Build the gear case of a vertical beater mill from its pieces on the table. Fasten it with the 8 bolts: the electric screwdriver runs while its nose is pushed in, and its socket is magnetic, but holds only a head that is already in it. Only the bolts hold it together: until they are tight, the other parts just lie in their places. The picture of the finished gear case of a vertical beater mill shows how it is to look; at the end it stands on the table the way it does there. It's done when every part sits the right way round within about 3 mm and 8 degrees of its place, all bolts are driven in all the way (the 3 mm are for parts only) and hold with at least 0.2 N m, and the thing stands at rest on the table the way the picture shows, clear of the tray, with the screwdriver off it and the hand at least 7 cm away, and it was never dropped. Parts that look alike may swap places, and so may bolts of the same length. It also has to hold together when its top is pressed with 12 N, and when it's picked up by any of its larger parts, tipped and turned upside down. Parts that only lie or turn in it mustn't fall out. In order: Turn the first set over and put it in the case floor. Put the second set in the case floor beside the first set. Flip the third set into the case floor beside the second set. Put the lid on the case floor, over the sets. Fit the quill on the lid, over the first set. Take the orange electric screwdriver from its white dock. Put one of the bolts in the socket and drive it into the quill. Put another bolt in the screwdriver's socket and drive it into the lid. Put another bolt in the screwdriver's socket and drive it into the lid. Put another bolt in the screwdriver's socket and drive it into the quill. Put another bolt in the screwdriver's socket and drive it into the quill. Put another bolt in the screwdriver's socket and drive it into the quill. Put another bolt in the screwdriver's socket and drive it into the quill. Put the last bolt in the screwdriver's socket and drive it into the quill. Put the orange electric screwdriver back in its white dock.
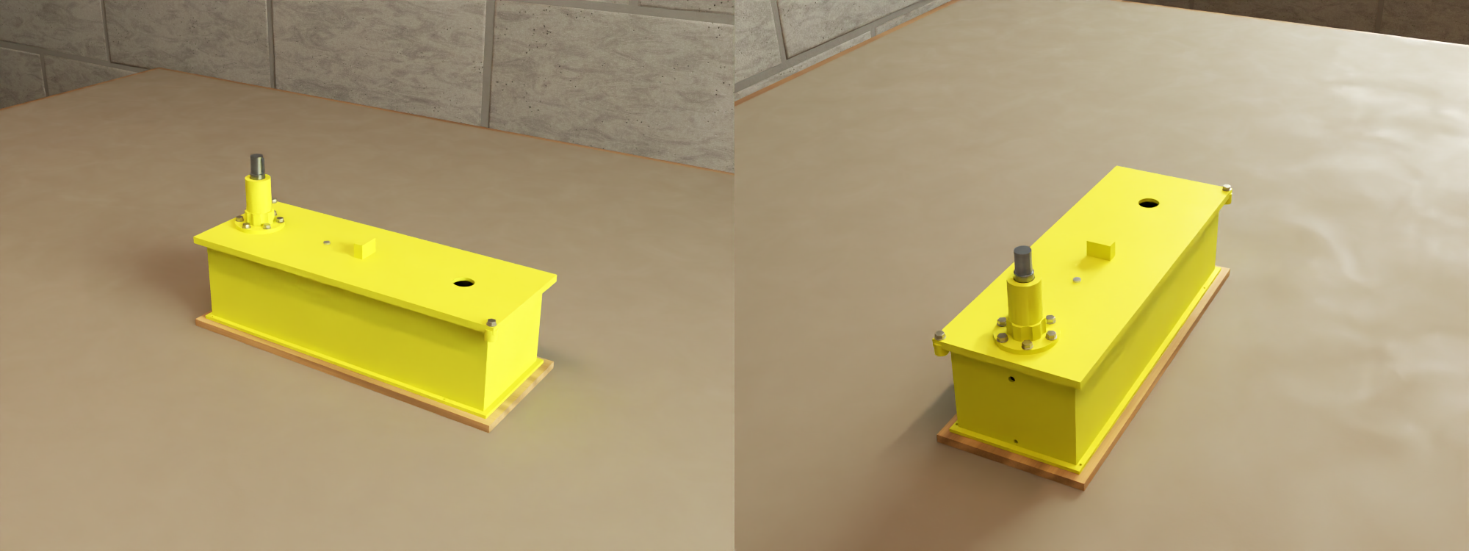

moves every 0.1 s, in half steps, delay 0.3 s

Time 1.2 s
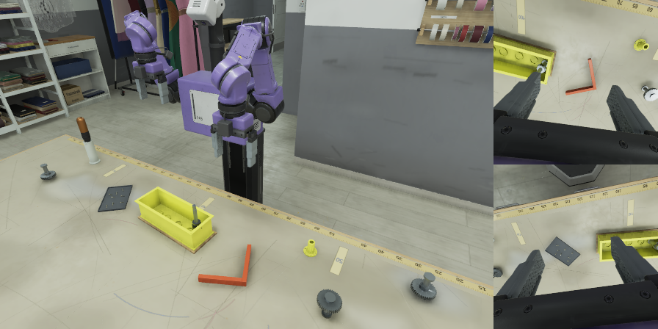C532 R417584496500600500586500448094e389532575 L490599416500600499586499448094e507530498

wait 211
R500502500e496490499 L500502500e498488498
Re494480499 Le497480496
Re491472498 Le495472495
Re491468498 Le495466495
Re491462496 Le495462493
Re491458496 Le494458491
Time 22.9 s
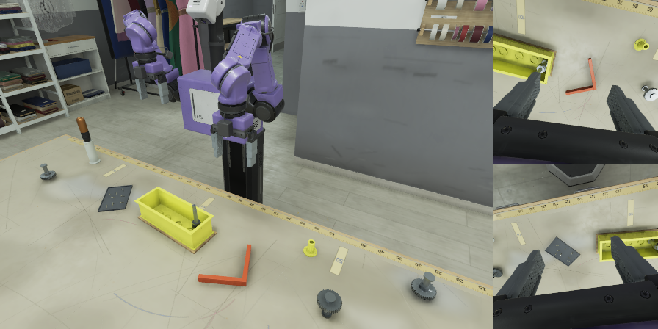C532 R417584496500600500586500448094e388531575 L490599416500600499586499448094e507529497

Re491454494 Le494454489
Re488450492 Le491450487
Re488448490 Le491448485
Re490446490 Le491448483
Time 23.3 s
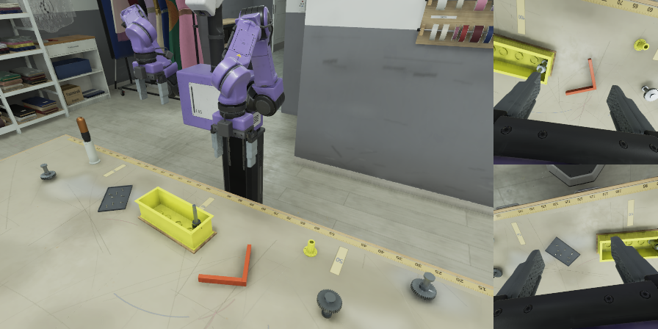C532 R417584496500600500586500448094e387525574 L490599416500600499586499448094e506523496

Re491448487 Le493450483
Re491448487 Le493452483
Re491452487 Le493454483
Re493454487 Le493458483
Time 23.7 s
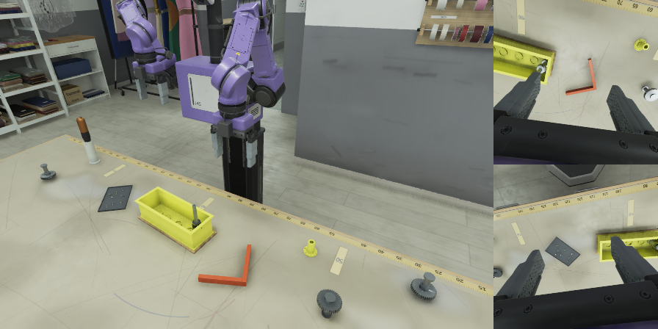C532 R417584496500600500586500448094e385517573 L490599416500600499586499448094e505516494

Re493458487 Le493462483
R500498500e496464489 L500498500e493466485
hold
Re496476493 Le496478491
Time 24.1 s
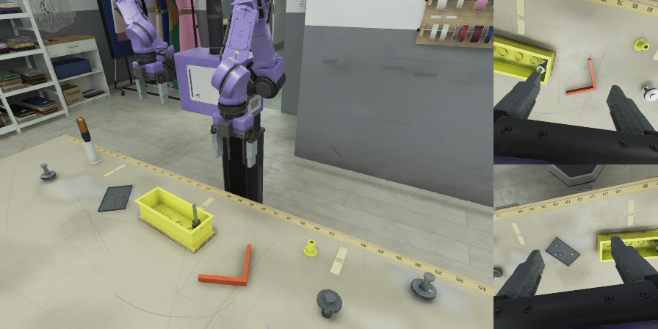C532 R417584496500600500586500448094e384509570 L490599416500600499586499448094e504508491

hold
hold
hold
L500498500
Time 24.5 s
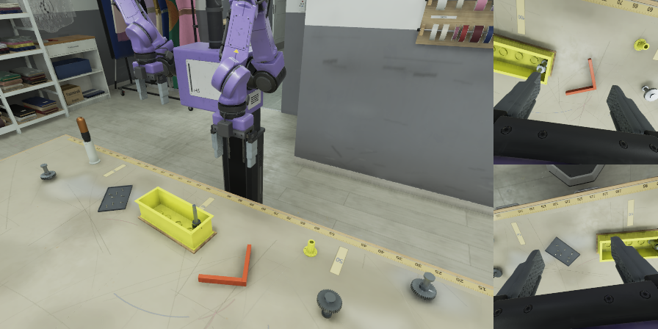C532 R417584496500600500586500448094e384504569 L490599416500600499586499448094e503504489

hold
hold
hold
R500498500
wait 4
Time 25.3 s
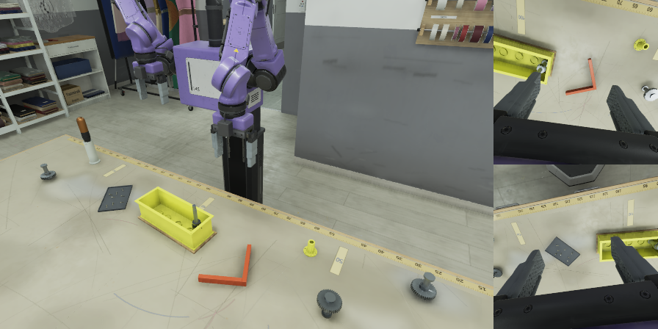C532 R417584496500600500586500448094e383503568 L490599416500600499586499448094e503503488

B503500500
B514500500
B529500500
B541500500
B545500500
B540500500
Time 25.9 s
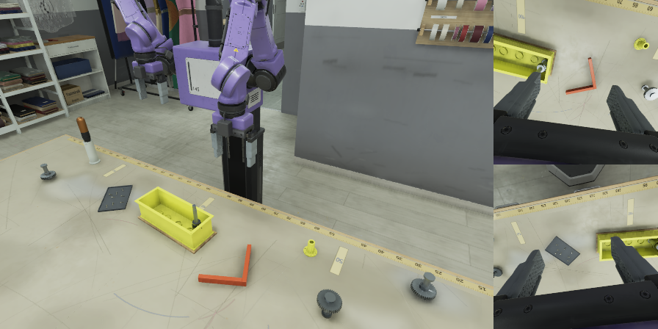C532 R416583495500600499586500448094e382503566 L489598415500600499586499448094e502503487

B527500500
hold
hold
hold
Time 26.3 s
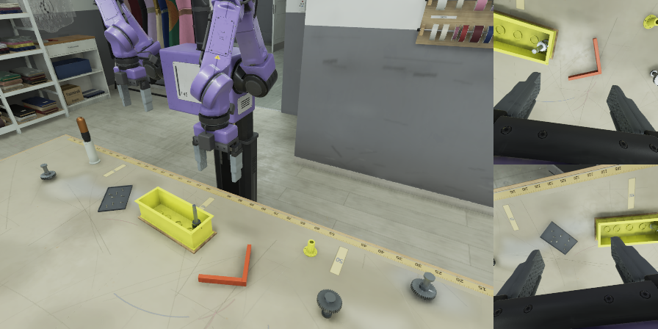C532 R406584478500600500586500448094e373503552 L479600398500600500586499448094e493503472

hold
hold
hold
hold
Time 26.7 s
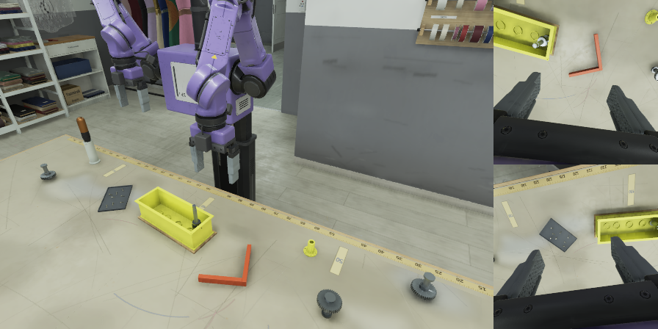C532 R406583478500600499586500448094e372503549 L479598398500600499586499448094e491503469

hold
hold
hold
hold
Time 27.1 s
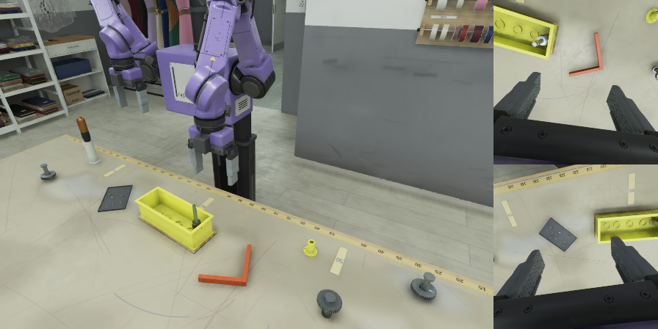C532 R405584477500600500586500448094e372503549 L478599397500600499586499448094e491503469

hold
hold
hold
hold
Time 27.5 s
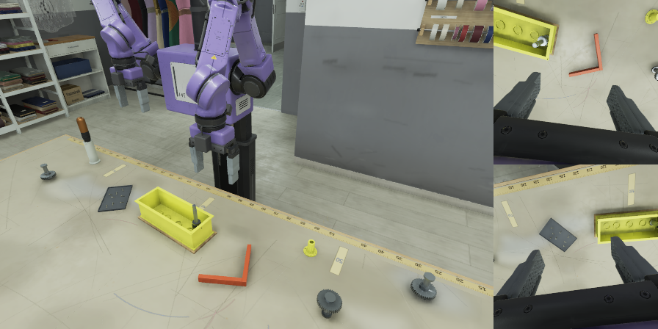C532 R406584477500600500586500448094e372503549 L478599397500600499586499448094e491503470

hold
hold
hold
hold
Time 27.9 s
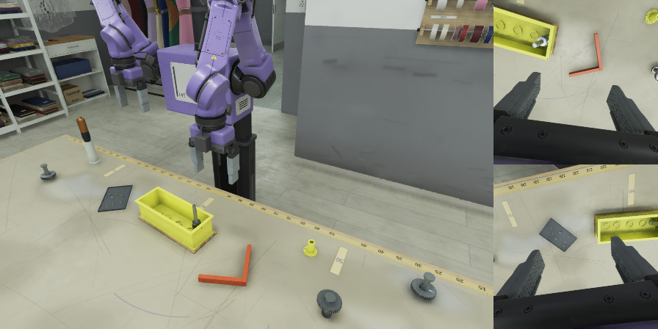C532 R406584477500600500586500448094e372503549 L478599398500600499586499448094e491503470

hold
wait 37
R494502503500500500486
R479510508500496500500e471514506
R458520514500492500500e441532512
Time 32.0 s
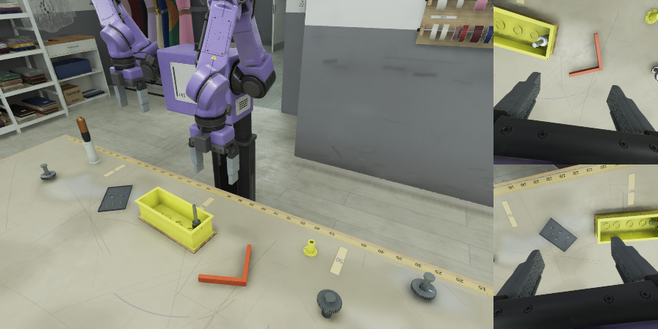C532 R406584477500600500586500448094e372503549 L478599397500600499586499448094e491503470

R431534524498488500500e410554522
R410546532498486500500
R395552537498484500500e410564550
R388556540498482500500
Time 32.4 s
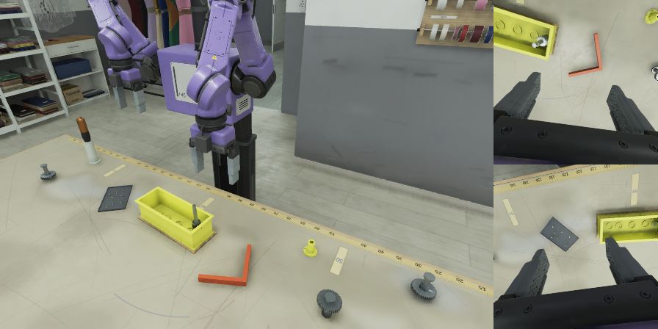C532 R402585478500600500587500451080e368504550 L479599397500600499586500448094e491503469

R384556541498482502500
R383556539498482502500e436574568
R385556539498482502500
R389558538498480502500
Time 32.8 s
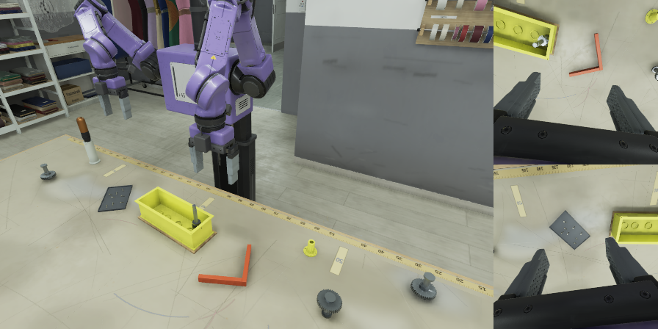C532 R385594484500600498591499459080e354514557 L478599397500600499586499448094e491503469

R387562538498480502500
R385562539498480502500e460592565
R384562541498482502500e464604566
R382562542500482502500e470618567
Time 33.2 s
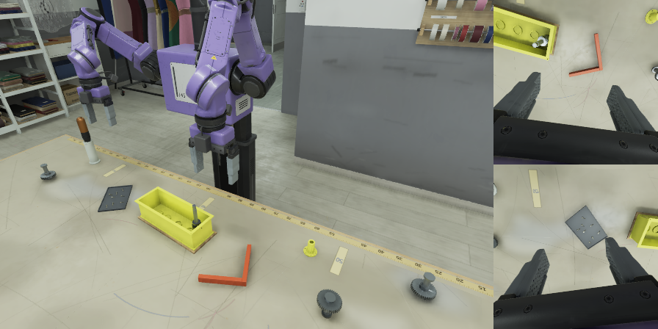C532 R367603490500600497595499468080e344527568 L478599397500600499586499448094e492503470

R382564542500482502500
R380562542498482502500
R382560542498482502500
R384558543498482502500
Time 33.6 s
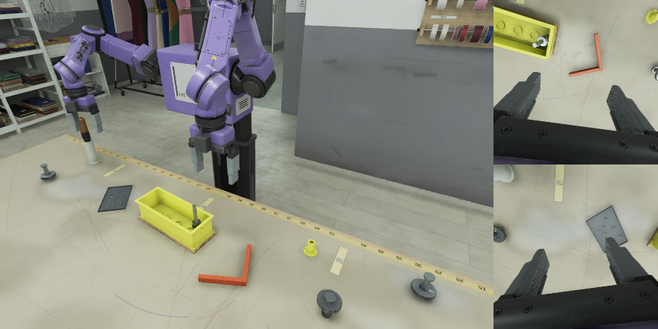C532 R348613496501600496598499479080e337543579 L478599397500600499586499448094e491502469

R384558541500482502500
R384556541500482502500
R383554537498482502500
R383554537498480502500
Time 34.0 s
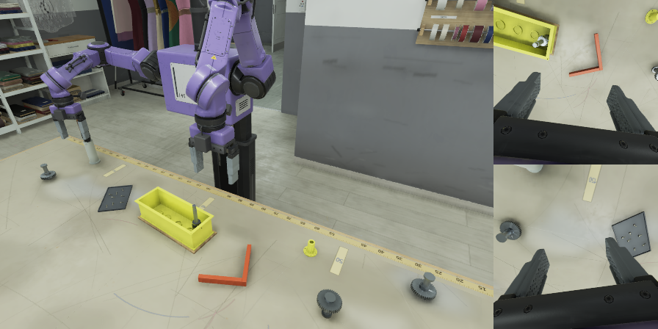C532 R330622502501600495599498489080e336559587 L478599397500600499586499448094e492503470

R386554541498480502500
R385556545498480502500
R386554543498482502500
R387552538496484503500
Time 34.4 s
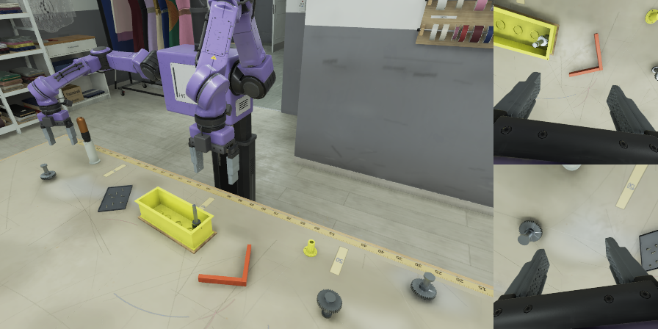C532 R311632508502600495600498499080e337565590 L478599397500600499586499448094e492503470

R396544533497486505500
R411536526497488505500
R430526520498490502500
R449518512498492502500
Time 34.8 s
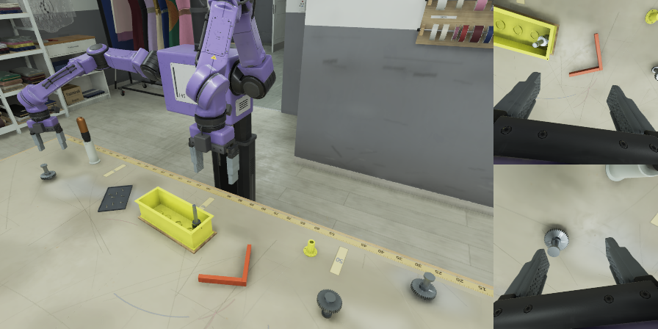C532 R294641515502600494600498509080e336562586 L478599398500600499586499448094e492503470

R469510506
hold
hold
hold
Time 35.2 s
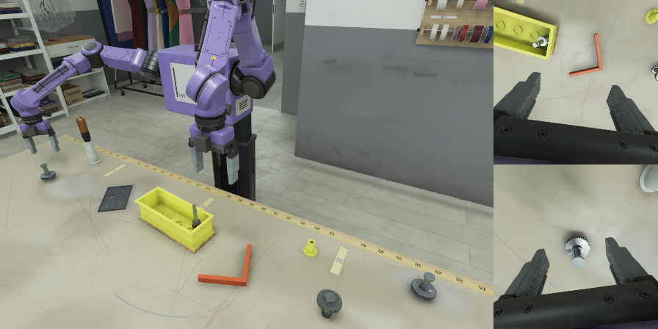C532 R284645518502600493599499514080e334559580 L478599397500600499586499448094e492503470

hold
R500500500
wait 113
R500500498502500502460
R504504489515500503460
R506508478529500504466
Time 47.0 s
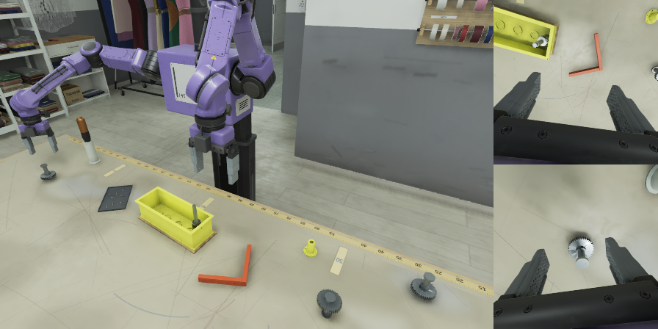C532 R282646518501600493599500515080e334559579 L478599397500600499586499448094e492503470

R510512466546500505500
R510516457558500507500
R511522453563500510500
R511528453561498508500
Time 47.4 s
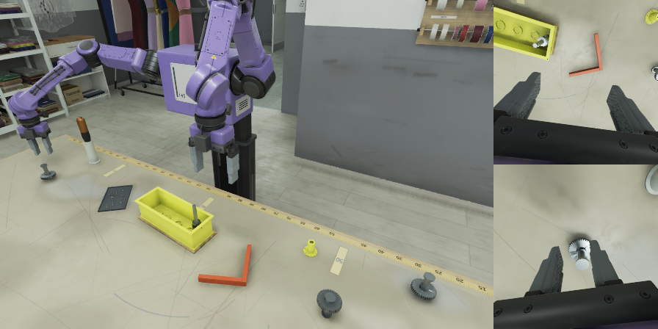C532 R282647516500600502599500515039e333557574 L478599398500600499586499448094e492503470

R509538464544498508500
R506546476
R504546489
R504538497502500502488
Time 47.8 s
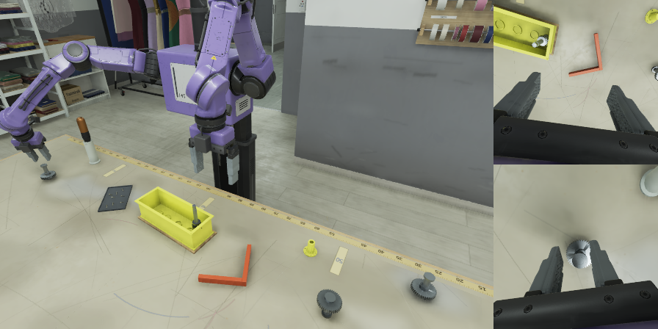C532 R283650510495594535599500515039e333554547 L478599397500600499586499448094e491503470

R502524500
R502512500
hold
R500500500500500500473
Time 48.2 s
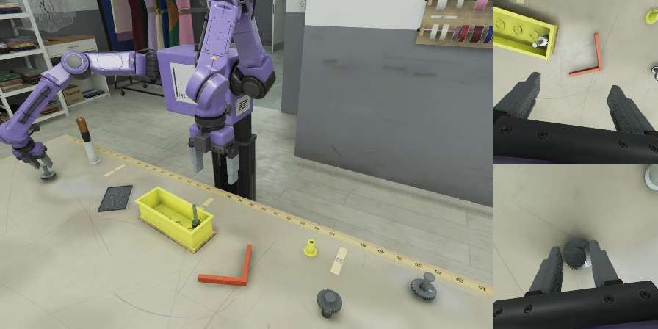C532 R284657507493591542599500515028e335561536 L478599398500600499586499448094e492503470

hold
hold
hold
hold
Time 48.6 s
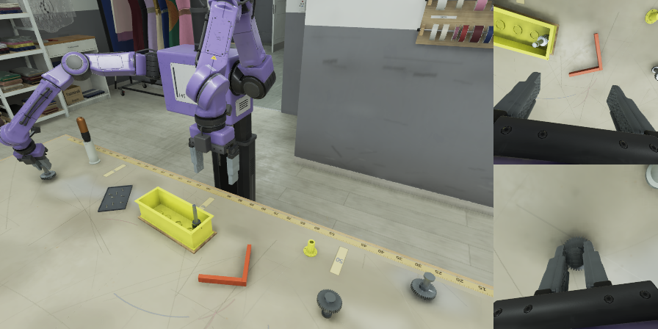C532 R284658507493591542599500515024e335561535 L478599397500600499586499448094e492503470

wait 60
R500490502 L496500503502500502460
R502468502 L489498508507498507460
R508440500500500498500e497460525 L479498516515496513466
R519406494501502494500 L470496526521492522500
R540392486502506487500 L464496534528490527500
R568394470501512475500 L458492537530488531500
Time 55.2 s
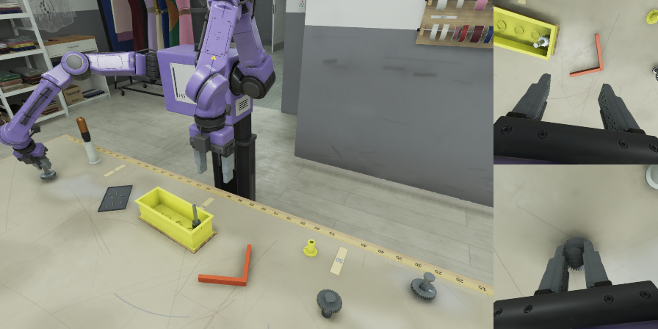C532 R284657508493591542599500515024e335560536 L478599398499600500586501448054e492503469

R594406457502516467500 L454492537533488532500
R608416448502518459500e510472488 L452492538535488534500
R616420445501518455500 L452492538536488536500
R617424442501520453500 L454492537536490536500
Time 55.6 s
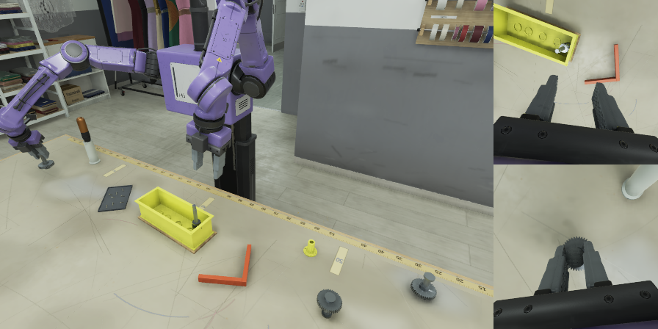C532 R289642506500591542599494513024e336551540 L472598402486598513587518454050e498503466

R619426440501520453500 L455490539533488534500
R620428436501520453500 L455490539533488534500
R621428433499520453500 L453488540535488534500
R626432437497520452500e509490486 L450488538535488534500
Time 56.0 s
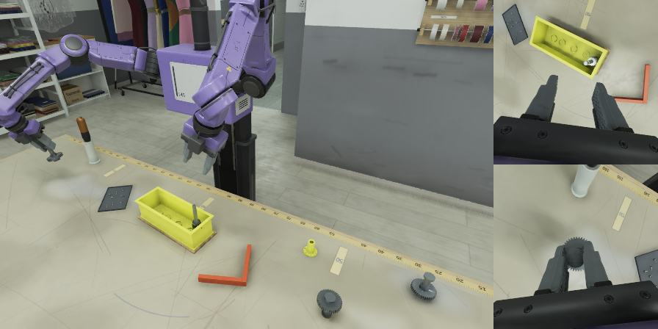C532 R307629498525588541596472503024e337547538 L464597408467590529584542465050e506505460

R631434440495520452500 L450486538535488534500
R632438444492520451500 L452488538535488534500
R630438446490520451500 L456486537534488536500e539534468
R629438442490520451500 L458484537534488536500
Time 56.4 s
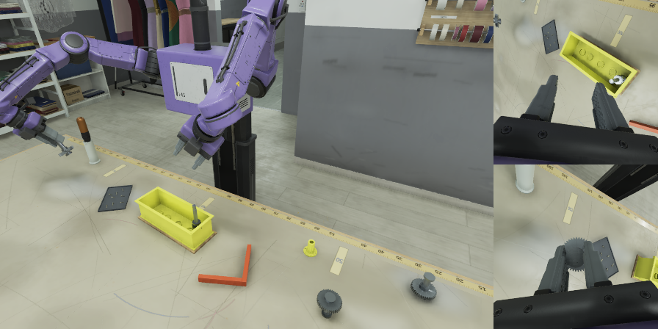C532 R326618488550578537586449493024e340544534 L457596414449575542576563480050e514508455

R629436440491522453500 L458482535533488534500
R625436439491522453500 L458482535535488534500
R623440439489522453500 L458484533535488534500
R620446438484520452500 L457482531535488534500
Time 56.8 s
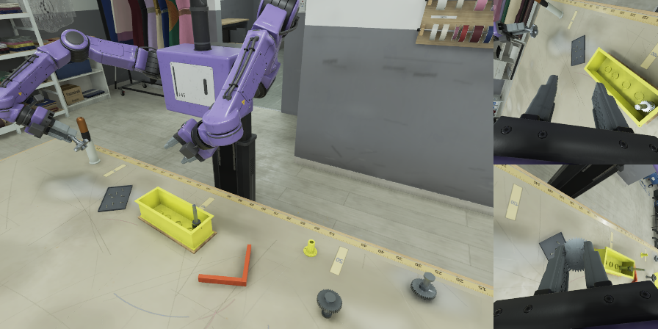C532 R347609479572564527569428488024e340543535 L449594420433555550563578498050e520513450

R620452438483520452500 L455482531535488534500
R616456438481520453500 L454480534533488534500
R614458439481522455500 L445482539531490533500e510546467
R612458439481522457500 L432486548526490528500
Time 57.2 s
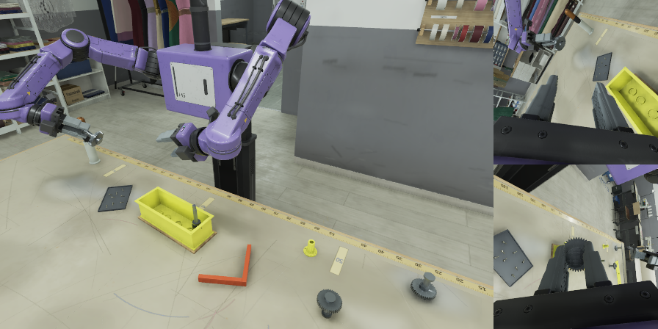C532 R367600470588545515547413485024e340543535 L442591426422531554546587518050e526520445

R607462442482520459500 L421490554520494519500
R594466451483518465500 L419494553
R580472460486516468500 L425496545
R564476471489514476500 L440498536e460498492
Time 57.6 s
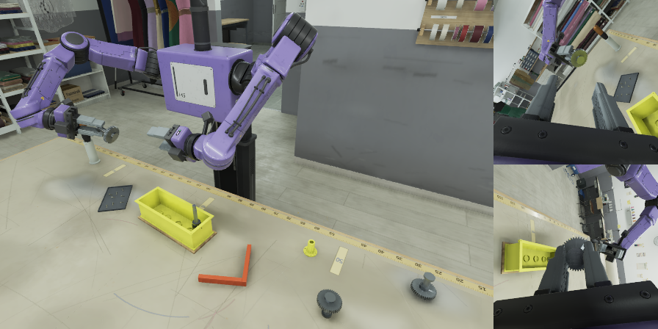C532 R385594460597523502523403491024e339545535 L433589432415507552529589535050e528527440

R545480479492510481500 L456500527
R526486489
hold
hold
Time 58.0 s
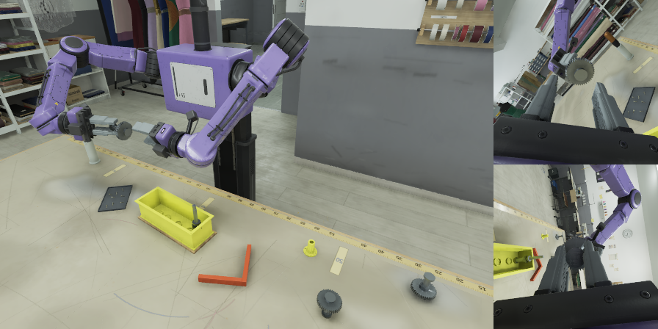C532 R399589453600505492505400498024e339548532 L421588439414500551524588540050e523529437

hold
hold
hold
hold
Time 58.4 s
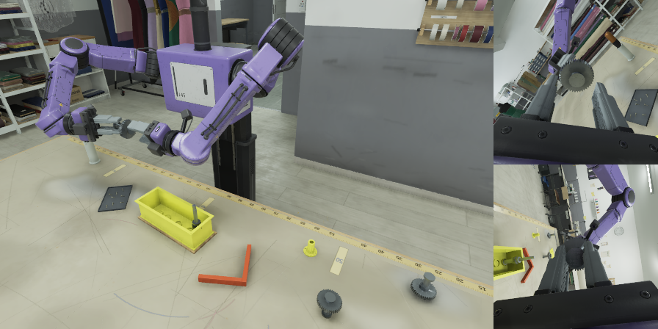C532 R402588452599501490501400499024e339549532 L418588441414501551525588540050e520529436

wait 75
L500498500500498500484
L491500506500498502500
L480502512503500506500
L471506520504500507500
L468506523504500507500
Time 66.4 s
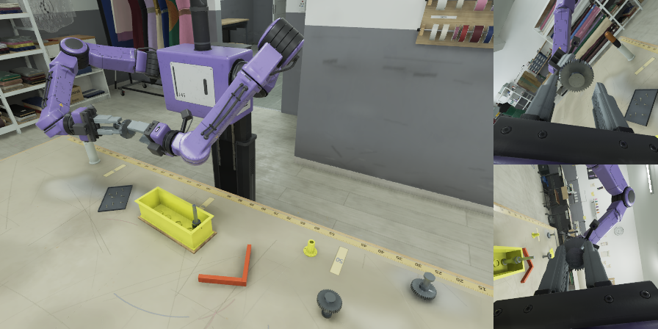C532 R402588452599501490501400499024e339549532 L418588441414501551525588540043e520529436

L469504520
L477498517
L486498511
hold
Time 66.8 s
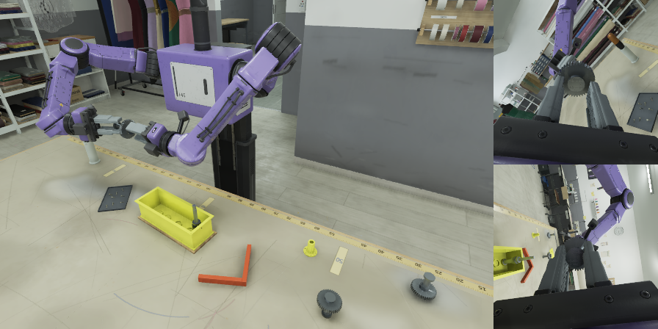C532 R402588452599501490501400499024e339549532 L414589443414497551522588541034e518531435

hold
L498500502500500500494
hold
R502500502498500498500
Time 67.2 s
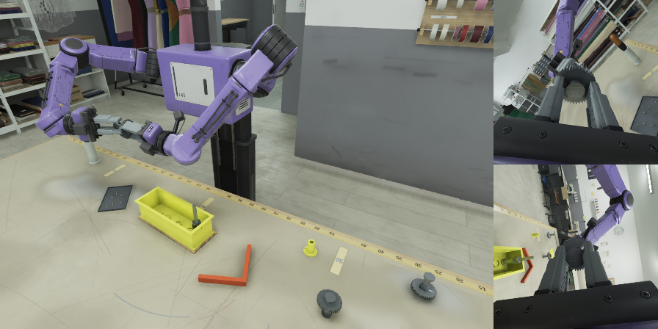C532 R402588452599501490501400499024e339549532 L411588445414496551521588542034e516532434

L498498502500500500497
hold
L500498502500500500475
R502498500
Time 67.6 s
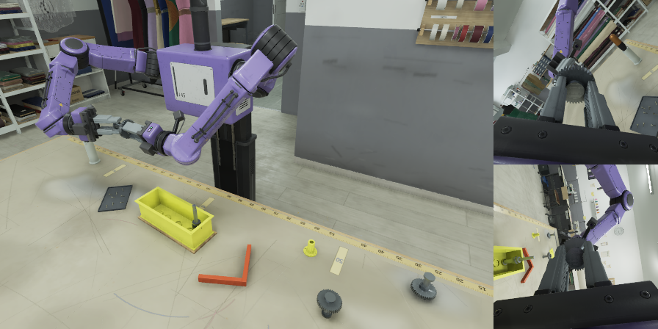C532 R402588452599501490500400499024e339549532 L411589445414496551521588542028e516532434

hold
hold
hold
hold
hold
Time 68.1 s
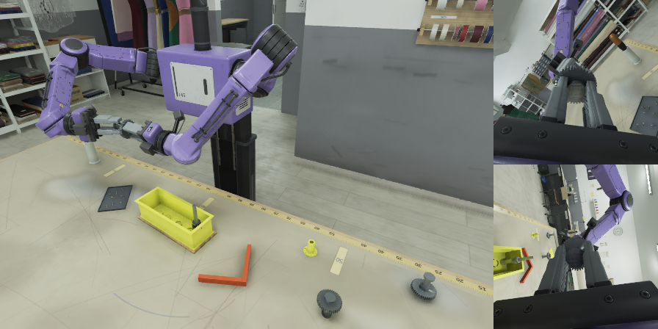C532 R402588452599500490500400500024e339549532 L411588445414496551521588542025e516532434

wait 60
R502498500500500500520
hold
hold
hold
R494502501500500500506 L500498500
R474504505
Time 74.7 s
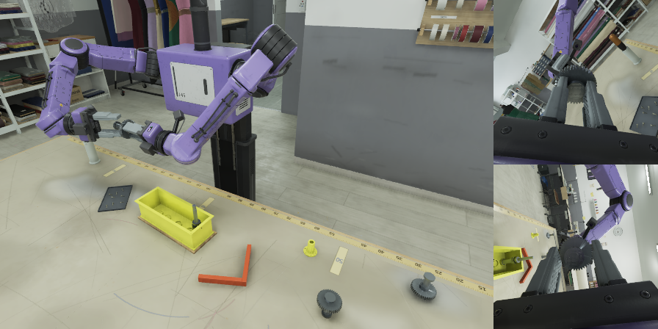C532 R402587452599500490500400500044e339549532 L411589445414497551521588542025e516532434

R447506510501500504520 L506500497
R419508522502500512500 L520500488500502502500e509498502
R397512535503500524500 L535504481494506501500
R383522545504500542500 L545510479480518502500
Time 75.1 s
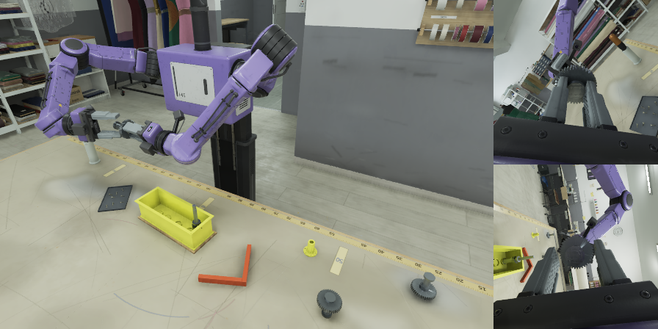C532 R401588452599500490500400500064e339550532 L411588445414497551521588542025e516532434

R376528553508500560500 L546518483464530503500
R375532557508500572500 L544524485454540505500
R377532559509500578500 L540530488446546504500
R377532561509500578500 L538534488444548505500
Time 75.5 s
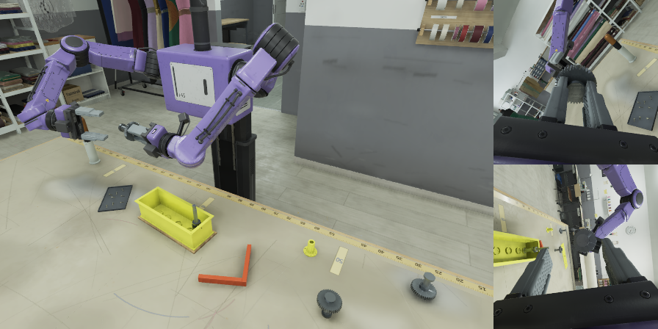C532 R384590457598515489515401498070e337548538 L416590442417499555523591535025e517531435

R383530560509498576500 L538536486442550503500e453484507
R393526556509498568500 L538536484442550503500
R406522549507498558500e513464534 L539536482442550503500
R424518539507500547500 L537536481442548505500
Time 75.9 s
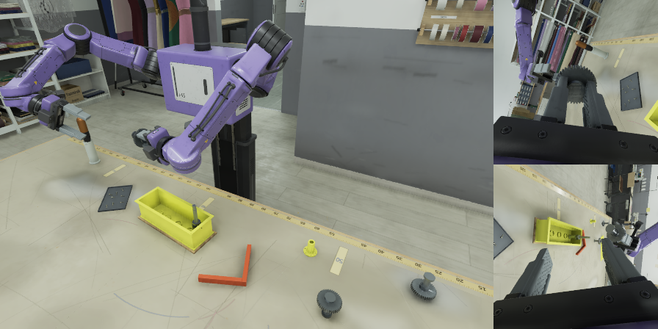C532 R365596466584553490553415494070e338539547 L422594440432516572525597502025e513530435

R444512527505500536500 L539536478442548505500
R467506517 L539534478442548505500
L540532476444550503500
L540532474444550503500
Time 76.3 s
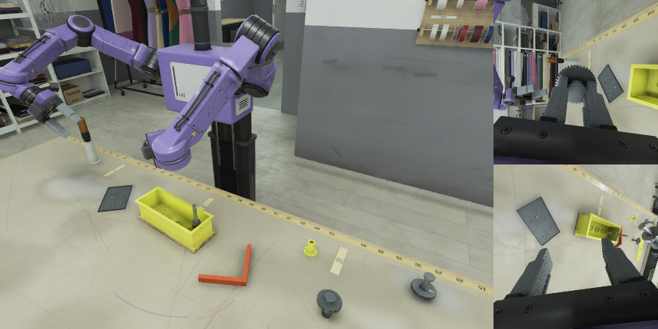C532 R350599474564576493576436492070e340533553 L428600438453540578519591465025e506527437

L540532474444550503500e467464537
L537532472442548503500
L539530472442548503500
L537528468442548503500
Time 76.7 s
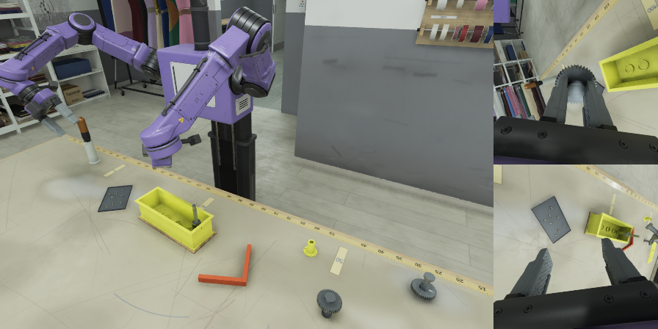C532 R347600475559581494580441491070e341531554 L435606434473564572504575434025e500523440

L537528468442550503500
L536528466444550503500
L534528467444548505500
L532526467446546504500
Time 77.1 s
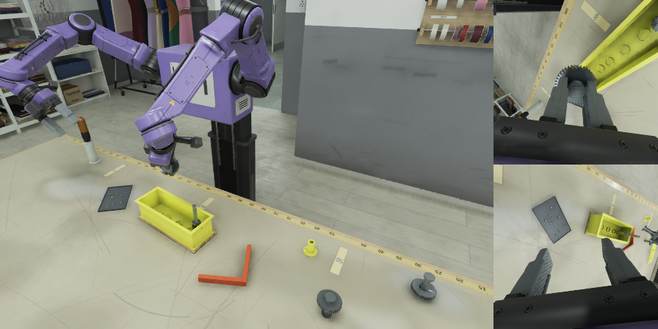C532 R347600475559581494580441491070e341531554 L441611429489584552483550415025e496517447

L528522468448544504500
L525518473454540503500
L522514477460534502500
L517512482468526502500
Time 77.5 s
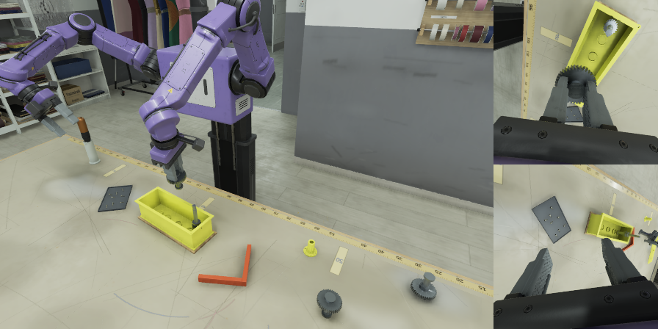C532 R347600475559581494580441491070e341531554 L446616424497597526458522412025e495511454

L512508487476520501500
hold
hold
hold
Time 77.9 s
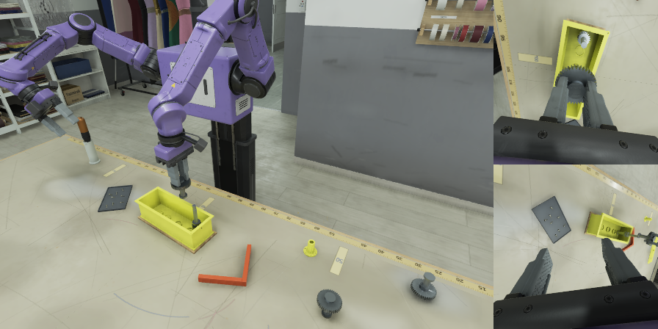C532 R347600475559581494580441491070e341531554 L449619420499600504442503418025e494507460

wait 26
L500508502
L499528504497500496500
L496554509495500493500
L492576510494500491500
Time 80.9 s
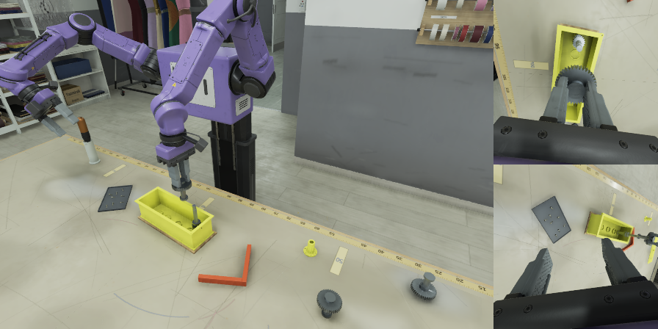C532 R347600475559581494580441491070e341531554 L450619420499600500439500420025e493506462

L488588511494500491500
L489596506495500493500
L493596505495500495500
L498592502495500495500
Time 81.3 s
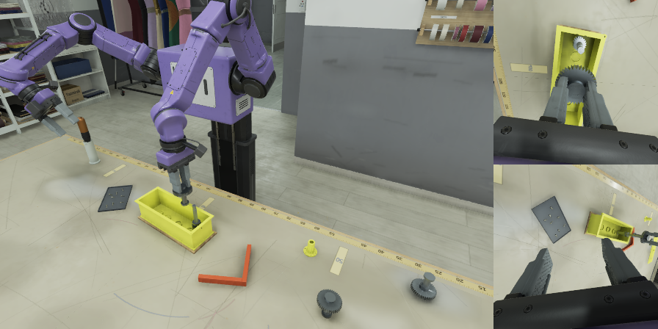C532 R347600475559581494580441491070e341531554 L449626421502600498439500420025e487509460

L502582502495500495500
L504568499495500493500
L504548499495500495500
L502526500
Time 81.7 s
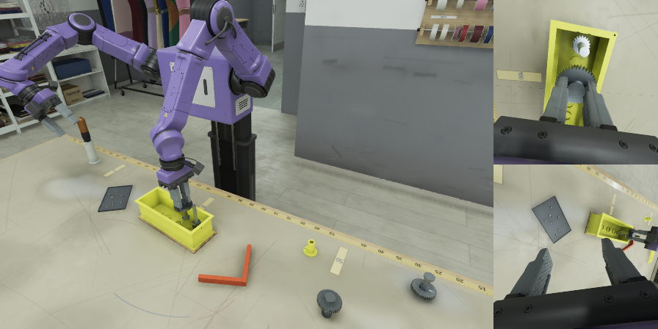C532 R347600475559581494580441491070e341531554 L448642421506600496439500420025e476517456

hold
hold
hold
hold
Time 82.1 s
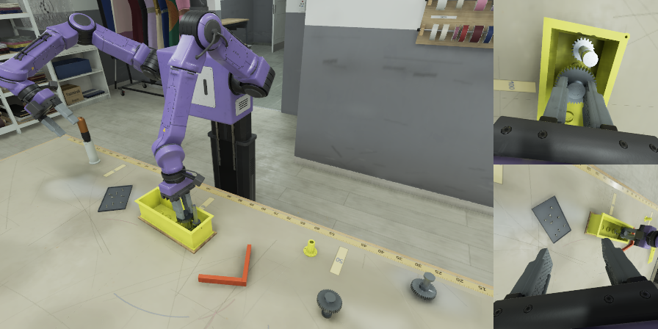C532 R347600475559581494580441491070e341531554 L448652421509599493439500420025e470523455

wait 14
L502500500
L504500497500500498500
L504504497
L500506498
L496506501
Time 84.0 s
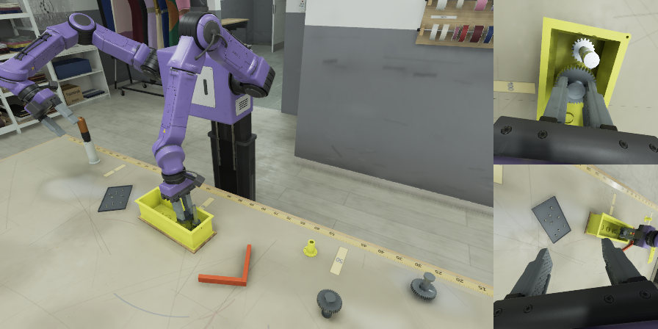C532 R347600475559581494580441491070e341531554 L448652421509599493439500420025e469524455

L494504501
L496504503500500502500
L500506500503500504500
L504504499503500506500
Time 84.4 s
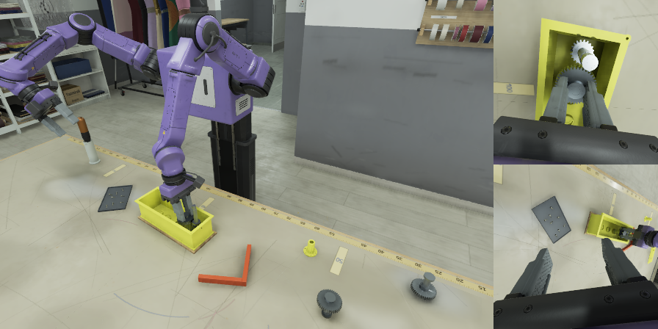C532 R347600475559581494580441491070e341531554 L449653421510599493439501420025e469524455

L504502499505500507500
L506502497506500509500
L506502497506500509500
L507502496508500509500
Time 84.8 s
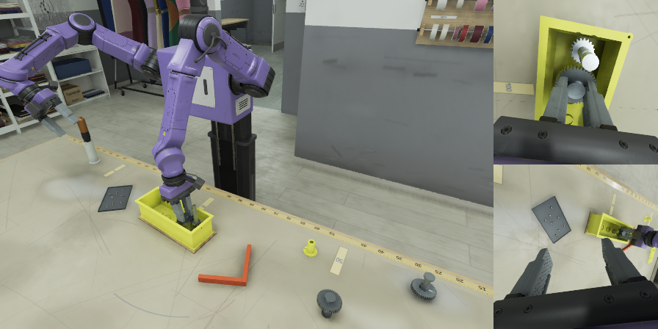C532 R347600475559581494580441491070e341531554 L448654421509599494439501420025e469525454

L507502496508500509500
L506502497505500507500
hold
hold
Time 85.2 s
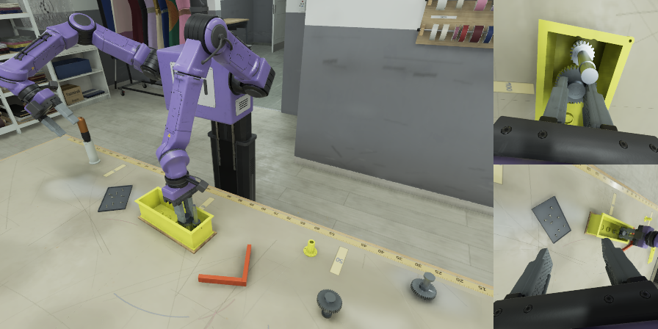C532 R347600475559581494580441491070e341531554 L449654421504600497439500421025e474525450

hold
hold
hold
hold
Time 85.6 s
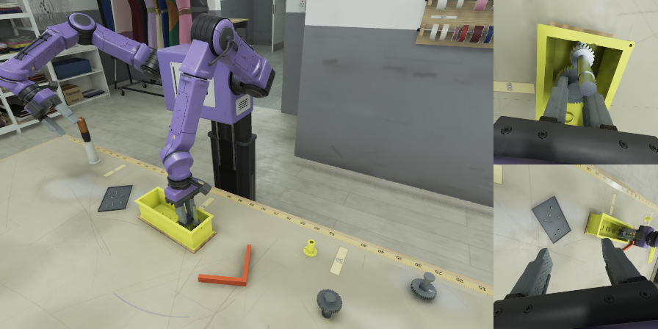C532 R347600475559581494580441491070e341531554 L450654420500600500439500421025e478525447

hold
hold
hold
hold
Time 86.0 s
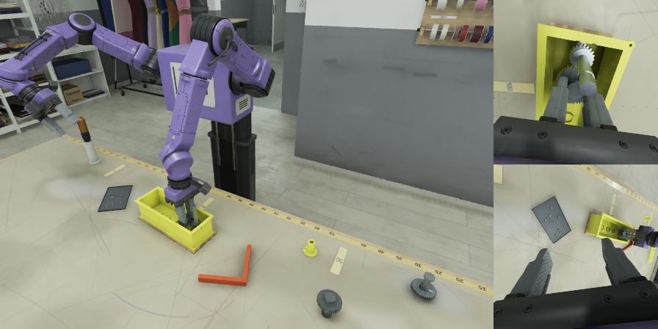C532 R347600475559581494580441491070e341531554 L450654420500600500439500421025e478525447

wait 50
L500500500
L500498500
hold
L500498500500500500515
L500498500500500500503
L500494500
L502484500
L502468502500500500504
L502448502e519464523
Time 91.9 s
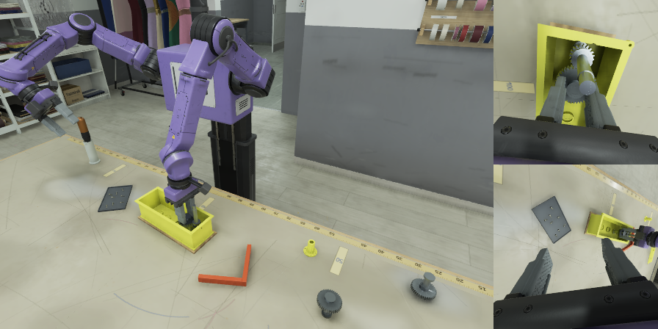C532 R347600475559581494580441491070e341531554 L450654420500600500439500421028e478525447

L502432502
L500426500
L500428500
L500440500
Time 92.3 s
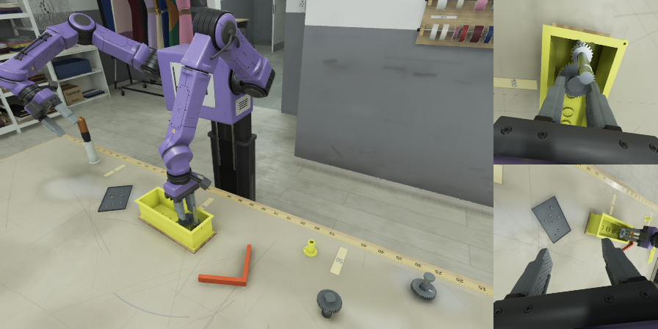C532 R347600475559581494580441491070e341531554 L450648420500600499439500420032e480522449

L500454502
L500472502
hold
hold
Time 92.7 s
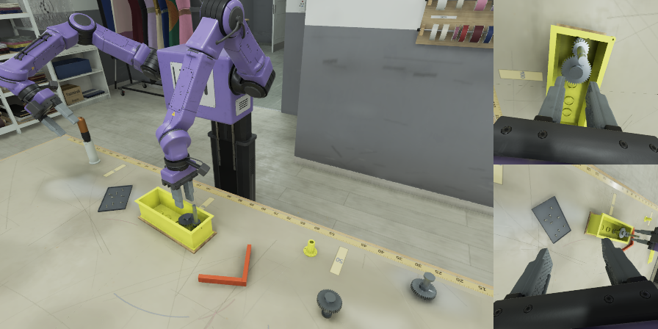C532 R347600475559581494580441491070e341531554 L450637420500600499439500421032e484515454

hold
hold
L500500500
hold
hold
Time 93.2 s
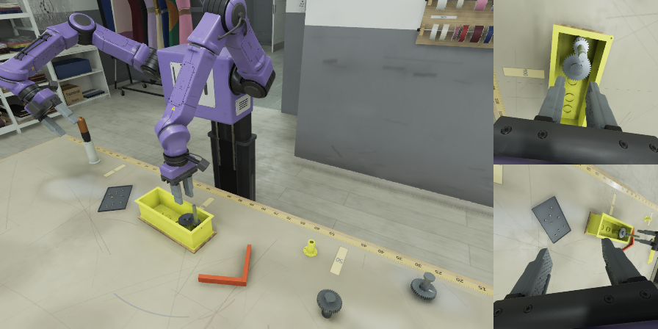C532 R347600475559581494580441491070e341531554 L450635420500600500439500420032e486513455

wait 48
L500488500
L500470498
L500444498
L502420500
L502406500
L502398500e541460545
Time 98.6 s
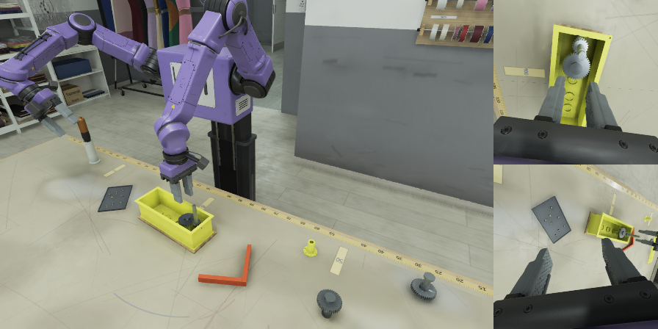C532 R347600475559581494580441491070e341531554 L450632420500600499439500420032e486512456

L500404500
L500414498
L502430500502500500500
L504448499
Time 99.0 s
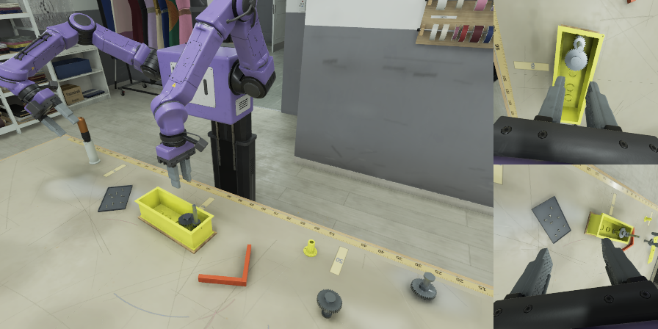C532 R347600475559581494580441491070e341531554 L450620420500600499439500420032e493506462

L504466499
L502482500
hold
hold
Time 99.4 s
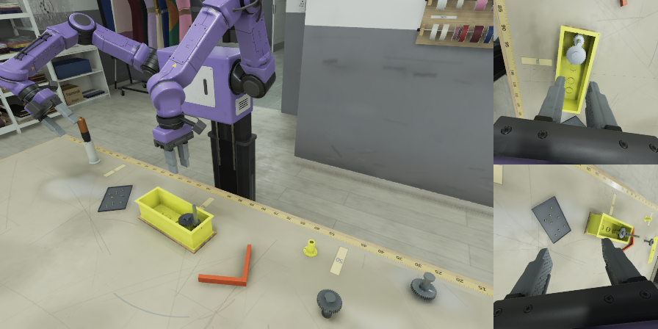C532 R347600475559581494580441491070e341531554 L450607420500600500439500420032e498502467

hold
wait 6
R498500502 L498500500 B500500496
R495500507500502502500 L492500502500502500500 B500500490
R491500518500504502500 L482500501500504500500 B500500483
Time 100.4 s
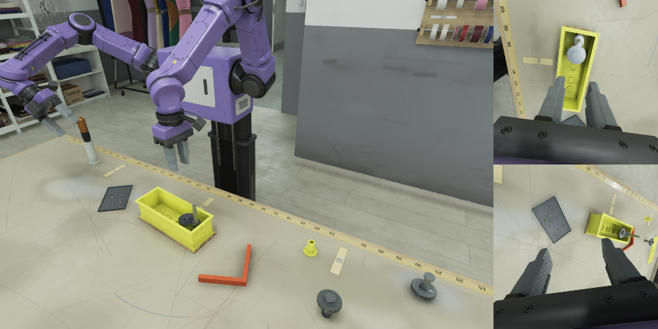C532 R347600475559581494580441491070e341531554 L451605420501600500439500420032e499502468

R485500527500506500500 L473498505500506500500 B500500476
R482500534500508500500 L467498507500508500500 B500500469
R483500536500508500500 L465498509500508500500 B500500462
R485500536500508500500 L465500509500508500500 B500500457
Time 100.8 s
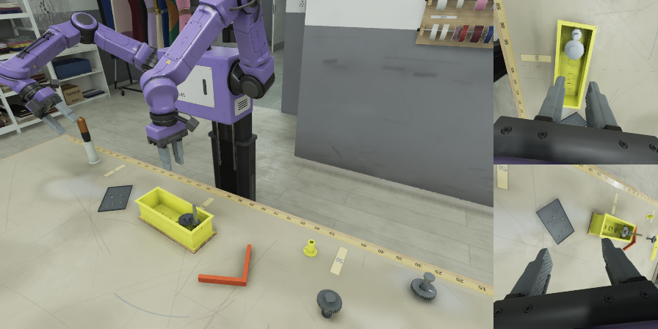C532 R344600480558581491580442487070e341531558 L445605420500600500436500423032e496502467

R487500535500508500500 L467500510500508500500 B500500451
R490500534500506500500 L470500512500508500500 B500500446
R492500534500506500500 L470498512500508500500 B500500440
R494500534500506500500 L474500513500506500500 B500500435
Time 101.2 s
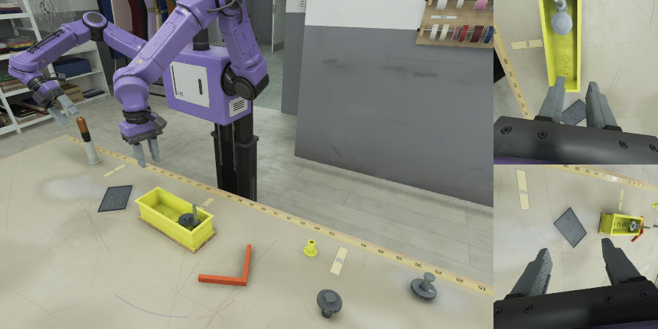C532 R335600500556581482577441475070e343531577 L426605425501600500425501434032e485503464

R496500531500506500500 L474500515500506502500 B500500431
R498498529500506500500 L478500514498506502500 B500500427
R499498527500506500500 L480500514500506502500 B500500423
R501500526 L482500514500506500500 B500500420
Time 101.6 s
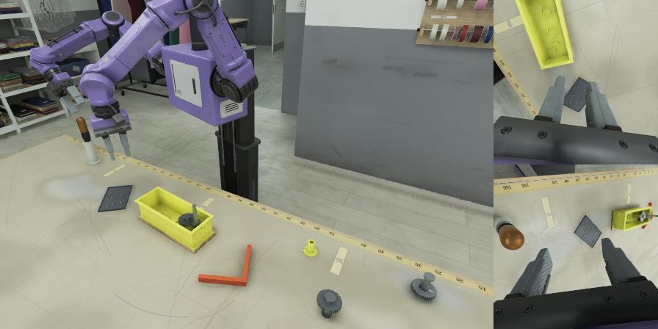C532 R329600530551581470570441459070e352532603 L401605437501600500412501452032e468504461

R503500524500504500500 L485498515 B500500418
R504500520500504500500 L488500513500504500500 B500500416
R505500515 L492500512 B500500414
R505498513 L494500509 B500500412
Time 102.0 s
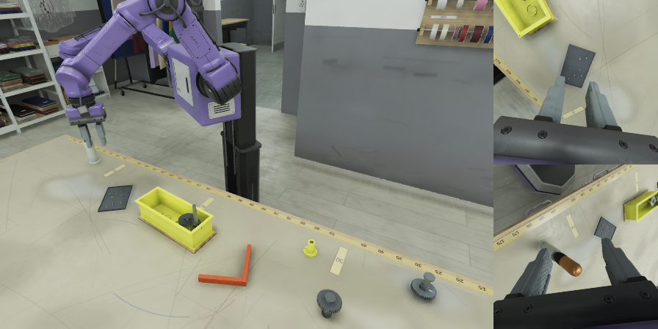C532 R330600565541581458557441443070e371534631 L375605457500600500403500477032e448505464

R506500509500502500500 L496498509500502500500 B500500412
R504500507 B500500412
B500500413
R502498500 B500500414
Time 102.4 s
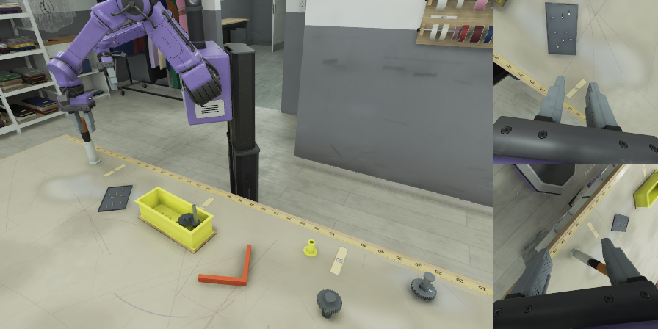C532 R341600601529581449539441429070e398534654 L355605485500600500400500503032e427505471

R499498496 L502500498 B500500415
R497498494 L503500493 B500500417
R495500493500498500500 L502500489500498502500 B500500420
R492500489 L502500487e508496500 B500500424
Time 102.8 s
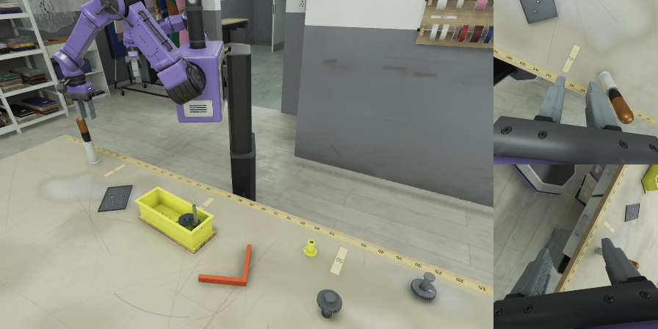C532 R360600631514581443520441422070e429535668 L344605515501600500404501529032e410505484

R487500486500496500500 L501500484500496502500 B500500428
R485500487500496500500 L500500482500496500500 B500500432
R483500485500494500500 L500500478500496500500 B500500437
R481498485 L499500476500494500500 B500500442
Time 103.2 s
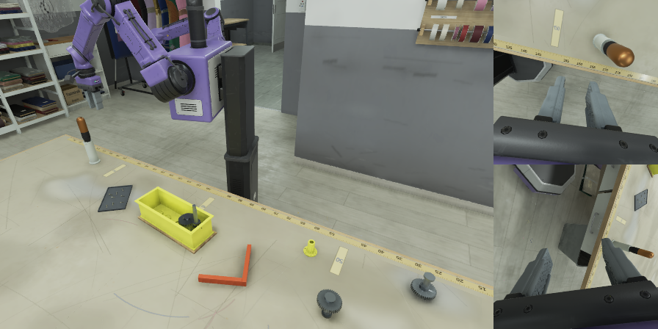C532 R379600650503581441504441419070e458534672 L340605539500600500412500547032e397505498

R477498484500494500500 L497500474500494500500 B500500447
R475498485500494500500 L497498474500494500500 B500500452
R473500485500494500500 L497500472500494500500 B500500458
R471500485500494500500 L494500471500494500500 B500500465
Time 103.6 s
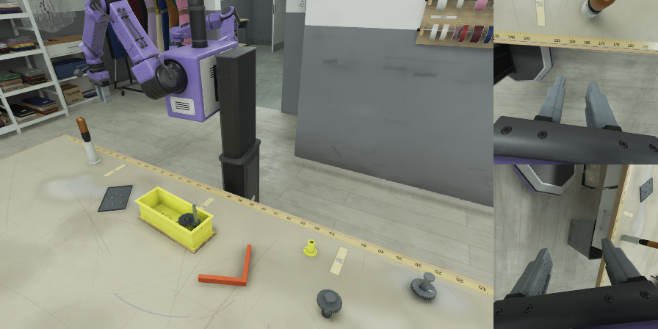C532 R399600664492581442489441420070e478533671 L342605562500600500422500563032e391504511

R468500484500494500500 L493500467500492500500 B500500471
R466500482500492500500 L491500465500492500500 B500500478
R464500483500492500500 L491500465500492500500 B500500485
R462498483502492500500 L491500465500492500500 B500500492
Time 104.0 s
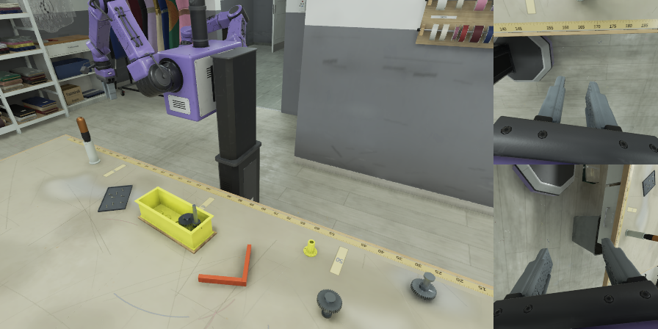C532 R410600669487581442483441421070e489532669 L344605572500600500427500569032e388503518

R464500483502492500500 L491500465500492500500 B497500497
R466500484500492500500e468502502 L491500467500492500500 B486500500
R475498487 L497498472500494500500 B470500501
R489496486500496502500 L505496475500496500500 B456500501
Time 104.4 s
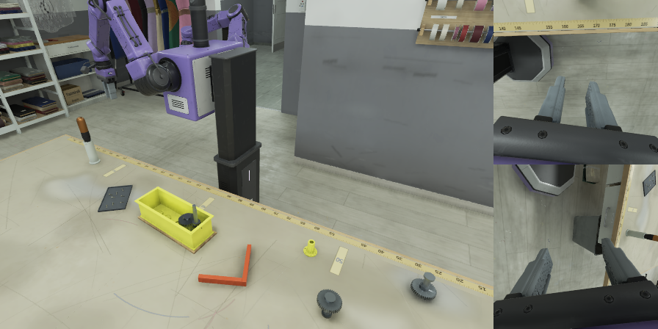C532 R409600669488581442483441421070e489531667 L344605571500600500427500568032e387502519

R501492485 B448500502
L508494486 B446500502
B451500502
B462500501
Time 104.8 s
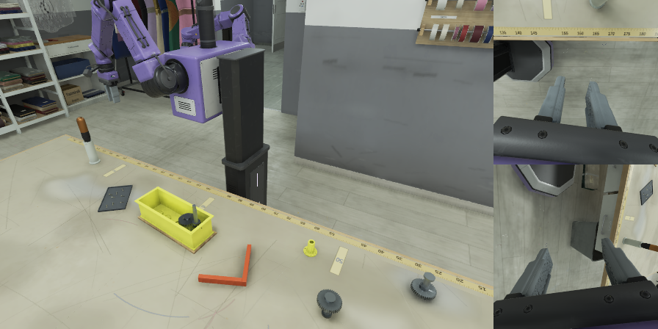C532 R415600659490581442486441421070e493531661 L353605560500600500425500566032e396502510

B477500501
R493504507 L493504507
R495504507 B498500500
hold
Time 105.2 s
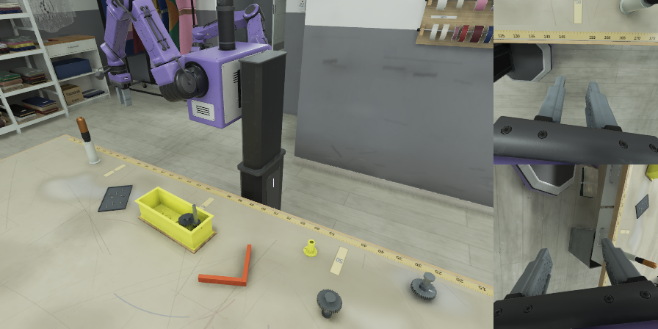C532 R431599647490581442487441420070e509531650 L370605547499600500424500565032e413501497

B497500499
B496500500
B495500500
B494500500
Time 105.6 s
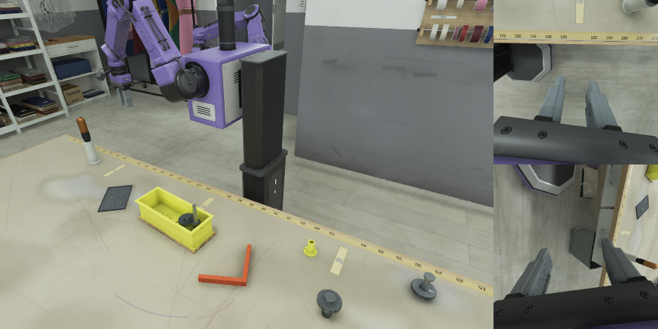C532 R431600648490581442487441420070e511531648 L370605547500600500424500565032e415502496

B493500500
B492500500
B491500500
B491500500
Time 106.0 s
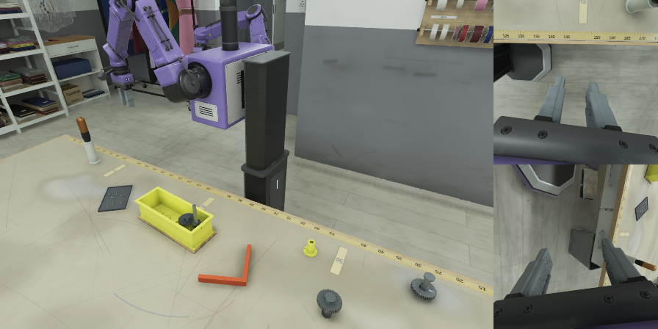C532 R433600646490581442487441420070e512531647 L372605546500600500424500565032e417501495

B490500501
B490500501
B489500500
B489500500
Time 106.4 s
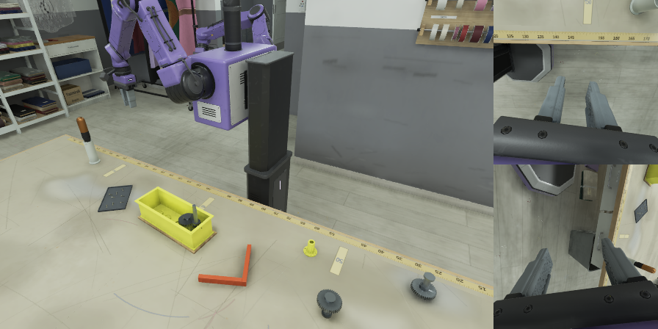C532 R437600644490581442487441420070e515531645 L375605543500600500424500565032e420502493

B489500500
B489500500
B489500500
B489500500
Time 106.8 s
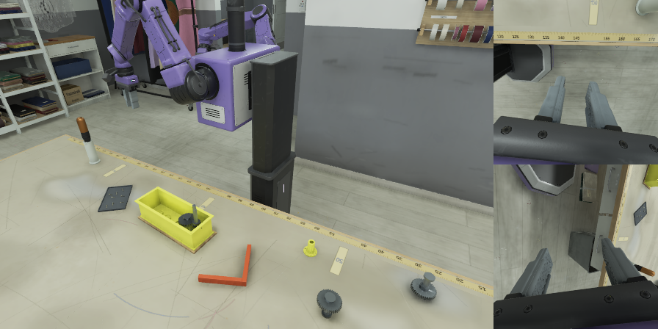C532 R440600641490581442487441420070e519531643 L379605541500600500424500565032e424502490

B490500501
B490500501
B491500500
B491500500
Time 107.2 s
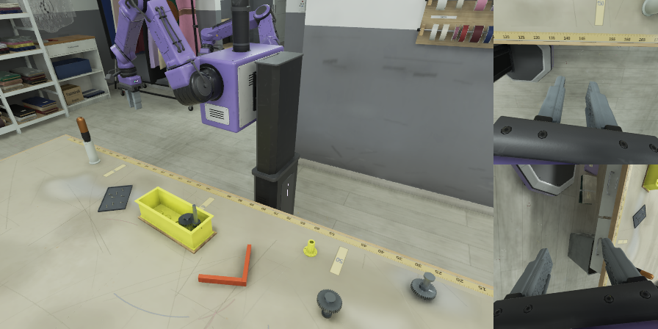C532 R444600639490581442487441420070e523531640 L383605538500600500424500565032e427501488

B492500500
B493500500
B494500500
B494500500
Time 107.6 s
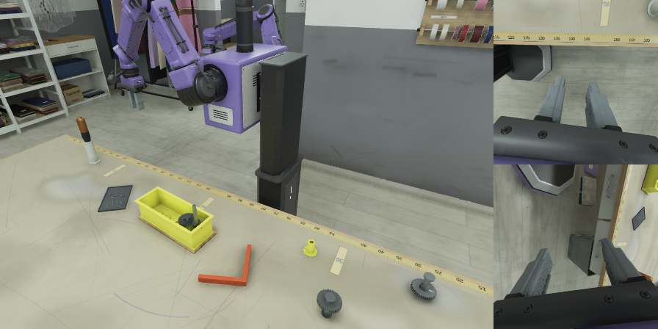C532 R447600636490581442487441420070e526531638 L385605536500600500424500565032e431501485

B495500500
B497500500
B498500500
hold
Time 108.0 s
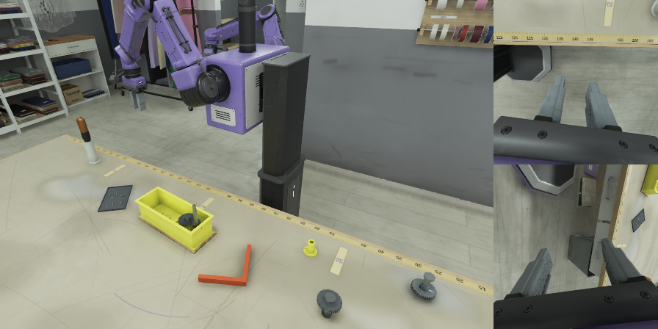C532 R449600635490581442487441420070e528531636 L388605534500600500424500565032e433501484

hold
hold
hold
hold
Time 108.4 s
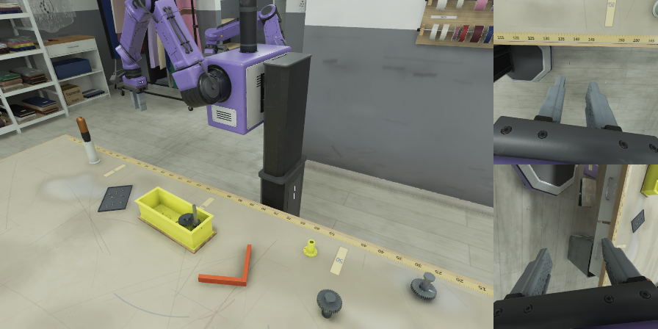C532 R450600634490581442487441420070e529531636 L389605534500600500424500565032e434501483

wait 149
L500500500500502500500
L505500505500512500500
L511500512500526500500
L518500521500542500500
L522502528500556500500
L527502533500568500500
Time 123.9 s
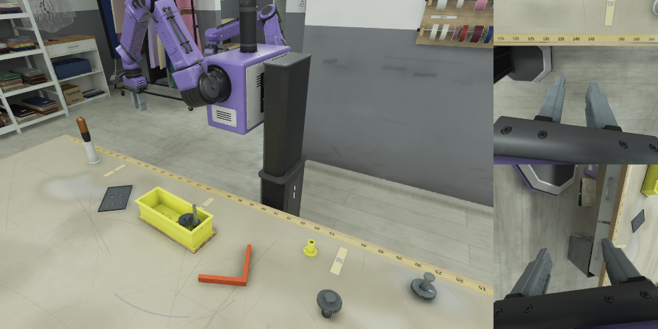C532 R450600634490581442487441420070e529531636 L389605534500600500426500567032e434502483

L528502537502574500500
L526502540502576500500
L526502540502576500500
L526504540500578500500
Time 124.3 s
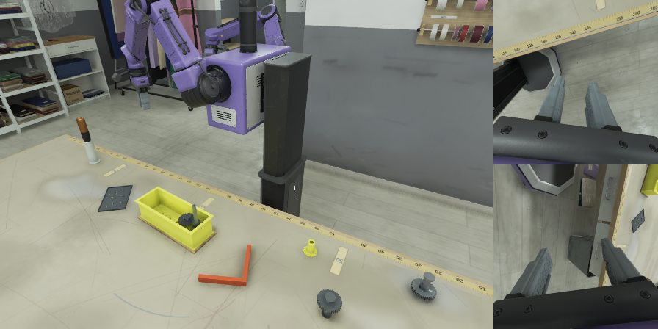C532 R450600634490581442487441420070e529531636 L392605539500600499450500587032e431502482

L526504540500578500500
L526504540500578500500
L528502539502576500500
L528502537502576500500
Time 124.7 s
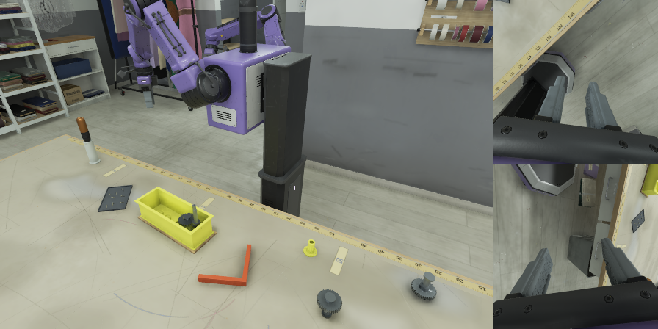C532 R450600634490581442487441420070e529531636 L396606544500600500486500599032e427505482

L528502537502572500500
L523504532500566500500
L520504529500556500500
L516504521500544498500
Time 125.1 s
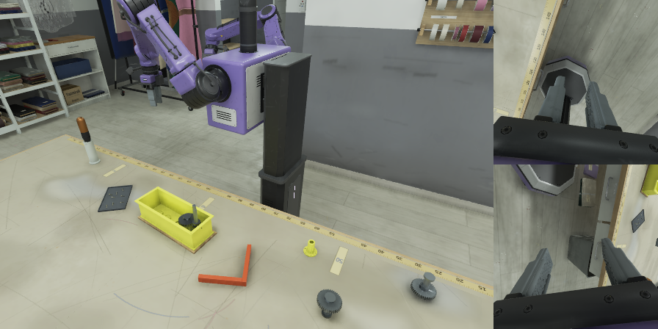C532 R450600634490581442487441420070e529531636 L401606551500600500534500594032e422508482

L513502516502534498500
L508500509502520500500
hold
hold
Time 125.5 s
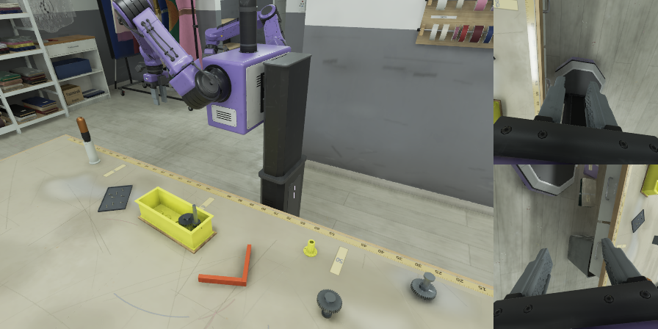C532 R450600634490581442487441420070e529531636 L404607556500600500561500579032e418511484

hold
hold
hold
L500500500
hold
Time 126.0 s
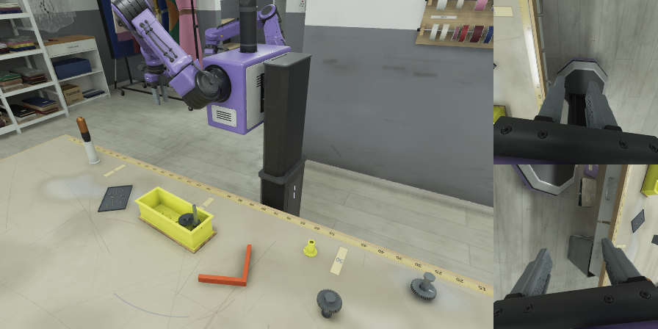C532 R450600634490581442487441420070e529531636 L405607557500600501566500575032e417512484

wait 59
L500500500500500500540
L500500500500500500540
L500500500500500500540
L500500500500500500522
hold
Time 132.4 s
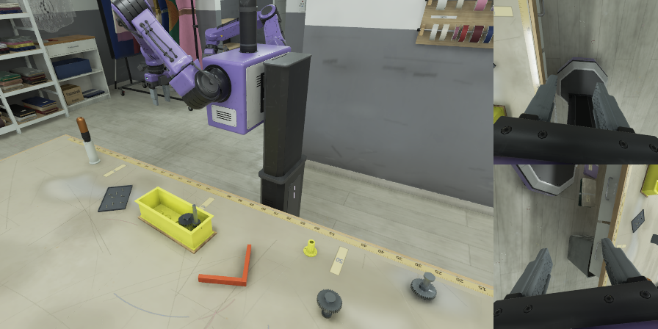C532 R450600634490581442487441420070e529531636 L405607557500600501566500575051e417512484

hold
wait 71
B504500500
B517500500
B532500501
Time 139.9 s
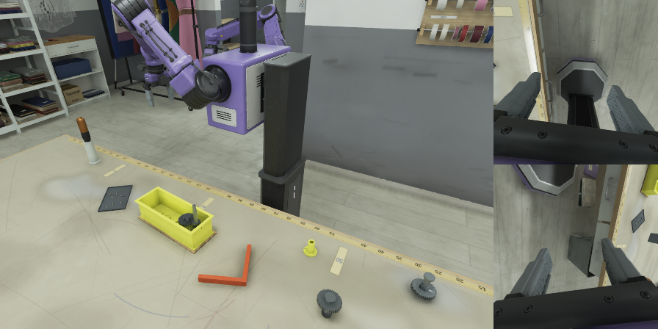C532 R450600634490581442487441420070e529531636 L405607557500600501566500575094e417512484

L491504504 B541500501
R487508507 B540500501
R494502501 B529500501
hold
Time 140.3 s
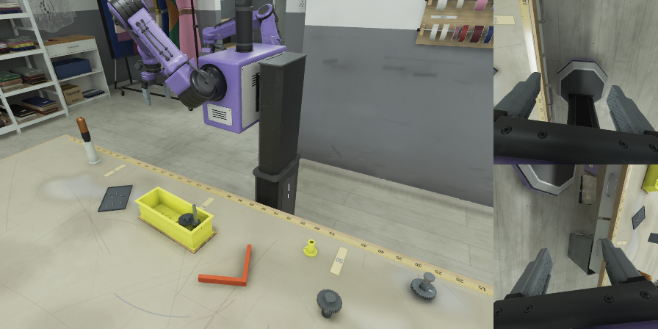C532 R443599639490581442487442420070e523531640 L398606561499600501566500576094e412512488

L514492489 B500500502
R516490487 B496500504
R506494489 L510494488 B495500506
R487502498500498500500 L493504495500498500500 B494500508
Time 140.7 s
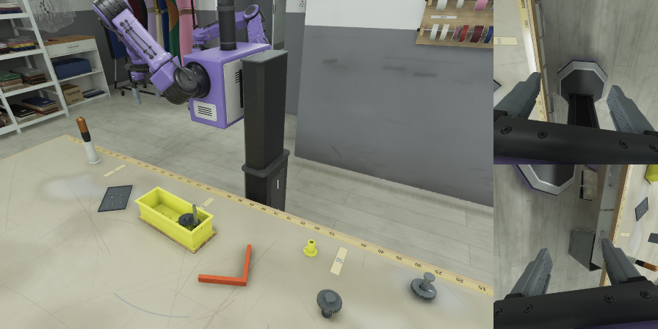C532 R431601646491581442487441420070e513531646 L387608568501600500565500576094e402512494

R478508502 L483508497 B493500511
R483504497500496500500 L491504494500498498500 B492500512
R494498491 L500496488500498500500 B490500513
R500494490 L506494487 B489500514
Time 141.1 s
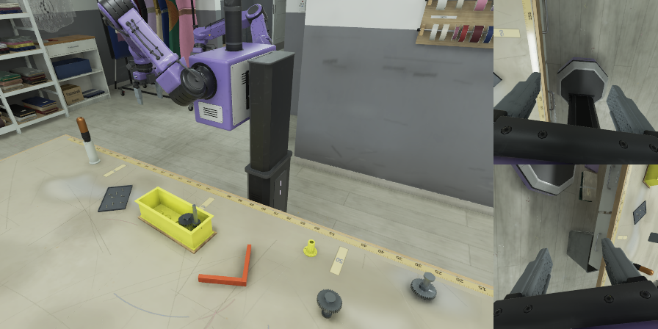C532 R432600642492581442489441420070e512531645 L390607563500600501564500577094e404511491

R496496493500498500500 L502498491500498500500 B489500515
L497502496 B490500514
B490500514
B490500513
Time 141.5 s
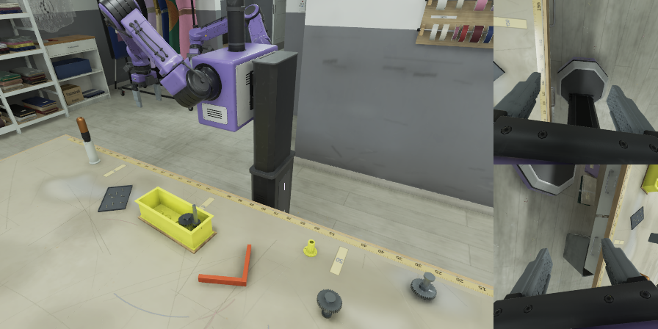C532 R430599636495581442494442419070e509531644 L392607554500600501560500580094e409511484

R504500499 L502498500 B491500512
R506498501 L504498501 B493500511
R507500505500502500500 L501500506 B494500509
R505502507 L500502508500502500500 B495500507
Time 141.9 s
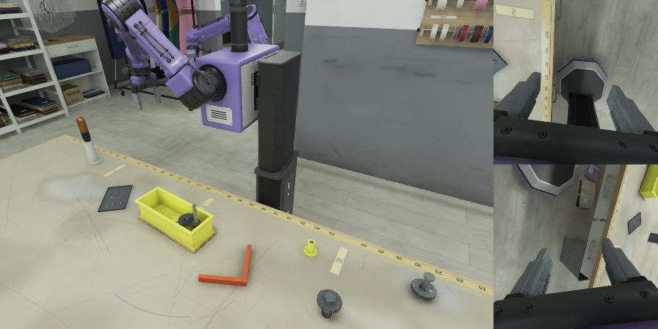C532 R428600631498581441497441419070e506531641 L393607548501600500556499583094e414511478

R508502509 L500500510 B497500504
R511500506500502500500 L504498509500504500500
R511498506500504500500 L504500511
R509500506 L502500510
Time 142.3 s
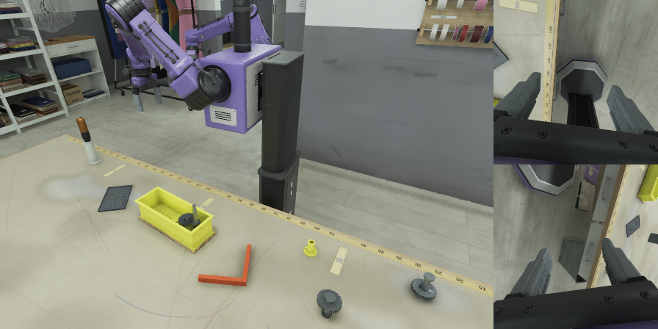C532 R428600628499581441498441419070e506531640 L395607545500600501554499584094e417511475

L502500508500502500500
L501500504
hold
hold
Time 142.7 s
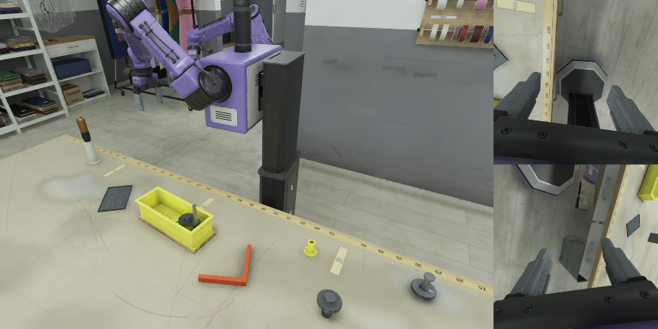C532 R430600629498581441497441419070e508531641 L396607546500600500555499583094e417512476

hold
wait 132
R498500498 L500500498 B500500503
R493500495500498500500 L499500494500498500500 B500500508
R488500492 L496500489 B500500511
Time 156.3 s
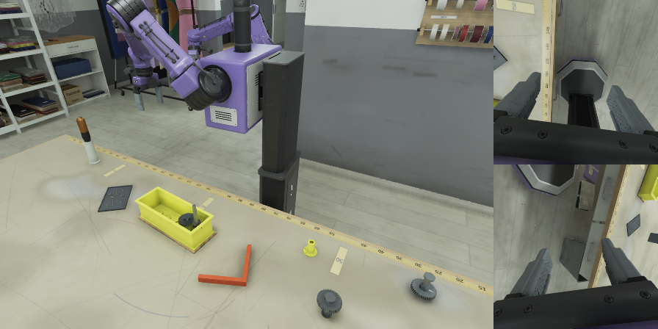C532 R430600629498581441497441419070e509531641 L396607547500600501556499583094e417512476

R486500489500496500500 L495500485500496500500 B500500510
R493500493500498500500 L498500490500498500500
R504500501500500500500 L502500502500500500500
R512500508500502500500 L504500511500502500500
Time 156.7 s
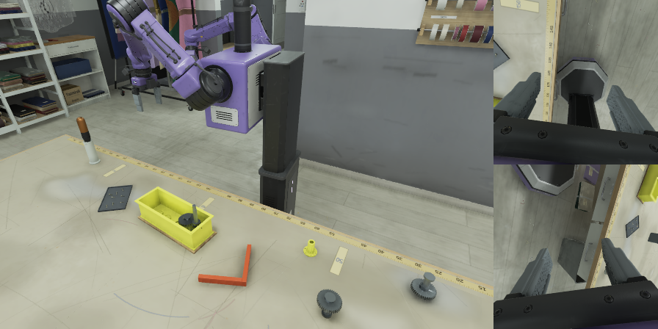C532 R427600627500581441499441419070e505531641 L395607543500600500553500584094e418512474

R514500509 L505500513
R509500506500502500500 L504500509500502500500
L501500504
hold
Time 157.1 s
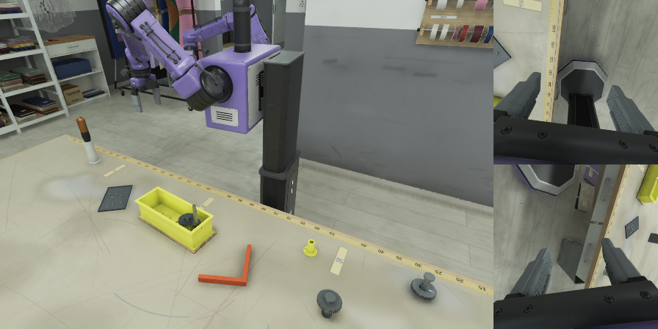C532 R426600627500581441500441419070e504531640 L395607543500600501553499585094e419512473

hold
hold
hold
hold
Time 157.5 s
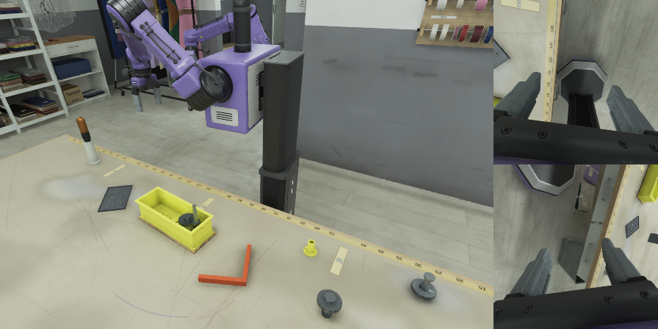C532 R427600627500581441499441419070e505531641 L395607544500600501553499584094e418512474

hold
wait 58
R504500501 L501500504 B505500493
R516500511500504500500 L505500515500504500500 B515500477
R536502526500510500500 L507500537500510500500 B525499459
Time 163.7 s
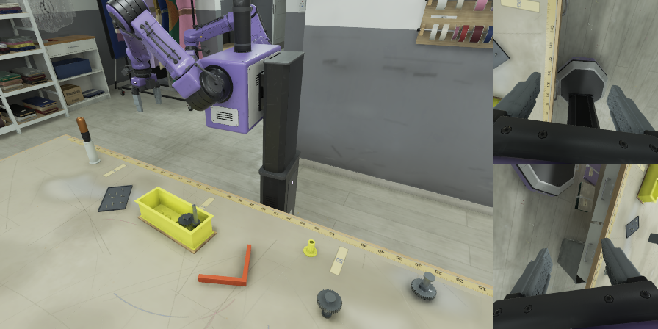C532 R427600627500581441499441419070e505531641 L395607544500600501553499584094e418512474

R549504541500514500500 L511504557498514500500 B531499451
R550506537498514500500 L515504556498514500500 B529499455
R528502517498506500500 L514500528500506500500 B520499470
R496496489500498500500 L502496487502498500500 B510500485
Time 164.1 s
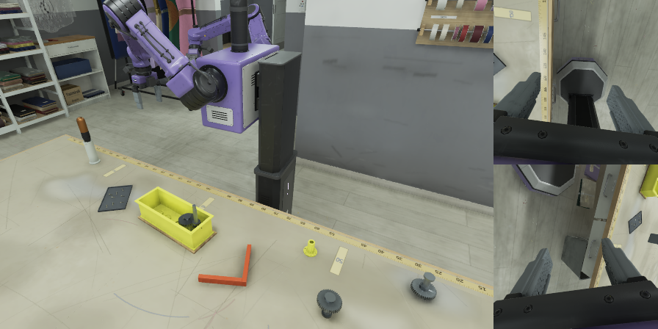C532 R432599635495581442493442419070e511531643 L393607554500600501560499580094e411512483

R468492472502490500500 L492494457502492500500 B513500489
R466492472 L486496460502492500500 B525499478
R483502497500498498500 L489502494500498500500 B540499464
R513512524498506498500 L498510533498506498500 B552498455
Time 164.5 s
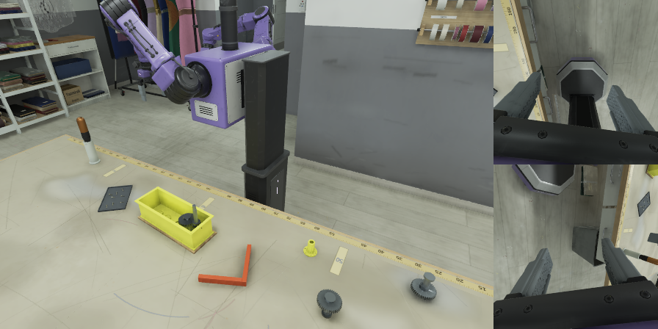C532 R441601651486580442482440422070e521532647 L391608576500600500571500571094e401513501

R534510530498510500500 L513506546498508500500 B559497449
R544502518498510500500 L521502537498510500500 B560497446
R533496502 L520496517 B555497452
R513494491500500500500 L507496496502502500500 B546498460
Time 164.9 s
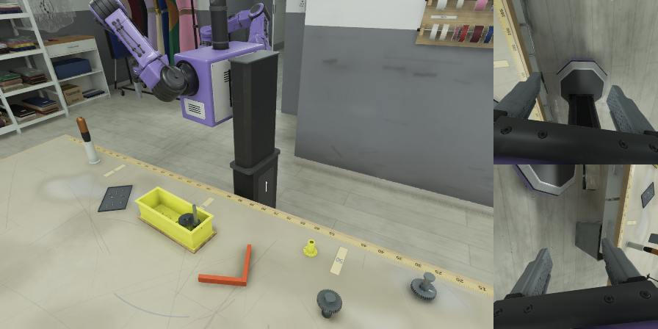C532 R438600661483581444476442422070e517531653 L383607590500600501575499566094e387513517

R488496492502496500500 L493498485502496500500 B534499470
R466498492502492500500 L481498475502492500500 B520499484
R449498490500488500500 L474498462500488500500 B507500498
R435496482500486500500 L468496449500486500500 B500500516
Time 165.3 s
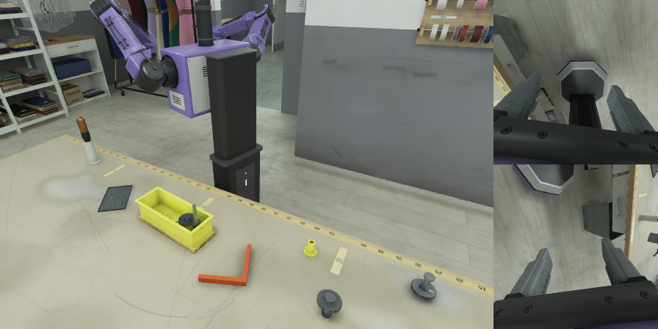C532 R446600684472581448462441429070e523532662 L379607625500600500586500550094e370514550

R420494477502482500500 L457496437500482500500 B499500534
R406498476502480500500 L450500432500480500500 B499500550
R401502475500480500500 L448502433500480500500 B500500562
R415502472500482500500 L459502439500482500500 B500500567
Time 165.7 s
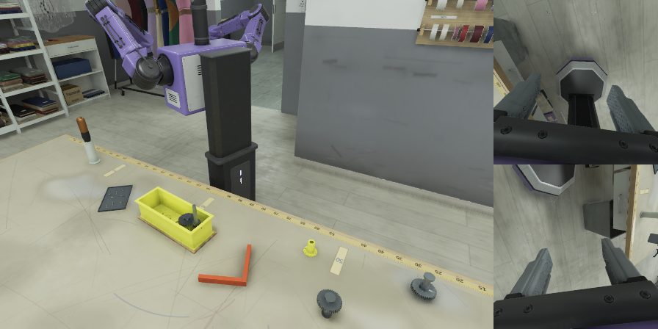C532 R437600687475581446465441427070e514531667 L373607625500600500584500554094e365513551

R440498473500488502500 L476498450500488500500 B500500566
B500500559
R502498498500500502500 L505498495 B500500549
R525500515500506502500 L511500524498504500500 B500500533
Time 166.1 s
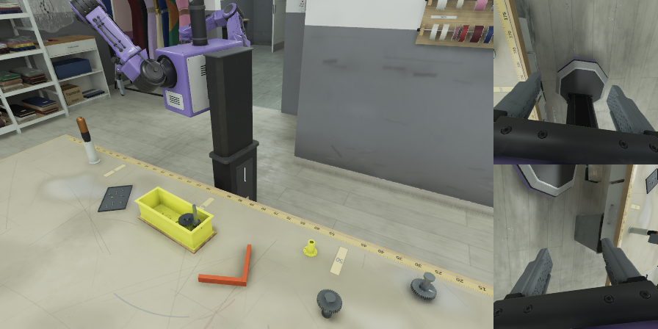C532 R401600675491581442486441420070e479530673 L356607598501600501566499575094e366511525

R548502535500512500500 L514500550498510500500 B500500515
R564502547500516500500e575502520 L519500566498516500500 B495500503
R566500544498516500500 L521498565500516500500 B486500499
R557498532500512500500 L522498549500514502500 B475500498
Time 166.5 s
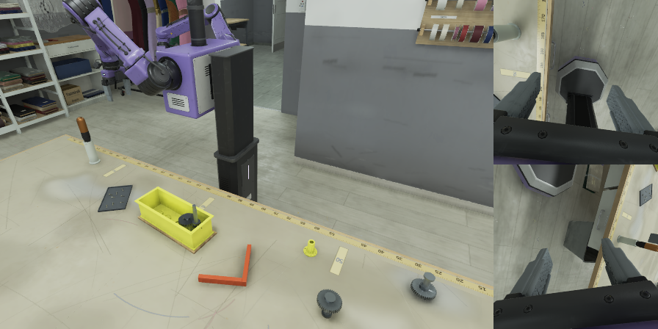C532 R382600662500581442500442419070e458530673 L350607578500600501553499585094e371510509

R539494513500508500500 L517496525 B465500498
R523494504 L512496510 B455500498
L505498503502502500500 B447500499
B440500499
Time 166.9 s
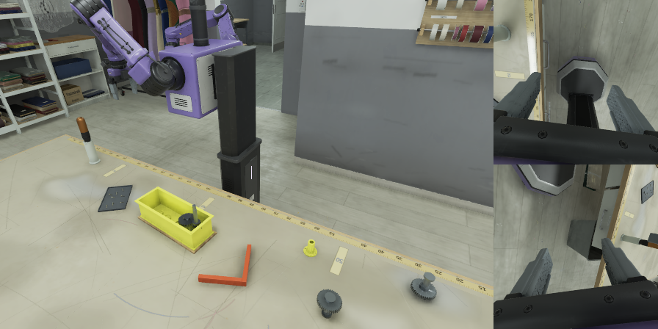C532 R394600666496581441494441420070e473531673 L356608585501600500559500581094e375512513

L502498500 B435500499
R504500499 B431500498
B430500498
B431500499
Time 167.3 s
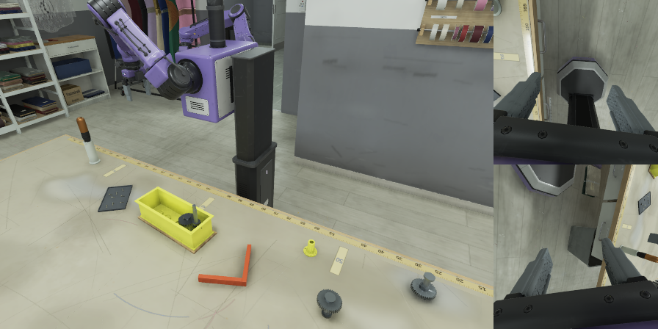C532 R416600656495581441492441420070e495531663 L376607576501600500561500579094e393512504

B434500499
B437500499
B443500499
B451500499
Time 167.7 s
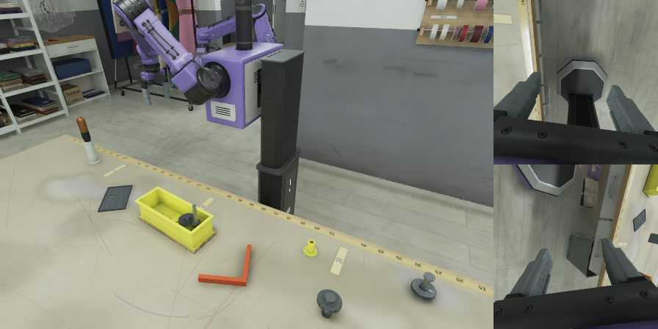C532 R442600642494581441492441420070e520531648 L402607561500600501561499579094e418512490

R498500500 B460500499
R494502501500500500500 B469500499
L494504501 B480500500
B491500501
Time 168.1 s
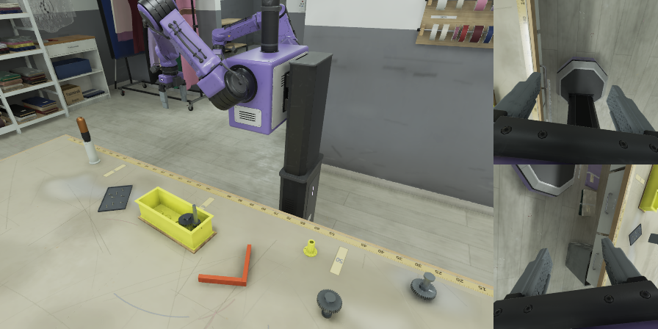C532 R463600629494581442492441419070e541531635 L423607549500600501561499579094e439512478

R492502502 L494502499 B499500504
R485502497500498500500 L493502493500498500500 B501500511
R478502490500494500500 L491502483500494500500 B501500521
R469498478500492500500 L492500469500492500500 B500500530
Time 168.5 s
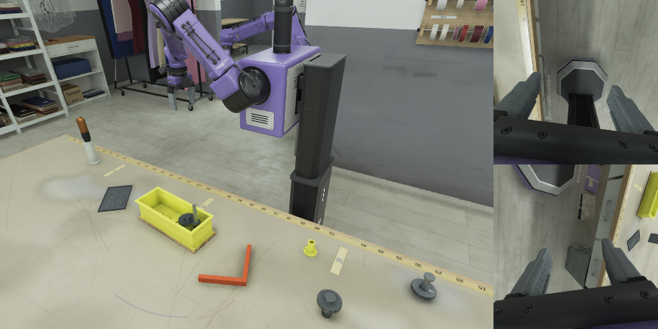C532 R472600624494581442492441419070e550531631 L431607545500600501561499579094e447512473

R464496470500490500500 L492498459500490500500 B500500538
R461498469500490500500 L490500457500490500500 B500500545
R462500471500490500500 L490500461500490500500 B500500552
R464502470500492500500 L493502463500492500500 B500500558
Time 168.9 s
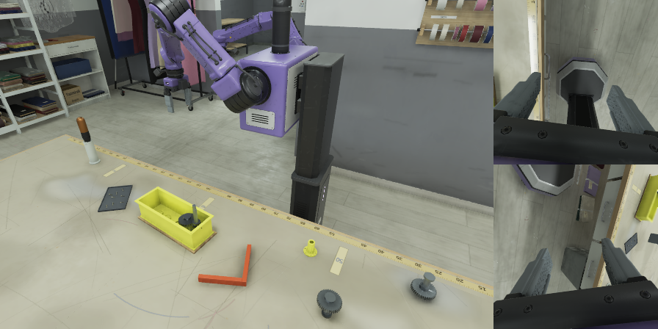C532 R462600620498581441498441419070e540531631 L428607537500600500555500583094e449512466

R470500469500492500500 L495500464500492500500 B500500565
R473498469500492500500 L499498464500492500500 B500500570
R478498470500492500500 L502498467500492500500 B500500575
R480500473 L502500471500492500500 B500500579
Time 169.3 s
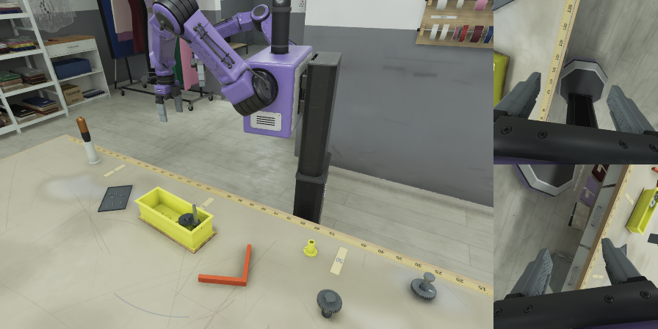C532 R441600602510581442514441420070e515531626 L424607514500600501537499593094e457511449

R485500476500494502500 L504500477500494500500 B500500582
R490500480500496502500 L504500481 B500500584
R495498483500496502500 L505500485500496500500 B500500585
R497498484 L506500489 B500500585
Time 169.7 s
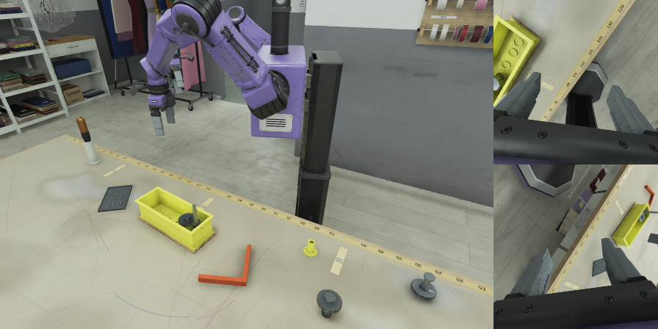C532 R420600573525581447534441427070e485531614 L426607483500600501512499599094e474510429

R498498490500498500500 L505498493 B500500585
R499500496 B500500584
R500500502500500500500 L500498500 B500500582
R502500508500502500500 L497500505 B500500578
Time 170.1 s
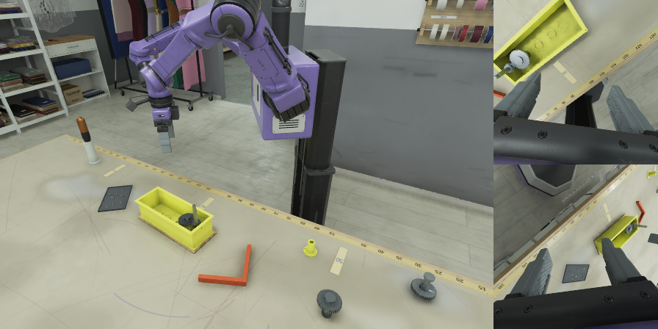C532 R406600538538581455553441438070e459531595 L437607454500600501485499599094e497510413

R503500514 L494500509500502500500 B500500574
R500500520500504500500 L491500514500504500500 B500500569
R499500525500506500500 L487500517500506500500 B500500563
R498500529500506500500 L483500518500506500500 B500500557
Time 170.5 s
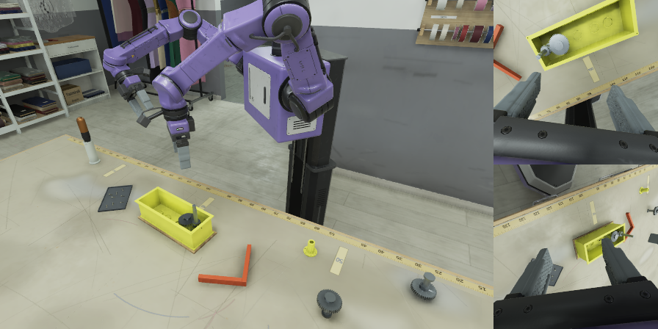C532 R403600505548581466566441453070e440531572 L452607430499600501462499592094e521510406

R496500533500506500500 L481500520500508500500 B500500550
R495500538500508500500 L478500521500508500500 B500500543
R494500540500508500500 L474498523500508500500 B500500534
R492500544500510500500 L472498524500508500500 B500500526
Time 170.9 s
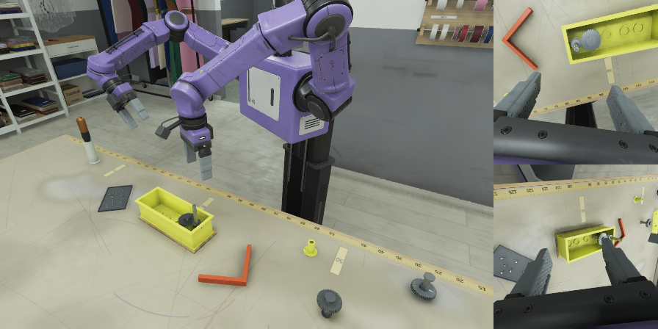C532 R405600482553581474573441464070e430531556 L466607417499600501447499585094e538510405

R491500547500510500500 L469500527500510500500 B500500518
R489500549500510500500 L469500527498510500500 B500500509
R489500549500510500500 L469500527500510500500
R490500545500508500500e505506546 L470500524500510500500
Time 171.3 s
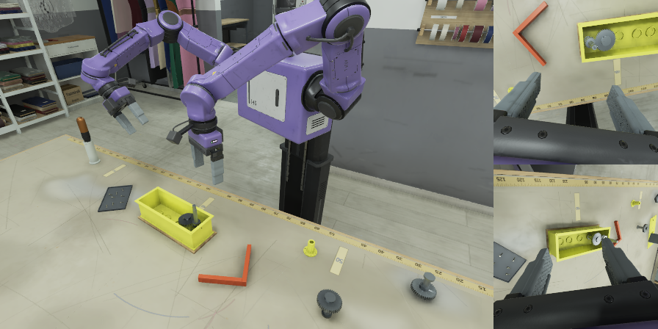C532 R407600474554581478575441469070e426530549 L472607413499600501442499581094e545511406

R494500534500506500500 L477500519
R496498521500504500500 L484500511
L493500505500502500500
hold
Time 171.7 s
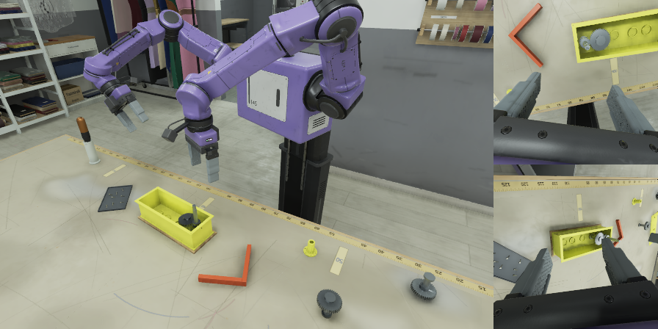C532 R406600478553581476574441466070e426530555 L469607415500600500444499583094e541512407

hold
hold
hold
hold
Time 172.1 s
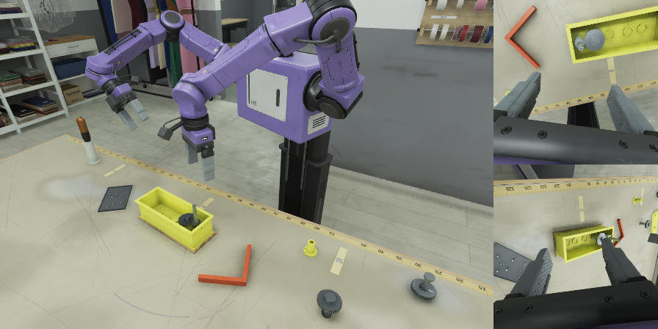C532 R405600482553581474573441464070e426531558 L466607417500600501447500585094e539512408

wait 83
L500502500502498500500
L502504502504492501500e502506489
L503508504506484501500e506514478
L505512505511476502500e510520467
L507518505515466501500e512530459
L507522507518458500500e516538448
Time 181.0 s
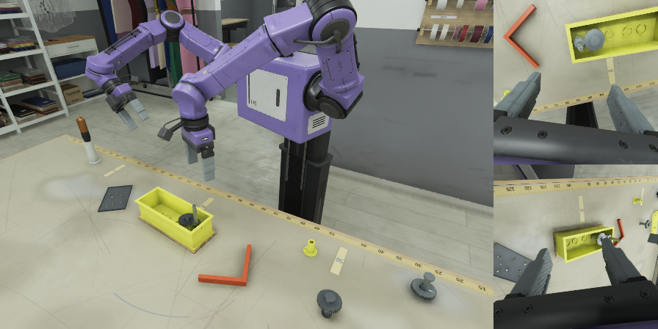C532 R405600482553581474573441464070e426531558 L466607417500600502445498583094e539512407

L509526506522448500500e521548441
L511528504526440497500e528556433
L515530501529430494500e535566430
L518532497533422491500e545576426
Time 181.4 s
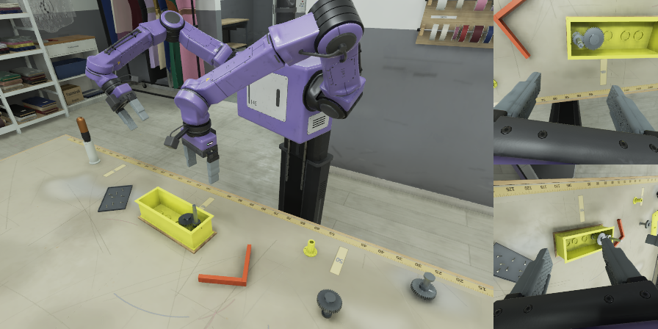C532 R405600482553581474573441464070e426531558 L467610418498600510430492571094e541516401

L521536492535414489500e553584426
L524540485536406487500e564592430
L528544478537398481500e573600437
L533546471540390476500e585606445
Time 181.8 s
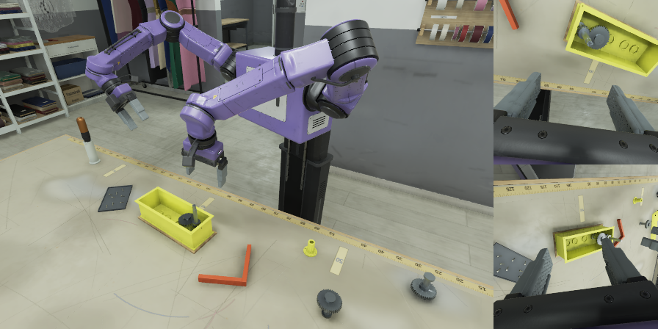C532 R405600482553581474573441464070e426531558 L469615418494597524408485537094e546526391

L541550461541382472500e595608455
L550554452542376465500e608606467
L560560441543372461500e617602481
L573564435544368455500e624596498
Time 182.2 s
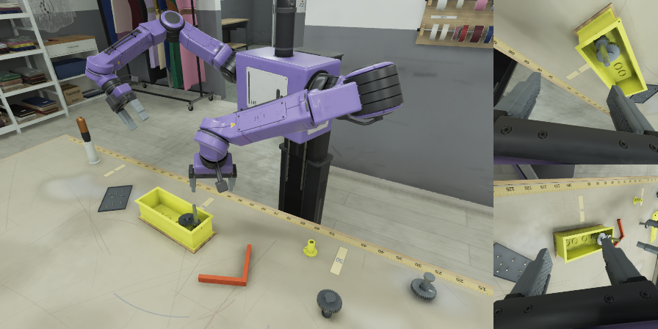C532 R405600482553581474573441464070e426531558 L474622415485591539403493479094e557541380

L586570428543364451500e631586515
Re502504500 L601572423543362447500
L615572420540360445500e637560544
Re498494500 L631572419538360444500e636546559
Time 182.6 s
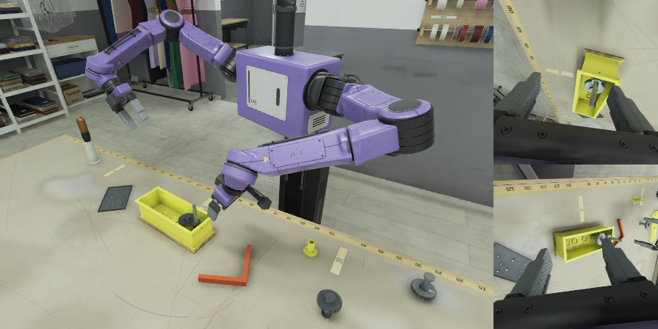C532 R405600482553581474573441464070e426530558 L483632406473585545442523422094e575558376

L648574422536360442500
L664568421531360441500e624508580
L677562425527362442500e615488588
Re500500500 L683550434524366444500e604472592
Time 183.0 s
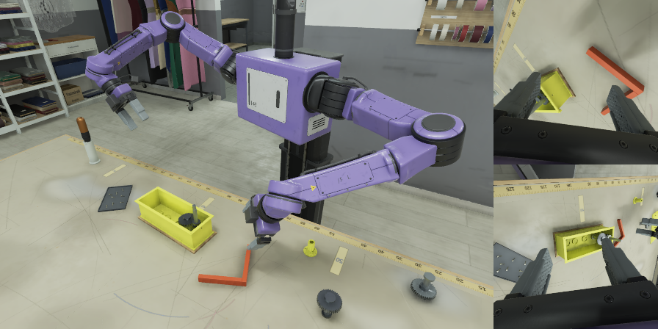C532 R405600482553581474573441464070e427531558 L501643393464584540520549415094e597569382

L688538441518370446500
L691526446514376446500e575450593
Re502502500 L688512453508382449500
L684502460503390453500
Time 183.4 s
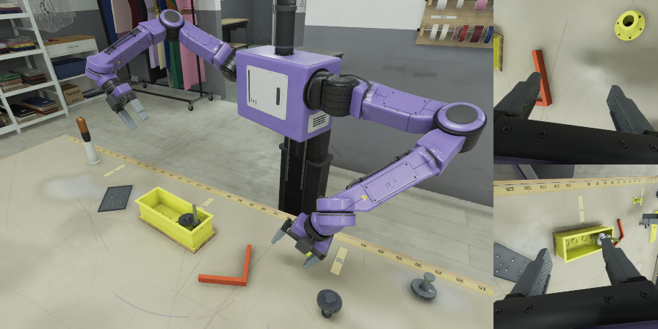C532 R405600482553581474573441465070e426530558 L530653381465590527584543466094e616569396

L675490468497398456500
L664482474494406460500
L649474481493416465500
L633470484491426467500
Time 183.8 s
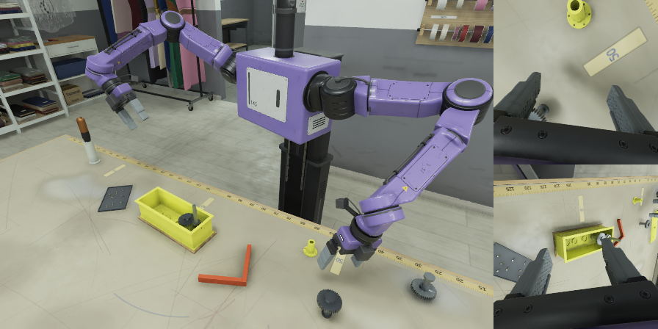C532 R405600482553581474573441464070e427531558 L560655374478597512594518529094e627560411

L614468488490436471500
L596468489489446476500
L576472493490458482500
L558478497493468485500
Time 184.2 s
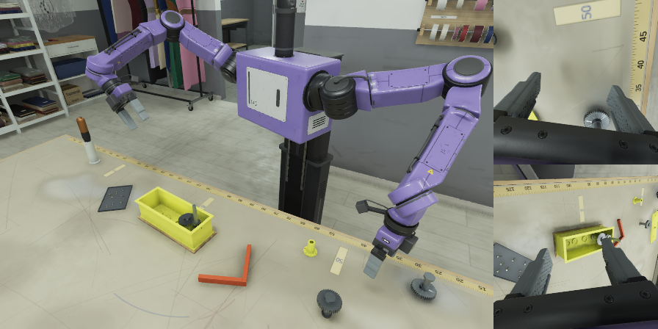C532 R405600482553581474573441464070e427531558 L585651371494600502573503569094e631550423

L540484498494480491500e494476513
L522492500497488494500
hold
hold
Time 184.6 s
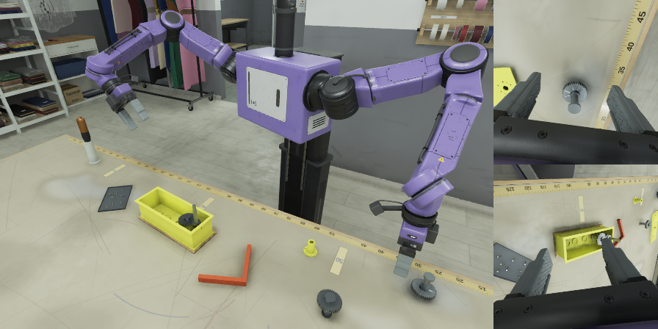C532 R405600482553581474573441464070e427531558 L597647370505600497555500584094e631543429

hold
hold
hold
hold
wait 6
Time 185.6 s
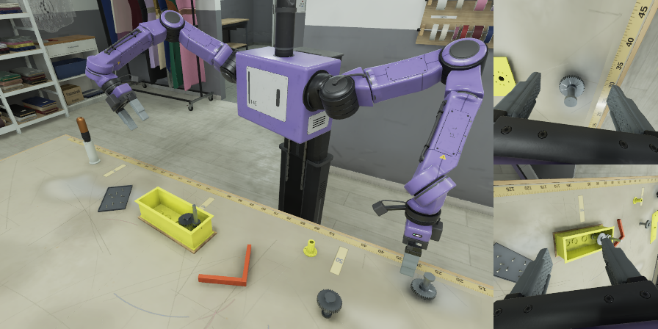C532 R405600482553581474573441464070e427531558 L599646370506600496552500586094e630541430

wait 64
L500500500500500500466
L489498496500508500500
L469496490500518500500
L441494479502534502500
L414492468502546502500
L393490462504558501500
L380490460504566501500
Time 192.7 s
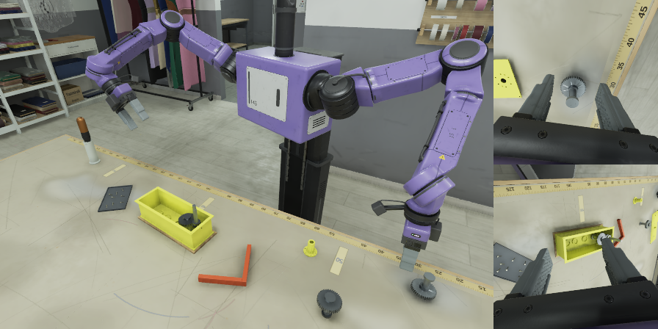C532 R405600482553581474573441464070e427531558 L597646370506600496555500584060e630541429

L374490460505570503500
L372490458505570503500
L373490456505570503500
L375490455503568504500
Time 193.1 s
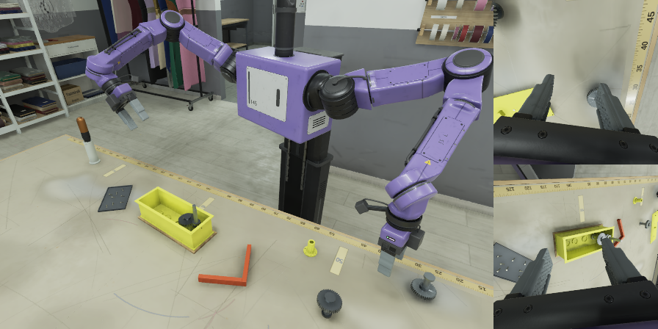C532 R405600482553581474573441464070e427531558 L582644364505600496576499565060e628546419

L384492460503562504500
L398494467503556504500
L415496474502546502500
L435498480500536502500
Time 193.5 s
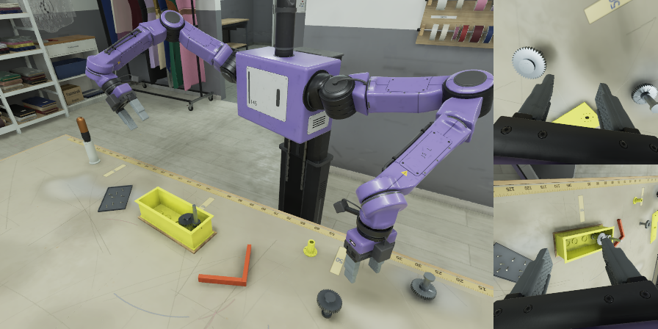C532 R405600482553581474573441464070e427531558 L562643357502600498595499531060e622555404

L455500486500524502500
hold
hold
L498500498
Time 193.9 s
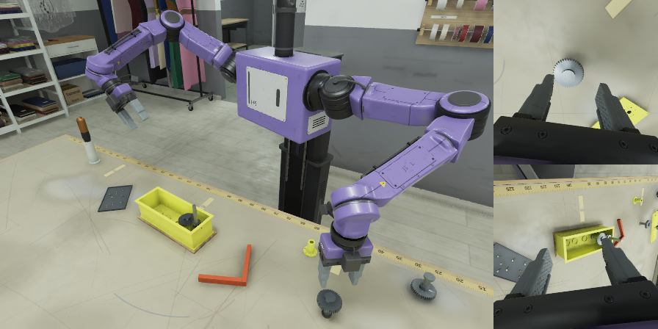C532 R405600482553581474573441464070e427531558 L547642352501600499600499503060e615562395

hold
hold
hold
hold
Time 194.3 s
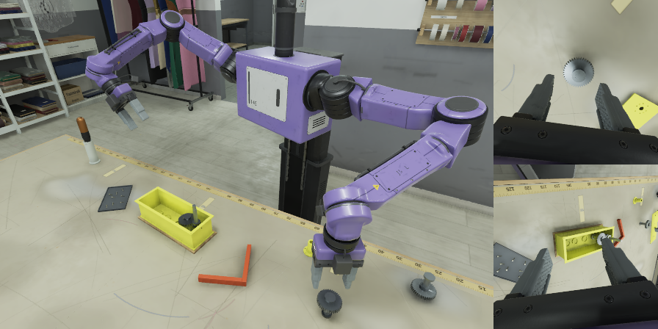C532 R405600482553581474573441464070e427531558 L544642351500600499600500498060e613563393

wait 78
L502506500500500500474
L502520498
L506538497
L507552496
L508556498
L506554501
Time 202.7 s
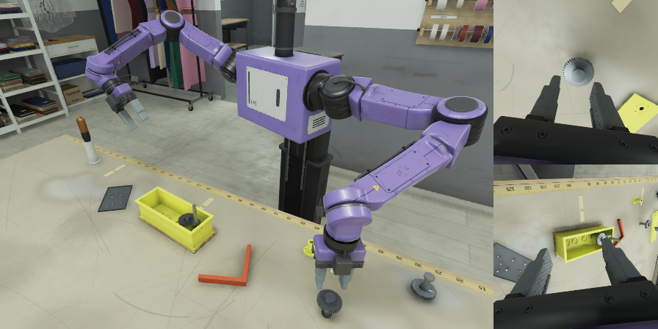C532 R405600482553581474573441464070e427531558 L544643351500600499600500498033e613564393

L503546504
L503536504
L502524502
hold
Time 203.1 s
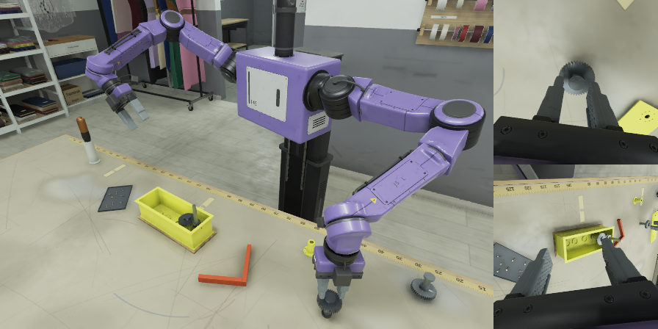C532 R405600482553581474573441464070e427531558 L545652350500600499600500498034e611565392

hold
hold
L500502500500500500494
hold
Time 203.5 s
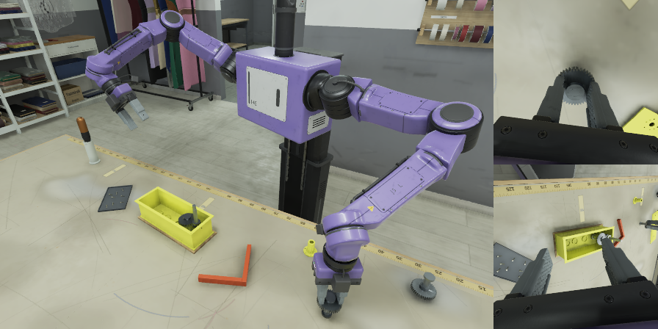C532 R405600482553581474573441464070e427531558 L546656351500600499600500498034e610566391

hold
hold
L500502498500500500497
L500502498500500500507
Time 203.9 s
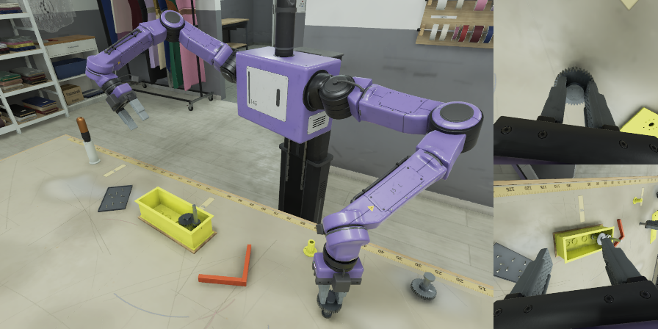C532 R405600482553581474573441464070e426531558 L546656351500600499600500498028e610566391

L502502498500500500475
hold
hold
hold
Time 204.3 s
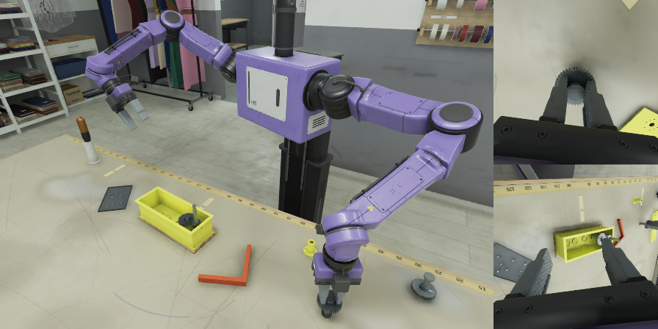C532 R405600482553581474573441464070e427531558 L545657351500600500600500498025e610566391

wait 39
R502500498498500500524 L502498500
R510502488493500497500 L502482500
R521502473489500496500 L502460502
R535502461480500494500 L491430508503500504500
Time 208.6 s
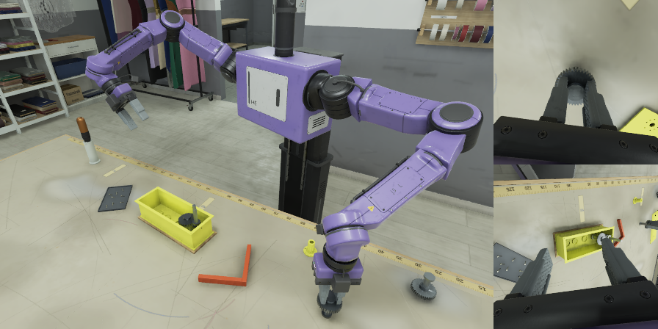C532 R405600482553581474573441464070e427531558 L545656351500600500600500498025e610566391

R547502450474502491500 L478410521512500510500
R559502439467502490500 L453410542527500521500
R566502430465502487500 L431422562541500531500
R571502423463502487500 L412438580550500539500
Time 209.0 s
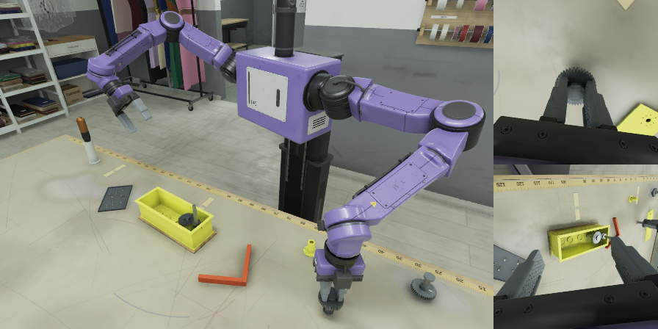C532 R408600479554579470572438468094e426531559 L546652351500600500600500498025e612565392

R570504421460502485500 L399448589556500544500
R570506421461502487500 L396452592558500548500
R570506421458502486500 L394450592561500549500
R570506421458502486500 L394450594561500549500
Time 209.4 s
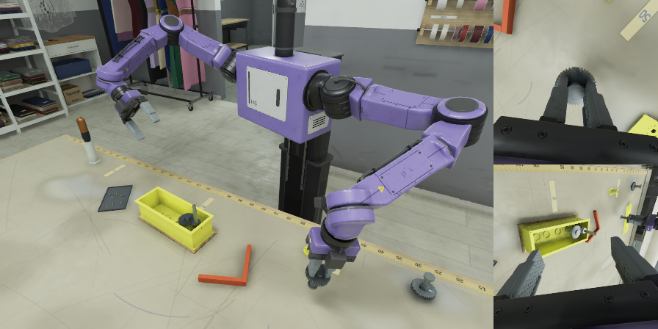C532 R418601468559568457567429479094e425535560 L537639359486597517599515499025e613564393

R570506421458502486500 L393448596561500549500
R568506421460502485500 L394448594560500547500
R568504421460502485500 L395448590560500547500
R568504421460502485500 L400446583560500547500
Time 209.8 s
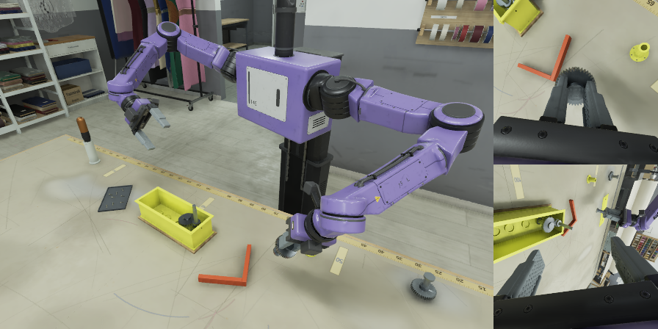C532 R429602456563553443561421495094e422541559 L520632373462580546592539508025e610567390

R568502421459504488500 L404444580560500547500
R567504426461504487500 L406440580560500547500e448544475
R566502430461504487500 L406440582560500547500
R561502437465502487500 L408444581560500547500
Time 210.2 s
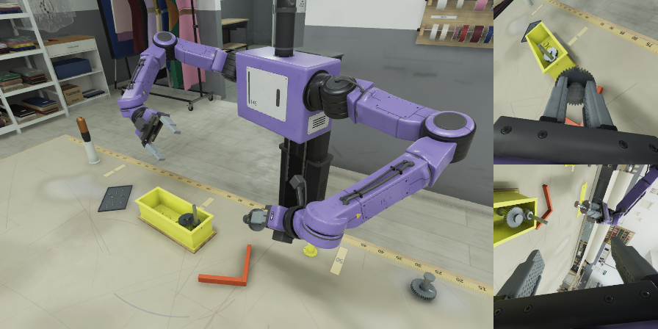C532 R440603443567534434555417513094e418549554 L503625388445549568579557523025e604570386

R556500440467502488500 L413448576556498544500
R547500448471502489500 L423456566550498539500e437562490
R542500455476502490500 L438462557543498532500
R534500465480502494500 L452468544534498526500
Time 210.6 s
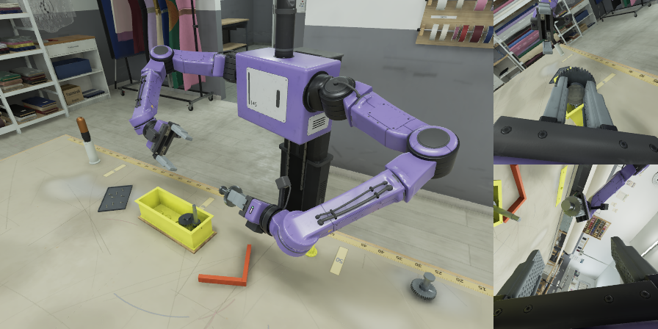C532 R451603431568515428549418529094e415561548 L488616401438510578563565542025e595577382

R526500475485502495500 L466476533527498521500
R515500485 L479484518
L490492510
hold
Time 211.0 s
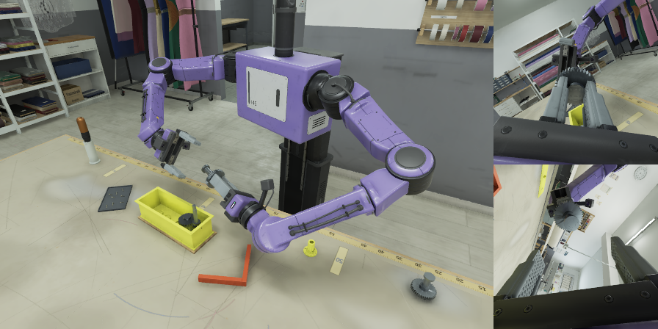C532 R457603424568502427545420539094e415570541 L478610409438481577552564557025e586586381

hold
hold
L500498502502500502500
hold
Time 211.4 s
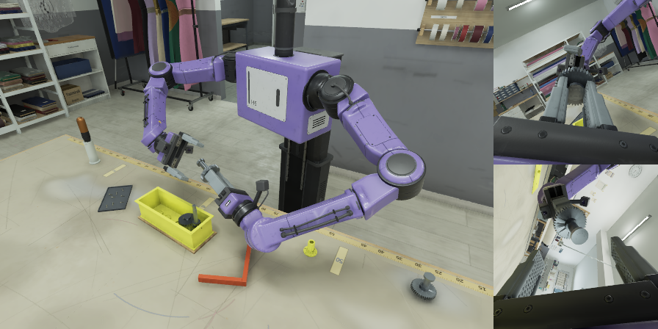C532 R460603422567497426544421543094e415573540 L474608412440470574547562563025e583589381

hold
hold
hold
hold
hold
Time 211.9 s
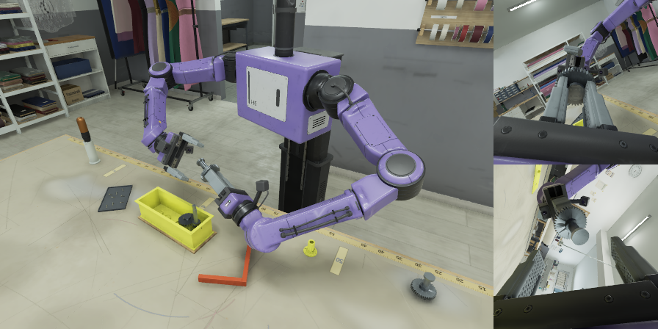C532 R460603422567497426544421543094e415573540 L474608413440470574546562563025e583590381

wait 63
R497500505500500500476 L498500502496504503500
R488502513503500504500 L495502507489510508500
R480504520505500507500 L488506513479520516500
R469506530510500510500 L481510520470528526500
R463506538513500512500 L478514525461536532500
R456512547517500513500 L474516525456540535500
R452512554519500515500 L474518525452542538500
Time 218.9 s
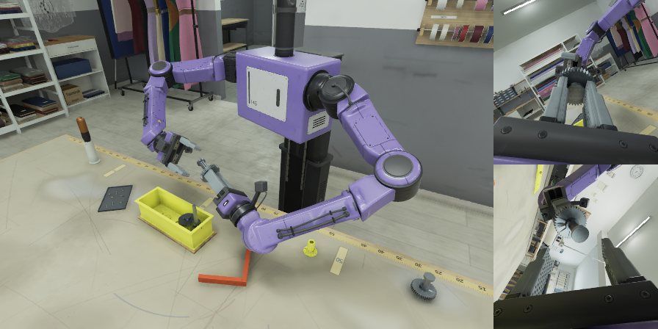C532 R459604423567499426545421542070e415572541 L473608413444471578547567558025e580590380

R450514559520500519500 L476520525450542538500e401504505
R446512559520498519500 L476524525451544540500
R444514560520498520500 L476524525451544540500
R442514558522500518500 L474526523451544540500
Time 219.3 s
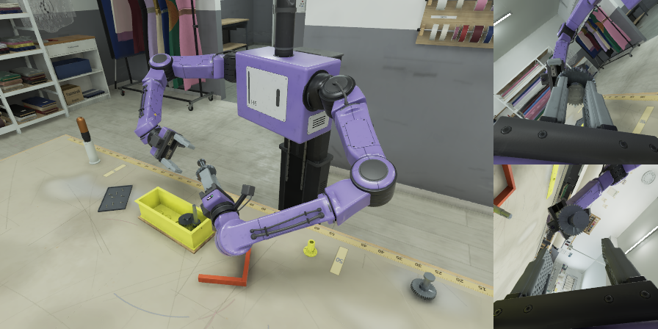C532 R452605430567509426551422536070e415566547 L469611417467483593543585531025e566592379

R444514558522500520500 L474526521450544538500
R444512558522500520500 L471526518450544538500
R446512557522498520500 L473524518450544538500
R444510558522500520500 L470524514451544540500e427474522
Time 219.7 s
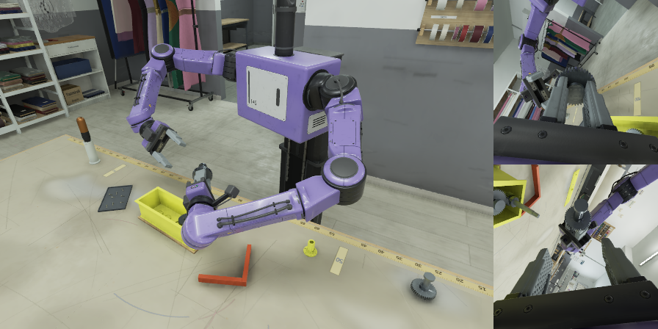C532 R443608439565525428559424527070e416558554 L466615421493506600526597496025e550591381

R444510558522498518500 L470526512451544540500
R442508560522500518500 L469526508453544540500
R441508563522500520500 L469524508453544540500
R441510564522500520500 L469524508450544538500e454478525
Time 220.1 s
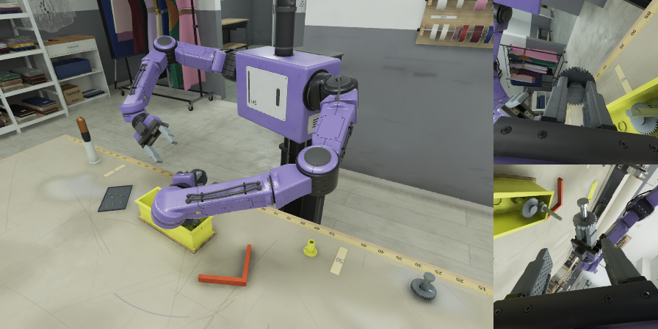C532 R435609447562538431566427520070e418552559 L462619423511531595504595469025e536587384

R442512566522498520500 L467522510451544540500
R442512566522498520500 L463520511451544540500
R444512566522498520500e512484522 L461520510451544540500
R447510561522500518500 L459518510451544540500
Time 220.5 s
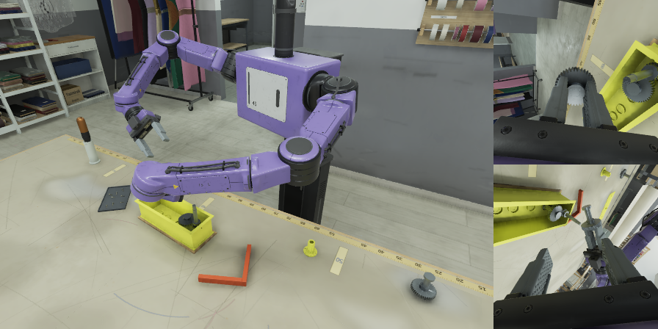C532 R426611457557552437573433511070e421547564 L456623425523558578474581447025e526583388

R450508557520500517500 L461518510451544540500e475496519
R453508552520500517500 L463518507453542540500
R458506547517500515500 L462518505454542537500
R465506541515500513500 L462516505456538535500
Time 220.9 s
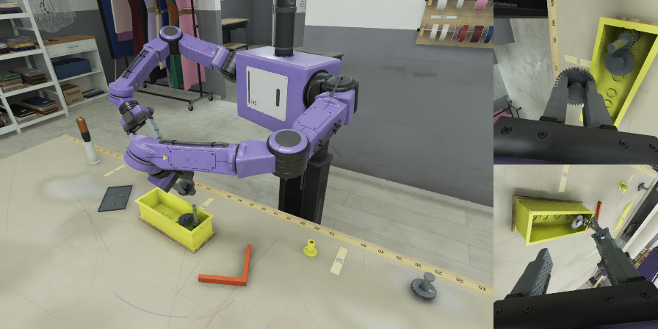C532 R415613468551566444581441503070e423544568 L450628426523585548441551438025e521580391

R468506535513500512500 L464512505461536532500e488508513
R473506530510500510500 L471508506467530527500
R479504527510498508500 L476506505476524521500
R485502519 L485504505483516516500
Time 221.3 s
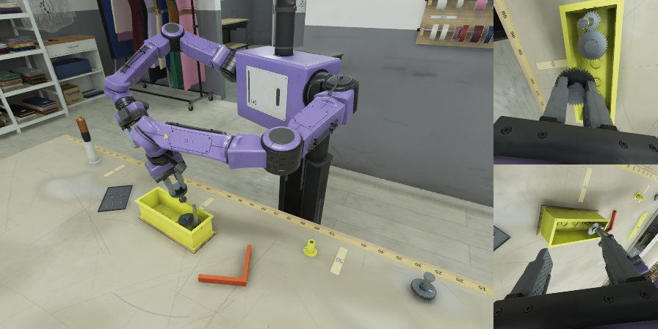C532 R408614476545575451585448498070e424542569 L444631427512597519419521445025e518580394

L490502502
R497500505502500502500
hold
hold
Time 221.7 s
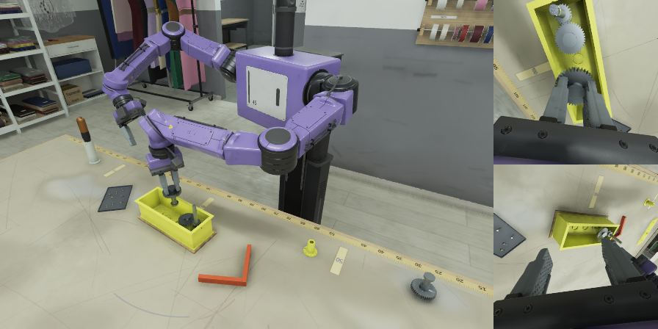C532 R404615480541579455588452496070e425541570 L439632428501600502410501456025e516581395

hold
hold
hold
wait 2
L502498500498500500500
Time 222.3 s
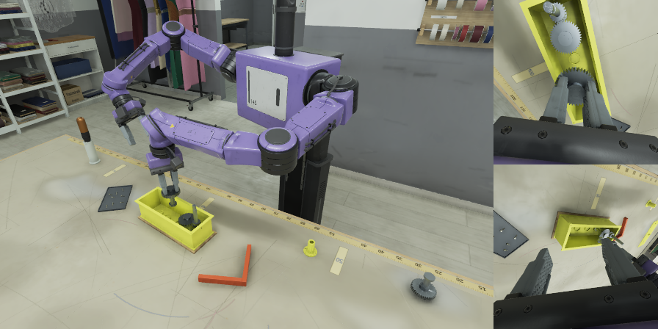C532 R403615481540580456588453495070e425540570 L438632428499600500410499457025e516581395

hold
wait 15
L500512502500500498500
L498530502497500494500
L496552503494502491500e484524523
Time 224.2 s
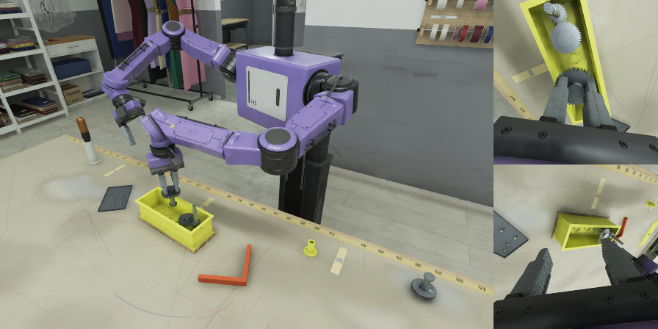C532 R403615481540580456588453495070e425540570 L439633428499600499410499457025e516581395

L494566503492502489500
L496572503492502489500
L498568502492500489500
L502556500e488524523
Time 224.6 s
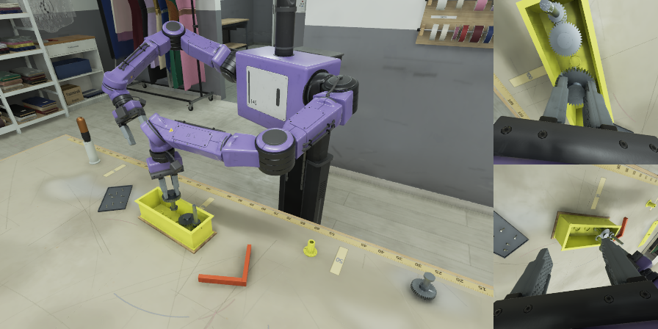C532 R403615481540580456588453495070e425540570 L438638428502600498410501457025e515582397

L504544499495500495500
L504528499497500496500
hold
hold
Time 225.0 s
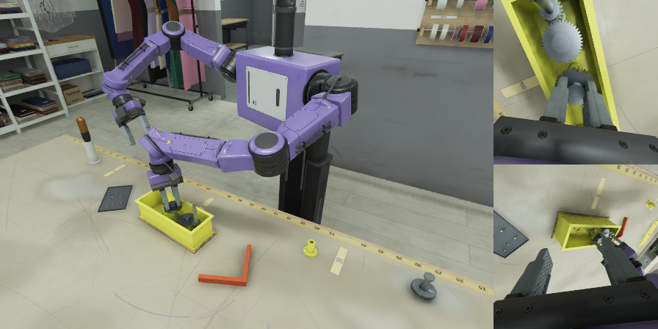C532 R403615481540580456588453495070e425541570 L438649428508599494410504457025e512587402

hold
hold
hold
hold
hold
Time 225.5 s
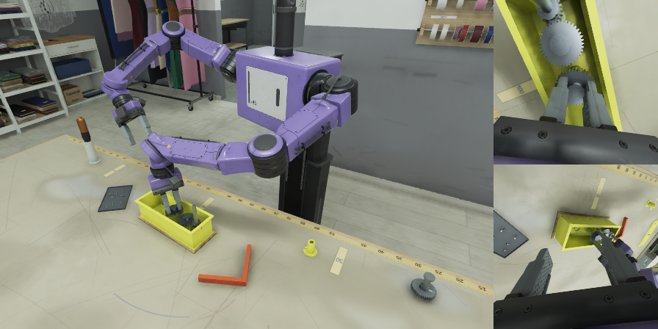C532 R403615481540580456588453495070e425541570 L438652428509599493410505457025e511588403

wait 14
L500500500
L502504502
L502508502
L502508502
L498506502
L496504503
L496506503
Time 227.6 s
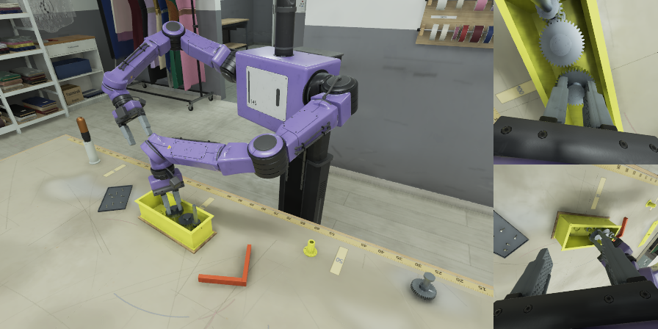C532 R403615481540580456588453495070e425541570 L438653429509599493410505457025e511589403

L500508500500500502500
L502508498503500506500
L506502497505500507500
L506502497508500509500
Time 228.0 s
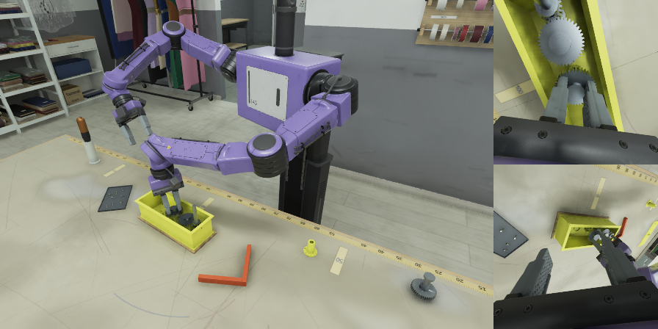C532 R404615481540580456588453495070e425540570 L438653429509599493410505457025e511589404

L506502497508500509500
L506502497508500509500
L506504497508500509500e525518481
L506504497506500509500
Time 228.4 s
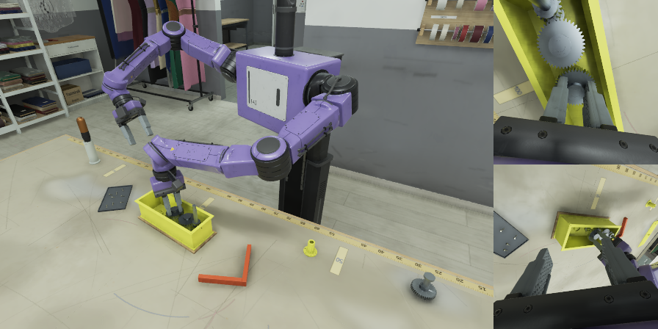C532 R404615481540580456588453495070e425541570 L438654429506600495410503457025e513590402

hold
hold
hold
hold
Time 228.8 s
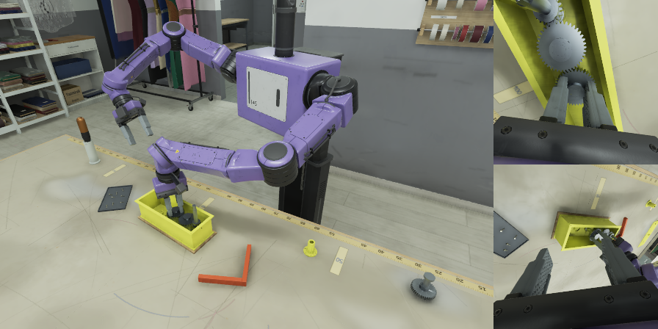C532 R404615481540580456588453495070e425541570 L439654428499600499409499458025e517592399

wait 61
L500502500
L500500500
hold
L500502500500500500514
L500502500500500500503
L500500500
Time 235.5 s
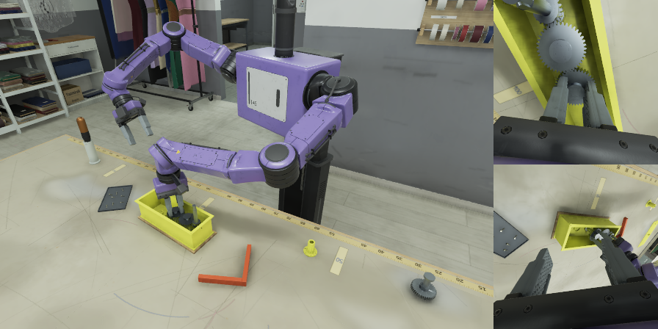C532 R403615481540580456588453495070e425541570 L439654428499600499409499457025e518592398

L500490500
L500474502500500500504
L498452502
L498434500e494468491
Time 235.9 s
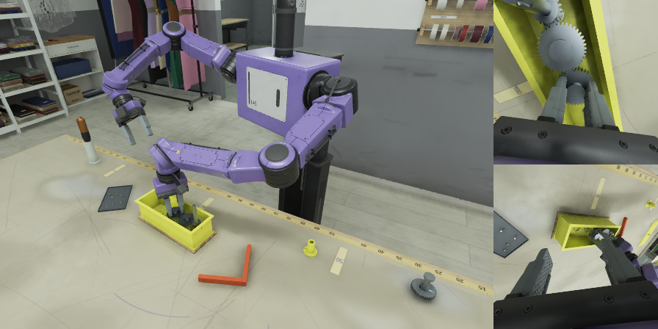C532 R404615481540580456588453495070e425541570 L439654428499600500409499457028e518592398

L500428500
L502428498
L502438498
L502452498e497476496
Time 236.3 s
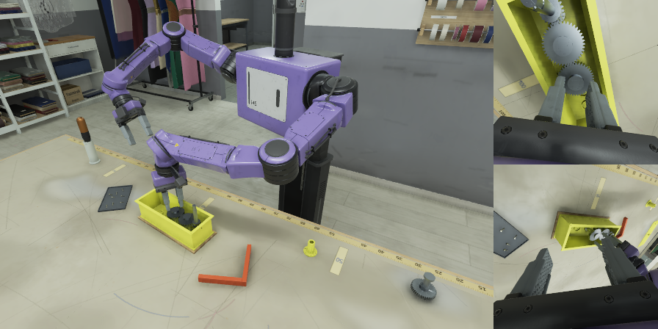C532 R403615481540580456588453495070e425541570 L439647428499600499410499457032e517589397

L502470498
hold
hold
L500498500
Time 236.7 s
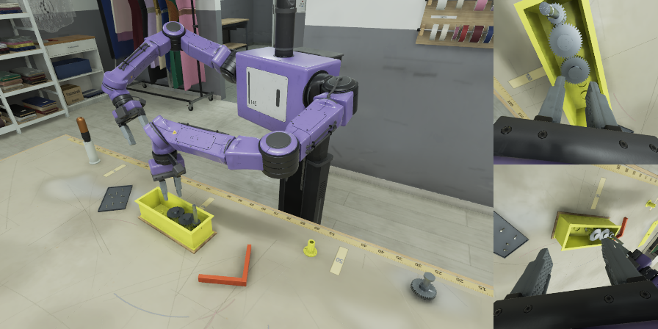C532 R403615481540580456588453495070e425541570 L439637428499600500410499457032e517583395

hold
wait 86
L502494498500498500529
L508480490500488500500
L519462480500476500535
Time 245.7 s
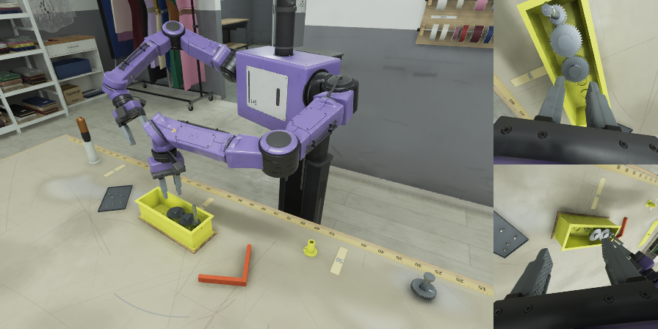C532 R403615481540580456588453495070e425540570 L439636428499600500410499457032e517583395

L535448461498460500500e533466463
L550444443498446500500
L563456427498436502500
L572470419500428502500e581470443
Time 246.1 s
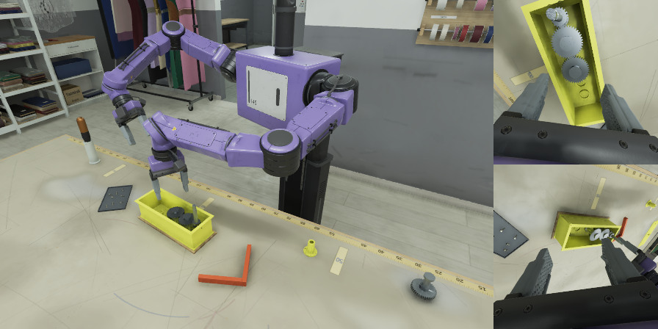C532 R403615481540580456588453495070e425540570 L440633427499600500412499453080e518581394

L576484418500424500500
L576488418500422500500
L575490416498422500500e586478461
Re502504502 L573492414498422500500
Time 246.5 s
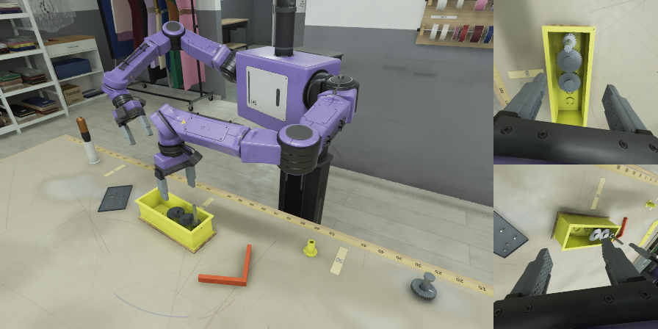C532 R403615481540580456588453495070e425541570 L449626417498600498431497427080e528575386

L575492416498422500500
L580498421498422500500
L588504430498422502500
L598512438498424502500
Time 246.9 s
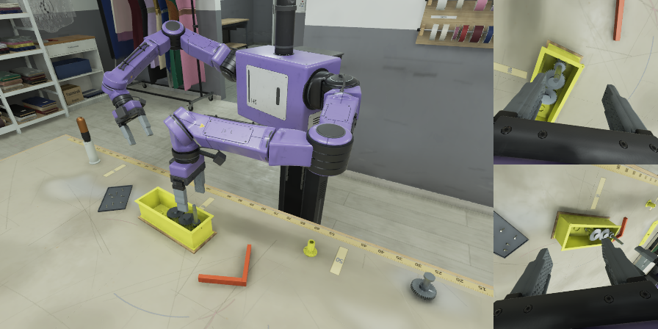C532 R403615481540580456588453495070e425540570 L461624403498600497468496405080e542571379

L608518446498424502500
L615520453500424500500e618498497
L622522456500422500500
L624522457500422500500
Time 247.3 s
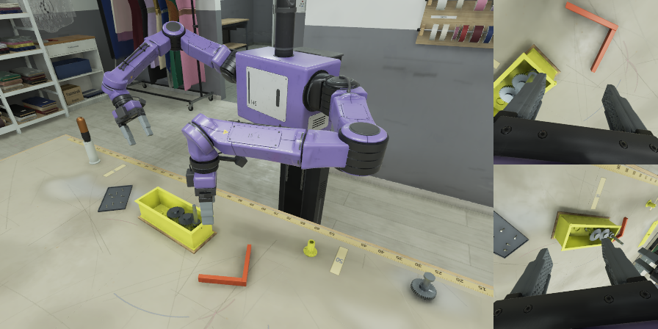C532 R403615481540580456588453495070e425541570 L474624391498600495511495401080e558569375

L622520458498422500500
L621518460498424500500
L623518460498424500500
L624518457498424500500
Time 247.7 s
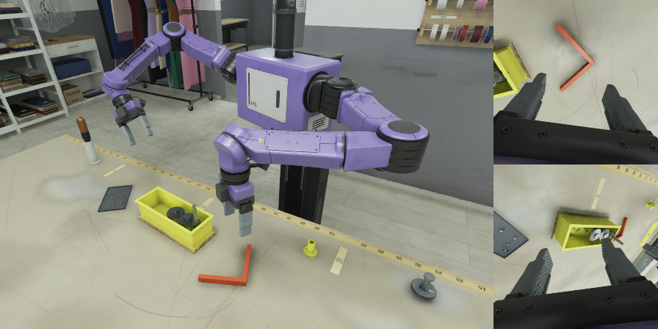C532 R403615481540580456588453495070e425541570 L493628384499600494551496414080e577569376

L627518461498424502500e615496559
L628520467498426502500
L630522479500432500500
L632526488500436500500e602490586
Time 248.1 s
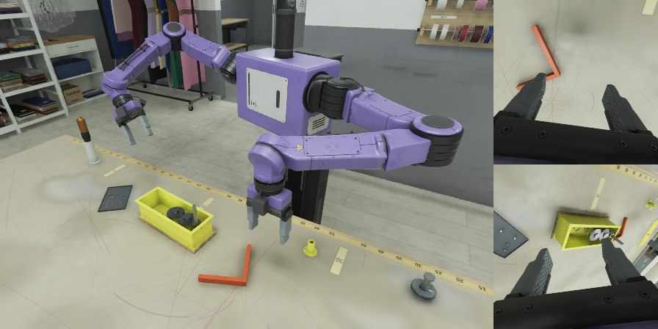C532 R403615481540580456588453495070e425541570 L513631377501600493582496443080e596569382

Re500502502 L631526493498438500500
L627524495498440500500e586484597
Re502506502 L629522495498440500500
L631516491500440500500e567478605
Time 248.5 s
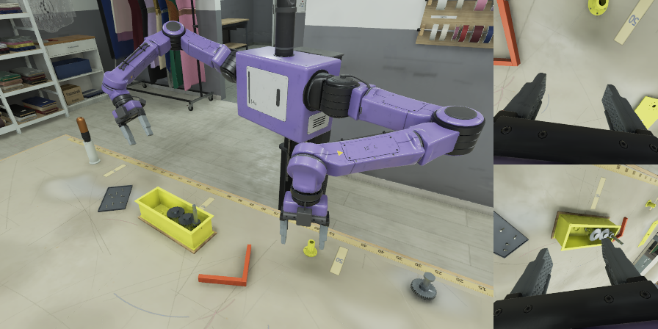C532 R404615481540580456588453495070e425540570 L534634373502600493598497479080e614568394

L633518490500440500500
L633518490498442500500
L631520493498442500500
L632520497498442500500
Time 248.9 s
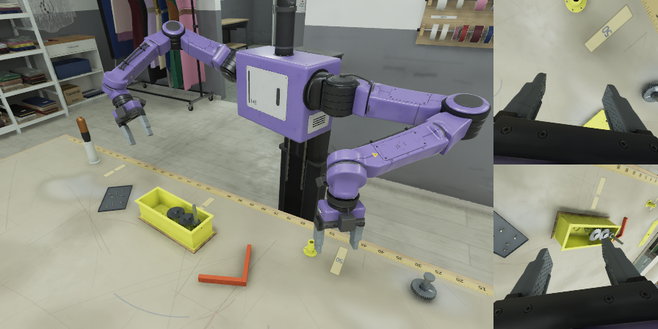C532 R404615481540580456588453495070e425541570 L555638372503600493599498513080e628567411

L630520497500442500500
L624518498498446500500
L610518499498452500500e513502569
Re498496500 L592518500498460500500
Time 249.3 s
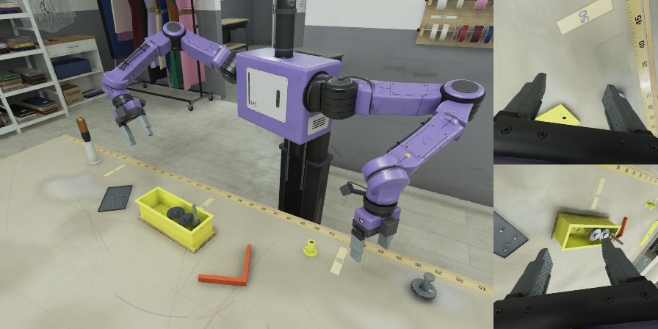C532 R404615481540580456588453495070e425541570 L576641371504600494590499544080e635564427

L571518500500468500500e505506538
L553516500500476500500
L533508500500484500500
hold
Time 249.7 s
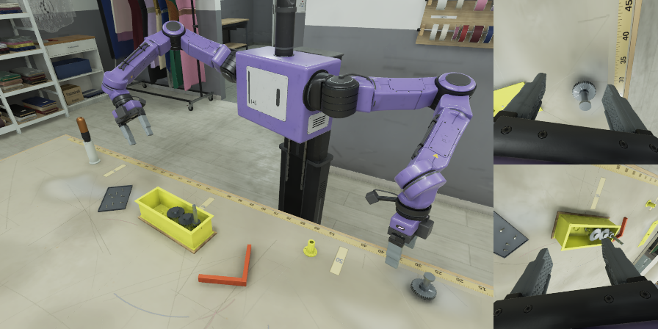C532 R404614481540580456588453495070e425540570 L595644371505600495574500568080e637563440

hold
L500500500500500500500
L500500500
hold
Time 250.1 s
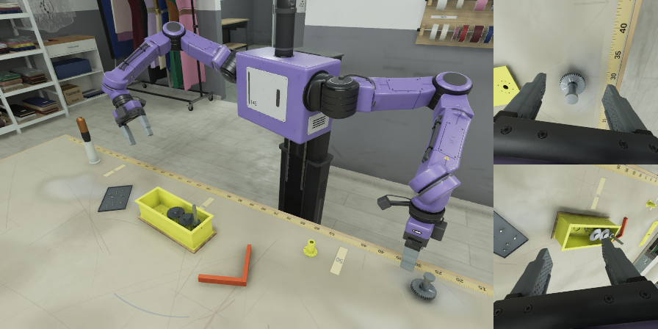C532 R404615481540580456588453495070e425541570 L601646371506600495566500575080e637564443

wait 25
L502502498503500504460
L509506492513500512460
L517510484523500524473
L526514475534500536500
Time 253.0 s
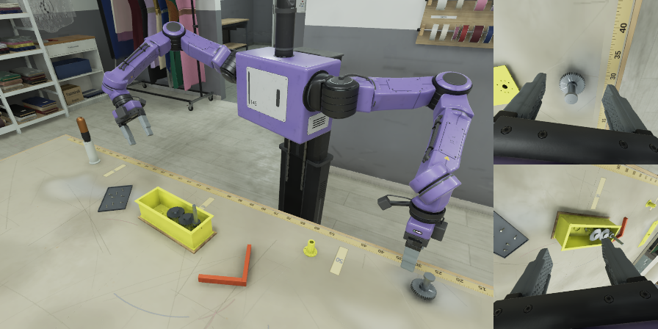C532 R404615481540580456588453495070e425541570 L601646371506600495566500575080e637564443

L531516470539500545500e493530442
L534520467540500549500
L531526470537500544500
L522536477525500532500
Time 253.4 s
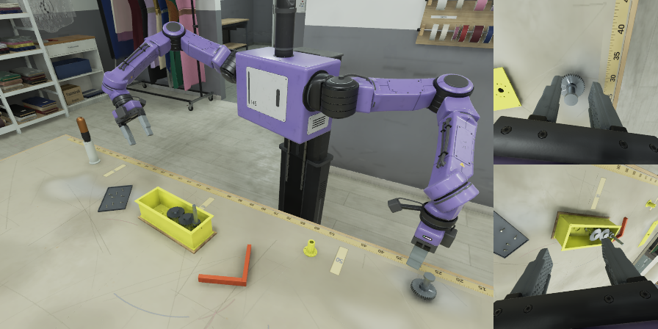C532 R403615481540580456588453495070e425541570 L604647370495600505566499575040e637565439

L512544487
L506544497
L502536502500500502488
hold
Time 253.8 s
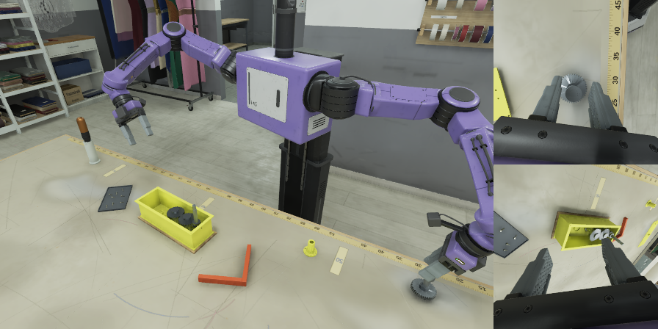C532 R404615481540580456588453495070e425541570 L609651365473593524566499575040e635570428

hold
L500504500
L500502500500498500473
hold
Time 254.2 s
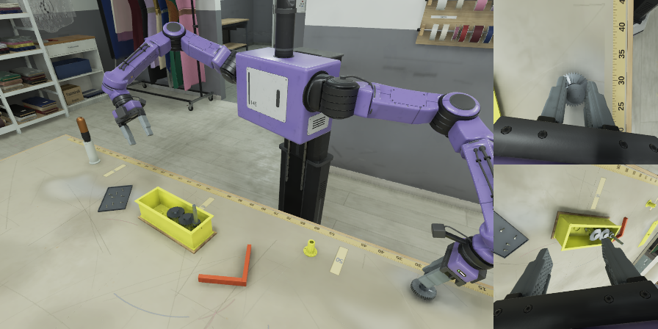C532 R403615481540580456588453495070e425541570 L610658364468591527566500575028e634573425

hold
L500500500500500500500
hold
hold
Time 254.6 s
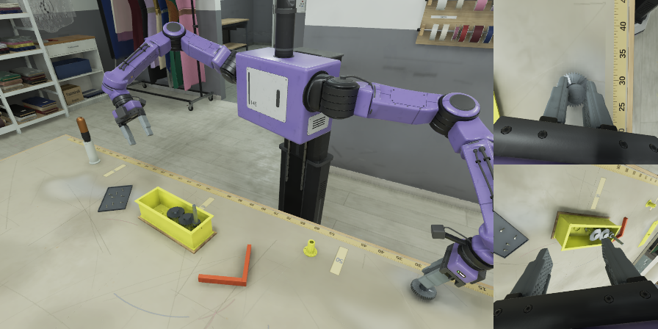C532 R403615481540580456588453495070e425541570 L610658364468591527566500575025e634573425

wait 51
R502500500
R507500495496494499500
R518500486488486500500
R531500473478476500500
R544498463468466502500
R556494454456456505500
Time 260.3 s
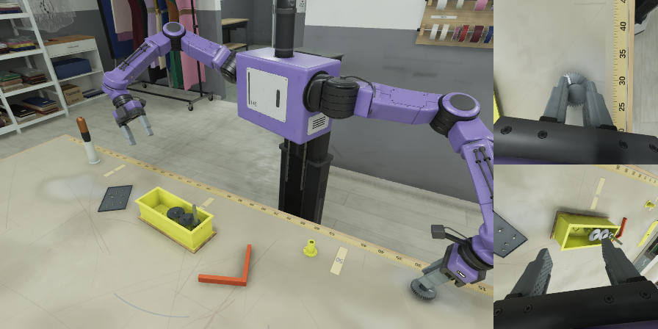C532 R404615481541580456588453496070e425541570 L610658364468591527566500575025e634573425

R566488450444448507500
R572480449432446509500
R572470449423446513500
R570462452414448517500
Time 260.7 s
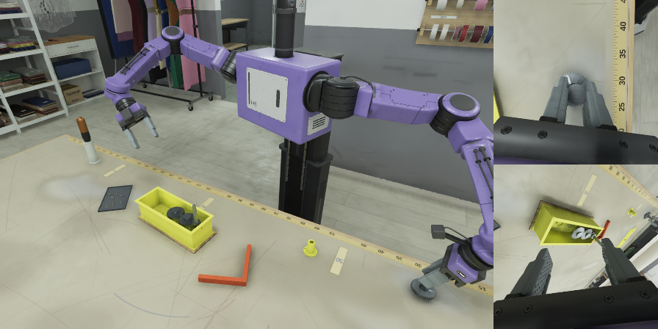C532 R411614475549572451587456523070e424545570 L610658364468591527566500575025e634573425

R563452457407452522500e495562517
R554446465403458527500
R544440475400464530500e503564528
R531438484401474534500 Le500506502
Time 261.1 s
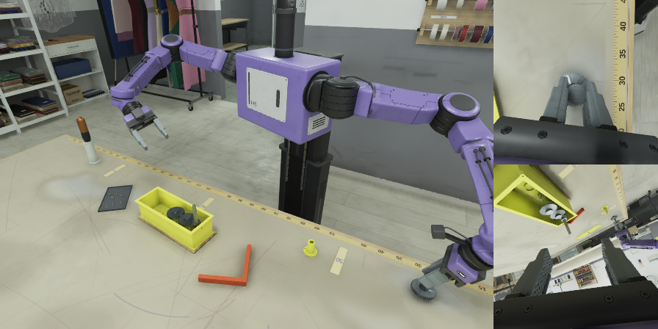C532 R423610467562553441576480562070e422553571 L610658364468591527566500575025e634573425

R520438490403482537500e512554530
R510440498410490538500 Le500506502
R504444501418496539500e516538529
R499448506426500537500 Le500496498
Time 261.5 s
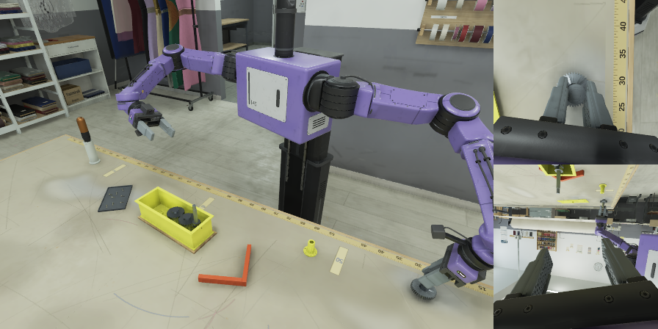C532 R430601462568528432561530574070e422562574 L610658364468591527566500575025e634573425

R496458509437502533500e515532526
R494462509447504529500 Le498494498
R493472507460506524500e512522518
R495478505471504518500 Le497492496
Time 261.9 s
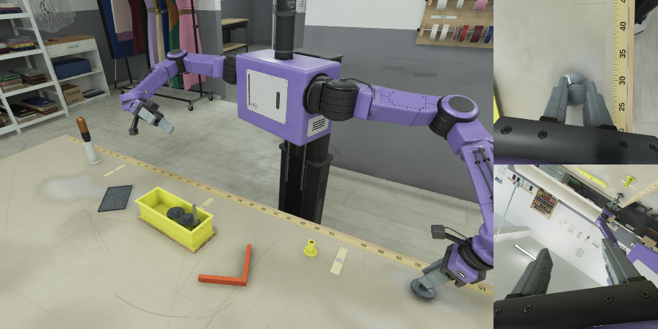C532 R431592462566510426548571552070e424568579 L610658364468591527566500575025e634574426

R497490505e506516509
R498494502491502504500 Le497492496
Re503512504
R500498500 Le497494496
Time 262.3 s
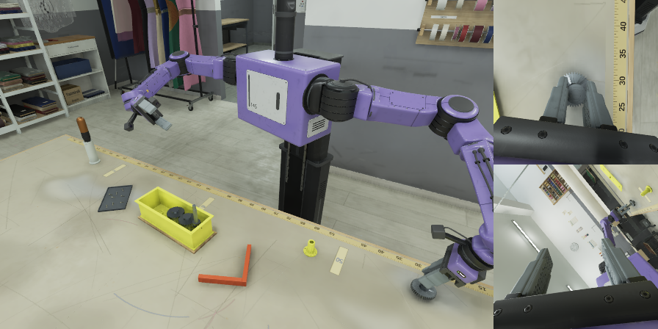C532 R430587463564501423539586533070e426570582 L610658364468591527566500575025e634574426

R500500500500500500500e502510502
R500498500 Le498494498
Re502510500
hold
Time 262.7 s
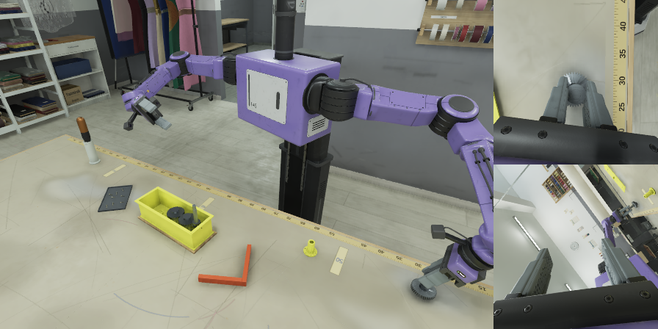C532 R430587464563499422538587531070e426571582 L610658364468591527566500575025e634574426

hold
hold
hold
hold
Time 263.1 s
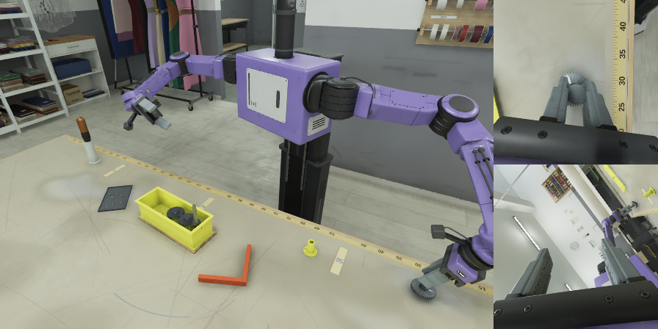C532 R430587464563500423538587531070e426571583 L610658364468591527566500575025e634574426

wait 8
R503500495500500500480 L500492500
R510502488 L500472500
R520504478 L494444503500502500500
R526504468 L485414507498504502500
R531504461 L465400517495510507500e511470535
R537502452502500500500 L437404531491520516500
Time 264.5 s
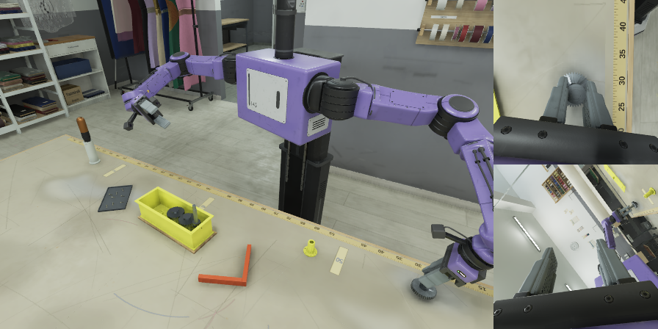C532 R430587463563500422538587531050e426571582 L610657364468591527566500575025e634574426

R543500449 L415420543488528523500
R543500449 L399434548485532527500e509504545
R538498454 L394442549485534527500
R533498461 L389444548483536530500
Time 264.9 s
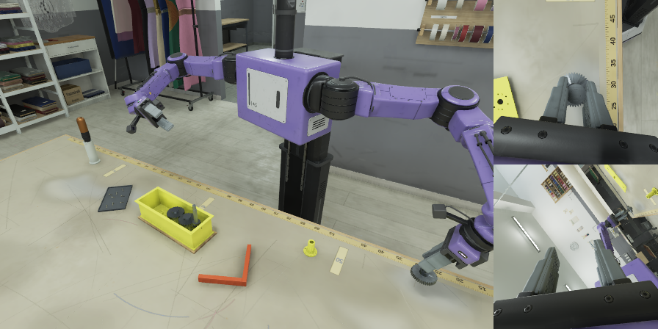C532 R435588457563500423538587531050e424572579 L605643366467591526569504572025e636569431

R528498466 L387444547483536530500e502522522
R521498473 L385446547483538530500
R517498480 L385446547483536530500
L389444546483536530500e498530502
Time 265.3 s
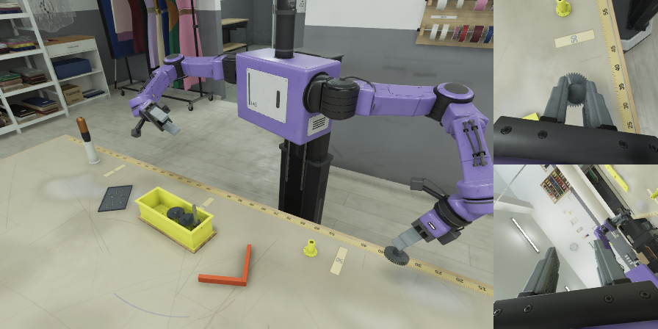C532 R442588449564500423538587532050e421572573 L589633373459588525579520558025e637569438

L391444548484536532500
L390444550486536533500
L388448553490536533500
L386450553494536534500e490530459
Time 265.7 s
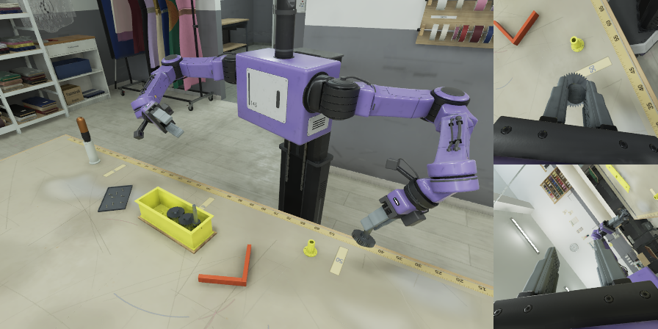C532 R445587445563500423538587532050e420572570 L570625380451583526584538538025e637573440

L386452555499536535500
L386454553501536535500
L388454553501538535500
L388452553501536535500
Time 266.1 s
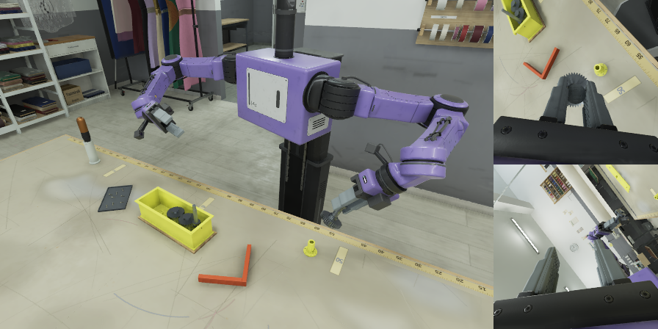C532 R445587445563500423538587532050e420572570 L553617388443576531582554518025e636577437

L388454553501536536500e465520415
L390454552503536536500
L392456552503536534500
L390456554503536534500
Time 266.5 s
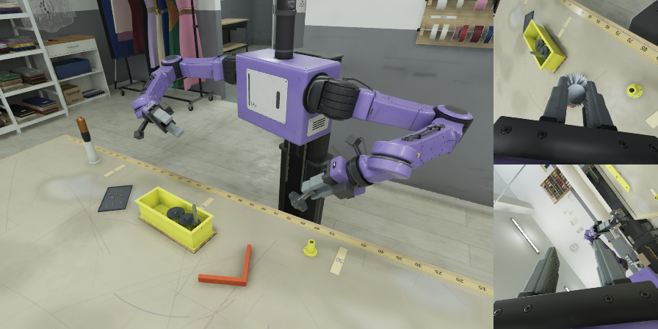C532 R445587445563500423538587532050e420572570 L534610396438565543573568502025e633581425

L390458554505534534500
L389464556509534533500
L390470554512534532500
L388474554516534531500
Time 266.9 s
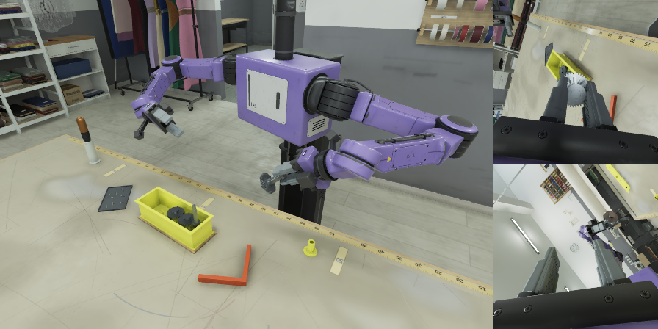C532 R445587445563500423538587532050e420573570 L517603404437553557558581490025e626582410

L388476553518534529500
L386472551518534529500e352412409
L386470551518534527500
L385468549520532527500
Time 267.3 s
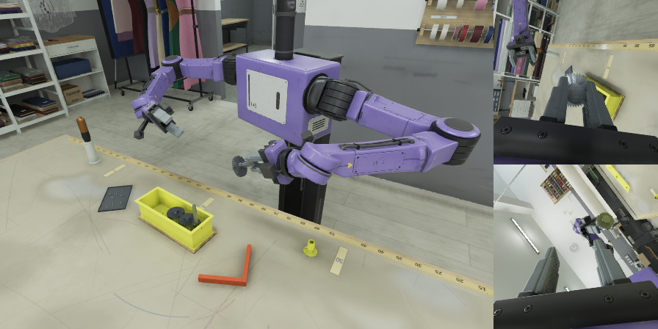C532 R445587445563500423538587532050e420573570 L499598413442538572540590485025e612575393

L389470548520532527500
L393472545520532527500
L402476542518530527500
L414478537517526523500
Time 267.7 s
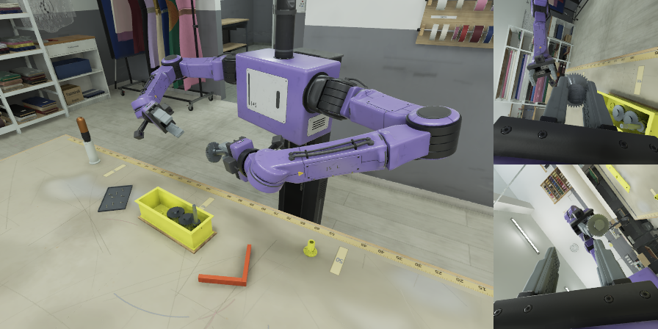C532 R445587445563500423538587532050e420572570 L481593421453522586523596487025e588562379

L429480532514522522500
L444484527511518516500
L461488522509512513500
hold
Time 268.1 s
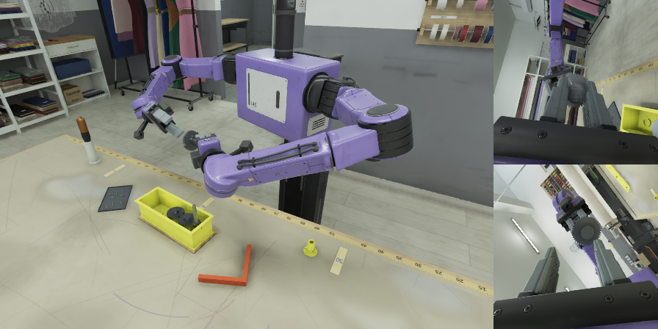C532 R445587445563500423538587532050e420572570 L465590428467508594508599494025e563560375

hold
hold
L500498500
hold
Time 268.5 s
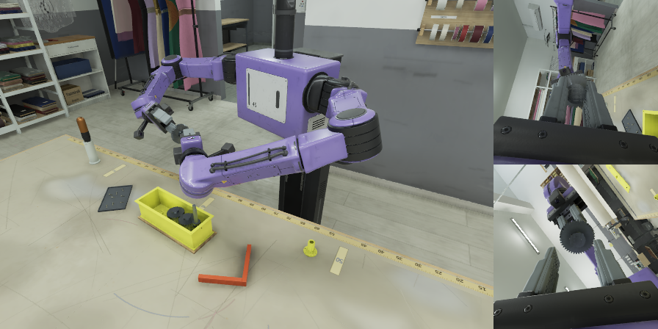C532 R445587445563500423538587532050e420572570 L457588432475501597500600499025e551562376

hold
hold
hold
hold
hold
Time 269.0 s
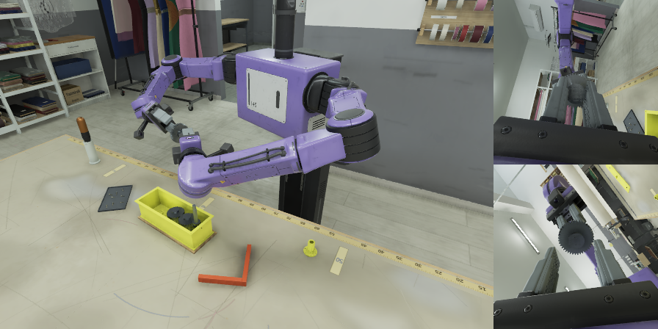C532 R445587445563500423538587532050e420572570 L457588432475501597500600499025e551562376

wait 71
R502500498498500500484
R508502488496498499500
R514506477493496497500
R519508470493494495500
R520508468493494493500
R519504472
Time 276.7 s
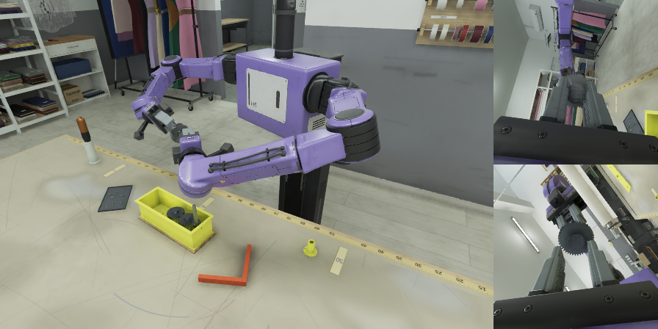C532 R445587444564499423538587531034e420572570 L457588432475501597500600499025e551562376

R514500479
R510498488
R505498495500500500500
hold
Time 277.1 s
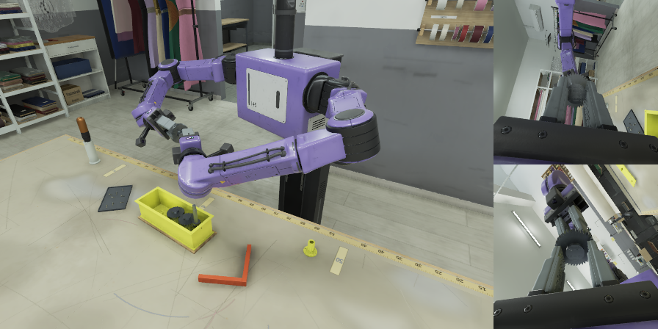C532 R448589439566495425540587529034e418575564 L457588432475501597500600499025e551562376

R502500500500500500494
hold
hold
hold
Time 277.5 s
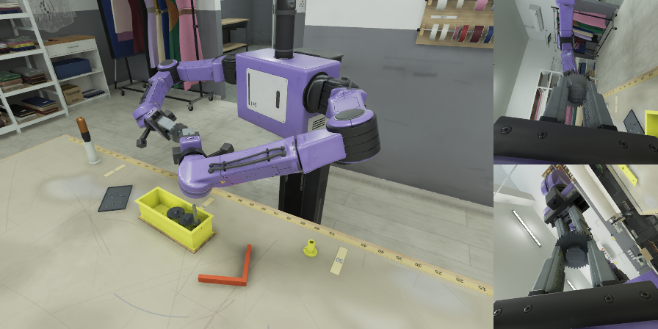C532 R449588438566494425540587529034e418575562 L457588432475501597500600499025e551563376

R502500500500500500497 L500498502502500502500
R502500500500500500507
hold
R502500500500500500475
hold
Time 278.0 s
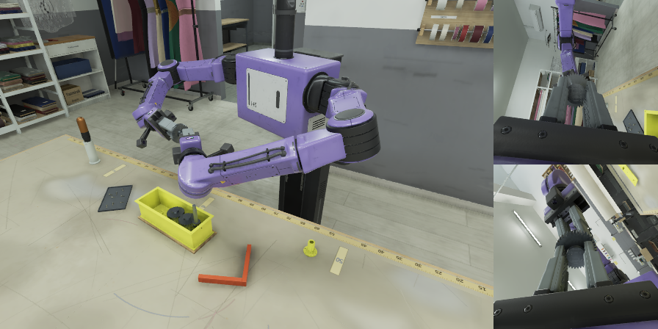C532 R449588438566494425540587529025e418576562 L457588432475501597500600499025e551562376

hold
hold
hold
hold
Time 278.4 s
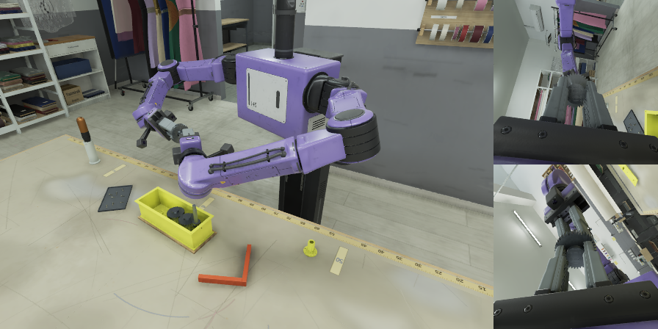C532 R449589439566494425540587529024e418576562 L457588432475501597500600499025e551563376

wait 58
L500498502500500500520
hold
hold
hold
L502500491500500500506
L507498472
R495498507500500500500 L516500448498500500510
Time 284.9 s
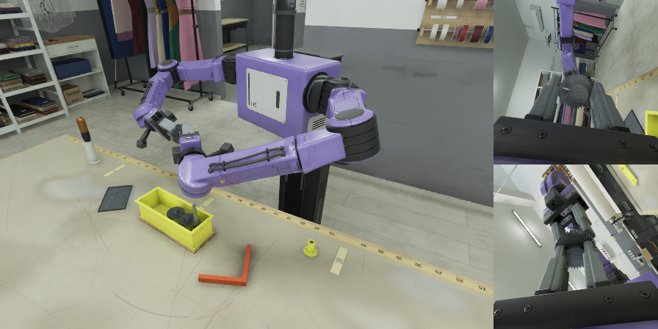C532 R449589438566494425540587529024e418576562 L457587432475501597500600499045e551562376

R481498520502500502500 L532506422494502501500
R472498524511504504500 L549518407488504500500
R467496519528510509500 L569532403480506502500
R471492506545516512500 L584544406474508501500
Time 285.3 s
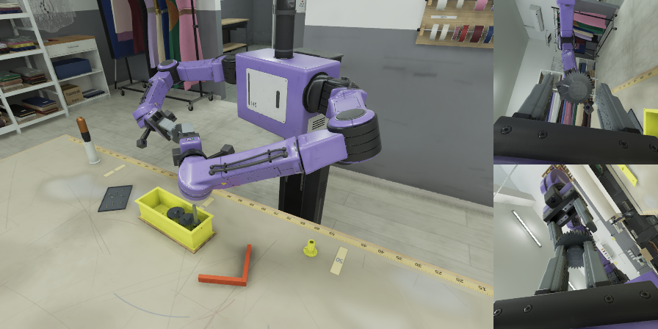C532 R449589439566494425540587529024e418575562 L458587428475501597500600499061e552563376

R474488493556522516500 L594548410468510502500
R477486484563526518500 L599550411465512501500e563498498
R476486482563526520500 L601550413464512501500
R473488485565528520500 L599550413464512501500
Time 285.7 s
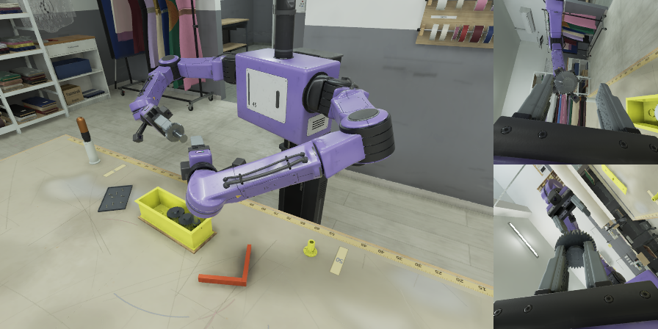C532 R444589442563507423538584538024e419570566 L467591414477509597499600490061e559562375

R471490487565528520500 L599548411464512501500
R469506490565528520500 L599548411464512501500
R469532490565528520500 L599548411464512501500
R470564494567528521500 L599550411464512501500
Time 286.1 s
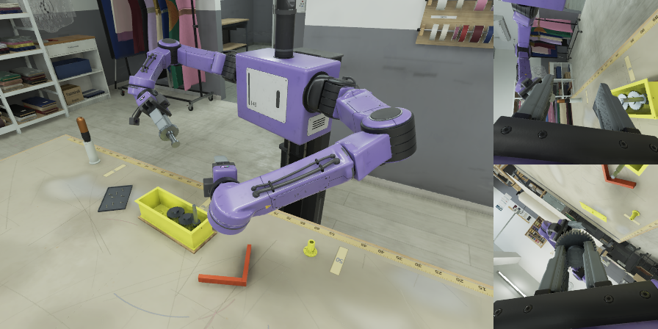C532 R441587439552536422536573558024e420552564 L481598401482525595498597474061e569562375

R471596496565528522500 L597550412464510501500
R473616497565528520500e544432373 L596550410464510501500e547510509
R475628497563528520500 L595548412464512501500
R477626496563526518500 L594548410464512501500
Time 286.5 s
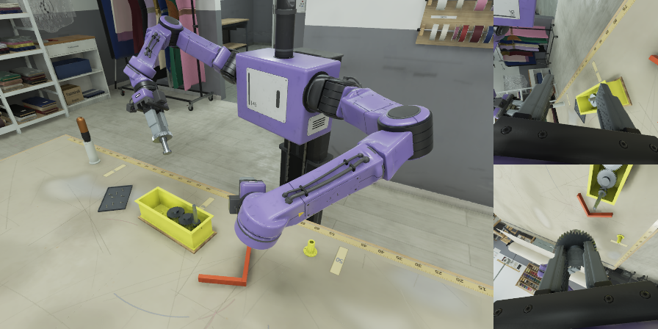C532 R436591437533571438540550577024e425532553 L498607386487545588495589454061e577561376

R481622496561524519500 L594548408464512501500
R483612497556522517500 L596550408464512501500
R485600499550518515500 L598550405464512501500
R488584500541516512500 L600550405464510501500
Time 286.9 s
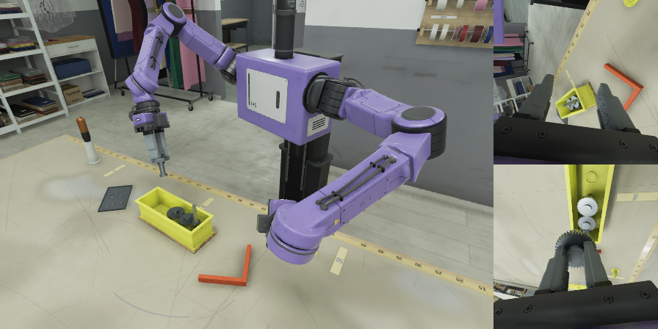C532 R431610437515592463548526584024e433523531 L514615372491562578491578438061e584563378

R492566502532512508500 L598546405464510501500
R496548501522508506500 L596544406464510501500
L597544403464512501500
L599546403464512501500
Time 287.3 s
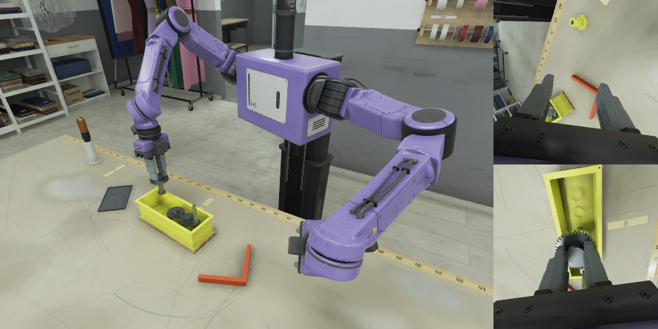C532 R428627436504599490556506583024e440526510 L529623357495576565487564425061e590564379

L601548403464512501500
L600546405464510501500
L598544405464510501500
L595542404462510501500
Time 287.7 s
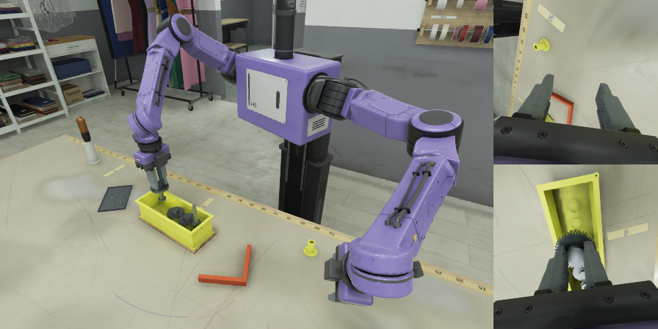C532 R427633436501600500559500581024e442529503 L545630342498587550482549415061e594566381

L597542402462512501500
L595542402462512501500
L589542405464510501500
L580542411465510501500
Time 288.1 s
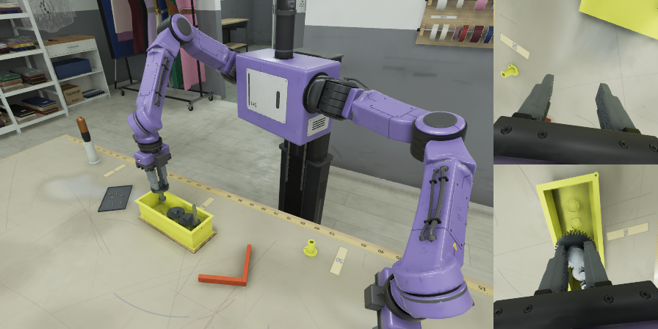C532 R428633436501600500559500581024e442529503 L560637327499595533477532408061e597568382

L572536423469508500500
L563530437473508499500
L552524451478506500500
L538516466484504499500
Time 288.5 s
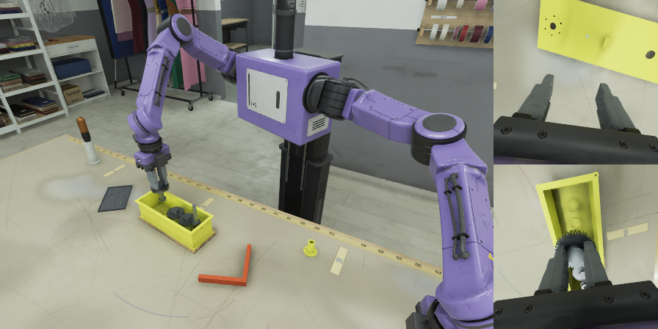C532 R428633436501600500559500581024e442529503 L575644312499599514472514405061e597569382

L522510479
hold
hold
hold
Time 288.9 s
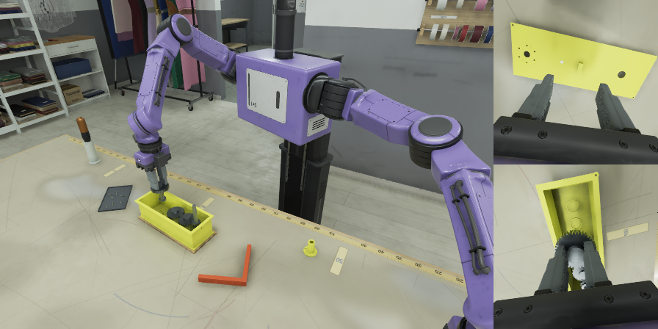C532 R428633436501600500559500581024e442529503 L584648304500600502468502405061e596570382

hold
hold
hold
hold
hold
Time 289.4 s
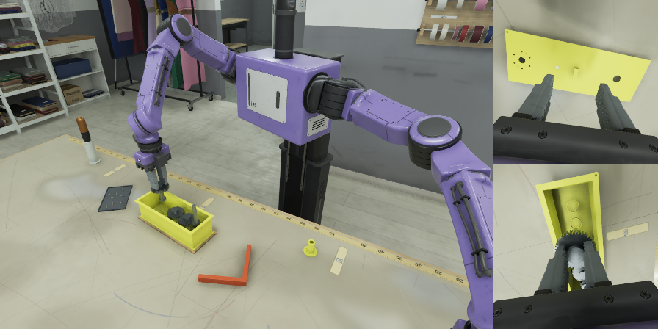C532 R428633436501600500559500581024e442529503 L585649302500600500468500405061e596570382

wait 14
R500502502
R498516502497500496500
R499534504495500493500
R495552507492500489500
R495564507489500488500
R497566505491500487500
R500562502492500489500
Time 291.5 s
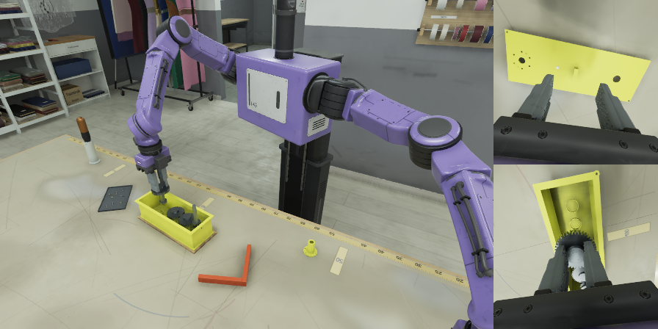C532 R428637436503600498559500581024e441531503 L585649302500600500468500405061e596570382

R502552502494500491500
R502540502495500495500
R500524502
R500510502
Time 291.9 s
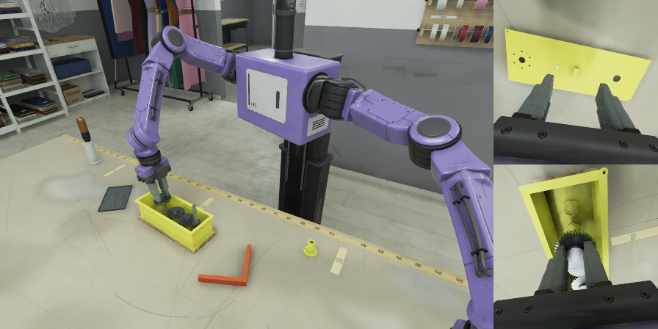C532 R427647437510599494559499581024e435538503 L585649302500600500468500405061e596570382

hold
hold
hold
hold
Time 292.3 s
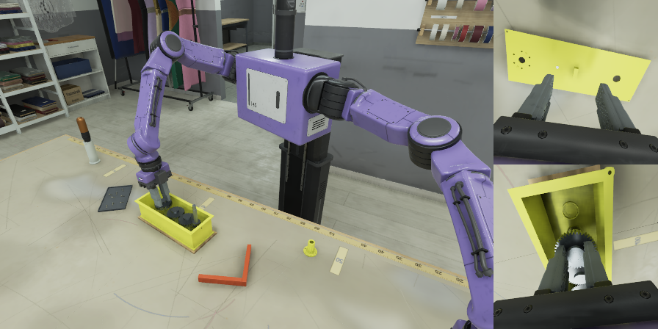C532 R427652437512599492559500581024e433542503 L585649302500600500468500405061e596570382

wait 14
R500500500
R500504500
R500506500
R498506500
R496504503
R497504505
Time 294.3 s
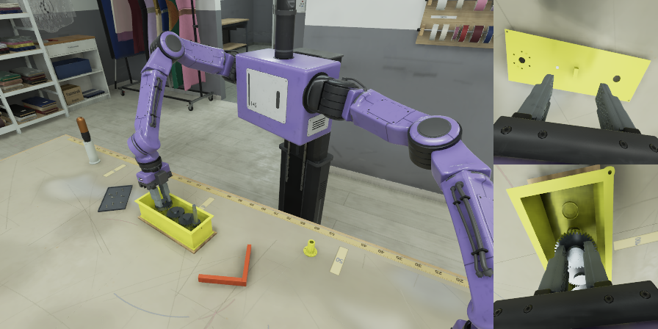C532 R427652437512599492559500581024e433542503 L585649302500600500468500405061e596570382

hold
R501506504503500504500
R504504501505500505500
R506506499507500507500
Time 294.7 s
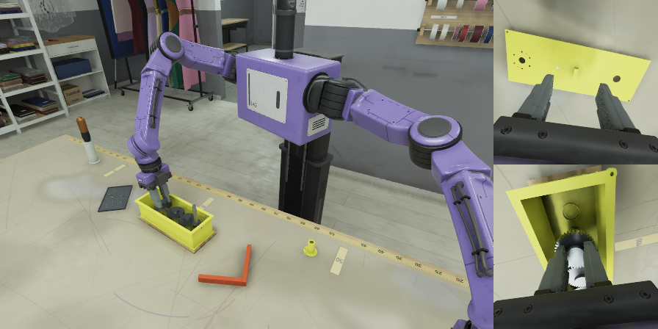C532 R427653437512599491559500581024e433543503 L585649302500600500468500405061e596570382

R506506497508500509500
R506508497508500509500
R506508497508500509500
R506510497508500509500
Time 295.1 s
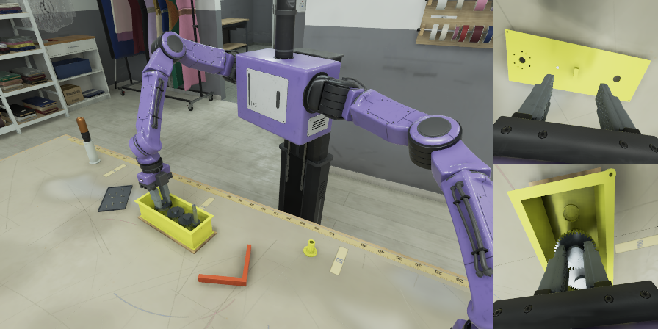C532 R427653437508599493559500581024e434542502 L585649303500600500468500405061e596570382

R506510497
R504510499505500503500
hold
hold
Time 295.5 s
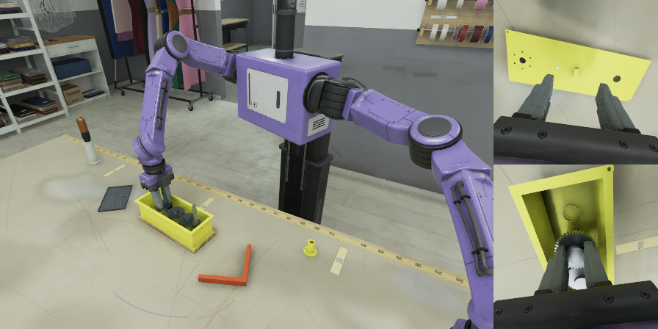C532 R427653437503600497559500581024e438541498 L585649303500600500468500405061e596570382

hold
hold
hold
R502510500
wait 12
R502508500500500498500
R498502502496500493500
R496496503491500487500
R495492505489500484500
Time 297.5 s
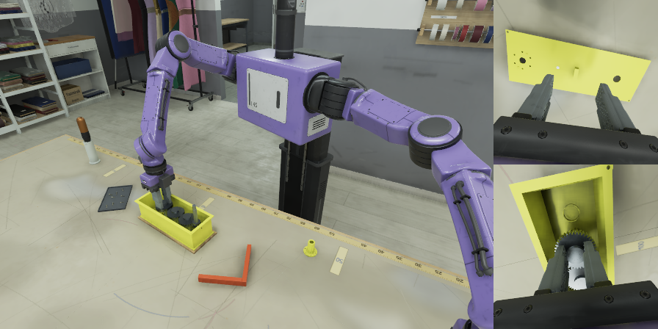C532 R428653436502600498559500581024e439541497 L585649303500600500468500405061e596570382

R495488505489500484500
R497488505492500489500
hold
hold
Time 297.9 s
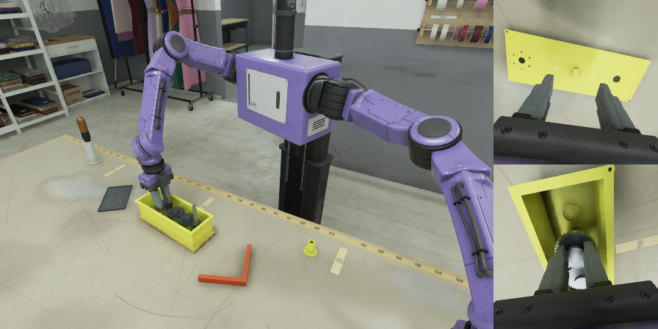C532 R427653437507600495559500581024e436541500 L585649302500600500468500405061e596570382

hold
hold
hold
hold
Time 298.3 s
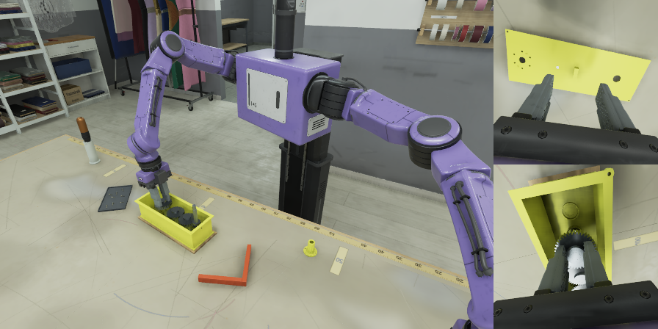C532 R427652437512599492559500581024e433542503 L585649303500600500468500405061e596570382

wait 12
R500500500
R500504500
R500506498
R500508500
hold
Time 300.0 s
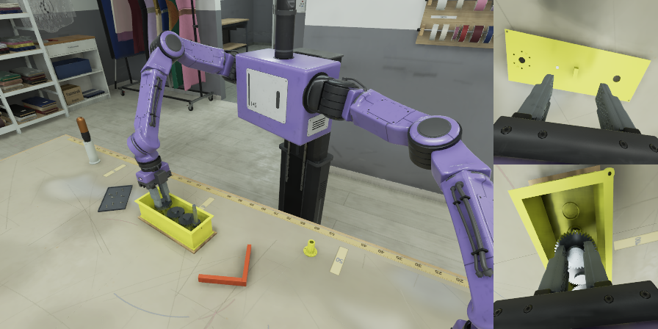C532 R427652437512599492559500581024e433542503 L585649302500600500468500405061e596570382

R497502505
R497502505
R495504505
R498504502502500502500
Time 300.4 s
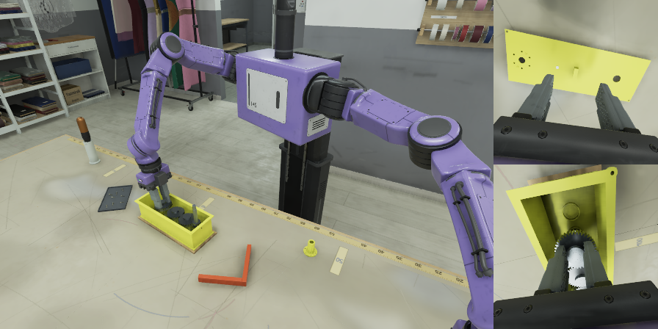C532 R427653437512599492559500581024e433543503 L585649302500600500468500405061e596570382

R500504500503500504500
R504500497505500507500
R503498495506500509500
R503500495506500509500
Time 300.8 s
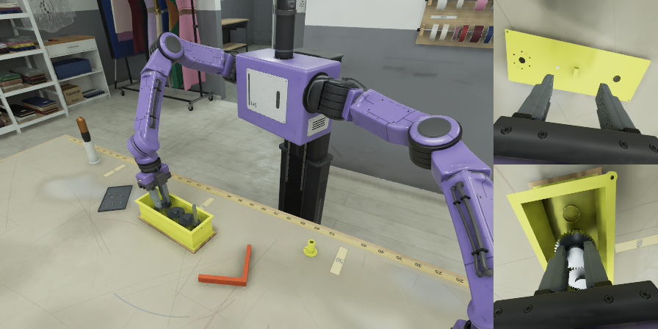C532 R426653437512599492559500581024e433543503 L585649302500600500468500405061e596570382

R503500495506500509500
R504500497506500509500
R506500497506500509500
R504498497
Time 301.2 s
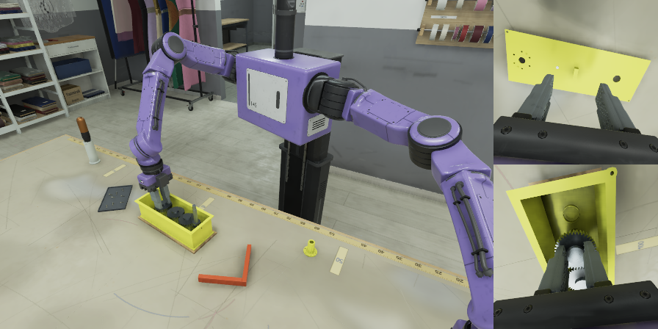C532 R427654437507600495559500581024e436542500 L585649302500600500468500405061e596570382

R504498497503500504500
hold
hold
hold
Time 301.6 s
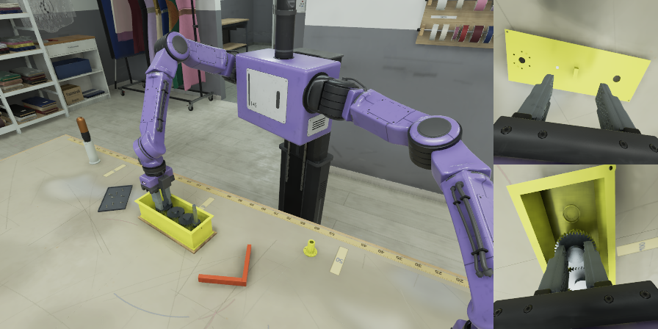C532 R427654436503600498559500581024e439541497 L585649302500600500468500405061e596570382

hold
R500498500
hold
hold
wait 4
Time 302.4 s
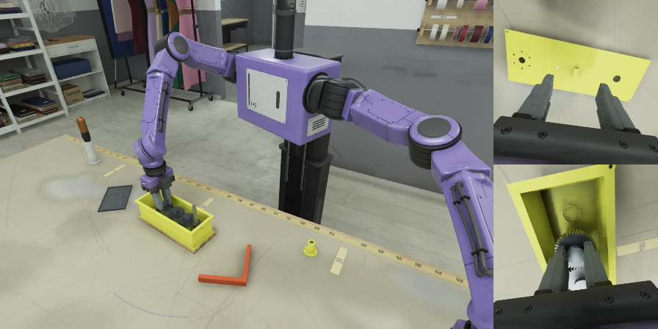C532 R428654436502600499559500580024e439541496 L585649302500600500468500405061e596570382

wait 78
L500500500500500500462
L498514500
R500496500 L498532500498502500500
L496554501498502502500e482520493
R500496500500500500514 L494568501498504502500
R502498500500500500503 L494574501
L496572501
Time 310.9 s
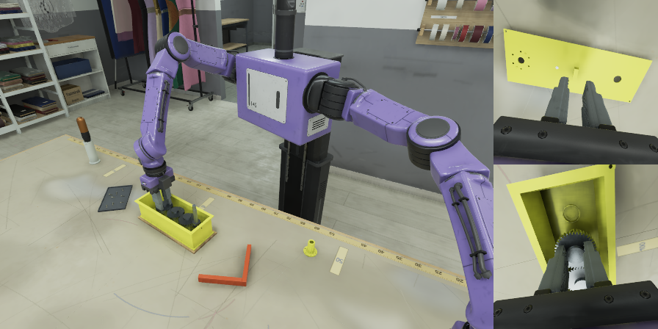C532 R428654436502600499559500580024e439541496 L585651303500600500468500405023e595570381

R500492502 L498560500
R500478502500500500504 L500544502500500500489
R500456500 L500528502
R502438500 L500514502498500500489
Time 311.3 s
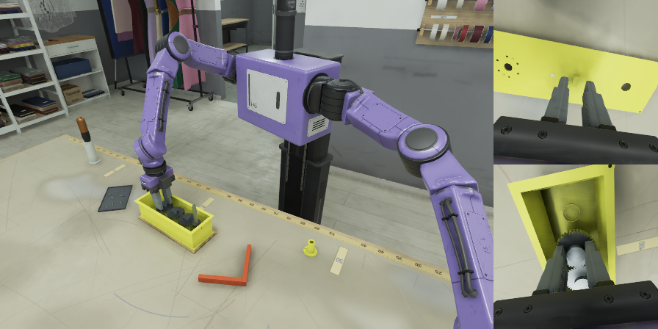C532 R428654436502600499559500580027e439541496 L584662303499600500466500406023e590575380

R502430500
R500432500
R498440498
R498450498
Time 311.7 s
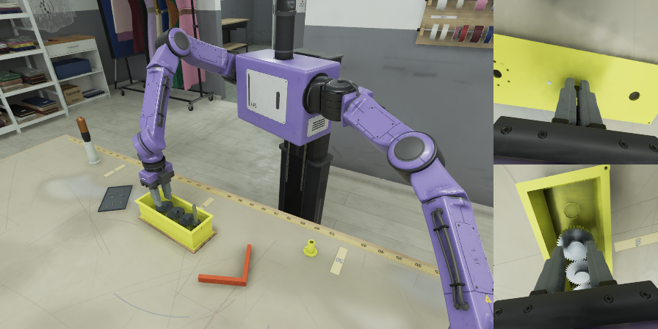C532 R428650436502600499559500580031e440538498 L584668303499600500466500406008e587578379

R500464498
hold
hold
hold
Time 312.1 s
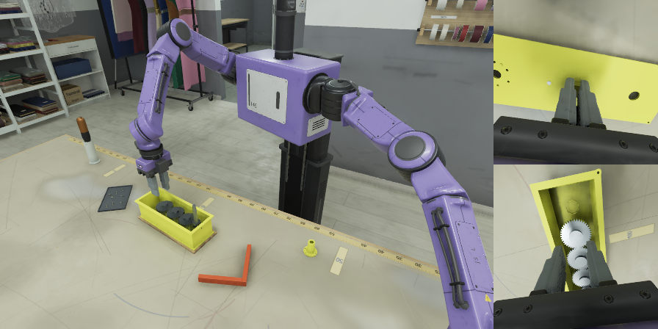C532 R428638436502600499559500580031e441532502 L584668303499600499466499406008e588578379

hold
hold
hold
hold
hold
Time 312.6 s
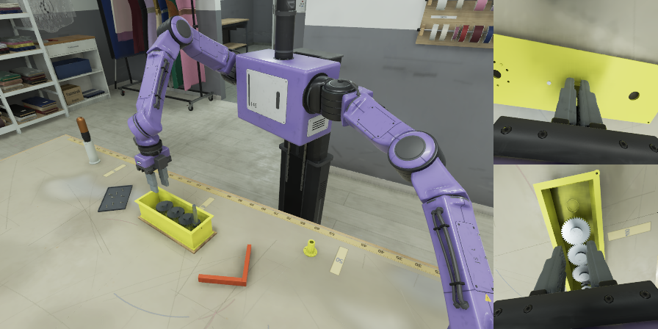C532 R428636436502600499559500580031e442531502 L584668303499600499466499406008e588577379

hold
hold
hold
hold
hold
hold
hold
hold
R500500500
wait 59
L500502502
L500494502
L500484502
L498474500
L498464500
L496460503
L498460502
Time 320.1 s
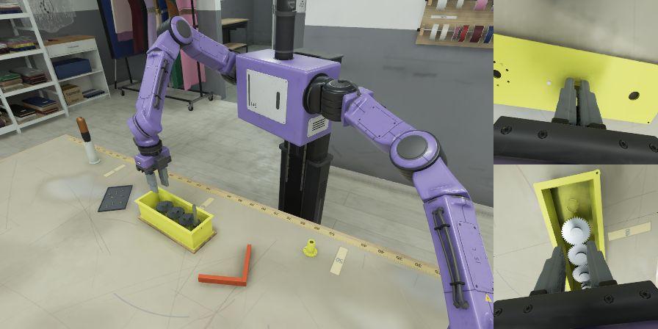C532 R428636436502600499559500580031e442531502 L584668303499600499466499406008e589577379

L498470502
hold
hold
L498492502502500500500
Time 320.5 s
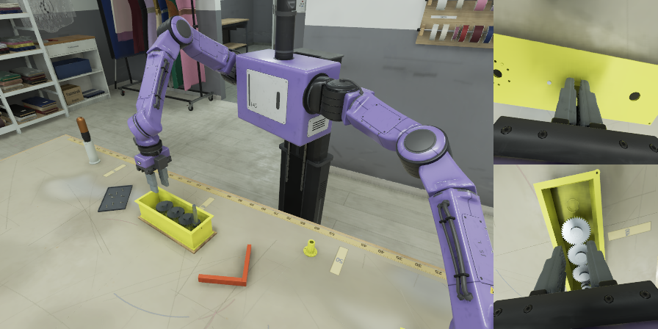C532 R428635436502600499559500580031e442531502 L584663303499600499466499406008e591574380

hold
hold
hold
hold
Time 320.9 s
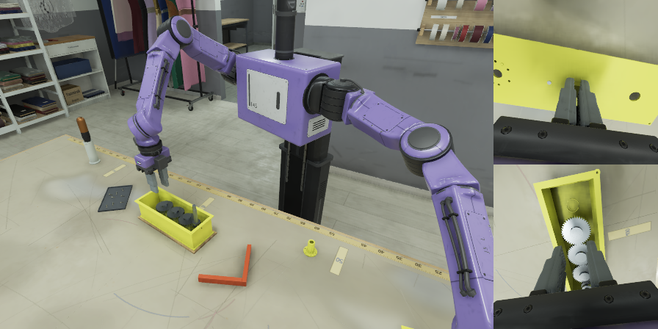C532 R428636436502600499559500580031e442531502 L584661303499600499466499406008e592574380

hold
L500494502
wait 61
R500500502500500500539
R498494509 L488490513502504500500
R495488515 L472482526502510500500
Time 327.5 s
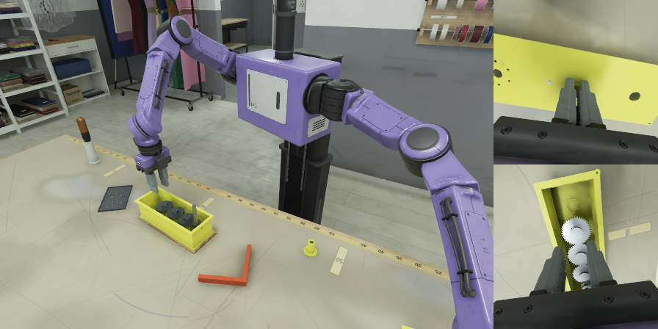C532 R428636436502600499559500580031e442531502 L584661303499600499466499406008e592574380

R487480525e489484527 L452472546502518500500
R482476534 L436466568500524500500
R478472543 L420460581500530500500
R473468548 L411456589500532500500
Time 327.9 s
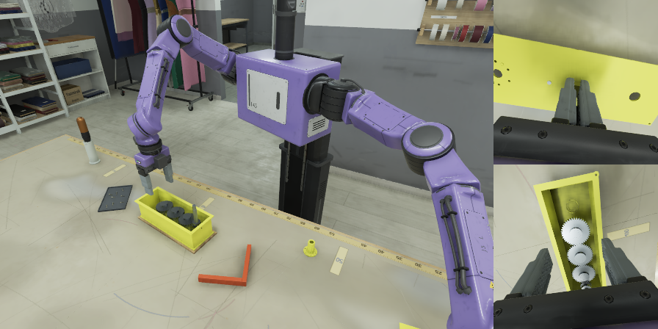C532 R427635437502600499559500580070e442530503 L581660304500600500463500407008e593573381

R470464553 L408452591500534502500
R466460558 L409452595502536502500
R467458561 L409454595502536502500
R470458565 L408456593502536500500
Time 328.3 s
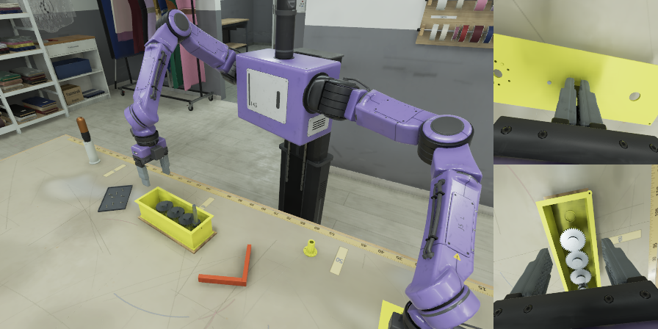C532 R424630443502600499559500580070e439527509 L569655317500600500449500414008e604571386

R470458565 L408458591502536500500
R469456561 L406458592502536500500
R469456559 L406456592502536500500
R469456559502500502500 L406454594502536500500
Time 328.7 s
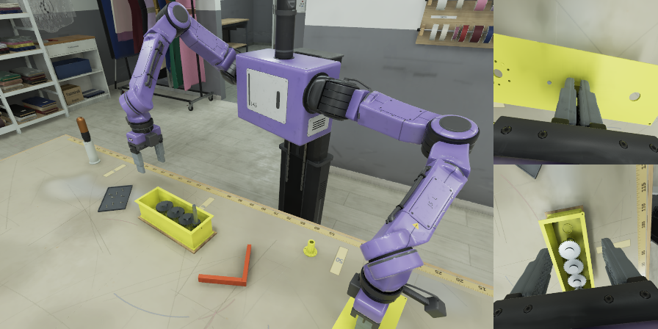C532 R418624453502600499559500580070e438522518 L554648331499600500433499426008e610573391

R466456558 L410454593502536500500
R465456560 L412456593502536500500
R463458558 L413460595502536500500
R460460557 L409462595502536500500
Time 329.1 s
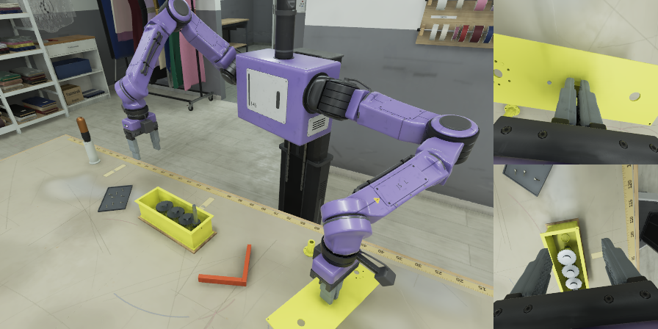C532 R413616462502600499559500580070e438518528 L539642345499600500420500440008e609573390

R464464556 L405462598502536500500
R468464553 L405458598502536500500e436476466
R475466550 L405462598500538500500
R481468547 L407470600500538500500e420478467
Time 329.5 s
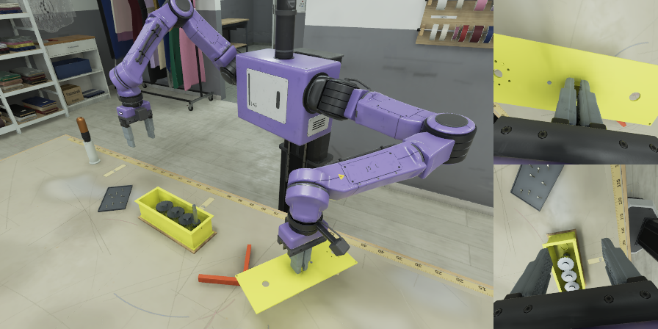C532 R407610471501600499559500580070e438516537 L525636360499600500409500458008e605570387

R483470540 L407478600500538500500
R484476534 L410482603502538498500
R487482527 L408484602502538498500e395474474
R488484523 L407484598502538500500
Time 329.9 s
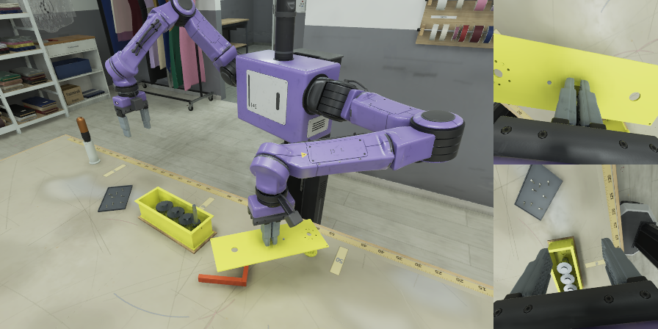C532 R403604479501600499559500580070e440515545 L509631375500600500403500477008e594566381

R493490516 L405488598502536500500
L405490596500536500500
L405490596500536500500e372484503
Re497500505 L405488596500538500500
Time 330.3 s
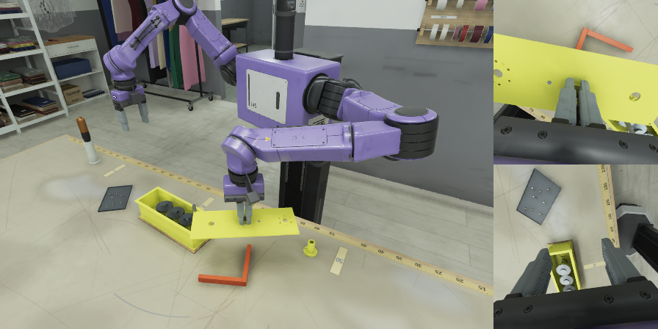C532 R401601483501600499559500580070e440514549 L494629390500600501400500498008e578561376

L405488596502538500500
L403488597502538500500
R500498502 L401486597500538500500
L401486597500536500500e375496549
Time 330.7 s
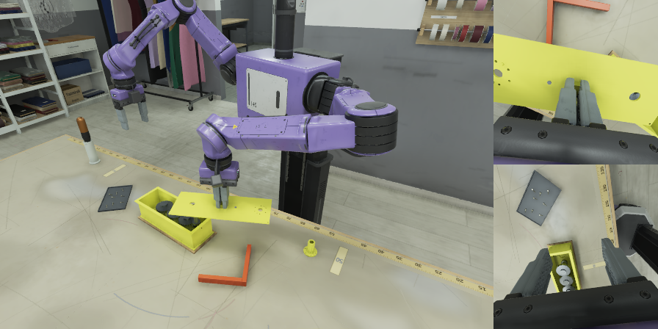C532 R400601483501600500559500580070e440514550 L479627405501600500402501519008e558558376

L403486597500536500500
L404486594500534500500
L415488584500532500500e402508560
L423492576500528500500
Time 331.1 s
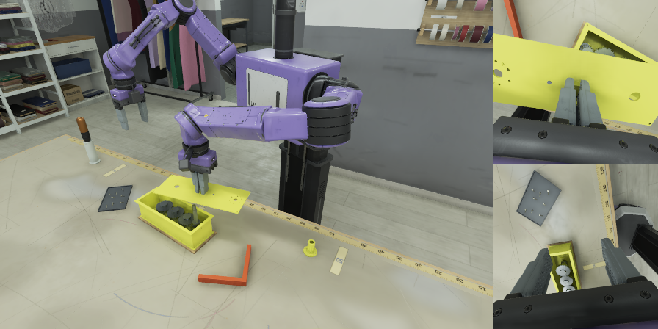C532 R400601483501600500559499580070e440514550 L463626420501600500408501539008e538557381

L439496561502524500500
L452498546500518502500
L469498529500512502500
hold
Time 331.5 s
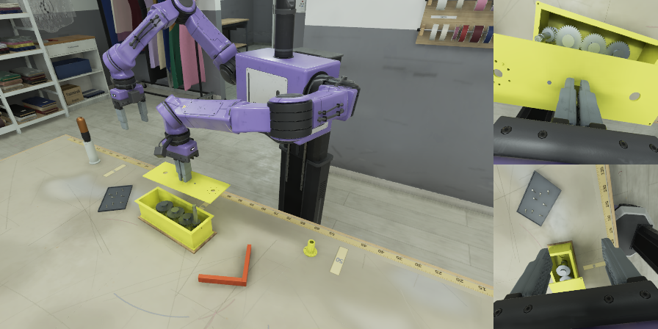C532 R400601483501600500559500580070e440514550 L449625434502600500416501554008e521558390

L495496505500502500500
hold
hold
hold
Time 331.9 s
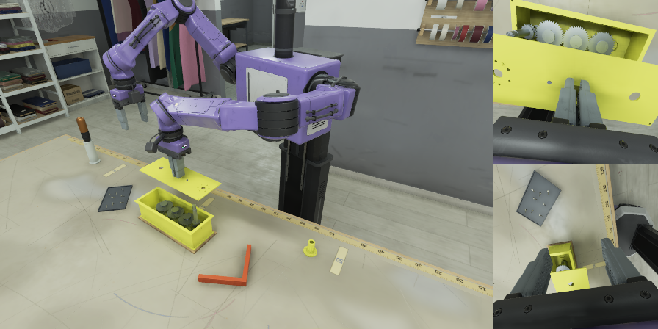C532 R400601484501600500559500580070e440514550 L444625438501600500420500560008e515559395

hold
L500496500498500498500
hold
hold
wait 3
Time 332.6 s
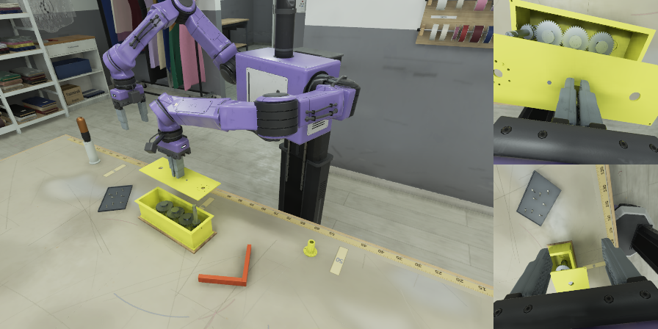C532 R400601483501600500559500580070e440514550 L444625438501600500420501560008e515559396

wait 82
L494502491497500494500
L486512482492500491500
L476524470489500486500
L469532465487500484500e465524538
Re502506502 L471538465487500484500
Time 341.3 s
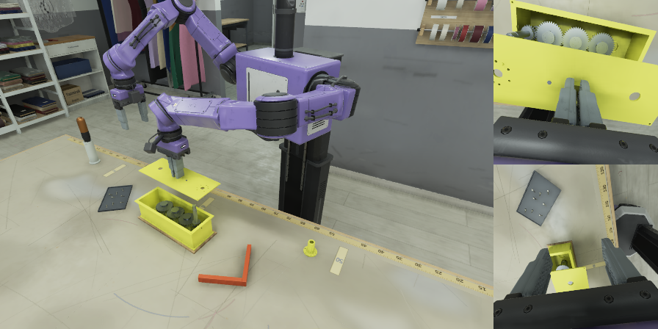C532 R400601483501600500559500580070e440514550 L443626438502600499420502560008e514559396

L476542470487500486500
L486540478490498490500
L493532487492500491500
L499520494495500495500
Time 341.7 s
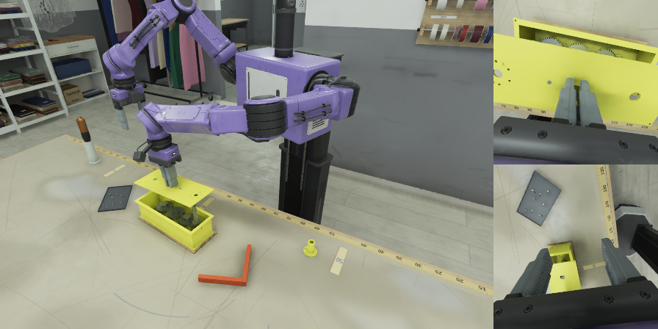C532 R400601483501600500559499580070e440513550 L439632432511599493421513560008e509562401

hold
hold
hold
hold
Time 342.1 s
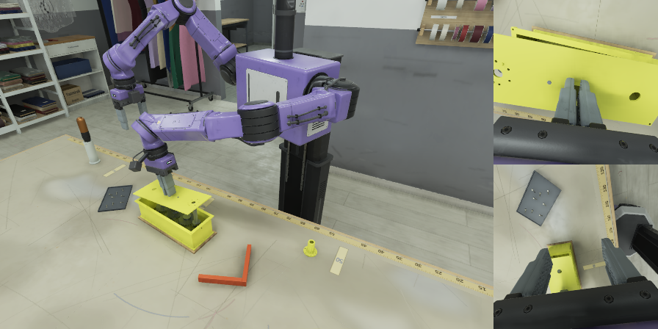C532 R400601483501600500559500580070e440514550 L437637430515598489421518559008e506567406

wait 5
L502498500
L500502500
L502504500
L502504500
L502502500
L504500499
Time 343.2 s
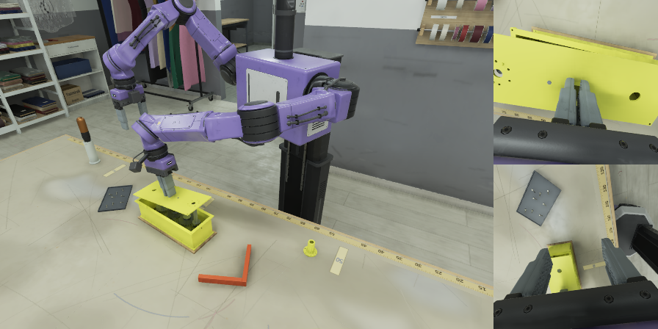C532 R400601483501600500559500580070e440514550 L437638430515598489421518559008e505567406

hold
L504498499
hold
L505498503
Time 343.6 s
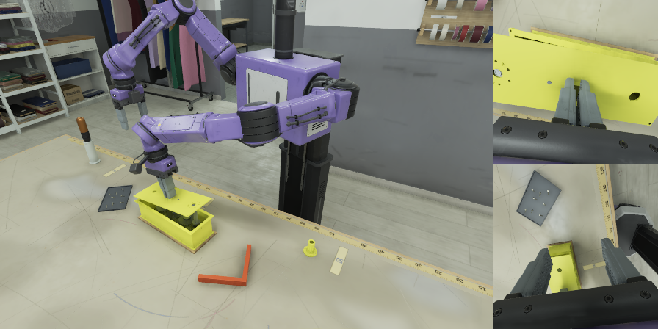C532 R400601483501600500559500580070e440514550 L437639430515598489421519559008e505568406

L505496503
L504496501500498500500
hold
L502494498502498502500
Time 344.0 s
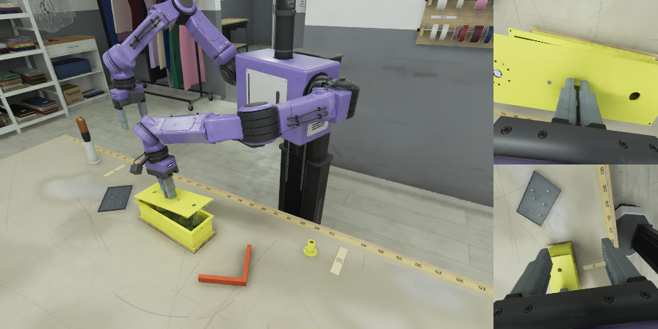C532 R400601483501600500559499580070e440514550 L438639430515598489422519559008e506568405

L502492500503498506500
L502490500506498509500
L502488500508498511500
L502490502508498511500
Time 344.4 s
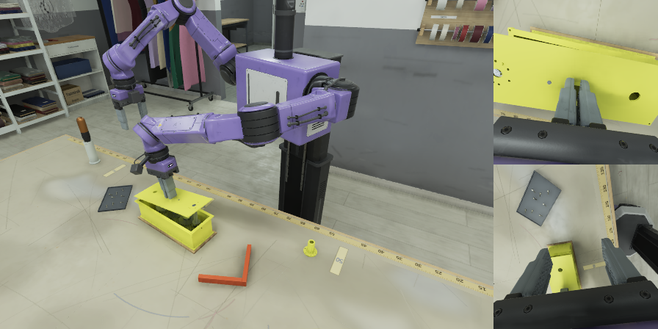C532 R400601484501600500559499580070e440514550 L438639430514598489421518559008e506568405

hold
L504494501503500504500
hold
L504494499
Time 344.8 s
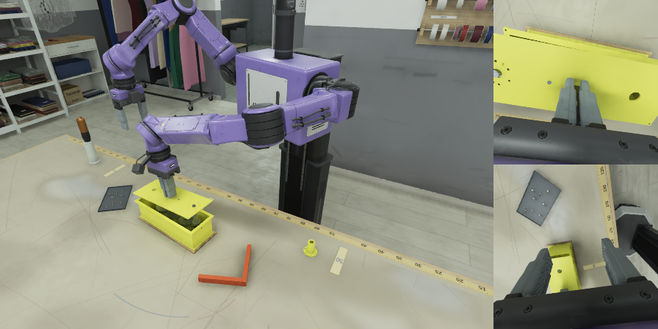C532 R400601483501600500559499580070e440514550 L437639430509599493421512560008e509567401

hold
hold
hold
hold
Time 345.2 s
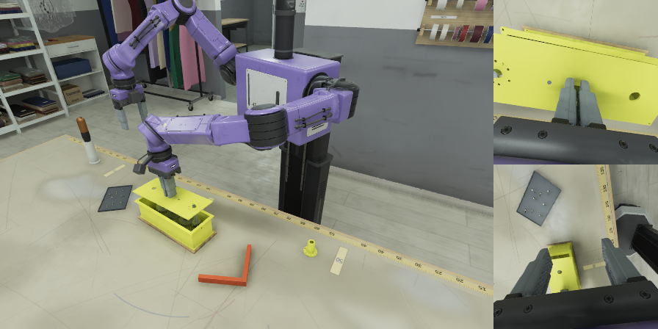C532 R400601484501600500559499580070e440514550 L437638430506600495421508560008e510567400

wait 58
L504498499500498500500
L506500501502498500500
hold
L506502501502498500500
hold
L504500499
hold
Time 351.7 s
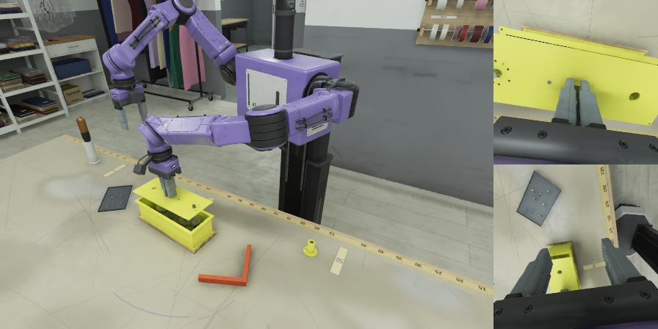C532 R400601484501600500559499580070e440514550 L438639430506600496420507560008e510567400

L502498498
L501498496
hold
hold
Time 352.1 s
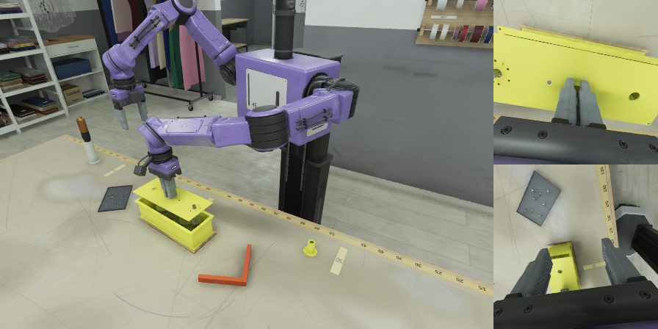C532 R400601483501600500559499580070e440514550 L438639430506600497420506560008e510568399

L502498498
L504498499
L504500501
L507498503
hold
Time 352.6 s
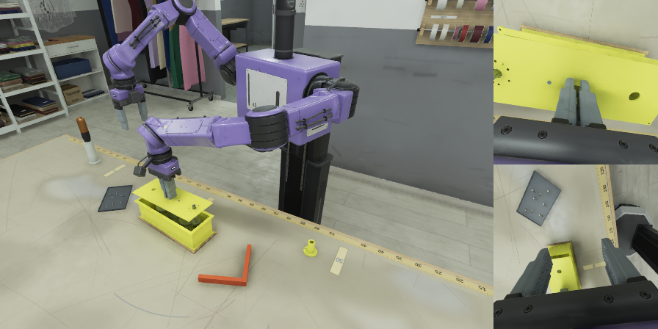C532 R400601484501600500559500580070e440514550 L437639430506600497420507560008e510568400

L504498501
L502500500
hold
L502500500
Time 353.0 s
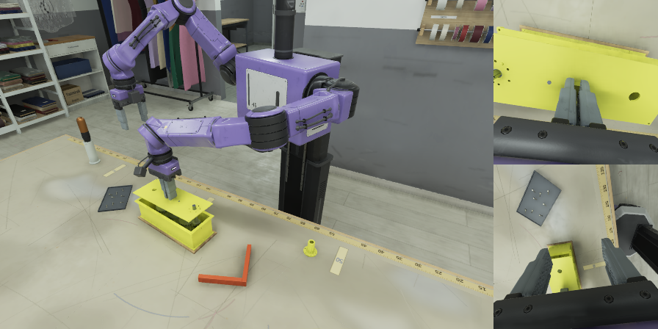C532 R400601483501600500559499580070e440514550 L438640430506600496420507560008e510568400

L502500502500498500500
L503500504502498502500
hold
hold
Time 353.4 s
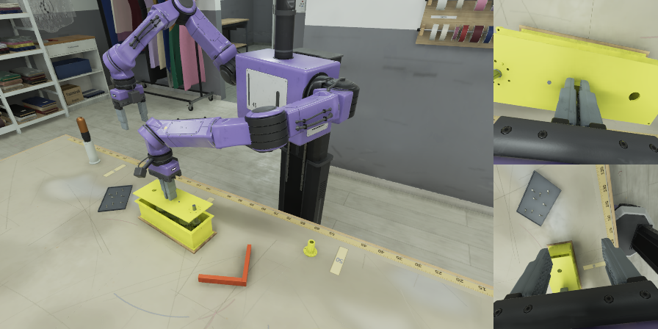C532 R400601483501600500559499580070e440514550 L437640430506600497420507560008e510568400

hold
L502496502500498500500
hold
hold
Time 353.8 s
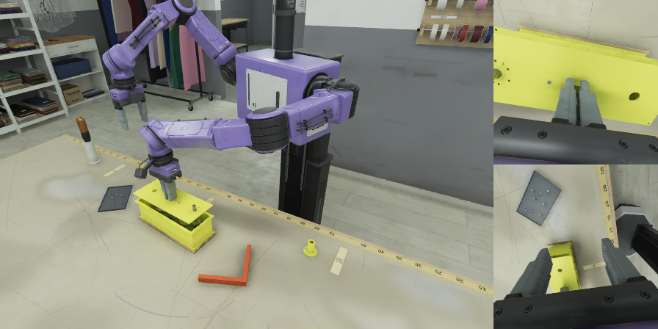C532 R400601483501600500559499580070e440514550 L438641430505600497420505560008e511569399

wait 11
L502500502
L502504502498498502500
L502510502
L502510502499500504500
L502510502
L504510501499500504500
L504510501
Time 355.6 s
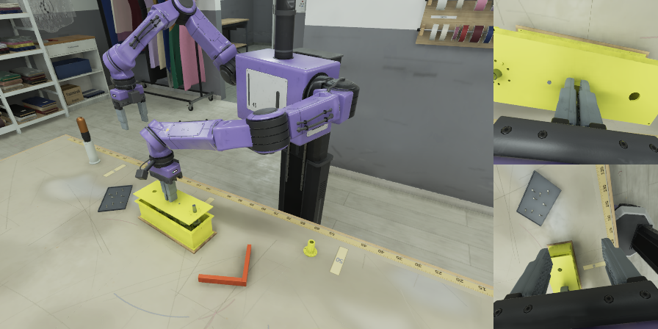C532 R400601483501600500559499580070e440514550 L438642430503600497420505560008e511569399

L505510503497500505500
L505510503497498505500
L505510503497498505500
L503510504497498505500
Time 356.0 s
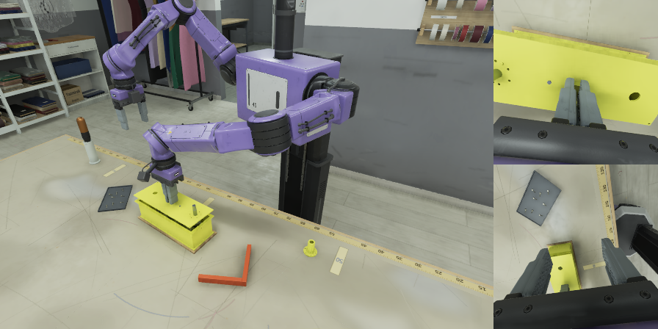C532 R400601483501600500559499580070e440514550 L438645430501600497421503561008e512570398

L503508504
hold
L502502502
hold
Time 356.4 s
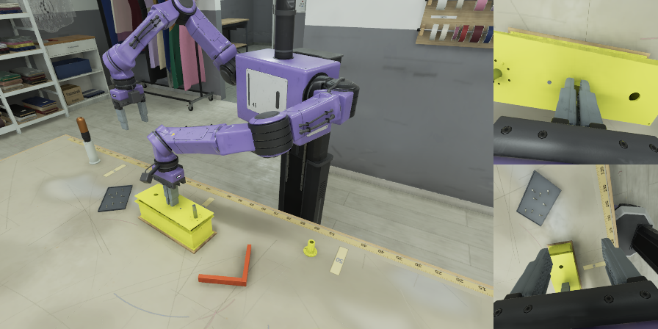C532 R400601483501600500559499580070e440514550 L438647430498600495421501561008e512571397

L500500502
L500498500500496500500
L500498498500494500500
L499498496
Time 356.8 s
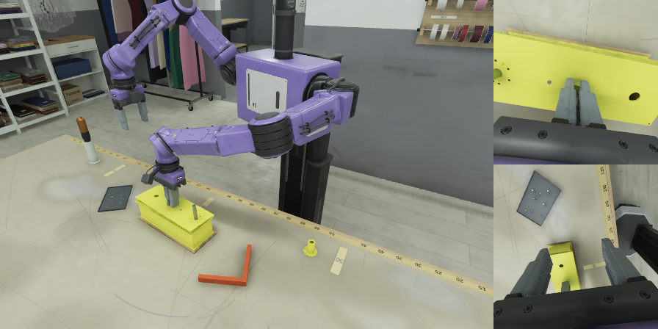C532 R400601483501600500559499580070e440514550 L438648430497600494421501561008e512571398

L499500496502494500500
hold
L500502498504496497500
L502502500504498497500
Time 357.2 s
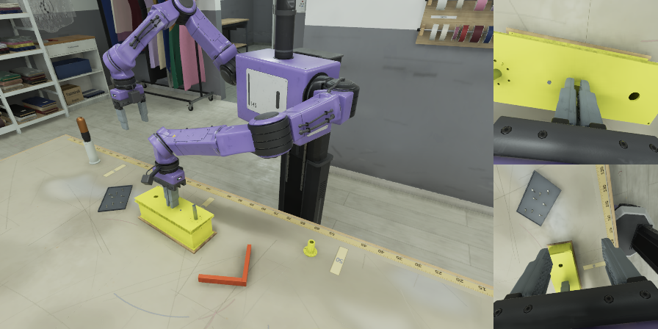C532 R400601483501600500559500580070e440514550 L438648430497600494420501560008e512571398

L502502500506498497500
L502504502506500497500e504514497
Re500500500 L502504502506500497500
L504504501504500497500
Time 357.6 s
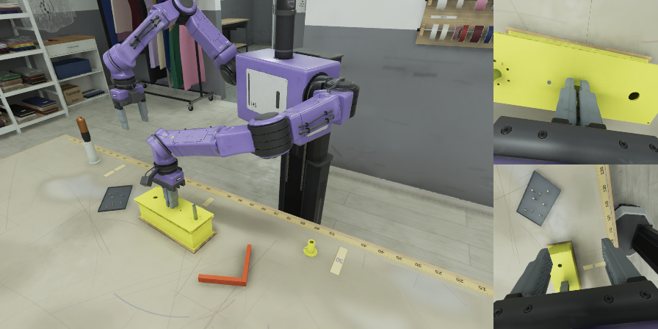C532 R400601484501600500559500580070e440514550 L437649429499600496419501559008e512572398

L502506502504500497500
hold
hold
L503500504
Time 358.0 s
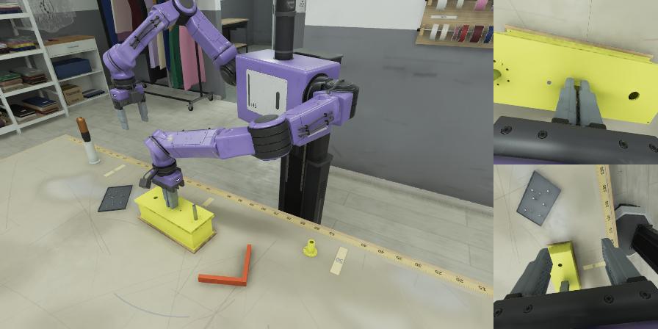C532 R400601484501600500559500580070e440515550 L437649430501600499420501559008e512573398

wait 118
L502498502
hold
L502496502
L502500502500500500514
L502500502500500500506
hold
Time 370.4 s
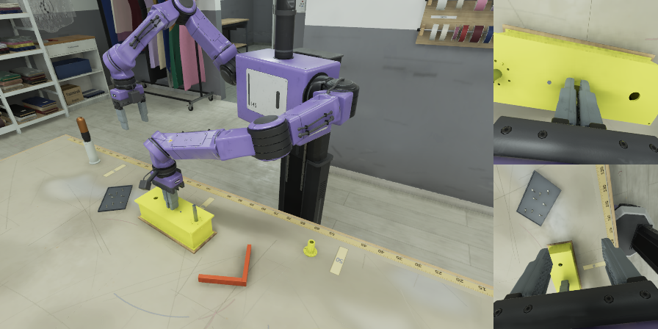C532 R400601483501600500559500580070e440514550 L437650430501600500420501560008e512574398

hold
hold
L500488500
L502470500500500500504
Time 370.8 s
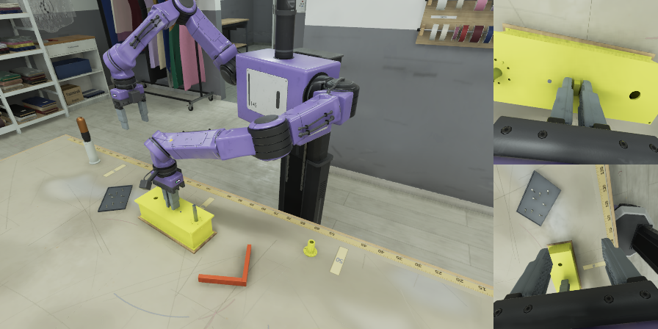C532 R400601484501600500559500580070e440514550 L438650430501600500420501560014e512574398

L502438500e506472491
L508414498500500500540
L527404493502498500540
L552410486504498497513
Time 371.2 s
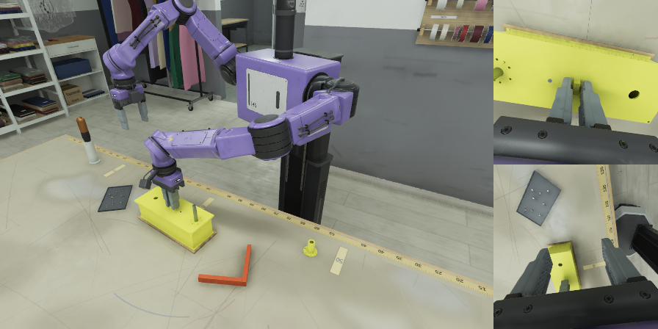C532 R400601484501600500559500580070e440514550 L438648430501600500420501560018e512573398

L585432475505498495500e570460441
L612454468507498495500
L627472463507496495500
L632484458509496494500
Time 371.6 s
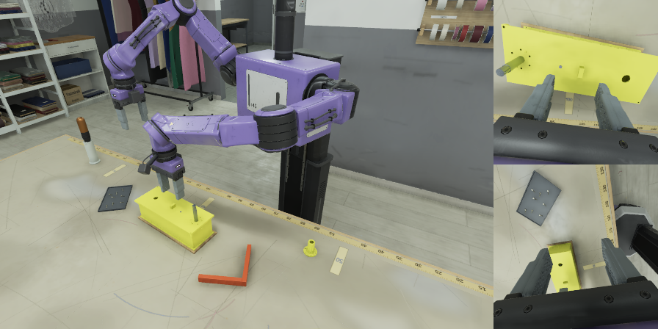C532 R400601484501600500559500580070e440515550 L441635429501600501419500559059e516565394

L634492455509496492500e621496442
L634500455509496492500
L632514458509498492500
L629526460509498492500
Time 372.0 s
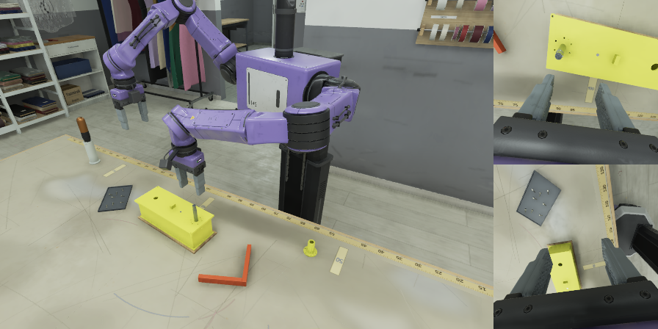C532 R400601483501600500559500580070e440514550 L459628424502600504418499558060e532560383

L627534463507498493500e628526479
Re502504502 L627538463507496493500
L628538465507496495500
L628538467507496495500e636528508
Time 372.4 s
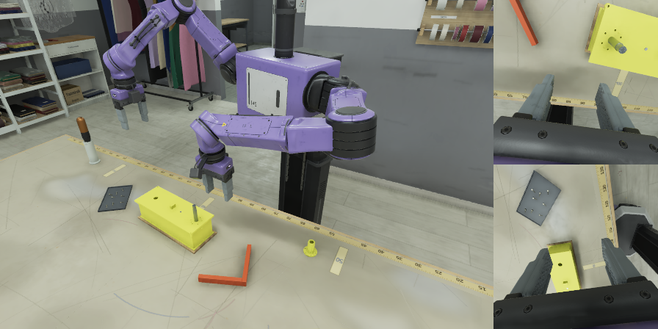C532 R400601484501600500559500580070e440514550 L480629417505599509418499557060e552562376

L631540470509498494500
L631540470507498495500
L630540468507498493500
L630540466507496493500
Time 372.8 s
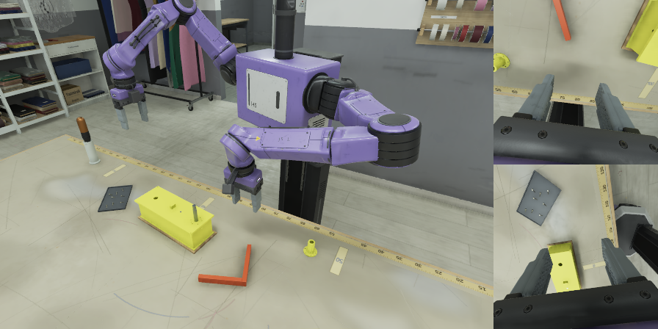C532 R400601484501600500559500580070e440514550 L500635411507599513416499555060e573566375

L626540467507496493500
L620538468507496495500
L609534473507498495500
L597528477e582502565
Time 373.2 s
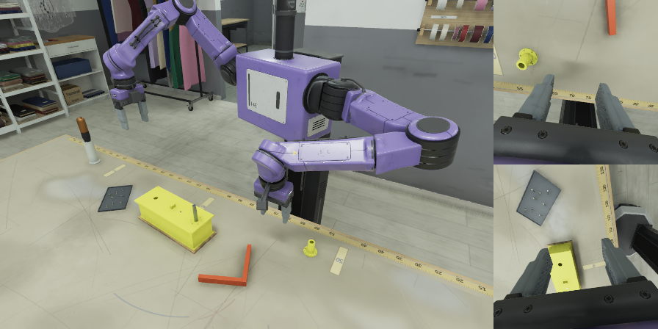C532 R400601484501600500559500580070e440515550 L521641406510598517415499553060e596570382

L580522482503500495500
L563518488503498495500
L541512492
hold
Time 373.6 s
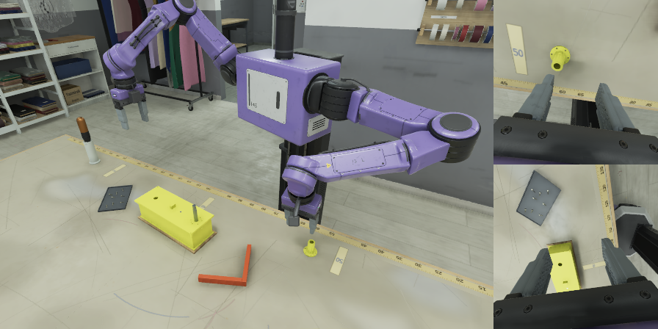C532 R400601483501600500559500580070e440515550 L539647401511597521415499552060e613572393

hold
hold
hold
hold
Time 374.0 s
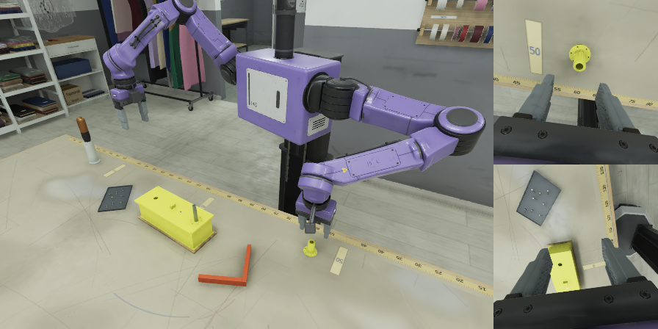C532 R400601484501600500559500580070e440514550 L547649400513597522414500551060e619572399

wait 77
L500506498500502500475
L498520498
L493536497
L492550500500500502500
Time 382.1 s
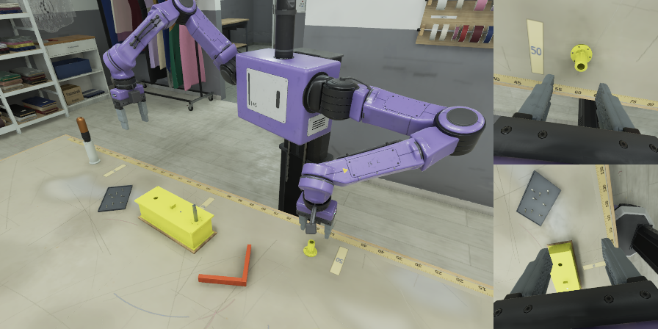C532 R400601484501600500559500580070e440514550 L547649400513597522414500551060e619572399

L492558500
L494556499
L496550499
L498540500
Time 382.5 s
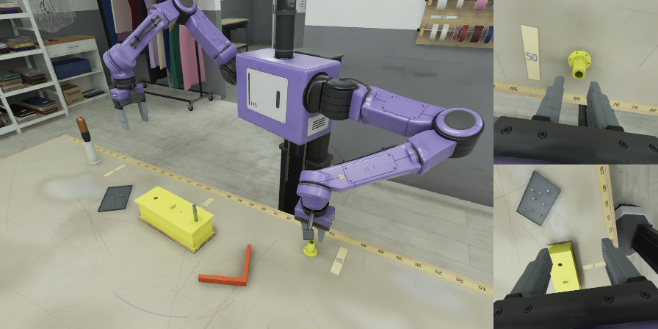C532 R400601484501600500559500580070e440514550 L546655399513597523415500552035e617572397

L500530500
hold
hold
hold
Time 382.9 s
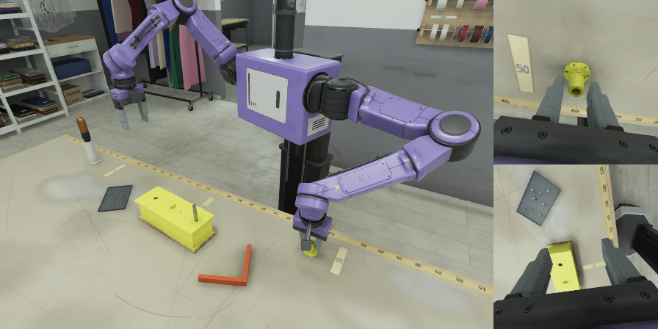C532 R400601483501600500559500580070e440514550 L545663399513597523414499552035e613573393

L500500500500500500488
hold
hold
hold
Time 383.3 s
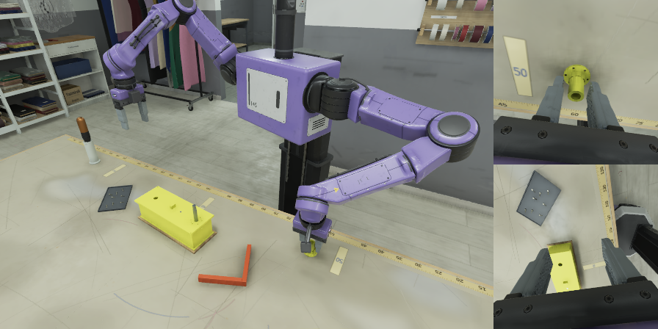C532 R400601484501600500559500580070e440514550 L545665399513597522414499552035e612573393

L500500500500500500477
hold
L500500500
hold
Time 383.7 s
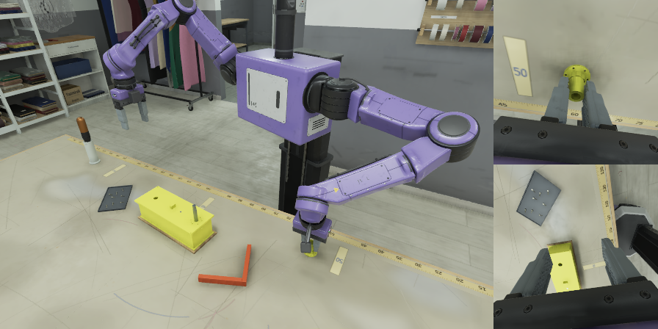C532 R400601484501600500559500580070e440514550 L545665399513597523414499552023e612573392

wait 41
R502500498500500500524 L500498500
R514502489497502496500 L500480500
R530508476494506491500 L498458500
R549516460491510485500 L485432507507496503500
R565526447490514480500 L466418515517492505500
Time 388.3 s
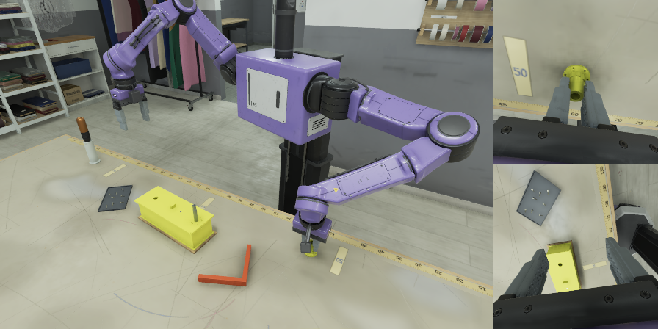C532 R400601483501600500559500580093e440514550 L545664399513597523414499552020e612573392

R578530432487518474500 L436418525533486510500
R587530422484520471500 L405426533548480515500
R592530419484522471500 L381436540559476519500
R596528418484522469500 L370440542563472522500
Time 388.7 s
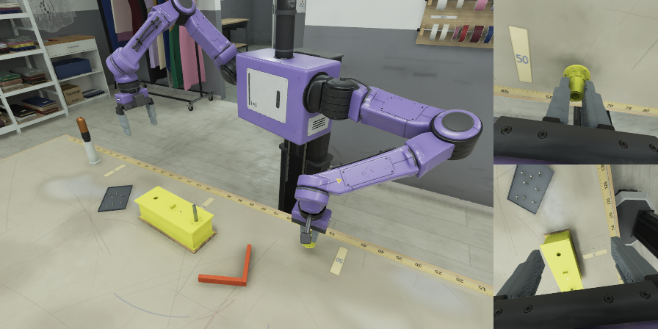C532 R407603478507600496563499578094e439515548 L543656400511596525414497550020e615572395

R600526417482522469500 L366442543565470522500
R604524416482522469500 L365444541566470524500
R602524415482522469500 L365442539566470524500
R597522414482522469500 L366440534566470524500
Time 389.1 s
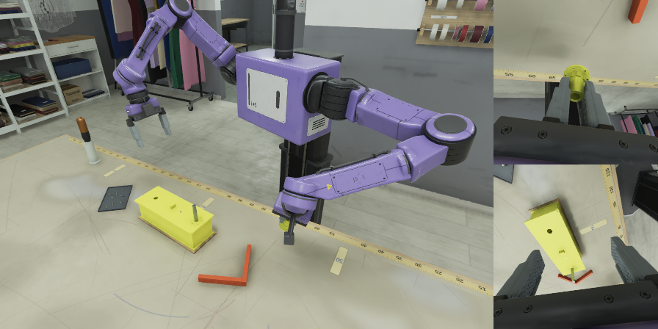C532 R423608464524596485572493569094e437517543 L524644407496583555409473533020e607572388

R595522412482522469500 L365436530565468522500e423514470
R595520414482520469500 L365438527565468522500
R592520419484520471500 L366440524565470522500
R587518424484520471500 L372442521563470520500
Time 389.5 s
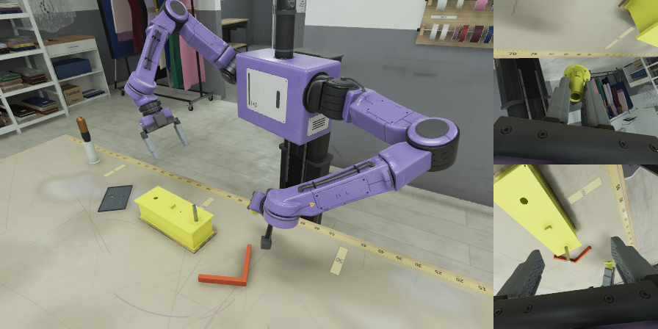C532 R439612451537589473578486561094e434520537 L503635412476557579411455506020e594571381

R576518432485518474500 L385448518557472519500
R565518438486516478500 L401454515548476517500
R552514451488512482500 L421462513539480513500
R541510461491510485500 L441468512531484510500
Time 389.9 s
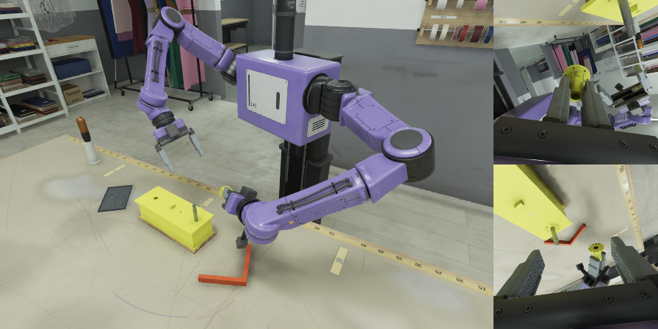C532 R454616438547579461581478554094e431526531 L483625416459523588418448475020e581574377

R526506477 L463480507520490506500
R514502487 L481488506
L494496503504498501500
hold
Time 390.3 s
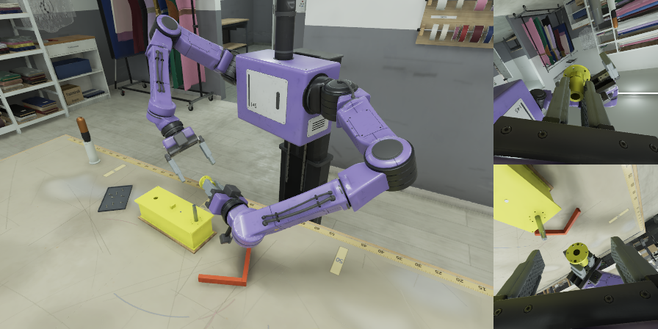C532 R462618430552572454582473550094e428532526 L470619418449501586426450456020e573579376

hold
hold
hold
hold
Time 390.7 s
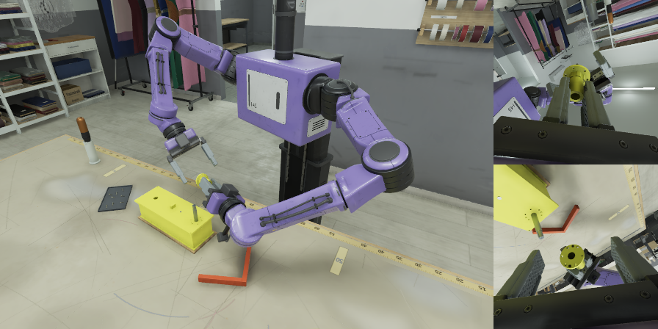C532 R463618429552571453583472549094e427533525 L469618418447498585427450454020e572580376

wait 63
R500500500500500500476
R489500508500500502500 L496490501497496494500
R474498521503500504500 L492476500493492485500
R451500542507500507500 L486458503486484472500
R430500561511500512500 L480446504480478459500
R415500576513500514500 L474434505474472450500
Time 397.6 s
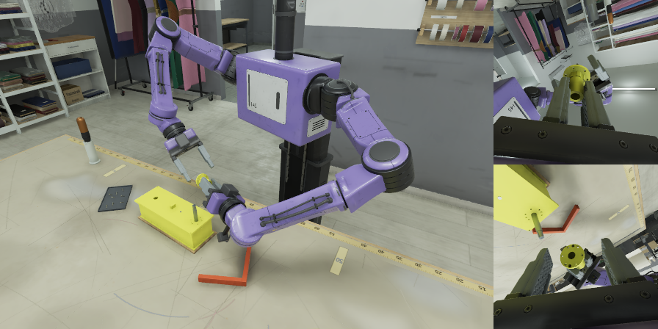C532 R463618429552571453583473549070e427533525 L469618419447499585427450453020e572580376

R405500586515500515500 L472428503471468445500e525418503
R400498591516500517500 L472426501468466443500
R396496594516500517500 L470430502468466441500
R394496594518500517500 L471456499468464441500
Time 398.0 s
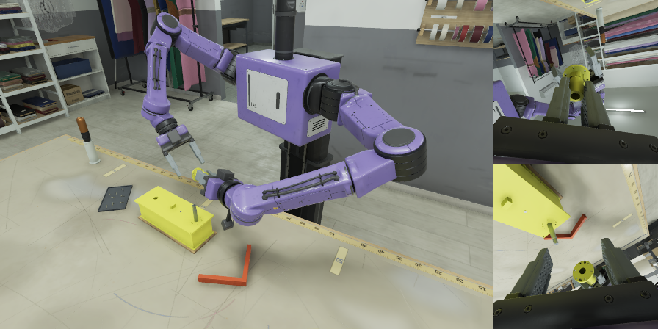C532 R454618437548576456584475548070e428530531 L466611419440517578423461450020e577571376

R390496595518500517500 L473490499468464439500
R390496595518500517500 L475530497468462439500
R392496593518500517500 L476564494468464439500
R396494592518500517500 L480584492468464439500e375374571
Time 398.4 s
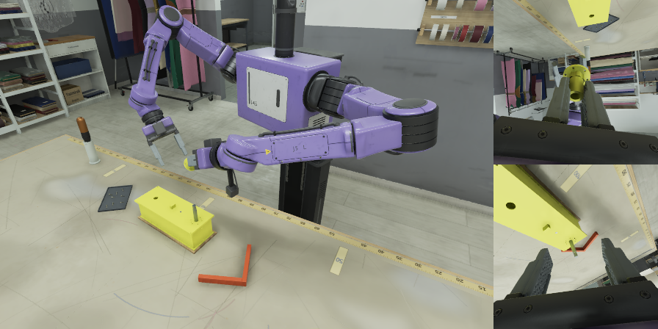C532 R437618451541583462586479546070e428525540 L461600419438549561423477441020e576555377

R398494591516500517500 L482590491468466441500
R404494584516500517500 L486584491469468447500
R417494573513500514500 L486574492472472452500
R434494560513500512500 L489562496478478461500
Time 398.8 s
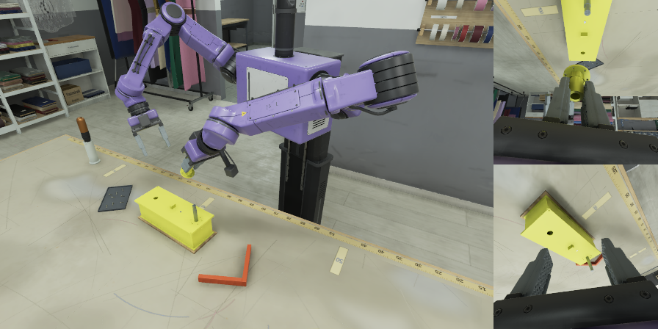C532 R420617466533589470588482544070e430523547 L457607419450577540430491429020e561535383

R450494546510500510500 L491550498484482471500
R466496533 L496536499488488480500
hold
hold
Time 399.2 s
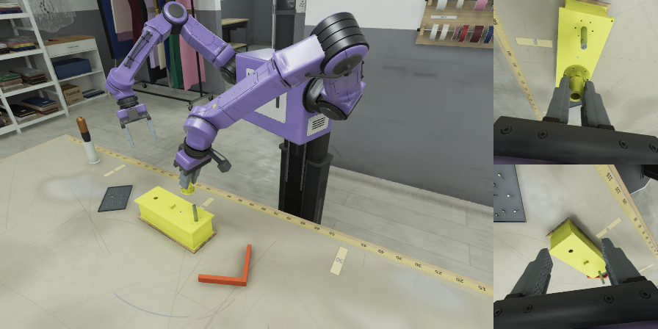C532 R406616478526594476589486543070e432523552 L454620418470593520441498419020e541523396

hold
hold
hold
R500500500
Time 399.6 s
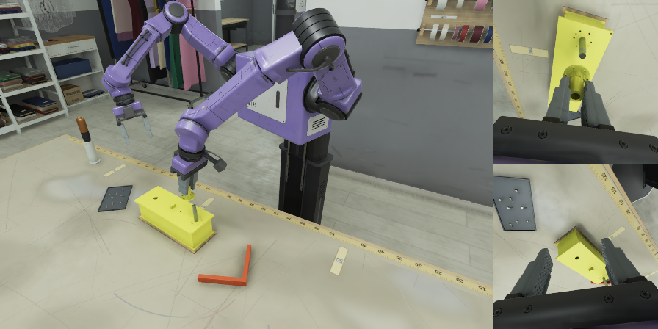C532 R401616482523595479590488543070e432523553 L454625418477596514445499416020e533522401

hold
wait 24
L504502497497500494500
L508506490491500487500
L511510486486500478500
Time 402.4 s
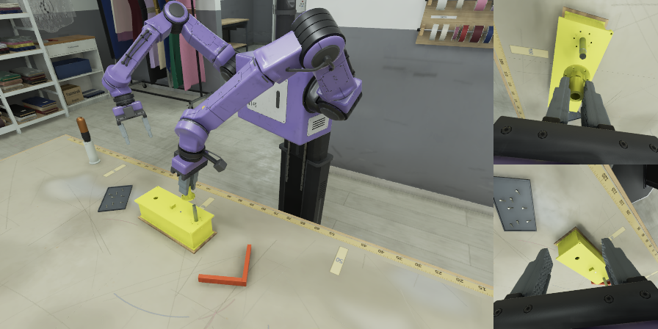C532 R401616482523595479590488542070e432522553 L454625418477596514445499417020e533522401

L513514483483500475500
L511516486480500473500
L508518490483500475500
L505514495486500482500
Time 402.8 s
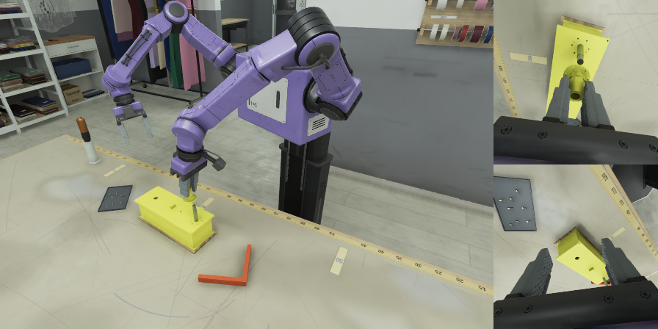C532 R401616482523595479590488542070e432522553 L455626417484598510445499417020e531522403

L502508498492500489500
hold
hold
hold
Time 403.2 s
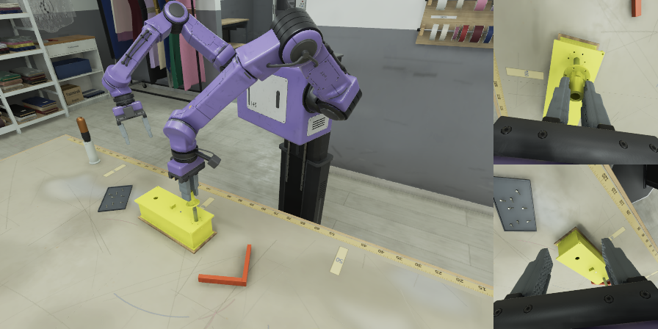C532 R401616483523595479590488542070e432522553 L456629415497600501445499417020e524522409

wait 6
L500502500
L500504502
L500506502
L500506502
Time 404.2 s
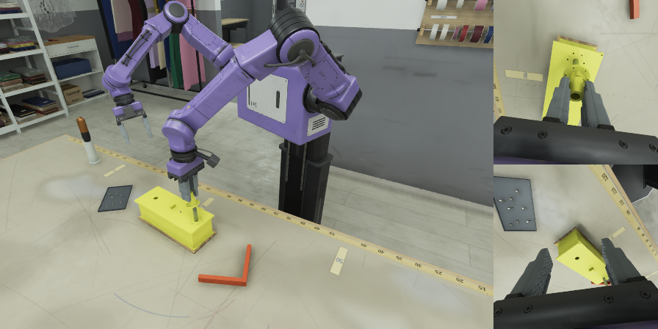C532 R401616482523595479590488542070e432522553 L456629415498600500445499417020e523522410

L502504500
L504502497
hold
L504500497
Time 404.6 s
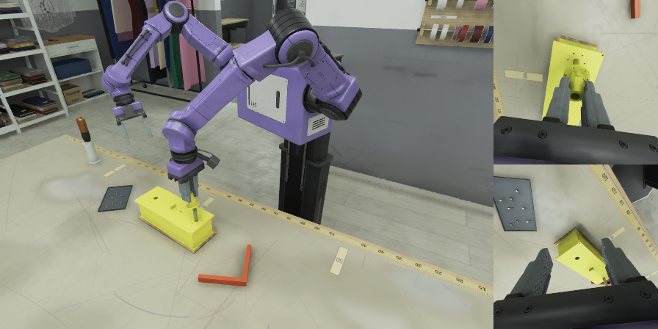C532 R401616483523595479590488542070e432522553 L456630415498600500445499417020e523523410

L504502499500500502500
hold
L504502499503500504500
L502500498503500504500
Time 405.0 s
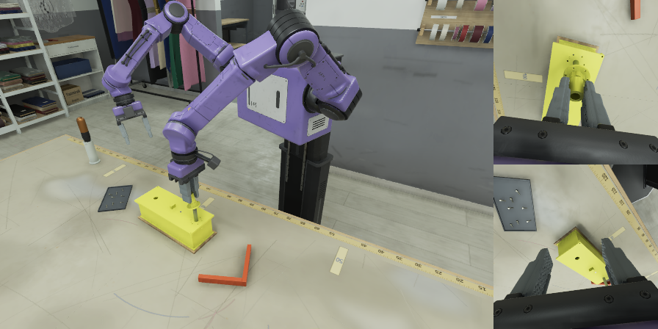C532 R401616482523595479590488542070e432522553 L457630415498600500445499417020e523523410

L502500498503500506500
L501500496505500505500
L502502498505500507500
L502502498508500509500
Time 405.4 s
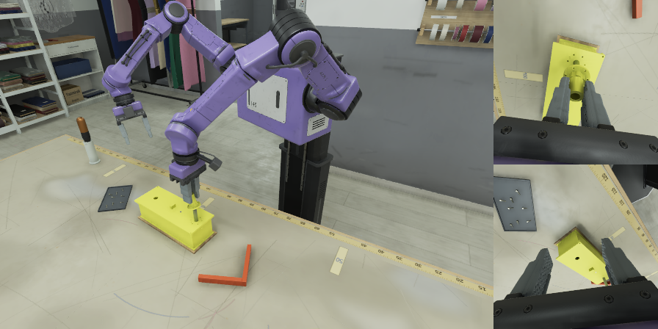C532 R401616483523595479590488542070e432522553 L457630415496600501445499417020e524523409

L504502497508500511500
L504502497508500511500e525506471
L504504497508500511500
L506506497506500509500
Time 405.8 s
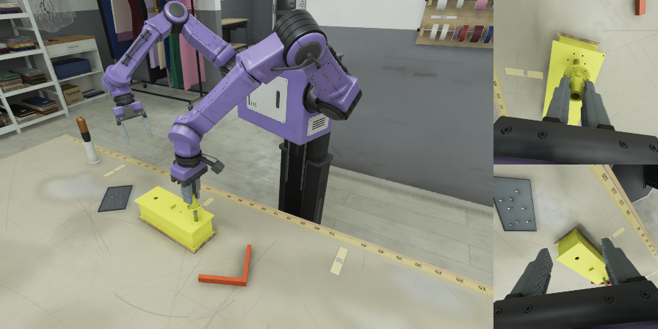C532 R401616483523595479590488542070e432522553 L457631414492600505445500417020e526523407

L506506499506500509500
L504506499505500507500
L504506499505500507500
L504506499505500507500
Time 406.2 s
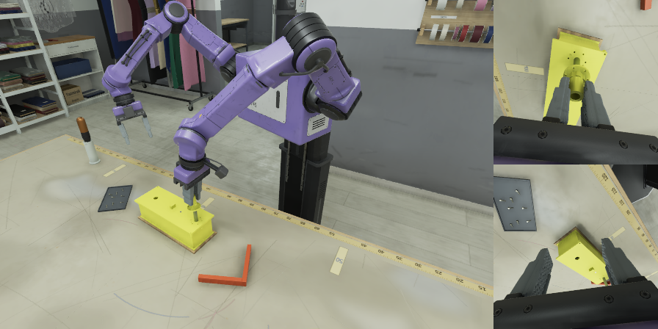C532 R401616483523595479590488542070e432522553 L457631414485598509445500417020e530524402

L504506501
L504508501
L502506500
L502504498
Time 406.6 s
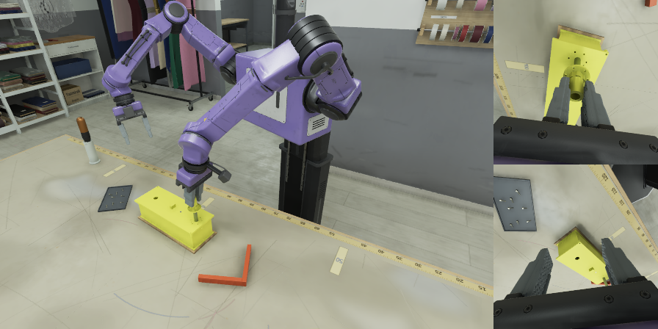C532 R401616483523595479590488542070e432522553 L458632414481597513445500417020e532525400

L501502496
hold
L499504496
hold
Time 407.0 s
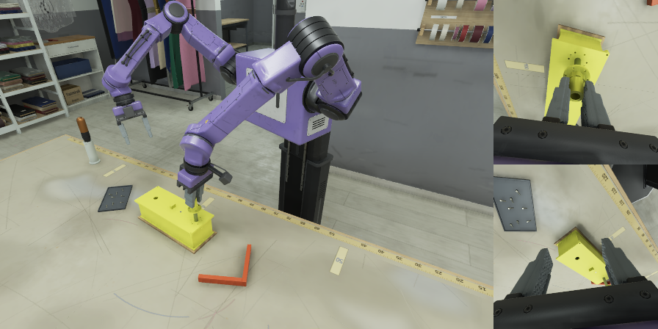C532 R401616483523595479590488542070e432522553 L458633414480597513445500417020e532525399

hold
L502500498
L502500500
L502500502
L502500502500500500500
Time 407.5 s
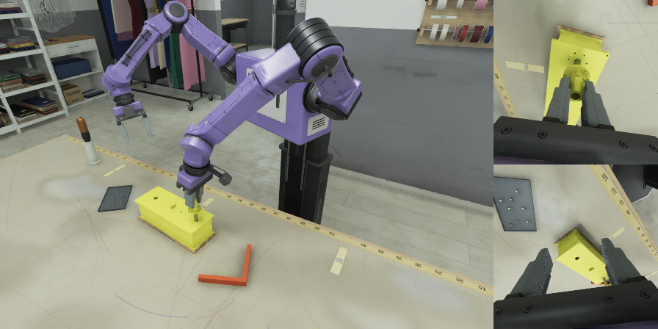C532 R401616483523595479590488542070e432522553 L458634414480597514445500417020e532526398

L502498500
L500498498502500502500
L500500498
hold
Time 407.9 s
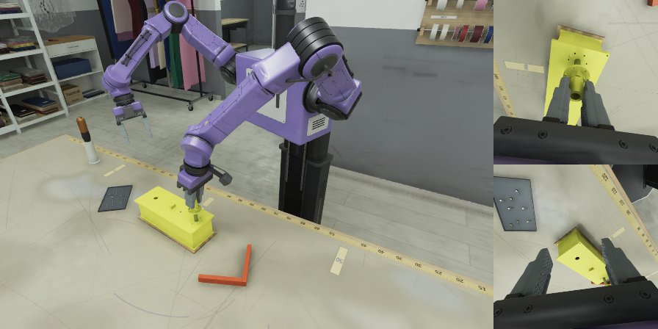C532 R401616482523595479590488542070e432522553 L458634414480597513445500417020e532526399

L500500500500500502500
hold
L500502502
hold
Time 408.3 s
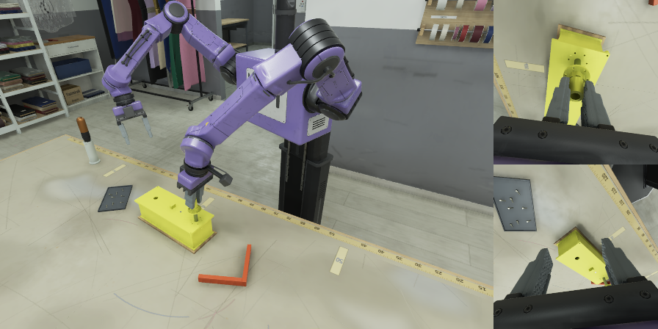C532 R401616483523595479590488542070e432522553 L458634414480597514445501417020e533526398

L502502500
L502502500
L502502500500500502500
L502504500
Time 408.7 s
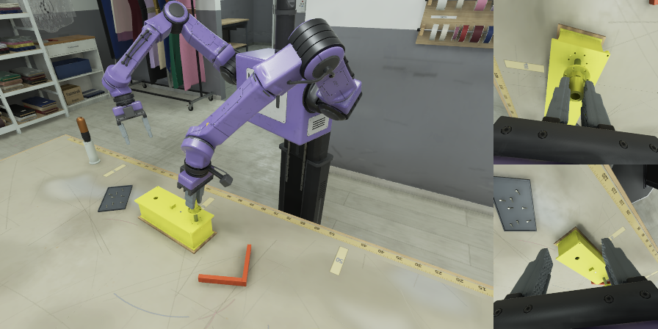C532 R401616482523595479590488542070e432522553 L458634414479597514445500417020e533526398

L500504500502500502500
L500506500
L500508500
L500510500500502502500
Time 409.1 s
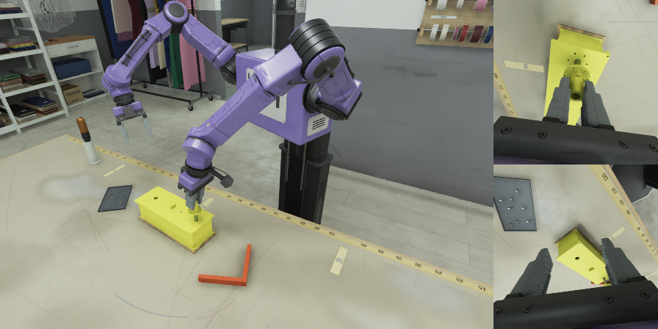C532 R401616482523595479590488542070e432522553 L458635414478597514445500417020e533526398

L502512500
L502512500
L500514500500502500500
L500514500
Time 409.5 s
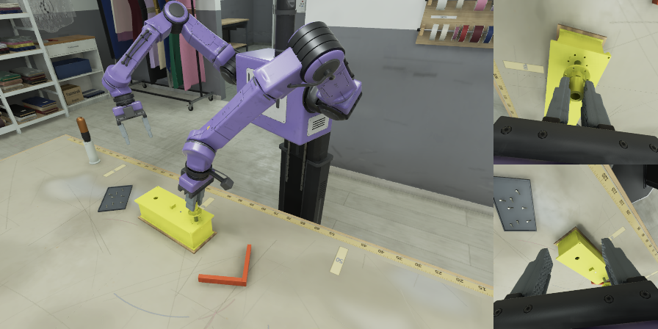C532 R401616482523595479590488542070e432522553 L458636414478596515444500417020e532528397

L500514500500504500500
L500514500
L500512500
L500512500500502500500
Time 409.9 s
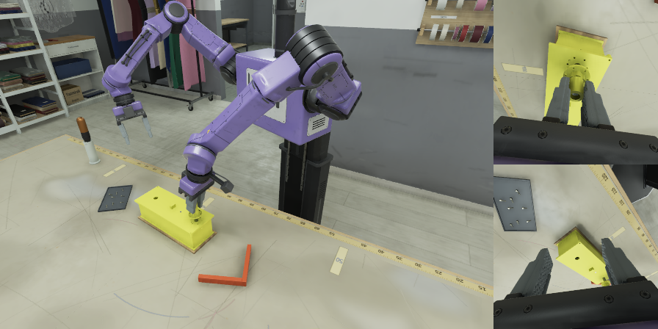C532 R401616483523595479590488542070e432522553 L458638414478596516443500418020e532529397

L500512500500502500500
L500514500
L502514500500502500500
L502514500500502500500
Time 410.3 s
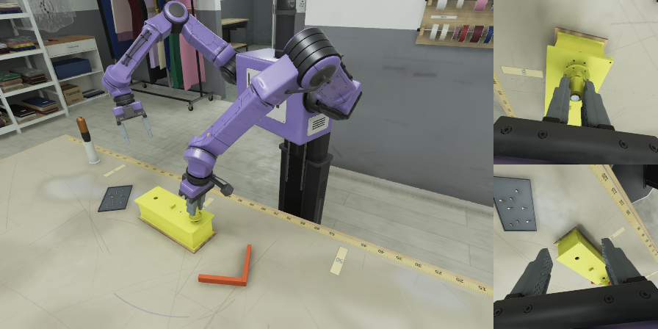C532 R401616483523595479590488542070e432522553 L458641414478596516442500418020e531530396

L502514500
L502512500500502500500
L500508500
L500506500
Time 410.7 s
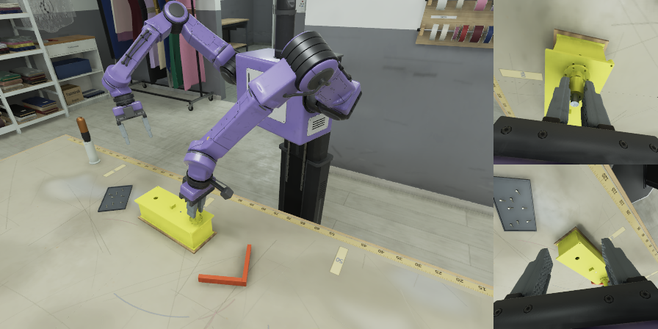C532 R401616483523595479590488542070e432522553 L458643414478596516441500419020e530532396

L500504500
L500504500500498500500
L500504500500494500500
L500504500500492500500
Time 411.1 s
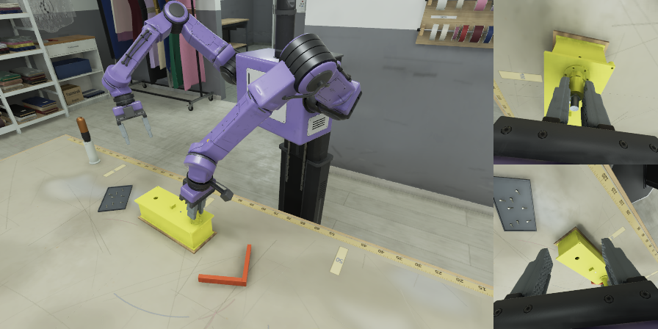C532 R401616483523595479590488542070e432522553 L458644414478596516441500419020e529532396

L500504500500490500500
L500504500500490500500
L500502500500490498500
L500502500500494500500
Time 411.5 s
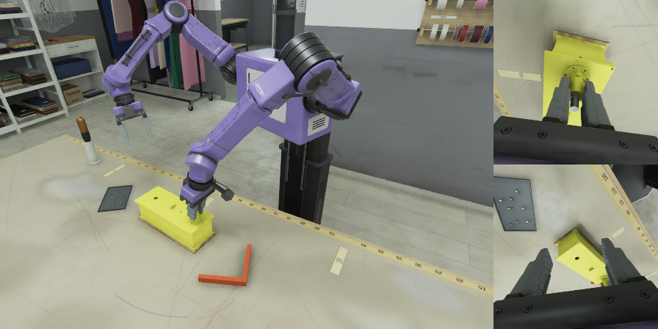C532 R401616483523595479590488542070e432522553 L458644414477596516443500418020e529532396

L500502500500500500500
L500504500500504500500
L500504500500506500500
hold
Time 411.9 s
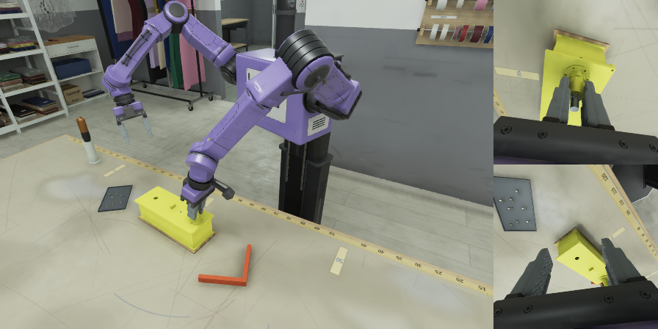C532 R401616483523595479590488542070e432522553 L458644414477596514446500416020e528531398

hold
hold
hold
hold
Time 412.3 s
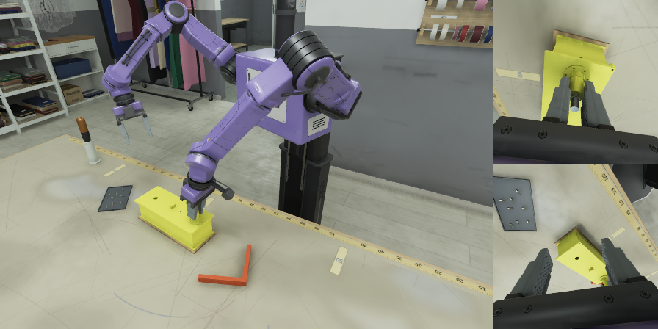C532 R401616483523595479590488542070e432522553 L458644414477596515444500417020e528531397

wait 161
L500502500
hold
hold
L500502500500500500514
L500502500500500500506
hold
hold
L500494500
L500482500
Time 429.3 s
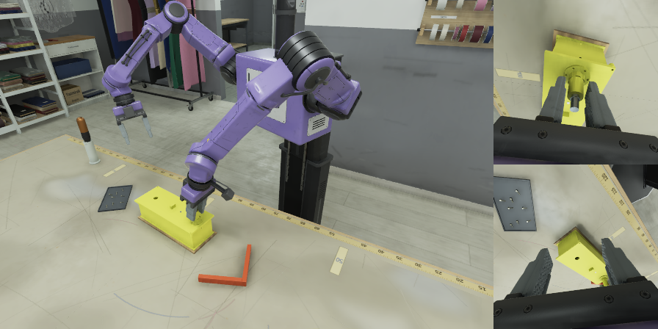C532 R401616483523595479590488542070e432522553 L458645414478596515444500417026e528532397

L500466498500500500504
L498446498
L500434500
L502428500
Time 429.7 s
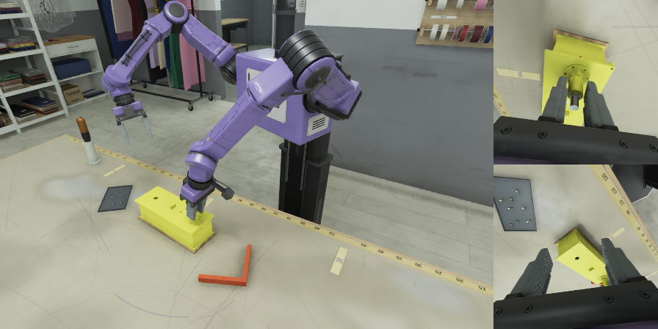C532 R401616483523595479590488542070e432522553 L458643414478596515444500417026e528531397

L502434500
L500444500
L500458502
hold
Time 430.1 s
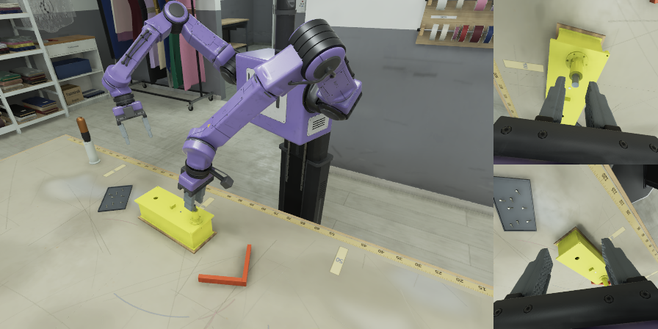C532 R401616483523595479590488542070e432522553 L458633414477596515444500417030e533527398

L500488500
hold
hold
L500500500
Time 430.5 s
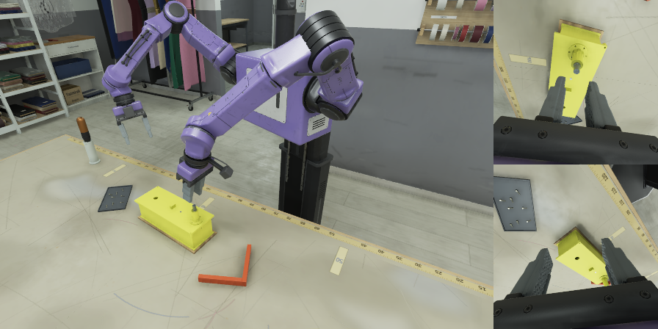C532 R401616483523595479590488542070e432522553 L458627414477596515444500417030e537523398

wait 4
B500500499
R499500504 L498500502500502500500 B500500495
R498500513500502500500 L493500507500504500500 B500500487
R497500527500504500500 L483500516500506500500 B500500477
R496500540500508500500 L474500525500508500500 B500500469
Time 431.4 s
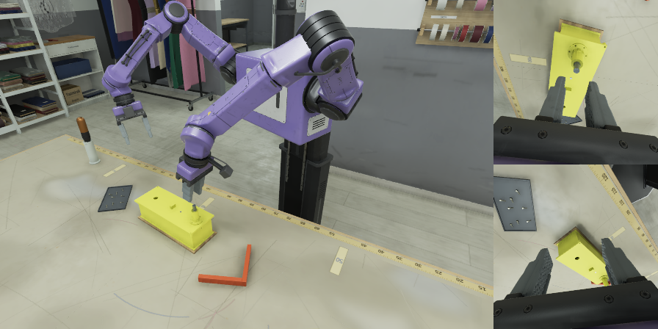C532 R401616483523595479590488542070e432522553 L458626414478596515444500417030e537523398

R495500548500510500500 L472500532500508500500 B500500461
R497500549500510500500 L472498534500510500500 B500500454
R499500549500510500500 L474498532500510500500 B500500447
R503500546500508500500 L478500533500510500500e477516507 B500500441
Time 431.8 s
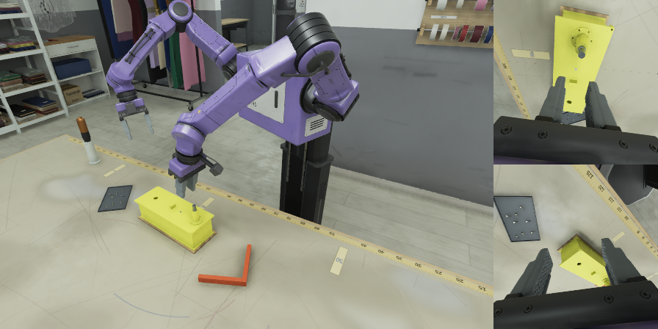C532 R400616491521595478592488537070e436522562 L452627419479596517439500421030e529524399

R505500544500508500500 L480500532500508500500 B500500434
R506500540500508500500 L482500532500508500500 B500500429
R507500537500508500500 L485498529500508500500 B500500425
R509500533 L489498527 B500500421
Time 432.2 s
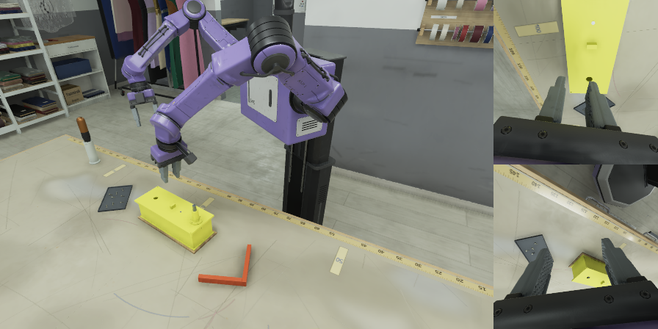C532 R400616523516595473598488515070e449522582 L435626440483596521423500436030e509526405

R511500526500506500500 L492500524500506500500 B500500418
R512498520 L496500519 B500500416
R509498517502504500500 L499500516500504502500 B500500415
R508498511 L498498513 B500500414
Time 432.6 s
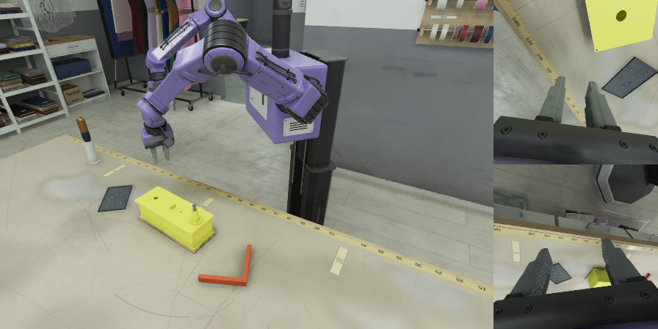C532 R407616554509595470599488493070e471522604 L423626466489596524410501455030e485527416

R505500507 L500498508 B500500414
Re499496494 B500500416
R500500498 L502500498 B500500419
R495498495 L500500492 B500500422
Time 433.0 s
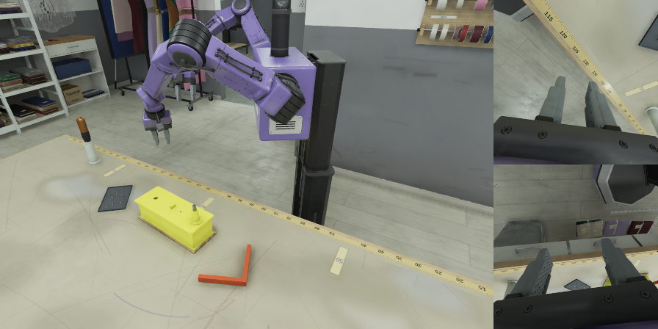C532 R428616592500595469592488464070e500521618 L416627503496596526401500484030e463528434

R490498490500498500500 L497500486500498500500 B500500425
R486498489500496500500 L497498482500496500500 B500500430
R483500485 L494500481 B500500436
R478500484500494500500 L493500477500494500500 B500500442
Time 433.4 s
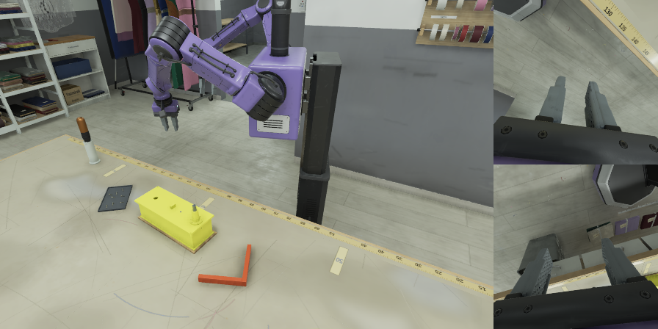C532 R452616616493595470581488442070e527521624 L419627533502596527400500509030e448528455

R472500481500494500500 L491500473500494500500 B500500448
R468500482500492500500 L488500468500492500500 B500500456
R464500481500492500500 L485500466500492500500 B500500464
R461500479500492500500 L482500463500492498500 B500500472
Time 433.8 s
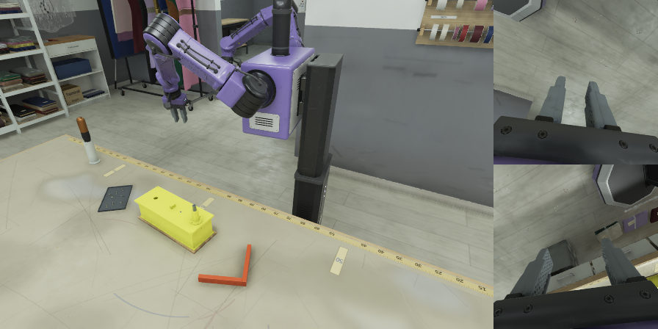C532 R472616630488595472570488429070e547521624 L425626553507596526403500526030e440527471

R459500477500490500500 L481500463500490498500 B500500480
R457498478500490500500 L482500461500490498500 B500500488
R455498478500490500500 L482500461500490500500 B502500496
R457500478500490500500 L482500463500490500500 B510500500
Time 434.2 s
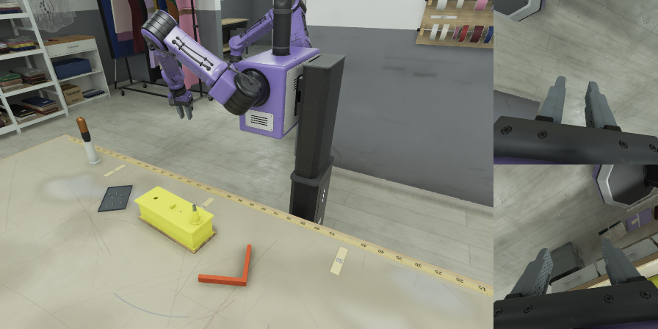C532 R480616634486595473565488425070e555521623 L429626561508596526405500532030e437526479

R464500483 L486502468500492500500 B522500501
R471504489500494500500 L484504483 B535500500
Re495506505 L486506492 B546500500
R488504502 L492504500 B555500500
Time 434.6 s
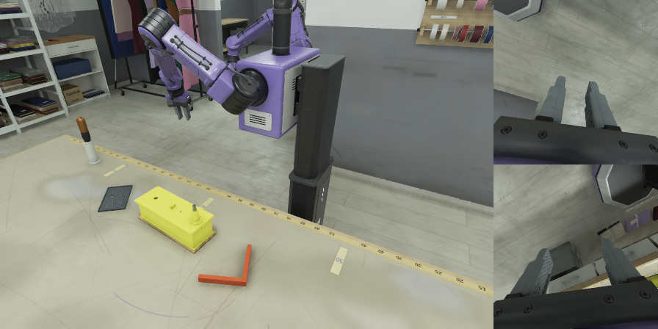C532 R475615632487595472567488427070e550522624 L427626558508596526404500529030e435524477

R494502503 B562500500
B565500499
R500500500 L500500500 B565500499
B562500499
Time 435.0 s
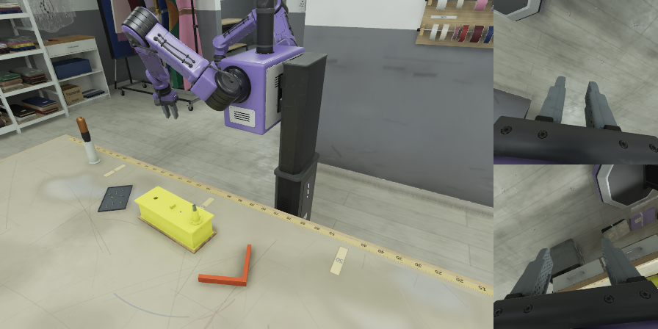C532 R457616640488595472569488429070e533522634 L409626565508596526404500527030e420524485

B557500500
R502498500 B549500500
B539500500
B527500500
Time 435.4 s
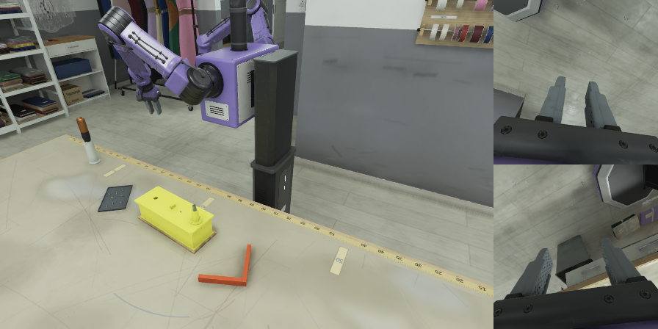C532 R434616655488595472569488429070e510523648 L386627580508596526404501527030e397524499

B514500500
R505496495
hold
hold
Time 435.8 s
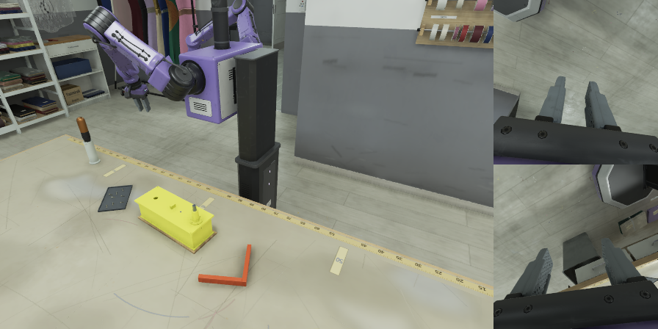C532 R419616665488595472569488429070e496523658 L372627589508596526404501527030e382524509

hold
hold
hold
hold
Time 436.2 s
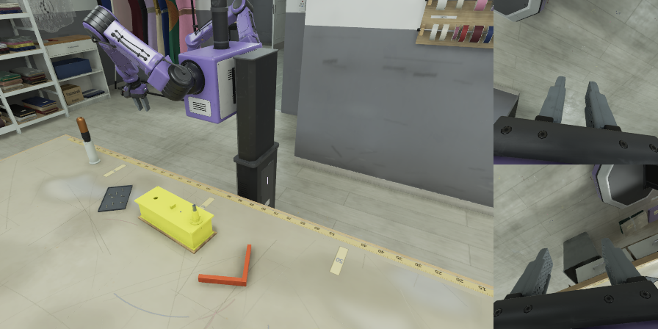C532 R419616665487595472569488429070e495523658 L372626589508596526404500527030e381524509

hold
hold
hold
hold
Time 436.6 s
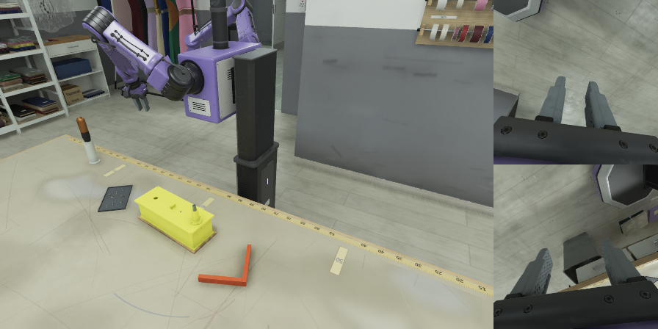C532 R418616665488595472569488429070e495523658 L371627589508596526404500527030e381524509

hold
hold
hold
hold
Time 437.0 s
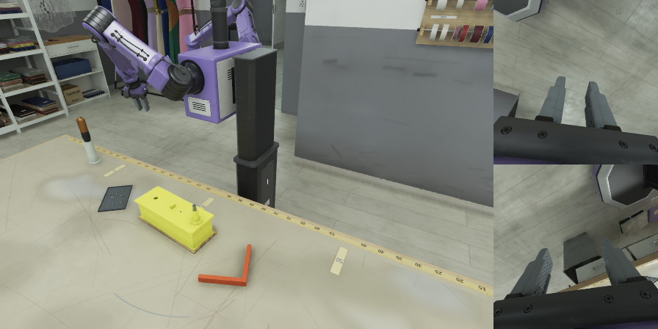C532 R418616665488595472569488429070e495523658 L371627589508596526404500527030e381524509

hold
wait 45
L497496494500504500540
L487486484498516502500
L471472469499530504500
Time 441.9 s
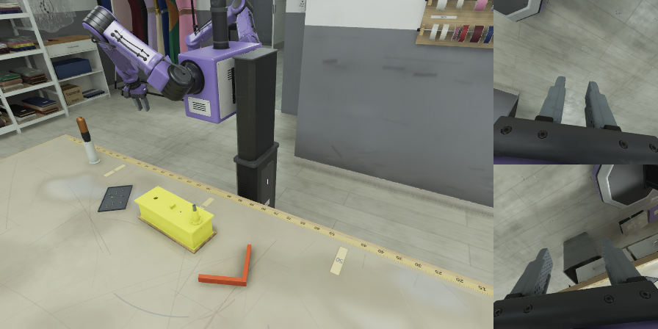C532 R418616665488595472569488429070e495523658 L371626589508596526404500527030e381524509

L452458454498548509500
L437448441498562511500
L427442431496572511500
L424440425494576511500
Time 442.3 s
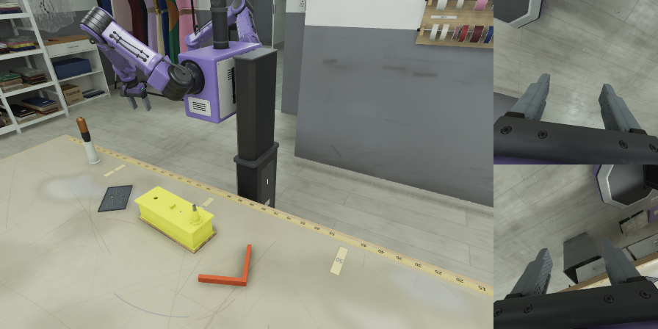C532 R418616665488595472569488429070e495523658 L369624586509597525407499536070e381524506

L420436422494578513500
L418436424494578513500
L418444426494580513500
L419458428494580513500
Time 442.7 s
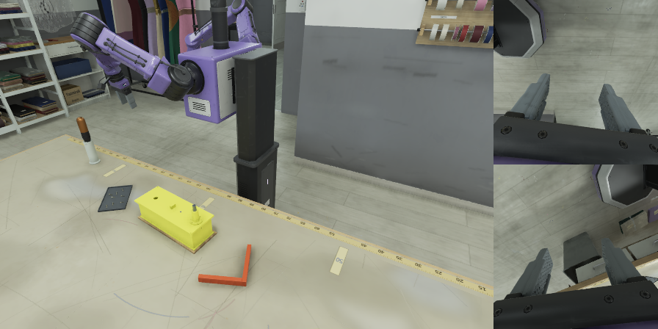C532 R418616665488595472569488429070e495523658 L359616577511597520424495565070e378527494

L419478428494580513500
L417494429494580513500e484540471
L421508428494578513500
L423512428494578511500
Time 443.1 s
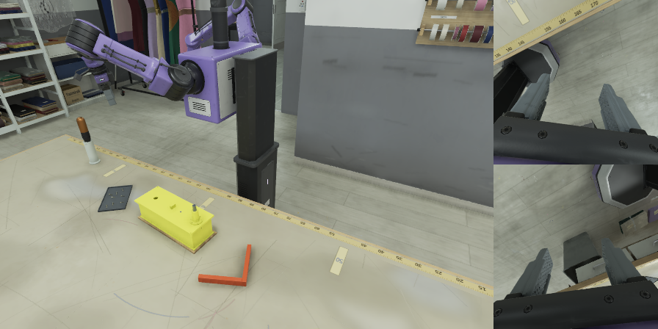C532 R418616665488595472569488429070e495523658 L345606563510599511465493593070e377531486

L425514429494576511500
L428510433496572511500
L433510440496564511500
L441506446498554511500
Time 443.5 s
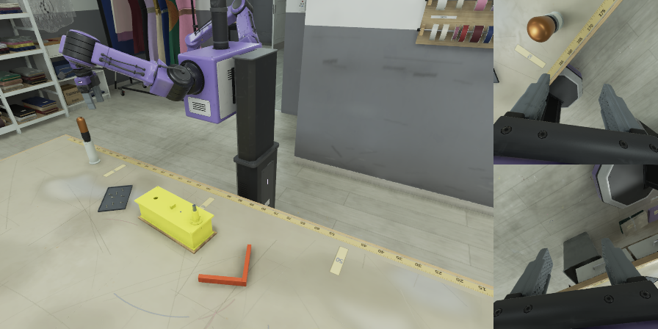C532 R418616665488595472569488429070e495523658 L332607552507600505508495600070e375537481

L453504458498542509500
L465502468497530507500
L480502481499518504500
hold
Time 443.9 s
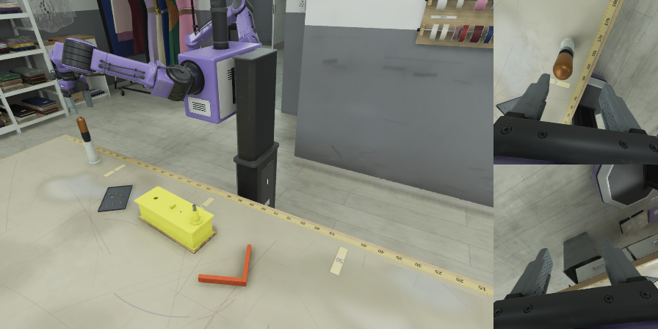C532 R418616665488595472569488429070e495523658 L322608542502600501542498591070e373542478

hold
hold
hold
hold
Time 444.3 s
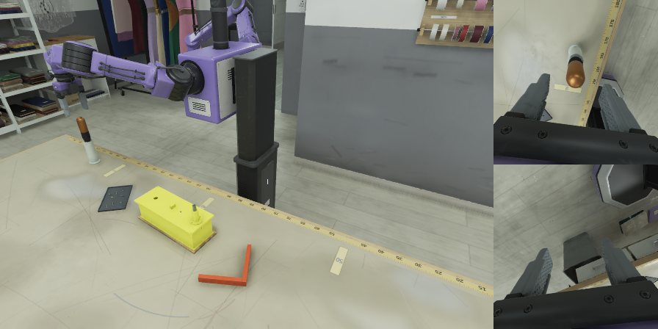C532 R418616665488595472569488429070e495523658 L318609539500600500552500586070e373543476

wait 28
L504506499500500500482
L508522498
L511542496500500500475
L509562496
L506574497
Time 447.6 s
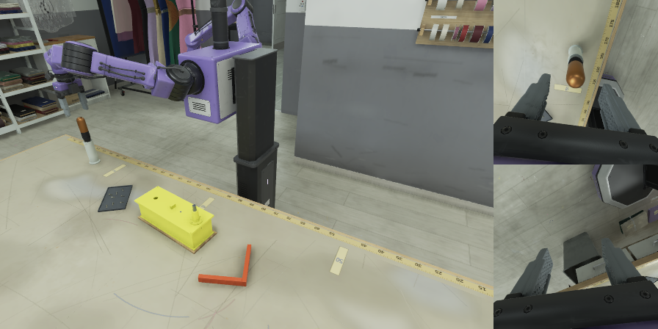C532 R418616665488595472569488429070e495523658 L319609539500600500551500586055e373543476

L502580498e488532500
L502578498
L502574498
L502562498
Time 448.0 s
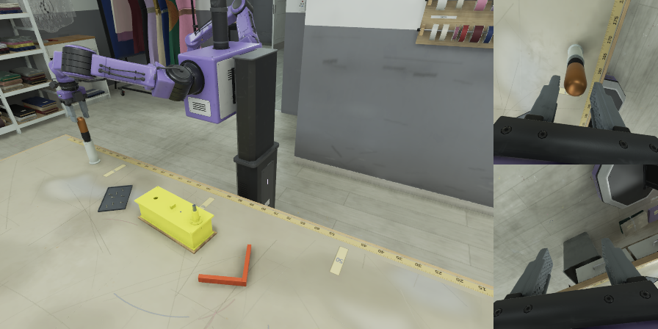C532 R418616665488595472569488429070e495523658 L320619538500600500551500586044e373546475

L504550499
L504534499
L502520500
hold
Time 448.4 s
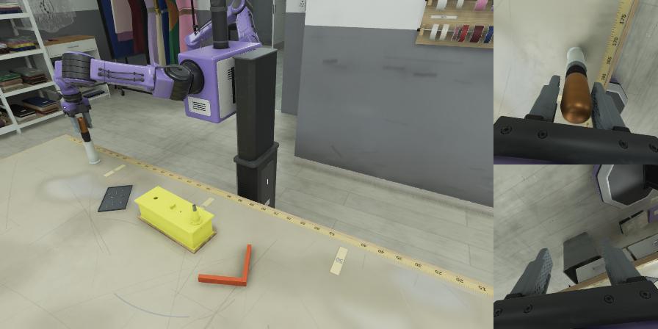C532 R418616665488595472569488429070e495522658 L320630538500600500552500586044e371550476

hold
L500500500500500500493
hold
hold
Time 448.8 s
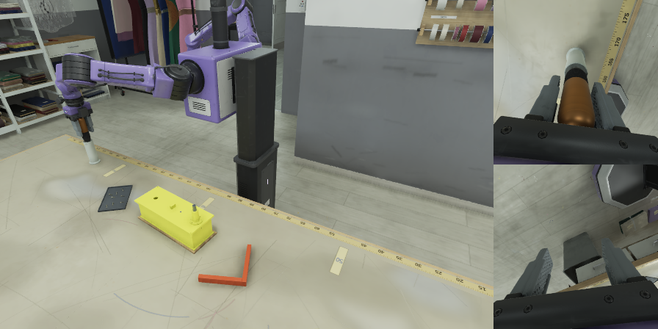C532 R418616665488595472569488429070e495522658 L320634538500600500552500586044e370552476

hold
L500500500500500500496
hold
L502500500500500500490
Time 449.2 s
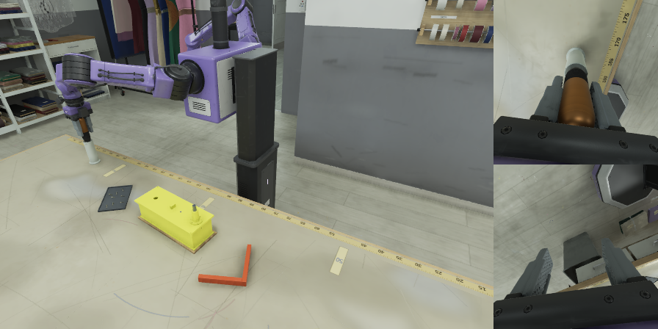C532 R418616665488595472569488429070e495522658 L320634538500600500552500586037e370552476

L502500500500500500490
L502500500500500500490
hold
hold
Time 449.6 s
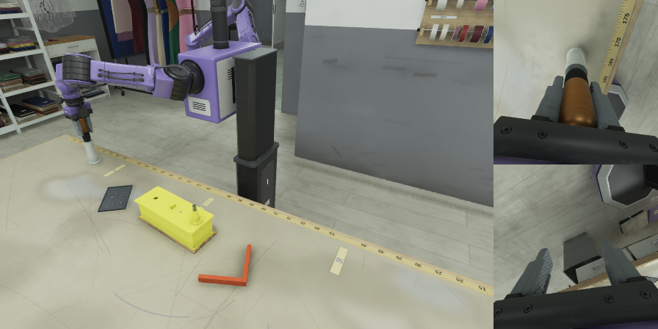C532 R418616665488595472569488429070e495522658 L320634538500600500552500586036e370552476

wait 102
L500482500
L498460500
L496424503
L497394505
L499374506e514462497
L500366508
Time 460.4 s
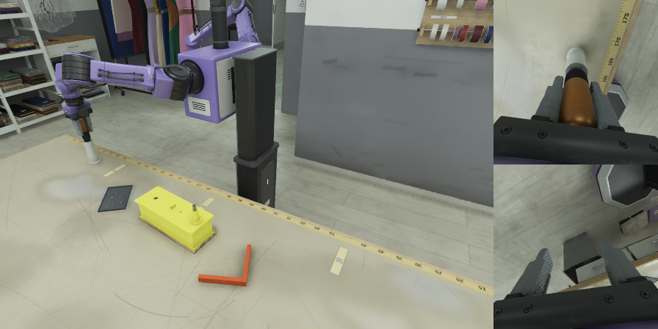C532 R418616665488595472569488429070e495522658 L320632538500600500552500586036e371551476

L501374506
L501388504
L500408500
L500428498
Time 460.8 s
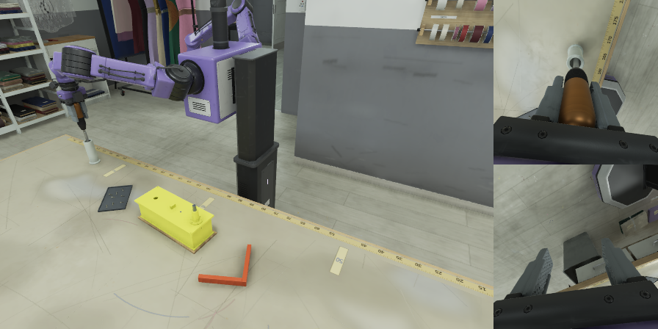C532 R418616665488595472569488429070e495523658 L320615538500600500552500586036e373545475

L499450496
L500472498
hold
hold
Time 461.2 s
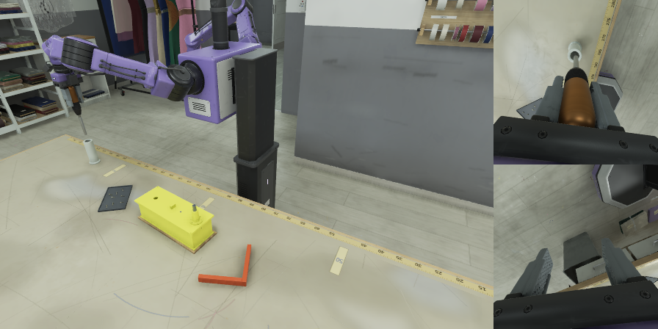C532 R418616665488595472569488429070e495523658 L320599539500600500551500586036e375540476

hold
hold
hold
hold
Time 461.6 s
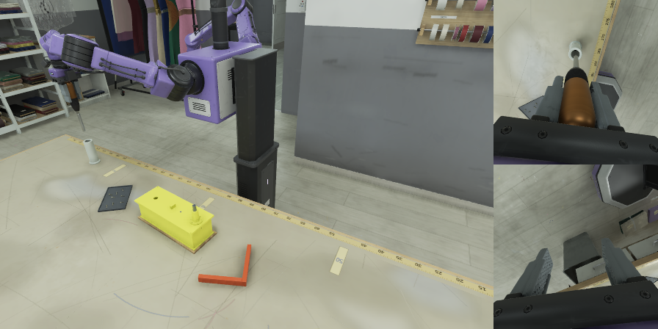C532 R418616665488595472569488429070e495523658 L320596539500600500551500586036e375539476

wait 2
R500500500 L502498498 B500500502
R495500497500498500500 L502498491 B500500508
R486500491500496500500 L502498479500498500500 B500500517
R474498483500494500500 L501498463500494500500 B500500526
R465498476500492500500 L500498449500492500500 B500500533
R462498473500492500500 L503498444500490500500 B500500540
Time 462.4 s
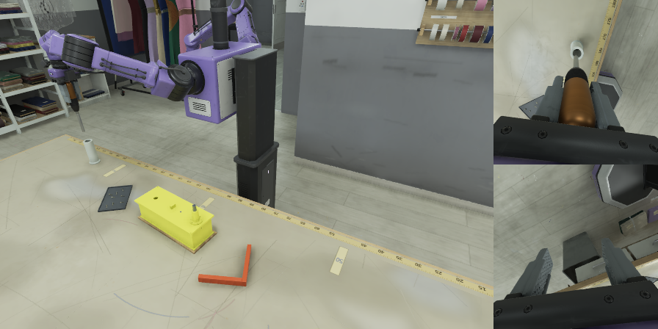C532 R416616664488595472570488430070e494523658 L320596536500600500550500586036e376539475

R464500474500492500500 L506498446500490500500e514518458 B500500546
R466500474500492500500 L510498449500492498500 B500500553
R468500474500492500500 L511496453500492500500 B500500559
R470498471500490502500 L514498455500492500500 B500500565
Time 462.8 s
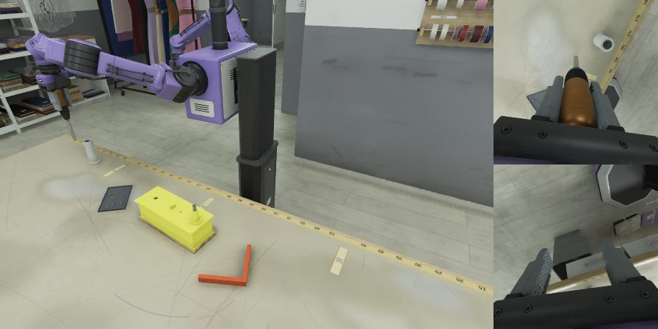C532 R399616652493595470580488441070e479523657 L322596512500600500537500593036e385540460

R474498470500492502500 L516498456500492500500 B500500570
R478498472500492502500 L517498460500492500500 B500500575
R483500475500494500500 L520498466500494500500 B500500578
R488500478500494500500 L517496472500494500500 B500500581
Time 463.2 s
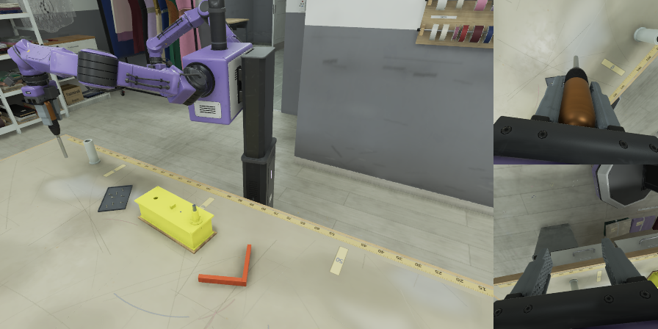C532 R376616630500595469591488460070e454524652 L333596476500600500515500599036e404543438

R490500482 L516496478 B500500583
R493500483500496500500 L515496483500496500500 B500500585
R495498487 L514498487 B500500586
R498498488 L513498491 B500500587
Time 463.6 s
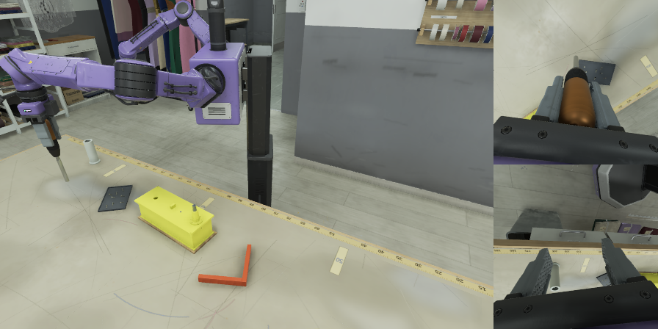C532 R357616598508595470598488486070e427525639 L356596438500600500488500599036e433545419

L507496495500498500500 B500500586
L504496499 B500500584
R501500506 L498496502 B500500582
R502500510 L493496507500502500500 B500500580
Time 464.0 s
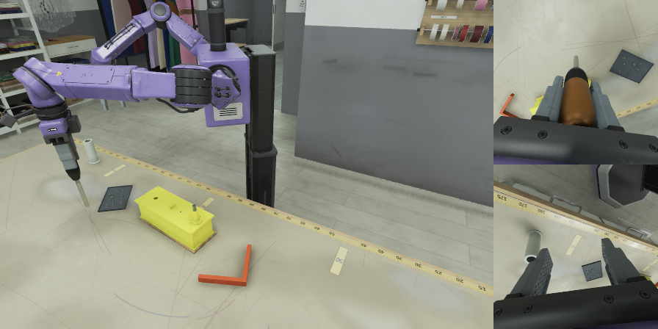C532 R346616561515595474598488513070e403525620 L388596407500600500463500593036e468546409

R501500514500502502500 L487498509 B500500576
R500498518 L483496509498504500500 B500500571
R498498523500504500500 L478496511498504500500 B500500566
R495498527498506500500 L472496514498506500500 B500500561
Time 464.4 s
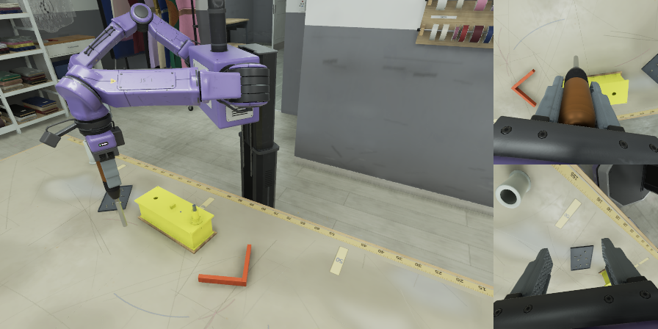C532 R345616528521595478593488536070e386525597 L422596388500600501442499581036e500546409

R494500532500506500500 L466498515500506500500 B500500555
R492500534500508500500 L462498514500506500500 B500500548
R491500536500508500500 L458496512500508500500 B500500541
R489500539500508500500 L455496511500508500500 B500500534
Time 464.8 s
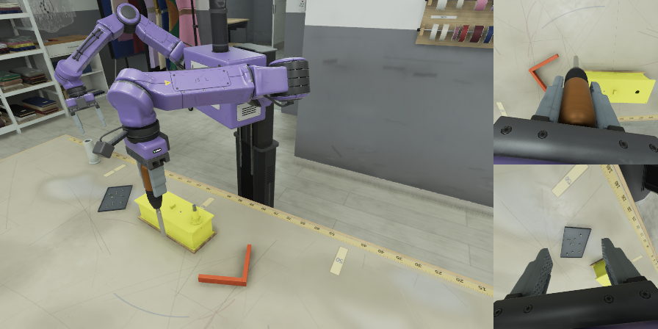C532 R349616505524595481586488550070e378525579 L449596380500600500429500570036e523545414

R488502541500508500500 L451496512500508500500 B500500527
R488500543500508500500 L449498510500508500500 B500500519
R486500545500510500500 L447496510498510500500 B500500511
R486500545500510500500 L445496513498510500500
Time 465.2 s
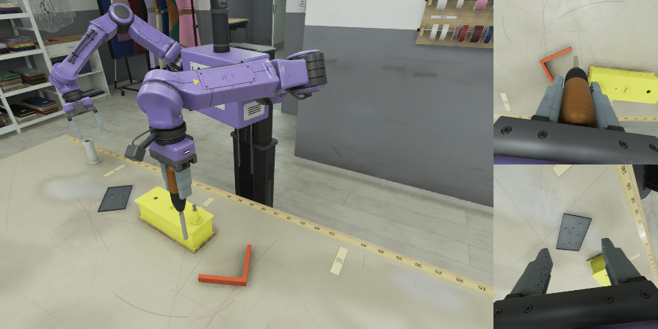C532 R352616495525595483582488557070e374524570 L461596377500600500424500565036e533542419

R486500543500508498500 L447496512498510500500
R489500537500506498500 L457498510500508500500
R493500526500504500500 L471498506
hold
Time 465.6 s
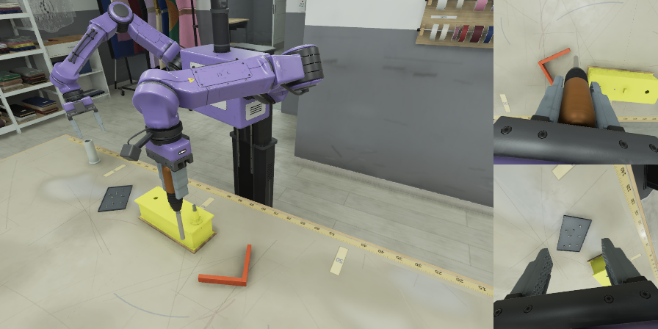C532 R351616498525595483583488555070e373523571 L457596378500600500425500567036e531540420

hold
hold
hold
hold
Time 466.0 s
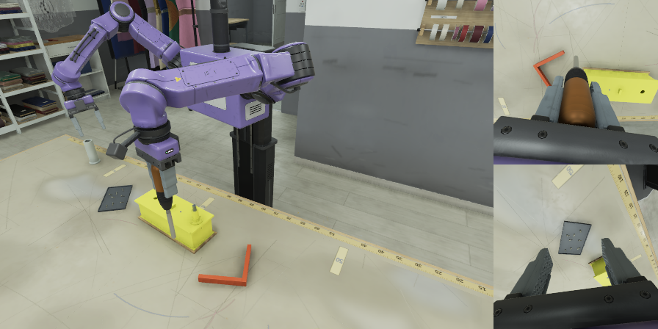C532 R350616502525595482584488553070e373523575 L452596379500600500427500569036e525539420

hold
hold
hold
hold
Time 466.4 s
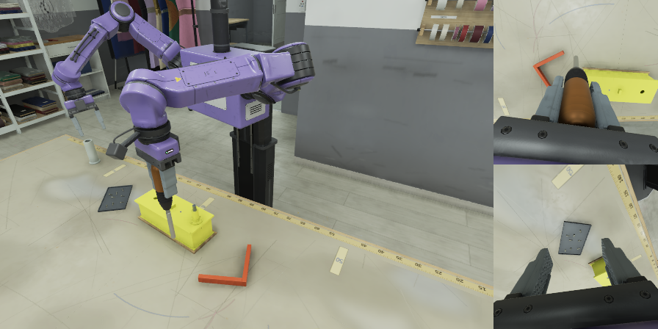C532 R350616502524595482584488553070e373523575 L452596379500600500427500569036e525539420

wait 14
R502504498500496502520
R508512486501486504500
R513524471502474508500
R519538453502460512500
R525550440501448516500
R529556429502438520500
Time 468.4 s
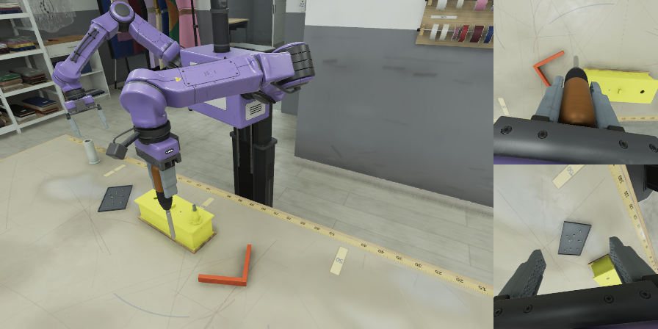C532 R350616502524595482584489553090e373523575 L452596379500600500427500569036e525539420

R534556424502434522500
R536556422502432522500
R534556422502432522500
R530554423500434522500
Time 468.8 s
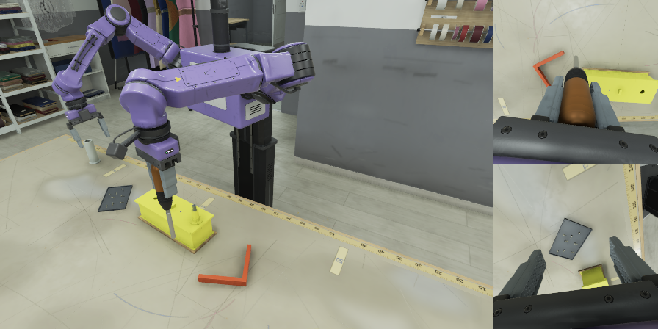C532 R354623493520597490567494574090e372525564 L452596379500600500427500569036e525539420

R525550428500438520500
R522546437501444518500
R520538447501454514500
R516530458500464512500
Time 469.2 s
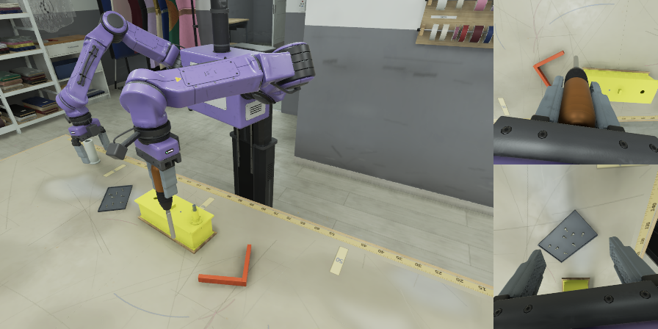C532 R359632481511599497536498593090e373530548 L452596379500600500427500569036e525539420

R512520469500474508500
R509512482499484506500
hold
R502502498
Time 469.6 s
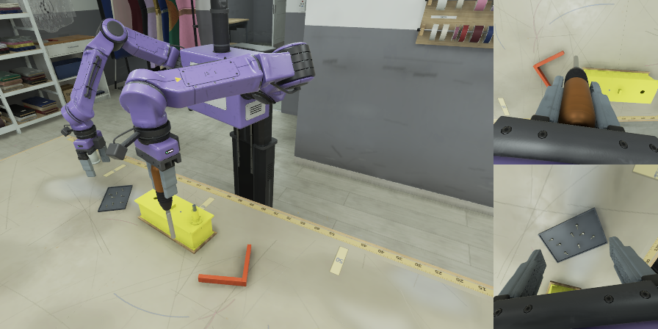C532 R362639471503600500509499600090e375535538 L452596379500600500427500569036e525539420

hold
hold
hold
hold
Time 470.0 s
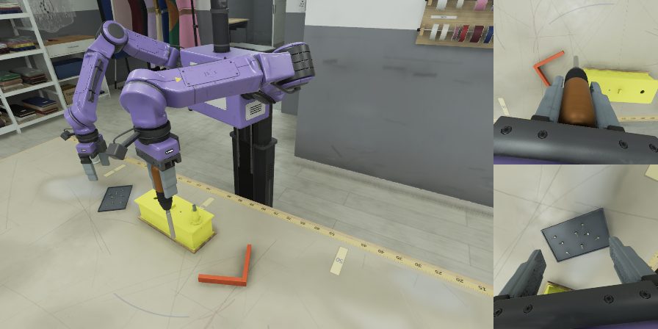C532 R364641469500600500502500600090e376536535 L452596379500600500427500569036e525539420

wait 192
R500500502500502500460
R505508505500510498460
R514520508497520494460
R521536514496536491460
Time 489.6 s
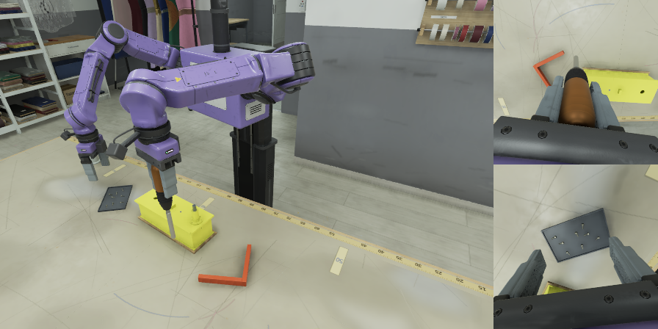C532 R364641469500600500502500600086e376536535 L452596379500600500427500569036e525539420

R527548521493548487479
R532558526493558485500
R534562528493564483500
R536562526492566481500
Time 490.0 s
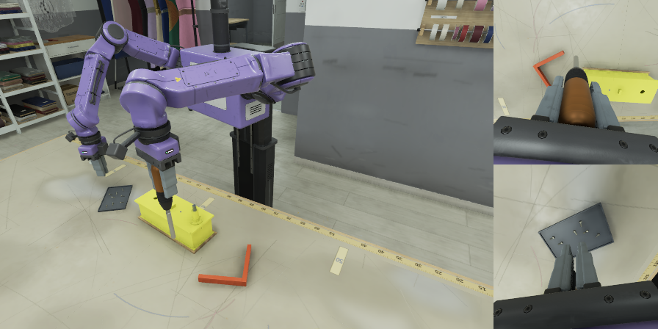C532 R365643470502600499511501599009e376537535 L452596379500600500427500569036e525539420

R533560524493564483500
R531554521493558485500
R526546517493550487500
R521536514494540489500
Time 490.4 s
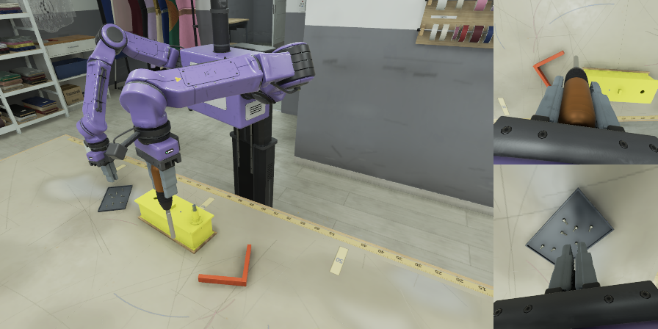C532 R371654474511599492548502588008e375538535 L452596379500600500427500569036e525539420

R516528511495530493500
R510518508497520494500
R505510505
hold
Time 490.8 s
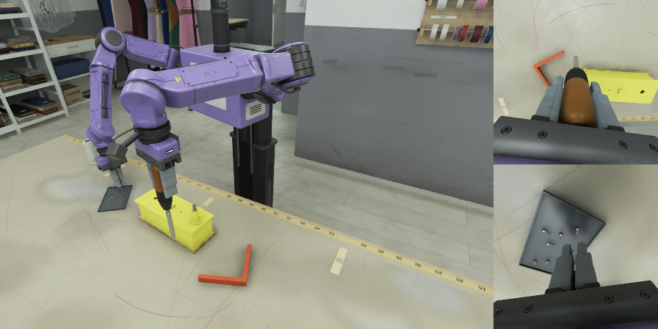C532 R375662477515598485570500572008e373541535 L452596379500600500427500569036e525539420

R500500502500500500500
hold
hold
R500500500
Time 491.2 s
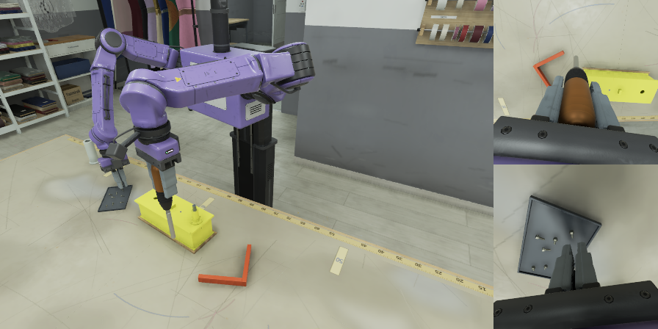C532 R376664478515597483574500567008e373542535 L452596379500600500427500569036e525539420

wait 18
R500508500500506500500
R498516498500512500500
R497524496500516500500
R497524496500518500500
R498522498
R500514500
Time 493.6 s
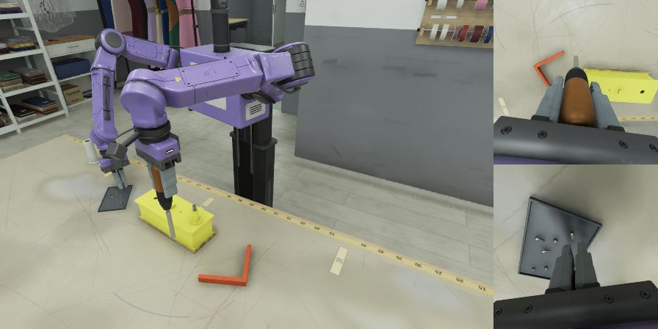C532 R376665478515597483576500565008e373542534 L452596379500600500427500569036e525539420

R500510500
R502506500
hold
hold
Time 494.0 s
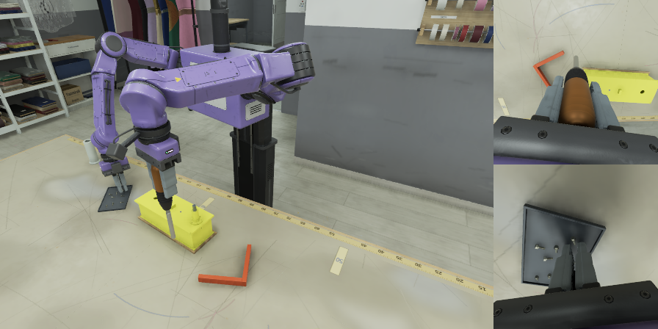C532 R375668477514597482580500559008e374544532 L452596379500600500427500569036e525539420

hold
hold
hold
hold
hold
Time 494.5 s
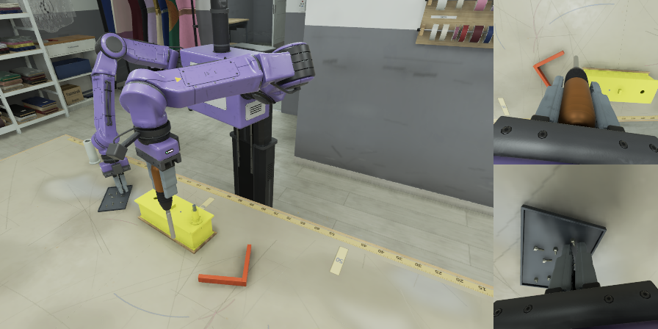C532 R376669477514597482581500559008e374545532 L452596379500600500427500569036e525539420

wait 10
R500500502
R500500502500500500492
hold
hold
hold
hold
hold
hold
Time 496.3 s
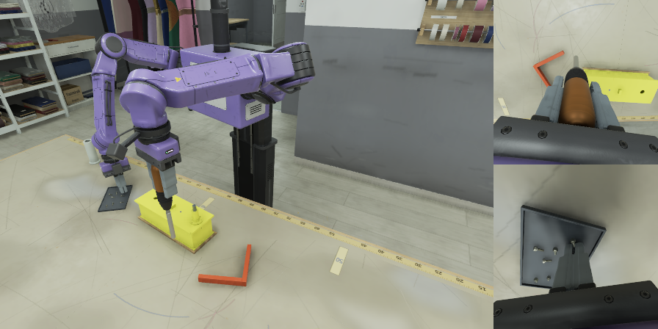C532 R376669477514597482581500559002e374545532 L452596379500600500427500569036e525539420

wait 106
R500496502 L500498502
R500480502 L498498513500494500500
R502460502500502500500 L496500523500484500500
R513444502505512495500 L493502538500474500500
R525438501511522486500 L490504551500464500500
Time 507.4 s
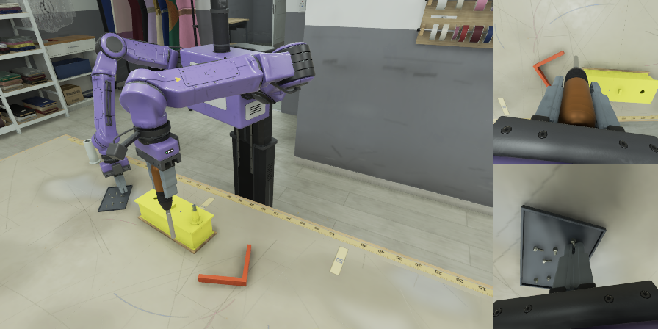C532 R376669477514597482581500559002e374545532 L452596379500600500427500569036e525539420

R539452501522538475500 L488506563500456500500
R547472501526548468500 L486508572500450500500
R555490497532556465500 L485510578500446500500
R558498497533560463500 L485510580500444500500
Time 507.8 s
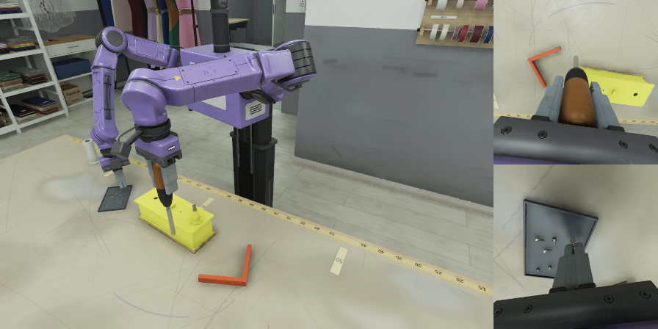C532 R377662477515597483584497555002e375539534 L451597384500600500420500560036e526537421

R560500496533560463500 L487510580500442500500
R562502494533560463500 L489508580500442500500e499474516
R562502494533560463500 L487508580500442500500
R558502493532560463500 L487510580500442500500
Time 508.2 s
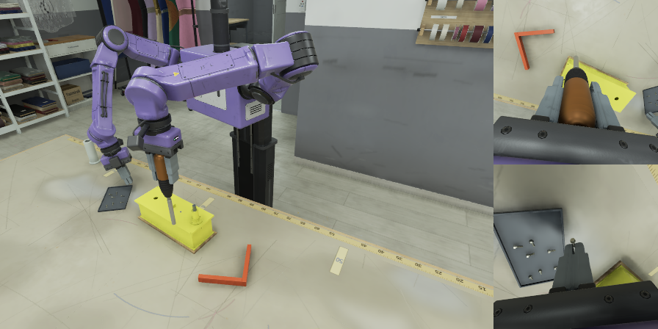C532 R385659477529596493593474527002e377540532 L449598395500600500406500534036e527533423

R557498491532562463500 L485512580502442500500
R557496491531562461500 L485512580502442500500
R557496491533562461500 L488512582502444500500
R560496492533560461500 L488510582500444500500
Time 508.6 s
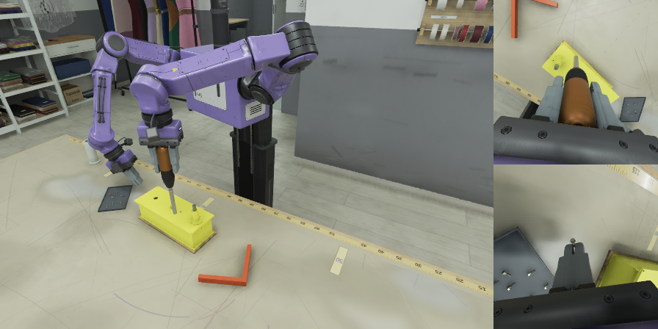C532 R395659476546589498588454488002e376544529 L446600408499600499400499503036e527528426

R560496492533560463500 L488510582500444500500
R558496493533560463500 L487510580500442500500
R555496491532560463500 L488512582500442500500e468462535
R555498487532562463500 L488514582500442500500
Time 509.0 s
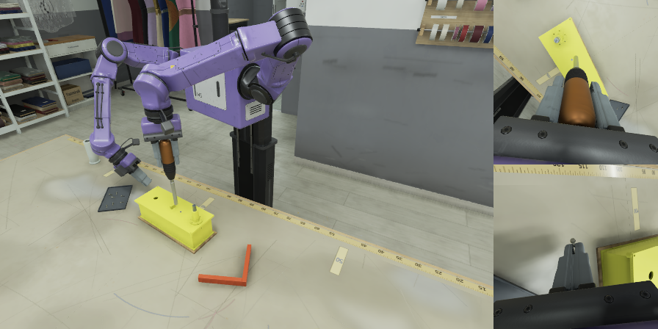C532 R404658475562578495567444452002e374549529 L444603421499600500404499471036e523522430

R554498485532562463500 L486514584500442500500
R554498485533562463500 L486514584500442500500
R552498486533562463500 L484512583500442500500
R553498488533560463500 L483510581500444500500
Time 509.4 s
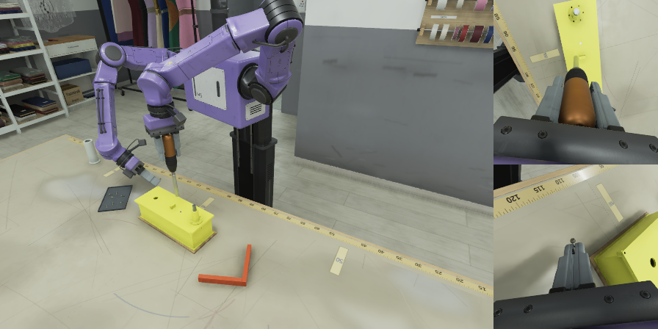C532 R414658473573566485534445424002e372553530 L441605434499600500418499442036e518516436

R550498486532560463500 L483510579500444500500
R550498486532560463500 L485508578500446500500
R548500486532560463500 L486508572500450500500
R546500487532558465500 L488506565500454500500
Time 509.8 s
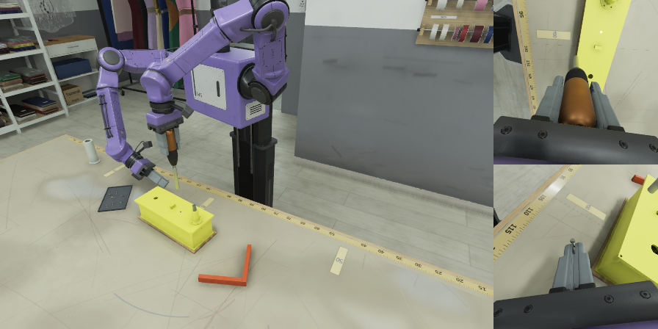C532 R422658471578555470495458409002e369558533 L438607447499600499441499419036e510509444

R540500488528552468500 L489504557500460500500
R535500491525546473500 L491502549502464500500
R527500493520538478500 L494500540502472500500
R522502496515528483500 L498500531500478500500
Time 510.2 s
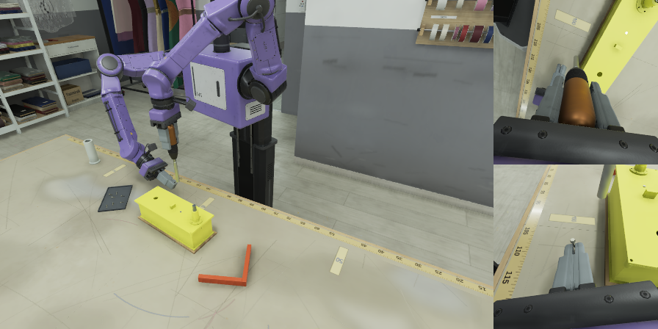C532 R430658468576546454458480411002e365565538 L435609459500600499466499406036e503505454

R514502497508518490500 L500500520500486500500
hold
hold
hold
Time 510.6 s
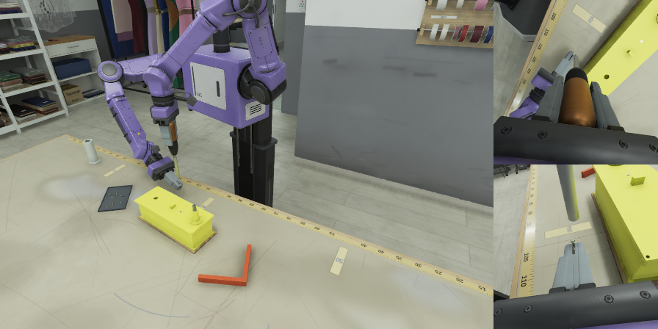C532 R435658467570543443437498422002e362573545 L434609466500600499483499401036e500503460

hold
hold
hold
hold
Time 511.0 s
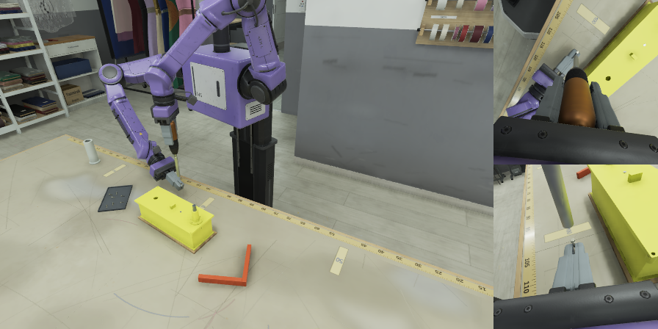C532 R436658467568543441434500425002e362576547 L434610467500600500487500401036e500502461

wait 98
L502502500
L504516499e492506491
L507530496
L507536496
L506532497
L504522499
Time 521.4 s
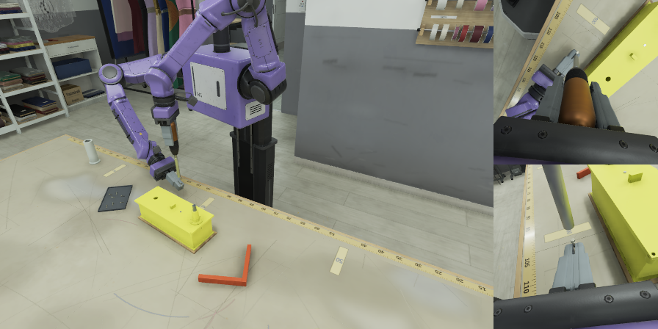C532 R436658467568542441434500425002e362576547 L434611467500600500487500401036e499503461

R500498502 L502512500
L500506500
L500504500
L500504500
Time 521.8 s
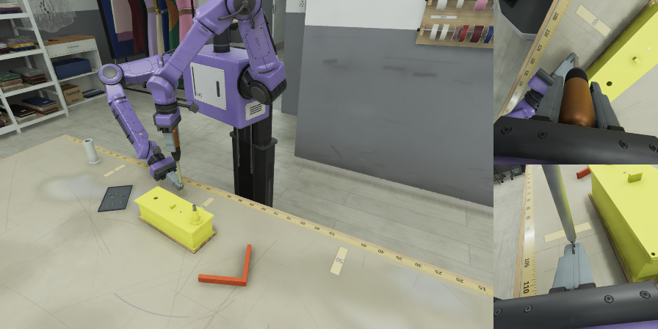C532 R436658467568542441434500425002e362576547 L435616467500600500487500401036e497504460

hold
L502502500
hold
hold
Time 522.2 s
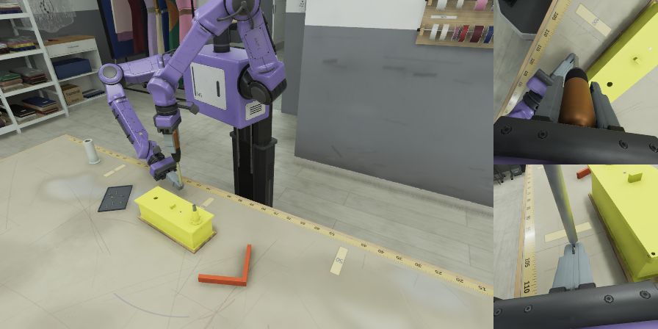C532 R436658467568543441434500425002e362576547 L435617467500600500487500401036e496504460

hold
hold
hold
hold
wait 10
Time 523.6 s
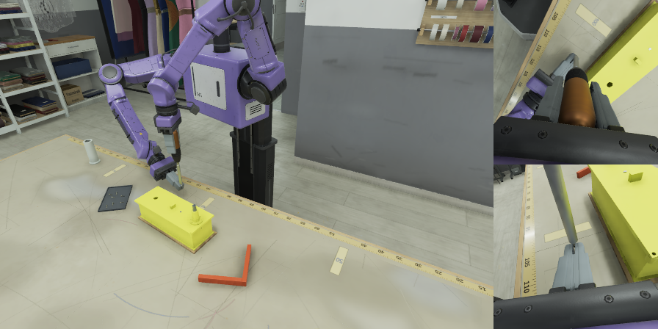C532 R436658467568543441434500425002e362576547 L435617466500600500487500401036e496504460

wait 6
L502500500
L504500499
L506502497
L505502495
L505502495
R500496500500500498500 L505502495
hold
L502502500
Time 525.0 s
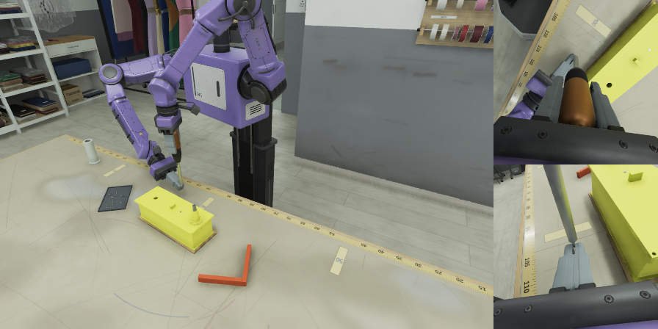C532 R436658467568543441434500425002e362576547 L436617466499600500487500401036e496504459

L500502502
hold
L498502502
L498502502
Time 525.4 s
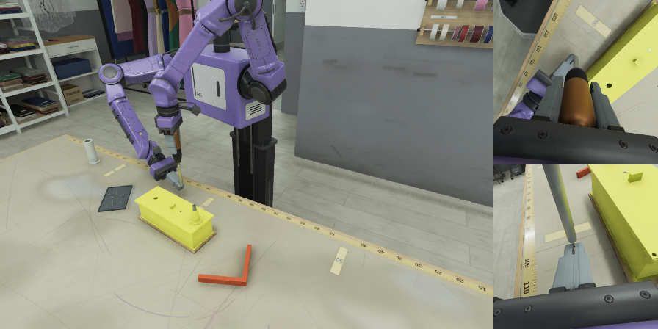C532 R436658467568543441434500425002e362576546 L436617466499600501487501401036e497504459

hold
L500502500498502500500
L500502500498514500500
L502502500500530500500
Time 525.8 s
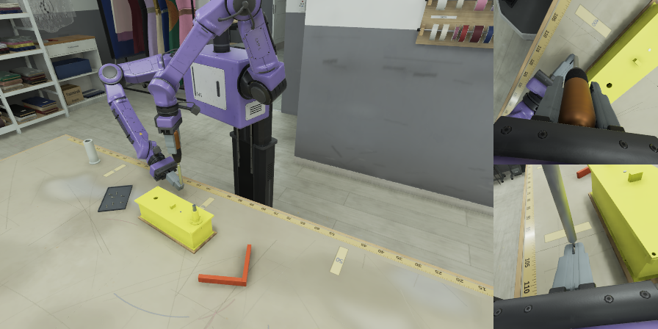C532 R436658467568543441434500425002e362576546 L436617466500600500487500401036e496504459

L502502502500544500500
L502502502500550500500
L502502502498552500500
L502502502500554500500
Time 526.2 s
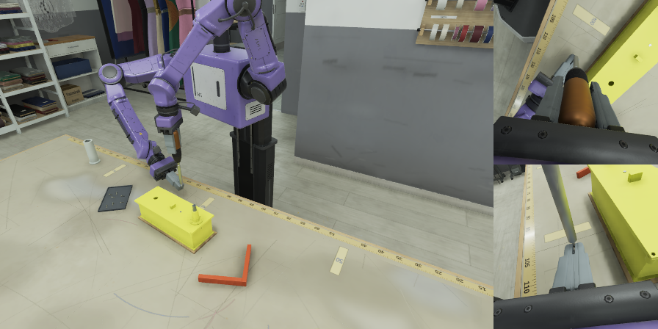C532 R436658467568543441434500425001e362576546 L436617466499600500478500403036e496505459

L502502502500554500500
L500502502500554498500
L502502502500554500500
L502502502500552500500
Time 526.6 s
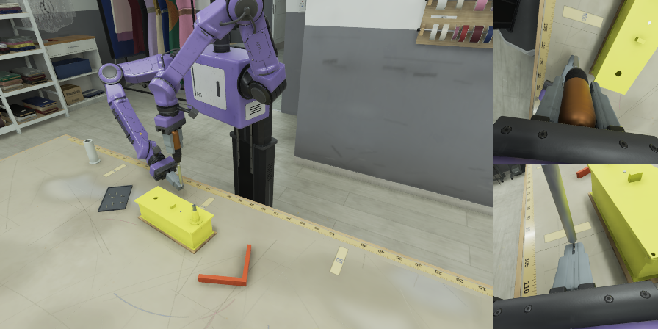C532 R436658467568543441434500425002e362576546 L436617467499600500451499413036e497506454

L503502504500554500500
L503500504500554500500e504520467
L503502504500554500500
L502502502500552500500
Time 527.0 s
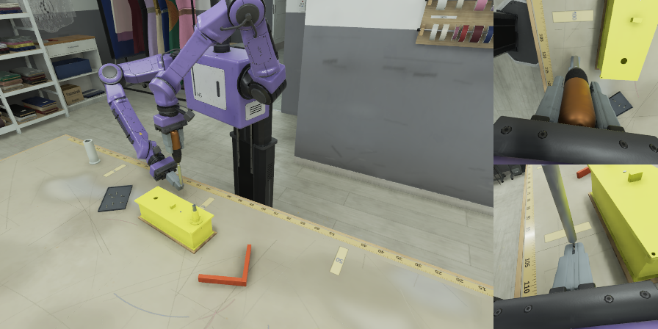C532 R436658467568543441434500425001e362576546 L436618467499600500428499431036e498508450

L502502502500552500500
R500498500 L502500502500550500500
L502500502500536500500
L502502502500518500500
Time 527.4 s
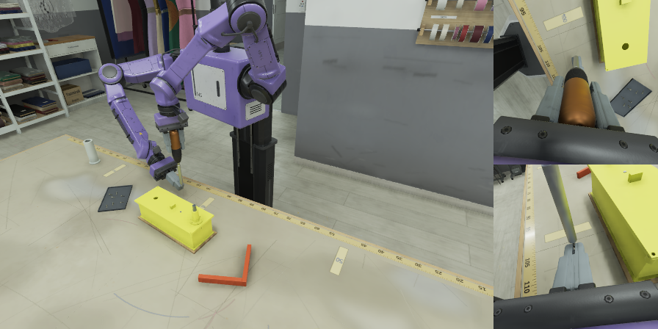C532 R436658467568543441434500425002e362576546 L437618467499600500411499454036e499511445

L502502500500502500500
L500502500500496500500
L500502500
hold
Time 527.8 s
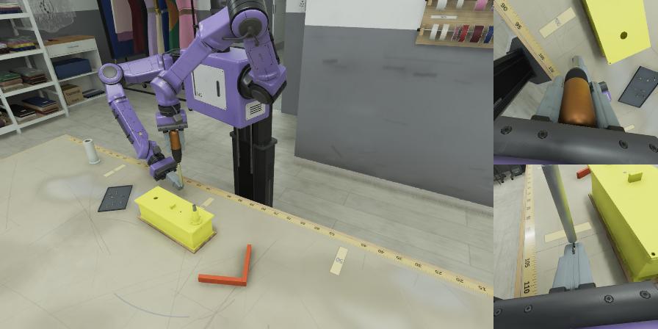C532 R436658467568543441434500425002e362576546 L437618467499600499404499472036e500513442

L500502500500498500500
hold
hold
hold
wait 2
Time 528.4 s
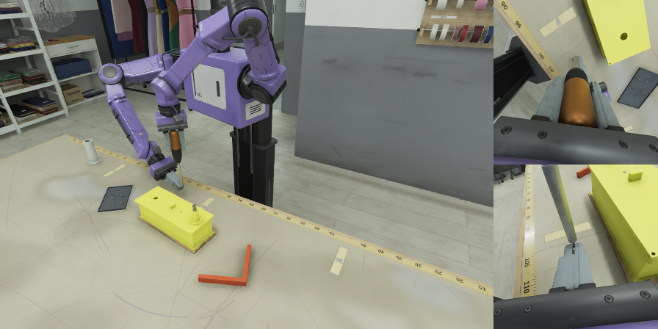C532 R436658467568543441434500425002e362576546 L437618467499600499405499469036e500513442

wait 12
L500496502
L500480502
L499462504500502500500
L496450509502506500500
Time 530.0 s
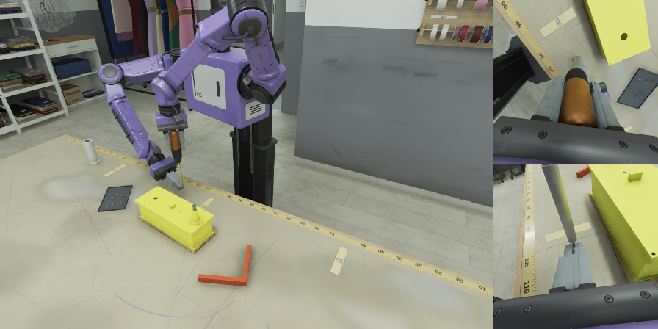C532 R436658467568543441434501425002e362576546 L437618467499600499405499469036e500513442

L494450511502510500500
L496466509
R500502500
hold
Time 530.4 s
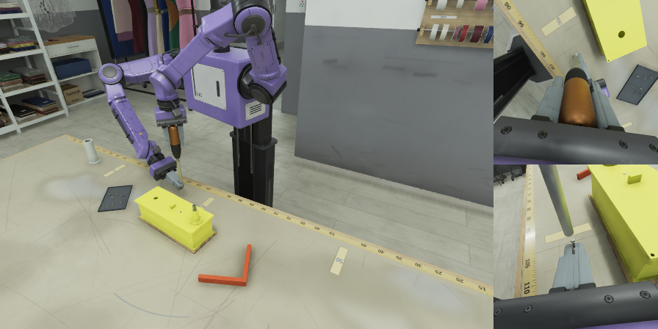C532 R436658467569542441434500425002e362576546 L437612468499600500404499471036e502512443

hold
hold
hold
hold
hold
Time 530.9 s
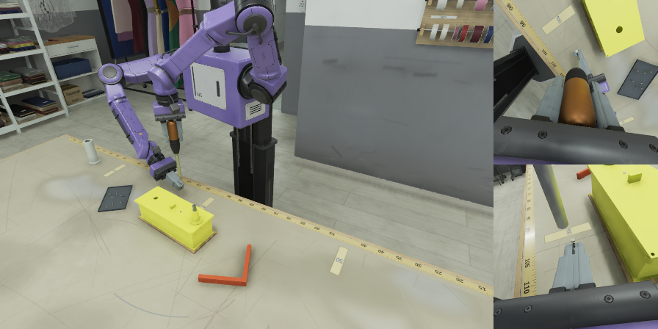C532 R436658467568542441434500425002e362576546 L436609469499600500404499474036e504511443

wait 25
R498500502
R486502513
R472506524498498502500
R457508531490484510500
R449508530479466518500
R450504526470450524500
R455502521465440529500
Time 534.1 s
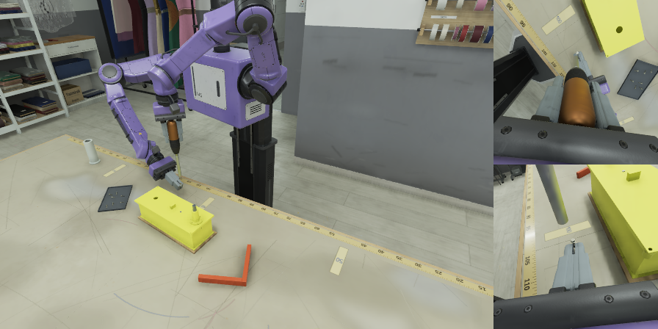C532 R434658468568542441434500425002e361575547 L436610469499600500404499474036e504511443

R458500516463438532500
R460502514461436532500 L500498500
R460504512461436532500
R460506512461436532500
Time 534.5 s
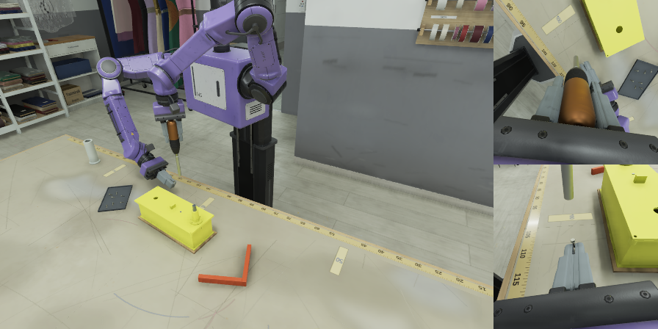C532 R426659472576543450453482413002e362568544 L436610469499600500404499474036e504511443

R459506510462438534500
R460506512462438534500
R459504510462438534500
R457504508461438532500
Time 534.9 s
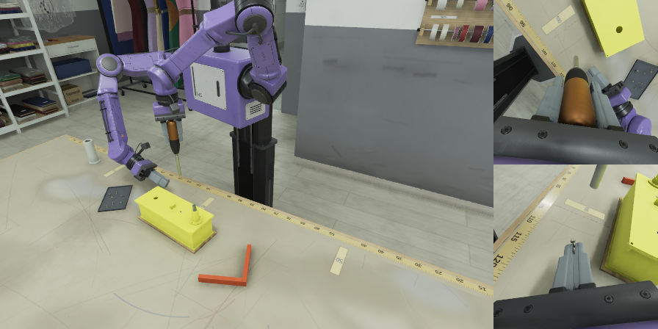C532 R420659474582548468490457410002e365564538 L436609469499600500404499474036e504511443

R454504507461438532500
R453506507461436532500
R453504507461438532500
R453504507462438534500
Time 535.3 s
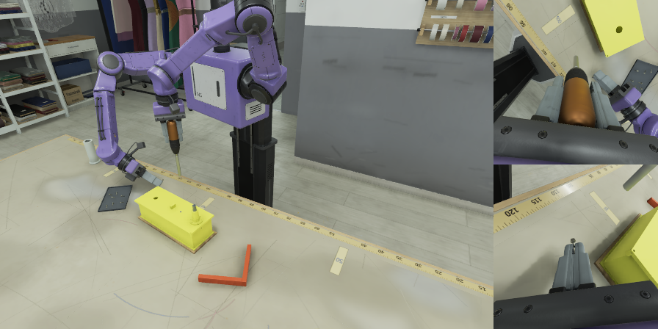C532 R413660476580558485529441425002e368561534 L436610469499600500404499474036e504511443

R453504507462438534500
R450504506462438534500
R450504504461438532500
R450506504461438532500
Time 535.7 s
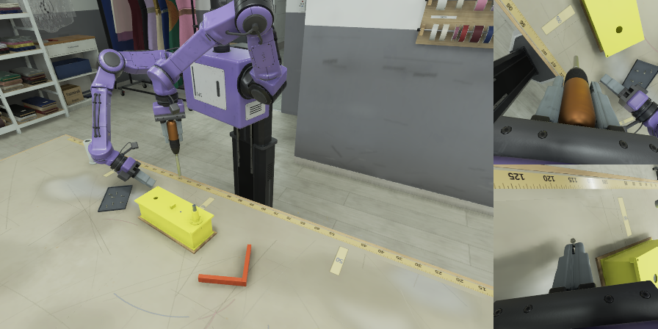C532 R406661477572569498561435455002e370559531 L436610469499600500404499474036e504511443

R450506504461438532500
R452506503462438534500
R451502501462438534500
R449500500462438534500
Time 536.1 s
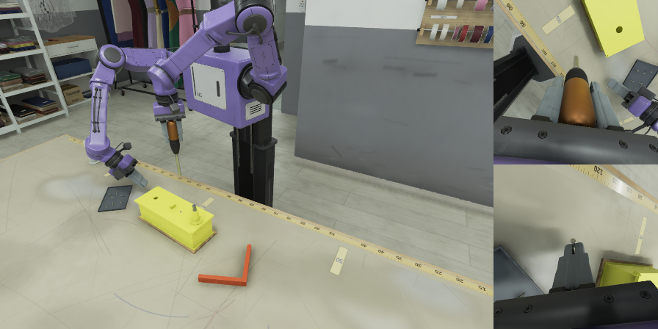C532 R397662478558581504581442494002e371555531 L436610469499600500404499474036e504511443

R449498500461438532500
R449500498461438532500
R453500497463440532500
R457502498465444529500
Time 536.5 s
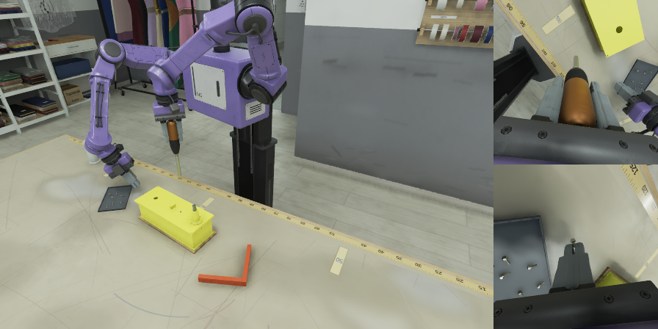C532 R389663478541591502585461534002e372550532 L436610469499600500404499474036e504511443

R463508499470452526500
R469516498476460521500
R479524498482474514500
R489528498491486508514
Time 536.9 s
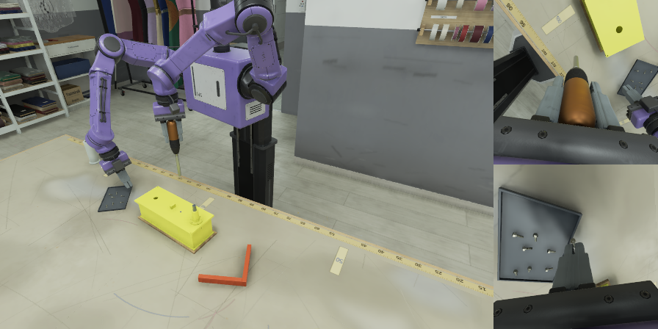C532 R381663477526596494573485567002e371546535 L436610469499600500404499474036e504511443

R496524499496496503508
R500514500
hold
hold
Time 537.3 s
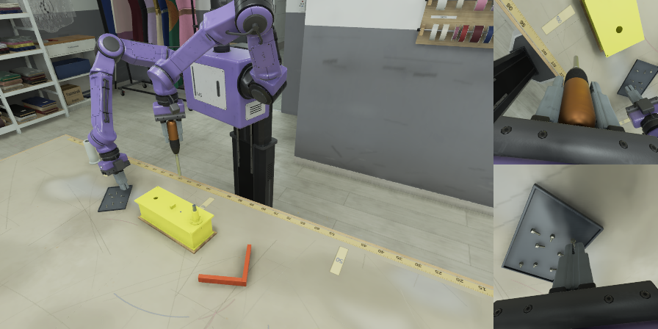C532 R377666477519597487560499580012e370547536 L436610469499600500404499474036e504511443

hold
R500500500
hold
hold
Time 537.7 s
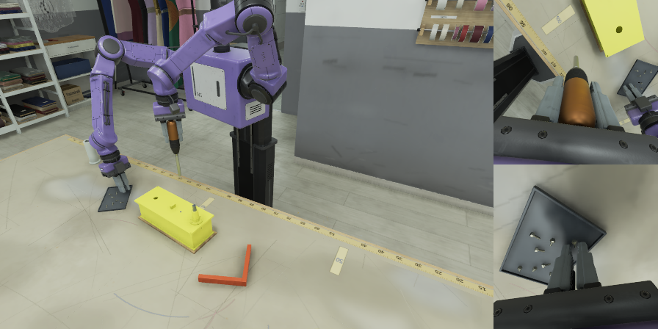C532 R377668477518597487560500580010e370548536 L436610469499600500404499474036e504511443

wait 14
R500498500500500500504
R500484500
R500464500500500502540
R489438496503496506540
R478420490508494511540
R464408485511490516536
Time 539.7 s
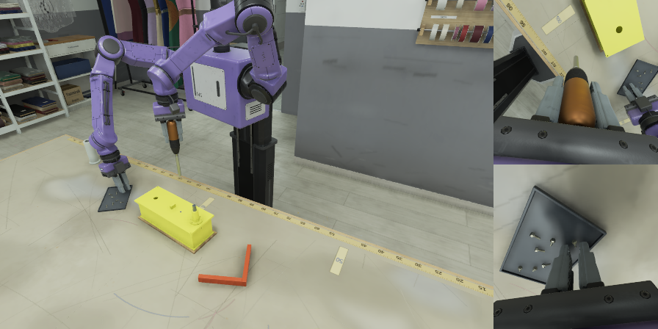C532 R377668477518597487560500580014e370548536 L436610469499600500404499474036e504511443

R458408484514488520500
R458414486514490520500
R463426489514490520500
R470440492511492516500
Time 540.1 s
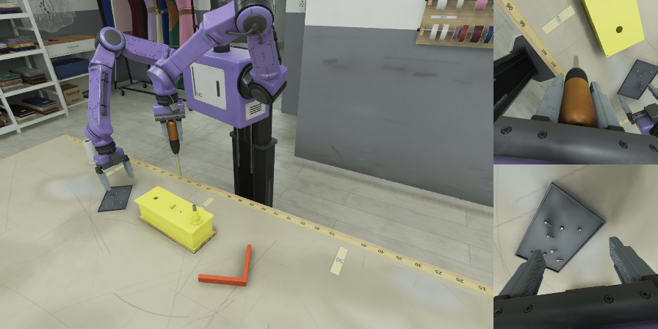C532 R374656476514599490558500581090e373540537 L436610469499600500404499474036e504511443

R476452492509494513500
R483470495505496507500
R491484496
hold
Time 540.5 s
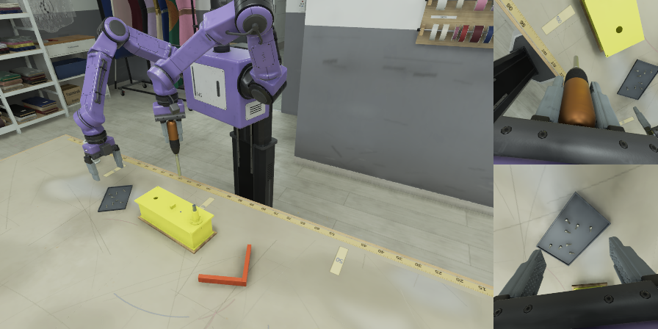C532 R368644473503600498553500585090e378532536 L436610469499600500404499474036e504511443

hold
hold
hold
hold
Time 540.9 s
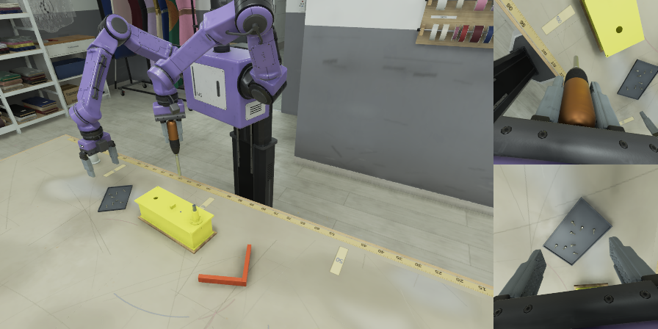C532 R366640473500600500552500586090e379531535 L436610469499600500404499474036e504511443

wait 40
R502504502500500500460
R509516502497504496460
R518534507495506493460
R526554509491510487460
R533568512489512486472
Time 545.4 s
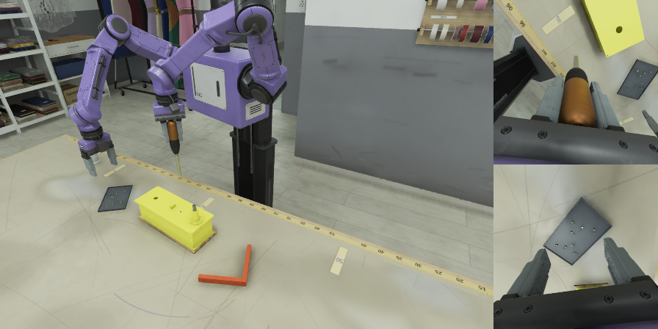C532 R366640473500600500552500586061e380531535 L436610469499600500404499474036e504511443

R537578513487514484500
R539580513487514484500
R537574513489514484500
R535564512489512486500
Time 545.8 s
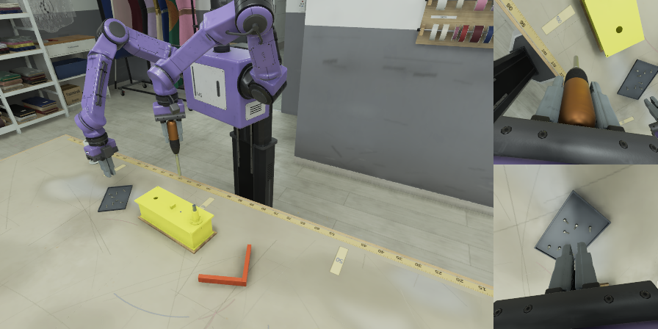C532 R370649474507600495556500583008e377534535 L436610469499600500404499474036e504511443

R529552511492510489500
R522538508492506491500
hold
R507510503
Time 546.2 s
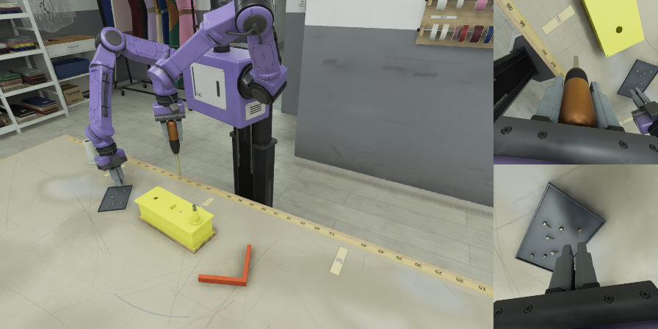C532 R376661476515598488562500578008e373541535 L436610469499600500404499474036e504511443

hold
hold
hold
hold
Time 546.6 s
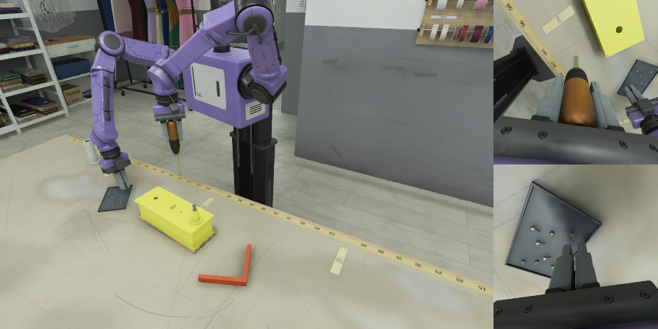C532 R378664477517597486564500577008e371544536 L436610469499600500404499474036e504511443

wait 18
R500504500
R500512498
R499518496500502500500
R501520496
R501518496
R501514496
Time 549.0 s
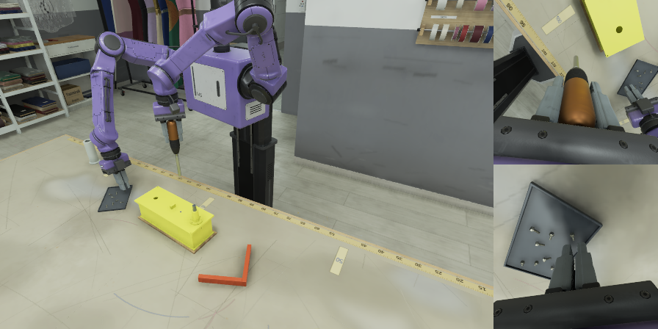C532 R378665477517597486564500577008e371545536 L436610469499600500404499474036e504511443

R502510498
R500508500
hold
hold
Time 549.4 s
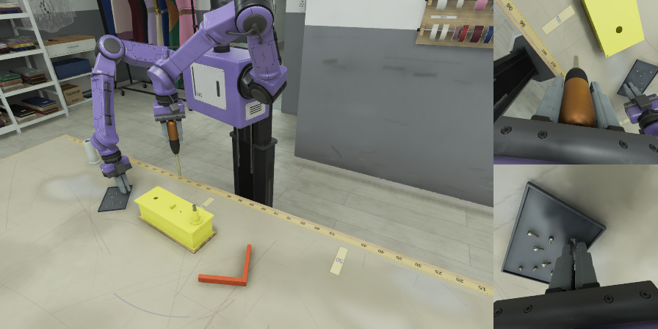C532 R378668476517597485564500576008e371547534 L436610469499600500404499474036e504511443

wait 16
R500500500
R498500498502500500492
hold
hold
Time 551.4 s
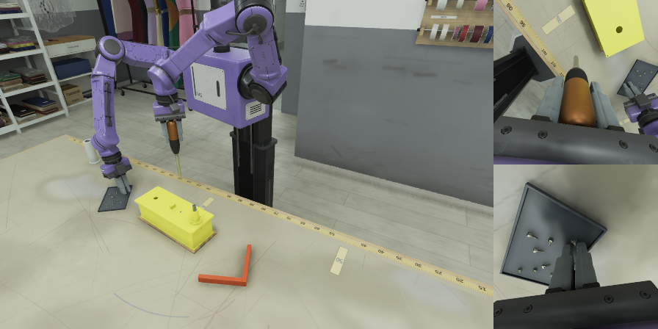C532 R378669476517597485564500576008e371548534 L436610469499600500404499474036e504511443

R500500500
hold
hold
hold
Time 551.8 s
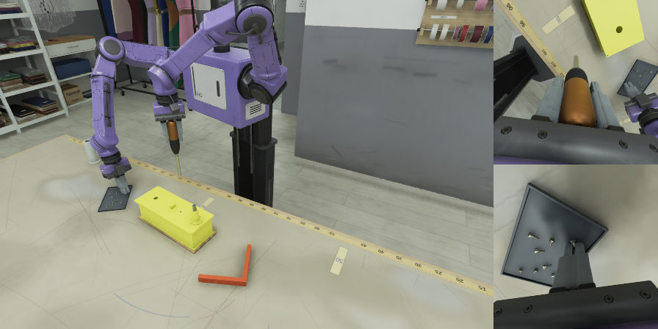C532 R378669476517598486564499576002e371548534 L436610469499600500404499474036e504511443

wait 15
R500498500
R500482500
R500462502 L500498502498500500500
R509442502505510495500
R517434505514522489500
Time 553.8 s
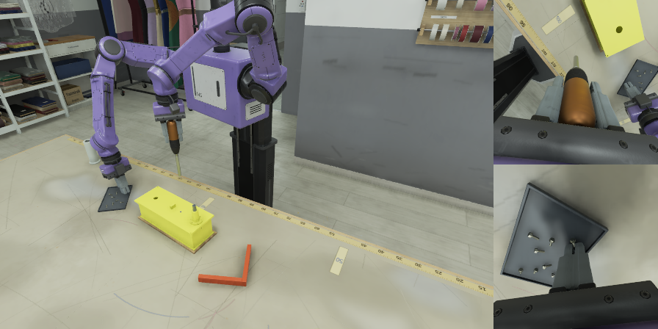C532 R378669476517598486564499576002e371548534 L436610469499600500404499474036e504511443

R531448504522538479500
R543470502530548474500
R553488500535556469500
R557496499537558468500
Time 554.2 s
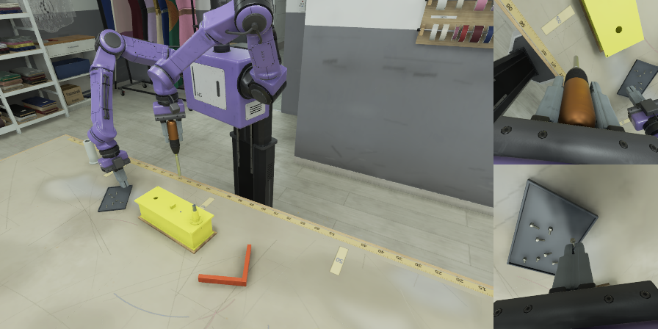C532 R379662476519597487568496573002e372543536 L436610469499600500404499474036e503511443

R559498499538560466500
R556498497536560466500
R554498494536560466500
R553500492537560468500
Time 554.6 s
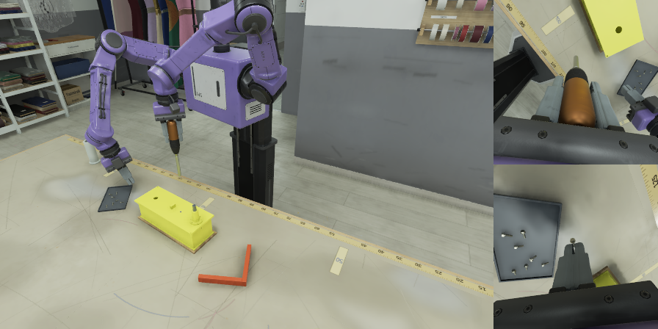C532 R387658476533594499585471545002e374543533 L436610469499600500404499474036e503511443

R555500491537560468500
R556500493537560468500
R556500493536560466500
R555498491536560466500
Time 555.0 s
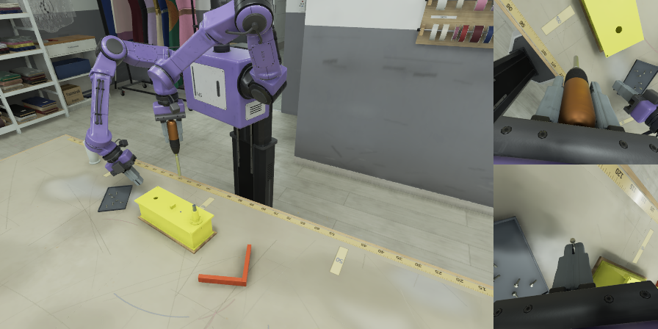C532 R396658476550587504586450507002e374547530 L436610469499600499404499474036e503511443

R555496491536562466500
R555496491536562466500
R555496491536562466500
R553496490536560466500
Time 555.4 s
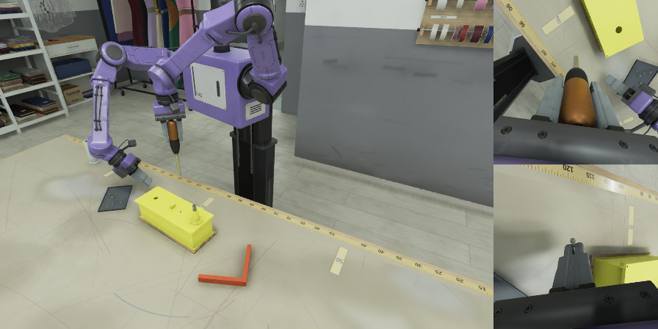C532 R405658474565576501572439468002e374552528 L436610469499600500404499474036e503511443

R551496488537560468500
R548496486537560468500
R548496486537560468500
R548496486536560466500
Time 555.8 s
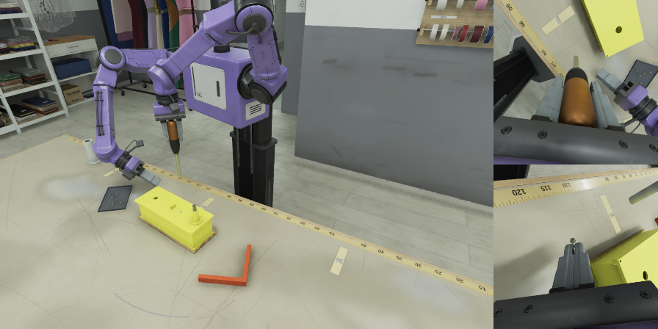C532 R414657473577564491544438435002e372556530 L436610469499600500404499474036e503511443

R546498487536562466500
R543500490536562466500
R543500490537562468500
R543498490537560468500
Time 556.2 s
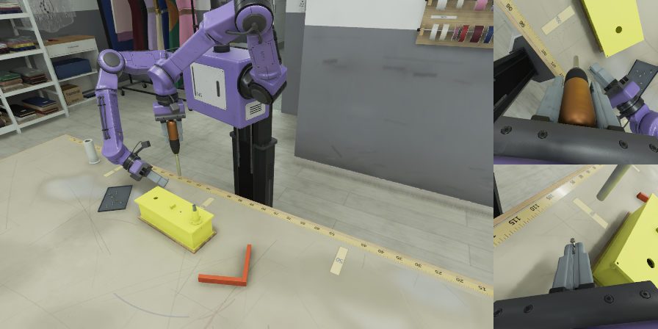C532 R422657471581553476508450414002e370560532 L436610469499600500404499474036e503511443

R541498490537558468500
R539500490535556469500
R533502491531552471500
R529502492528546476500
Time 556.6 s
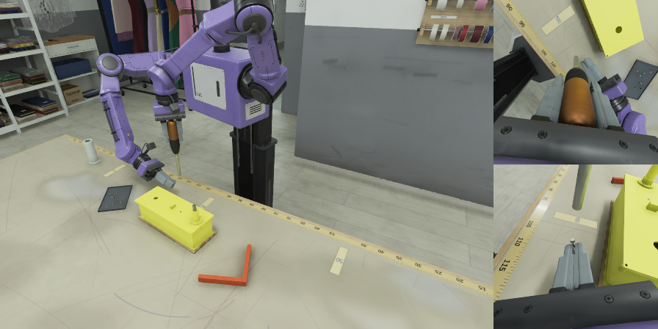C532 R429657469579545459470470409002e366564536 L436610469499600500404499474036e503511443

R523502493523536481500
R517500495518528486500
R512500498511518492500
L500498500
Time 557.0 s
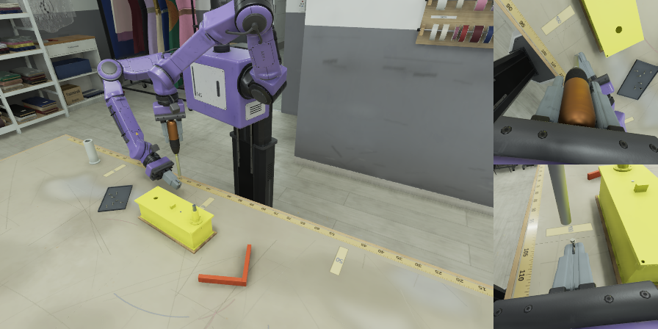C532 R434657467572542445442493419002e363571543 L436610469499600500404499474036e503511443

hold
hold
hold
hold
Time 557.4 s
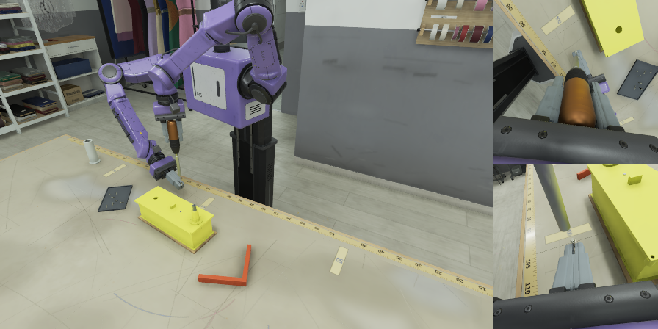C532 R436657467568543441434500425002e361575547 L436610469499600500404499474036e503511443

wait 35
L502506500
L506518497e496510489
L507526495
L507528493
L505522493
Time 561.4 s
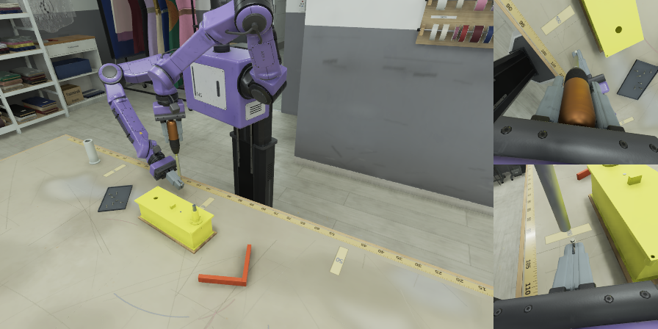C532 R436657467568543441434501425002e361576547 L436610469499600500404499474036e503511443

L503516495
R500498500 L502510498
L500506500
L498504500
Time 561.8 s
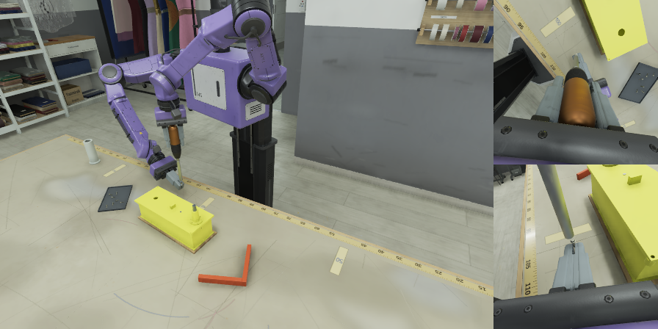C532 R436657467568543441434501425002e361576547 L437614468499600500404499474036e502513441

L498504500
L498504500
hold
hold
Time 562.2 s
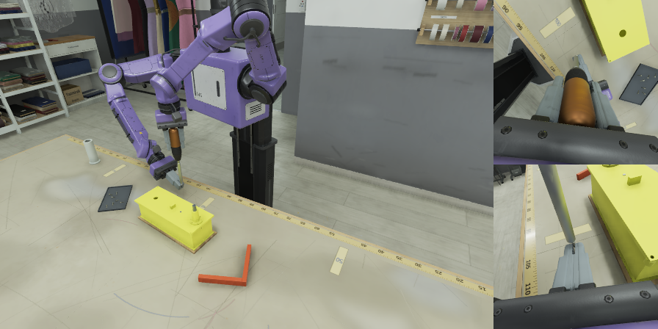C532 R436657467568543441434501425002e361576547 L437616468499600500404499474036e501513441

hold
hold
hold
hold
hold
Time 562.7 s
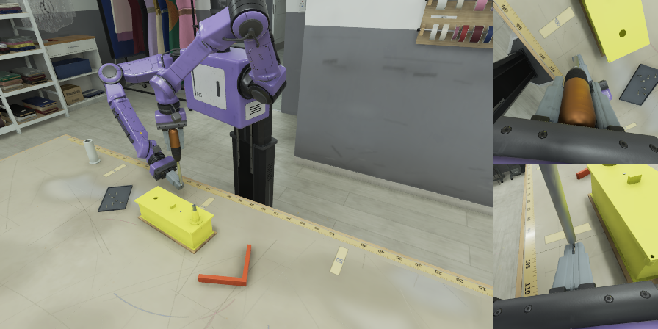C532 R436657467568543441434501425002e361576547 L437616468499600499404499474036e501513441

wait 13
L502500500
hold
L506500497
L507500496
L506502497
L502502500
R498500502500500498500 L498502502
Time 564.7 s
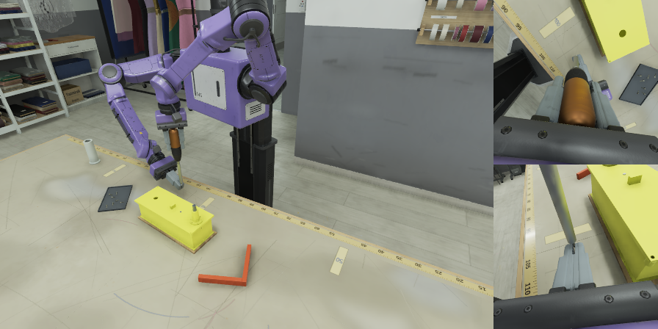C532 R436657467568543441434501425002e361576547 L437616467499600500404499474036e501513441

L497500505
L497500505
L496500503
hold
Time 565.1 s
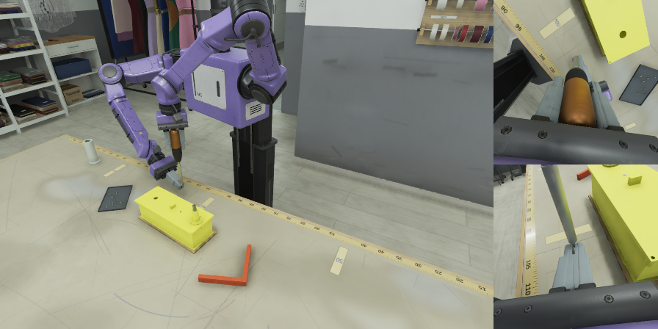C532 R436657467568542441434501425002e361576547 L437617467499600500404498474036e501513441

L500500500502498500500
L500500498502484502500
L500500498500468502500
L500500500500456500500
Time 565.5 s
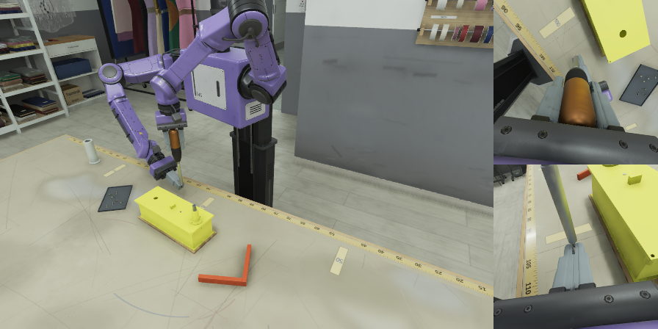C532 R436657467569542441434501425002e361576547 L437617468499600499404499474036e500513441

L498500500500450500500
R500498500 L498500500500448500500
L498500498500448500500
L500498498500448500500
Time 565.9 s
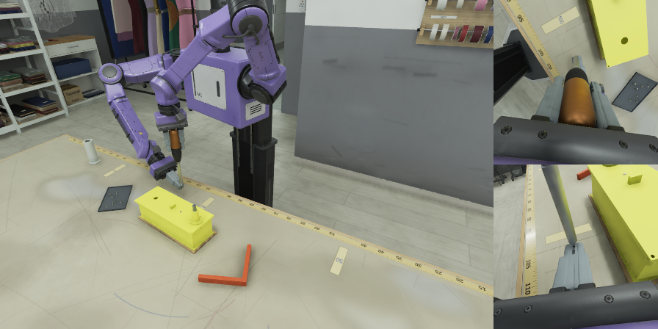C532 R436657467569542441434501425001e361576547 L437617467499600500409499458036e500512443

L500498498500448500500
L498498498500448500500
L498498498500448500500
L498498498500448500500
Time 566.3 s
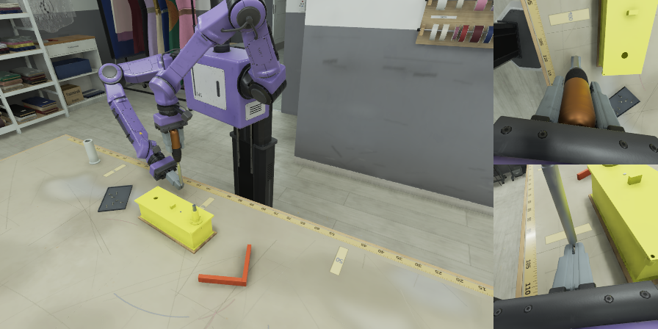C532 R436657467569542441434501425002e362576547 L436617467499600500425499434036e499509448

L500498498500448500500e495488527
L500498498498448500500
L500498498498448500500
L500498498498448500500
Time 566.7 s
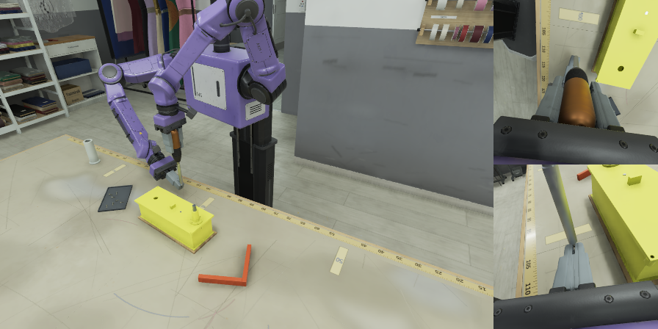C532 R436657467569542441434501425002e362576547 L436617467499600500447500415036e498507453

L500498498498450500500
hold
L500500498498484500500
L500500500498500500500
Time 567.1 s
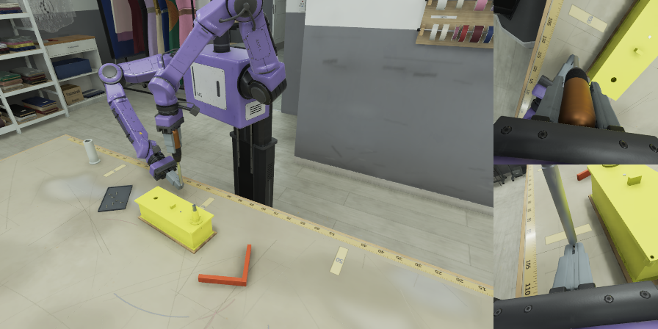C532 R436657467569542441434501425001e362576547 L436617466499600500474499403036e497505457

L500500500498506500500
hold
hold
hold
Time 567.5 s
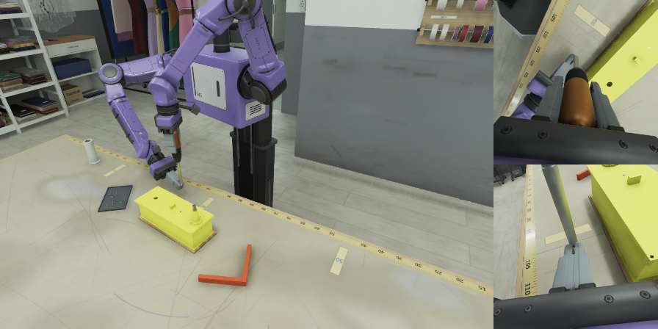C532 R436657466569542441434501425002e362576547 L436617466499600499484499401036e496504460

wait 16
R500500502500500500515
R500500502500500500512
hold
R500500500
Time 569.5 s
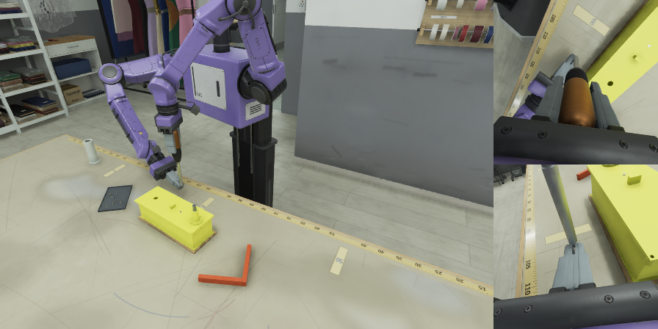C532 R436657467569542441434501425002e362576547 L436617466499600499482499402036e496504460

hold
hold
L500492500502500500500
L500482500
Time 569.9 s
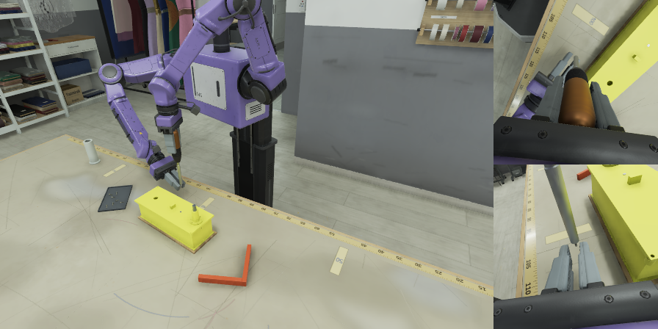C532 R436657467569542441434501425014e361576547 L436617466499600499482498402036e496504460

L500474502
L500472502
L500476502
hold
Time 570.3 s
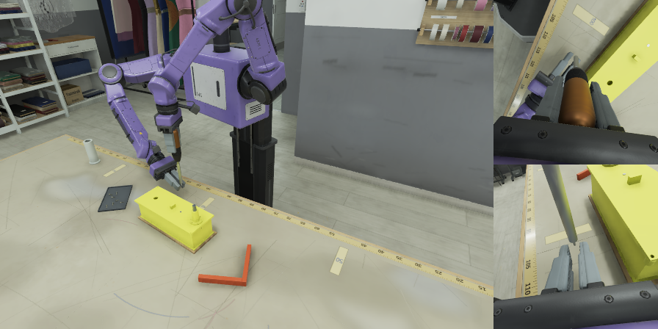C532 R436657467569542441434501425014e361576547 L436616466499600499482499402036e497504460

hold
hold
hold
hold
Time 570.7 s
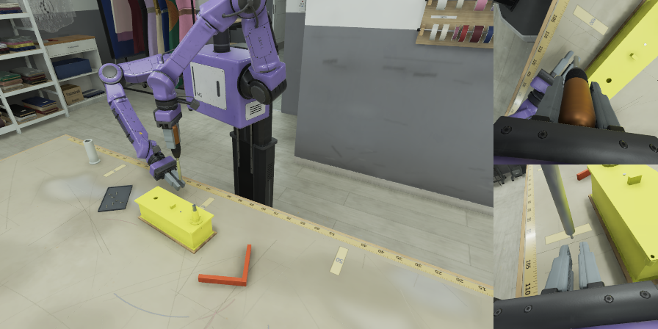C532 R436657467569542441434501425014e362576547 L436613466499600499482499402036e499503460

hold
hold
hold
hold
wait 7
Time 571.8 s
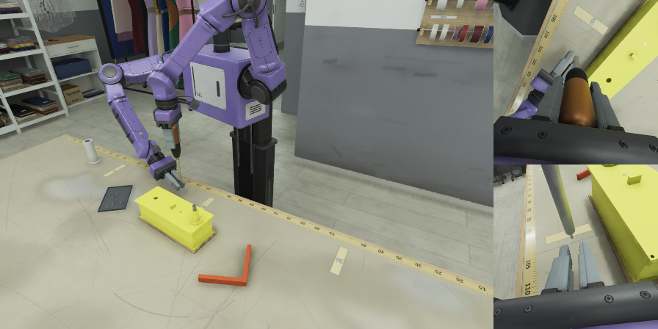C532 R436657467569542441434501425014e361576547 L436612466499600499482499402036e500503460

hold
hold
hold
hold
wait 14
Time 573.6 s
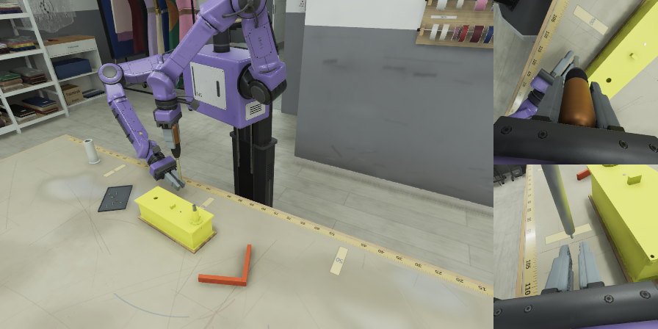C532 R436657467569542441434501425014e361576547 L436612466499600499482499402036e500503460

hold
hold
hold
hold
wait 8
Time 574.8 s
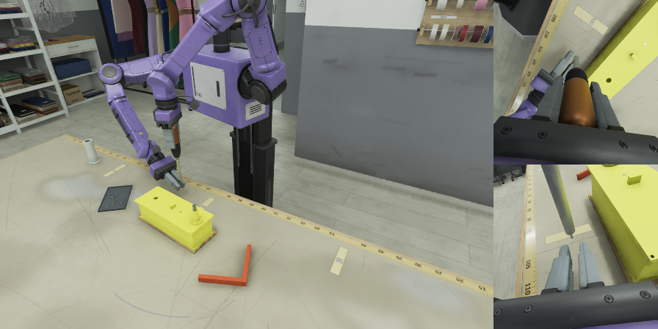C532 R436657467569542441434501425014e361576547 L436612466499600499482499402036e500503460

hold
hold
hold
hold
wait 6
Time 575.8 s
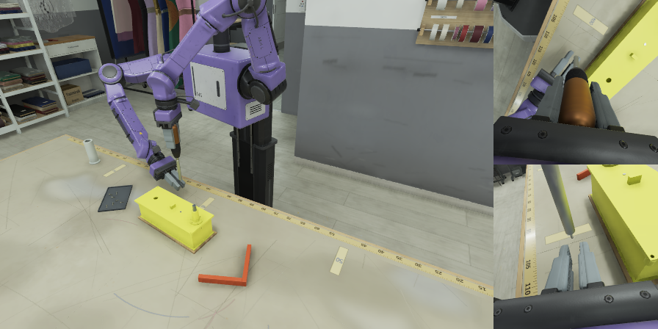C532 R436657467569542441434501425014e361576547 L436612466499600499482499402036e500503460

hold
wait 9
R490502512 L503492495
R474504523498498502495 L504484489
R456496525492486510500 L506474480
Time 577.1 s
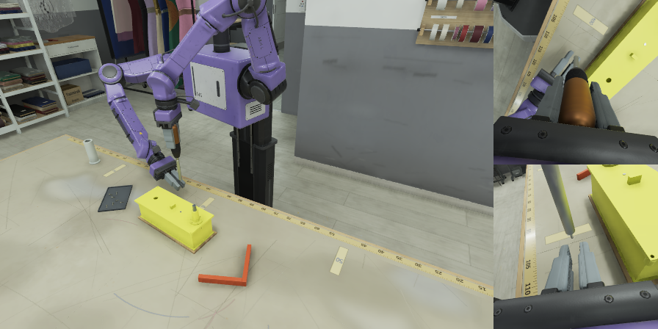C532 R436657467569542441434501425014e361576547 L436612466499600499482499402036e500503460

R442482517484472522500 L509468474e533500483
R438468506478456533500 L514464467e542504473
R440458495473448540500 L518460458e549510460
R443454491472442542500 L520464447e553518449
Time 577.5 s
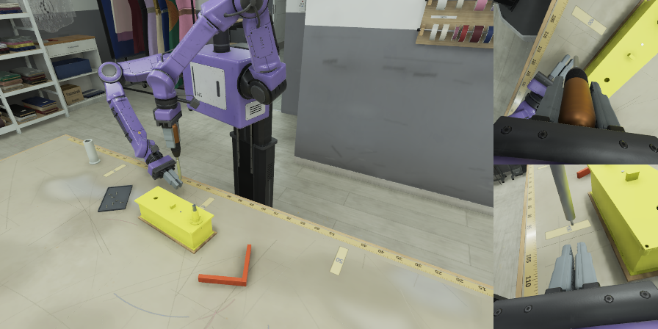C532 R433657469569542441435499424008e361573548 L436611465499600500482499402036e501503459

R445452490470442545500 L520470437e552524441
R444452493470440545500 L521480431
R441452491470440545500 L520486427
R440456487470440545500 L520490427e537520468
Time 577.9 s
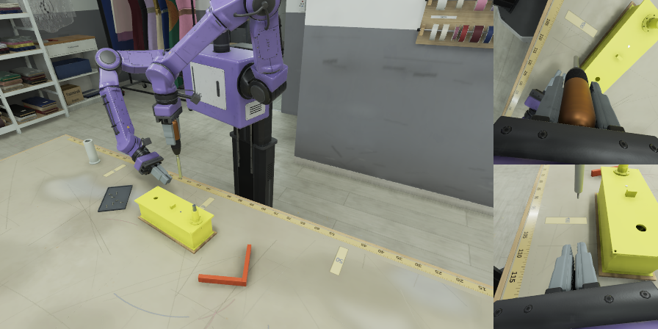C532 R423652469574548453459477412008e364558542 L439605459499600500482499402036e509504454

R440458485470440545500 L522490426
R440458483470440545500 L522490426
R437454482472442544500 L520488427
R437464482472442544500 L520488425
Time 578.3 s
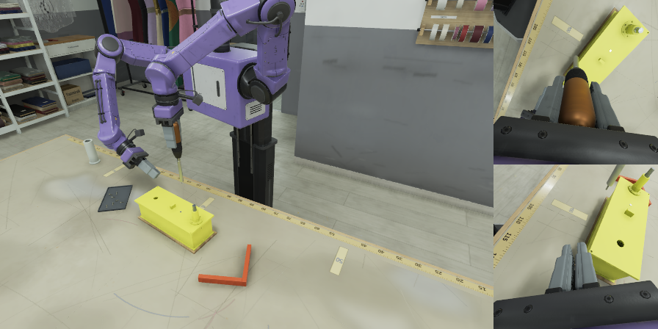C532 R414644468574560468496456410008e369546538 L442602447499600500482500402036e516507447

R439478481470442545500 L520490425
R441506481470442543500 L522490426
R441530481470442543500 L523492430e524520479
R439548479470442543500 L521492433
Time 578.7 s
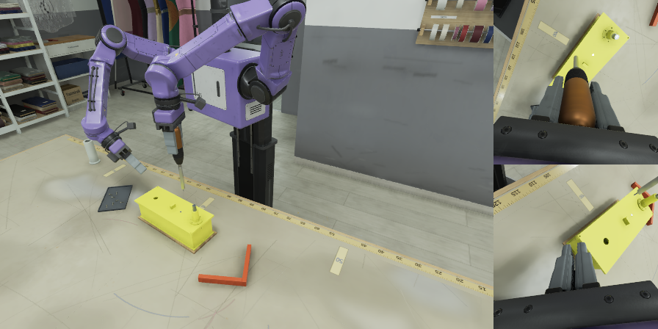C532 R404637465566572480536446424008e375539535 L446601435499600500482500402036e521510443

R437554480470442545500 L518494435
R437556480470442545500 L516500444
R437558482470442545500 L514508455
R437560480470444545500 L510518469
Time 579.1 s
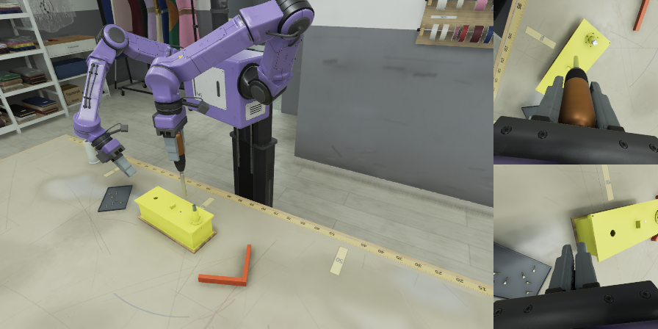C532 R395640462553583486569447451008e377539531 L449600424499600500482499402036e526513440

R437560480470444545500 L507526482
R437558478470444543500 L502528491
R439554477470446543500 L502524498
R445546480473450538500 L500516502
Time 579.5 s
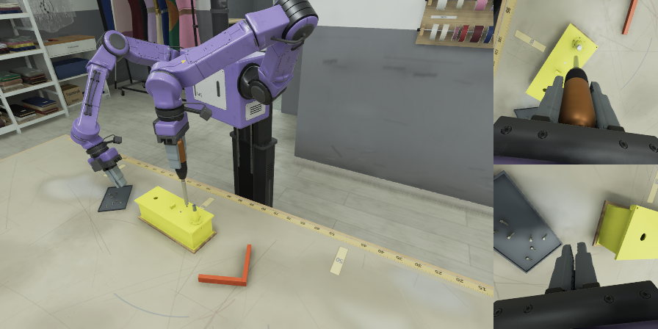C532 R385650458537592485591461485008e378544528 L452601415499600500482499402036e527516437

R454540483476456533500
R462532485481464528500
R471524487484474522500
R480516492491484514500
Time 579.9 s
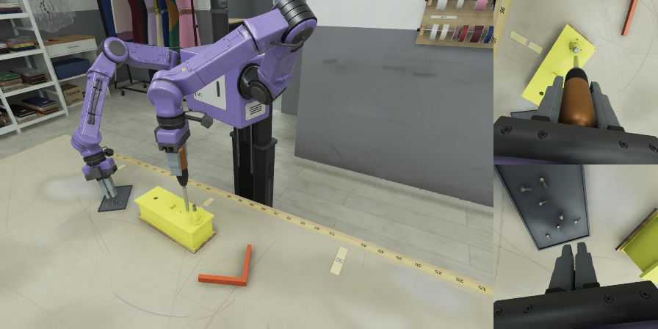C532 R375659454521595478597483519008e377549526 L452605414499600499482499402036e526517436

hold
hold
hold
R500500500
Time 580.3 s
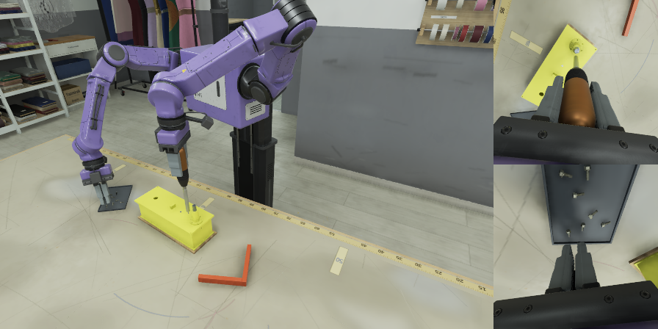C532 R370663452513595473593498537008e376552525 L452606414499600499482499402036e526517436

hold
hold
hold
hold
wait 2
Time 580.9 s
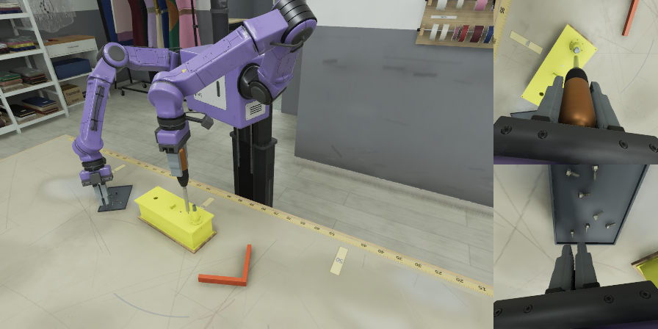C532 R369664452512595472593500538008e376552525 L452606414499600499482499402036e526517436

hold
hold
hold
hold
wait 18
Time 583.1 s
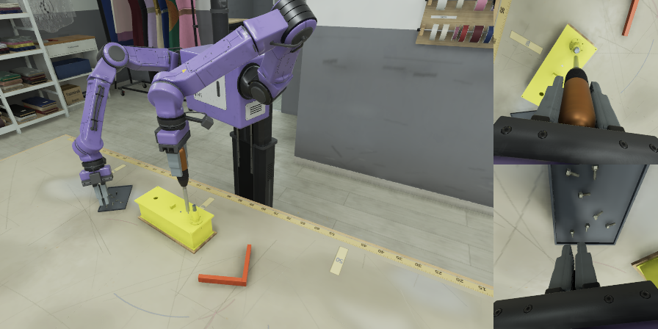C532 R369664452512595472593500538008e376552525 L452606414499600499482499402036e526517436

hold
hold
hold
hold
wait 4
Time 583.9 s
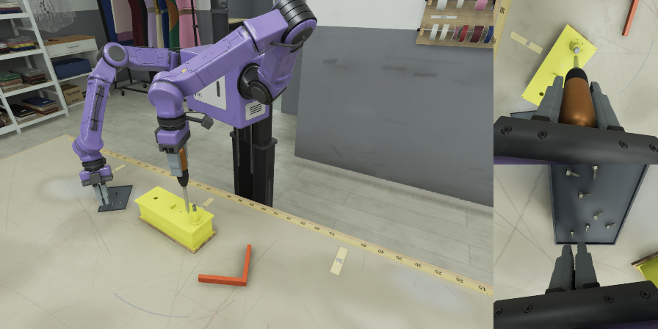C532 R369664452512595472593500538008e376552525 L452606414499600499482499402036e526517436

hold
hold
hold
hold
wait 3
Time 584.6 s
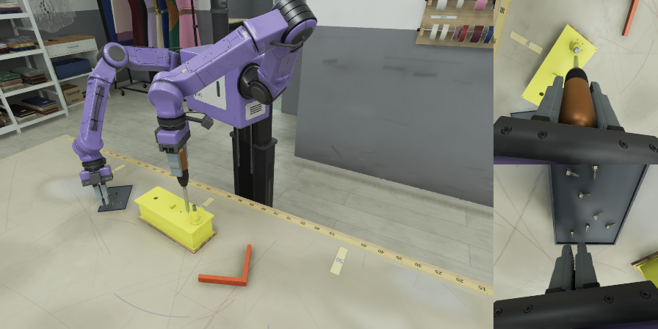C532 R369664452512595472593500538008e376552525 L452606414499600499482499402036e526517436

hold
hold
hold
hold
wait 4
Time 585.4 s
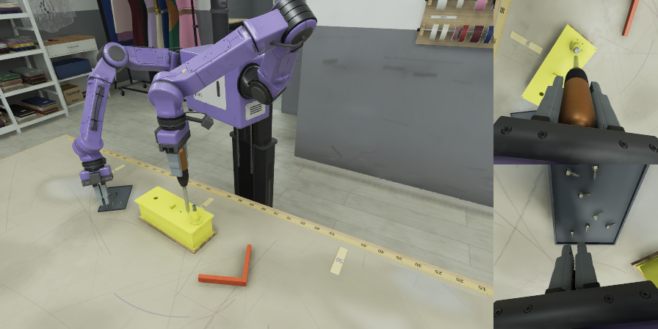C532 R369664452512595472593500538008e376552525 L452606414499600499482499402036e526517436

hold
hold
hold
hold
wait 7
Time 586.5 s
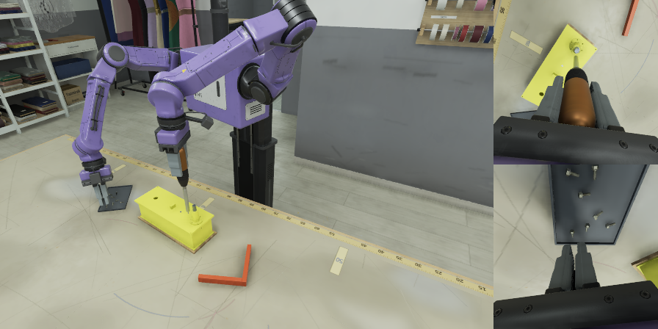C532 R369664452512595472593500538008e376552525 L452606414499600499482499402036e526517436

hold
hold
hold
hold
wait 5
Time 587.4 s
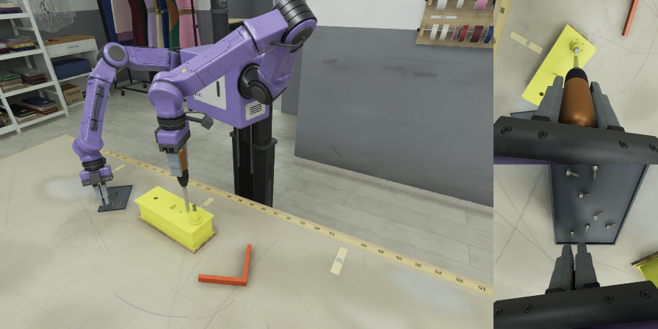C532 R369664452512595472593500538008e376552525 L452606414499600499482499402036e526517436

hold
hold
hold
hold
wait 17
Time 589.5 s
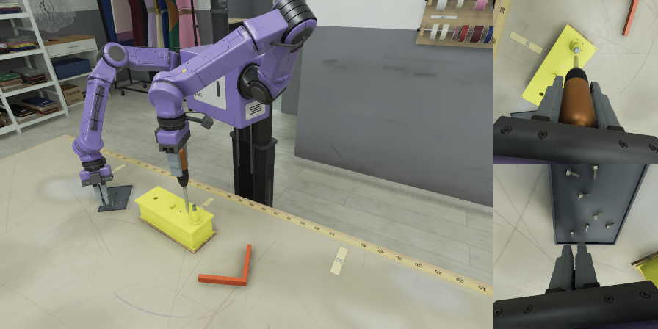C532 R369664452512595472593500538008e376552525 L452606414499600499482499402036e526517436

hold
hold
hold
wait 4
R500506502498500500500 L500500500
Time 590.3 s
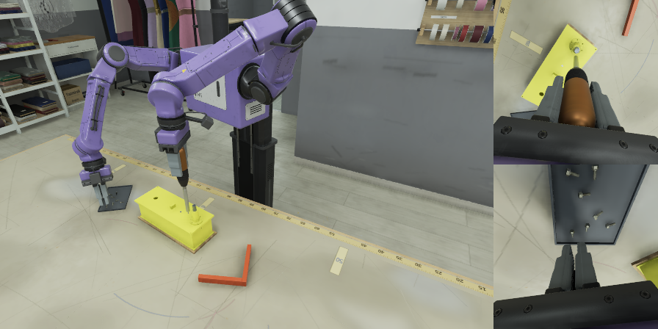C532 R369664452512595472593500538008e376552525 L452606414499600499482499402036e526517436

R498516502498502500500 L502506502
R499524504498504500500 L504512501
R498526502500506500500 L504516501
R500522502 L504514501
R500516500 L504512501
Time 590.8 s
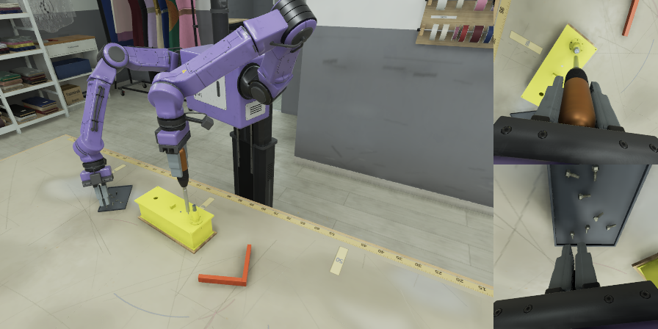C532 R369665452512595471593500537008e376553525 L452606415499600499482499402036e526517435

R500512500 L504510501
R502508500 L504508501
L504506499e503506493
L502506500
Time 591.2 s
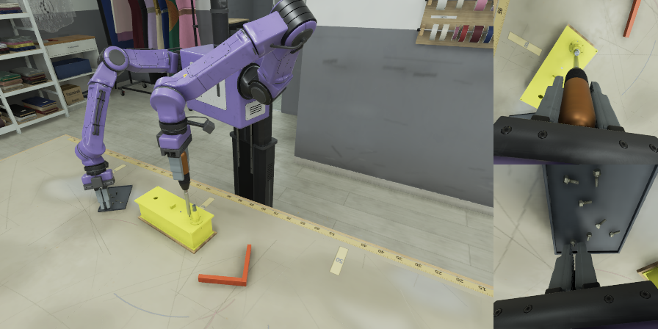C532 R369668452511595471594500535008e376555524 L453609414499600499482499402036e526517435

R500502502498500500492 L502506500
L500506502
L500504502
R500502500500500500500 L500506500
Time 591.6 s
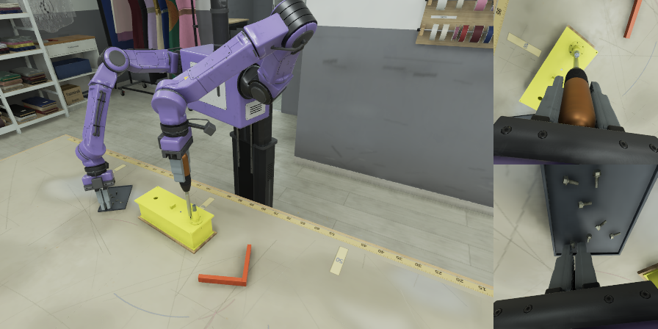C532 R369669452511595471594500535007e376556524 L453610414499600499482499402036e526518434

hold
L500504500
hold
L500500500500500498500
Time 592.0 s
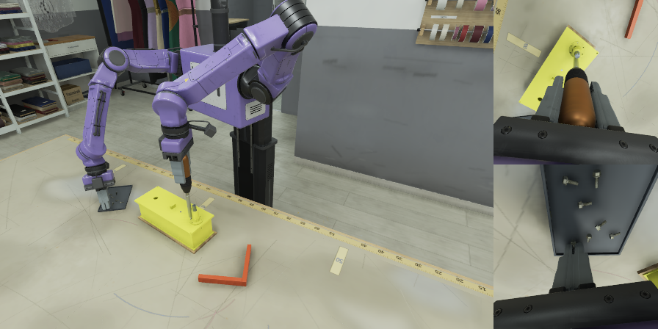C532 R369669452511595470594500535002e376556524 L453612415499600499482499402036e526519434

hold
hold
hold
hold
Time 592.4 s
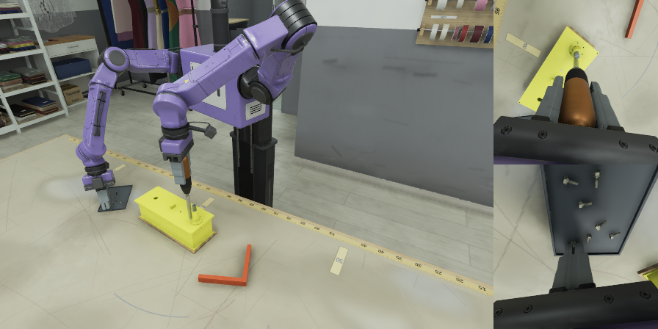C532 R369669452511595471594500535002e376556524 L453612415499600499482499402036e526519433

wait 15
L500500500
L500504500
L502506502
L502506502
L502504502
L502504500
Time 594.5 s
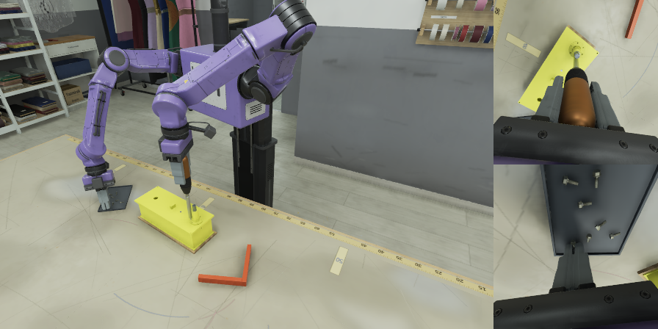C532 R369669452511595471594500535002e376556524 L453612415499600499482499402036e526519433

hold
L500504500
L500506500
hold
L500506500
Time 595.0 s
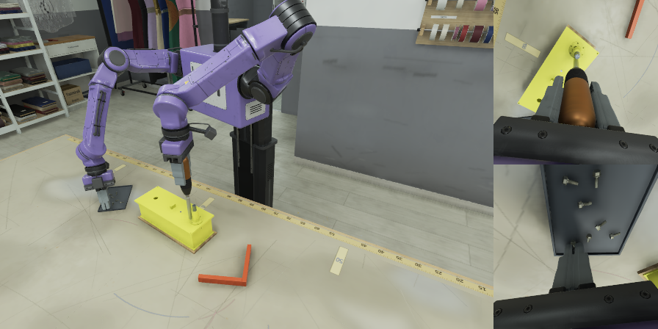C532 R369669452511595470594500535002e376556524 L453613415499600499482499402036e526519433

L502506500
hold
L502506500
hold
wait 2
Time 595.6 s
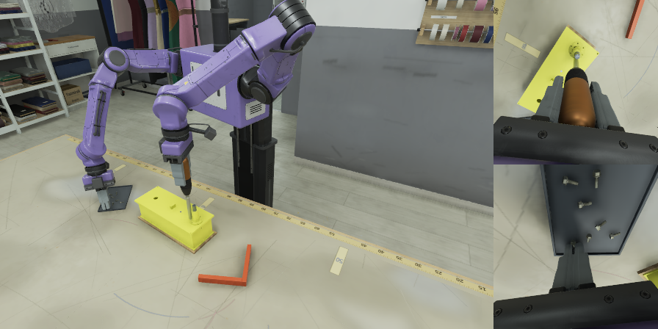C532 R369669452511595470594500535002e376556524 L453614415499600499482499402036e525519433

L502508500
hold
L500508498
hold
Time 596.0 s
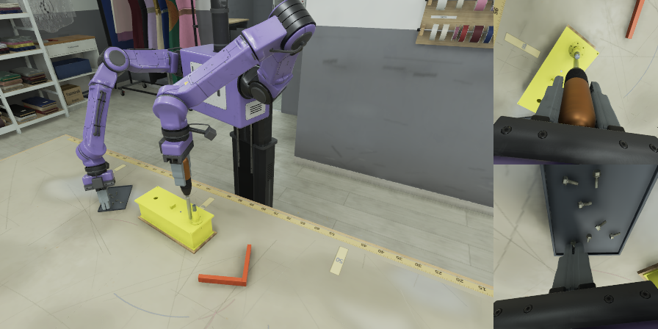C532 R369669452511595470594500535002e376556524 L453614415499600499482499402036e525519433

hold
L502508500500500498500
hold
hold
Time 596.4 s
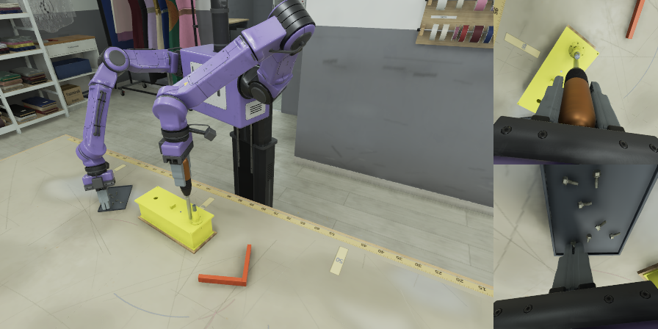C532 R369669452511595470594500535002e376556524 L453614415499600499482499402036e525519433

hold
hold
L502508500
hold
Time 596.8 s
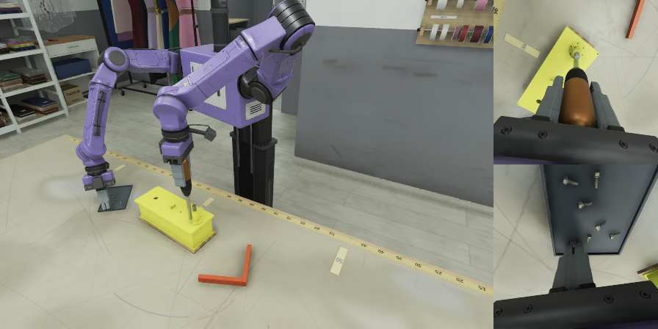C532 R369669452511595470594500535002e376556524 L453614415499600499482499402036e525519433

hold
L502508500
hold
L500508500
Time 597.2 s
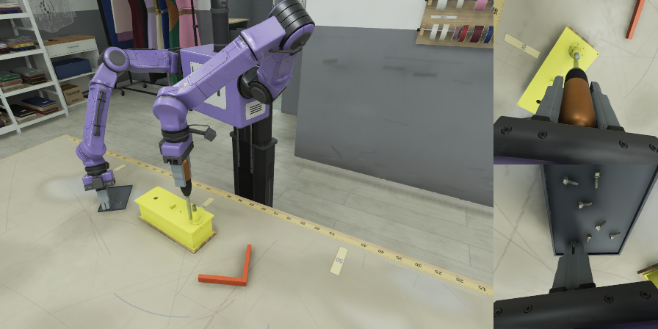C532 R369669452511595470594500535002e376556524 L453614415500600499482499402036e525519433

L500508500
hold
R500502500 L502508500
hold
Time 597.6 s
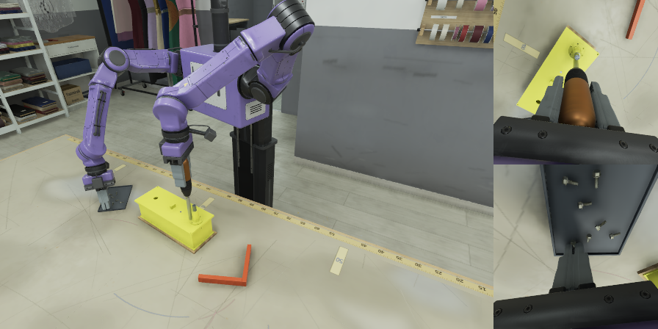C532 R369669452511595470594500535002e376556524 L453615415500600499482499402036e524519433

L502508498
hold
hold
hold
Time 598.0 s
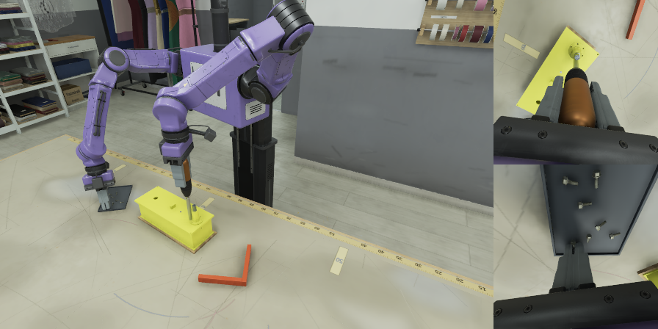C532 R369669452511595470594500535002e376556524 L453615415500600499482499402036e524519433

hold
hold
L500506500500502500490
L500506500500502500490
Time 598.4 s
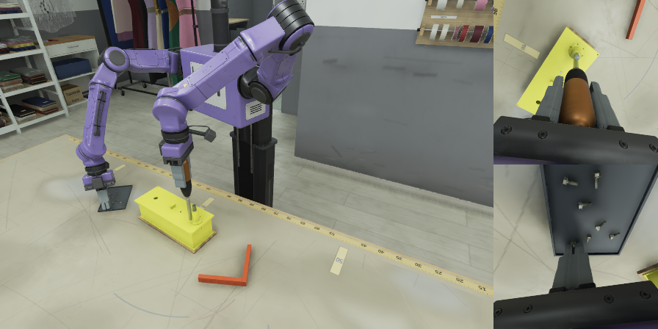C532 R369669452511595470594500535002e376556524 L453615414500600499482499402035e524519433

L500506500500500500490
hold
L500506500500500500500
hold
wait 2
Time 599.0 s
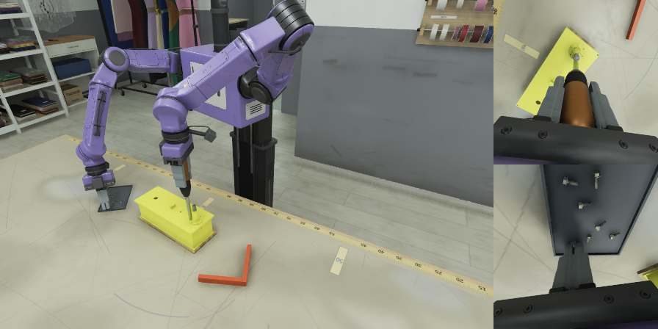C532 R369669452511595470594500535002e376556524 L453615415500600499482499402033e524519433

hold
hold
hold
hold
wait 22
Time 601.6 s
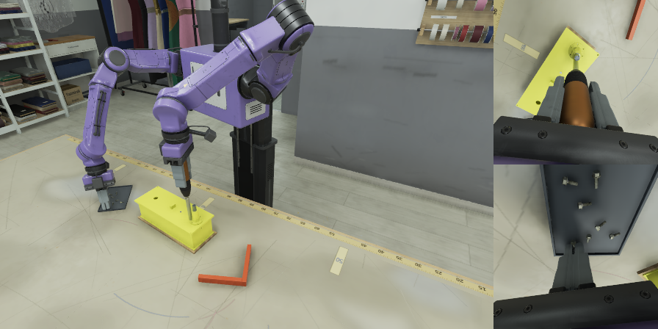C532 R369669452511595470594500535002e376556524 L453615415500600499482499402033e524519433

hold
hold
hold
hold
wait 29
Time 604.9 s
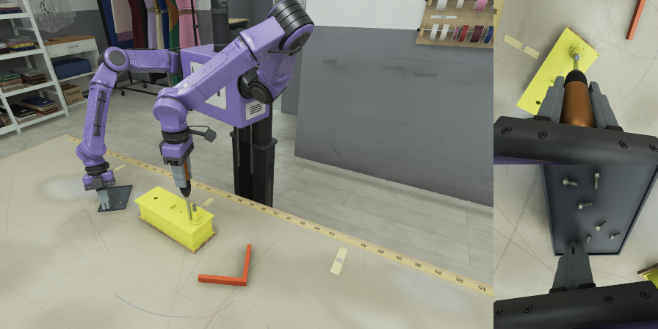C532 R369669452511595470594500535002e376556524 L453615415500600499482499402033e524519433

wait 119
R500486500 L500502498
R500466500 L500498498
R508436500503508495500 L500494500
R521416504510518488500 L502490502
R540414508516532477500 L502488502
R556426514522546467500 L500484502
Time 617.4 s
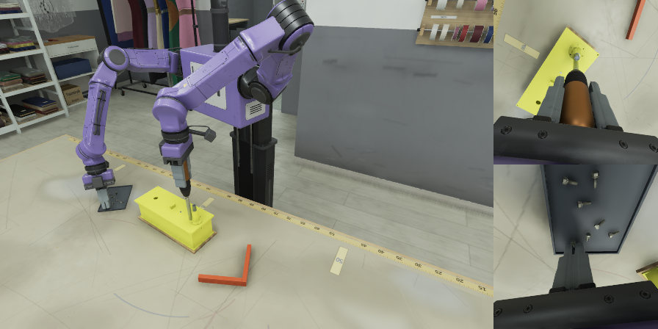C532 R369667452511595470594500535002e376554524 L453615414500600499482499402033e524519433

R567438518527554460500 L498468500
R569444521528558458500 L498450500e516494511
R570448523528560456500 L494430509500500502500
R572450523530562455500 L491416526501500506500
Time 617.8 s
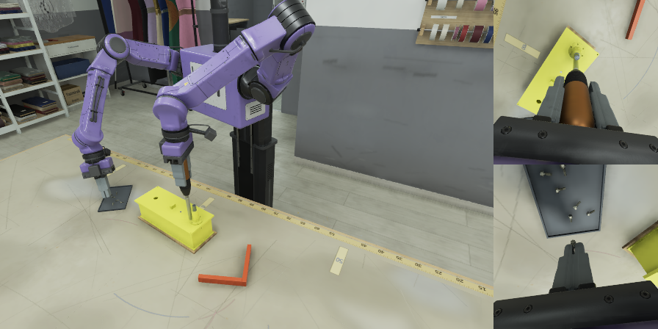C532 R374655453516596475597489520002e379544526 L453614414500600499482499402033e525519433

R571448521530562455500 L483432558502500508500
R573446520530562455500 L475460591
R573446518528560456500 L467490614
R571446517528560456500 L463504623
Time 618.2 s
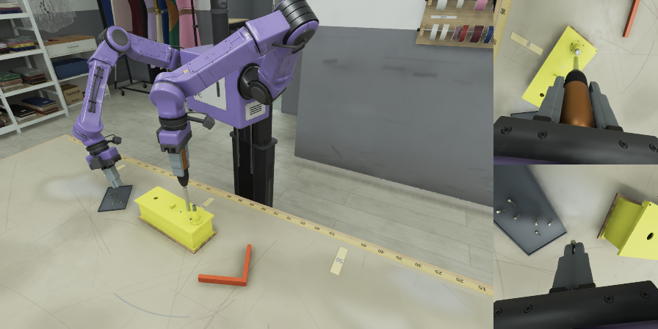C532 R385646457530594482593467485002e381539527 L453604415499600499482499402033e528517436

R568454515528560456500 L462510630e455470531
R568464513528562456500 L465512633e454482517
R568486513530562455500 L465514633e449488512
R568512513528560458500 L464516627
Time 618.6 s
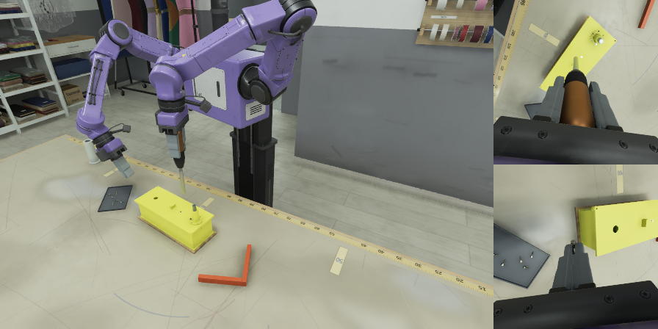C532 R396638460546587484572452450002e382534530 L448600431496600499482499402033e526512442

R566536514528560458500 L463524611502498500500
R564548514528560458500 L463532593502494500500
R566552514528560456500 L469536571502492500500
R567552511528562458500 L476532554
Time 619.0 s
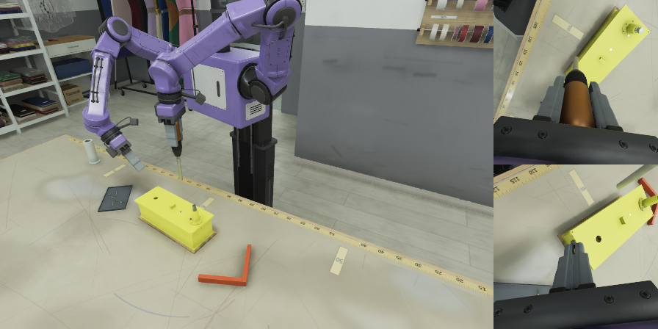C532 R407634462559578479538450422002e380533533 L442602452496600499482499402033e518508445

R569550511528562458500 L484522534500496502500
R568548513528562458500
R564548514526560458500
R560550513527558460500
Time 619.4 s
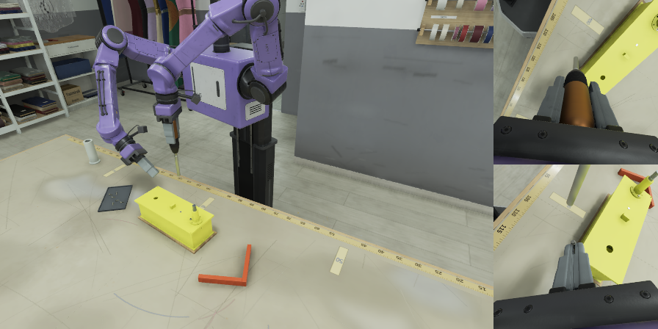C532 R416641464567568471503457410002e375541534 L437607464497600500485499401033e506506450

R553546510526552464500
R544538508522546469500
R534530506517538474500
R527524505512530479500
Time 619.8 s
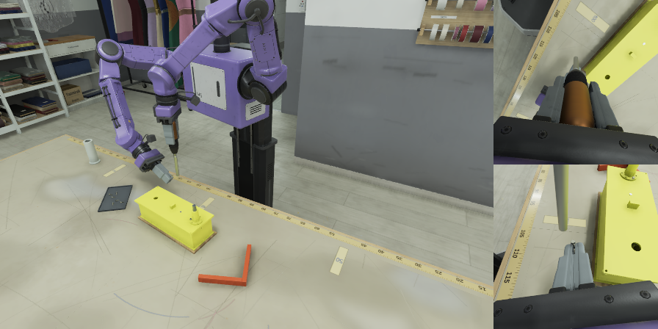C532 R427649466570558457464476410002e367554538 L435609467496600500486499401033e504506451

R517518503508520486500 L500498502
R509510502505512493500
hold
hold
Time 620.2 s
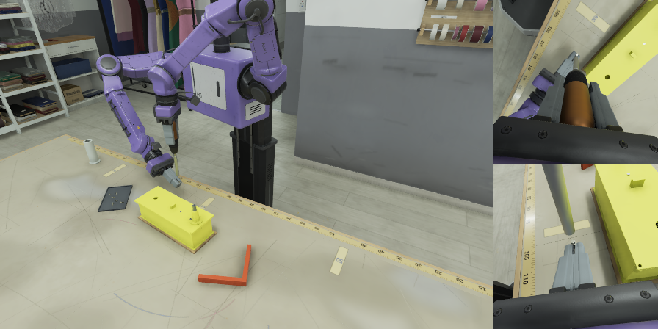C532 R434655467567552447440495420002e362568544 L435609467496600500486499401033e504506451

hold
hold
hold
hold
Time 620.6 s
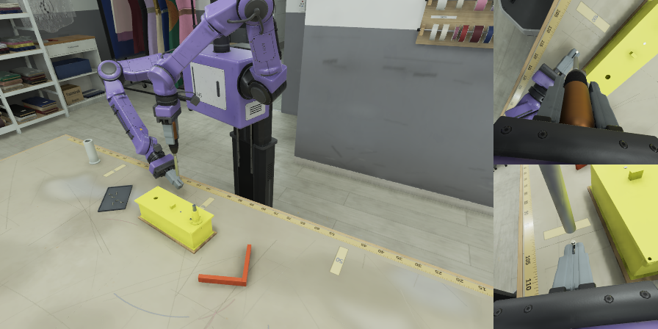C532 R436657467565550443434500425002e361573547 L435609467496600500486499401033e504506451

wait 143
L502506500
L504516499
L508526498
L510530498
L510526498
L508522498
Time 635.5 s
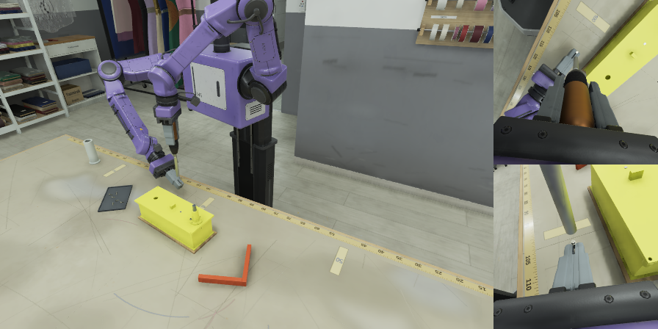C532 R436657467565550443434500424002e361573547 L435610467496600500486499401033e504506451

L506514497
L504510499
L502506500e498506492
L502504500
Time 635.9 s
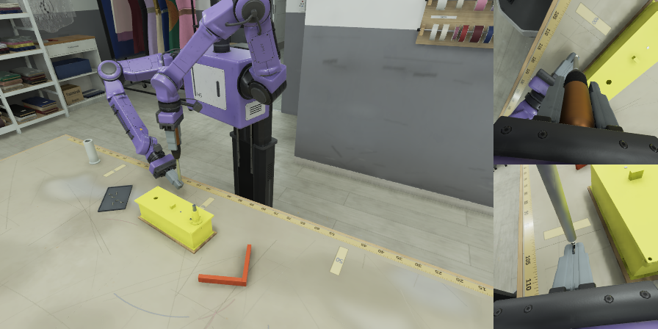C532 R436657467565550443434500424002e361573547 L437615467496600500486499401033e502507451

L500504500
L502504500
hold
hold
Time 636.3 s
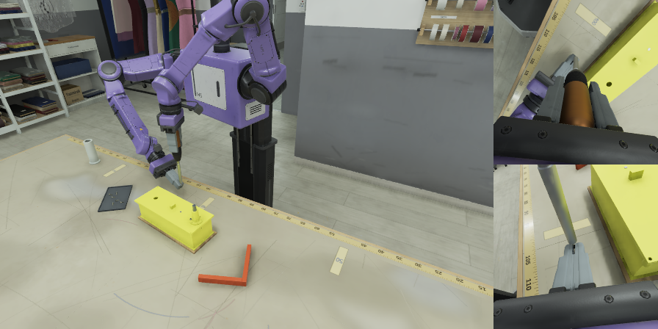C532 R436657467565550443434500424002e361573547 L437617466496600500486499401033e501507450

L500500500
R500498500
hold
hold
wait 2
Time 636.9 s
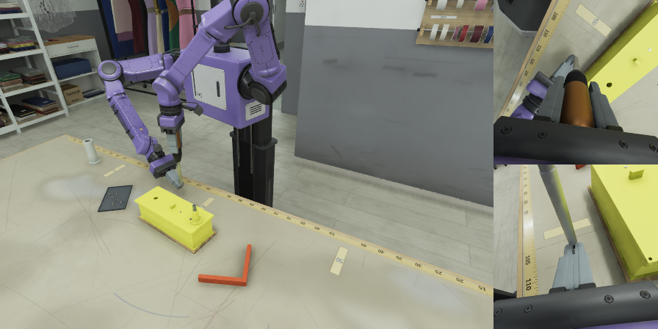C532 R436657467565551444434500425002e361573546 L437617466496600500486499401033e501508450

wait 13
L502500500
L504500497
hold
L506500497
L505500495
hold
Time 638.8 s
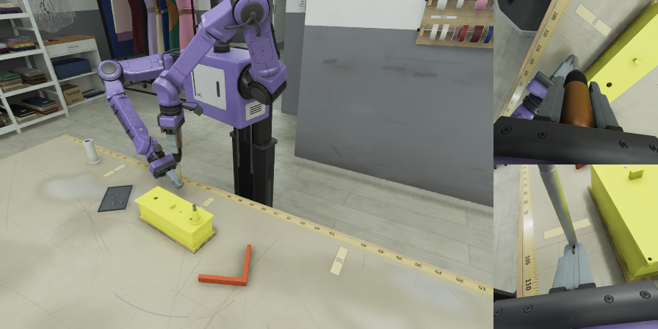C532 R436657467565551444434500424002e361573546 L437617466496600500486499401033e501508450

L504502497
L502502500
L500504500
L498504502
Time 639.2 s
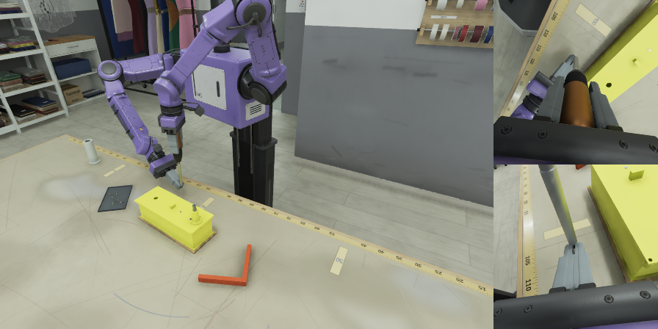C532 R436657467565551444434500424002e361573546 L438617466495600501486500401033e502508449

L496504503
hold
hold
L502502498
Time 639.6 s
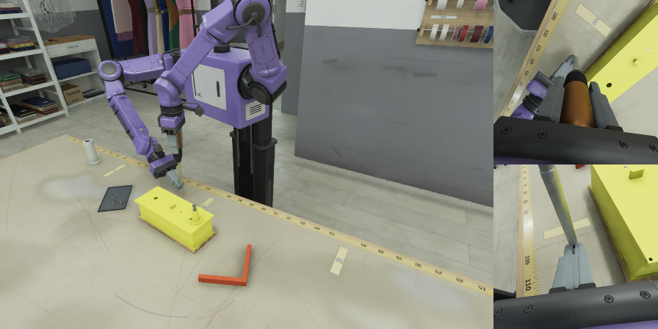C532 R436657467565551444434500424002e361573546 L437617466495600500486500401033e502508449

L504502497500514500500
L504502497500530500500
L504502497498544500500
L502502498498550498500
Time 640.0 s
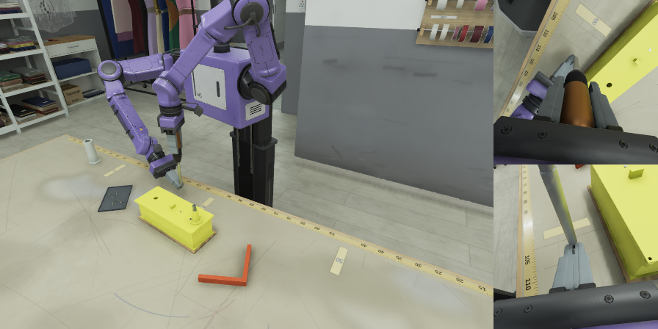C532 R436657467565551444434500425002e361573546 L437617466496600500486500401033e501508450

L502502500498552498500
L502502500498552498500
L502502500498554498500
L502502500500554498500
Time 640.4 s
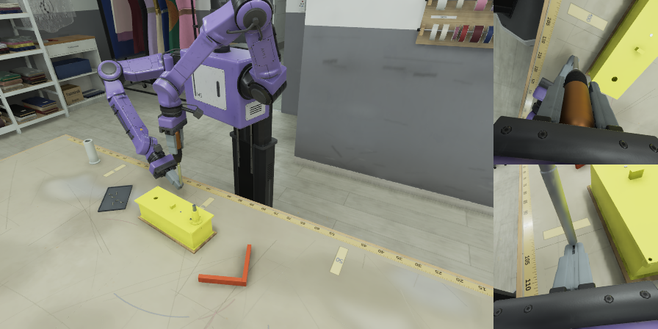C532 R436657467565551444434500425001e361573546 L437617466496600501464500407033e502510446

L500502500500554498500e501526465
L500502500500554500500
L500502500500554500500
L500500500500554500500
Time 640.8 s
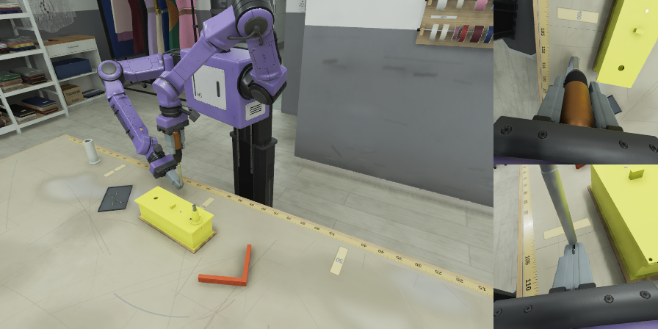C532 R436657467565551444434500424002e361573546 L438617466496600502439499421033e503513442

L500500500500552500500
L500500498500552498500
L500500498500552500500
L500500498500550500500
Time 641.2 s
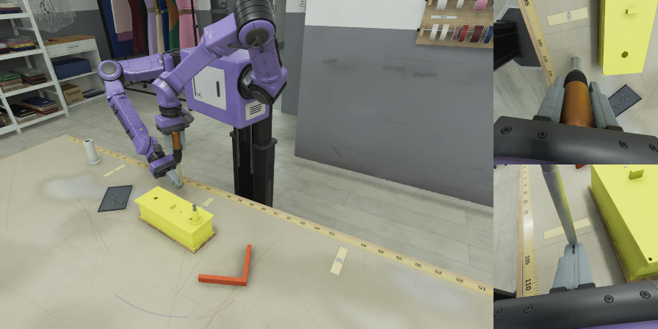C532 R436657467565551444435500424001e361573546 L437617466497600503418499442033e504517437

L500502500500536500500
L502502502500516498500
L502502502500502498500
L502502502500494498500
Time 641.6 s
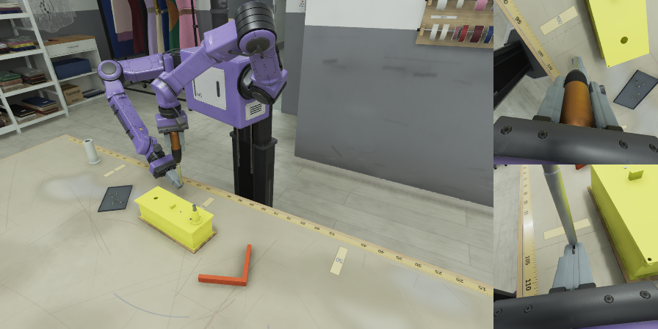C532 R436657467565551443434500424002e361573546 L437618465497600503405499468033e504520433

Le498502498
hold
hold
hold
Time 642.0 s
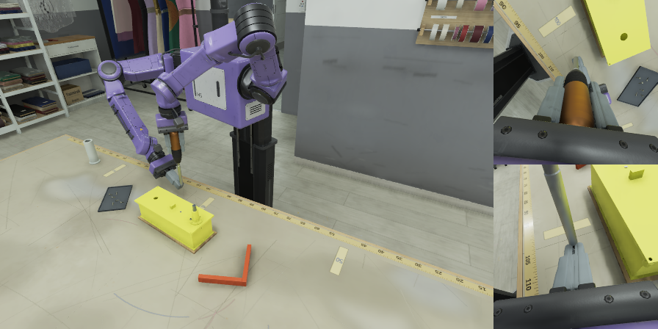C532 R436657467565551444435500424001e361573546 L437618466497600503405499470033e504521432

hold
L500500502500500500500
hold
hold
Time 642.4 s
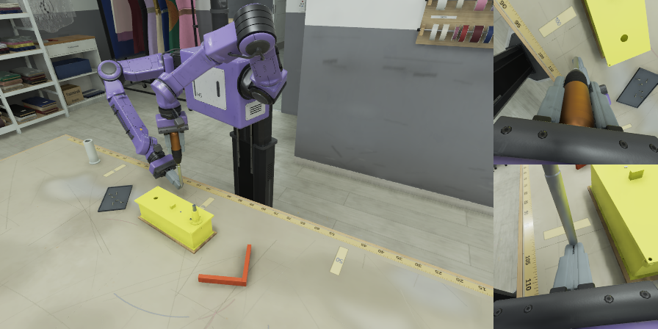C532 R436657467565551444435500424001e361573546 L438618465498600503405499469033e504521432

hold
hold
hold
hold
hold
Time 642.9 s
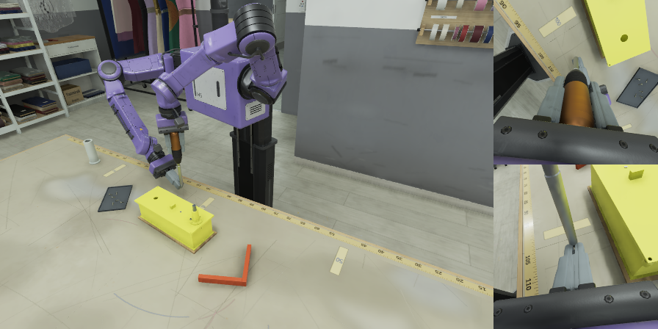C532 R436657467565551444434500424001e361573546 L438618466498600503405499469033e504521432

hold
hold
hold
hold
hold
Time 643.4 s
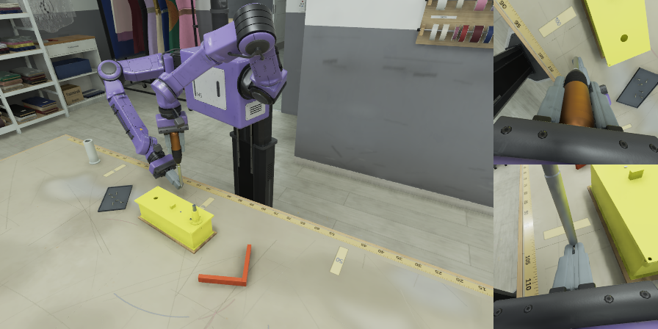C532 R436657467565551444435500424001e361573546 L438618466498600503405499469033e504521432

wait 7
R500500500500500500514
R500500500500500500512
hold
hold
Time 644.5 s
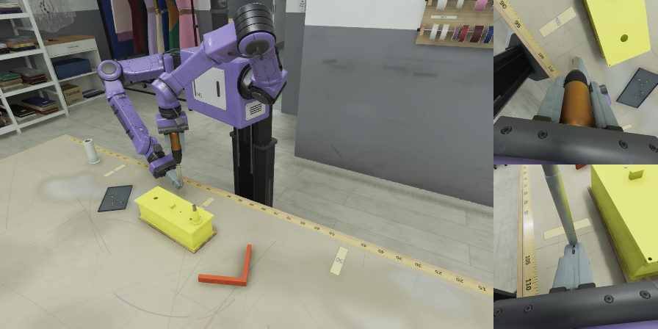C532 R436657467565551444434500424002e361573546 L438618466498600503405499469033e504521432

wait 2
L500494500
L500484498
L502474498
L502468498
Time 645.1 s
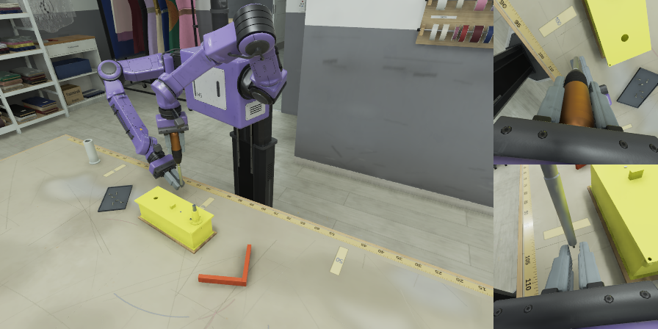C532 R436657467565551444435500424014e361572546 L438618466498600503405499469033e504521432

L504472497
hold
L502490498
hold
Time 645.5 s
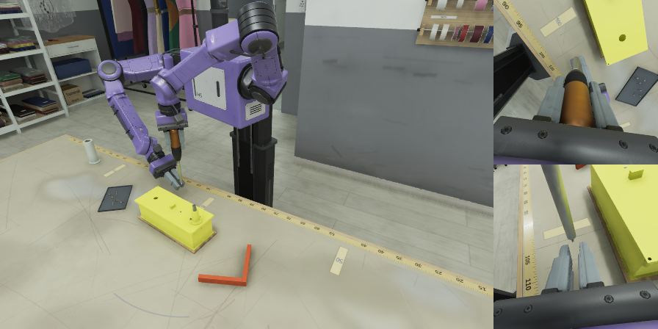C532 R436657467565551444434500424014e361572546 L438615465498600503405499469033e506520432

hold
hold
hold
hold
hold
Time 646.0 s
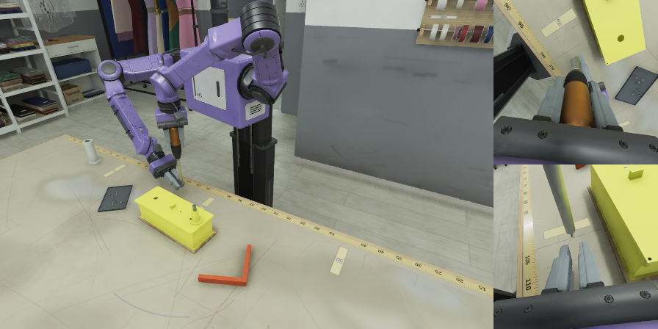C532 R436657467565551444434500424014e361572546 L438613465498600503405499469033e507520433

hold
hold
hold
hold
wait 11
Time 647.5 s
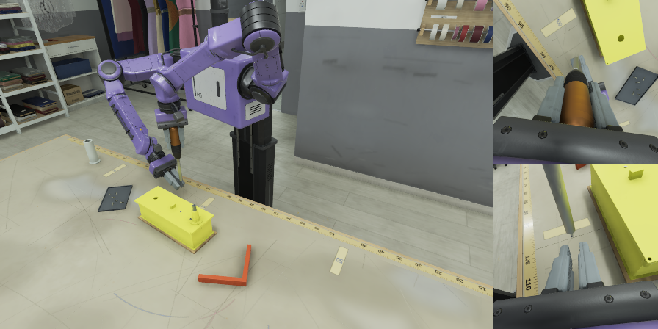C532 R436657467565551444434500424014e361572546 L438613465498600503405499469033e507520433

hold
hold
hold
hold
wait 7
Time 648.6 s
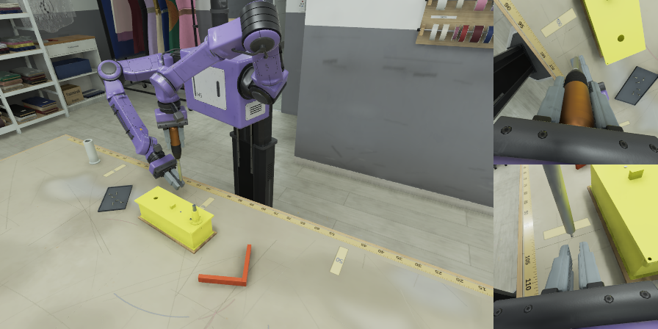C532 R436657467565551444434500424014e361572546 L438613465498600503405499469033e507520433

R500500502
R490502512 L500490500
R474506523498498500495 L502480498
R459506528487486505500e499472504 L502466491
R452504528475472509500 L504456487498500498500e525496501
R453502519462456516500 L504446479
R458504514457448519500 L506440476
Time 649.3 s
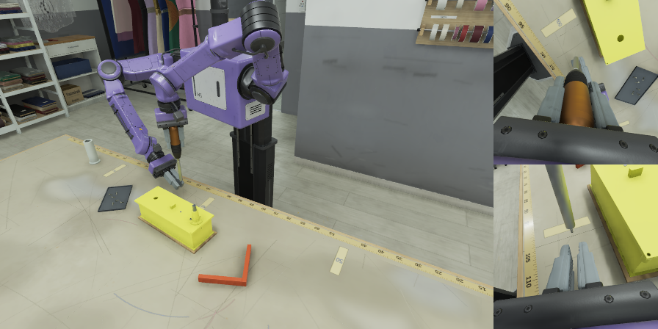C532 R434657468565551444435500424007e361572547 L438612465498600503405499469033e508520433

R459500508453444519500 L505432473
R461502508453442519500 L507430472
R460500506453442519500e512502469 L509440464
R458500504453442519500 L513452451498500498500
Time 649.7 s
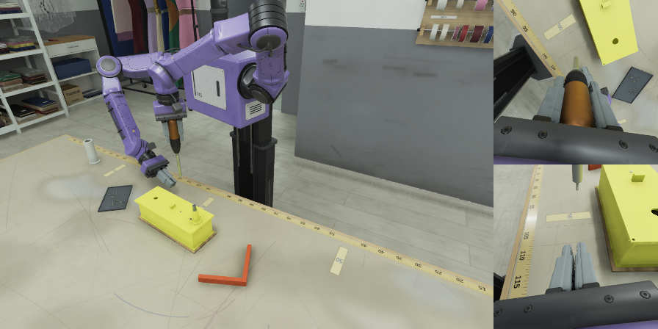C532 R427658472572546448451482415007e361568546 L439605462498600502405499469033e512519433

R458500504451442520500 L518468435
R456502506451442520500 L520482427e542524486
R457502508451442520500 L524490424500500500500
R455502509451442520500 L524494424
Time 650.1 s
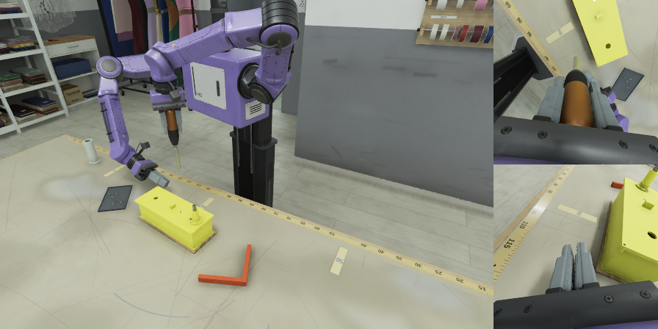C532 R420658473582542462482455412007e363568542 L440595456499600502405499469033e519518433

R457502508451442520500 L526496424
R457504508451442520500 L525496420
R454506507453444519500 L525496420
R454506505453444519500 L521496422
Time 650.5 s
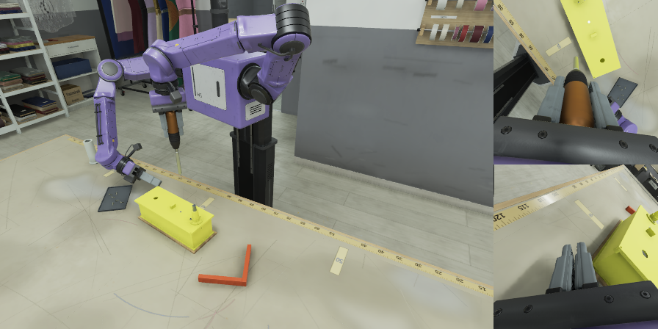C532 R413658474588543478515432428007e365570539 L444593444499600502405499469033e526522431

R454504505453444519500 L520494423
R456504505451442520500 L518492423
R456504505451442520500 L519492421
R456504503451442520500 L521494420e520526486
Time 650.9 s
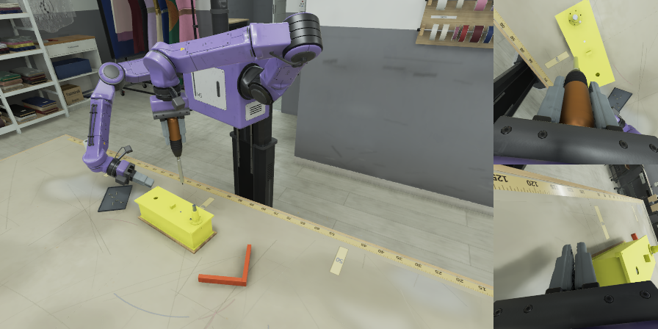C532 R406659475587548494541419457007e366572536 L448593432499600502405499469033e531526429

R452506503451444522500 L525496420
R449506502451442522500 L525496422
R447506502451442522500 L526500424
R447508500451442520500 L525506428
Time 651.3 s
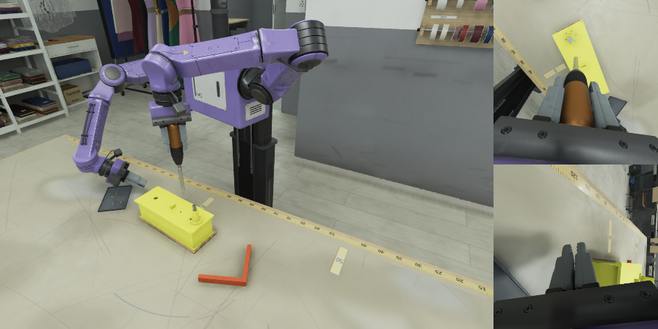C532 R398660475582557506557418496007e368573533 L451592419499600502405500469033e534529427

R449508500451444520500 L519522443
R449508498453444519500 L513540463
R449506500453444519500 L505550483
R449504500451442520500 L503552495
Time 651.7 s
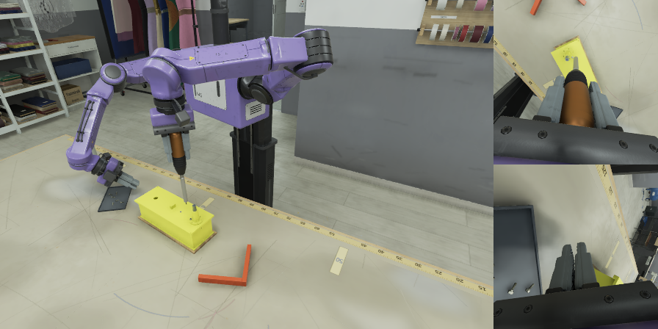C532 R391661475573567513561428532007e369572532 L455592408499600502405500469033e537533425

R449504498451442520500 L500546500
R448502496451442522500 L500540500
R450502495451444522500 L500534500
R454502495453446519500 L500528500
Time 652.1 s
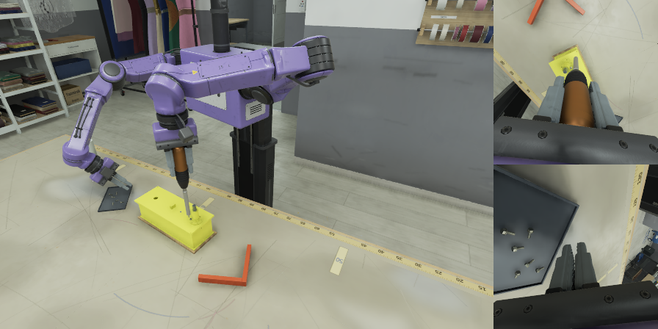C532 R382662475559579515549450571007e368570533 L457599402499600501405500469033e537536424

R458504496456452517500 L500518500
R465504497462456516500
R469502498470466512500
R477502496478474511500
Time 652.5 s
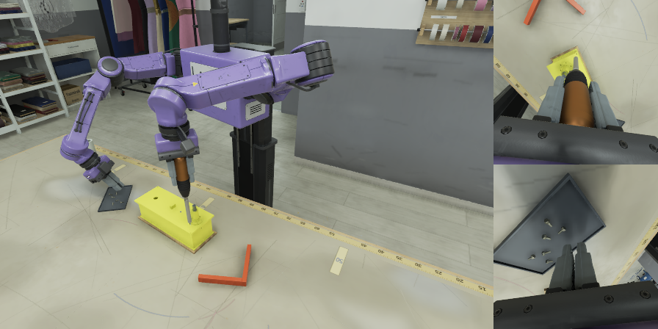C532 R374663474546588508527477593007e366567537 L457606401499600501405500469033e537538423

R485502497485484507500
hold
R496500501
hold
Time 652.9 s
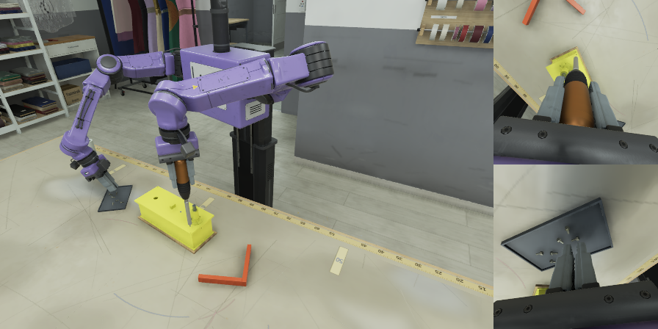C532 R369663473539592501507496600007e364566541 L457607401499600501405500469033e537539422

hold
hold
hold
hold
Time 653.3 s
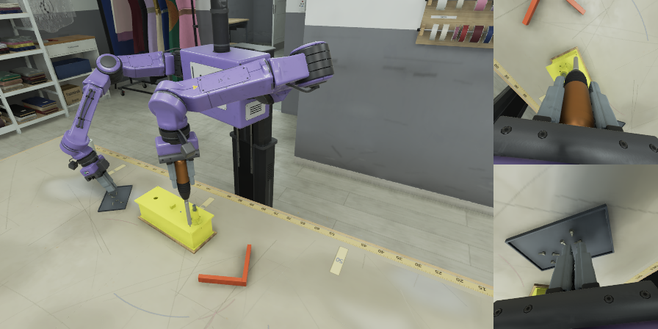C532 R368664473537593499503500600007e363566542 L457607401499600501405500469033e537539422

hold
hold
hold
hold
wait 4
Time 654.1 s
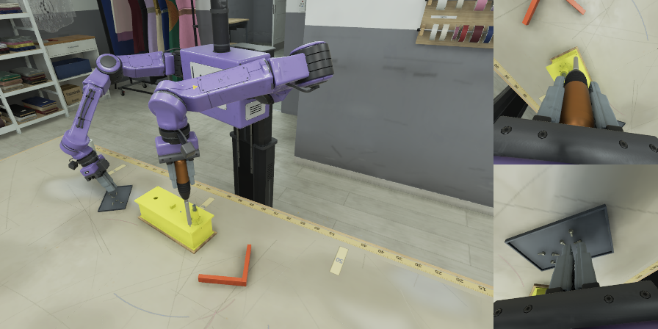C532 R368664473537593499503500600007e363566542 L457607401499600501405500469033e537539422

hold
hold
hold
hold
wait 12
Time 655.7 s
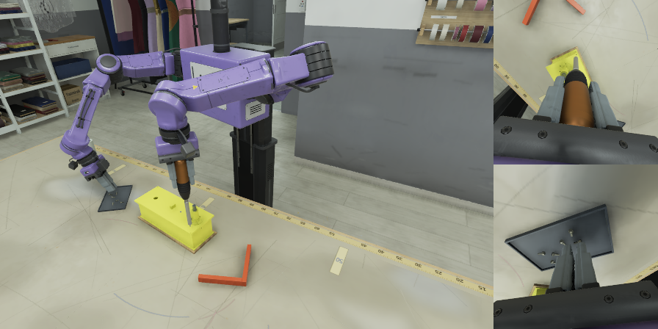C532 R368664473537593499503500600007e363566542 L457607401499600501405500469033e537539422

hold
hold
hold
hold
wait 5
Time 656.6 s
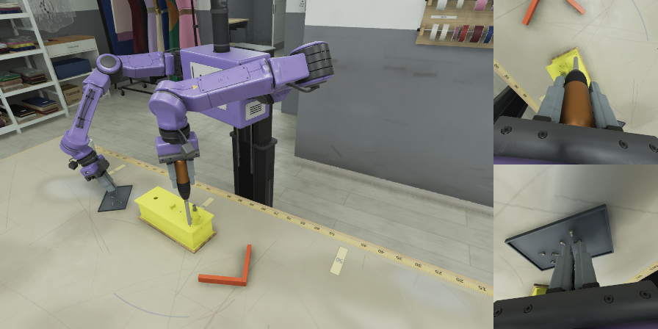C532 R368664473537593499503500600007e363566542 L457607401499600501405500469033e537539422

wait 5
R500508498500502500500 L500502502e502508498
R500516498500506500500 L500508502
R499524496500510500500 L500514500
R499526496500512500500 L500516500
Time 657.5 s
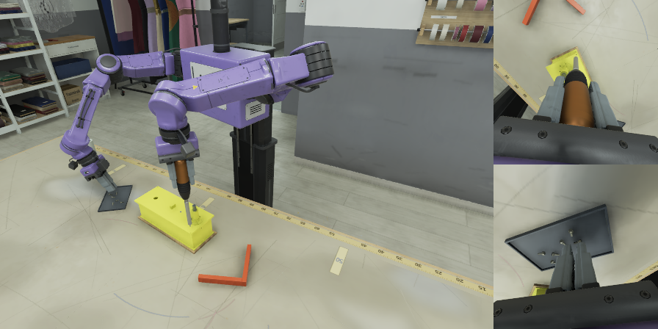C532 R368664473537593499503500600007e363566542 L457607401499600501405500469033e537539422

R500522498 L498514500
R500516500 L498512500
R500510500 L500510500
R500506500 L502508500
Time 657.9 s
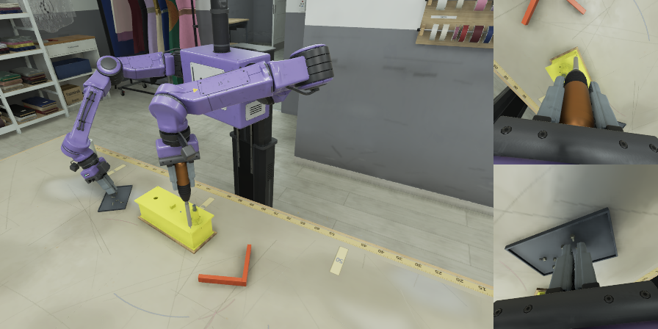C532 R367667473537593497508500600007e364568541 L457609401499600501405500469033e537540422

L502508500
R500504502500500500493 L500508500
L498508500
L498506500
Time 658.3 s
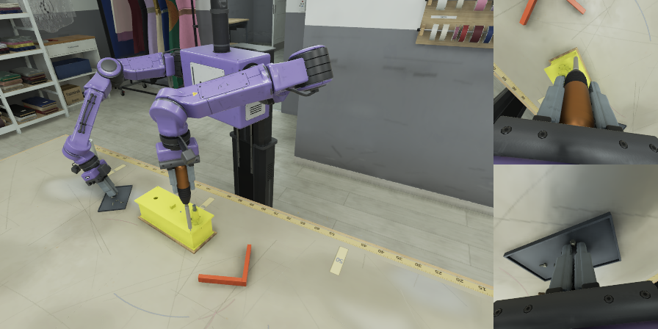C532 R367669472537593497510500600007e364569541 L456611401499600501405500469033e536541421

L498504500
hold
hold
hold
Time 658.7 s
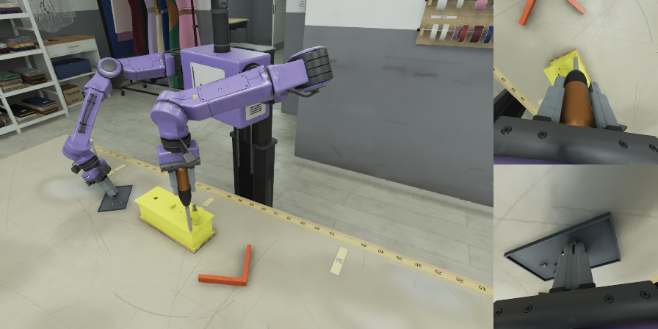C532 R367669473537593497510500600002e364569541 L457613401499600501405500469033e536541421

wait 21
L500500500
L500502500
L500506500
L500506500
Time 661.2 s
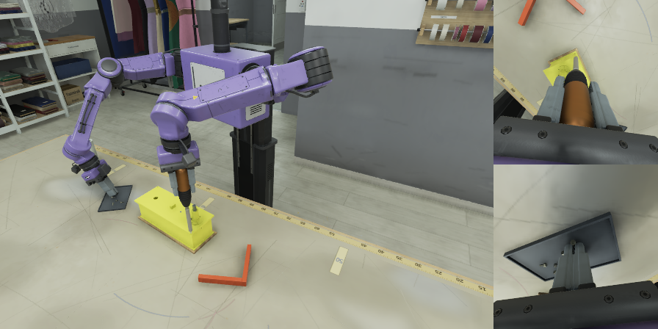C532 R367669473537593497510500600002e364569541 L456613401499600501405499469033e536541421

L500506500
L500504500
hold
L498504502
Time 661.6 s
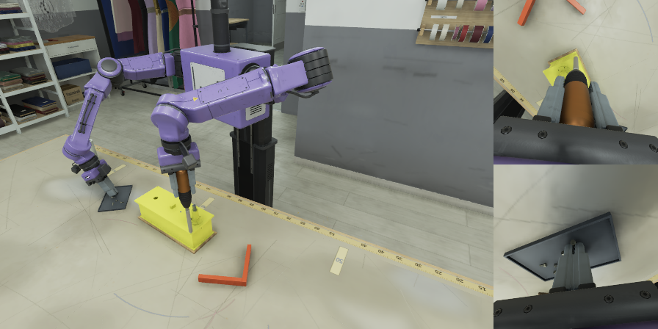C532 R367669473537593497510500600002e364569541 L457614401499600501405499469033e536541421

hold
hold
L500506502
hold
hold
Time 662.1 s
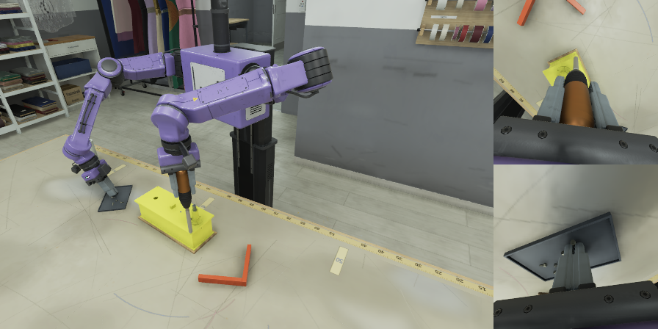C532 R367669473537593496510500600002e364569541 L456614401499600501405499469033e536542421

hold
hold
hold
L500506502
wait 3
L498506502
hold
L498508500
hold
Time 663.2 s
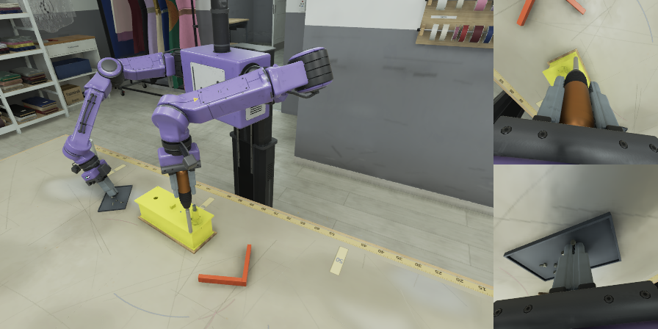C532 R367669473537593496510500600002e364569541 L457615401499600500405499469033e536542421

hold
L500508502
hold
hold
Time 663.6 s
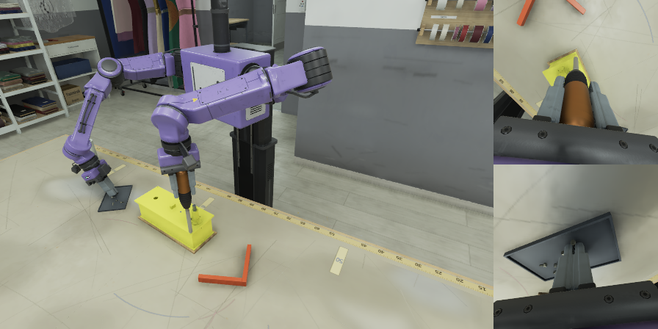C532 R367669473537593496510500600002e364569541 L456615401499600501405499469033e536542421

L500508500
hold
hold
R500504500
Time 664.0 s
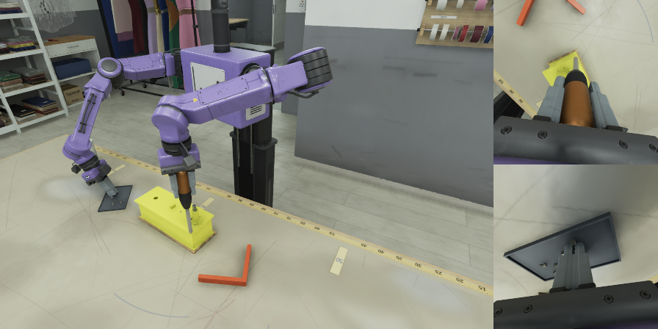C532 R368669473537593496510500600002e364569541 L456615401499600500405499469033e536542421

hold
L498508500
hold
hold
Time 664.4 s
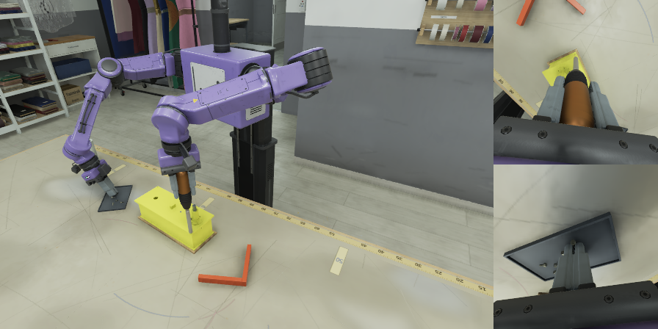C532 R368669473537593497510500600002e364569541 L456615401499600501405499469033e536542421

hold
L500508502
hold
hold
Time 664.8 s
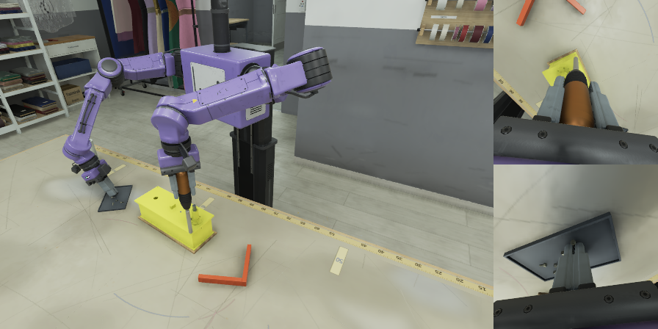C532 R368669473537593497510500600002e364569541 L456616401499600501405500469033e536542421

hold
L500508500
L502508500
hold
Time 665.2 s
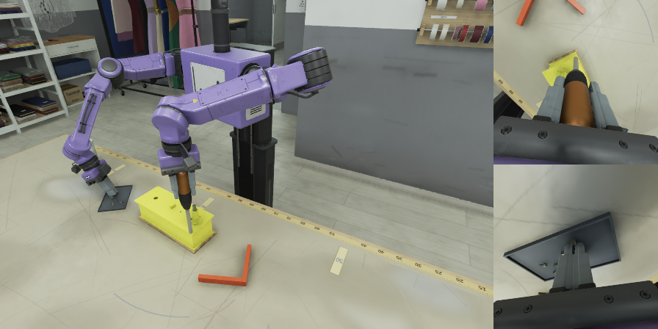C532 R368669473537593497510500600002e364569541 L456616401499600500405499469033e536542421

L500508500
hold
hold
hold
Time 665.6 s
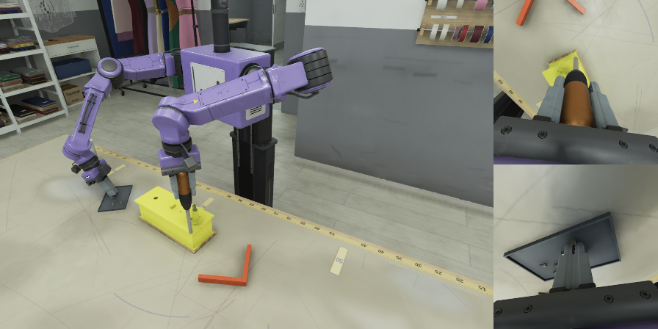C532 R368669473537593497510500600002e364569541 L457616401499600501405499469033e536542421

hold
hold
hold
hold
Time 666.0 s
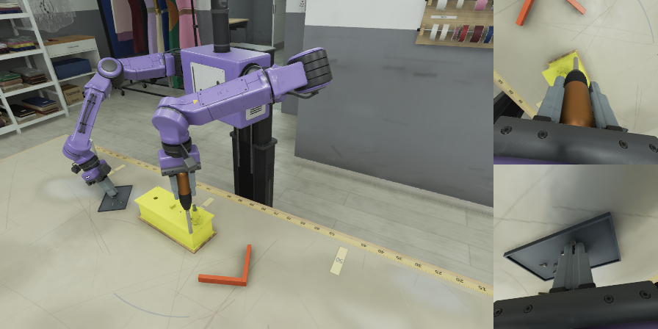C532 R368669473537593497510500600002e364569541 L456616401499600501405499469033e536542421

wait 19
R500502500
R502486500 L500504502
R502464500502502500500 L500500502
R506434499507510496500 L503496504
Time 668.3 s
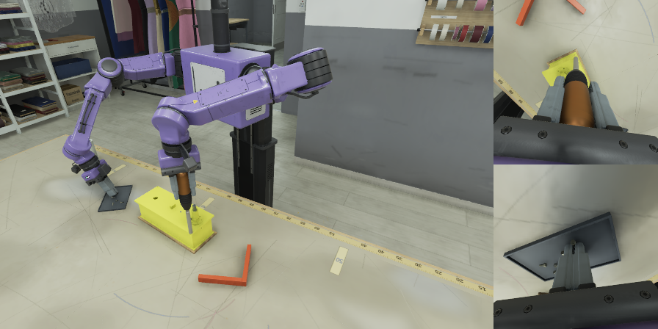C532 R368669473537593497510500600002e364569541 L456616401499600501405499469033e536542421

R514414499515520493500 L502494502
R529412502526534487500 L500492502
R544422504537546482500 L498486502
R552430504545554479500 L498468502
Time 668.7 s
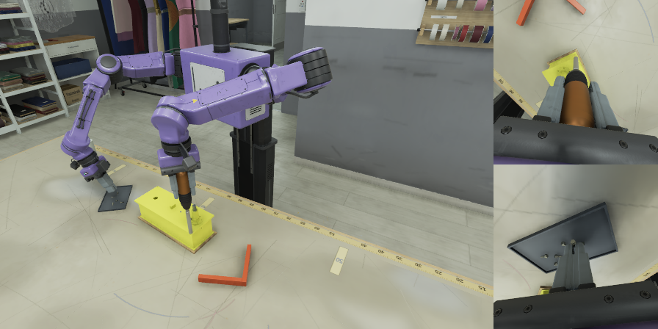C532 R368663472538593497512498599002e363566542 L456615401499600501405499469033e536542421

R556432503547558479500 L497444505
R556432503547560479500 L499420504e506478511
R555434501547560479500e512474489 L497400505
R555436499549560478500 L493396518
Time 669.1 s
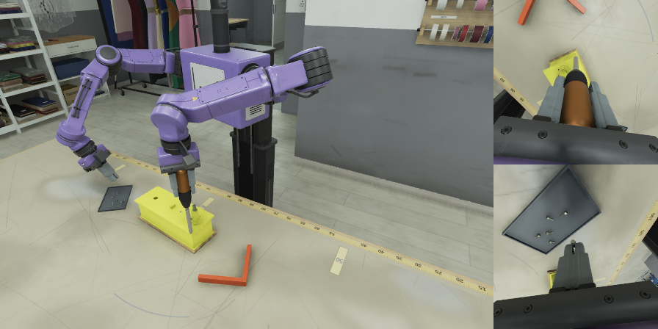C532 R374650473546589504535477591002e365558541 L456613401499600501405500469033e536541421

R557438499549560478500 L485404540
R557438499546560477500 L477432572
R556440497546560477500 L471462601
R556454497547560479500 L467486621
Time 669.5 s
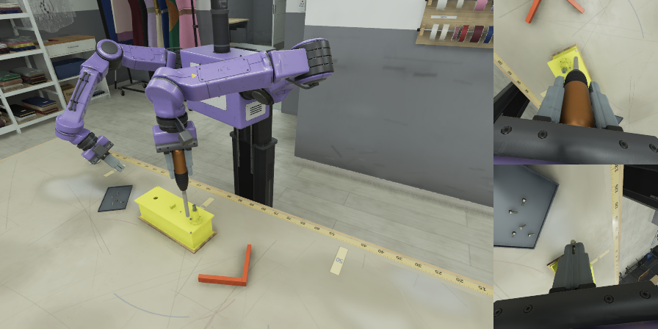C532 R383639473558581509558451565002e367552539 L456598403499600501405499469033e537537423

R556472497547560479500 L466496629
R556486497547560479500 L466500629e466462515
R555494497546560477500 L464500627
R555496497547560479500 L461500626
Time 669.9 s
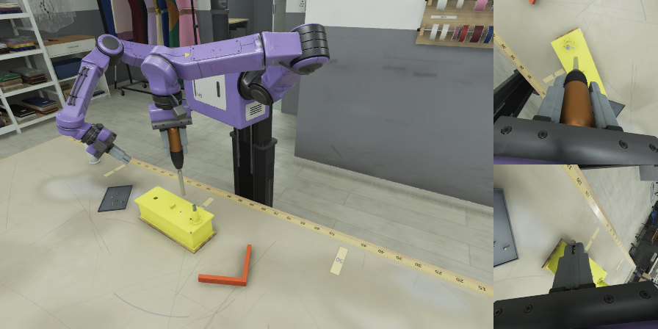C532 R392631473569572508567432528002e369548539 L451592418499600501405499469033e535530427

R555496497547560479500 L460500628
R554496496545560479500 L462502630e438460528
R554496494545560479500 L468508627
R554498494545560479500 L475534611500502500500
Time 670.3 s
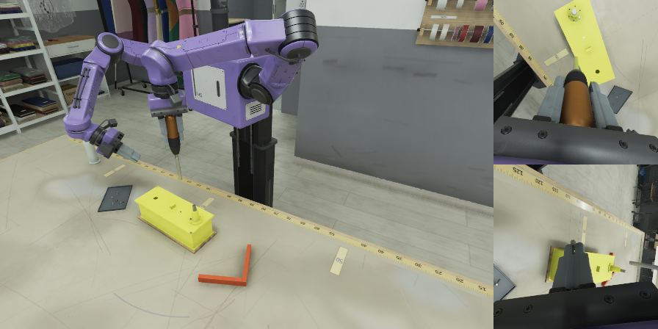C532 R402629472579562500561422487002e369546539 L445592438499600501405500469033e528524430

R551500492547560479500 L479560592500504502500
R549510490547560479500 L483574571500506502500
R549522488547560479500 L486574556502506502500
R549538492547560479500 L488564543
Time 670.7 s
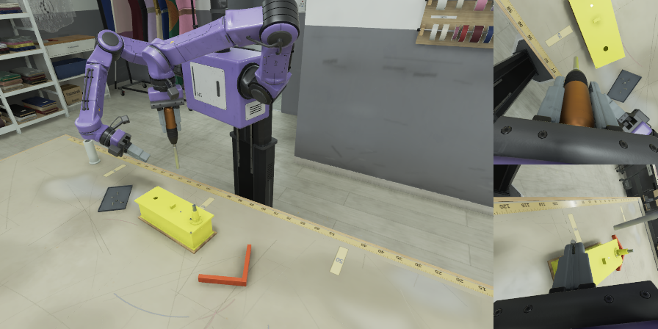C532 R410629471583554488542425449002e369544541 L439595457499600501405500470033e518517434

R548550495547560479500 L492550532500504500500
R546558497545560481500 L494532522
R546564495545560481500
R546566493545560481500
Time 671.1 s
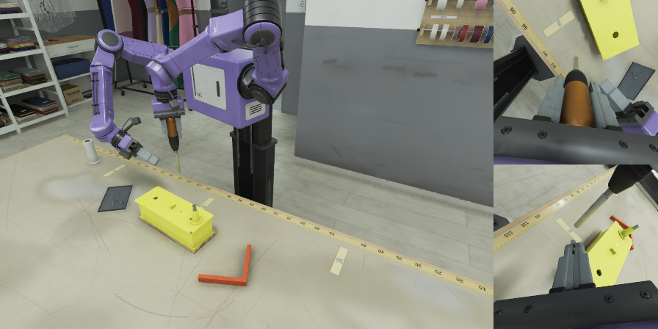C532 R417632470583550475515437424002e368544541 L437605466499600501404499472033e508517435

R547566491547560481500
R545564491545558481500
R543562492543556481500
R540556494539552482500 L500498500
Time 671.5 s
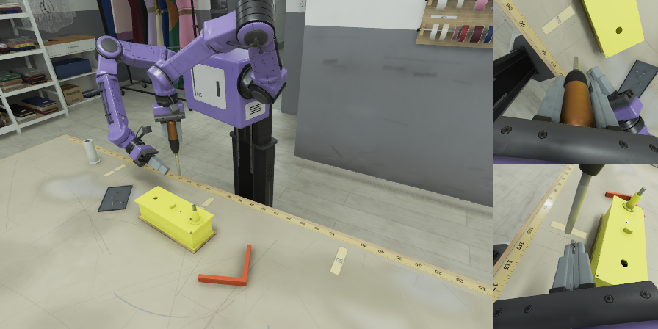C532 R426643468577549459477462411002e367549541 L436610468499600501404499473033e504517436

R534548497534546485500
R526538499528536488500
R520530500521528492500
R513518502513518493500 Le503506493
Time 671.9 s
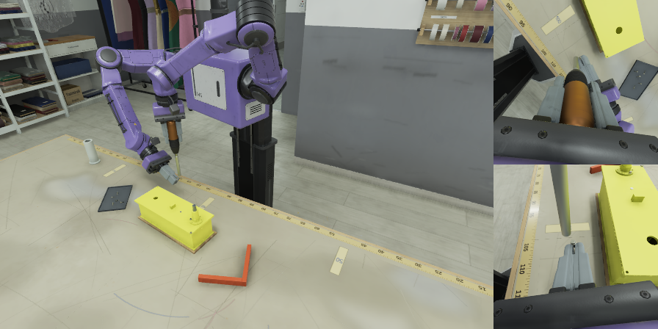C532 R433653467568553449448487416002e365559540 L436610468499600501404499473033e504517436

hold
hold
hold
hold
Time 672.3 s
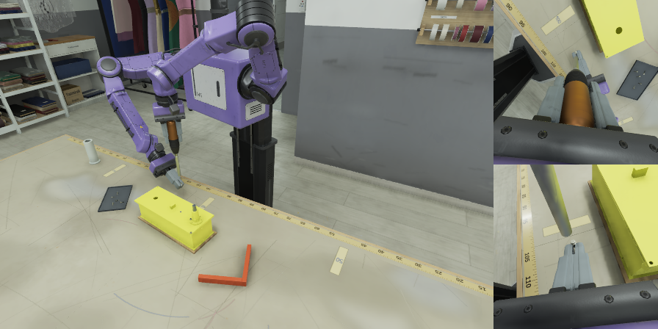C532 R436657467563556446435499424002e362568543 L436610468499600501404499473033e504517436

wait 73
L500504500
L502516498
L501530496
L501534494
L501530496
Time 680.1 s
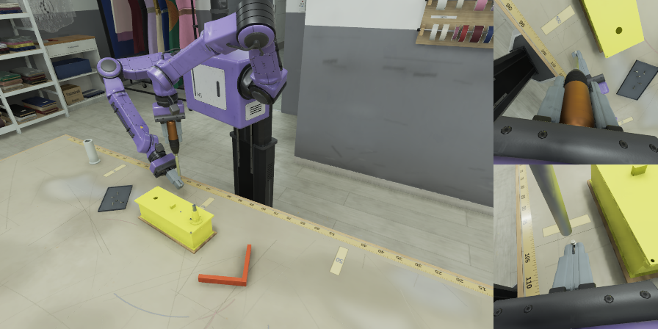C532 R436657467562556445434500425002e362570544 L436610468499600501404499473033e504518435

L502520498
L502514500
L502508502
L502506502
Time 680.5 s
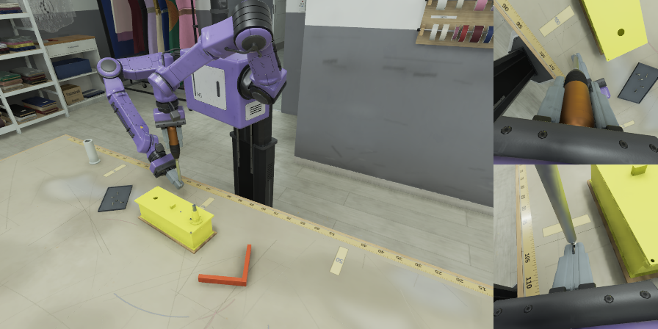C532 R436657467562556445434500425002e362570544 L436615467499600501404500473033e502519434

hold
hold
hold
hold
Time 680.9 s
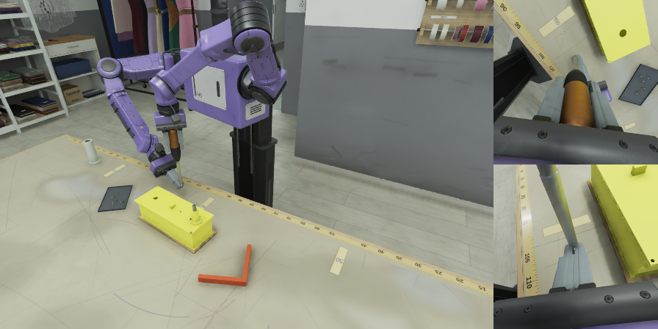C532 R436657467562556445434500425002e362570544 L436617467499600501404499473033e501520434

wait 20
L502500500
L502502500
L504502499
hold
R500498500500500500500
hold
hold
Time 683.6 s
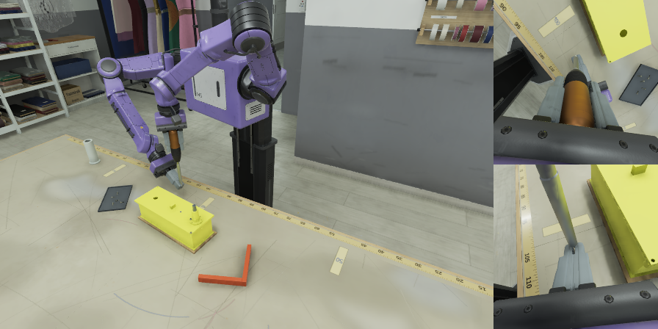C532 R436657467562556446434500425002e362570544 L437617467499600501404499473033e502520434

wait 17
L500498500
hold
L502496500
L504498499
L506498497
L506498497
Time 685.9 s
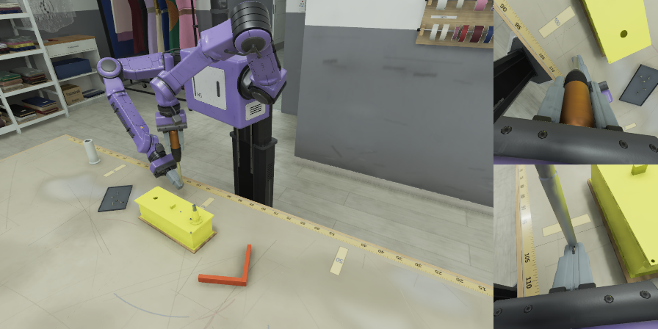C532 R436657467562556446434500425002e362570544 L437617467499600501404499473033e502520434

hold
L502500500
L498500502
L495500505
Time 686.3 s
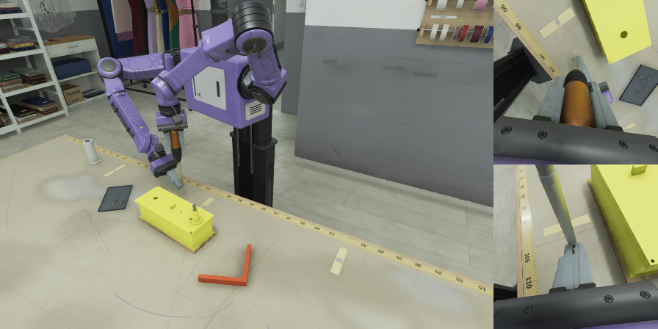C532 R436657467562556446434500425002e362569544 L437617467499600501404499473033e503520434

L495500505
hold
hold
L500500500500492502500
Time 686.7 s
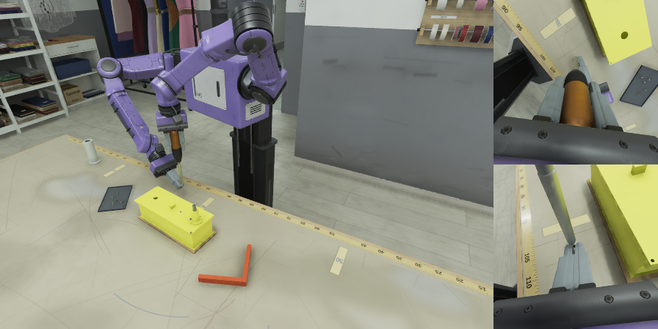C532 R436657467562556446434500425002e362570544 L437617467499600501404500473033e502520434

L502500498500476502500
L502500498500462500500
L502500500500452500500
L500500500500450500500e496482519
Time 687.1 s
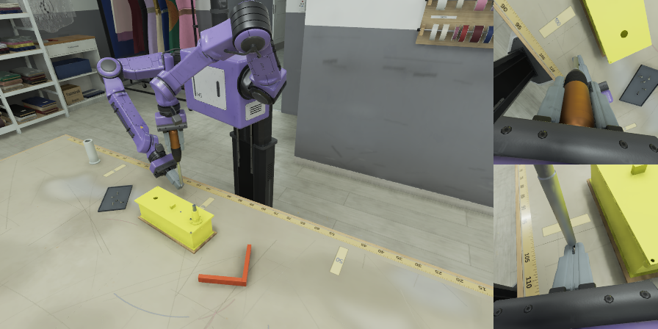C532 R436657467562556446434500425002e362570544 L437617467499600501404499472033e502520434

L500502502500448500500
L502502500500448500500
L502502500500448500500
L502500500500448498500
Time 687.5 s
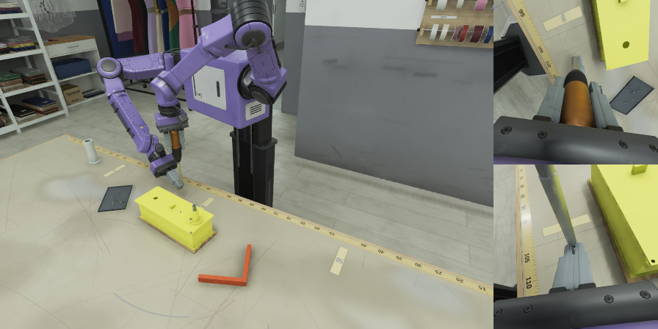C532 R436658467562556446434500425002e362570544 L437617467498600501413499451033e502517437

L502500500500448498500
L500500500500448498500
L500500500500448500500e495484525
L500500500500448500500
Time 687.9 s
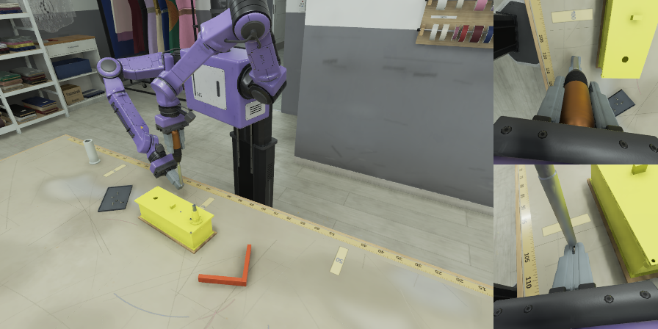C532 R436658467562556446434500425001e362570544 L437618467498600501430499428033e501514441

L500500500500448500500
L500500500500448500500
L500500500500448500500
L500500500500458500500
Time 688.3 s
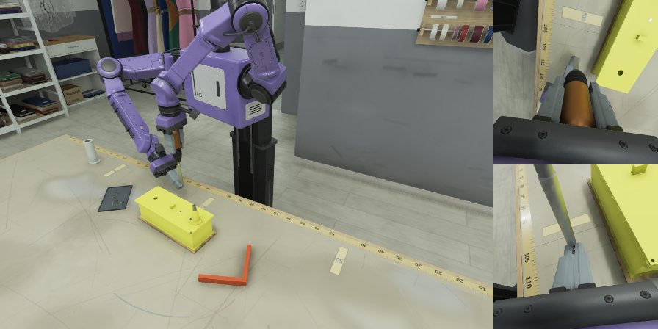C532 R436657467562556446434500425002e362570544 L437618467498600501454500411033e500511445

hold
L502502500498492498500
L502502500498504498500
hold
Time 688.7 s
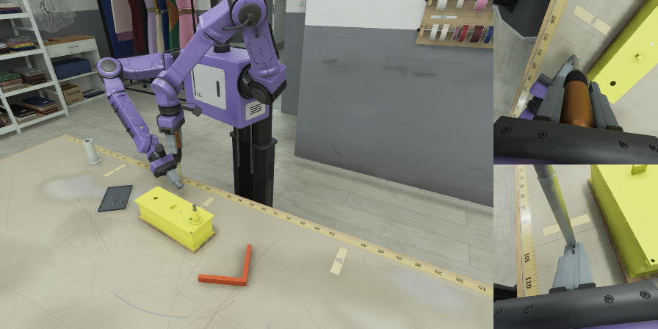C532 R436658467562556446434500425002e362570544 L437618467498600500481500402033e500508450

hold
L500500500500502500500
hold
hold
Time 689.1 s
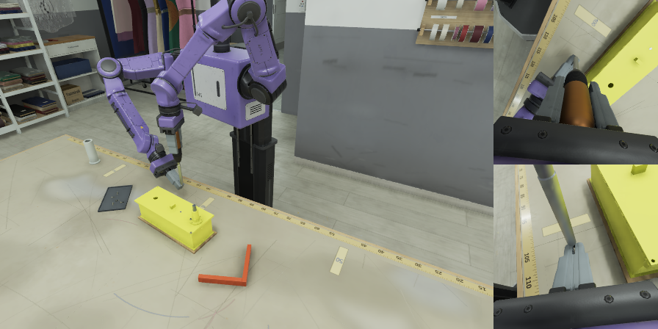C532 R436658467562556446434500425002e362570544 L437618467498600500483499401033e499507451

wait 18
L502500500500512500500
L502500500500528500500
L502500500500542500500
L500498500500548500500e506520466
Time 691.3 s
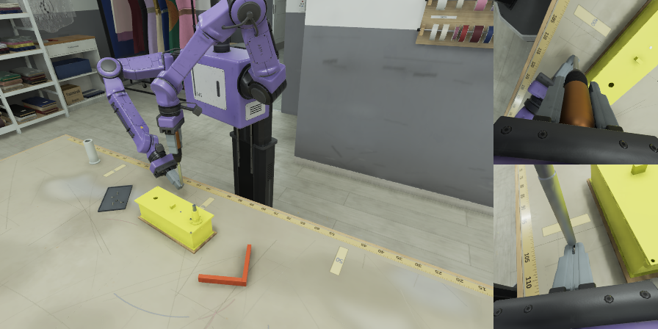C532 R436658467562556446434500425002e362570544 L437618467498600500482500402033e499508451

L500498500500552500500
L500498500500552500500
L500500500500552500500
L500500500500552500500
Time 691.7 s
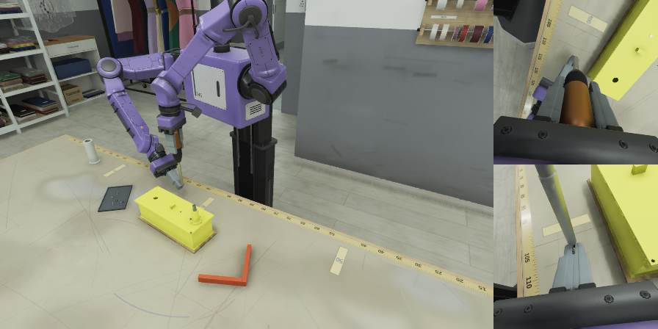C532 R436657467562556446434500425002e362569544 L437618467498600500464499407033e500509447

L500500500500552500500
L500500502500552500500
L500500502500552500500
L500500500500552500500
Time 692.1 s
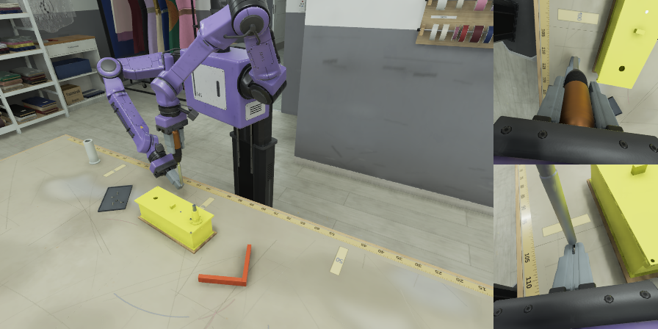C532 R436657467562556446434500425002e362569544 L437618466498600500439499421033e501512442

L500498500500552500500e504528469
L500498500502552500500
L500496502502552500500
L500496502502552500500
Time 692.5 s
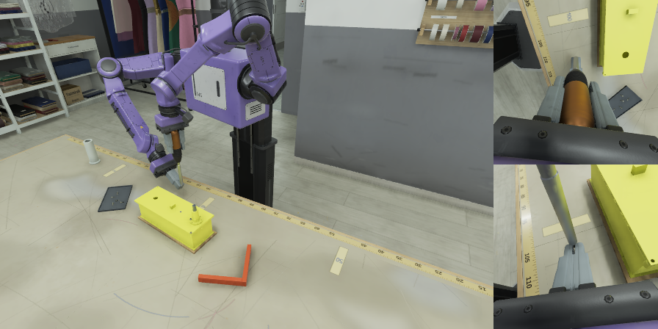C532 R436657467562556446434500425002e362569544 L437618467498600500419499442033e501515439

L500498502500538500500
L500500502500520500500
L500500502500504500500
L500500502502496500500
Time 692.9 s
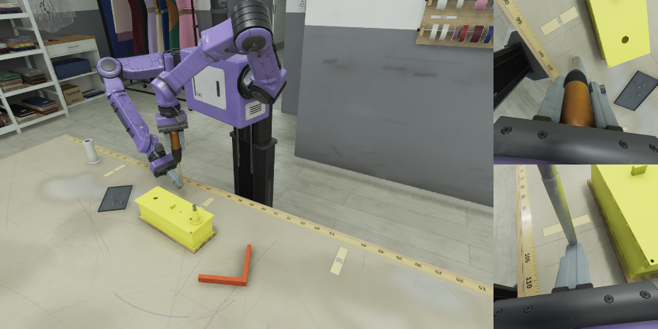C532 R436657467562556446434500424000e362569544 L437618467499600501405499468033e502520434

L500500502502494500500
hold
hold
hold
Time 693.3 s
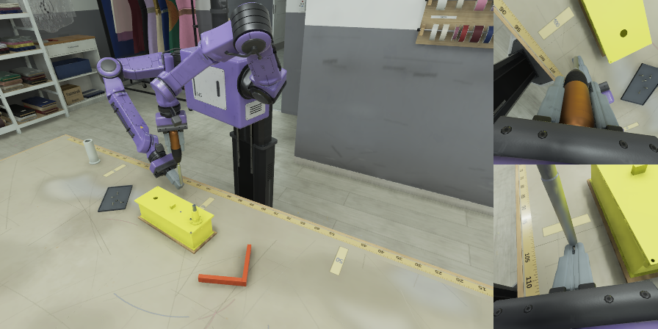C532 R436657467562556446434500425002e362569544 L437618467499600501403499476033e502521433

hold
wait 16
R500500500500500500515
R500500500500500500512
R500500500
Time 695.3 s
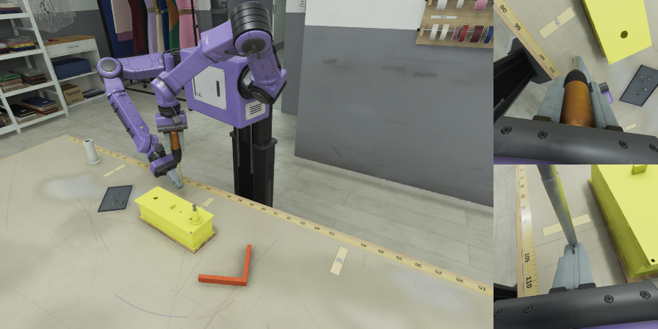C532 R436657467562556446434500425002e362569544 L437618467499600501404499474033e502520433

hold
hold
L500498500498500500500
L500496500
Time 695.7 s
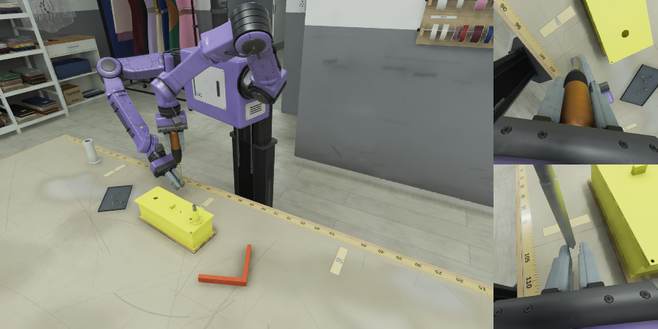C532 R436657467562556446434500424014e362569544 L437618467499600502404500474033e502521433

L500486502
L500478502
L500470502
L502470502
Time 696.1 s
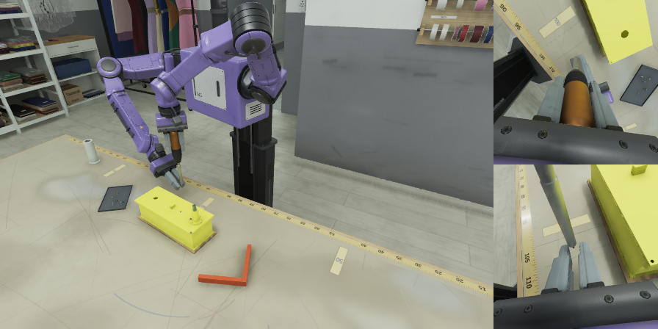C532 R436657467562556446434500425014e362569544 L437618467499600501404499473033e502520433

hold
L500488500
L500494500
hold
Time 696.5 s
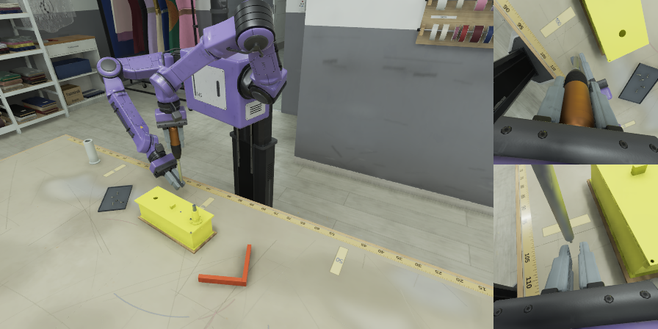C532 R436657467562556446434500425014e362569544 L437614467499600501404499473033e504519434

hold
hold
hold
hold
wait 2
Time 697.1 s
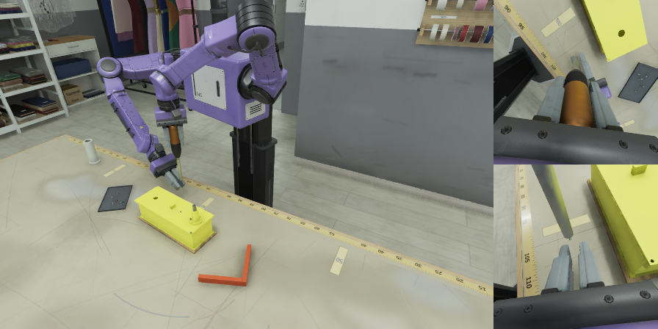C532 R436657467562556446434500425014e362569544 L437613467499600501404499474033e505519434

hold
hold
hold
hold
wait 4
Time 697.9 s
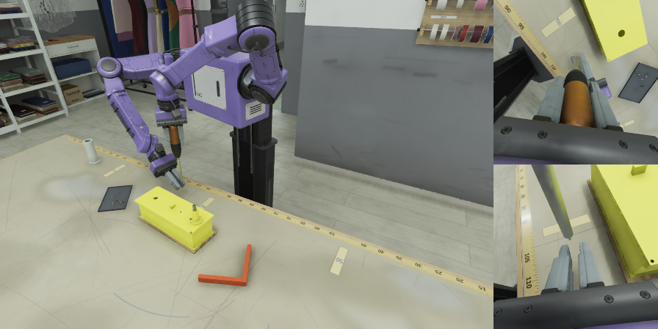C532 R436657467562556446434500425014e362569544 L437613467499600501404499474033e505519434

hold
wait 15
R493502507 L496494501
R480504522 L489488498
R467498531492492502495 L483478495
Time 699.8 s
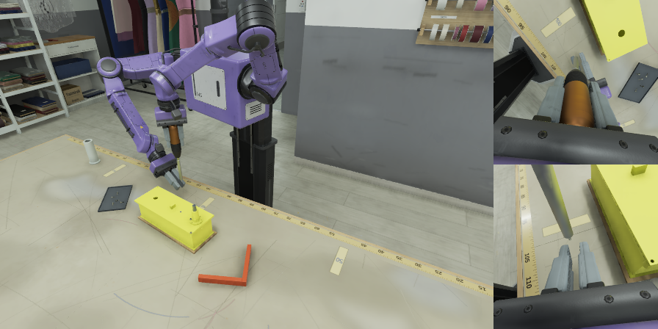C532 R436657467562556446434500425014e362569544 L437613467499600501404499474033e505519434

R461482530476474503500 L476470492
R463464519462458505500 L469460490
R467448509454446507500 L465454487
R472442501451442508500 L458452482500500502500
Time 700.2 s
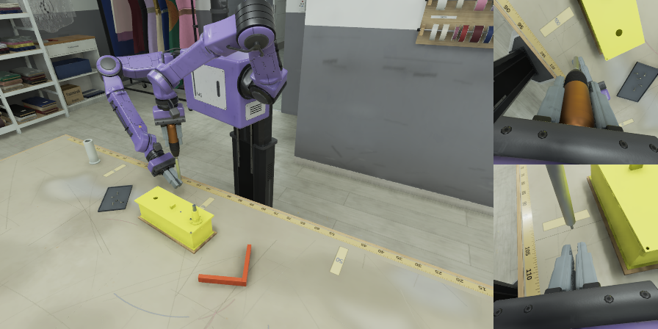C532 R433657470563555446436498423008e362568546 L436611467499600501404499474033e504519434

R473440499449440508500 L447458480
R473440499447438508500 L441464481e470508502
R471440498447438508500 L440472483
R471442499447438508500 L446482484
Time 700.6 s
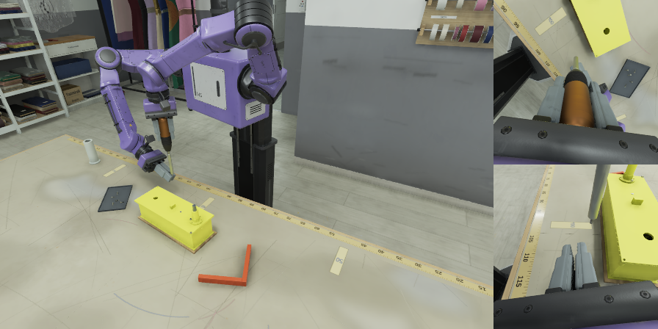C532 R427649471576545453460475412008e363560544 L430604464499600501404499473033e503518436

R469444500449440508500 L458498484
R472444501449440508500 L471512485
R472446501447440508500 L484524493
R474454501447440508500 L491528496
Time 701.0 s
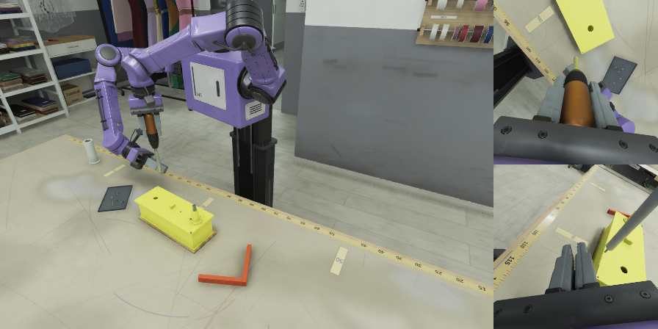C532 R422640471588537468491448415008e364557542 L421601461499600501404499473033e498519436

R472470501447440508500 L498526500
R472486501447440508500 L500520500
R471496499447438508500 L500512500
R471500498447440508500
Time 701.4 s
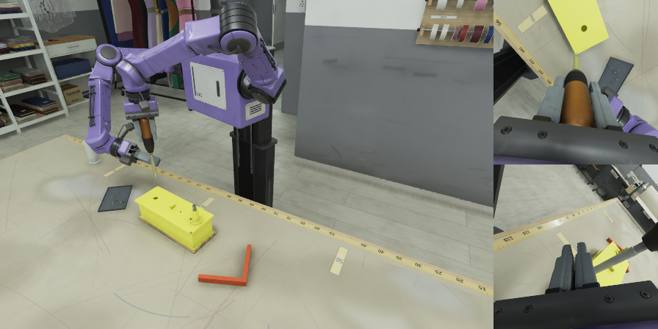C532 R418632471593535488520426436008e365557540 L418604460498600501404499473033e494521436

R469504498447440508500
R469504498449440508500
R467506498449440508500
R467506496447440510500
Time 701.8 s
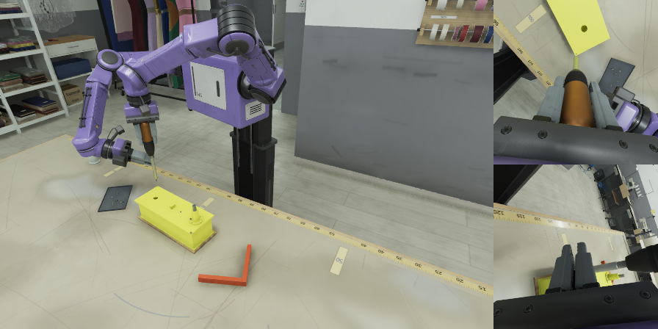C532 R413631471592538509539413471008e368561534 L417607460498600501404499473033e493521436

R467508496447440510500
R464508495447440510500
R462510493447440508500
R462518493447440508500
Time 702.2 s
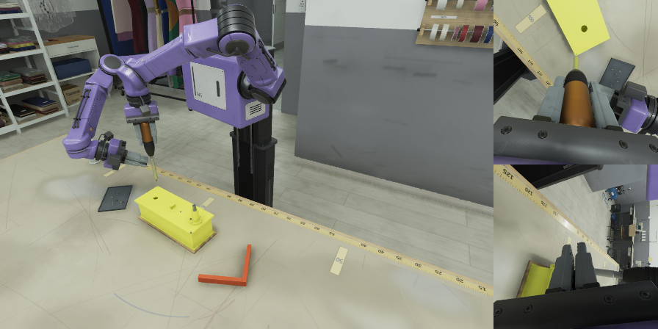C532 R407632470584548526546412512008e371564528 L417607460498600501404499473033e493521436

R462534491447440508500
R462548491449440510500
R462558491449440510500
R459560490447440510500
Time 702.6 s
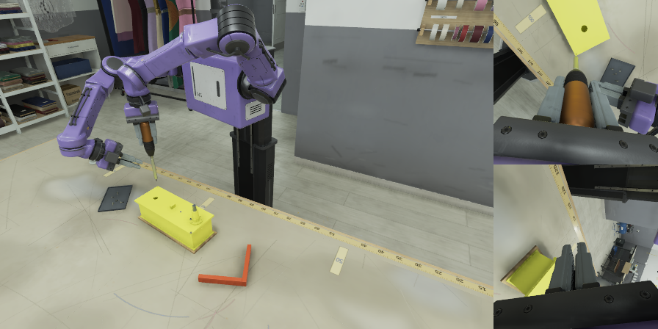C532 R401634469571561536539424551008e375565524 L417607460498600501404499473033e493521436

R459564490447440508500
R459562488445440509500
R461560487445440509500
R465558487445440511500
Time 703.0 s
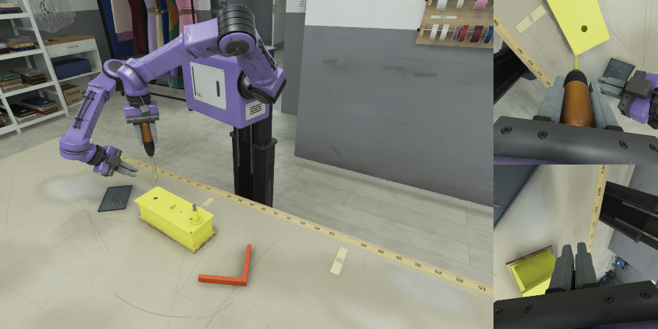C532 R395643467555574538520444581008e377567522 L418607460498600501404499473033e493521436

R466560484447442510500
R468558484451444510500
R471552485457450508500
R475542489462458505500e481520526
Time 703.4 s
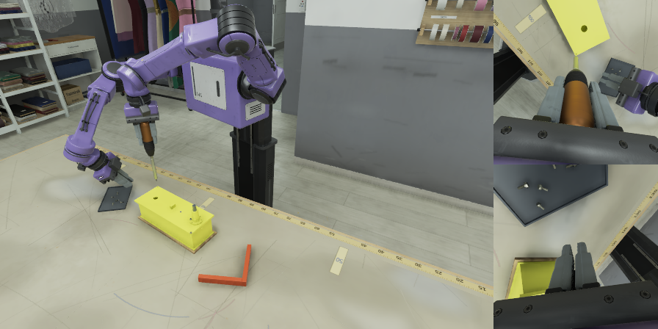C532 R389653465541586530491471595008e375569524 L417607460498600501404499473033e493521436

R480532490470468504500
R487522494478478504500
R491514498
R496506499
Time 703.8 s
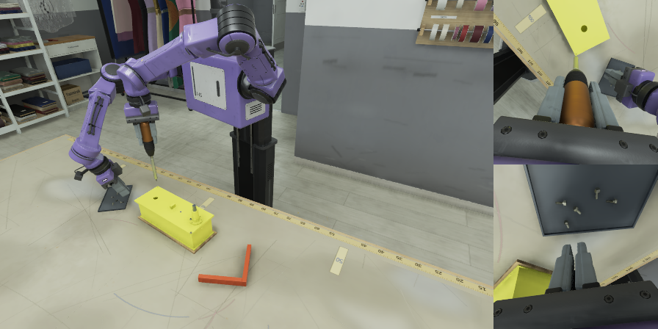C532 R384661463531593518466493594008e372571527 L417607460498600501404499473033e493521435

hold
hold
hold
hold
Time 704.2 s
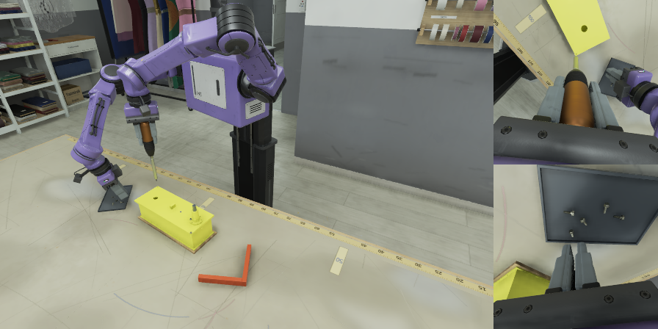C532 R383664462528595514459499591008e370573530 L418607460498600501404499473033e493521435

hold
hold
hold
hold
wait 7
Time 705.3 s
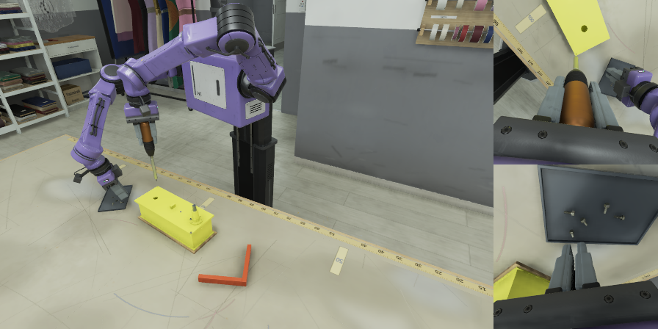C532 R383664462528595514459499591008e370573530 L417607460498600501404499473033e493521435

hold
hold
hold
hold
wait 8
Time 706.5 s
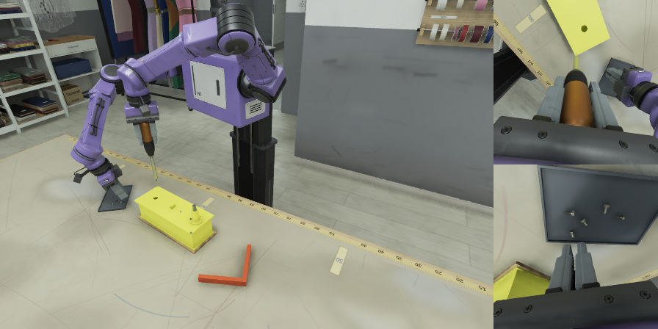C532 R383664462528595514459499591008e370573530 L417607460498600501404499473033e493521435

hold
hold
hold
hold
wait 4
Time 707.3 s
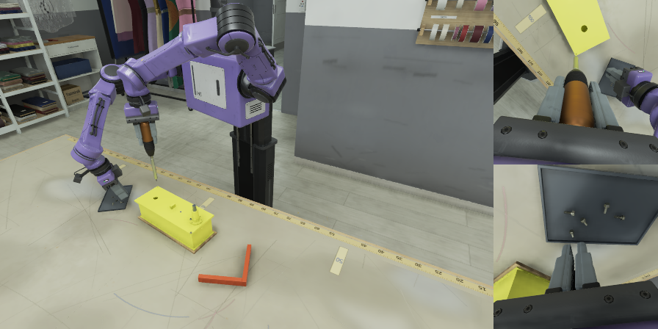C532 R383664462528595514459499591008e370573530 L417607460498600501404499473033e493521435

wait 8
R502506500 L500502502
R502516500 L500508500
R502524500 L500514500
R502528500 L500518500
R502524500498500500500 L500516500
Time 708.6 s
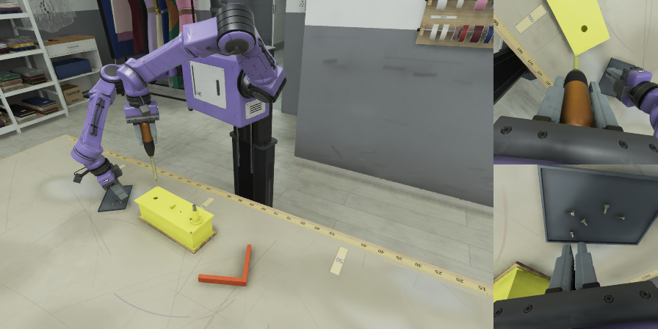C532 R383664462528595513459499591008e371573530 L417607460498600501404499473033e493521435

R500516500 L502514498
R500510500 L502510498
L502510500
R500504500 L502508500
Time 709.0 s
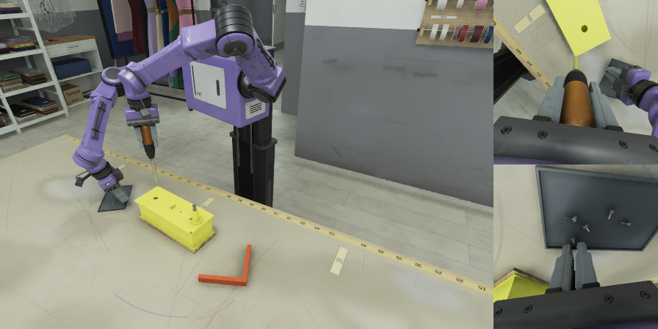C532 R383668462528595514459499591008e372576529 L417610460498600501404499473033e492522435

R500502500500500500492 L502508500
L502506500
R500502502 L500506500
L500506500
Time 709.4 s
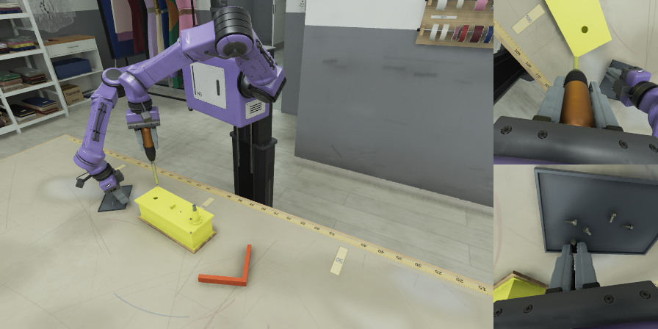C532 R383669462528595513459500591008e372576529 L418612459498600501404499473033e491522435

hold
hold
L500502500
hold
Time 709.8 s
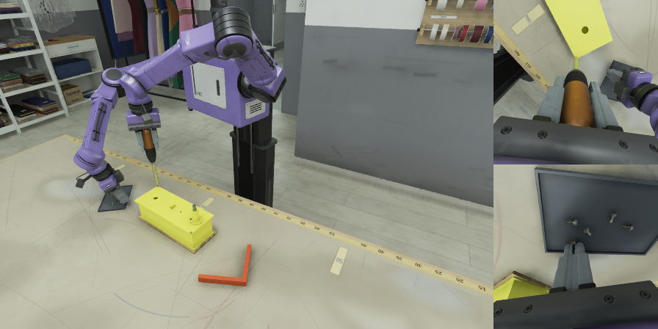C532 R383669462528595513459500591002e372576529 L418613459498600501404499473033e491523435

hold
hold
hold
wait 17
L500500500
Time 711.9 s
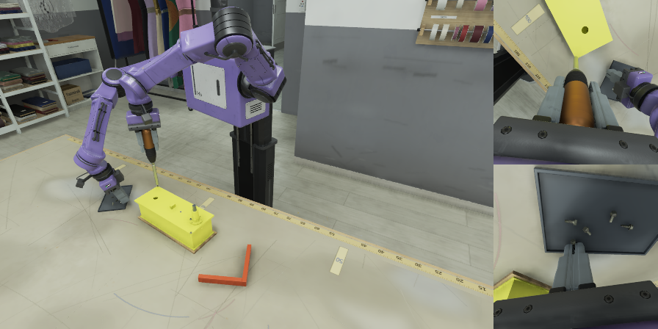C532 R383669462528595513459500591002e372576529 L418613459498600501404499473033e491523435

L502500498
L501500496
hold
L498500498
L494498503
L493500505
hold
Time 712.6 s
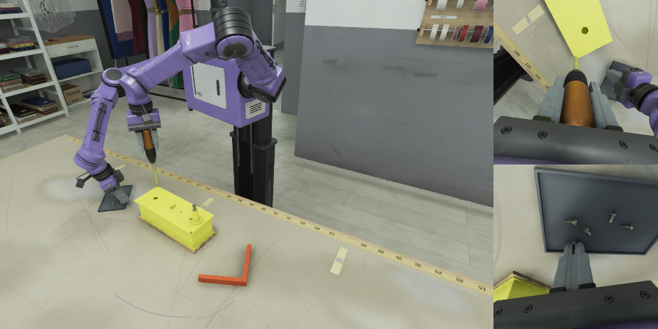C532 R383669462528595513459500591002e372576529 L418613459498600501404499473033e491523434

L499498504
L502496502
L506496499
L506498497
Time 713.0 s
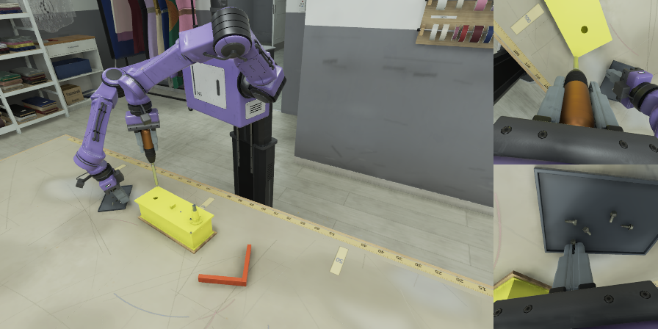C532 R383669462528595513459500591002e372576529 L417613459499600501404499473033e490523435

L506498497502500500500
hold
L500498502
L497500505
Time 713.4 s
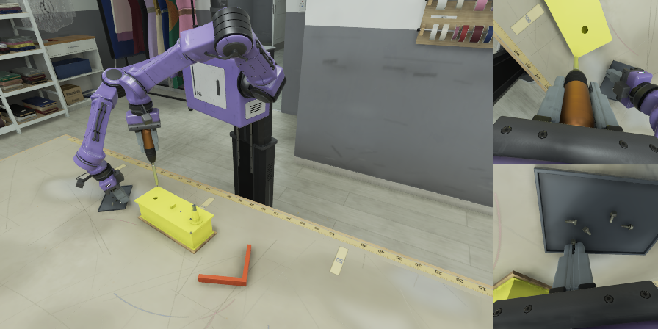C532 R383669462528595513459500591002e372576529 L418613459498600501404498473033e491523435

L495500507
hold
L500500500
L501500496
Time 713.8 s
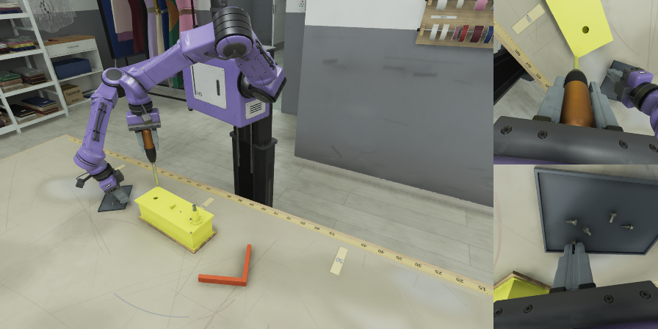C532 R383669462528595513459500591002e372576529 L418613459499600502404499473033e491523435

L503500493
L501502494
L498502498
hold
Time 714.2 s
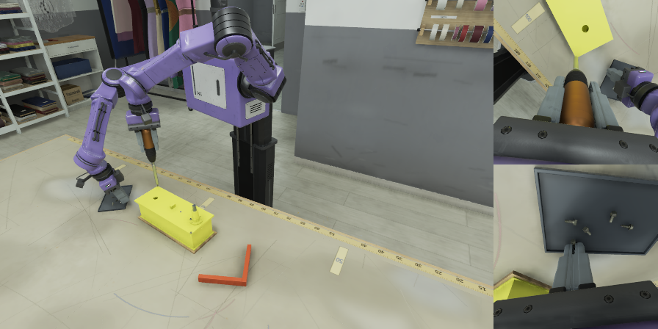C532 R383669462528595513459500591002e372576529 L418613459498600502404499473033e491523435

hold
hold
hold
hold
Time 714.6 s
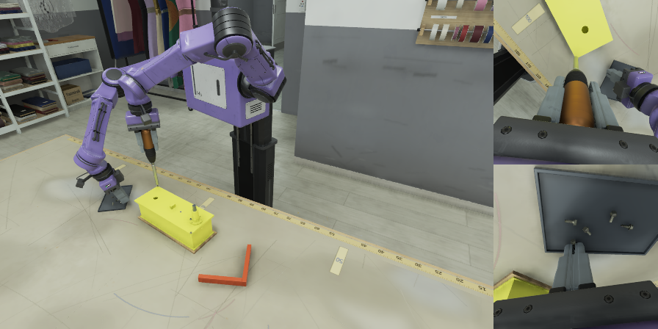C532 R383669462528595513459500591002e372576529 L417613459499600502404499473033e491523435

hold
hold
hold
hold
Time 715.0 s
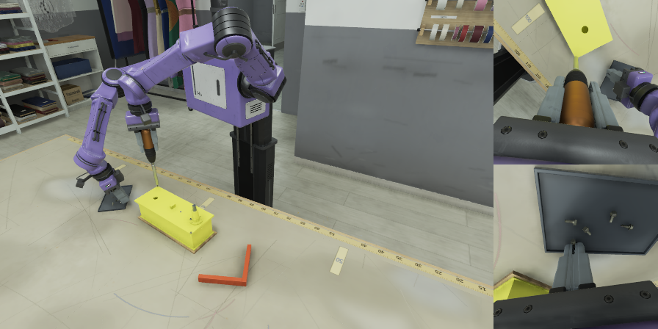C532 R383669462528595513459500591002e372576529 L417613459499600502404499473033e490523435

hold
hold
hold
hold
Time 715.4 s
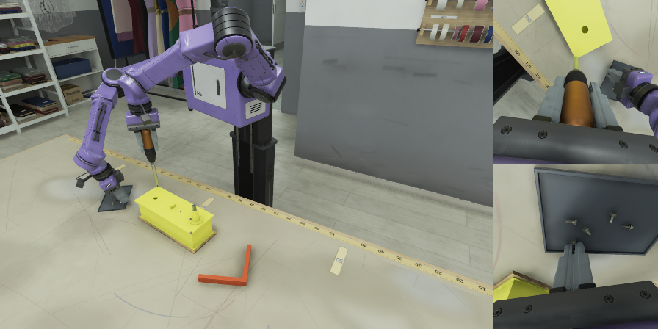C532 R383669462528595513459500591002e372576529 L417613459499600502404499473033e490523435

hold
hold
hold
hold
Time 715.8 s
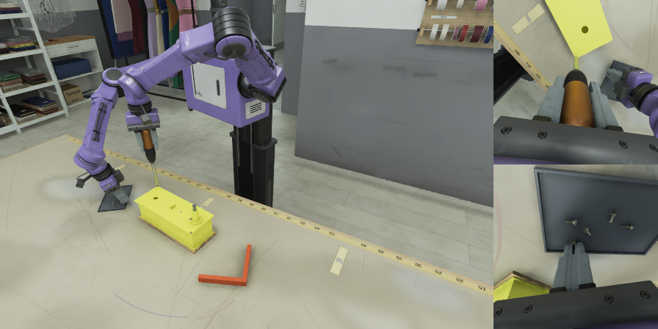C532 R383669462528595513459500591002e372576529 L417613459499600502404499473033e490523435

L498500498
hold
L501498496
L504496497
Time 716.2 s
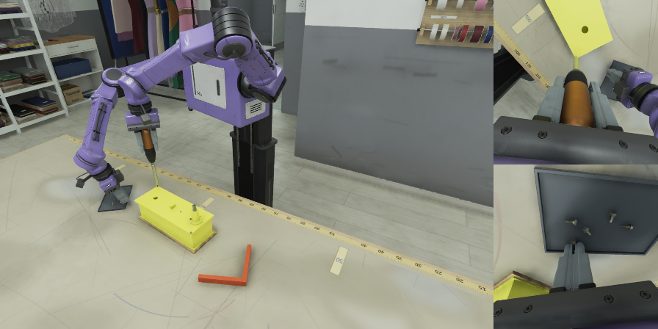C532 R383669462528595513459500591002e372576529 L417613459499600502404499473033e490523435

L504494499
L503496504498500500500
hold
L497498507
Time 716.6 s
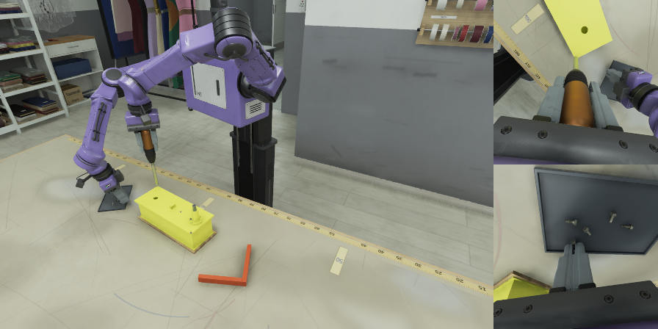C532 R383669462528595513459500591002e372576529 L417613459498600502404499474033e491523434

hold
L496500503
L498500498
L499498494
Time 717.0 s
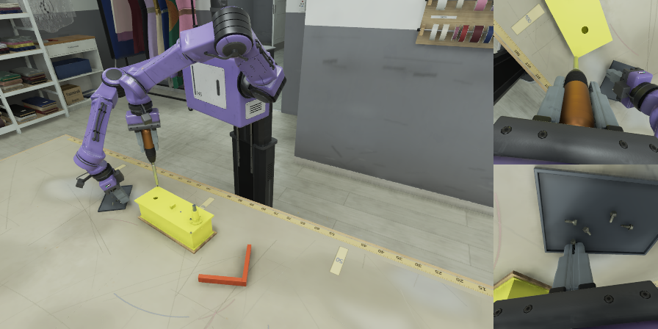C532 R383669462528595513459500591002e372576529 L417613459498600501404499473033e491522435

L500498492
L500498492
hold
L500498498
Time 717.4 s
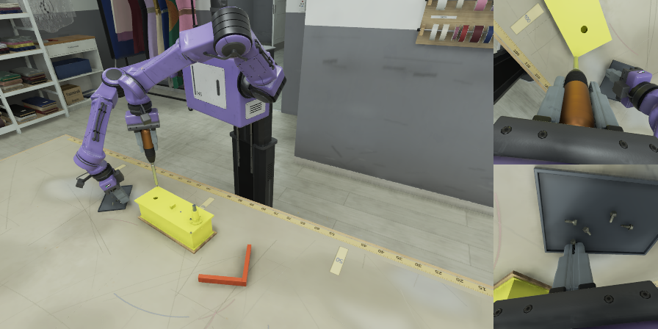C532 R383669462528595513459500591002e372576529 L417613459498600501404499474033e490523435

L496498503
L495498505
hold
L497498505
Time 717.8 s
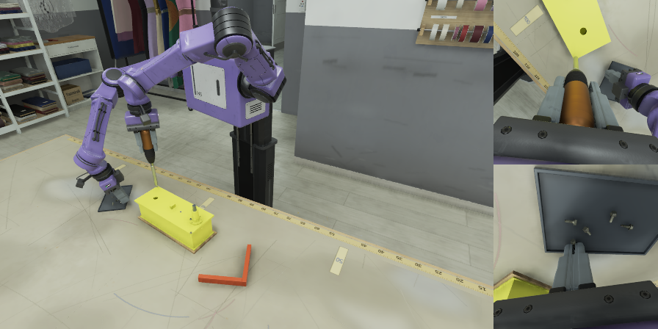C532 R383669462528595513459500591002e372576529 L417613458498600501404499474033e491523435

L500498502
L504498499
L507500496
L507500496
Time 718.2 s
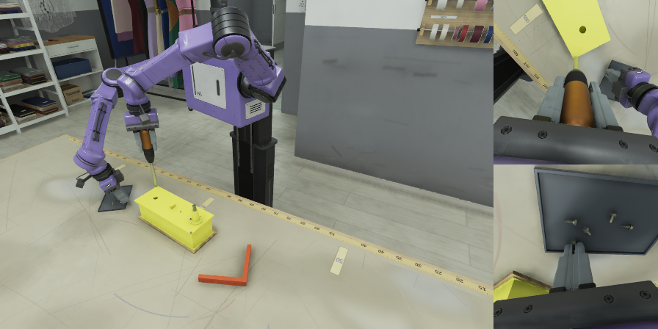C532 R383669462528595513459500591002e372576529 L416613459498600501404499474033e490523435

L504500499
hold
hold
hold
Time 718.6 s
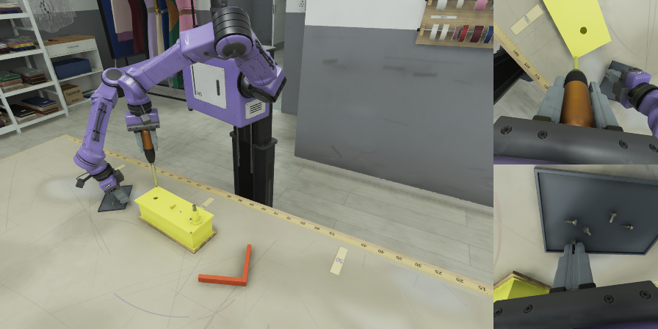C532 R383669462528595513459500591002e372576529 L417613458498600501404499474033e491523435

hold
hold
hold
hold
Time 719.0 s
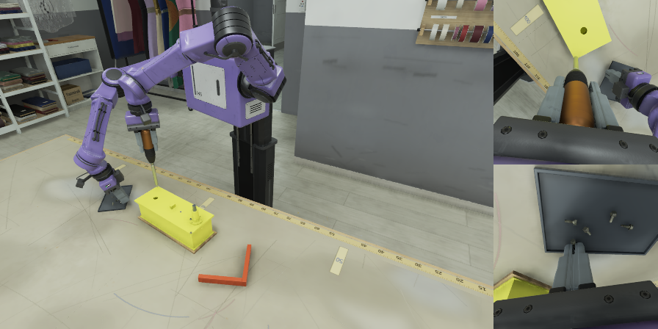C532 R383669462528595513459500591002e372576529 L417613459498600501404499474033e491523435

hold
hold
hold
hold
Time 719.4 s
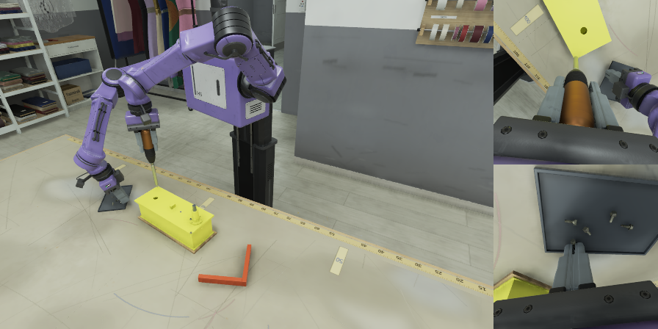C532 R383669462528595513459500591002e372576529 L417613459498600501404499474033e491523435

hold
hold
hold
hold
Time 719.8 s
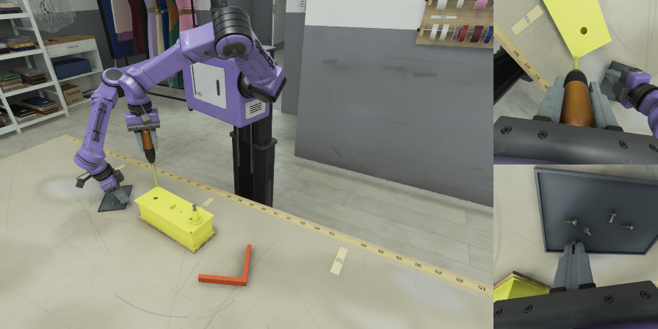C532 R383669462528595513459500591002e372576529 L417613459498600501404499474033e491523435

L500500502
hold
L502500502
hold
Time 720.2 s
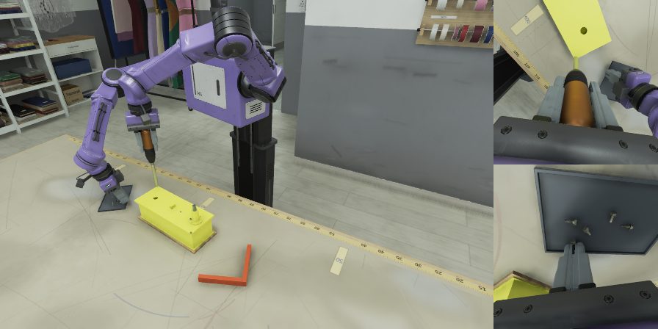C532 R383669462528595513459500591002e372576529 L417613459498600501404499474033e491523435

L502500500
hold
L498500502
L497500505e495506497
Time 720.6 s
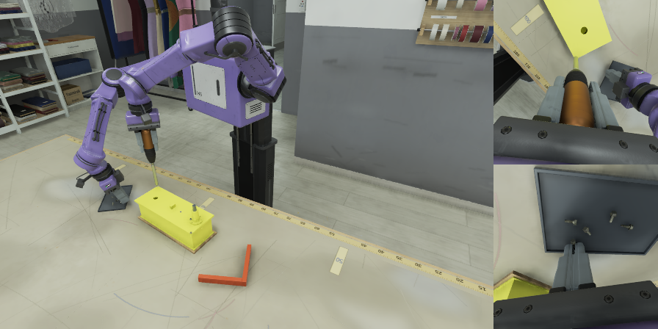C532 R383669462528595513459500591002e372576529 L417613459498600501404499473033e491522435

L495500507
L497500505
L500498500
L504498497
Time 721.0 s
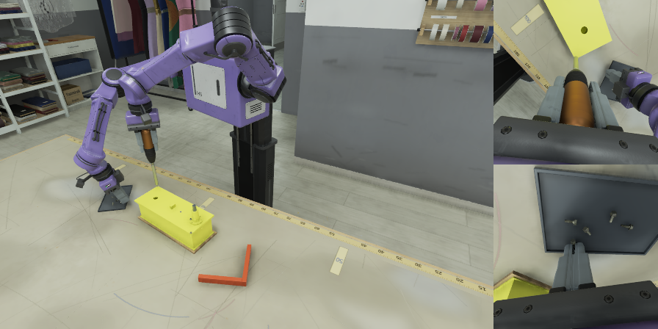C532 R383669462528595513459500591002e372576529 L417613459499600501404499473033e490523435

L505498495
hold
L504498497
L502498502
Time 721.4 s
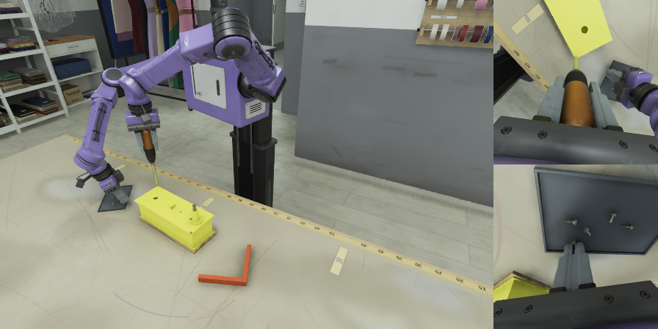C532 R383669462528595513459500591002e372576529 L417613459499600501404499474033e490523434

L499498504
L497498507
L495496507500500498500
L499496504
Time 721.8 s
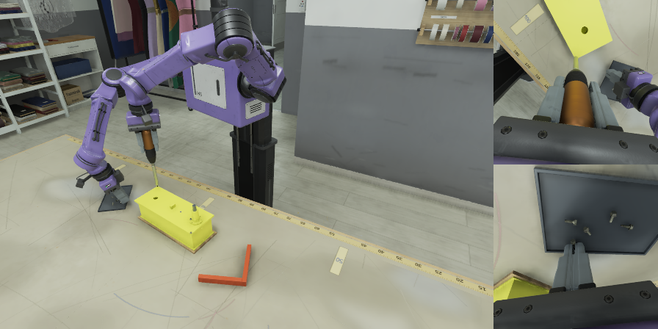C532 R383669462528595513459500591002e372576529 L418613459498600502404498473033e491523434

L502496500
L503498495
hold
hold
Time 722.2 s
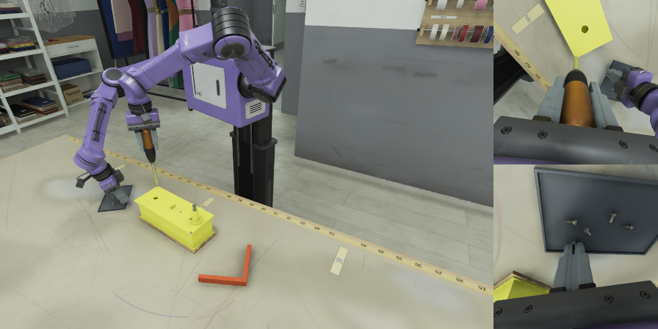C532 R383669462528595513459500591002e372576529 L417613460499600501404499473033e490523435

L500502500
L500502500500500500500
hold
hold
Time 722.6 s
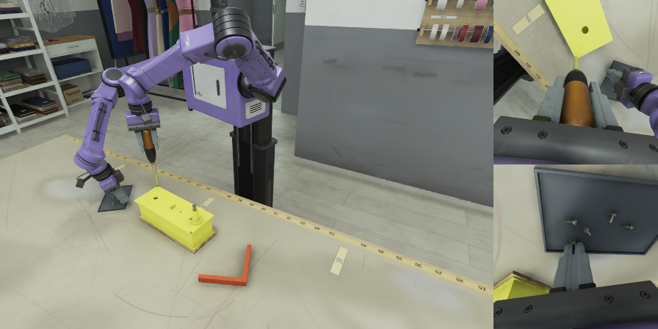C532 R383669462528595513459500591002e372576529 L418613459499600502404499473033e491523434

hold
hold
hold
hold
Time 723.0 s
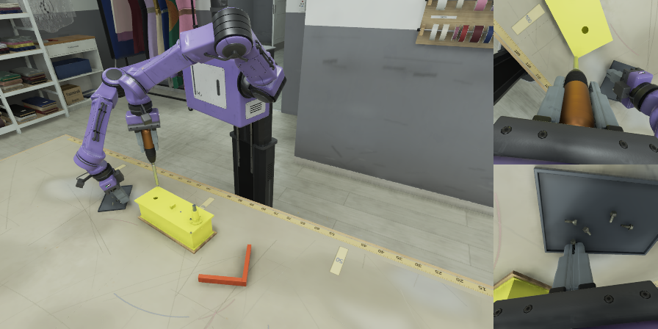C532 R383669462528595513459500591002e372576529 L418613459499600501404499473033e491523434

hold
hold
hold
hold
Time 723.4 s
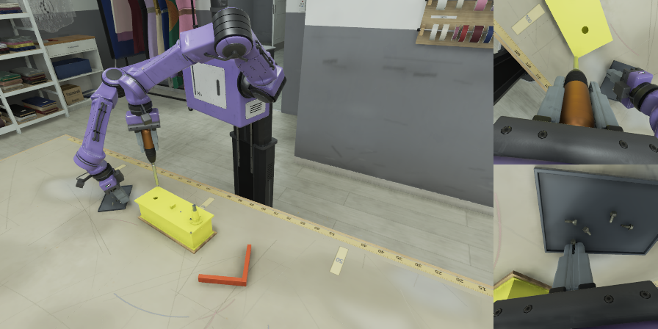C532 R383669462528595513459500591002e372576529 L418613459499600501404499473033e491523434

hold
hold
hold
hold
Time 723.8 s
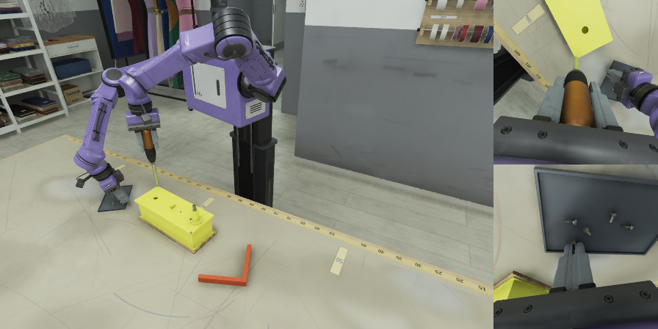C532 R383669462528595513459500591002e372576529 L418613459499600501404499473033e491523434

L500500500
L500494500
L500486500
L498474500
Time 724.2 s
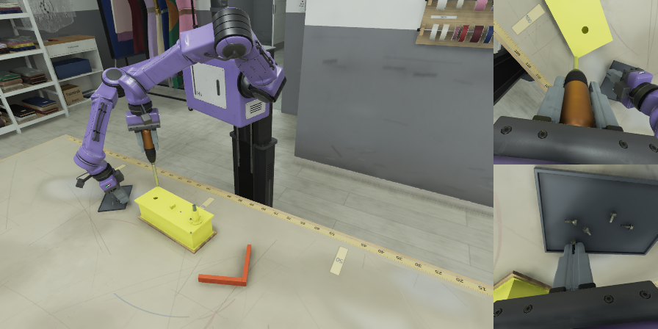C532 R383669462528595513459500591002e372576529 L418613459499600501404499473033e491523434

L498466500
L498466500
L498470498
L500478500
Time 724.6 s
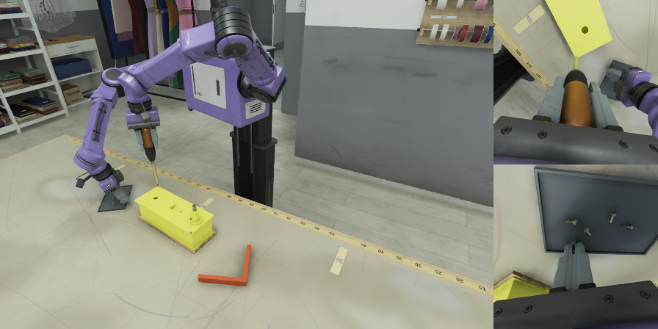C532 R383669462528595513459500591002e372576529 L418611459499600502404499474033e491522435

L500488500
hold
L500498500
hold
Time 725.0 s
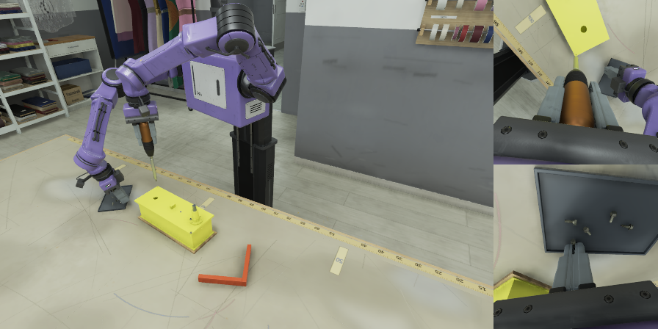C532 R383669462528595513459500591002e372576529 L417606459499600501404499473033e492521435

hold
hold
hold
hold
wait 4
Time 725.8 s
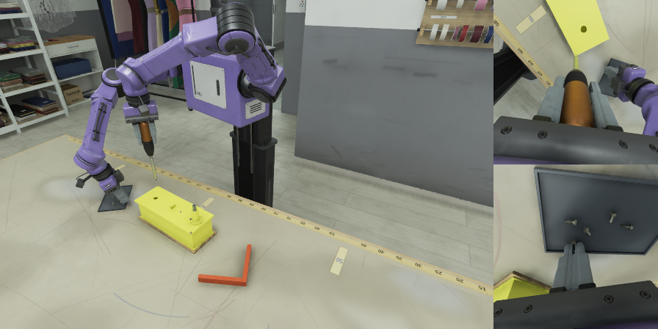C532 R383669462528595513459500591002e372576529 L417606459499600502404499473033e493521436

hold
hold
hold
hold
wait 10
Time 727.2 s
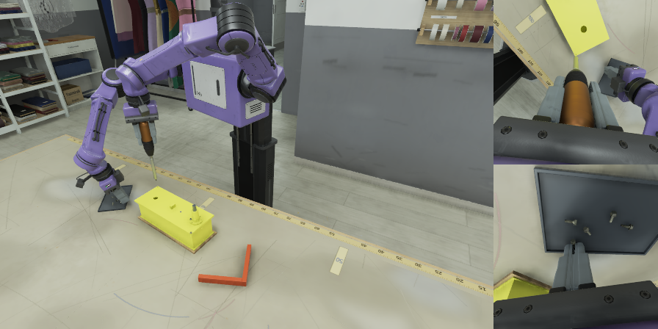C532 R383669462528595513459500591002e372576529 L417606459499600502404499473033e493521436

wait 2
L500500500
L500508500
L502518500
L502524500
L502524500
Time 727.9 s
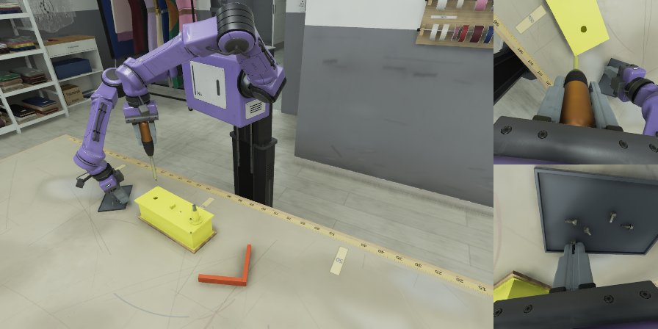C532 R383669462528595513459500591002e372576529 L417606459499600502404499473033e493521436

L502518500
L500512500
L498508500
L498508500
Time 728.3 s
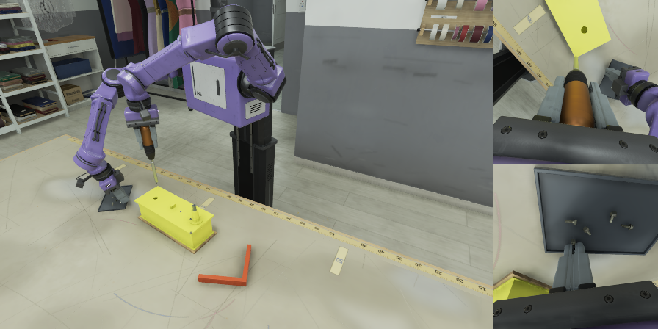C532 R383669462528595513459500591002e372576529 L417610459499600502404499473033e492522435

L498508500
L500508500
L500506500
hold
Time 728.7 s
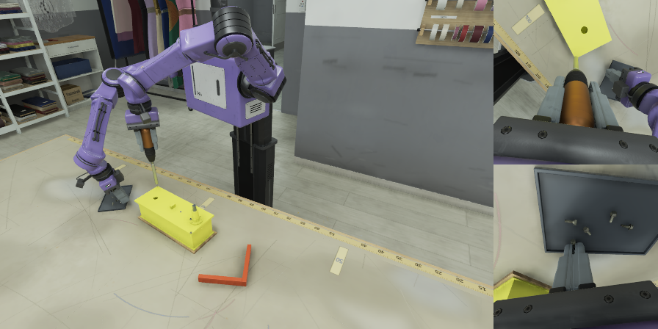C532 R383669462528595513459500591002e372576529 L417612459499600502404499473033e491522435

hold
hold
hold
hold
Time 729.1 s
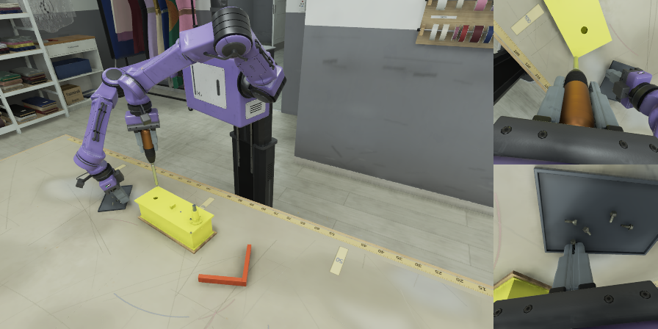C532 R383669462528595513459500591002e372576529 L417613459499600501404499473033e490523435

hold
hold
hold
hold
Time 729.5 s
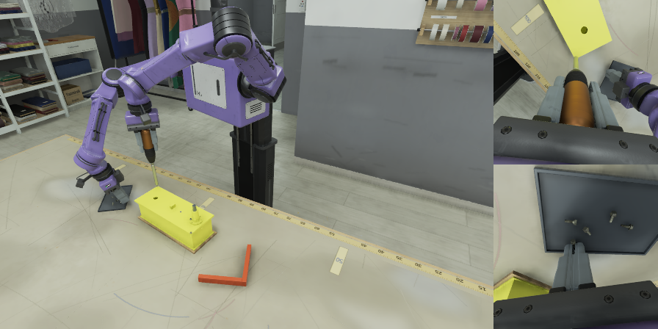C532 R383669462528595513459500591002e372576529 L417613459499600501404499473033e490523435

hold
hold
hold
hold
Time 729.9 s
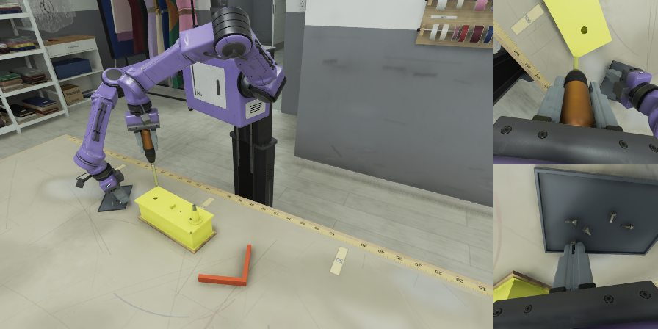C532 R383669462528595513459500591002e372576529 L417613459499600501404499473033e490523435

hold
L500500500
L502500500
L502500498
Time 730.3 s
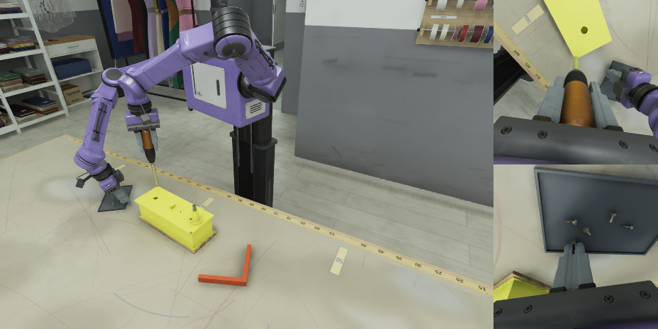C532 R383669462528595513459500591002e372576529 L417613459499600501404499473033e490523435

hold
L500498500
L498498502
L499498504
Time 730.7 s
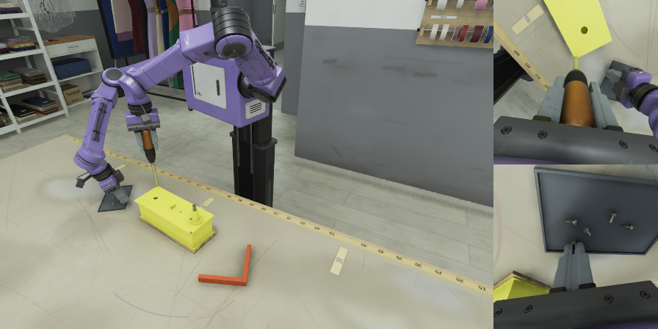C532 R383669462528595513459500591002e372576529 L417613459499600502404499474033e491523435

L497498507
L499498504
L500498502
L504498497
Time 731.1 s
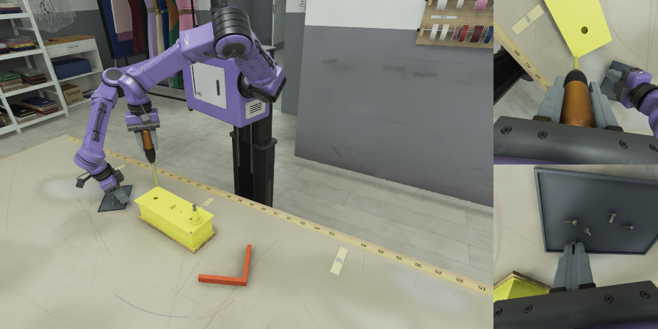C532 R383669462528595513459500591002e372576529 L417613459499600501404499473033e490523435

L505500495
Le506506491
hold
L500500500
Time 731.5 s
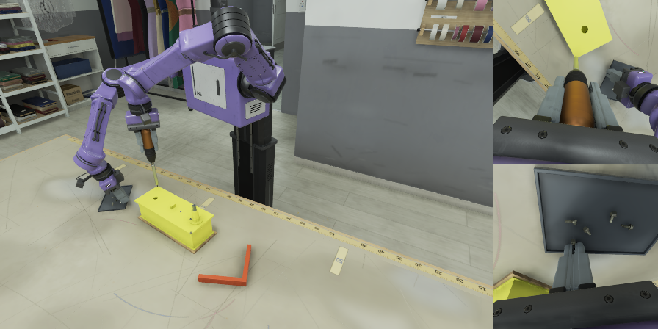C532 R383669462528595513459500591002e372576529 L417613459499600501404499474033e490522435

L498500502
L497498507
hold
hold
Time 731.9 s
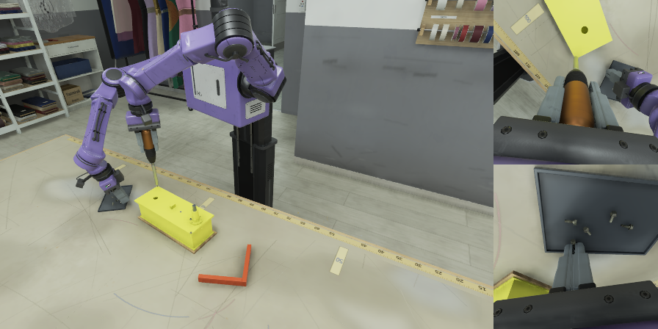C532 R383669462528595513459500591002e372576529 L418613459498600502404499473033e491523434

L500498500
L501498496
hold
L502500498
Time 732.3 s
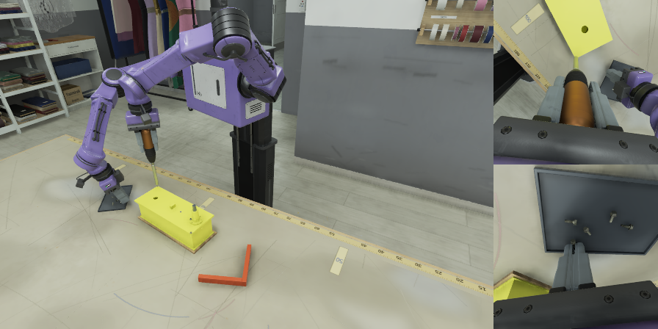C532 R383669462528595513459500591002e372576529 L417613459499600501404499473033e490523435

L500500502
hold
hold
hold
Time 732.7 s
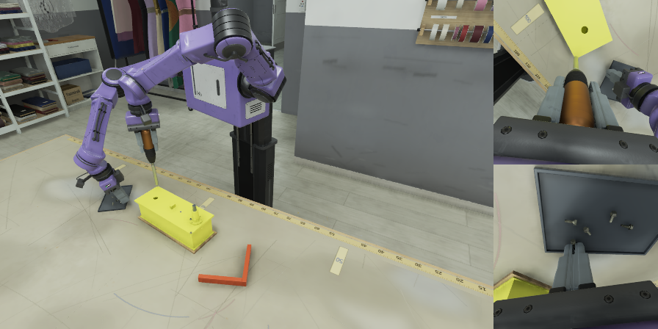C532 R383669462528595513459500591002e372576529 L417613459499600502404499473033e490523434

hold
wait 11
L500500500
L500502500
L500504500
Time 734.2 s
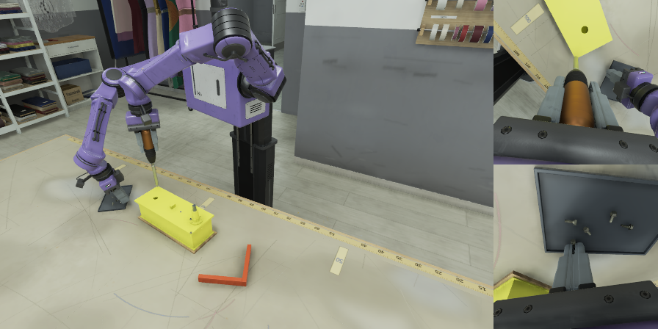C532 R383669462528595513459500591002e372576529 L417613459499600501404499473033e490523434

L502506502
hold
hold
L500500502
L500502500
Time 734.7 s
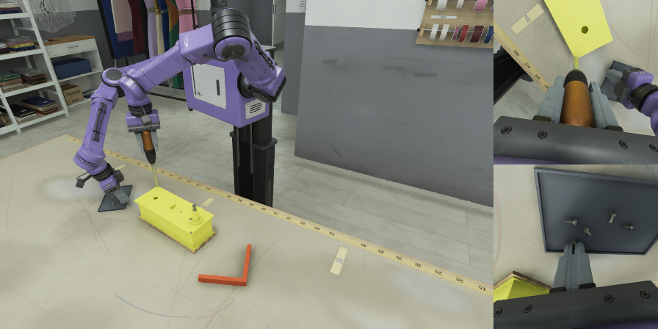C532 R383669462528595513459500591002e372576529 L417614459499600501404499473033e490523434

hold
hold
L500504500
hold
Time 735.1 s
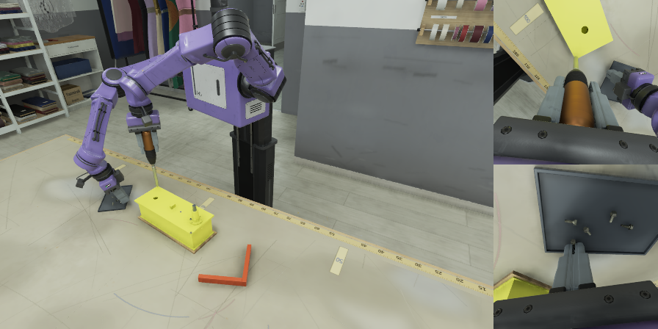C532 R383669462528595513459500591002e372576529 L417614459498600501404499473033e490523434

hold
L500506500
hold
L500506500
L500506500
hold
L502508500
hold
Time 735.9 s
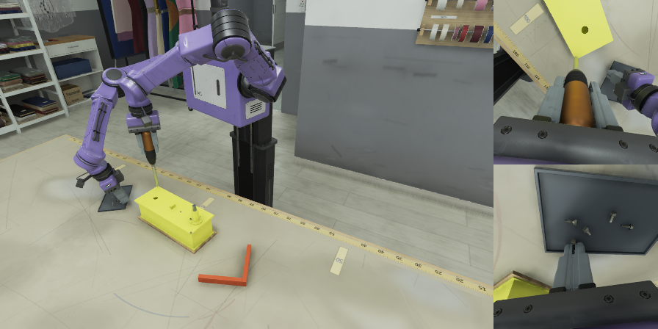C532 R383669462528595513459500591002e372576529 L417615459499600501404499473033e490524434

hold
L500506500
hold
hold
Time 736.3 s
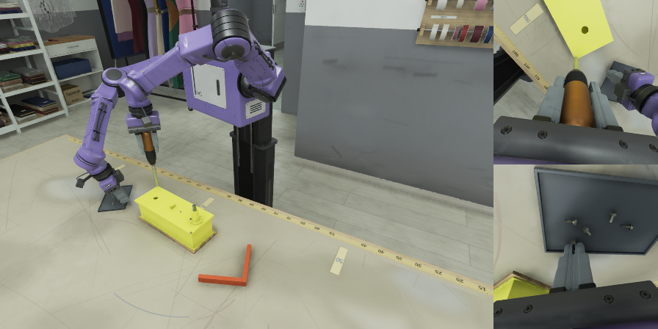C532 R383669462528595513459500591002e372576529 L417615459499600501404499473033e490524434

L500508500
hold
hold
L500508498
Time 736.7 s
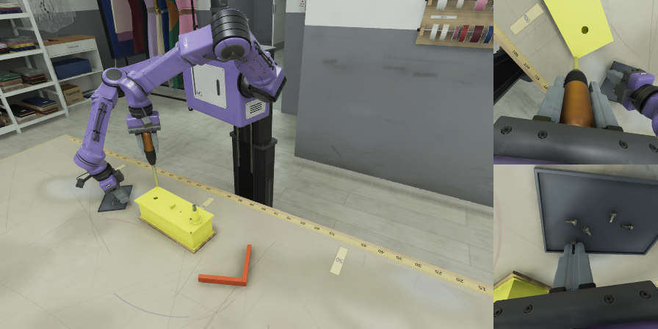C532 R383669462528595513459500591002e372576529 L417615459499600501404499473033e489524434

hold
L502508498
R500502500
hold
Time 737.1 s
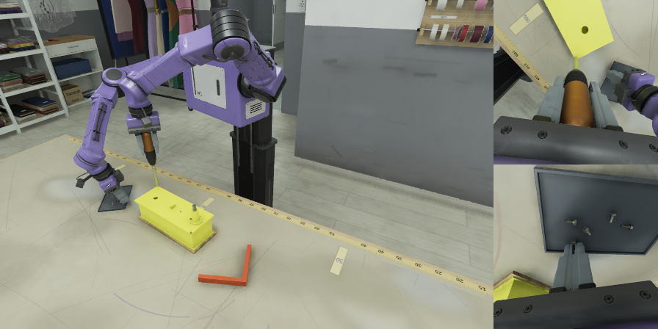C532 R383669462528595513459500591002e372576529 L417615459499600501404499473033e489524434

hold
L500506500
hold
L500508500
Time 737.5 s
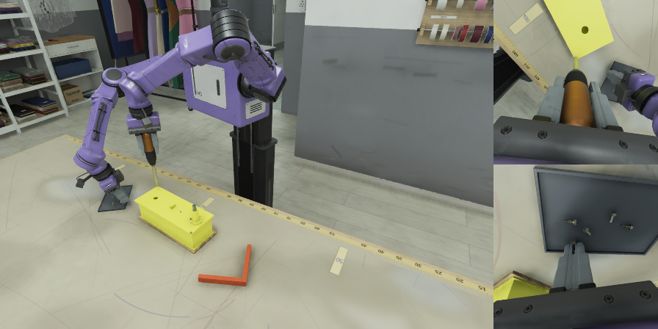C532 R383669462528595513459500591002e372576529 L417616459498600502404499473033e489524434

hold
hold
hold
hold
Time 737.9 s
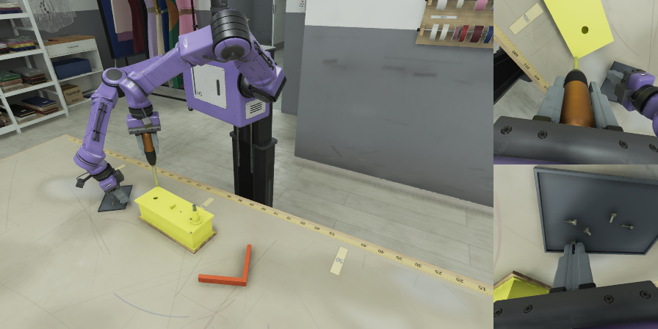C532 R383669462528595513459500591002e372576529 L417616459499600501404499473033e489524434

hold
L500508500
hold
hold
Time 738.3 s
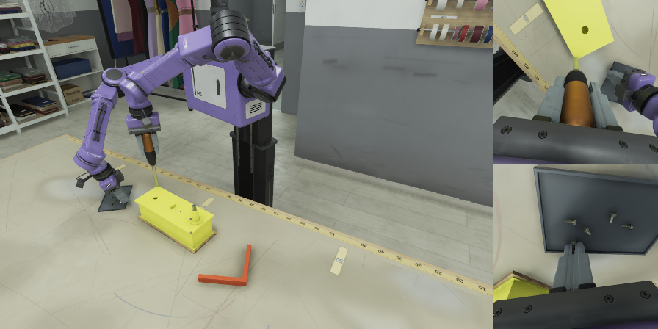C532 R383669462528595513459500591002e372576529 L417616459499600501404499473033e489524434

hold
L502506498
hold
hold
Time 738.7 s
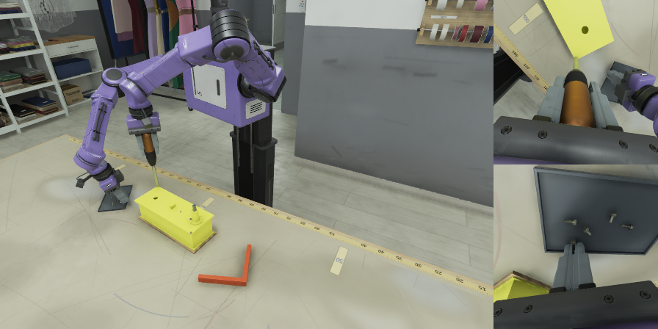C532 R383669462528595513459500591002e372576529 L417616459499600501404499473033e489524434

hold
hold
hold
hold
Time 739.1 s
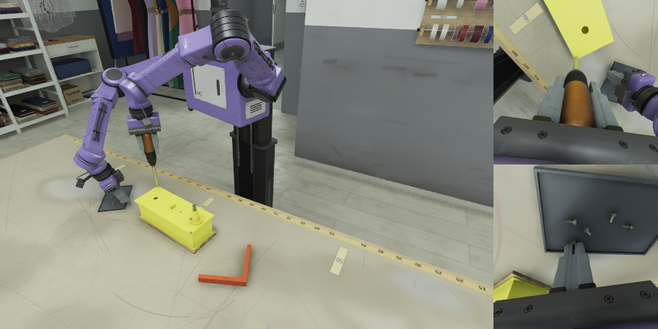C532 R383669462528595513459500591002e372576529 L417616459499600502404499473033e489524434

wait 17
R500494500 L500504500
R500476500 L500500500
R502452502504502499500 L500496500
R507426505512512498500 L502494500
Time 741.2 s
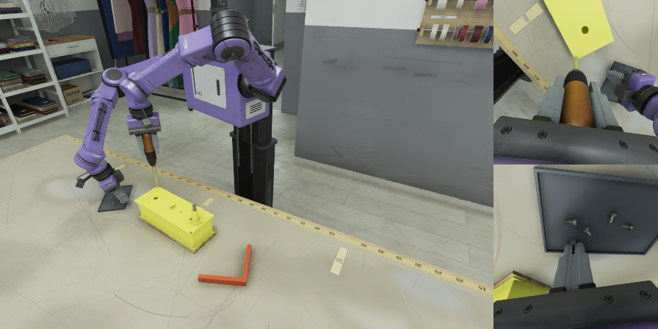C532 R383669462528595513459500591002e372576529 L417616459498600502404499473033e489524434

R514414508524524495500 L502490502
R524418510535538493500 L500488502
R533426510545548491500 L498476502
R540434515551554492500 L498456502
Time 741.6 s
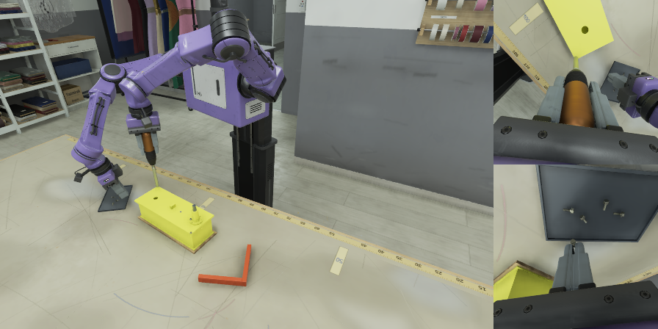C532 R384661463529595515462497592002e371572529 L417615459499600501404499473033e489524434

R544438516555554491500e526492468 L501438504
R543440514555556491500 L514420508e538474507
R541440510555556489500 L535426513
R543440510555556489500 L566460526
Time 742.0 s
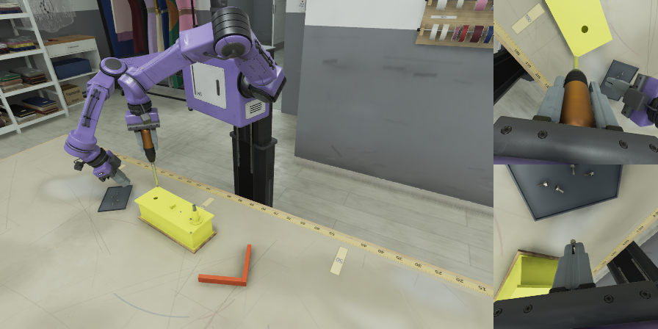C532 R388650464538588528486476596002e373566526 L417611459499600502404499473033e490523435

R543436510555556491500 L582496535
R545438510553556492500 L585526538
R542444508553556492500 L572536535
R542450506553556490500 L554536526
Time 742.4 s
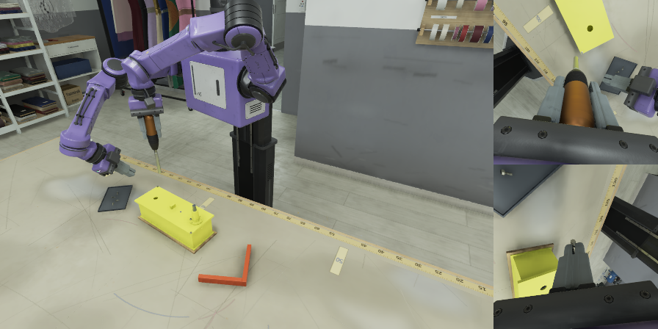C532 R395640466553576539513448584002e376566522 L423602462498600501404499473033e497518436

R542460506555556489500 L536528517
R542476504555556489500 L520516510
R542486504555556489500
R540492504553556490500 L505500503
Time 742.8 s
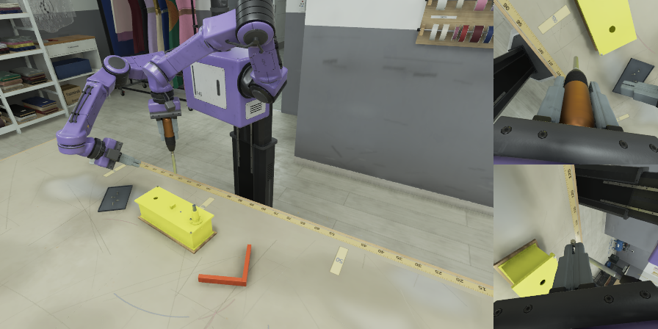C532 R402631468568562540533426558002e377564522 L434607467498600501404499473033e504517436

R537494503553556492500
R537496501553556492500
R536496499553556492500
R536496499553556492500
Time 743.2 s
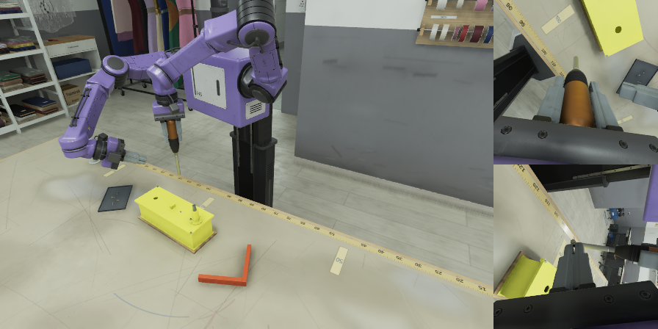C532 R409628468582547533542412521002e376564523 L436609468499600502404499474033e505516435

R536496499553556492500
R536496499553556492500
R536498499551556492500
R534502497551556492500
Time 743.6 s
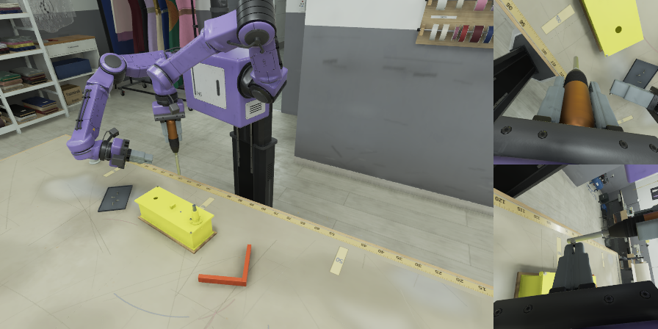C532 R415628468592535518538410481002e372563528 L436609468499600502404499474033e505516435

R534514497553556492500
R533530500553556492500
R533546500553556492500
R530556498553556492500
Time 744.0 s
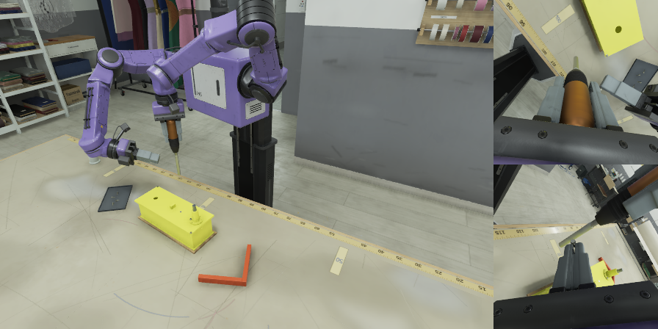C532 R421628468596529497523419446002e369559533 L436609468499600502404499473033e505517435

R530560498553558492500
R530562498553558492500
R530562498552556494500
R526564499554556494500
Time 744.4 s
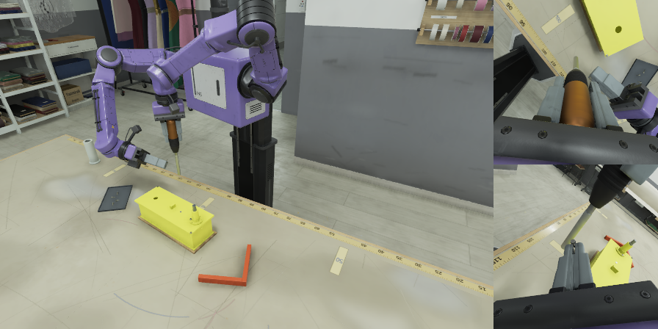C532 R426635468593529476499439421002e367558537 L436609468499600502404499473033e505517435

R524564499552556494500
R524562499551554492500
R525558501547550493500
R523552504544546494500
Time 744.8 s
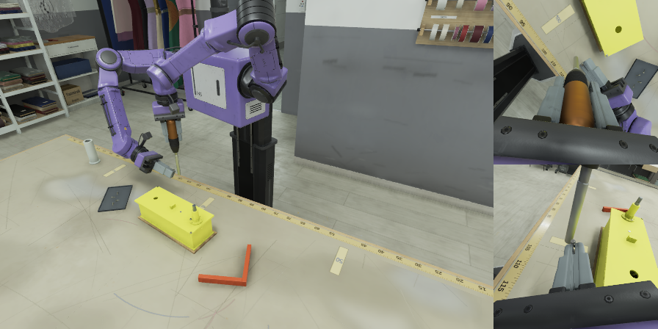C532 R430643467585534460473462412002e365560539 L436609468499600502404499473033e505516435

R519544504538538495500
R515534505530530496500
R511522504522522498500
R507514503
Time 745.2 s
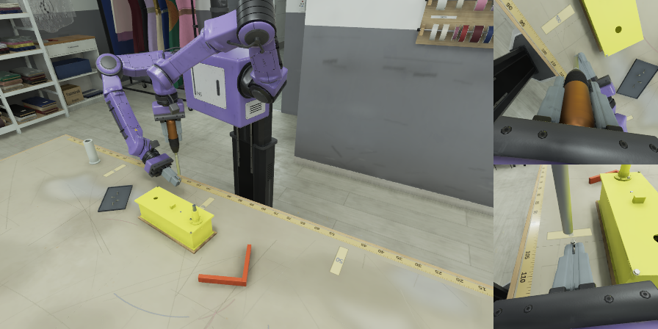C532 R434654467571545446444490418002e364565541 L436609468499600502404499474033e505516435

hold
hold
hold
hold
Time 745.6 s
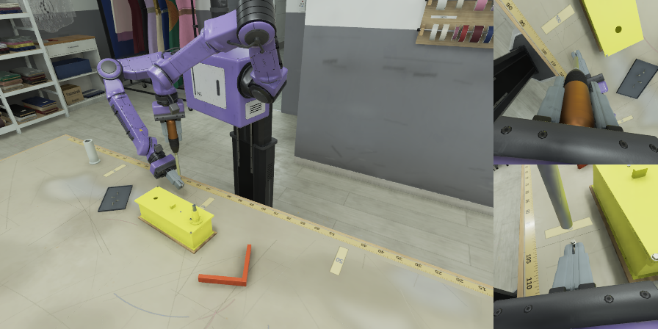C532 R436658468566550444435500424002e362570544 L436609468499600502404499474033e505516435

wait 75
L500500500
L502510500
L502522498
L504532497e489514488
L506536497
L506532497
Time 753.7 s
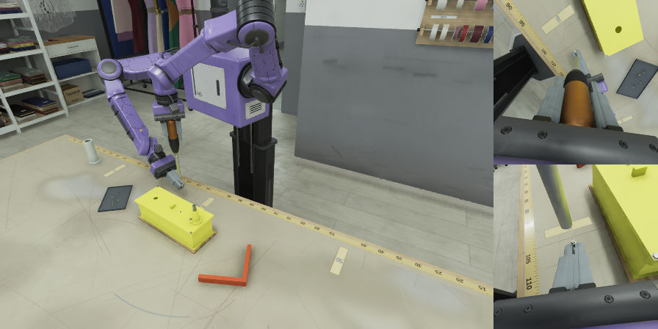C532 R436658467565550444435500424002e362571544 L436609468499600502404499473033e505517435

L506526497
L504518499
R500498502 L502512500
L502508500
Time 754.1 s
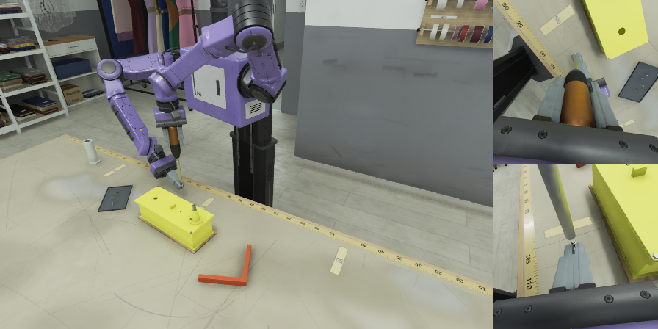C532 R436658467565550444435500424002e362571544 L437615468499600502404499473033e503519434

L502506500
L502506500
L500506500
hold
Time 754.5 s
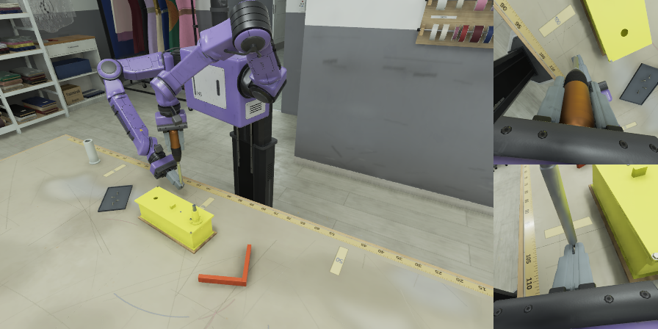C532 R436658468565550444435500424002e362571544 L437617467499600502404499473033e502520433

hold
hold
hold
hold
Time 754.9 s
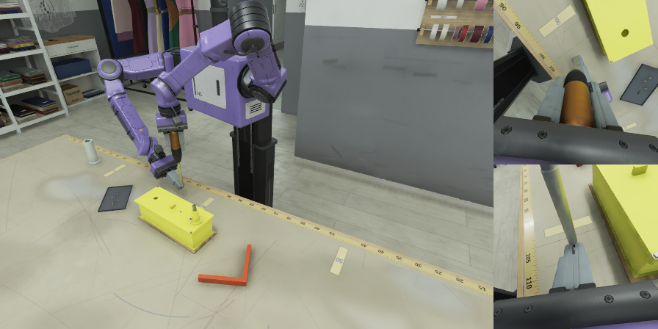C532 R436658468565551444435500424002e362571544 L437618467499600502404499474033e501520433

hold
R500496500
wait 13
L502502500
L504502499
L506502497
L507502496
L507502496
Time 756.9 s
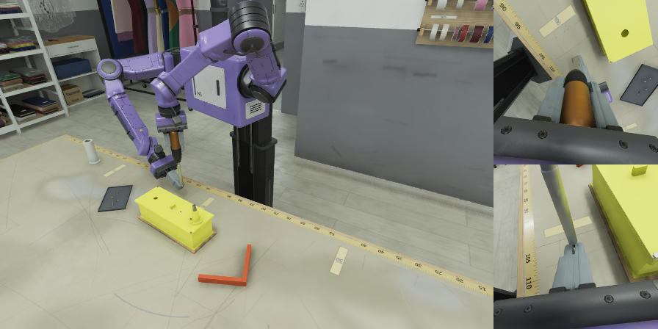C532 R436658468565551444435500424002e362571544 L437618467499600502404499473033e501520433

L506502497
hold
L500502500
L498502502
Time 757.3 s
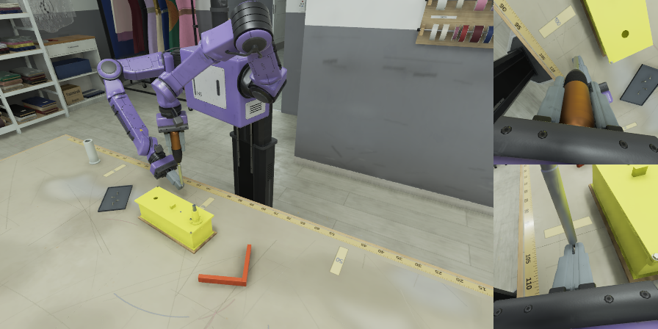C532 R436658467565551444435500424002e362571544 L438618467498600502404499474033e502520433

L496502503
hold
hold
L502502500500494500500
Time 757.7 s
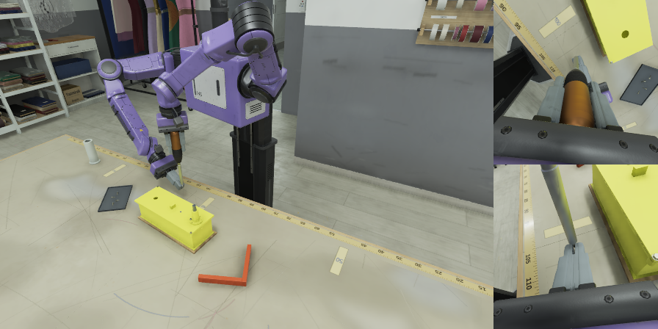C532 R436658467565551444435500424002e362571544 L438618467498600502404499474033e503520433

L502504500500478500500
L502504500498462500500
L502504500498452500500
L502504500498448500500
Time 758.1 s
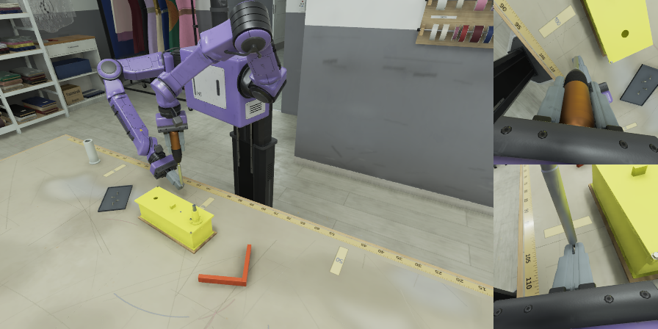C532 R436658468565551444435500424002e362571544 L437618467499600502404499473033e502520433

L500502500500448500500
L500502500500448500500e494482522
L502502500500448500500
L500500500500448500500
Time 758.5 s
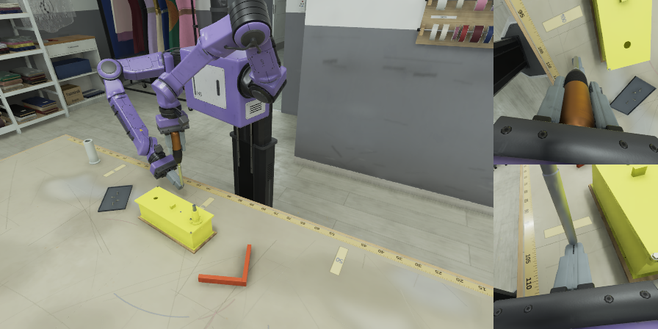C532 R436658467565551444435500424000e362571544 L438619467498600501412499452033e501517436

L500500500500448500500
L500500500500448500500
L500500502500448500500
L500498500500508500500
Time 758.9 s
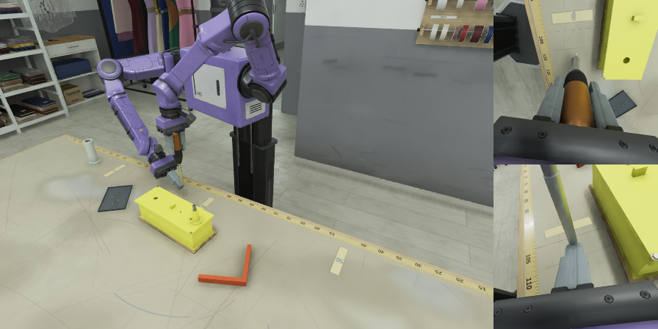C532 R436658467565551444435500424000e362571544 L438619467498600501430499429033e500513440

hold
hold
hold
hold
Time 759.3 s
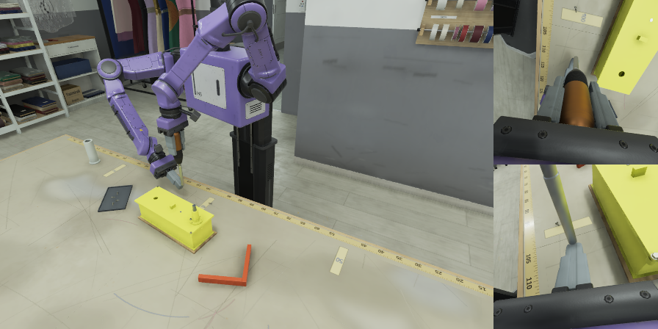C532 R436658468565551444435500424000e362571544 L438619467498600500448499414033e499511444

hold
hold
hold
hold
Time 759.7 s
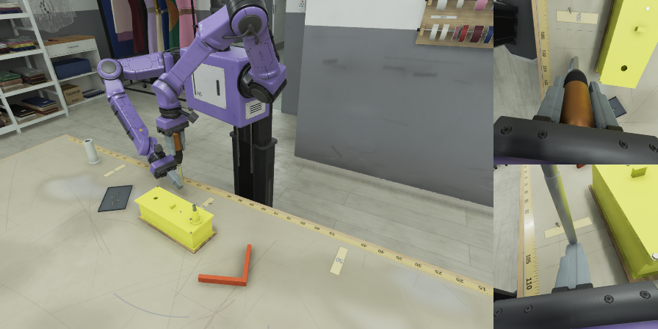C532 R436658467565551444435500424000e362571544 L438619467498600501438500421033e500512442

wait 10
R500500500500500500514
hold
hold
hold
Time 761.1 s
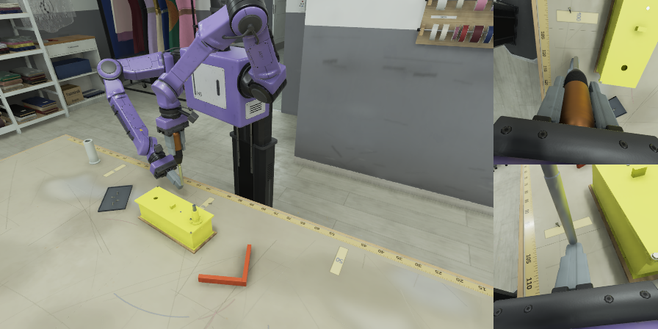C532 R436658468565550444435500424000e362571544 L438619467498600501438500422033e500512442

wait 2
L500494500
L500484500
L500474502
L498468502
L498472502
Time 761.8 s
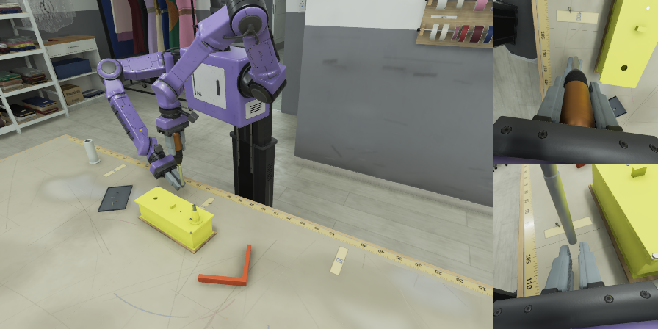C532 R436658468565550444435500424014e362571544 L438619467498600501438500422033e500512442

L498480500
hold
hold
hold
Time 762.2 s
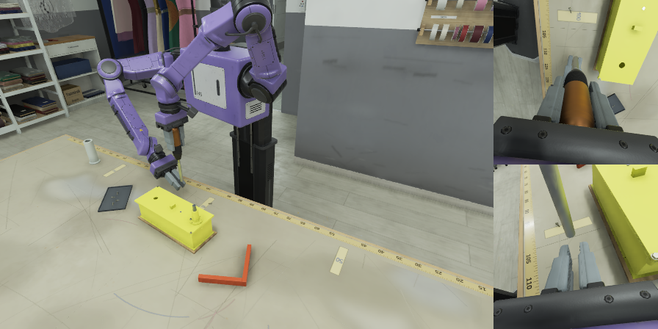C532 R436658468565550444435500424014e362571544 L437615467498600501438499421033e502511443

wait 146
R490502510 L500496502500496500500
R476506523498498500494 L500496500500488500500
R461496528488488502500 L498492500500478500500
R452478526474474505500 L496490501500470500500e500490512
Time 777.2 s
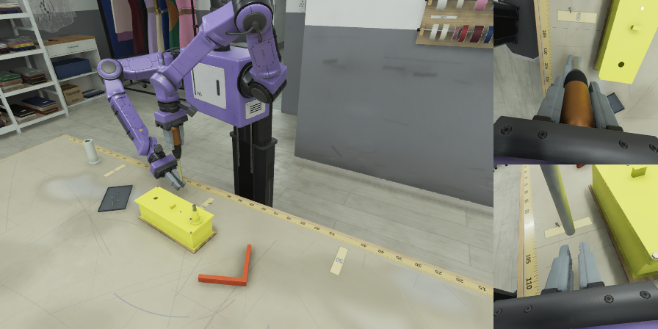C532 R436658468565550444435500424014e362571544 L437614467498600501438499421033e503511443

R452458516461460508500 L494486501500462500500
R459446510453450511500 L494484501500458500500
R467440507449444512500 L496484501500456500500
R469438506447444512500 L496486503500458500500
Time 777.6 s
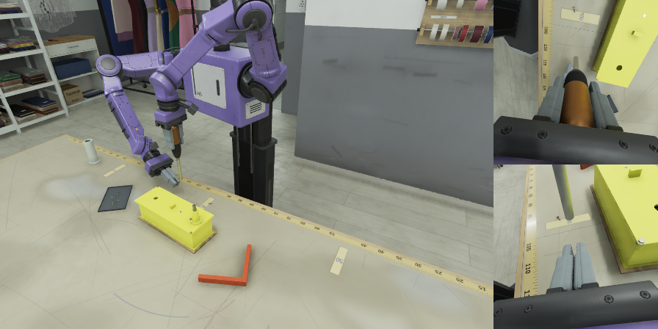C532 R430656471569547445441493420006e362567545 L437613467498600501448500415033e503510444

R466436505445442511500 L496488501498464502500
R464438503445444511500 L496488501500468502500
R464440503445444511500 L496490499500474500500
R464442503447444510500 L498492500500478500500
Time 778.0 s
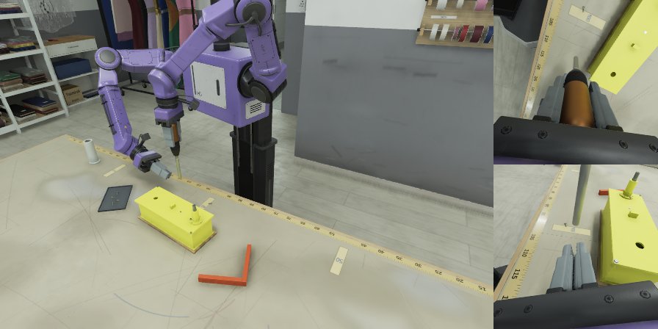C532 R424647472581537455467466412006e363560544 L436611467498600500470500405033e503507448

R464444505447442510500 L498494500
R465448507445442513500
R463458507445444513500
R462472505445444511500 L500498500500498500500
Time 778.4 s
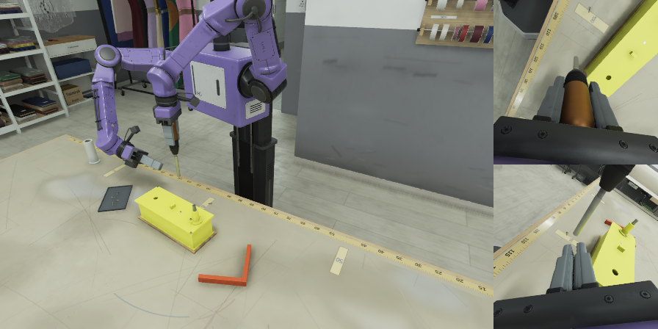C532 R418637473591531472496439421006e363558544 L435610467497600500484499401033e503505451

R462486505447444510500
R462496503447444510500
R462500503447444510500
R462502503445444511500
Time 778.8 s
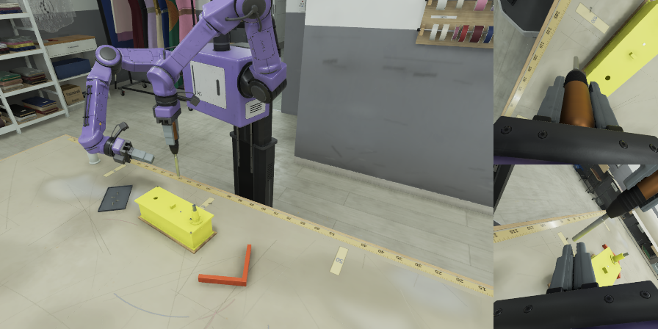C532 R412631474595532492523419446006e364558541 L435610467497600500486499401033e502505452

R460506504447444510500
R458508504445444513500
R456510503447446512500
R455508501445444513500
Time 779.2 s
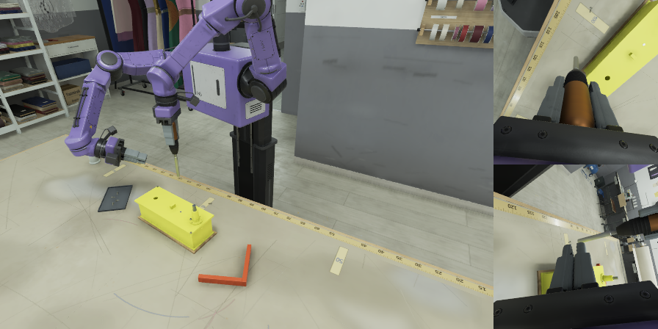C532 R406631474592537511539409482006e366562536 L435610467497600500486499401033e502505452

R455510499447444510500
R455512499445444511500
R455524499447444512500
R455536497445446513500
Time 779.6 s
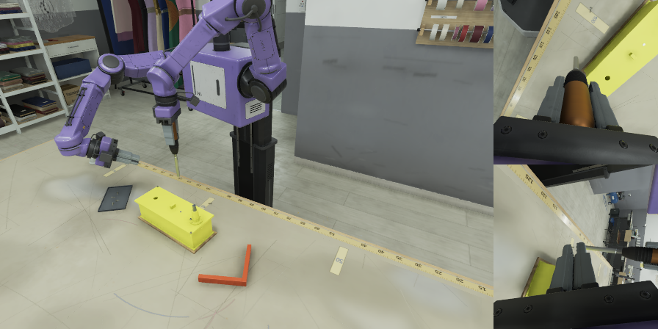C532 R398632474584548525543413523006e369564532 L435610467497600500486499401033e502505452

R455550497445444513500
R455558497445444513500
R454562495445444513500
R452564493445444513500
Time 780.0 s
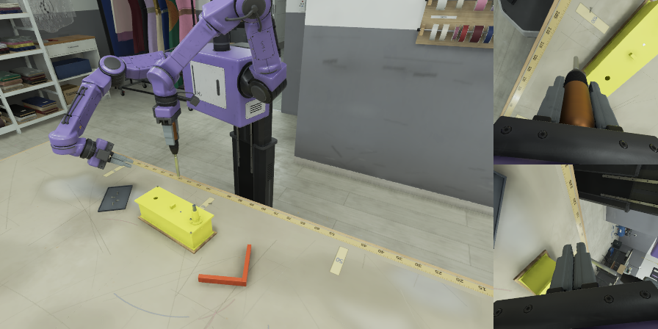C532 R391636474571562533535428559006e371565529 L435610467497600500486499401033e502505452

R450564494445444513500
R449564492445444513500
R451562491447446512500
R455558490447448510500
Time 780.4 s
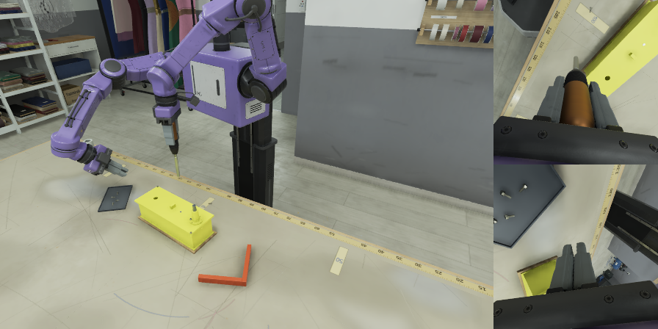C532 R383646473557576532516452586006e371568528 L435610467497600500486499401033e502505452

R462552491451452510500
R468544492457458510500
R474534491465466509500
R478528494473474507500
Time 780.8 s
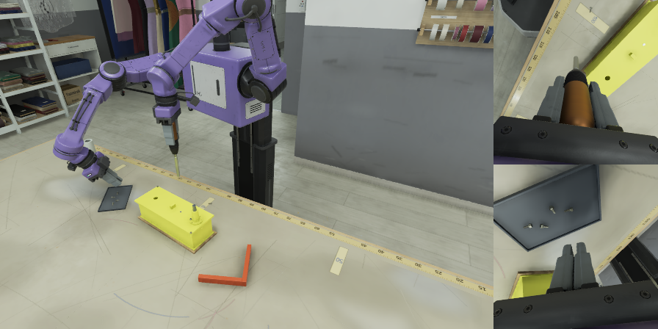C532 R376656471544587524490479597006e370570531 L435610467497600500486499401033e502505452

R485520495480482504500
hold
hold
hold
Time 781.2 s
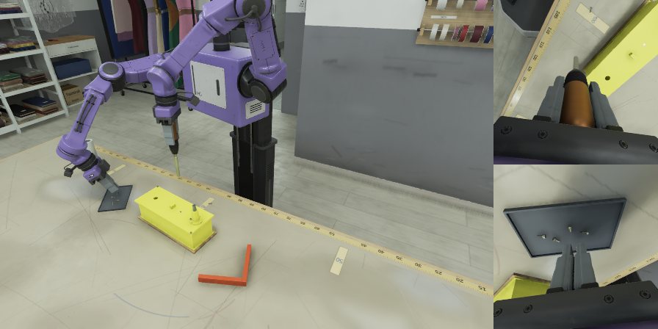C532 R371662470537592514471497596006e367572534 L435610467497600500486499401033e502505452

hold
hold
hold
hold
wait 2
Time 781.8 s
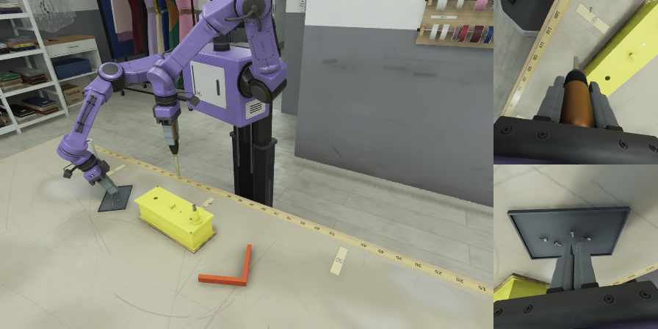C532 R371663470536592512469500595006e367573536 L435610467497600500486499401033e502505452

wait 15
R502504502500502500500
R502514502500506502500
R504524501500508502500
R504528499500510502500
R504526499500510500500
R502518500
R500512502
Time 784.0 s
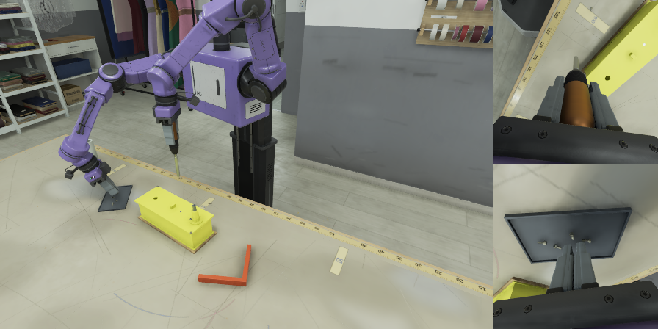C532 R371665470536593511472499596006e367573536 L435610467497600500486499401033e502505452

R500508502
R500506502
hold
hold
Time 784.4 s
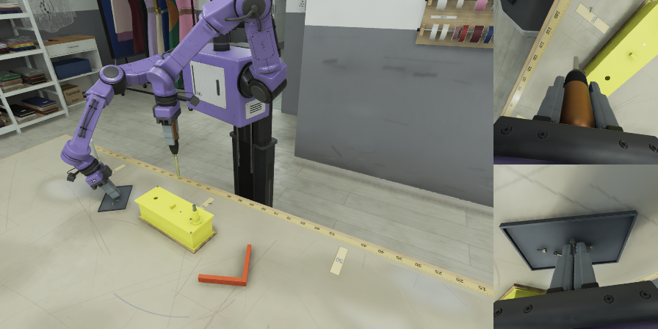C532 R371668470536593510475499597006e367575535 L435610467497600500486499401033e502505452

R500502500500500500494
hold
hold
hold
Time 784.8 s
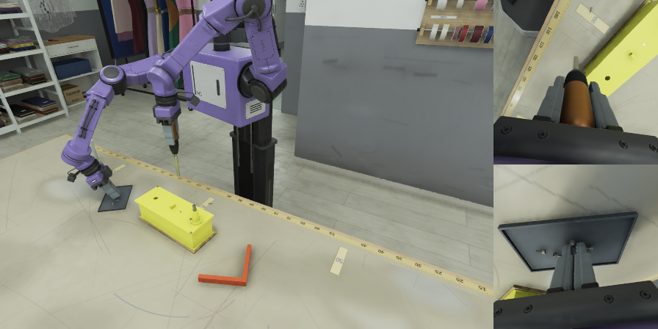C532 R371669470536593510475500597004e367575535 L435610467497600500486499401033e502505452

hold
hold
hold
hold
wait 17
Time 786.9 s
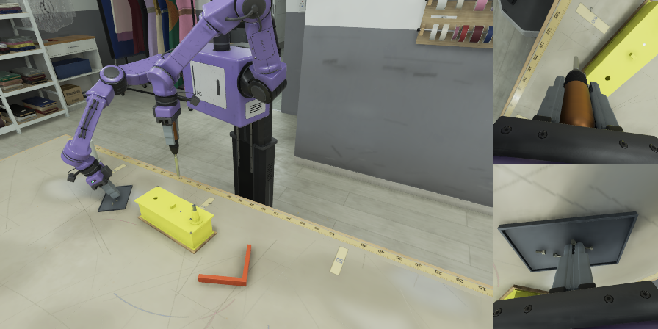C532 R371669470536593510475499597002e367575535 L435610467497600500486499401033e502505452

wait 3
R502488500
R502468502e490482512
R508440500506506499500 Le501504496
R516418501516516497500e495456505
R527410501527530493500
R537420503539544490500
R546430505546552487500
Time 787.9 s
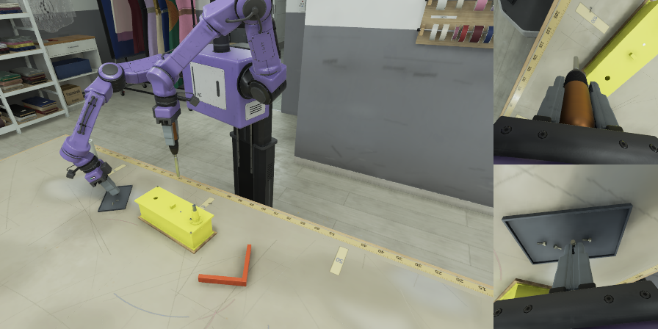C532 R372663470537593510477498597002e366573536 L435610467498600500486499401033e503505452

R550436506552556486500
R552438506554558485500
R556438505554558485500
R556436503555560487500
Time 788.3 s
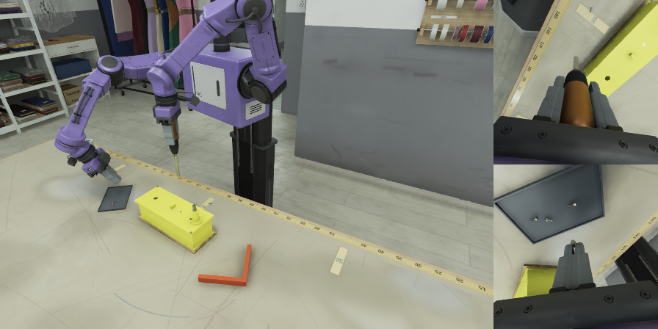C532 R378651470544588519499479598002e367566535 L435610467497600500486499401033e503505452

R554436504552558486500
R551434502552558486500
R551436502552558486500
R551442502554558485500
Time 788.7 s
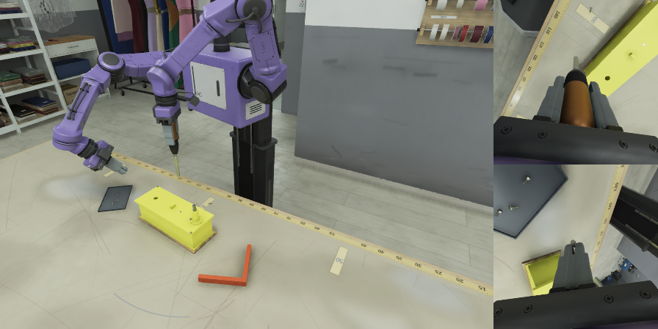C532 R386641471558577527527451583002e370562531 L435610467497600500486499401033e503505452

R551454502554558485500
R549470501552558486500e491494514
R548484497552560486500
R548492497552560486500
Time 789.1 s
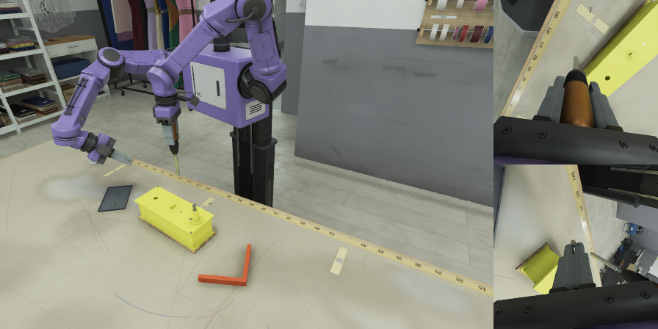C532 R393632472570567526544431557002e371558531 L435610467497600500486499401033e503505452

R546496497552560486500
R546496497552558486500
R546496497553558488500
R546496495551558488500
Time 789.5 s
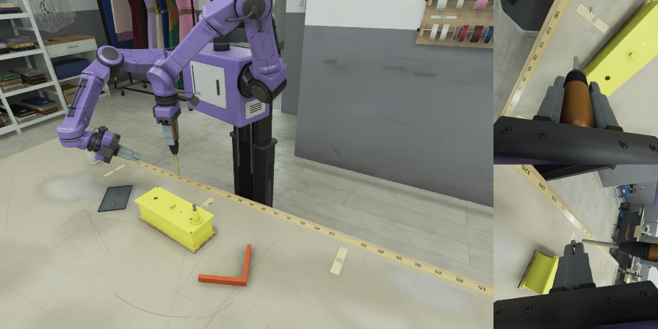C532 R402628471583553518551415513002e369557533 L435610467497600500486499401033e503505452

R546500495551558488500
R546502495550560486500
R544502494552560486500
R544512494552560486500
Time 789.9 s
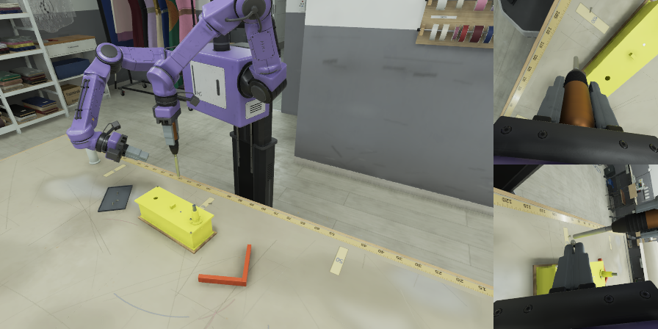C532 R410628471590544503543414472002e367555536 L435610467497600500486499401033e502505452

R540526496553558488500
R540542494553558488500
R537552493551558488500
R539558490551560488500
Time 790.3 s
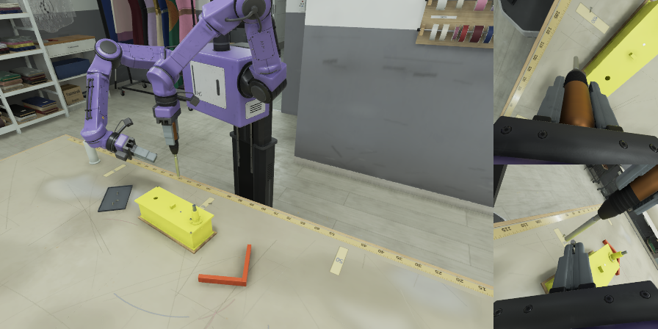C532 R417629470591539485522425438002e366552540 L435610467497600500486499401033e502505452

R540562494551560488500
R540564496553558488500
R538564497553558488500
R538564497551558488500
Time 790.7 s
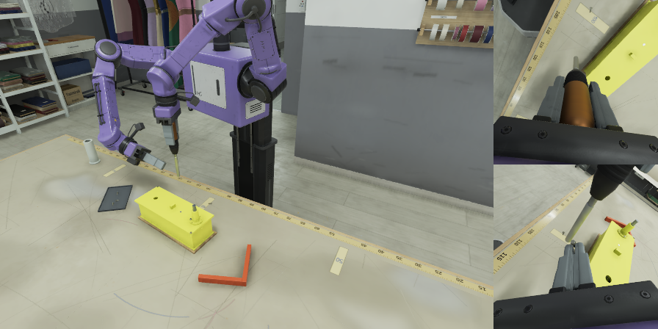C532 R424637468586540467493446416002e365553542 L435610467497600500486499401033e502505452

R536562499549556488500
R535558501547552489500
R531550502541546490500
R527540503533538493500
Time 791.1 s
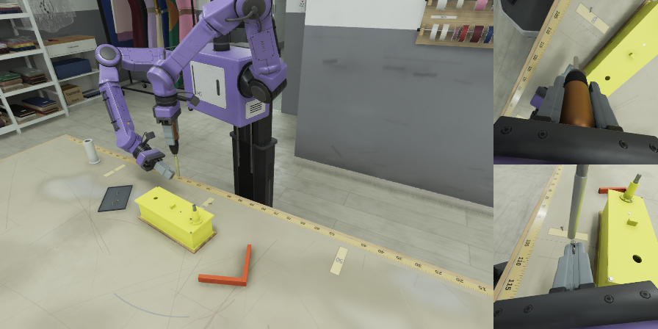C532 R430647467576546453462473412002e364557541 L435610467497600500486499401033e502505452

R521532502527530495500
R515522501518520497500
hold
hold
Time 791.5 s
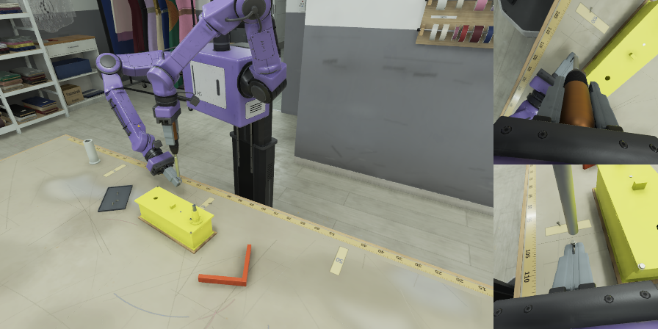C532 R435655468565553446439494421002e363565543 L435610467497600500486499401033e502505452

R500500500502502500500
hold
hold
hold
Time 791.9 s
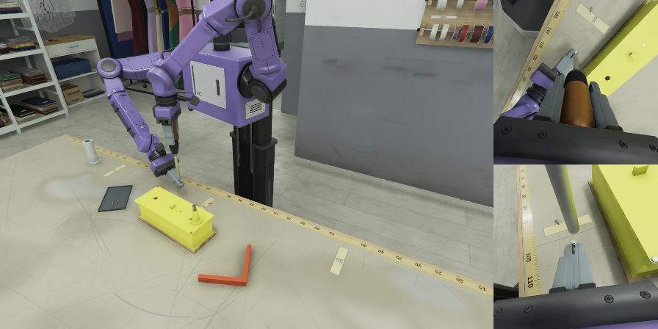C532 R436657468562556445434499425002e362570545 L435610467497600500486499401033e502505452

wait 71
L502502500
L504512501
L509522502
L509530504
L509530504
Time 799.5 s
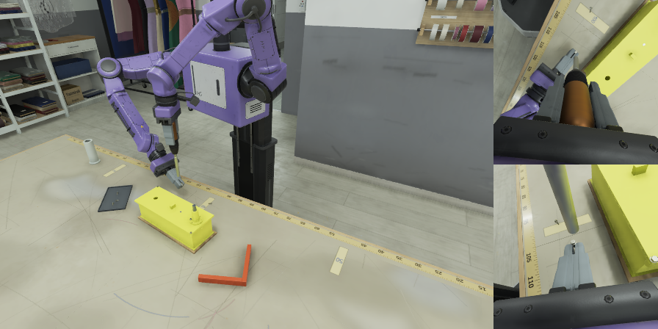C532 R436657468562556445434500425002e362570545 L435610467497600500486499401033e502505452

L507526505
L505518503
hold
hold
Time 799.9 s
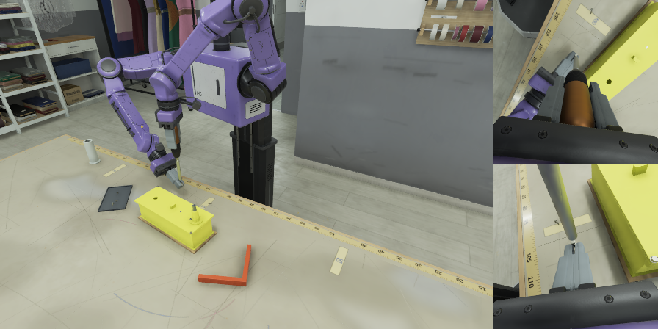C532 R436657468562556445434500425002e362570545 L436614467497600500486499401033e500505452

hold
hold
hold
hold
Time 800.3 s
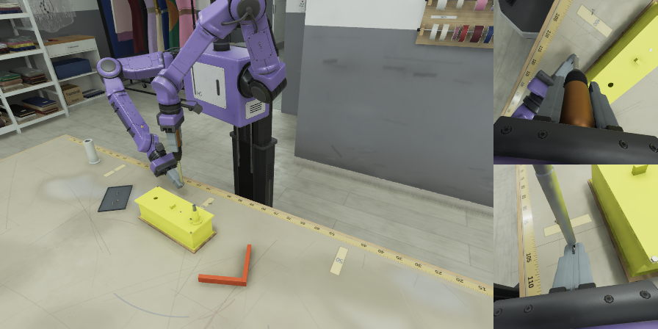C532 R436657468562556445434500425002e362570545 L437617467497600500486499401033e499506452

hold
hold
hold
R500498502
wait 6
L500500500
hold
L500502500
L500502498
hold
hold
L500500500
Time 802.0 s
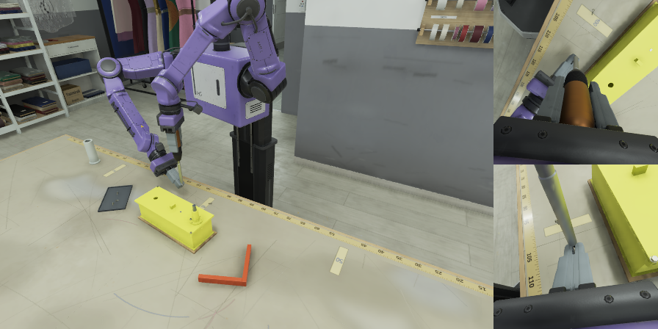C532 R436657468562556445434500425002e362570545 L437617467497600500486499401033e499506452

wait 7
R500498500498500498500
hold
hold
hold
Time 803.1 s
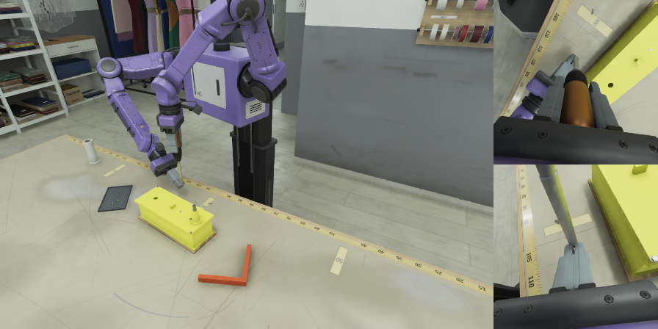C532 R436657468562556446434500425002e362570545 L437617467498600500486499401033e498506452

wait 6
L502500498
L504500497
L506500497
L506500497
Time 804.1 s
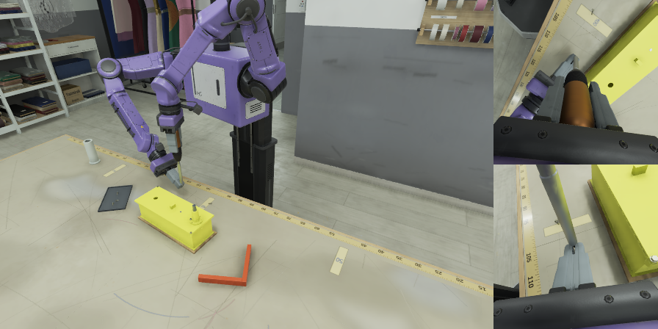C532 R436657468562556445434500425002e362570546 L437617467497600500486499401033e498506452

hold
hold
L498500500
hold
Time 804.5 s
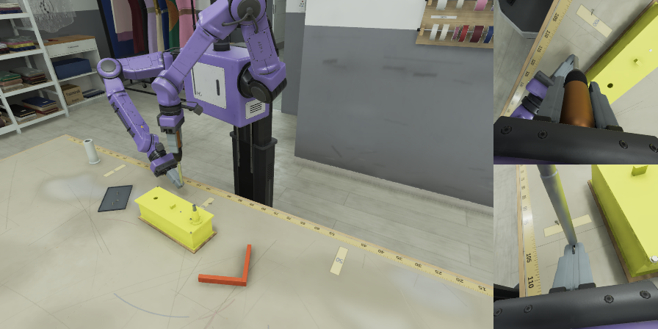C532 R436657468562556445434500425002e362570546 L437617467497600500486500401033e499506452

L496498503
hold
L500500500
hold
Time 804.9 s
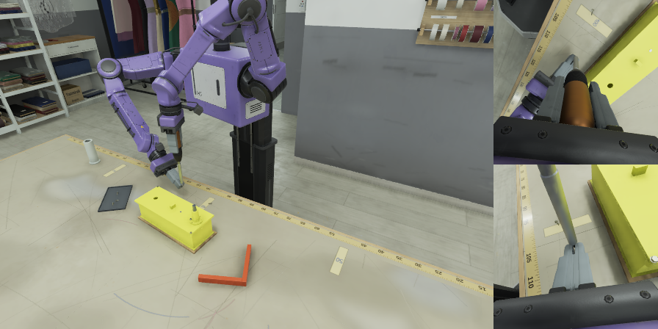C532 R436657468562556445434500425002e362570546 L437617467497600500486500401033e499506451

hold
hold
hold
hold
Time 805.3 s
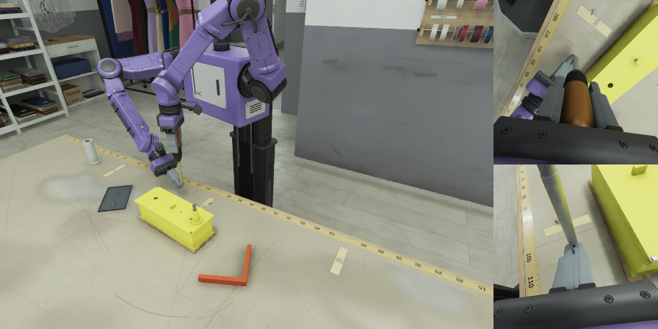C532 R436657468562556445434500425002e362570546 L437617467497600500486500401033e499506452

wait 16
L502500498
L502500498498508500500
L502500498498522500500
L502500500498538500500
L502500500498548500500
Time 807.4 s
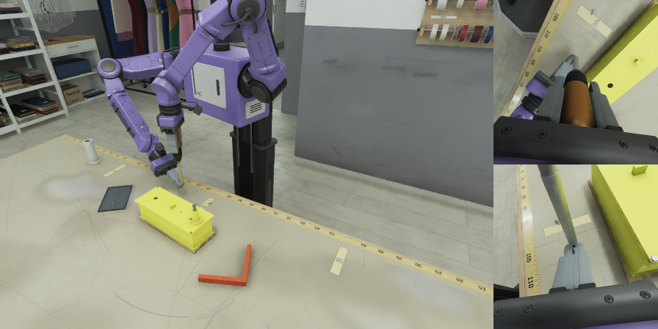C532 R436657468562556445434500425002e362570546 L437617467497600500486500401033e499506452

L500500500498552500500e504520469
L500500500500552500500
L500500500500552500500
L500500500500552500500
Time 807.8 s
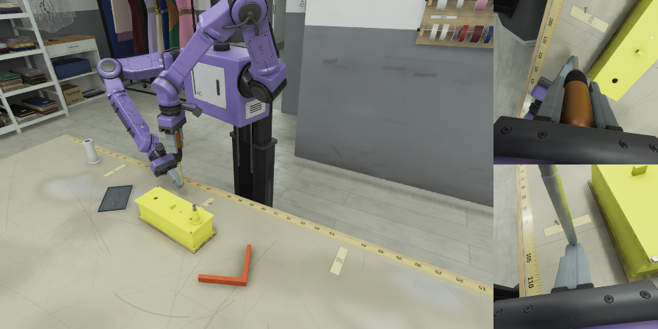C532 R436657468562556445434500425000e362570546 L437617467497600500467499406033e500507449

L500498502500552500500
L500498500500552500500
L500498500500552500500
L498498500500552500500
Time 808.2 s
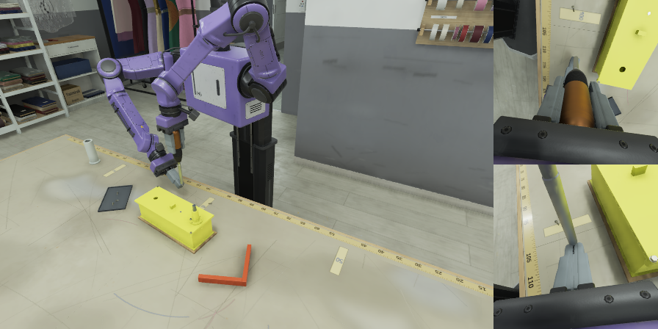C532 R436657468562556445434500425000e362570546 L437618467498600501441500419033e500511443

L498498500500552500500e504524471
L500498500500552500500
L500498500500552502500
L500498500500552502500
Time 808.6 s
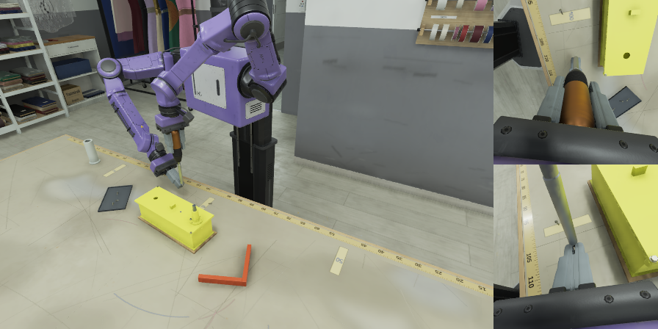C532 R436657468562556445434500425001e362570546 L437618467498600502420500440033e501514439

L500498500498544502500
L498498500500526502500
L498498500500508502500
L498500500500496502500
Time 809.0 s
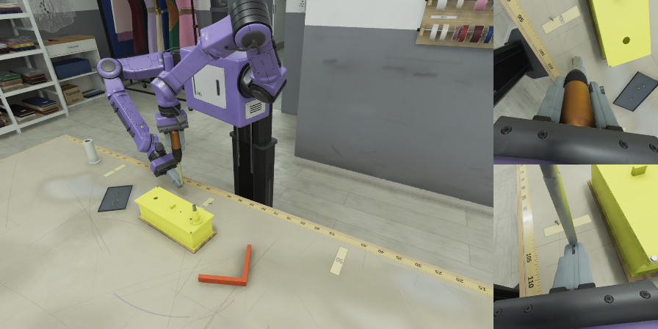C532 R436657468562556445434500425002e362570546 L437618467499600502406499465033e502518435

hold
hold
hold
L500500502498498502500
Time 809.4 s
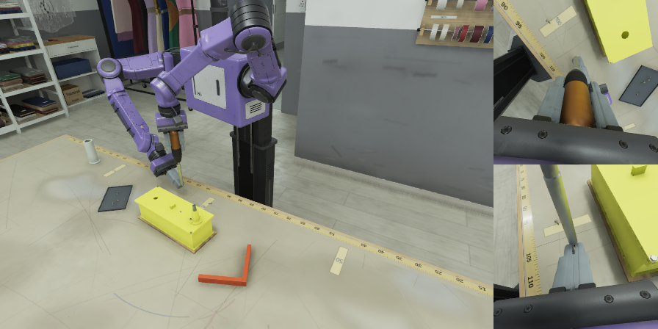C532 R436657468562556445434500425002e362570546 L437618467499600502404500471033e502519434

hold
hold
hold
hold
hold
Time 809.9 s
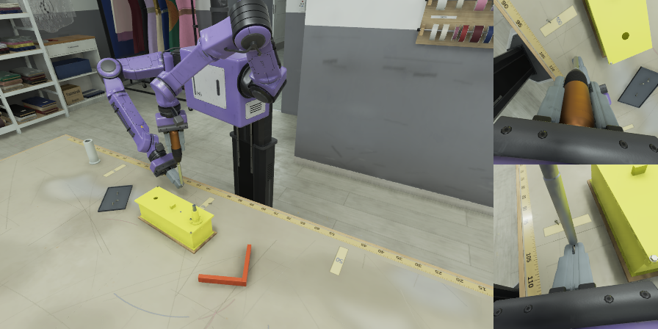C532 R436657468562556445434500425002e362570546 L437618467499600502405499470033e502518434

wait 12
R502500500500500500514
R502500500500500500512
hold
hold
hold
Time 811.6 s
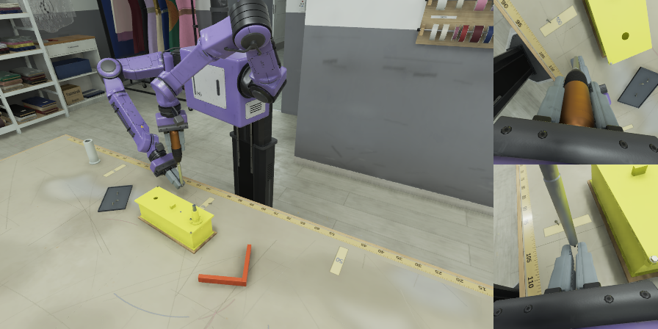C532 R436657468562556445434500425015e362570546 L437618467498600501405499469033e502518434

hold
L500496500
L502486500
L502476502
L502470502
L502470502
L502478502
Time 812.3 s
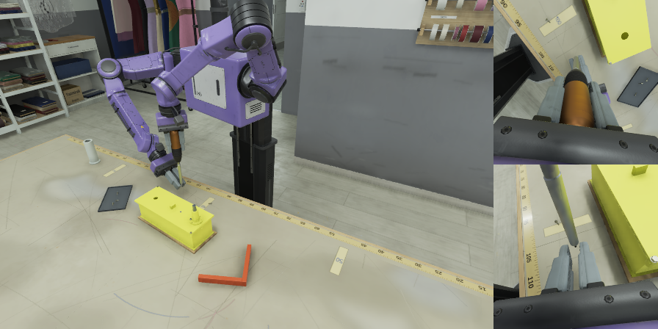C532 R436657468562556445434500425014e362571546 L437617467498600502405499469033e502518434

hold
hold
hold
L500498500
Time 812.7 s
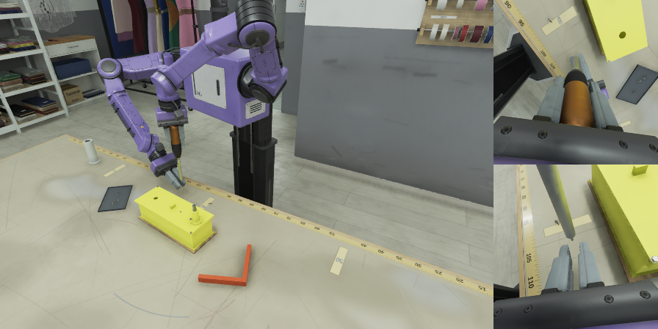C532 R436657468562556445434500425014e362571546 L438613467498600502405498469033e504517435

hold
hold
hold
hold
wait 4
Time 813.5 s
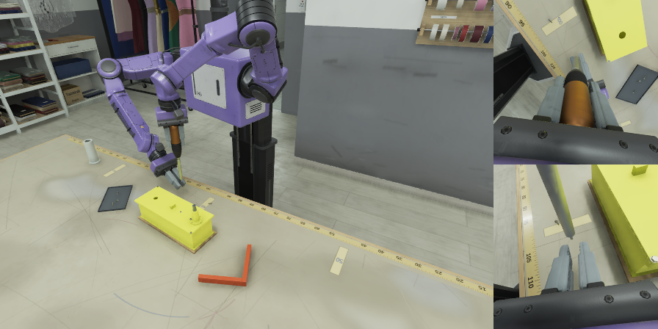C532 R436657468562556445434500425014e362571546 L438613467498600502405499469033e505517435

hold
hold
hold
hold
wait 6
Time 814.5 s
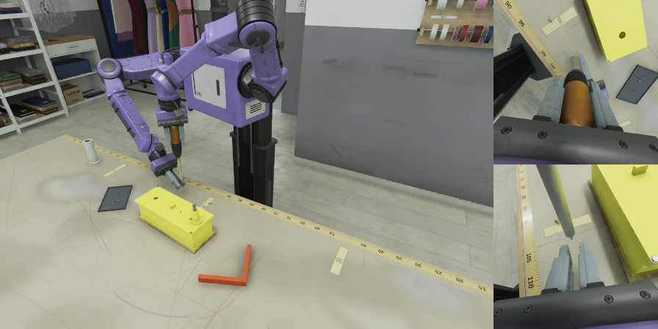C532 R436657468562556445434500425014e362571546 L438613467498600502405499469033e505517435

hold
hold
hold
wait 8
R497500505 L500496500
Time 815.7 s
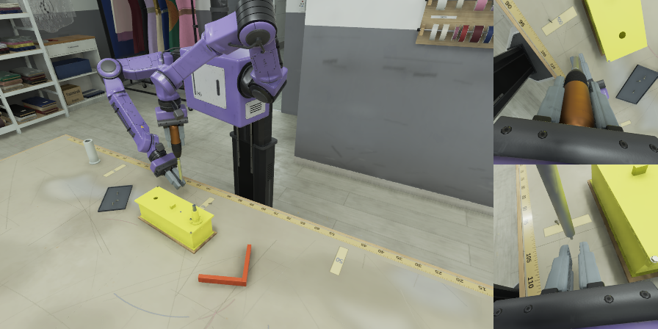C532 R436657468562556445434500425014e362571546 L438613467498600502405499469033e505517435

R485502515 L501486496
R470504524498496502495 L502474491e519502494
R454500527492482512500 L506458487
R445494523486466523500 L509448482
R442488515480452532500 L512436477
R443486509477444537500 L513430475
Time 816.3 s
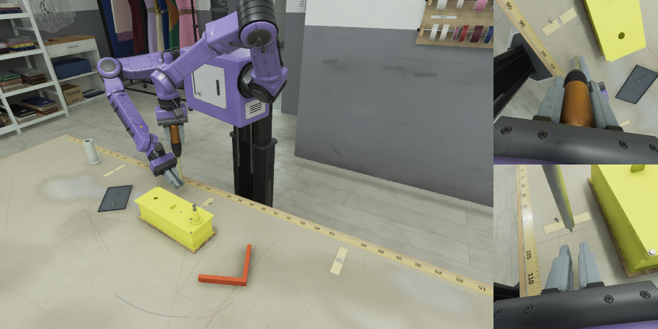C532 R434657469562556445434500425007e361569547 L438611467498600502405499469033e506517435

R444484507477440539500 L514426469
R444484507475438540500 L515430462
R444482507476438541500 L521446449
R444482505476438541500 L527464438
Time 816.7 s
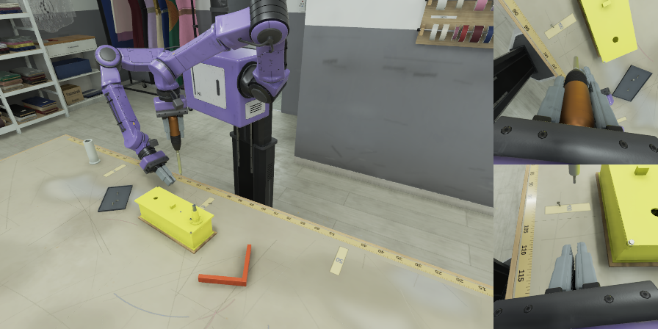C532 R426656472565560453453483413008e365556541 L439602463498600502405498469033e513516435

R444480503476440541500 L533482430e555528479
R443480501475440540500 L536492426
R444480503475440540500 L538494425
R442482503475438540500 L538496423500500498500
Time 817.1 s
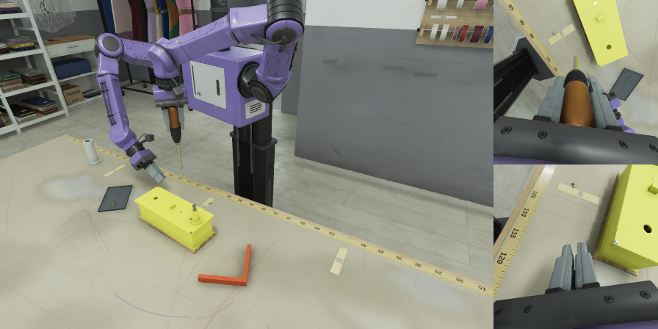C532 R417653473564569466490464407008e371545536 L442593456498600501405498469033e522516434

R440490504475440540500 L538496421
R439500502475440540500 L537496419
R439514500475440540500 L537498419
R438522498476440541500 L536498422e542540488
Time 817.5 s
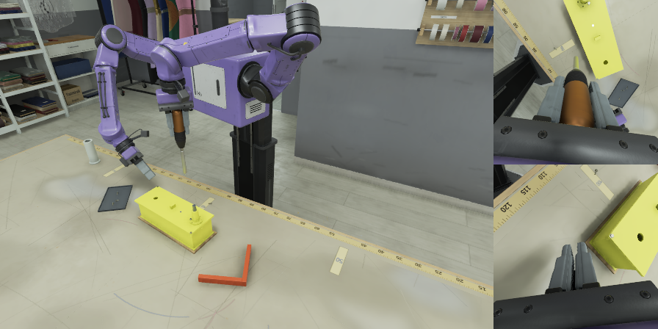C532 R407650474558578476529453417008e375538534 L449592444498600502405499469033e531522431

R437530500476440541500e511502484 L536498422e540548484
R436532498475440540500 L536496424e539556480
R438532498475440540500 L538494421
R438530496475440540500 L538498425
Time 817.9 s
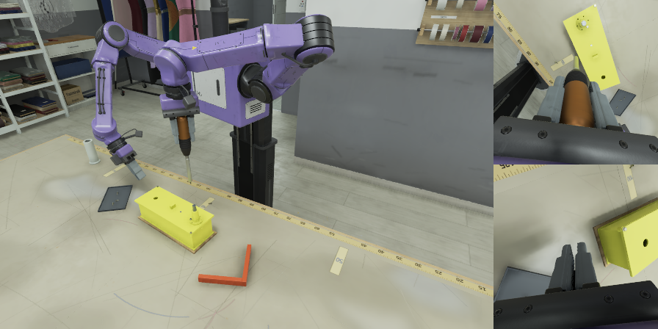C532 R398651474547587482564453440008e377536532 L455592431498600502405499469033e539527429

R438528496475440540500 L531514439
R438524496473440540500 L524532457
R442522495475442540500 L514548477
R446520494475446538500 L508554488
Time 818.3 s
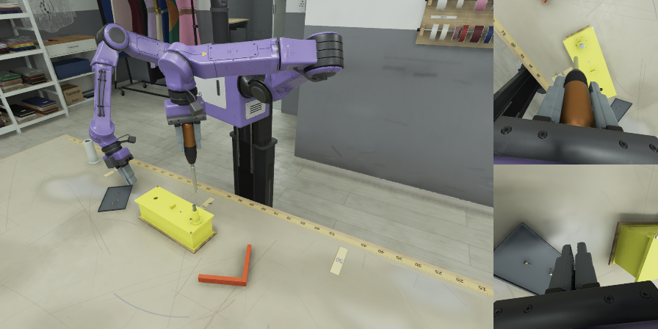C532 R389656473535592483586461468008e378538531 L460591420498600502405499469033e545535427

R452518495478452533500 L504552497
R458516496481458528500 L504544499
R466512494486466523500 L502534500
R475508495489476518500 L500526500
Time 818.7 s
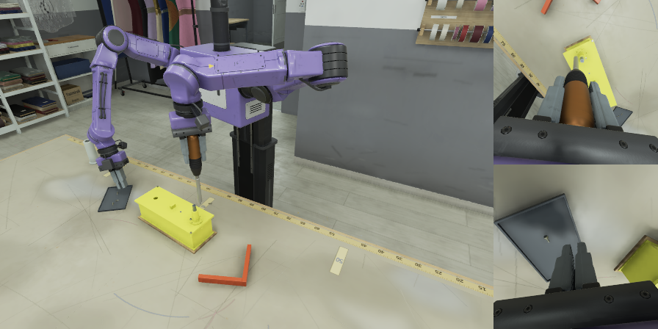C532 R379660472521595478598479503008e377539531 L464596413499600502405499469033e547540425

R485504497494486511500 L500516500
hold
hold
hold
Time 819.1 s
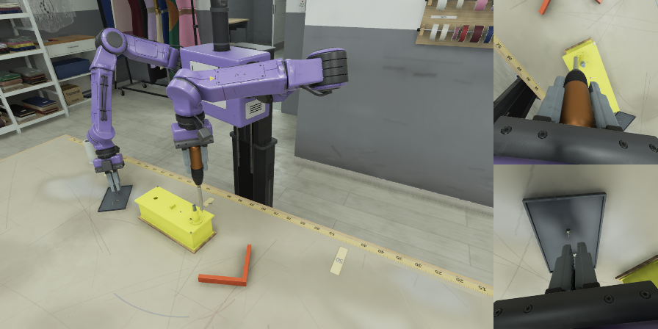C532 R372663471511595472596497529008e375541532 L464604413499600502405499469033e547542424

hold
hold
hold
hold
hold
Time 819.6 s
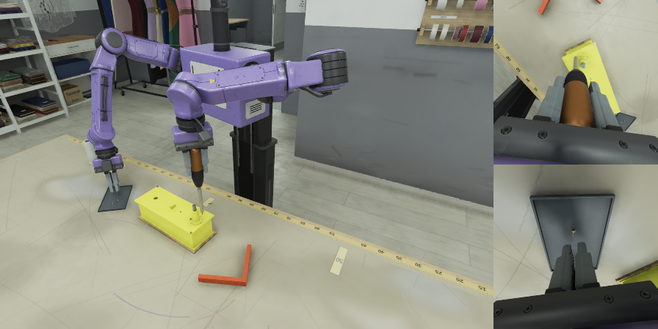C532 R371663471510595471595500531008e375541532 L464606413499600501405499469033e547543424

hold
hold
hold
hold
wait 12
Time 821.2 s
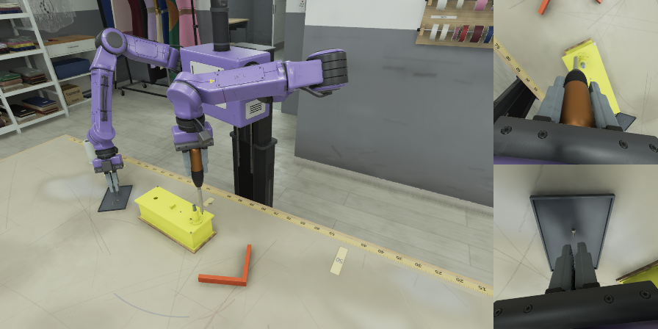C532 R371663471510595471595500531008e375541532 L464606413499600501405499469033e547543424

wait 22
R500506500498506500500 L498502502
R498518500498516500500 L496508503
R498528500498524500500 L494514503
R496530501500528500500 L494516503
R498526500500524500500 L494514503
R498518502 L494512503
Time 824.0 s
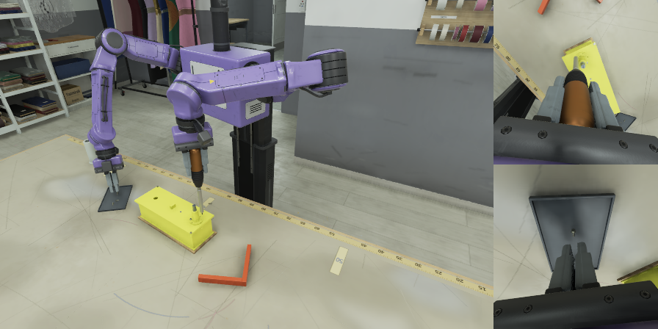C532 R371664471509595470596500529008e375541532 L464606413499600501405499469033e547543424

R499512504 L495510505e497508494
R499508504 L496508503
R500506502 L498506502
L500506500
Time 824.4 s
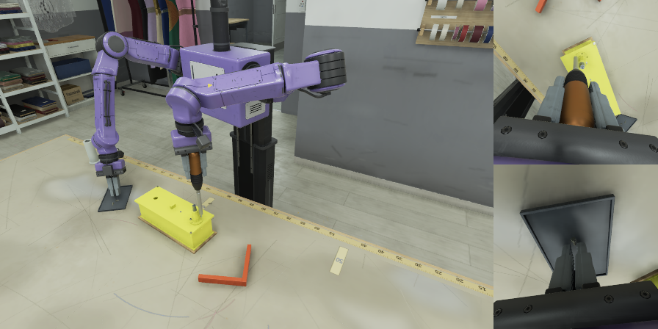C532 R371668471505595469599500516008e377543528 L463609413499600502405499469033e546543424

R500506502500500500492 L500506500
L500508500
L500508500
L500506500
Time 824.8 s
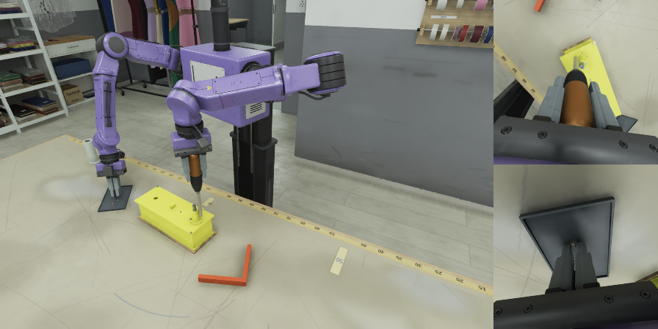C532 R371669471505595469599500515008e377544528 L463610414499600501405499469033e545544423

L498504500
hold
hold
hold
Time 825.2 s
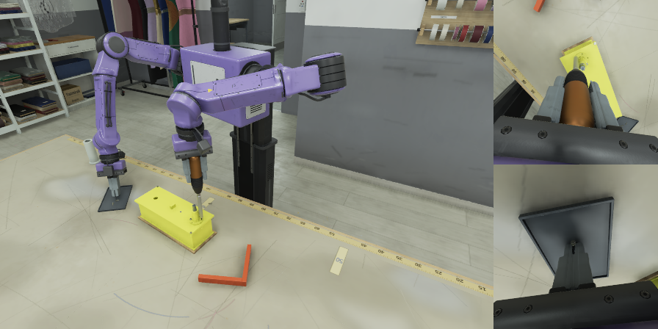C532 R371669471504595469599500514002e377544528 L463612414499600501405499469033e545544423

hold
hold
hold
hold
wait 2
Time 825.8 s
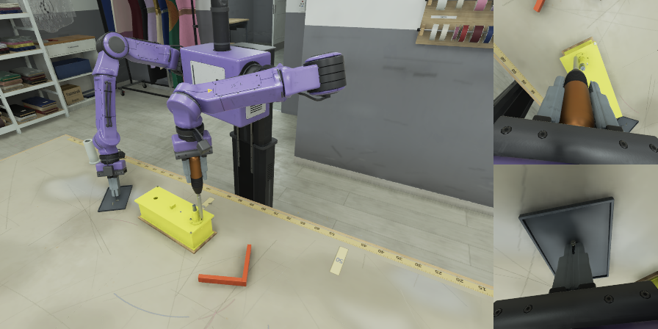C532 R371669471504595469599500514002e377544528 L463612414499600501405499469033e545544423

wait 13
L498498500
L496496501
L494496501
L492494502
L496496501
L500496500
L502498500500500502500
L506498499
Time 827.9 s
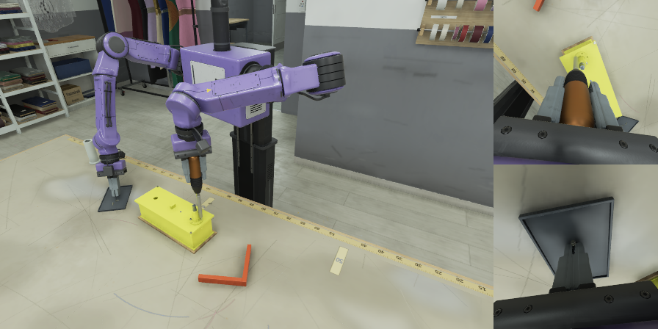C532 R371669471504595469599500514002e377544528 L462612414499600501405500469033e545544423

hold
hold
L496500501
L492500502
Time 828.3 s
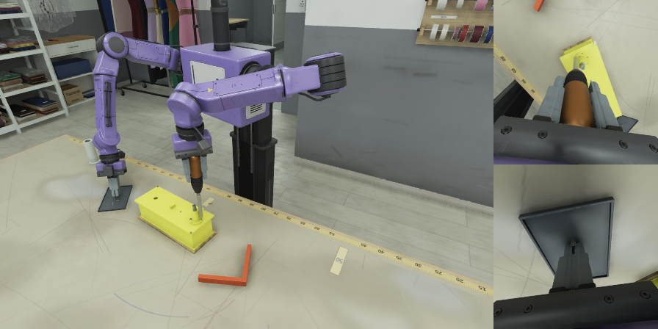C532 R371669471504595469599500514002e377544528 L463612414498600502405499469033e546544423

L490500500
L492498500
hold
L500498500
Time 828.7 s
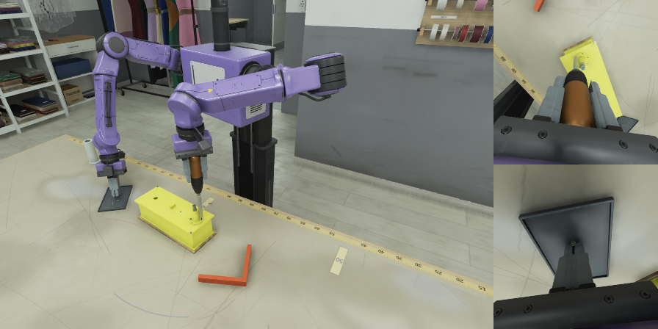C532 R371669471505595469599500514002e377544528 L463612414498600502405499469033e546545423

L502498500
L504498499
hold
L500498500
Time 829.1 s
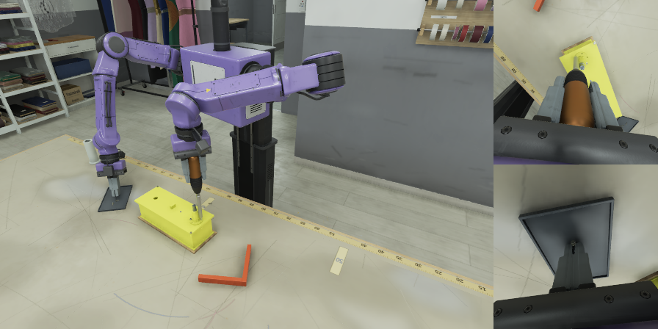C532 R371669471505595469599500514002e377544528 L462612414499600502405500469033e545544423

L496498501
L493496504
L494498503
L498500502
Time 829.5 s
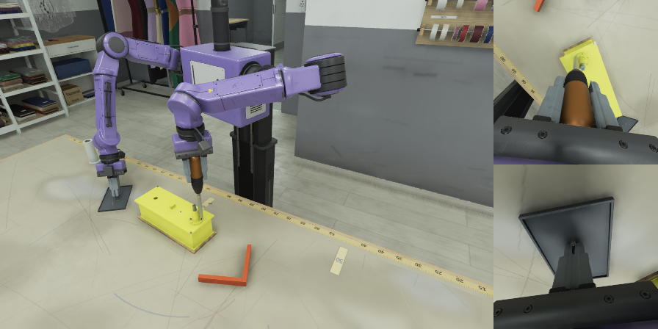C532 R371669471504595469599500514002e377544528 L463612414498600502405499469033e546545423

hold
L502500500
hold
hold
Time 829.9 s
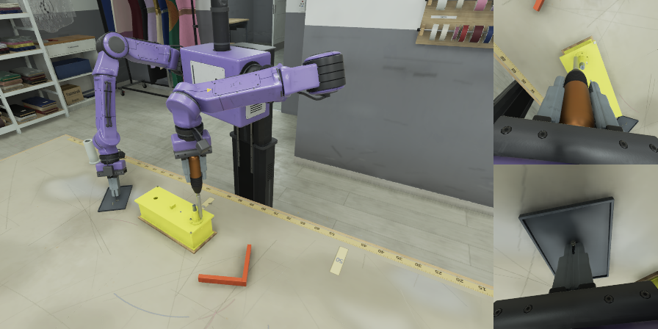C532 R371669471505595469599500514002e377544528 L462612414499600502405499469033e545544423

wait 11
L498500500
L498502500
L498504500
L500506498
L500510498
L500512498
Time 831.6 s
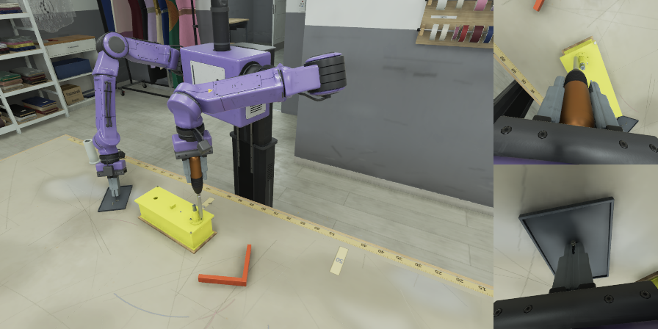C532 R371669471504595469599500514002e377544528 L463612414498600502405499469033e546544423

L500512498
hold
L502510498
hold
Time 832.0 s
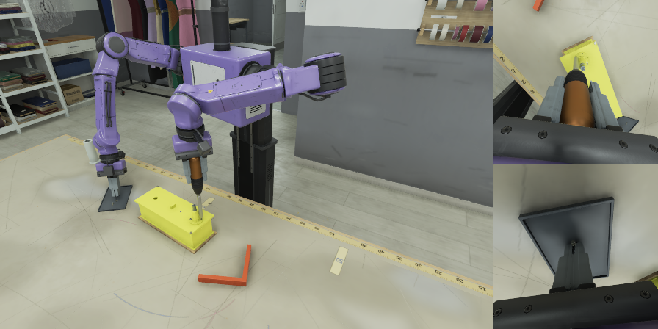C532 R371669471504595469599500514002e377544528 L463613414498600502405499469033e546545423

L500510498
hold
L498510498
L497510496
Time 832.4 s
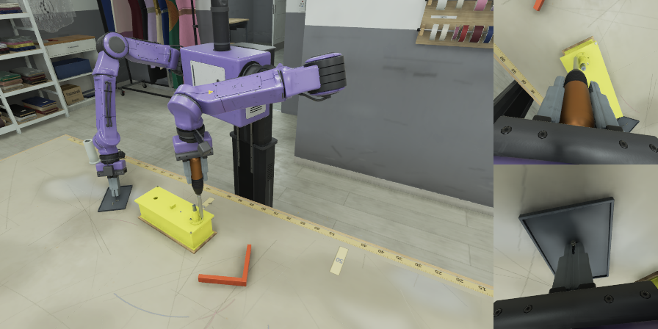C532 R371669471504595469599500514002e377544528 L463613414499600502405499469033e546545423

hold
hold
L500512498
hold
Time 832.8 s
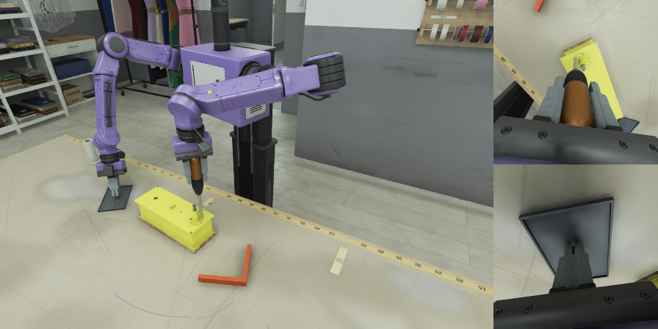C532 R371669471504595469599500514002e377544528 L463613414499600502405499469033e545544423

hold
hold
L499512496
L499512496
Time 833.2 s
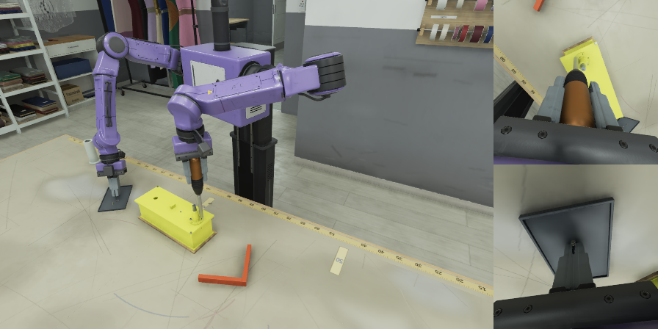C532 R371669471504595469599500514002e377544528 L463613414499600502405499469033e545545423

L500512498
R500502498 L497500496
L498500498
hold
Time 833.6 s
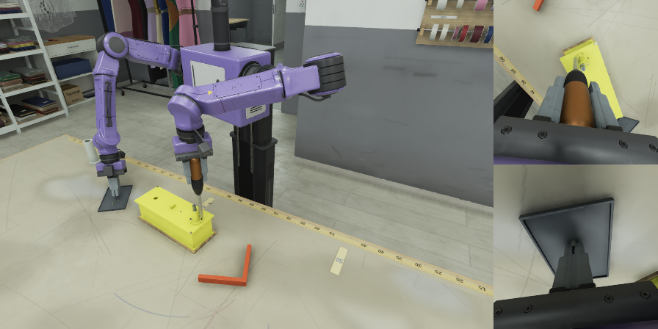C532 R371669471504595469599500514002e377544528 L463613414499600502405499469033e545545423

hold
hold
hold
hold
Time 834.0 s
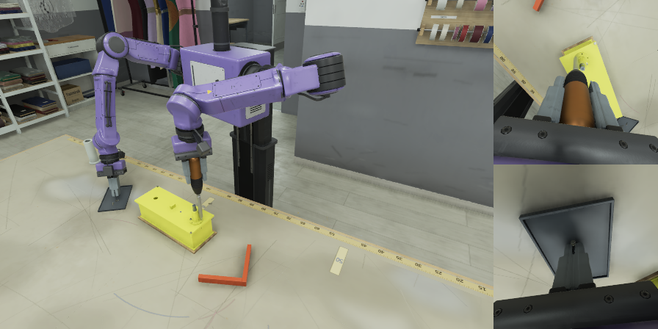C532 R371669471505595469599500514002e377544528 L463613414499600502405499469033e545544423

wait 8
L502502498
L502496498
L502486498
L502478498
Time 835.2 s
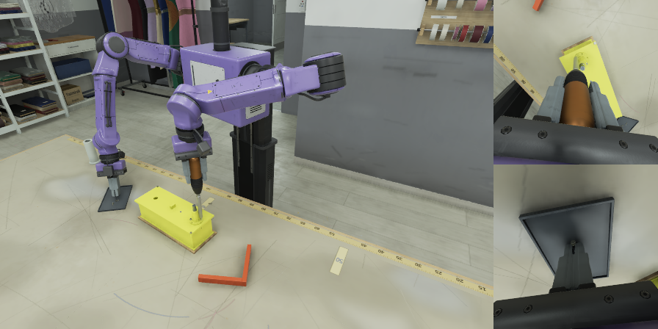C532 R371669471505595469599500515002e377544528 L463613414498600502405499469033e545544423

L502470498
L504468497
L507472496498500498500
L507480496
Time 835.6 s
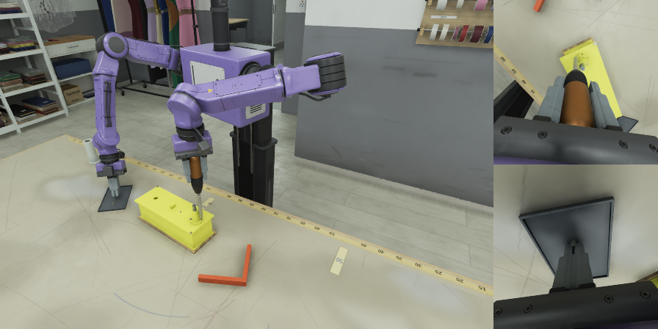C532 R371669471505595469599500515002e377544528 L463611413499600502405499469033e546544423

L506488499
hold
hold
hold
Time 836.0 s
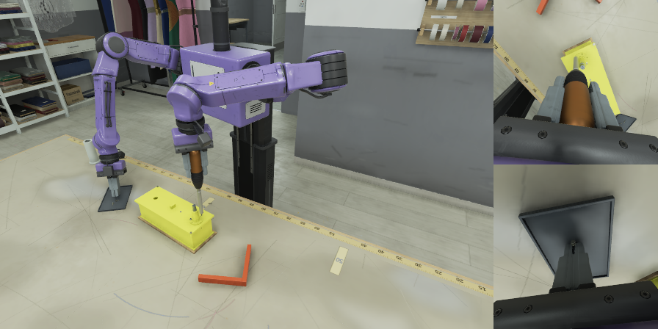C532 R371669471505595469599500515002e377544528 L464607413499600501405499469033e547543424

hold
hold
hold
hold
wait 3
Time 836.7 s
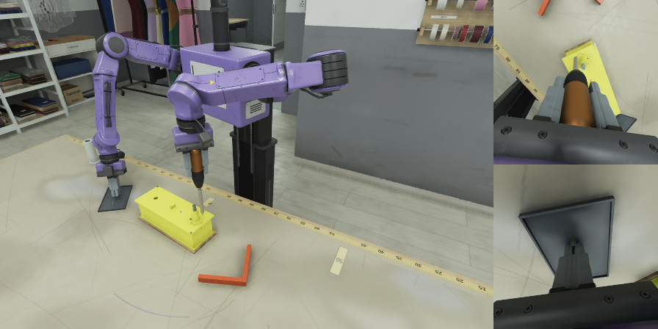C532 R371669471505595469599500515002e377544528 L464606413499600501405499469033e547543424

hold
hold
hold
hold
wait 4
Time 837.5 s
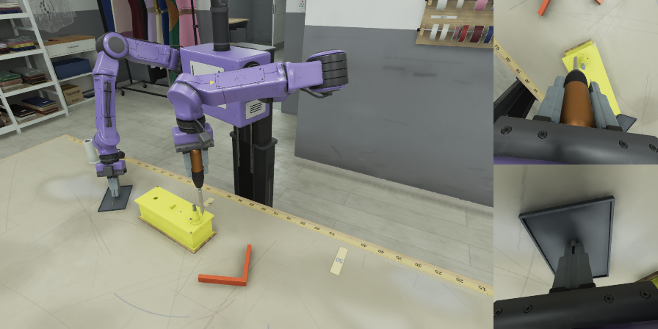C532 R371669471505595469599500515002e377544528 L464606413499600501405499469033e547543424

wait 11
L496506503
L493514505
L491520508
L493520507
L495514505
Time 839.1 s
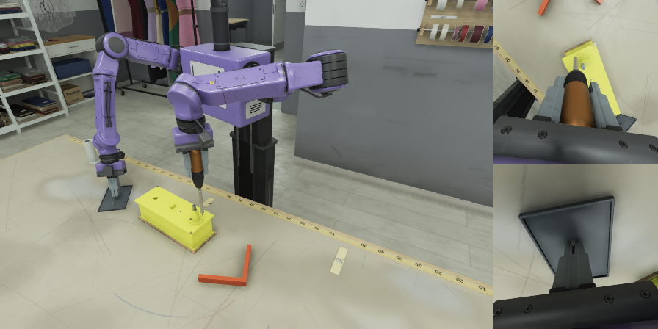C532 R371669471505595469599500515002e377544528 L464607413499600501405499469033e547543424

L496510503
hold
L498504500
L498504500
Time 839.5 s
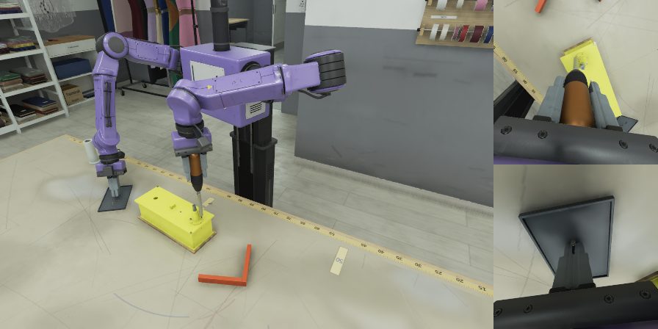C532 R371669471505595469599500515002e377544528 L463610414499600501405499469033e546543423

L498506500
L498506500
L500504500
L500502500
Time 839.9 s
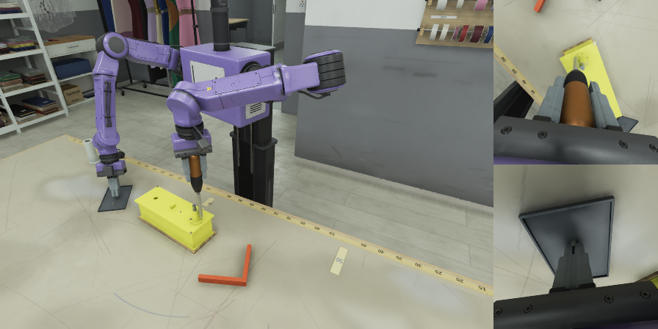C532 R371669471505595469599500515002e377544528 L463611414499600501405499469033e545543423

hold
hold
L500498502
hold
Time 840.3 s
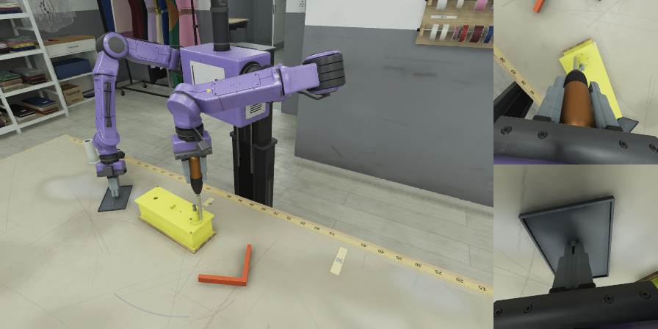C532 R371669471505595469599500515002e377544528 L463612414499600501405499469033e545543423

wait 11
L500502500
L500504502
L500506502
L500504502
L500506502
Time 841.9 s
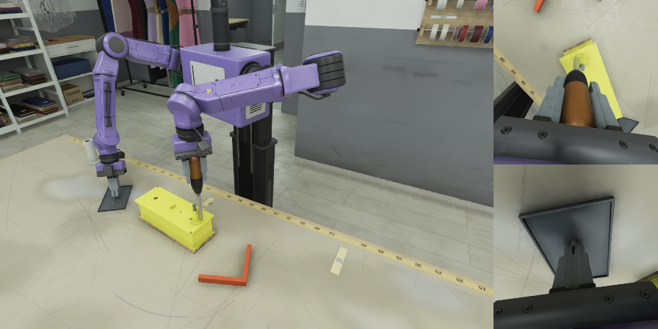C532 R371669471505595469599500515002e377544528 L463613414499600501405499469033e545544423

L500506502502500500500
hold
hold
hold
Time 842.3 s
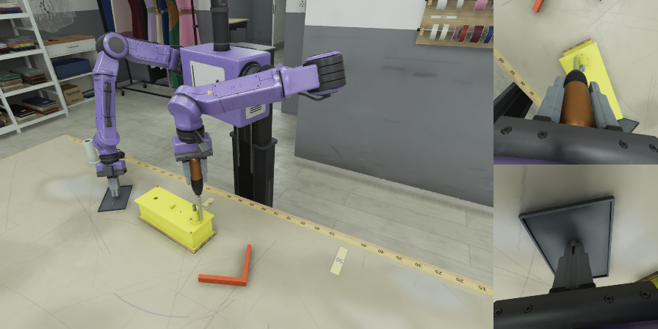C532 R371669471505595469599500515002e377544528 L463614414499600500405499469033e545544423

L500504500
L498504502
hold
L498504502
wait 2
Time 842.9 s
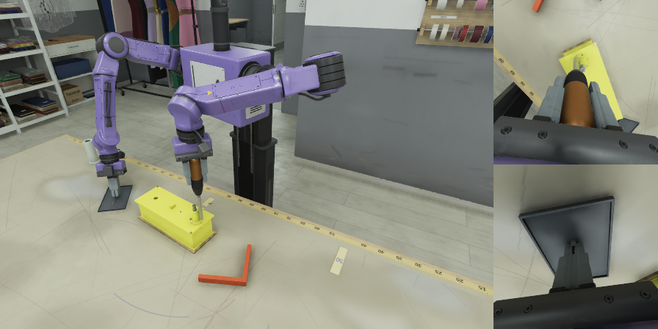C532 R371669471505595469599500515002e377544528 L463614414499600500405499469033e545544423

hold
L500506502
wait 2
L500506502
hold
L500508502
hold
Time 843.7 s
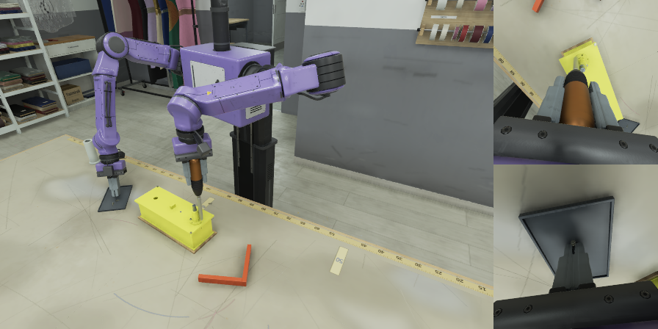C532 R371669471505595469599500515002e377544528 L463614414499600500405499469033e545544423

hold
hold
hold
L500508502
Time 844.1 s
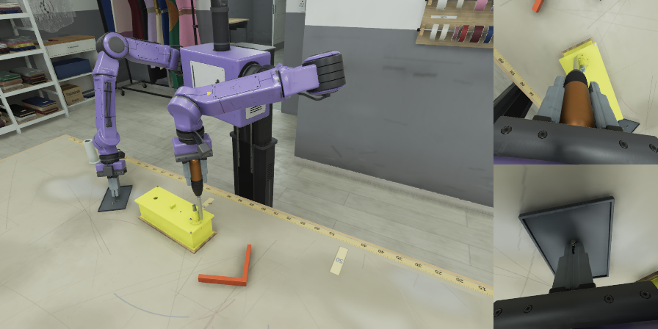C532 R371669471505595469599500515002e377544528 L463614414499600500405499469033e545544423

hold
hold
L500508502
hold
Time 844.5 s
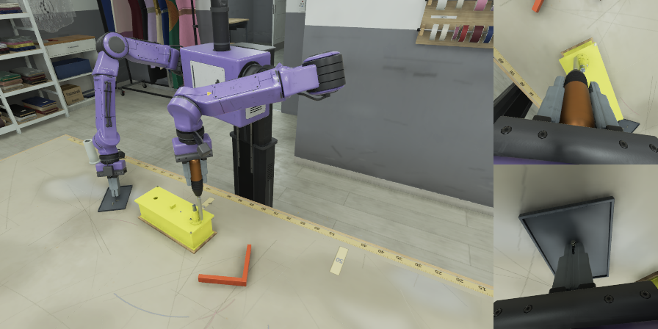C532 R371669471505595469599500515002e377544528 L463615414499600500405499469033e545544423

L500508500
hold
hold
hold
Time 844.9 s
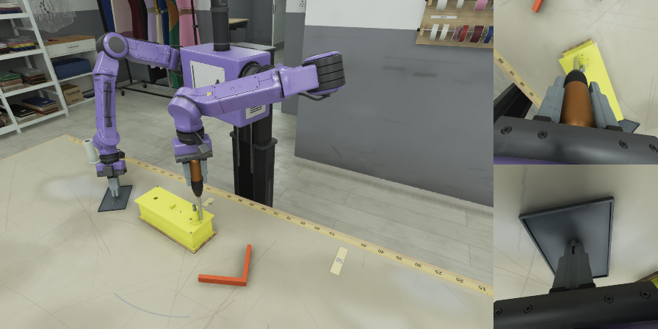C532 R371669471505595469599500515002e377544528 L463615414499600500405499469033e545544423

hold
L498508500
hold
hold
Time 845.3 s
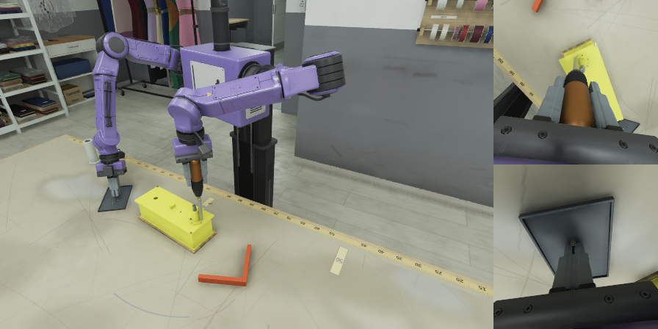C532 R371669471505595469599500515002e377544528 L463615414499600500405499469033e545544423

hold
hold
hold
hold
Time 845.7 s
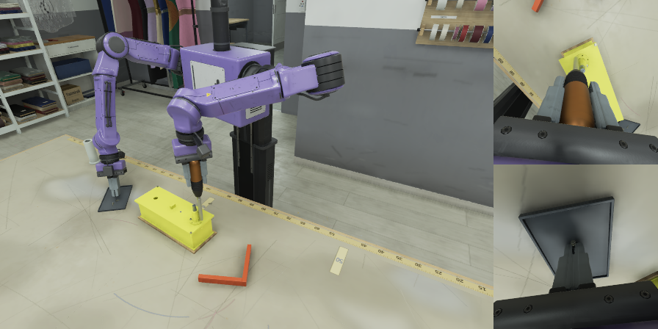C532 R371669471505595469599500515002e377544528 L463615414499600501405500469033e544544422

hold
hold
hold
hold
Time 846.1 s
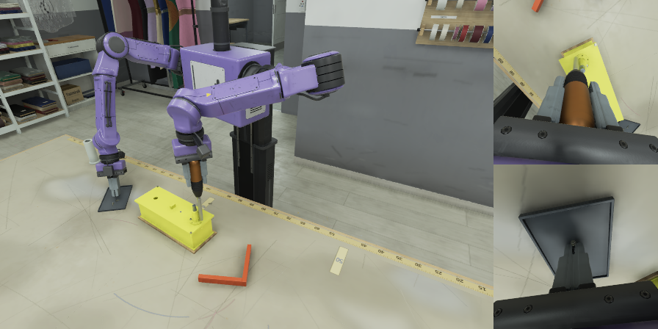C532 R371669471505595469599500515002e377544528 L462615414499600501405500469033e544544422

hold
hold
hold
hold
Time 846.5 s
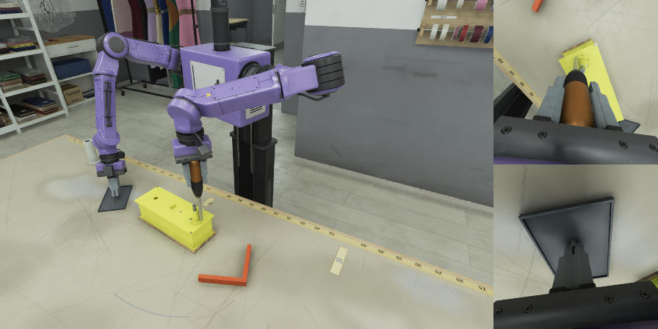C532 R371669471505595469599500515002e377544528 L463615414499600501405499469033e544544422

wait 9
L500502500
L500500500
L500498500
L498498498
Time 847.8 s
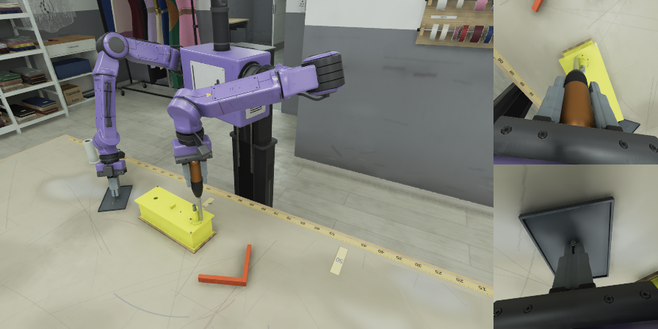C532 R371669471505595469599500515002e377544528 L463615414499600501405499469033e544544422

L498498500
L498498500
hold
L498500500
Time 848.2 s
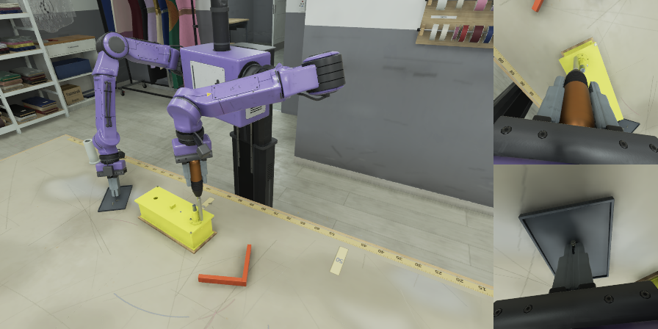C532 R371669471505595469599500515002e377544528 L463615414499600501405500469033e545544423

L498502500
L498504500
hold
L500506500
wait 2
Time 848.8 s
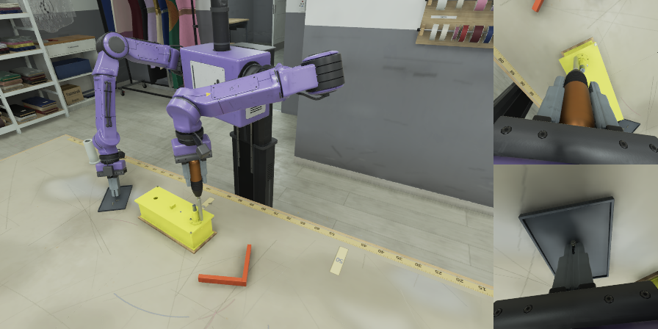C532 R371669471505595469599500515002e377544528 L462615414500600501405500469033e544544423

L500504502
hold
hold
L500506500
hold
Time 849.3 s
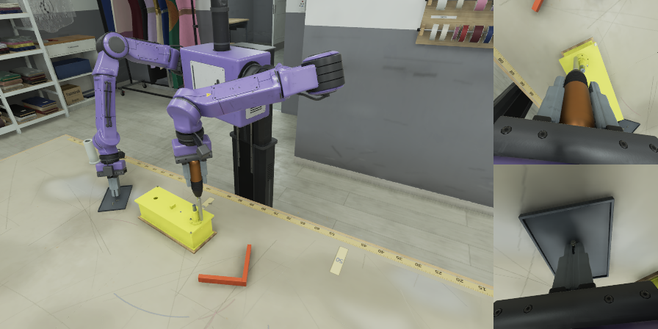C532 R371669471505595469599500515002e377544528 L462615414499600501405500469033e544544423

hold
hold
hold
hold
hold
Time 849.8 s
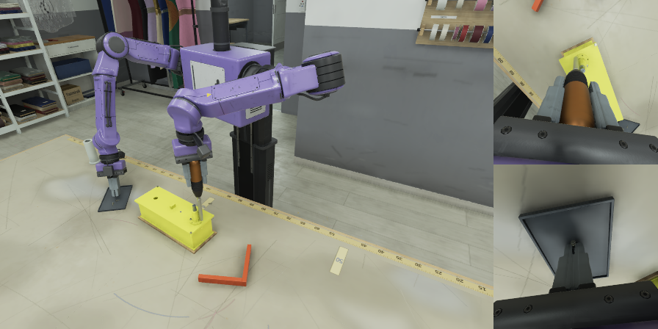C532 R371669471505595469599500515002e377544528 L463615414499600501405499469033e544544423

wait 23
R498500500
R500488500 L500502500
R500468500 L498498502
R510440498503508493500 L500492502
R524418497508520486500 L500490502
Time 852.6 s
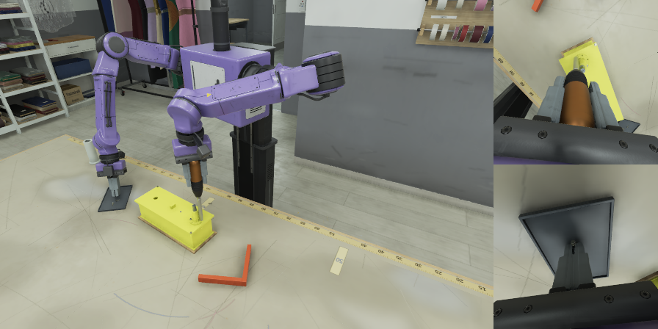C532 R371669471505595469599500515002e377544528 L463615414499600501405499469033e544544423

R543414500513534473500 L500486502
R558422503519546464500 L500480502
R566432505522554457500 L502464502e507500503
R572440502526560454500 L502450502
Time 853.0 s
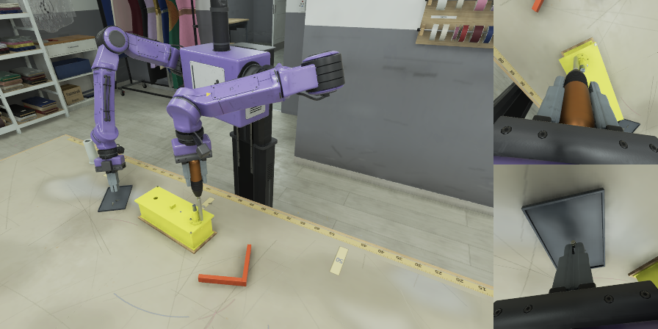C532 R372662471506595470599497511002e379538530 L462615414499600501405500469033e545544423

R575442500525562452500 L504426501
R575442500525562452500 L504402501
R575440500525562450500 L497396517
R576438501525560450500 L487406539
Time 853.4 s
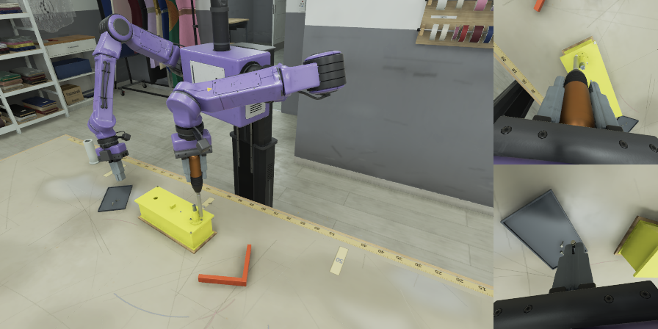C532 R381650472518596477596477482002e383529532 L463610414499600501405499469033e546544423

R576440501525560450500 L469436571
R576444501525562450500 L454468599
R575464498525562452500 L445490615e445446509
R575490496525562452500 L442500619
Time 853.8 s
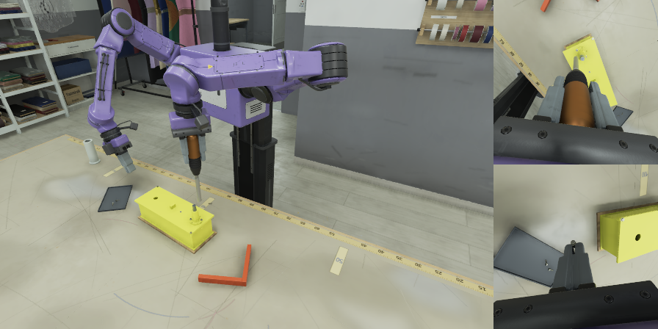C532 R393640471536592481575460448002e385525533 L463595416499600501405499469033e546538426

R574518492525560452500 L440500622
R571540490525562452500 L440500622
R569552490523562453500 L441502624
R566556495523562453500 L440508622
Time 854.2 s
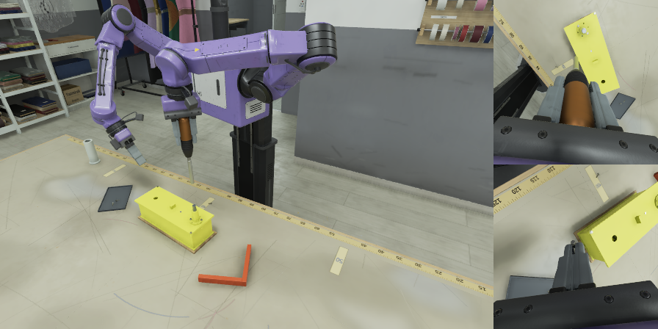C532 R405634471552583479541454421002e384524536 L455592432499600501405499469033e538529428

R564556496523562453500 L446528610502502502500e410468520
R564554494523562453500 L453552593502504502500
R563554490524562455500 L463570572502506502500
R563554490524560457500 L472576556
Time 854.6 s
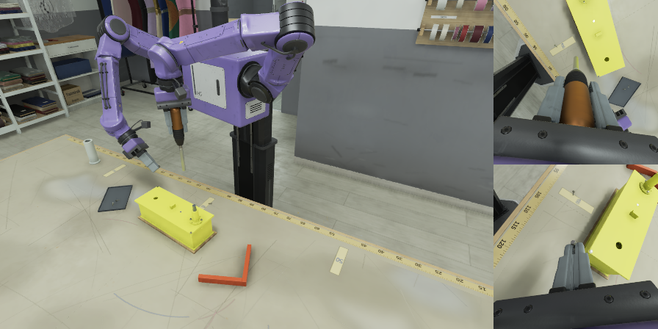C532 R417641470563571470500461408002e378533534 L445592451499600501405500469033e525519432

R559550490523554459500 L482568542502504502500
R552544494519548464500 L488556533500504502500
R540536496515540471500 L492538522
R530530496512532477500
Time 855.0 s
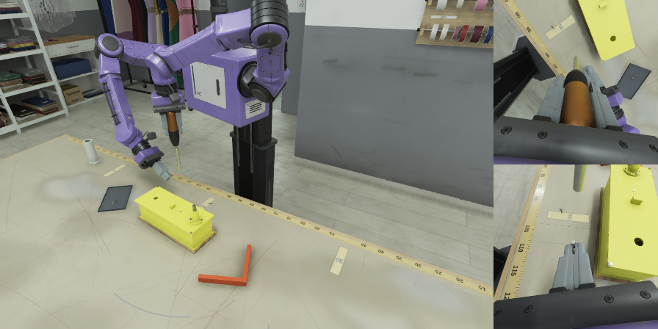C532 R427649468568559456461479410002e369549537 L438602464499600501404500472033e511517433

R520520498508520486500
R510512500505512493500
hold
hold
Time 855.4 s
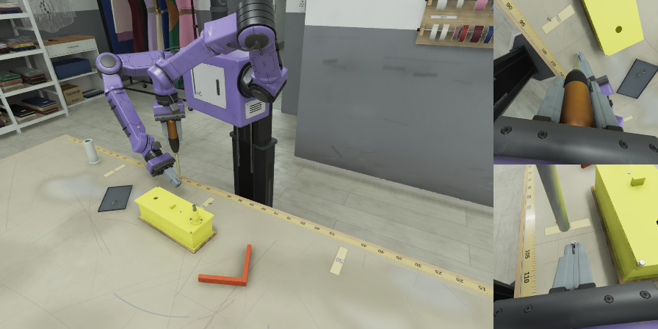C532 R434655467566552447440495420002e363566542 L436609468499600502404499473033e505518434

hold
hold
hold
hold
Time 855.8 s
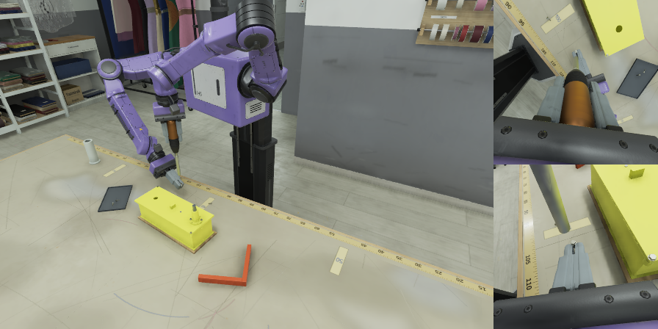C532 R436657467565551443434500425002e362571545 L436609469498600502404499474033e504518434

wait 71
L500502500
L500512498
L501524496
L503532493
L505534495e489516488
L505528495
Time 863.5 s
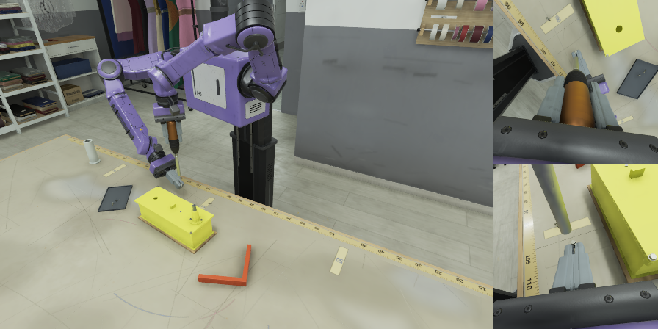C532 R436657467565551443434500425002e362571545 L436611468498600502404499474033e504518434

L504520497
L504512497
R500498500
hold
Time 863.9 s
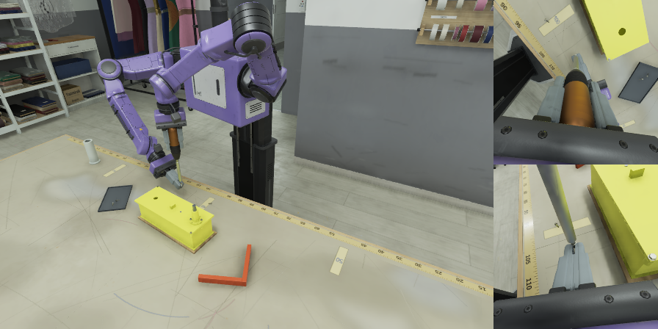C532 R436657467565551443434500425002e362571545 L436615467498600502404499474033e502520432

hold
hold
hold
hold
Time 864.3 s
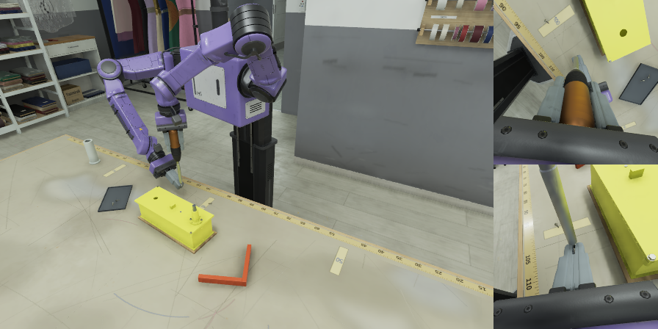C532 R436657467565551443434500425002e362571545 L437617467498600502404499474033e502521431

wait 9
L500500500
L498502500
L498504502
hold
hold
hold
L500500500
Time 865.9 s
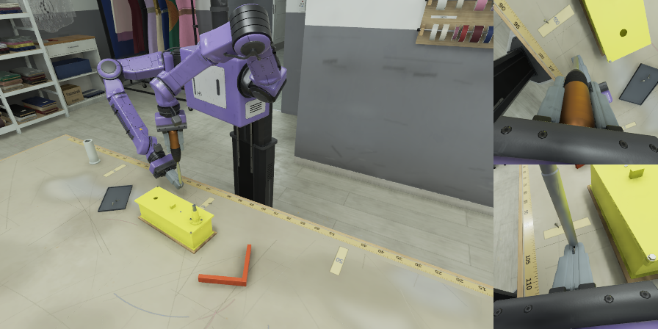C532 R436657467565551443434500425002e362571545 L436618467498600502404499474033e501521431

hold
hold
hold
hold
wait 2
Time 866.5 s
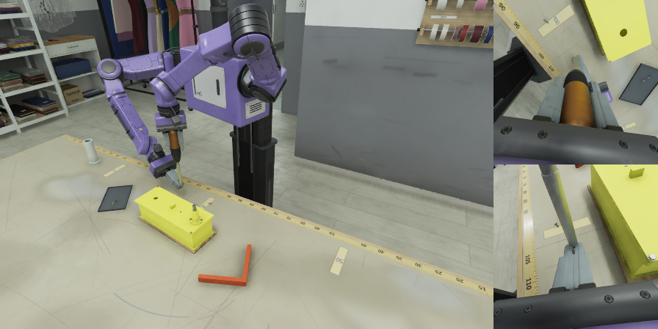C532 R436657467565551444434500425002e362571545 L436618467499600502404499474033e501521431

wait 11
L502500500
hold
L506500497
L506500497
hold
hold
L500500502
L497500505
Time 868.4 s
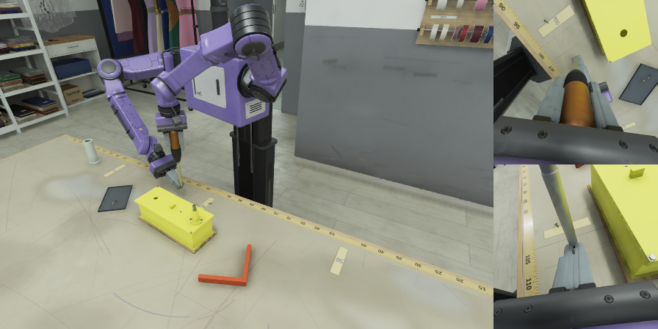C532 R436657467565551444434500425002e362571545 L437618467498600502404499474033e502521431

hold
L495500505
L498500502
L500500500
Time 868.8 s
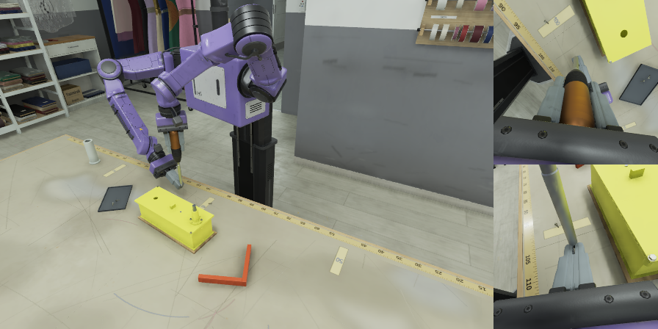C532 R436657467565551444434500425002e362571545 L437618467498600502404499474033e502521431

L502500500
hold
hold
hold
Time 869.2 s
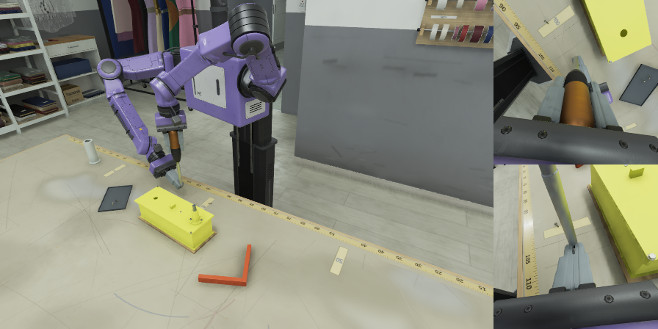C532 R436657467565551444434500425002e362571545 L437618467499600501404499474033e501521432

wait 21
L500498502500494500500
L500500502500478500500
L500500502500462500500
L500500502502452500500
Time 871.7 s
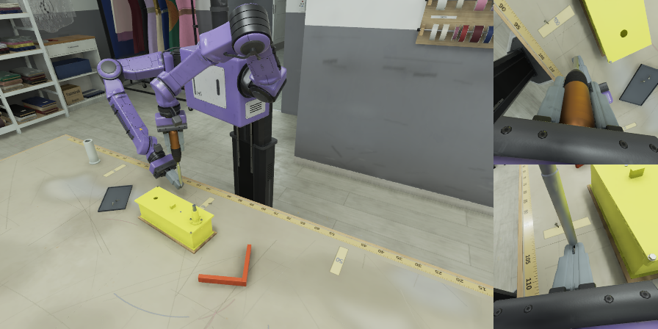C532 R436657467565551444434500425002e362571545 L437618467499600501404499474033e501521432

L502500502502448500500
L502500500502448500500e500484518
R500500500 L502500500500448500500
L502498502500448500500
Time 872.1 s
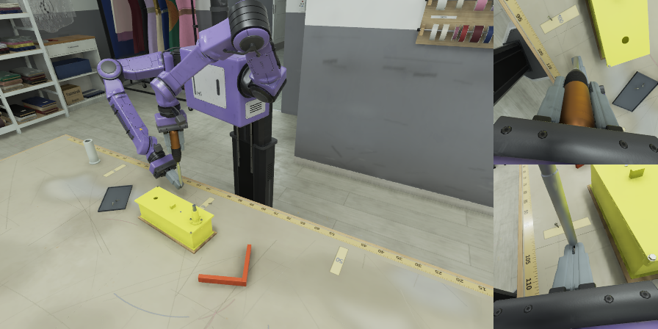C532 R436657467565551444434500425002e362571545 L437618467498600501409499458033e501519434

L500498502502448500500
L500498502502448500500
L500498502502448500500e496484521
L500498500502448500500
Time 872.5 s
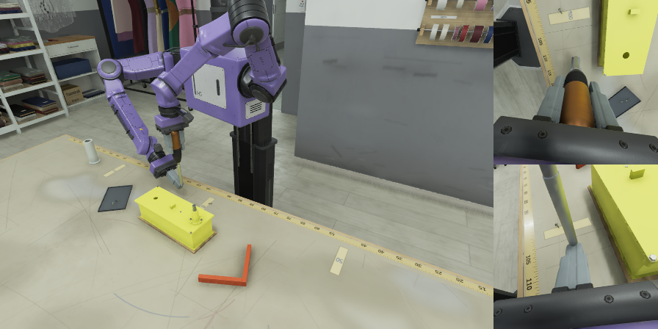C532 R436657467565551443434500425000e362571545 L437618467498600501425499434033e500515438

L502498500502448500500
L502500500502448500500
L502498502502448500500
L503498504500448500500
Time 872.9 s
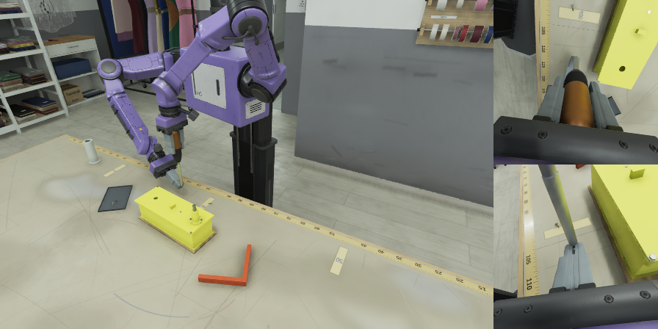C532 R436657467565551444434500425001e362571545 L437618467497600500447499415033e500512442

L501498504500456498500
L501498504502474498500
L500500502502492498500
R500500498500500500500 L500500500502502500500
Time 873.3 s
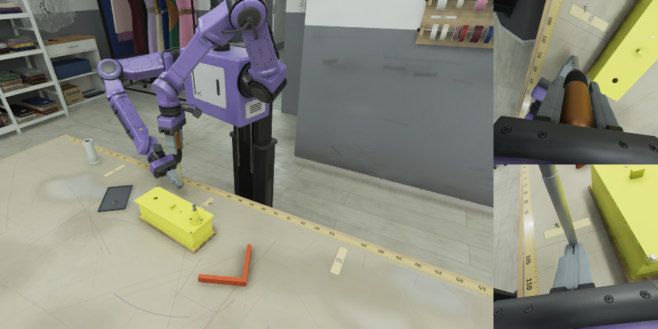C532 R436657467565551443434500425001e362571545 L437618467497600500474499404033e499509447

L502500500502506500500
R500500500
L500500502
hold
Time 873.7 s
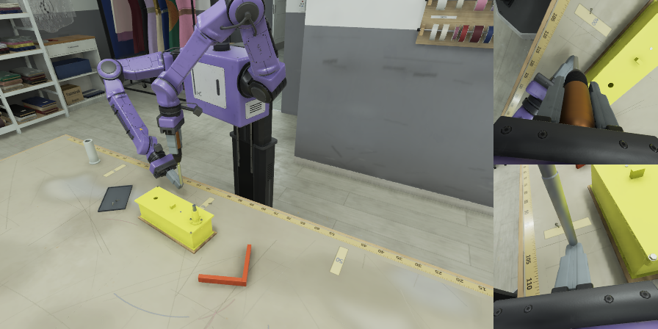C532 R436657467565551443434500425000e362571545 L437618467497600499484498401033e498507449

hold
hold
hold
hold
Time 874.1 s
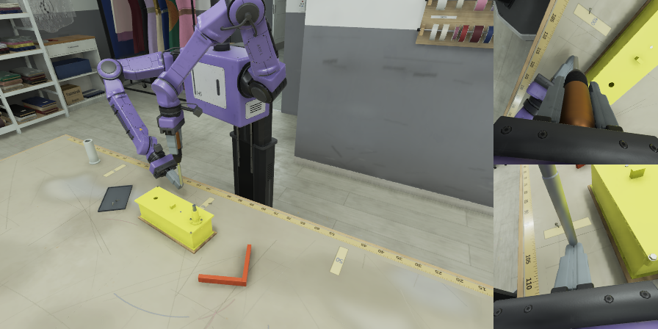C532 R436657467565551444434500424000e362571545 L437618467497600499482499402033e498508449

hold
hold
hold
hold
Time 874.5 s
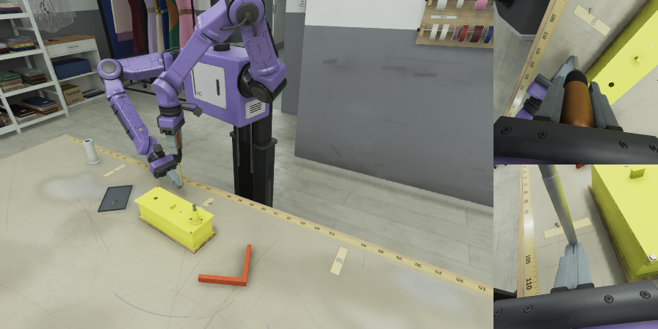C532 R436657467565551444434500424000e362571545 L437618467498600499482499402033e498508449

hold
hold
hold
hold
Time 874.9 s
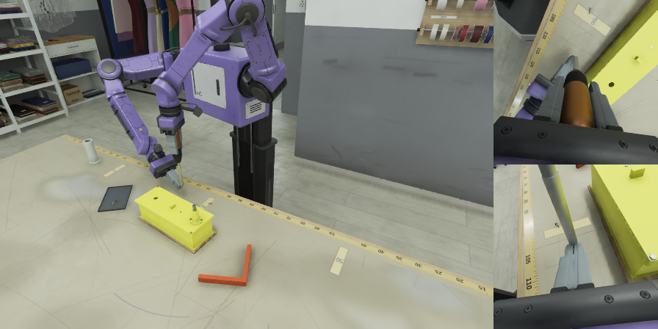C532 R436657467565551444435500424000e362571545 L437618467497600499482498402033e498508449

hold
hold
hold
hold
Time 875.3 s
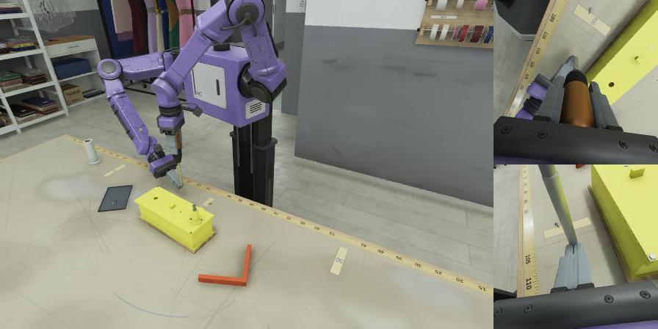C532 R436657467565551444434500424000e362571545 L437618467497600499482498402033e498508449

hold
R502500500500500500514
hold
hold
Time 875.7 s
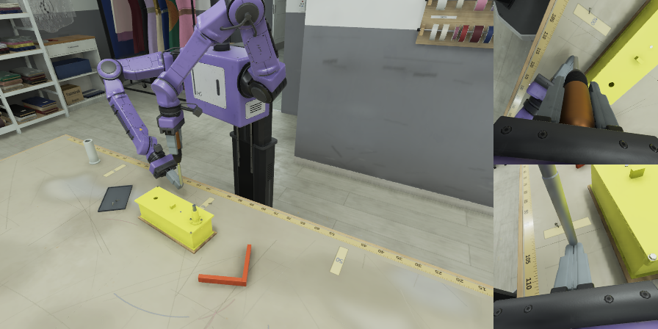C532 R436657467565551444434500424000e362571545 L437618467498600499482498402033e498508449

R500500500
hold
hold
L500494500
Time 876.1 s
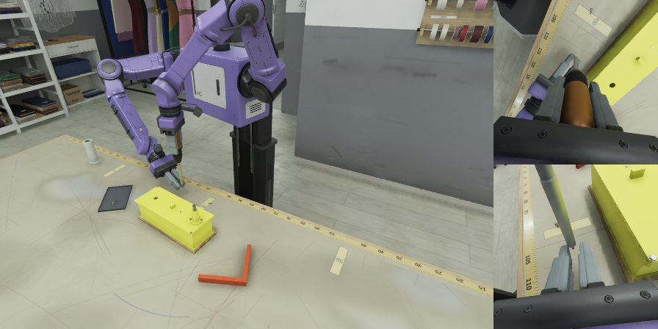C532 R436657467565551444434500424014e362571545 L437619467498600500482500402033e498508448

L500484500
L502474500
L502468502
L502472502e521498494
L502480502
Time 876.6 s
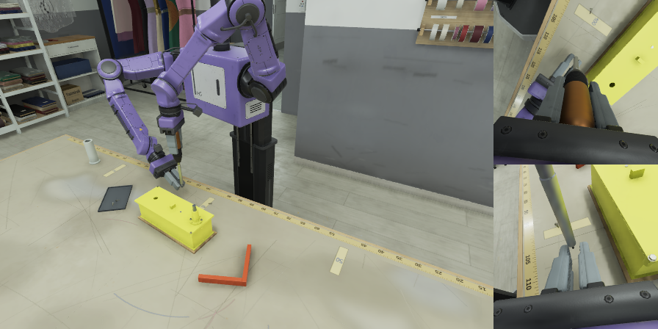C532 R436657467565551444434500425014e362571545 L437618467498600500482499402033e498508448

hold
hold
hold
L500498500
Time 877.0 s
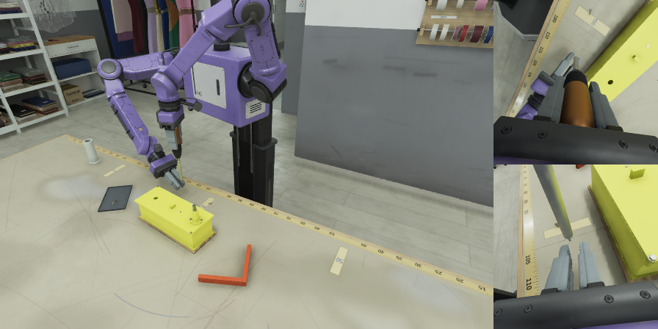C532 R436657467565551444434500424014e362571545 L437614467498600500482499402033e502507448

hold
hold
hold
hold
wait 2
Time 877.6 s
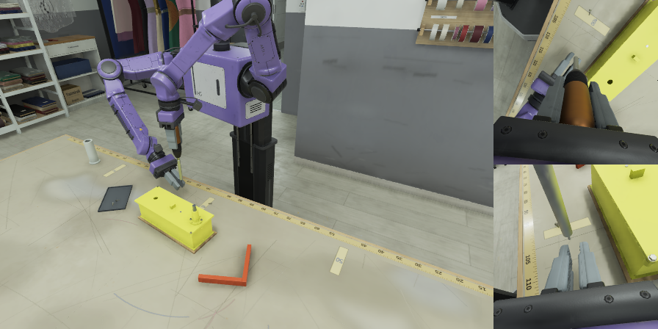C532 R436657467565551444434500424014e362571545 L437613467498600500482499402033e502507448

hold
hold
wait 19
R490502510 L501490496
R474506523498498500494 L502478491
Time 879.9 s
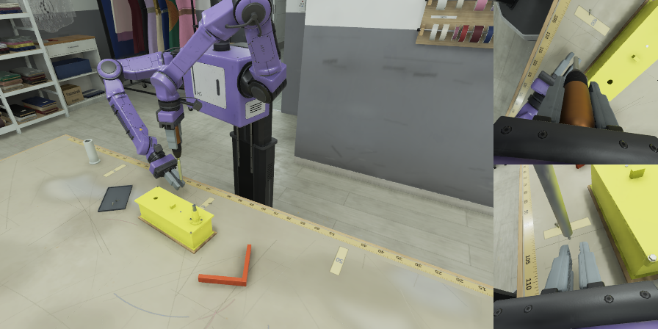C532 R436657467565551444434500424014e362571545 L437613467498600500482499402033e502507448

R456498525494488509500 L505464485
R442480517486470523500 L506450480
R438464506480456534500e532384453 L508436476
R440456497476446543500 L509426472e557502487
R442452493474442546500 L512420467e560514472
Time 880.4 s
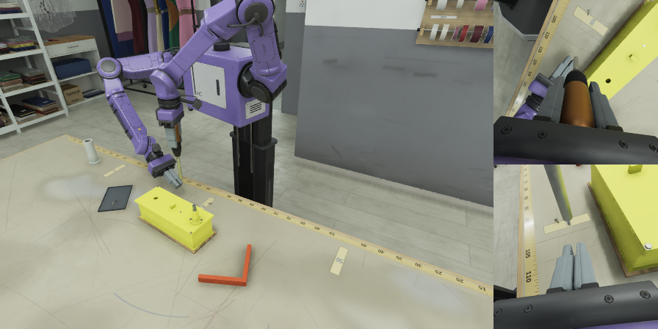C532 R433658470565551444436499424006e361569546 L437611466498600500482499402033e504507447

R441450489475440548500 L513422461e559526456
R439450490475440548500 L516438448
R441448489475440548500 L519462431e553534459
R441448489473440548500 L525480420
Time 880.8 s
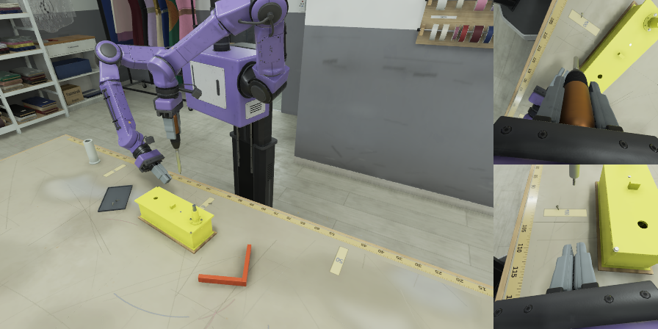C532 R423652470567558454460477411006e367551539 L439600462498600500482499402033e513507445

R443448489473438548500 L528490413
R440452485473438548500 L528494413
R440456483475440548500 L527496411
R438478484475440548500 L527498411
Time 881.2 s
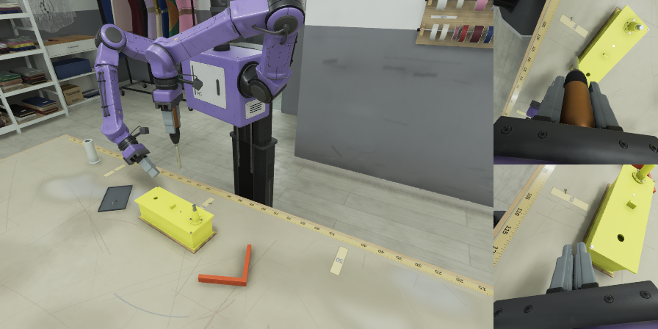C532 R414643468564569466498458409006e375537535 L442592452497600500482499402033e522512439

R438506486475440548500 L529502411e536534475
R436534486473440548500 L529500411
R436552484473440548500 L527498411
R435558482473440548500 L525496411
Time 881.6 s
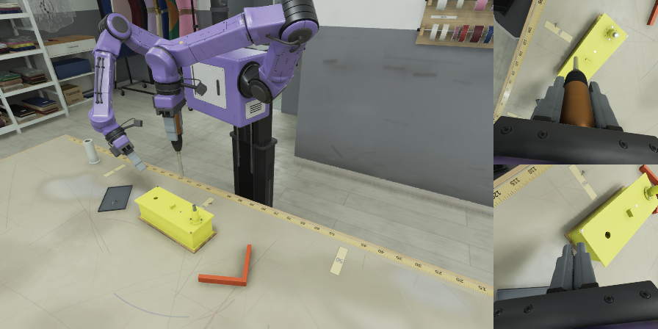C532 R404637466554581475539450423006e381529534 L446592438498600500482500402033e529517435

R437560480473442548500 L524494414
R435560480473442548500 L523504420
R435560480473442548500 L521518429
R435560478472442546500 L514536448e506530480
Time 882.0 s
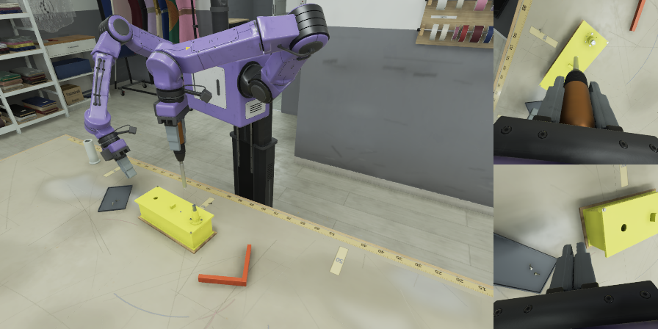C532 R394643463539589478574455450006e382532530 L451592423498600500482500402033e534522432

R438560475474444546500 L508550470
R445554478476448541500 L504554487
R453546481479454537500 L504550497
R462534485481462530500 L502540502
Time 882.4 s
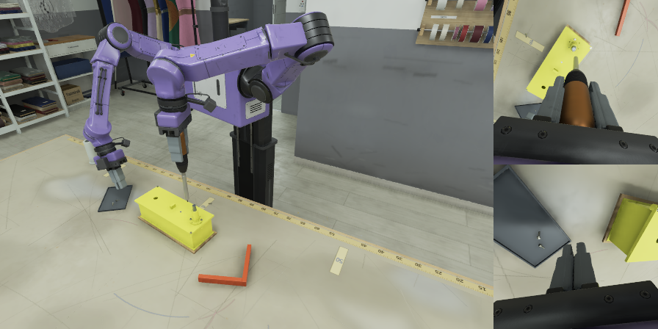C532 R383653459523594474595472484006e381537527 L455594411498600500482499402033e537526429

R471526487485472525500 L502534502
R480518492489482516500 L500522502
hold
hold
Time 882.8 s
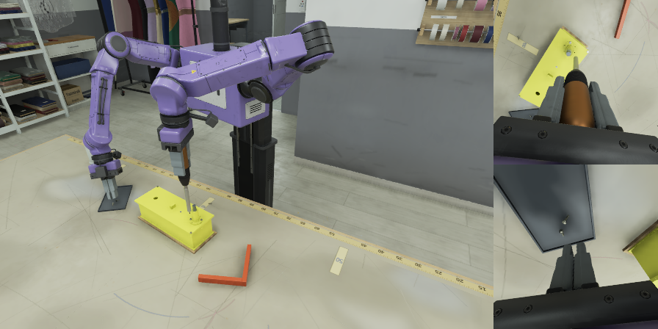C532 R375661456512594467599492513006e379544525 L455603410498600500482499402033e536529427

hold
hold
hold
hold
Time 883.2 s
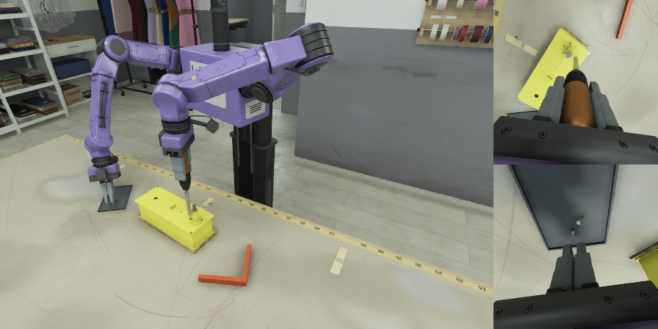C532 R373663455508593463598500521006e378546525 L455606410498600500482499402033e536530426

hold
hold
hold
hold
hold
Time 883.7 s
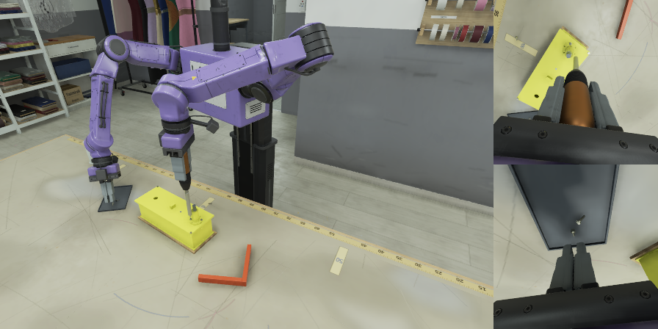C532 R373663455508593463598500521006e378546525 L455606410498600500482499402033e536530426

hold
hold
hold
hold
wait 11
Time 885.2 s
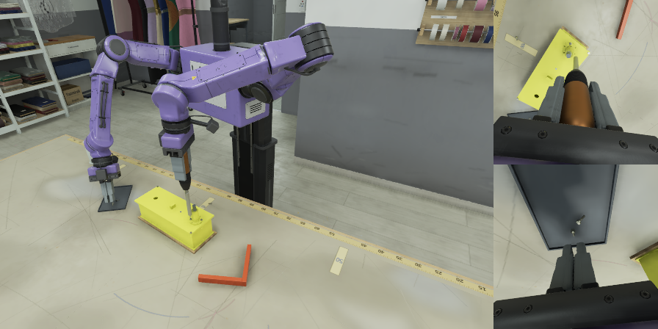C532 R373663455508593463598500521006e378546525 L455606410498600500482499402033e536530426

hold
hold
hold
hold
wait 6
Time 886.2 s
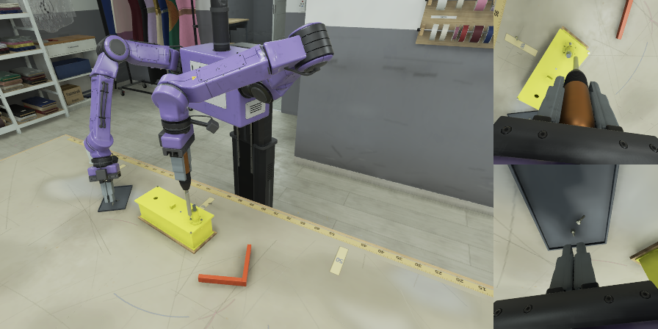C532 R373663455508593463598500521006e378546525 L455606410498600500482499402033e536530426

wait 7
R500500502
R502510502 L500502502
R503520504 L500508502
R503526504500500502500 L501512504
R503526504 L501514506
R504520501 L503512506
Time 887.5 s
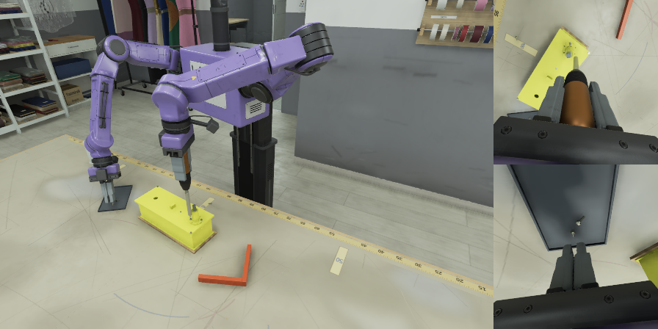C532 R373664455508593463598500521006e378546525 L455606410498600500482499402033e536530426

R502512502 L503510504
R502508502 L502508502
R500506502 L502506502
R500504502 L500506502
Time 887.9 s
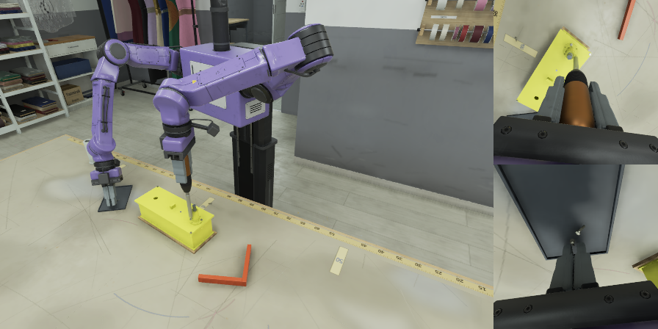C532 R373668455508593463598500521006e378549524 L455609410498600500482499402033e536530426

R500502502500500500494 L500504502
L498504502
L498504502
hold
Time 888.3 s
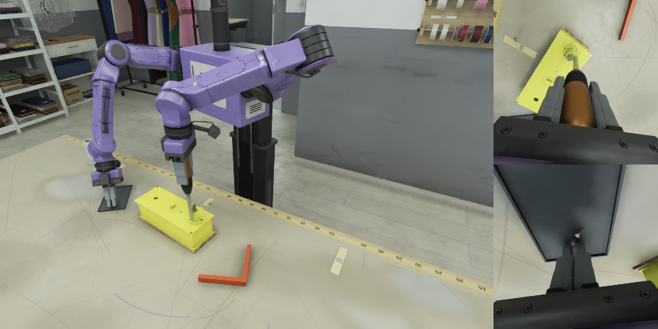C532 R373669455507593463598501521006e378550524 L456610411498600500482499402033e536531426

hold
hold
hold
L500498500
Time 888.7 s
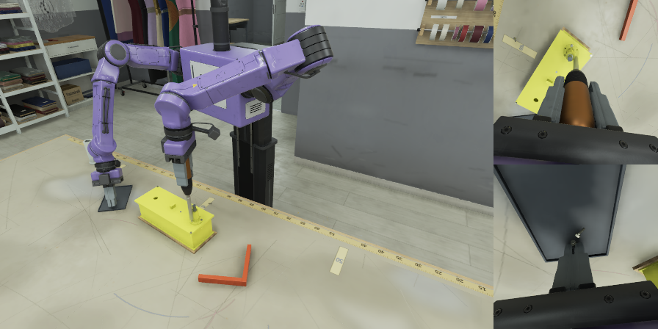C532 R373669455507593463598501521002e378550524 L456611411498600500482499402033e536531425

hold
hold
hold
hold
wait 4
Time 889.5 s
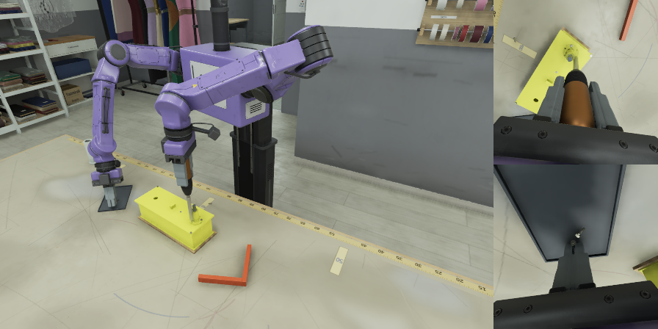C532 R373669455507593463598501521002e378550524 L456611411498600500482499402033e536531425

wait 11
L500500500
L500502500
L500504500
L500506500
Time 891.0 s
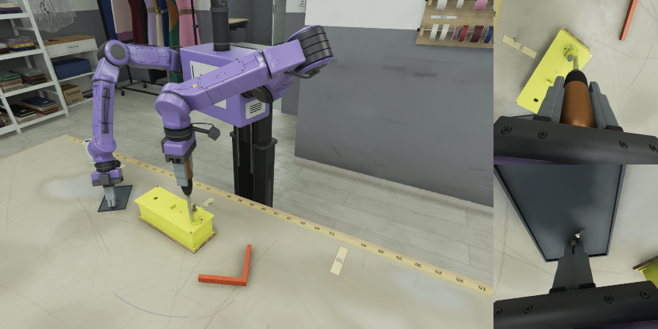C532 R373669455507593463598501521002e378550524 L456611411498600500482499402033e536531425

Le501508496
hold
hold
hold
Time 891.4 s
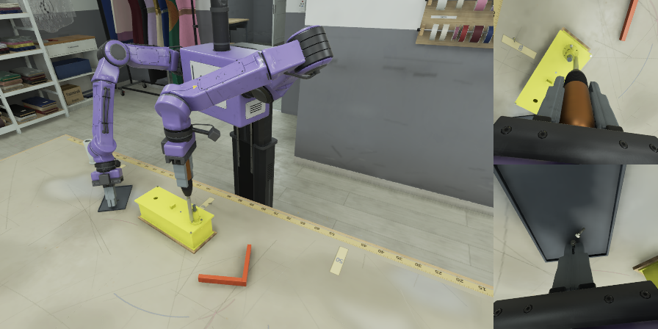C532 R373669455507593463598501521002e378550524 L456612410498600500482499402033e535531425

hold
hold
hold
hold
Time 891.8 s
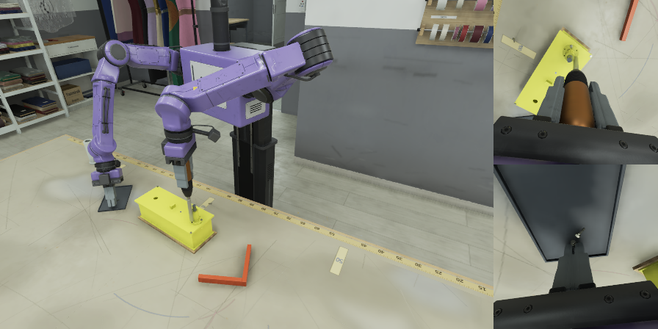C532 R373669455507593463598501521002e378550524 L456612410498600500482499402033e536532425

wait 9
L498500502
L498504502
hold
L500504500
L500504500
L500506500
L500506500
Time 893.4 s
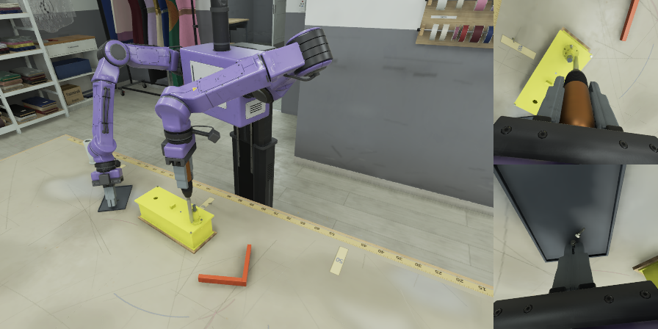C532 R373669455507593463598501521002e378550524 L455613411498600499482499402033e535532425

hold
hold
L502504500
hold
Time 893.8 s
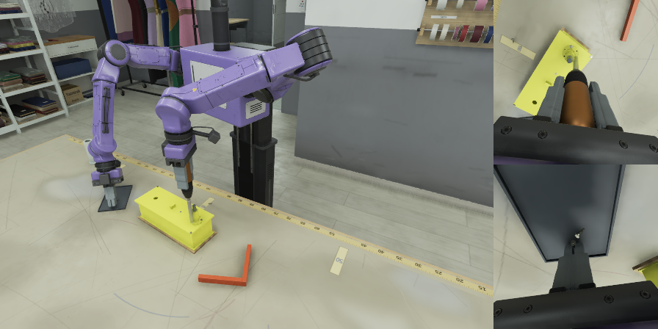C532 R373669456507593463598501521002e378550524 L456614411498600499482499402033e535532424

L502506500
hold
hold
hold
hold
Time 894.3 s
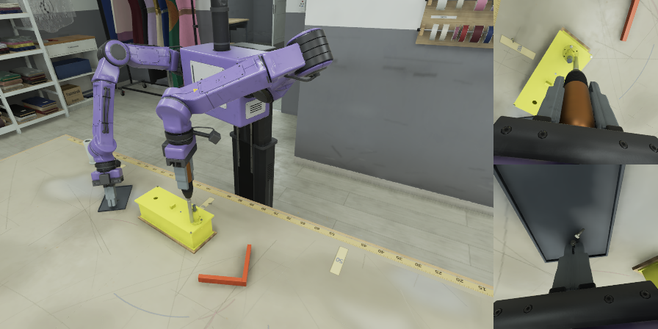C532 R373669456507593463598501521002e378550524 L456614411497600499482499402033e535533424

L500506498
L502508500
hold
hold
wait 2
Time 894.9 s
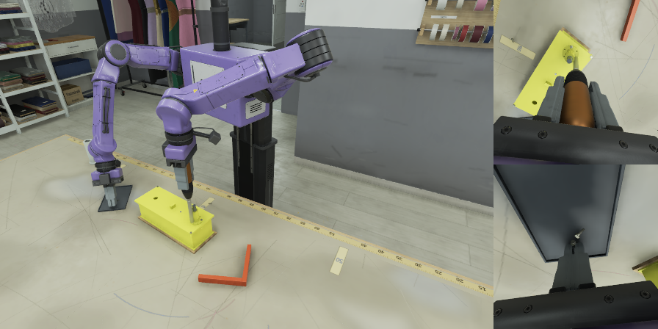C532 R373669456507593463598501521002e378550524 L456614411498600499482499402033e535533424

L500508500
hold
L500510500
hold
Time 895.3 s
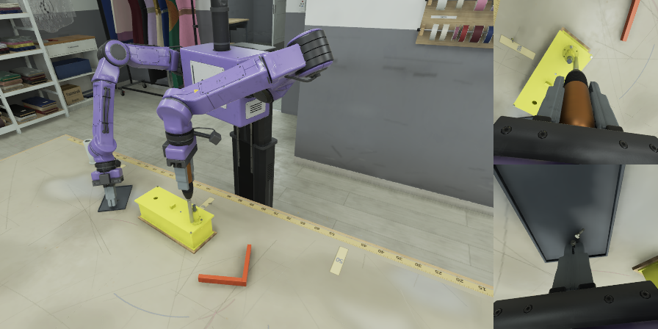C532 R373669456507593463598501521002e378550524 L456614411497600499482499402033e536533424

hold
L500508498
hold
hold
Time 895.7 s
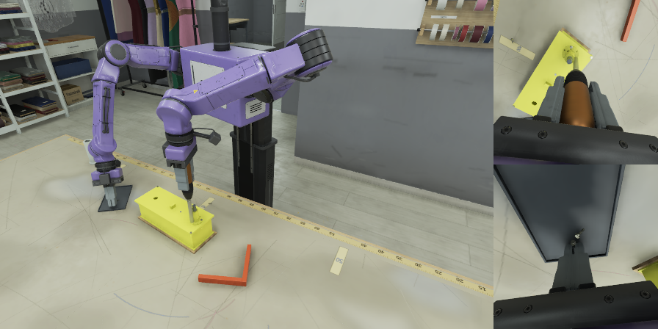C532 R373669456507593463598501521002e378550524 L456615411498600499482499402033e535533424

hold
L502506498
hold
L502508498
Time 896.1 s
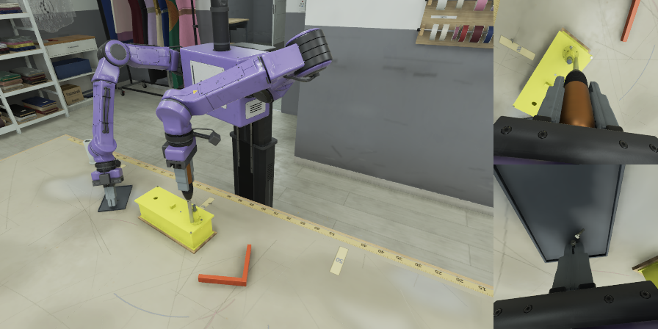C532 R373669456507593463598501521002e378550524 L456615411498600500482499402033e535533424

hold
L500508498
L500508500
L498508500
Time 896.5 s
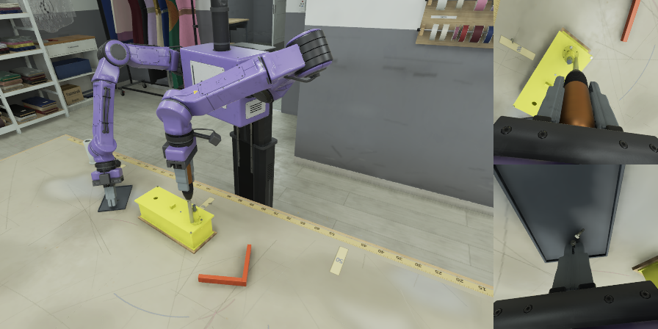C532 R373669456507593463598501521002e378550524 L456615410498600500482499402033e535533424

hold
L498508500
hold
hold
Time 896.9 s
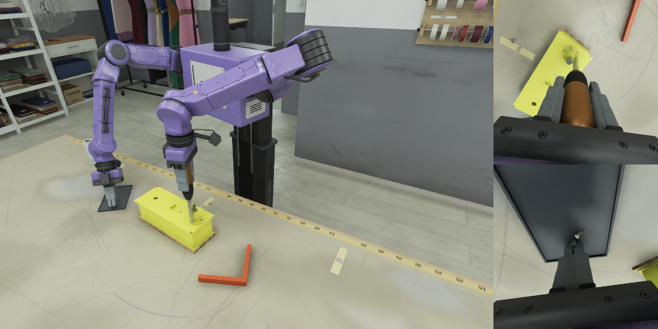C532 R373669456507593463598501521002e378550524 L456615410498600500482499402033e535533424

R500502498
hold
hold
hold
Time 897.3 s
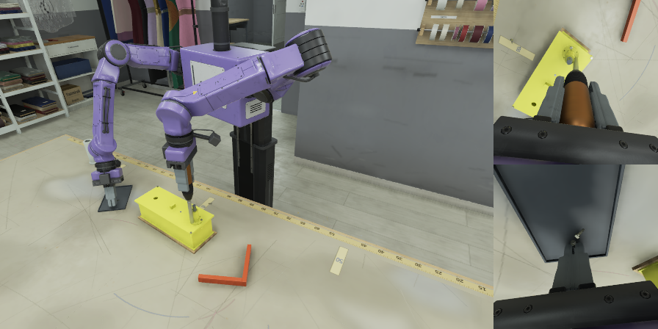C532 R373669456507593463598501521002e378550524 L456615411498600499482499402033e535533424

hold
L500508498
L502506500
hold
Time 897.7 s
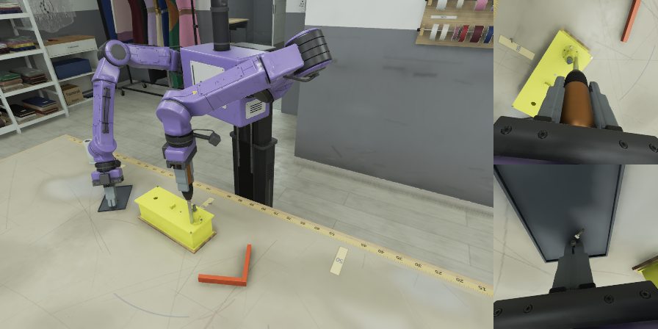C532 R373669456507593463598501521002e378550524 L456616411498600499483499401033e535533424

hold
hold
L500506498
hold
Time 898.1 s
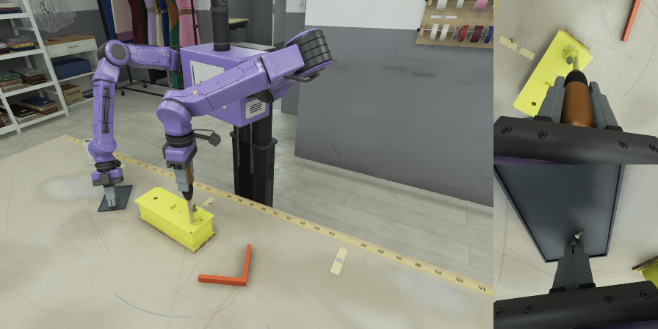C532 R373669456507593463598501521002e378550524 L456616411498600499482499402033e535533424

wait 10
R500496498 L500504500
R502478498 L502500500
R506454497502502498500 L502496500
R514430499506512491500 L502492502
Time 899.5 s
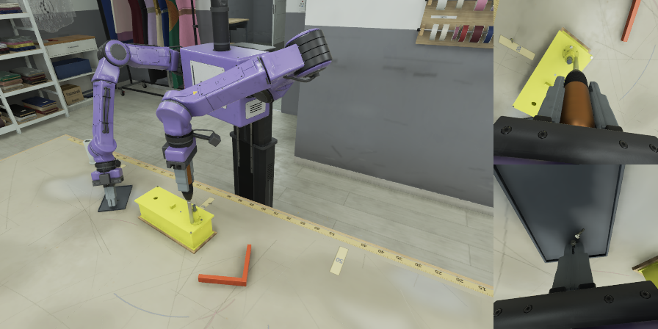C532 R373669456507593463598501521002e378550524 L456616411498600500482499402033e535533424

R527418503511524482500 L502490502
R543424510517538470500 L502486500
R556434516521548463500 L500476500
R565442518524554459500 L500458500
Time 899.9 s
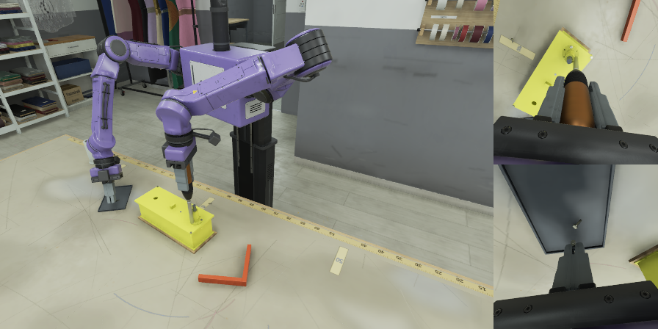C532 R374663455508593464598499519002e379545525 L456615411498600500482499402033e535533424

R567442518526556456500 L500436500e511486512
R569442517526558456500 L500408498
R569442517526558454500 L497396505
R569444517526558454500 L489398525
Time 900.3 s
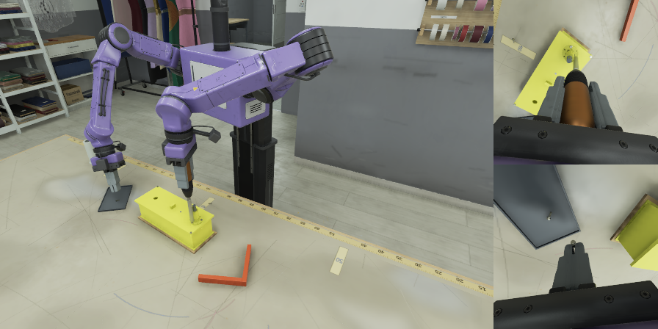C532 R382652457516594470598481495002e383536526 L456612410498600500482499402033e536532425

R567444518526558454500 L480420555
R566444516524558457500 L469450590e480458524
R568448513526560456500 L463476615
R567460511524560457500 L460492628
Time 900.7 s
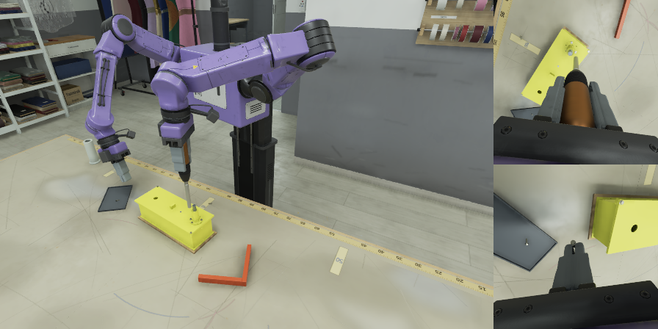C532 R392643460530592476584463461002e386529528 L456597411498600500482499402033e537527429

R565480512526558454500 L461500632
R563506512524558455500 L458504630502500500500e446460527
R563530512524558455500 L458508628
R562544512524558457500 L460508626
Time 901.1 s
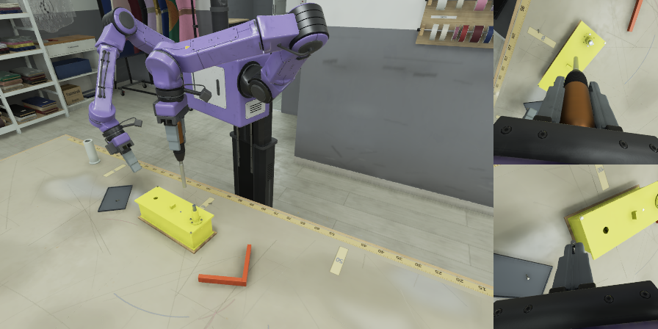C532 R403634462544587477556453431002e388525531 L450591427498600499482499402033e533520433

R562548512524558457500 L464518619
R564550514524558457500 L467542604502498500500
R563550512524558457500e454566507 L472564585502494502500e424488517
R562554512524558457500 L474576564
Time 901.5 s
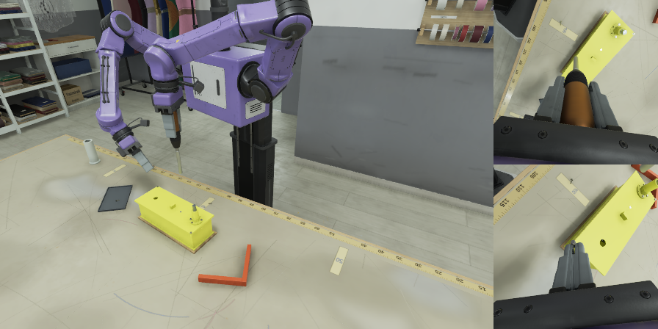C532 R413637464556578472519455413002e383529532 L443592447498600499482499402033e524513438

R559554509524558459500 L477572549500494502500
R556552507524556459500 L483562536
R553546508523552461500 L489544525500496500500
R546540507520546466500 L495526515
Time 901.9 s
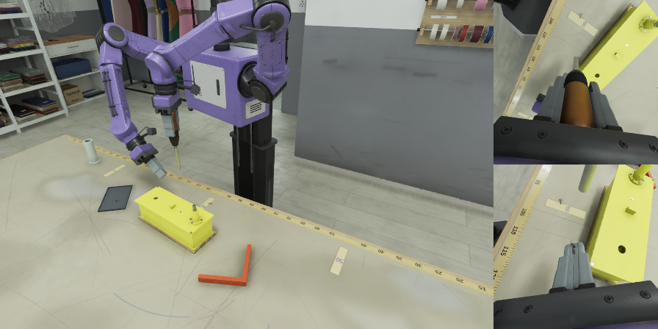C532 R422644466563569464484466407002e376539532 L438599461498600500484499401033e512510442

R538534507517540472500
R530528506512532477500
R522522506509524484500 L500500500
hold
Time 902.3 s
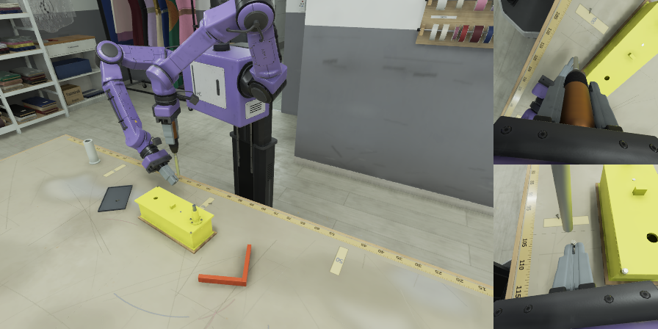C532 R431652467565560453451486414002e367555537 L435609467498600500486500401033e504510443

hold
hold
R502500500
hold
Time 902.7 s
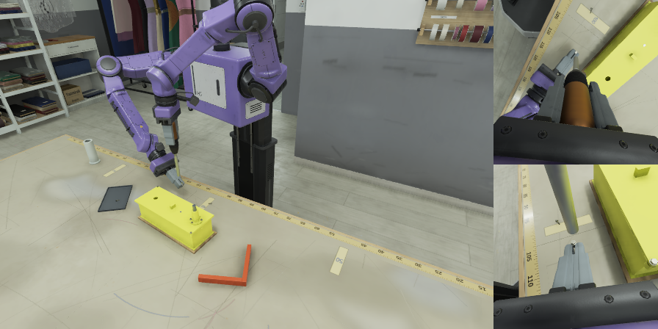C532 R436657468563556446435499424002e362568544 L435610467498600500486500401033e503510443

hold
hold
hold
hold
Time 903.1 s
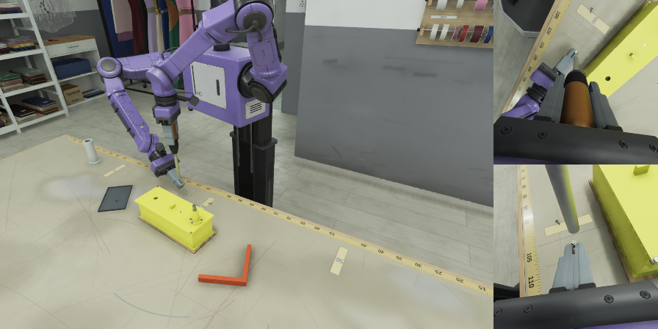C532 R437657468563556446435500424002e362569544 L435610467498600500486500401033e503510443

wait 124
L502506502
L507516503
L511524502e495508493
L511530502
L509528502
L507522503
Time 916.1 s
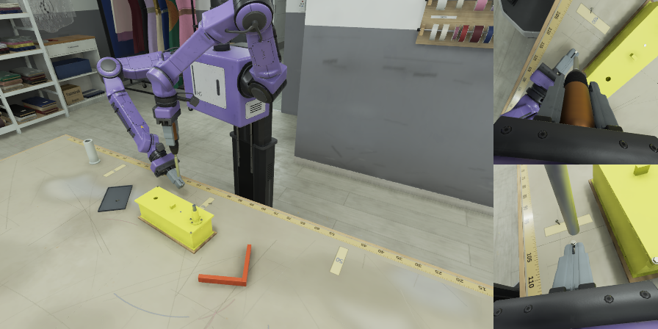C532 R437657468563556446435500424002e362569544 L435611467498600500486500401033e503510443

L504514501
R500498502
hold
hold
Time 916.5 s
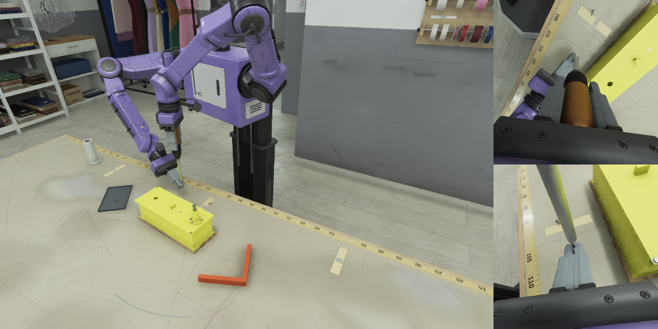C532 R437657468563556446435500424002e362569544 L437615467498600500486500401033e501511442

hold
L500498502
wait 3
L500498500
hold
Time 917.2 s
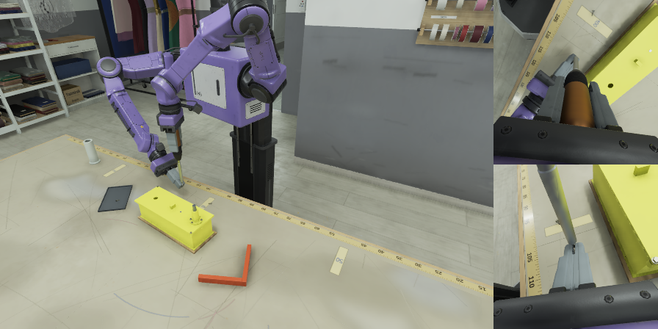C532 R437657468563556446435500424002e362569544 L437617467498600500486500401033e501512442

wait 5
L500500500
L500502500
L500504500
R500500500 L500504500
hold
L502502500
L502500500
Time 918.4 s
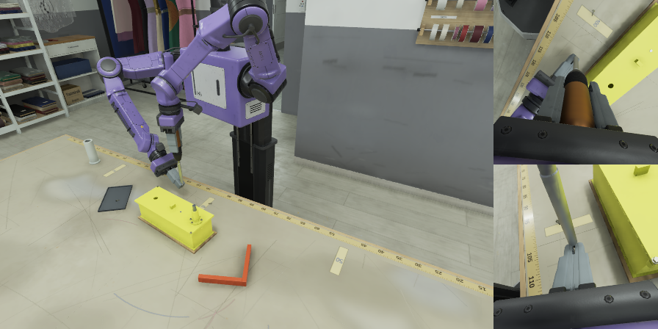C532 R437657468563556446435500424002e362569544 L437617467498600500486500401033e500512442

hold
hold
hold
hold
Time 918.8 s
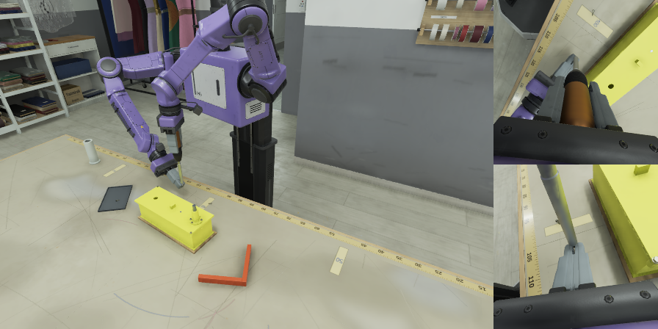C532 R437657468563556446435500424002e362569544 L437618467498600500486500401033e500512442

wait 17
L502500500
L504500497
L503502495
L503502495
L503502495
L502500498
L500500500
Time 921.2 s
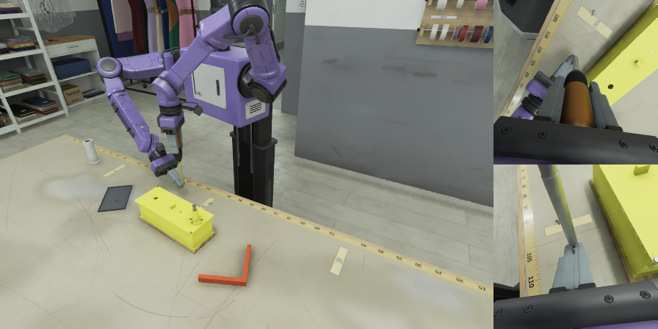C532 R437657468562556446435500424002e362569544 L437618467498600501486500401033e501512442

L498500502
L496500503
hold
L498500498
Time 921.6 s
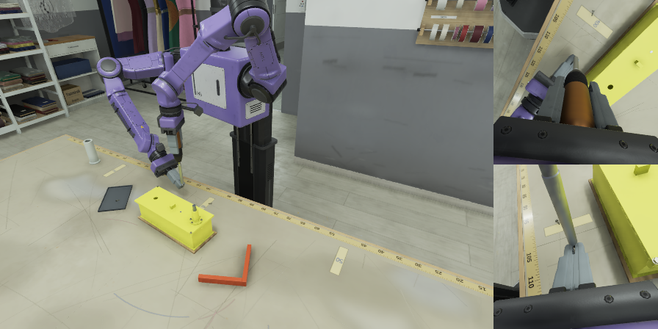C532 R437657468562556446435500424002e362569544 L437618467498600501486501401033e501512441

hold
hold
hold
L500500498
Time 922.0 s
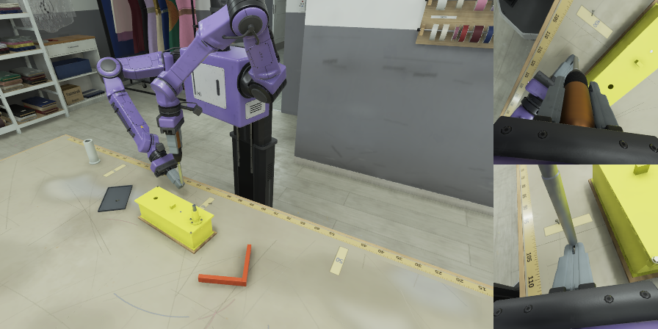C532 R436657468562556446434500424002e362569544 L437618467498600500486500401033e500512442

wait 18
L500500498
L499498496498502502500
L499498496498514502500
L500500498498530502500
L500500498496544501500
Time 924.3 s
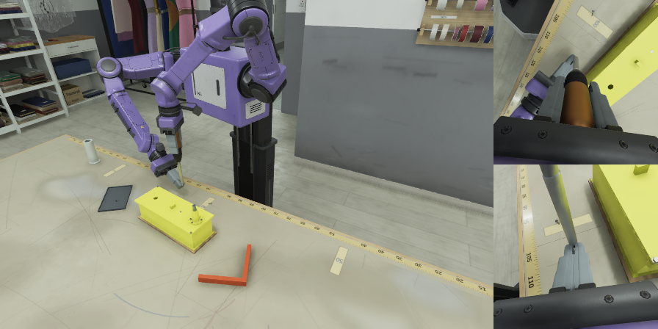C532 R437657468562556446434500424002e362569544 L437618467498600501486501401033e500512441

L500500500496550501500e502520477
L500500498496552501500
L500502502498552500500
R500500500 L500500502500552500500
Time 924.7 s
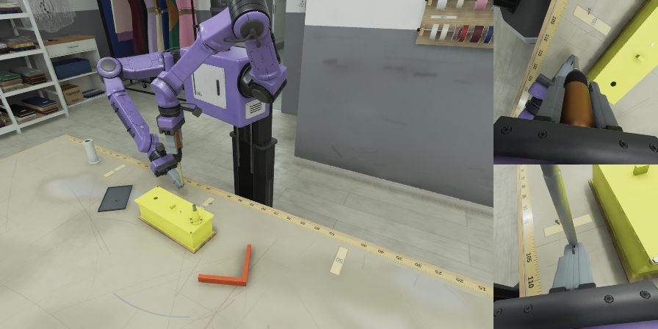C532 R436657468562556446434500425002e362569544 L437618466498600502477501403033e501514439

L498500502500552500500
L498500502500552500500
L500500502500552500500
L500500502500552500500
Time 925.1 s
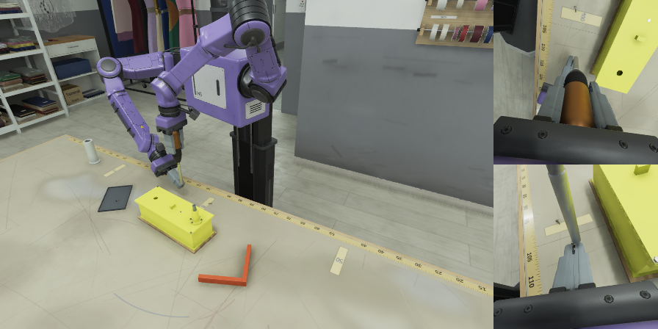C532 R437657468563556446435500424002e362569544 L437618466498600500448499415033e501517436

L500500502502552500500e503528475
L500502502502552500500
L500502502502552500500
L500502502500552500500
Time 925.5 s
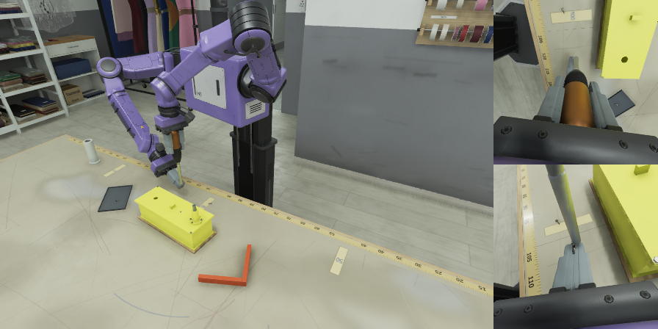C532 R437657468563556446435500424002e362569544 L437618467498600500425499434033e502520433

L503500504500550500500
L502500502500536500500
L502500502500518500500
R500496500500500498500 L502502500500502500500
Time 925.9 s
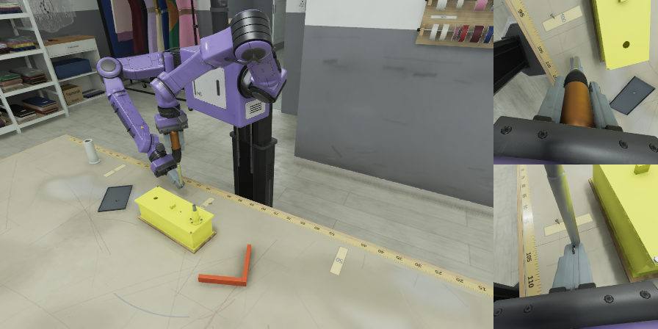C532 R437657468562556446435500424002e362569544 L437618467499600501409499458033e502524429

L500502500500494500500
hold
L500500500
hold
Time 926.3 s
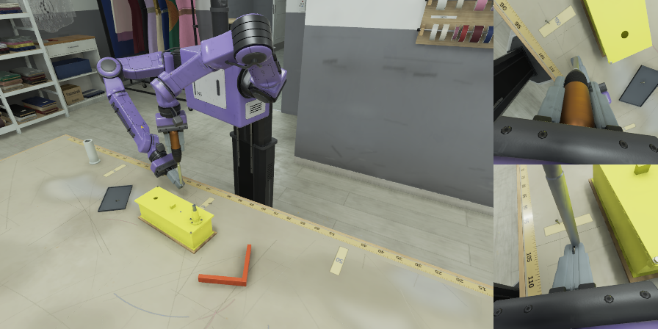C532 R437657468563556446435500424002e362569544 L437618467499600501404499472033e502526428

hold
hold
L500502500
hold
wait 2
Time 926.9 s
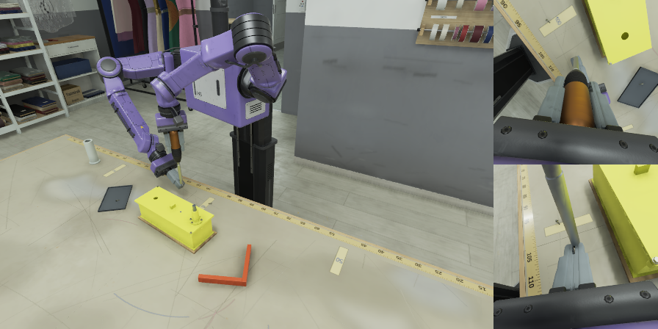C532 R437657468563556446435500424002e362569544 L437618467499600502405499470033e502525428

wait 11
L502502500
L504500499
L504500499500492500500
L504500499500476500500e500494502
L504502501500462498500
L502502502500452498500
L502502502500448498500
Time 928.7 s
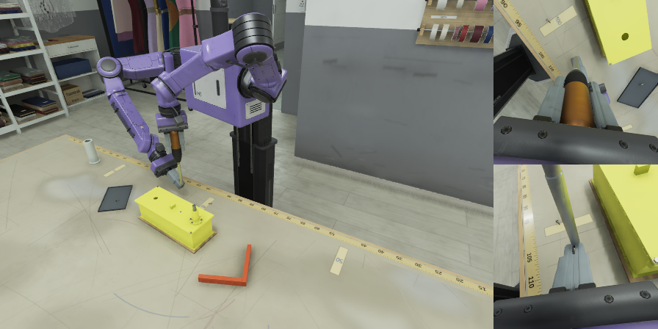C532 R437657468563556446435500424002e362569544 L437618467498600502405499468033e503525428

L502500500500448500500
L502500500500448500500e498482519
L502502500500448500500
L502502502500448498500
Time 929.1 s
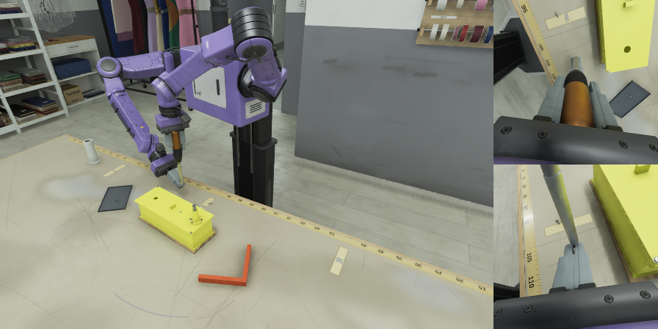C532 R437657468563556446435500424002e362569544 L438618467498600501417499445033e502523430

L500502502500448500500
L500500502498448500500
L500500502498448500500
L500498500500448498500e492482524
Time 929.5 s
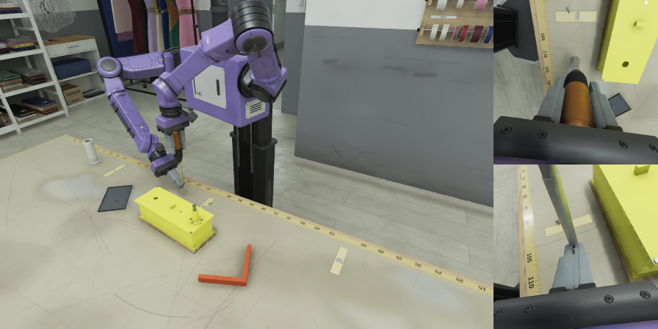C532 R437657468563556446435500424002e362569544 L438618467498600502436500423033e502519433

L500498500500448498500
L500498500500448500500
L500498500500448500500
L500498500500456500500
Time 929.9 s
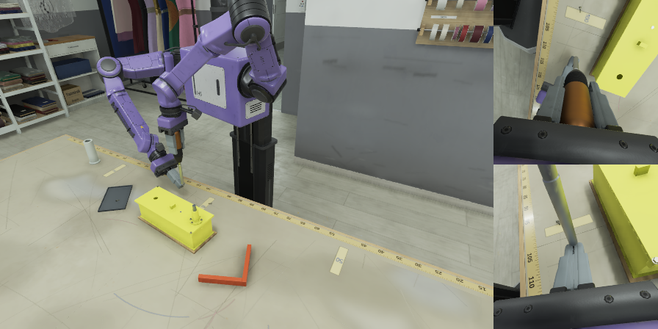C532 R437657468563555446435500424000e362569544 L438618467498600501461500408033e501515437

L500500500500474500500
L500500500500492500500
L500502500500504500500
hold
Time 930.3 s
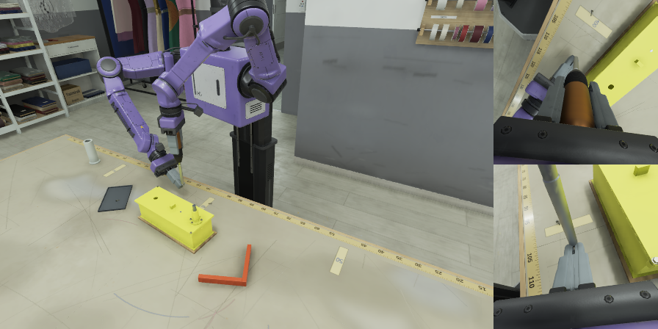C532 R437657468563556446435500424002e362569544 L438618467498600500487500401033e500512441

hold
hold
hold
hold
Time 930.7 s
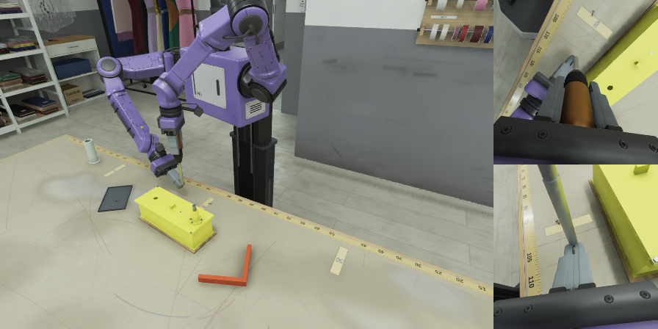C532 R437657468563556446435500424002e362569544 L437619467498600500487500401033e500512442

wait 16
R500498500500500500514
R500498500500500500512
hold
R500502502
hold
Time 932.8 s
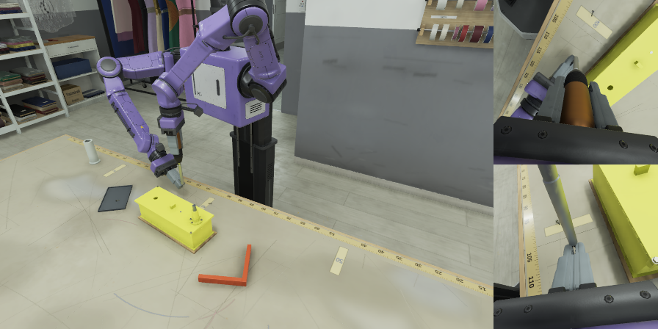C532 R437657468563556446435500424016e362569544 L438619467498600500487500401033e500512442

hold
L500494500
L500484500
L500476500
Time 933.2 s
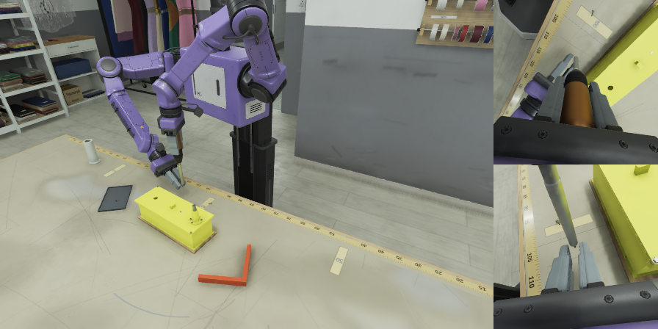C532 R437657468563556446435500424014e362569544 L437619467498600500487500401033e500512442

L500470500e518498497
L502472500
hold
hold
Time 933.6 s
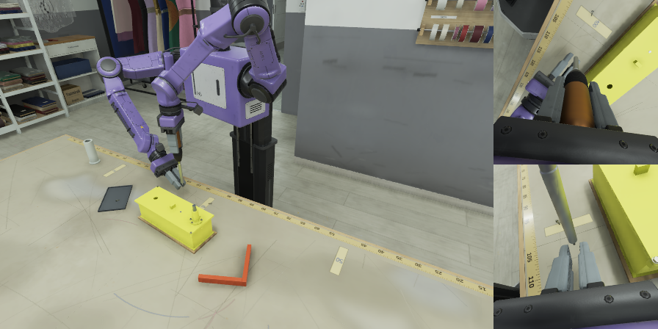C532 R437657468563556446435500424014e362569544 L437617467498600500487500401033e501512442

hold
hold
hold
hold
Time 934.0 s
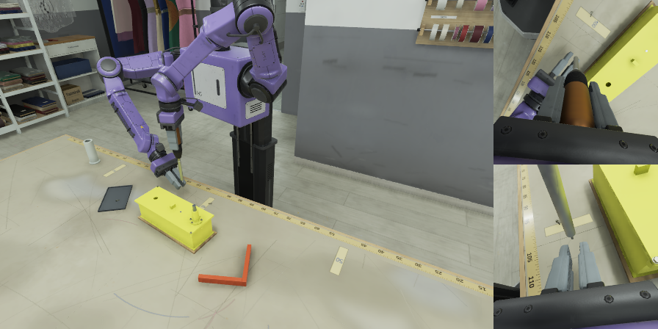C532 R437657468563556446435500424014e362569544 L438614466498600500487500401033e503511441

hold
hold
hold
hold
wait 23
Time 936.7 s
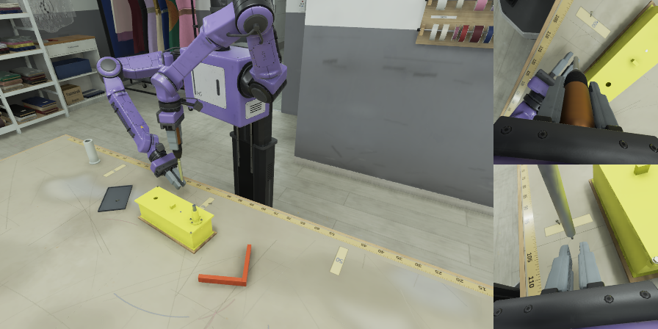C532 R437657468563556446435500424014e362569544 L438614466498600500487500401033e503511441

hold
R490502510 L501492496
R476504523498500500495 L504484489
R465494527488490500500 L509474482
R460476524473474499500 L512464477
R460458514459460500500 L517458470
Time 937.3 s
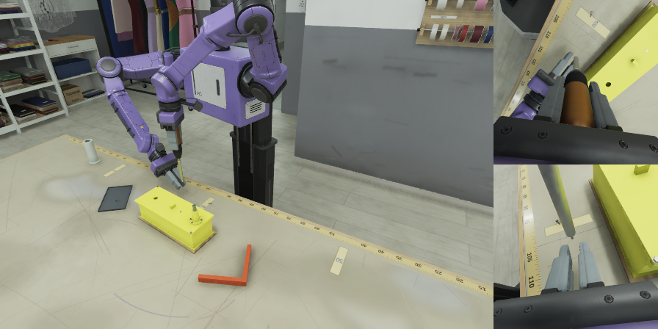C532 R436657468563556446435500424014e362569544 L438614466498600500487500401033e503511441

R463450509451450499500 L521452463
R470446504447446498500 L524456455
R474446503445444499500 L526462446
R476446503445444499500 L528472437e561520480
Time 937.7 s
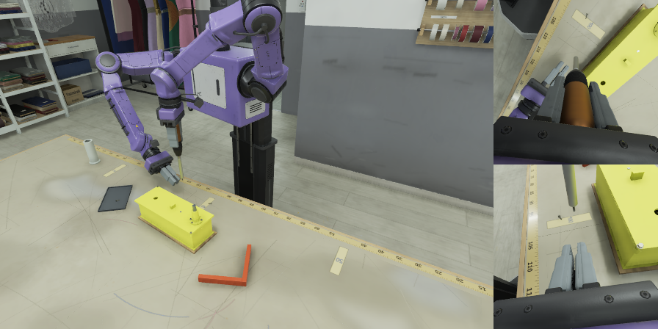C532 R430655472568550446443491419008e362563545 L439609463498600500487500401033e509511441

R476444503445444499500 L531480431
R476444503445444499500 L535488428
R476444501444446497500 L536492426
R476446501444446497500 L539492427e559530478
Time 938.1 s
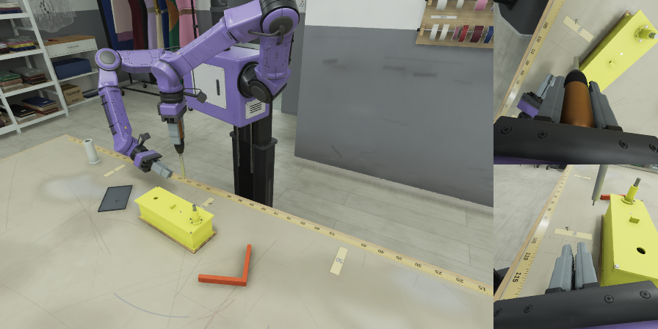C532 R425646472583534457468466412008e362561544 L443603455498600500487500401033e519512439

R474448501444446497500 L539492429e561544470
R472452501445446499500 L537492430e559554468
R470458502445446499500 L535494430e556564465
R468468502445444499500 L533494430
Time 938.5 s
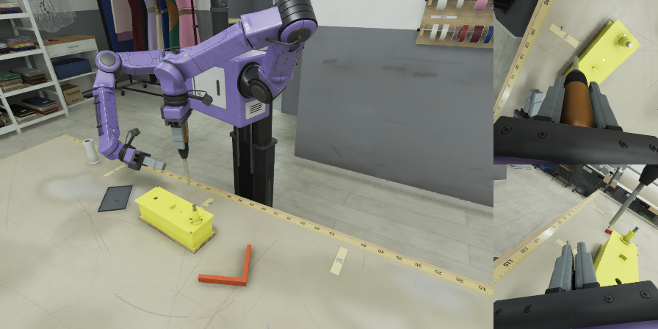C532 R421637472594522475493440421008e363563542 L449601443498600500487500401033e529517435

R466480503445444499500 L531492431498500500500e546558475
R464492505445444499500 L530492435e542556477
R465500507444446497500 L527492440
R465504507444446497500 L524500446
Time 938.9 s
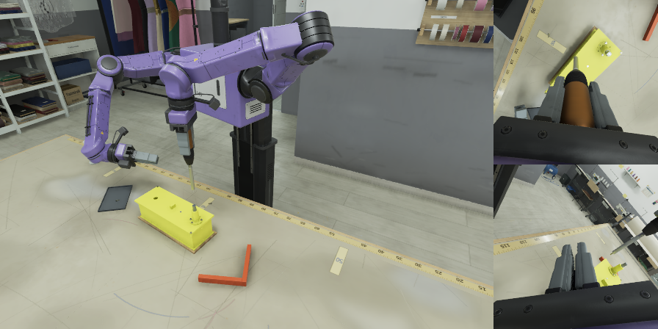C532 R417631472598517495511421440008e365567537 L455601434498600500487500401033e538526430

R466506505444446497500 L522508455
R464506505443446499500 L514516469
R464506503443446499500 L507522482
R464508501443444499500 L503524493e500518492
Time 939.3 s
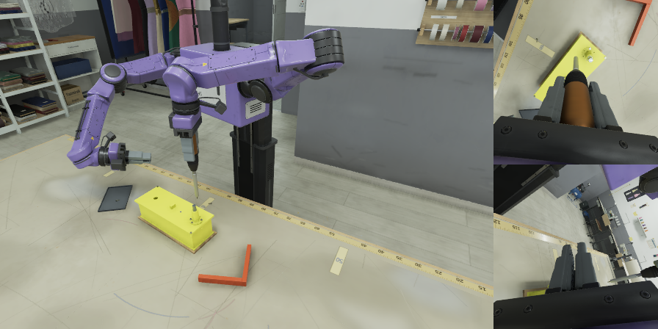C532 R410629473595519523524406477008e370573530 L460600422497600500487500401033e544534427

R463508499445444499500 L502522498
R463510499445444499500e543500459
R463510499445446499500e538484464
R465516499445446499500e533478469 L500500502
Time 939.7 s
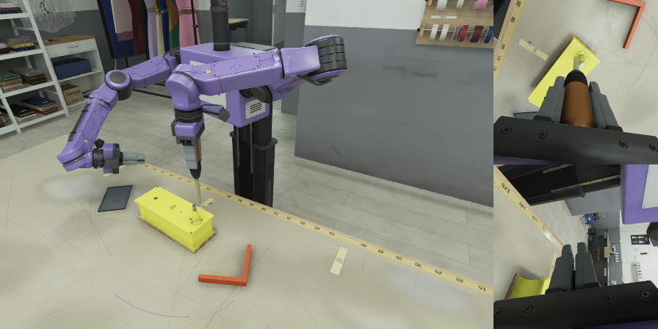C532 R404630473586529543524404515008e377577522 L462603418498600500487499401033e546536426

R463524497445446499500
R463538497445444499500
R460546494443444499500
R460554492443446499500
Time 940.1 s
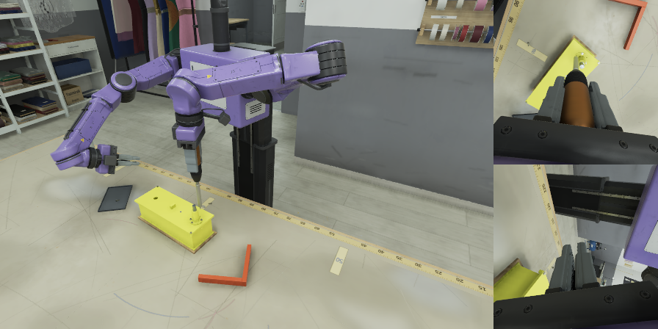C532 R398632473571543555513414550008e383577516 L462605418498600500487499401033e546538426

R459560488443446499500
R458562486443446499500e481496516
R457562486443446501500
R457560486443444501500
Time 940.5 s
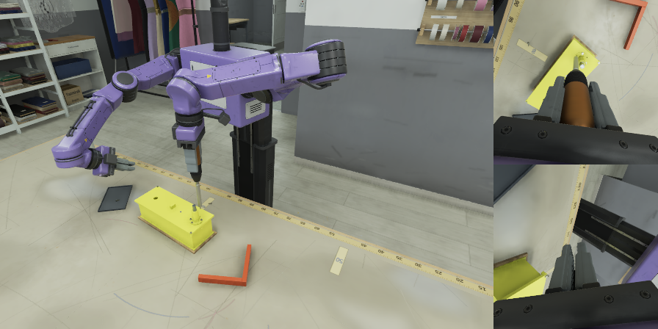C532 R392639472554560559493433574008e385576515 L462605418498600500487499401033e546538426

R458560486443444499500
R460558485443446499500
R462556485445448499500
R465550488449452500500
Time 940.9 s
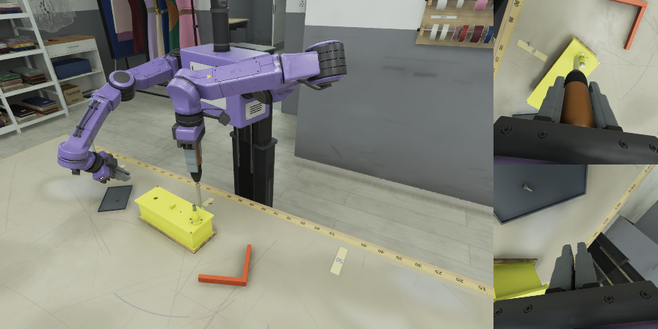C532 R386649470539576552468458585008e381576518 L462605418498600500487499401033e546539426

R469544490455458501500
R476536492464466501500
R482528493471474499500e478514535
R489518496480482500500
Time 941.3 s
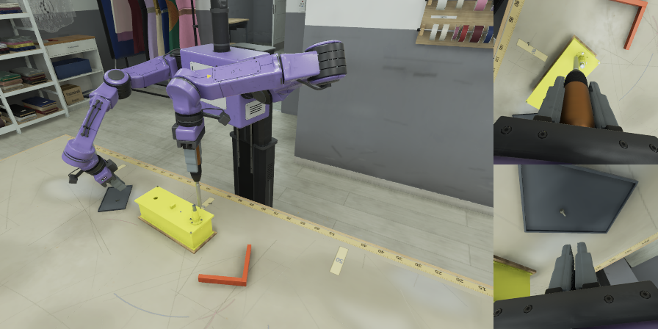C532 R380658467527589536443484581008e375576525 L462605418498600500487499401033e546539426

R493508497
hold
hold
hold
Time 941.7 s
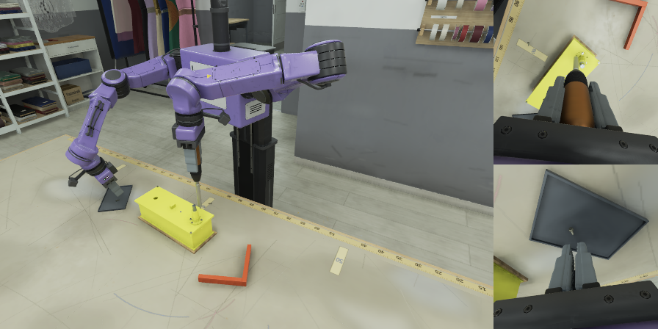C532 R377663466522594525431497572008e371578530 L462605418498600500487499401033e546538426

hold
hold
hold
hold
hold
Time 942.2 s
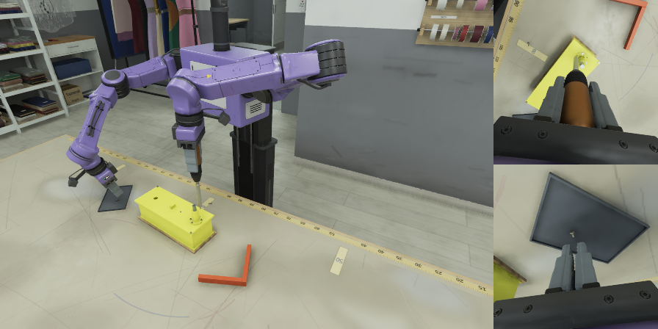C532 R376663466522595522429500571008e370578531 L462605418498600500487499401033e546538426

hold
hold
hold
hold
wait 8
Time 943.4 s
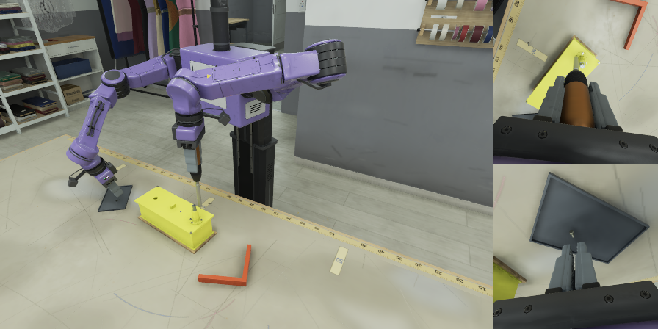C532 R376663466522595522429500571008e370578531 L462605418498600500487499401033e546538426

hold
hold
hold
hold
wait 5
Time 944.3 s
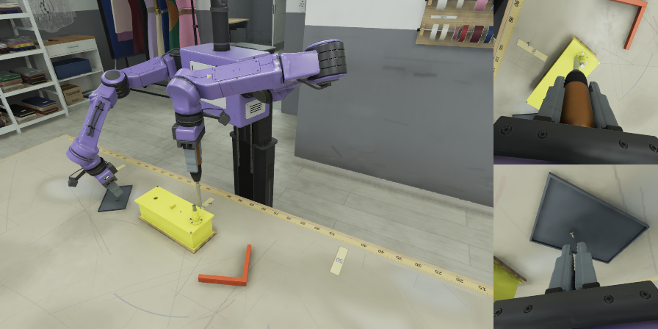C532 R376663466522595522429500571008e370578531 L462605418498600500487499401033e546538426

hold
hold
hold
hold
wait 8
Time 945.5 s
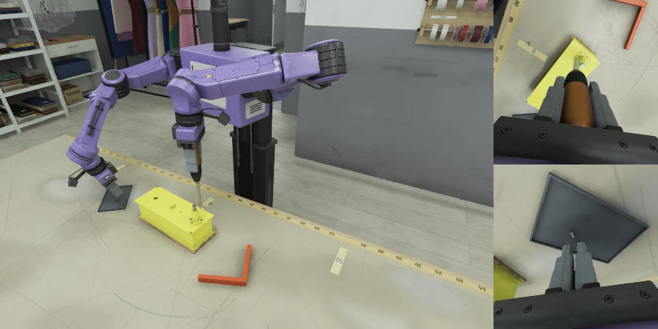C532 R376663466522595522429500571008e370578531 L462605418498600500487499401033e546538426

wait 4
R500502500500502500500 L500500500
R502510500500510500500 L500506500
R506520499500520500500 L498512500
R508526498500528500500 L498518500
R507526496500528500500 L498518500
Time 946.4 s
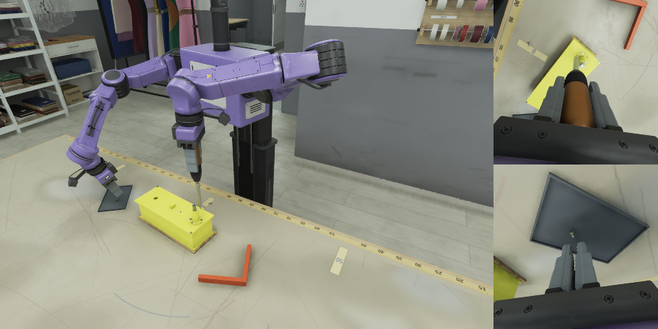C532 R376663466522595522429500571008e370578531 L462605418498600500487499401033e546538426

R504522499500520500500 L498518498
R502514500 L498514498
R500510498500504500500 L498510500
R500508498 L498506500
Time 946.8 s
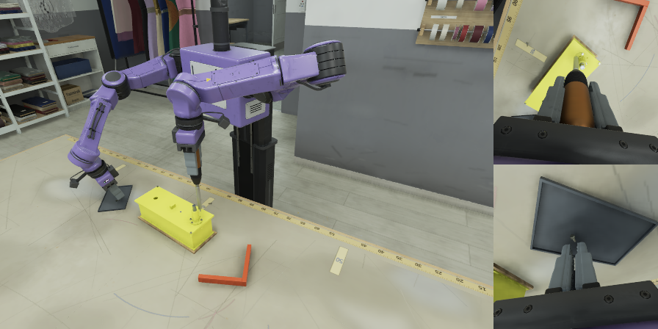C532 R377667466524595519439500579008e370580531 L461608418498600500487499401033e545539425

L498504502
R500502500500500500492 L498504500
L498504500
L498506498
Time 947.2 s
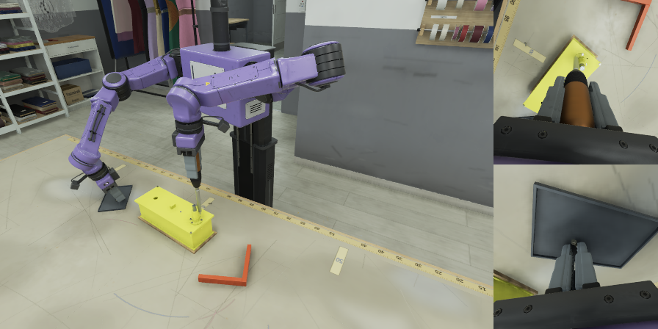C532 R377669465525595518442499582008e371581531 L461610418498600500487499401033e544539425

hold
hold
hold
hold
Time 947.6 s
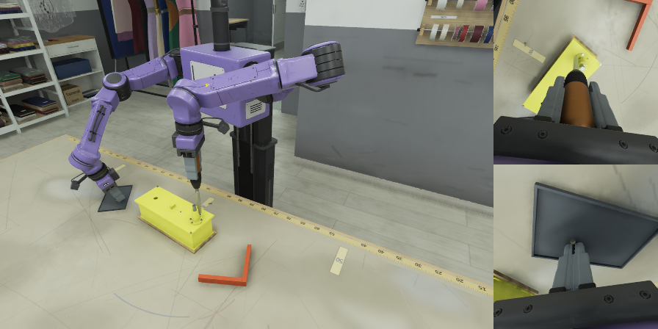C532 R377669465525595518442499582002e371581531 L461611418498600500487499401033e544539424

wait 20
L500500500
L500504500
L500506500
L500506502
L500504502
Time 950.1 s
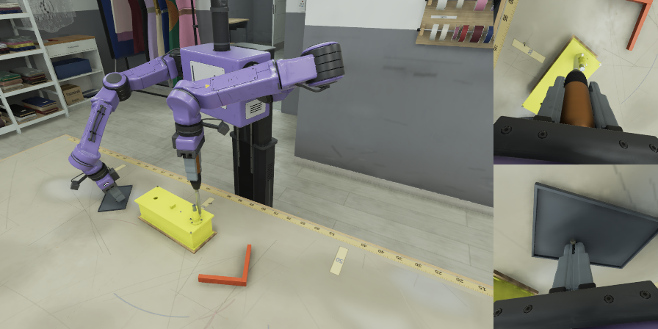C532 R377669465525595518442500582002e371581531 L461612418498600499487499401033e544539424

hold
hold
hold
hold
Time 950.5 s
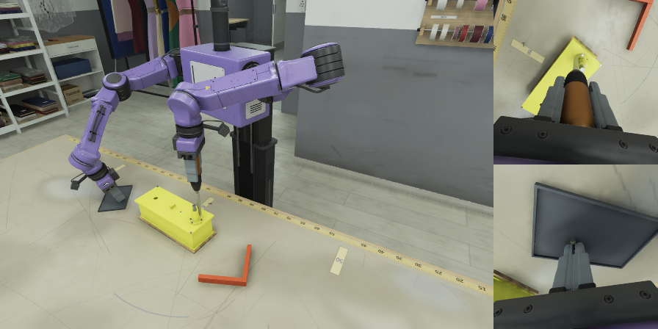C532 R377669465525595518442500582002e371581531 L461613418497600499487499401033e544540424

hold
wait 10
L500500500
L500502500
L500504500
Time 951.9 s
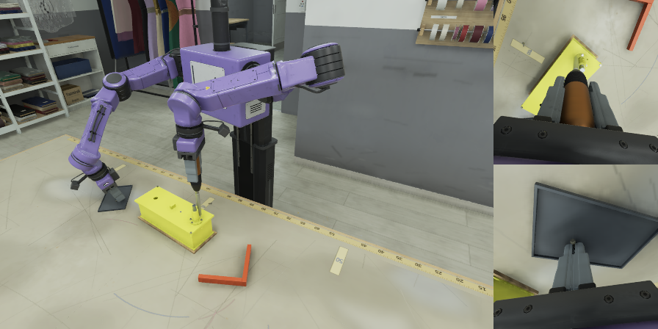C532 R377669465525595518442500582002e371581531 L461613418497600499487499401033e544540424

L500506500
L502506502
L502506502
L502506502502500498500
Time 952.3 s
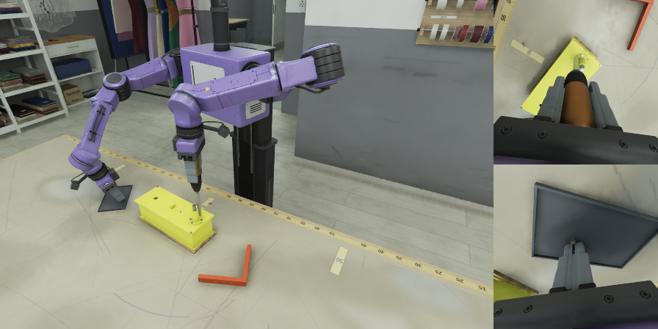C532 R377669465525595518442500582002e371581531 L461614417497600499487499401033e544540424

hold
hold
hold
L500506502
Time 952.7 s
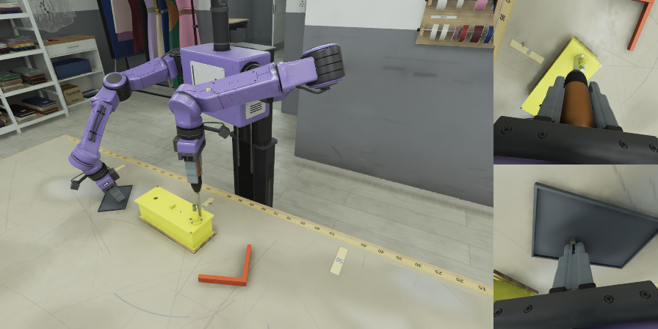C532 R377669465525595518442500582002e371581531 L461614417497600499487499401033e544540424

hold
hold
L502508500
hold
hold
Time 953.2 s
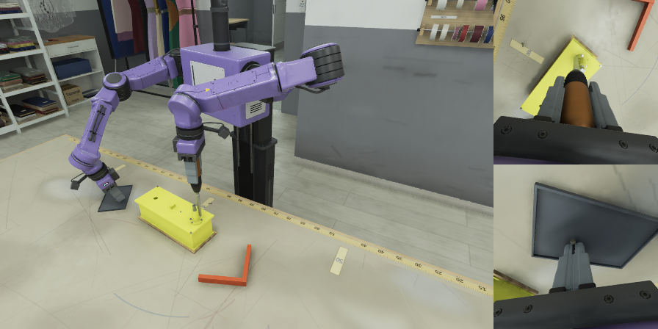C532 R377669465525595518442500582002e371581531 L461614417497600499487499401033e544540424

hold
hold
L500508502
hold
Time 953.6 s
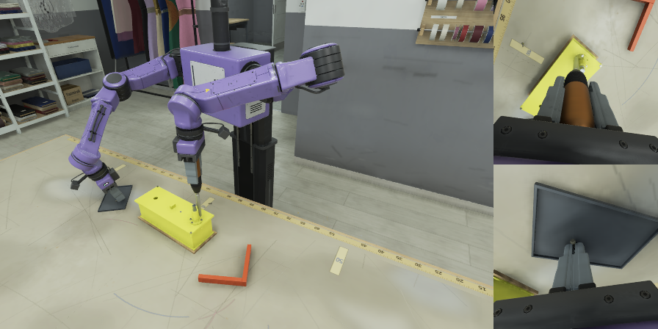C532 R377669465525595518442500582002e371581531 L461614417497600499487499401033e544540424

L500508502
L500508502
L502508502
hold
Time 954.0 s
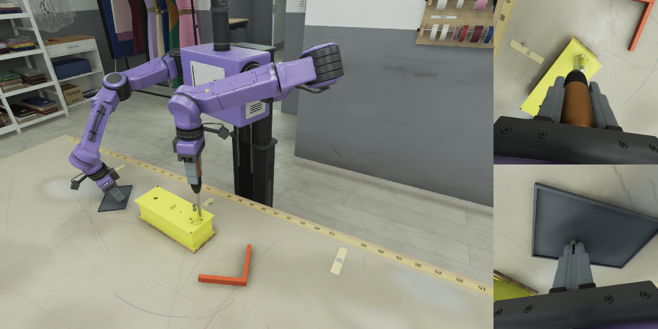C532 R377669465525595518442500582002e371581531 L461615417497600499487499401033e543540424

L502508500
L502508500
hold
hold
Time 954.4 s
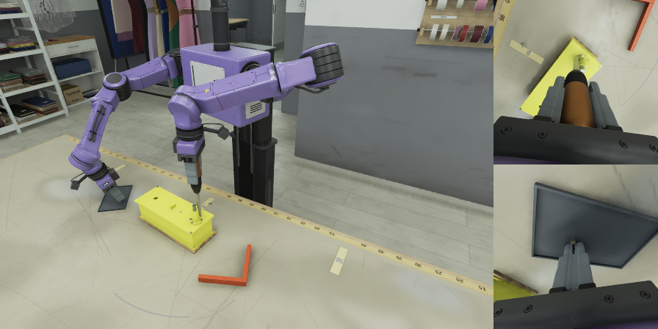C532 R377669465525595518442500582002e371581531 L461615417497600499487499401033e543540424

hold
hold
L502508502
hold
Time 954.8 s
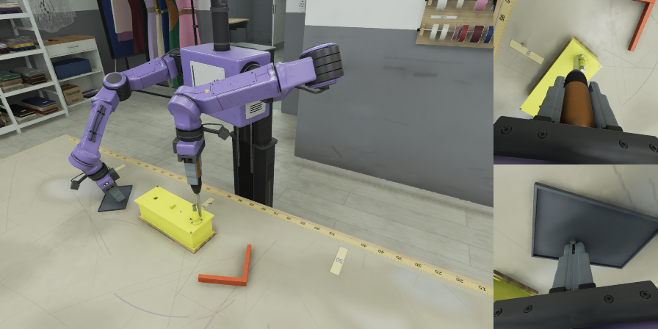C532 R377669465525595518442500582002e371581531 L461615417497600499487499401033e543540424

hold
L502508500
hold
hold
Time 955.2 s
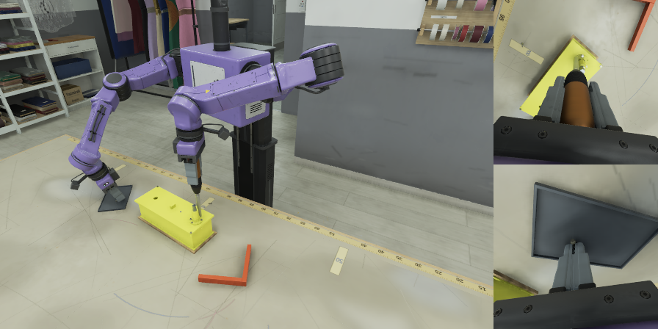C532 R377669465525595518442500582002e371581531 L461615417497600499487499401033e543540424

L500508500
hold
hold
hold
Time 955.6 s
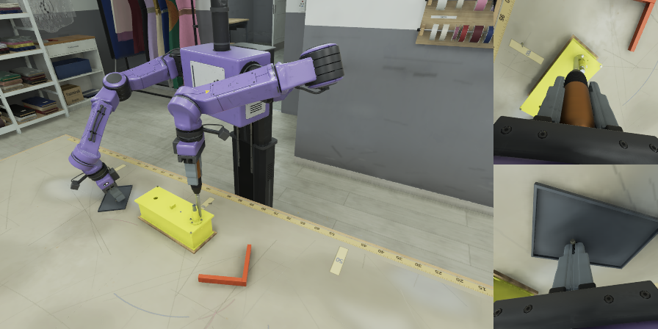C532 R377669465525595518442500582002e371581531 L461615417497600500487499401033e543540424

hold
hold
hold
L502508502
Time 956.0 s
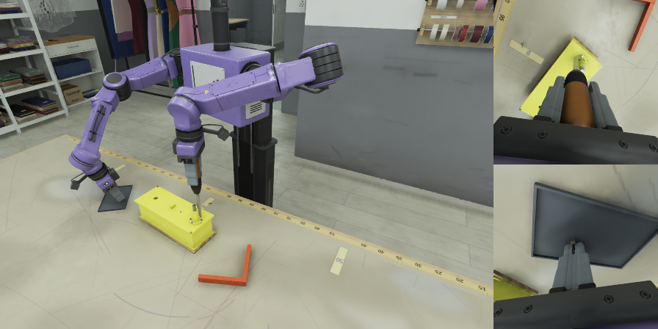C532 R377669465525595518442500582002e371581531 L461615417498600500487499401033e543540424

hold
hold
hold
hold
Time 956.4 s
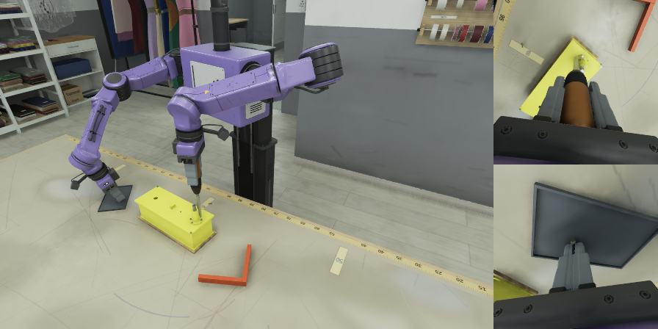C532 R377669465525595518442500582002e371581531 L461616417498600499487499401033e543540424

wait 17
R500500500
R498482500 L502502502
R498458502502502500500 L502498502
R505430503510510500500 L502494502
R516414507522522498500e498458492 L503492504
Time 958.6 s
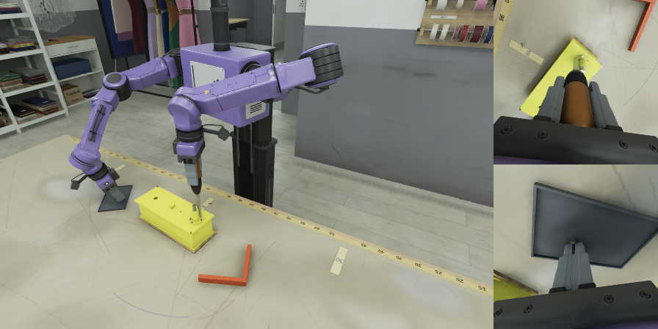C532 R377669465525595518442500582002e371581531 L461616417498600499487499401033e543540424

R526414509536534497500 L503488504
R537422511548546497500 L502480502
R541432512556552497500 L503460504
R545438514558554497500 L501442506
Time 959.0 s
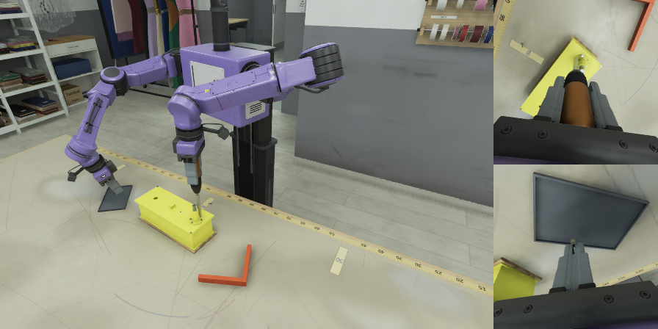C532 R378659466527594522448494585002e369576532 L461615417497600499487499401033e543540424

R547440511558556497500 L497426517e511482514
R549442509558556495500 L492420534
R548440507558556495500 L477442561
R546436507558556495500 L460470589
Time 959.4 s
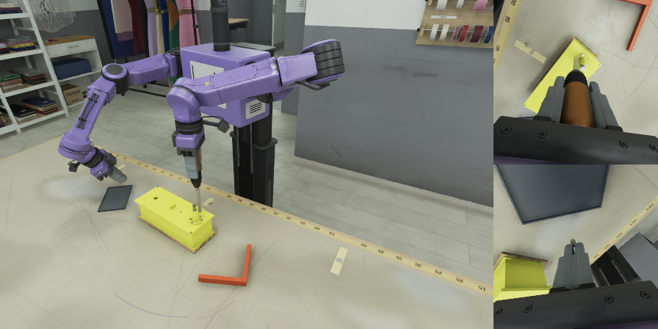C532 R385648468537584540473469591002e374571525 L461609418498600500487500401033e544538425

R546436507558556497500 L446494610
R544438508558556497500 L438506622e420442509
R544446506558556495500 L437510626
R544454506558556495500 L437512624
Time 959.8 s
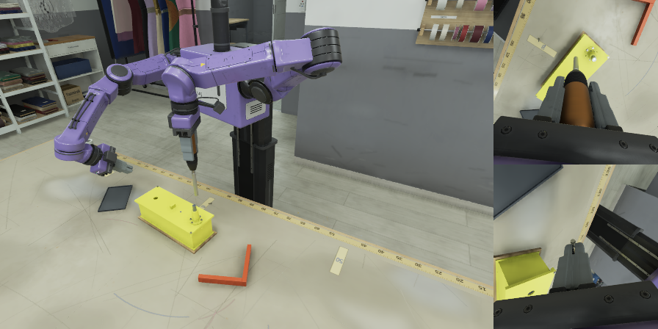C532 R392638469553569550500441581002e380571519 L457600427498600500487499401033e542532427

R544468504558556495500 L438514620
R544478504558556495500 L441516615e401462526
R545488501558556495500 L447526602
R544492497558556495500 L455534584
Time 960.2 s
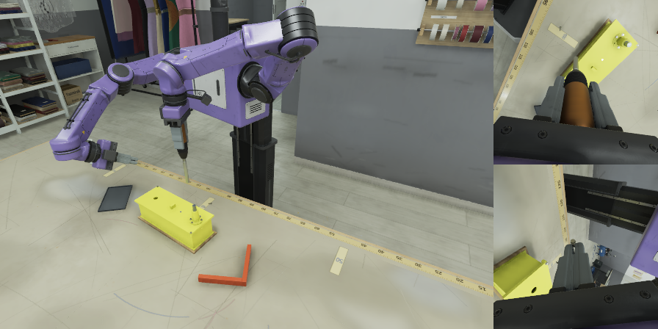C532 R399629470570552550521419555002e381570518 L447602447499600499487499401033e528523430

R544494495558556495500 L464538564
R544494494558556497500 L472534546
R542496494556556497500 L481522528
R541498492556556497500
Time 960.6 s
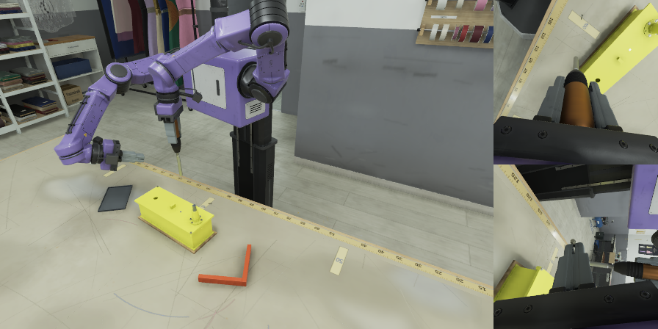C532 R406627470585535540530406518002e378570520 L438606462499600500487499401033e512517434

R539500492556556497500 L497502507500500502500
R539502492556556497500e470472543
R540506494556556497500
R540512494556556497500 L500498500
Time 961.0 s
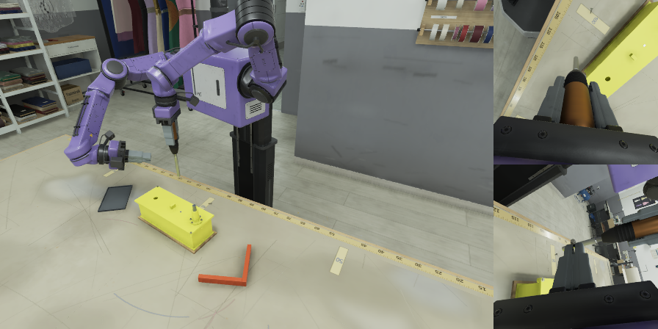C532 R413627469595524521528407478002e374567525 L435610467498600500487500401033e504516436

R536526495556558497500
R534540495556558497500
R532552498556556497500
R534558497558556497500
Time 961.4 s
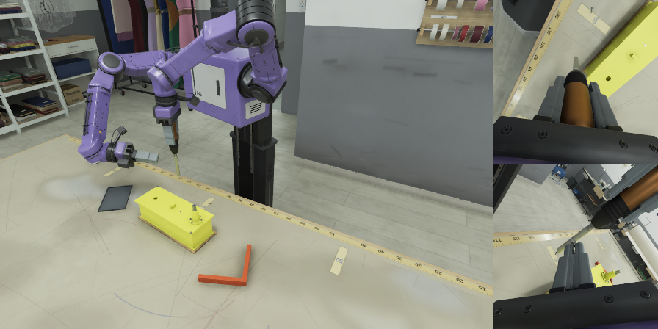C532 R420628468598519498515419443002e369562531 L435610467498600500486500401033e504516436

R534560497558556497500
R534562497556556497500
R533564500557556499500
R533566500557556499500
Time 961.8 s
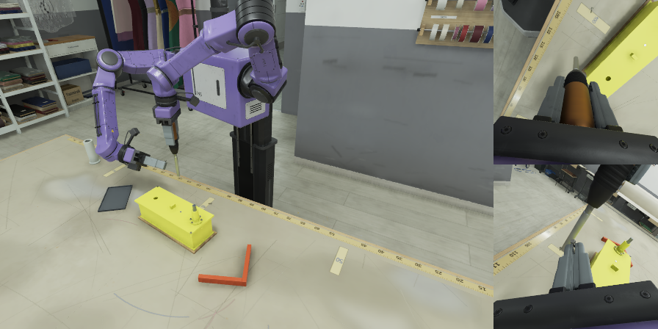C532 R425635467594522474491442419002e367560536 L435610467498600500487500401033e504516436

R533564500557554499500e496508503
R531562500555552497500 Le501502496
R529554502551548498500
R525548503542542498500e494528509 L500498500500500502500
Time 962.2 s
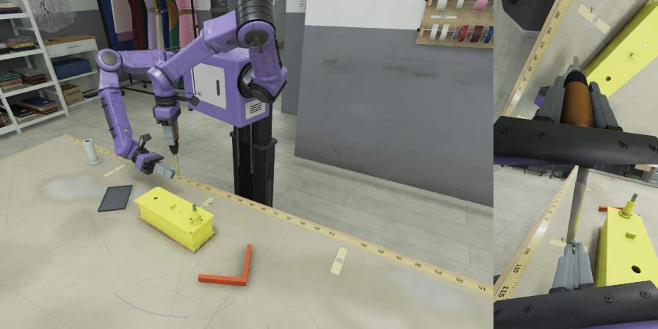C532 R431646467583532454464469412002e366560537 L435610467498600500487500401033e504516436

R519538504535532499500
R515528503526524499500
R509518502
R504508501508508500500
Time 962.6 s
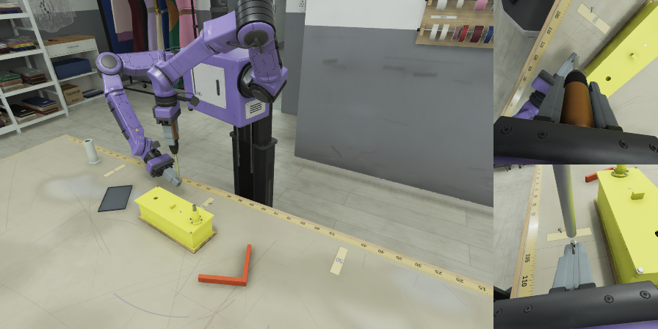C532 R435653467571544445443491418002e365563538 L435610467498600500487500401033e504517435

hold
hold
hold
hold
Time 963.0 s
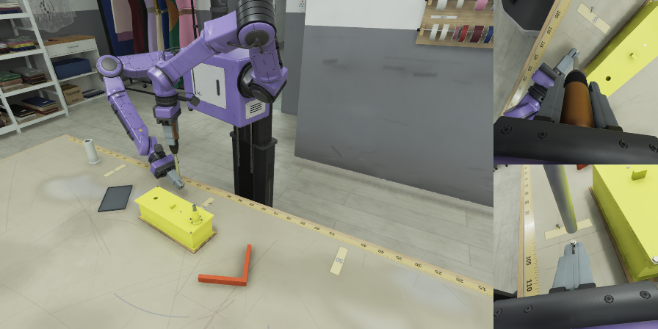C532 R437657467566550443435500424002e364566539 L435610467497600500487500401033e505517435

hold
hold
hold
hold
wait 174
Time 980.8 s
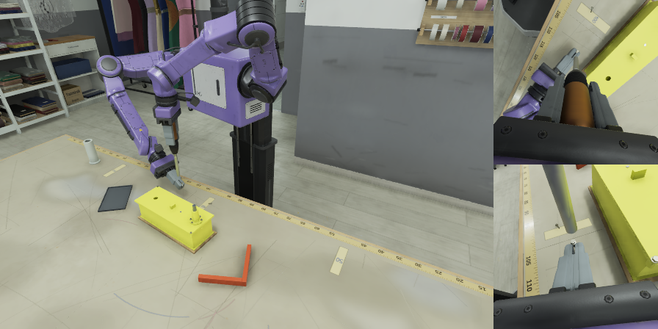C532 R437657467565551443434500425002e364566540 L435610467497600500487500401033e505517435

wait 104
L500502500
L502510500
L506520499
L508528498
L510530500
L510526500
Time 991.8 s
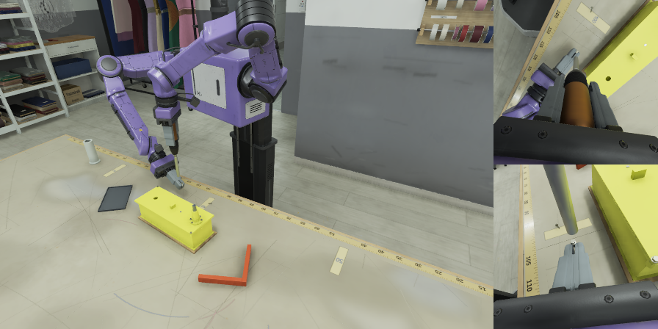C532 R437657467565551443434500425002e364566540 L435610467497600500486500401033e504517435

L508520500
L504512499
hold
hold
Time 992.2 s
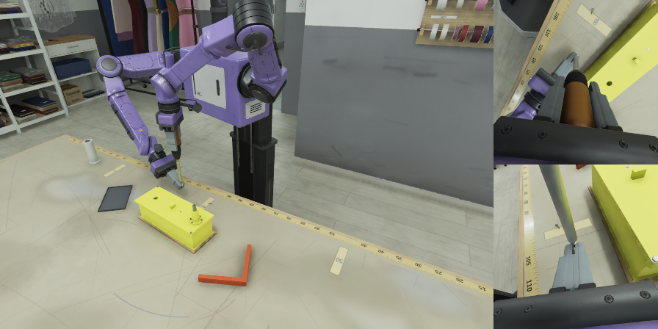C532 R437657467565551443434500425002e364566540 L437616467497600500486500401033e503518434

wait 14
L502502502
hold
hold
L500500500
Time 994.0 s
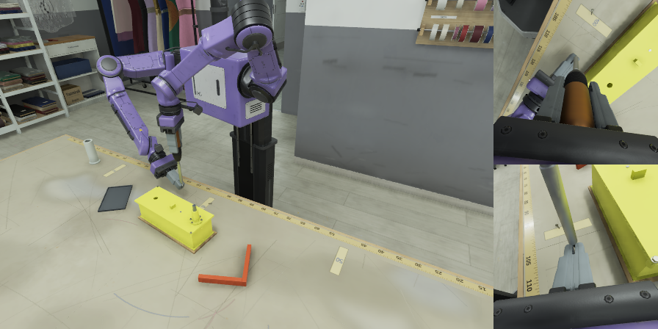C532 R437657467565551443434500425002e364566540 L437617467497600500486500401033e503518434

L500500500
hold
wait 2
R500498502500500498500
hold
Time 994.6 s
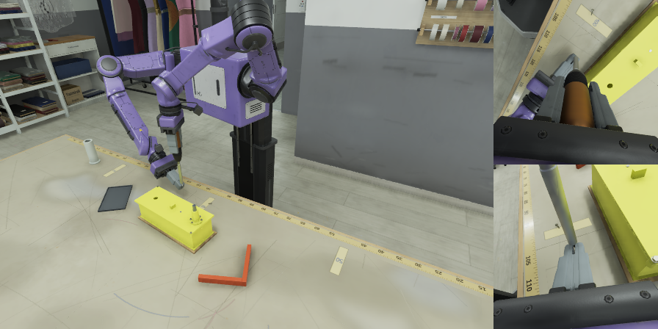C532 R437657467565551443434500425002e364567540 L437617467497600500486500401033e502518434

hold
R500498500
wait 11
L502500500
L504500497
L506500497
L506498497
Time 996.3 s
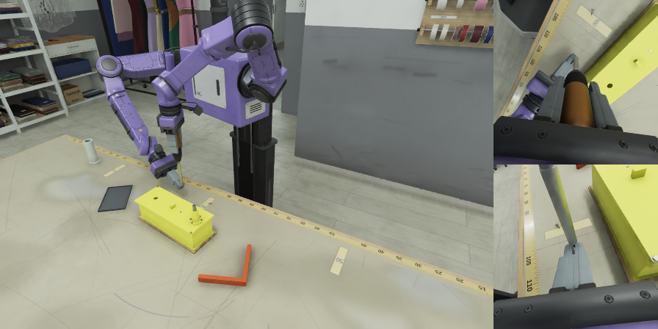C532 R437657467565550443434501425002e364566540 L437617467497600500486500401033e502518434

hold
hold
L500498502
L497500505
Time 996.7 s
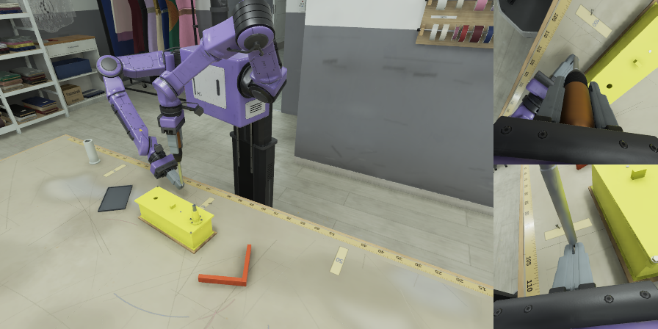C532 R437657467565550443434500425002e364566540 L438617466497600501486500401033e503518434

hold
L497500505
hold
L502500500
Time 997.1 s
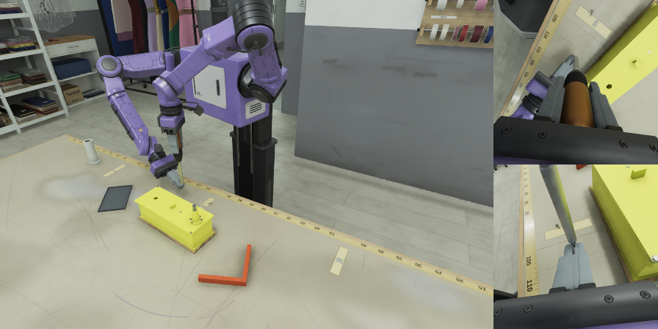C532 R437657467565550443434501425002e364566540 L438617466497600500487500401033e503518434

hold
hold
hold
hold
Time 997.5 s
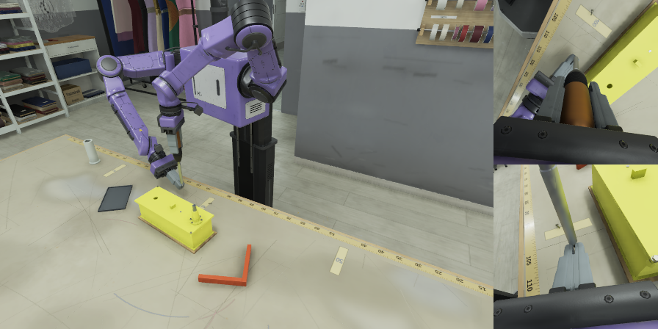C532 R437657467565550443434501425002e364566540 L437618467497600500486500401033e502518434

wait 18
L500498502500502500500
L500498502500514500500
L500498502500530500500e501518484
L500498500500544500500
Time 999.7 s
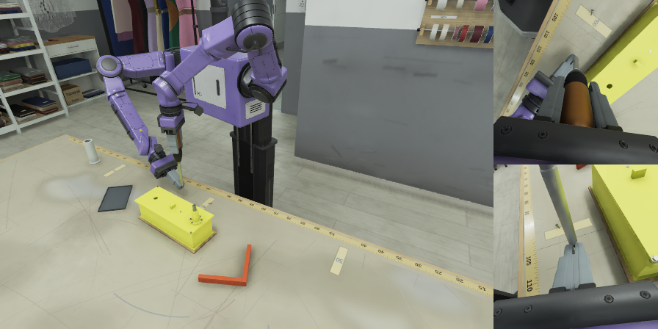C532 R437657467565550443434501425002e364566540 L437618466497600500486500401033e503518434

L500498500500550500500
L502500498500552500500
L500500498500552500500
L500498500500552498500
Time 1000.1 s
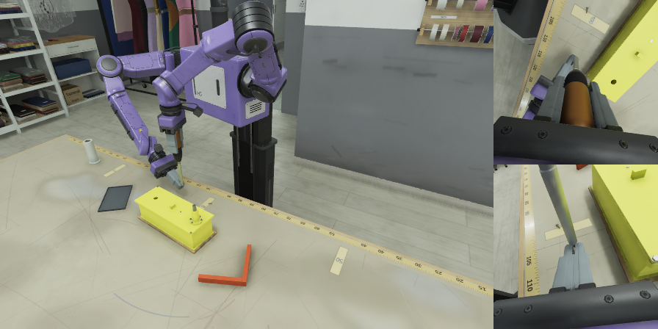C532 R437657467565550443434500425002e364566540 L437617467497600500474499403033e503520432

L498500500500552500500e500526480
L498498500500552500500
L500498500500552500500
L500498500500552500500
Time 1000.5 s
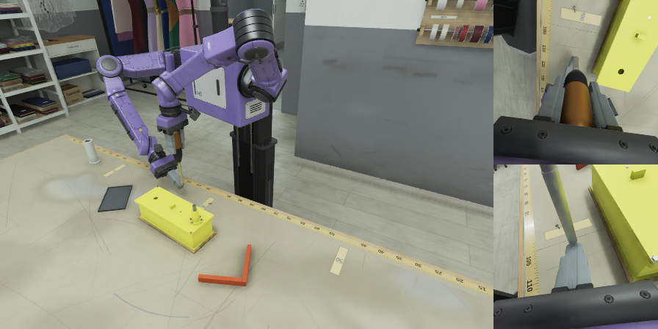C532 R437657467565550443434501425000e364566540 L437618466498600501444500417033e503523429

L500498500500552500500
L498498500500552500500e503526483
L498500500500552502500
L498500498500552502500
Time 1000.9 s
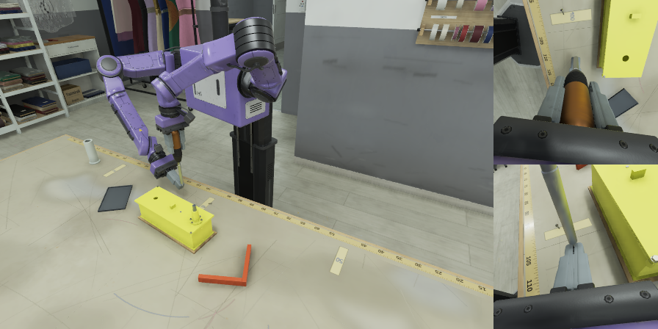C532 R437657467565550443434500425000e364566540 L437618466498600502423500437033e503527426

L500500498500550502500
hold
L500500502
L500500502500502500500
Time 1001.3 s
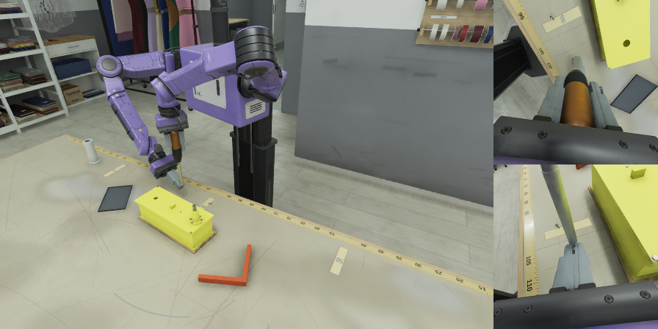C532 R436657467565550443434501425001e364566540 L437618466499600502408500462033e504531424

L500500502500494500500
hold
hold
hold
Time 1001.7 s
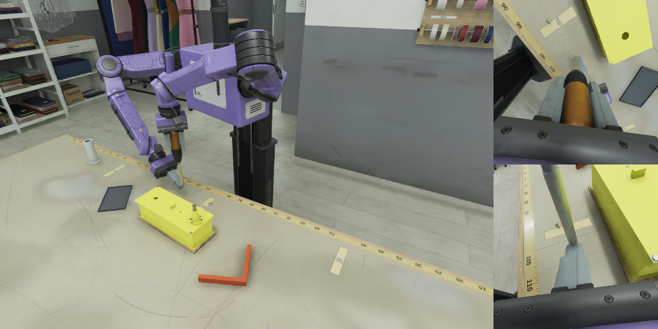C532 R437657467565550443434501425000e364566540 L437618466499600503404500471033e504533423

hold
L500498500500500502500
hold
hold
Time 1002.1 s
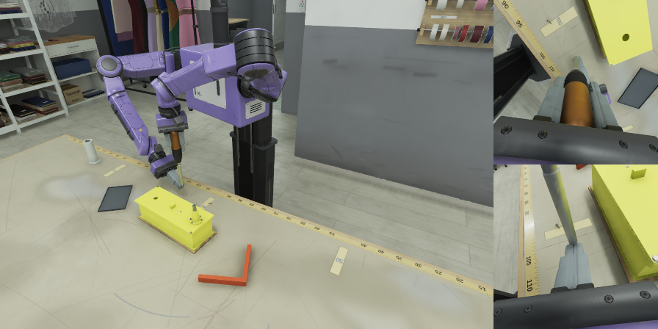C532 R437657467565550443434501425000e364566540 L438618466499600502405500469033e504532423

hold
hold
hold
L500500502
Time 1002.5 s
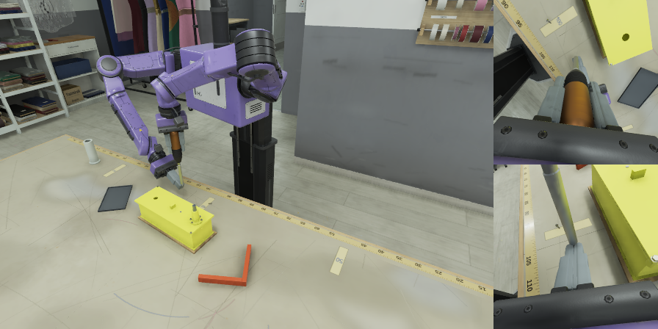C532 R437657467565550443434501425000e364566540 L438618466499600502405500469033e504532423

hold
L500498500
L500500500500500500500
L500498500
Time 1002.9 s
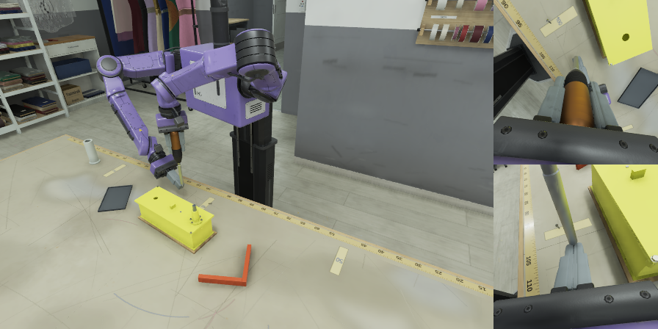C532 R437657467565550443434500425000e364566540 L438618466499600502405499469033e504532423

hold
hold
hold
hold
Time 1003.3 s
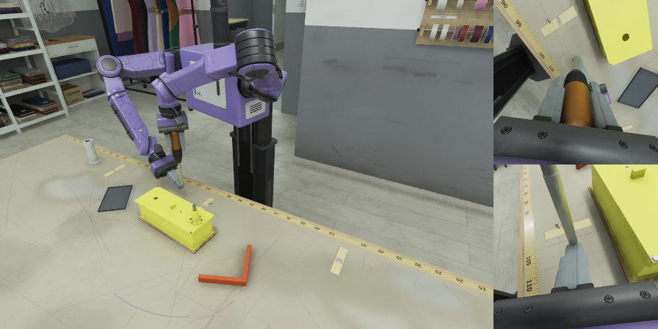C532 R437657467565550443434500425000e364566540 L438618466499600502405499469033e504532423

hold
hold
hold
R500500500500500500514
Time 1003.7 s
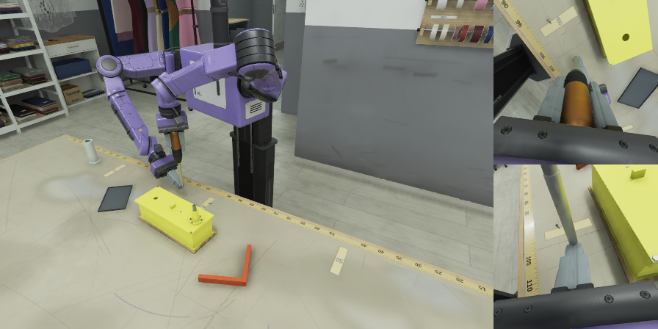C532 R437657467565550443434500425000e364566540 L438618466499600502405499469033e504532423

hold
hold
R500500500
hold
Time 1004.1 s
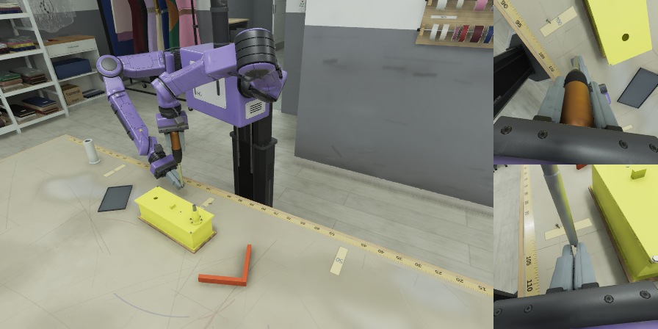C532 R437657467565550443434501425014e364566539 L438618466498600502405499469033e504532423

hold
L500496500
L500486500
L498476500
L498468500
L500468500
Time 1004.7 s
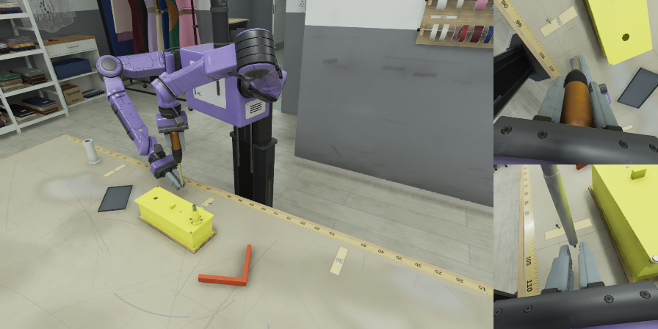C532 R437657467565550443434501425014e364566539 L438618466499600502405499469033e504532423

L502476500
hold
hold
hold
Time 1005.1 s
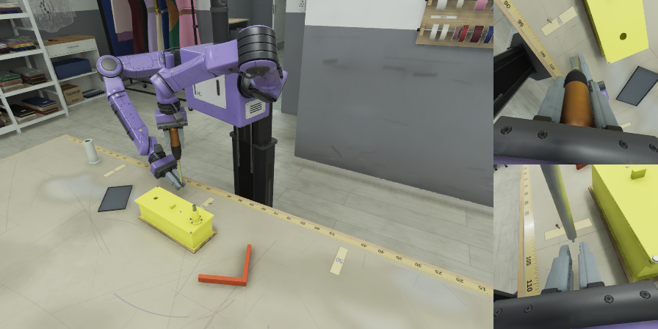C532 R437657467565550443434501425014e364566539 L437615466499600502405499469033e505530424

hold
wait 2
L500498500
hold
hold
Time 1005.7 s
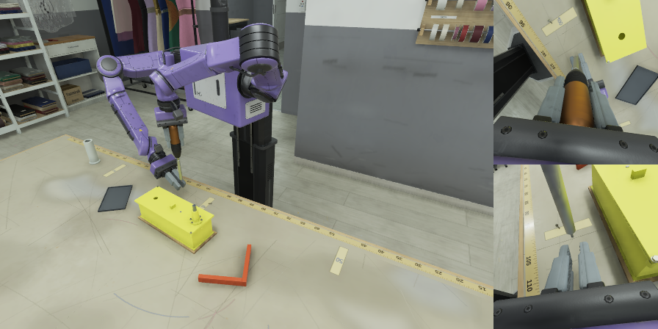C532 R437657467565550443434501425014e364566539 L438613466499600502405499469033e506530424

hold
hold
hold
hold
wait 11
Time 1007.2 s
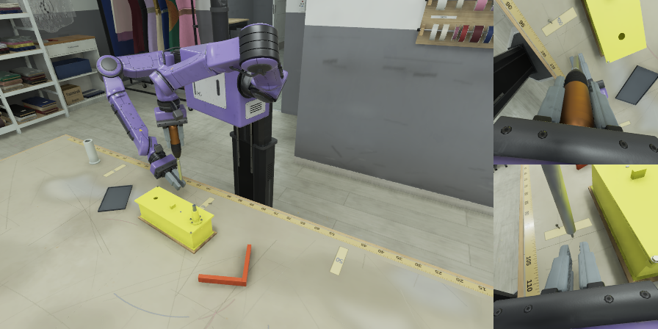C532 R437657467565550443434501425014e364566539 L437613466499600502405499469033e506530424

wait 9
R491502508 L502488498e506504497
R477506519 L504474491
R461508532505502505494 L507452482
R453506542515504515500 L511432473
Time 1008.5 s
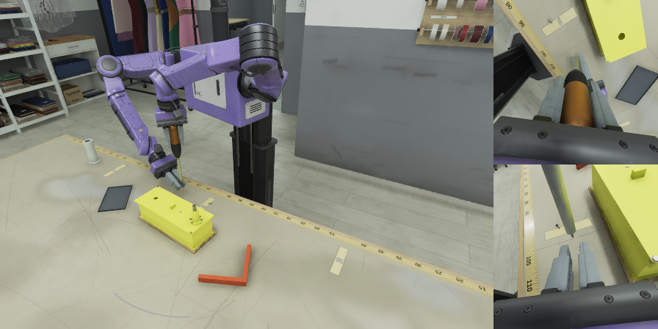C532 R437657467565550443434501425014e364566539 L437613466499600502405499469033e506530424

R454502546527506523500 L515416464
R462498544534508530500 L520408455
R467494541539510533500 L525418440e567498501
R471492538539510535500 L533442418
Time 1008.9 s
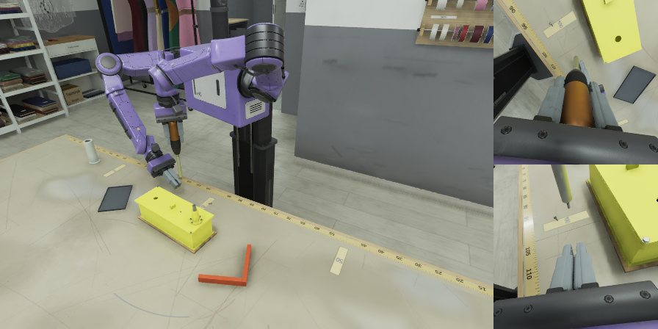C532 R432658471564553444434501425006e363564542 L438607464499600502405499469033e510529424

R473490538541508535500 L540468402
R471492540541508535500 L544484392
R471492540541508535500 L546492391
R470492543541510535500 L546496391e563546488
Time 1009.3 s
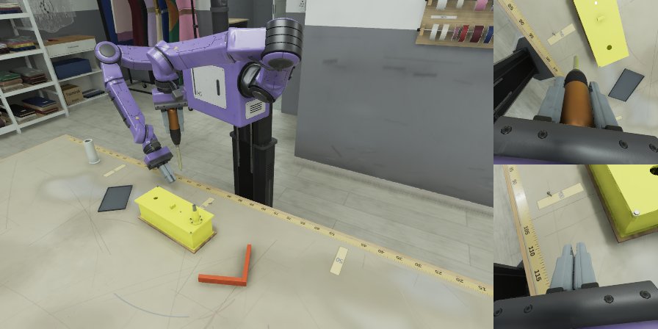C532 R426658477550573453429503429006e363554545 L442594455498600502405499469033e521528425

R470492543541510535500 L544496393
R470490543541510535500 L542496394
R470490543542510537500 L542496390
R469488541542508537500 L543494388
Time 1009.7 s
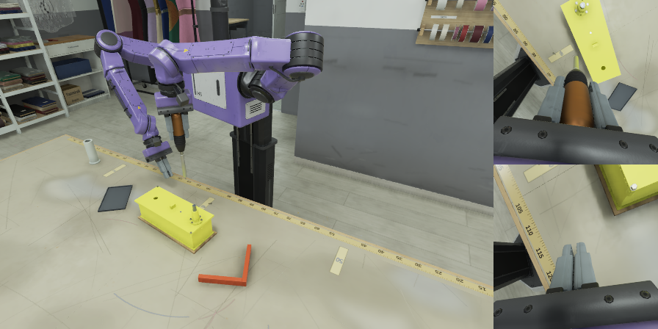C532 R421656483533589469425504433006e368543542 L449592438498600503405499469033e533535423

R472486542539508535500 L541506396
R471484540539508533500 L534528416
R473484540537508532500 L523550442
R474486536532508528500 L512562469e511536492
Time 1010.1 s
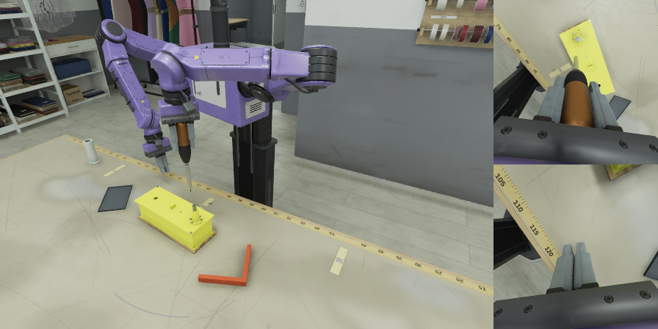C532 R416655490513598489421504439006e375535536 L456592421498600503405499469033e541541422

R479488531527506523500 L506562487
R484490523522506518500 L503554495
R491492516514504511500 L502538500
R496496511509502506500
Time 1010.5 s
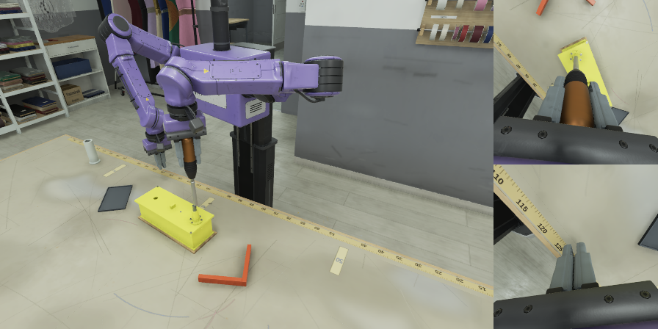C532 R411653496496600508418501443006e382530531 L461598410499600502405499469033e544546421

hold
hold
hold
hold
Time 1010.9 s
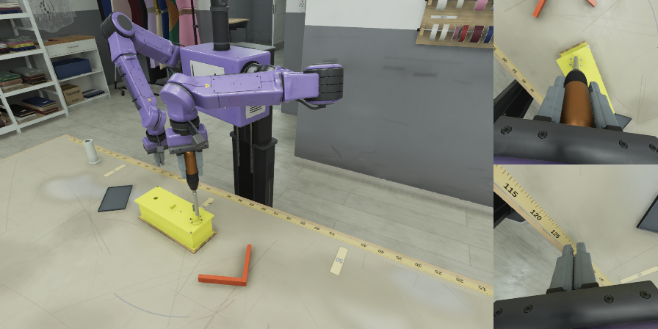C532 R409651499488598518416500445006e386529528 L461605409499600502405499469033e545550421

hold
hold
hold
hold
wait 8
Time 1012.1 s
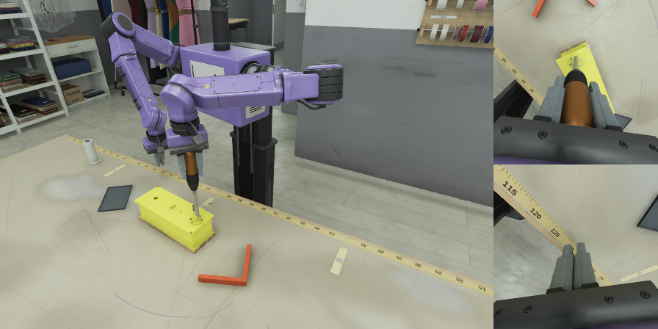C532 R409651499488597519417500445006e386529528 L461606409499600502405499469033e545550421

hold
hold
hold
hold
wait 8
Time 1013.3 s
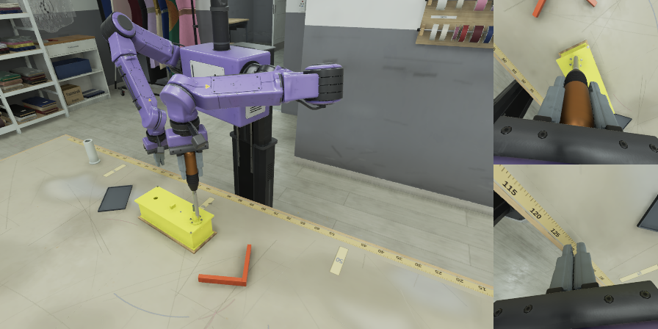C532 R409651499488597519417500445006e386529528 L461606409499600502405499469033e545550421

L498504502
L495512505
L495520505
L495522507
L497518507
L497512505
L499506504
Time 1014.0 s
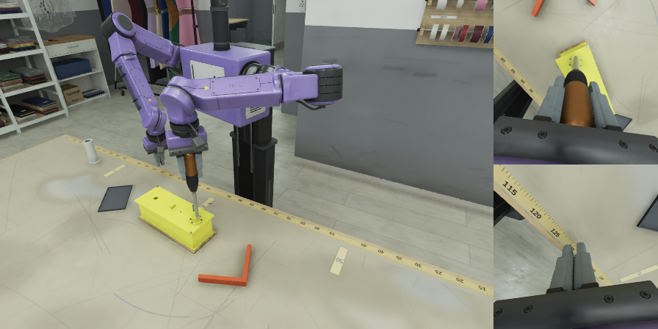C532 R409651499488597519417500445006e386529528 L461607409499600502405499469033e544550420

L498504502
L498504502
L498504502
L500504502
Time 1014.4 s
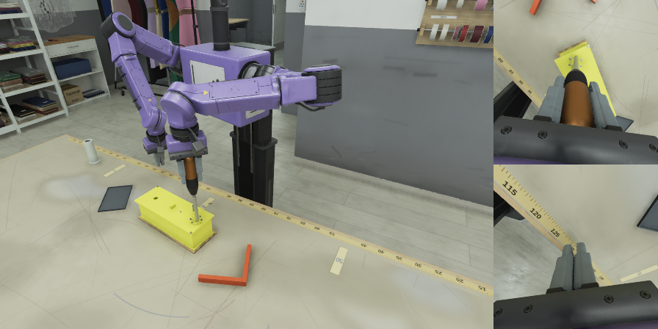C532 R409651499488597519417500445006e386529528 L460610410499600502405499469033e544550420

hold
hold
hold
hold
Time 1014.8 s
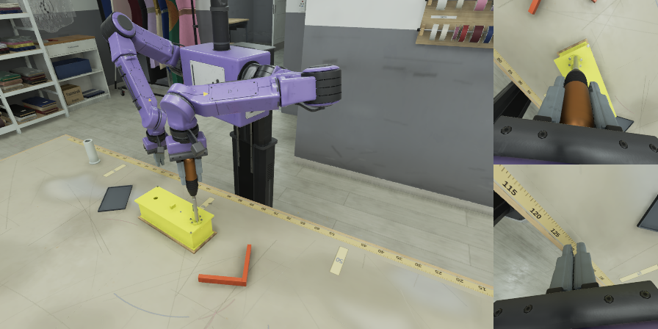C532 R409651499488597519417500445006e386529528 L460611410499600502405499469033e544550420

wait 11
L500500500
L500504500
L500506500
L500506498
hold
hold
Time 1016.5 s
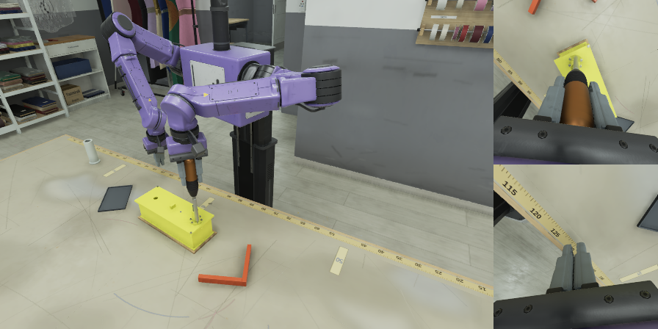C532 R409651499488597519417500445006e386529528 L460612410499600502405499469033e544551420

hold
hold
hold
hold
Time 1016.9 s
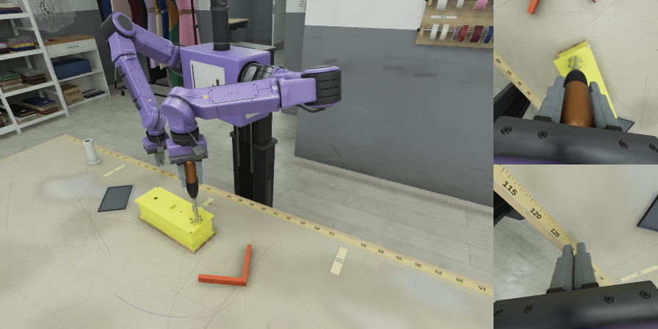C532 R409651499488597519417500445006e386529528 L460613410499600502405499469033e544551420

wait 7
L502498500498500500500
hold
L502500500
L500502500
L500504500
L500506500
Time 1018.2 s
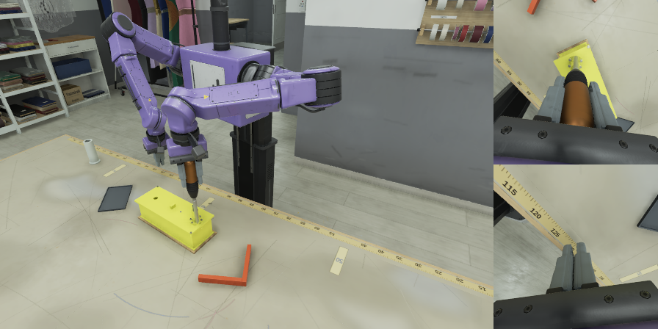C532 R409651499488597519417500445006e386529528 L460613410498600502405499469033e544551420

L500506500
L500508500
L502508498
hold
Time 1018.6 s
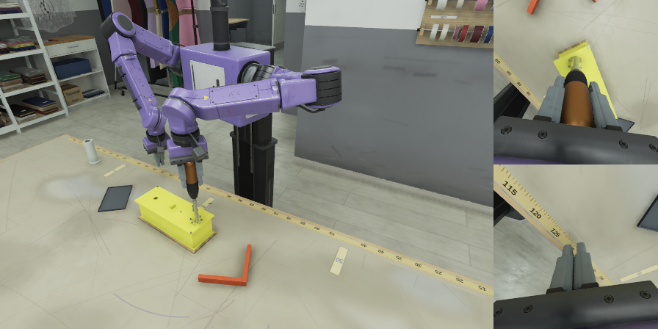C532 R409651499488597519417500445006e386529528 L460613410498600502405499469033e544551420

hold
L500508498
hold
hold
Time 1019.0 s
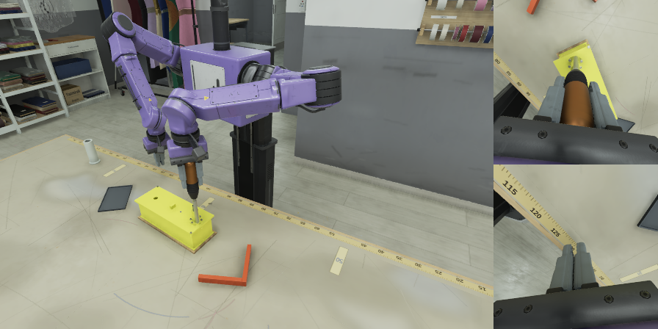C532 R409651499488597519417500445006e386529528 L460614410498600502405499469033e544551420

hold
L502506498
hold
L502506498
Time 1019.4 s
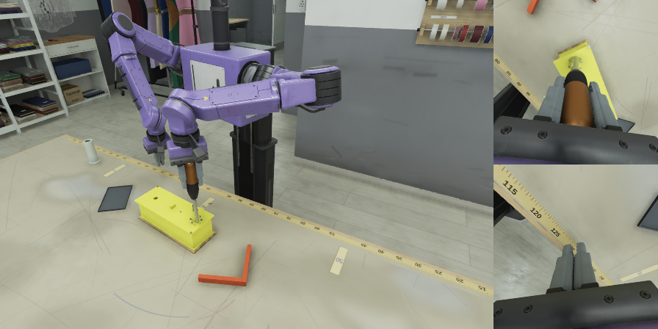C532 R409651499488597519417500445006e386529528 L460614410499600502405499469032e543551420

L500508498
L499508496
hold
hold
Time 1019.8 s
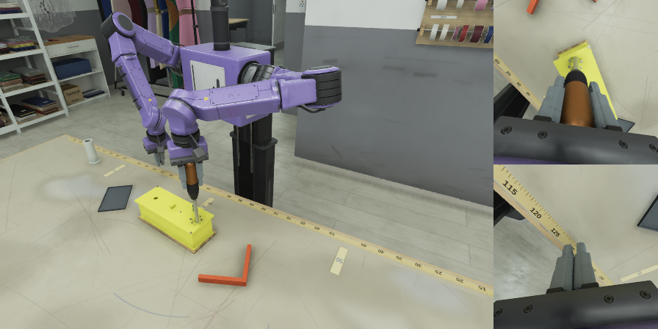C532 R409651499488597519417500445006e386529528 L460614410498600502405499469033e544551420

L500508498
hold
L500508500
hold
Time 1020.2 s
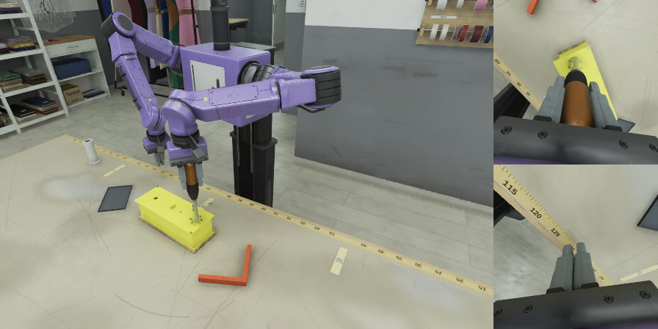C532 R409651499487597519417500445006e386529528 L460614410499600503405500469033e543551420

hold
L502508500
hold
L502508500
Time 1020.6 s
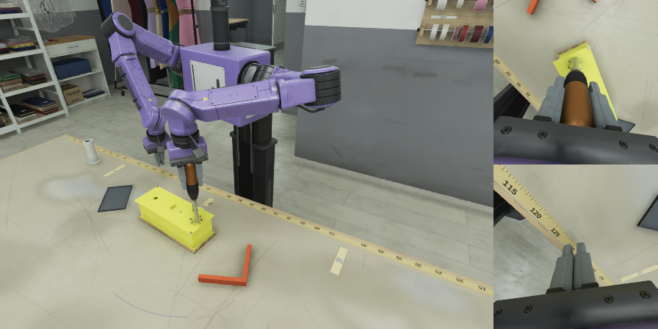C532 R409651499488597519417500445006e386529528 L460614410499600502405500469033e543551420

L500508498
hold
hold
hold
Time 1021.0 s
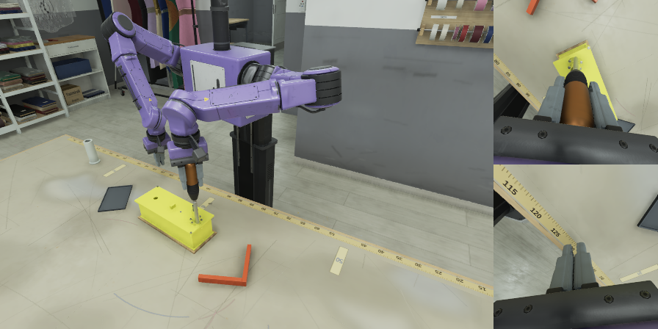C532 R409651499488597519417500445006e386529528 L460615410499600502405499469033e544551420

hold
L500508500
hold
hold
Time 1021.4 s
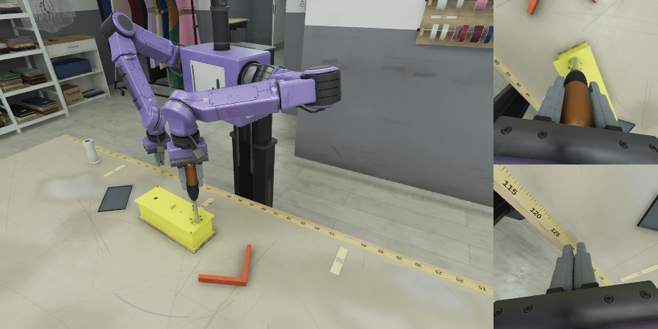C532 R409651499488597519417500445006e386529528 L460615410499600502405499469033e543551420

L500508500
hold
hold
hold
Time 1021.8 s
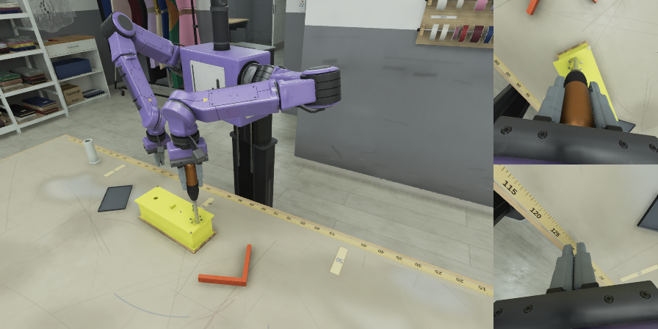C532 R409651499488597519417500445006e386529528 L460615410499600502405499469033e543551420

hold
hold
hold
hold
hold
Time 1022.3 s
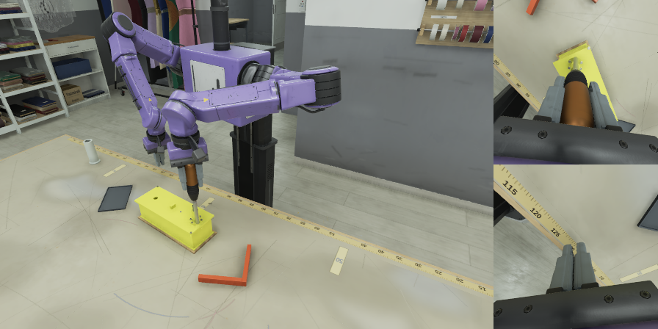C532 R409651499488597519417500445006e386529528 L460615410499600502405499469033e543551420

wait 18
L500500498
L500494498
L500488498
L500482500
L500464500
L500442500
L502426502
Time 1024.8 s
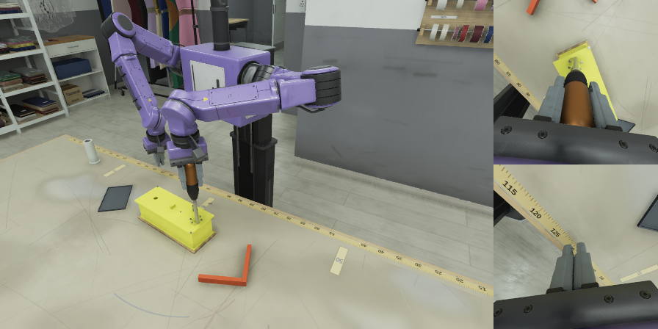C532 R409651499488597519417500445006e386529528 L460614410499600502405500469033e543551420

L502414500
L502416498e499480506
L502422498
L502436498
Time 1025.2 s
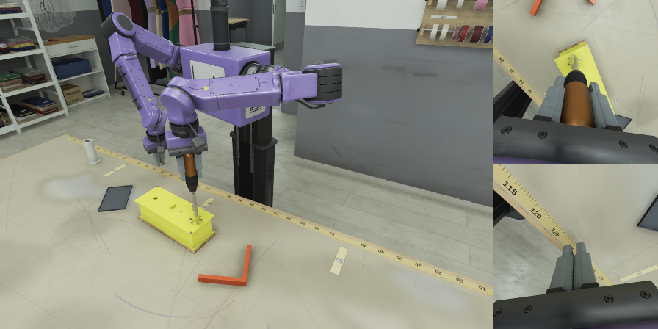C532 R409651499488597519416500445006e386529528 L460606410498600501405499469033e544549420

L502450498
L500468500
hold
hold
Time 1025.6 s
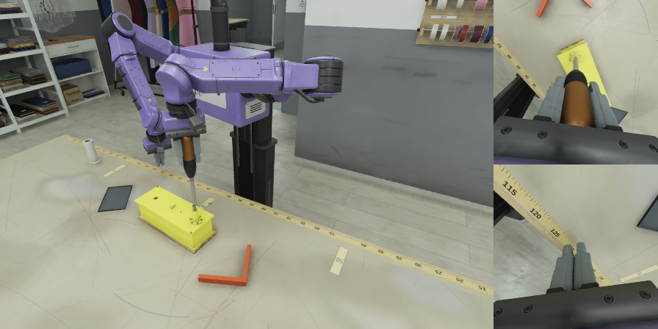C532 R409651499488597519417500445006e386529528 L461594409498600502405499469033e544546422

hold
L500498500
hold
hold
hold
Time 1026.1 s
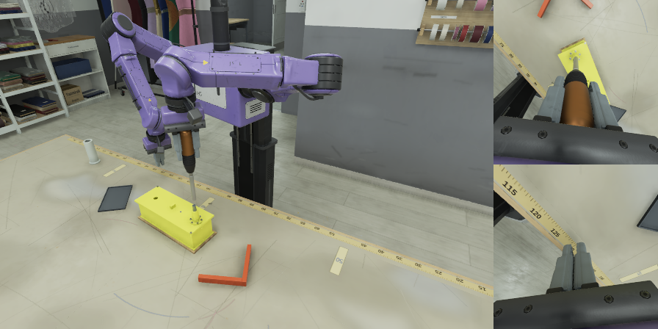C532 R409651499488597519417500445006e386529528 L461591409499600502405499469033e544544422

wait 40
R500500498 L504498501 B500500506
R505500493500496500500 L514498499500498500500 B500500517
R511500482500492500500 L534498495500494500500 B500500530
R519498472500490500500 L551498492502490500500 B500500541
R524498467500488500500 L562498492502486500500 B500500551
R524498469500488500500 L564498496502486500500 B500500560
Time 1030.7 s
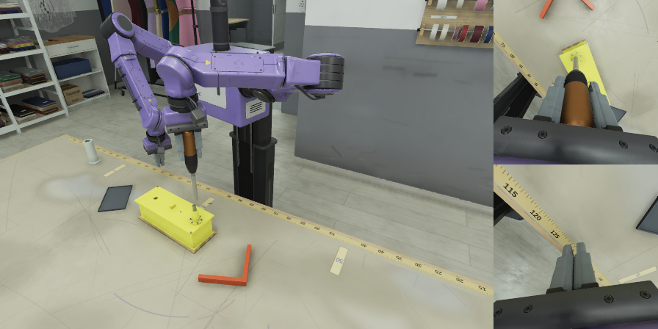C532 R410651497487597518418500443006e387529526 L463591408499600502406499467033e546545423

R523500473498488500500 L559498501500488500500 B500500568
R522500477498488500500 L552496506500488500500 B500500574
R523500481498490500500 L544498508500490500500 B500500578
R520498486500492500500 L536498509500492500500 B500500580
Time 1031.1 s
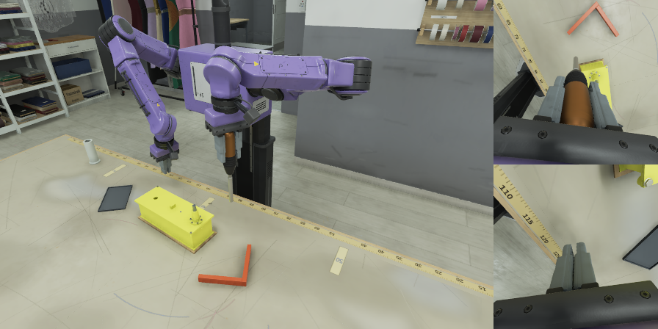C532 R420651483484597516431500428006e392531509 L491591407498600502414499448033e569549436

R515498491500494500500 L526498507 B500500581
R507500496 B500500579
R500500500 L503498504 B500500575
R494500503500502500500 L492496500 B500500569
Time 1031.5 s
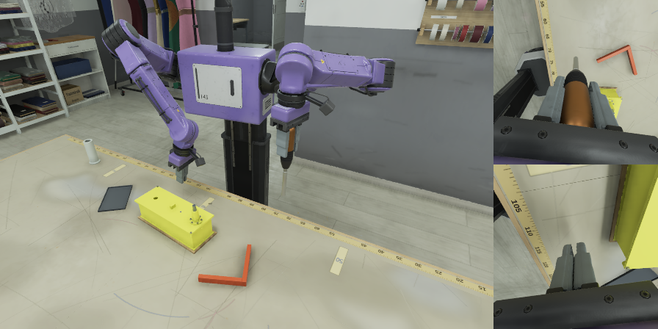C532 R439651467480597510454500411006e404532488 L529591414497600501432499426033e595556462

R487500505500504500500 L482496493500504498500 B500500562
R481500506500506500500 L473496485500506498500 B500500554
R475500507500508500500 L465498478500508498500 B500500544
R469500508500510500500 L458498474500510500500e481470465 B500500532
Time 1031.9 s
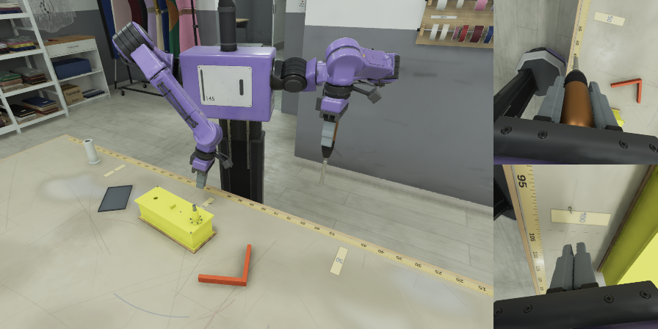C532 R458651459478597505476500403006e419532471 L557591427497600501451499413033e611557489

R463500511500512500500e481488508 L451496469500512500500 B500500520
R460500512500514500500 L446496466498514500500
R458500512500514500500 L444496464498514500500
R463500509500512500500 L451498469498512500500
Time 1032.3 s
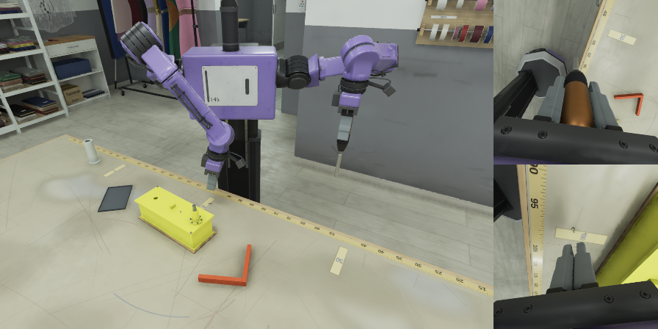C532 R466651456477597503485500401006e426532463 L568591435498600501460500408033e615552502

R473500507500508500500 L465498478
L481498487
R495498505500502500500 L491498496500502500500
R498498502
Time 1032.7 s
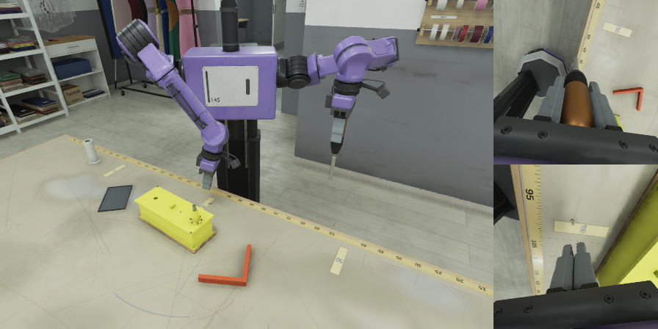C532 R461651458478597504479500402006e424530463 L561591430498600501454500411033e611546497

L498496500
hold
hold
hold
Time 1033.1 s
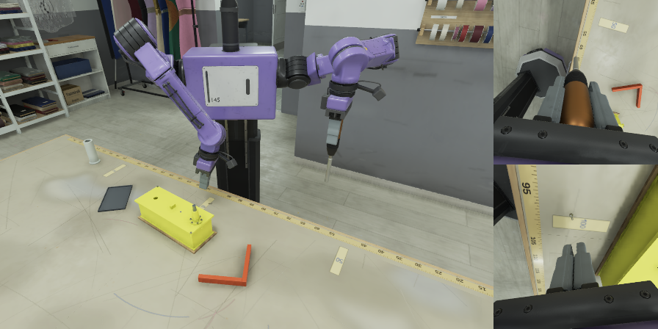C532 R459651458478597505478500403006e422529464 L559591428498600501452499412033e610545495

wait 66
R500504502
R502520502500496500500
R505538503500490500500
R504554501500486500500
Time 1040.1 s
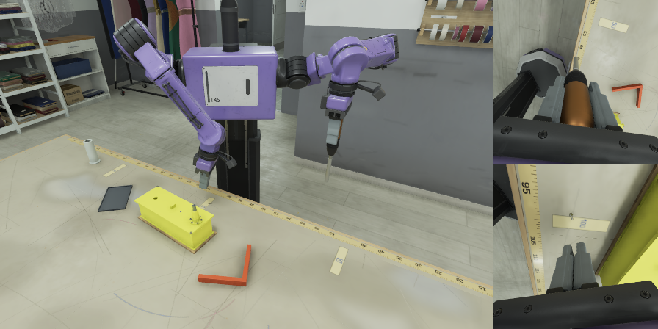C532 R459651458478597505477500403006e422529464 L558591428498600501452500412033e610545494

R504560499500486500500
R504556499500488500500
R504544499500490500500
R502526500
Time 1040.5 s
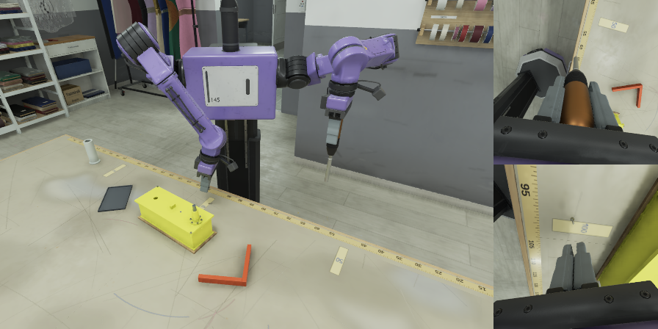C532 R459656458478597504481500402006e425533462 L558591428498600501452500412033e610545494

hold
hold
hold
hold
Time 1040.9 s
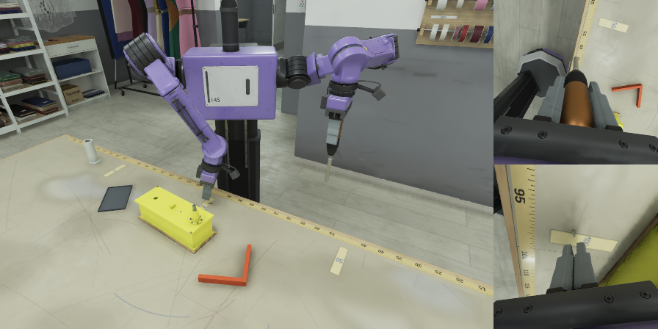C532 R460664458477597503487500401006e429538459 L558591428498600501452500412033e610545494

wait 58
R498506500
R498516500500502498500
R496526501498504498500
R496530501498506498500
R496526501500506500500
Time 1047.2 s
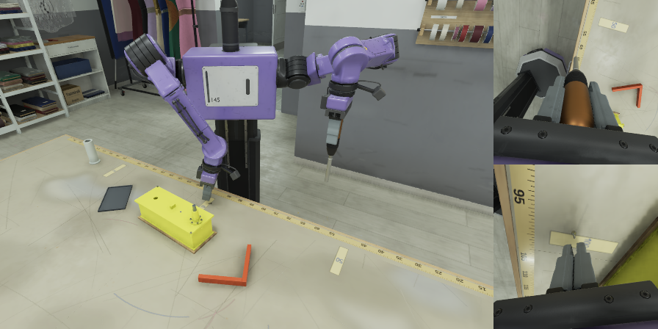C532 R460664458477597503488500401006e429539459 L558591428498600501452500412033e610545494

R498518500500504500500
R500512500
R498508500
R498506500
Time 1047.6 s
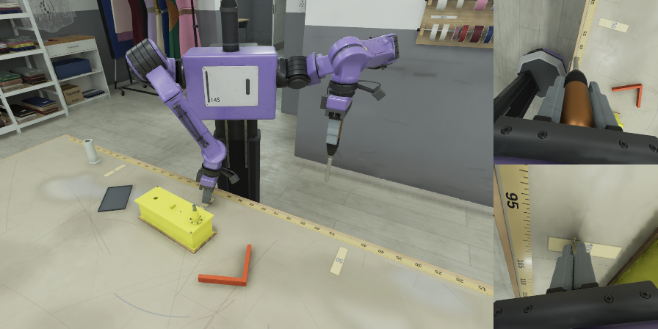C532 R459669458478597503485499401006e430542458 L558591428498600501452500412033e610545494

hold
hold
hold
hold
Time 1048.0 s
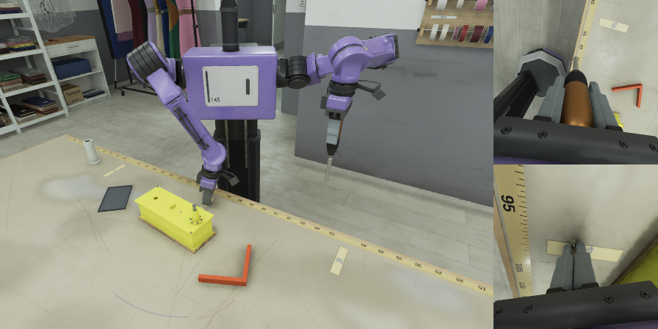C532 R459670458478597503484499401006e430543457 L558591428498600501452500412033e610545494

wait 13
R498506500500500500494
hold
hold
hold
hold
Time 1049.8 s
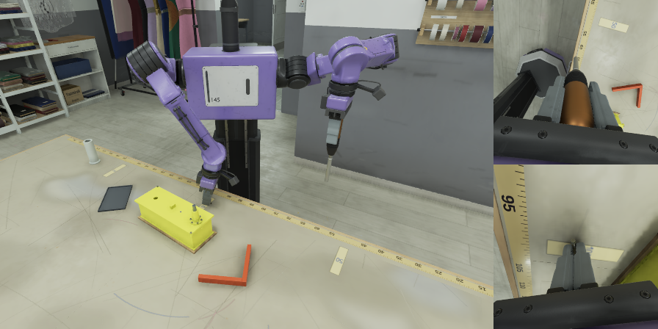C532 R459670458478598503484500401001e430543457 L559591428498600501452500412033e610545494

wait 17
R498502498e509496502
R498490498
R496474499
R498448498
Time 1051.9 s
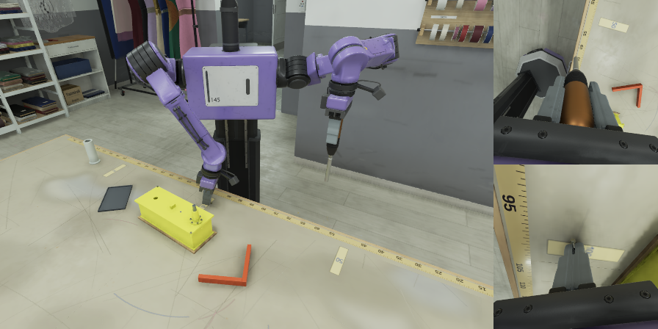C532 R459670458478598503484500401002e430543457 L559591428498600501452500412033e610545494

R498430498
R498424500
R498428500
R500440502
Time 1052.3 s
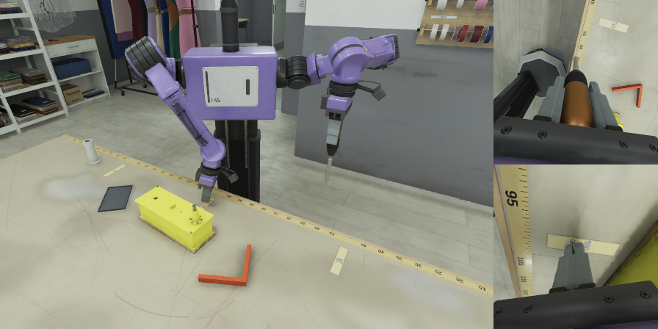C532 R459665458478598503484499401002e429540459 L558591428498600501452500412033e610545494

R500454502
R500472502
hold
hold
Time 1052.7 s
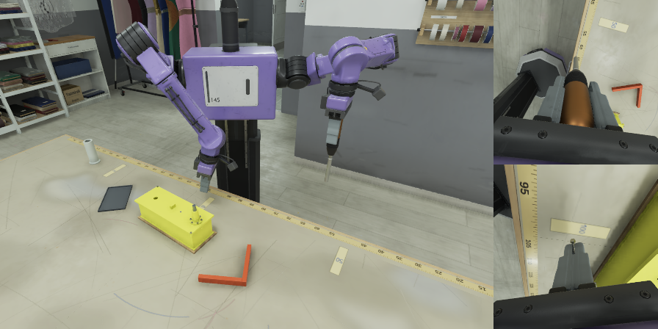C532 R459654458478598503485499401002e424532462 L558591428498600501452500412033e610545494

hold
hold
hold
hold
hold
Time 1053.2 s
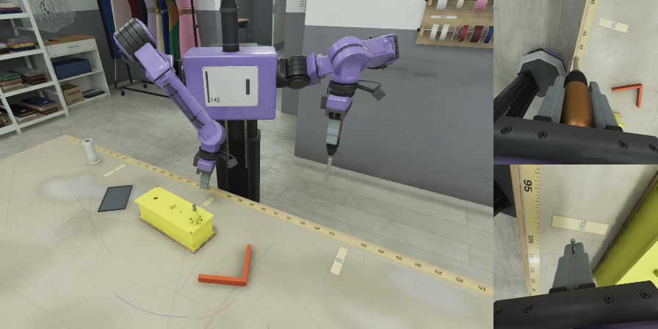C532 R459652458478598503484500401002e423529464 L558591428498600501452500412033e610545494

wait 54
R500506500
R502524500
R504542501
R504558501e535538479
R504564501
R502566502
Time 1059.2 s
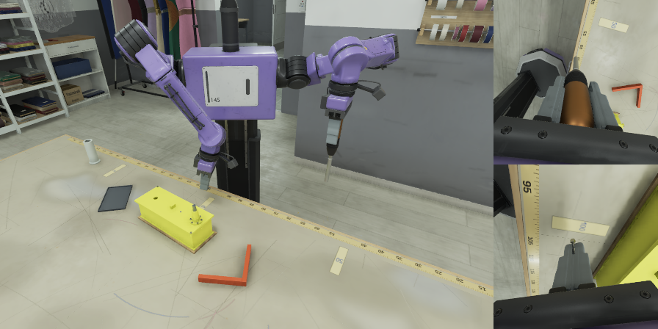C532 R459654458478598503484500401002e423530463 L558591428498600501452500412033e610545494

R502560502
R500550500
R500536500
R500524500
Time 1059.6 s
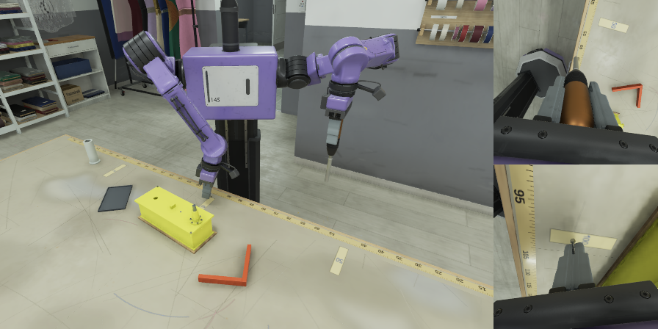C532 R460664458478597503484500401002e428537460 L559591428498600501452500412033e610545494

hold
R500506502
R498504500500500500514
R498502500500500500507
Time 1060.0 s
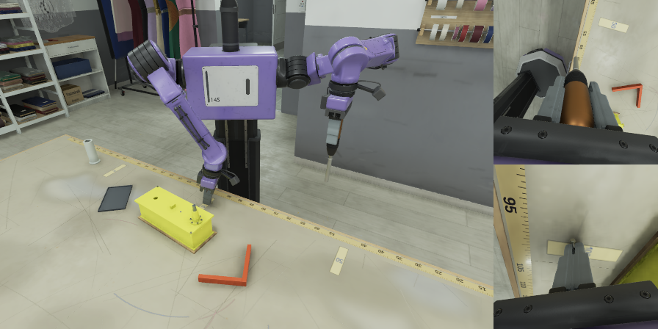C532 R460670458478598503484500401002e431542458 L558591428498600501452500412033e610545494

hold
hold
hold
hold
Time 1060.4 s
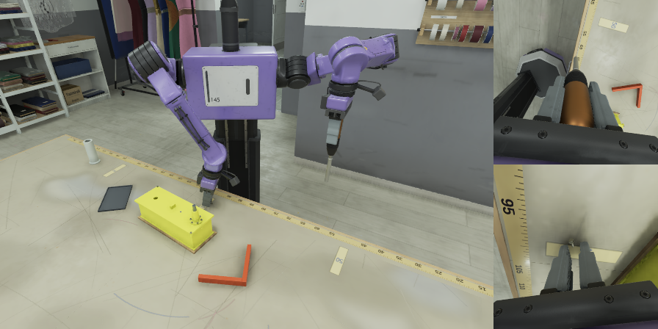C532 R460670458478598503484500401009e431543457 L558591428498600501452500412033e610545494

hold
hold
R500500500
hold
R500502500
R500504500
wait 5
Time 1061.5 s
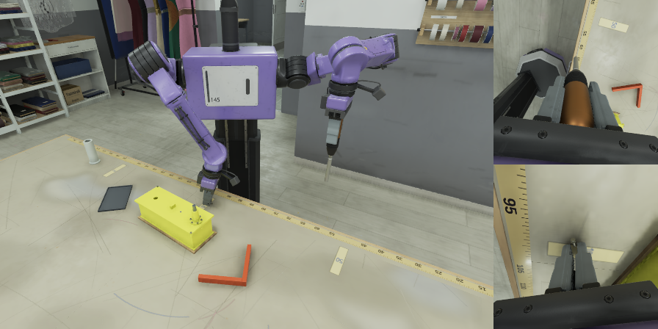C532 R460670458478598503484500401008e431543457 L558591428498600501452500412033e610545494

hold
hold
hold
hold
hold
hold
hold
hold
hold
hold
hold
hold
hold
hold
hold
hold
hold
hold
hold
hold
hold
hold
hold
hold
hold
hold
hold
hold
hold
hold
hold
hold
hold
hold
hold
hold
hold
hold
hold
hold
hold
hold
hold
hold
hold
hold
hold
hold
hold
hold
hold
hold
hold
hold
hold
hold
hold
hold
hold
R500502502
R500500502
hold
hold
hold
R502502500
R502504500
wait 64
R502502500
R502500500
R504498499
hold
R504498499
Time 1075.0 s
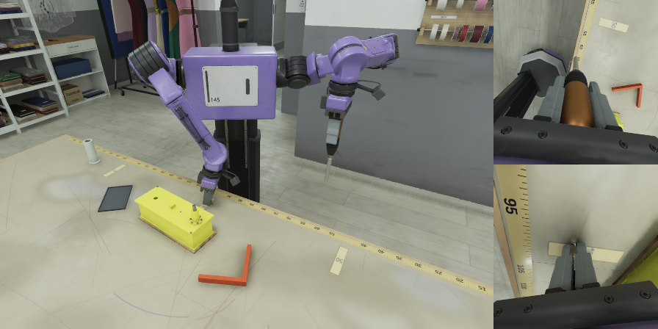C532 R460670458478597503484500401008e431543457 L558591428498600501452500412033e610545494

R502500500
R500504500
hold
R500504500
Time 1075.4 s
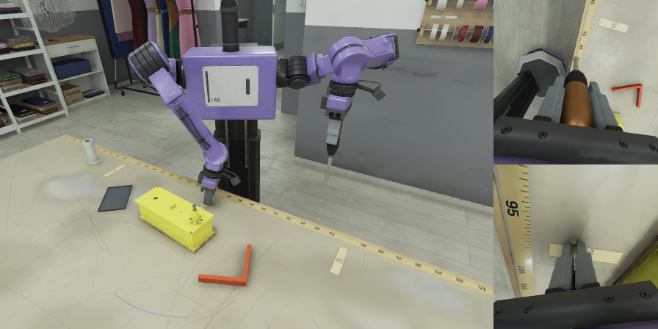C532 R461670458478597503484500401008e431543457 L559591428498600501452500412033e610545494

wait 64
R500504500500500500492
hold
hold
hold
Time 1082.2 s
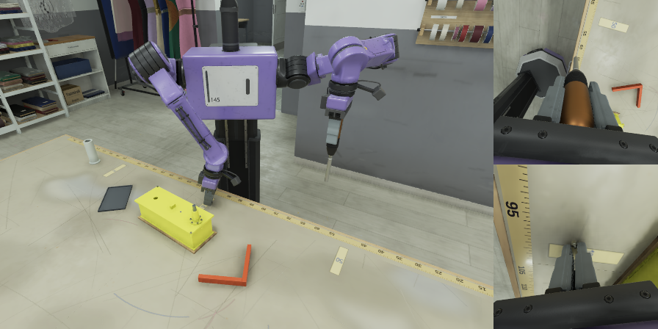C532 R461670458478597503484500401008e431543457 L558591428498600501452500412033e610545494

hold
hold
hold
hold
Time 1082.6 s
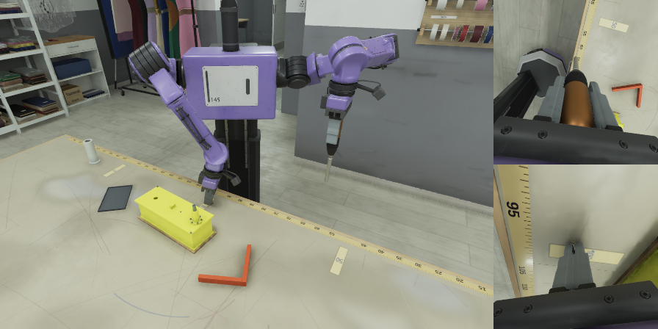C532 R461670458478597503484500401002e431543457 L558591428498600501452500412033e610545494

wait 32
R498498498
R498486498
R498466498
R502444500
R502430500e480446522
R502424502
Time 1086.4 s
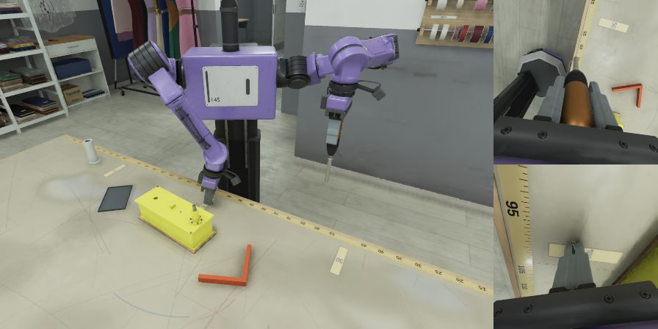C532 R461669458478598503484500401002e431543457 L558591428498600501452500412033e610545494

R500430502
R498440502
R497458505
R496474503
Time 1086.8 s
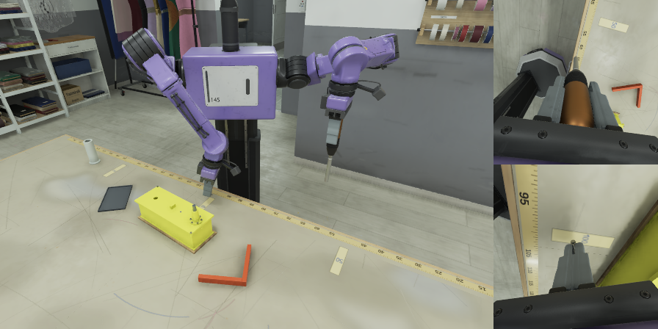C532 R461658458478598503485499401002e428535460 L558591428498600501452500412033e610545494

R498488502
hold
hold
hold
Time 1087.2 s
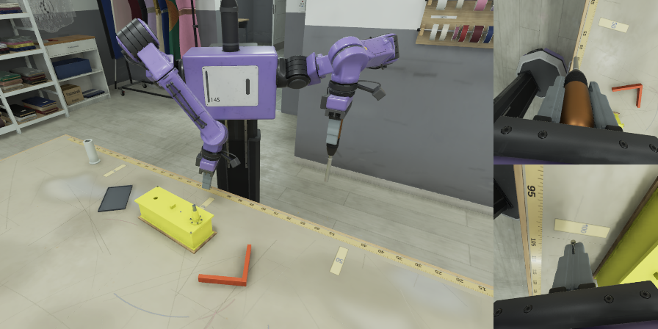C532 R461651458478598503484500401002e424530463 L558591428498600501452500412033e610545494

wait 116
B500500499
R496500501500502500500 L493498497500502500500 B500500492
R489500504500504500500 L484498491500504500500 B500500481
R477500509500508500500 L466498482500508500500 B500500467
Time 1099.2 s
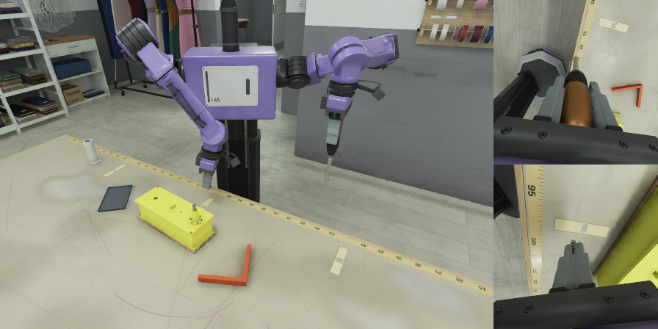C532 R461651458478597503484500401002e424529464 L558591428498600501452500412033e610545494

R465500511500510500500 L450496475500510500500 B500500456
R460500516500514500500 L440496473500514498500 B500500445
R461500518500514500500 L440496475500514498500 B500500437
R465500519500512500500 L443496481498512500500 B500500430
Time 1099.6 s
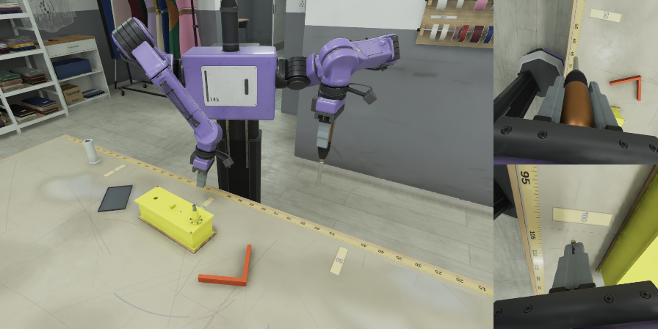C532 R454651461478597505475499403002e419529467 L548591422498600501444500417033e606544487

R471500520500510500500 L451498487498510500500 B500500425
R479500518500508500500 L458498494498508500500 B500500422
R485500515500508500500 L469498498500508500500 B500500420
R490498510 L478496500 B500500421
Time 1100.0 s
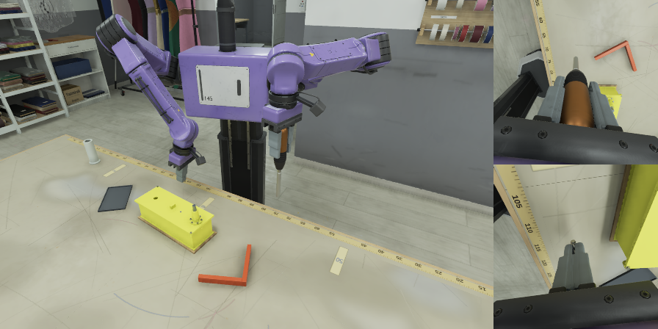C532 R434651471480597511451500413002e403528482 L515591410499600502425500434033e587539461

B500500424
R500498502 L502498502e504508497 B500500429
R507500495500498500500 L514498499500496500500 B500500435
R510500488500494500500 L526498497500494502500 B500500443
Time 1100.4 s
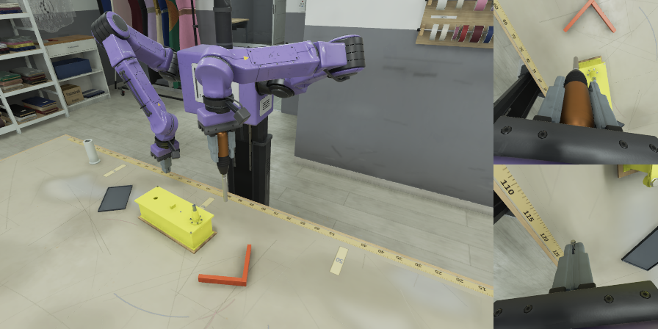C532 R417651488484597516429500429002e390527504 L479591407499600502410500457033e561538438

R513500481500492500500 L535498493500492502500 B500500453
R515500475500490500500e519502482 L547498491500490500500 B500500465
R518498468500488502500 L557498489500488500500 B500500477
R522498465500486502500 L563498488500486500500 B500500489
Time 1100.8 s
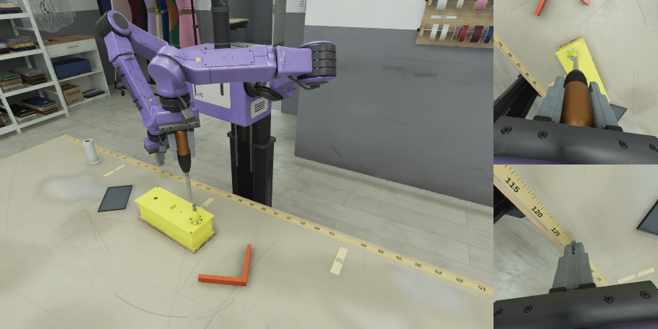C532 R409651500487597518419500442002e385527523 L456591410499600502404500472033e540539425

R521498463500486500500 L567498487500488500500
R520500468500488500500 L559498488500488500500
R513500475498490500500 L543498492
R509500484 L526498497500494498500
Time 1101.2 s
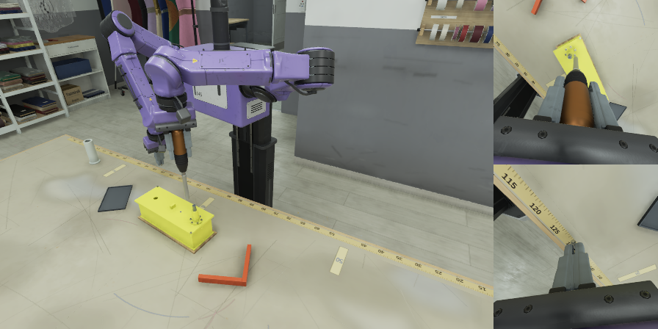C532 R409651500486597518419499441002e386528527 L457591410499600502404499471033e539541422

hold
hold
hold
hold
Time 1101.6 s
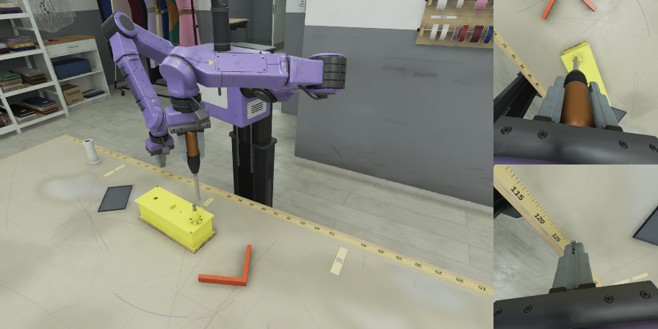C532 R412651496485597517422499437002e388529524 L464591408499600502406499467033e546544423

hold
L500496500
hold
hold
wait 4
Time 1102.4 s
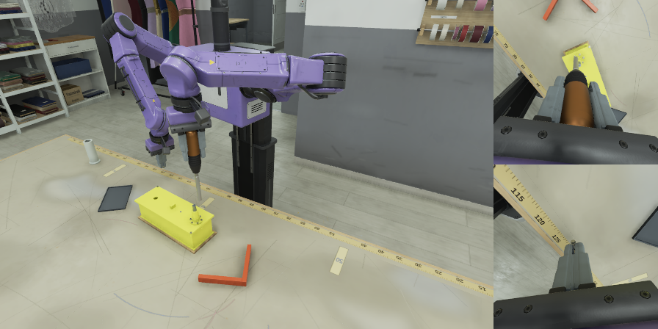C532 R412651496485597517422499437002e389529524 L464591408499600502406500466033e546544424

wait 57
R502500500498500498500 L499498504
R505502495493500493500 L494500513
R512504489487498488500 L490500522
R517508480480498480500 L485500536
R521510473472496473500 L479500549
R524512469467496468500 L473498560
R526512468463496467500 L469496569
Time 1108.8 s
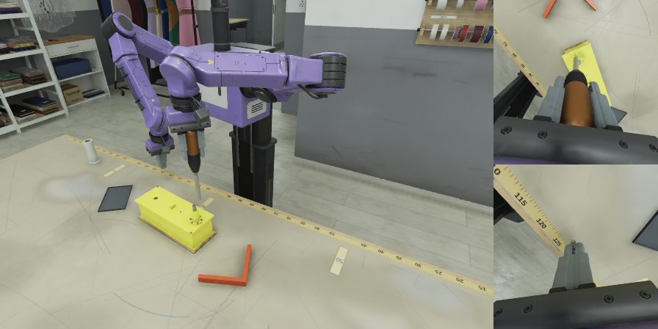C532 R413652494489599513423499437002e387529525 L463591410499600502406500466033e546544423

R528510466462496465500 L466496576
R532508465462496463500 L465496580
R532508463462496463500e454536536 L463498583
R532506465462496463500 L463500581
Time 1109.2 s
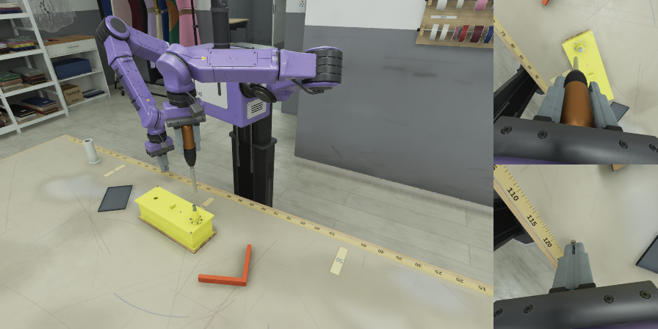C532 R417654489506600495424501435002e380532530 L459591420499600502406500466033e543541424

R530506468460496463500 L461500581e455474501
R531504470460496463500 L460502579
R531502470460496463500 L461502581
R528500468462496465500 L463502581
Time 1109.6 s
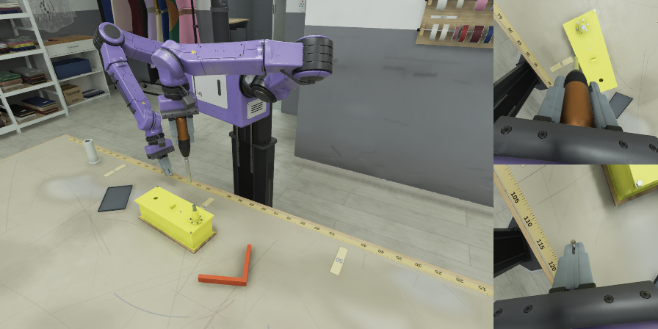C532 R422655484526593476426503433002e372538536 L453591432499600501406500466033e538536424

R526500466462496465500 L467502582500500502500
R526502466462496465500 L469504581
R526502468460496463500 L469510580
R524500469460496463500 L468518574502502502500e440482508
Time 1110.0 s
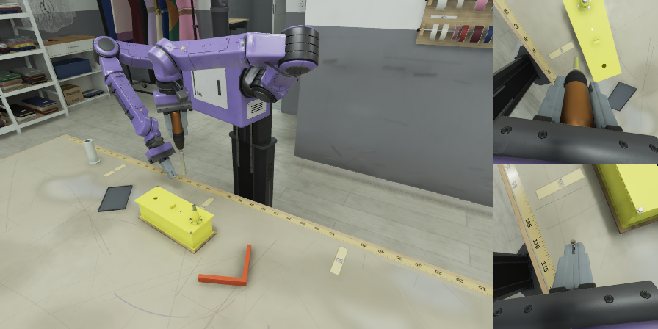C532 R427655479545579459428504430002e363550544 L446592445499600501406500466033e529531425

R522500469460496463500 L472532565502506500500
R523498471461496465500 L478544553
R523500471462496465500 L484550544500508500500
R523498473465496466500 L489548537500508502500
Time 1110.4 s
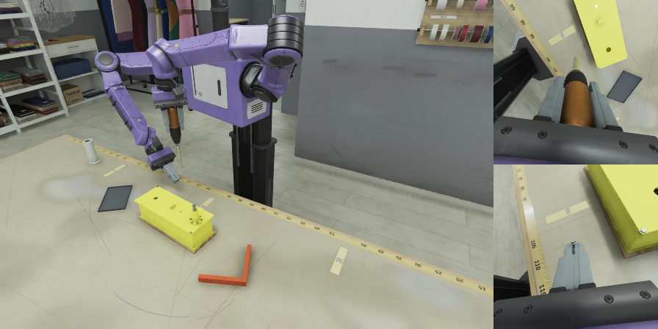C532 R431655474560559445431503428002e359565550 L441594458499600502406499467033e520526427

R520500476468498470500 L490544531
R517498480473498475500 L490540524500506502500
R513500485478498480500 L491530518500504500500
R510498490485498485500 L494522513e479512498
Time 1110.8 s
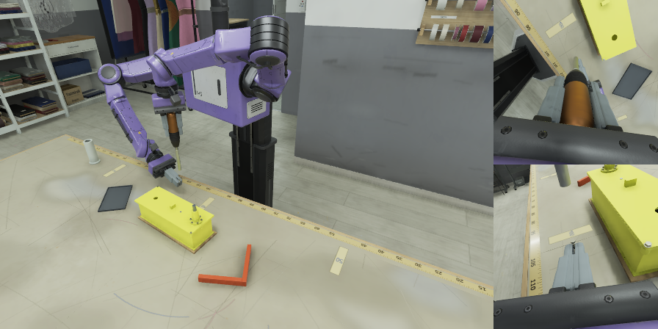C532 R435655469571534438433502425002e359577551 L438602465499600502404499471033e512526427

R505500495490500492500 L496512509500502500500
L499504504
hold
hold
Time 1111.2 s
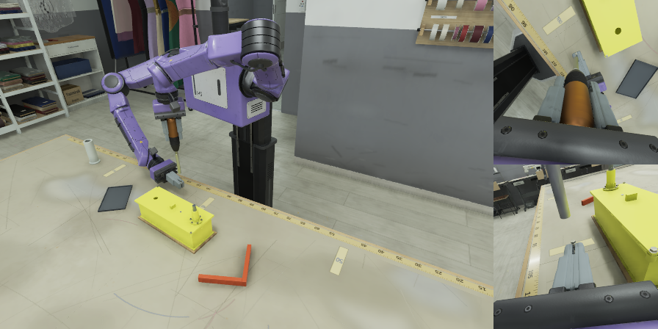C532 R437655467574518436435500424002e361585550 L437607468499600502404499473033e507528426

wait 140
L500502500
L500510498
L497520496
L497528496
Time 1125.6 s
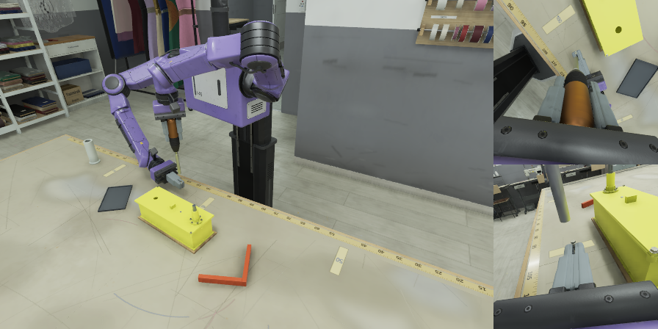C532 R437655467574517435434500425002e361587550 L437608468499600502404499473033e507529426

L499528496
L500524498
L502516500
hold
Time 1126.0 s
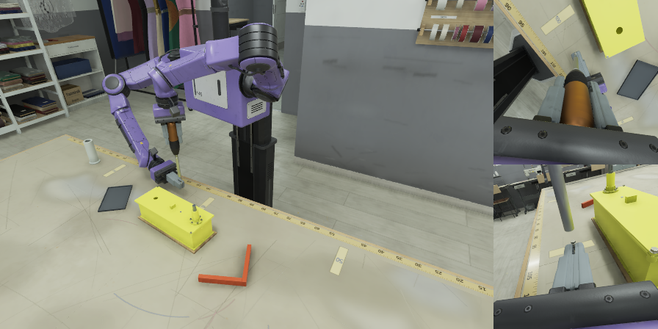C532 R437655467574517435434500425002e361587550 L436611467499600502404499474033e506530426

hold
R502498500
hold
hold
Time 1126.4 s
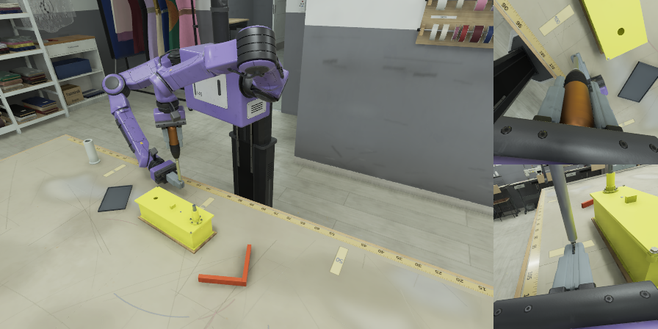C532 R437655467574517435434500425002e361587550 L436614467499600502404499474033e505531425

R500500500
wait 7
L500500500
hold
hold
L502500500
hold
L502502502
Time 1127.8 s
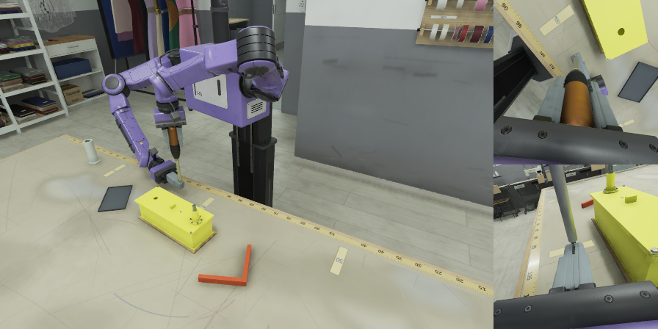C532 R437655466574517435434500425002e361587550 L436614467499600502404499474033e505531425

L502504502
hold
L500504500
hold
hold
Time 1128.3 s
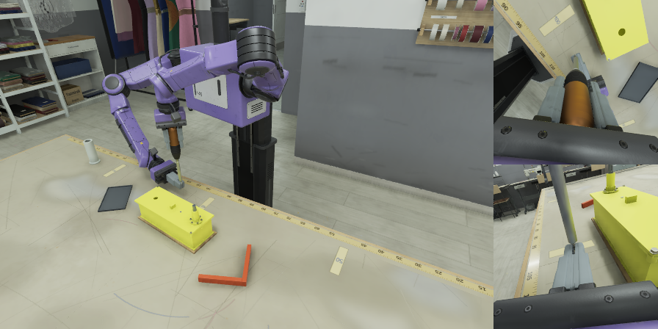C532 R437655466574517435434500425002e361587550 L437615467499600502404499473033e505531425

hold
hold
hold
hold
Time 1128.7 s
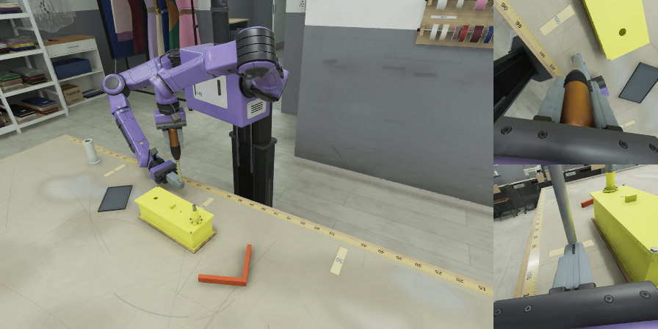C532 R437656466574517435434500425002e361587550 L437615467499600502404499474033e504531425

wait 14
L502500500
hold
L504500497
L505500495
L505500495
hold
L502498500
R500498502 L500498502
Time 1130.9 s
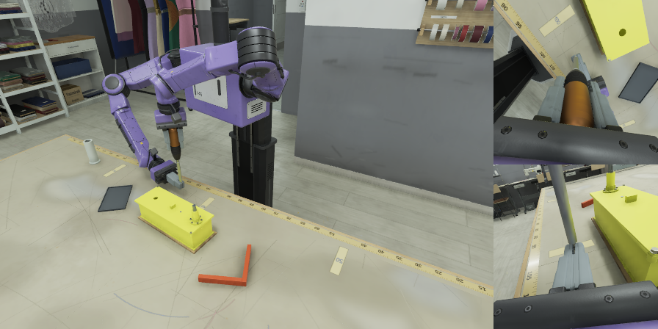C532 R437655466574517435434500425002e361587550 L437615467498600502404499474033e505531425

L499500504
L497500505
hold
hold
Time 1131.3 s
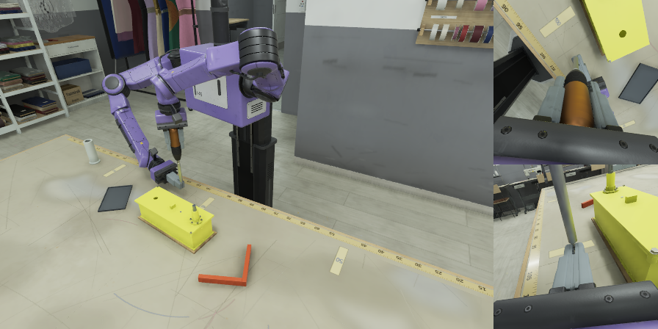C532 R437655466574517435434500425002e361587550 L437615466498600502404499474033e506532424

L500500500
L502500500
hold
hold
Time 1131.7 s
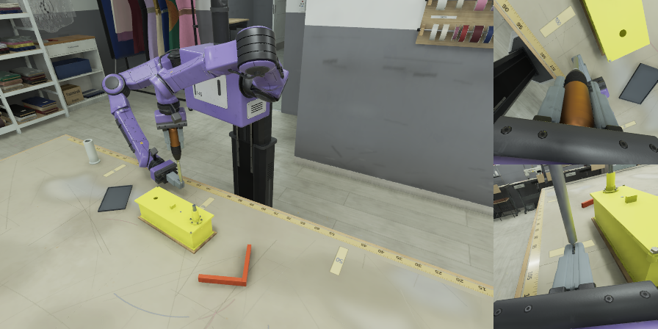C532 R437655467574517435434500425002e361587550 L437615467499600502404500474033e505531425

hold
hold
hold
hold
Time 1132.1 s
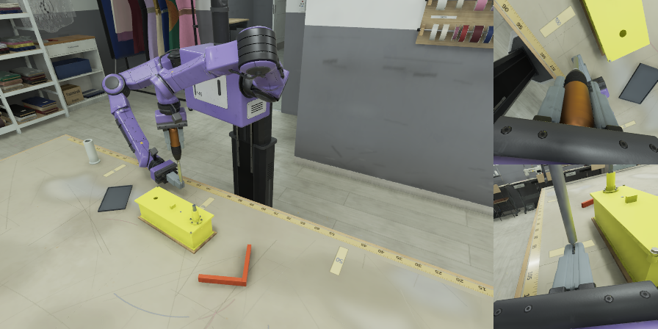C532 R437655467574517435434500425002e361587550 L437615467499600502404499474033e505531425

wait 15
L502500502500492500500
L502500502500478500500
L500500502500462500500e501490506
L500500502500452500500
L500500500500448500500
L500498500502448500500
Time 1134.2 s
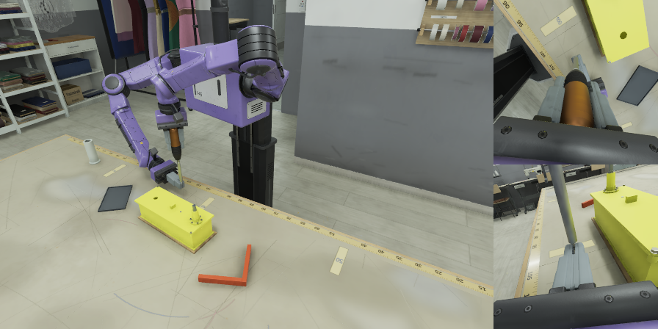C532 R437655467574517435434500425002e361587550 L437615467498600502405499467033e505531425

L500496500502448500500
L500496500500448500500
L500496500500448500500e501480514
L500498500500448500500
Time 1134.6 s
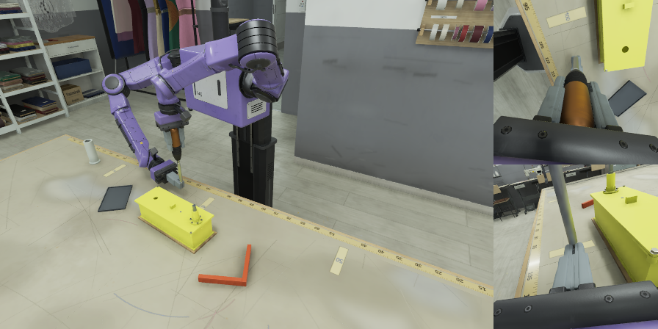C532 R437655467574517435434500425001e361587550 L437616467498600502418499442033e505528427

L500498500500448500500
L500498500500448500500
L500498500500448500500
L500498502500448500500
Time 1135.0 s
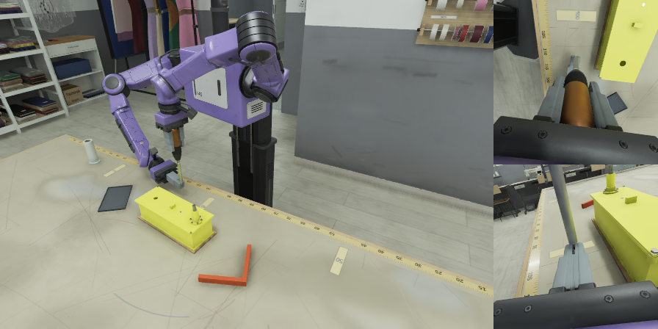C532 R437655467574517435434500425002e361587550 L437616467498600501438500421033e505525429

L500498502500448500500e498478519
L500498502498448500500
L500498500500456500500
L502498500500474500500
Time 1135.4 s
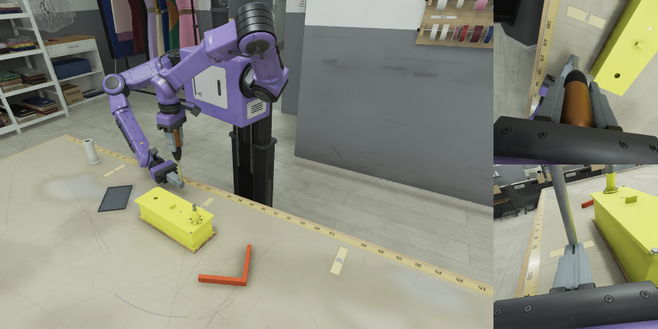C532 R437655467574517435434500425001e361587550 L437616467498600501464500407033e504521433

L502498500500492500500
L500500500498504500500
L500500500
hold
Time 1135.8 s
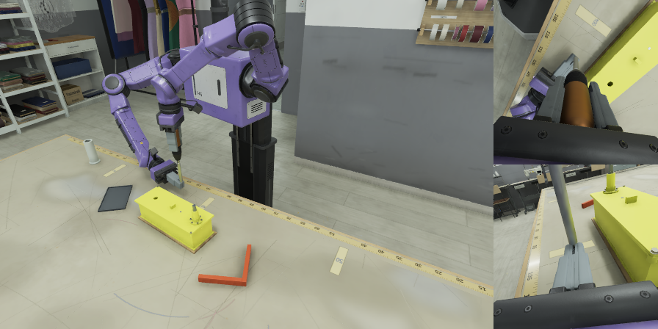C532 R437655467574517435434500425001e361587550 L437616467497600500485500401033e504518436

hold
L500498500500502500500
hold
hold
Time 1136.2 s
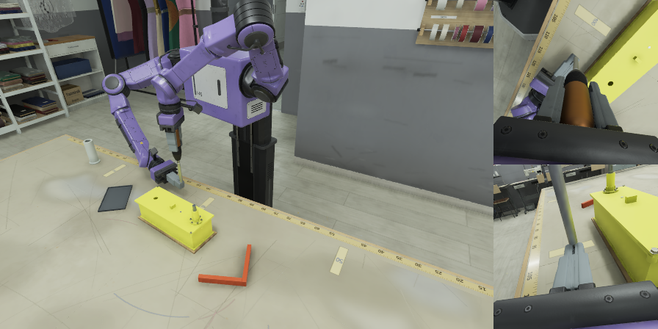C532 R437655466574517435434500425001e361587550 L437616467497600500483500402033e504518436

hold
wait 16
R500500500500500500514
R500500500500500500513
hold
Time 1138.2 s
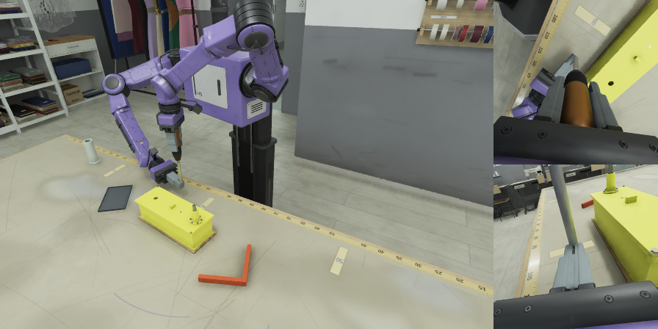C532 R437655467574517435434500425001e361587550 L437616467497600500482500402033e504518435

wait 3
L502494500
L502486500
L502476500
L500472500
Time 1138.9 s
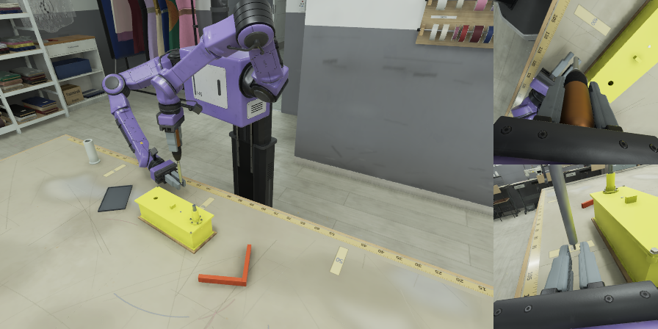C532 R437655466574517435434500425014e361587550 L437616467497600500482500402033e504518436

L500472500
hold
hold
hold
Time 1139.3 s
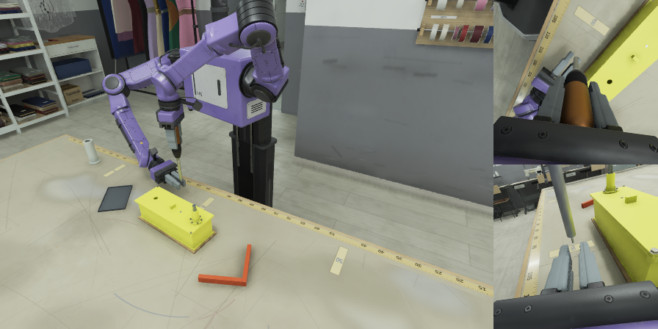C532 R437655466574517435434500425014e361587550 L437613467497600500482500402033e505517436

hold
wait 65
R497502505 L504490491e513506493
R488504513 L508476478
R482504524500500500526 L518460458
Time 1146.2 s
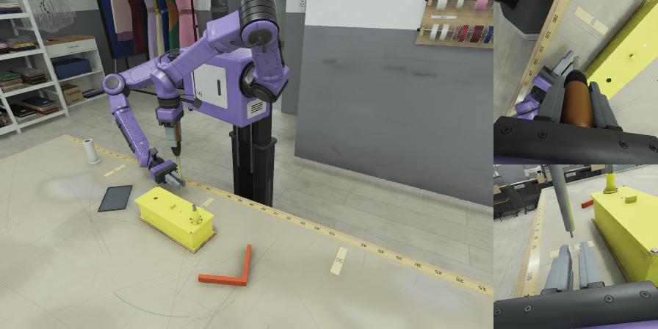C532 R437655466574517435434500425014e361587550 L437611466497600500482500402033e506516436

R481502538 L528448433
R494496552 L539450409
R516488562 L546460389e592530472
R537482566 L548474379
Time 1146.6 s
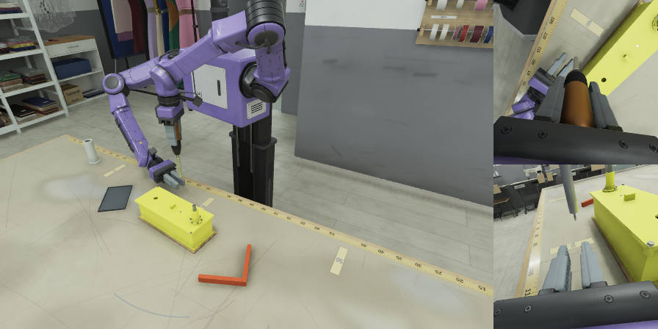C532 R435656469574517435434500425034e361586551 L439607462497600500482500402033e510517435

R552478565 L549482374
R553478561 L549486376e575546479
R550476557 L548484379
R543478551 L543492388
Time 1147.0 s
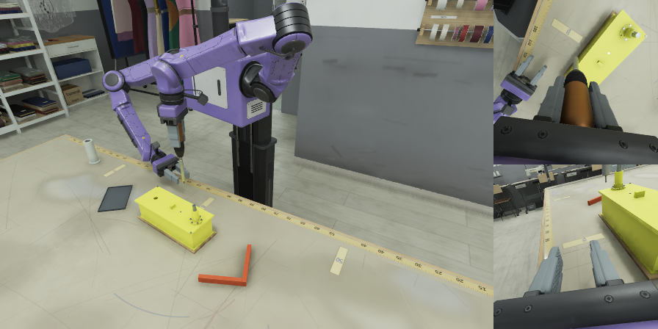C532 R438654478574517435434500425040e359585558 L446601445497600500482500402033e525521431

R539482543 L536504403
R533486534 L527522428
R525490526 L518534456
R518492519e499500504 L510534478
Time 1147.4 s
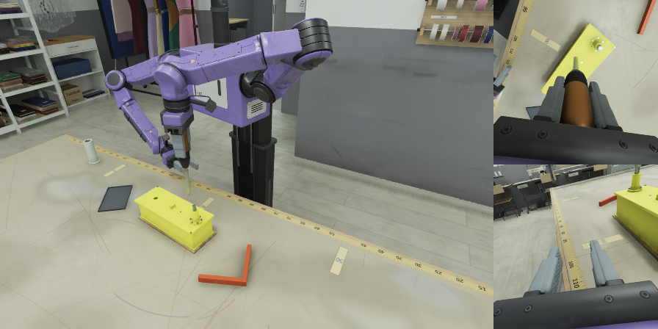C532 R445650487574517435434500425040e358586566 L453600426497600500482500402033e536528428

L505522493
L502510498
hold
hold
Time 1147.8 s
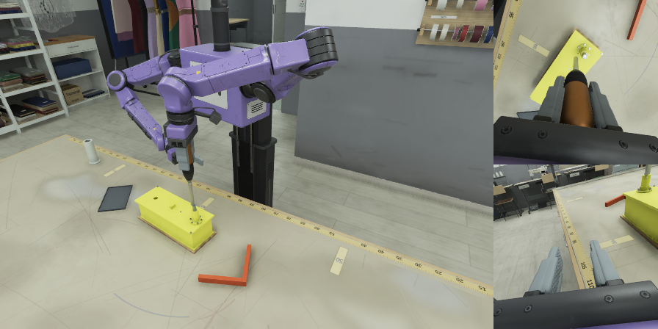C532 R449649492574517435434500425040e358587570 L456605419497600500482500402033e539532427

hold
hold
hold
hold
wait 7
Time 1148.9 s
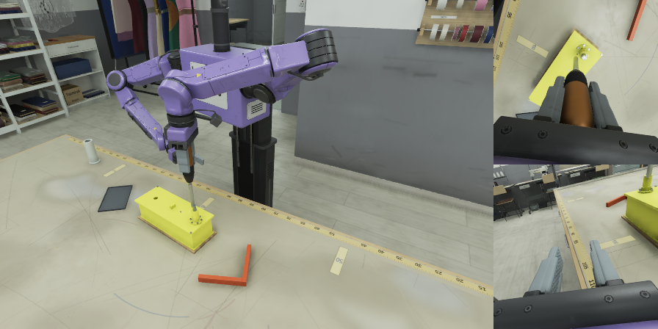C532 R450649492574517435434500425040e358587569 L456606419497600500482499402033e539533426

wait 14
L500500500
L500508500
L500516498
L502522498
L502520498
L502514498
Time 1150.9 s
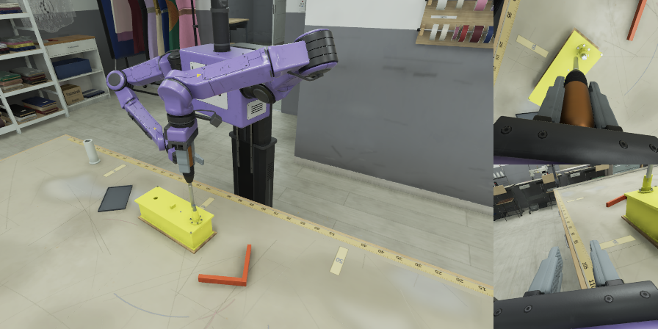C532 R450649492574517435434500425040e358587569 L456606419497600500482499402033e539533426

L502508498
L502506500
L502504500
L502504502
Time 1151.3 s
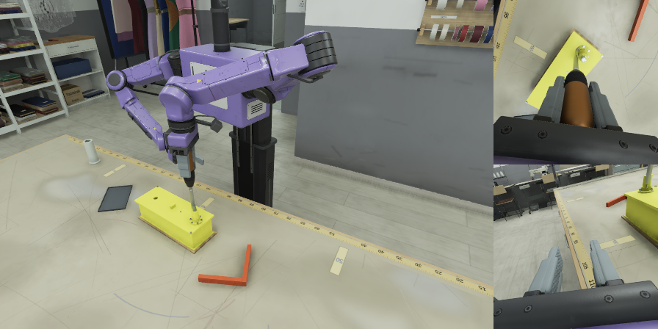C532 R450649492574517435434500425040e358587569 L457610418498600500482500402033e539534426

hold
L500502502
hold
hold
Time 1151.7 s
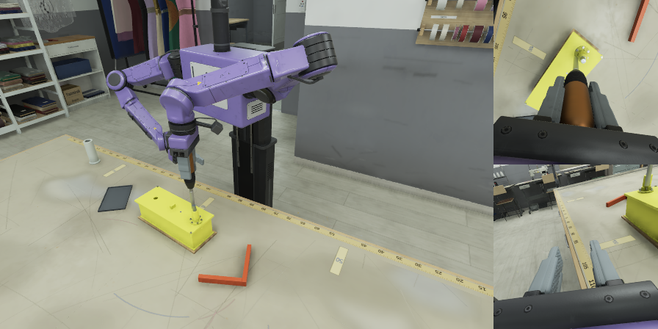C532 R450649492574517435434500425040e358587569 L457611418497600500482499402033e539535425

L500498500
hold
hold
hold
hold
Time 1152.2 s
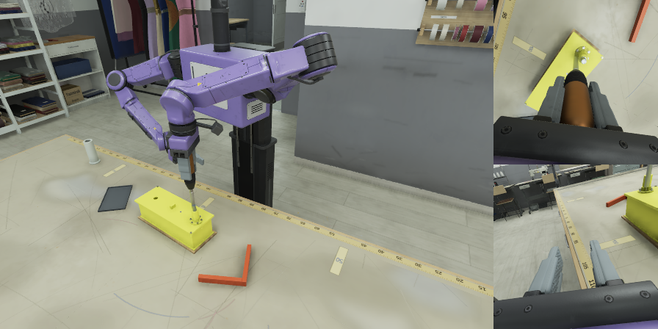C532 R450649492574517435434500425040e358587569 L457611418498600500482499402033e539535425

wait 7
L500500500
L500502500e501506494
L500504498
L500506498
hold
hold
hold
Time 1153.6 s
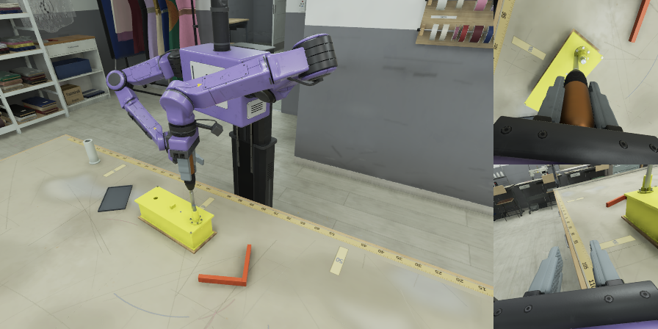C532 R449649492574517435434500425040e358587569 L457612418497600500482499402033e539535425

hold
hold
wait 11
L500502500
L502504500
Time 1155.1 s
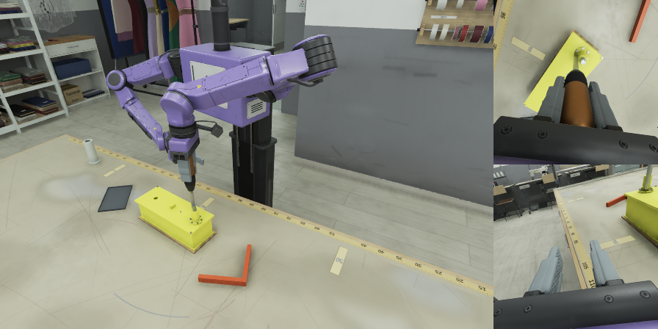C532 R450649492574517435434500425040e358587569 L457613418498600500482500402033e539536424

L502506500
L500506500
L500506500
L502506500
hold
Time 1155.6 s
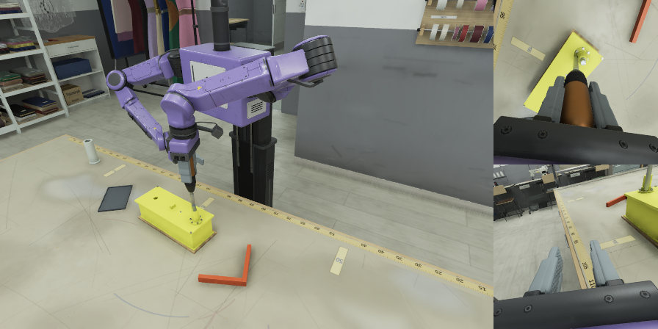C532 R449649492574517435434500425040e358587569 L457613418497600500482500402033e539536424

hold
L500506500
hold
hold
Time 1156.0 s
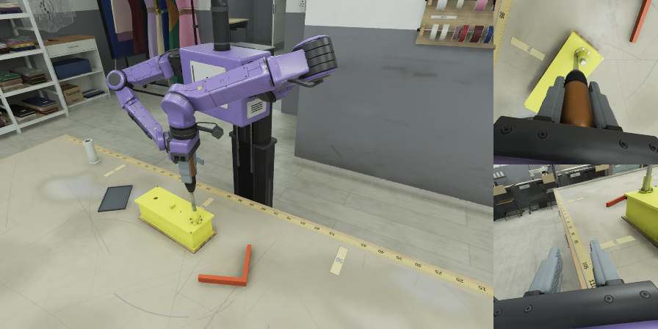C532 R450649492574517435434500425040e358587569 L457614418497600500482499402033e539536424

hold
L502506500
hold
hold
L502506498
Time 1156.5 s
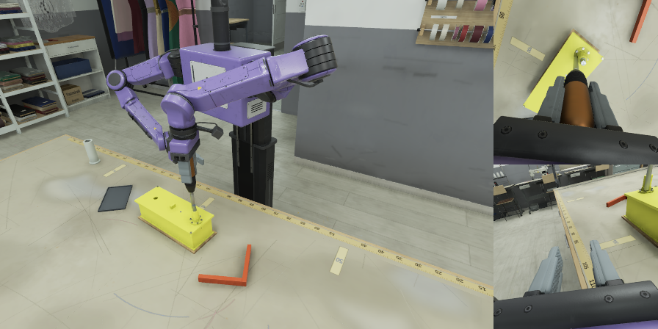C532 R450649492574517435434500425040e358587569 L457614418497600500482499402033e539536424

hold
hold
L502508500
hold
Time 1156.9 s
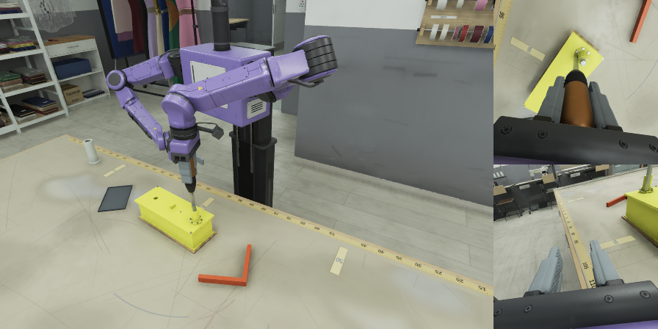C532 R450649492574517435434500425040e358587569 L457614418497600500482499402033e539536424

L500508500
hold
hold
L500508500
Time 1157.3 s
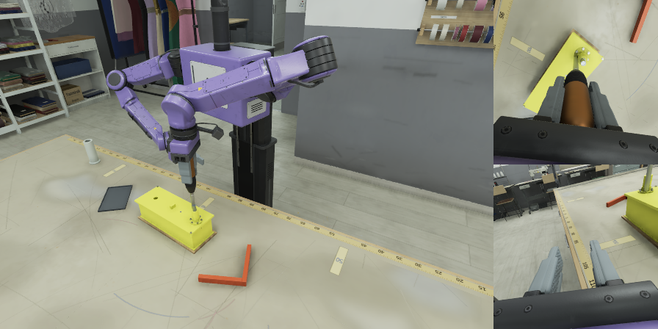C532 R450649492574517435434500425040e358587569 L457614418497600500482499402033e539536424

hold
hold
hold
hold
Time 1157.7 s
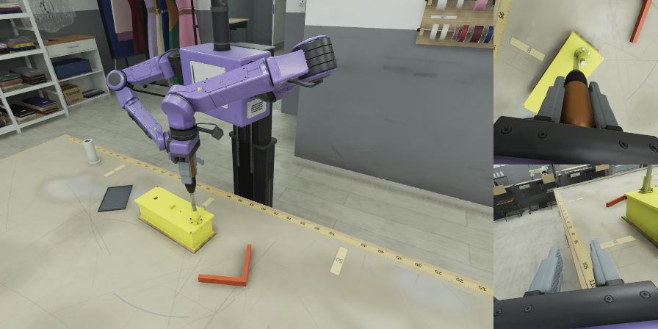C532 R450649492574517435434500425040e358587569 L457614418497600500482499402033e539536424

L500508498
hold
L500508500
hold
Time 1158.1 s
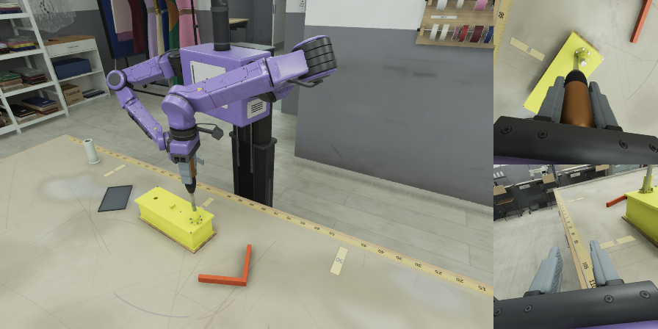C532 R450649492574517435434500425040e358587569 L457615418497600500482499402033e539536424

hold
L500508500
hold
L500508500
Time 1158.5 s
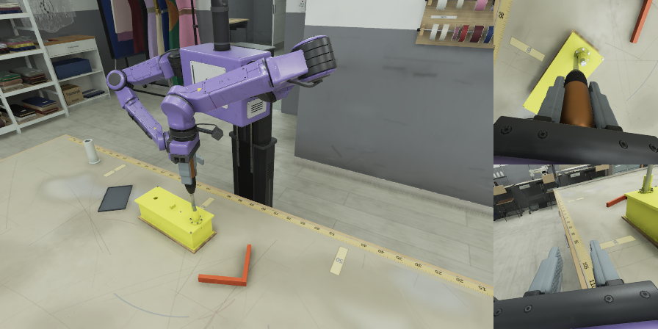C532 R450649492574517435434500425040e358587569 L457615418498600500482499402033e538536424

L500508500
L500510500
hold
L500508500500500500500
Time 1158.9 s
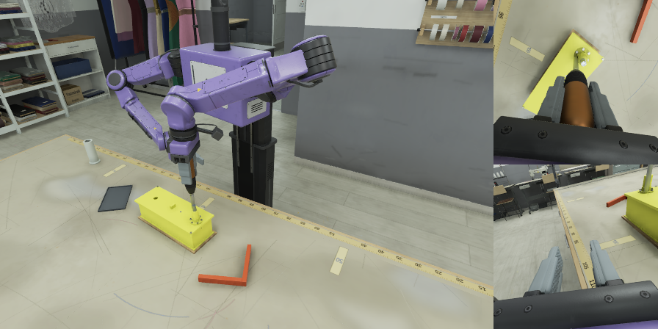C532 R450649492574517435434500425040e358587569 L457615418498600500482499402033e538536424

hold
hold
hold
hold
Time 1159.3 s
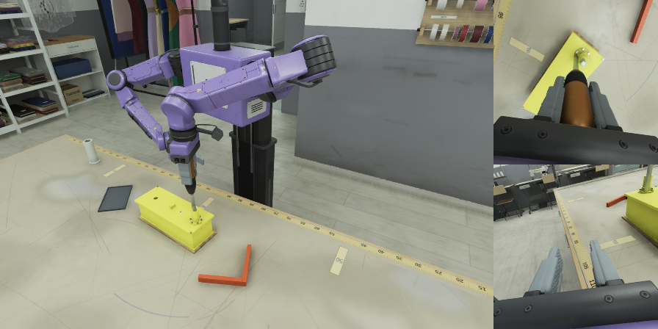C532 R450649492574517435434500425040e358587569 L457615418498600500482499402033e538536424

hold
hold
hold
hold
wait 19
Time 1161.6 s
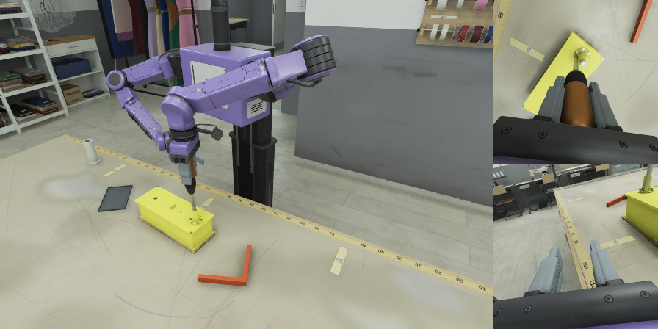C532 R450649492574517435434500425040e358587569 L457615418498600499482499402033e538536424

hold
hold
hold
hold
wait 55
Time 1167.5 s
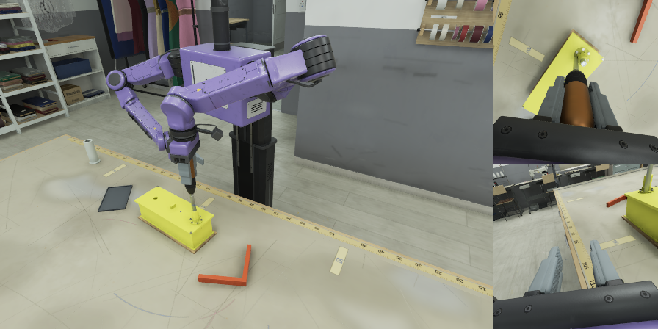C532 R450649492574517435434500425040e358587569 L457615418498600499482499402033e538536424

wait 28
R501500496
R505500483500504500500 L502502500
R511500463500508500500 L502498498
R520502437500516500500 L502494498
R528504413500520500500 L501492496
R533504396502526500500 L502490498
R533502386502528500500 L502486498
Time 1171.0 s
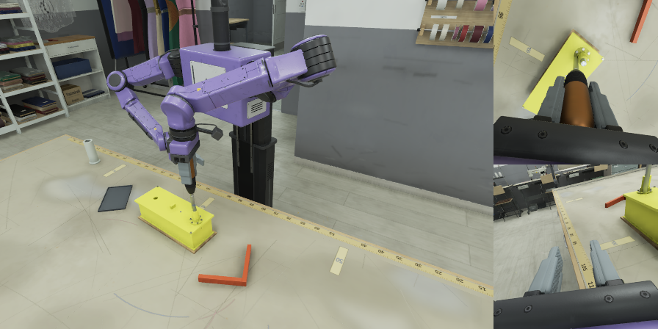C532 R450649490573517434433500426040e359588568 L457615418498600500482499402033e538536424

R531500388500530500500 L502474500
R530500392500528500500 L502462500
R530504394500528500500 L502446500
R530506392502528502500 L500430500e509482515
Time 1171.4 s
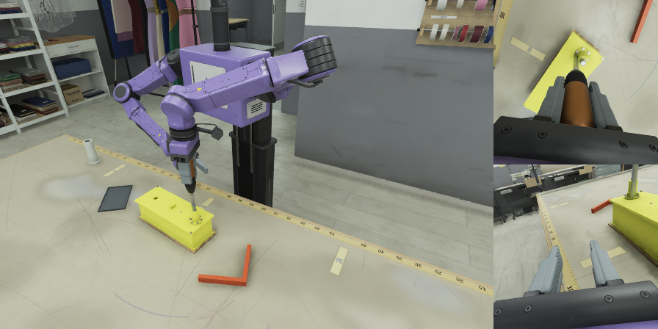C532 R455649474565517426424500435040e365603567 L457614417497600501482500402033e539536424

R529508397502528502500 L500422502
R525508409502524502500 L501422504
R520506427500520502500 L500434508
R516504444500516502500 L498446509
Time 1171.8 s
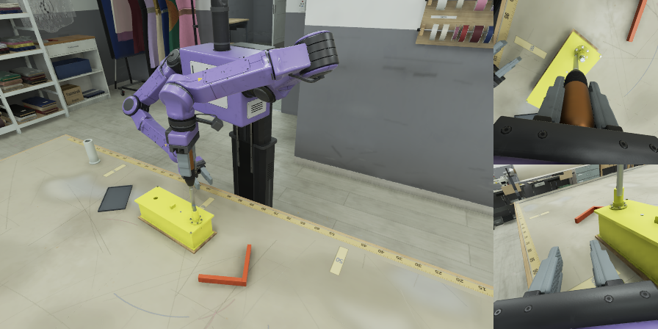C532 R461649457553516417416501446040e374614558 L457606417497600500482500402033e540534426

R511504461500512502500 L497464507
R506504476
hold
R502500498
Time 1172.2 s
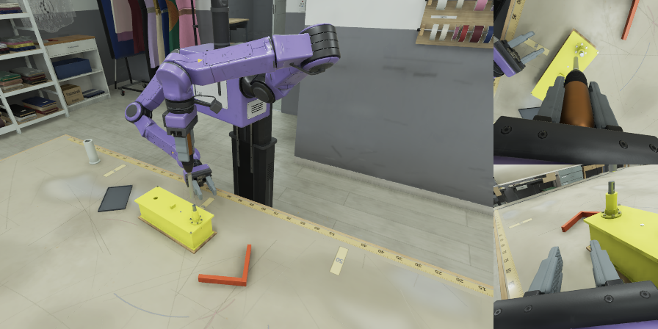C532 R465650444543517411410500456040e380616545 L457596418498600500482499402033e541530429

hold
hold
hold
hold
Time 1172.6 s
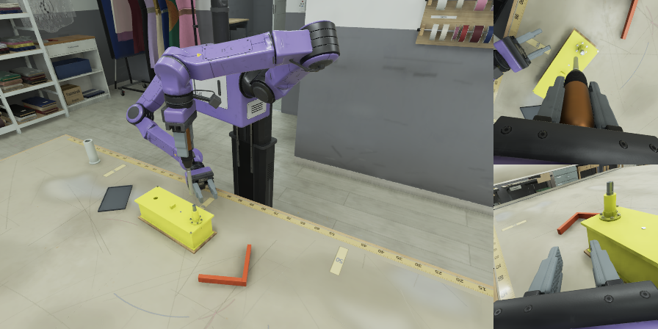C532 R465651441540518410409500459040e382617543 L457593418498600500482499402033e541529429

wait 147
R493496505
R478490514
R459482530e467486539
R436472547
R416464561
R403460568
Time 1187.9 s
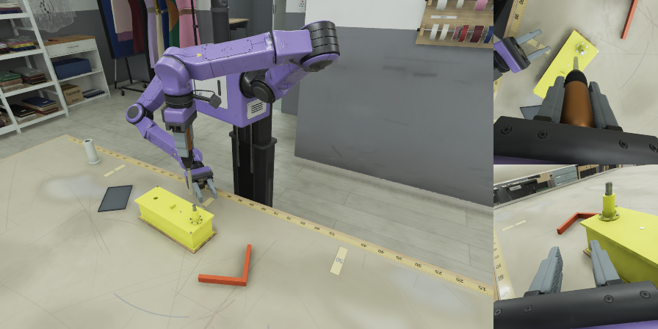C532 R464650442540518410409500459040e381616544 L457593418498600500482499402033e541529429

R396458571e440448608
R392456572
R390454573
R390454573
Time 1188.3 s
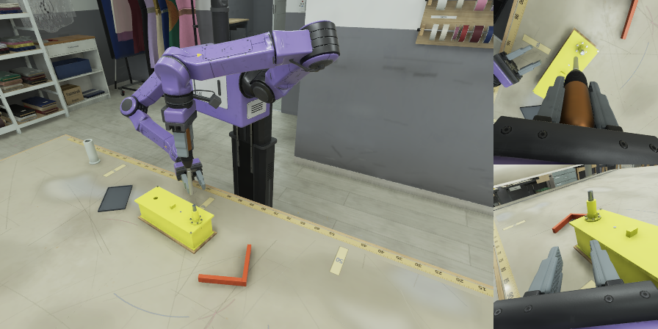C532 R452646450540518410409500459040e372611554 L457593418498600500482499402033e541529429

R393456570e492460638
R405460566e509470631
R416464559e509460610
R418466559
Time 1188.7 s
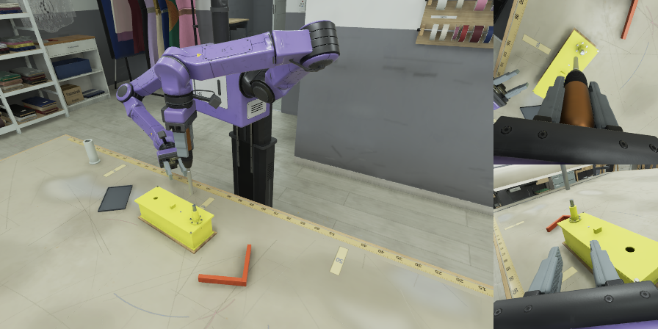C532 R437640460540518410409500459040e364602573 L457593418498600500482499402033e541529429

R412462562
R405458566 L500498500
R400454571
R394454574
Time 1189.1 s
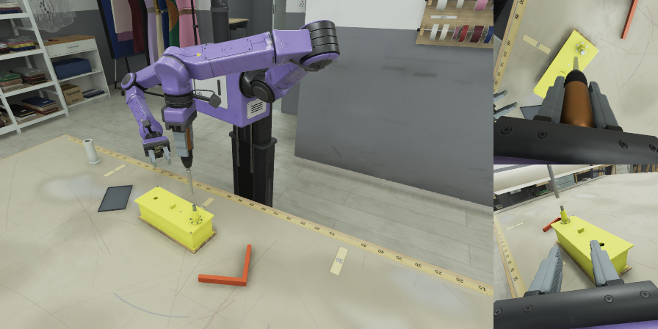C532 R420632471540518410409500460040e364594592 L457593418498600500482499402033e541529429

R393452576
R388454575
R388456573
R388458571
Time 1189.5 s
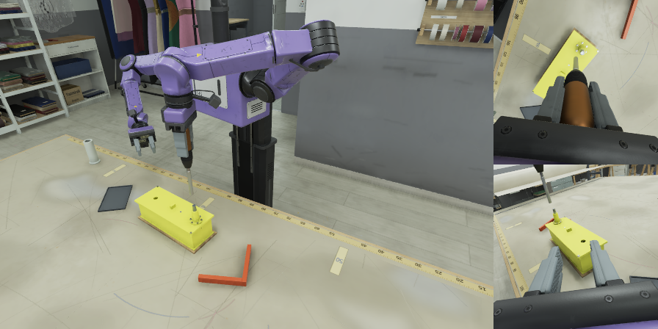C532 R404625482539518410408499460040e364576603 L457593418498600500482499402033e541529429

R393456568
R402456564
R414460560
R426468551
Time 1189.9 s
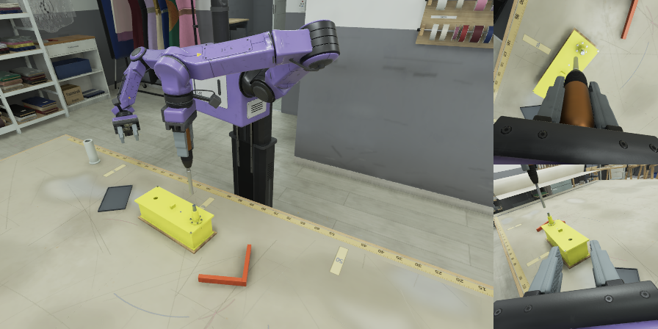C532 R386618493540517410409500460040e373572618 L457593418498600500482499402033e541529429

R441474542
R457482531
R475490519
hold
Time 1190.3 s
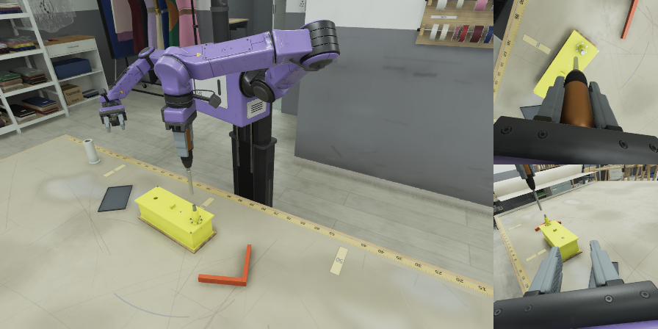C532 R371611503540518410409500459040e380573625 L457593418498600500482499402033e541529429

hold
hold
hold
hold
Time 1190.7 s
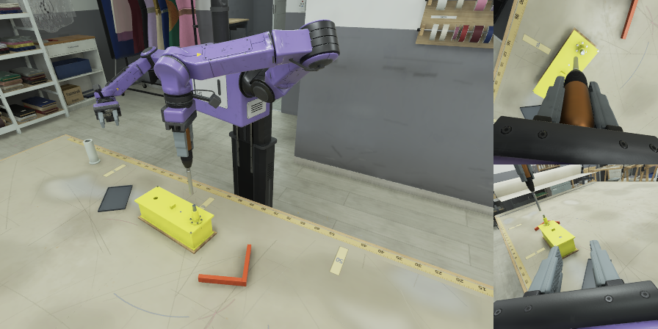C532 R366609507540518410409500459040e381573626 L457593418498600500482499402033e541529429

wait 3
B500500499
R499500504 L496498501 B500500495
R498500511500502500500 L491498504500502500500 B500500488
R494500522500506500500 L479498506500504500500 B500500479
R492500532500508500500 L467498510500508500500 B500500471
R491500538500508500500e533496524 L462496514500510500500 B500500463
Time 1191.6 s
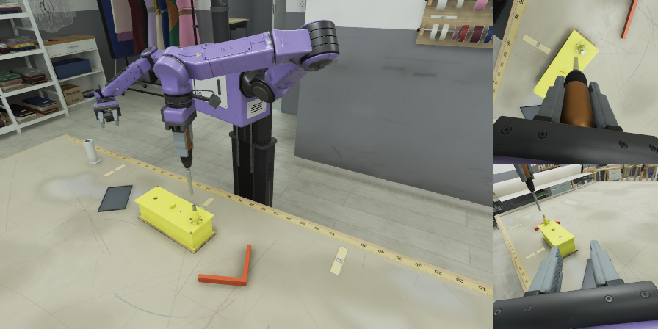C532 R366609507540518410409500459040e382573626 L457593418498600500482499402033e540529429

R492498542500508500500 L460496516500510500500e461492497 B500500456
R494498542500508500500 L463496518500508500500 B500500450
R497498539500508500500 L465498517500508500500 B500500444
R499500537500508500500 L469498518500508500500 B500500437
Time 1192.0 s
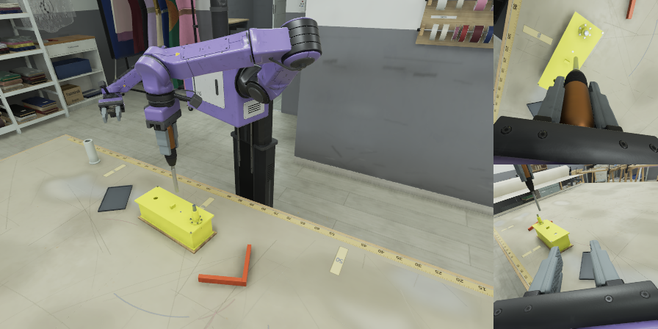C532 R363609518531518407405500468040e393573637 L445593421498600500473500404033e527527425

R501500536500508500500 L471498520500508500500 B500500431
R503500534500508500500 L473498520498508502500 B500500427
R506500529498508500500 L477498519498508502500 B500500424
R507500523 L481498518 B500500420
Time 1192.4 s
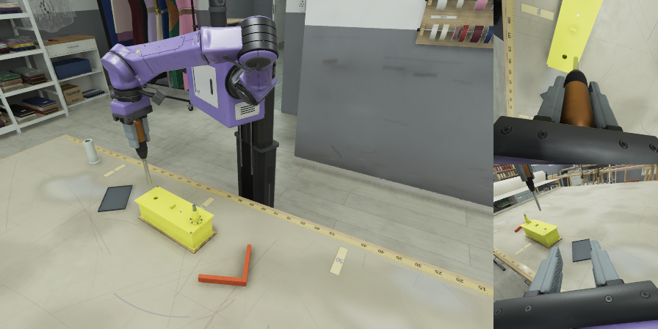C532 R361609547509518402400500491040e416573653 L419593434498600501451500413033e501526421

R508500521500504500500 L485496515500504500500 B500500417
R508498519500504500500 L489498514500504500500 B500500415
R507500515e514492499 L491498514 B500500414
R506500511 L494498511500504500500 B500500414
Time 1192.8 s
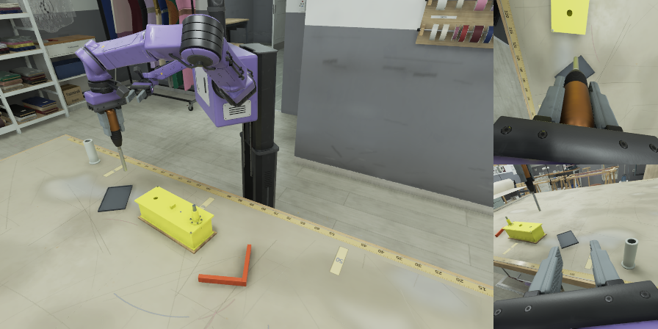C532 R367609579483518403402500517040e448573666 L393593455498600501430499428033e470525422

R505500507500502500500 B500500414
R503498504 B500500415
R500498500 B500500416
R497498496 L503498495500498500500 B500500419
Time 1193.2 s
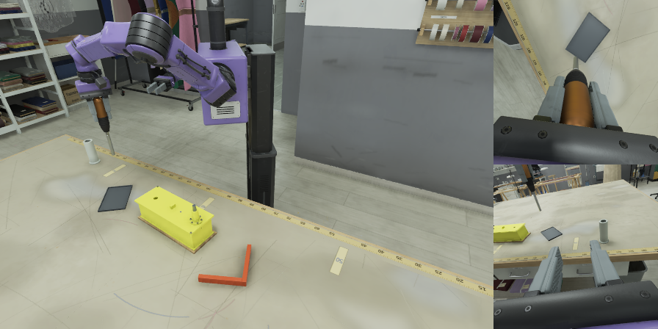C532 R382609610458518411410500543040e483572670 L373593484498600501414499450033e439524432

R495500493500498500500 L504498491 B500500423
R490500490500496500500 L505498485500496500500 B500500427
R487500488 L504496481 B500500432
R483498487500494500500 L504496477500496500500 B500500437
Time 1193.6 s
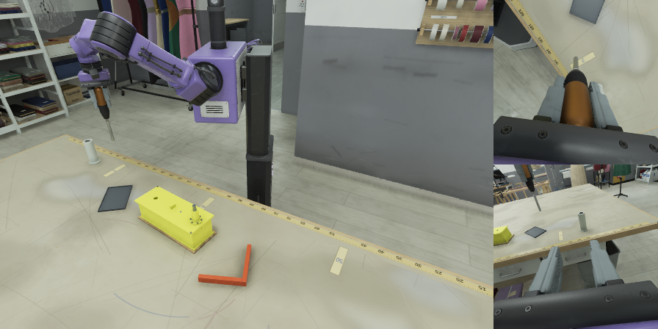C532 R402609634437518425423500564040e515572667 L362593513499600501404499473033e413524447

R481498485500494500500 L503498475500494500500 B500500443
R477500484500494500500 L502498471500492500500 B500500449
R474500483500494500500 L500498469500492500500e508512470 B500500456
R470500483500492500500 L499498465500492500500 B500500464
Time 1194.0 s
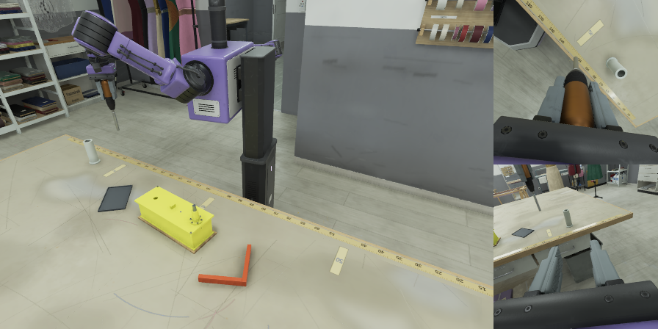C532 R420609647424518437436500577040e538572660 L359593536499600502400499491033e397524461

R468498482500492500500 L499500462500492500500 B500500471
R466498482500492500500 L498498460500492500500 B500500479
R466500482500492500500 L498498460500492500500 B500500486
R464500481500490500500 L498498460500490500500
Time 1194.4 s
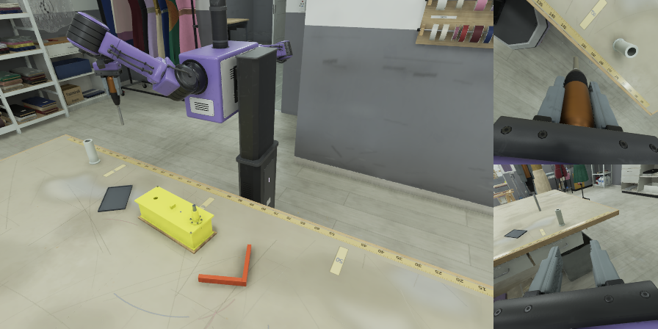C532 R430609653419518445444500583040e549573656 L360593548499600502400499500033e388526469

R466500480500490500500 L498498460500490500500
R468500484500492500500 L499498464500492500500
R477500488500494500500 L499498474500494500500
R486500492 L501498484
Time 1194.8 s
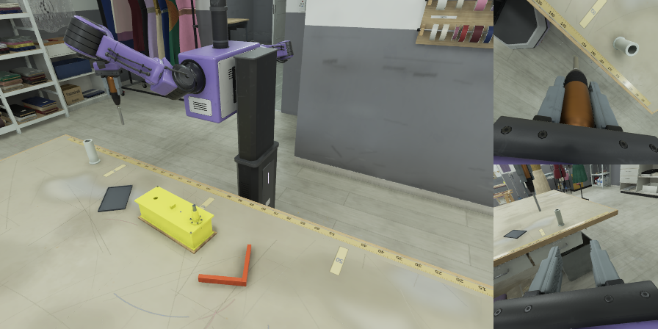C532 R430609653419518444444500583040e550572658 L359593547499600502400499500033e386527467

R495500497
hold
hold
hold
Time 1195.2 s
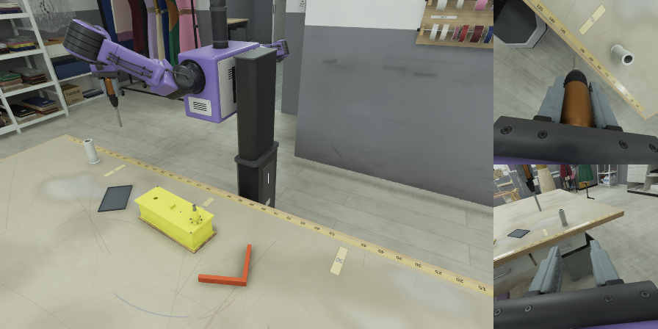C532 R425609650421518441440500580040e545572661 L359593542499600502400499496033e388529463

hold
hold
hold
hold
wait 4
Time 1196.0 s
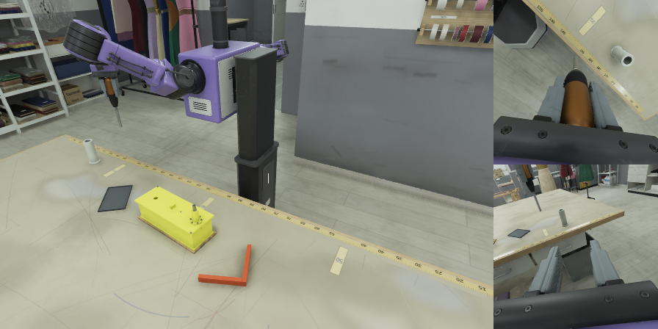C532 R425609650421518441440500580040e545572662 L359593542499600502400499496033e388529463

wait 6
L487500498500496500500
L471504498500490500500
L446510496500482500500
L426512496500474500500
L405514496500468500500
L391516495500462500500
L387516494500462502500e472510544
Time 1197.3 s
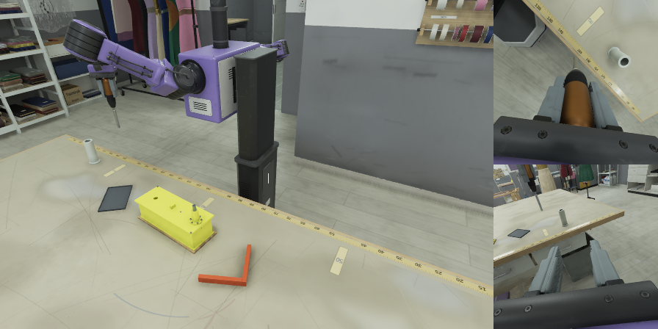C532 R425609650421518441440500580040e545572662 L356594542499600502400499491033e387529464

L389518493500462502500
L400516491500466502500
L413512491500470502500
L431508491500476502500
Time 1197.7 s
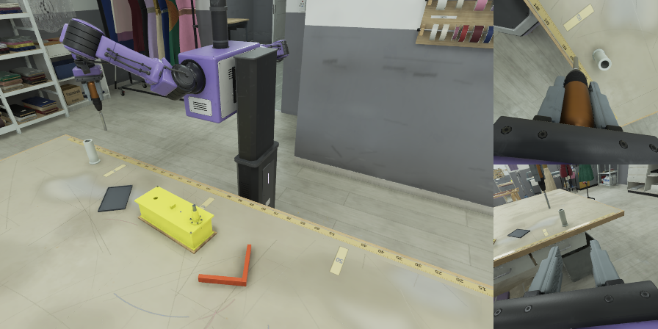C532 R425609650421518441440500580040e545572662 L339597541500600501404500472033e384529470

L446506492500482502500
L462504495500488502500
hold
hold
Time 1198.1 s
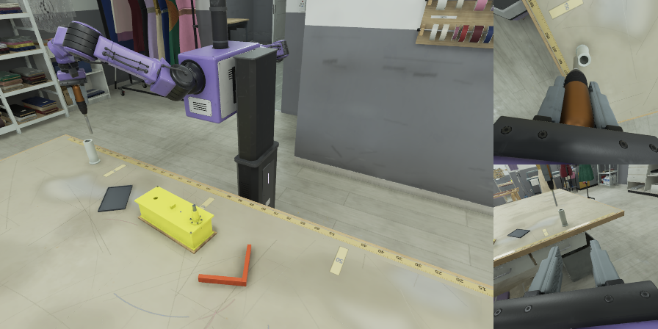C532 R425609650421518441440500580040e545572662 L324600539499600501410500456033e380531476

hold
hold
hold
hold
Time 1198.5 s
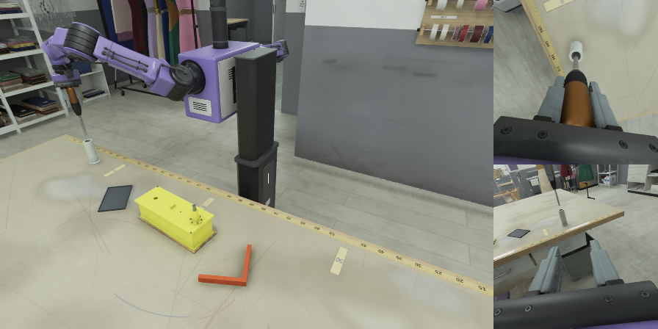C532 R425609650421518441440500580040e545572662 L320600538499600501412499452033e379532479

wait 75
L500510500
L498530502
L498554502
L498572500e484528501
L500582500
L500586500
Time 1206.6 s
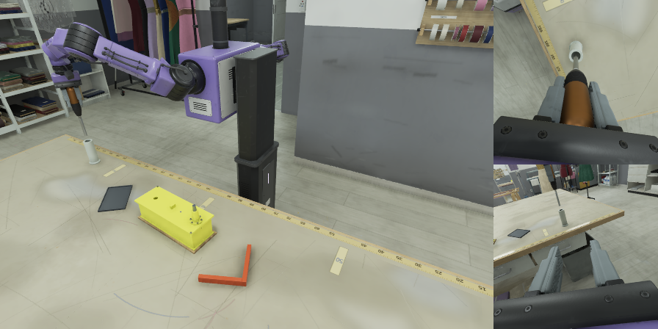C532 R425609650421518441440500580040e545572662 L320601538498600501413499452033e378533479

L500586502
L503586504
L505580503e483532509
L504572501
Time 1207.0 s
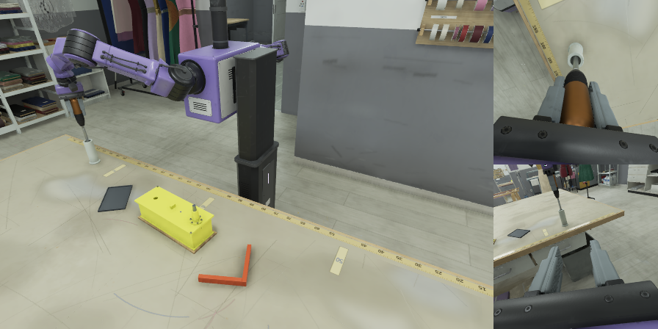C532 R425609650421518441440500580040e545572662 L319615539499600501412499452033e376537479

L504556499
L504540497
L502524498
hold
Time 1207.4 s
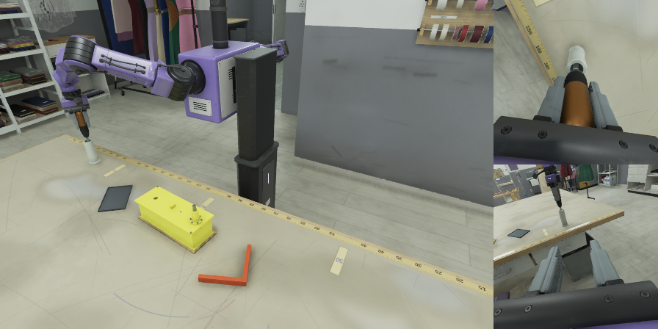C532 R425609650421518441440500580040e545572662 L319628539499600501412499452033e373542481

hold
hold
hold
hold
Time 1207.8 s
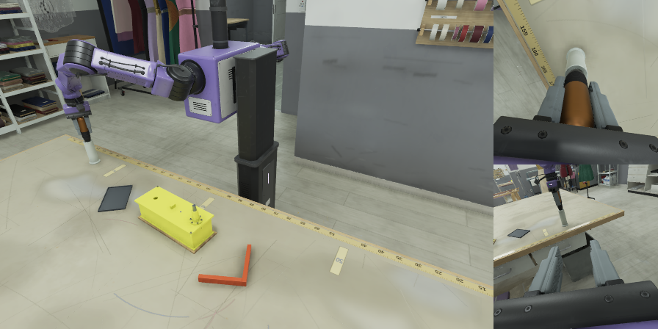C532 R425609650421518441440500580040e545572662 L319633539498600501413499452033e372544482

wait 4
L504502501500500498515
L504502501500500498505
hold
hold
L500500498500500500510
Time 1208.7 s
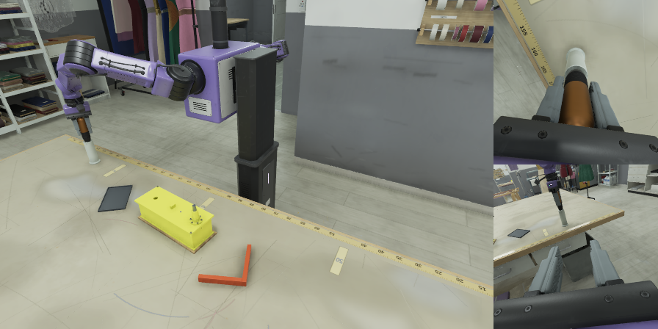C532 R425609650421518441440500580040e545572662 L319634539498600502413499452048e372544482

hold
hold
hold
L500490500500500500508
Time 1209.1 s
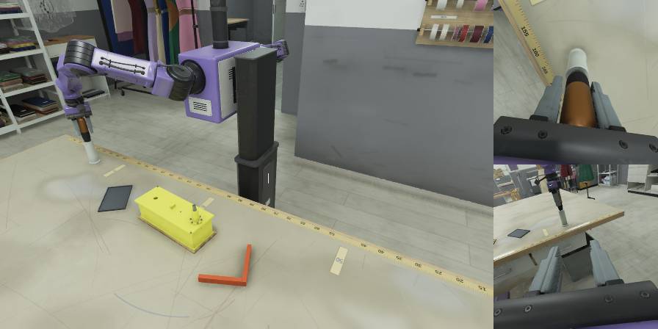C532 R425609650421518441440500580040e545572662 L320634539498600501413499452038e372544482

L500470500
L500442500
L502414500e515470485
L502396500
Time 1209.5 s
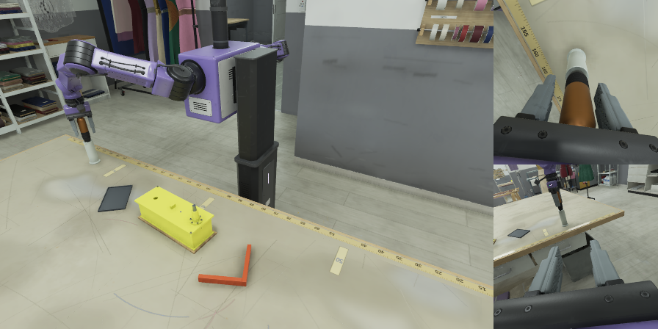C532 R425609650421518441440500580040e545572662 L320634539498600501413499452056e372544482

L500396500
L500408500
L500426502
L500446502
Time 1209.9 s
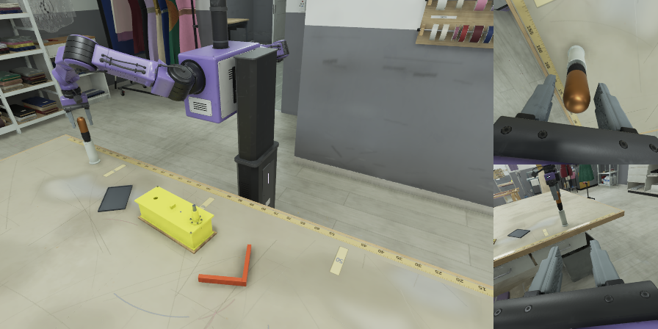C532 R425609650421518441440500580040e545572662 L320622539498600502413499451056e374540480

hold
L500486500
hold
hold
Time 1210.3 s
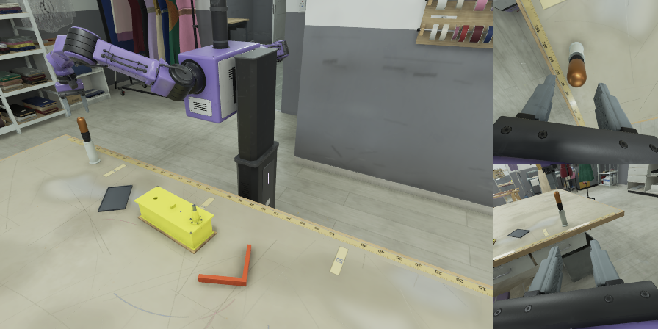C532 R425609650421518441440500580040e545572662 L320610539498600502413499451056e377535479

hold
hold
hold
hold
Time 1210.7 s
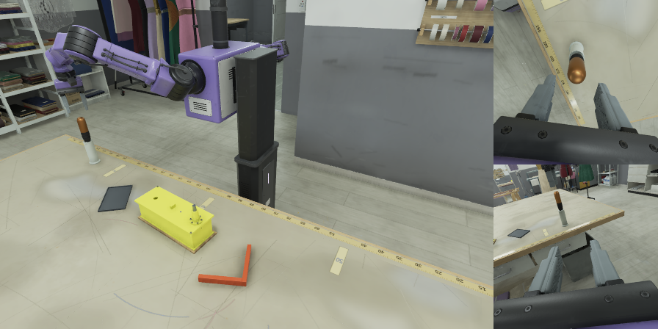C532 R425609650421518441440500580040e545572662 L320607539498600501413499451056e377534479

hold
hold
hold
hold
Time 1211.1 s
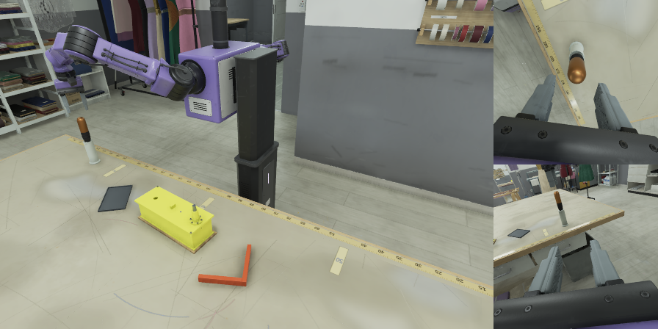C532 R425609650421518441440500580040e545572662 L320607539498600501413499451056e377534479

hold
hold
hold
hold
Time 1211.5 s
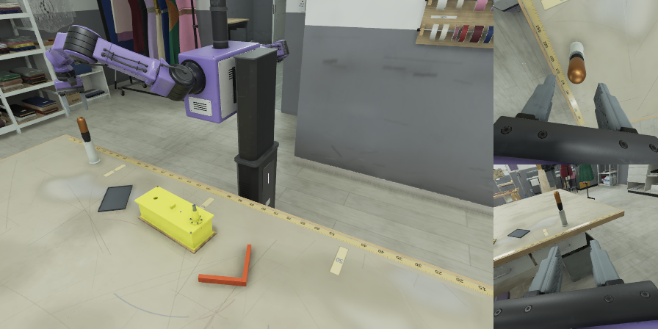C532 R425609650421518441440500580040e545572662 L320607539498600501413499451056e377534479

done
